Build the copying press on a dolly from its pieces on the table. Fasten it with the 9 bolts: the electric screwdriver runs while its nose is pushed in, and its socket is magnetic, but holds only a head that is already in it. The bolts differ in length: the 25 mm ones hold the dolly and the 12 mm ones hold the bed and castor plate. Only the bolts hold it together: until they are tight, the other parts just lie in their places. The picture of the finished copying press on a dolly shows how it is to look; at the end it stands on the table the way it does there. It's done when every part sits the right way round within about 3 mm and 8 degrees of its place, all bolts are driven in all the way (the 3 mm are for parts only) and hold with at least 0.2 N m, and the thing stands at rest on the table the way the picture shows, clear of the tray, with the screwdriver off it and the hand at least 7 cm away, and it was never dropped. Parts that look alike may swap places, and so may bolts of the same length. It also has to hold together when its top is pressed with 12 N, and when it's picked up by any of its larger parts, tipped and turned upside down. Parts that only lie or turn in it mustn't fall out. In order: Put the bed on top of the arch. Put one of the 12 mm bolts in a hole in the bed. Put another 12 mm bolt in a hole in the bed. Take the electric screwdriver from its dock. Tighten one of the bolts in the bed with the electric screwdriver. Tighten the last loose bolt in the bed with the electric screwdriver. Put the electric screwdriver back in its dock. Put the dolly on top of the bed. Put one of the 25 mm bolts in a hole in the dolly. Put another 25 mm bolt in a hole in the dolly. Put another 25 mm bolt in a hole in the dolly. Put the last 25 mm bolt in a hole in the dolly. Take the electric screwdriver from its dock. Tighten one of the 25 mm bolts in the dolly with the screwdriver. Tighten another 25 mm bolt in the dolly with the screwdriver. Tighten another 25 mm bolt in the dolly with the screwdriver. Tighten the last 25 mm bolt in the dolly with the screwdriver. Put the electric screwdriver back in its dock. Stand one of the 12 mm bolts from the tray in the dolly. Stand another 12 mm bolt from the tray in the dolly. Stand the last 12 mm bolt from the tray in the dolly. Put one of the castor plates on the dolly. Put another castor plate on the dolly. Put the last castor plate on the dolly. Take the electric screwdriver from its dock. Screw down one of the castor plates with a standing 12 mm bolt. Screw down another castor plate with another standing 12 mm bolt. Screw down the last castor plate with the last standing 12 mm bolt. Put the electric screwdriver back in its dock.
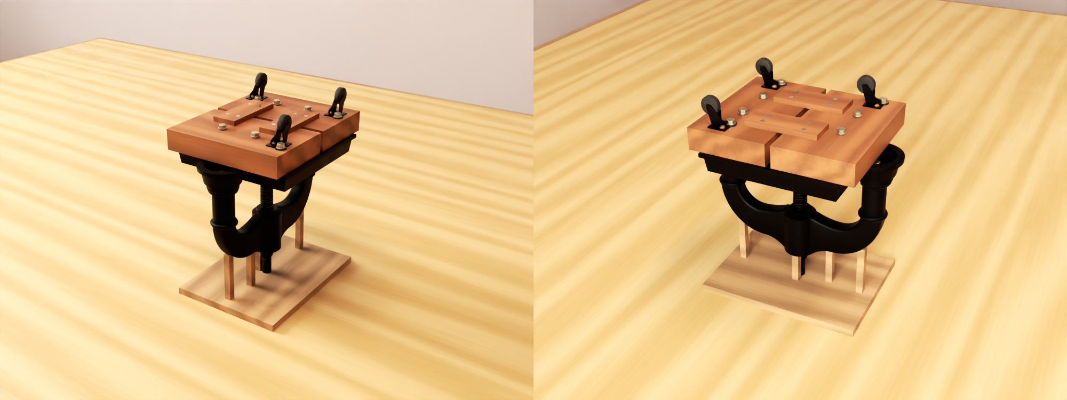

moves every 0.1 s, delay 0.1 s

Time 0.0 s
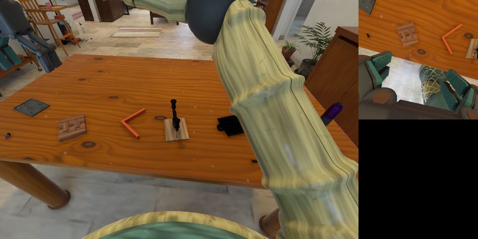C544 R401550352500600500599500489112e518514337 E507544

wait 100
R500498500
R500494500
R500490500e500489500
R500486499e501483501
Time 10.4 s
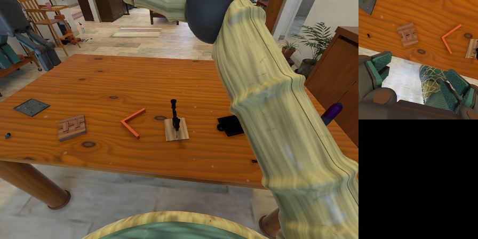C544 R401549353500600500599500489112e518514336 E507544

R500481499e501480502
R500478500e500478501
R500474500e500474500
R500472500e500471500
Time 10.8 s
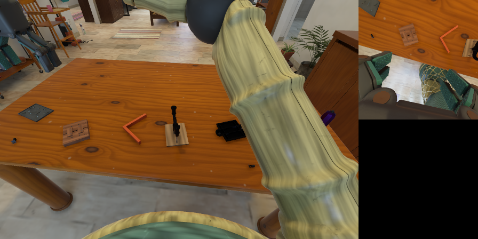C544 R401550352500600500599500489112e518515336 E507544

R500469500e500468501
R500466500e501464503
R500464499e501461505
R500463499e501459507
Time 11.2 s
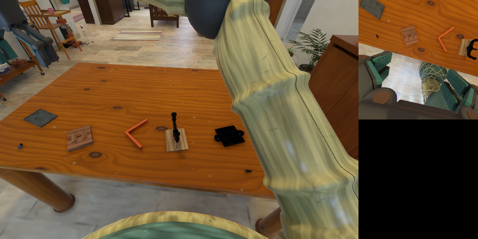C544 R401545352499600500599501489112e518513335 E507544

R500462500e501457510
R499462500e501455513
R499464500e502453516
R499465500e503452519
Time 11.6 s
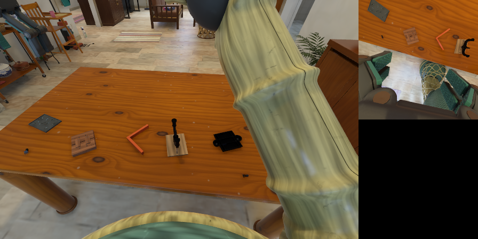C544 R401539352499600500599501489112e518508332 E507544

R499466500e503452523
R499468500e503452525
R499471501e504453527
R499474501e504454529
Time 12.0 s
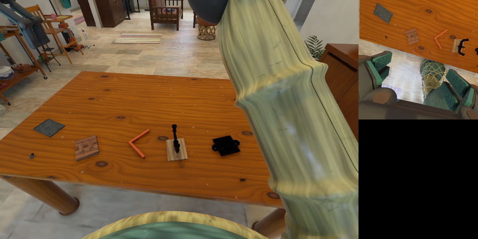C544 R401534352498600500599502489112e517505329 E507544

R498477500e504457530
R498481500e504461530
R498485500e504465530
R499490500e504470529
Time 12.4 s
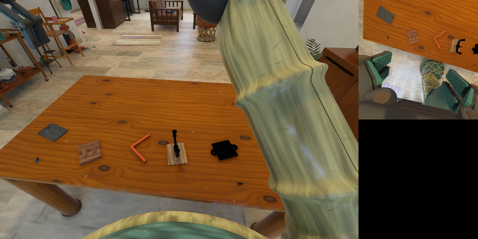C544 R401535352498600500599502489112e517505329 E507544

R499495500e504477527
Re503483524
Re502487520
Re502491515
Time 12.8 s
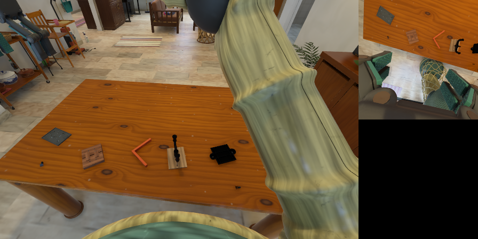C544 R401543352499600500599501489112e518510333 E507544

Re501494511
hold
R500499500
hold
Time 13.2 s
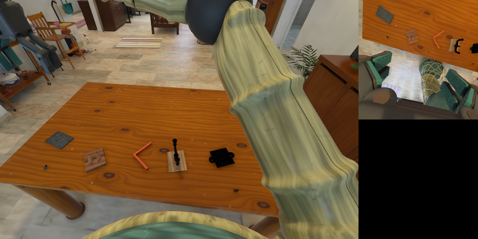C544 R401551352500600500599500489112e518514337 E507544

hold
hold
hold
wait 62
R502501499
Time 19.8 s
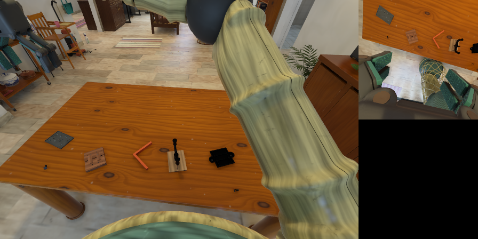C544 R401550352500600500599500489112e518514337 E507544

R504504499
R511511499
R520520498
R529528497
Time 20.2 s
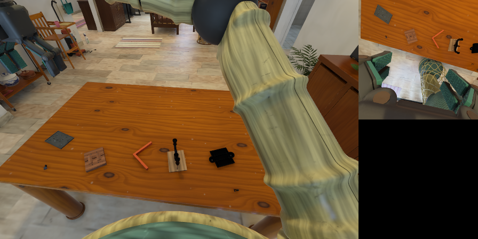C544 R404554352500600500599500489112e521515338 E507544

R537534496
R539537496
R537537496
R533534496
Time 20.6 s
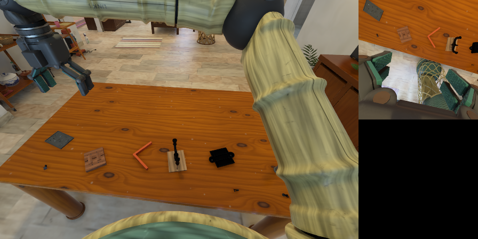C544 R420569350499600501599501489112e538520345 E507544

R527528496
R519519497
R510509498
R503503499
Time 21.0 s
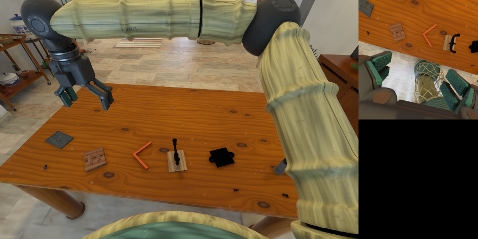C544 R430579349499600501599501489112e550525348 E507544

hold
hold
hold
hold
hold
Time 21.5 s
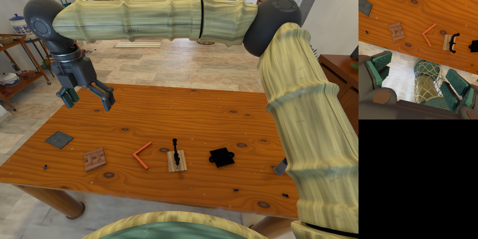C544 R431580349500600500599500489112e551526349 E507544

B500500499
R502500501 B500500495
R505500502500501500500 B500500489
R510500504500502500500 B500500482
R513500506500503500500 B500500476
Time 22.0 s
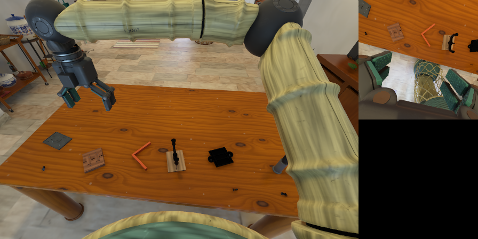C544 R432580350500600500599500488112e552526349 E507544

R514500506500503500500 B500500469
R513500506500503500500 B500500463
R513499506500503500500 B500500457
R513499506500503500500 B500500451
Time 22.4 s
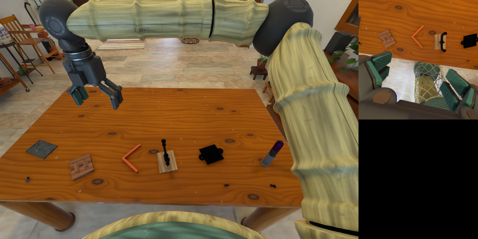C544 R437580352500600500599500484112e558525349 E507544

R513500505500502500500 B500500446
R513500504500502500500 B500500441
R511500504500502500500 B500500437
R511499504500502500500 B500500432
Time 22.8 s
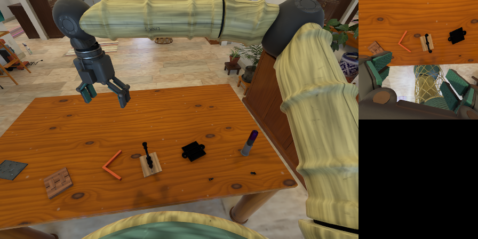C544 R443580355500600500598500480112e563526349 E507544

R510499503500502500500 B500500428
R509499503500502500500 B500500425
R508500503500502500500 B500500423
R506500502 B500500420
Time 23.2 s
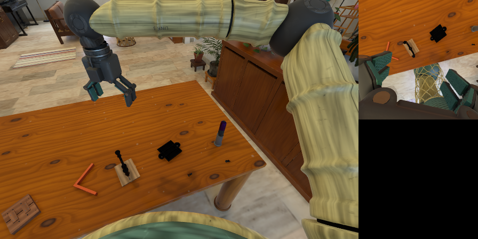C544 R447580356500600500597500477112e567526348 E507544

R505499501500501500500 B500500418
R505499501 B500500417
R504500500500501500500 B500500416
R502500500 B500500416
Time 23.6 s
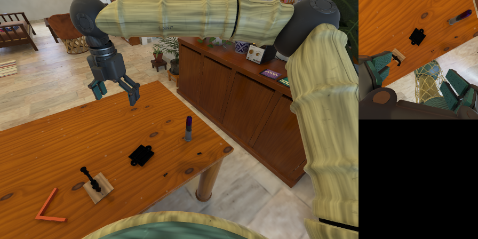C544 R450580357500600500597500475112e570526348 E507544

B500500416
B500500417
B500500418
R498500499 B500500420
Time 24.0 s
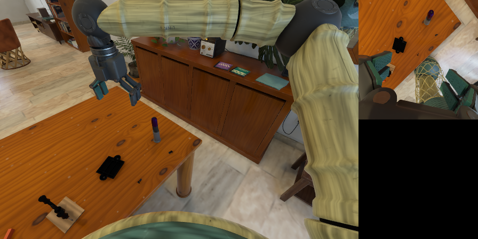C544 R450580358499600500597500475112e571526348 E507544

R496500498 B500500423
R495500498500499499500 B500500426
R494499498 B500500429
R493500497501498500500 B500500433
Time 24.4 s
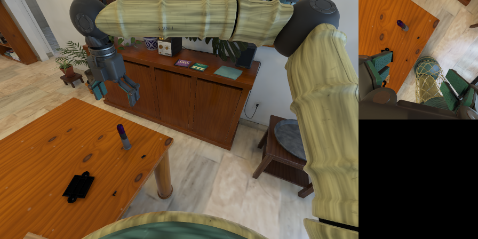C544 R449580357500600500597500475112e569526348 E507544

R492500496 B500500437
R491500496500498500500 B500500441
R490499496 B500500446
R489500496500498500500 B500500452
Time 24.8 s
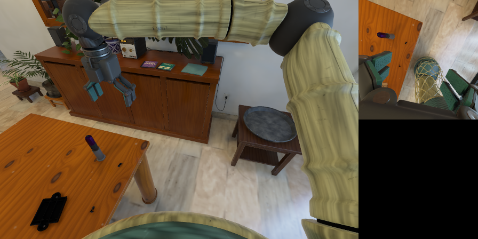C544 R446580356500600500598500478112e566525348 E507544

R488500496500497500500 B500500458
R487500495500497500500 B500500464
R487500494500498500500 B500500470
R487500494500498500500 B500500476
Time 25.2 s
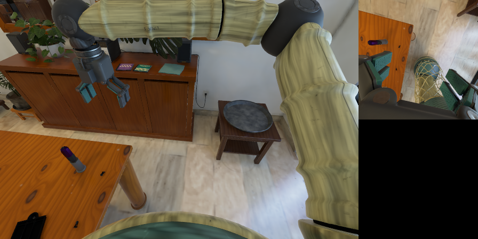C544 R441580354500600500598500481112e561525349 E507544

R487500494500497500500 B500500482
R487500494500497500500 B500500489
R486501493500497500500
R486500493500497500500 B494500500
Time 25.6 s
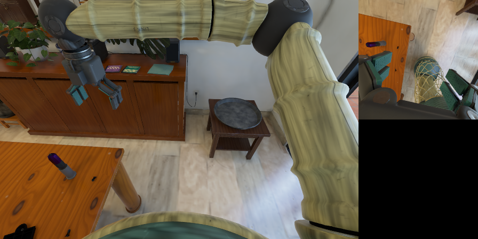C544 R435580351500600500599500485112e556525349 E507544

R489500495 B484500500
R494499494501499500500 B473500500
R497498494501499500500 B463500500
B454500500
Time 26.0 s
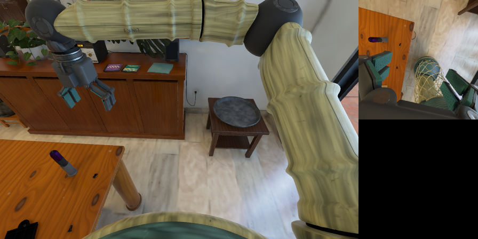C544 R431581349500600500599500488112e552525348 E507544

B447500499
R501499500 B441500499
B436500499
B434500499
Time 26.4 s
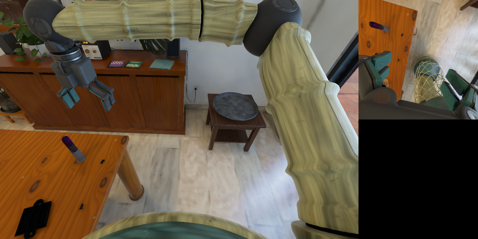C544 R431580349500600500599500489112e551525348 E507544

B434500499
B436500499
B441500499
B448500499
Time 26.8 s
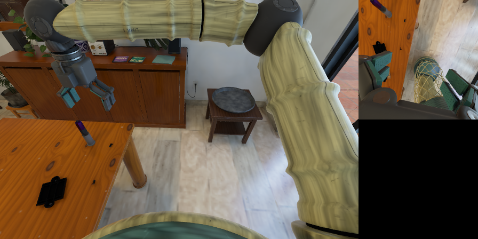C544 R431580349500600500599500489112e552525349 E507544

R500501501 B456500499
R499501501 B465500500
B475500500
B486500500
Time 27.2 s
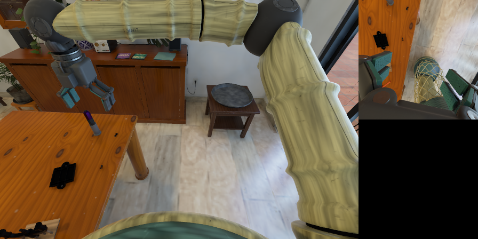C544 R431580349500600500599500489112e551525349 E507544

B496500501
R498501502 B500500506
R494501499500499500500 B501500514
R488500492500497500500 B501500521
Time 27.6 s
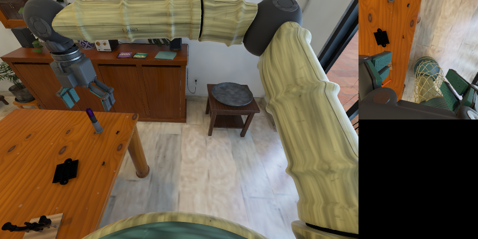C544 R430580349500600500599500489112e550525348 E507544

R485499490500497500500 B500500528
R485500492500497500500 B500500535
R486500493500497500500 B501500541
R487500492500497500500 B501500547
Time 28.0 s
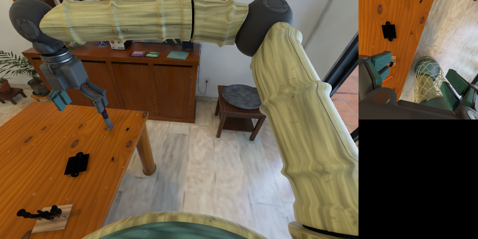C544 R425580346500600500600500493112e545525348 E507544

R487500491500497500500 B500500553
R487500492500497500500 B500500559
R488500492500497500500 B500500564
R490501493 B500500568
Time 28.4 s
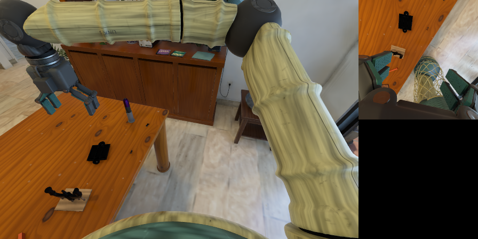C544 R419580342500600500600500498112e540525348 E507544

R491500494501498500500 B500500572
R492500494501498500500 B500500575
R492500494500498500500 B500500578
R493500495 B500500581
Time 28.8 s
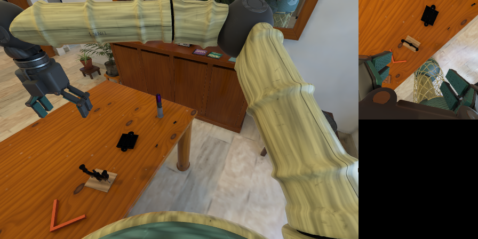C544 R415580340500600500600500501112e535525347 E507544

R495500496500499501500 B500500582
R496499497 B500500583
R498499497500499500500 B500500584
B500500584
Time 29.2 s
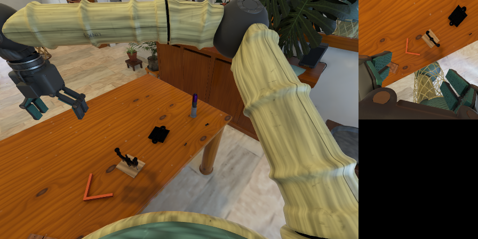C544 R413580338500600500600500503112e533525346 E507544

B500500582
R501500500 B500500581
R502500501 B500500579
R503500502500501500500 B500500576
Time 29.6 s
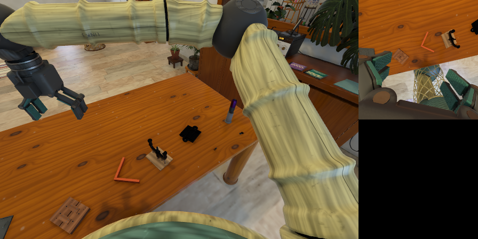C544 R413580338500600500600500503112e533525346 E507544

R504500503 B500500573
R506499504500501500500 B500500569
R507499504500502500500 B500500565
R508499505 B500500560
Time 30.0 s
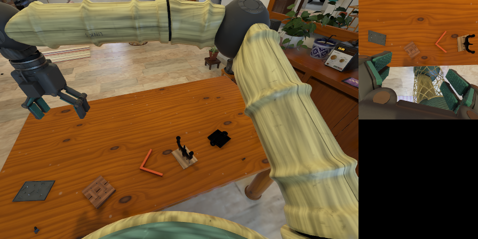C544 R415580339500600500600500502112e535525347 E507544

R509500506500502500500 B500500555
R510500506500503500500 B500500549
R511500506 B500500543
R512500507500502501500 B500500536
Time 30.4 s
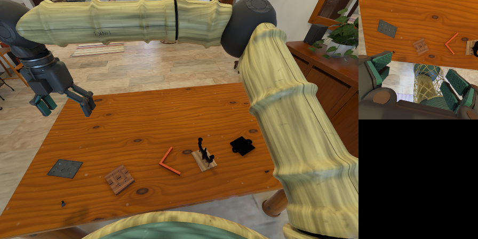C544 R418580341500600500600500498112e538525347 E507544

R513500508500503500500 B500500530
R513500508500503500500 B500500523
R513499508500503500500 B500500516
R514499508500503500500 B500500509
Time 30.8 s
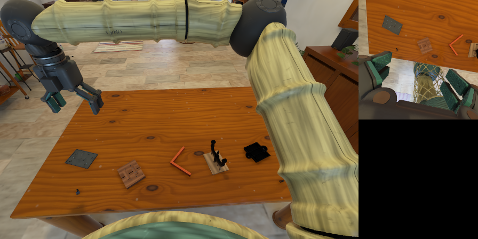C544 R423580345500600500600500495112e544525348 E507544

R515500507500503500500
R513500506500503500500
R509500505500502500500
R505500503
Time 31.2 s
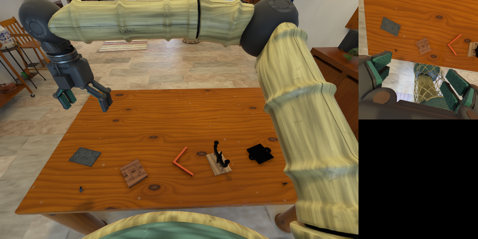C544 R429580348500600500599500490112e550525348 E507544

hold
R501499500500501500500
hold
hold
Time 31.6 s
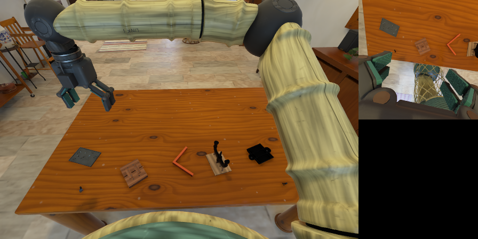C544 R431580349500600500599500489112e552525349 E507544

hold
R499500499
R500500500
hold
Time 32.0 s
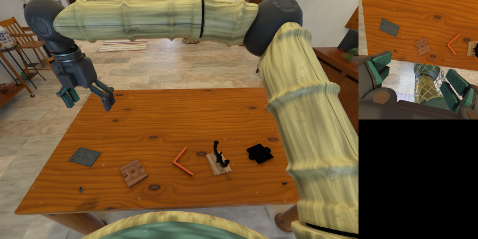C544 R431580349500600500599500488112e552525349 E507544

hold
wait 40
E495503
E476512
E452524
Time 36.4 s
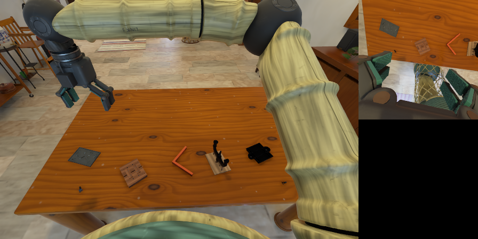C544 R430580348500600500599500490112e550525349 E506545

E438531
E445527
hold
hold
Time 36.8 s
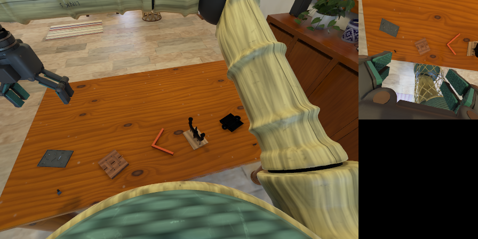C551 R404578330500600500599500513112e522523359 E493551

hold
hold
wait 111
R500500500500500500460
R502500500500500500460
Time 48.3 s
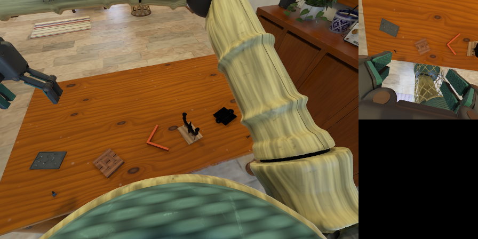C552 R401578327500600500599500516112e517523359 E491552

R504502501500501500460
R510506504500502500460
R518510508500503500500
R527515513500505500500
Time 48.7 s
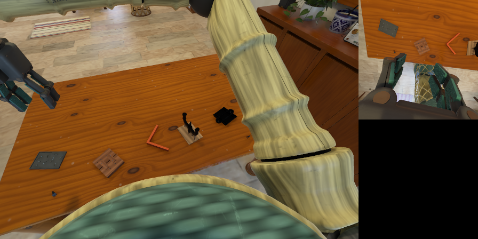C552 R404579328500600500599500514053e520523360 E491552

R534518516500506500500
R538521518500506500500
R540523519500507500500
R541523520500507500500
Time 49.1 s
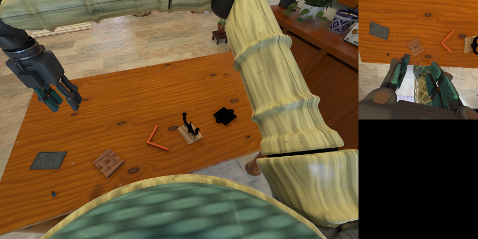C552 R417587335499600500600501506048e534526365 E491552

R542522521500507499500
R542523519500507499500
R542524517500507500500
R542524518500507500500
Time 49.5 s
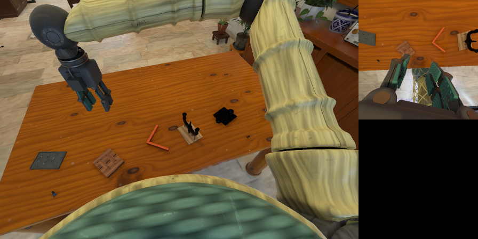C552 R436597343499600501600501495048e553531369 E491552

R542524519500507499500e543516502
R541523519500507499500
R540523519500507499500
R540523520500507500500
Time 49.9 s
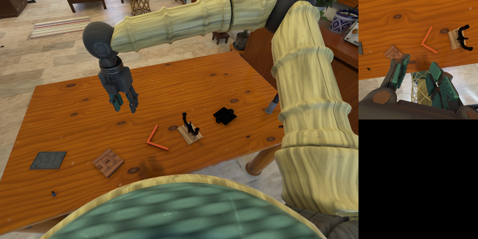C552 R454608352499600501599501485048e573537369 E491552

R540522520500507500500
R541522520500508499500
R542524518500508499500e541517492
R542524518500507500500
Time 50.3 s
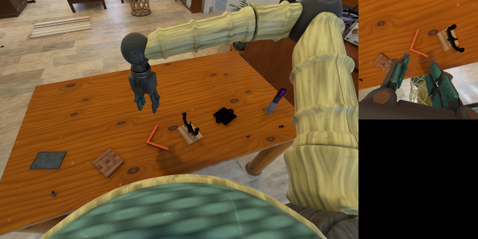C552 R472618361500600500596501473048e591543367 E491552

R542525520500507500500
R542524520500507499500
R541525519500507499500e536516486
R541524519500507500500
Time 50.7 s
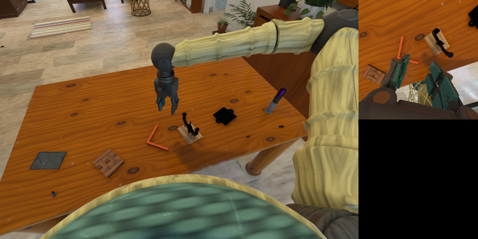C552 R491629369500600500593500463048e609550362 E491552

R542524520501507500500
R541522520501507499500
R539522518500507499500e529515483
R539522518500507500500
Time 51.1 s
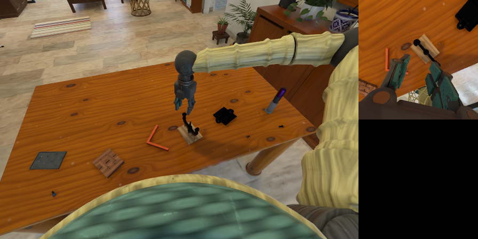C552 R509640378500600500588500453048e624557354 E491552

R540523518500507500500
R541523519501507499500
R541524519501507499500
R541523519500508500500e524514482
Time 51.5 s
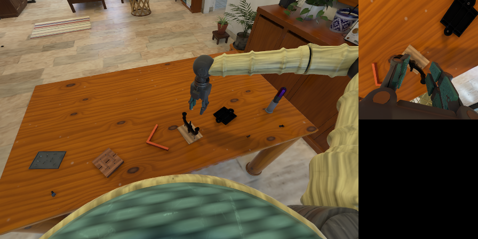C552 R527649386500600500583500444048e636562346 E491552

R542522520500508500500
R542523520500507500500
R540523520501507499500
R540522520501507499500e515511485
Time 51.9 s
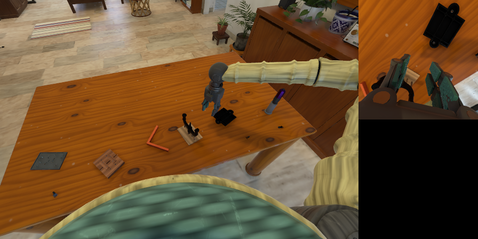C552 R545662395500600500576500435048e646569339 E491552

R539523519501507500500
R537523517500507500500
R535521515500506500500
R528519512501505499500
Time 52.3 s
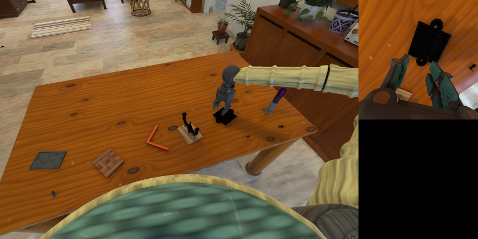C552 R563671404500600500569500427048e651572333 E491552

R521514510501504499500
R513514506
R507517502500501500500
R502520501e498510502
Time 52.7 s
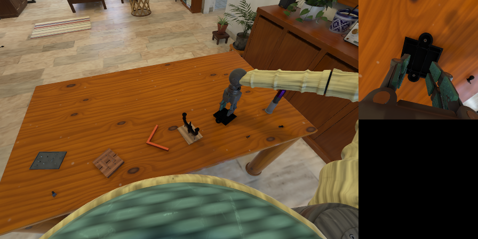C552 R573678408500600500564500423048e653574331 E491552

R499519501
R499513500
R499506499
R499502499
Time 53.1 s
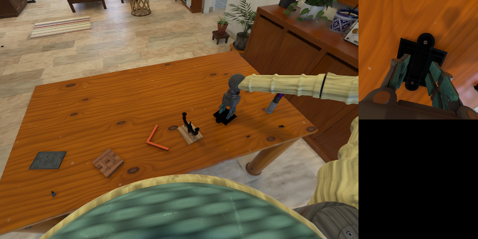C552 R573685408500600500564500423048e652577332 E491552

hold
hold
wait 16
R499500500
R499502500
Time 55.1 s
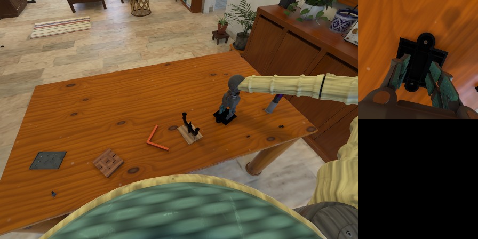C552 R573686408500600500564500423048e652577333 E491552

R499505500
R500506500
R500505500
R500503500
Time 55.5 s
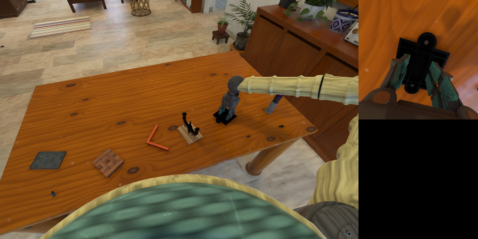C552 R573688409500600500564500423048e652578333 E491552

R500502499
hold
hold
R499499500500500500460
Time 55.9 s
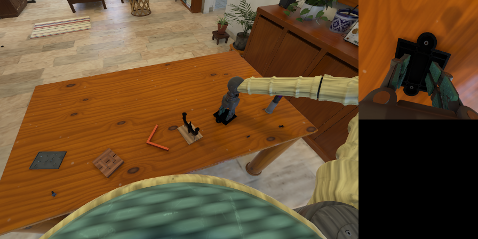C552 R574689409500600500564500423048e651578333 E491552

R499499500500500500460
R499499500500500500460
R499500500501500500490
R499500500501500500490
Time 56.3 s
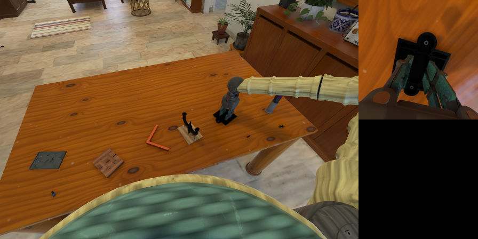C552 R573689409500600500564500423033e651578333 E491552

R499500500500500500490
hold
hold
hold
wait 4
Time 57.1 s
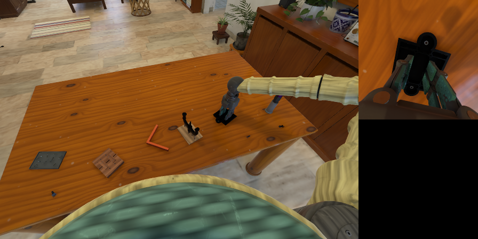C552 R573689409500600500564500423033e651578333 E491552

hold
hold
hold
hold
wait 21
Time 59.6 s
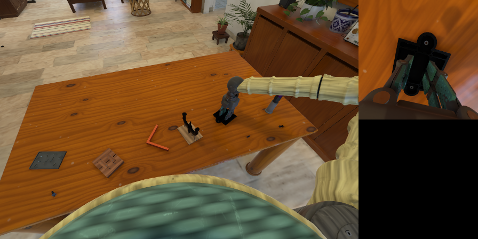C552 R573689409500600500564500423033e651578334 E491552

hold
hold
hold
hold
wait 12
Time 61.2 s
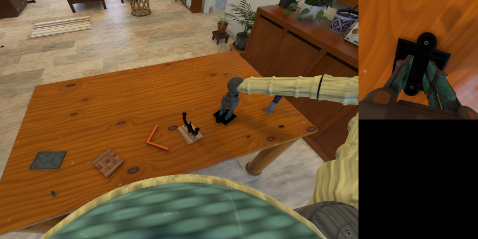C552 R573689409500600500564500423033e651578333 E491552

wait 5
R500499500
R500495499
R500489499
R499477499
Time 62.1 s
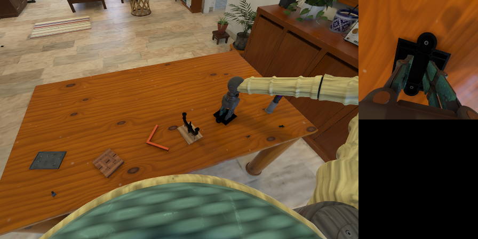C552 R573689408500600500564500423033e651578333 E491552

R498466498500501500500
R496469498501503500500
R494478496500507500500
R490485494500513500500
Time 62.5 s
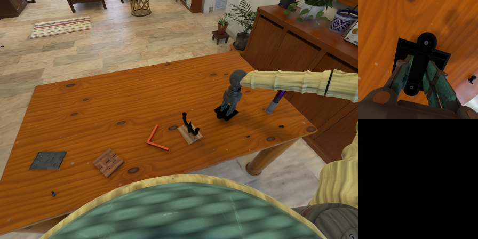C552 R573677408500600501561501421033e654574331 E491552

R485487491500518500500e499500501
R479486487500523500500
R476484485500526500500
R475482486500528500500
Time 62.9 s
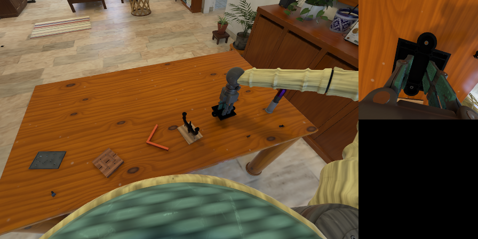C552 R565672403500600501535500406033e653573331 E491552

R476483485500529500500
R476483484500529500500e495498505
R475483484500528500500
R475483484500528500500
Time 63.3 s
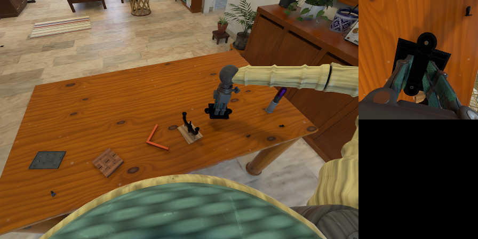C552 R557665397501600501497501400033e651570333 E491552

R476483485500529500500
R476483484500529500500
R475483484500529501500e492497508
R475483484500528501500
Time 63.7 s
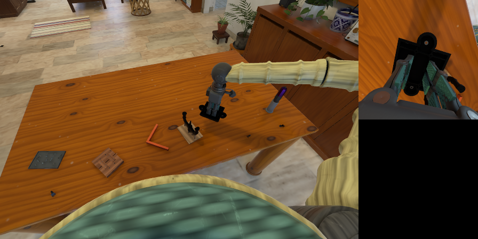C552 R545657390501600501449501414033e648567336 E491552

R476485485500527500500
R479487487500524500500
R483488490500519500500
R489492493500512500500
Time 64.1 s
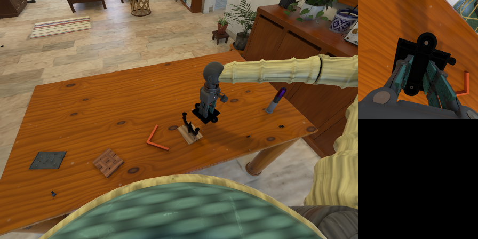C552 R536653384501600500420501439033e644566340 E491552

R494497496500507500500
R497502498
R499504499e500506501
R500503500
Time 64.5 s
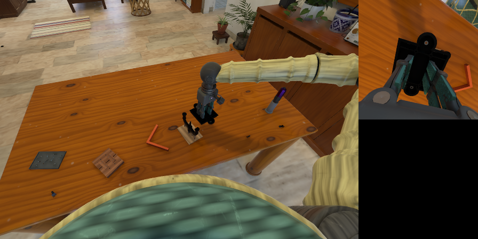C552 R533653382501600500415501447033e642566342 E491552

R500501500
hold
hold
hold
hold
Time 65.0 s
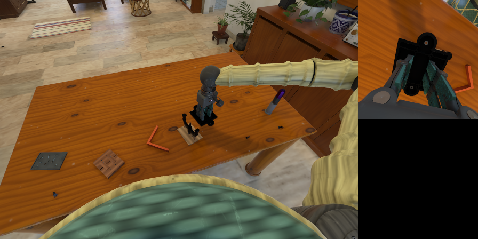C552 R533657382501600500415501447033e642570342 E491552

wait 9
R499498499
R496499499
R491500497
R483500495
R475501492
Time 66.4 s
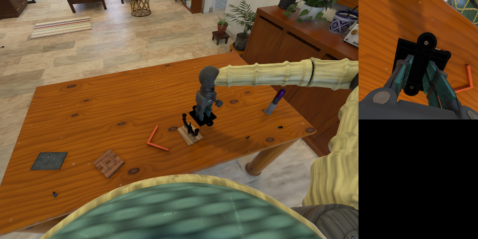C552 R531657382501600500415501447033e641570344 E491552

R470501490500500501500
R471501490
R478501492e485505512
R487503495
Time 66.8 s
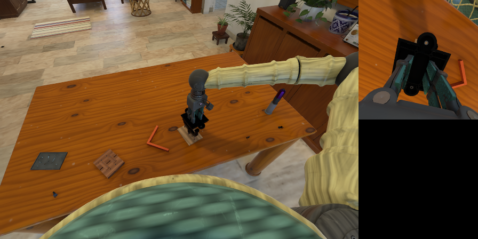C552 R520658378500600500415500447033e633570350 E491552

R495505498
R499506499
R499502500
R499500499
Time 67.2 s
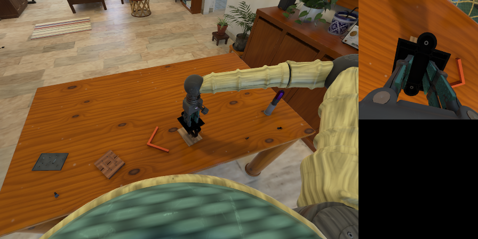C552 R517664377500600500415500447033e630574352 E491552

R499499499
hold
R500499500
R499499500
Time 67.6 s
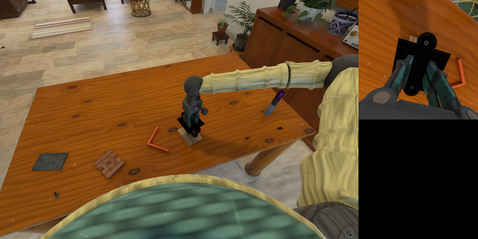C552 R516664377500600500415500447033e630575353 E491552

R499500500
hold
R500500500
R500501500
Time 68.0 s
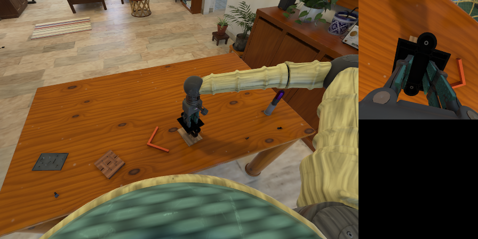C552 R516665377500600500415500447033e629575353 E491552

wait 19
R500500500500500500500
R500500500500499500500
R500500500500496500500
R500500500500491500500
R500500500500485500500
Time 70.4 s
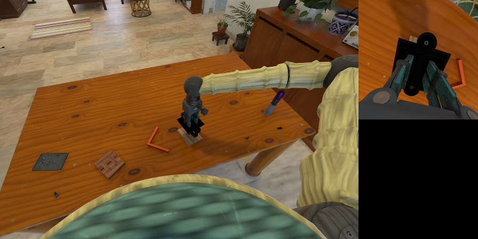C552 R516665377500600500416500446033e630575353 E491552

R499500499500482500500
R499500499500481500500
R500500499500481500500
R500500500500481500500e500502500
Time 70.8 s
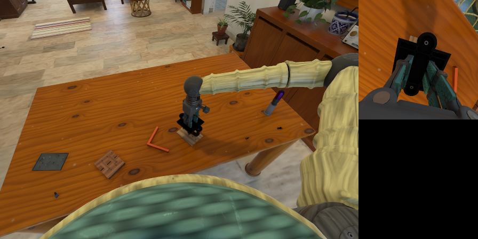C552 R516665377500600500431500428033e629574353 E491552

R500500500500480500500
R500500500500481500500
R500500499500482500500
R500501499500484500500
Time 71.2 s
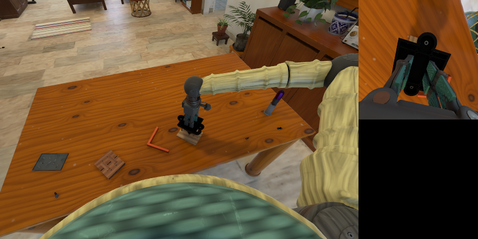C552 R516666377500600500453500412033e629574353 E491552

R500501499500489500500
R500501500500494500500
R500501500500496500500
hold
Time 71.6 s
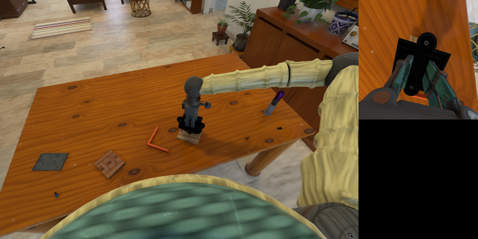C552 R517666377500600500466500406033e629573353 E491552

hold
hold
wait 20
R499502500500499500515
hold
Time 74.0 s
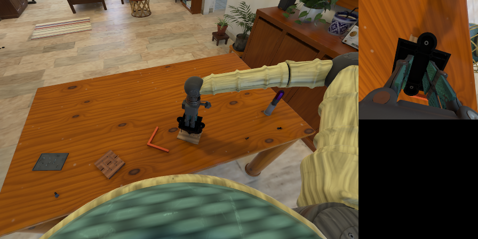C552 R517666377500600500468500405033e629573353 E491552

hold
R500500500500499500500
hold
hold
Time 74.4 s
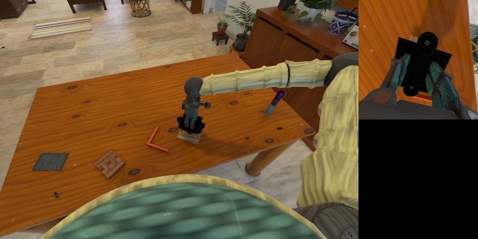C552 R516666377500600500469500405048e629573353 E491552

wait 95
R500499500
R500495500
R500490500
R499480500
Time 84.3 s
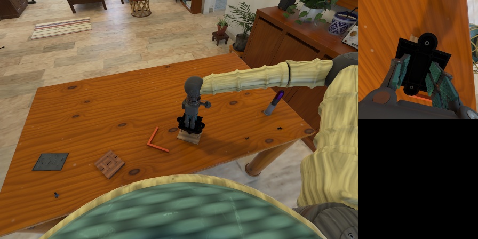C552 R517665377500600500469500405048e629573353 E491552

R499471500e503489497
R499474500
R499483500
R499492500
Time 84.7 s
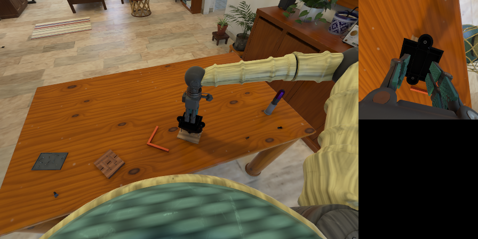C552 R517653377500600500469500405048e631568352 E491552

hold
hold
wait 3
R499500500 B500500503
R494500500500499500500 B500500514
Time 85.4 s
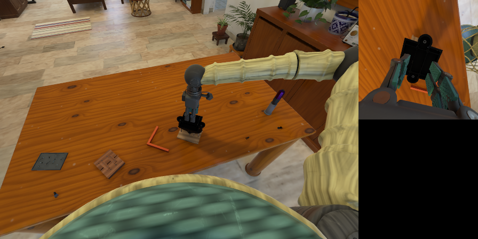C552 R516652377500600500469500405048e631567351 E491552

R483500501500497500500 B500500529
R470500502500495500500 B500500544
R465500502500494499500e470501519 B500500556
R467499500500494499500 B500500564
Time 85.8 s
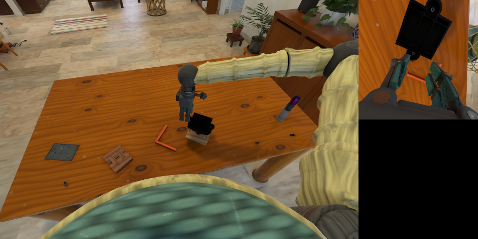C552 R508652378500600499474499403048e627566353 E491552

R475499499500495500500 B500500568
R484499499 B500500568
R493500499 B500500564
R503500500 B500500555
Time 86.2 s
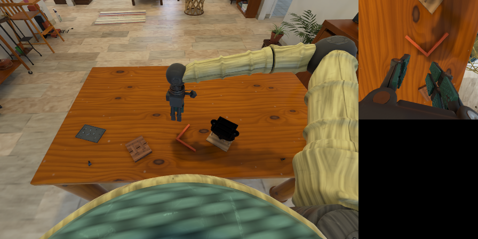C552 R498652378500600499480499402048e618565359 E491552

R514500500501502500500 B500500542
R525499499501504500500 B500500526
R533499499500506501500e531503482
R535499498500506501500
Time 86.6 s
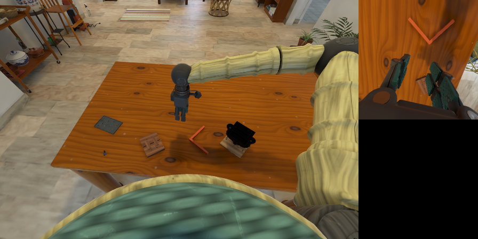C552 R506651378501600500476500403048e620565358 E491552

R529500498500505500500
R516500499500503500500
R505500500
R502500499500501499500
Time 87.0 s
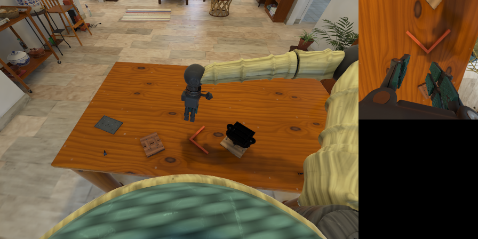C552 R516652377499600500469500405048e630566352 E491552

R501500499
R500500500
hold
hold
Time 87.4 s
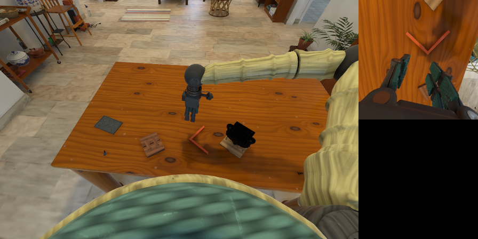C552 R517652377500600500469500405048e630566352 E491552

hold
hold
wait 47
R498500500
R496500500
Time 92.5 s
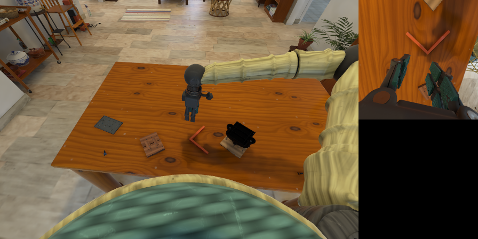C552 R517652377500600500469500405048e631566352 E491552

R487502502500501500500
R477504503500502500512
R466506505500502500500
R457507506500503500500e460505524
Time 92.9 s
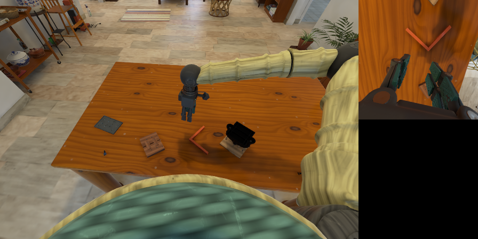C552 R511653378500600500467500405050e625566355 E491552

R450508507500504500500
R447508507501504500500
R446509506501504500500e450508521
R446508506501504501500
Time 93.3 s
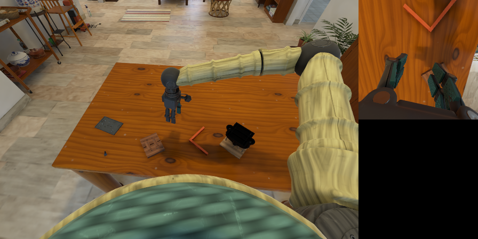C552 R491658381501600499462500407060e605569366 E491552

R447509506500503501500
R448508506500503501500
R448510505501504500500e451512511
R448510506501504500500
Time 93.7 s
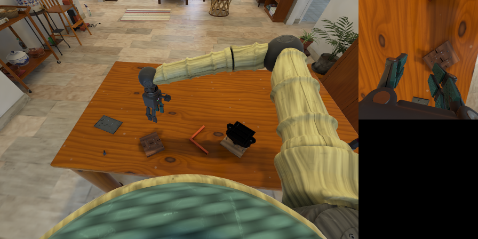C552 R467660384501600499458499409060e583570373 E491552

R449510507500504501500
R449509508501504501500
R448509507501504501500
R447509507501504501500
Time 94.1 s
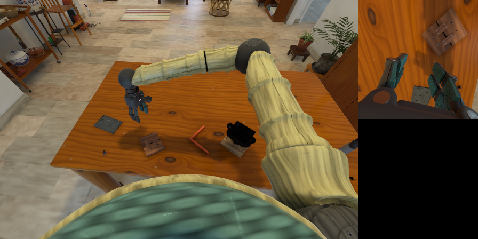C552 R445663387501600499452500412060e560574376 E491552

R447510507501504500500e448514497
R448510505501503500500
R448510505501503501500
R448508507501504501500
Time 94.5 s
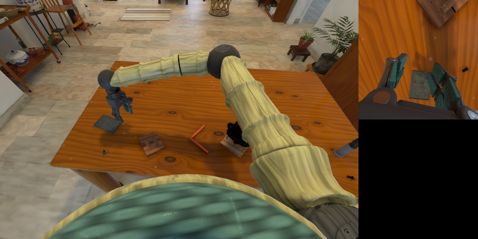C552 R422667389501600499447500415060e537579375 E491552

R453508507501504501500
R459507506501503501500
R470506505501502501500
R482506503
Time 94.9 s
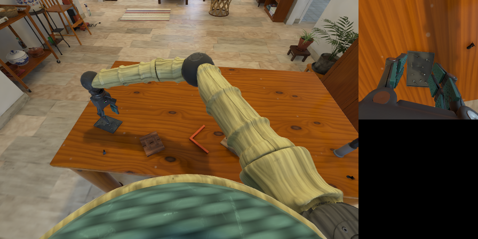C552 R401670392501600499442500418060e516584370 E491552

R492508502
R498509502
R500508501
R500505500
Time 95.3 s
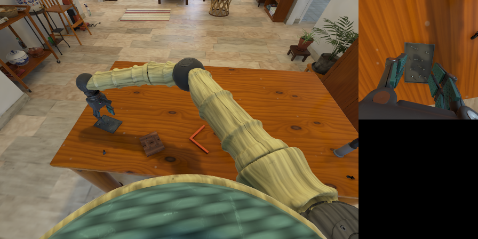C552 R396674393500600500442500419060e510586368 E491552

hold
hold
R500500500
hold
hold
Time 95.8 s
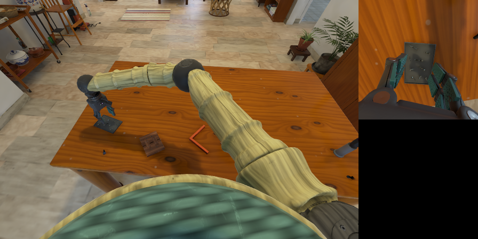C552 R396675393500600500442500419060e510587367 E491552

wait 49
R500500500
R500500501500497499500
R500501502499492499500
R500501503499487499500
R500502506499481498500
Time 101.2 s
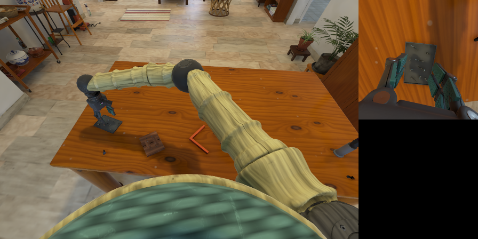C552 R396676394501600499447500415060e509587367 E491552

R501502507499476497460
R501503508499473497460
R500503508500472497460
R499503508500471497479
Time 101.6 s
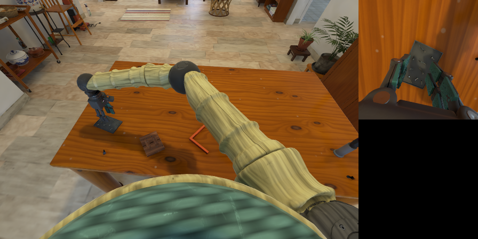C552 R396677397505600498478500402034e506588366 E491552

R498502507500471496500
R498502508501471496500
R497502508501471497500
R497502508501472497500
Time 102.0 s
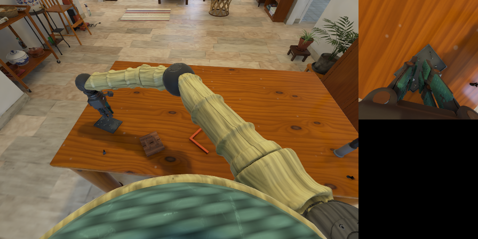C552 R395678400510599502522500403014e500589363 E491552

R496502507502472497500
R495502506502471497500
R495502506502471498500
R495503506502471498500
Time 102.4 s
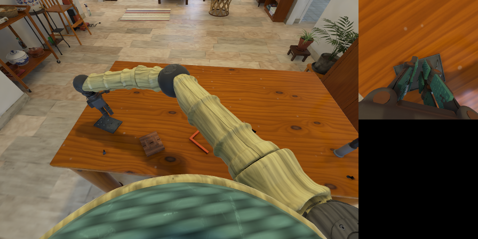C552 R394679403512599509562499421014e497588362 E491552

R496503506503471498500
R495502505503472499500
R495501504503474499500
R496501502502479499500
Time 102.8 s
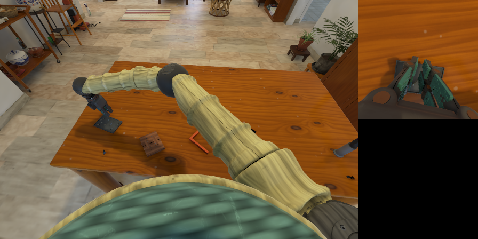C552 R391680406509598517589500455014e496588361 E491552

R497502502502485499500
R499506501501491500500
R499510500501495500500
R500514501
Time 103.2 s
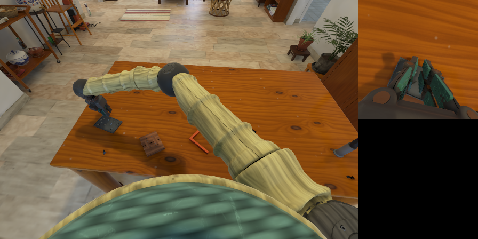C552 R390682407506597522598499478014e497588362 E491552

R500515500
R500512500
R500506499
R500502499
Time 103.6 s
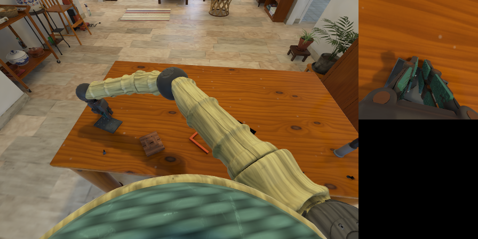C552 R390688407505597522598499480014e496591361 E491552

hold
hold
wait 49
R500501500
R500503500
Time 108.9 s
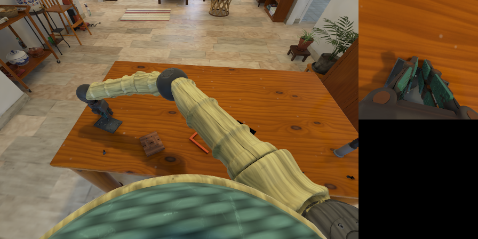C552 R390688407505597522598499480014e496591361 E491552

R500506500
R500507500
R500505500
R500502499
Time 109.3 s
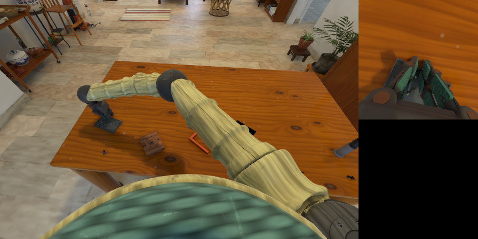C552 R390690407505597522598499480014e495593360 E491552

R500502499
hold
R500502500500500500493
hold
hold
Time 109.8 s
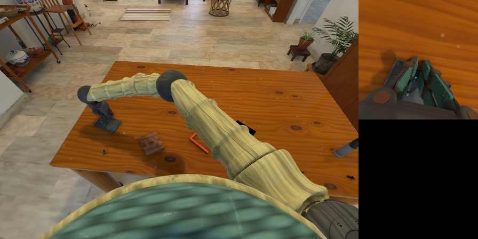C552 R390691407505597522598500480011e495593360 E491552

hold
hold
R500502499500500500497
hold
hold
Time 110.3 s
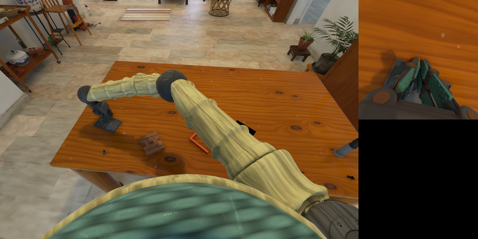C552 R390691407505597522598500480006e495593360 E491552

hold
hold
hold
hold
hold
hold
hold
hold
hold
hold
hold
R500502500
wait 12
R500500500
R501496500
R501488500
R501479500
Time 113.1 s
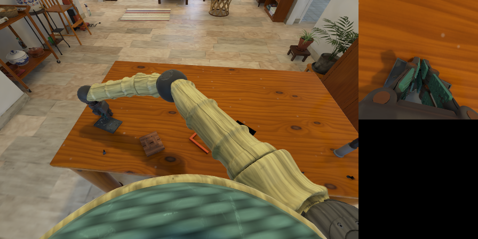C552 R390690407505597522598500480006e496593360 E491552

R504477499501498500500
R510481498503496499500
R518483496506492499500
R527480494510488499500
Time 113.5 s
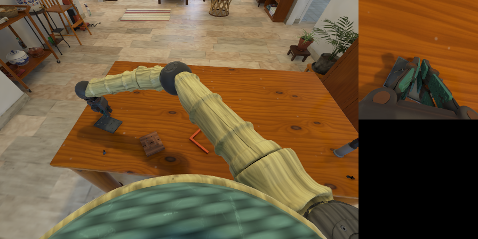C552 R392682406505597525599500483006e500586363 E491552

R537476493512484499500e545464518
R542475491514482500500
R545476489514481501500
R547478487514480501500e556464510
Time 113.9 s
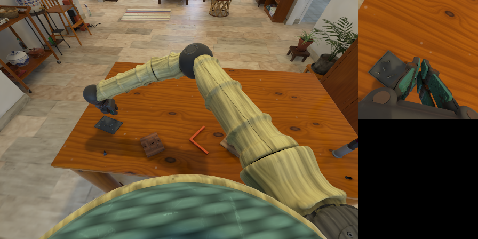C552 R407674403497590543600500506006e518572371 E491552

R547476487513480503500
R548478486512480504500
R548477487512480504500e566477502
R548480487511480505500
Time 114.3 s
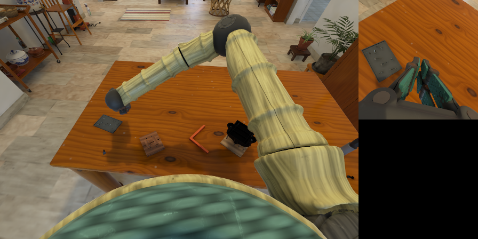C552 R427661397478579557594501535006e544555374 E491552

R548483489510480506500e577493495
R549485490509480507500
R548487490508480507500e580500486
R546488490507481507500
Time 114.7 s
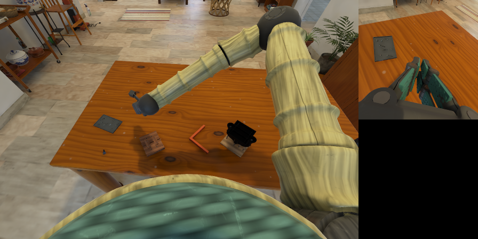C552 R448653391453567558578501562006e577551372 E491552

R544490490506482507500
R544492492506482507500
R544492494505482508500
R544492493504482508500
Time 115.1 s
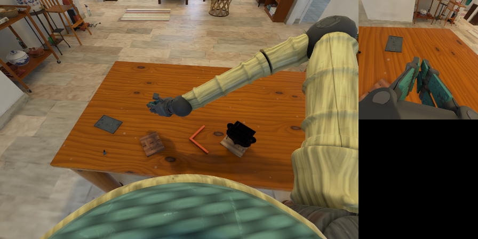C552 R468649387432555549558500581006e610554362 E491552

R544491492504481508500
R546492493503481507500
R549494493502480507500
R551496493501480508500
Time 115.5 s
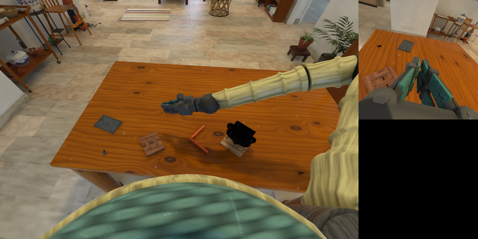C552 R487645383415544530534501594006e640564344 E491552

R552498494501480507500e545538449
R553499494501479507500
R551501495500479507500
R550502495499479507500
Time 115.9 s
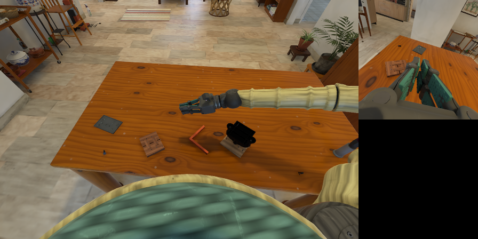C552 R509644378406535503504501600006e660578322 E491552

R549500495498479506500
R549501495498479505500
R549502495498479504500
R549504495498479504500
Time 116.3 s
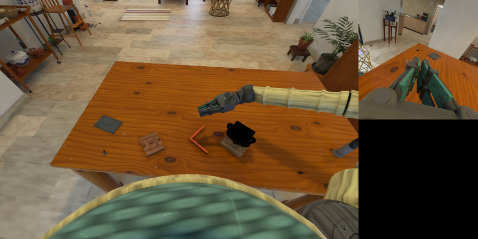C552 R531644375407526474473501596006e665581315 E491552

R548505494498479504500
R547506494498479503500
R545508495498479502500
R539508496498482501500
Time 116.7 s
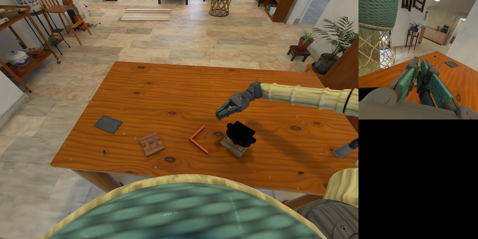C552 R553646371418521446445502584006e664582316 E491552

R532508496499485500500
R522508497499489500500
R512510499499494500500
R504513501500497500500
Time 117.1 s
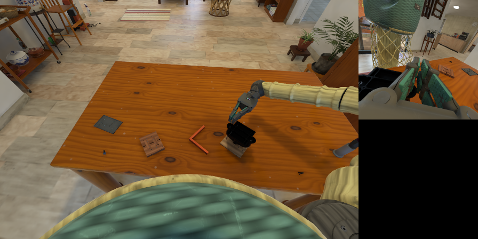C552 R567650369432519429429502570006e662582319 E491552

R501515501
R500512501
R499508500
hold
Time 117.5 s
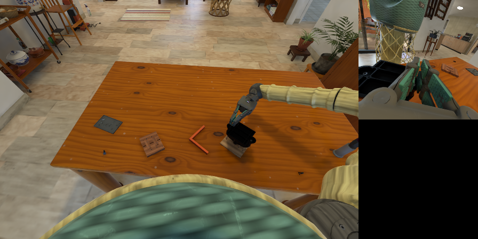C552 R569656369433518428427502568006e660584322 E491552

hold
hold
hold
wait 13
R499501499
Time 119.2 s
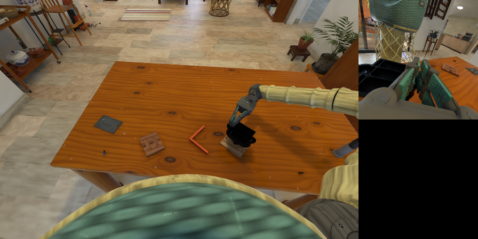C552 R569657369433519428427502568006e660584322 E491552

R499502499
hold
R499501500
R499501500
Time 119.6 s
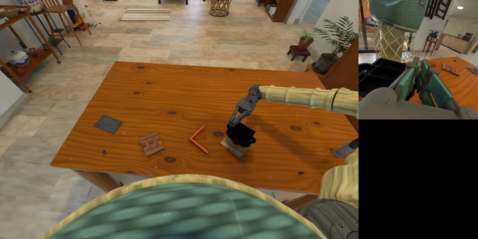C552 R569657369433519428427502568006e660585322 E491552

R499501500
R499501500
R499501500
R499501500
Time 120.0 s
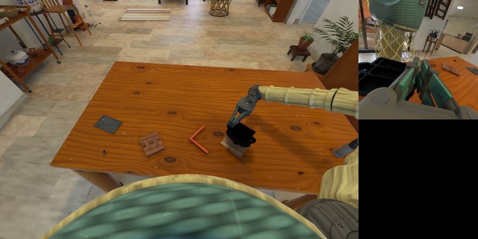C552 R568658369434519428427502568006e659585323 E491552

R499501500
R500501499
hold
hold
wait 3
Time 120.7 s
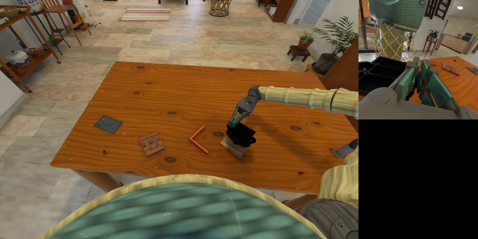C552 R569658369433519428427502568006e659585323 E491552

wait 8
R500500500500500500505
hold
hold
R499500500
hold
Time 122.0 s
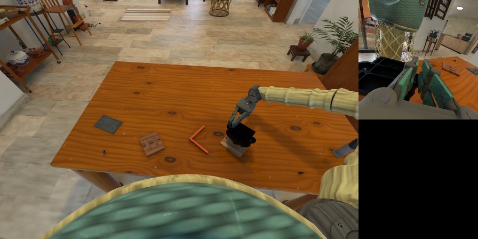C552 R569658369433518428427502568011e659585323 E491552

hold
hold
hold
hold
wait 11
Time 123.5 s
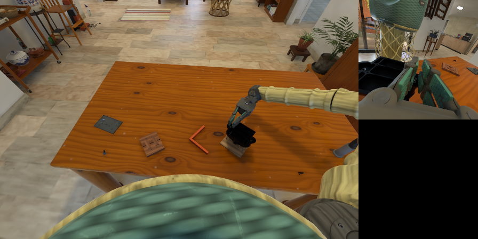C552 R569658369433518428427502568011e659585323 E491552

hold
hold
hold
hold
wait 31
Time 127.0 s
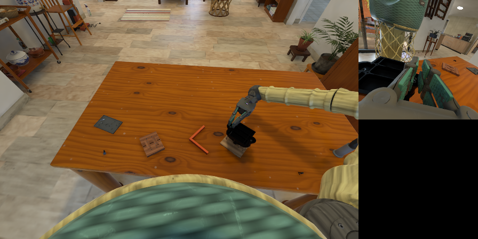C552 R569658369433518428427502568011e659585323 E491552

hold
hold
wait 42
R499499499
R499495499
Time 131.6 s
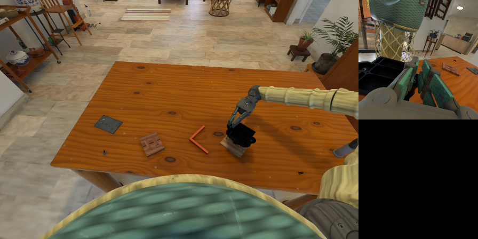C552 R569658369433518428427502568011e659585323 E491552

R498490500
R497484501
R495482502500502500500
R490487507500505500500
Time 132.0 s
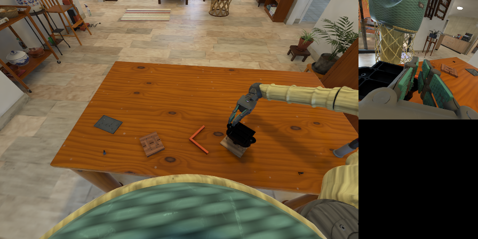C552 R568653370433519428427502568011e660583322 E491552

R483492513500509500503e501502499
R472494520501514499500
R462494526501518499500
R454492530501522498500
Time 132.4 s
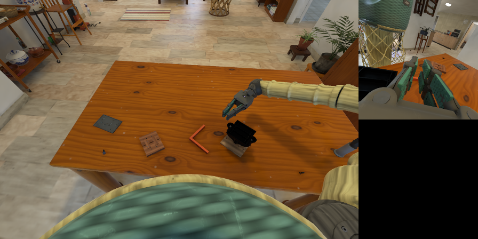C552 R558649376423520440439502579014e661582321 E491552

R451493531502524497500
R451494529502525497500
R452495526502525497500
R452496524501525496500
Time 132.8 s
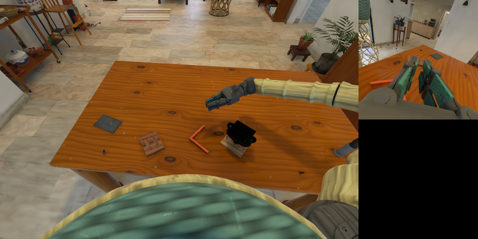C552 R537646390408524469469502595014e659581323 E491552

R452496522501526496500
R452498520501526495500
R452501518501525494500
R451502516500525494500
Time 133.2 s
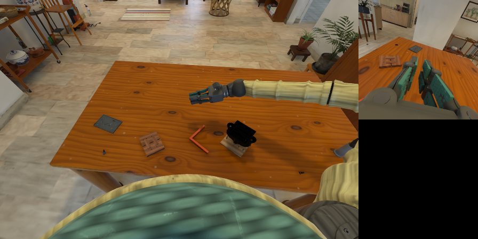C552 R516645399405531504505502600014e657580326 E491552

R451502515499525494500
R452503512499525493500
R452504510498525493500
R451505508497525493500
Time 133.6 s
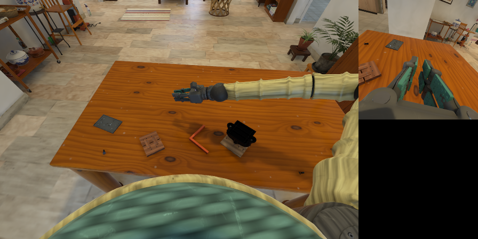C552 R495647406416540536540502592014e647576338 E491552

R452506507496525492500
R453507505495525492500
R453507504494525492500e425487543
R452509503493525493500
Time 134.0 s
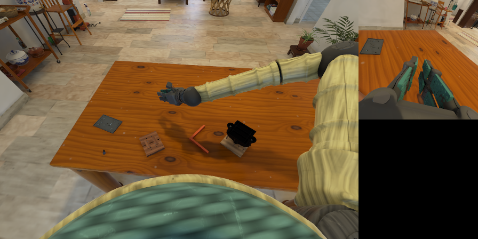C552 R475650409438551560570502571014e622567357 E491552

R452511501493525493500
R452512499492524494500e413499528
R452512496491524494500e415505521
R453515494490525495500
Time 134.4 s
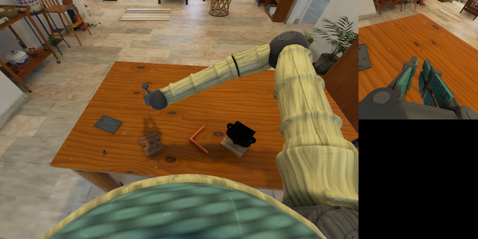C552 R455656410467563570591502541014e587567372 E491552

R455518491489525496500e421516509
R457515491488524497500
R459517488487524498500e434523499
R458518485487524500500
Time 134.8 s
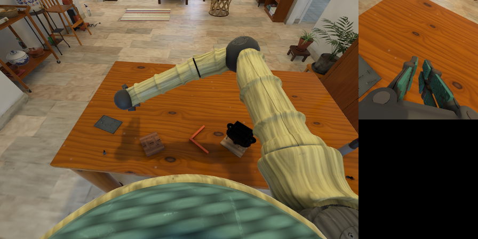C552 R436663407496576565600500506014e554572376 E491552

R458520482487524501500
R459521481487524502500e447533490
R460520481488523504500
R462521479488522505500
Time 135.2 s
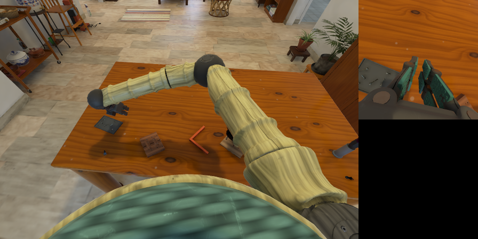C552 R418672399515588546595500469014e528585373 E491552

R465518479488521506500
R471517480490518506500
R479515484493513505500e483522490
R487514490496508504500
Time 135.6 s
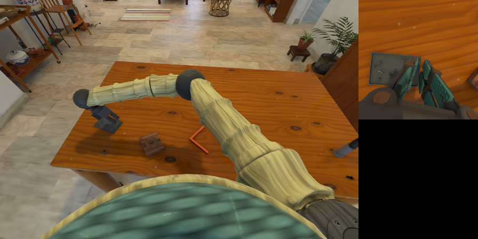C552 R404680391518595525582499443014e512597367 E491552

R494514495498504502500
R498516497
R500517498
R500512500
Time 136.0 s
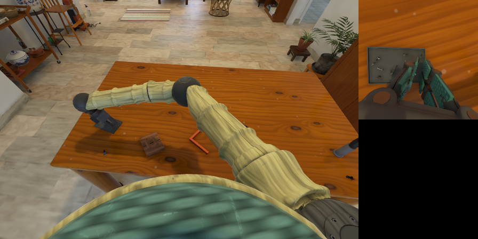C552 R402687388518596521579499438014e509603364 E491552

R500506500
hold
hold
hold
hold
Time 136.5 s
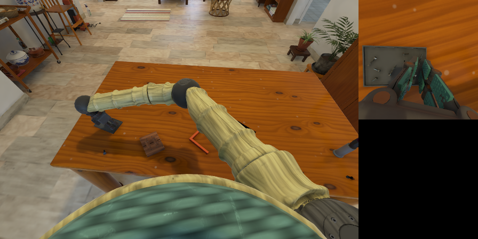C552 R402689388517596521579499438014e508605364 E491552

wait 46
R500501500500503500500
R501502500501506500500
R501504500501506500500
R500506500501505500500
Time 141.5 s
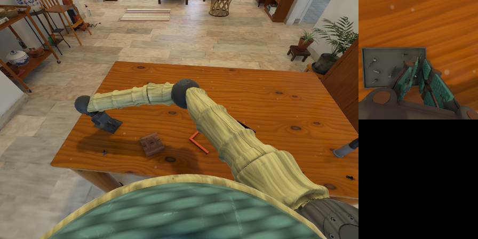C552 R402690388518596521576500435014e508605363 E491552

R500505499500503500500
hold
hold
R500502500500500500493
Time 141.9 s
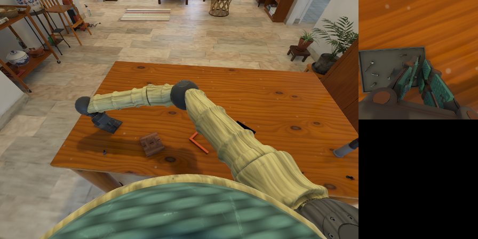C552 R402691388519596520573500431014e507606363 E491552

hold
hold
R500501500500500500497
hold
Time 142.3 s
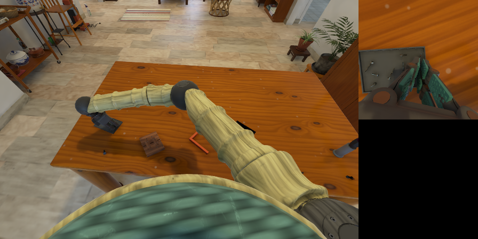C552 R402691388519596520573500431007e507606363 E491552

hold
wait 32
R500498500
R500493500
R501484500
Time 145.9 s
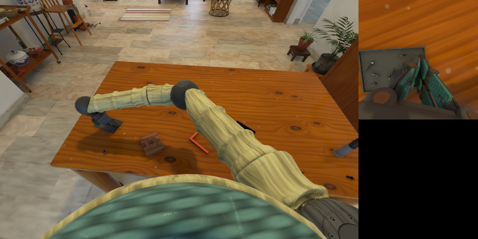C552 R402691388519596520573500431006e507606363 E491552

R502476501e505490505
R506478503501497499500
R511484506502494498500
R520484511503489497500
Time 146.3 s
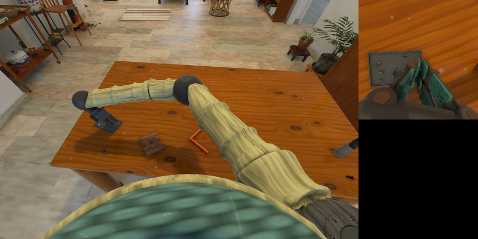C552 R404682389519596522575500434006e510602365 E491552

R529481515504485497500
R536480517505482496500
R540480517506480496500e543476515
R541479515507478496500
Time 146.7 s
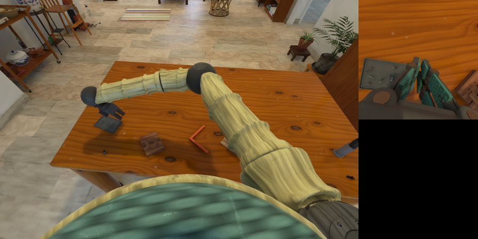C552 R417673396517593534589501453006e522592371 E491552

R542478514507478497500
R541477512507479498500e553473508
R541480510508479498500
R541482507508478499500e557477502
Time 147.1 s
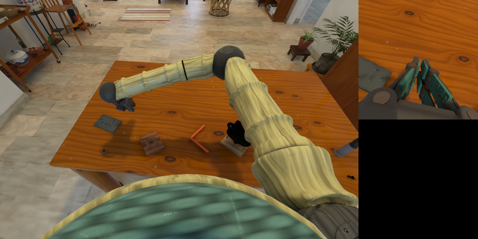C552 R435663401507587548599501485006e544580376 E491552

R542483506508478499500
R543484504507479500500e563481495
R544485502507479501500
R544486500507478502500e570487486
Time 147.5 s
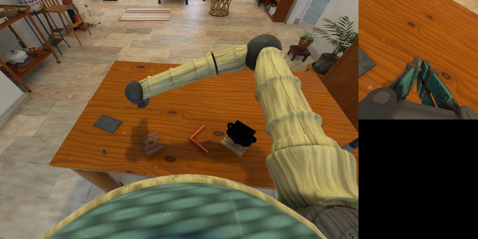C552 R454655404489581558598500518006e570570375 E491552

R544487498507478502500
R545488497507479503500e573493476
R545489497507478504500
R546490495507478504500e575496464
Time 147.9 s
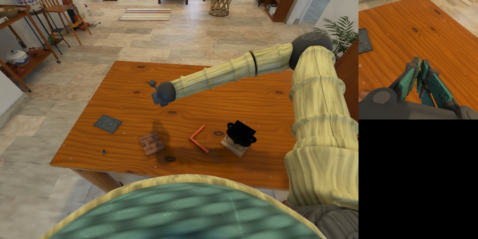C552 R473650402466573559587500550006e601565367 E491552

R547490493506478505500
R547491491505478506500e569496454
R546492490505478506500
R541494490504481506500
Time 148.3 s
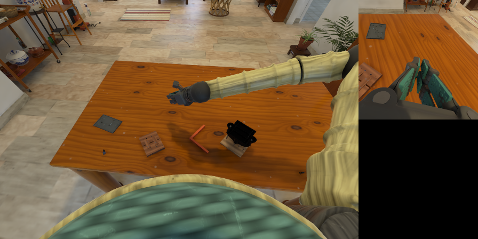C552 R494646399442564551566500575006e633564350 E491552

R534496492502484505500e534486466
R530497493502485504500
R528497493502486504500
R526497492501488504500
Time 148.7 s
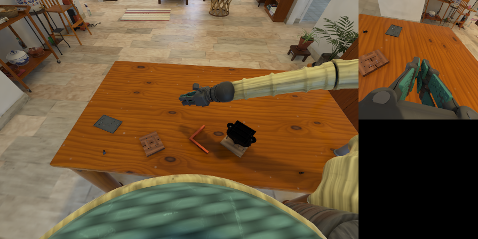C552 R509644394427557537545499589006e649557334 E491552

R525498492501488504500
R528498491501487504500
R536498488501484505500e499467488
R544499484501480507500
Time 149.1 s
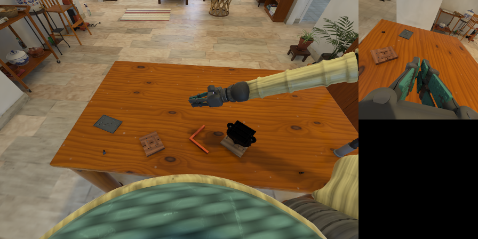C552 R521643389417550523527499596006e651542328 E491552

R549502481500478507500
R550503480500477507500e501489492
R550503477499477507500
R549503475498477507500
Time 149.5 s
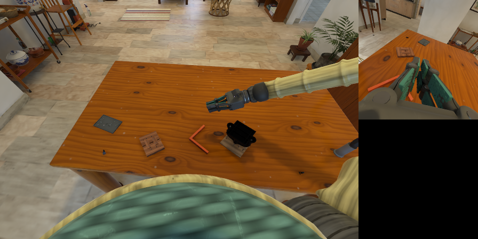C552 R542643380408539495494499600006e654535321 E491552

R549503475498478507500e502505501
R548504475497478507500
R547504474496477507500
R547506471496477507500
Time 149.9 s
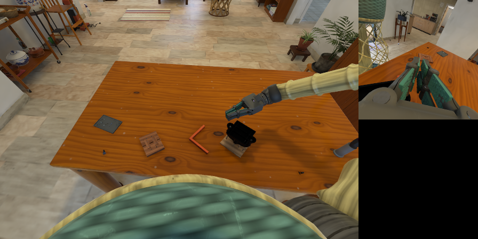C552 R564645368411528464463499593006e656538319 E491552

R547505470495477507500e495509511
R545506471495478506500
R536506476496481504500
R527506480496485503500
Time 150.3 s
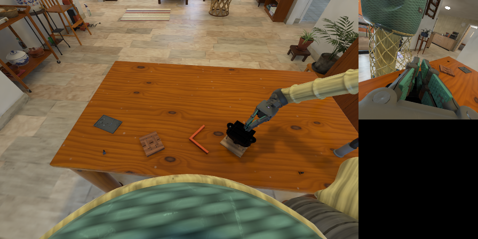C552 R584647355424517437436499577006e656543321 E491552

R516507487497490502500
R508510494
R502514499499498499500
R500516500
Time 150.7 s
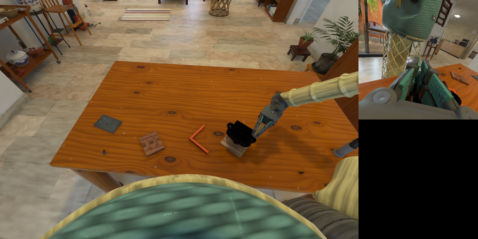C552 R591651349432513428427500569006e655546324 E491552

R500512501
R500506500
R499502500501500500500
hold
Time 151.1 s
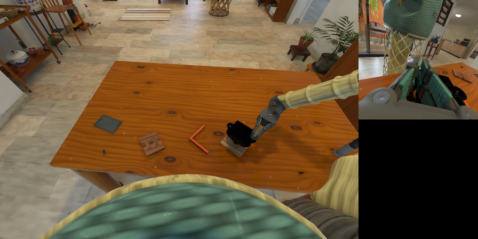C552 R591656349432512427427500568006e653549327 E491552

hold
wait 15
R500500499
R499501499
R499502499
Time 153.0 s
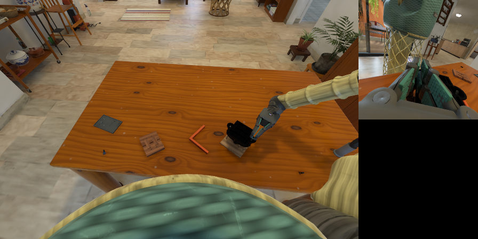C552 R591656350432513427427500568006e654549327 E491552

R499502499
hold
R499501499
R499501499
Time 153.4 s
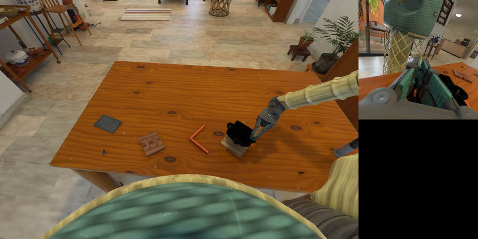C552 R591657349432513427427500568006e653550327 E491552

R499502500
hold
R499501500
R500501499
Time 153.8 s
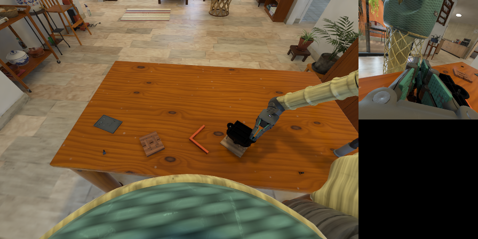C552 R590658349432513427427500568006e653550328 E491552

hold
hold
hold
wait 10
R499500500500500500505
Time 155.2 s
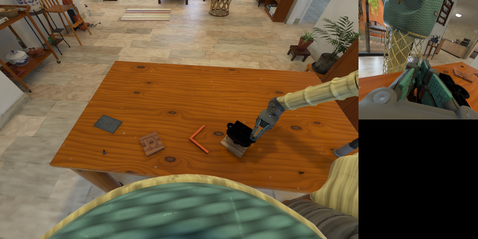C552 R591658349432513428427500568006e653551328 E491552

hold
hold
hold
hold
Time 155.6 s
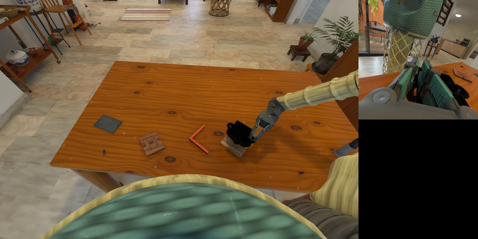C552 R590658349432512428427500568011e653551328 E491552

hold
hold
hold
hold
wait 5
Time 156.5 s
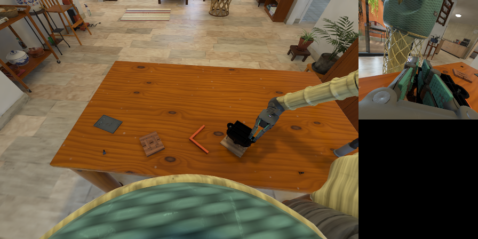C552 R590658349432512428427500568011e653551328 E491552

hold
hold
hold
hold
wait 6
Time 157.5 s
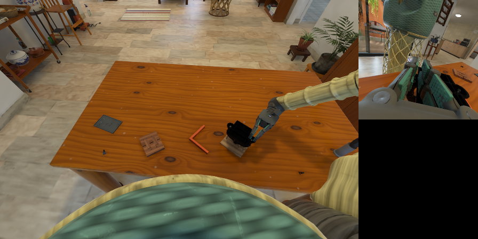C552 R590658349432512428427500568011e653551328 E491552

hold
hold
hold
hold
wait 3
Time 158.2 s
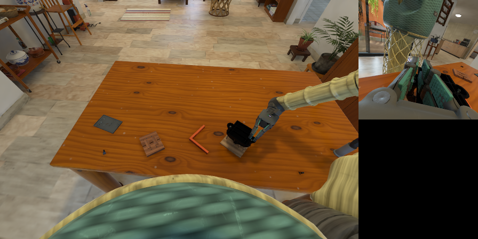C552 R590658349432512428427500568011e653551328 E491552

hold
hold
hold
hold
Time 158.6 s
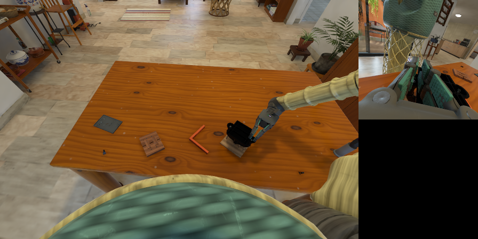C552 R590658349432512428427500568011e653551328 E491552

hold
hold
hold
hold
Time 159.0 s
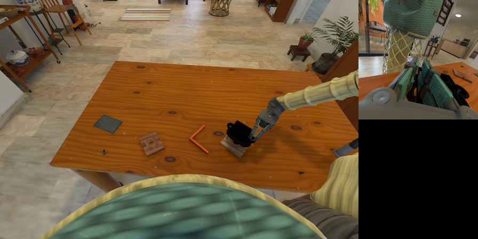C552 R590658349432512428427500568011e653551328 E491552

hold
hold
hold
hold
hold
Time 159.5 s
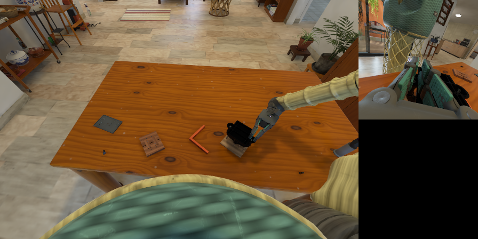C552 R590658349432512428427500568011e653551328 E491552

hold
hold
hold
hold
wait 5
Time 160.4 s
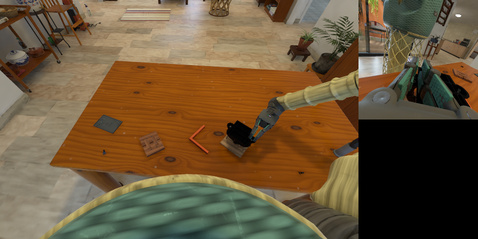C552 R590658349432512428427500568011e653551328 E491552

hold
hold
hold
hold
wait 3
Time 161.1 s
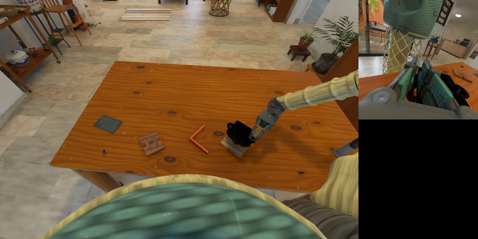C552 R590658349432512428427500568011e653551328 E491552

hold
hold
hold
hold
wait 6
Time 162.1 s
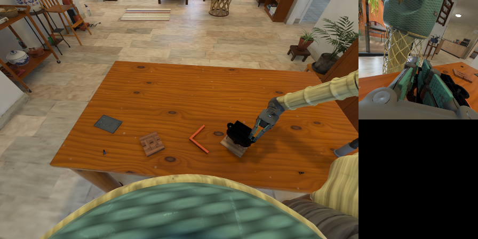C552 R590658349432512428427500568011e653551328 E491552

hold
hold
hold
hold
hold
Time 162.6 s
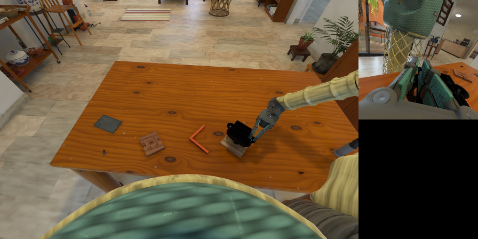C552 R590658349432512428427500568011e653551328 E491552

R500497499
R500492499e499493498
R500483500
R499476500
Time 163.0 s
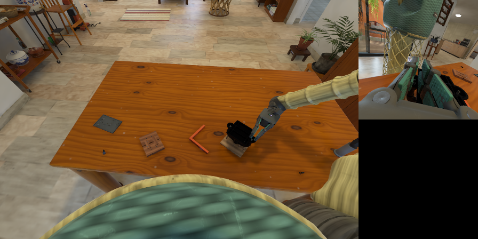C552 R591655349432513428427500568011e653548327 E491552

R499478499
R499486499
R499494500
hold
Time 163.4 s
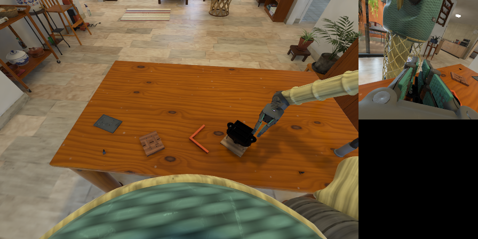C552 R591647349432513428427500568011e655544323 E491552

hold
hold
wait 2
R501499499 B500500496
R505499496500501500500 B500500485
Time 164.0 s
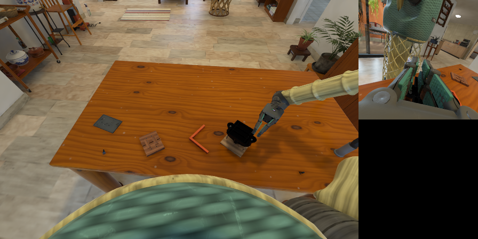C552 R591647349432513428427500568011e655543323 E491552

R513500490500503500500 B500500471
R521500483500505500500 B500500458
R525500480500506500500e520500470 B500500447
R523499482500505500500 B500500438
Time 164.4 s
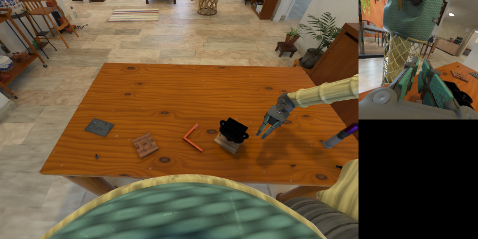C552 R596647345429513430430500571011e660544316 E491552

R518499484500504500500 B500500431
R513499486500503500500e508496485 B500500428
R508499490500502500500 B500500428
R501499496e497495503 B500500431
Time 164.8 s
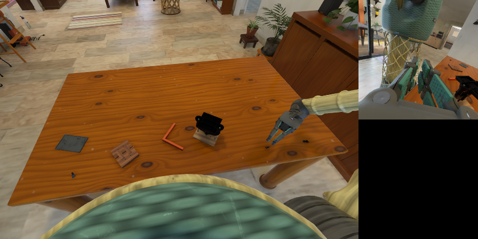C552 R604648338424513436435500576011e665543306 E491552

R495499500 B500500437
R489498506500498499500 B500500446
R483499510500496499500 B500500458
R477499515500495500500 B500500471
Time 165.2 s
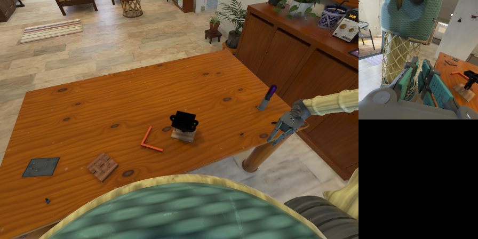C552 R601648338424513436435500576011e660541307 E491552

R472499518500495500500 B500500486
R470499519500494499500
R473499517500495499500
R481500510500497499500
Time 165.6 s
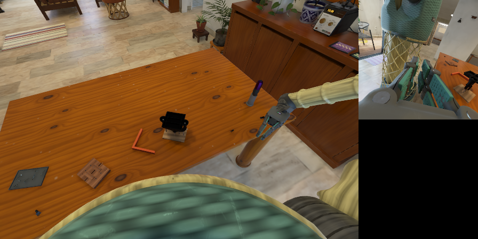C552 R589648345430512430429500570011e650541318 E491552

R490500504
R497500501501500500500e505511499
hold
R505503501500500501500
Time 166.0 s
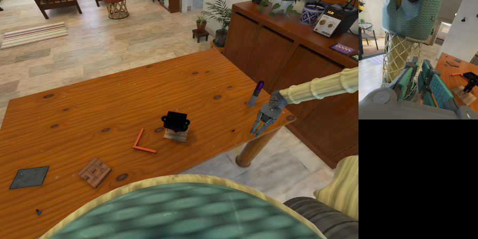C552 R587647349433513427427501568011e652542323 E491552

hold
hold
hold
hold
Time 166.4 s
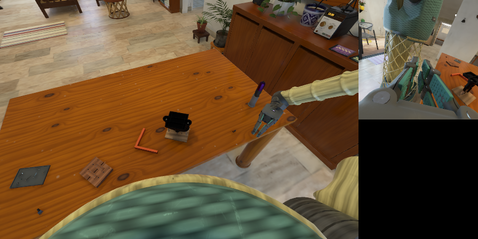C552 R590648349432513427427500568011e654544323 E491552

R495498499
hold
hold
hold
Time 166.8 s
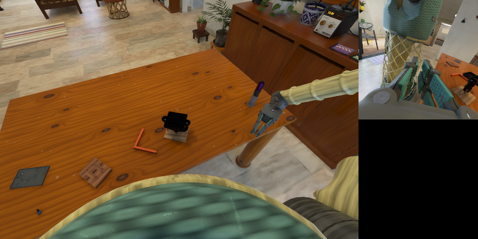C552 R588648349433513427427500568011e652544323 E491552

hold
hold
hold
hold
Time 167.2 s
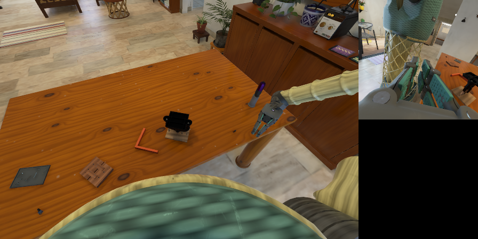C552 R590648349433513427427500568011e656544324 E491552

hold
hold
hold
hold
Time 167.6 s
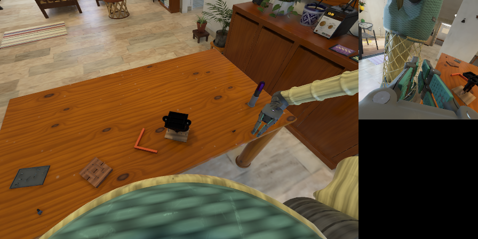C552 R590648349433513427427500568011e654544323 E491552

hold
hold
hold
hold
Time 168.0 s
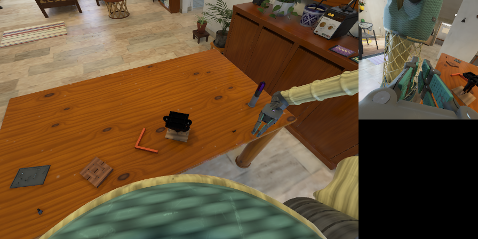C552 R591648349433513427427500568011e655544324 E491552

hold
hold
hold
hold
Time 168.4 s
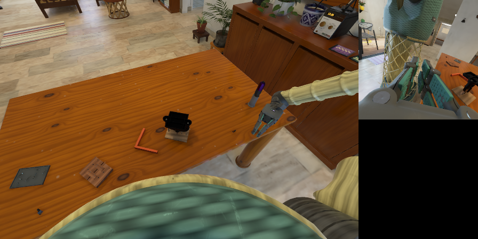C552 R590648349433513427427500568011e655544324 E491552

hold
hold
R499499500
R500499501501500499500
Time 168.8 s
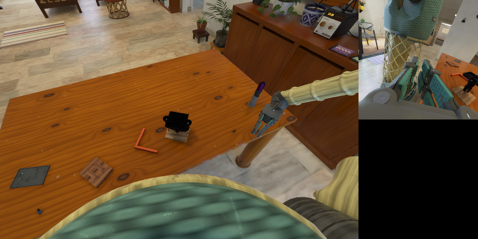C552 R590648349433513427427500568011e655544324 E491552

R502499505502499498500
R505498513504499496500
R507496522507498494500
R512494531511497491500
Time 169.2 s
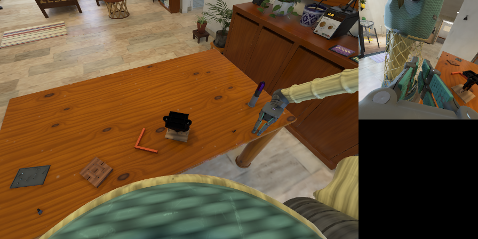C552 R592648352434517427426500567011e654543324 E491552

R515494538514496488540
R516494543516496486540
R516494545517496486540e481475509
R517495546518496486517
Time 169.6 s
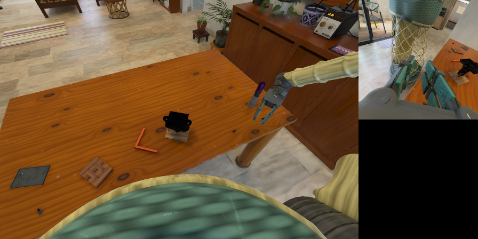C552 R598646368442542430423500563044e649535327 E491552

R518495546518495486500
R518495545519495486500
R517495544519496486500
R517494544519496487500
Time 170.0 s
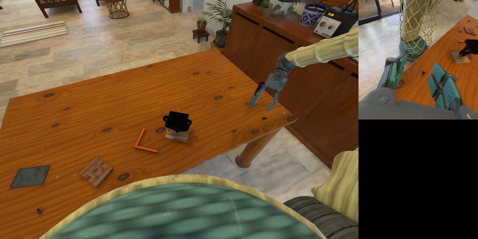C552 R606644388458569441419500558060e641526330 E491552

R517494544519495487500
R516495545520495487500
R516495545520496488500
R517495545520496488500
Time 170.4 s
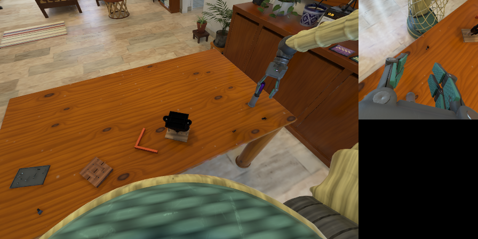C552 R614642408476589461415500552060e635519333 E491552

R518496543520496488500
R517497539518496490500
R515498533516497491500
R510503525512498493500
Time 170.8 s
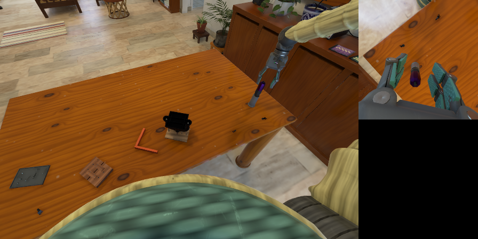C552 R622640427493599487412500547060e630516334 E491552

R505510516508498496500
R502522507505499498500
R500529502
R499531500
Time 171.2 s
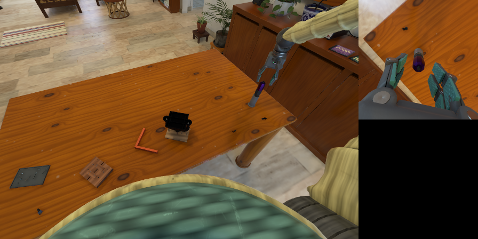C552 R625644435500600499411500545060e628517337 E491552

R499528500
R499518499
R499508499
hold
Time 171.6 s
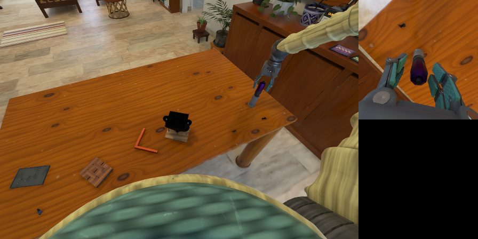C552 R625656435500600500411500545060e627523341 E491552

R499500499
hold
hold
hold
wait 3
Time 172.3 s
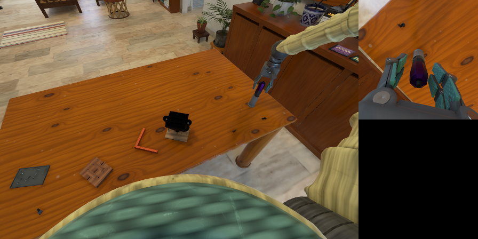C552 R625657435500600500411500545060e627523341 E491552

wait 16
R500500500
R500501500500498500500
R500504499500496500500
R500509500500493500500
R499513500500491500500
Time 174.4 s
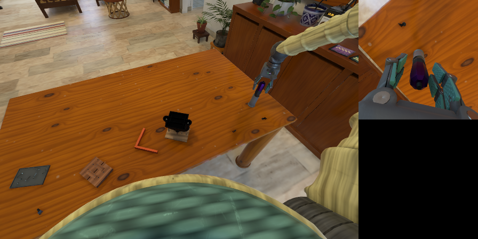C552 R625658435500600500409500541060e628524341 E491552

R498515500500490500500
R498512500500492500500
R499507500500495500500
R499503500501497500500
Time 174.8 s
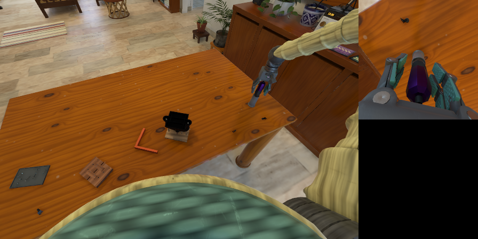C552 R625664435500600499404500529060e629529343 E491552

R499501500
hold
hold
R499499499500500499460
R499499499500500499460
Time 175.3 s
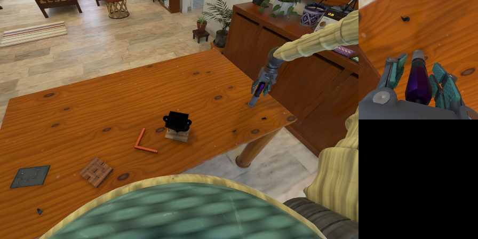C552 R625665436500600500404500528060e629530343 E491552

R499499499500500500460
R500499499500500500462
hold
hold
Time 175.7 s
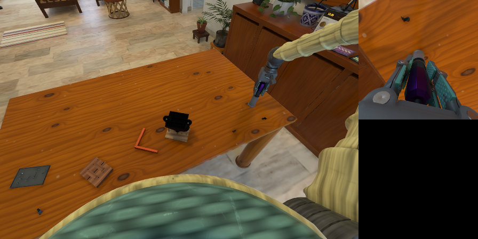C552 R625665436500600500404500528032e629529343 E491552

hold
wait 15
R500497500
R500493500
R500481499
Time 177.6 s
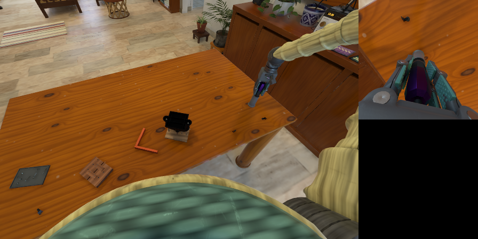C552 R625665435500600500404500528032e629529343 E491552

R499466498500500500500
R497455499
R496453499
R490462496
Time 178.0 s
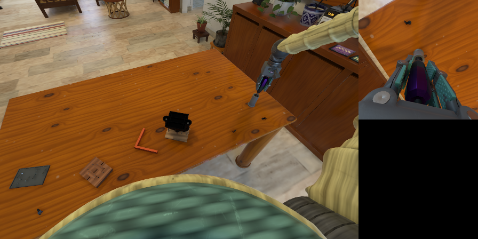C552 R625653435500600500404500528032e630522338 E491552

R483475491499498500500
R473485485499496500500
R464489480500496500500
R458491476500496500500
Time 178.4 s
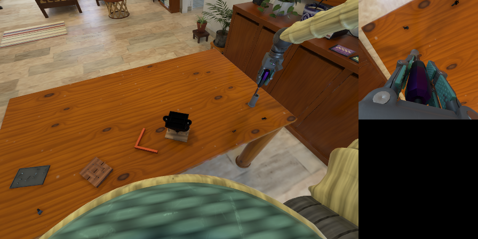C552 R618641431500600500403500525032e628513334 E491552

R454491474500495500500
R453491474500495500500
R453491473500495501500
R454491474499495501500
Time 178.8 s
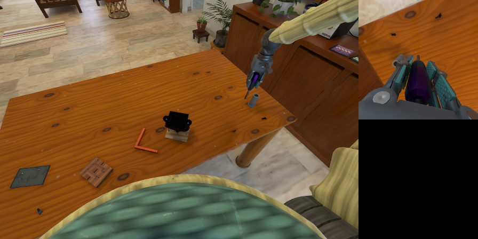C552 R599638421501600501402500518032e622502331 E491552

R455491475499495500500
R455491475500495500500
R453492474500495500500
R453491473500495501500
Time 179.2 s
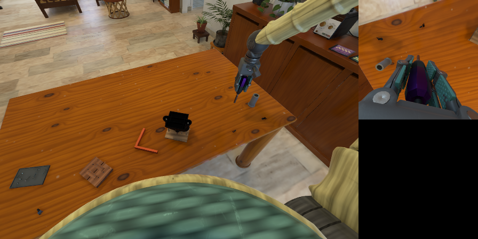C552 R579635409500600501401500511032e613493329 E491552

R454490474500495501500
R454490474499495500500
R453491474499494500500
R453491474500495501500
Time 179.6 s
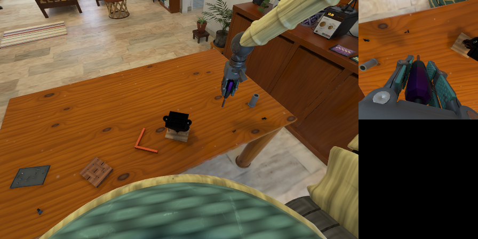C552 R559632398500600501400500503032e602485328 E491552

R454491474500495501500
R455491474500495500500
R455492474499495500500
R454491475499495501500
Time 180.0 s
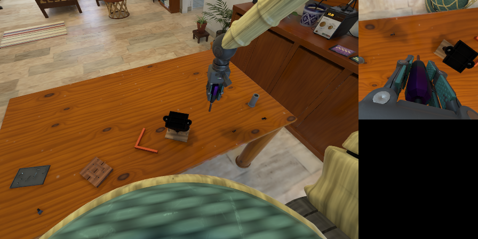C552 R539628387500600501400500495032e590479327 E491552

R454491476500495501500e470488497
R459491478500495501500
R466492481500496501500
R477495487
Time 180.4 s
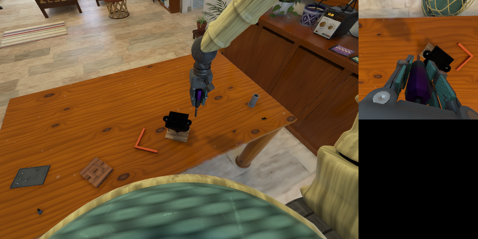C552 R520625376500600501401500487032e577474325 E491552

R487499493500499500500
R494504497
R497508499
R499508500
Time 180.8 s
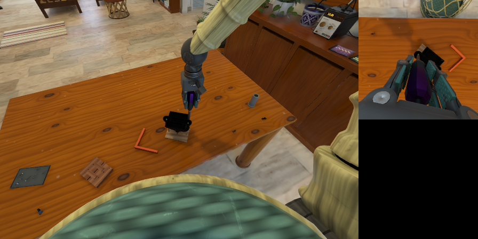C552 R513625372500600501401500485032e571473325 E491552

R501505501
hold
hold
hold
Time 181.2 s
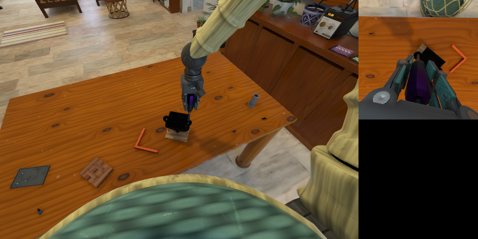C552 R513628372500600501401500485032e570474327 E491552

hold
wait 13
R500500499
R500502500
R499503500
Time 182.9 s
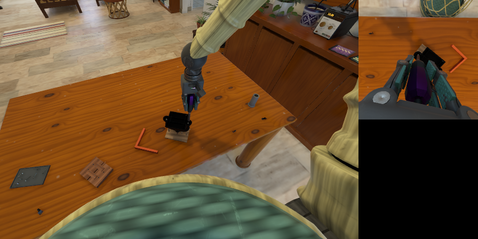C552 R513628372500600501401500485032e570474327 E491552

R499504500
R500504500
R500504500
R500504500
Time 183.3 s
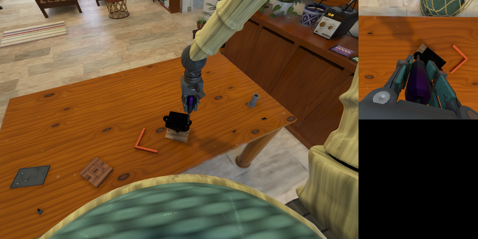C552 R513631372500600501401500485032e569475328 E491552

R499504500500499500500
R499504500
R500503500
R500502500
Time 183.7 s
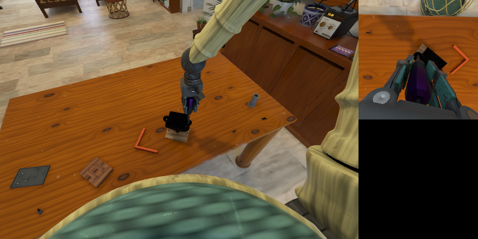C552 R513633372500600501401500484032e568476330 E491552

R500501500
hold
R500500499
R500501499
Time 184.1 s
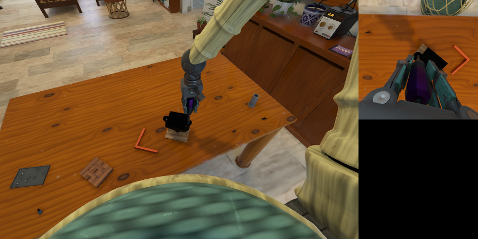C552 R513634373500600501401500484032e567476331 E491552

hold
R499500500
hold
R500501500
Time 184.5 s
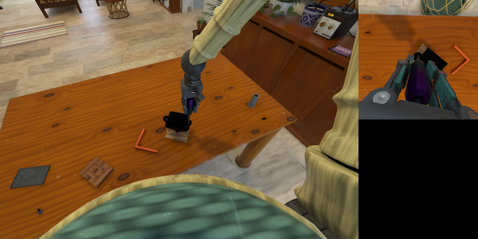C552 R513634373500600501401500484032e567477331 E491552

R502501501
R502501502
R501501503
R499500502
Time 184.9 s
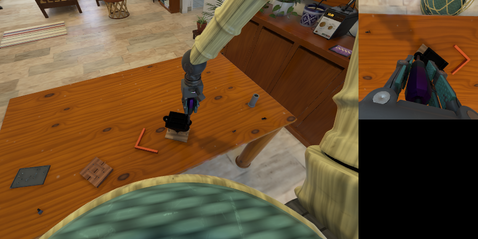C552 R514634373499600501401500484032e567477331 E491552

R498501501
R497501500
hold
R498500499
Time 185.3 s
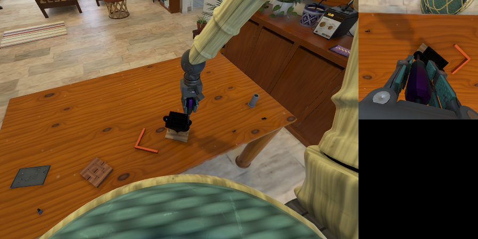C552 R513635374500600502401500484032e567477331 E491552

R499500498
R500500497
R501501498
R502501499
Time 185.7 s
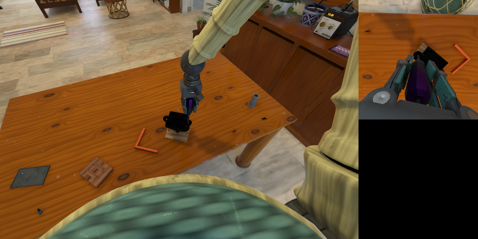C552 R513634373500600502401500484032e566476331 E491552

hold
R501502500
R501502501
hold
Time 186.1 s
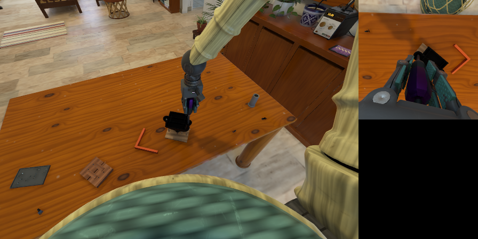C552 R513635373499600502401499484032e567477331 E491552

R500502501
R499502500
R498501499
R499499500500500500500
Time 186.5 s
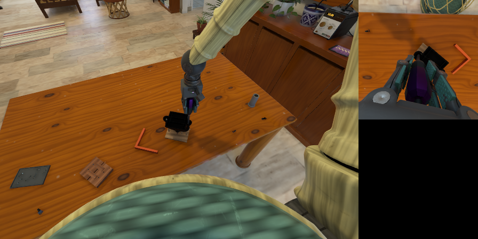C552 R513635374500600502401500484032e567477332 E491552

R499500500
R500501500
hold
hold
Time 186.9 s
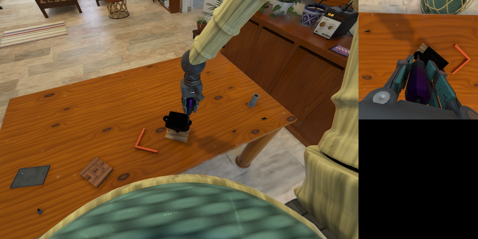C552 R513635374500600501401500484032e567477332 E491552

hold
hold
hold
hold
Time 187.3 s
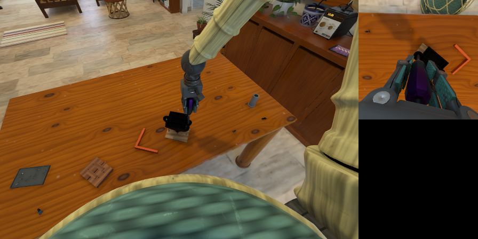C552 R513635374500600501401500484032e567477332 E491552

hold
hold
hold
hold
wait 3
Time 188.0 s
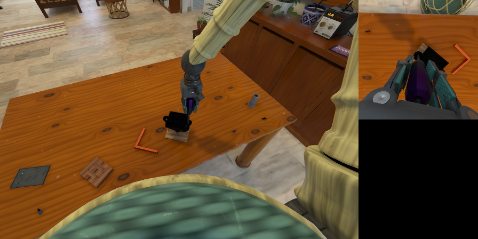C552 R513635374500600501401500484032e567477332 E491552

hold
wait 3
R499499500
R498498500500500500500
R498497500
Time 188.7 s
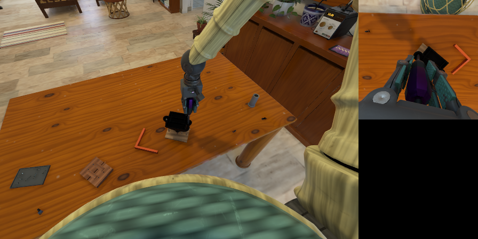C552 R513635374500600501401500484032e567477332 E491552

hold
hold
R499499500
R498499499
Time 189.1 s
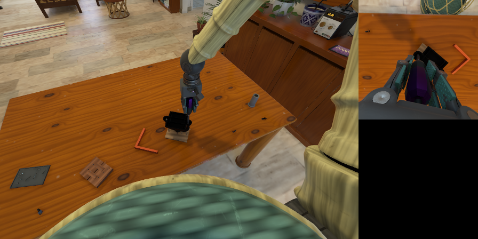C552 R513634374500600501401500484032e567477332 E491552

R498499498
R499499498
R500499498
R501499499
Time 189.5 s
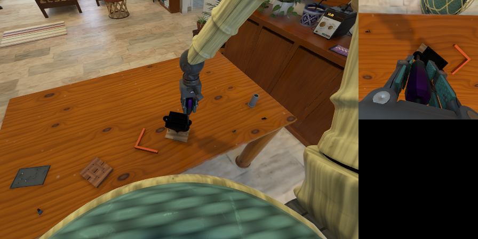C552 R512635373500600501401501484032e566477331 E491552

R502499500
R502500500
R501500501
R499500501
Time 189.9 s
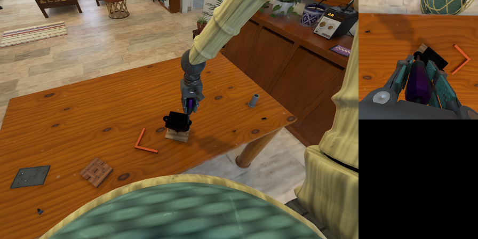C552 R513635373500600501401500484032e567477332 E491552

R498499501
R498499500
R498500500
R498500499
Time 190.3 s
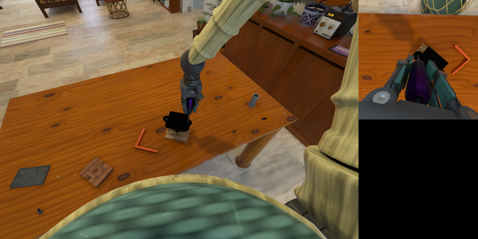C552 R513635374500600501401500484032e567478332 E491552

R499500498
hold
R500500498
R501500499
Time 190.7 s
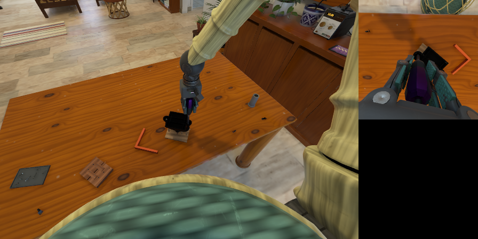C552 R513635373500600502401501484032e565477332 E491552

hold
R501500500
hold
R500500501
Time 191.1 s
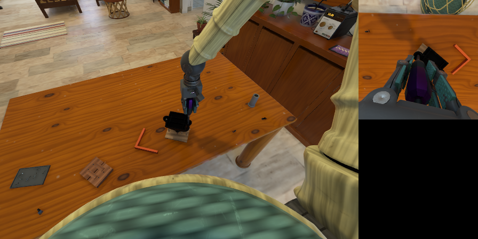C552 R513635373500600501401500484032e566477332 E491552

R499500501
R498500501
hold
R498500500
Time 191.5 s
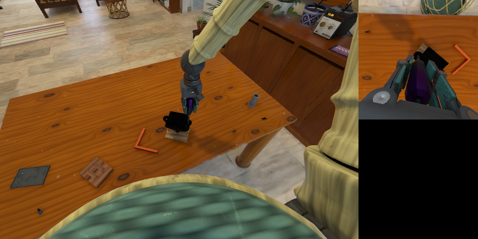C552 R513635374500600501401500484032e567478332 E491552

R499500499
hold
R500500500
hold
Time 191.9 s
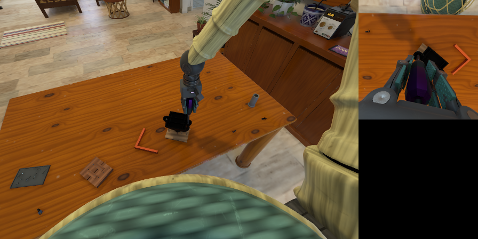C552 R513635374500600501401501484032e566477332 E491552

hold
hold
hold
hold
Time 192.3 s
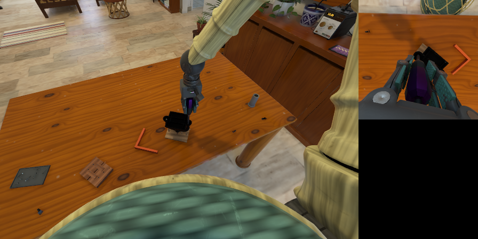C552 R513635374500600501401500484032e566477332 E491552

hold
hold
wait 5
R499501500
R499502499
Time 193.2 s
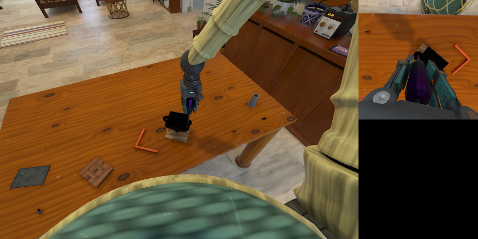C552 R513635374500600501401500484032e566477332 E491552

R499503499
R499504500
hold
hold
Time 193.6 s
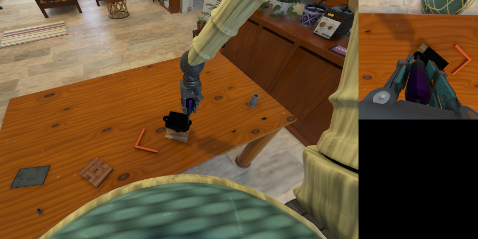C551 R513636374501600501401501484032e565477332 E491552

hold
R499502499
hold
R500502499
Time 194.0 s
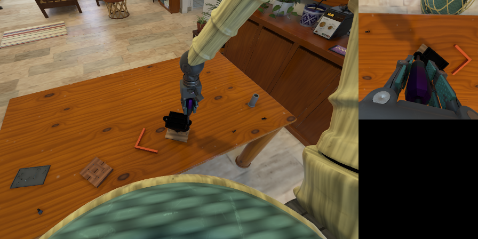C552 R513636374501600501401501484032e565478332 E491552

R500502500
hold
hold
hold
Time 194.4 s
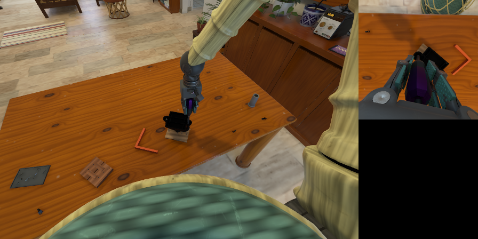C552 R513636374500600501401501484032e565478332 E491552

hold
R499503500
hold
R499502499
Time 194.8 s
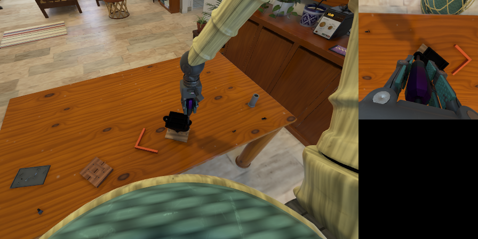C551 R513636374501600501401501484032e565478333 E491552

R499502499
hold
R499502500
hold
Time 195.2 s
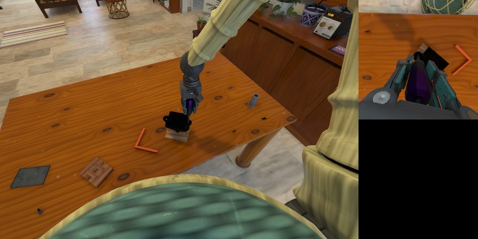C551 R513636374501600502401501484032e565477332 E491552

hold
hold
hold
hold
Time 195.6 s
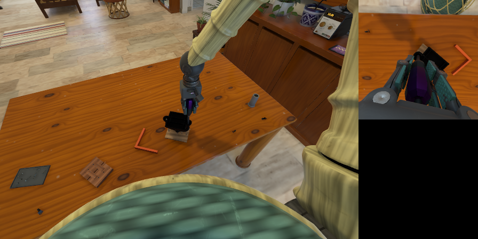C552 R513636374501600501401501484032e565478333 E491552

R499502499
R500503499
hold
hold
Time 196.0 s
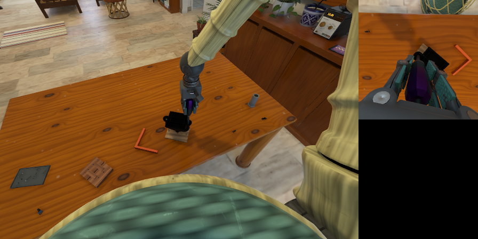C552 R513636373501600502401501484032e565478332 E491552

hold
hold
R499503500
hold
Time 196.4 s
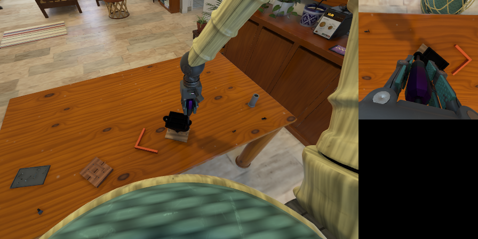C552 R513636373500600501401501484032e565478332 E491552

hold
hold
hold
hold
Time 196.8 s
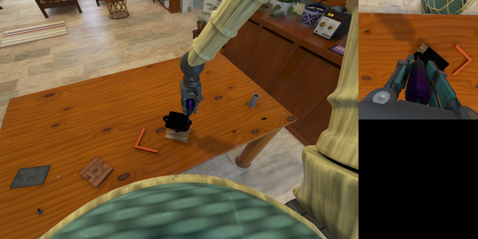C552 R513637374500600501401501484032e565478333 E491552

hold
hold
R500503500
hold
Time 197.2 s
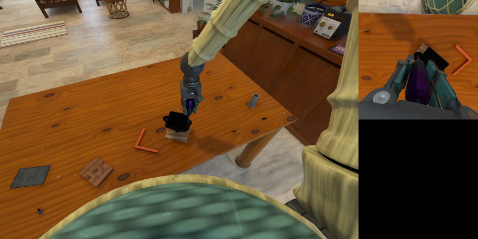C552 R513637374501600501401501484032e565478333 E491552

hold
R499503499
hold
hold
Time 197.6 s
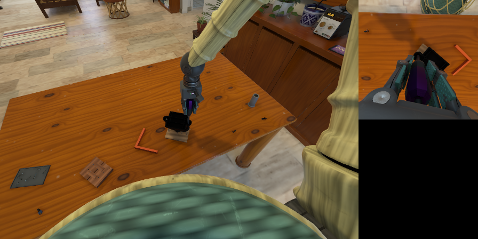C552 R513637374500600501401500484032e565478333 E491552

hold
hold
R499503499
hold
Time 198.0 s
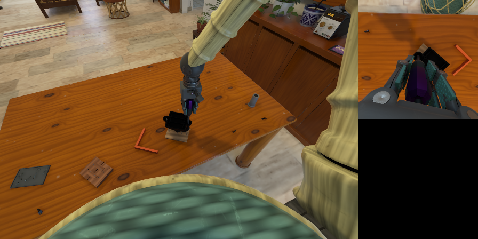C552 R513637374500600501401501484032e565478333 E491552

hold
hold
hold
hold
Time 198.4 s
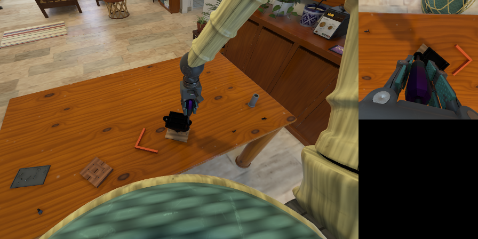C552 R513637373501600501401501484032e564478333 E491552

hold
hold
hold
hold
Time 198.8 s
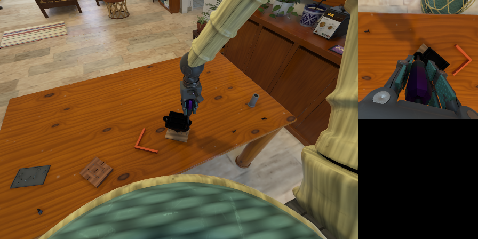C552 R513637373501600501401501484032e564478333 E491552

hold
hold
hold
hold
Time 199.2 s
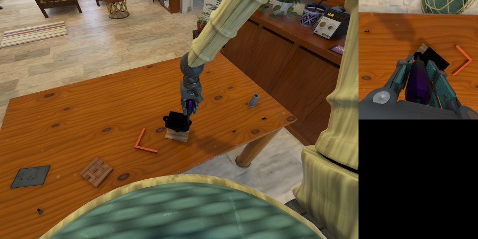C552 R513637373501600501401501484032e564478333 E491552

hold
hold
hold
hold
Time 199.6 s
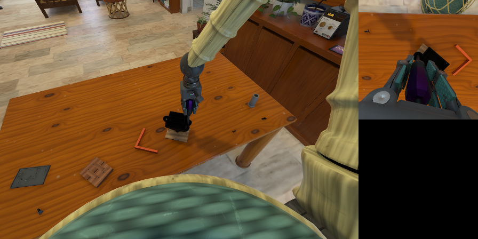C552 R513637373501600501401501484032e564478333 E491552

hold
R499502499
R499499499
R499495499
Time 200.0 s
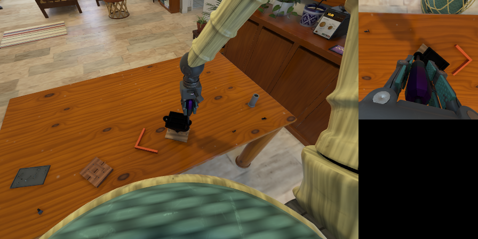C552 R513637373501600501401501484032e564478333 E491552

R498490500
R495484501
R485485503
R473491505
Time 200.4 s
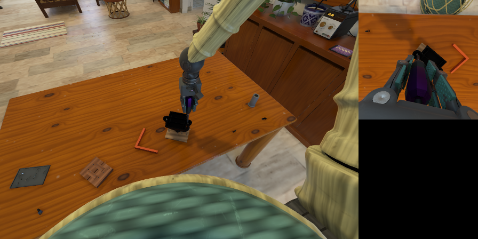C552 R511632374500600501401500484032e567477331 E491552

R461494508
R454494509499500500500
R456494508
R462495506500500500500
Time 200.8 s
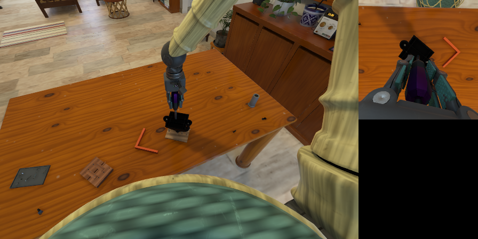C552 R494629377500600500401500484032e559478333 E491552

R475495504
R487497502
R496499501
R500499500
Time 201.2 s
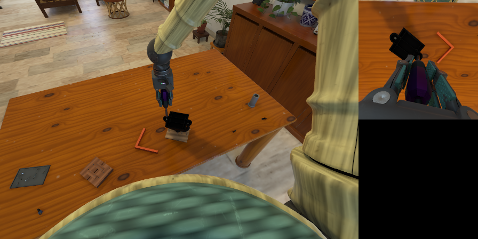C552 R485628379501600500401501484032e552480335 E491552

hold
hold
hold
hold
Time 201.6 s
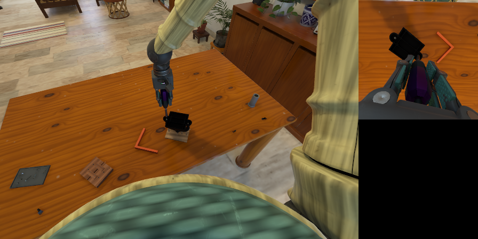C552 R485628379500600500401500484032e552480336 E491552

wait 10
R499499500
R499500500
R499502500
R499503500
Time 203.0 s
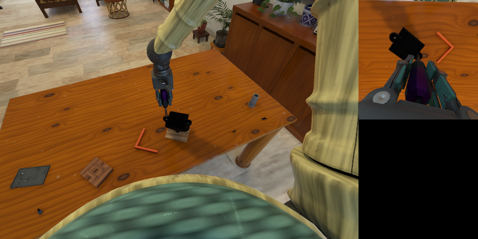C552 R484629379500600500401500484032e551480336 E491552

R499503500
R499503500
R499504501
R499504501
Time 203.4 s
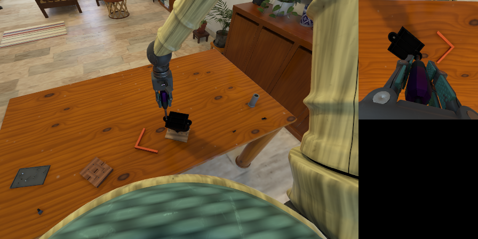C552 R484630379500600500401500484032e550481337 E491552

R499505500
R499504500
R500503500
hold
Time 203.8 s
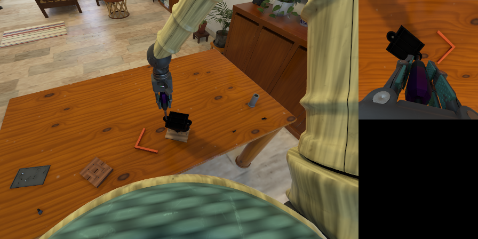C552 R484633379500600500401500484032e549483338 E491552

R500500499
R500500499
R500501499
hold
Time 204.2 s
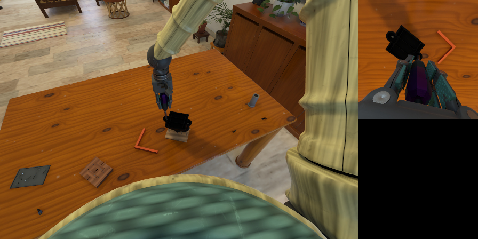C552 R484634379500600500401500484032e548483338 E491552

R499500500
R499500499
hold
R501500500
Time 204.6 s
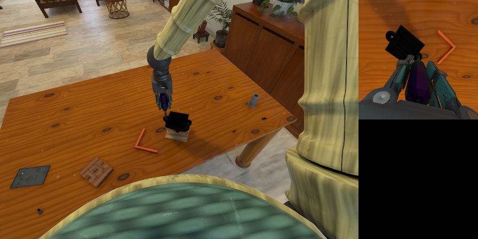C552 R483634379500600500401500484032e548483338 E491552

R503500502
R502500503
R501500503
R499500502
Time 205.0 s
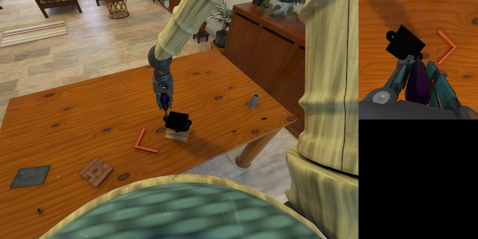C552 R484634380500600500401500484032e549483339 E491552

R498500502
R497500501
R498499499
R498499498
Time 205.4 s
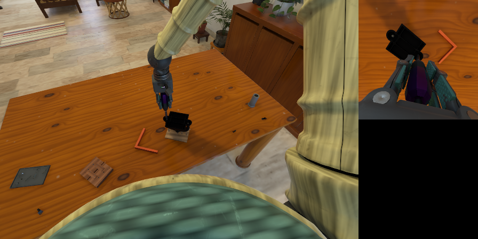C552 R484635381501600499401501484032e548484340 E491552

hold
R499498498500500501500
R500498498
hold
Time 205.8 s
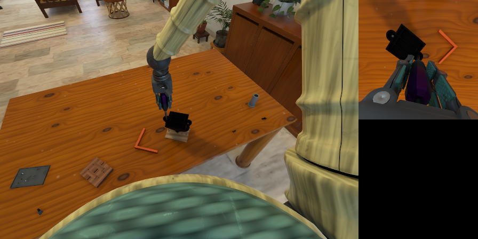C552 R484635380501600500401501484032e547484339 E491552

R501498500
Re501500500
R500499501
hold
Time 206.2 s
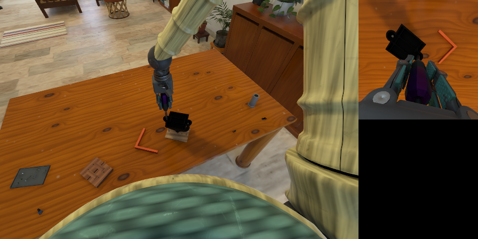C552 R484635380500600500401500484032e548484339 E491552

R499499501
R498499501
R498499500
R498499499
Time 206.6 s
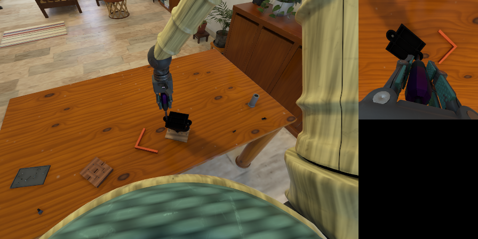C552 R484635381501600499401501484032e547484339 E491552

R498499498
R499499498
R500499498
R501499499
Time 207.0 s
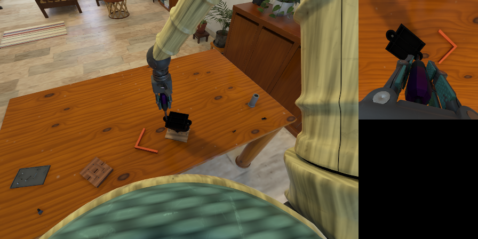C552 R483635380501600500401501484032e546483339 E491552

hold
R501499500
R500499500
R499499500
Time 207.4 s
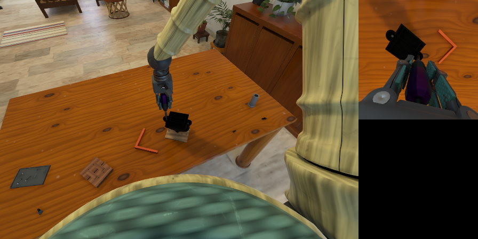C552 R484635380500600500401500484032e547483339 E491552

hold
hold
hold
hold
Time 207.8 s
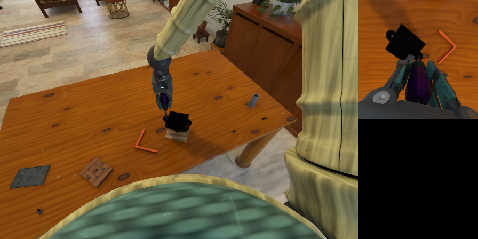C552 R484635380500600500401500484032e547484339 E491552

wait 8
R500499499
R501499499
hold
R501500500
hold
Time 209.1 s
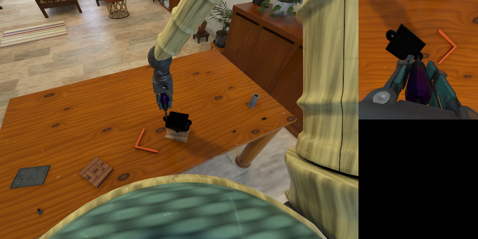C552 R484635380500600500401500484032e547483339 E491552

hold
R500500501
R499500501
R499500500
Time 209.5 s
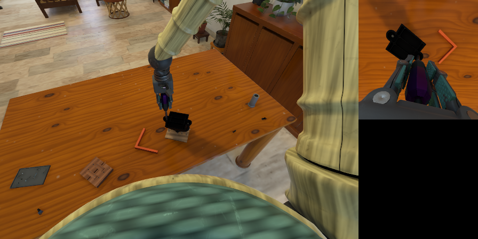C552 R484635380500600500401500484032e548484339 E491552

R498500499
hold
R499500498
R500500498
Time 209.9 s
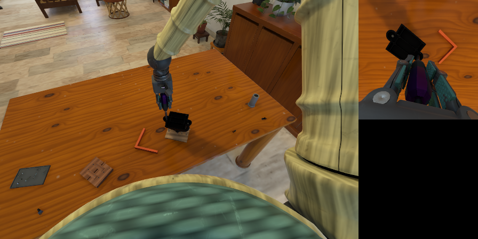C552 R484635380501600500401501484032e547484339 E491552

hold
R500500500
hold
hold
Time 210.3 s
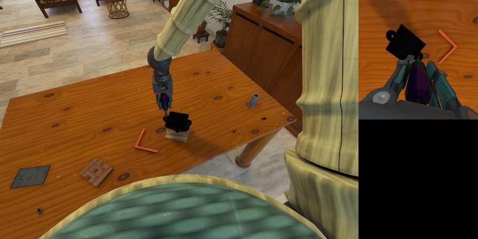C552 R484635380500600501401501484032e547483339 E491552

R500500500
hold
hold
hold
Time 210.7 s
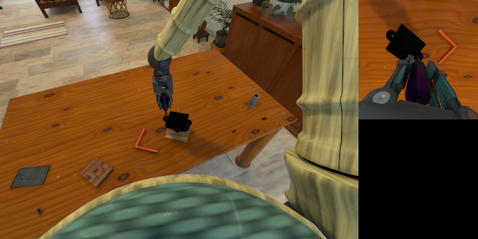C552 R484635380500600500401500484032e547484339 E491552

hold
hold
hold
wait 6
R500502500
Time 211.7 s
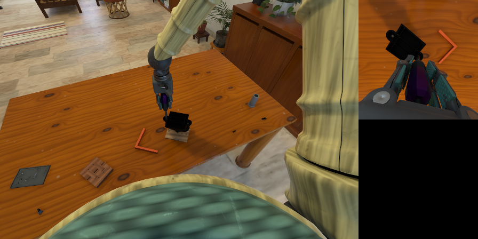C552 R484635380500600500401500484032e547484339 E491552

hold
R500503500
R500504500
hold
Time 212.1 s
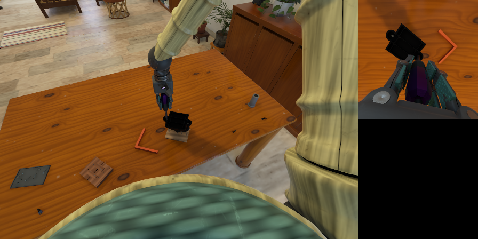C552 R484636380500600500401500484032e547484339 E491552

hold
hold
hold
hold
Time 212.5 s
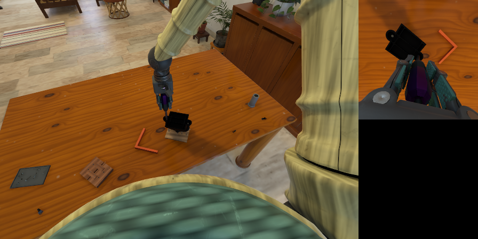C552 R484636380500600500401500484032e547484339 E491552

hold
hold
hold
hold
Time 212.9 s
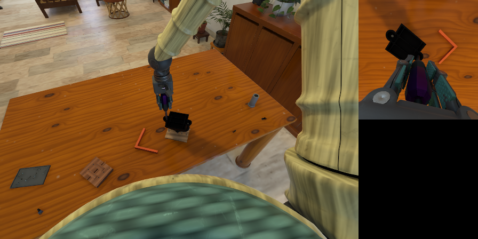C552 R484636380500600500401500484032e547484339 E491552

R499503499
hold
R500503500
hold
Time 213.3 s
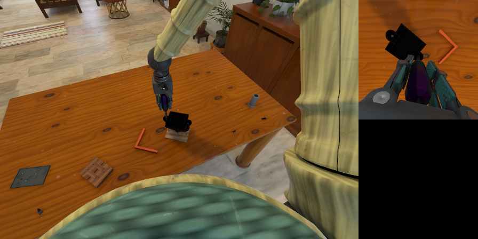C552 R484636380501600500401501484032e546484339 E491552

hold
hold
hold
hold
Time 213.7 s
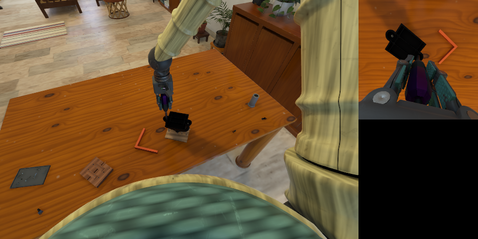C552 R484636380500600500401500484032e547484340 E491552

R500503499
hold
hold
hold
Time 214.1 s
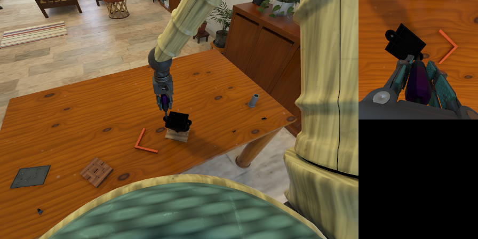C552 R484636380500600500401500484032e547484339 E491552

hold
hold
hold
R499503500
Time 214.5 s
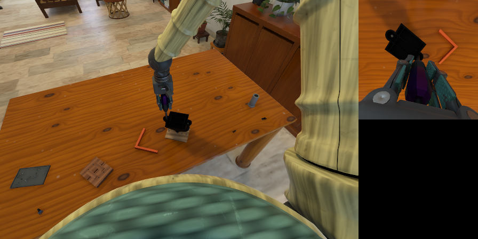C552 R484636380500600500401500484032e547484339 E491552

hold
hold
hold
hold
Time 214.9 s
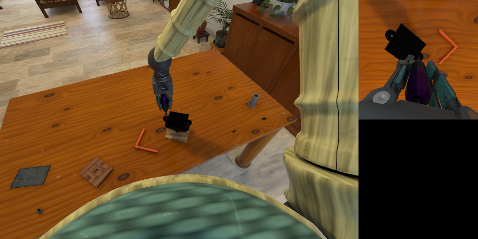C552 R484637380501600500401501484032e546484340 E491552

R500503499
hold
hold
hold
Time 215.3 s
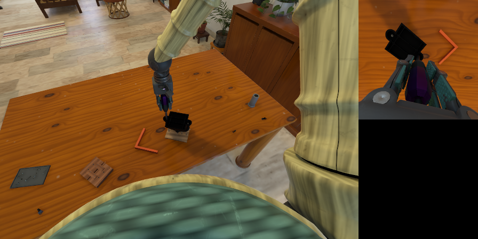C552 R484637380500600500401501484032e546484340 E491552

R500503500
hold
hold
hold
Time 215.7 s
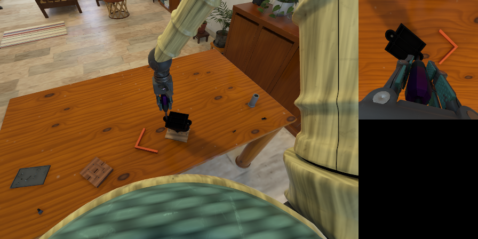C552 R484637380500600500401500484032e546485340 E491552

hold
hold
hold
hold
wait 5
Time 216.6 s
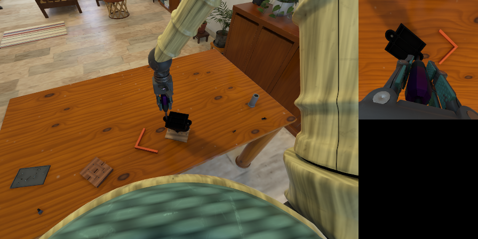C552 R484637380500600500401500484032e546485340 E491552

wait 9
R500500500
R500497500
R500492500
R501486500
R506484502500501500500
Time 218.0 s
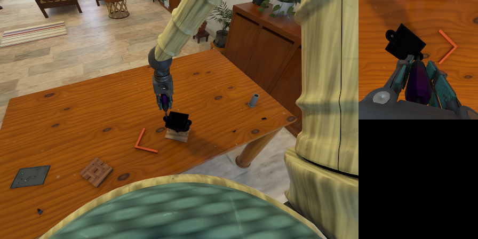C552 R484636380500600500401500484032e548484339 E491552

R514490505500503500500
R524494509500505500500
R534494514500506500500
R542494517500507500500
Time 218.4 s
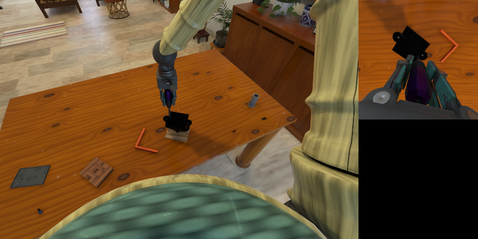C552 R490631383500600500401500489032e554482337 E491552

R546495519500508500500
R547496520500509499500
R547496520500509499500
R548497519500508499500
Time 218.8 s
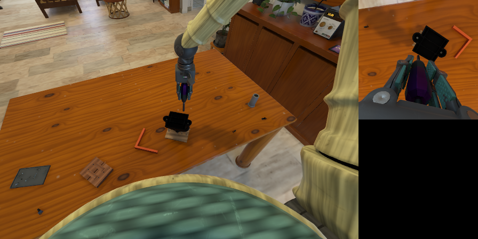C552 R510629391500600500400500501032e569482336 E491552

R549497518500508500500
R549498518501509500500e527502495
R549499519501509499500
R547499518500508499500
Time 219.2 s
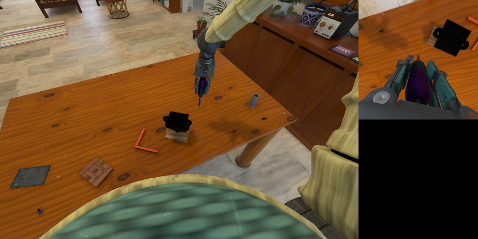C552 R531629399499600500401499514032e583483334 E491552

R546499517500508499500
R547500518500509499500
R546501519500509500500
R547502519500508500500
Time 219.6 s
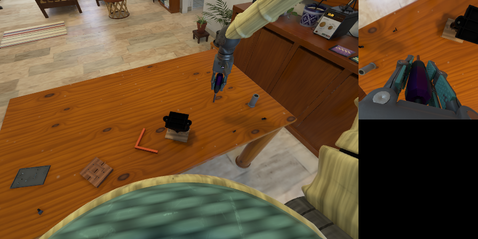C552 R552629407500600499404500526032e594486333 E491552

R548502518501508499500
R548502518501509499500
R548503518500509499500
R548504518500508500500
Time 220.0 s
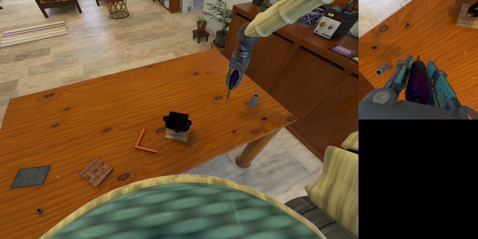C552 R573631415500600500408500539032e605492332 E491552

R548504519501508500500
R548504518501509499500
R547505516500509499500
R545506517500508499500
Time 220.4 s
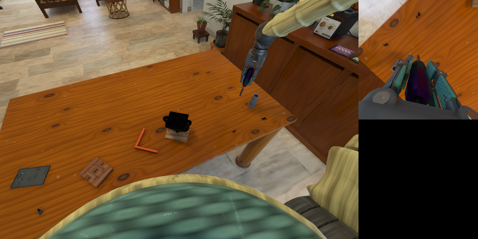C552 R595633424500600500414500551032e615499333 E491552

R545508518501508499500
R543509517501508500500
R538508514501507500500
R529510510500505499500
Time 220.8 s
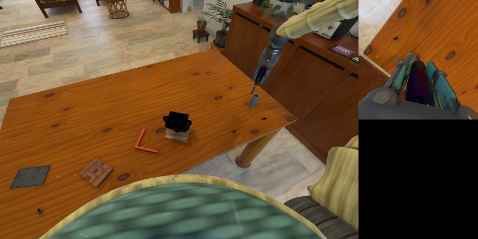C552 R613636430500600499420500560032e622507335 E491552

R519514507500504499500
R509524504
R503533501
R500536500
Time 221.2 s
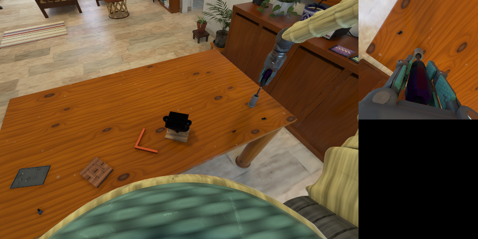C552 R625645435500600499425501566032e624515338 E491552

R499532500
R498522499
R498511499
hold
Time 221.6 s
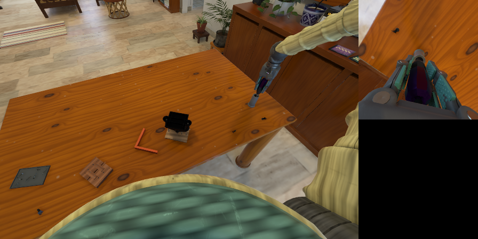C552 R625659435500600499425501566032e624523343 E491552

R499499499
hold
hold
hold
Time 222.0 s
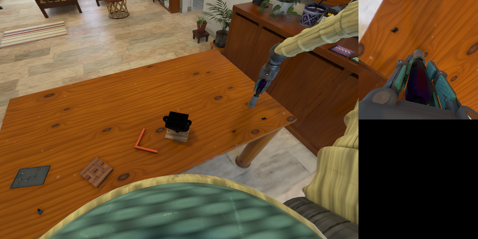C552 R625660435500600500425500566032e624524344 E491552

hold
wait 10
R499500499
R499503499
R499506500
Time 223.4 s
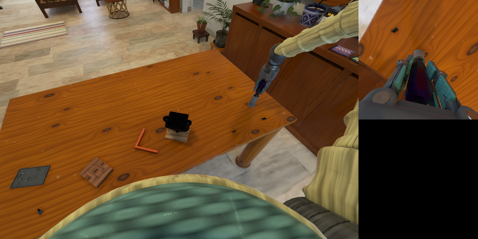C552 R625661435500600499425500566032e624524344 E491552

R499507500
R499507499
R499504499
R499502499501500500528
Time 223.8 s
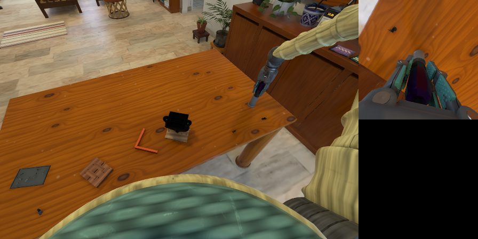C552 R625665435500600500425500566032e624526345 E491552

R499501499
hold
hold
hold
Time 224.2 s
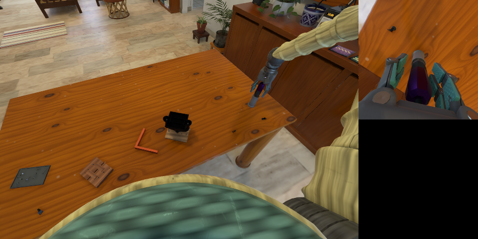C552 R625665435500600500425500566060e624527345 E491552

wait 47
R499498499
R499496499
R500489500
R500481500
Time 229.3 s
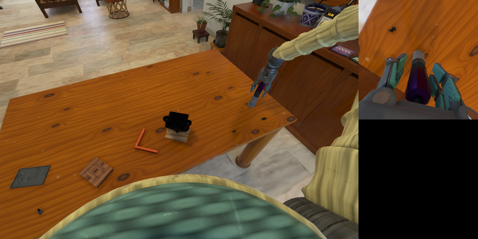C552 R625665435500600500425500566060e624526345 E491552

R499470499
R498461499
R497454500
R497451501
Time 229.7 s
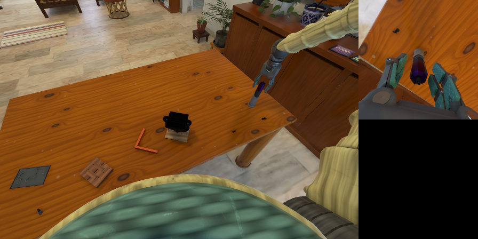C552 R625653435500600500425500566060e624519341 E491552

R498453501
R499457500499500500520
R500466500
R499475500
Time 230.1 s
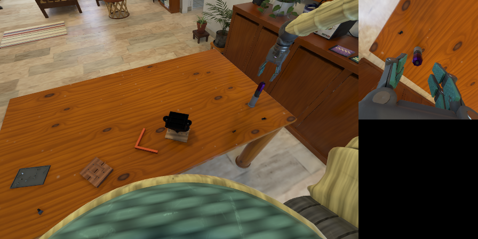C552 R624633435500600500425500566067e624509334 E491552

R499486500
R499493500
hold
hold
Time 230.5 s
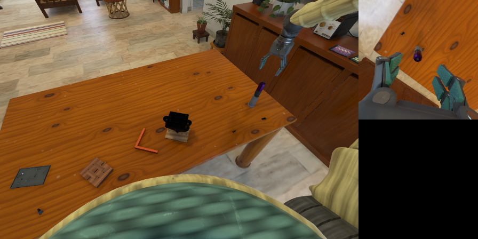C552 R624625435500600500425500566080e624506332 E491552

R499499499
hold
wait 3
R495502499
R486507496498498500500
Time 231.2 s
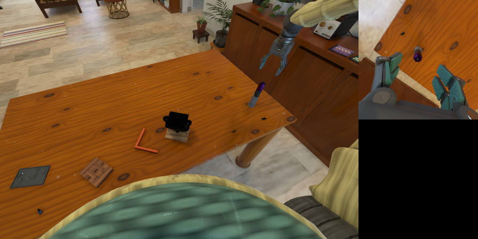C552 R624625435500600500425500566080e624505332 E491552

R475513493497495500500e497506506
R464519490496493500500e500510507
R454525484495491500500e500513509
R445528480494490500500e499514512
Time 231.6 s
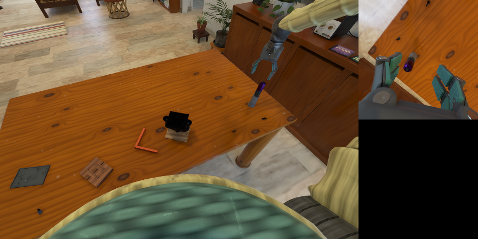C552 R612632432500600495419503559080e623507334 E491552

R438528476494488500500e500517513
R432527472494486501500e500519513
R429525468495485501500e500522513
R429521466496484501500e501523513
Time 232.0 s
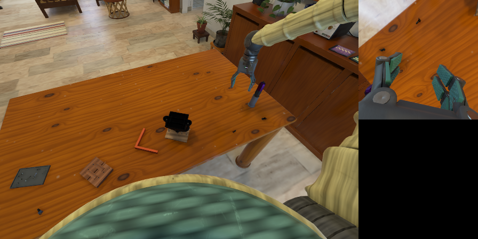C552 R584645420502599486410508542080e622514340 E491552

R429517463497483501500e502524513
R430513462499483502500e502525512
R434508462501483502500e503525510
R439503464503484503500e503524509
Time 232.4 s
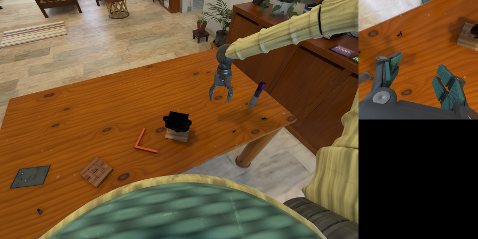C552 R553652404506599484402509517080e621524346 E491552

R444498466504486504500e503523508
R450495468504487504500e503522507
R457493471505488504500e503520506
R464493475505490504500e504518505
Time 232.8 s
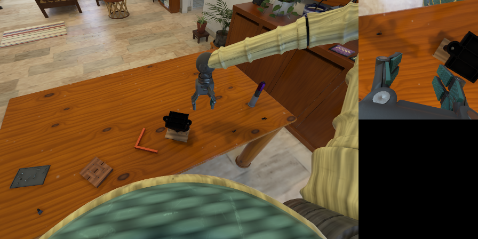C552 R530650390505600492400505496080e622533350 E491552

R471492480504492504500e503515504
R478493485503494503500e502512502
R484495489503496503500e502509501
R490497493
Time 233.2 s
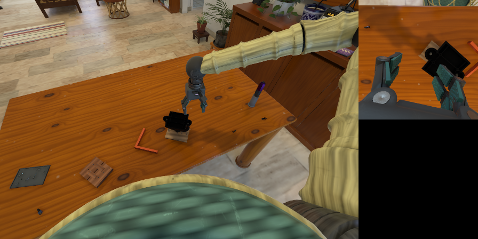C552 R518647382501600499401501485080e622539352 E491552

hold
hold
hold
R500499500
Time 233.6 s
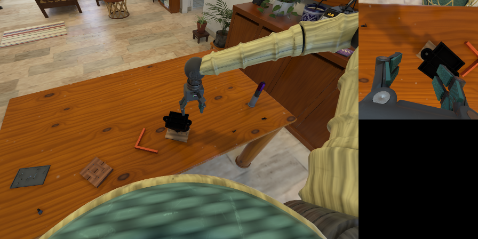C552 R517647381500600499401500484080e622540352 E491552

hold
hold
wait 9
R499501500
R499504500
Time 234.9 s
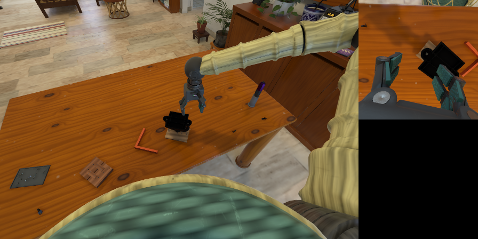C552 R517647381500600499401500484080e622540352 E491552

R500509500500499500500e500507502
R499516499
R499519499
R499515500501500500500
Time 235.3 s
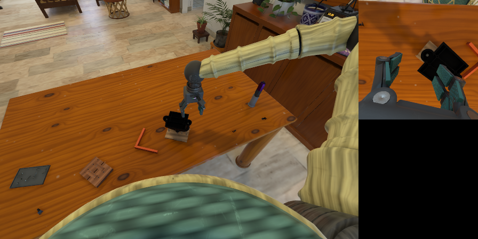C552 R516652381500600499401500483080e622542353 E491552

R500509500
R500503499
hold
hold
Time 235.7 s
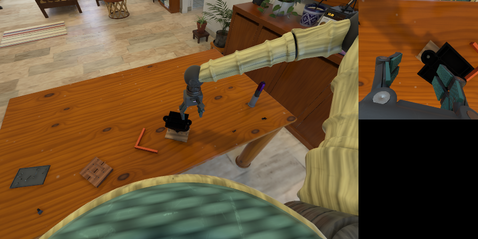C552 R517656381500600500401500483080e620544354 E491552

R499500500
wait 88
R500499500
R500495500e503501499
R500491500
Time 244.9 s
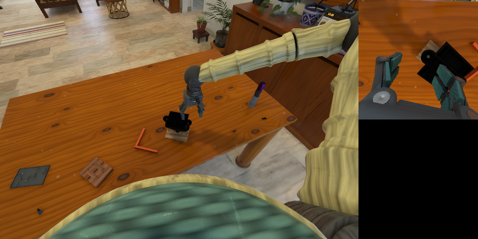C552 R517655381500600500401500483080e621544354 E491552

R500489500
R499490499
R499493499
hold
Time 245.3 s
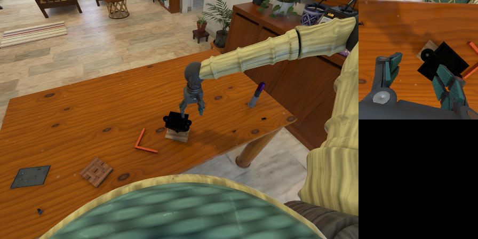C552 R517651381500600500401500483080e622543353 E491552

hold
hold
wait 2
R498500500 B500500504
R493500501500499500500 B500500515
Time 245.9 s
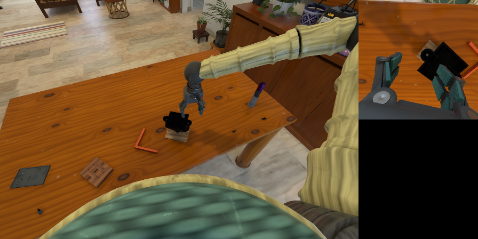C552 R517651381500600500401500483080e622542353 E491552

R482500501500497500500 B500500529
R472500501500495500500e477501513 B500500542
R467500501500494500500 B500500553
R469500500500495500500 B500500562
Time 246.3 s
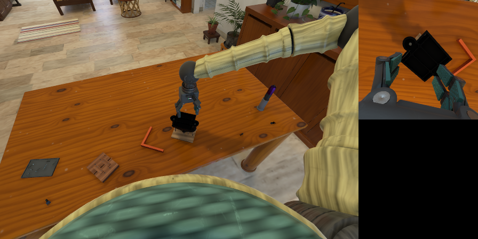C552 R510651381499600500402499479080e615542356 E491552

R474499500500496500500e476500512 B500500569
R479499499500496500500 B500500572
R485500499500497500500 B500500572
B500500569
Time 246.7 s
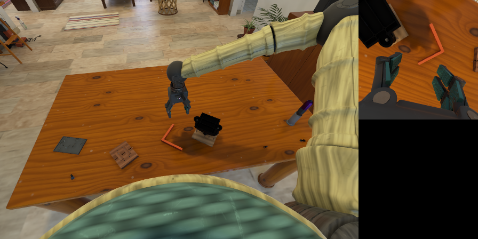C552 R498651381500600499404500472080e605542361 E491552

R502499500 B500500563
R510499500501502500500 B500500555
R517500500501503500500e517502493 B500500544
R524500500500504500500 B500500530
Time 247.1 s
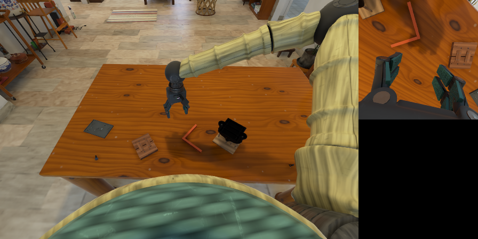C552 R499652381500600500404500472080e605542362 E491552

R530499499500505501500 B500500515
R533499498500506501500e532502484
R530499498500506500500
R521500499
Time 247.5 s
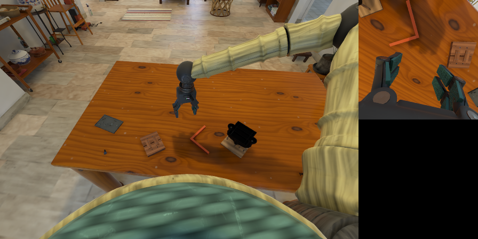C552 R511651381499600500402499479080e617542356 E491552

R509500499500502500500
R503500499
hold
hold
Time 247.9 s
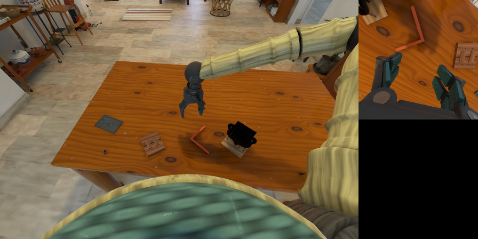C552 R517651381499600500401499483080e622543353 E491552

hold
hold
hold
hold
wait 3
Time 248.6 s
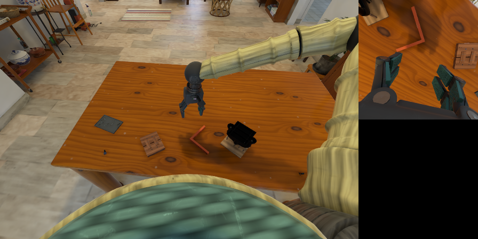C552 R517652381499600500401499483080e622543353 E491552

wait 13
R499500499500501500500
R498500499500502500500
R496501498500506500500
R492503497500512500500
R487506495500519500500
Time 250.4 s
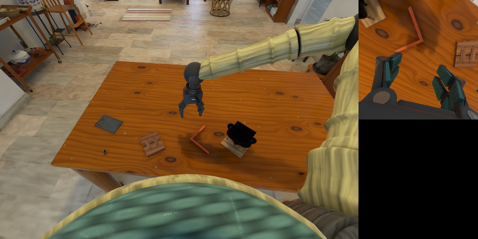C552 R515652380499600500400499490080e621542353 E491552

R483508493500525500500e484502510
R481508492500528500500
R480509492500529500500e480503511
R479509492500530500500
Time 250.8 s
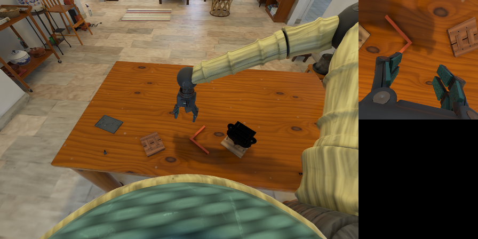C552 R508656377499600500404499528080e614542357 E491552

R479509491500530500500e479503511
R479509491500530500500
R479510491500530500500e478505511
R479509492500531500500
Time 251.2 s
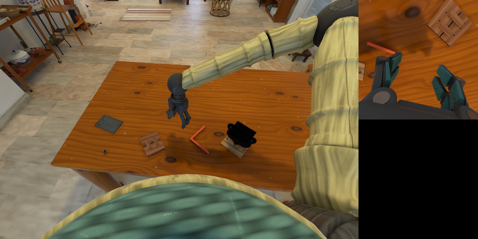C552 R499660374500600500427500568080e604543362 E491552

R480509492500531500500e479505509
R480509492500530500500
R480509492500530500500e480506508
R480508492500530500500
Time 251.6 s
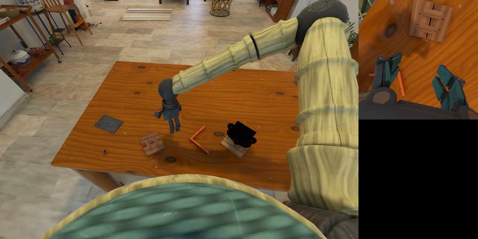C552 R490664370501600500466500594080e594545367 E491552

R480509492500530501500e480506507
R480509491500530501500e480507507
R480509490500530500500e479508507
R480509491500530500500
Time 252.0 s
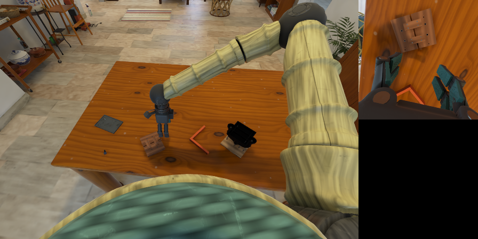C552 R481668366500600500511500599080e585548370 E491552

R480510491500530500500e479509506
R480510492500531500500
R480510492500531500500e479509505
R480509492501530500500
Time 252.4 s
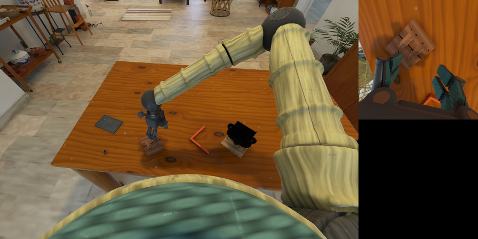C552 R472672363501600500555500583080e575551372 E491552

R481508492501528500500e481509504
R483507493500524501500
R487507495500520501500
R492509497500513500500
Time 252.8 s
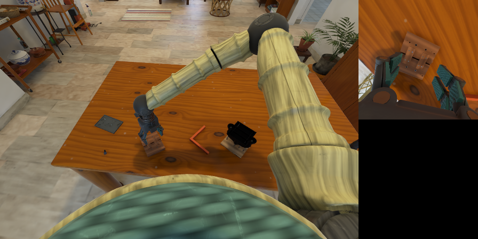C552 R464676360500600500583500555080e567555374 E491552

R495513498500507500500e494511502
R498517499
R500520500
R500517500
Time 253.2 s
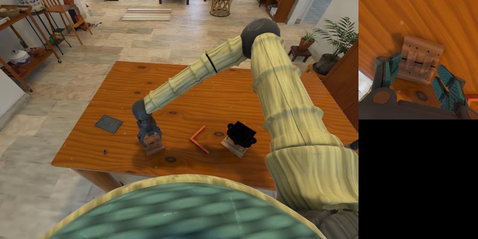C552 R463682359500600500588500547080e563559375 E491552

R499511499500500500500
R500504500e501506500
hold
hold
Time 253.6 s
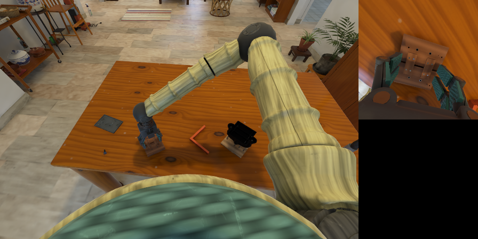C552 R463686359500600500588500547080e562561376 E491552

hold
hold
hold
hold
hold
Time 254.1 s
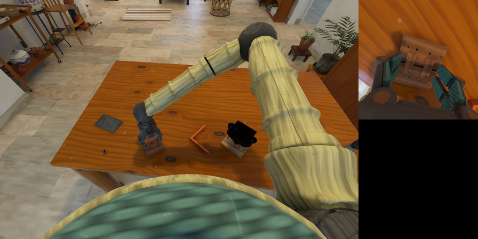C552 R463685359500600500588500547080e562562375 E491552

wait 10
R500501500
R500502500
R500505500
R500508500
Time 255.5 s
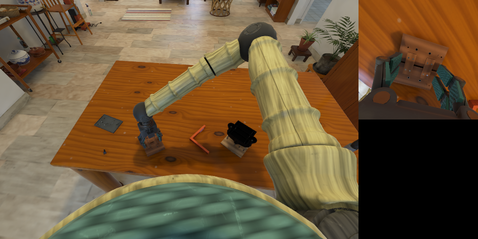C552 R463686359500600500588500547080e562562375 E491552

R500508500
R499505500
R499502500
hold
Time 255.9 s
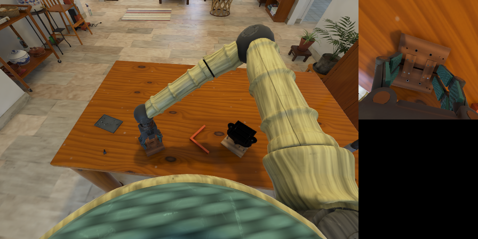C552 R463689359500600500588500547080e561563376 E491552

R500500500500500500478
hold
hold
hold
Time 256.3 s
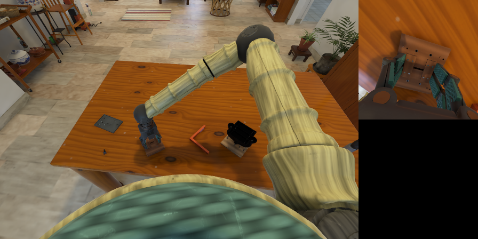C552 R463688359500600500588500547065e561563376 E491552

hold
hold
R500501500500500500490
hold
hold
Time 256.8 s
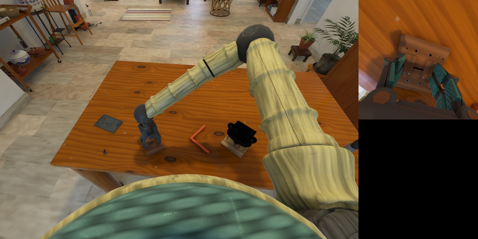C552 R463689359500600500588500547065e561563376 E491552

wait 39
R499501499
hold
hold
hold
hold
hold
hold
hold
hold
hold
hold
hold
R499499500
R500495499
R500485500e506493499
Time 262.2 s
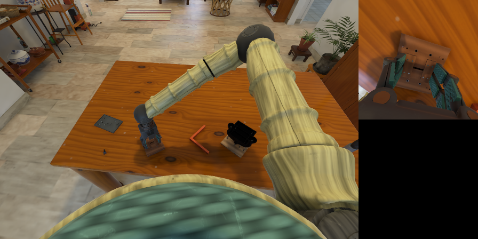C552 R463688359500600500588500547065e561563376 E491552

R501473501
R504468501
R508473501e515482497
R516478502500499500500
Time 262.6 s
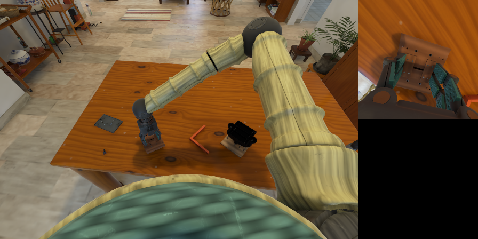C552 R463679359500600500588500547065e564556375 E491552

R527479503500498500500
R536476504500497500500e541483490
R543473505499496500500
R548472507499496499500e553481483
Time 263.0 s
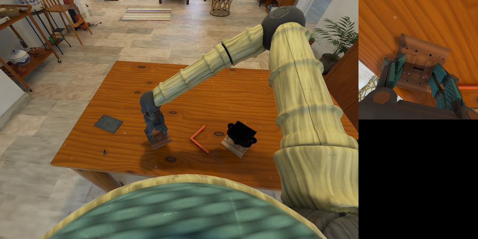C552 R474669361500600501587500549065e578550372 E491552

R550473507500496499500
R550477506500496499500e554486478
R550480508500496499500
R550482509499496499500e552493473
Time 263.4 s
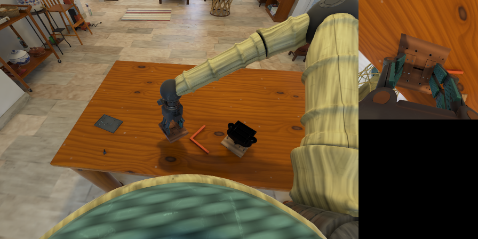C552 R496658364500600500584500555065e602542363 E491552

R549484508499496499500
R549485507500497499500e549498470
R549486506500496499500
R550489505500496499500e547502466
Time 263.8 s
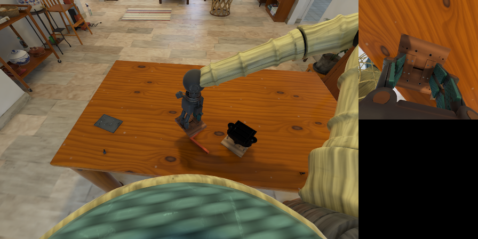C552 R517650367500600500580500559065e624539350 E491552

R551490506500496499500
R550492506500496500500e544508462
R550494506500496499500
R549496507500496499500e537514462
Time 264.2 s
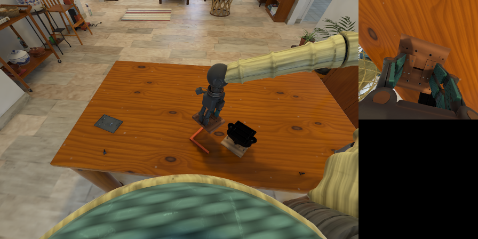C552 R539646369499600500576501564065e645542334 E491552

R548498507500497499500
R547500507500497499500
R548501507500496499500
R545503507500496499500e525520467
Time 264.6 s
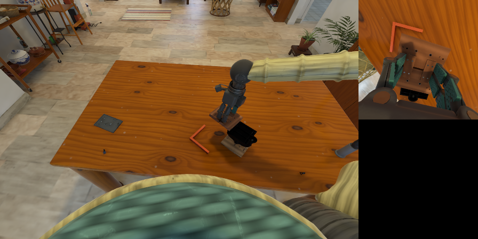C552 R560645372499600500573501568065e660547317 E491552

R540504506500497499500
R531505505500498499500
R520504503
R510503501500499499500
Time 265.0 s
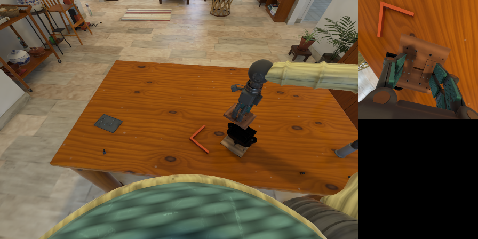C552 R578646375499600500569501572065e669555305 E491552

R503504500
R500505500
R499504500
R499502500
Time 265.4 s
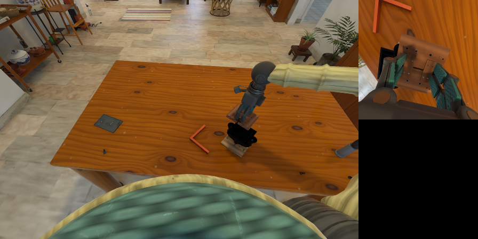C552 R581649375500600499569500573065e670556303 E491552

hold
hold
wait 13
R499499499
R499499496
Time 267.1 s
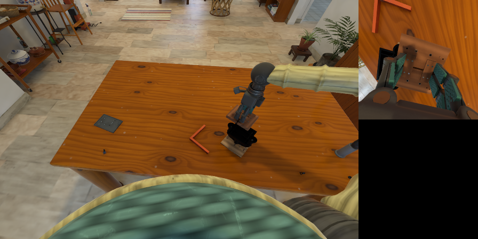C552 R581649375500600499569500573065e670556304 E491552

R498500491
R497501481
R497502472501500500500
R497503468
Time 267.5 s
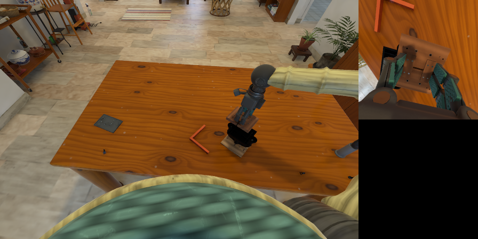C552 R580650372500600499569500573065e671558301 E491552

R496504469
R496504478
R498504488
R499505494
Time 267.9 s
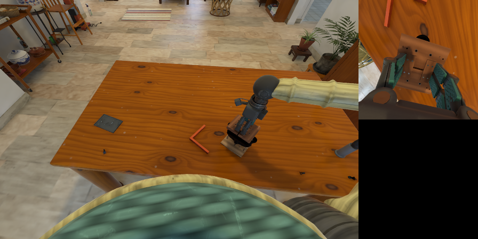C552 R579652359500600501569499573065e675563294 E491552

R499506498
R499505500
R499503500
hold
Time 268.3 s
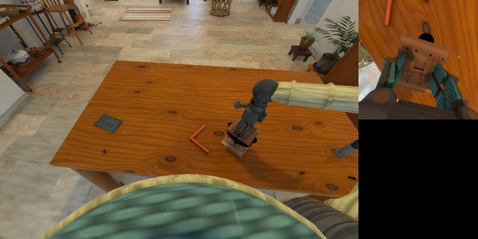C552 R579654357500600500569500573065e675563294 E491552

hold
R499500500
R499501500
hold
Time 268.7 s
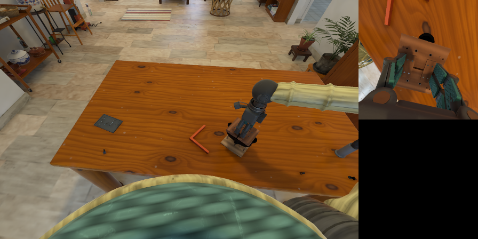C552 R578655357500600500569500573065e675563295 E491552

R500500500
hold
R499500501
hold
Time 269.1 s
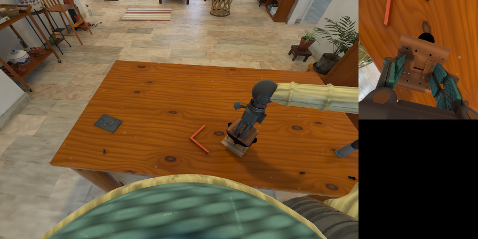C552 R579655358500600500569500573065e675563295 E491552

hold
hold
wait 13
R500500500500500500515
hold
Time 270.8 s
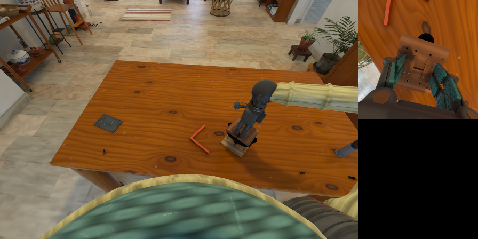C552 R578655358500600500569500573065e675563295 E491552

hold
R499500499
hold
hold
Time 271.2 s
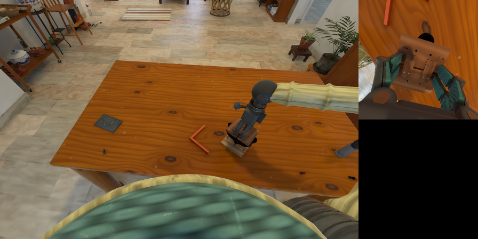C552 R578655358500600500569500573080e675563295 E491552

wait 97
R499498500
R499494500
R499488499
R499479500
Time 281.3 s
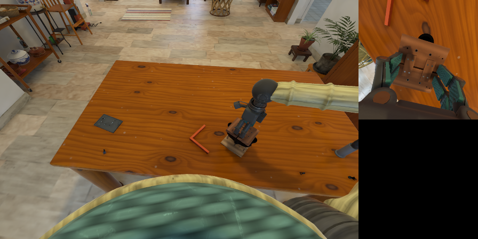C552 R578654358500600500569500573080e675563295 E491552

R497476500500499500500
R490485501500497500500e497495507
R481496503500496500500
R469504505500493500500
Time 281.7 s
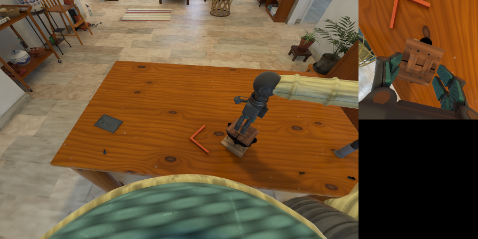C551 R575647358500600501567500575080e675563295 E491552

R459506506501490500460
R452507507501488501460
R448508508501488501460e461478554
R447507508500488501461
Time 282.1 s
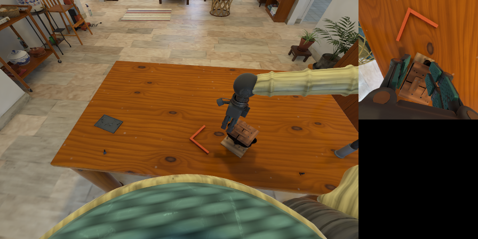C552 R557650361500600501554499584034e664552314 E491552

R448507508500487502500
R448508508501487502500e457491545
R448511506501487502500
R448511507501487502500e454499540
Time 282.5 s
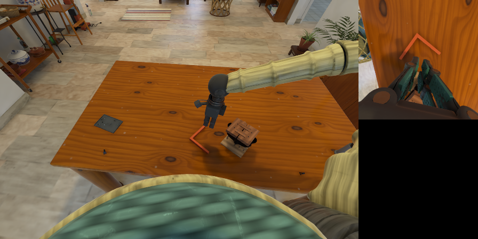C552 R535654364498600501537499593010e644545336 E491552

R449511509501487502500
R448510510500487502500e452503534
R447510510500487502500
R446510510501487502500e451506529
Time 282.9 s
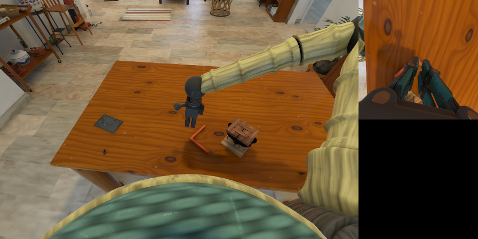C552 R512658368496600501519500598010e622544353 E491552

R446510510501487502500
R448510509500488502500e453509523
R449509509500488502500e454512520
R448508510501487502500
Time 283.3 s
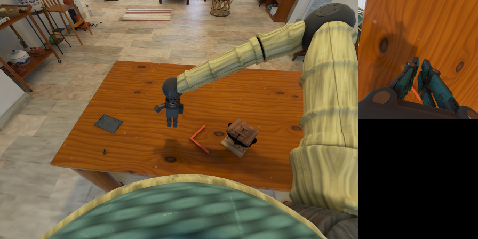C552 R489663372494600500500500600010e600547365 E491552

R448509510501487502500e453512515
R449509509501487502500e456516513
R450510510500487502500
R451509510500487502500e456515509
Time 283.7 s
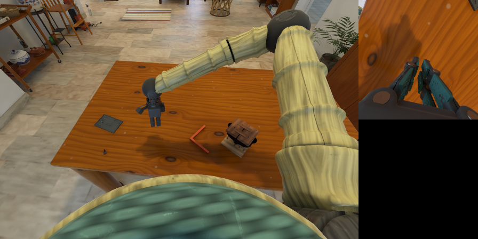C552 R467668376493600498480500598010e579553372 E491552

R451509509501487501500e457517507
R451508509501487501500
R450508510500488502500e457518503
R450510510500488502500
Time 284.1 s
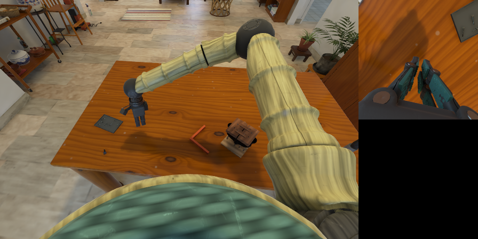C552 R445671379492600496461500592010e559559375 E491552

R450511511500487501500e456522500
R451510511500487501500
R452510510500488502500e458522496
R453510509501488502500
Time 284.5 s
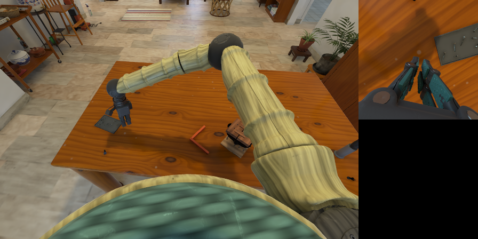C552 R423677383492599493444501583010e539569375 E491552

R455508508501488502500e459520492
R462507506500490501500
R472506506500492501500
R483507505501495501500
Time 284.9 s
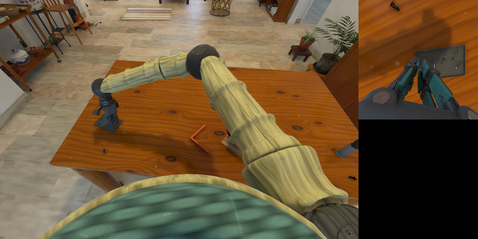C552 R405679386491599491431501572010e522577372 E491552

R492512502e491512497
R497516501
R499516502
R500511501
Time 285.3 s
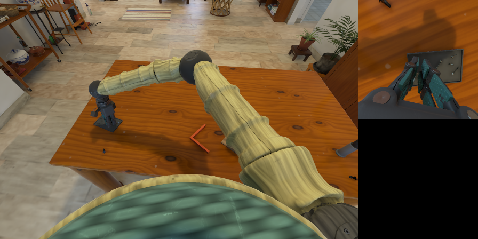C552 R401683387491599491429500570010e516581370 E491552

R500507499
hold
hold
hold
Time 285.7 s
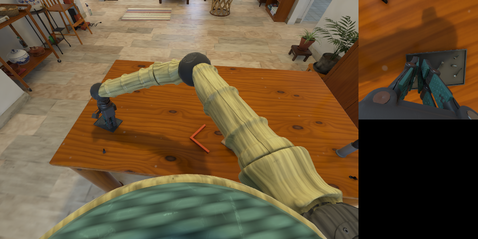C552 R401686387491599491429500570010e515582370 E491552

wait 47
R499501501
R499503501
R500506501
R500507501
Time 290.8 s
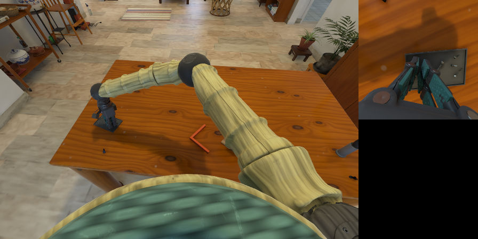C552 R401687387491599491429500570010e514583369 E491552

R500506501
R500503500
R500501500
hold
R500501500500500500495
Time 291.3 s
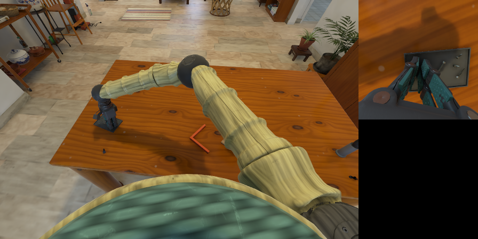C552 R401689388491599491429500570010e514584369 E491552

hold
hold
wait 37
R499498499
R499494499
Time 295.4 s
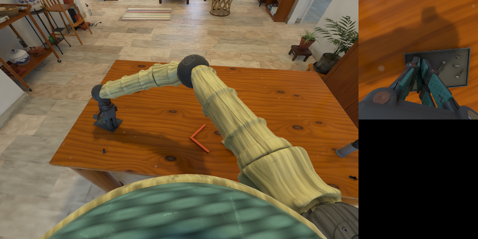C552 R401689388491599492429500571006e514584369 E491552

R499486500
R500478500e505489502
R505479499
R512487497
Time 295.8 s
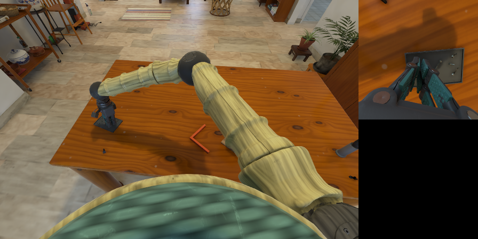C552 R401684388491599491429500570006e515581370 E491552

R522492495499499501500
R533491495498499502500e538490510
R544489494497500502500
R549487492496500502500e555489510
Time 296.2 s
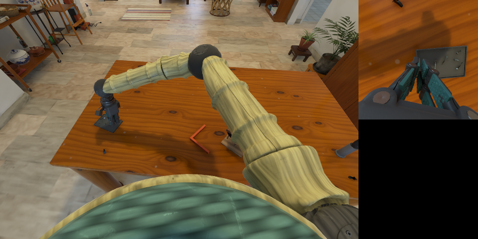C552 R410679386490599491428499570006e526576373 E491552

R550485492496499503500
R551486492495499504500e561492504
R552486492495500504500e563496501
R553484491494500504500
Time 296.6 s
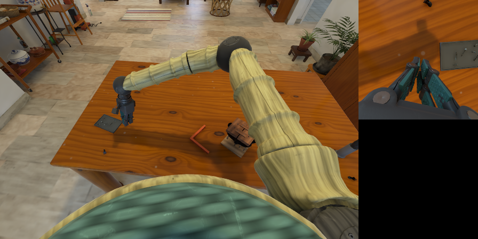C551 R432673383485598486428499569006e550571376 E491552

R553483491493499505500e565498495
R552484492493499506500
R552487493493499506500e565506487
R552489493492499507500
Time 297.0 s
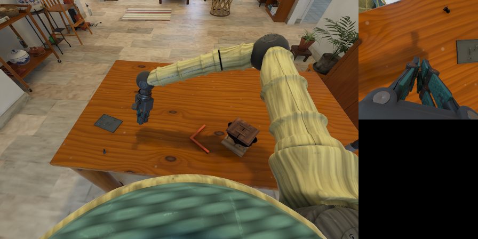C551 R454666379477595478428498569006e579570374 E491552

R551487494491499507500
R550484494490500508500e561511477
R551487492490500508500
R555487492490499509500
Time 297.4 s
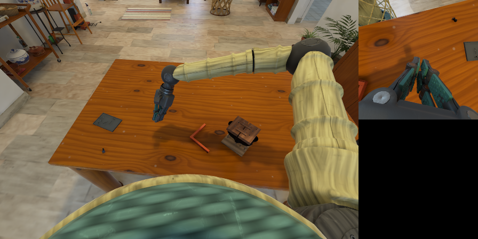C551 R476657376467588467428498569006e606569366 E491552

R556485493489499510500e559515466
R554486492488499510500
R553486492488499511500
R553488492488499511500
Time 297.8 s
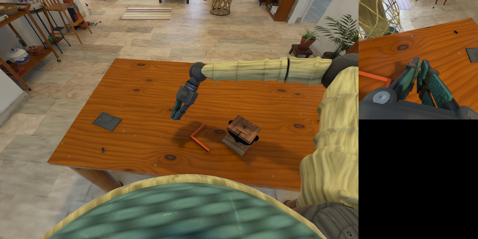C552 R500650373455577454427498569006e632575351 E491552

R554488493487499512500
R553488493486499512500
R553488494486499513500
R553488493485499514500e527512466
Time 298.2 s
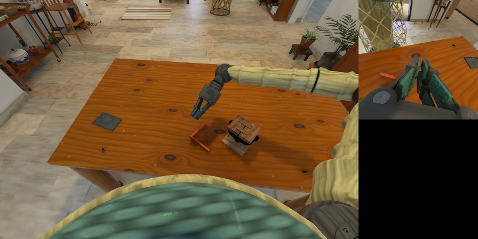C552 R524644369443558442427498569006e650579335 E491552

R554487493485499514500
R554489493485499514500
R553490494484499515500
R552490495483499516500
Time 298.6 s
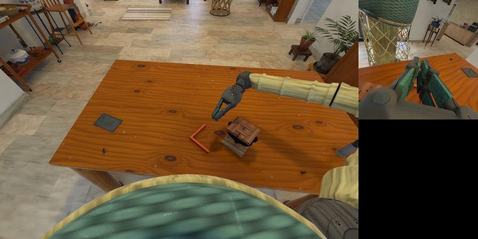C551 R547641366434532432427497569006e661585321 E491552

R546491496485499514500
R538493496487499512500
R526496497491499509500e504508492
R515503499494499505500
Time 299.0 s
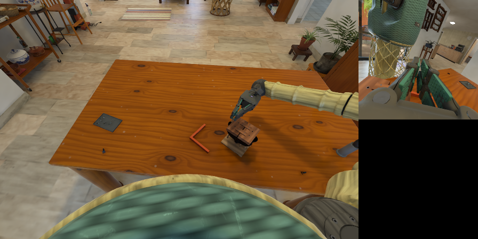C552 R565638364431506428428497569006e666587313 E491552

R507510500
R502515500499500501500
R500514499
R499509500
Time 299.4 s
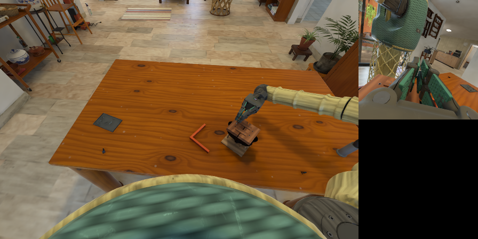C552 R572641364431496428428497569006e666590312 E491552

R499504500
hold
hold
hold
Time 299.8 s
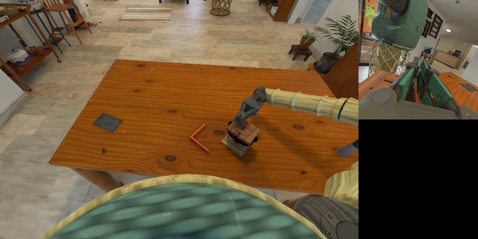C552 R572643364431495428428497569006e665591313 E491552

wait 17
R499500500
R499501500
R500501500
R500501499
hold
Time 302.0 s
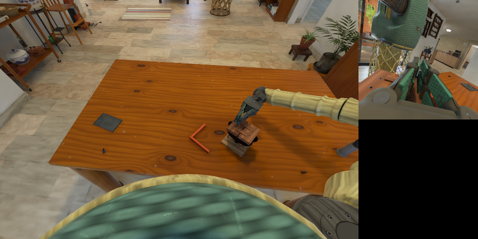C552 R572644364431496428428497569006e665591313 E491552

R499501499
hold
R499501500
hold
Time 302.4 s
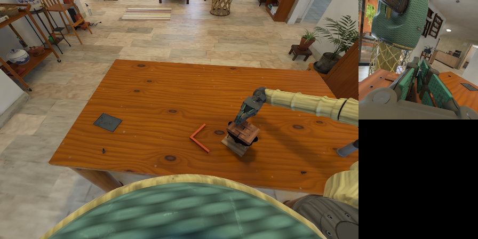C552 R572644364431496428428497569006e665591313 E491552

R499501500
R499501500
R499501500
hold
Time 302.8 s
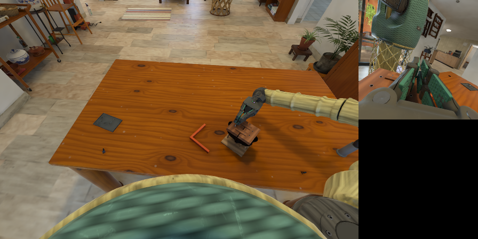C552 R572645364431496428428497569006e665591314 E491552

R500501500
R500503500
R499504500
R499504500
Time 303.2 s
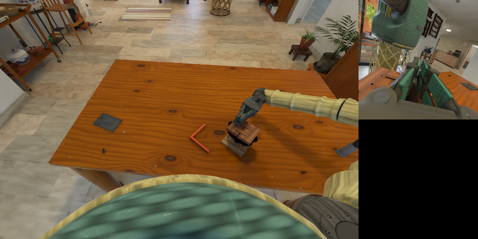C552 R572646364431496428428497569006e665591314 E491552

R500503499
hold
R499500500500500500505
hold
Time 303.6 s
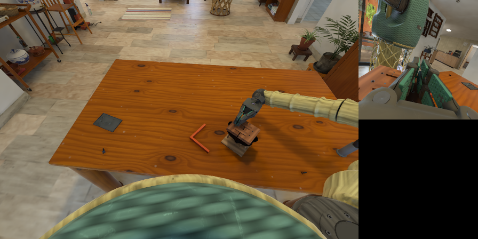C552 R572647364431495428428497569006e664592314 E491552

hold
hold
R500499499
hold
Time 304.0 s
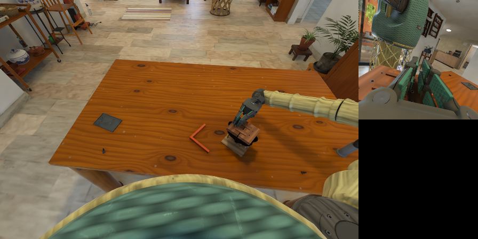C552 R572647364431495428428497569011e664592315 E491552

hold
hold
hold
hold
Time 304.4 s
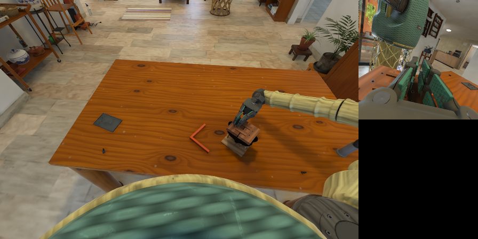C552 R572647364431495428428497569011e664592314 E491552

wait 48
R499499500
R499496500
R499491499
R499485499
R498481499501500499503
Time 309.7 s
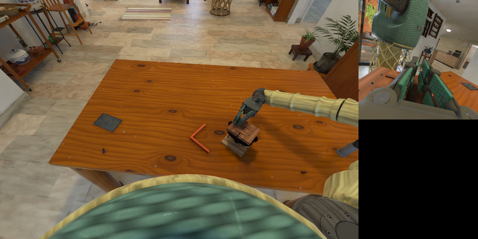C552 R572646364431495428428497569011e665591314 E491552

R491485500503499498500
R483490502505499495500
R471494504508499492500
R460494505511499489500
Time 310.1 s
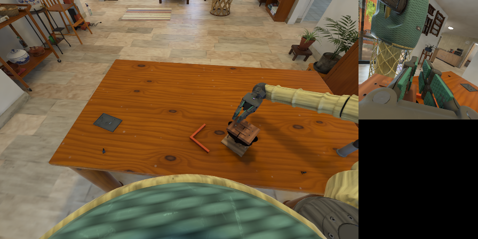C552 R568639364432501427427497568014e665588314 E491552

R451494504514498487500e489493518
R447494504515498486500
R446496505515498487500
R446498506515498487500
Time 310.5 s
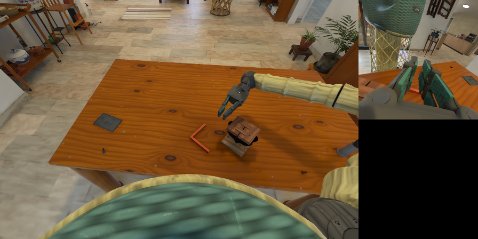C552 R548637366437527428424498565014e660585322 E491552

R446501505514498487500e475490531
R447501505514498488500
R447502506514498489500
R447502505514499489500
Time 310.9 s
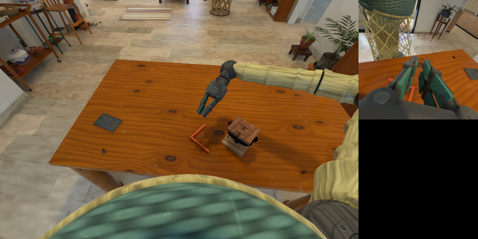C552 R525638369447553434421499562014e649580336 E491552

R448503504513499490500e463486533
R449504504513498491500
R449507505512498491500
R449508506512498491500e451485531
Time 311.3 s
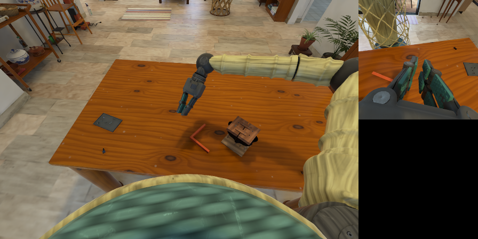C552 R503639371458572444419499559014e632573351 E491552

R448509506512498492500
R448511506511498492500e445487528
R447510507511499493500
R446512506510499493500e440488523
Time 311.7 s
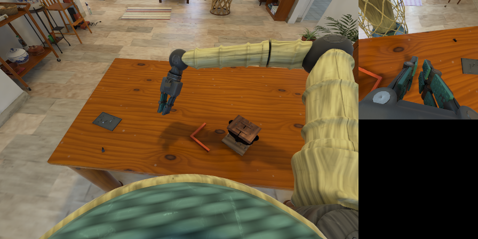C552 R480641374470585456417500556014e609566364 E491552

R448514506509498494500
R449515506509498495500e440493516
R449517505509498495500
R449517505509498495500e439498509
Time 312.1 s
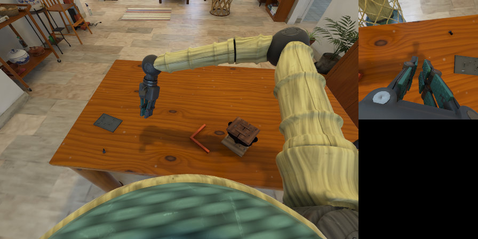C552 R458650377480592467415500553014e583564373 E491552

R449518505508498496500
R449519506507498496500e439504503
R449519507507498496500
R449523507506498497500e440511498
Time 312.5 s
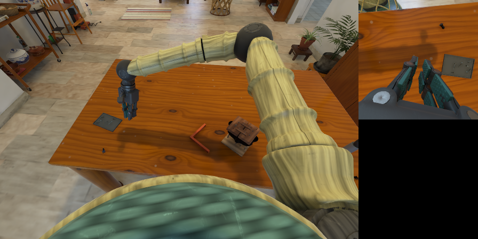C552 R435656379487597477414500550014e556562376 E491552

R449523508505498498500
R450525508505499498500e443518492
R451526508505499498500
R453526507504498499500
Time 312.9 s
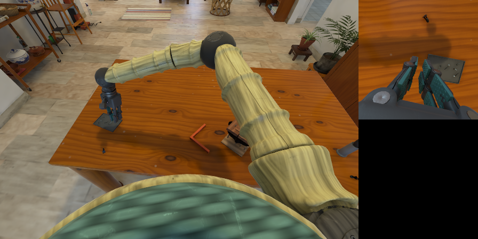C552 R413665382492598484412501548014e529568373 E491552

R460522506503498499500e455520487
R468519505503499499500
R479516504502499500500
R490514502
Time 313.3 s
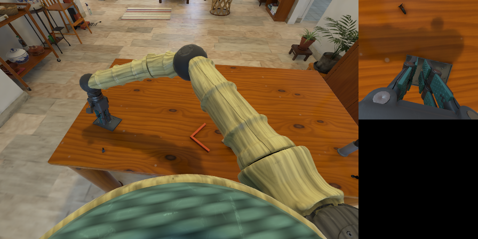C552 R396674385495599487411501546014e509576368 E491552

R497516500
R499518499e498513498
R500515500
R500509501
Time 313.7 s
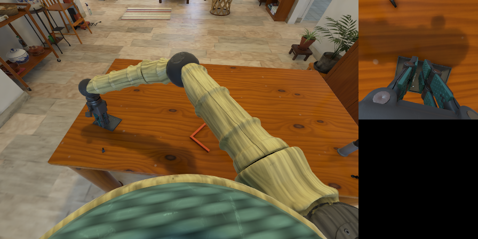C552 R392680385495599488411501545014e505581366 E491552

R501504500
hold
hold
hold
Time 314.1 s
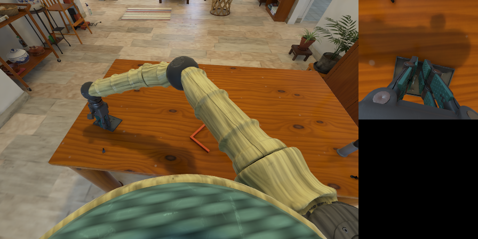C552 R393685386494599488411500545014e505584366 E491552

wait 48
R500501500
R499502501
R499504501
R499506500
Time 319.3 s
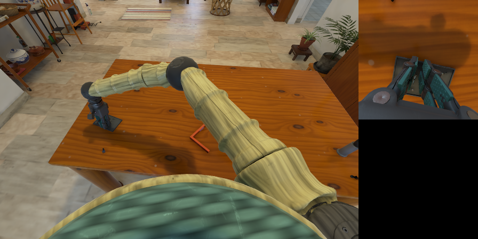C552 R392685386494599488411500545014e504584366 E491552

R500506500
R500504500
hold
hold
R500501500500500500493
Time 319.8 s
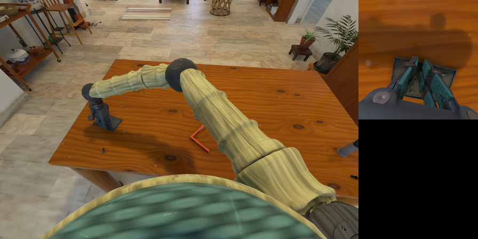C552 R392687386494599488411500545014e504585365 E491552

hold
hold
R500501500500500500497
hold
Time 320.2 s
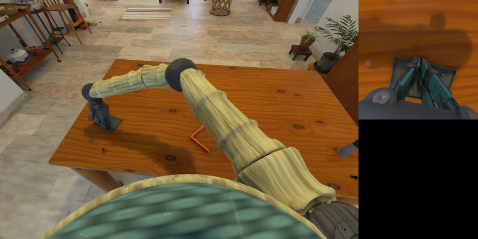C552 R392687386495599489411500545007e504585365 E491552

hold
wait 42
R500499499
R500495499
R500488499
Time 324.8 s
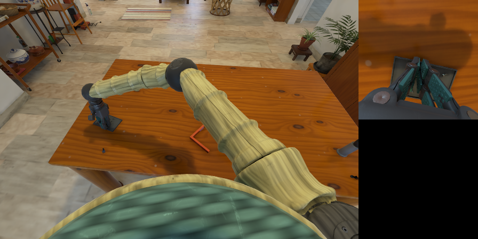C552 R393687386495599489411500545006e504585365 E491552

R500479500e505489503
R504476499500501500500
R510481498499503500500
R517483497499505501500
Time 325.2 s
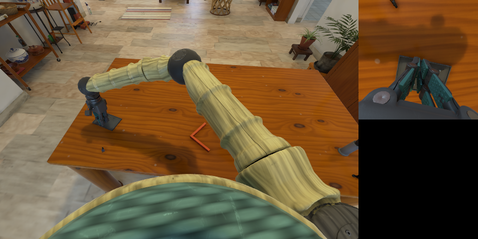C552 R394676386494599489411500546006e506578367 E491552

R527483494498507501500e533484512
R537479493498509501500
R543476491497510501500e550477513
R546475489497511502500
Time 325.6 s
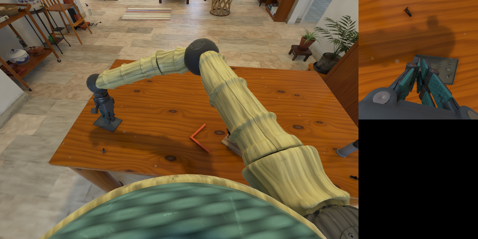C552 R407671383491599488417499556006e520572371 E491552

R548474491496512502500e558478509
R549476491495512502500
R548477492495512503500e559484502
R547478492495511504500
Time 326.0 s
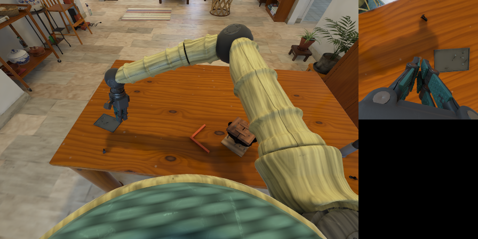C552 R427661379485598485429499570006e544562375 E491552

R548479492495511504500e563489497
R549478492495512505500
R549481491495512505500e566494490
R550483491495511506500
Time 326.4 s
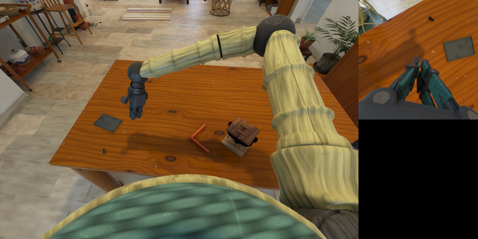C551 R449652375475595483442499582006e572556374 E491552

R549482491495511507500
R549483491495512507500e569501477
R549484491495512508500
R550486492495511509500
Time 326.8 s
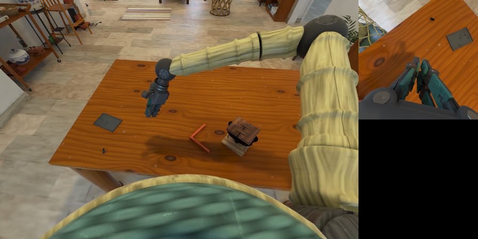C552 R470643371461591483458499591006e602554366 E491552

R550486491495511509500e570510463
R551488490496512510500
R551490490497512511500
R550492489497511511500
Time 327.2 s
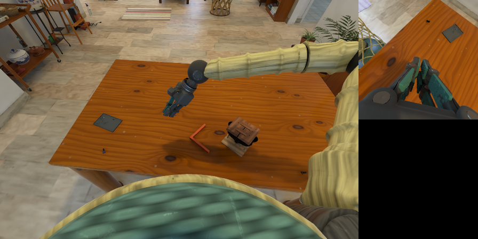C552 R492638367445583487475499597006e632558349 E491552

R548492490497510511500
R546492490498511512500
R546493490498511513500
R547494490499510513500
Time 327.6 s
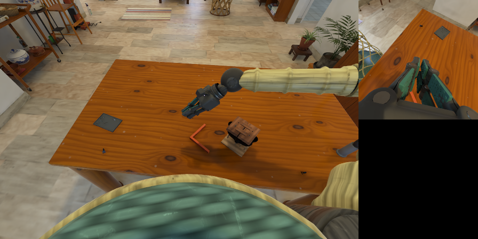C552 R513634363430571495492499600006e659565324 E491552

R547496491500510513500
R547497491500510513500
R547499491500511514500
R547500490501511514500
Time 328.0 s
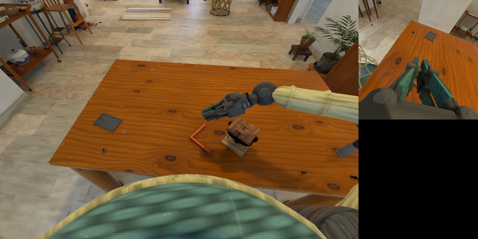C552 R534632359417555507508500600006e677574292 E491552

R549502489502511515500
R550502489503511516500
R550503488504511517500
R550503487505512517500
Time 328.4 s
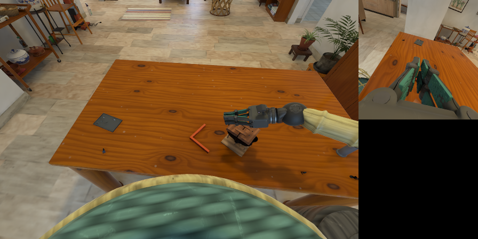C552 R556633354409534524525500597006e684580257 E491552

R549504487506512517500
R548504487507511517500
R541505489507509515500e483542442
R532506492506507512500
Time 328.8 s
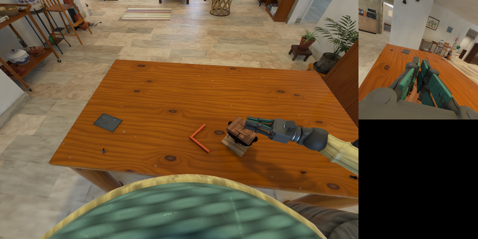C551 R578634349410508542542500591006e681596223 E491552

R520508495504505508500
R510510497502503504500
R504513499
R501515501500500501500
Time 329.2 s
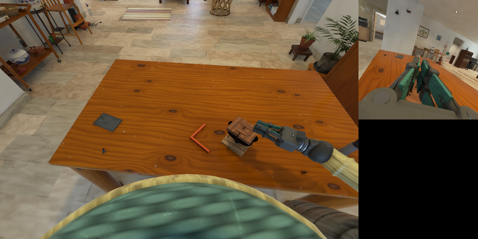C551 R586638347412496548548499588006e676607210 E491552

R499513502
R499508501
R499503500
R499501499500500499500
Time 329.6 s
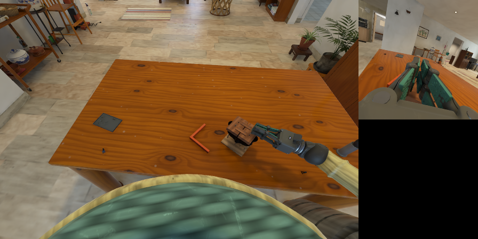C552 R586642347412495548548500588006e675610211 E491552

hold
hold
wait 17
R499502500
hold
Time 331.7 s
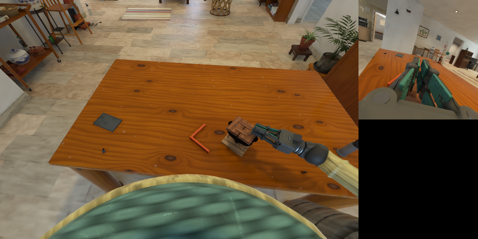C552 R586643347412496548548500588006e675610211 E491552

R499502500
hold
R499501499
R499501499
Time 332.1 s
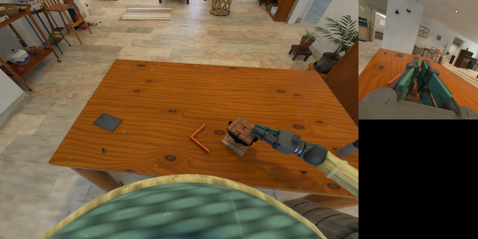C552 R586644347412496548548500588006e675610211 E491552

R499502500
hold
R500501500
hold
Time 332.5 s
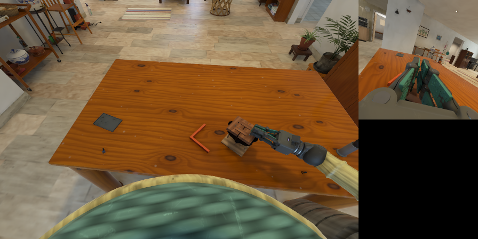C552 R586644347412496548548500588006e675611211 E491552

R500501499
R499502500
hold
R499502500
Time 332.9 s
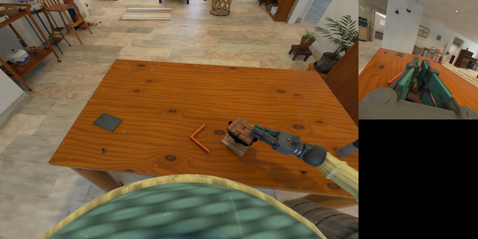C552 R586645347412496548548500588006e675611211 E491552

R499503499
R499503499
R500502500
R500503500
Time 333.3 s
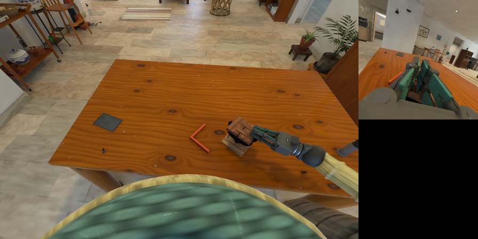C552 R586646347412496548548500588006e675611211 E491552

R500503500
R499502500
R499501500500500500505
hold
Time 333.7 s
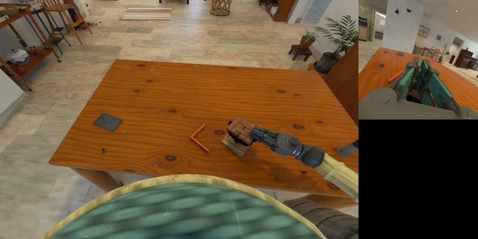C552 R586647347412496548548500588006e675612211 E491552

hold
hold
hold
hold
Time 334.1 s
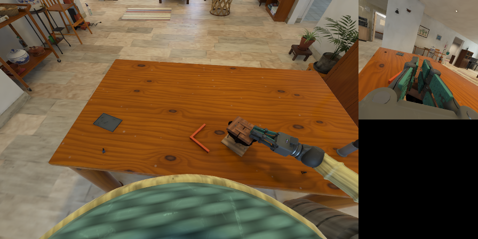C552 R586648347412496548548500588011e675612211 E491552

hold
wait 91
R499497500
R500494500
R500488500
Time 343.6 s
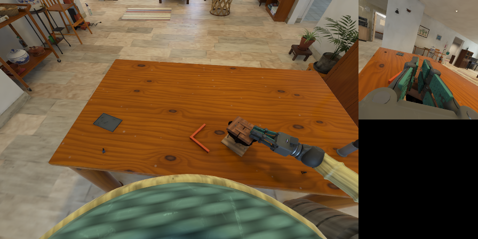C552 R586647347412496548548500588011e675612211 E491552

R499482500
R495482501499499499500
R490486503499498498503
R481488505499497497500
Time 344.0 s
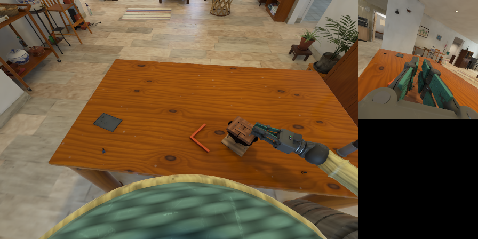C551 R585641347412497548548500588011e676608211 E491552

R472487506498496496500
R464483508497495494500
R458481511497494492500
R454483511496493492500
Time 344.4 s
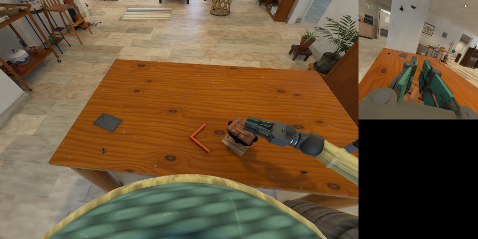C551 R574635350409504542542500591014e680601223 E491552

R454485511496493492500
R455487510497493491500
R455487509498493491500
R455488510497494491500
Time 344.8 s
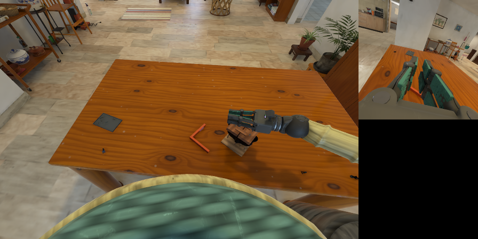C552 R554628355407518532532500595014e684587249 E491552

R454489511497494491500
R454491511498493491500
R453492510498493491500
R453494510498493491500
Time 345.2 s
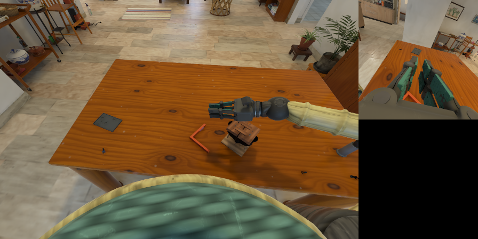C552 R534624359407532521522500598014e681577277 E491552

R455497511499493491500
R455499511499494491500
R454500510499494491500
R454501509499493491500
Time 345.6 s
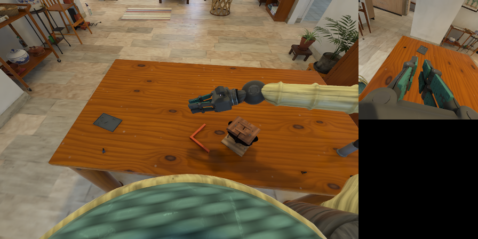C552 R514622364411544510511500599014e669565307 E491552

R454502509500493490500
R454503509500494490500
R454504508500494491500e445467548
R455506508500493491500
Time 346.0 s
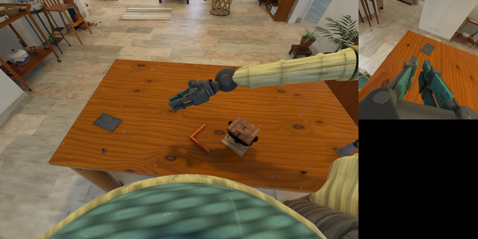C552 R494623368417556501501500600014e648547333 E491552

R457508509501493491500
R456509509501493491500
R454510509501494491500
R453512509502494491500
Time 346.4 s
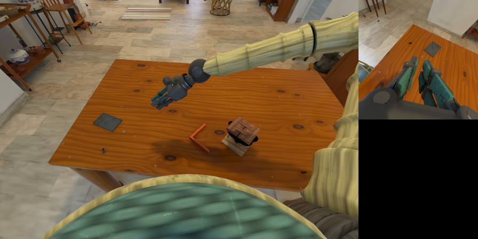C552 R474627372426567492490500599014e623537351 E491552

R454514509502493491500e437490527
R455516508502493491500
R455517509502494491500e437497521
R455518509503494491500
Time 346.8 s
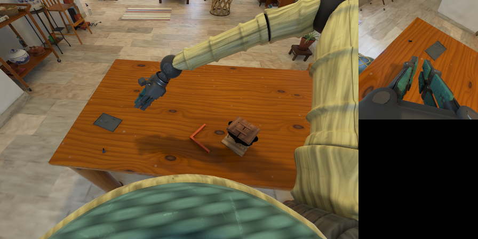C552 R454633376437577487479500598014e595533363 E491552

R454519508503493491500
R454520507503493491500
R454521508504494492500e436508508
R454523509504494492500
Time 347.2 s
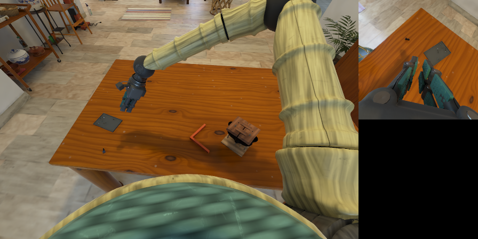C552 R434642379450585483469501595014e566535370 E491552

R456526509504494491500
R457527509504493492500
R457528508505493492500e439522497
R456530508505494492500
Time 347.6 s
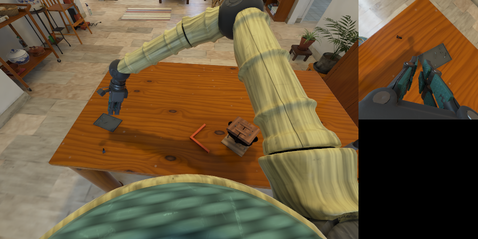C552 R414653383464592483459501591014e539543371 E491552

R456532509505494492500
R457533509505494493500
R459532508506494493500
R466528507505495494500
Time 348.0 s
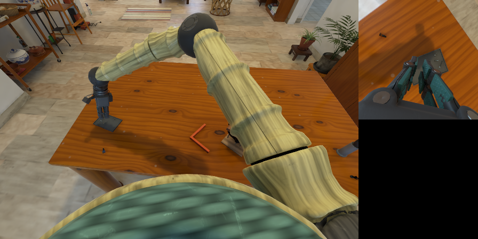C552 R395667387477596485450501587014e511555367 E491552

R474522505504496496500e464526486
R484518503503497497500
R492517502503499499500
R497516502502500500500
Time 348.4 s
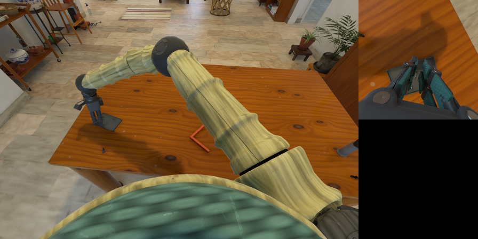C552 R383677389485598488444501583014e494567361 E491552

R500516501
R501513501
R501508500
R500503500
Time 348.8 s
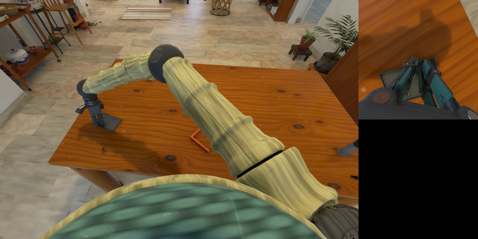C552 R382683389485598490444500583014e491571359 E491552

hold
hold
hold
hold
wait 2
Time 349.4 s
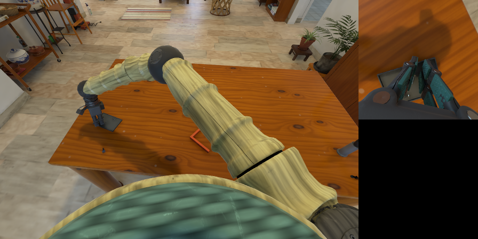C552 R382684389485598490444500583014e491571359 E491552

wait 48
R500501499
R500503499
R500505499
R500506499
R501505499
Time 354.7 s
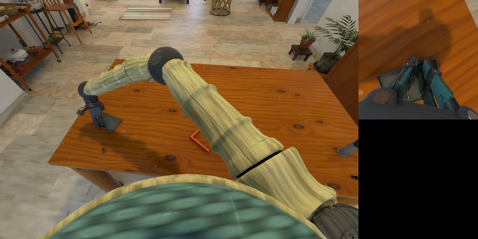C552 R382686389485598490444500583014e491572359 E491552

R501503500
hold
hold
R500501500500500500493
hold
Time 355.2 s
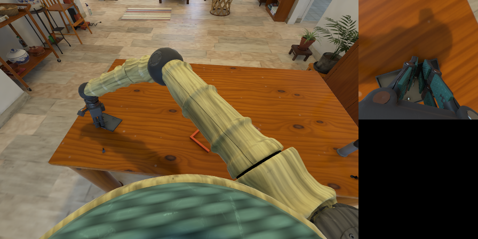C552 R382687389485598490444500583014e491573359 E491552

R500501500500500500496
hold
hold
R500501500500500500497
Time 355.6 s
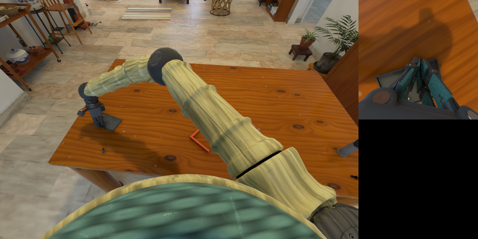C552 R382687389485598490444500583006e491573359 E491552

R500501500500500500505
hold
hold
hold
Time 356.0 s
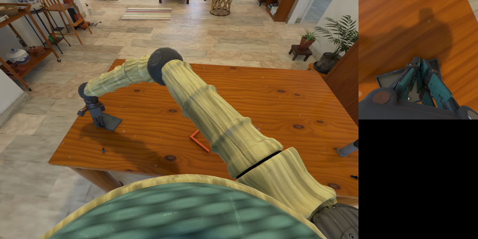C552 R382687389485598490444500583006e491573359 E491552

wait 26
R500500500
R500497500
R500491500
R500483500e505490503
R502478499
R508482499
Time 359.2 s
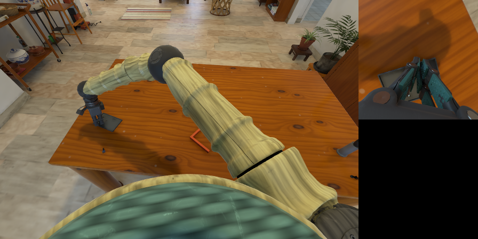C552 R382684389485598490444500583006e492572360 E491552

R516490497499500501500
R527490498
R538490497498500501500
R546487496498501502500e547477516
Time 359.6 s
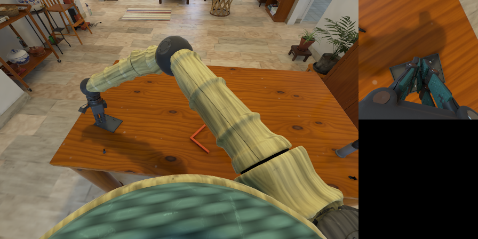C552 R389679388484598490444499583006e499564363 E491552

R550486494497501503500
R551486493496500503500
R551486493496500503500
R551488492496500504500e558486510
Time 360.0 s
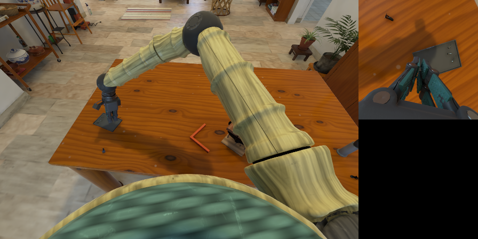C552 R410672386480597488445499584006e521551369 E491552

R552488494496500505500
R553488495496500505500
R552488495495500505500e565498503
R551488494495501506500
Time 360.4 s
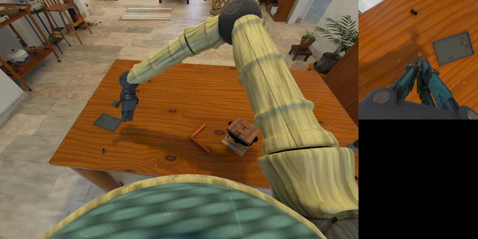C552 R433667383473595483446499584006e546545372 E491552

R552488493494501507500
R553486493494500507500e573509493
R553486494494500508500
R553487495494500508500
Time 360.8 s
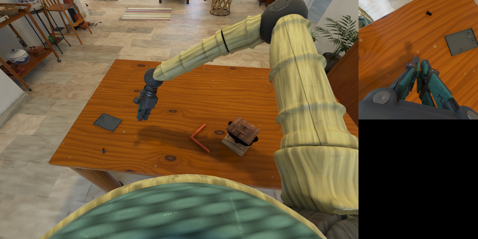C552 R455661380463590477447500585006e576546371 E491552

R553488496493500509500
R553488496493500509500e573526477
R553489495493500510500
R554489494492500510500
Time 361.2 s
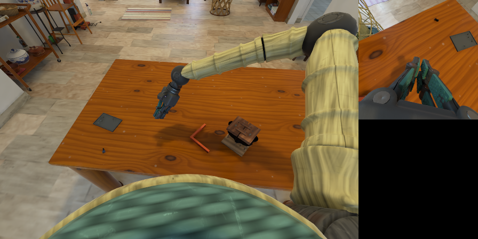C552 R478655378451582470447500585006e608554363 E491552

R555490495492500511500
R554489495492500512500e560529460
R555489495492500512500
R555488496491500512500
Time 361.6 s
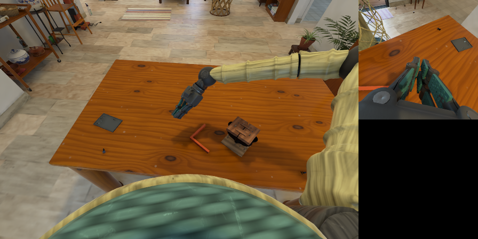C552 R502651376439569462448500585006e636565347 E491552

R554488496491500513500
R554488495491500514500e538522458
R555489494490500514500
R555490495490500515500
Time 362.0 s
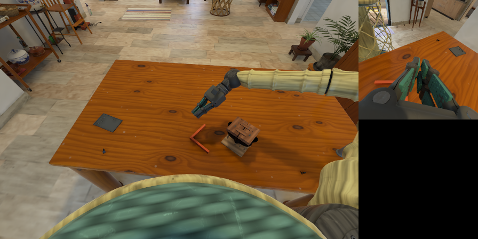C552 R526645373427551455448501586006e656573329 E491552

R555490496490500515500
R555490495489500516500
R555490495489499517500
R554491497490499517500
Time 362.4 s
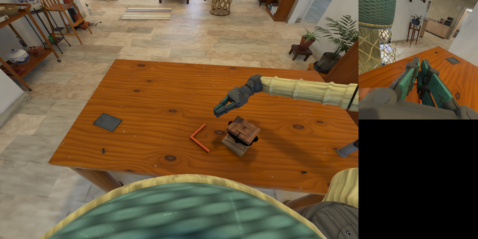C552 R550640371418527450449502586006e666578313 E491552

R551492498490500516500
R543493497491500514500
R534495496492499512500
R521501497495499508500
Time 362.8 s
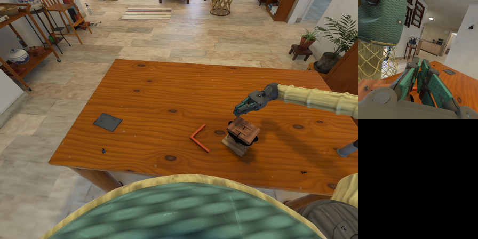C552 R571636370414500449449502586006e671581305 E491552

R511507499497500504500
R504512500
R501515500
R500512500
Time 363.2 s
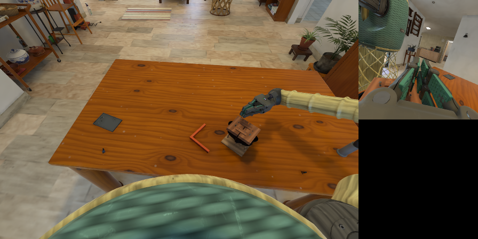C552 R578638369415491449448503585006e671582305 E491552

R499507500
R499503499
hold
hold
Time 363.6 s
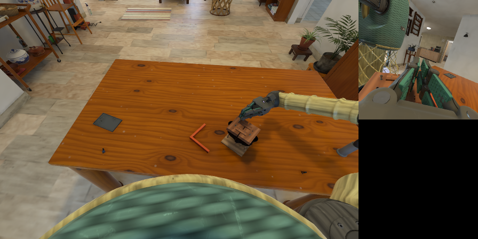C552 R578642369415491449448503585006e670583306 E491552

hold
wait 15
R498501500
hold
R498502500
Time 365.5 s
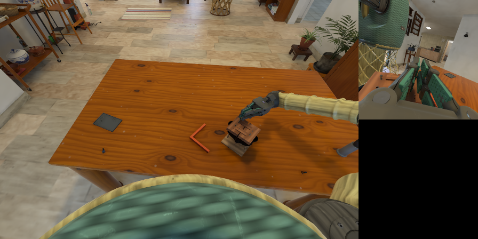C552 R578643369415491449448503585006e670583306 E491552

hold
R499501500
R499501500
R499501500
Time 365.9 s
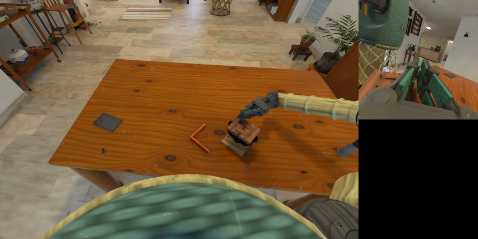C552 R578643369415491449448503585006e669584307 E491552

R500501500
R500501500
R499501499
R499501500
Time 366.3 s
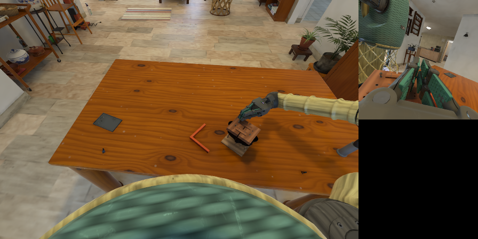C552 R578644369415491449448503585006e669584307 E491552

R499501500e500504499
R499501500
R500501499
R499501500
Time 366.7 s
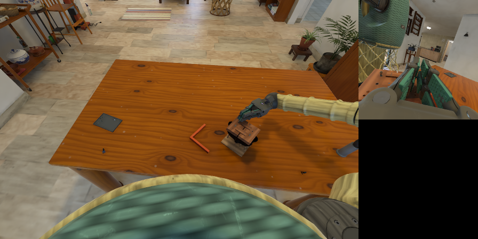C552 R578645369415491448448503585006e669586307 E491552

R499502499
R499503499
R500504500
R500504500
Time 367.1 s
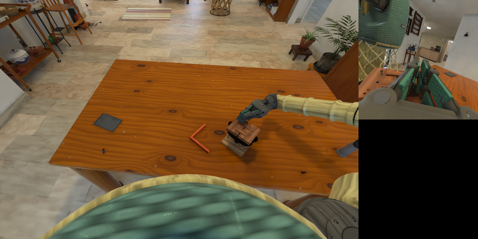C552 R578647369415491449448503585006e669586307 E491552

R499503499
hold
R499500499500500500514
R499500500500500500505
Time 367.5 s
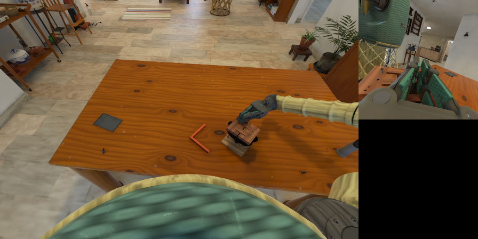C552 R578648369415491449448503585006e669586308 E491552

hold
hold
hold
hold
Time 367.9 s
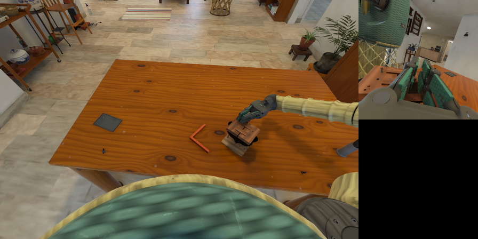C552 R578648369415491449448503585012e669586308 E491552

hold
hold
hold
hold
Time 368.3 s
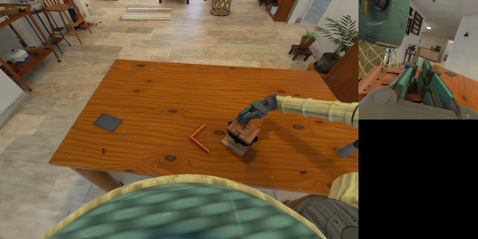C552 R578648369415491449448503585012e669586308 E491552

hold
hold
hold
hold
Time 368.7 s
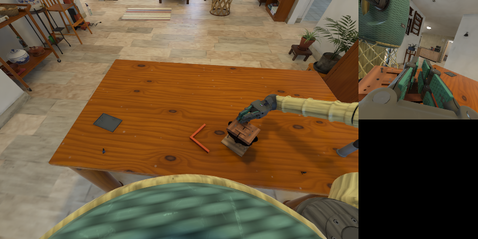C552 R578648369415491449448503585012e669586308 E491552

hold
hold
hold
hold
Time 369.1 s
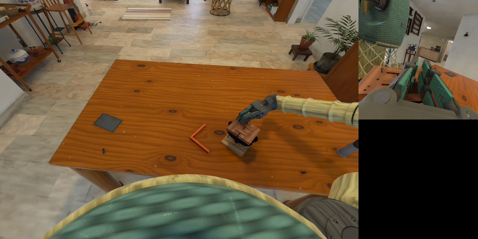C552 R578648369415491449448503585012e669586308 E491552

hold
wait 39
R500496500
R500492500
R499483500
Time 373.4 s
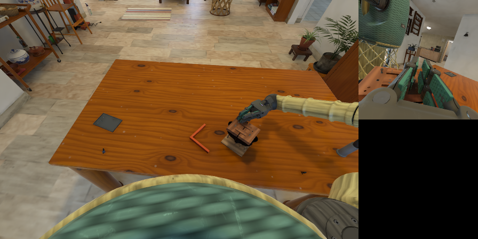C552 R578647369415491449448503585012e669586308 E491552

R498474500
R499470500
R499472499
R500480499
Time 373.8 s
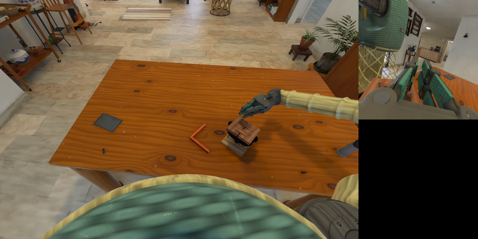C552 R577636369415491449448503586012e671583304 E491552

R500489499
R500495500
hold
hold
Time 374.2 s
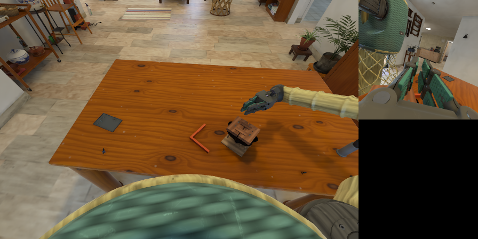C552 R578632369415491449448503585012e672582302 E491552

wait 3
R498500500 B500500504
R492500504500498500500 B500500518
R479499510500496500500 B500500535
R467500515500494500500 B500500546
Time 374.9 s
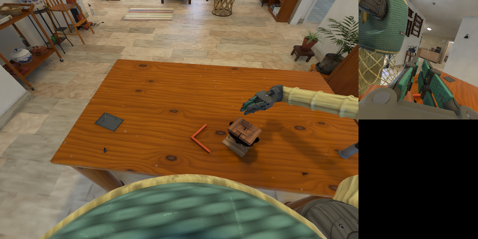C551 R576632370415491448447503585012e671582304 E491552

R468500512500494500500 B500500547
R481498504 B500500538
R502497495500502500500 B500500521
R522498488500505500500
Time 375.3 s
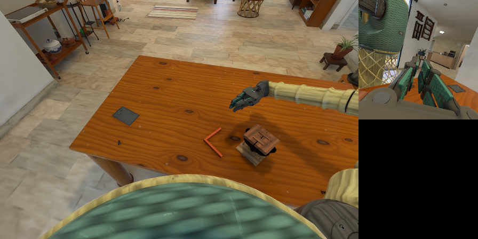C552 R564632374419490442441503581012e663582314 E491552

R532500486500506500500
R527502490500505500500
R514502495
R503499498
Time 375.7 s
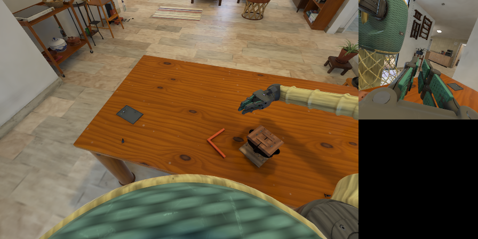C551 R576632370415490448447503585012e670582304 E491552

R498498498
hold
hold
hold
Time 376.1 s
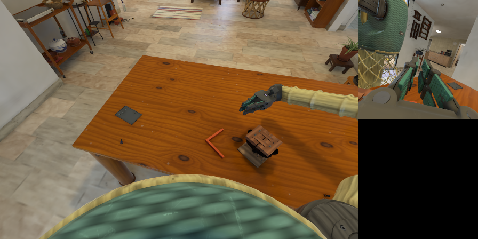C552 R574632369415490448447503585012e667581302 E491552

hold
hold
hold
hold
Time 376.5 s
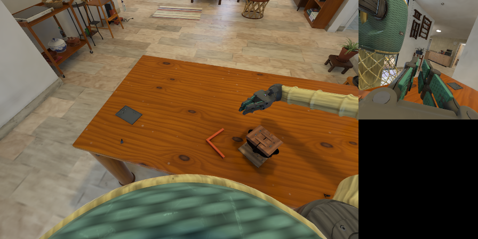C552 R575632369415491448447503585012e670581303 E491552

hold
hold
hold
hold
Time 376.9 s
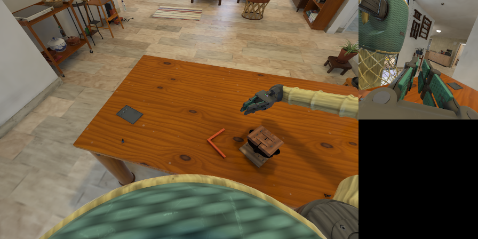C552 R577632369415491448447503585012e671581303 E491552

hold
hold
hold
hold
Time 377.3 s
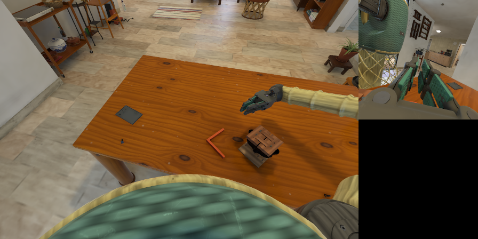C552 R576632369415490448447503585012e670581303 E491552

hold
hold
hold
hold
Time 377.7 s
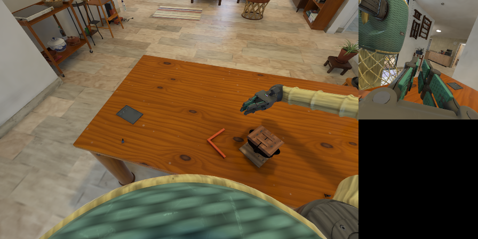C552 R578632369415491448447503585012e672581303 E491552

hold
hold
hold
hold
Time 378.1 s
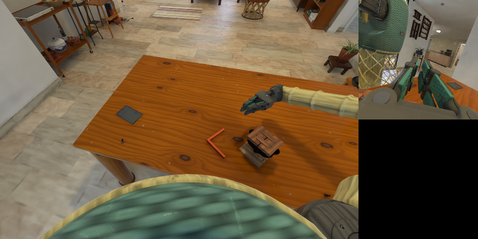C552 R577632369415490448447503585012e671581303 E491552

hold
hold
hold
hold
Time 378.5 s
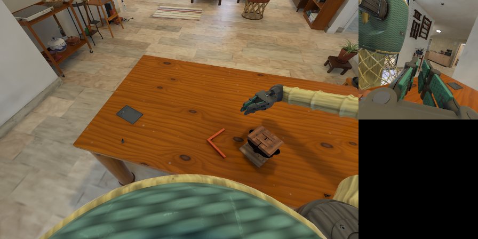C552 R578632369415491448447503585012e672581303 E491552

hold
hold
hold
hold
hold
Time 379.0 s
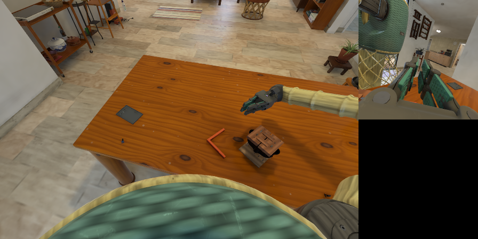C552 R577632369415491448447503585012e672581303 E491552

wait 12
R497500501500501500500
R493501505501503499500
R488502512502507497500
R481504520502512495500
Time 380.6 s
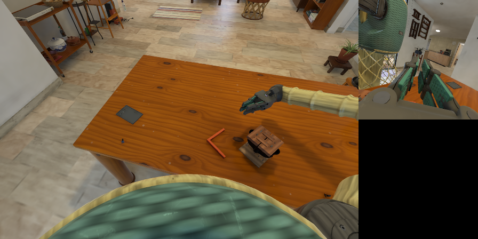C552 R576632370414491449449503586012e671581303 E491552

R473505527503517493500
R465506531503520491506
R460506533503523490500
R458507533503525489500
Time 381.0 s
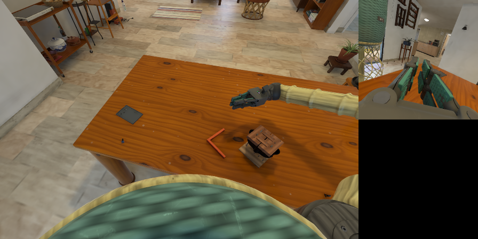C552 R565635381405502470470503595012e671580304 E491552

R458508534502526488497
R458510534501526488500
R458511532499526489500
R457511529498526489500
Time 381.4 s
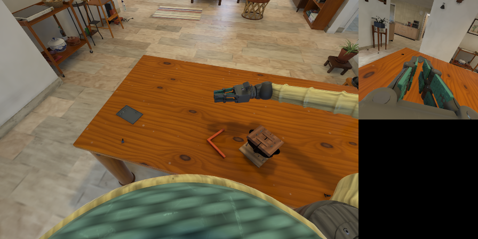C552 R547639397402518505506503600014e670579306 E491552

R457510527498526488500
R456509526497525489500
R456508525496525490500
R457510524494526490500
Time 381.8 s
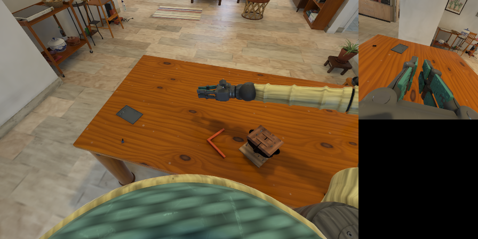C552 R528643409414534538542502591014e664577318 E491552

R458511523494526490500
R457512522493525490500
R457511520492525491500
R457510519491525492500
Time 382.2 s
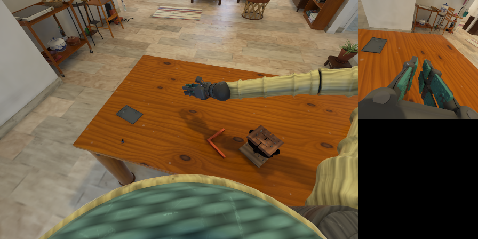C552 R510648420439549562572502569014e644568340 E491552

R457510516491525493500e427487549
R458510515490526494500
R459511513490526495500e423494538
R459510512490525496500
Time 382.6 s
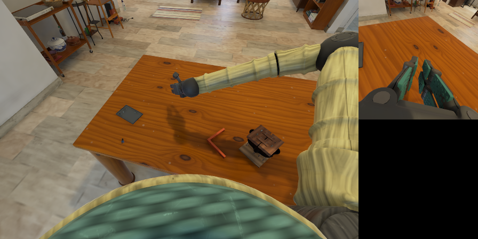C552 R492653428469563571592502538014e614561361 E491552

R460511511489525497500e427503526
R462512509489525498500
R462512507489524499500
R462512505489524500500e437517511
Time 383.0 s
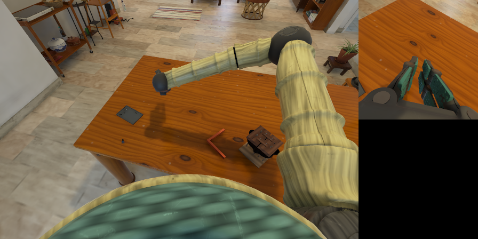C552 R475659433498575566600502502014e583563373 E491552

R462511503489524501500
R463512501489524502500
R463510500490524504500
R464512497491524505500
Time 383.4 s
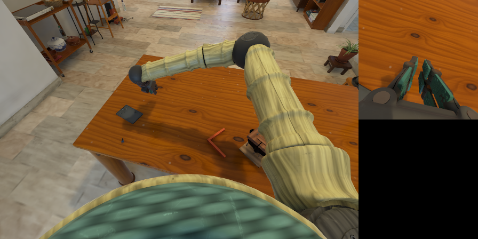C552 R459663435518585549594500466014e557570376 E491552

R465512496491524505500e455526497
R465513494492524506500
R465513492493524507500
R466511490493524508500
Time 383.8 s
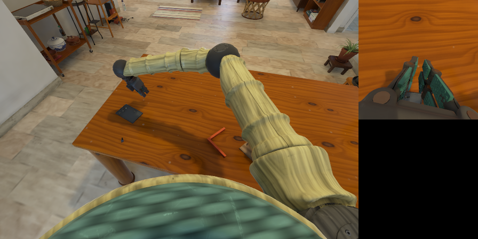C552 R446666434525592530578500437014e537579375 E491552

R466512487494523509500
R467512486495522509500
R469511485496521508500
R473508486497518508500
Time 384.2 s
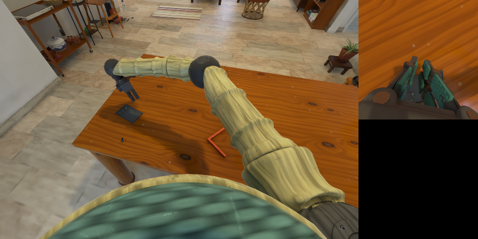C552 R429672428520597510547499412014e523588372 E491552

R480507488498514506500
R487508492499509504500
R493511496500504503500
R497513498500502502500
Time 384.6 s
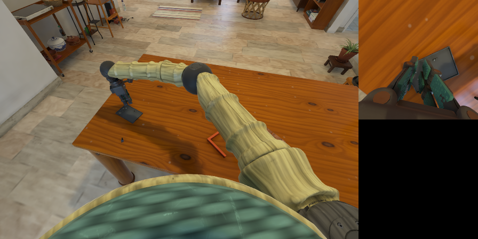C552 R419676423513599503526499404014e517592369 E491552

R499514499
R499513499
R500509499
R500504500
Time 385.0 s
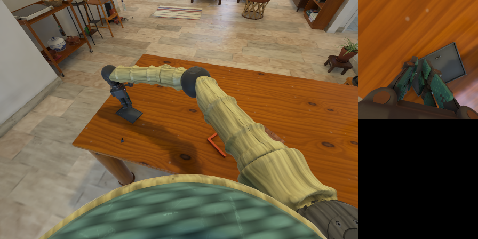C552 R418682422511599502525499403014e517596369 E491552

R501501500
hold
R500500500
hold
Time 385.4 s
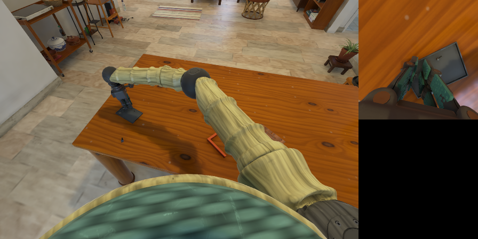C552 R419683422511599502525499403014e517596369 E491552

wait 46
R500501500
R501503500
R501506500
R501507501
R500505500
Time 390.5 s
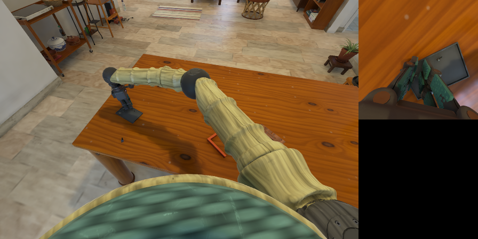C552 R419684423511599502525499403014e517597368 E491552

R500502500
hold
R500502500500500500492
hold
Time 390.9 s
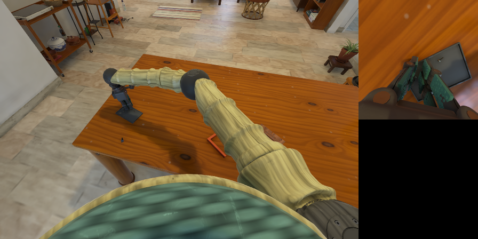C551 R419685423511599502525500403014e516598368 E491552

hold
hold
hold
hold
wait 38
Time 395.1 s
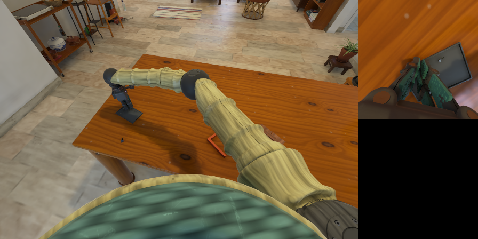C552 R419685423511599503525500403006e517598368 E491552

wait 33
R501500499
R501496499
R500491500
R500482500
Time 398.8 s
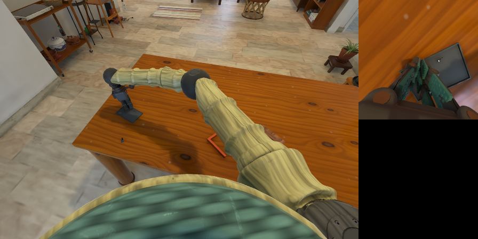C552 R419684422511599502525500403006e517597368 E491552

R502477500500499499500
R507480502500496498500
R514484504501492497500
R523485507502487495500
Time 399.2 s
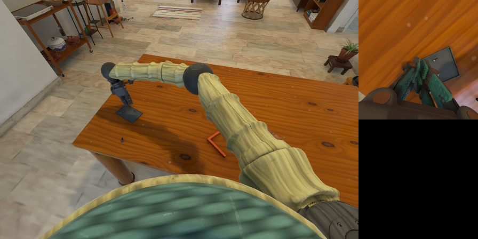C552 R421676423513599503529500404006e519592370 E491552

R530482508502483494500
R536478508503480493500
R539478506504477492500
R541478505505476492500
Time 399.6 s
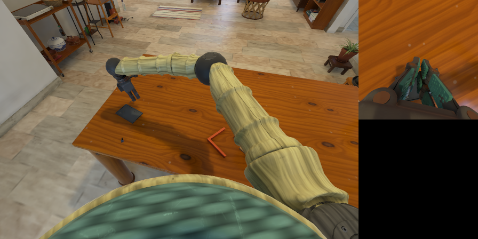C552 R435668427520597513554500416006e530584373 E491552

R541478504506477492500e541475506
R541478503506477493500
R541479501506476494500
R541478500507476494500
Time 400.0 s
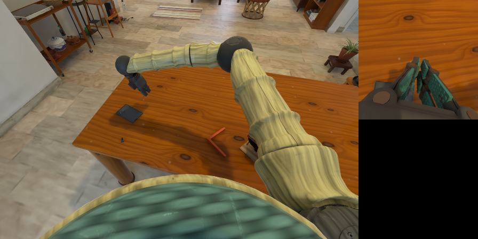C552 R453658428522593530580500441006e548572376 E491552

R541479499508477495500
R540480498508477496500e554477493
R540481495508477497500
R540484493509476498500
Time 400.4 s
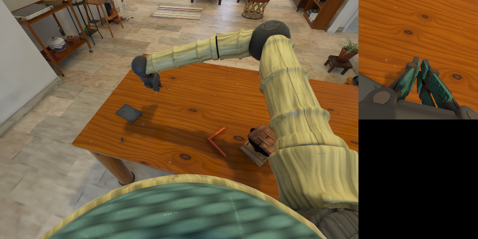C552 R471649427514586549596500473006e571560374 E491552

R540486491509476499500e563486483
R542488488509477499500
R542487487509477501500e570494473
R542488486508476502500
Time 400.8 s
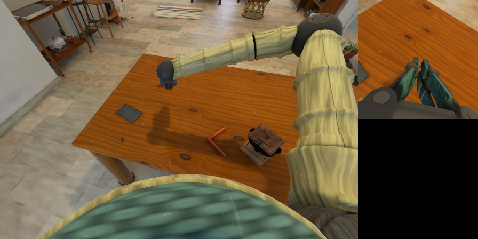C552 R489642423495578562600500509006e598553367 E491552

R543489485508476502500
R542488485508476503500e573506455
R542488484508476504500
R542489482508477505500
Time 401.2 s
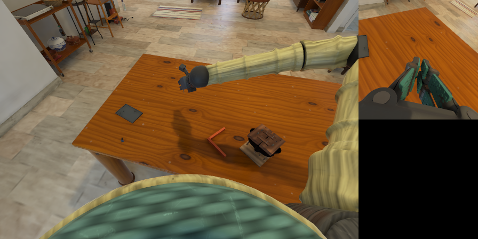C552 R507637416468569565590500544006e630553350 E491552

R541492479507478506500
R538494480506479506500
R535494482505480505500e539498451
R529495486503483504500e526492462
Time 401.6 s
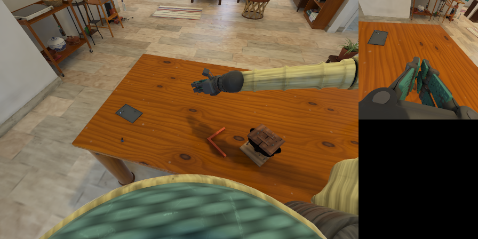C552 R524634407443559557570500571006e656556326 E491552

R521497490502488504500
R514499493501491503500
R512498494501492503500
R512498494501493502500
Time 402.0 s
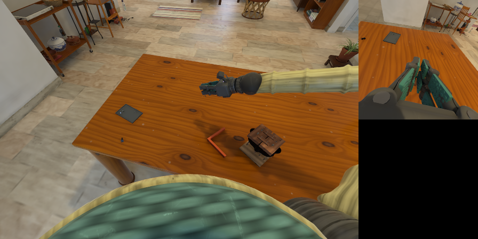C552 R533632402430553548556500583006e663551314 E491552

R514498494501494502500
R516498494501493502500e484456501
R525498489502487504500e484456498
R535497482503482506500e488463493
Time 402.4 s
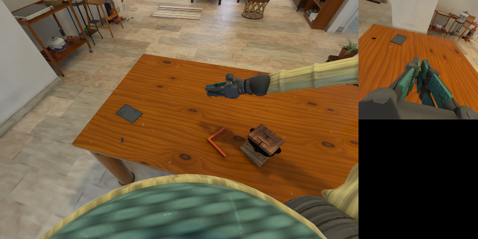C552 R540632398422548540546500589006e659533313 E491552

R541497476502478507500
R543497473501476508500
R543497471500476508500
R543498469500475509500
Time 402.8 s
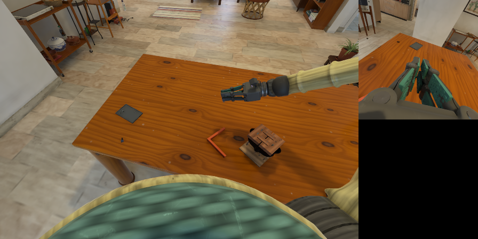C552 R558630387408537514515500599006e656521309 E491552

R543499468499475509500e502508505
R543501469498475509500
R542502469498475509500e500515511
R542503468497475509500
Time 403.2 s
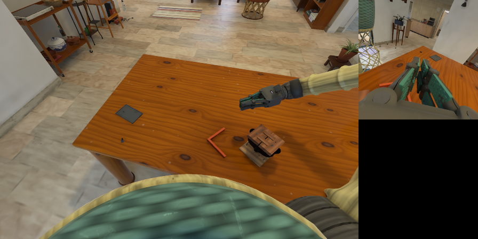C552 R577630372405524479479500598006e657525309 E491552

R542502466496475508500
R543503464495474508500e498516514
R541504464494475508500
R539504465494476507500
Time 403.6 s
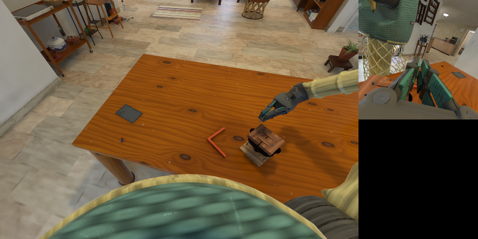C552 R596631356417510445445501584006e658531312 E491552

R533504468494478505500e497511512
R526504473495482504500
R517506482497488503500
R509509490498493501500
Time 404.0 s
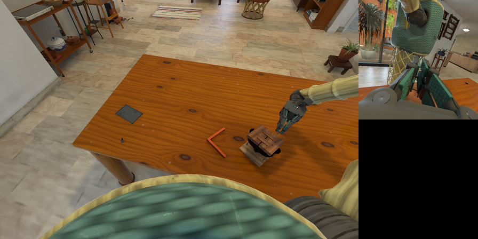C552 R610634343435498424424501565006e658537315 E491552

R503512495499496500500
R500515499e495509510
R500513500
R499508500
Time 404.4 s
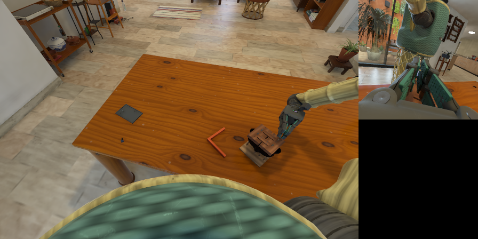C552 R611639341438497421421501562006e658541318 E491552

hold
hold
R499500500
hold
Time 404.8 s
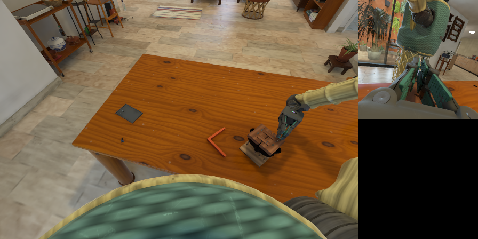C552 R611640341438497421421501562006e657542320 E491552

hold
hold
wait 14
R499501499
hold
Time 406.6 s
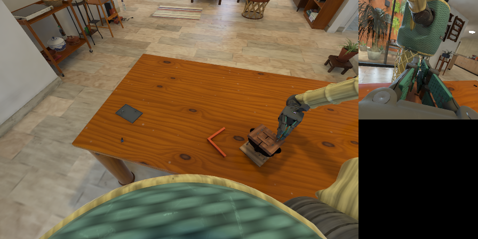C552 R611640341438497421421501562006e657542320 E491552

R499501499
R499502500
hold
R499501500
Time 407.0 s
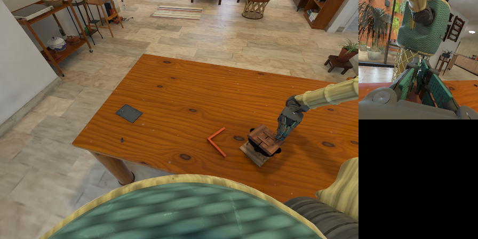C552 R611641341438497421421501562006e657543320 E491552

hold
R499500499
R499500500
R500501500
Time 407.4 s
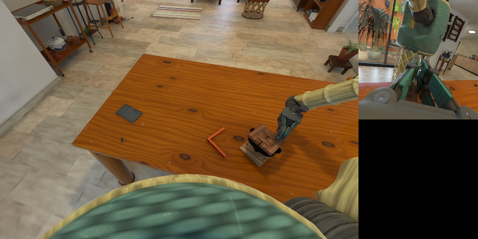C552 R611642341438497421421501562006e657543320 E491552

hold
R499501500
hold
R499501499
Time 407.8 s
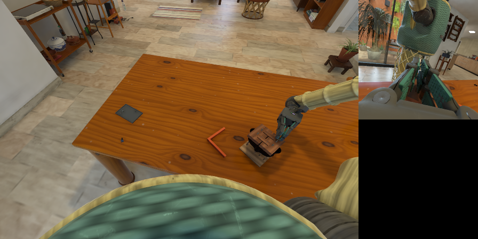C552 R611642341438497421421501562006e657544320 E491552

R500502499
R500503499
R500504500
R499504500
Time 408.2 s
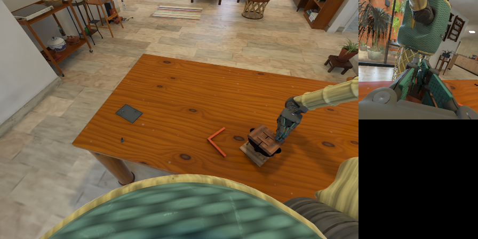C552 R611644341438497421421501562006e657544321 E491552

R499503499
R499502499
hold
R499500500500500500505
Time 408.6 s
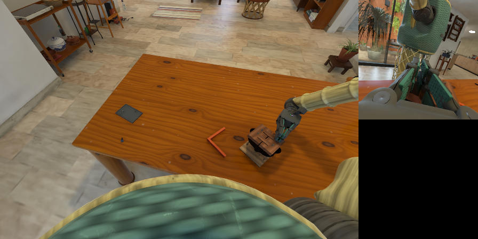C552 R611645341438497421421501562006e657545321 E491552

hold
hold
hold
hold
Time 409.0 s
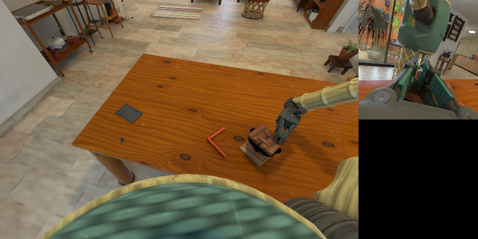C552 R611645341438497421421501562012e657546322 E491552

hold
hold
hold
hold
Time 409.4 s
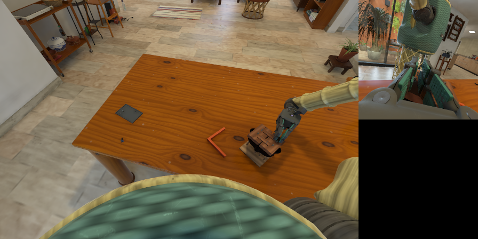C552 R611645341438497421421501562012e657546322 E491552

hold
hold
hold
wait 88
R500496500
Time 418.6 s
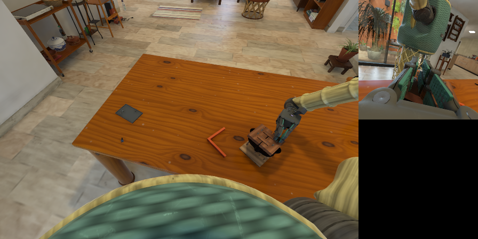C552 R611645341438497421421501562012e657546322 E491552

R500490500
R499481499
R499476499e501483491
R499481499
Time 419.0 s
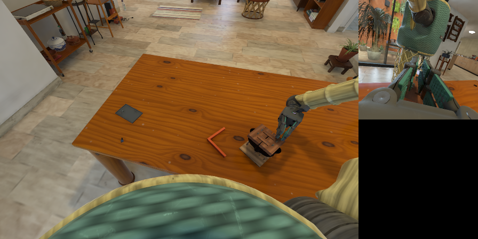C552 R611640341438497421421501562012e658543319 E491552

R499489500
R499495501
hold
hold
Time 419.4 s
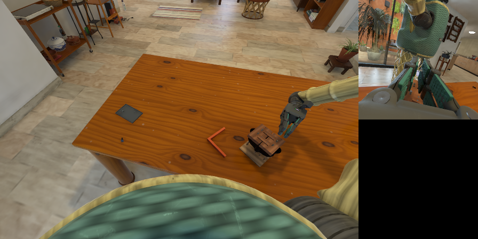C552 R611635341438497421421501562012e658539317 E491552

hold
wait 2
R500500499 B500500497
R503499496500501500500 B500500490
R509499490500502500500 B500500479
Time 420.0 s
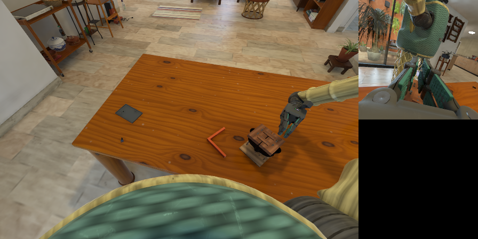C552 R611635341438497421421501562012e658539317 E491552

R515499485500504500500 B500500467
R518500481500505500500e512496480 B500500457
R518500481500505500500 B500500448
R516499482500504500500e507494485 B500500440
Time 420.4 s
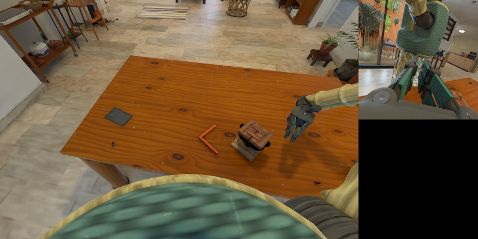C552 R616635336435497424424501565012e664538307 E491552

R514499483500503500500 B500500432
R511498484500503500500e501492492 B500500427
R509499486500503500500 B500500424
R506498490e498494500 B500500422
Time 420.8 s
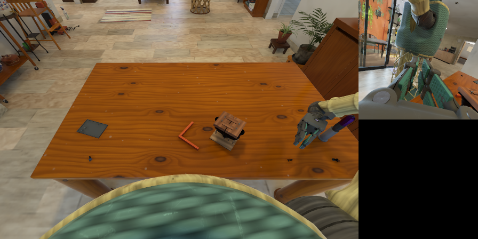C552 R623636328430497429429501570012e663535304 E491552

R502498493500500499500 B500500422
R498499497500500499500e498499504 B500500423
R495499500 B500500427
R493498503500499500500 B500500432
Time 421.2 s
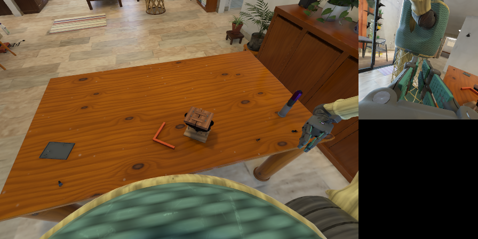C552 R623637325428497431430501572012e659532304 E491552

R489498507500498500500 B500500439
R486499510500497499500 B500500447
R483499513500496499500 B500500457
R480499516500496500500 B500500467
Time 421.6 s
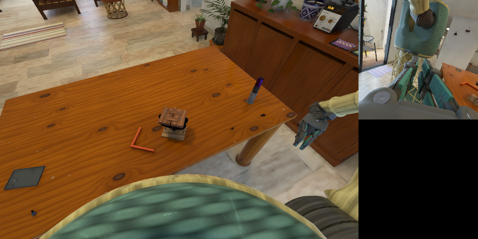C552 R618637327430497429429501570012e654532306 E491552

R479499517500496500500 B500500477
R478499518500496499500 B500500489
R477499519501495500500e497520515
R480500517500496500500
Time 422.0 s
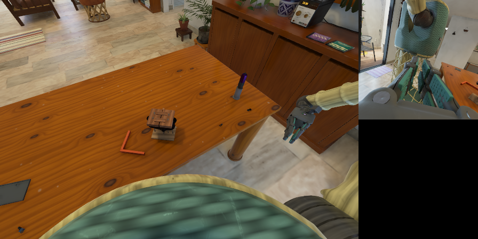C552 R609636334435497424424501565012e650534313 E491552

R488501511500498500500
R495501505
R500502501500500500500e508515498
hold
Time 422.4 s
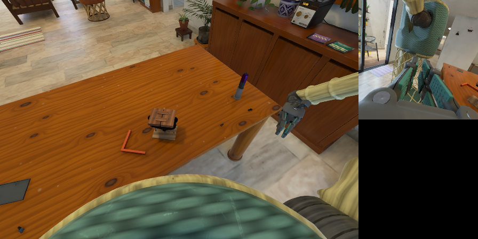C552 R606635340438497421421501562012e651536318 E491552

hold
hold
hold
hold
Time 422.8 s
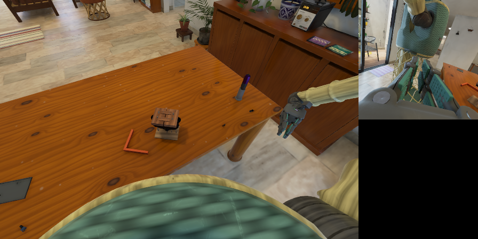C551 R611635341438498421421502562012e659539318 E491552

R498498500
hold
hold
hold
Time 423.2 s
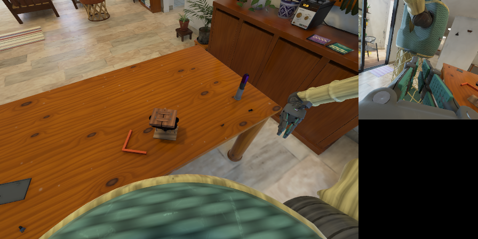C552 R609637341438497421421501562012e654539317 E491552

hold
hold
hold
hold
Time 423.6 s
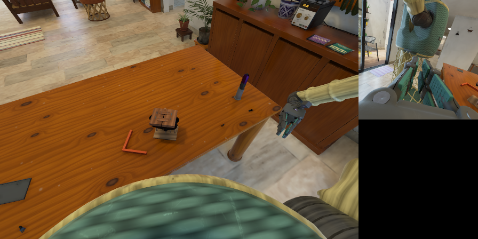C552 R609636341438497421421501562012e655538317 E491552

hold
hold
hold
hold
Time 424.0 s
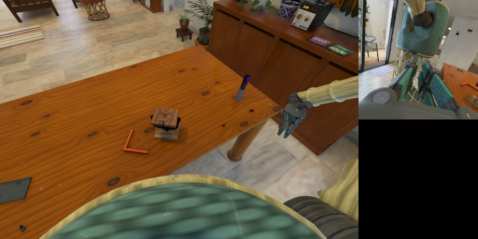C552 R612636341438497421421501562012e658539318 E491552

hold
hold
hold
hold
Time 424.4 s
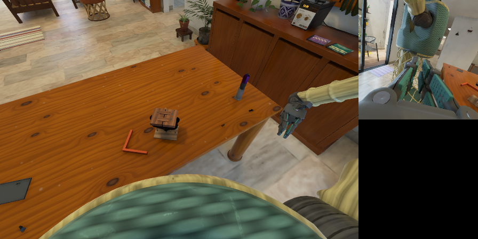C552 R611636341438497421421501562012e656539317 E491552

hold
hold
hold
hold
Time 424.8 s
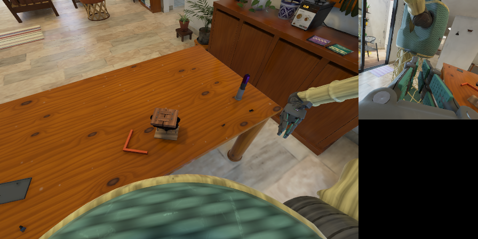C552 R611636341438497421421501562012e658539317 E491552

hold
hold
hold
R498499499
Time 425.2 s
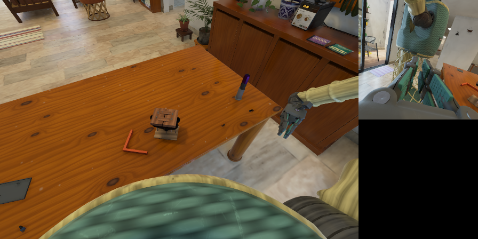C552 R611636341438497421421501562012e657539317 E491552

hold
hold
hold
hold
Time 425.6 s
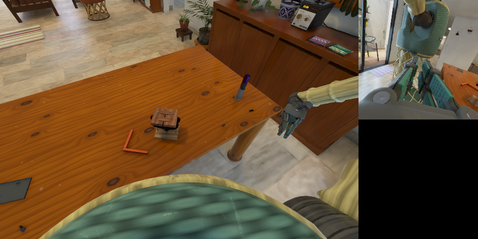C552 R612636341438497421421501562012e658539317 E491552

hold
hold
hold
hold
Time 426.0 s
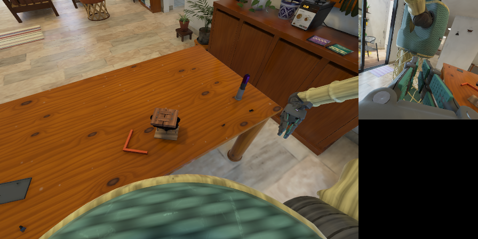C552 R611636341438497421421501562012e658539317 E491552

hold
hold
hold
hold
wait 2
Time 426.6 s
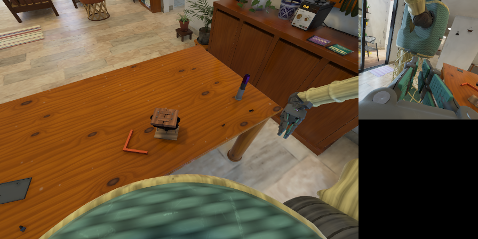C552 R612636341438497421421501562012e658539317 E491552

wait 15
R499499501
R499499502502500499500
R499499507505500496500
R499498515509500492500
R498497524515499488500
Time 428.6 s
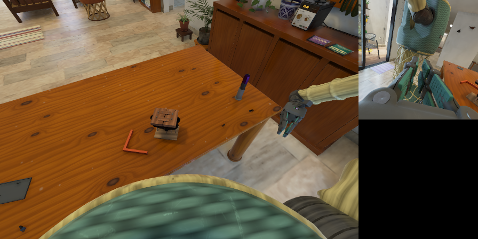C552 R611636343438504421421501562012e657538317 E491552

R497497533520499484500
R496496540523500482540e485466500
R495496544525499482540
R495496545524499482540
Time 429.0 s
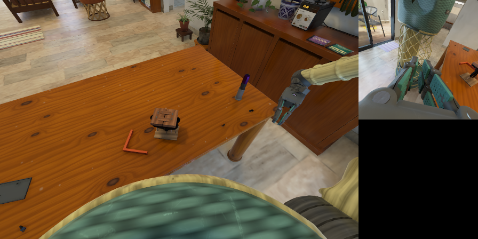C552 R610635359444541428421501562023e652527317 E491552

R496497546523500483523
R496498546522500484500
R495498544521499484500
R494499543520499485500e474475509
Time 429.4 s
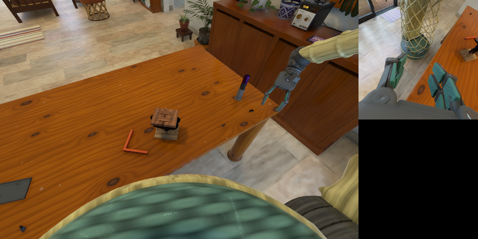C552 R609635379460574447421500561060e644515319 E491552

R493498543518499487500
R494498543517499488500
R496499544516500488500
R496500544515500489500
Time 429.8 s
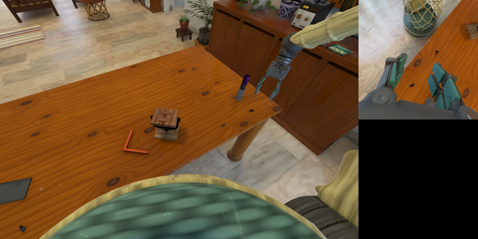C552 R607634398477592468420500559060e634506323 E491552

R496500544514499491500
R495500543512499492500
R495500544511499492500
R496501544509499493500
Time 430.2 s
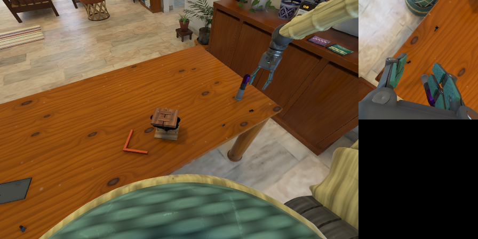C552 R605634418490598486419500559060e623503331 E491552

R496501543508500494500
R497502541507500496500
R498502538505499497500
R499504531504499497500
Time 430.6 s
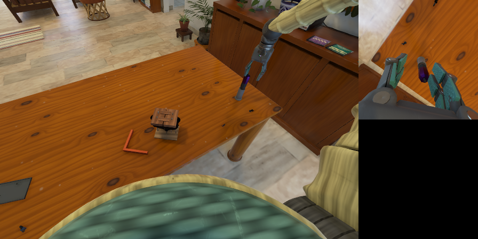C552 R604634437497600496418500558060e613506340 E491552

R499507523
R499514513
R499524505501500500500
R500531500
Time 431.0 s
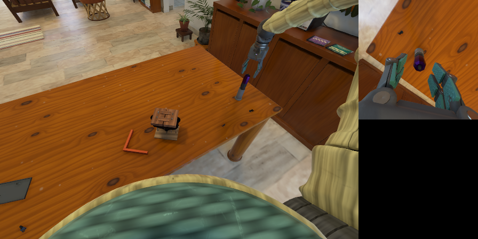C552 R604639446500600499418500557060e609512347 E491552

R500532500
R500525500
R500514500
R499505499
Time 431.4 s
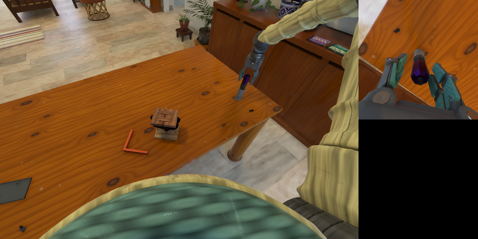C552 R604651446500600499418500557060e609519351 E491552

hold
hold
R500499500
hold
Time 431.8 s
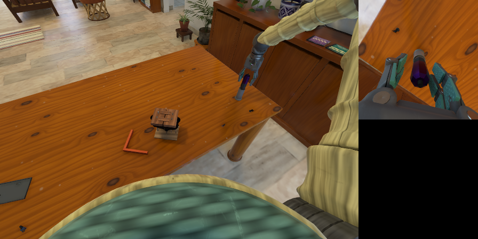C552 R604652446499600499418500557060e609520351 E491552

hold
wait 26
R499500500
R499501500
R499504500
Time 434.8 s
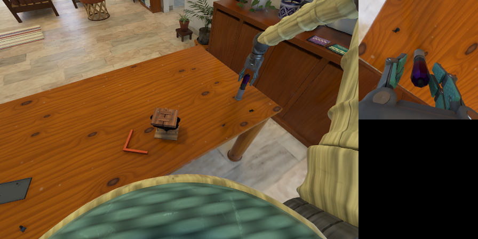C552 R604652446499600499418500557060e609520351 E491552

R499509500
R498513500501500500500
R498514500
R498513499
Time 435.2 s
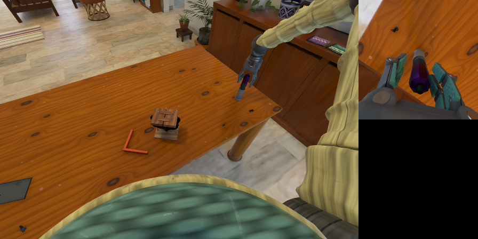C552 R604656446499600500418500557060e608522352 E491552

R498509499
hold
R499500500
R499499499500500500460
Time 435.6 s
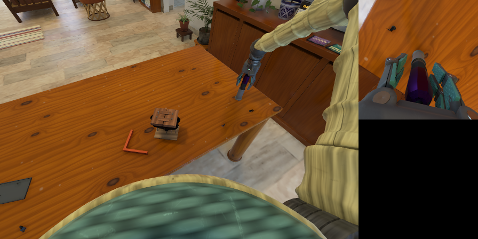C552 R603660446499600500418500557060e608525354 E491552

R499499499500500500460
R500499500500500500460
R500500500500500500467
hold
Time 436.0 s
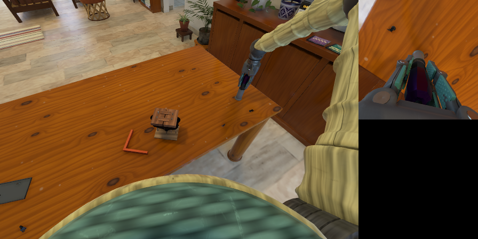C552 R603660446499600500418500557032e608525354 E491552

hold
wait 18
R500498500
R500493500
R500480500e496486495
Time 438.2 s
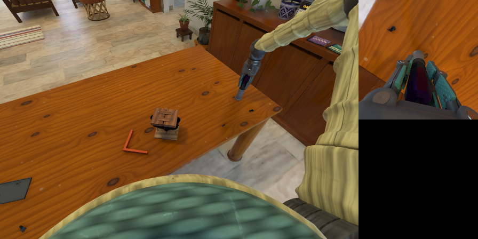C552 R603660446499600500418499557032e608525354 E491552

R500463500
R498453499
R496453498
R490463494500498499500
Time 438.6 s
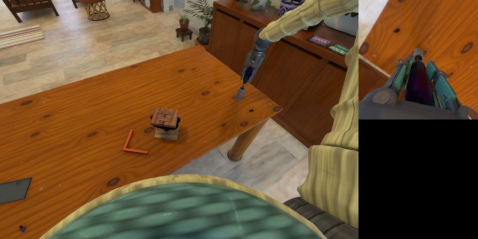C552 R603644446499600500418499557032e608517350 E491552

R483476489500496500500
R473484483500494500500
R464488477500492500500
R458489473499491500500
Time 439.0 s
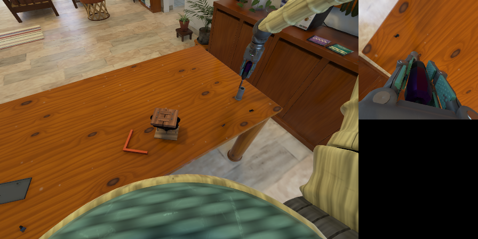C552 R594635440500600501414499551032e606506344 E491552

R456489471499490500500
R455488470500490500500
R455488470500490500500
R455487471499490500500
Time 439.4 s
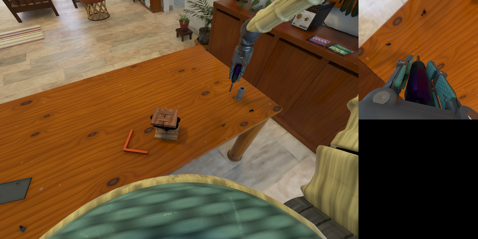C552 R575631428500600501407500538032e600496339 E491552

R455487473499490501500
R455487473499490501500
R454487472500490500500
R453488471500490500500
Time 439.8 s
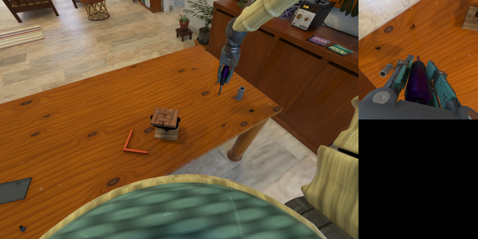C552 R556626416500600500403500523032e593488335 E491552

R454489471499490500500
R456489471499490500500e480486492
R456488473500490501500
R455488473500490501500
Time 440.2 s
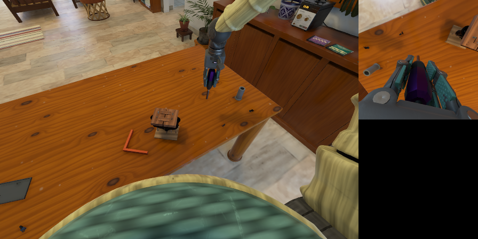C552 R536621403500600500400500508032e584480331 E491552

R454488472499490500500
R454488473499490500500
R455488473500490501500e479490492
R456488472500490501500
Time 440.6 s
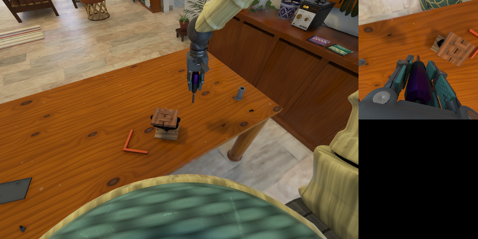C552 R517617391500600500400500493032e575475327 E491552

R457488472499490501500
R460490475499491500500
R466492481500493500500
R476495486500494501500
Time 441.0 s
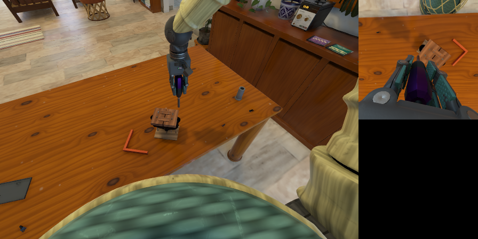C552 R499612380500600500402500479032e565471324 E491552

R486499491
R494505496
R498509499499499500500
R500509499
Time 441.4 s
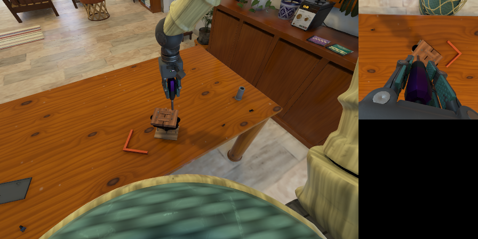C552 R493613376499600500403499475032e561471324 E491552

R500505500
R500501499
hold
R500499500
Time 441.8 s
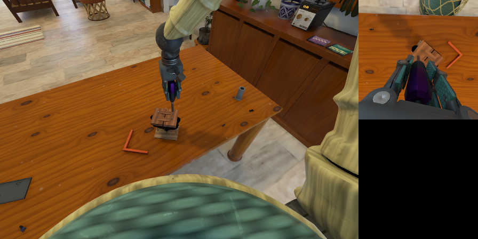C552 R493616376500600499403499474032e561472326 E491552

hold
hold
R500499499
hold
hold
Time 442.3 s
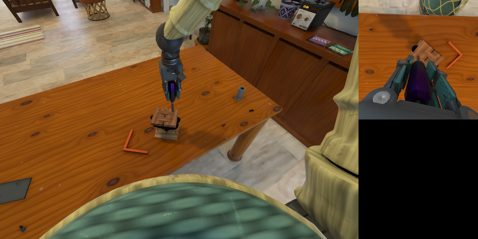C552 R493616376500600499403499474032e561472326 E491552

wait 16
R500499500
R500501501
R500502502
R499503502
R499504502
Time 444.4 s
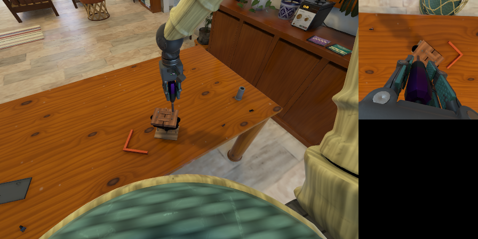C552 R493617377500600499403500474032e561472327 E491552

R500505502
R500504502
R499504502
R499504502
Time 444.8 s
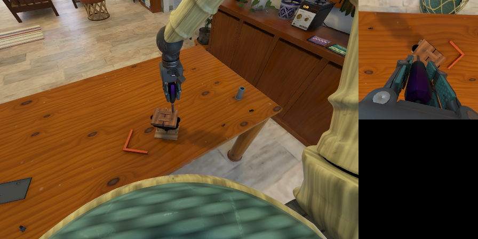C552 R493619378500600499403500474032e560474328 E491552

R499503501501500500500
R500502501
R500501500
R500501499
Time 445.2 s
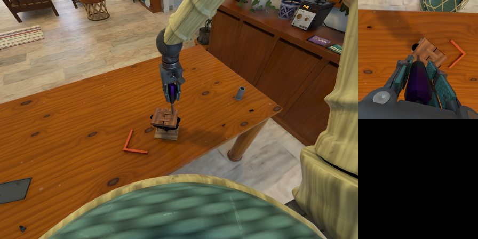C552 R493621379500600500403500474032e558474329 E491552

hold
R500501499
hold
R500500500
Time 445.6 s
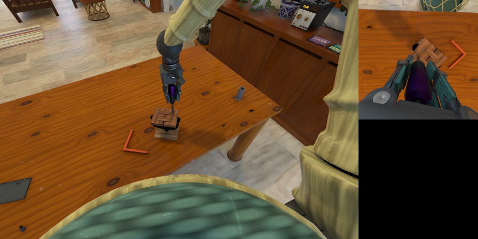C552 R493622379500600500403500474032e558475329 E491552

R499500500
hold
R499499498
hold
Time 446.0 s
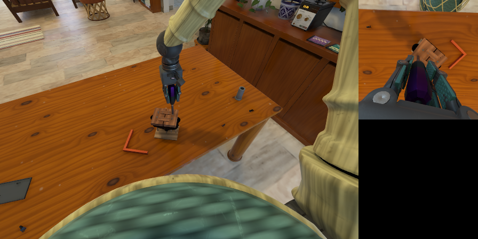C552 R493622378500600500403500474032e558475330 E491552

R500499498
R501499499e499499498
hold
R501499500
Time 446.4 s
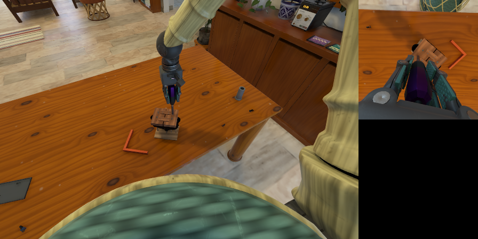C552 R493622378500600500403500474032e557474329 E491552

R501499501
hold
R499499501
hold
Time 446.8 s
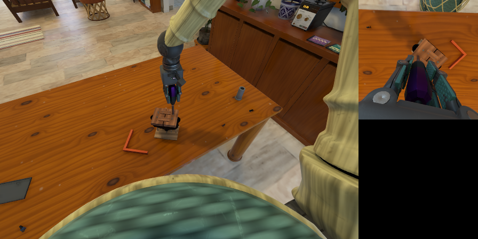C552 R494622378499600500403499474032e558475329 E491552

R498499499
hold
R500499498
hold
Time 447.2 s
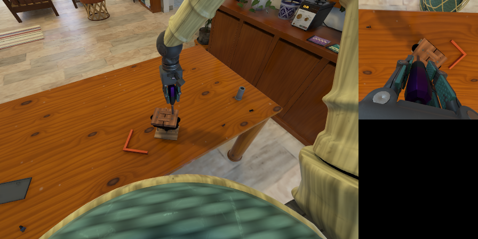C552 R493622378500600500403500474032e557475329 E491552

hold
hold
R501499500
hold
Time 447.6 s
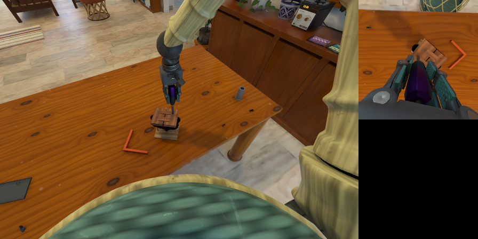C552 R493622378500600500403500474032e557474329 E491552

R500500501
R499500501
hold
R499500499
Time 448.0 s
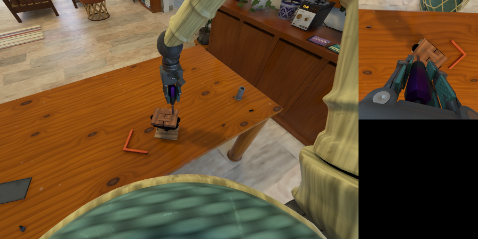C552 R493622378500600500403500474032e557475330 E491552

hold
R500500499
hold
hold
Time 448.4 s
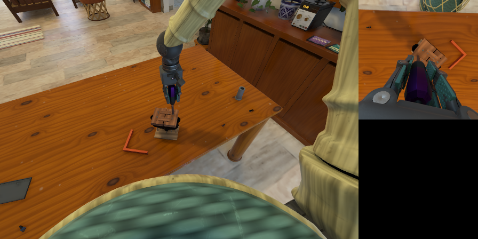C552 R493622378500600500403500474032e557475329 E491552

hold
hold
hold
hold
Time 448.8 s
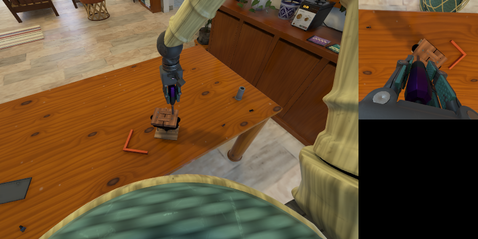C552 R493622378500600500403500474032e557475329 E491552

hold
hold
hold
hold
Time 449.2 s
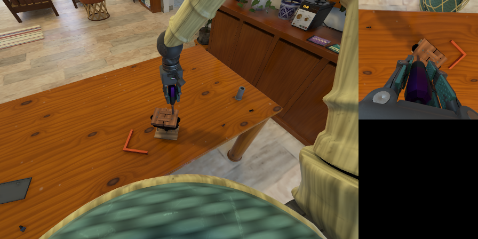C552 R493622378500600500403500474032e557475329 E491552

hold
hold
hold
hold
hold
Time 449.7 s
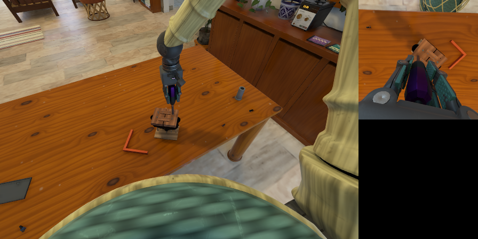C552 R493622378500600500403500474032e557475329 E491552

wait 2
R500498500
hold
R500498499
hold
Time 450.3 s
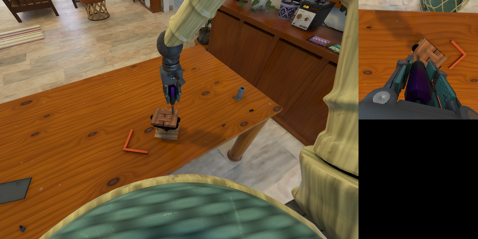C552 R493622378500600500403500474032e557474329 E491552

R501499500
hold
R500499501
R499499500
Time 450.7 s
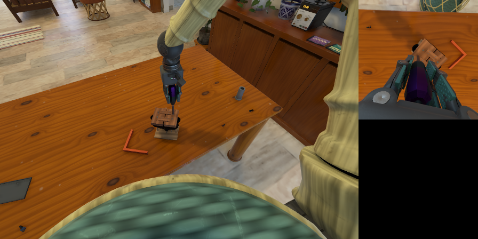C552 R494622378500600500403500474032e558474329 E491552

R498499499
hold
R499500499
R500500499
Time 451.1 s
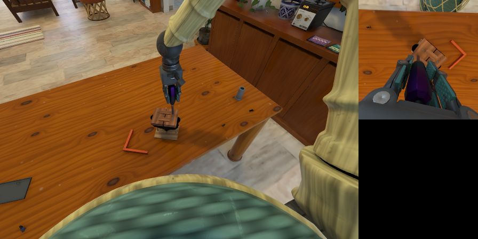C552 R493622378500600500403500474032e557474329 E491552

R501499499
R501500499
R501500500
hold
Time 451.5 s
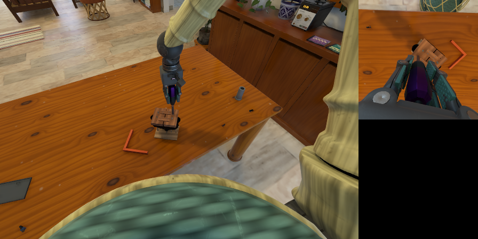C552 R493622378499600500403500474032e557474329 E491552

R500500501
hold
R499499500
R499499499
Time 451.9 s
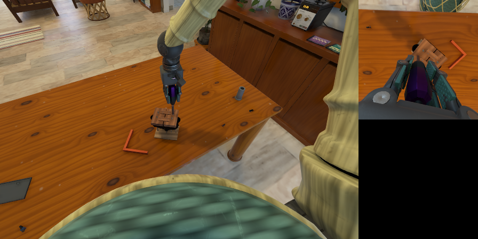C552 R494622378499600500403499474032e558475329 E491552

hold
hold
hold
hold
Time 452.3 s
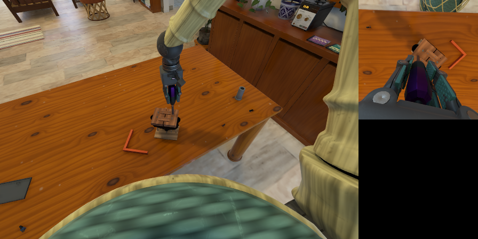C552 R493622378500600500403500474032e557474329 E491552

hold
hold
hold
hold
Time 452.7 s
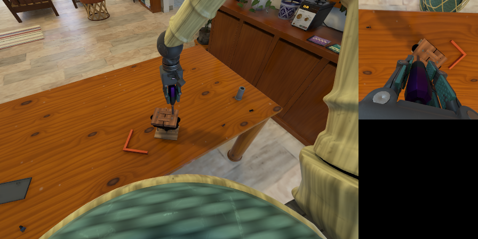C552 R493622378500600500403500474032e557475329 E491552

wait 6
R500500500
R500501500
R499502500
hold
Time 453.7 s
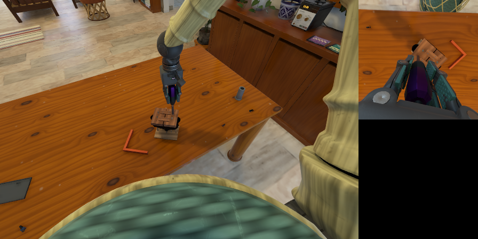C552 R493622378500600500403500474032e557475330 E491552

R499503500
R500504500
hold
R500503500
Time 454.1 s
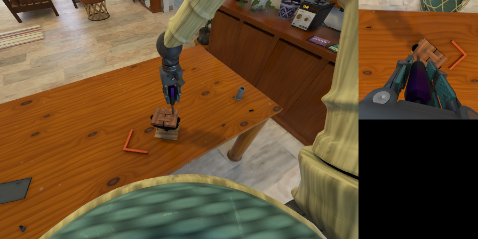C551 R493623378500600500403500474032e557475330 E491552

hold
hold
hold
hold
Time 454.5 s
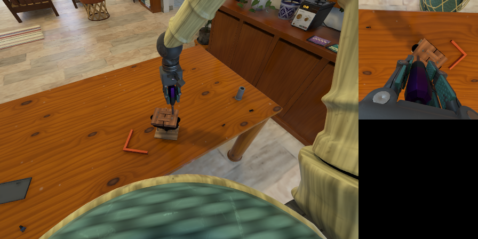C551 R493623378500600500403500474032e557475330 E491552

hold
hold
hold
R500502499
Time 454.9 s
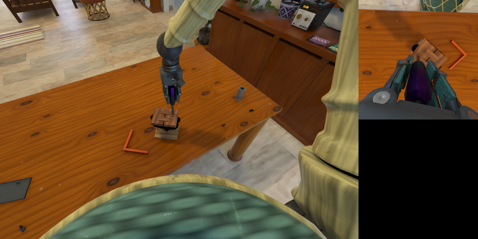C552 R493623378500600500403500474032e557475330 E491552

hold
hold
hold
R500503500
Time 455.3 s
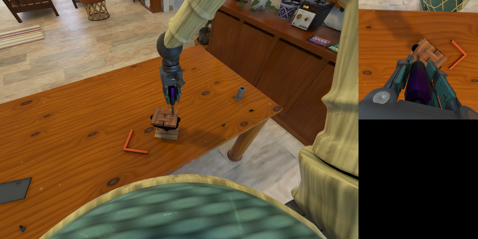C552 R493623378500600500403500474032e557475330 E491552

hold
hold
hold
R500503500
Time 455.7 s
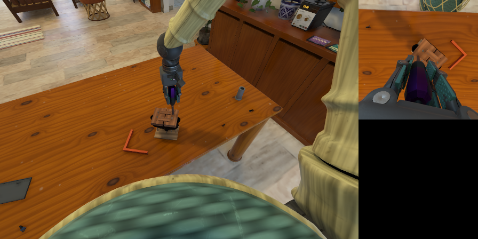C552 R493623378500600500403500474032e557475330 E491552

hold
R500503500
hold
hold
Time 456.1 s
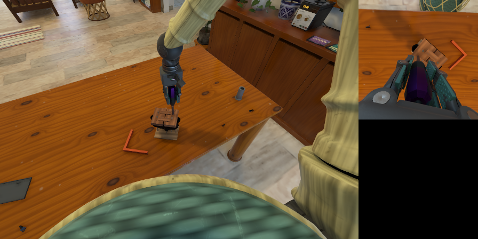C552 R493623378500600500403500474032e557475330 E491552

hold
hold
R500503500
hold
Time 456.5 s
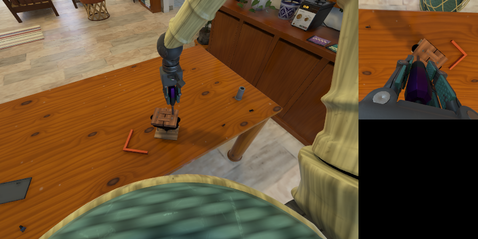C552 R493624378500600500403500474032e557475330 E491552

hold
hold
R500503499
hold
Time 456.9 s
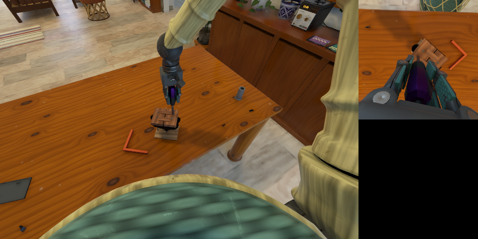C552 R493624378500600500403500474032e557475330 E491552

R499503500
hold
hold
hold
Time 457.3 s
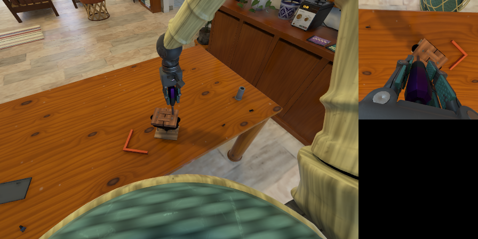C552 R493624378500600500403500474032e556475330 E491552

hold
hold
hold
hold
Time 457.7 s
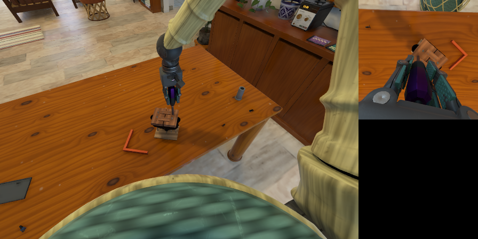C552 R493624378500600500403500474032e556475330 E491552

hold
R501503499
hold
hold
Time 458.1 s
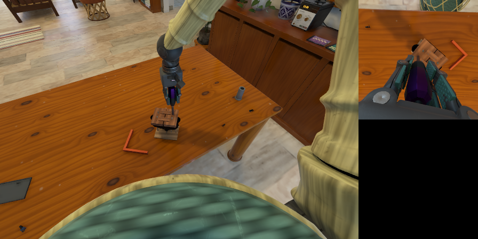C552 R493624378500600500403500474032e556475330 E491552

R500502500
hold
R500503500
hold
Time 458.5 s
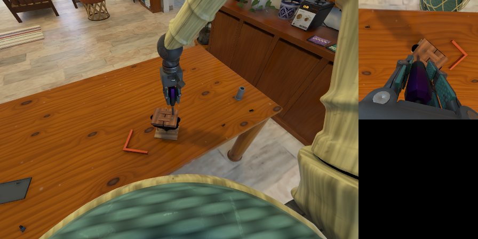C552 R493624378500600500403500474032e556475330 E491552

hold
hold
hold
R500503500
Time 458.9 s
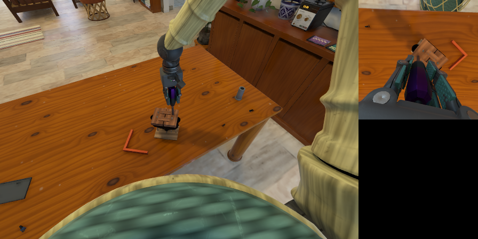C552 R493624378500600500404500474032e556476331 E491552

hold
hold
hold
hold
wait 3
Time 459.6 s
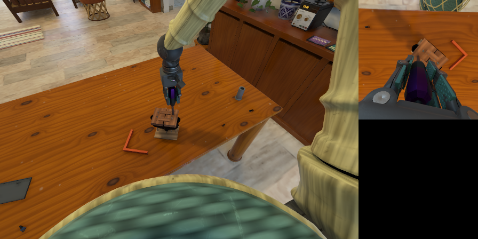C552 R493625378500600500403500474032e556476331 E491552

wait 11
R500500500
R500495500
R500490498
R500484495
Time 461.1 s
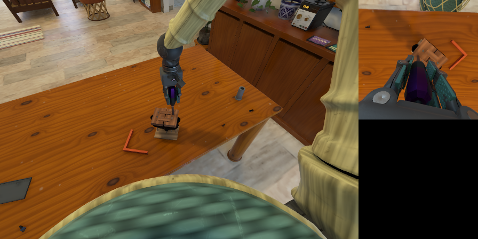C552 R493624378500600500403500474032e557475330 E491552

R500481487
R499483479
R498488479499500499500e499488485
R499493485
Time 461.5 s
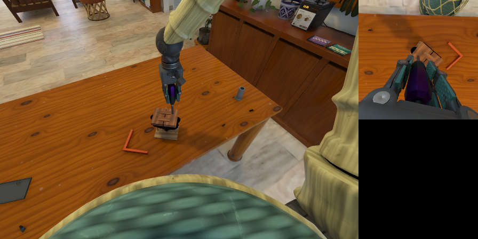C552 R493617373500600500403500474032e559471324 E491552

R499497492
hold
hold
hold
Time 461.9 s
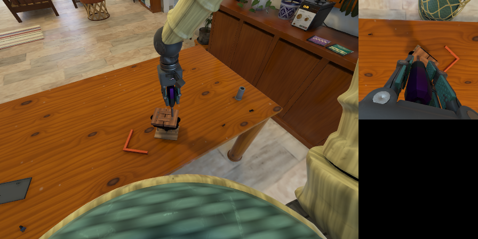C552 R493616369500600499403500474032e558469322 E491552

hold
hold
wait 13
R499500500
R499501501
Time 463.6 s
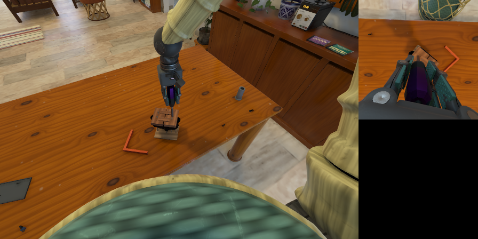C552 R493616369500600499403500474032e559469322 E491552

R499503502
R499504502
R499505502
R499504502
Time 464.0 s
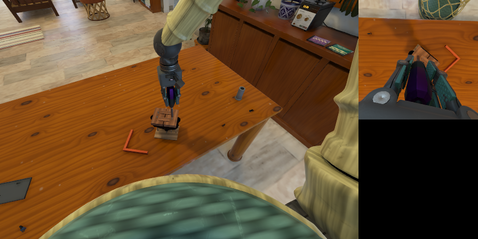C552 R493618370500600499403500474032e558470323 E491552

R499504502
R499504502
R499504502
R500502501
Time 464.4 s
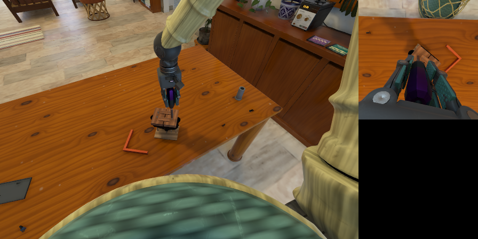C552 R492620371500600499403500474032e556471325 E491552

R500501500
R500500499
R500500499
R500501499
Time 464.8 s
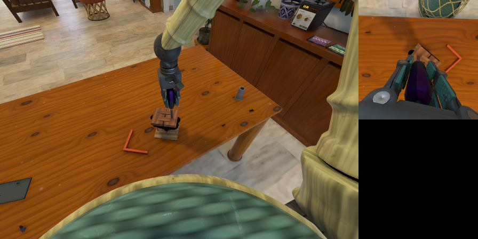C552 R492621371500600499403500474032e556472326 E491552

R500501500
hold
R499500500
R499500500
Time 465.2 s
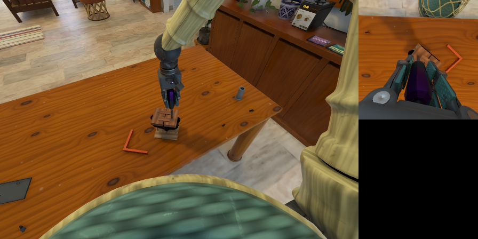C552 R492622371500600499403500474032e555472326 E491552

hold
R498499499
hold
R500500498
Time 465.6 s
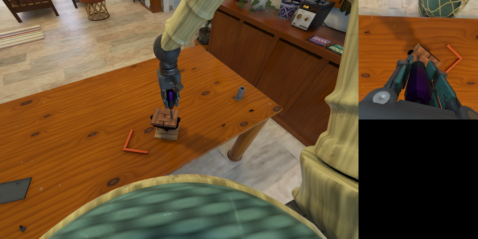C552 R492622371501600499403500474032e555472326 E491552

R501500498
R501500498
R501500499
R501500500
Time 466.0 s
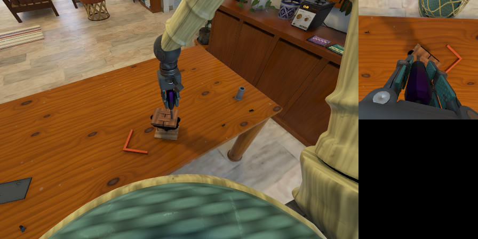C552 R492622370500600500403500474032e555472326 E491552

R500500501
hold
hold
R498500500
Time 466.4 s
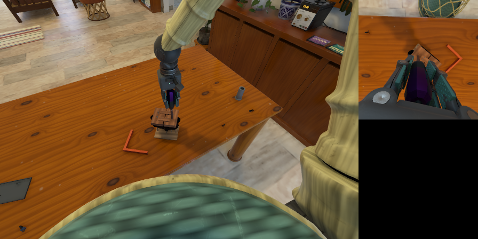C552 R492622371500600499403500474032e555472326 E491552

R498501499
hold
R500501498
hold
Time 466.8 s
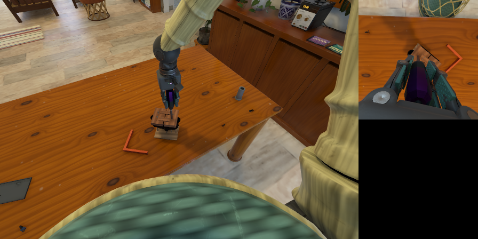C552 R492622371501600500403501474032e554472326 E491552

R501501499
hold
R501501500
hold
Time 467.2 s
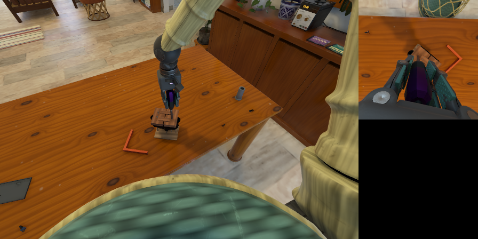C552 R492622370500600500403500474032e555472326 E491552

R500501501
hold
R499502500
R499502499
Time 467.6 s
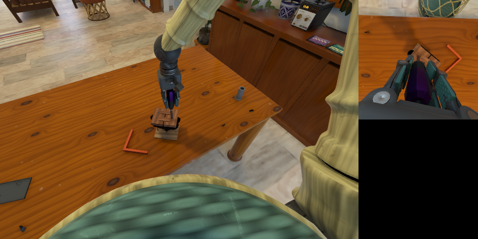C552 R492622371500600500403500474032e555472326 E491552

hold
R500501498
R501501499
R501501500
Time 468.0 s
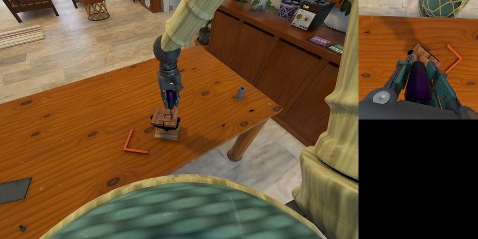C552 R492622370500600500403500474032e555472326 E491552

hold
hold
hold
R500501500
hold
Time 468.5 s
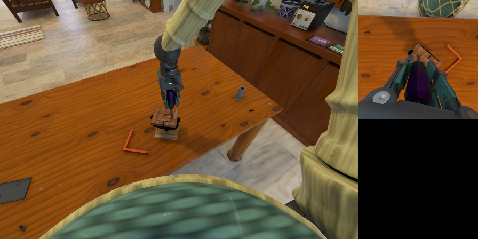C552 R492622370500600500403500474032e555472326 E491552

hold
hold
hold
hold
hold
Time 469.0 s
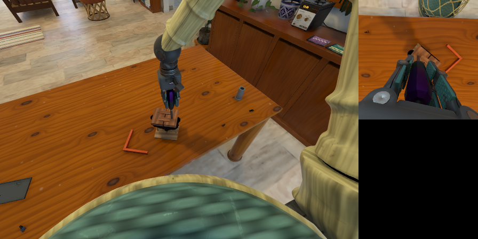C552 R492622371500600500403500474032e555472326 E491552

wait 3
R500503499
hold
R501503500
R501504500
R500504500
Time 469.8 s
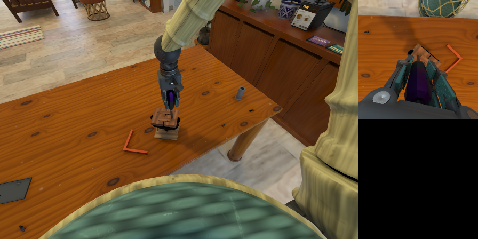C552 R492622371500600500403500474032e555472326 E491552

R499504499
hold
hold
hold
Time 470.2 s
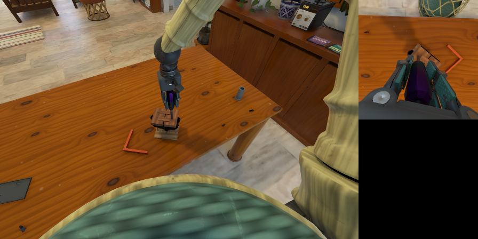C552 R492623370500600500403500474032e554472326 E491552

hold
hold
hold
R500502500
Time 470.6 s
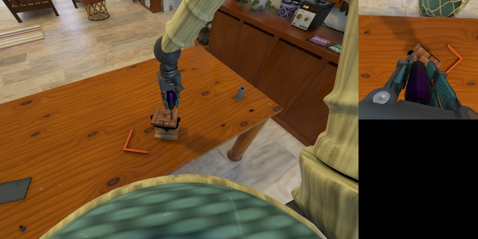C552 R492623370500600500403500474032e554472326 E491552

hold
hold
hold
hold
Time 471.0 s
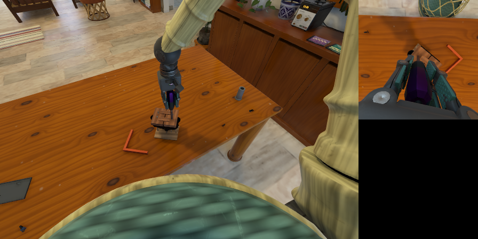C552 R492623371500600500403500474032e554472327 E491552

hold
hold
R500502499
hold
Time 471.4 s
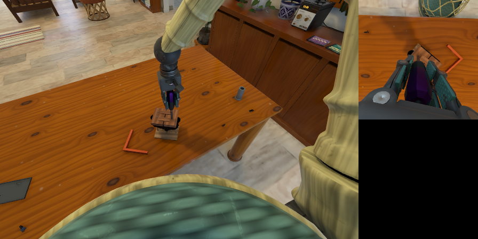C552 R492623371500600500403500474032e554472327 E491552

hold
R500503500
hold
hold
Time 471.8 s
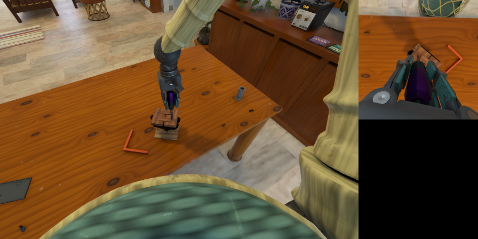C551 R492623371500600500403500474032e554472327 E491552

hold
R500503499
hold
hold
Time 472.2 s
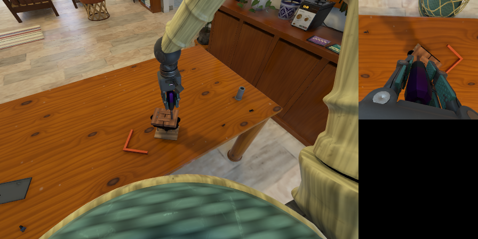C552 R492623371500600500403500474032e554472327 E491552

hold
hold
hold
hold
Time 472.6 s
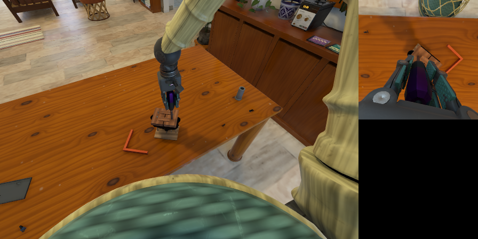C552 R492624370500600500403500474032e554472327 E491552

R500503499
hold
hold
hold
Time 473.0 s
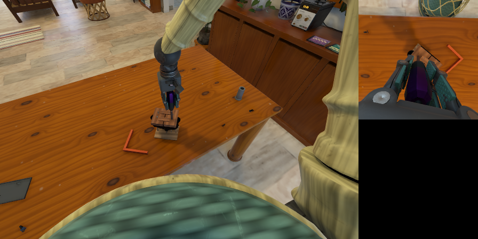C552 R492624370500600500403500474032e554472327 E491552

hold
hold
R499503500
hold
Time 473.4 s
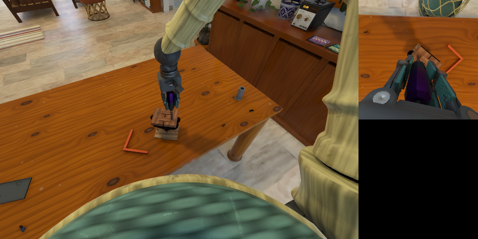C552 R492624370500600500403500474032e554472327 E491552

hold
R500502499
hold
hold
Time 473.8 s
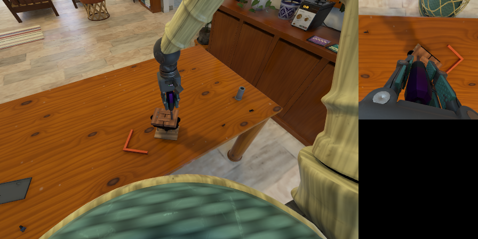C552 R492624370501600500403501474032e553473327 E491552

R500503500
hold
hold
hold
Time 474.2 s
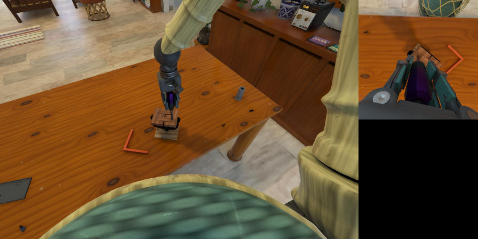C552 R492624371501600500403501474032e553473327 E491552

R500502500
hold
R500503499
hold
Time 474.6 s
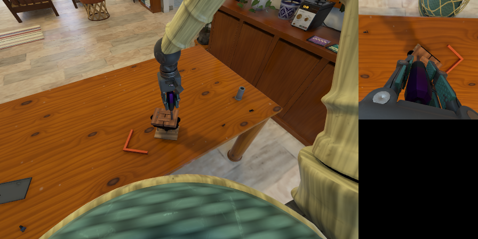C552 R492624371501600500403500474032e554473327 E491552

hold
hold
R501503500
hold
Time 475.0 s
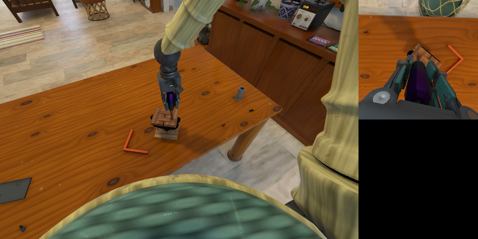C552 R492624370501600500403501474032e553473327 E491552

hold
hold
hold
hold
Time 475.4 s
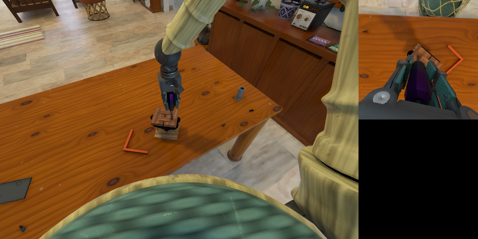C552 R492625371500600500404500473032e554473328 E491552

R500503499
hold
hold
hold
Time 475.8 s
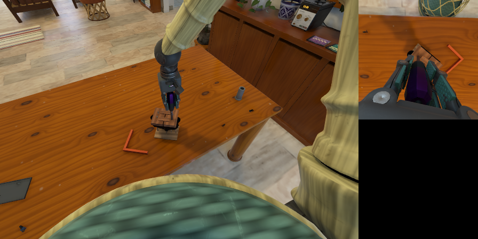C552 R492625371500600500403500474032e553473327 E491552

hold
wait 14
R500499499
R500495499
R499490499
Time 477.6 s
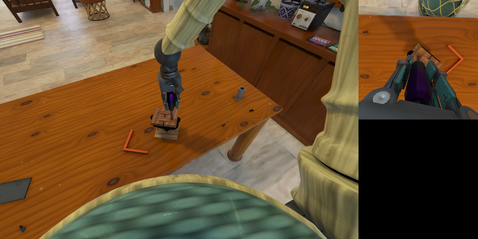C552 R492624370500600500403500474032e554473327 E491552

R496483499
R485483500e496495494
R474488501
R466491502
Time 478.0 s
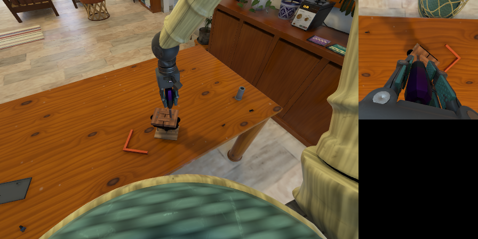C551 R489619370500600499403500474032e554471325 E491552

R465492501
R475494501
R486496500
R495498500
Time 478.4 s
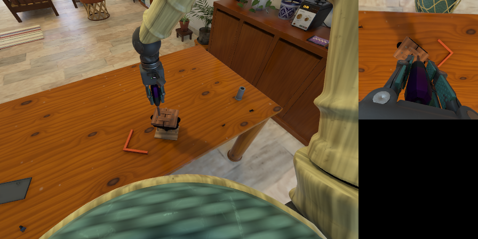C552 R476616371501600499403501474032e546472325 E491552

hold
R500499500500500501500
hold
hold
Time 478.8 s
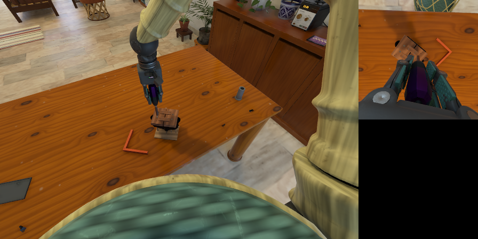C552 R475616371500600499403500474032e546472326 E491552

hold
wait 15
R499500500
R499501501
R499502502
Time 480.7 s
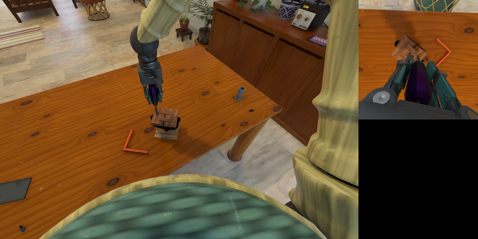C552 R475616371500600499403500474032e546472326 E491552

R499503503
R498503503
R498503503
R498504502
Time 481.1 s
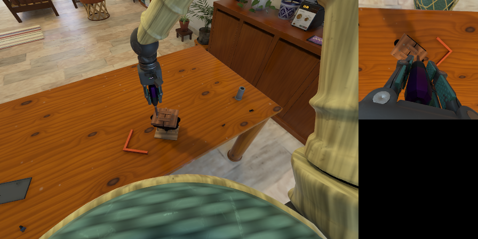C552 R474618372500600499403500474032e545473327 E491552

R499504501
R499504501
R499503501
R499503501
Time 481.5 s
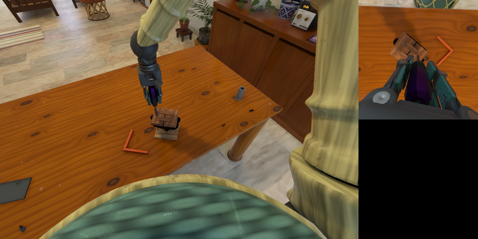C552 R474620373500600499403500474032e544475329 E491552

hold
R500500499
R500500499
R500500500
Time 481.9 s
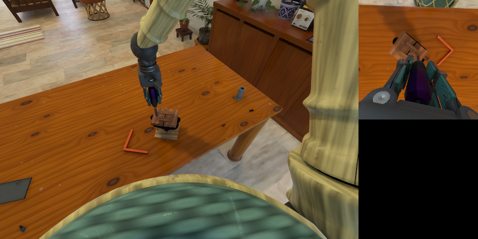C552 R473621373500600499403500474032e543475329 E491552

R500500500
R500500500
hold
R498499499
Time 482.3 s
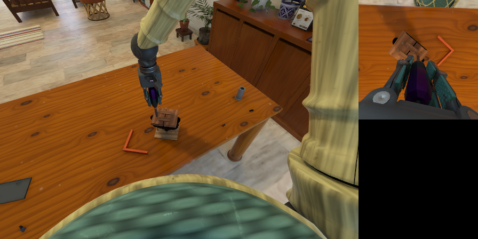C552 R473622373500600499403500474032e543476330 E491552

hold
R499499498
hold
R501500498
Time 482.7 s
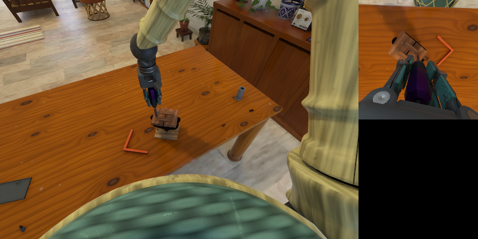C552 R473622373500600499403500474032e542476330 E491552

R502500499
R502500500
R501500501
R501500502
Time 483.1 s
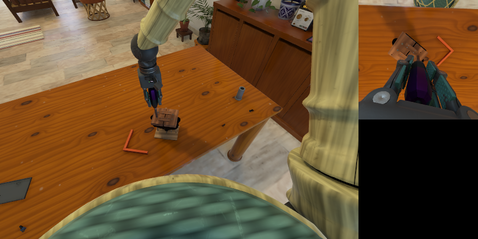C552 R473622373500600499403499474032e543475330 E491552

hold
R499500500
R498500499
R498500499
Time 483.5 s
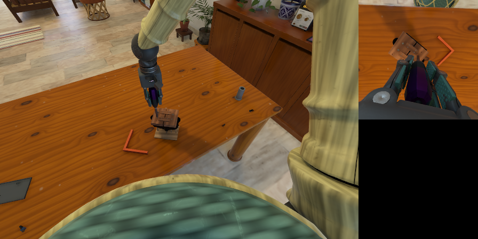C552 R474622373500600499403500474032e543476330 E491552

R499500498
hold
hold
hold
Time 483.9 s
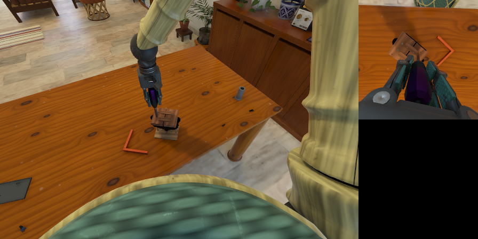C552 R473622373500600499403500474032e542475329 E491552

R500501500
R501501500
R501501501
R500501501
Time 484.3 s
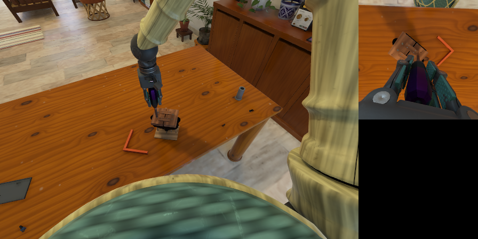C552 R473622373500600499403500474032e543475330 E491552

R499502500
hold
R499501499
R499501499
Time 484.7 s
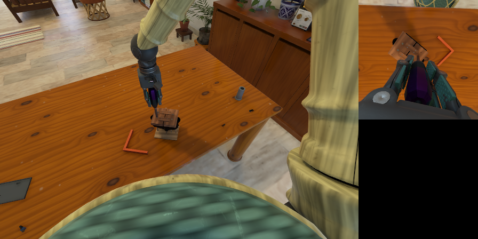C552 R473622373500600499403500474032e542476330 E491552

R500502499
hold
R500501500
R500499500500500500500
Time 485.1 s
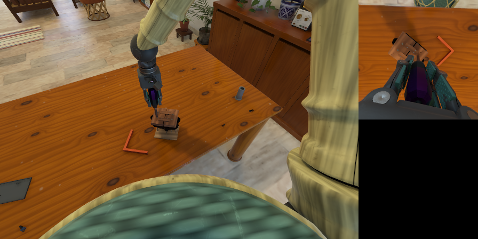C552 R473622373500600500403500474032e542476330 E491552

R500500500
hold
hold
hold
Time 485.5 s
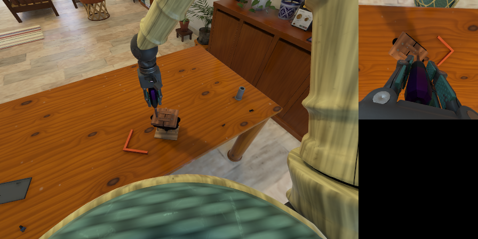C552 R473622373500600500403500474032e542475330 E491552

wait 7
R500502500
R499503501
R499504501
R500504501
R500505500
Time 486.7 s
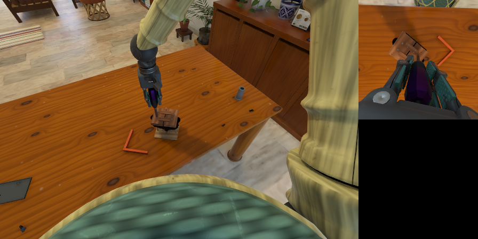C552 R473622373500600499403500474032e542476330 E491552

R499505499
R499505499
hold
R499503499
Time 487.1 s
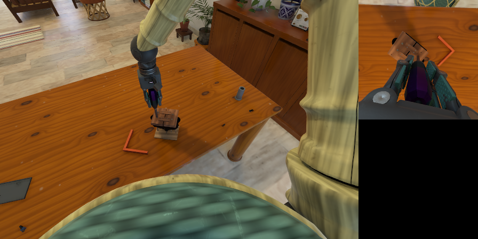C552 R473623373500600499403500474032e541476330 E491552

R500503499
hold
hold
hold
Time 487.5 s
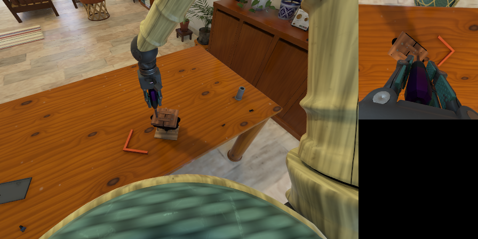C551 R473623373500600500403500474032e541476330 E491552

hold
hold
R499503501
R499503500
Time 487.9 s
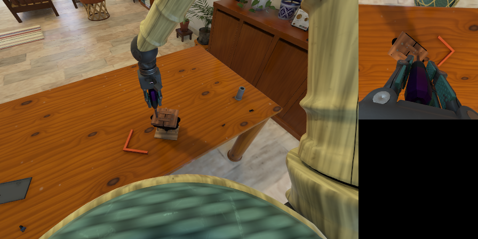C551 R473623373500600499403500474032e541476330 E491552

hold
hold
hold
hold
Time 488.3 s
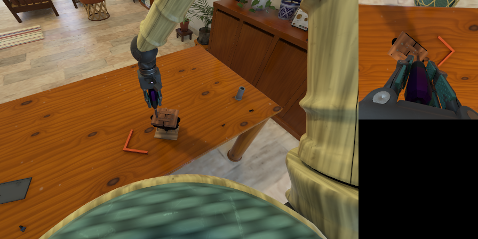C551 R473623373501600499403500474032e541476331 E491552

R500503500
hold
hold
hold
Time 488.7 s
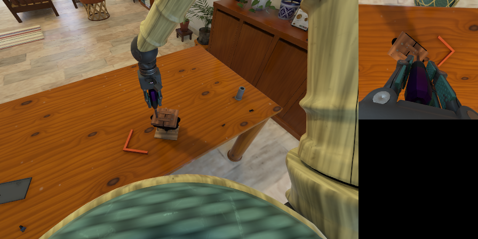C552 R473624373500600499403500474032e541476331 E491552

hold
R500503500
hold
hold
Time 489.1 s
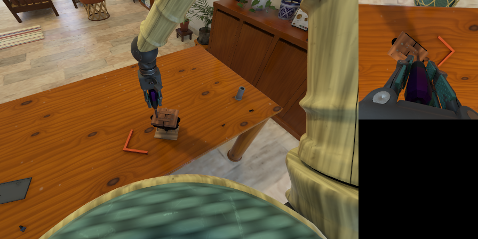C552 R473624373500600499403500474032e541476331 E491552

R499503500
hold
hold
hold
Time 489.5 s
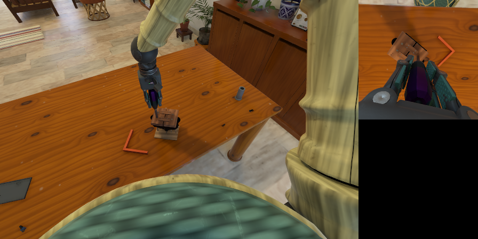C552 R473624373500600499403500474032e541477331 E491552

hold
hold
hold
hold
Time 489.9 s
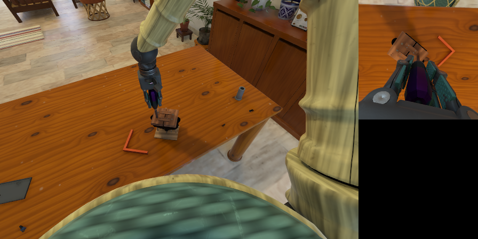C552 R473624373500600499403500474032e541477331 E491552

R499503501
hold
hold
hold
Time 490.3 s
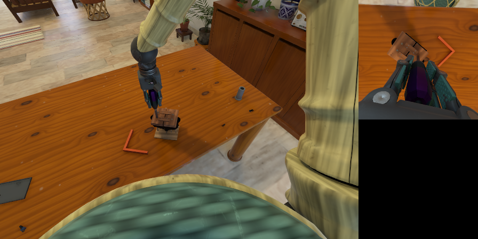C552 R473624373501600499403500474032e541477331 E491552

R500502500
R500503500
hold
hold
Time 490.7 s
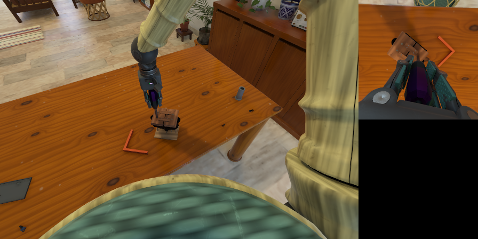C551 R473624373500600499403500474032e541477331 E491552

hold
hold
R500503500
hold
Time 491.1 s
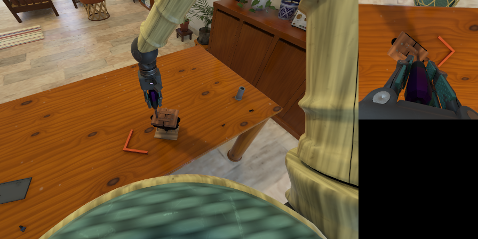C551 R473624373500600499403500474032e541477331 E491552

hold
hold
hold
R499503500
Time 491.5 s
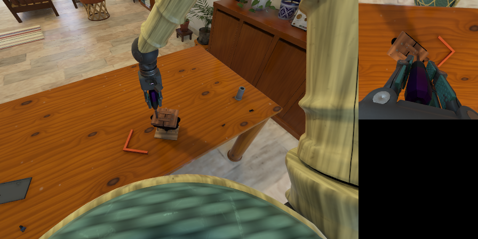C551 R473625373500600499404500473032e541477331 E491552

hold
hold
hold
hold
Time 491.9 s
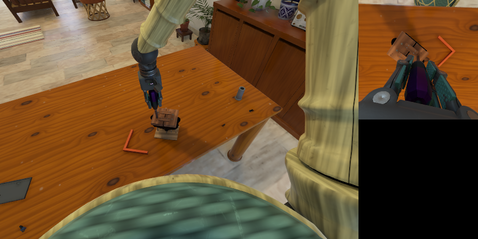C551 R473625373500600499403500474032e541477331 E491552

R500503500
hold
hold
hold
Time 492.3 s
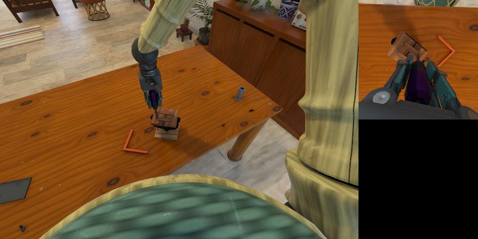C551 R473625373500600499403500474032e541477331 E491552

hold
hold
R499503500
hold
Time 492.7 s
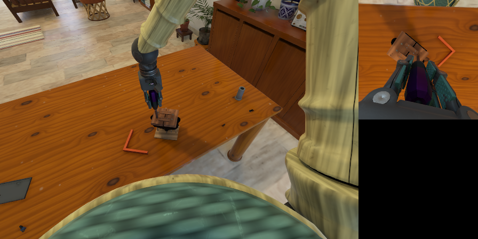C551 R473625373500600499403500474032e541477331 E491552

R500504500
hold
hold
hold
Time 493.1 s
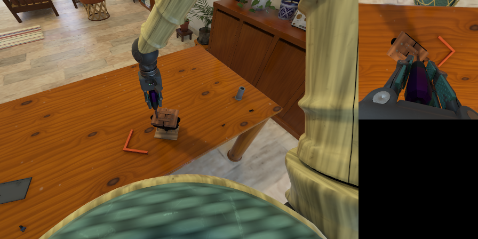C551 R473625373500600499403500474032e541477331 E491552

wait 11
R500500500
R500495500
R500489501
R500484503
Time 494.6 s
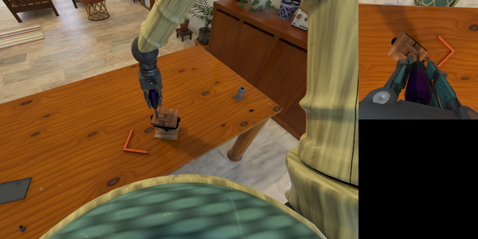C552 R473624373500600499403500474032e542477331 E491552

R502481508
R504484513
R504489513
R503493510
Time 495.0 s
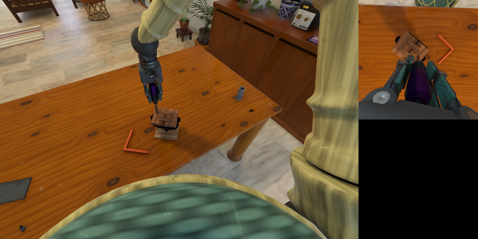C551 R474617376500600500403500474032e546475330 E491552

R501496504
hold
hold
hold
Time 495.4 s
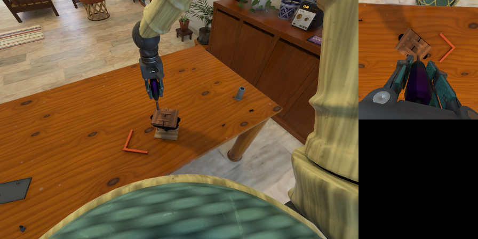C552 R475616379500600499403500474032e548475330 E491552

hold
R500499500
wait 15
R500499500
R500501501
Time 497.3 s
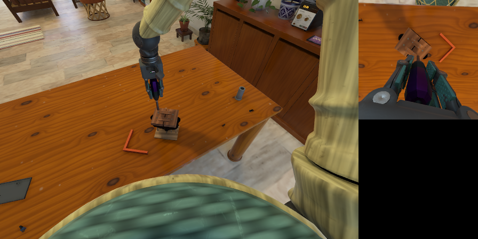C552 R475616379500600500403500474032e548475330 E491552

R499502502
R498503502
R498504502
R498504502
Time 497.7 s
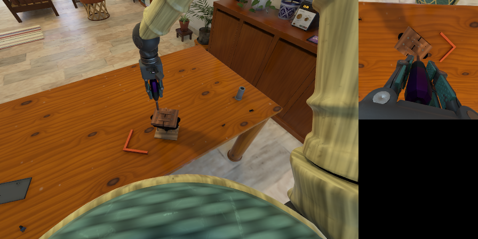C552 R475617380500600499403500474032e547476331 E491552

R499504502
R499504501
R499504501
R499503501
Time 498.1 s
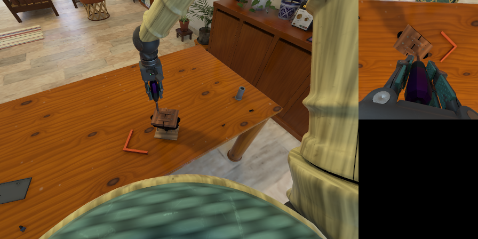C552 R474619381500600499403500474032e546478332 E491552

R500502500
R500501499
R500501499
hold
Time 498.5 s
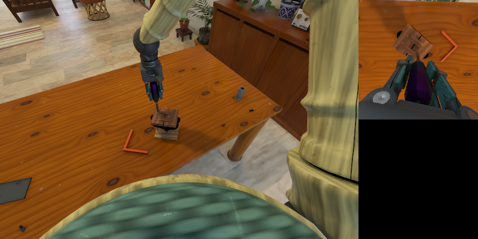C552 R474621381500600500403500474032e545478333 E491552

R500501500
hold
R499500500
R499500499
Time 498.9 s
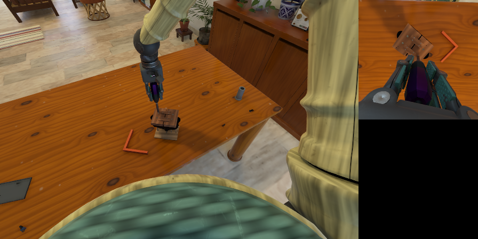C552 R474622381500600500403500474032e545479334 E491552

R499500498
R500500498
R501500499
R502500500
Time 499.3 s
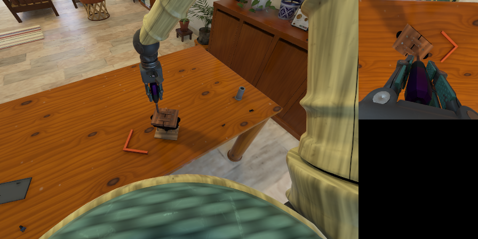C552 R474622381500600500403500474032e544479333 E491552

R502501501
R501500501
R500501502
R499501502
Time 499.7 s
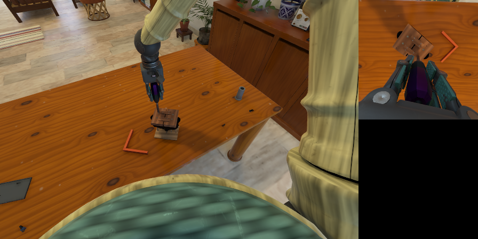C552 R475622381500600500403500474032e545479334 E491552

R498500501
R498501499
hold
R500500498
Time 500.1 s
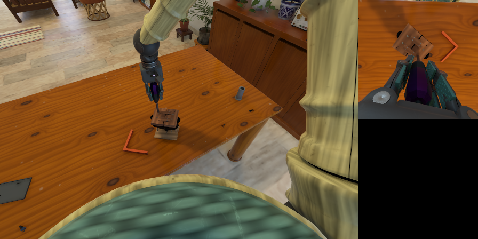C552 R474622381500600499403500474032e545479334 E491552

R500500498
R501501498
R501501499
R501501500
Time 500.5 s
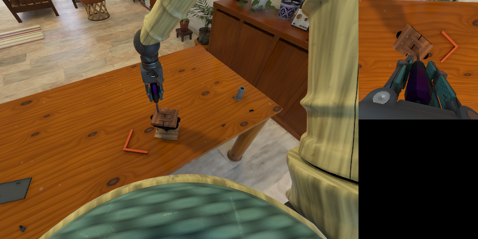C552 R474622381500600500403500474032e545479333 E491552

R501501501
hold
R500501501
R499501500
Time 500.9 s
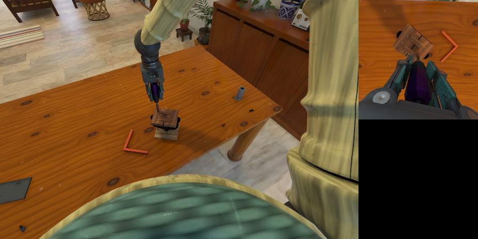C552 R474622381499600500403499474032e545479334 E491552

hold
R499502499
hold
R500502499
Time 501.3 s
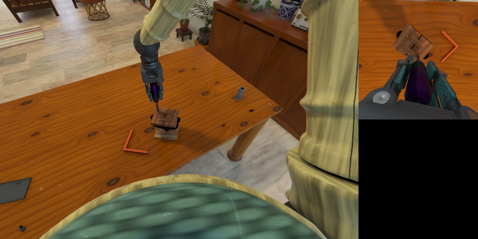C552 R474622381500600500403500474032e544479334 E491552

R501501499
R500499500500500500500
hold
hold
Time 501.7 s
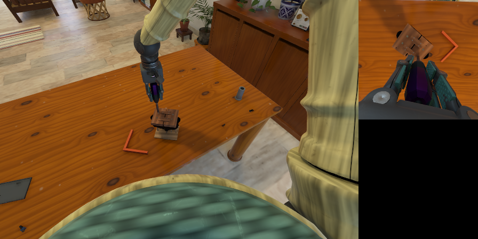C552 R474622381500600500403500474032e545479333 E491552

hold
hold
hold
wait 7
R500501500
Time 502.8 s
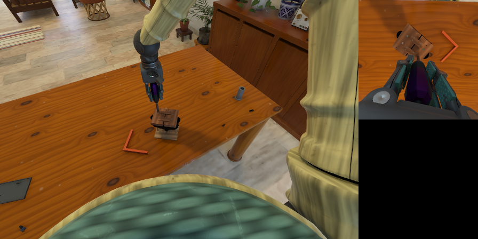C552 R474622381500600500403500474032e545479333 E491552

R500502500
R500504500
R500505500
R500505500
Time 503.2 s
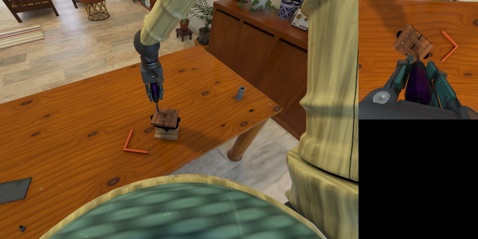C552 R474622381500600500403500474032e544479334 E491552

hold
R499503500
hold
R500503499
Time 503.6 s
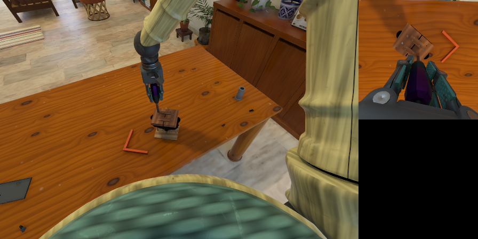C552 R474623381500600500403500474032e544479334 E491552

hold
hold
hold
hold
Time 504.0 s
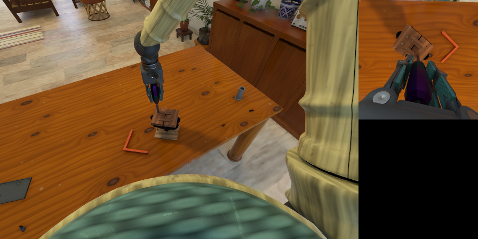C551 R474623381500600499403500474032e544479334 E491552

R500502501
hold
hold
hold
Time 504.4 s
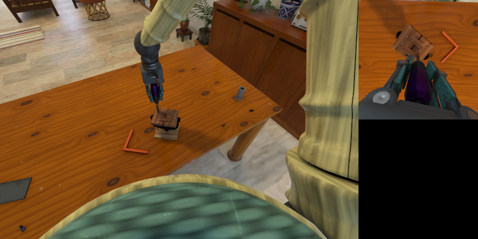C551 R474623381500600499403500474032e545480335 E491552

hold
R499503500
hold
hold
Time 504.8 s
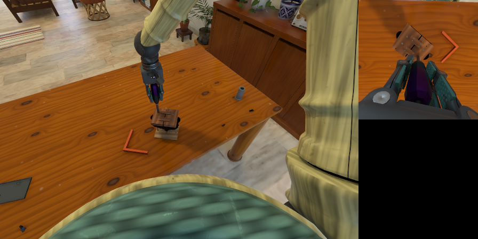C551 R474623381500600499403500474032e544480335 E491552

hold
hold
R500503500
hold
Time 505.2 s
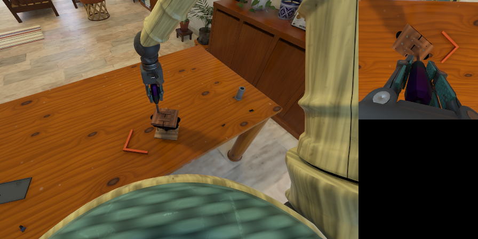C551 R474623381500600499403500474032e544480335 E491552

hold
hold
R500502500
hold
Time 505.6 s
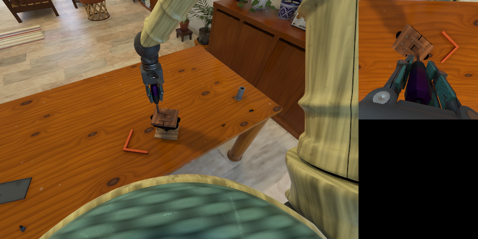C551 R474624381500600500403500474032e544480334 E491552

hold
hold
R500502501
R500503501
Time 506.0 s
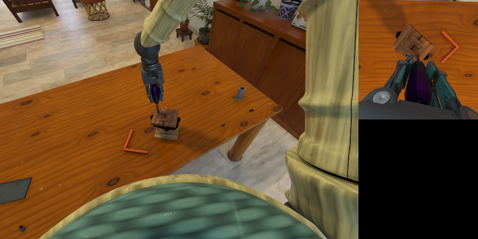C551 R474624381500600500403500474032e544479334 E491552

hold
hold
hold
hold
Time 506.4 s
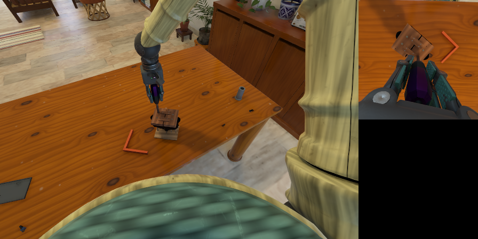C552 R474624381500600499403500474032e544480335 E491552

hold
hold
R500502500
hold
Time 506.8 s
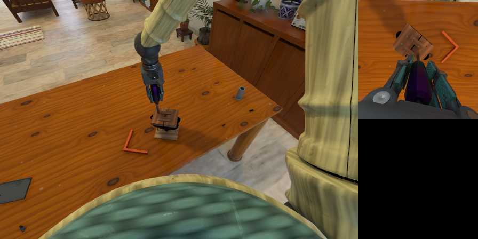C552 R474624381500600499403500474032e544480335 E491552

hold
R500503501
hold
hold
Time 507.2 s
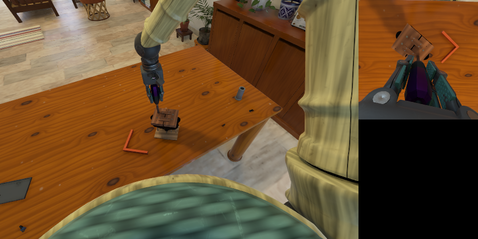C551 R474624381500600499403500474032e544480335 E491552

hold
hold
R500503501
hold
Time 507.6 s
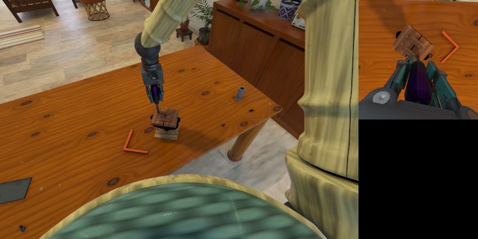C551 R474624381500600499403500474032e544480335 E491552

hold
hold
hold
R500503500
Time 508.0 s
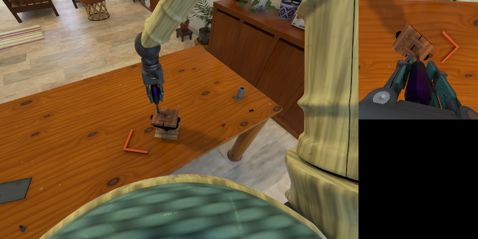C551 R474624381500600499403499474032e544480335 E491552

hold
hold
hold
hold
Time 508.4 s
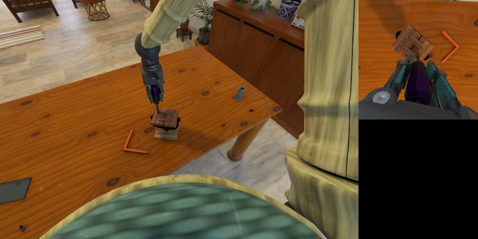C551 R474625381500600499403500474032e544480335 E491552

hold
R500503501
hold
hold
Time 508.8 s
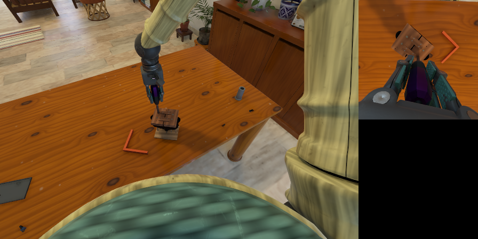C551 R474625381500600499403500474032e544480335 E491552

R500503500
hold
hold
R500503501
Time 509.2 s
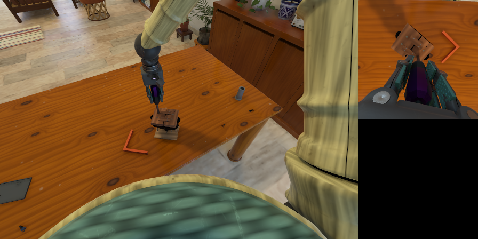C551 R474625381500600500403500474032e544480335 E491552

hold
hold
hold
R500503500
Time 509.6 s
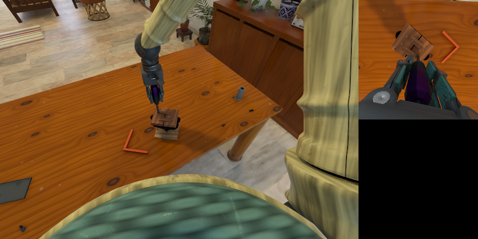C551 R474625381500600499403500474032e544480335 E491552

hold
hold
hold
hold
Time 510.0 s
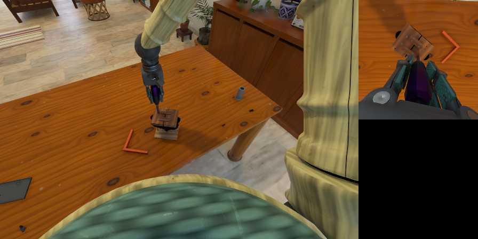C551 R474625381500600500403500474032e544480335 E491552

hold
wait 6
R500502501
R500498501
R501494501
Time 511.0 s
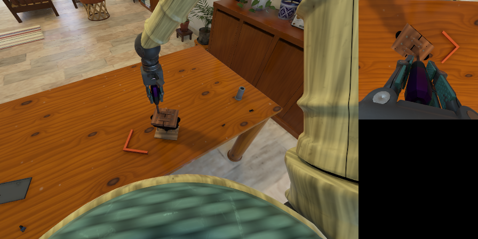C551 R474625381500600499403500474032e544480335 E491552

R502489501
R505485502501501500500
R511488505501502499500
R518497509500504500500
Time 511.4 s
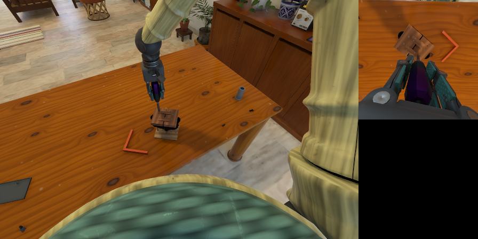C552 R476620381500600500403500475032e546478333 E491552

R529502516500506500500
R540504521500507500500
R545503522500508500500
R547503522500509500500e525503502
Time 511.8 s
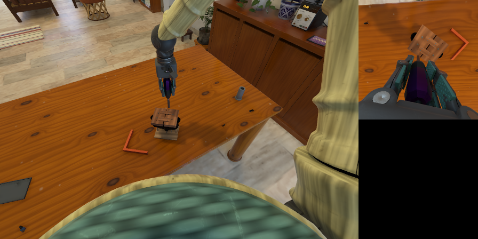C552 R488621387500600500402500483032e555479334 E491552

R546504524500509499500
R545504524500509499500
R547503523500510499500
R548503522501510500500
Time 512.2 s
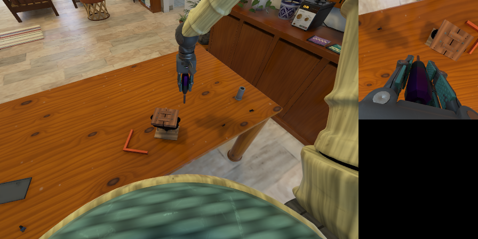C552 R511624399500600499400500498032e567481335 E491552

R547504523501509500500
R547505524500509499500
R547504525500509499500
R547504524500509500500
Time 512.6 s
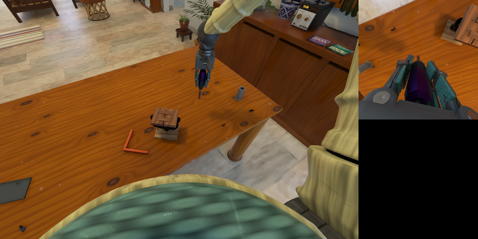C552 R532626410500600499401500512032e579484337 E491552

R547503524501509500500
R546503523501509499500e517510503
R545504523500509499500
R544503524500509499500
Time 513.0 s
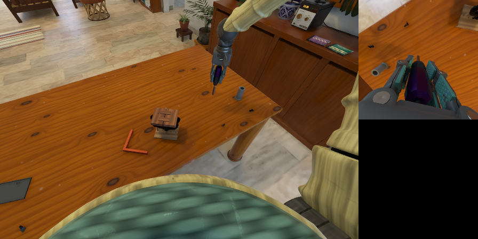C552 R552628420500600500403500526032e589489338 E491552

R546503525501509500500
R547502524501509500500
R547502523500509499500
R546503523500509499500
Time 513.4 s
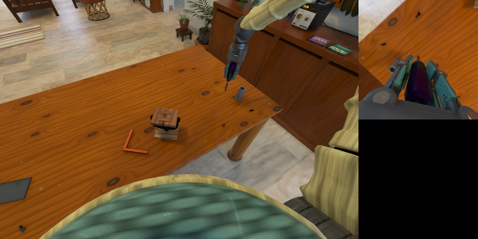C552 R573630431499600500408500539032e598496340 E491552

R547504523501509500500
R547504523501509500500
R543504521501508499500
R535505517500507499500
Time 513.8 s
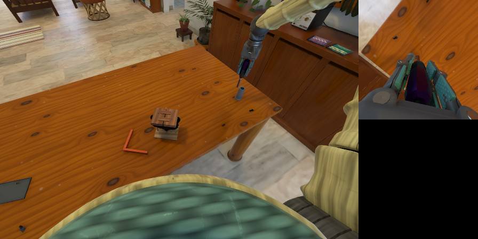C552 R594632442499600500414500551032e606505343 E491552

R523509511500505499500
R514516506501503500500
R506526502501502500500
R501534500
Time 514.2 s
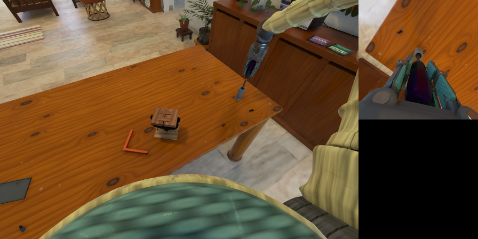C552 R604638446500600500418500557032e610512346 E491552

R498535500
R498529500
R498517499e495509507
R499506499
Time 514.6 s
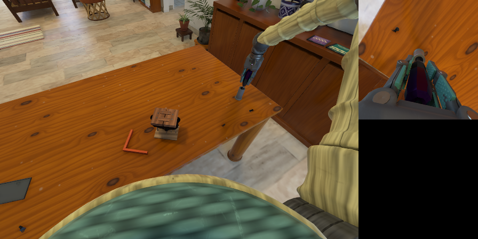C552 R604652446500600499418500558032e609520351 E491552

R499500499
hold
hold
hold
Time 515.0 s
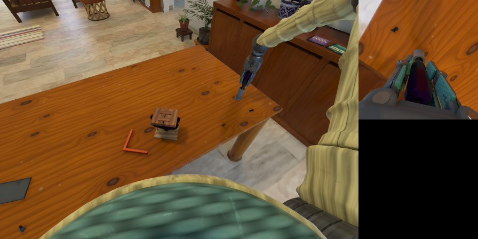C552 R604654446500600500418500557032e608521352 E491552

hold
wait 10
R499499500
R499500499
R499501499
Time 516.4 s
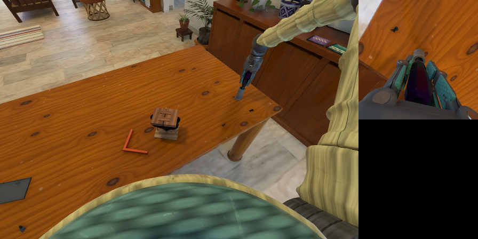C552 R604654446500600500418500557032e608521352 E491552

R498505498
R498508498
R498509499
R499507499
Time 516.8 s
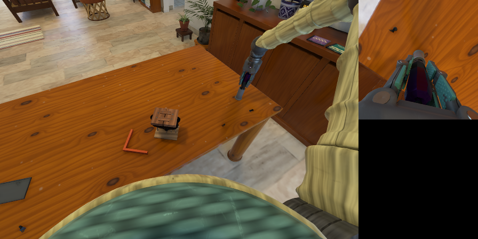C552 R603657446500600500418500558032e608522353 E491552

R499504499
R499502499500500500528
hold
hold
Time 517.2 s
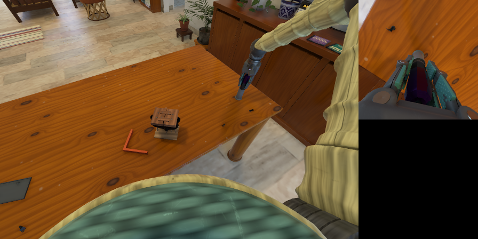C552 R603659446500600500418499557033e608524353 E491552

hold
hold
hold
hold
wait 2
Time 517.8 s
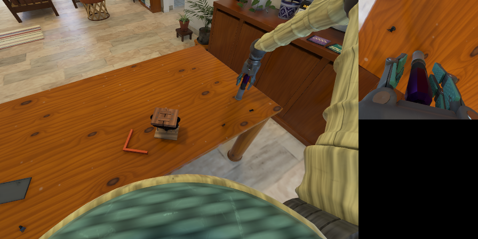C552 R603660446500600500418500557060e608524354 E491552

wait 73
R499497500
R499494500
R499485500
R500475499
R500464499
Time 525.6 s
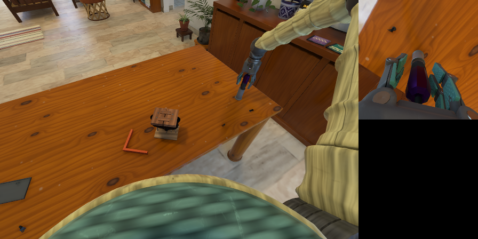C552 R603658446500600500418500557060e608522353 E491552

R499457500
R499457500
R499463500
R499475500
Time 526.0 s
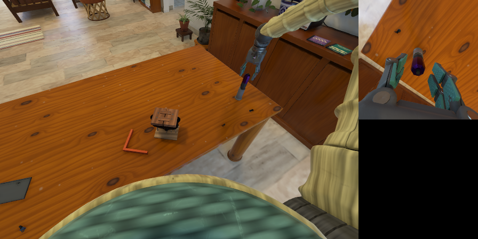C552 R603640446500600500418499557060e609513347 E491552

R500486500
R500494500
hold
hold
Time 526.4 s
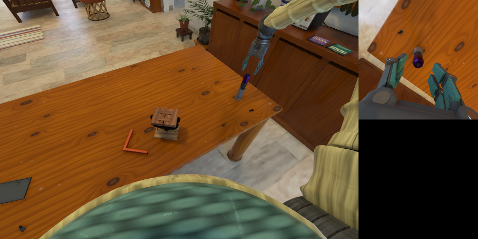C552 R603632446500600500418499557060e609509345 E491552

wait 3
B500500502
R494499502500499500500 B500500509
R484499507500498499500 B500500519
R472499511500497499500 B500500529
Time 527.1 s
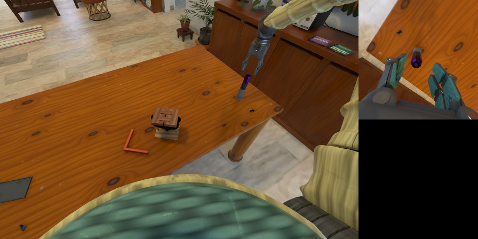C551 R602632447499600500418499557060e608509345 E491552

R465500513500496500500 B500500538
R463499513500496500500 B500500548
R465499512500496499500 B500500556
R466499511500496500500 B500500563
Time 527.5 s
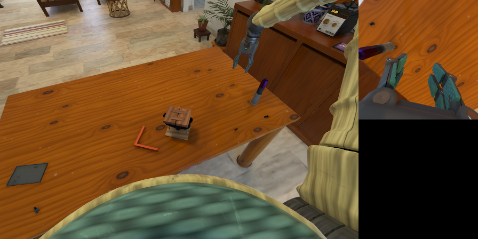C552 R589632452500600500415500553060e601511350 E491552

R469500509500496500500 B500500570
R473499508501497500500 B500500575
R478499506501497500500 B500500577
R485499504 B500500578
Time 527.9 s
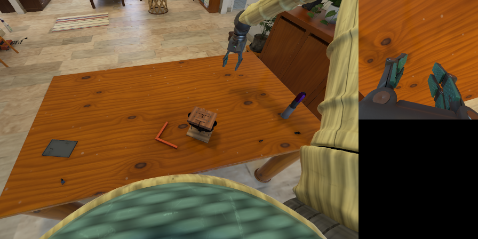C552 R576632456500600500412500548060e593513354 E491552

R490499502500499500500 B500500579
R494499501 B500500579
R498499500 B500500576
R504499498 B500500571
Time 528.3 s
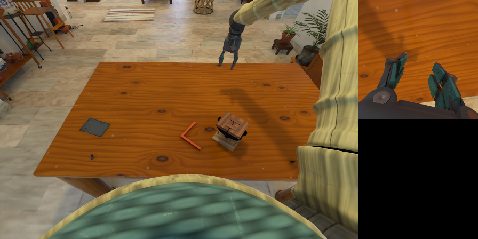C552 R571632458500600499411500546060e590514355 E491552

R512499495501501500500 B500500566
R518499494501502500500 B500500560
R521498493500503500500 B500500552
R525499491500503500500 B501500543
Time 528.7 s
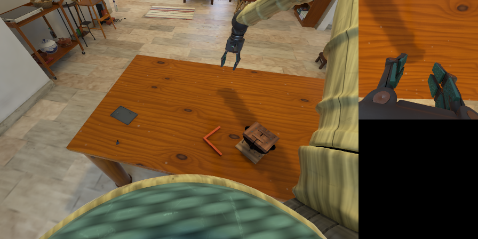C552 R576632456500600500412500547060e593513354 E491552

R530500489500504500500 B501500533
R533500488500504500500 B500500523
R536499486500504501500 B500500513
R536499485500504501500
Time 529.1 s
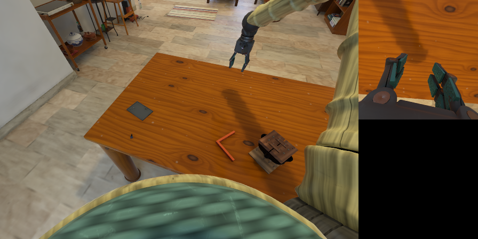C552 R588632452500600500415500552060e600511350 E491552

R532499487500504500500
R522499490500503499500
R511500494500502500500
R504499497
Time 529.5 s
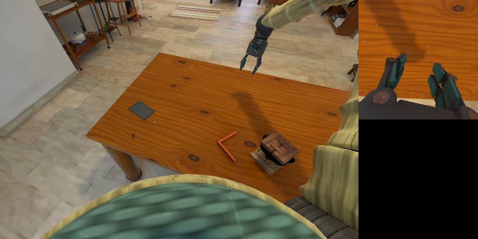C552 R601632447500600500418500557060e608509345 E491552

hold
hold
hold
hold
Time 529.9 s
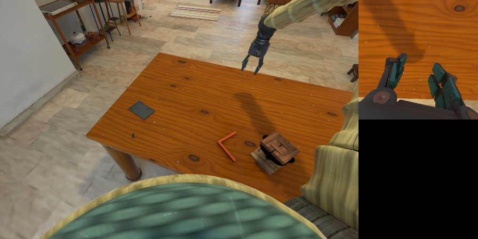C552 R603632446499600500418499557060e609509345 E491552

hold
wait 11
R497500499
R493501498500499500500
R485503497500497500500
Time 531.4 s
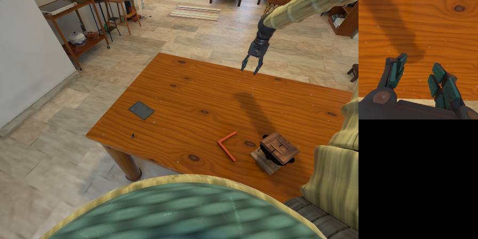C552 R602633446499600500418500557060e609509345 E491552

R475505496500495500500
R464508494500493500500
R456511493500491500460
R452511492499491500460
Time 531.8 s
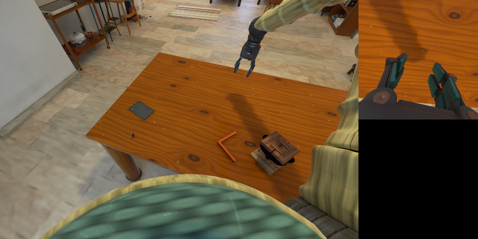C552 R590636444499600500413500550060e605508346 E491552

R451511492499491501460
R451511491499490501481
R453512491500490500500
R453511492500491501500
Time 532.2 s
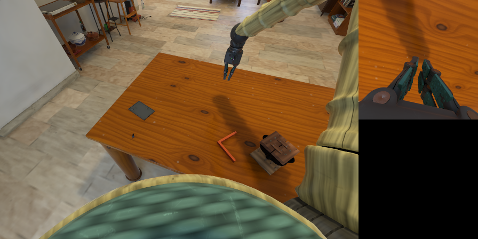C552 R569641440499600498407500536013e596508350 E491552

R453511492499491501500
R452512491499490501500
R452513491500490500500
R452513492500491500500
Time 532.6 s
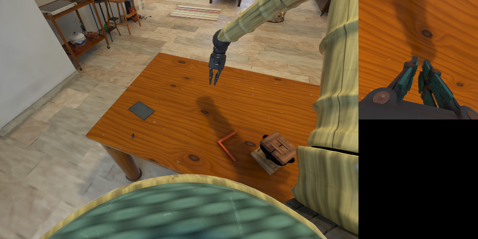C552 R548646437499600498403500522013e586509354 E491552

R452514491499491500500
R453514492499491501500
R453513493500490501500
R452513492500490501500
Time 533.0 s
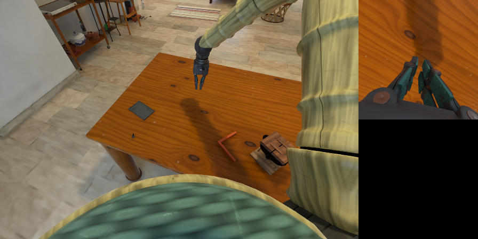C552 R528653433500600497400500509013e574512359 E491552

R451512491499491500500
R452512491499491500500
R452511492500490501500
R452511492500490501500e467510506
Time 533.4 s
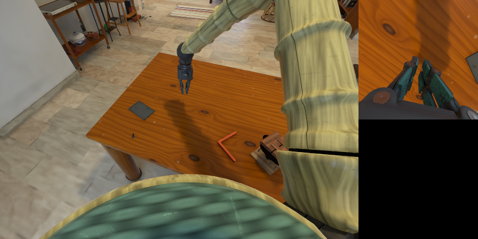C552 R509657430500600496400500496013e561517362 E491552

R452511492500491500500
R451511492500491500500
R452512492499490500500
R454512493499490500500
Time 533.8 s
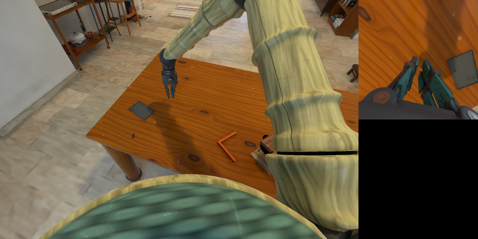C552 R488663427501600495402500481013e546522365 E491552

R453513494500491500500
R452513494500491500500
R451513492500490501500
R452513492500490501500
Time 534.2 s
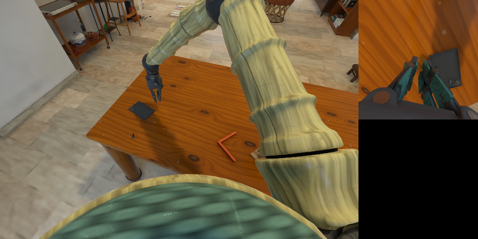C552 R467668424502600494406500467013e532531366 E491552

R452512493500491500500
R453511492500491500500
R456510492500492500500
R464509494500493500500
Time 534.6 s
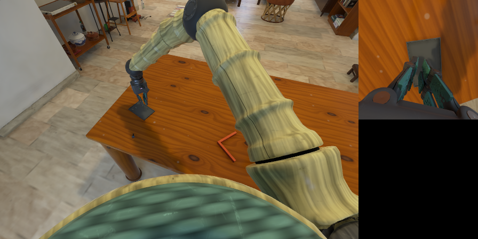C552 R444674420503600494412500452013e518540366 E491552

R473508495500495500500
R484507497500497501500
R492509498
R497512500
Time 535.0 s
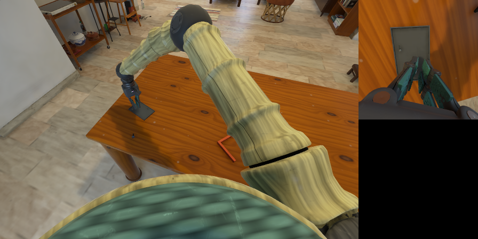C552 R433678418503600493416499446013e509548365 E491552

R500513500
R501510500
R500505500
hold
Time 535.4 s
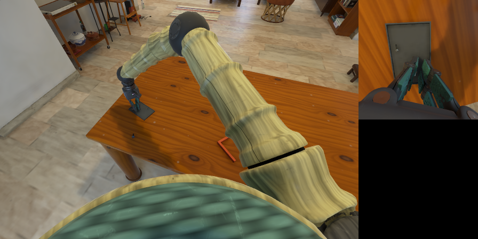C552 R433683418503600493416499446013e508552365 E491552

hold
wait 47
R500500500
R500503500
R501505500
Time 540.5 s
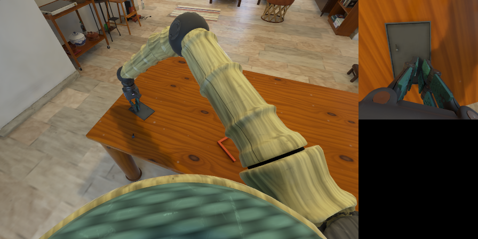C552 R433683419503600493416499446013e508552365 E491552

R501504500
R501503500500499500497
R501502500500499500507
R501501501
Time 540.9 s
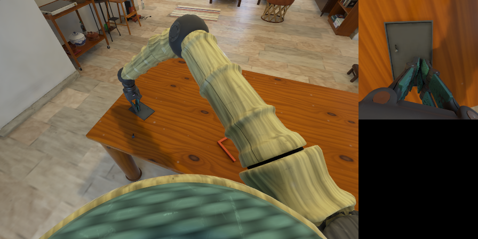C552 R433685419503600493416499446010e508553365 E491552

R503500502
R504500503
R504499502
R502498501500500500504
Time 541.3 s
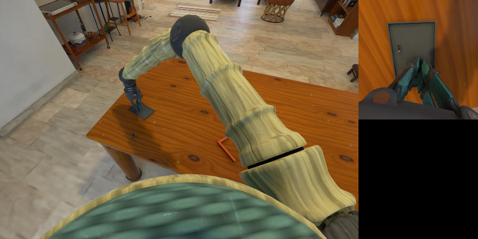C552 R435685420503600493416499446010e508554366 E491552

R501495500
R500493500
R500495500
hold
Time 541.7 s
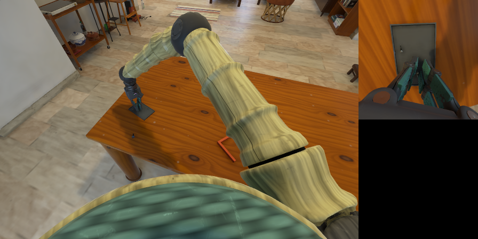C552 R435683420503600494416499446014e509552366 E491552

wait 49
R500499500
R499498500
R499496500
R500494499501498500500
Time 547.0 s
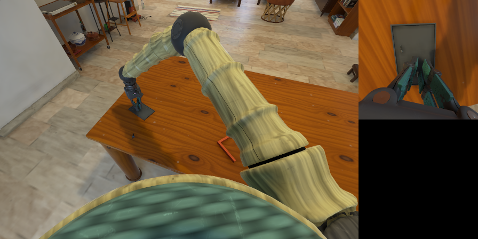C552 R435683420503600493416499446014e509552366 E491552

R501492499501494500500
R503489498501488500500
R503489497501486500500e513495503
R502495498500488500500
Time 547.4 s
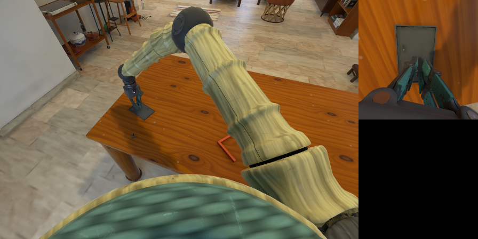C552 R435679419504600495422500438014e510548366 E491552

R502503499500492500500e509507505
R500511500
R500516499
R501513499
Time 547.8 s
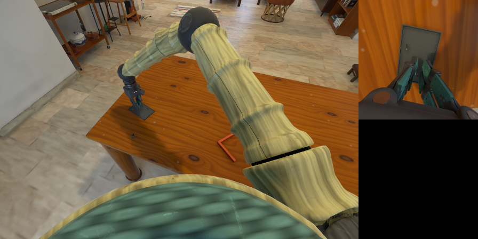C552 R436680419504600496430500428014e514551367 E491552

R501505500
R500502499
hold
hold
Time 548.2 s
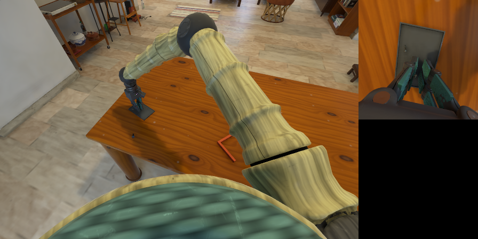C552 R436684419504600496430500429014e514553368 E491552

hold
hold
hold
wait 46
R500501500500498501500
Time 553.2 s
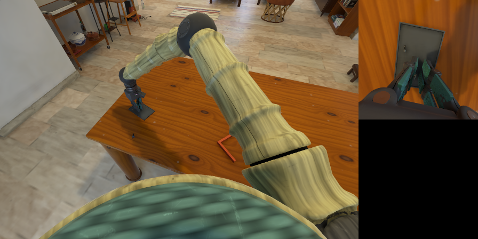C552 R436684419504600496430500429014e514553368 E491552

R500502501500497501500
R500504501500497500500
R500506501500497500500
R500505500
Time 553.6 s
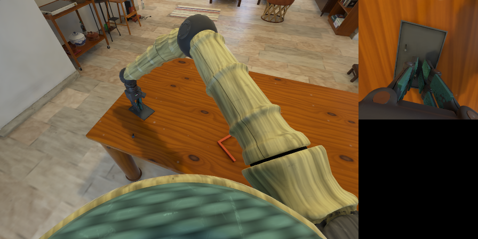C552 R436685419504600496433500426014e514554368 E491552

R500502501
hold
hold
R500500500500500500493
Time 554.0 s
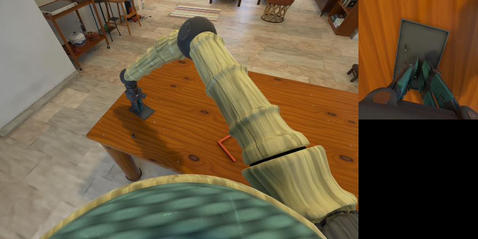C552 R436686419503600496434500425014e514555368 E491552

hold
hold
hold
R500500500500500500497
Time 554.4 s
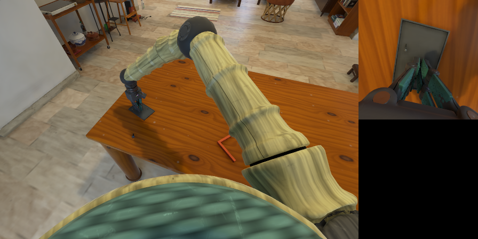C552 R436686419503600496434499425007e514555368 E491552

hold
hold
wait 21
R500497500
R500492499
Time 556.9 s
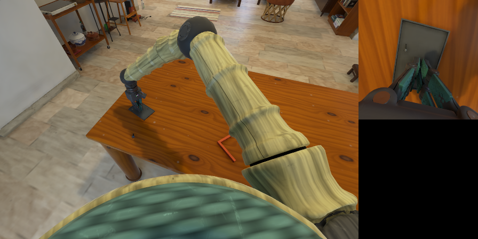C552 R436686419503600496434499425006e514555368 E491552

R500485499
R501479499
R505481497499501499500
R511487494498503498500
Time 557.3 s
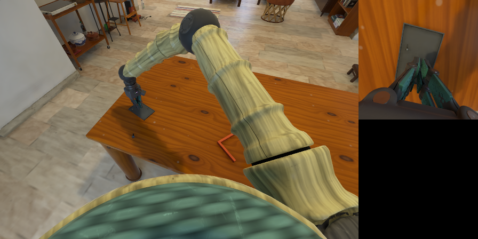C552 R437679419503600496434500425006e515551368 E491552

R520491488496505496500
R528490484495506495500
R536488481494508494500
R543488478492509493500
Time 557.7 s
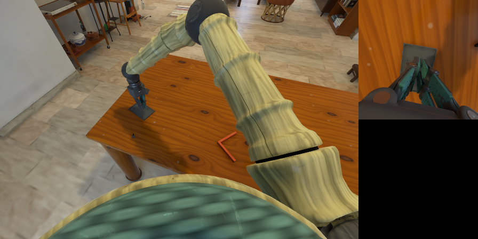C552 R447675413509599490428500431006e520543367 E491552

R545489478491510493500
R545489479491510493500
R545488479491510493500
R545487479490510494500
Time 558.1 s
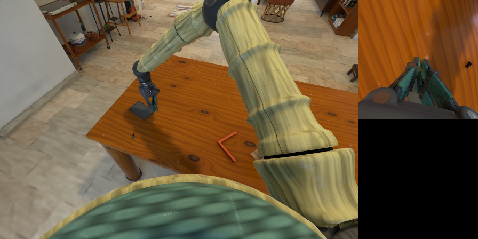C552 R466670404516596477418500442006e530535367 E491552

R546488479490510494500
R545489480490510494500
R544489479490510495500
R544488479490510495500
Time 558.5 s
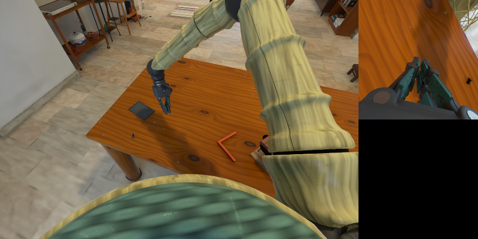C552 R485664395519590462411499455006e544529367 E491552

R545488479490510496500
R544489479489509496500
R544489479489509496500
R545490480489510496500
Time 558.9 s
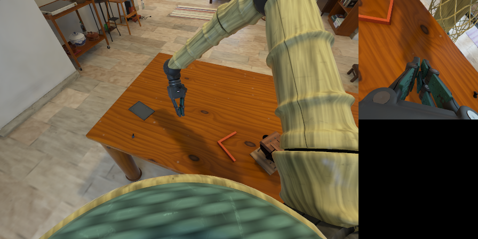C552 R505659386517583446405499469006e559525366 E491552

R546490479489510497500
R546489478489510498500
R545489478489510498500
R545490478489510498500
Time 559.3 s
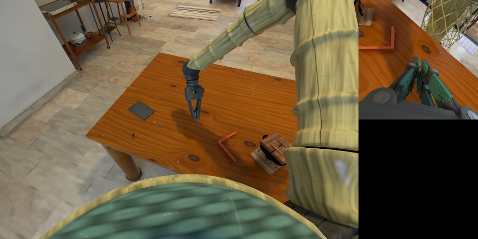C552 R524655376510573432401499484006e577523363 E491552

R545490479489510499500
R546490480489509499500
R546489481489509499500
R546488480489510500500
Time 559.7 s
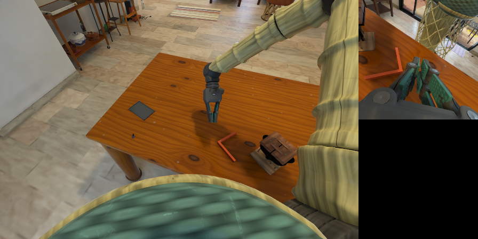C552 R544650367500561421400499499006e596523358 E491552

R547489479489510500500
R548490479489509501500
R547491479489509501500
R546491479489510501500
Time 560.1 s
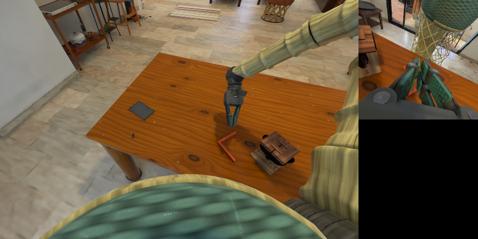C552 R562646359489550414401499512006e616524349 E491552

R546491478489510502500e538507475
R548492479489509503500
R548492479489509503500
R548491479489509503500
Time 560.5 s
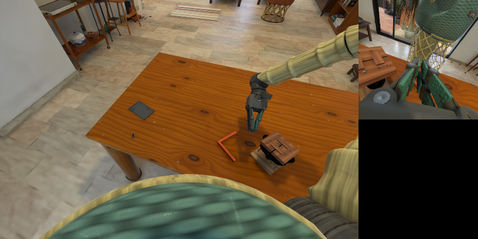C552 R585642349472534410404498529006e634527337 E491552

R548491479490509503500
R546491480490509503500e530508471
R540492482491507503500
R532494485493506503500
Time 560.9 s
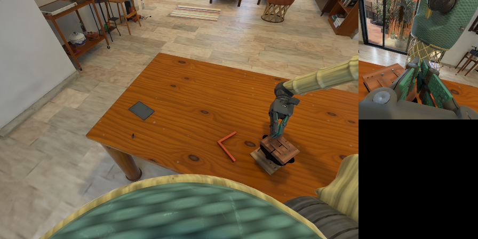C552 R605638340458519411410499543006e650531323 E491552

R522499490495504502500
R513504494497502501500
R506510497
R501514498
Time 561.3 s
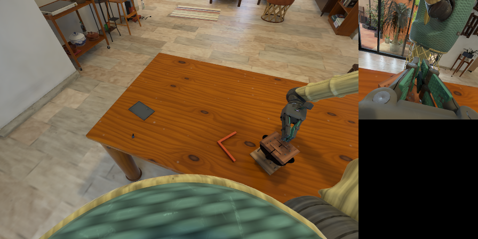C552 R614639336452513413412499548006e656534316 E491552

R499512499500499500500
R499508499
R499503500
hold
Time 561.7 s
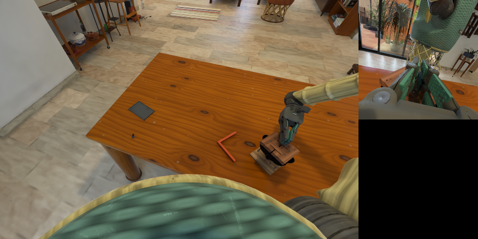C552 R614644336453512413412499547006e656538318 E491552

hold
hold
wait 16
R499500500
R499502500
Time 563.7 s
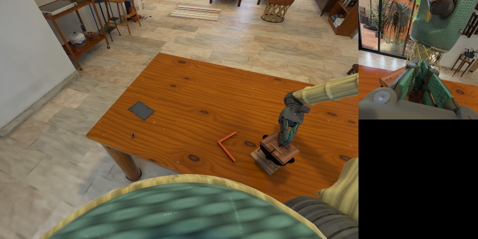C552 R614644336453512413412499547006e656538319 E491552

R499502500
R499502500
hold
R500501499
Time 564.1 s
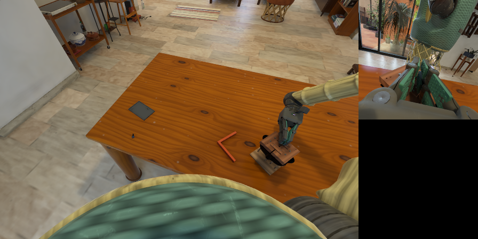C552 R614645336453512413412499547006e656539319 E491552

R500501499
R500502499
hold
R499501500
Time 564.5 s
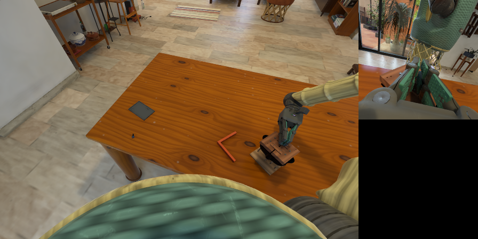C552 R614645336453512413412499547006e656539319 E491552

hold
R499501500
hold
R500501499
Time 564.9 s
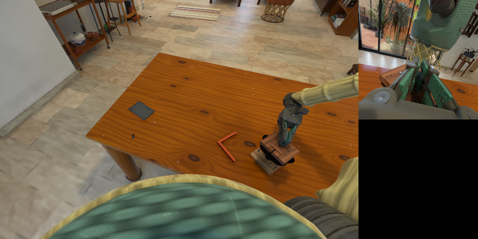C552 R614646336453512413412499547006e656539320 E491552

hold
R499500499500500500505
hold
hold
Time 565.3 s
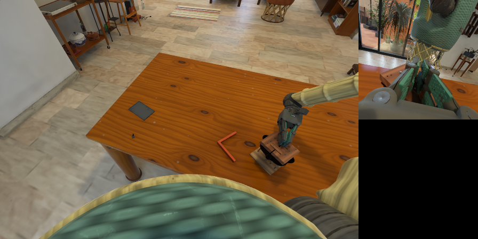C552 R614646336453512413412499547012e656540320 E491552

hold
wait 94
R500496500
R499491501e499493498
R499485501500501500500
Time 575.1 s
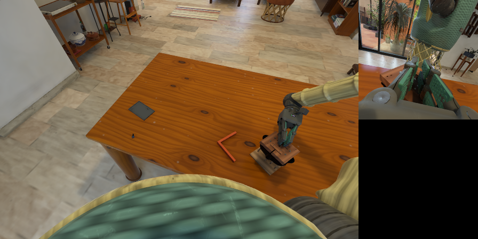C552 R614646336453512413412499547011e656539319 E491552

R497481502
R493487507501504500500
R487495514503509499500
R479502524504516497500e501498496
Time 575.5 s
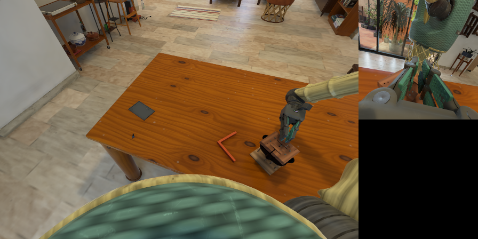C551 R613640338450513414413499550011e657535317 E491552

R471505532505522495503
R465507537506526494500
R461507540506529493500
R459507540505530492496e506495488
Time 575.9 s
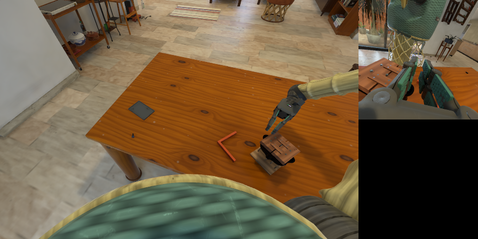C552 R601641351429523434432499573014e658534314 E491552

R458507539505531492500
R457506538505531491500e505492487
R458506536503531491500
R458507536502531490500
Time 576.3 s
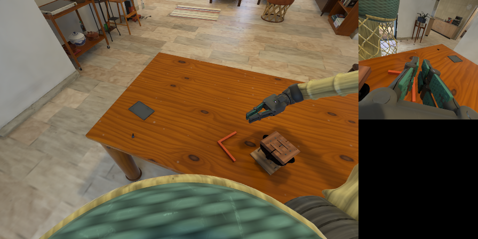C552 R583645368411536471469500595010e660532310 E491552

R458508535502531490500
R458507533501531490500e502500497
R458507530499530490500
R460506525498528491500
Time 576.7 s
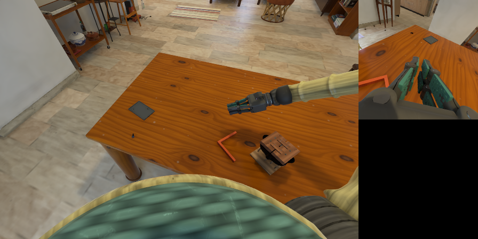C552 R564648384413548512513500599010e660531309 E491552

R464506521498525493500
R468506519498523494500
R472505518497520494500
R475504517497518495500e500531514
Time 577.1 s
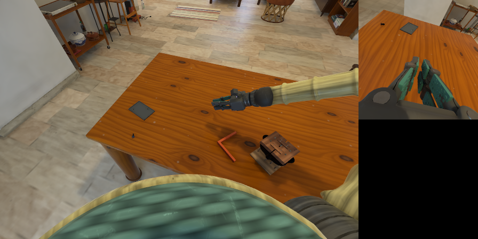C552 R550651393427557536545500590010e661541313 E491552

R475503516498518495500e493525520
R471504519497521495500e478514535
R464506522495525495500
R458508524494527495500
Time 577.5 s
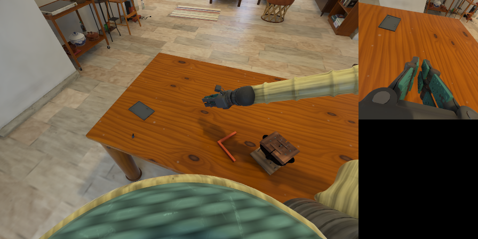C551 R537654402447566553571500571010e656549324 E491552

R458508522493528495500
R460506521493528496500
R460506521493529497500
R459506520492529497500
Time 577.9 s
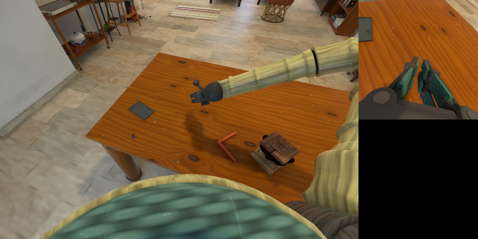C552 R520657412476575561593500537010e631548348 E491552

R457507518491529498500e425500539
R457507516491530499500
R458508513491530500500
R458508511491529502500e439515522
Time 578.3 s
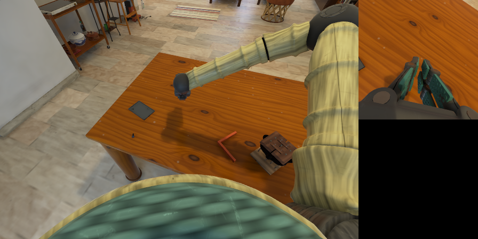C552 R503660421504583555600500493010e600547365 E491552

R458510508491529503500
R459510507492529503500
R459509506493529504500
R458509504493529506500
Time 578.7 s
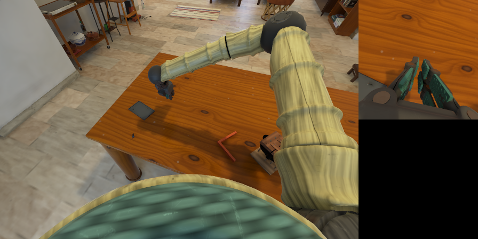C552 R485664425522590537587499451010e574555373 E491552

R458509502494529507500e460527506
R459509499495528507500
R459510497496528507500
R458510495496529508500
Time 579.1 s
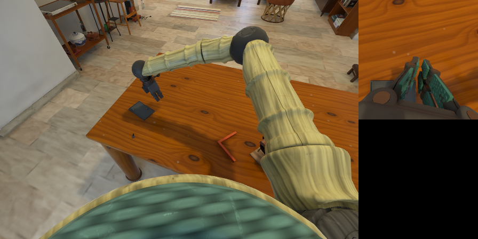C552 R466669426525595516557499418010e555566376 E491552

R457510493497529509500
R458510491499528509500
R458509488500528509500
R460507488500525509500
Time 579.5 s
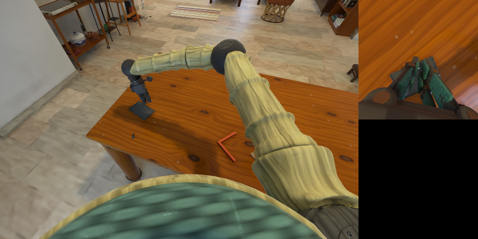C552 R448673423517598502516499401010e542575375 E491552

R467506490501521507500
R476507492501516505500
R486509495501509504500
R494512498501504502500
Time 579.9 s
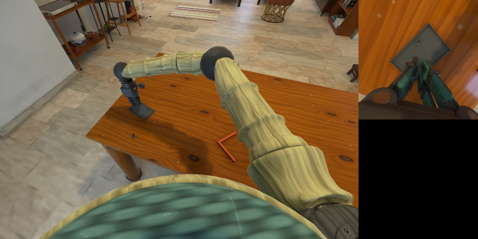C552 R433676418507600498484499401010e534580374 E491552

R498516499
R499516499
R500511500500500501500
R501504501
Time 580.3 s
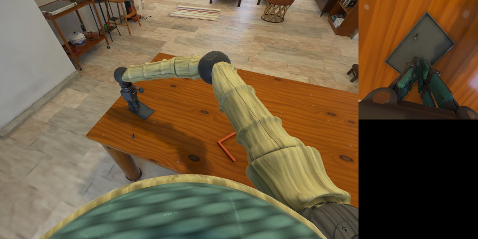C552 R432683417506600498480499402010e533584374 E491552

R501501501
hold
hold
hold
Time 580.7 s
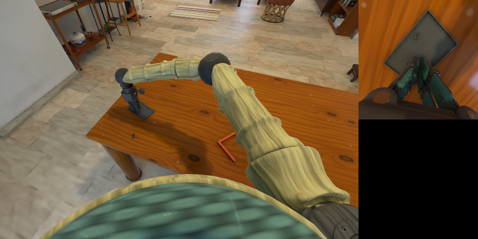C552 R432684418505600498480499402010e533585374 E491552

hold
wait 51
R500501500500499499500
R500503501501498499500
R500505501501498500500
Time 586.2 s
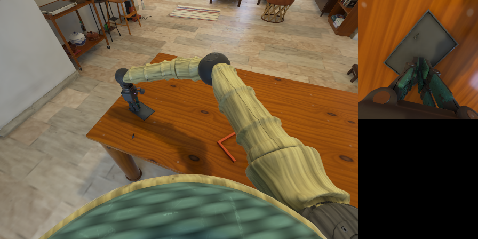C552 R432684418505600498480499402010e532585374 E491552

R501506500500498500500
R501504500
hold
hold
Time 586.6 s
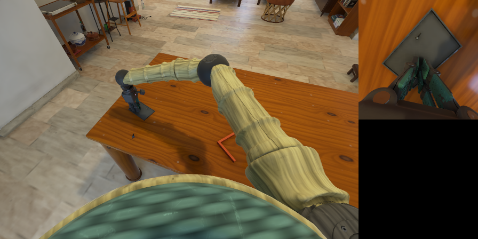C552 R432686418506600499483500401010e532586374 E491552

R500500500500500500496
hold
hold
hold
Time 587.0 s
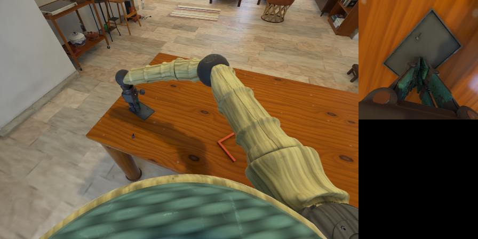C552 R432686418506600499483500401006e532586374 E491552

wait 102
R500496500
R500491499
R500483499
R501478500500499499500
R506480503500496498500
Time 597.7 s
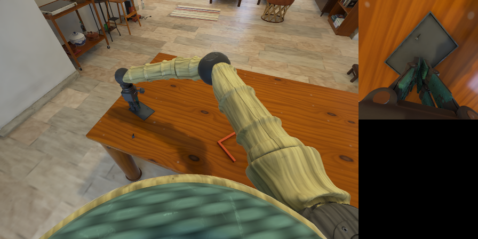C552 R432682418506600499483500401006e533584374 E491552

R513488505500492497500
R523492507500485496500
R531492510500479494500
R538490510500475492500
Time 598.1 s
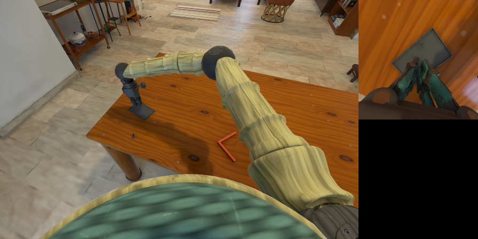C552 R436677420509600500492501400006e537579375 E491552

R541490508501473491500e523486502
R543490507502472490500
R543490505503471490500
R540488505504471491500
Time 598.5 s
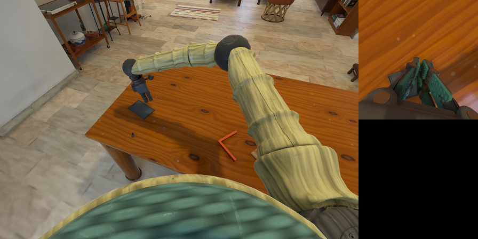C552 R455670424521597509536501407006e547569376 E491552

R539489501505471492500
R539490499506472493500
R539490498506472493500
R539490496506472494500e543479494
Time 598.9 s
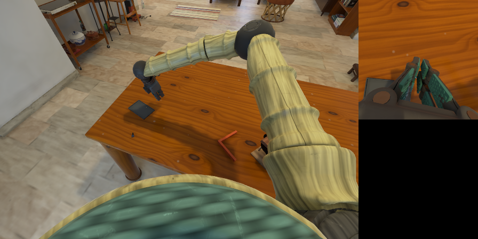C552 R473665425524593527573501431006e562559375 E491552

R540490494507472495500
R541492491508472496500
R541492489508471497500
R541489487508471498500e562485479
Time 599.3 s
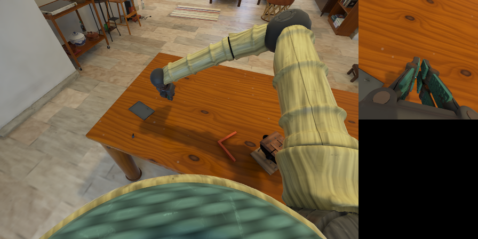C552 R490663423515587546595500469006e582551371 E491552

R541487485509472499500
R541488483509472500500
R541490482508472501500
R541491481508472503500e566490458
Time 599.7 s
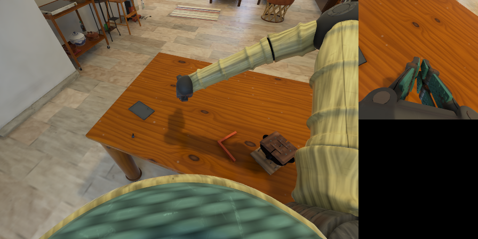C552 R508658416493580560599500512006e610545360 E491552

R540491480508472504500e561486455
R539491479507472504500
R538491478507473504500
R540492476506473505500
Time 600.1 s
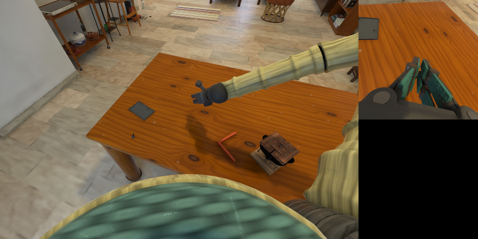C552 R526654407463571560585500552006e639542340 E491552

R542492475505472507500
R541491475505472507500
R539492477504474507500
R538492477503475507500e515488468
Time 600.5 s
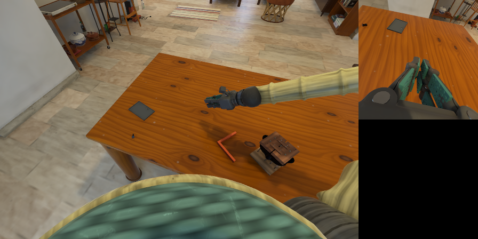C552 R543651396435561545556500583006e660543315 E491552

R540493475502474508500
R542492472502472509500e508494480
R544492470501471509500
R544492470499471509500
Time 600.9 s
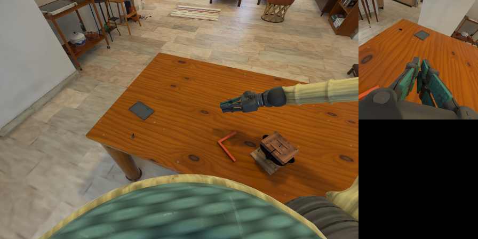C552 R561647383415550517520500598006e667540302 E491552

R543492468498470508500
R542492467498470508500
R541491466497470509500e497503510
R540490464495470509500
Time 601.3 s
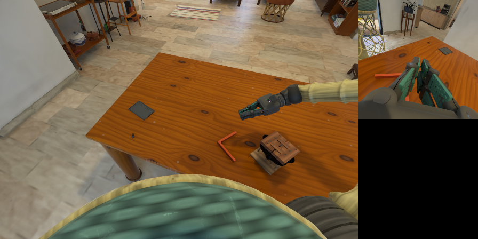C552 R580643368410538478476500597006e669542299 E491552

R539489465494470508500
R539489464494471507500
R537488463494471507500
R534489464493472506500e490495515
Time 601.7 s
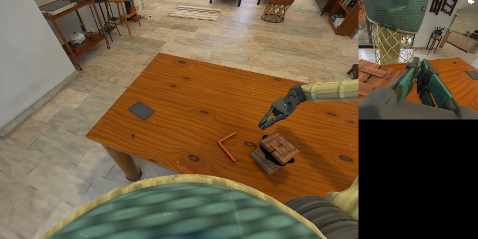C552 R597640351424525439438501578006e668543302 E491552

R529492470493476504500
R521495477495482503500
R512500485497489501500
R505507493498494500500
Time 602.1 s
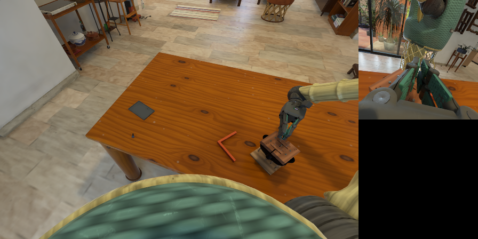C552 R610636338446515417416501555006e666542305 E491552

R501513499
R499514501
R499510500
R499505499
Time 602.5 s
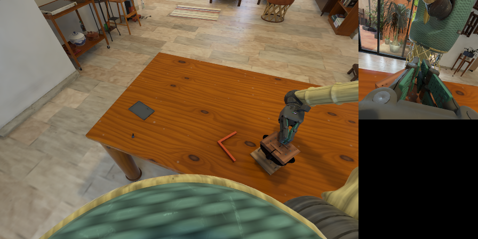C552 R612641335452512413412501548006e665544309 E491552

R499502500
hold
hold
hold
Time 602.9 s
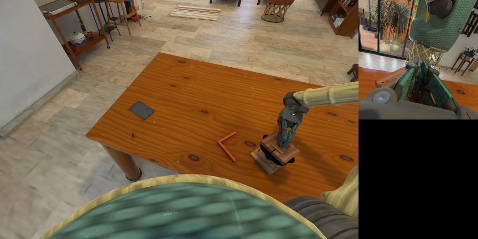C552 R612643335452512413412501548006e664545310 E491552

hold
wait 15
R499501499
R499502499
R499502499
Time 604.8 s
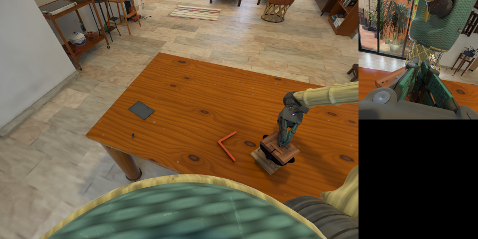C552 R612643335452512413412501548006e664545310 E491552

R500502500
R500502500
hold
R499501499
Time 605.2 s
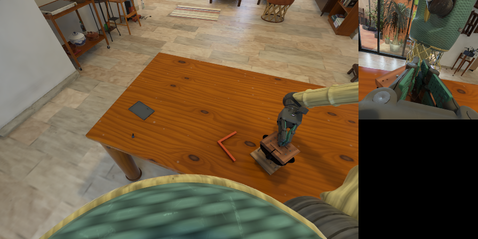C552 R612644335452512413412501548006e664546310 E491552

R499501499
R499501500
R499501500
R500501499
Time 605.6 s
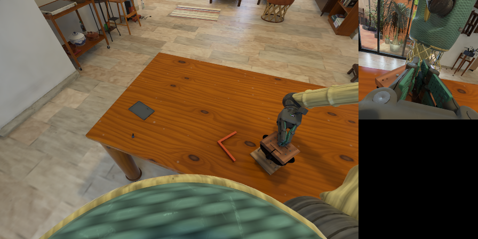C552 R612645335452512413412501548006e664546311 E491552

R500501499
R499501500
R498501500
hold
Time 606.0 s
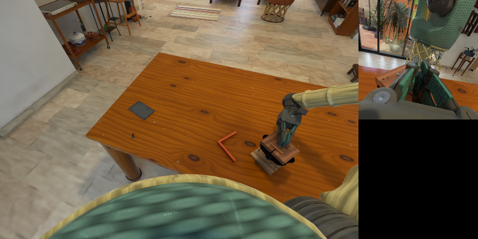C552 R612646335452512413412501548006e664547311 E491552

R499500499501499500505
hold
R499499500500500500500
hold
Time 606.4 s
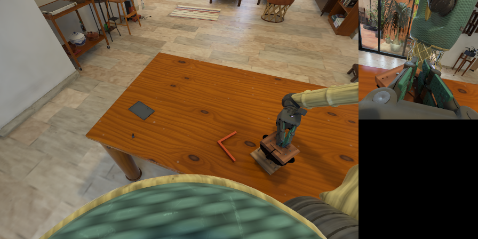C552 R612646335453513413412501547011e664547311 E491552

hold
hold
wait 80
R500497499
R500494500
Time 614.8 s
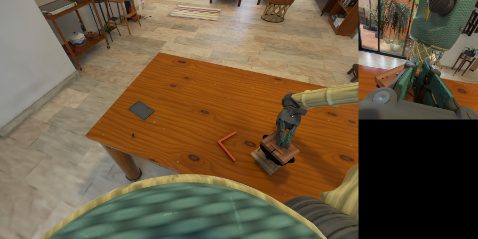C552 R612646335453513413412501548012e664547311 E491552

R499484500
R499472500e503485488
R499460500
R499453501500500500504
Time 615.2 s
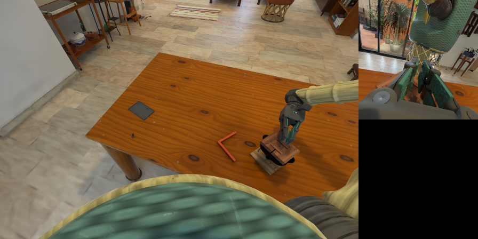C552 R612637335453513413412501548012e665543307 E491552

R499456501
R499462500e497477489
R499475499
R499487499
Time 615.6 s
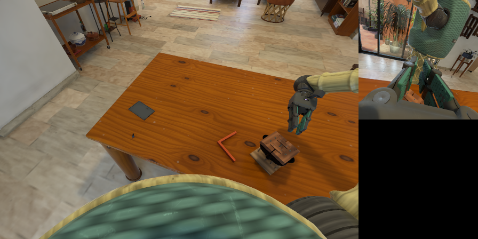C552 R612619335452514413412501548016e666533300 E491552

R500494500
hold
R499500500499500500503
R499500499
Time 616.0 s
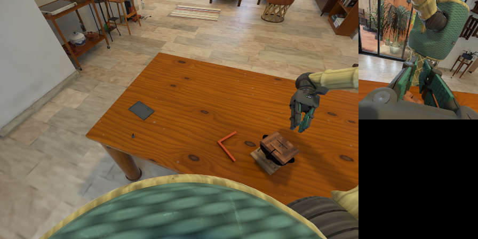C552 R612617335453513413412501548016e665530299 E491552

R499500499500500500495
hold
hold
hold
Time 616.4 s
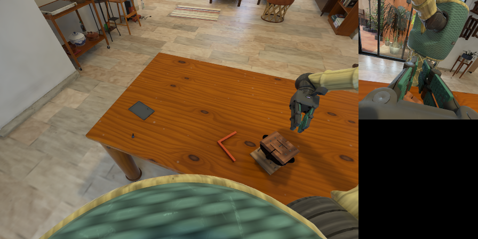C552 R612617335452512413412501548013e665531299 E491552

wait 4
R499499501500500499500
R499500503500499496500
R498500506500499493500e496496505
R497500509501499491500e496496506
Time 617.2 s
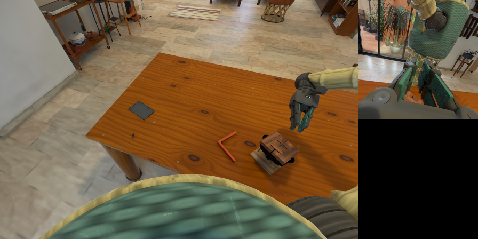C552 R612617336453513413412502548013e664530300 E491552

R497501512501499488500e493494508
R497501515501499485500e490492512
R496502518502499482500e488490513
R494502521503499480500e486489516
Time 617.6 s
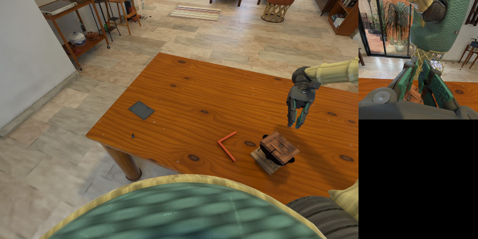C552 R611618340457521412413516546013e661527304 E491552

R492503523503499479500e484489519
R491503527504499477500e482489520
R489504531505500475500e480489522
R485504534507501474500e477490524
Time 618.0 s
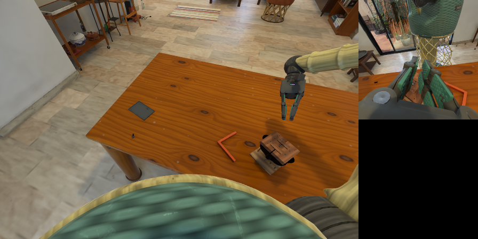C552 R608620352469538413422543546013e654523312 E491552

R482505537508501473500e475490525
R479506539510502473500e473493527
R474507542511503474500e471494528
R469508544513504474500e468496530
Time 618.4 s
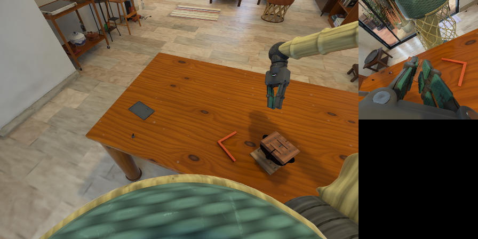C552 R601622368487556418445565553013e643519324 E491552

R464509546514504475500e467498531
R459510546516505477500e465501531
R453512546517506479500e464503530
R447513545518507482500e463506530
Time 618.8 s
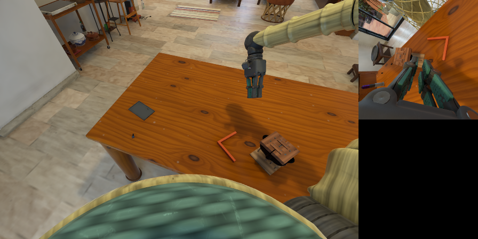C552 R586627388507573432475568569013e628519338 E491552

R442514543519507484500e462508529
R436515540520508486500e461511528
R431516538520509490500e461514527
R427516534520509493500e461516525
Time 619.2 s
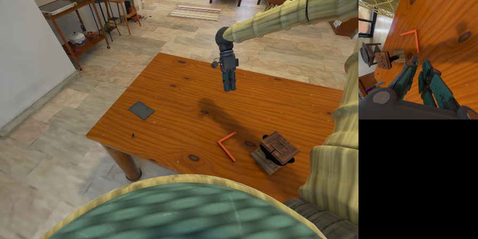C552 R561633407521585451499550586013e610523352 E491552

R425516530519509495500e461518523
R423516525518510498500e462519521
R421516520517510500500e463520519
R421515515516510502500e465521517
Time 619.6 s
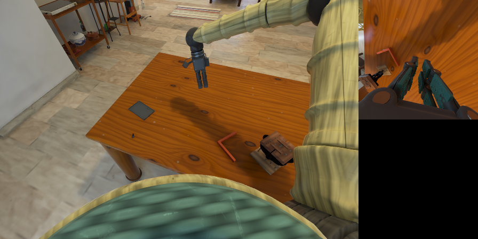C552 R529640421524593472515525596013e592530363 E491552

R423513510514510504500e467522515
R425512507513510506500e469522513
R428511504511510507500e470521511
R432509500509510508500e472520509
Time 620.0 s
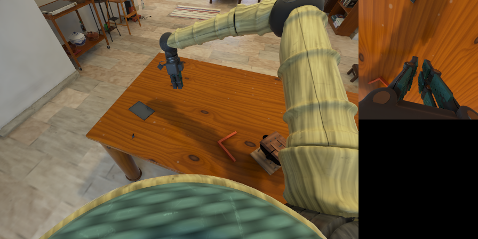C552 R495647426517598489529506595013e575541370 E491552

R437507498508510508500e475520507
R443506496507509508500e478519506
R449505495505508508500e480517505
R456503495504507507500e483515503
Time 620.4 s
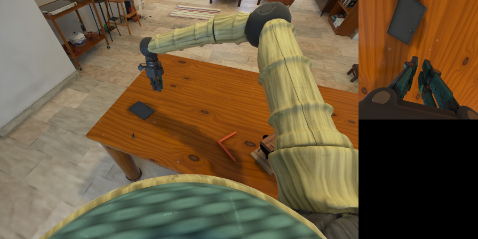C552 R467650425505600498543499590013e563549374 E491552

R462503494503506506500e486513502
R469501495502505505500e488510502
R476500496502504504500
R484501497501503503500e495506501
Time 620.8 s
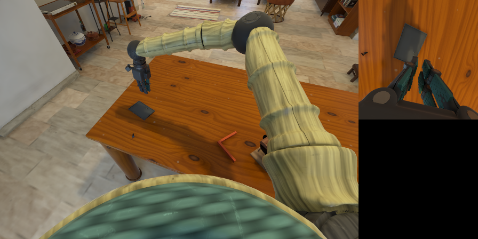C552 R450651423497600502551499586013e555555375 E491552

R491500498501501502500
R497500499
R499500499500500501500
hold
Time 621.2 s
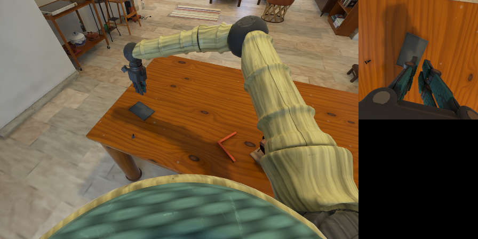C552 R445652422494600504554500584013e553557375 E491552

hold
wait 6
R500501500
R500502500
R500504500
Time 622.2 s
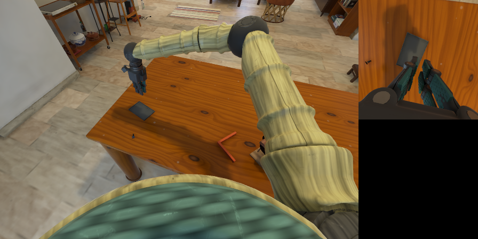C552 R445652422494600504554500584013e554557375 E491552

R500509500
R500517500
R499526499e496516501
R498532499
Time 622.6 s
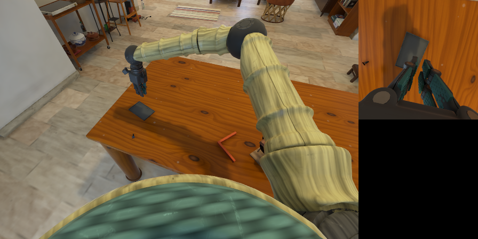C552 R445657423494600504554500584013e553559375 E491552

R499535499e495521502
R501535500501500500500
R502536499e495521501
R501532499
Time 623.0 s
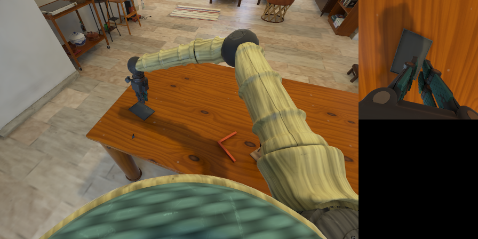C552 R445669422494600504554500584013e550568376 E491552

R501524500
R500514500
R500509499
R500503501
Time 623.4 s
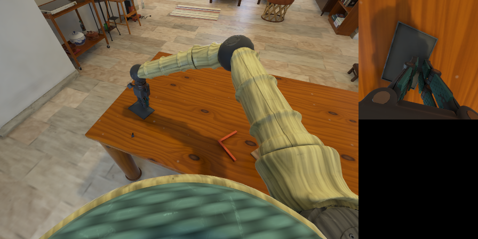C552 R445680422494600504554500584013e549572376 E491552

R500501501
hold
hold
hold
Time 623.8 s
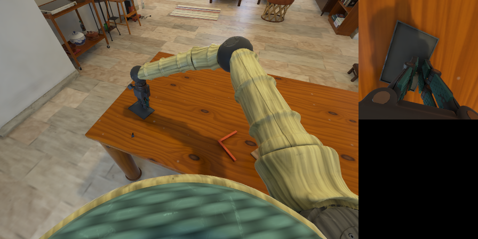C552 R445681422494600504554500584013e548572376 E491552

hold
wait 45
R499502500
R499504500
R499504499
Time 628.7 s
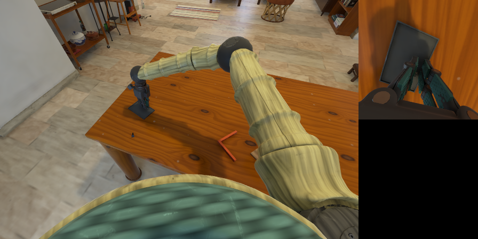C552 R445682422494600504554500584013e548572376 E491552

R500503499500500500497
R500502499500500500506
hold
R498500497500500500514
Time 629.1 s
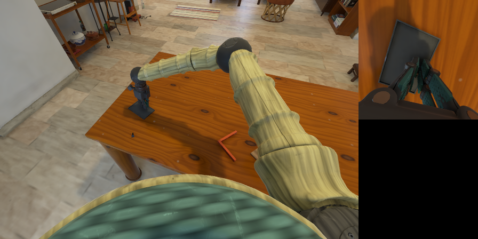C552 R445683422494600504554500584009e548573376 E491552

R497500495
R497500495
R498500497500500500486
R498500497
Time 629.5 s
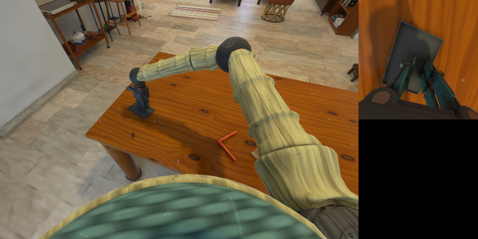C552 R444683421494600504554500584024e547573376 E491552

R499499497500500500493
R499495498
R500492499
R500493500
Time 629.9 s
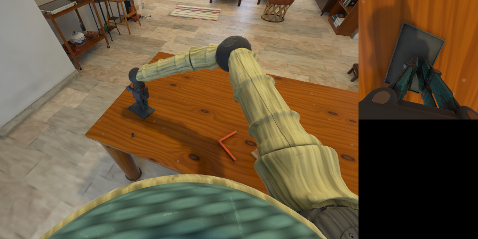C552 R443682420494600504554500584014e547572376 E491552

hold
hold
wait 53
R500499500
R500498500
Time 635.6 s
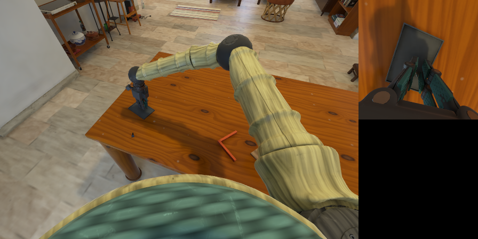C552 R444681420494600504554500584014e547571376 E491552

R500497500500499500500
R499495500500497500500
R498493499500490499500e502501500
R497491497500482499500
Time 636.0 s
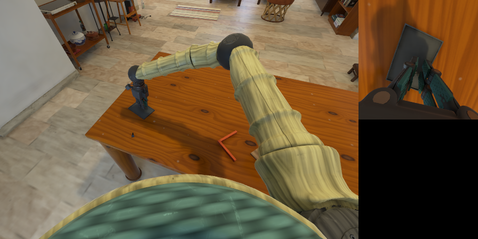C552 R443679420494600504550500586014e547570376 E491552

R497491497500477499500
R497491497500475499500e500500500
R497496498500481499500
R498504498500489499500
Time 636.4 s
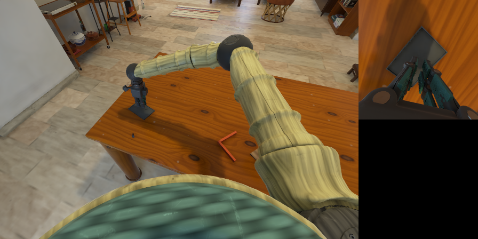C552 R442676418494600502519499598014e548570376 E491552

R499510499500495500500
R499515499
R500513500
R500507500500500500500
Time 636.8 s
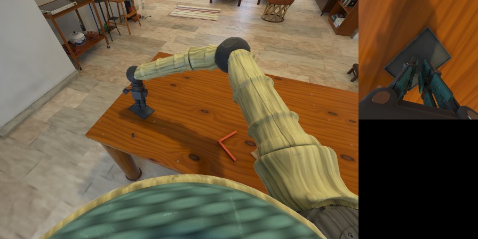C552 R442681418494600501512499599014e546573376 E491552

R500503500
hold
hold
hold
hold
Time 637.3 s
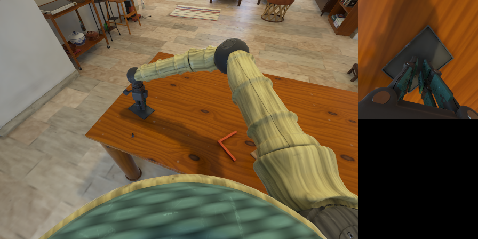C552 R442682418494600501512499599014e546574376 E491552

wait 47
R500500499500499500500
R500502499500498500500e502505500
R500504499499497500500
R500505499
R499503501500499500500
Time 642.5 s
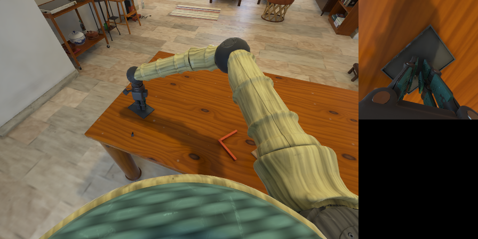C552 R442681418494600501509500600014e546573376 E491552

R499504499500499500500
R500503500
R500501500
R500501500500500500493
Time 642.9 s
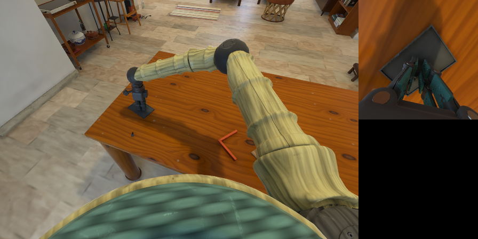C552 R442682418494600500508500600013e546574376 E491552

hold
hold
hold
R500501499500500500497
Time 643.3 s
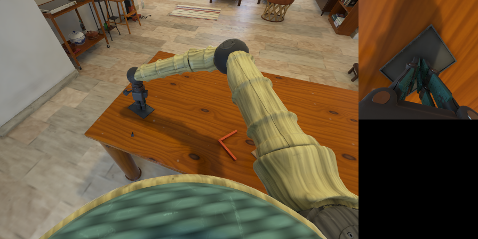C552 R442682418494600500508500600006e546574376 E491552

R500501499500500500505
hold
R500501500
hold
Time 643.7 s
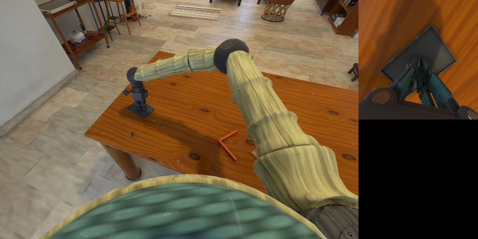C552 R442682418495600500508500600006e546574376 E491552

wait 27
R500500500
R499496500
R499490500
R500482499
R502478500
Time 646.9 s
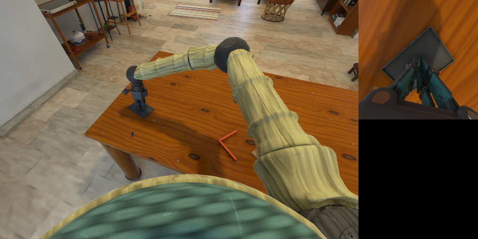C552 R442679418494600500508500600006e546573376 E491552

R507481501500501501500e513490500
R514485502500501503500
R524484505500502505500
R531480507500503506500e544490499
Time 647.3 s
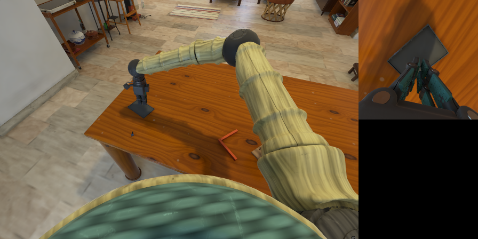C552 R446670418491600501509500600006e552567376 E491552

R538479507500504507500
R542479507501504508500e558491493
R544480505501504509500
R545478505501504509500
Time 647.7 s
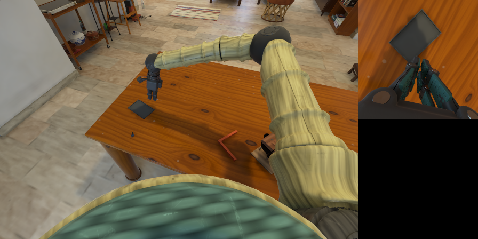C552 R463663422480598504515499599006e573563374 E491552

R545479504501504509500e560496484
R545481502501505509500
R545481500501505509500e558500478
R545481499502504509500
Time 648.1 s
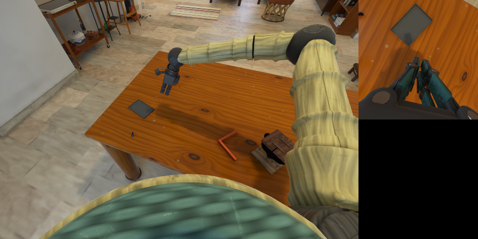C552 R483653423467594508522500598006e599560367 E491552

R544482497502504508500
R542482495502504508500e552503471
R541484494502504509500
R542485493502504509500
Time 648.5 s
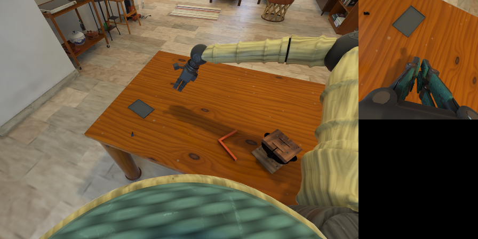C552 R502645421456589514528499596006e623560356 E491552

R542484491502504508500e547507464
R541485489502504508500
R541487487503504509500
R540489486503504509500
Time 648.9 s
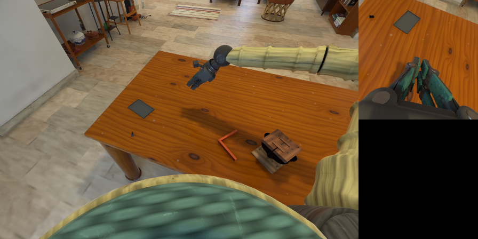C552 R520638418446582520535500594006e644563340 E491552

R540489486503505508500
R539489485503505508500
R539489483503504508500
R540490481503504508500
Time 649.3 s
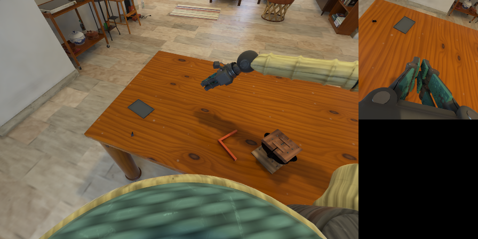C552 R538633411438573528541500591006e661566320 E491552

R540492480504504508500
R539493477504504508500
R539493475504504508500
R539494474504504508500
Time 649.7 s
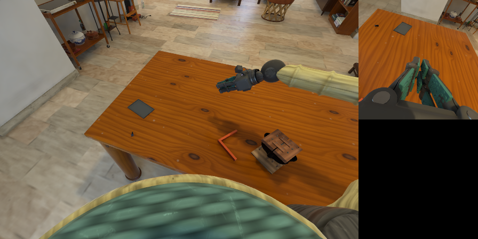C552 R556630402432563537547500588006e675571297 E491552

R538496474504504508500
R537498474504504508500
R537499473504504508500e511508440
R538499470505504508500
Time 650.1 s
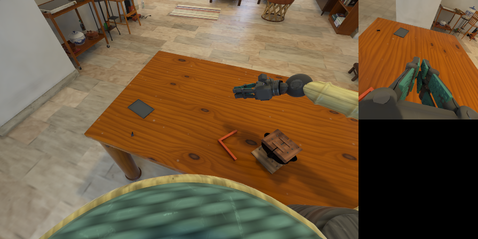C552 R573629390428552545553500585006e683578270 E491552

R538500467505504508500e504511435
R537500466505504508500
R537501465505504507500
R536503464505504507500
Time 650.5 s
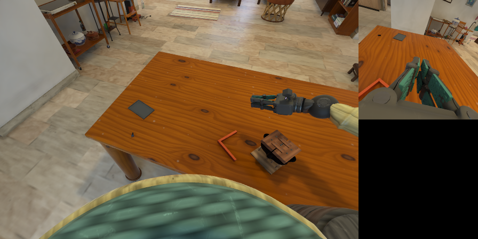C552 R590630376426540554559500581006e685584242 E491552

R535504461505504507500
R535503459505504507500
R535503458506504507500
R535503458506503507500
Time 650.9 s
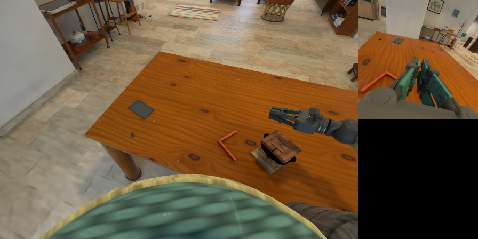C552 R606631358426527562564500577006e678599210 E491552

R533503460505503507500
R528504464504503506500
R521504472504502504500
R514505480503501503500
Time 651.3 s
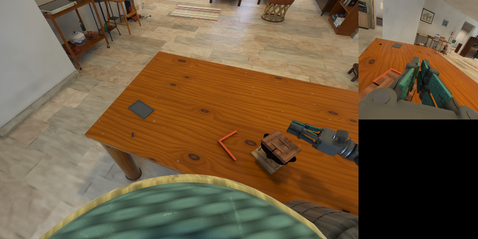C551 R619633343428516567568501573006e663614185 E491552

R508509490
R503512496
R500513499500500500500e501501499
R499513500e504494500
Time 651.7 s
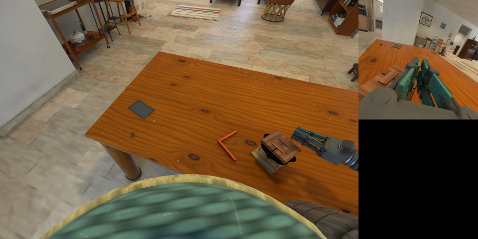C552 R623637337428512568569501573006e657619178 E491552

R500509500e506490501
R500505500
hold
hold
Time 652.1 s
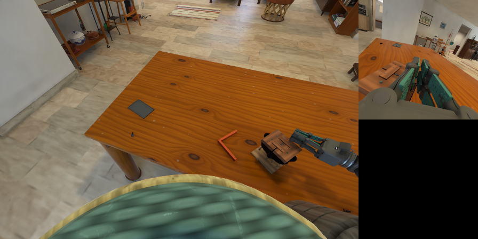C552 R623640337428512568569501573006e659616179 E491552

hold
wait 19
R499501500
R499502500
R500502500
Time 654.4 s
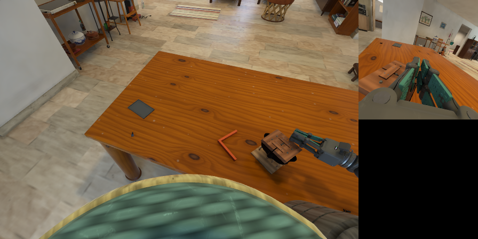C552 R623640337428512568569501573006e659616179 E491552

R500502500
hold
R499501499
R499502499
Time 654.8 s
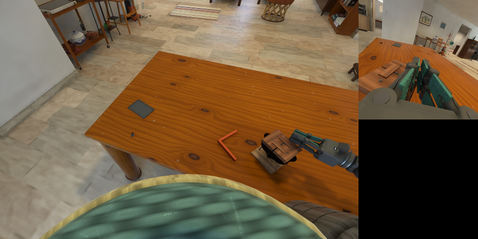C552 R623641337428512568569501573006e659616179 E491552

hold
R499501500
R499501500
R499501500
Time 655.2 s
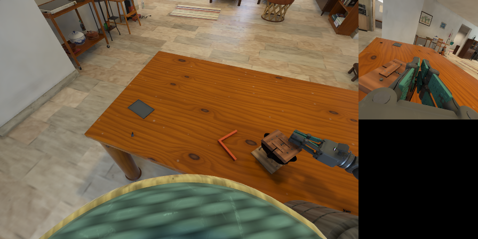C552 R623641337428512568569501573006e658616179 E491552

R499501500
R500501501
R500501500
R499501500
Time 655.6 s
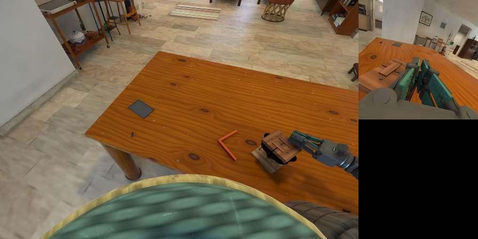C552 R623642337428512568569501573006e659617179 E491552

hold
R499500500
R500500500500500500514
R500500500500500500505
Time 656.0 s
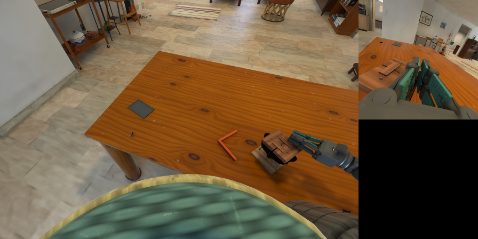C552 R623642337428512568569501573006e658617179 E491552

hold
hold
hold
hold
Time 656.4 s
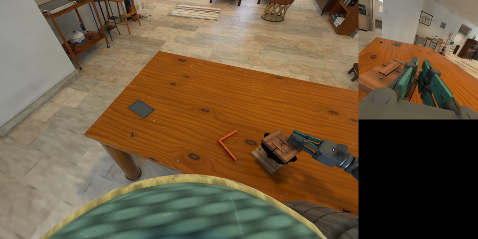C552 R623643337428512568569501573012e658617179 E491552

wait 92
R499498500
R499495499
R499486499
R499475500
R499463500
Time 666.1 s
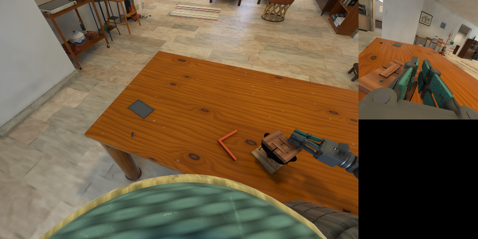C552 R623640337428512568569501573012e659616179 E491552

R498454500500500500507
R499454499
R499460499
R499472500
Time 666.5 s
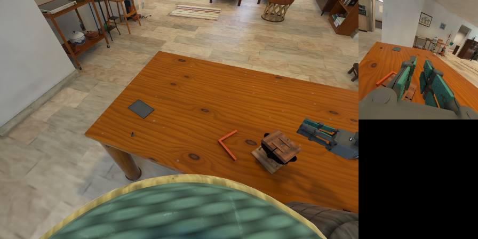C552 R623622337428513568569501572018e661607178 E491552

R499485500
R500493500
hold
hold
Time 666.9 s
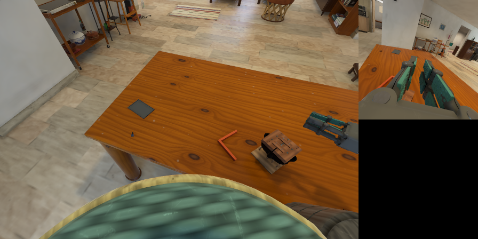C552 R622614337428513568569501572019e662604177 E491552

hold
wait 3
R499500500
R499500501
R498500502
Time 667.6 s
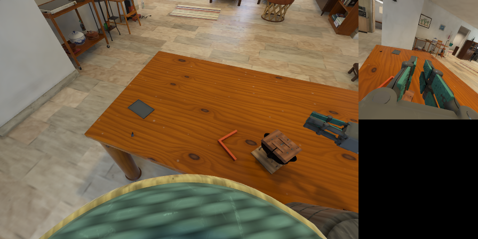C552 R623614337428512568569501572019e662605177 E491552

R497500503499500500500
R497500503498499501500
R497500504498499501500
R496501505498499501500
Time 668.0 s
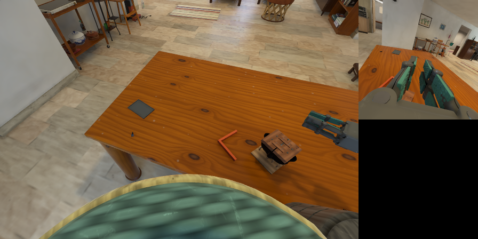C552 R622614338427513568568502573019e663604179 E491552

R495502506498499501500e506499509
R494502507497498501500
R494501508496498501500e507499512
R493501508496498501500
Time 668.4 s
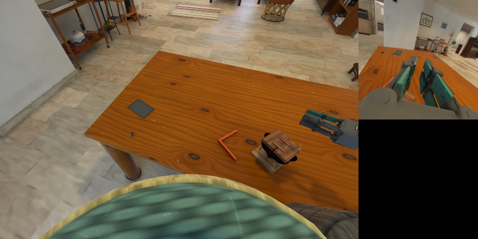C552 R620614341426514566567506574019e666602183 E491552

R492502509496498501500
R491502510496498501500e509498515
R491502511496498502500
R491502511495498502500e509497518
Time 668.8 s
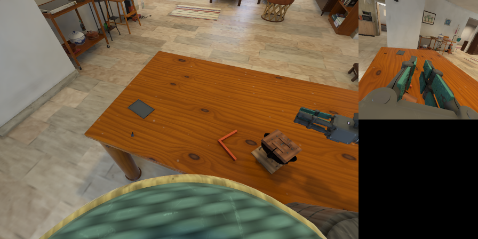C552 R617615345424516562564512576019e669601189 E491552

R490502511494497501500
R488502512494497501500e510495521
R488503513494497501500
R487503513493497501500e510496523
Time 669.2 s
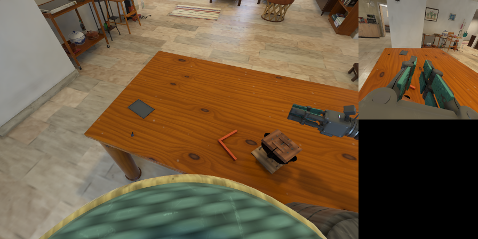C552 R612616350421519558561520577019e673599198 E491552

R486503514493497501500
R485503514493498501500e509494526
R485504515492498501500
R484504515492497501500e509493529
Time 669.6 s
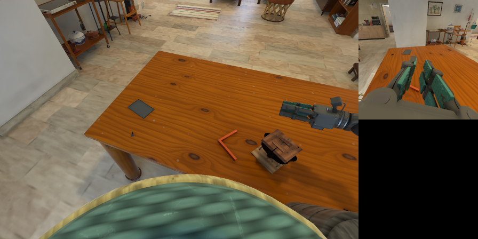C552 R607618356418524552557529577019e678597208 E491552

R483504515492497501500
R482504515492497501500e508493531
R481505515491497500500
R480504515491497499500e506491533
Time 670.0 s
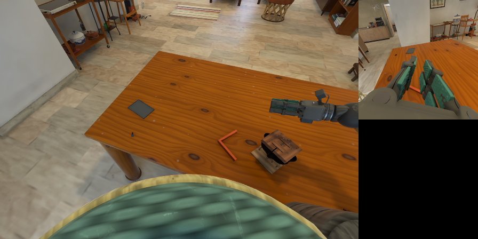C552 R599620363415528544552540575019e681593222 E491552

R479504515491497499500
R479505515490498499500e505490535
R478506515490498499500
R477505515490498499500
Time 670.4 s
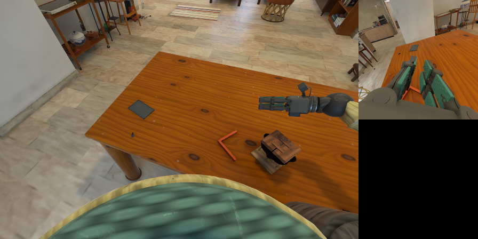C551 R591623369413535536550550571019e684589237 E491552

R476505514490498498500
R475506514490498498500
R475506514490498498500
R474506513490498497500
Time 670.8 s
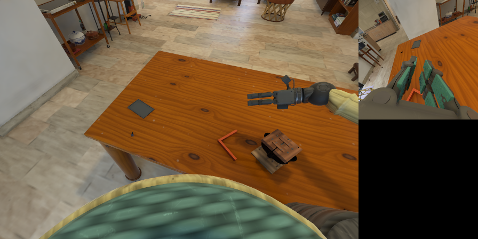C552 R580625376413541527548560564019e684583254 E491552

R474506512490499497500
R474507512490499496500
R473507512490499496500
R472507512490499495500e490484541
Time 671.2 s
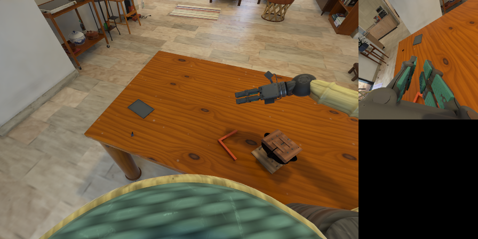C552 R569628382415549518550567555019e682578272 E491552

R472507511490500495500
R472507510490500495500e487483540
R471507509491500494500
R471505510492500494500
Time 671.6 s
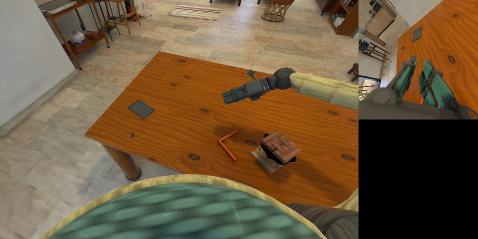C552 R557633387418557509554571545019e677573290 E491552

R471505509492500494500e481482539
R471504508493500493500
R470502508493499493500
R469501507494499493500
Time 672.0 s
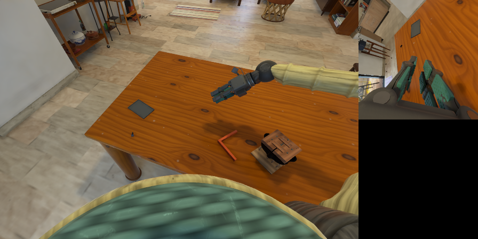C552 R545634391424565501561571536019e669564307 E491552

R468502506495500493500e475484535
R468501505495500493500
R468500505495499493500
R468499505496499493500e471482532
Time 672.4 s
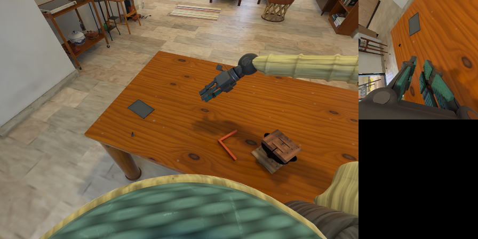C552 R531635394431572494567567531019e658556323 E491552

R468499504497500493500
R468500502497500493500e469483528
R468500502497500492500
R468500501498500492500e466483526
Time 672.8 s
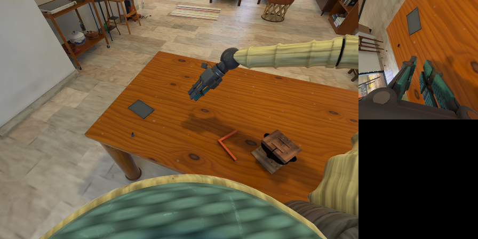C552 R517635395439578489574561528019e645548337 E491552

R468500500498500493500
R469501499498500493500
R469501499499500493500e464484520
R470501499499501493500
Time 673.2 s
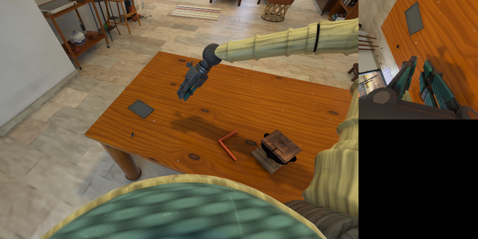C552 R503636396448584486580554526019e629541348 E491552

R470501497499501493500e464486517
R470501496500501493500
R471502496500501493500e463486515
R472502496500501493500
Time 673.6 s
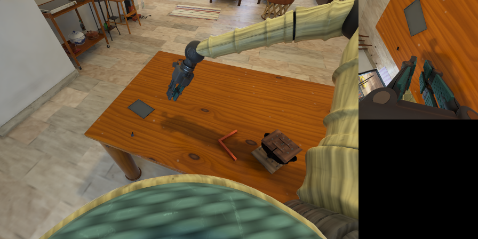C552 R490636395457589485586545524019e613534355 E491552

R472502495500501493500e463488512
R473502495501501493500
R474502495501501494500e464489508
R474502494501501494500
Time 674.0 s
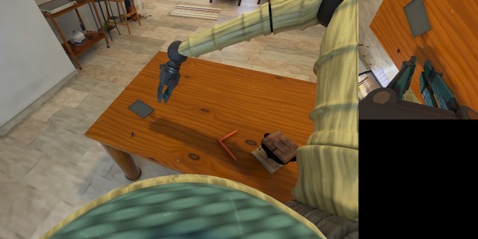C552 R478638393467593486591535523019e596528360 E491552

R475503493501501494500e465491506
R476503493502502494500
R477504492502502495500e467492504
R477503493502501495500
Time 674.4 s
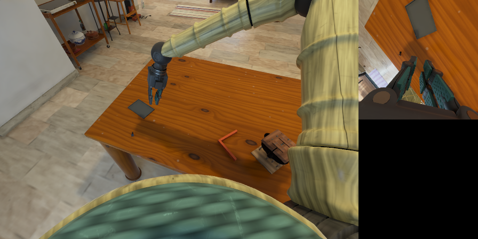C552 R467639390476596488594527521019e580524363 E491552

R479504493502501495500
R480504493502501495500e470494501
R480503492502501496500
R481503492502501496500
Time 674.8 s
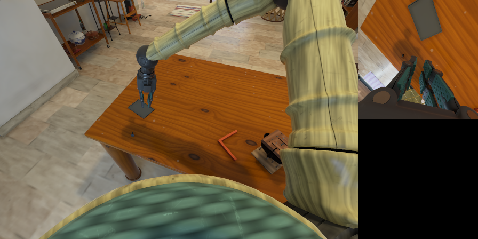C552 R458641387483598491596519520019e567521364 E491552

R482503492502501496500e472495499
R483503492502501496500
R484504493502502497500
R485504493502502497500e477496497
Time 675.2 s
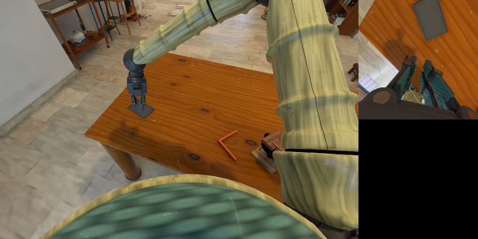C552 R450642384489599494597512519019e554518363 E491552

R485503492502501497500
R486503493502500497500
R488503494502501497500e481498497
R489503494502501498500
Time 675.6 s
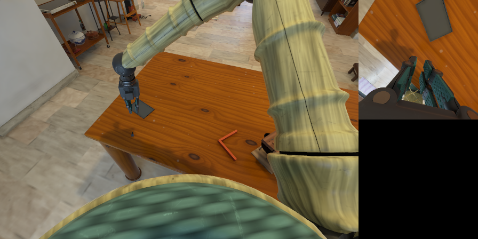C552 R444644381493600497598507518019e544516362 E491552

R490503494502501498500
R490502494502500498500
R491502495
R492502496501501499500e490501499
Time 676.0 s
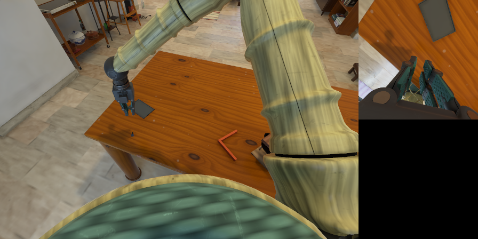C552 R439645378497600500599503517019e536515360 E491552

R494502496501501499500
R495502496501500499500
R495501496501500499500
R496501498501500499500
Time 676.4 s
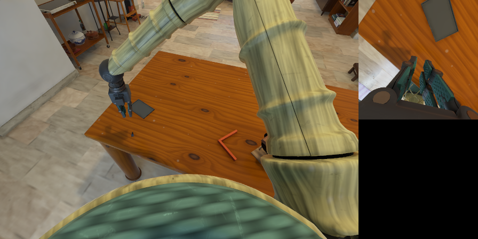C552 R436646376498600501599501516019e532515360 E491552

R497501499501500499500
hold
R499500499
hold
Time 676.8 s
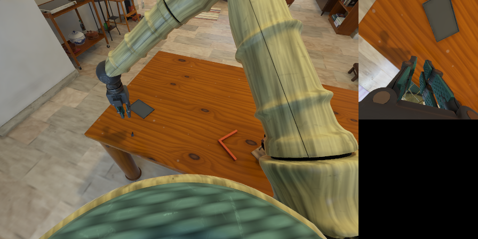C552 R435647376500600503599500516019e529515359 E491552

hold
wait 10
R500501499
R500502499
R500507500
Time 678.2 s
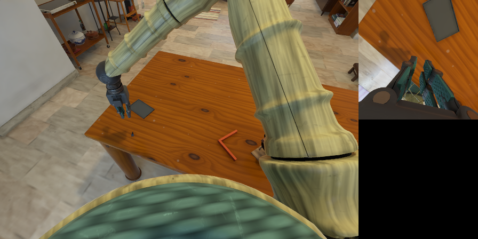C552 R435647376500600503599500516019e529515359 E491552

R500513500e497509504
R500522500
R500529501500501500500
R499535500e487520506
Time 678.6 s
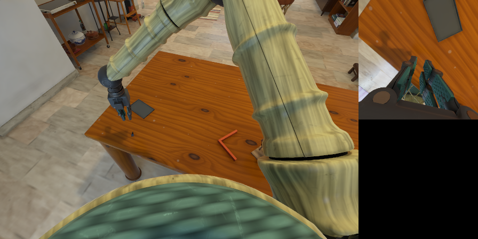C552 R435653376500600503599500516019e527518360 E491552

R498538499
R499538499e486522506
R500533500
R501526500501500500500e492515503
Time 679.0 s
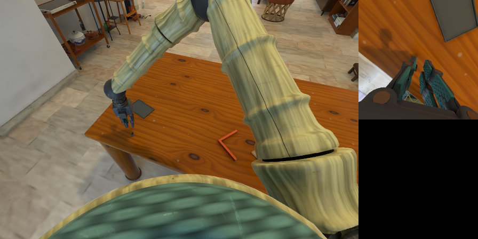C552 R434669375500600502599500515019e521528363 E491552

R500518499
R501510500
R500504500
R500501499
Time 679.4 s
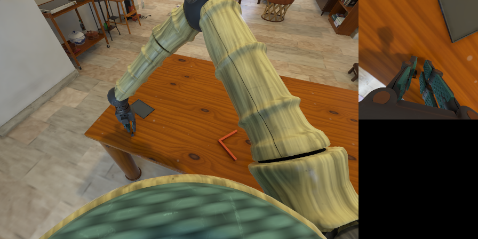C552 R435677376500600503599500515019e518533364 E491552

R500500499
hold
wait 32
R500501500
R499502499
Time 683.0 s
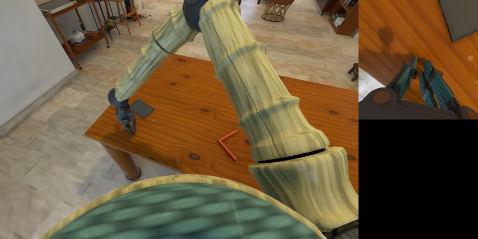C552 R435678375500600503599500515019e518533364 E491552

R499504499500499500500
R499507499500498500500
R499509499500498501500
R500508499
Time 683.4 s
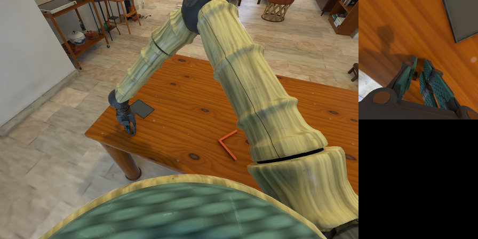C552 R434680375500600503599500517019e517535364 E491552

R501506500
R500504500e500505502
R500502500
hold
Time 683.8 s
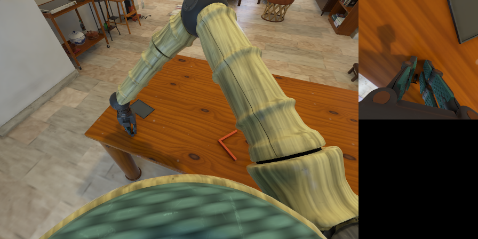C552 R434683375499600503598500518019e517537365 E491552

R500501500500500500482
hold
hold
hold
hold
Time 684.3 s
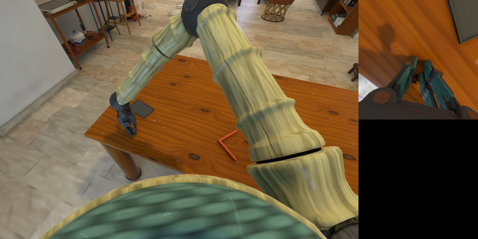C552 R434683375499600503598500518018e517537365 E491552

hold
hold
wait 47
R500499500
R500496500
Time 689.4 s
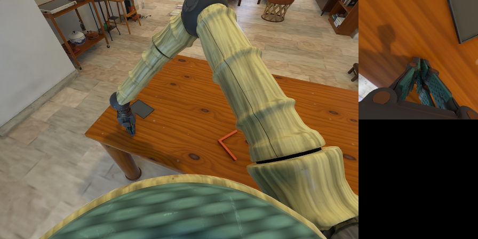C552 R434683375499600503598500518006e517537365 E491552

R500490500
R500482500
R500473500e509484497
R499465500
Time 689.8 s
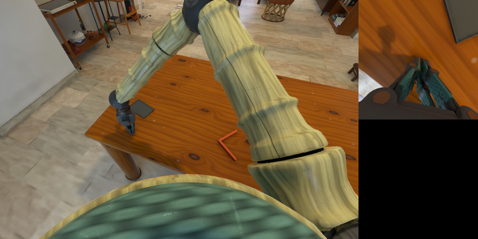C552 R434679375499600503598501518006e518534364 E491552

R500457499e515475494
R500451499
R501449500e518472492
R501451501
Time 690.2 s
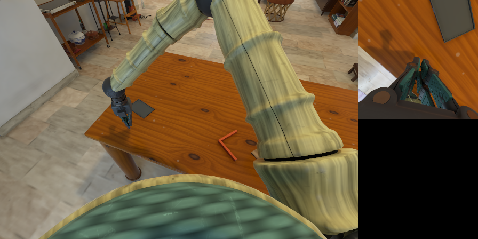C552 R434660375499600503598501518006e524522361 E491552

R501458501e515480494
R499466502
R499475501
R499484500
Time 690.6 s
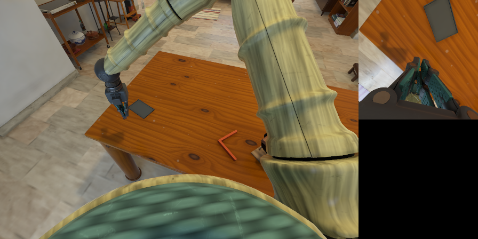C552 R434642375499600503598501518006e531513358 E491552

R500491500e504498499
R500496501
R500499500
hold
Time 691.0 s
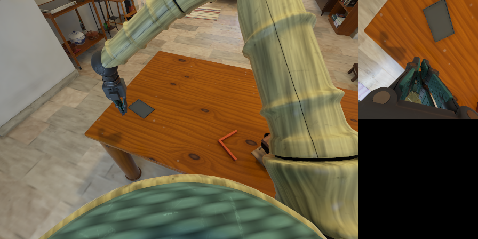C552 R435637376499600503598500518006e533510357 E491552

hold
hold
hold
hold
R501499501 B500500496
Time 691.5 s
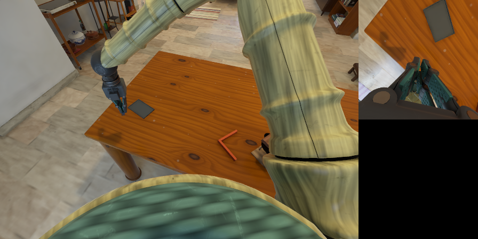C552 R434637375499600503598500518006e533510357 E491552

R505499503 B500500488
R513500505500502500500 B500500478
R520500507500504500500 B500500469
R523499509500504500500e519497502 B500500460
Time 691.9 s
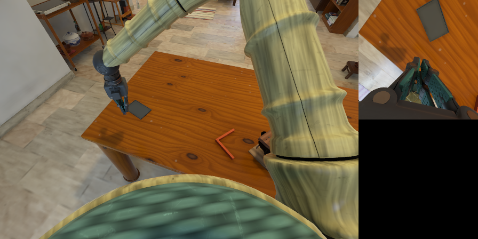C552 R437637377499600503599500517006e535509357 E491552

R523499508500504500500 B500500451
R523500507500504500500 B500500443
R521500507500504500500 B500500437
R519499506500503500500e516499500 B500500431
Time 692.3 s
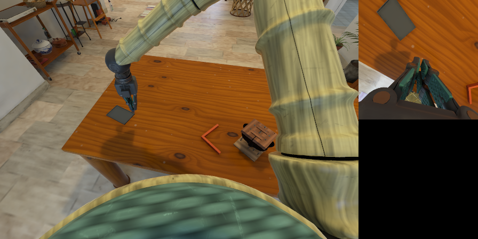C552 R447637380499600503599500510006e542508357 E491552

R516499505500503500500 B500500426
R514500504500503500500 B500500423
R511500502 B500500421
R508500501500501499500 B500500420
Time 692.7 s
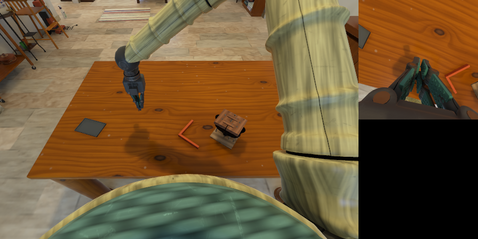C552 R454637383499600503600501506006e548507357 E491552

R505499501 B500500420
B500500421
R498500499 B500500424
R495500498 B500500428
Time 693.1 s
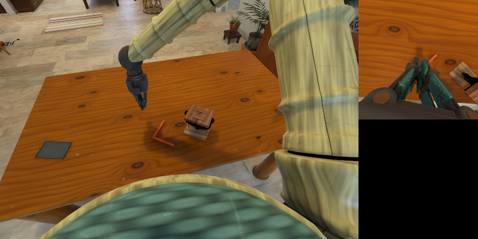C552 R457637383500600503600500505006e549506356 E491552

R491500497501499500500 B500500434
R488500496501498500500e493503502 B500500440
R485500496500497500500 B500500447
R483500495500497500500 B500500455
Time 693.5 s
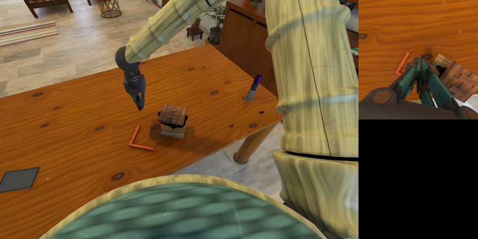C552 R453637382500600504600500506006e547507357 E491552

R480500494500497500500 B500500464
R478499492500496500500 B500500473
R477500491500496500500 B500500483
R477500491500496500500e483505500 B500500493
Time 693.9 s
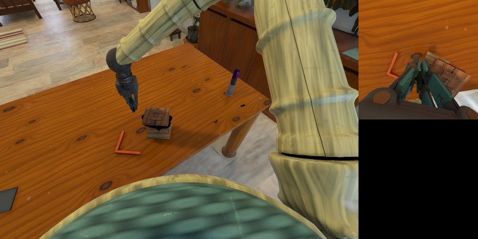C552 R445637380500600503599500511006e541508357 E491552

R477500491500496500500
R481500492500497500500
R488500495500498500500
R495500498
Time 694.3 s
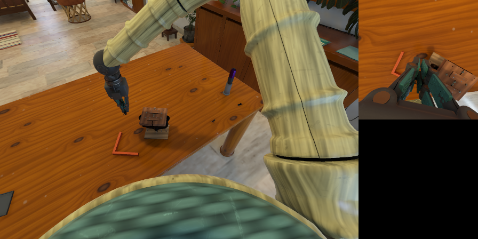C552 R436637376500600503599500517006e533509357 E491552

hold
hold
R499499499
hold
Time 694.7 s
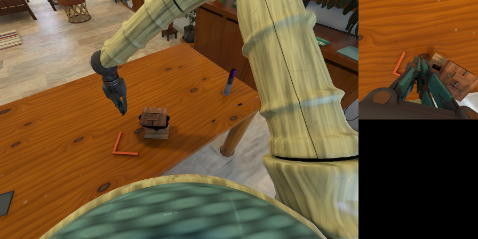C552 R435637376499600503598500518006e532510357 E491552

R500500500
R500500500
hold
hold
hold
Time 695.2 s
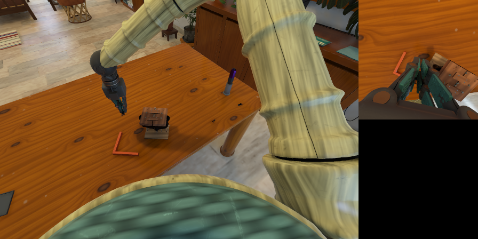C552 R434637375499600503598500518006e532510357 E491552

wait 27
R500499500
R501498500500499500500
R502495499501495500500
R504491498501491500500
R507486497502487501500
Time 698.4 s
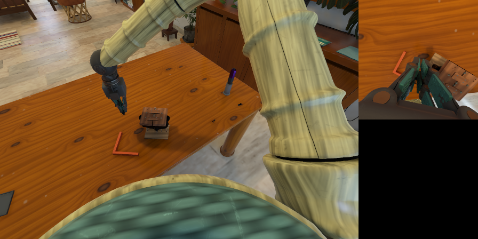C552 R435636375499600503598500521006e533509356 E491552

R509482497503484501500e520492498
R511480496503481501500
R512480495504479502500
R512482495505479503500
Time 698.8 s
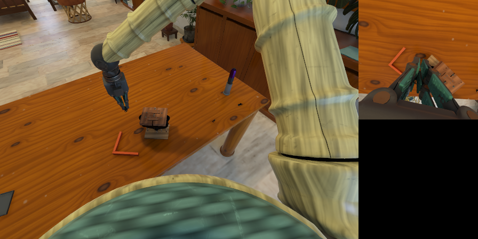C552 R438628374497600507590500543006e541505355 E491552

R513484494505479504500e530492498
R514487494506479505500
R514489495506479506500e536498499
R514489494506479507500
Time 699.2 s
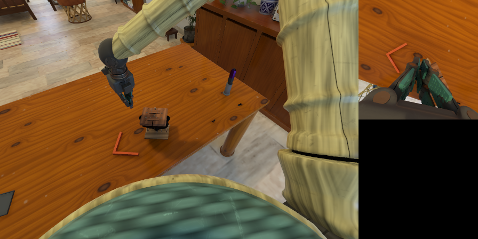C552 R444622372489599512574500567006e554501354 E491552

R515490494506479508500e544505500
R516492494505479510500
R516495494505479511500
R517497494505479512500e554523502
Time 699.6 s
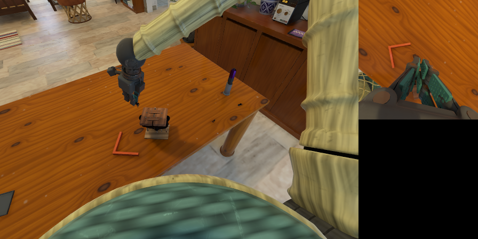C551 R450618369473595516549500587006e572503354 E491552

R517498494504479513500
R518500494503479515500
R518502495501479516500
R517504496500480516500e560564503
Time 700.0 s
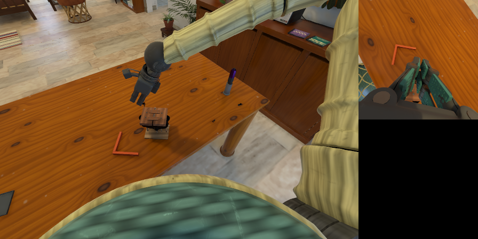C552 R458616366449585509515499599006e596515354 E491552

R515505496499482515500
R514507497498483515500
R514508497497484515500e539566495
R514509498497484515500e532558493
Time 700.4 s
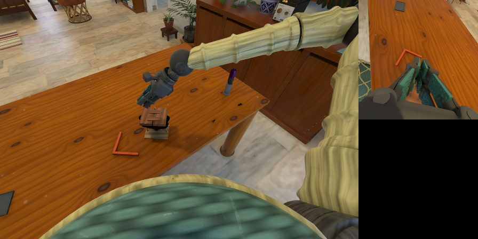C552 R465618365431572491487500599006e619543354 E491552

R514509498496484515500e525556493
R514511498493483516500e520556493
R515514499492482517500e512552494
R516516499490481519500e504547498
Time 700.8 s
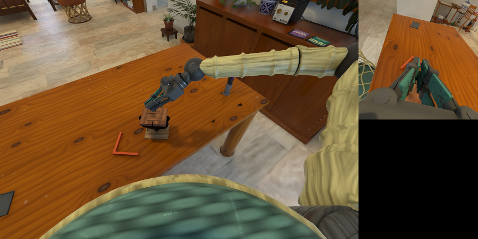C551 R472622364421554469463499593006e631566351 E491552

R516516500488480520500e496540503
R513515501488483517500
R509516501490486513500
R506513501493490509500
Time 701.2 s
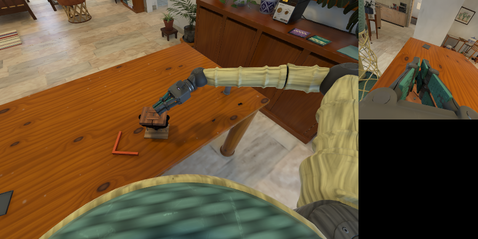C552 R479627364423526442440499580006e631583351 E491552

R503513499495494505500
R500514499
R499514500
R499510500
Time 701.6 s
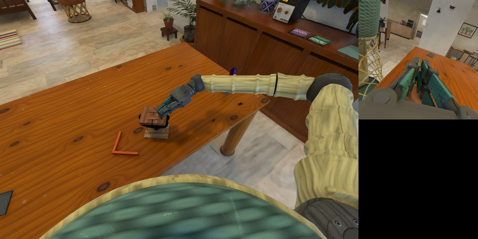C552 R481633364427514433432499574006e628592353 E491552

R500506500
hold
hold
R499500500
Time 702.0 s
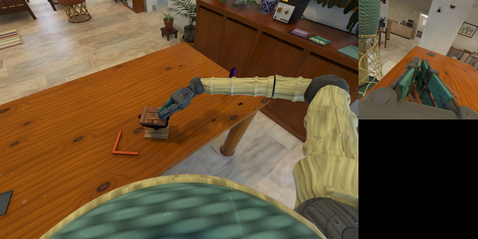C552 R481637364427514433432499574006e627593353 E491552

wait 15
R500501500
R500502499
R500503499
R500503500500500500508
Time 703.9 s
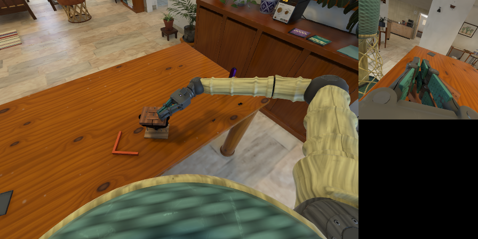C552 R481637364427514433432499574006e627593353 E491552

hold
hold
R500500500
R501501502
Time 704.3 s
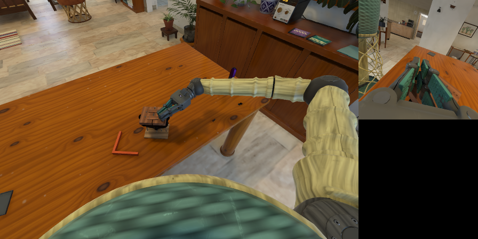C552 R481638364427514433432499574006e627594353 E491552

R502502503
R503502503
R503503503
R503503503
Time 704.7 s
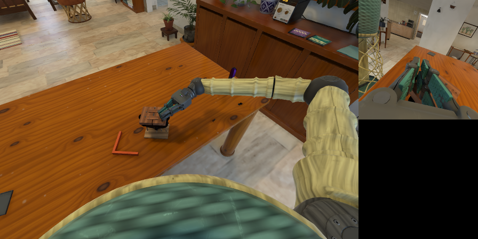C552 R483638365427514433432499574007e627594353 E491552

R502503502
R502503502
R501502501501500499500
R499501500502500498500
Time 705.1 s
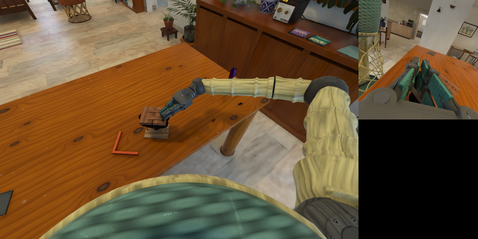C552 R484640367427514433432499574007e627594353 E491552

R498500499505500495500
R498500498507500492500
R497499498509500490500
R497499497511500488500
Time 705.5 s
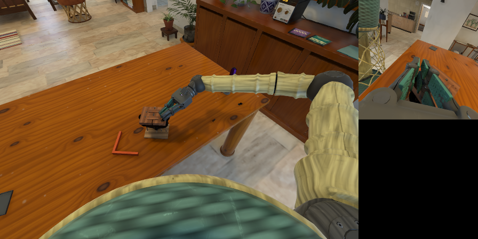C552 R483640366429526435432499574007e627589353 E491552

R497499497512500487500
R497500497512500487500
R497500497512500487500
R497500498512500486500
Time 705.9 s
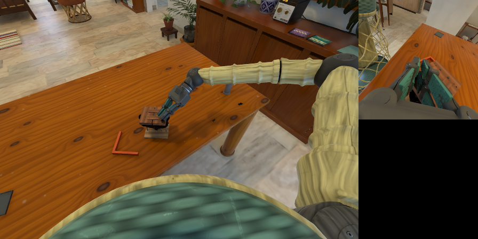C552 R482640365436549441432499574007e625576356 E491552

R497500498512500486500
R496500497512500487500e485463505
R497500497512500487500
R498501497512500487500
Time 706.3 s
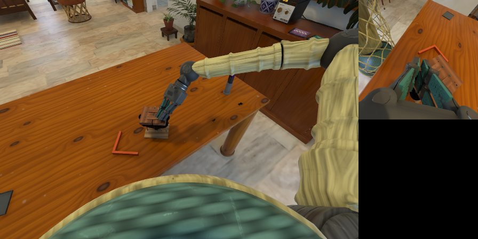C552 R481640364447571453432499574007e620559358 E491552

R497501499513500487500
R497501498512500486500
R497502498512500486500
R498502498512500486500e465459502
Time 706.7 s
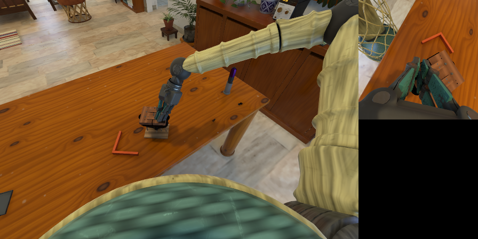C552 R480640363463587467433499574007e609541359 E491552

R498502498512500487500
R498503498512500487500
R498502498511500488500
R498502498509500490500
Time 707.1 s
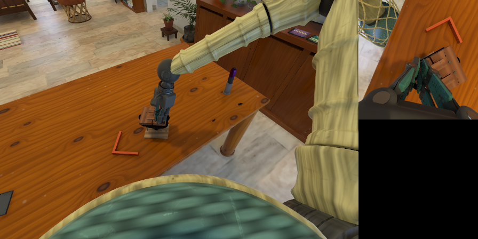C552 R479642363481597484433499574006e593523359 E491552

R499501499505500494500
R500501500502500497500
R500501500501500499500
hold
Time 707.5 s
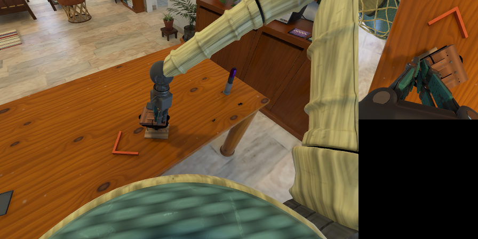C552 R479642362489599491433499574006e582514358 E491552

hold
R499500500500500500490
R500500500
hold
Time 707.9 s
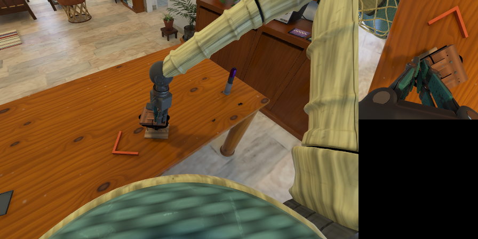C552 R479642362489599491433499574006e582514358 E491552

hold
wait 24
R500498499
R500494499
R499489499
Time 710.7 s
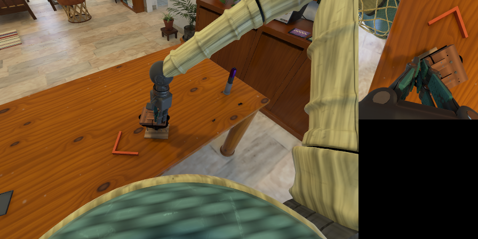C552 R479642362489599491433499574006e582514358 E491552

R499484499500499500500
R499486499500496500500
R498493499500491500500
R496498499499486500500e501511505
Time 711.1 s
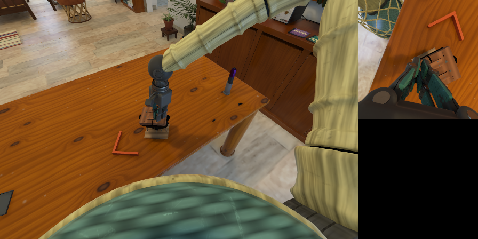C551 R479636362489599491429499571006e584511356 E491552

R494499499499479500500
R493500499500474500500
R492500497500472500500e494514509
R492500497500470500500
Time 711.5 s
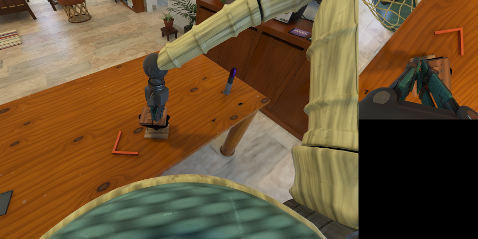C552 R476636361493599487410499543006e583516359 E491552

R493500499500470500500e493514508
R494500499500470500500
R494500498500470500500
R492499499500470500500e490510507
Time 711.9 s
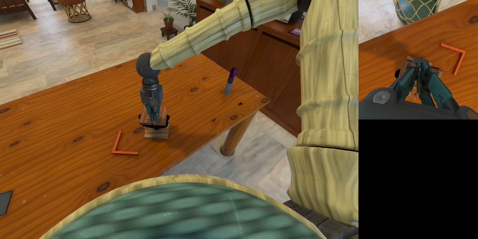C552 R474636361499599485400499499006e580521362 E491552

R492500500500470500500
R493500501500469500500
R493499501501469500500e488508505
R492499501501470500500
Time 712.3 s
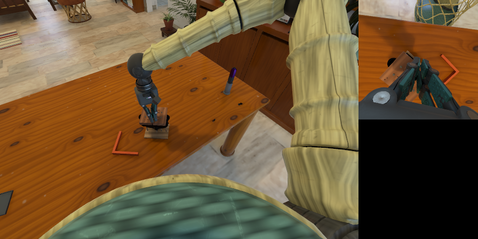C552 R471636361506599486411499454006e575525365 E491552

R492500502500470499500
R492500503500470499500e488508504
R491500503500470500500
R491500504500470500500
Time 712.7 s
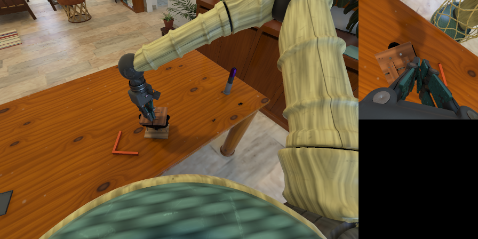C552 R467635362512599491441500419006e570528367 E491552

R491499504500470500500e490505504
R491500503501473500500
R492500502501477500500
R493501501500483500500
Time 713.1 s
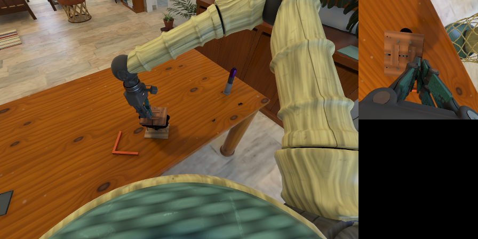C552 R463636364515599497480500402006e566531368 E491552

R495503501500489500500e497506502
R498507501500494500500
R500511500
R500510499
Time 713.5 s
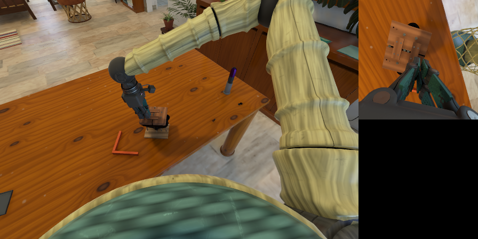C552 R461637364515599499495500400006e563532369 E491552

R499507499
R499503500
R500501500
hold
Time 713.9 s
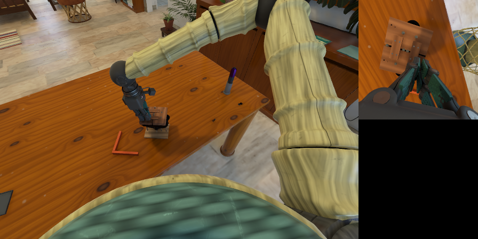C552 R461640364515599499495500400006e562534369 E491552

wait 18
R500501500
R500503500
R499503500
R499502500
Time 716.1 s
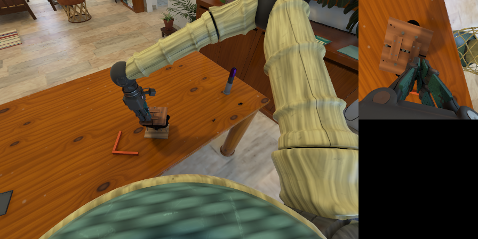C552 R461641364515599499495500400006e562534369 E491552

hold
R500501500
hold
R500501500
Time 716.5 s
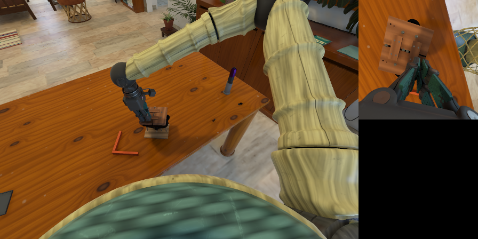C552 R461642364515599499495500400006e562534370 E491552

hold
R500501500
hold
R499501499
hold
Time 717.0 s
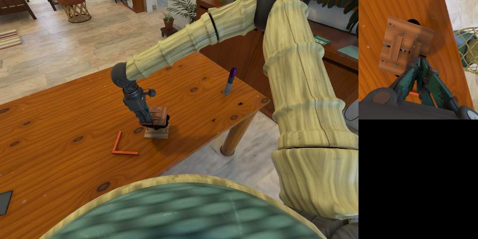C552 R461642364515599499495500400006e562535370 E491552

hold
hold
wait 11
R499501500500500500514
R499501500500500500508
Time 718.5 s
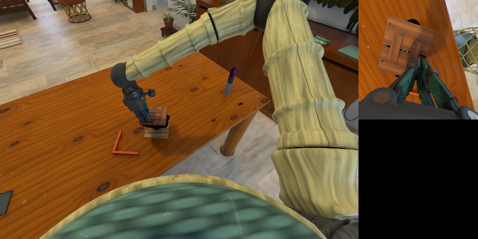C552 R461642364515599500495500400006e562534370 E491552

hold
hold
hold
hold
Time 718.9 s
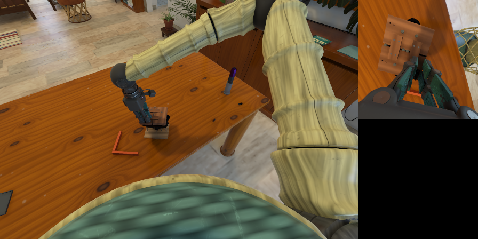C552 R461642364515599500495500400014e561535370 E491552

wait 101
R500499499
R500495499
R500490500
R501484500e506495498
R503482500500501500500
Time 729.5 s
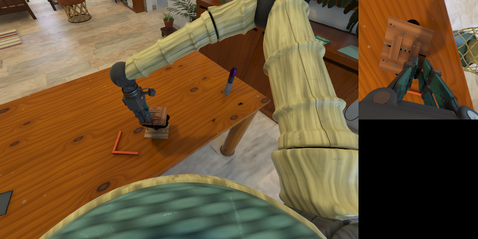C552 R461640364515599500495500400014e562533369 E491552

R508487503500504500500
R515493506500508501512
R526497510500512501500
R535498513500516501500e537499495
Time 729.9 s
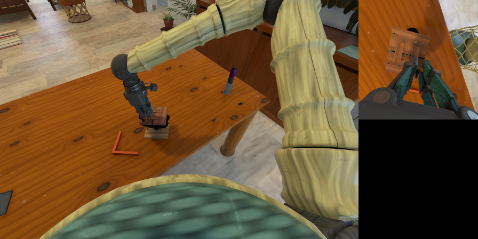C552 R465635366514599499489500401019e568530368 E491552

R542498516500519501500
R546499517500521501500e547500489
R546499516500522500500
R544499515500522500500e544502487
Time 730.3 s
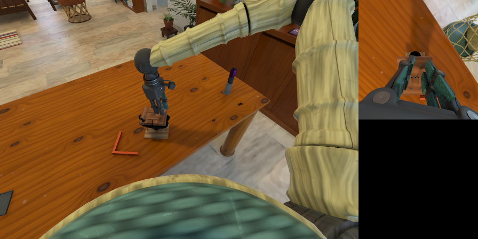C552 R483634372512599495462500408026e586530364 E491552

R543500516501522501500
R544503517501521501500
R544504516501521500500e539505484
R543506515501522500500
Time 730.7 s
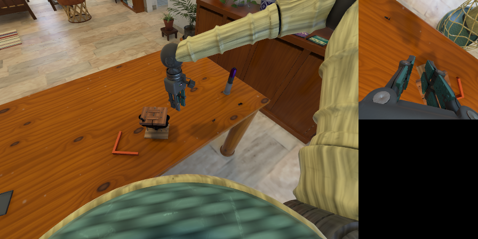C552 R502635379508599493434500425026e605531358 E491552

R543508515501522500500
R543508516501521500500e534508482
R542509517501521500500
R542511518501521500500e530511483
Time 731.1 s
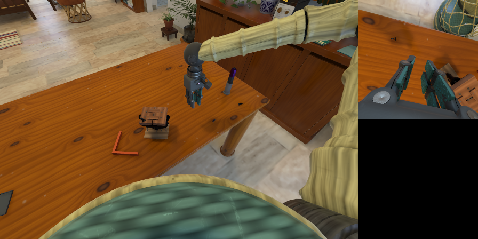C552 R521638386505600492413500451026e622534350 E491552

R541512518501522500500
R542514517501522500500
R541515518502521499500e524512485
R541515519502521499500
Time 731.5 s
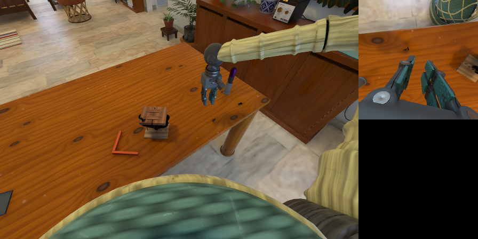C552 R540643394501600492402500482026e634538342 E491552

R542516519501521500500
R543516519501522500500e519512486
R542518520502522499500
R542520521502521499500
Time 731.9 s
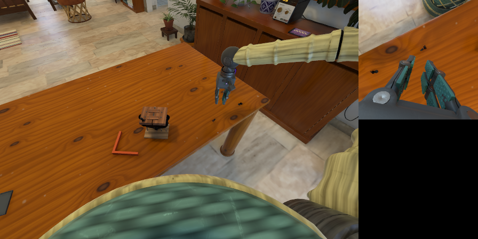C552 R559650403499600493401500515026e644544336 E491552

R542521522502521499500e512514492
R543522522502521499500
R542523522502521499500
R539523521501520499500e504512498
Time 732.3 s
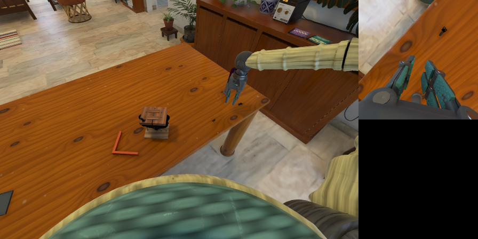C552 R578660412498600496411500546026e649550332 E491552

R533520517501517499500
R527516512501513499500
R517512507501509499500
R508511503501505499500
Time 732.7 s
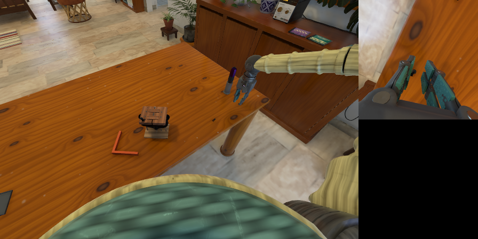C552 R593668420498600497426500567026e650553332 E491552

R502513501
R500514500e499508503
R499510500
R499505500
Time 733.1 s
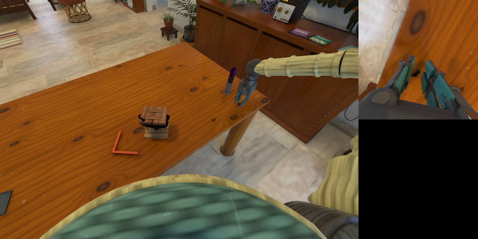C552 R595674421498600497429501571026e650556333 E491552

hold
hold
hold
hold
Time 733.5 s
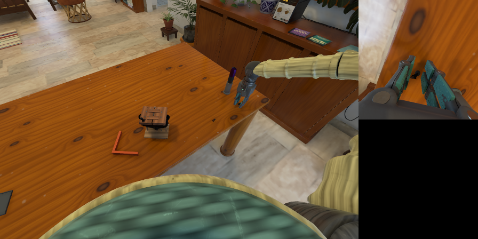C552 R595676421498600498429500571026e650557334 E491552

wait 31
R499501500
R499503501
R498505501500499500500
R497507501500498501500
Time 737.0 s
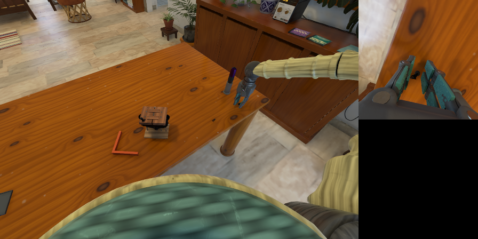C552 R595677421498600498429500571026e649557334 E491552

R497508500
R498508499501499500500
R499505499
R500502500
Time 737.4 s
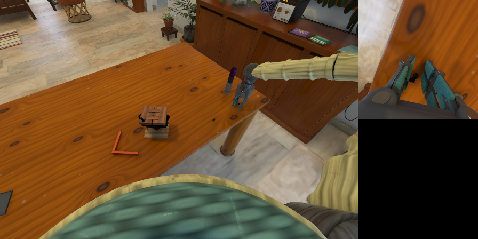C552 R594680421497600498428500569026e648558335 E491552

hold
hold
R500500500500500500482
hold
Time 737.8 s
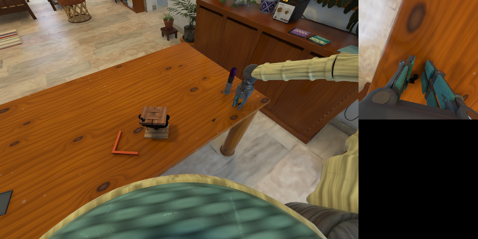C552 R594681421498600498428499569026e648558335 E491552

hold
hold
hold
R499500499500500500495
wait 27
R500499500
R499494500
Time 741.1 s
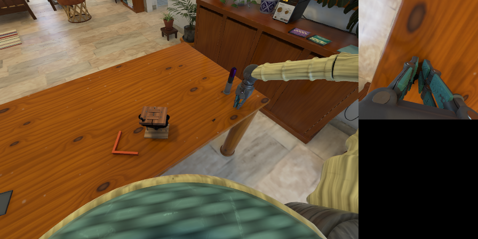C552 R594681421498600498428499569012e648558335 E491552

R499488500
R498481499
R497477498499500500500e505494494
R492481496498500502500
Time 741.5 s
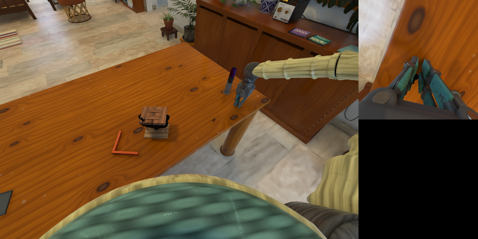C552 R594676421497600498428499569012e649556334 E491552

R485488493496499504500
R475489488493499506500
R466486483491499508500
R460483479490498509500e495501505
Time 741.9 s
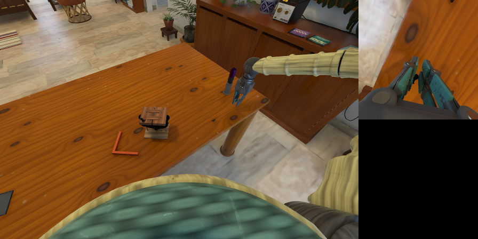C552 R587670418492599492427500569012e649556333 E491552

R457482478488498510500
R456483478487499510500
R455483478488498511500e492503509
R455483477488498511500
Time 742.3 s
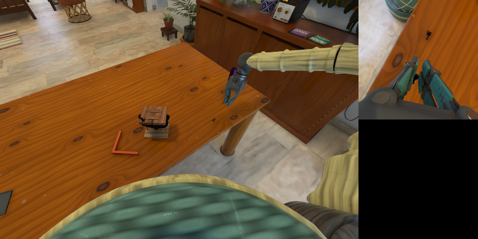C552 R569662409479595476426501567012e646554336 E491552

R457483477487499510500
R456484479487499510500e489507512
R455485480487498510500
R455484480488498510500
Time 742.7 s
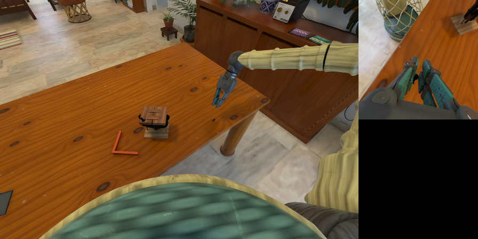C552 R550655399467585459424501565012e642556341 E491552

R454483480488498510500
R454483479487499510500e486512513
R454484478487499510500
R455484479487499510500
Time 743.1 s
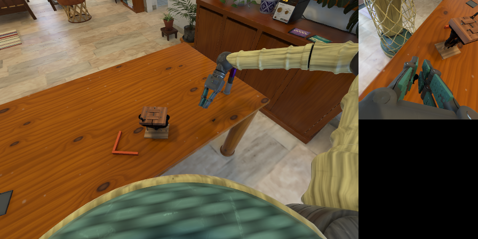C552 R531648390457571444422502562012e636559347 E491552

R454484479487498510500
R454485479487498510500
R455486479486499509500
R456486479486499509500e480519515
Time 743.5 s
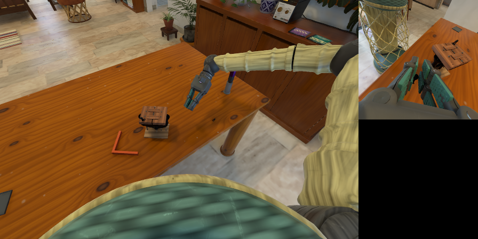C552 R511641381451552431419502559012e628563353 E491552

R457487479487498509500
R457488480487499509500
R458489481487499508500
R464489483489499507500
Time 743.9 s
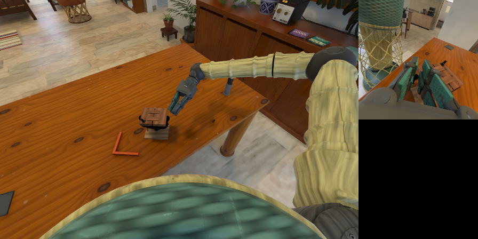C552 R495638373448534422417503556012e618573360 E491552

R471492486491499506500
R481497490494500504500
R490504494497500502500
R496510498
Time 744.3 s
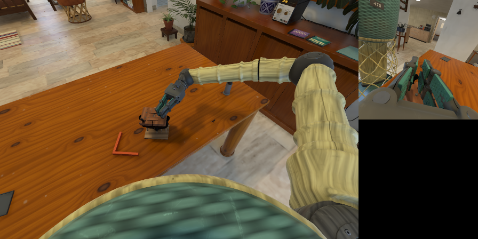C552 R480634366447516417416504554012e610579364 E491552

R499513500
R499511500
R499506500
R500502500
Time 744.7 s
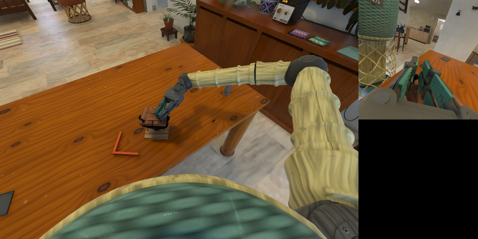C552 R479638365447514417416504554012e608582364 E491552

hold
hold
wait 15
R499501499
R499503499
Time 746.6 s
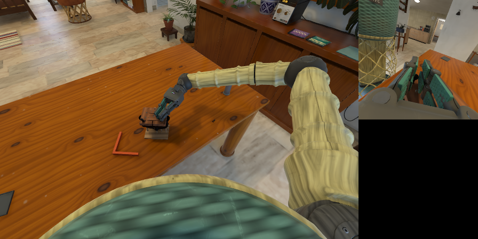C552 R479639365447515417416504554012e608583364 E491552

R499503499
R500503500500500500509
hold
hold
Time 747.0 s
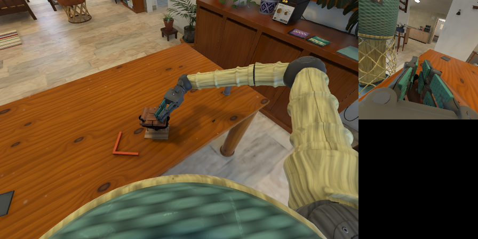C552 R479640365447515417416503554013e608583365 E491552

R500501501
R501501502
R502501503
R502501503
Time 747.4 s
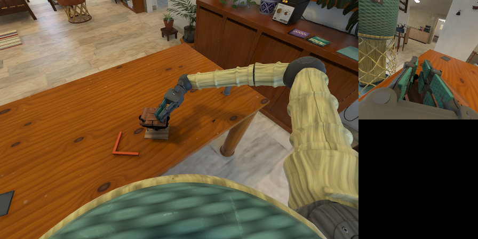C552 R479640366447514417416504554013e608583365 E491552

R501501502
hold
hold
hold
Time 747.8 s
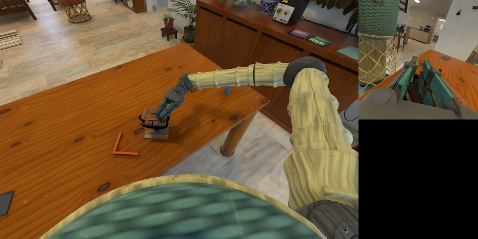C552 R480641367447515417416504554013e608583365 E491552

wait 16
R500500500500500500514
R500500500500500500511
hold
hold
hold
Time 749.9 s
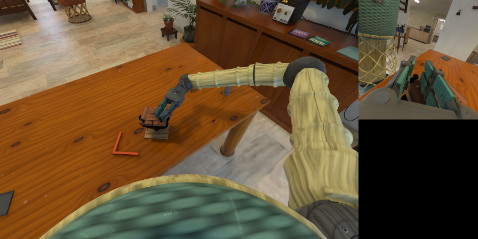C552 R480641367447514417416504554025e608584364 E491552

R499497499
R500494500
R500491500
R500490500
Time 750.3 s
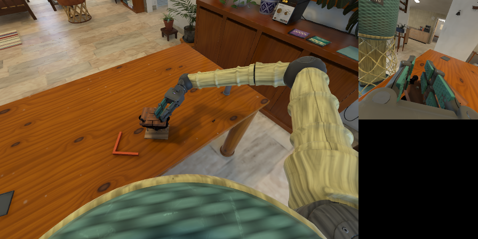C552 R480640367447514417416504554024e608583364 E491552

R499492500
R499494500
hold
hold
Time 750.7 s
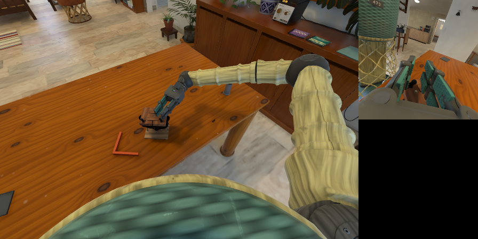C552 R480636367447515417416504554024e609581364 E491552

hold
hold
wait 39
R500498499
R500496499
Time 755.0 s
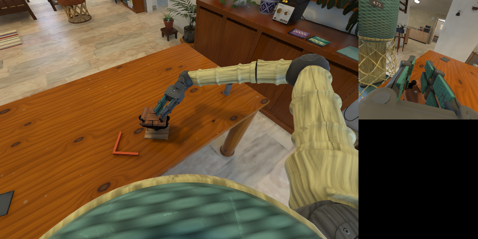C552 R480636367447515417416504554024e609581364 E491552

R499494500
R499492500501501499500
R499491499505504497500
R499490497509506494500
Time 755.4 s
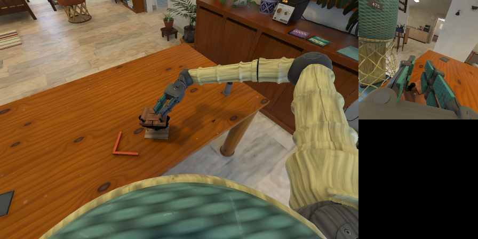C552 R480633366446516418417504555024e610579364 E491552

R498487496514510490500
R497484496517513486494
R497483496518514484500e517448486
R497485496517514484500
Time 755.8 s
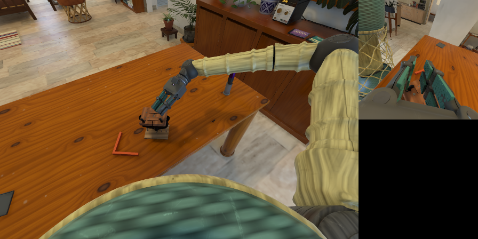C552 R479628365439542433427504569017e616564360 E491552

R497487497515514484500e503445487
R497489498513514485500
R496490498512513485500
R496492498510513484500
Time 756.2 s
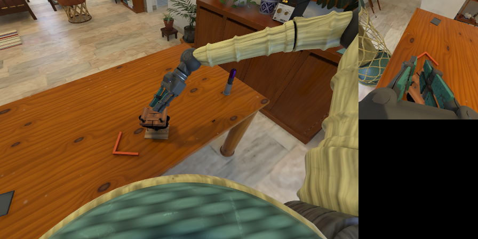C552 R477623364440568458445502583018e618541355 E491552

R495494498509515483500
R495495499509516482500
R496496499508516482500
R497498500506516483500
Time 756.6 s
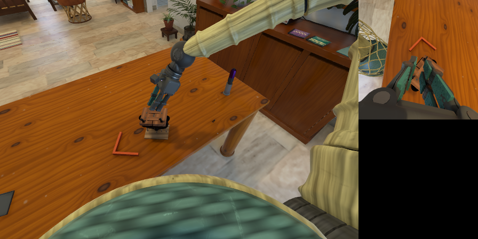C552 R475621363452586481466502594018e603510348 E491552

R497500501505516483500
R497502502504516484500
R497504502503517486500
R497506502501517487500
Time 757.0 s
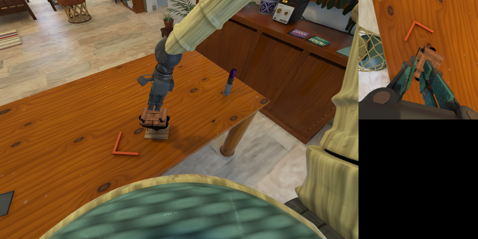C552 R475621364471596496490501600018e574483336 E491552

R498508502500516488500
R498510502500516489500
R499511502499516491500
R499512501499516492500
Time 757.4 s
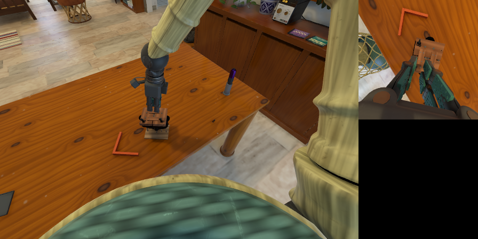C552 R474624365486599501512501599018e548473328 E491552

R501513502499516494500
R500513502499514496500
R500512501499511497500
R500511500500508498500
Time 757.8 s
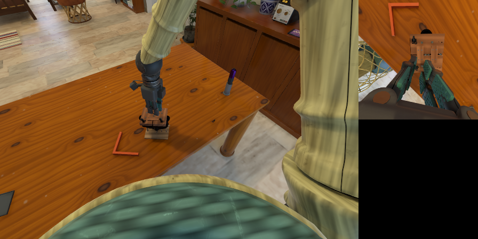C552 R474631366496600501537501593018e533474325 E491552

R500510500500504499500
R500512500500502499500
R500514501
R499512501
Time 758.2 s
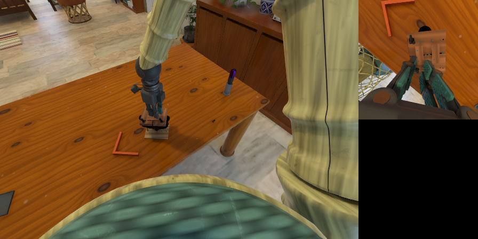C552 R474636366498600501543500590018e527476326 E491552

R499507500
hold
hold
R500500500
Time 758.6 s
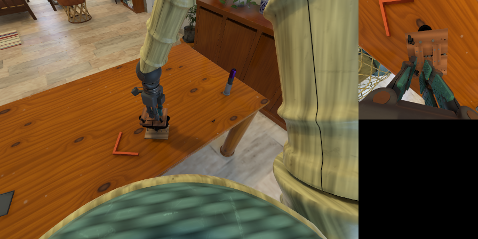C552 R474639366498600501543500590018e525478328 E491552

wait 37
R500501500
R500503501500501501500
R500506501500502501500
R501508501500503500500
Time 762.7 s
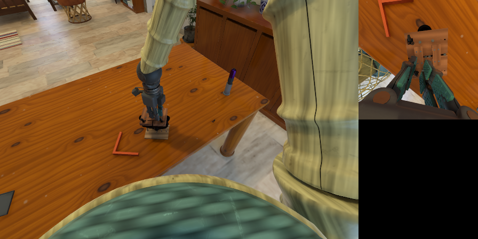C552 R474640367497600501544500590018e525478328 E491552

R501509500500502500500
R501508500
R501505500
R500503500
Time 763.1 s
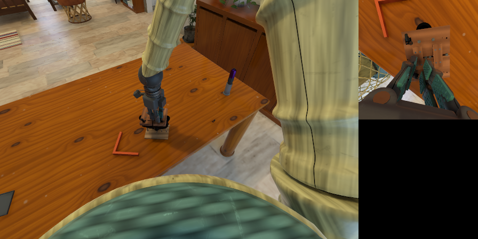C552 R474643367497600501546500589018e523480330 E491552

hold
hold
R500499500500500500482
hold
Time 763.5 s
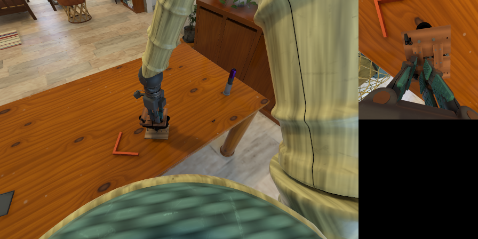C552 R474644367497600501546500589018e522481330 E491552

hold
hold
hold
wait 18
R500498500
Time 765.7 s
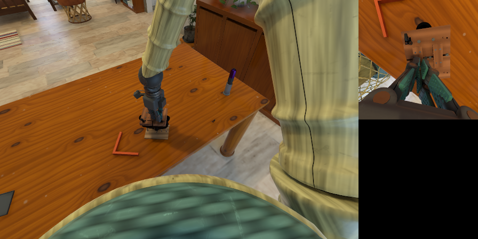C552 R474644367497600501546500589006e522481330 E491552

R500494500
R500487500
R499480500
R493481504500496500500
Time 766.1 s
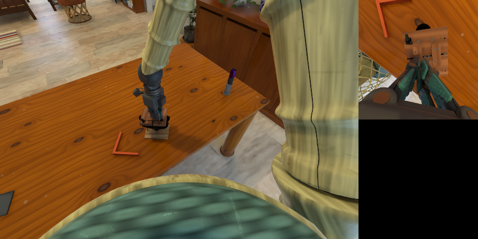C552 R474640367497600501546500589006e524479329 E491552

R485488511500492501500
R476495520500487501500
R468498527500482501500
R466498529500480501500
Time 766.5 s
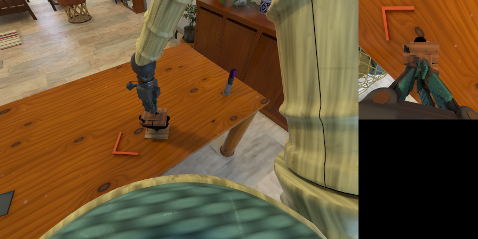C552 R466635373496600501532501595006e527479330 E491552

R469499527501481501500
R476502521501486502500
R484506512500491502500
R493512505500496501500
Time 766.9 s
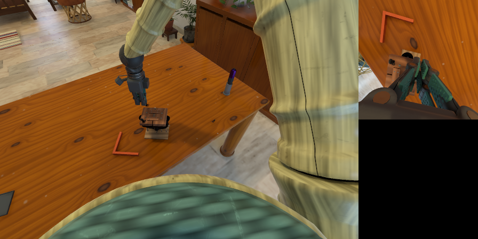C552 R454635383494600499507501600006e528489340 E491552

R498516502
R500515500
R500509500
hold
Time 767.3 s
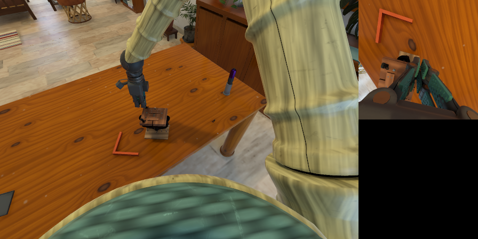C552 R453641384494600499505501600006e526494344 E491552

R500501499
hold
hold
hold
hold
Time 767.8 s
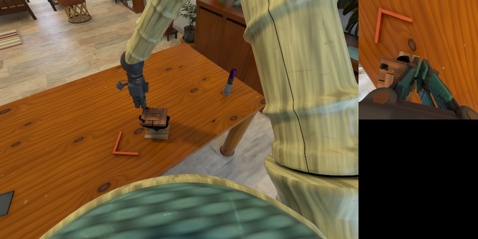C552 R453642384494600499505501600006e525494344 E491552

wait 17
R500501499
R500502499
R500502500
R500502500
hold
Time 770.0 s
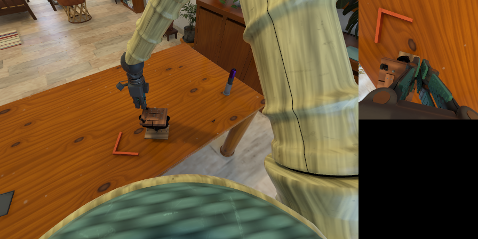C552 R453643384494600499505501600006e525494344 E491552

R499501499
hold
R499501500
hold
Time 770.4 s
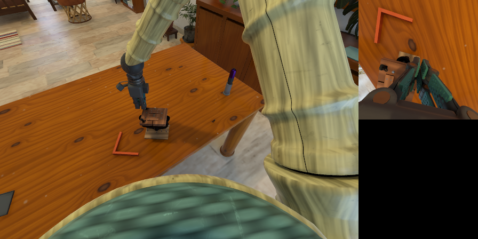C552 R453643384494600499505501600006e525495344 E491552

R500501500
hold
R500501500
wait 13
R500501500500500500514
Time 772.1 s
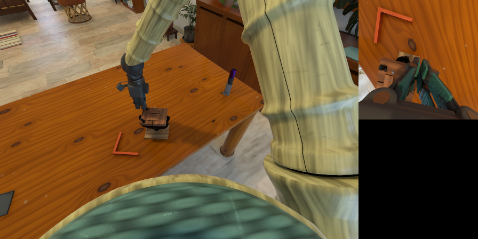C552 R453643384494600499505501600006e524495344 E491552

R500501500500500500508
hold
hold
hold
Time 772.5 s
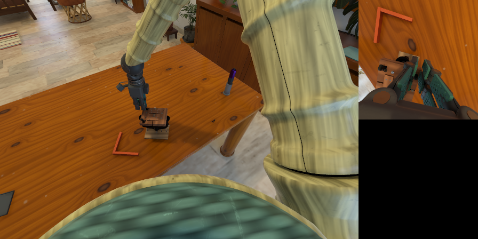C552 R453644384494600499506501600014e524495344 E491552

hold
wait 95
R500496499
R500492499
R500486500
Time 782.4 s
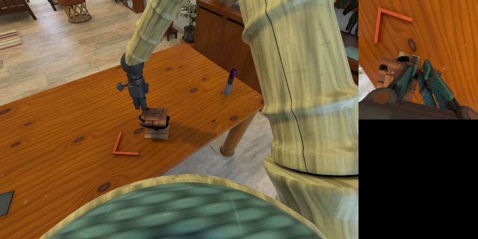C552 R453643384494600499506501600014e525495344 E491552

R500482501
R504484502500503500500
R510490502500507500504
R520495503500512500500e509491494
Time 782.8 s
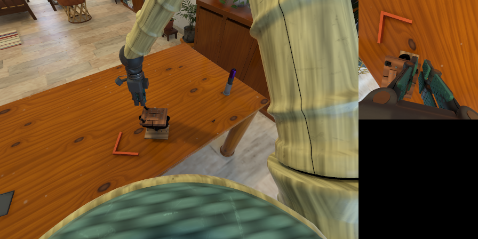C552 R454636385494600500509501600014e527491342 E491552

R528497506500518500500
R536497507500523500500
R542499507500527499500
R543500508500528499500
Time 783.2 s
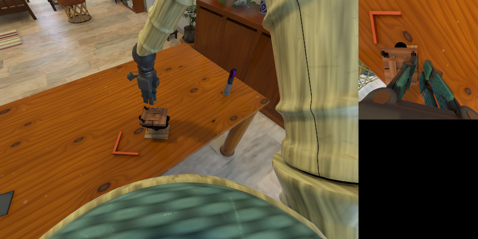C552 R468635387494600502538501593018e531486338 E491552

R543503508500528499500
R544506508500528499500
R544508507500528499500
R544510505499528499500
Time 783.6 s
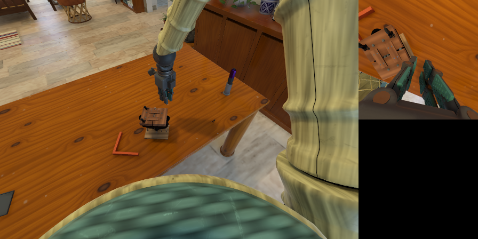C552 R487637391496600503573501568018e534482335 E491552

R544511505499528499500
R545513505500528499500
R547515505500529499500
R547518505500529499500
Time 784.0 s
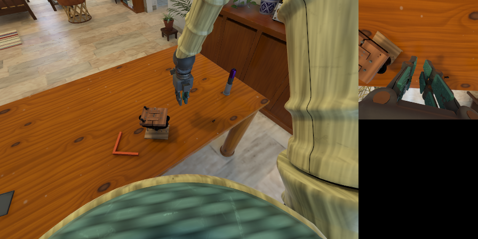C552 R507642393498600504595501531018e535481335 E491552

R547520504500528500500
R546523503500528500500
R546524502500528499500
R544525502499528499500
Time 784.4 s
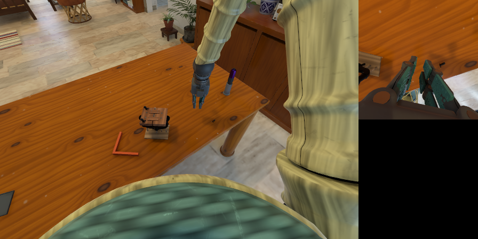C552 R527652395499600504599501488018e539485339 E491552

R543527502499528499500
R543528502500527499500
R541528501500526500500
R534525499500522500500
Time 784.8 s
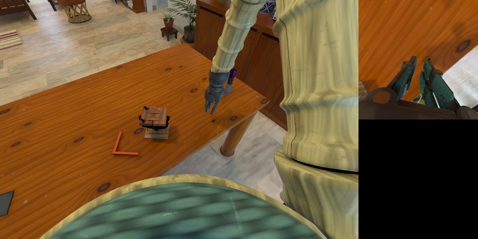C552 R546664396501600502586500448018e544493347 E491552

R527521499500517499500
R516516500500511499500
R508513499500506500500
R503512500
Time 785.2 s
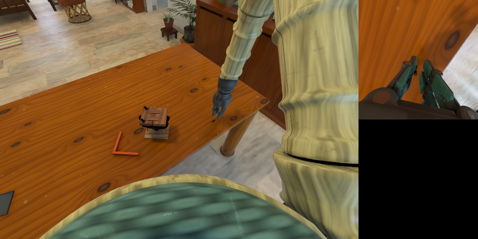C552 R557673396502600501571500430018e549501353 E491552

R501513500
R500511501
R499506500
R499502499
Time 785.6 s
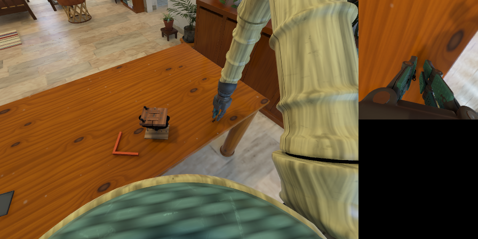C552 R557678396501600502571500429018e551505356 E491552

hold
hold
hold
hold
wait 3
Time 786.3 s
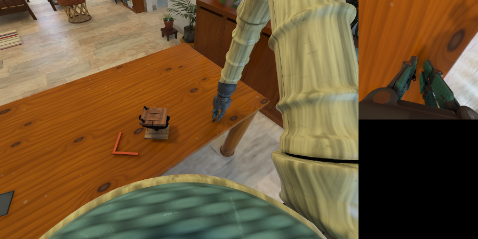C552 R557678396501600502571500429018e551506357 E491552

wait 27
R500500500
R499502500
R499504500
R499507501
R499508502
R499508501
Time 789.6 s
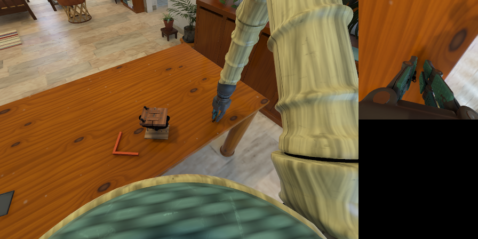C552 R557679396501600502571500429018e551508358 E491552

R499507501
R500505500
hold
hold
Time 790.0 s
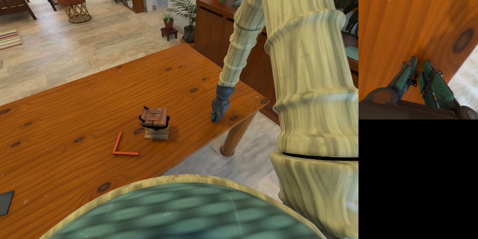C552 R557683397501600502571500429018e551510359 E491552

R500501500501500499482
hold
R500501500500500500500
hold
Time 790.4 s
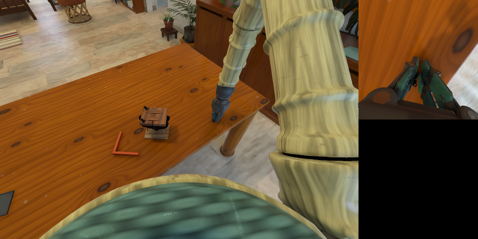C552 R557683397502600502571500429006e550510359 E491552

hold
hold
hold
hold
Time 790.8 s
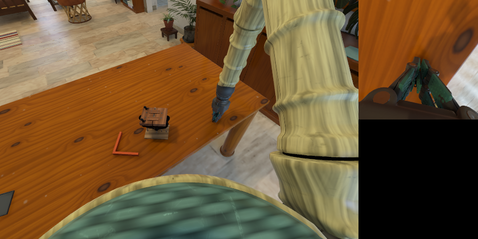C552 R557683397502600502571500429006e550510359 E491552

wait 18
R500499500
R500495500
R500489500
R499480500
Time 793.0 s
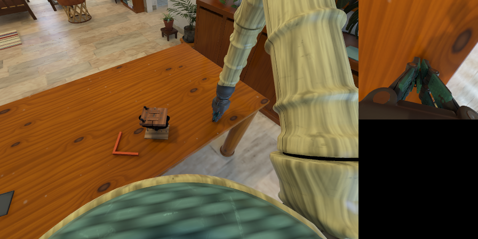C552 R557682397502600502571500429006e550510359 E491552

R497475500501498499500
R492477499502494498500
R486480498503490497500
R478476499506483495500
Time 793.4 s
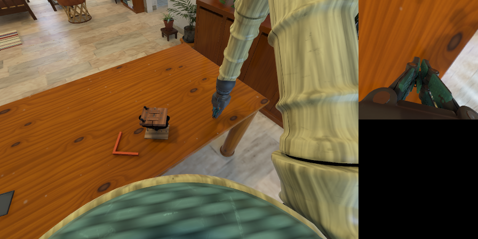C552 R554672397503600505575501434006e547502354 E491552

R472471499508478494500
R467468497510475494500
R464468496511473495500
R464469496512472496500
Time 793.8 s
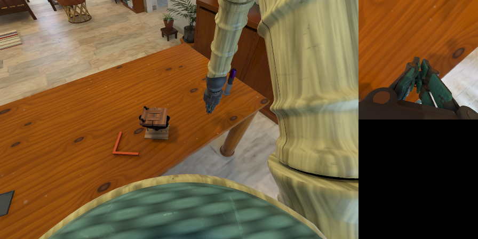C552 R542659396508598520593500463006e533491344 E491552

R465471496513472497500
R466474494513472499500
R465476492512472501500e501482480
R466479492512472502500
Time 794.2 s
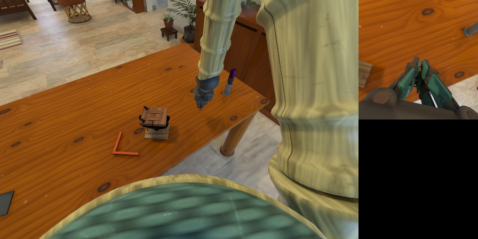C552 R527647393499592540600499505006e525481332 E491552

R467481493513472503500
R467483493512471505500
R468485493511471506500
R470486494511472508500
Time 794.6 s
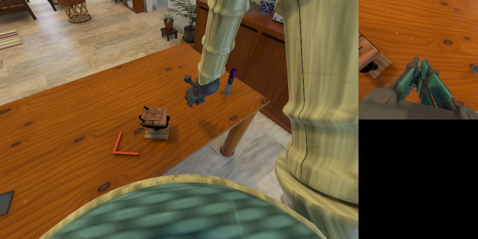C552 R512638390475583551589499546006e529476326 E491552

R470488494510472509500
R470489493509472510500
R471490493508471511500
R472492494507471512500
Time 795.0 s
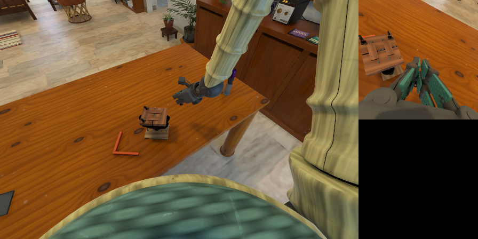C552 R498633386445570545562498578006e548476331 E491552

R473495494505472512500
R474497495504474512500e566541526
R476499496504475512500e527532523
R478501496502478511500e500524520
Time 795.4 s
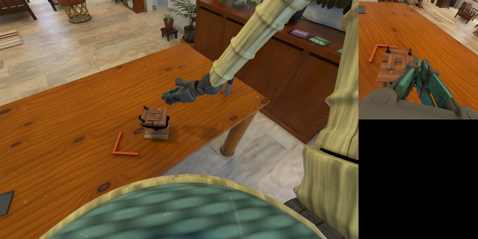C552 R485630383420555522526499597006e577489342 E491552

R480504497500482509500
R488507499500488506500
R495511500500493503500
R498515501
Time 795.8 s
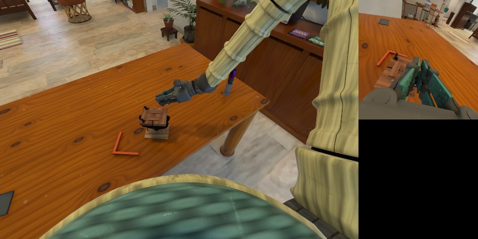C552 R479632382411546503502499600006e576498349 E491552

R499517501
R500513501
R501507500
R501502500
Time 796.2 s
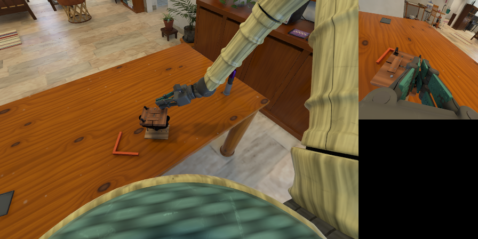C552 R479639383411545501501499600006e575504353 E491552

hold
R499500500
hold
hold
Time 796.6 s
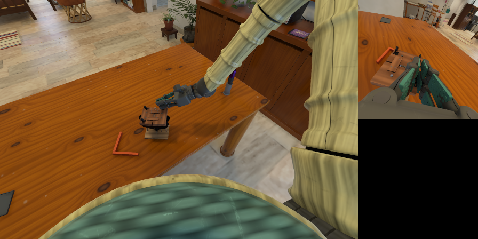C552 R479639383411545502501499600006e575504354 E491552

hold
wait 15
R500502500
R499503500
R499503500
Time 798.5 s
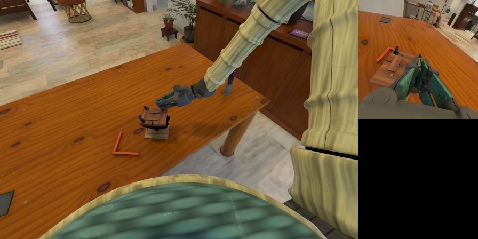C552 R479639383411545502501499600006e574504354 E491552

R500502500
hold
R500501499
R500501499
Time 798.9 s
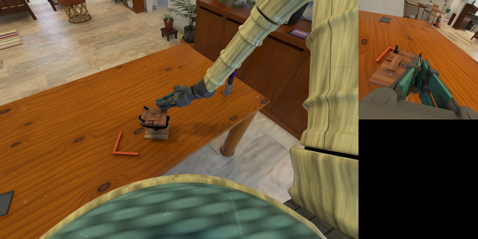C552 R479640383411545502501499600006e574505354 E491552

R500501500
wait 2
R500501500
R499502500
hold
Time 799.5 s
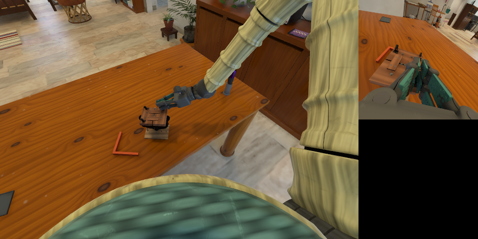C552 R479641383411545502501499600006e574506355 E491552

hold
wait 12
R500501500500500500514
R500501500500500500508
hold
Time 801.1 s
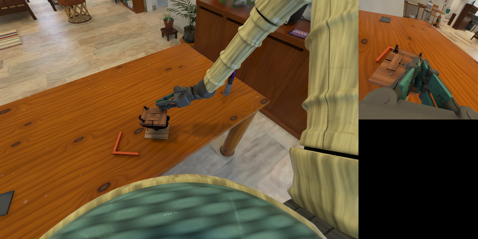C552 R478641383411545502501499600008e574506355 E491552

hold
hold
hold
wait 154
R500497500
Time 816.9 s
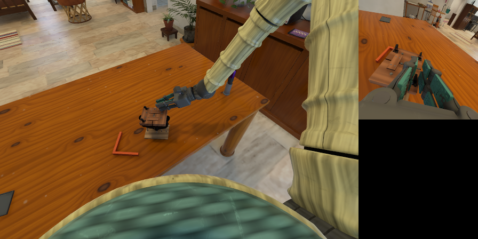C552 R479641383411545502501499600014e574506355 E491552

R500493500
R500487500
R500482499
R505481502500502498500e507483487
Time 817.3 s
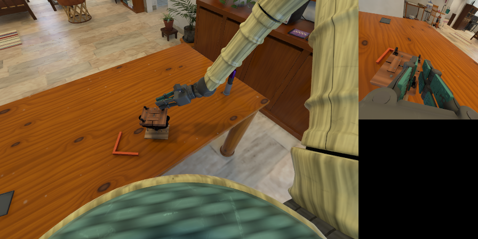C552 R479637383411545502501499600014e574504353 E491552

R511485506500506497540
R520486512500511495540
R528484517499516491540
R534482521497520489520
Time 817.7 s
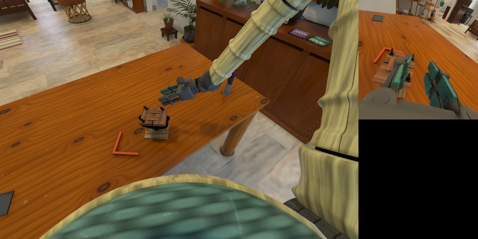C552 R485630387415551512514499599055e578496347 E491552

R538481524496523488500
R541482526496524488500
R540482527495524488500
R539485527493524489500
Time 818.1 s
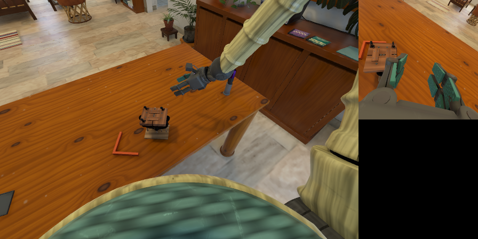C552 R502622398433565535546500589060e579481333 E491552

R540488528492524489500
R541492529492524489500
R541494530491525490500
R540496529490525492500
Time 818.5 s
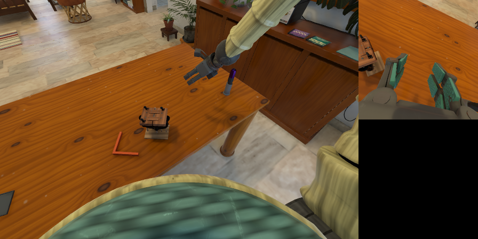C552 R520618410458579546574500567060e577473325 E491552

R542496530489524493500
R542498530489524494500
R541501529488524494500
R538504529488524495500e508517515
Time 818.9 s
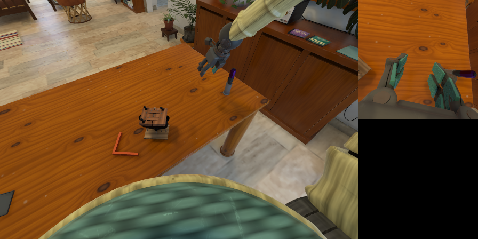C552 R538617422482589542593501536060e592479326 E491552

R539507529488525496500
R543510529488524498500
R543510529488524499500e507525522
R542512529488524500500
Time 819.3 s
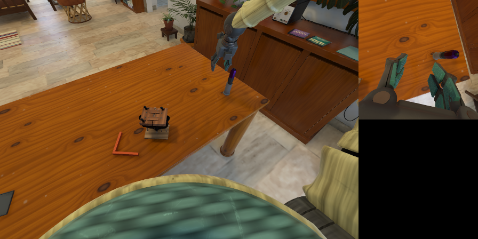C552 R556620435499596527600501501060e596487333 E491552

R541514529488524501500
R539516529488523502500
R537516527490521503500
R531517522492517503500e507534519
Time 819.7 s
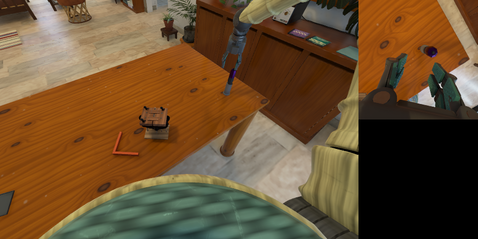C552 R574626448503600508594500466060e599501344 E491552

R522516515495513503500
R512519509497508501500
R505525504499503500500
R500531502500501500500
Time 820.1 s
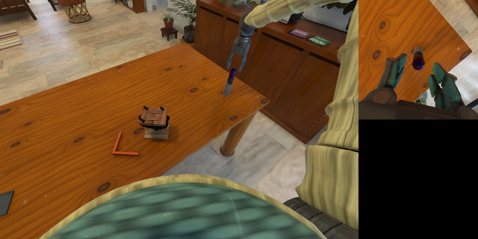C552 R582635454500600500587500450060e601514351 E491552

R500532501
R500525500
R499514499
R499505499
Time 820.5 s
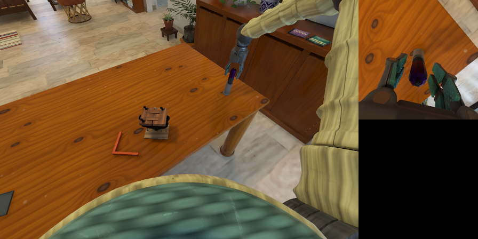C552 R583647454500600499586500450060e600521356 E491552

R499500499
hold
hold
hold
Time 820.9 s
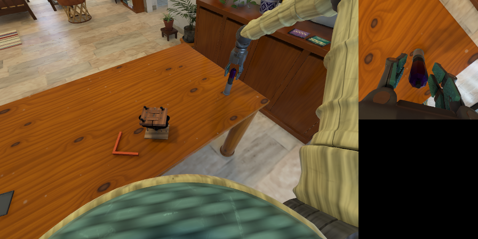C552 R583648454500600500586500450060e600522356 E491552

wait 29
R500501500
R500503500e503503500
R500508499
R500512499
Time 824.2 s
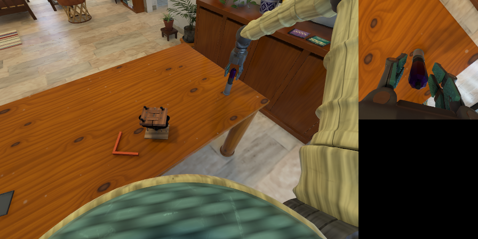C552 R583648454500600500587500450060e600522356 E491552

R500514500501501499500
R500513500
R499508499
R500503499
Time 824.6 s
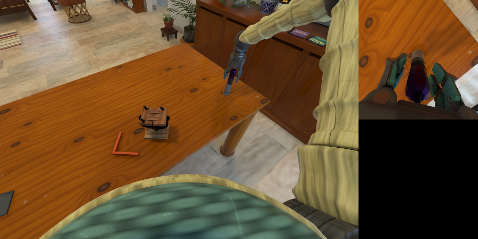C552 R583654454501600501586500449060e599525358 E491552

R500500500
R499500500500500500460
R499500500500500500460
R500499499500500500460
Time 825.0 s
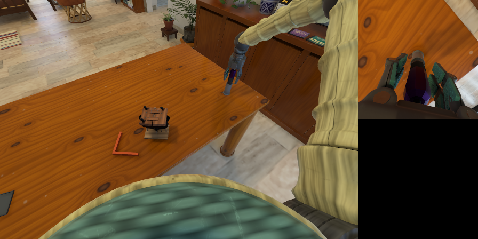C552 R583655454500600501586500449060e599526358 E491552

R500499499500500500460
hold
hold
hold
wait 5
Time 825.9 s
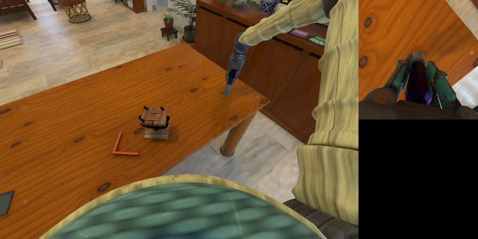C552 R583655454500600501586500449032e599526358 E491552

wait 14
R500499499
R501496499
R501492499
R501478499
R499463499e504480489
R497455498
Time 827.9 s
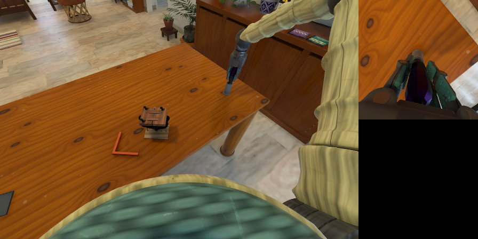C552 R583649454500600501586500449032e599523357 E491552

R495455498500499500500
R490464497500496500500
R483475492500493500500
R474484485500490500500e497485492
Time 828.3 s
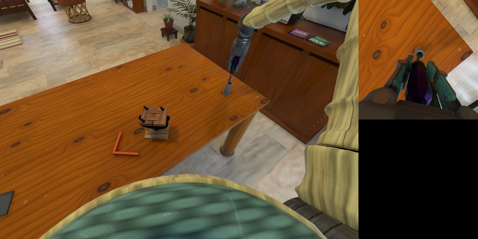C552 R580633453500600501588500453032e600513352 E491552

R466487480500487499500
R461490477500485499500
R458490476499484500500e494485493
R458490474499483500500
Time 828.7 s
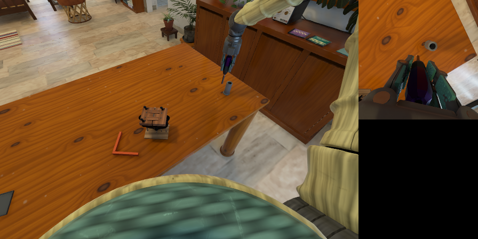C552 R565628444501600502596499472032e597505348 E491552

R458491473499483501500
R457491472500483501500
R455490472500483500500e491487494
R455490472499483500500
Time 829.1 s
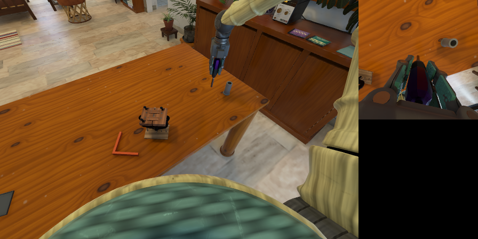C552 R547625432500600502600500497032e593499344 E491552

R457490472499483500500
R457490473500483500500
R456489475500484501500e488492497
R456489475499484501500
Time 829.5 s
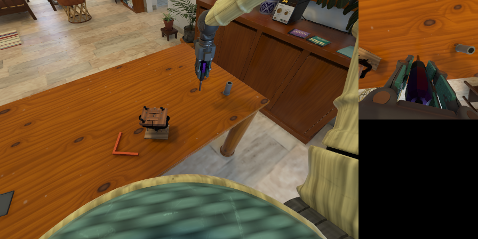C552 R527621420501600502597499523032e587493342 E491552

R457491475499483500500
R457491475500483500500e486495500
R457491474500483500500
R458490474499483501500
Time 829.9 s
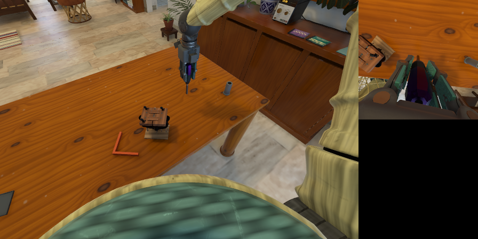C552 R511618411500600501590499544032e581490341 E491552

R456491474499483501500
R455491474500483500500e481497501
R455490474500484500500
R457489474500484500500
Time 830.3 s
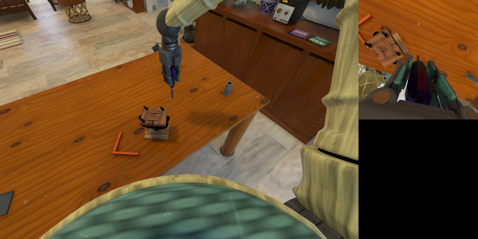C552 R492614399500600501575499566032e572488341 E491552

R460489475500484500500
R465490479500486501500e485500502
R470492483499488501500
R481496488499492500500
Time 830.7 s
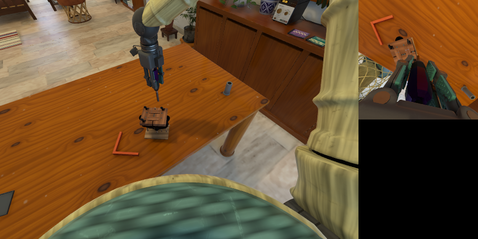C552 R473610388500600501556499583032e564486341 E491552

R489500492500496500500
R494504496
R498508498
R501508500
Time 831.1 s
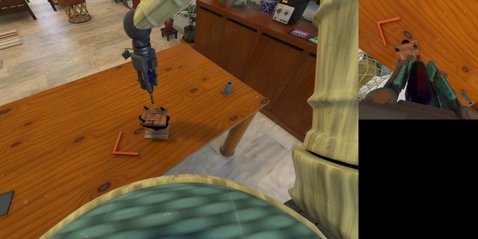C551 R468611385500600501551499586032e560487342 E491552

R501504500
R500501499
hold
hold
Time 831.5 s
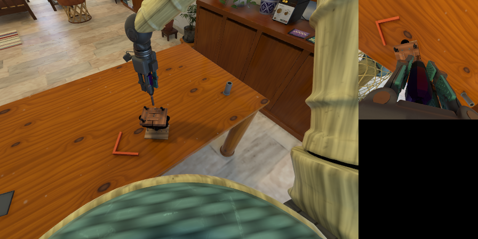C552 R468613385500600501551499586032e559487343 E491552

hold
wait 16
R500500500
R500502499
R502505499
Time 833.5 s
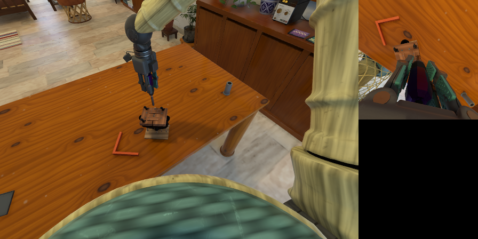C552 R468614385500600501551499586032e559487343 E491552

R503507499
R503507499e504505504
R503506499
R502504500
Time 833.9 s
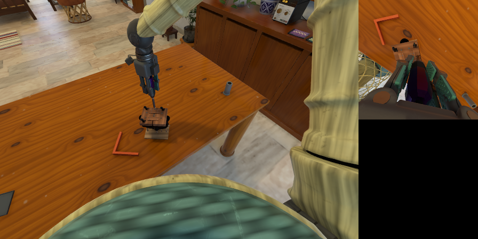C552 R470617384500600501551499586032e559489344 E491552

R501502500
R500501500
hold
R500500500
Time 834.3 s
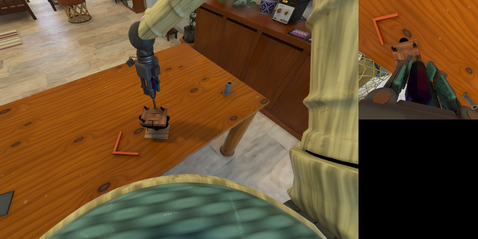C552 R470618384500600501551499586032e559490345 E491552

hold
R499501499
R499501499
R500502500
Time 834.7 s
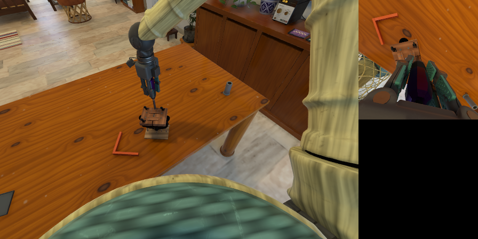C552 R470619384500600501551499586032e559490345 E491552

R500502500
R500503500
R500504500
hold
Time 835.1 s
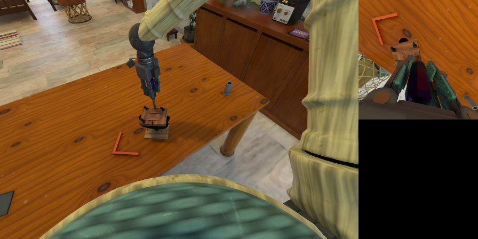C552 R470620384500600501551499586032e558490345 E491552

R499503499
R500503499
hold
hold
R501502500
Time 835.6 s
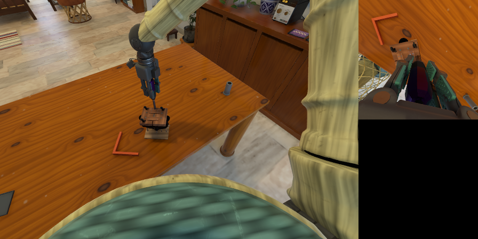C552 R470620384500600501551499586032e558490345 E491552

hold
R500501500
R500500500
R500499500
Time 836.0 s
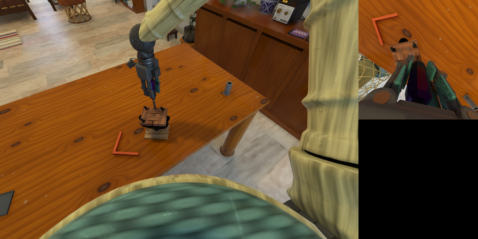C552 R470620384499600501551500586032e558490345 E491552

R500499500
hold
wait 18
R500498500
R500494500
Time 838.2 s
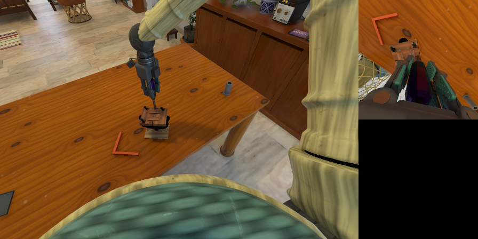C552 R470620384500600501551499586032e558490345 E491552

R499488500
R498482500
R495480500
R487488500
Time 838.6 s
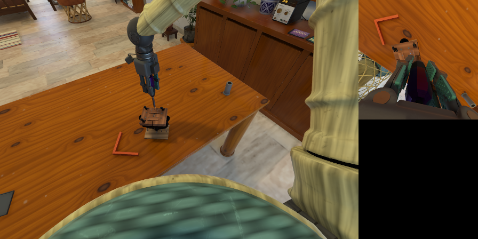C552 R469614385500600501551499586032e559488343 E491552

R479498500
R481503501e487506505
R488502501
R496500499
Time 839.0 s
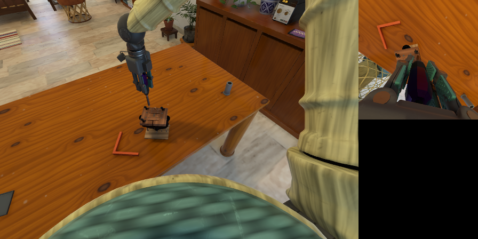C552 R463613385500600501551499586032e555488344 E491552

R499498499
hold
R499499500
hold
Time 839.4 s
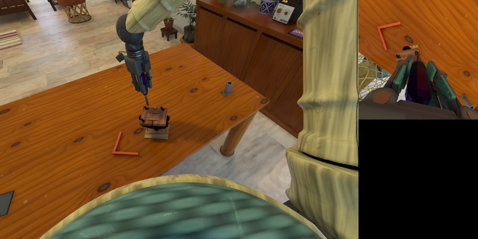C552 R462613385500600501551499586032e554489344 E491552

hold
hold
hold
hold
hold
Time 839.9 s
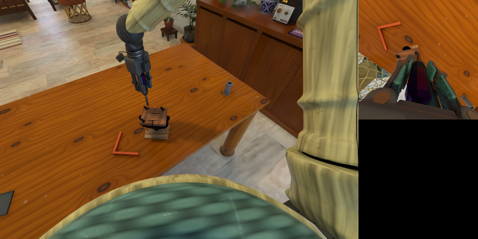C552 R462613385500600501551499586032e553489344 E491552

hold
hold
hold
hold
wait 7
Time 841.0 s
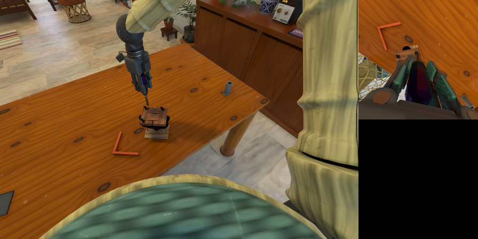C552 R462613385500600501551499586032e553489344 E491552

hold
R500500500
R499501500
R498502500
R498502500
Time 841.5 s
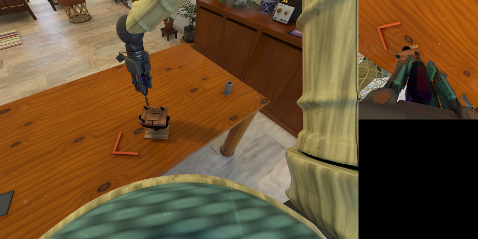C552 R461614385500600501551499586032e553489344 E491552

R499502499
R499502499
R499501499
R499501500
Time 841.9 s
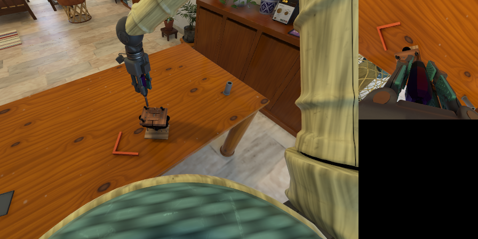C552 R461615385500600501551499586032e552490345 E491552

hold
R500500500
hold
R499500499
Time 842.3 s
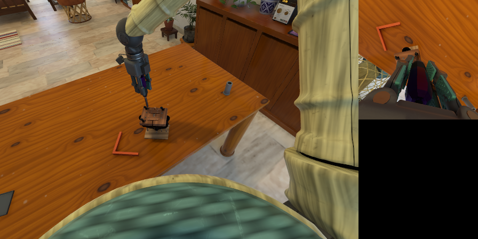C552 R461616385500600501551499586032e552490345 E491552

R499500499
R500500500
R501500500
R500501500
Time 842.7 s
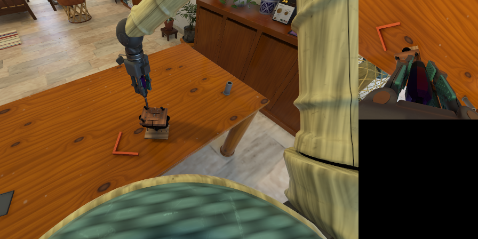C552 R461617385500600501551499586032e551490345 E491552

R500502500
R500501499
R500500499
R500500499
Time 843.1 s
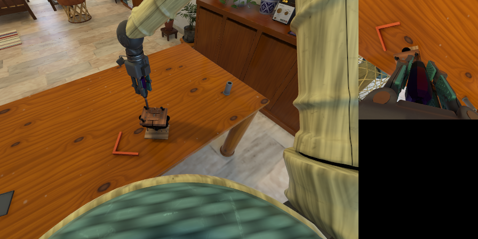C552 R461618385500600501551499586032e551491345 E491552

hold
hold
R500500500
hold
hold
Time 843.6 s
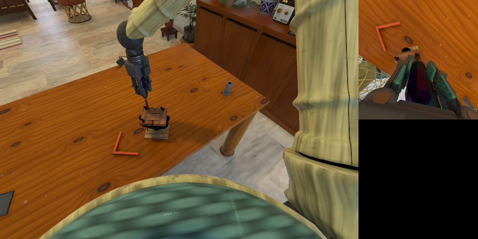C552 R461618385500600501551499586032e551491346 E491552

hold
hold
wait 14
R500500499
R499501499
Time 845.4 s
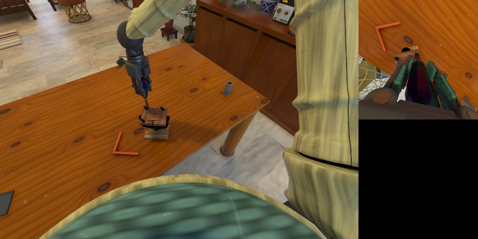C552 R461618385500600501551499586032e551491346 E491552

R499502499
R500503500
hold
R501503500
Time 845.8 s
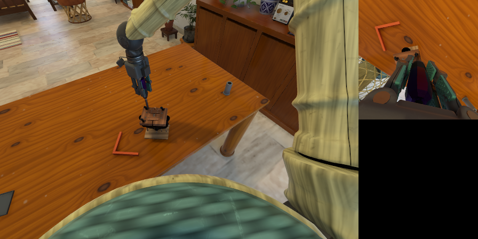C552 R461619385500600501551499586032e550491346 E491552

hold
hold
hold
hold
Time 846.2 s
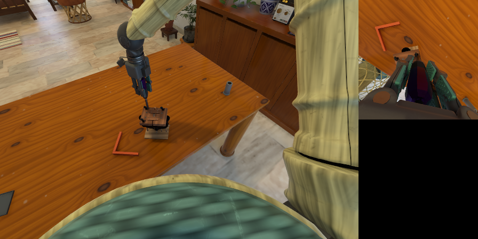C552 R461619385500600501551499586032e551491346 E491552

hold
hold
hold
hold
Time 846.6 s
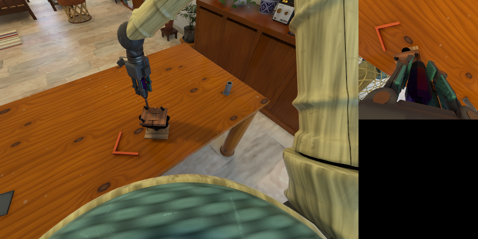C552 R461619385499600501551499586032e551491346 E491552

hold
hold
R500503500
hold
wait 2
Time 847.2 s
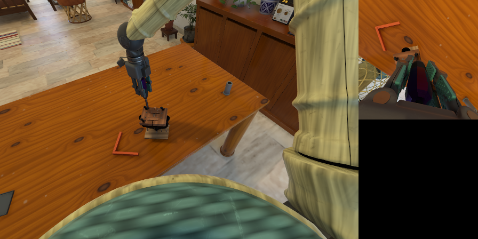C552 R461619385500600501551499586032e551491346 E491552

R500503499
hold
hold
hold
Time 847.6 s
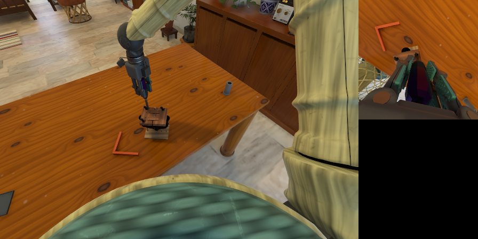C552 R461619385500600501551499586032e550491346 E491552

R500503500
hold
hold
R500503500
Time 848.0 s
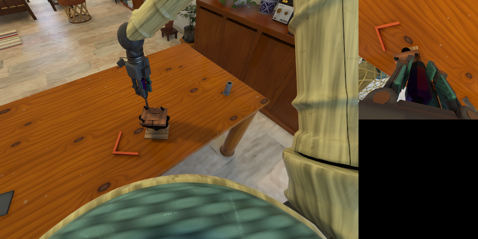C552 R461619385500600501551499586032e550491346 E491552

hold
hold
R500503500
hold
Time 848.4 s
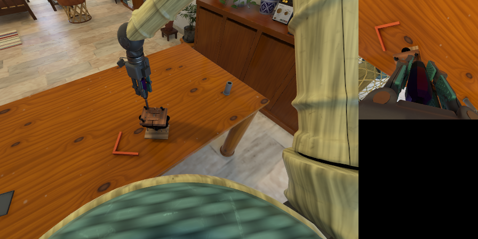C552 R461619385500600501551499586032e550491346 E491552

hold
hold
hold
R500503500
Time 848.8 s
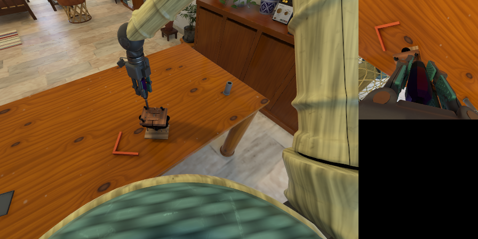C552 R461619385500600501551499586032e550491346 E491552

hold
R500503500
hold
hold
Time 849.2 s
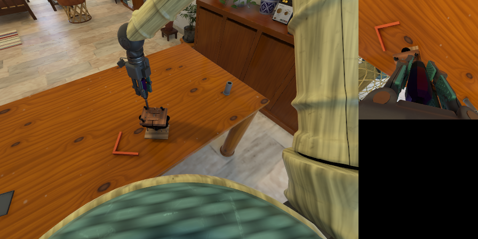C552 R461620385500600501551499586032e550491346 E491552

hold
R499503500
hold
hold
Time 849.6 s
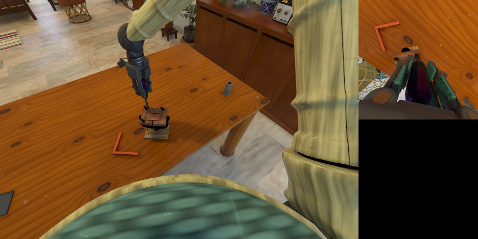C552 R460620385500600501551499586032e550491346 E491552

R500503500
hold
hold
hold
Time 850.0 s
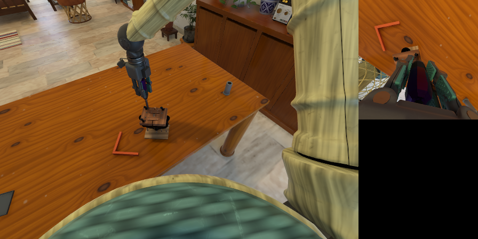C552 R460620385500600501550499586032e550492346 E491552

hold
hold
hold
hold
hold
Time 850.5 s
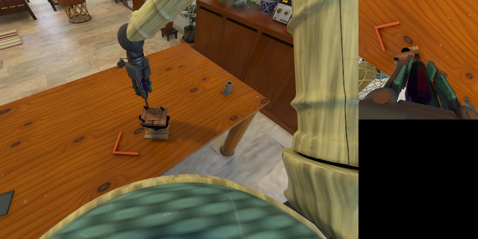C551 R461620385500600501551499586032e550492346 E491552

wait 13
R500500500
R500497500
R500490499
R501482498
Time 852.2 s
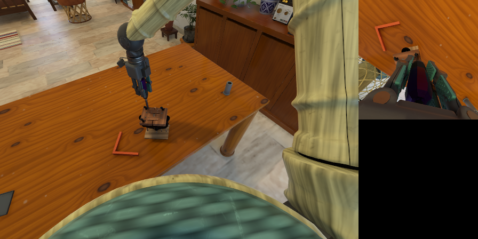C552 R461619385500600501551500586032e550491346 E491552

R504480494
R508486488
R512493482e514491492
R515497479
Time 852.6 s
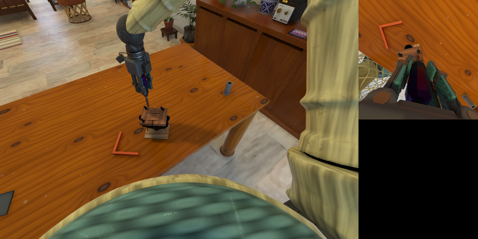C552 R463613381500600501551499586032e553487342 E491552

R512498483
R506498490
R502500495
R500500499
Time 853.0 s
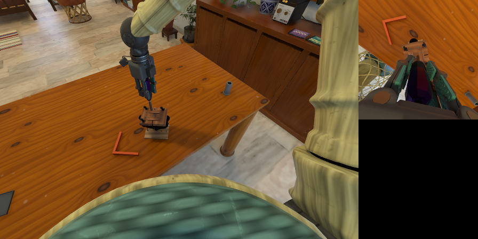C552 R467612375500600501551499586032e558484339 E491552

hold
hold
hold
hold
hold
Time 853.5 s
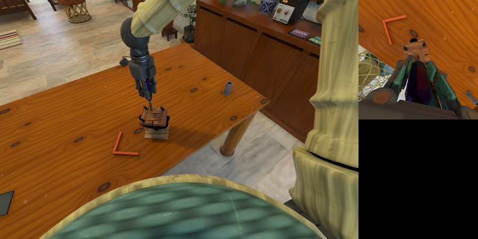C552 R468613375500600501551499586032e558484339 E491552

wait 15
R500500500
R501501499
R502504499
R504507499
R504509498
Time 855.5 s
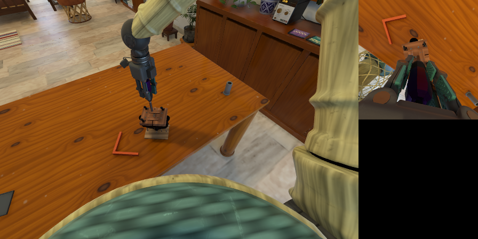C552 R468614375500600501551499586032e558484339 E491552

R504507498
R502505499
R501503499
R500502500
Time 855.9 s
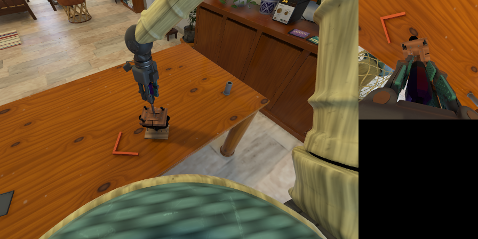C552 R470617375500600501551499586032e558485340 E491552

R500501500
R499501500
R499501499
R500501499
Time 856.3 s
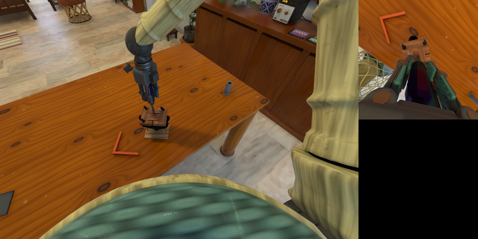C552 R469618375500600501551499586032e557485340 E491552

R500501500
R500502500
R501503500
R500504500
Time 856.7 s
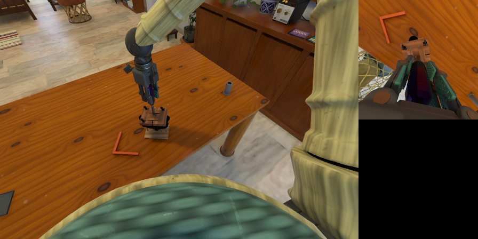C552 R469619375500600501551499586032e556485341 E491552

R500505500
hold
R500503499
R500503499500500501500
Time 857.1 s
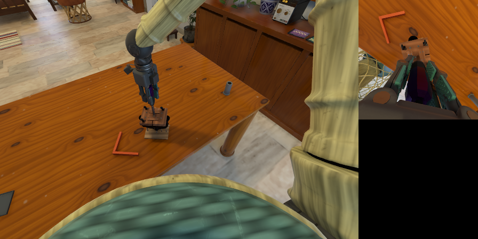C552 R469620375500600501551499586032e556485341 E491552

hold
hold
R500502500
hold
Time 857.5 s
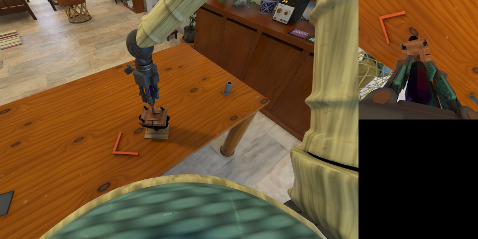C552 R469620375499600501551500586032e556486341 E491552

hold
R500501500
R500500500
R499499499
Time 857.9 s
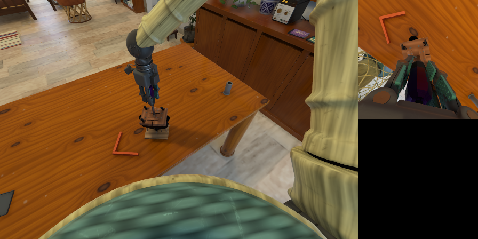C552 R470620375499600501551500586032e556485341 E491552

R499499499
hold
hold
hold
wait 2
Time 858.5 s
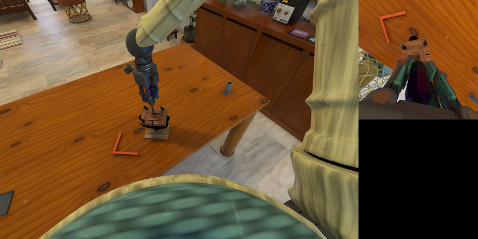C552 R469620374499600501551500586032e556485341 E491552

hold
hold
hold
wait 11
R500497500
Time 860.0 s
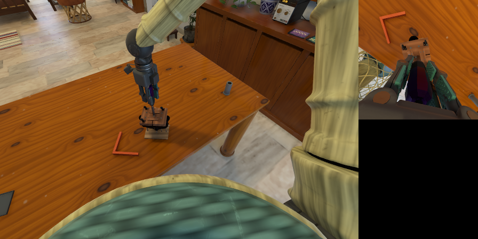C552 R469620374499600501551500586032e557485341 E491552

R500493500
R500486499e507497497
R499480498
R494483494
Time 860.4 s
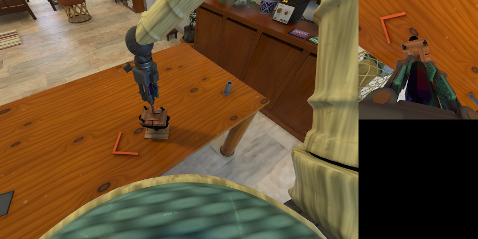C552 R470617374499600501551500586032e558484340 E491552

R488491488
R483499483
R480502481
R484502485
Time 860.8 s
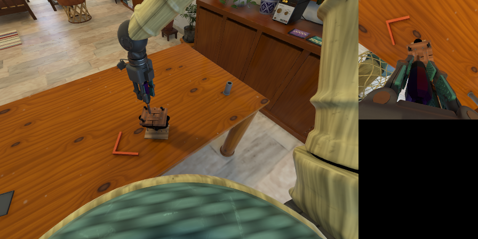C552 R465613370499600501551500586032e555482337 E491552

R491501491
R497499497
R499499499e502502502
hold
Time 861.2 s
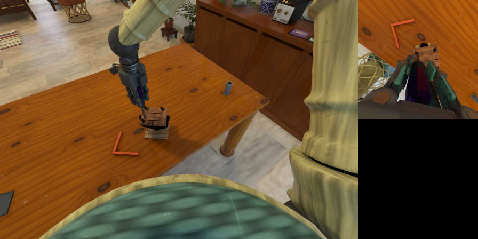C552 R460614365499600501551500586032e550481336 E491552

hold
hold
hold
hold
hold
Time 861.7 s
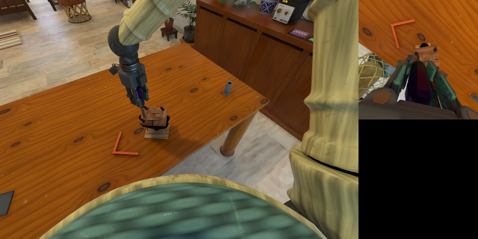C552 R460614365499600501551500586032e551481337 E491552

hold
hold
hold
hold
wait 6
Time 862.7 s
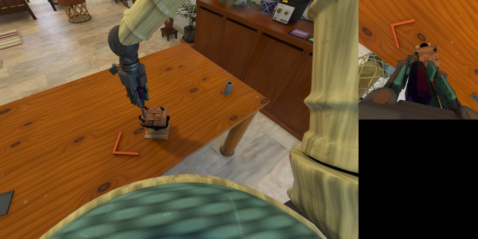C552 R460614365499600501551500586032e551481337 E491552

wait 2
R500500500
R500501500
R499502499
R499502499
R499502499
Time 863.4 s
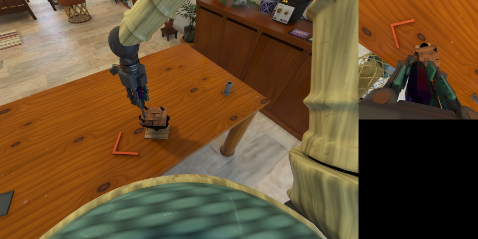C552 R460615365499600501551500586032e550482337 E491552

R499502500
R499501500
R499500499
hold
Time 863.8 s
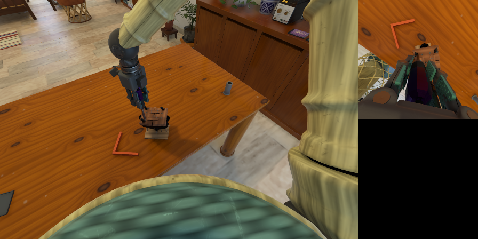C552 R460616365499600501551500586032e549482337 E491552

hold
R500500500
hold
R500500500
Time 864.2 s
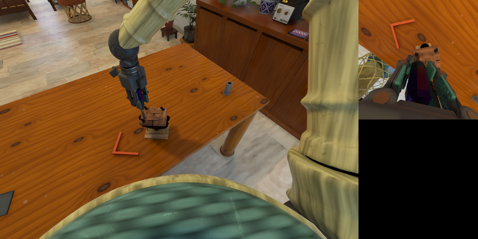C552 R460616365499600501551500586032e549482337 E491552

R500500500
R499500500
R499501500
R500501499
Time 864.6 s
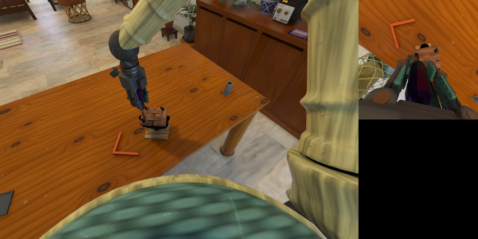C552 R460617365499600501551500586032e549482338 E491552

hold
R500500499
hold
hold
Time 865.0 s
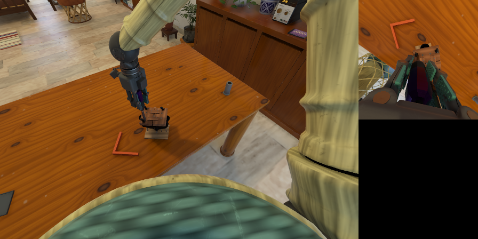C552 R460618365499600501551500586032e548483338 E491552

hold
R500499499
R500500499
hold
R500500500
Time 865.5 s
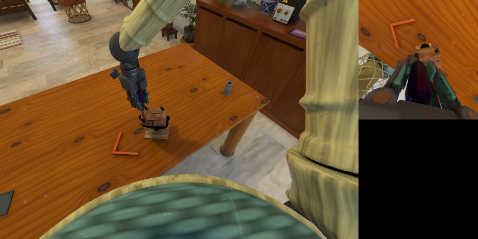C552 R460618365499600501551500586032e548483338 E491552

R500499500
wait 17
R500500500
hold
R501500500
hold
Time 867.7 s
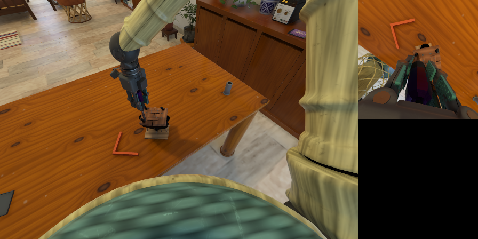C552 R460618365499600501551500586032e548483338 E491552

hold
R500499500
hold
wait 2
R500499499
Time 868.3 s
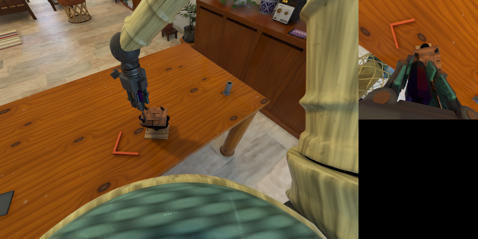C552 R460618365499600501551500586032e549483338 E491552

hold
R499500499
hold
hold
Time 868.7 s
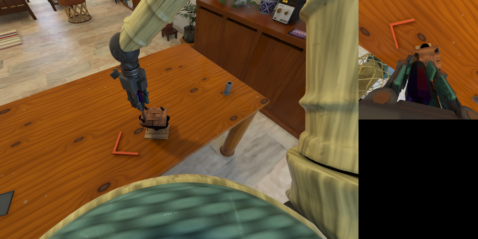C552 R460618365499600501551499586032e548483338 E491552

hold
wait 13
R499501500
R499502500
hold
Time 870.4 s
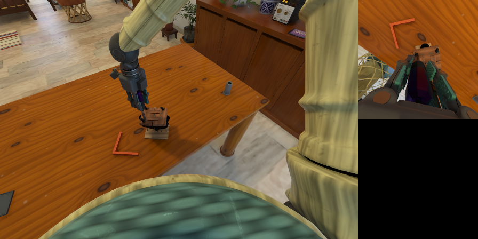C552 R460618365500600501551499586032e548483338 E491552

R500503500
R500503500
R500503500
hold
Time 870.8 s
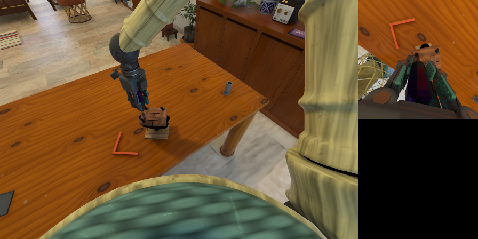C552 R460619365499600501551499586032e547483338 E491552

hold
hold
hold
hold
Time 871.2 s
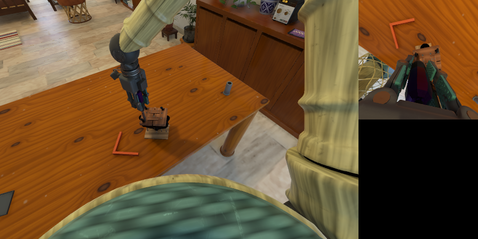C552 R460619365499600501551499586032e547483338 E491552

hold
R500503500
hold
R500503499
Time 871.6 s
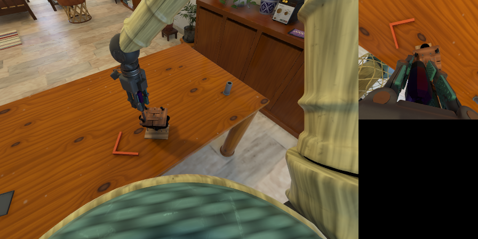C552 R460619365499600501551499586032e547483338 E491552

hold
hold
R499503500
hold
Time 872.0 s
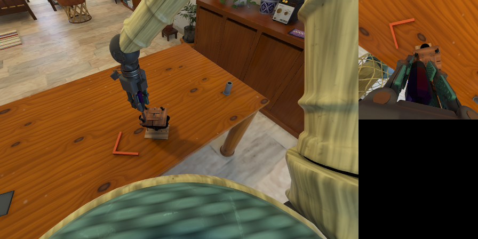C552 R460619365499600501551499586032e547483338 E491552

hold
hold
R500503499
hold
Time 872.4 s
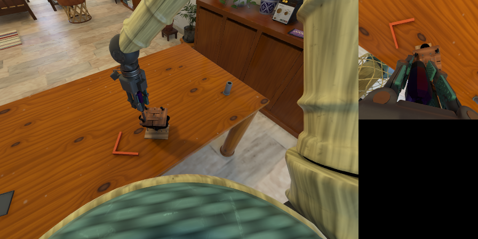C552 R460619365500600501551499586032e547483338 E491552

hold
hold
hold
hold
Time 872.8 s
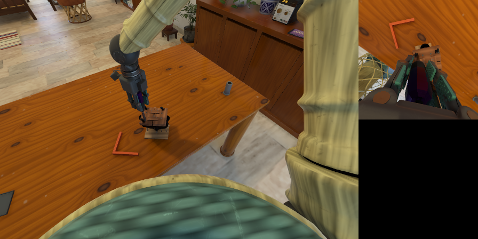C552 R460620365499600501551499586032e547483338 E491552

hold
R500503500
hold
hold
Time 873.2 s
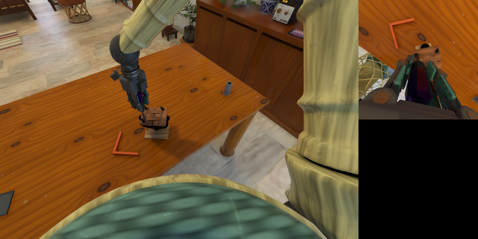C552 R460620365499600501551499586032e547483338 E491552

hold
R500503499
hold
hold
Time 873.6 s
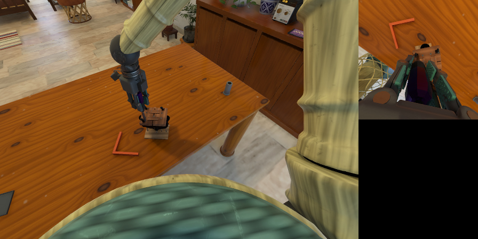C552 R460620365499600501551499586032e547483338 E491552

hold
hold
hold
R500503500
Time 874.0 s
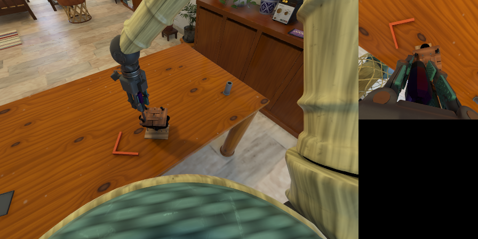C552 R460620365499600501551499586032e547483338 E491552

hold
hold
hold
R500503500
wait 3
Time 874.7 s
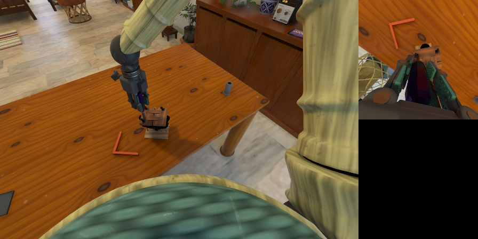C551 R460620365499600501551499586032e547483339 E491552

hold
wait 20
R500501500
R499498500
R499492500
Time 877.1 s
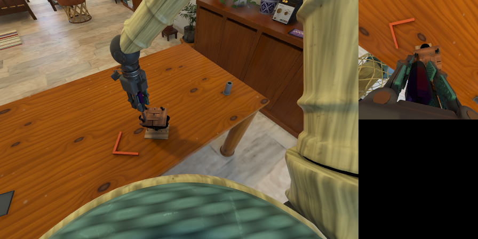C552 R460620365499600501551500586032e547483338 E491552

R500484500
R503480503
R509485507
R513493512e517502503
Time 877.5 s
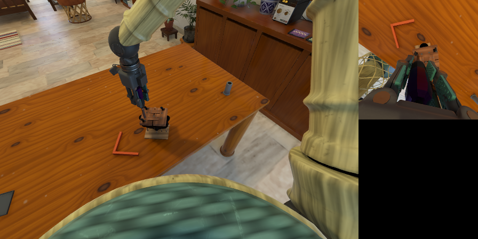C551 R461614366499600501551500586032e550481337 E491552

R515498516
R513499514
R508499508
R504499503
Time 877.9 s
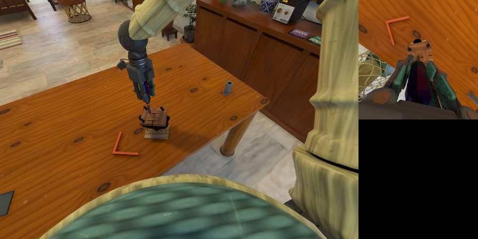C552 R466613372499600501551500586032e556482338 E491552

hold
hold
hold
hold
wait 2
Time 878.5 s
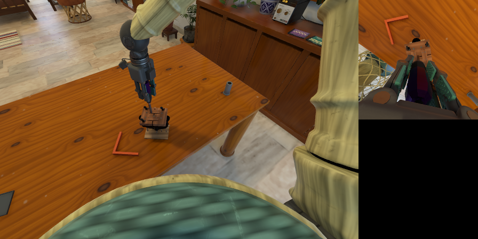C552 R467613372499600501551500586032e557482338 E491552

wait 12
R500500500
R501501499
R503504499
R504507498
R504508498
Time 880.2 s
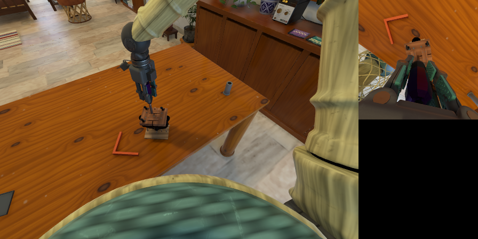C552 R468615372499600501551500586032e557483338 E491552

R503507499
R502504500
R501502500
R500501500
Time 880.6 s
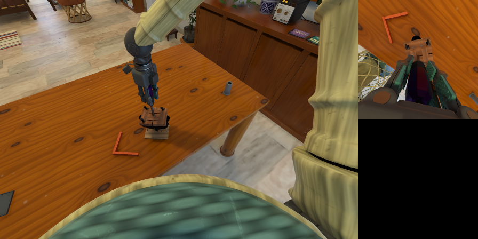C552 R469618372499600501551500586032e557483339 E491552

hold
R500500499
R500501499
R500501499
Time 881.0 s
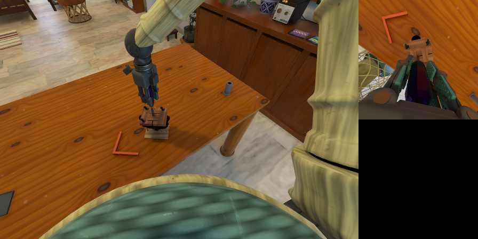C552 R469619372499600501551500586032e556484339 E491552

R500501500
R500502500
R500503500
R500504500
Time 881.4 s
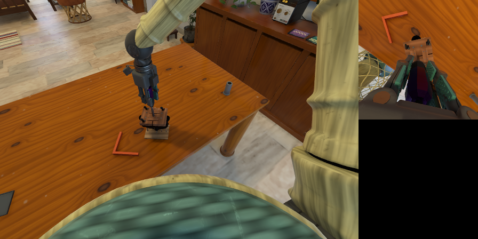C552 R469619372499600501551500586032e556484340 E491552

R500505500e500504503
hold
R500503499
hold
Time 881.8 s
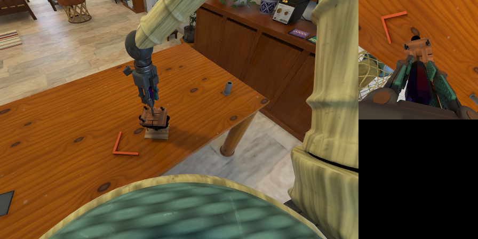C552 R469620372499600501551499586032e556484340 E491552

R500503499
hold
R501502500
hold
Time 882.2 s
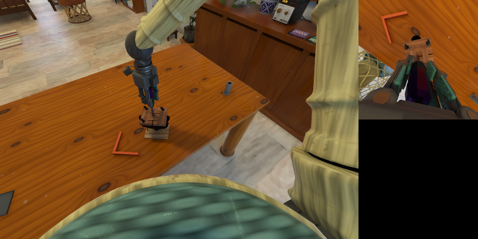C552 R469620372499600501551500586032e556484340 E491552

hold
R500501500
R500500499
R500499499
hold
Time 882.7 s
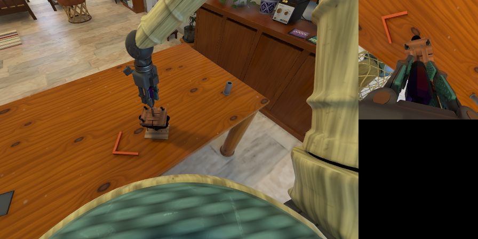C552 R469620372499600501551500586032e556484340 E491552

R500499500
hold
hold
hold
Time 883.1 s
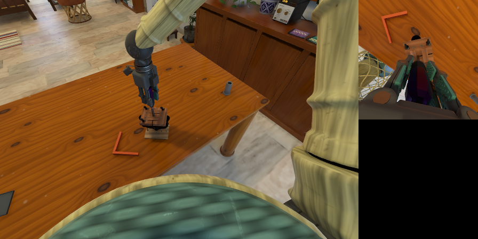C552 R469620372499600501551500586032e556484340 E491552

hold
hold
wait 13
R500497500
R500493499
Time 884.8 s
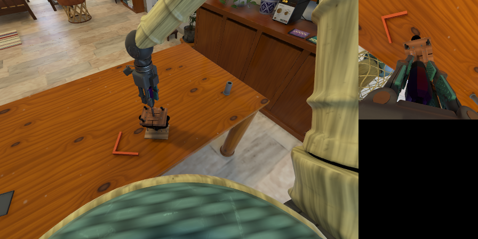C552 R469620372499600501551500586032e556484340 E491552

R500487500
R501479501
R505476505
R513477512e522498496
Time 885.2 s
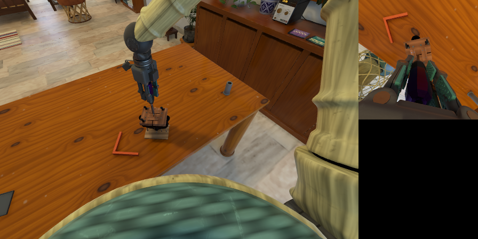C552 R470613372499600501551500586032e559482338 E491552

R520484520
R524492525
R522501522
R515506515
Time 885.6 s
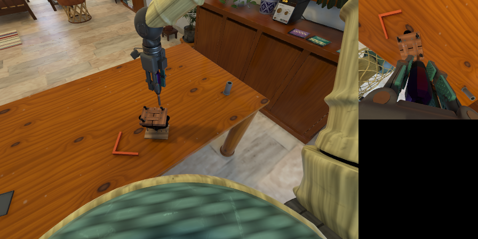C552 R479608381499600501551500586032e568483337 E491552

R508509507
R503510502
R501508499
R501504499e500503503
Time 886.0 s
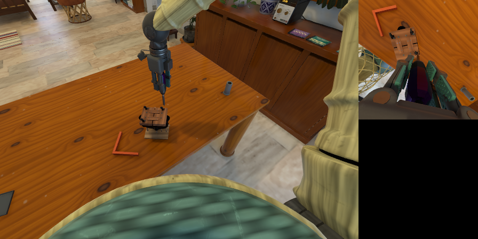C552 R482612384499600501551500586032e571485339 E491552

R500501500
R500500500
hold
hold
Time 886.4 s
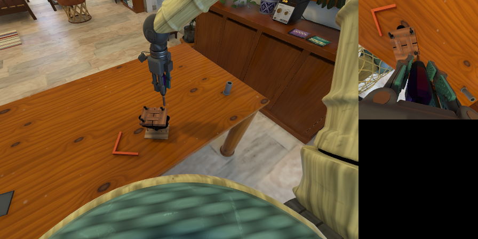C552 R482613384499600501551500586032e570486340 E491552

hold
hold
hold
hold
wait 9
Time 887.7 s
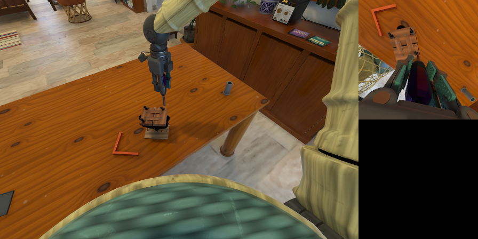C552 R482613384499600501551500586032e571486340 E491552

hold
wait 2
R499501499
R499502499
R499503499
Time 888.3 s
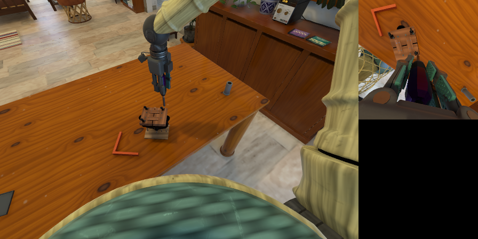C552 R482614384499600501551500586032e570486340 E491552

R498502499
R499502499
R499501499
R499501499
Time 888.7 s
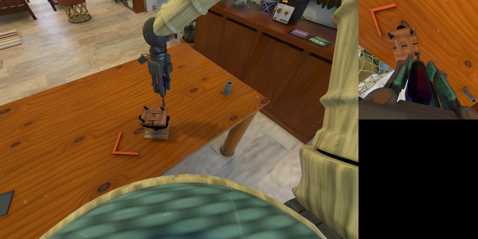C552 R482615384499600501551500586032e569486341 E491552

hold
R500500500
R500500500
hold
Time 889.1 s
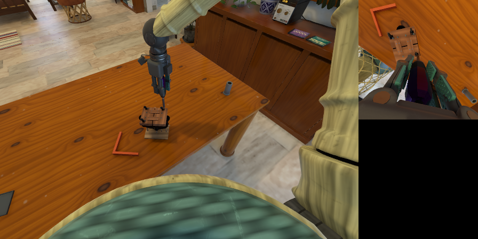C552 R482616384499600501551500586032e569486341 E491552

R500500499
hold
R499500499
R500501500
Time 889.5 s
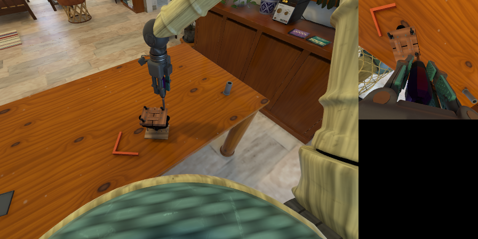C552 R482617384499600501551500586032e569487341 E491552

R500501500
R500501500
hold
R499500500
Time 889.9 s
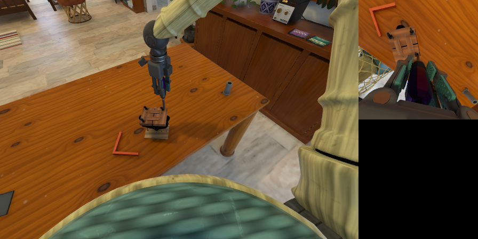C552 R482618384499600501551500586032e568487341 E491552

hold
hold
R500499499
R500500499
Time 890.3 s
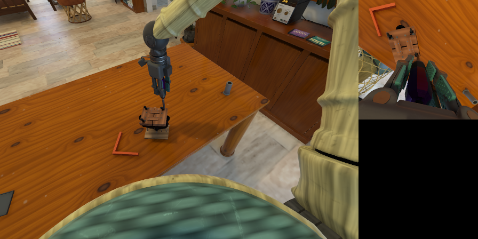C552 R482618384499600501551500586032e568487341 E491552

hold
R500500500
R500499500
hold
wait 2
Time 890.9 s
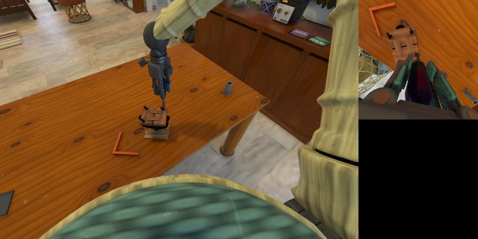C552 R482618384499600501551500586032e568487342 E491552

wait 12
R499500499
R499501499
R499502499
R500503500
R500504500
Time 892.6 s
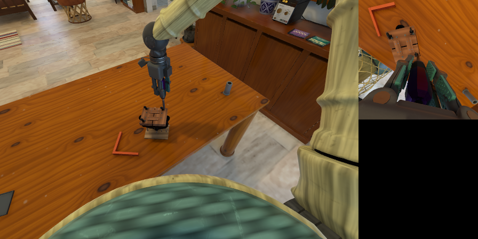C552 R482618384500600501551499586032e567487342 E491552

R500504500
hold
hold
hold
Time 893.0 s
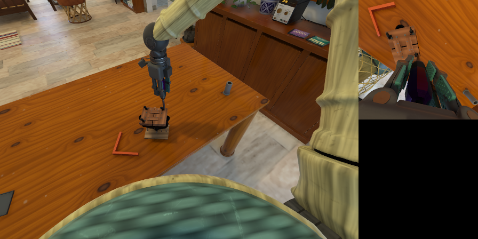C552 R482619384499600501551499586032e567487342 E491552

R500503500
hold
hold
hold
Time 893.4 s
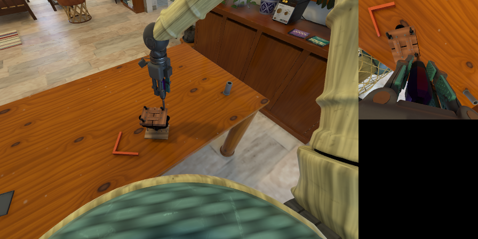C552 R482619384499600501551499586032e567487342 E491552

R500503499
hold
hold
hold
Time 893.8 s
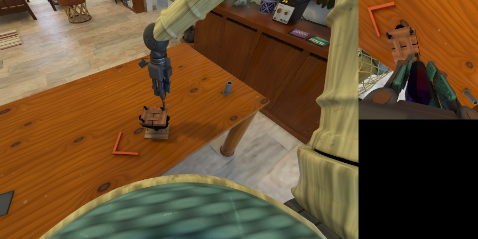C552 R482619384499600501551499586032e567487342 E491552

hold
R500503500
hold
R500503500
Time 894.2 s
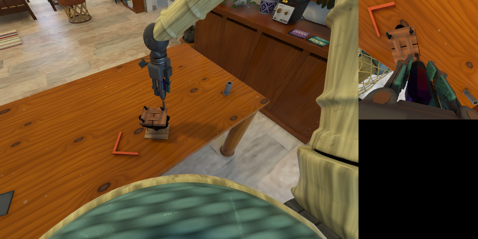C552 R482619384499600501551499586032e567487342 E491552

R500503500
hold
hold
hold
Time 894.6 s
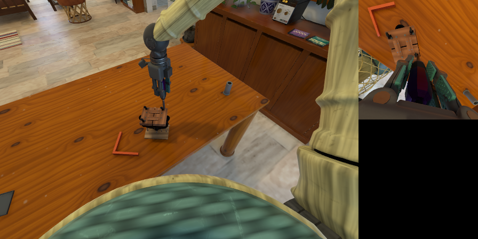C552 R482619384499600501551499586032e567487342 E491552

hold
R499503500
hold
hold
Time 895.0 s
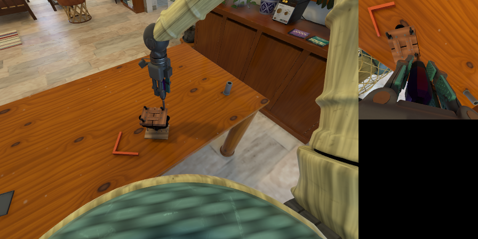C552 R482620384499600501551499586032e567488342 E491552

hold
hold
R500503499
hold
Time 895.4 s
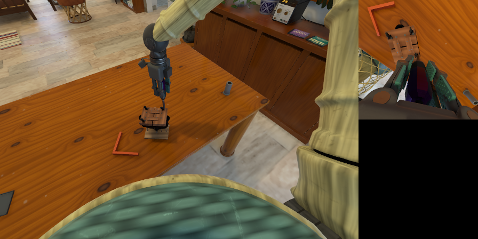C552 R481620384500600501551499586032e567488342 E491552

hold
hold
hold
R500503500
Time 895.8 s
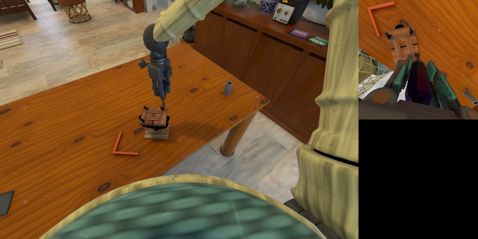C552 R482620384500600501551499586032e567487342 E491552

hold
hold
hold
hold
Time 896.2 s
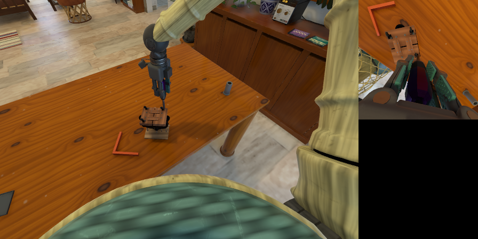C552 R482620384500600501550499587032e567488342 E491552

hold
hold
R499503500
hold
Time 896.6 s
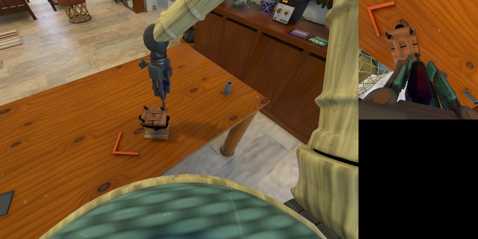C552 R482620384499600501551499586032e567488342 E491552

R500503499
R500503499
hold
hold
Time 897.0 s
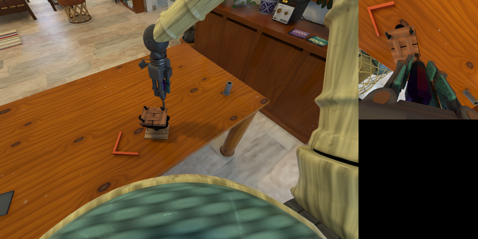C552 R482620384500600501551499586032e567487342 E491552

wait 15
R500502500
R500498499
R500493499
R501486500
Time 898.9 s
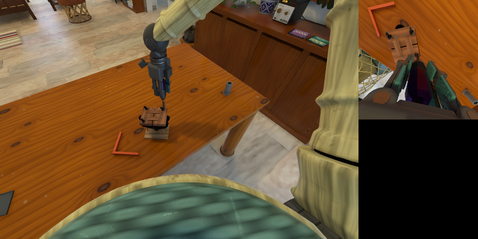C552 R482619384499600501551499586032e567487342 E491552

R503480501
R507486504
R513495510e515504501
R522501517
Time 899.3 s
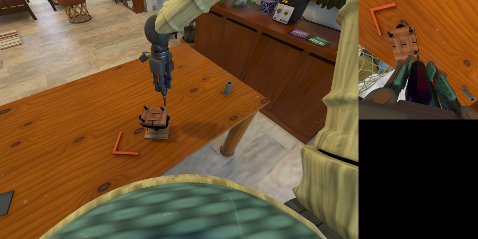C551 R484614385499600501551500586032e570485340 E491552

R530504522
R535505525
R538505528e527513505
R540505530
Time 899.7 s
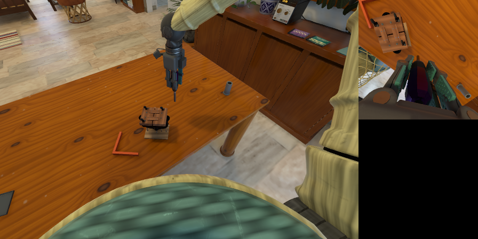C552 R497616395499600501551500586032e580489341 E491552

R542506529
R543505527e528514501
R542504526
R542505527
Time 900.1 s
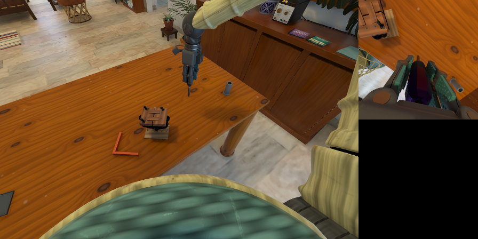C552 R516619408499600501551500586032e593496342 E491552

R541506528e523515501
R541505529
R541505529
R541505528e519517502
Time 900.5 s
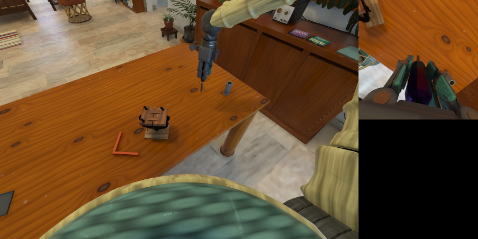C552 R534621421499600500551500586032e603502343 E491552

R540505528
R541505528
R541505528
R541504528e514518503
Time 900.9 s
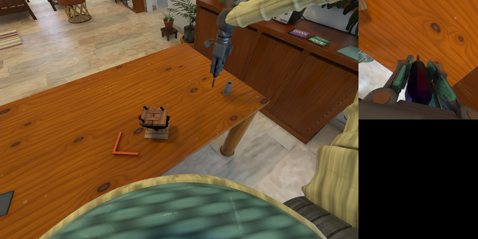C552 R553624433499600500551500586032e611510344 E491552

R541504528
R542505527
R540504526
R534503522e508517505
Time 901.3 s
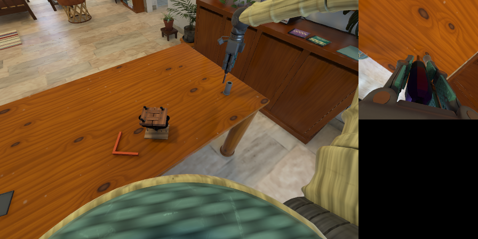C552 R571627446499600500551500586032e616518345 E491552

R527504518
R519511513
R511519508
R504528503
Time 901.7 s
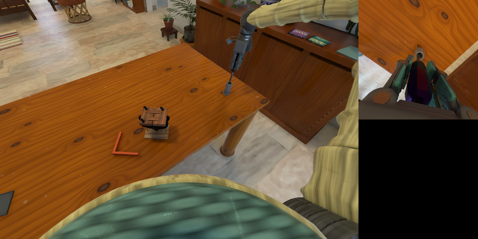C552 R583632453499600500551500586032e618525348 E491552

R500533500
R498533500e498517508
R498527500
R499516500
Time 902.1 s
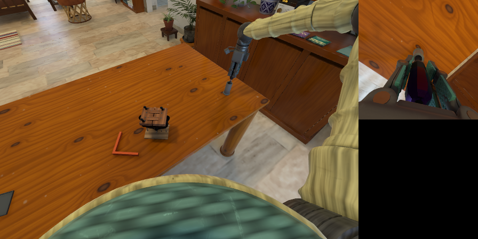C552 R583646454499600500551500586032e617532352 E491552

R499506500
hold
hold
R499499499
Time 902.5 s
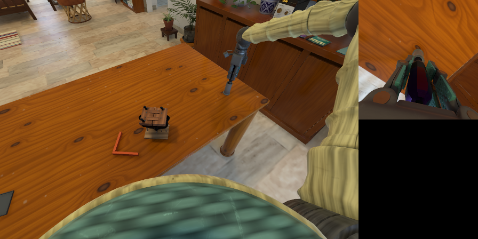C552 R583649454499600501551500586032e617534353 E491552

hold
hold
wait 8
R499499499
R499502500
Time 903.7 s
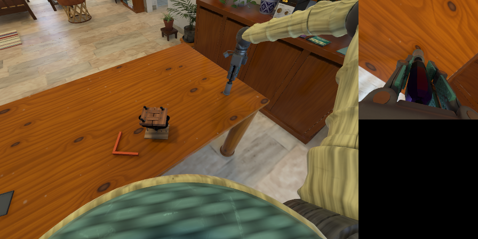C552 R583650454499600501551500586032e617534353 E491552

R499506500
R499508500
R499508500
R499506499
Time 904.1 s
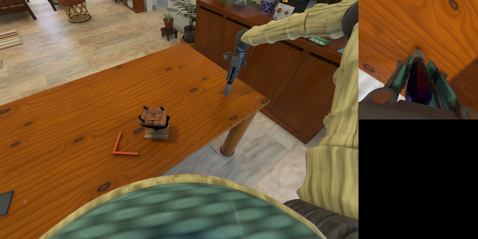C552 R583653454499600501551500586032e616536354 E491552

R499503499
R499502499500500500528
hold
hold
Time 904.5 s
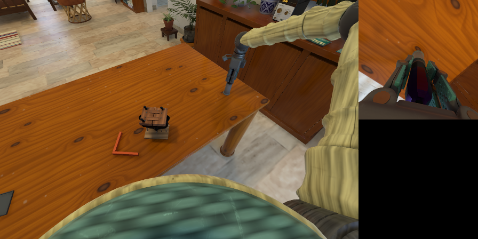C552 R583655454499600501551500586041e616537355 E491552

hold
hold
hold
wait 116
R500497499
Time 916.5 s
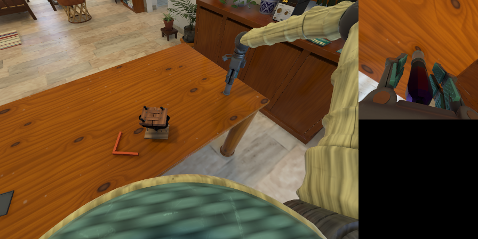C552 R583655454499600501551500586060e616537355 E491552

R500492499
R500482499
R499472499e505488493
R499462500
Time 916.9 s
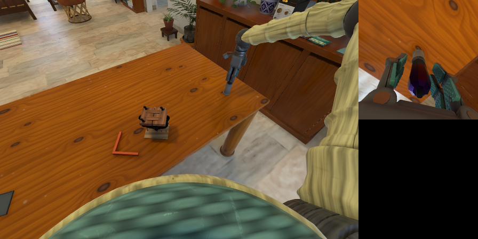C552 R583650454499600501551500586060e616535353 E491552

R500458500
R499461501
R499469501
R499481500
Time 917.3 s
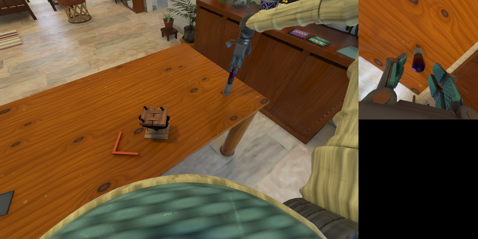C552 R583634454499600501551500586060e618527350 E491552

R500491500
R500497500
hold
hold
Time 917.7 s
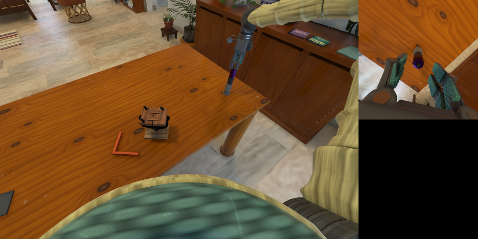C552 R583630454499600501551500586060e618525348 E491552

hold
hold
hold
hold
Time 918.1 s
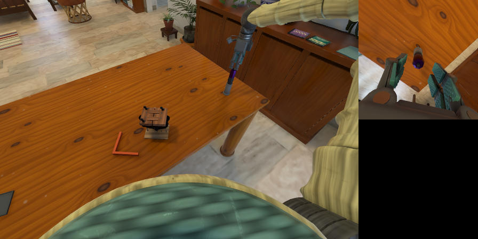C552 R583630454499600501551500586060e618525348 E491552

hold
hold
hold
hold
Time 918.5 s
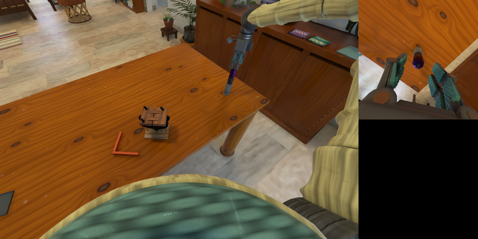C552 R583630454499600501551500586060e618525348 E491552

done
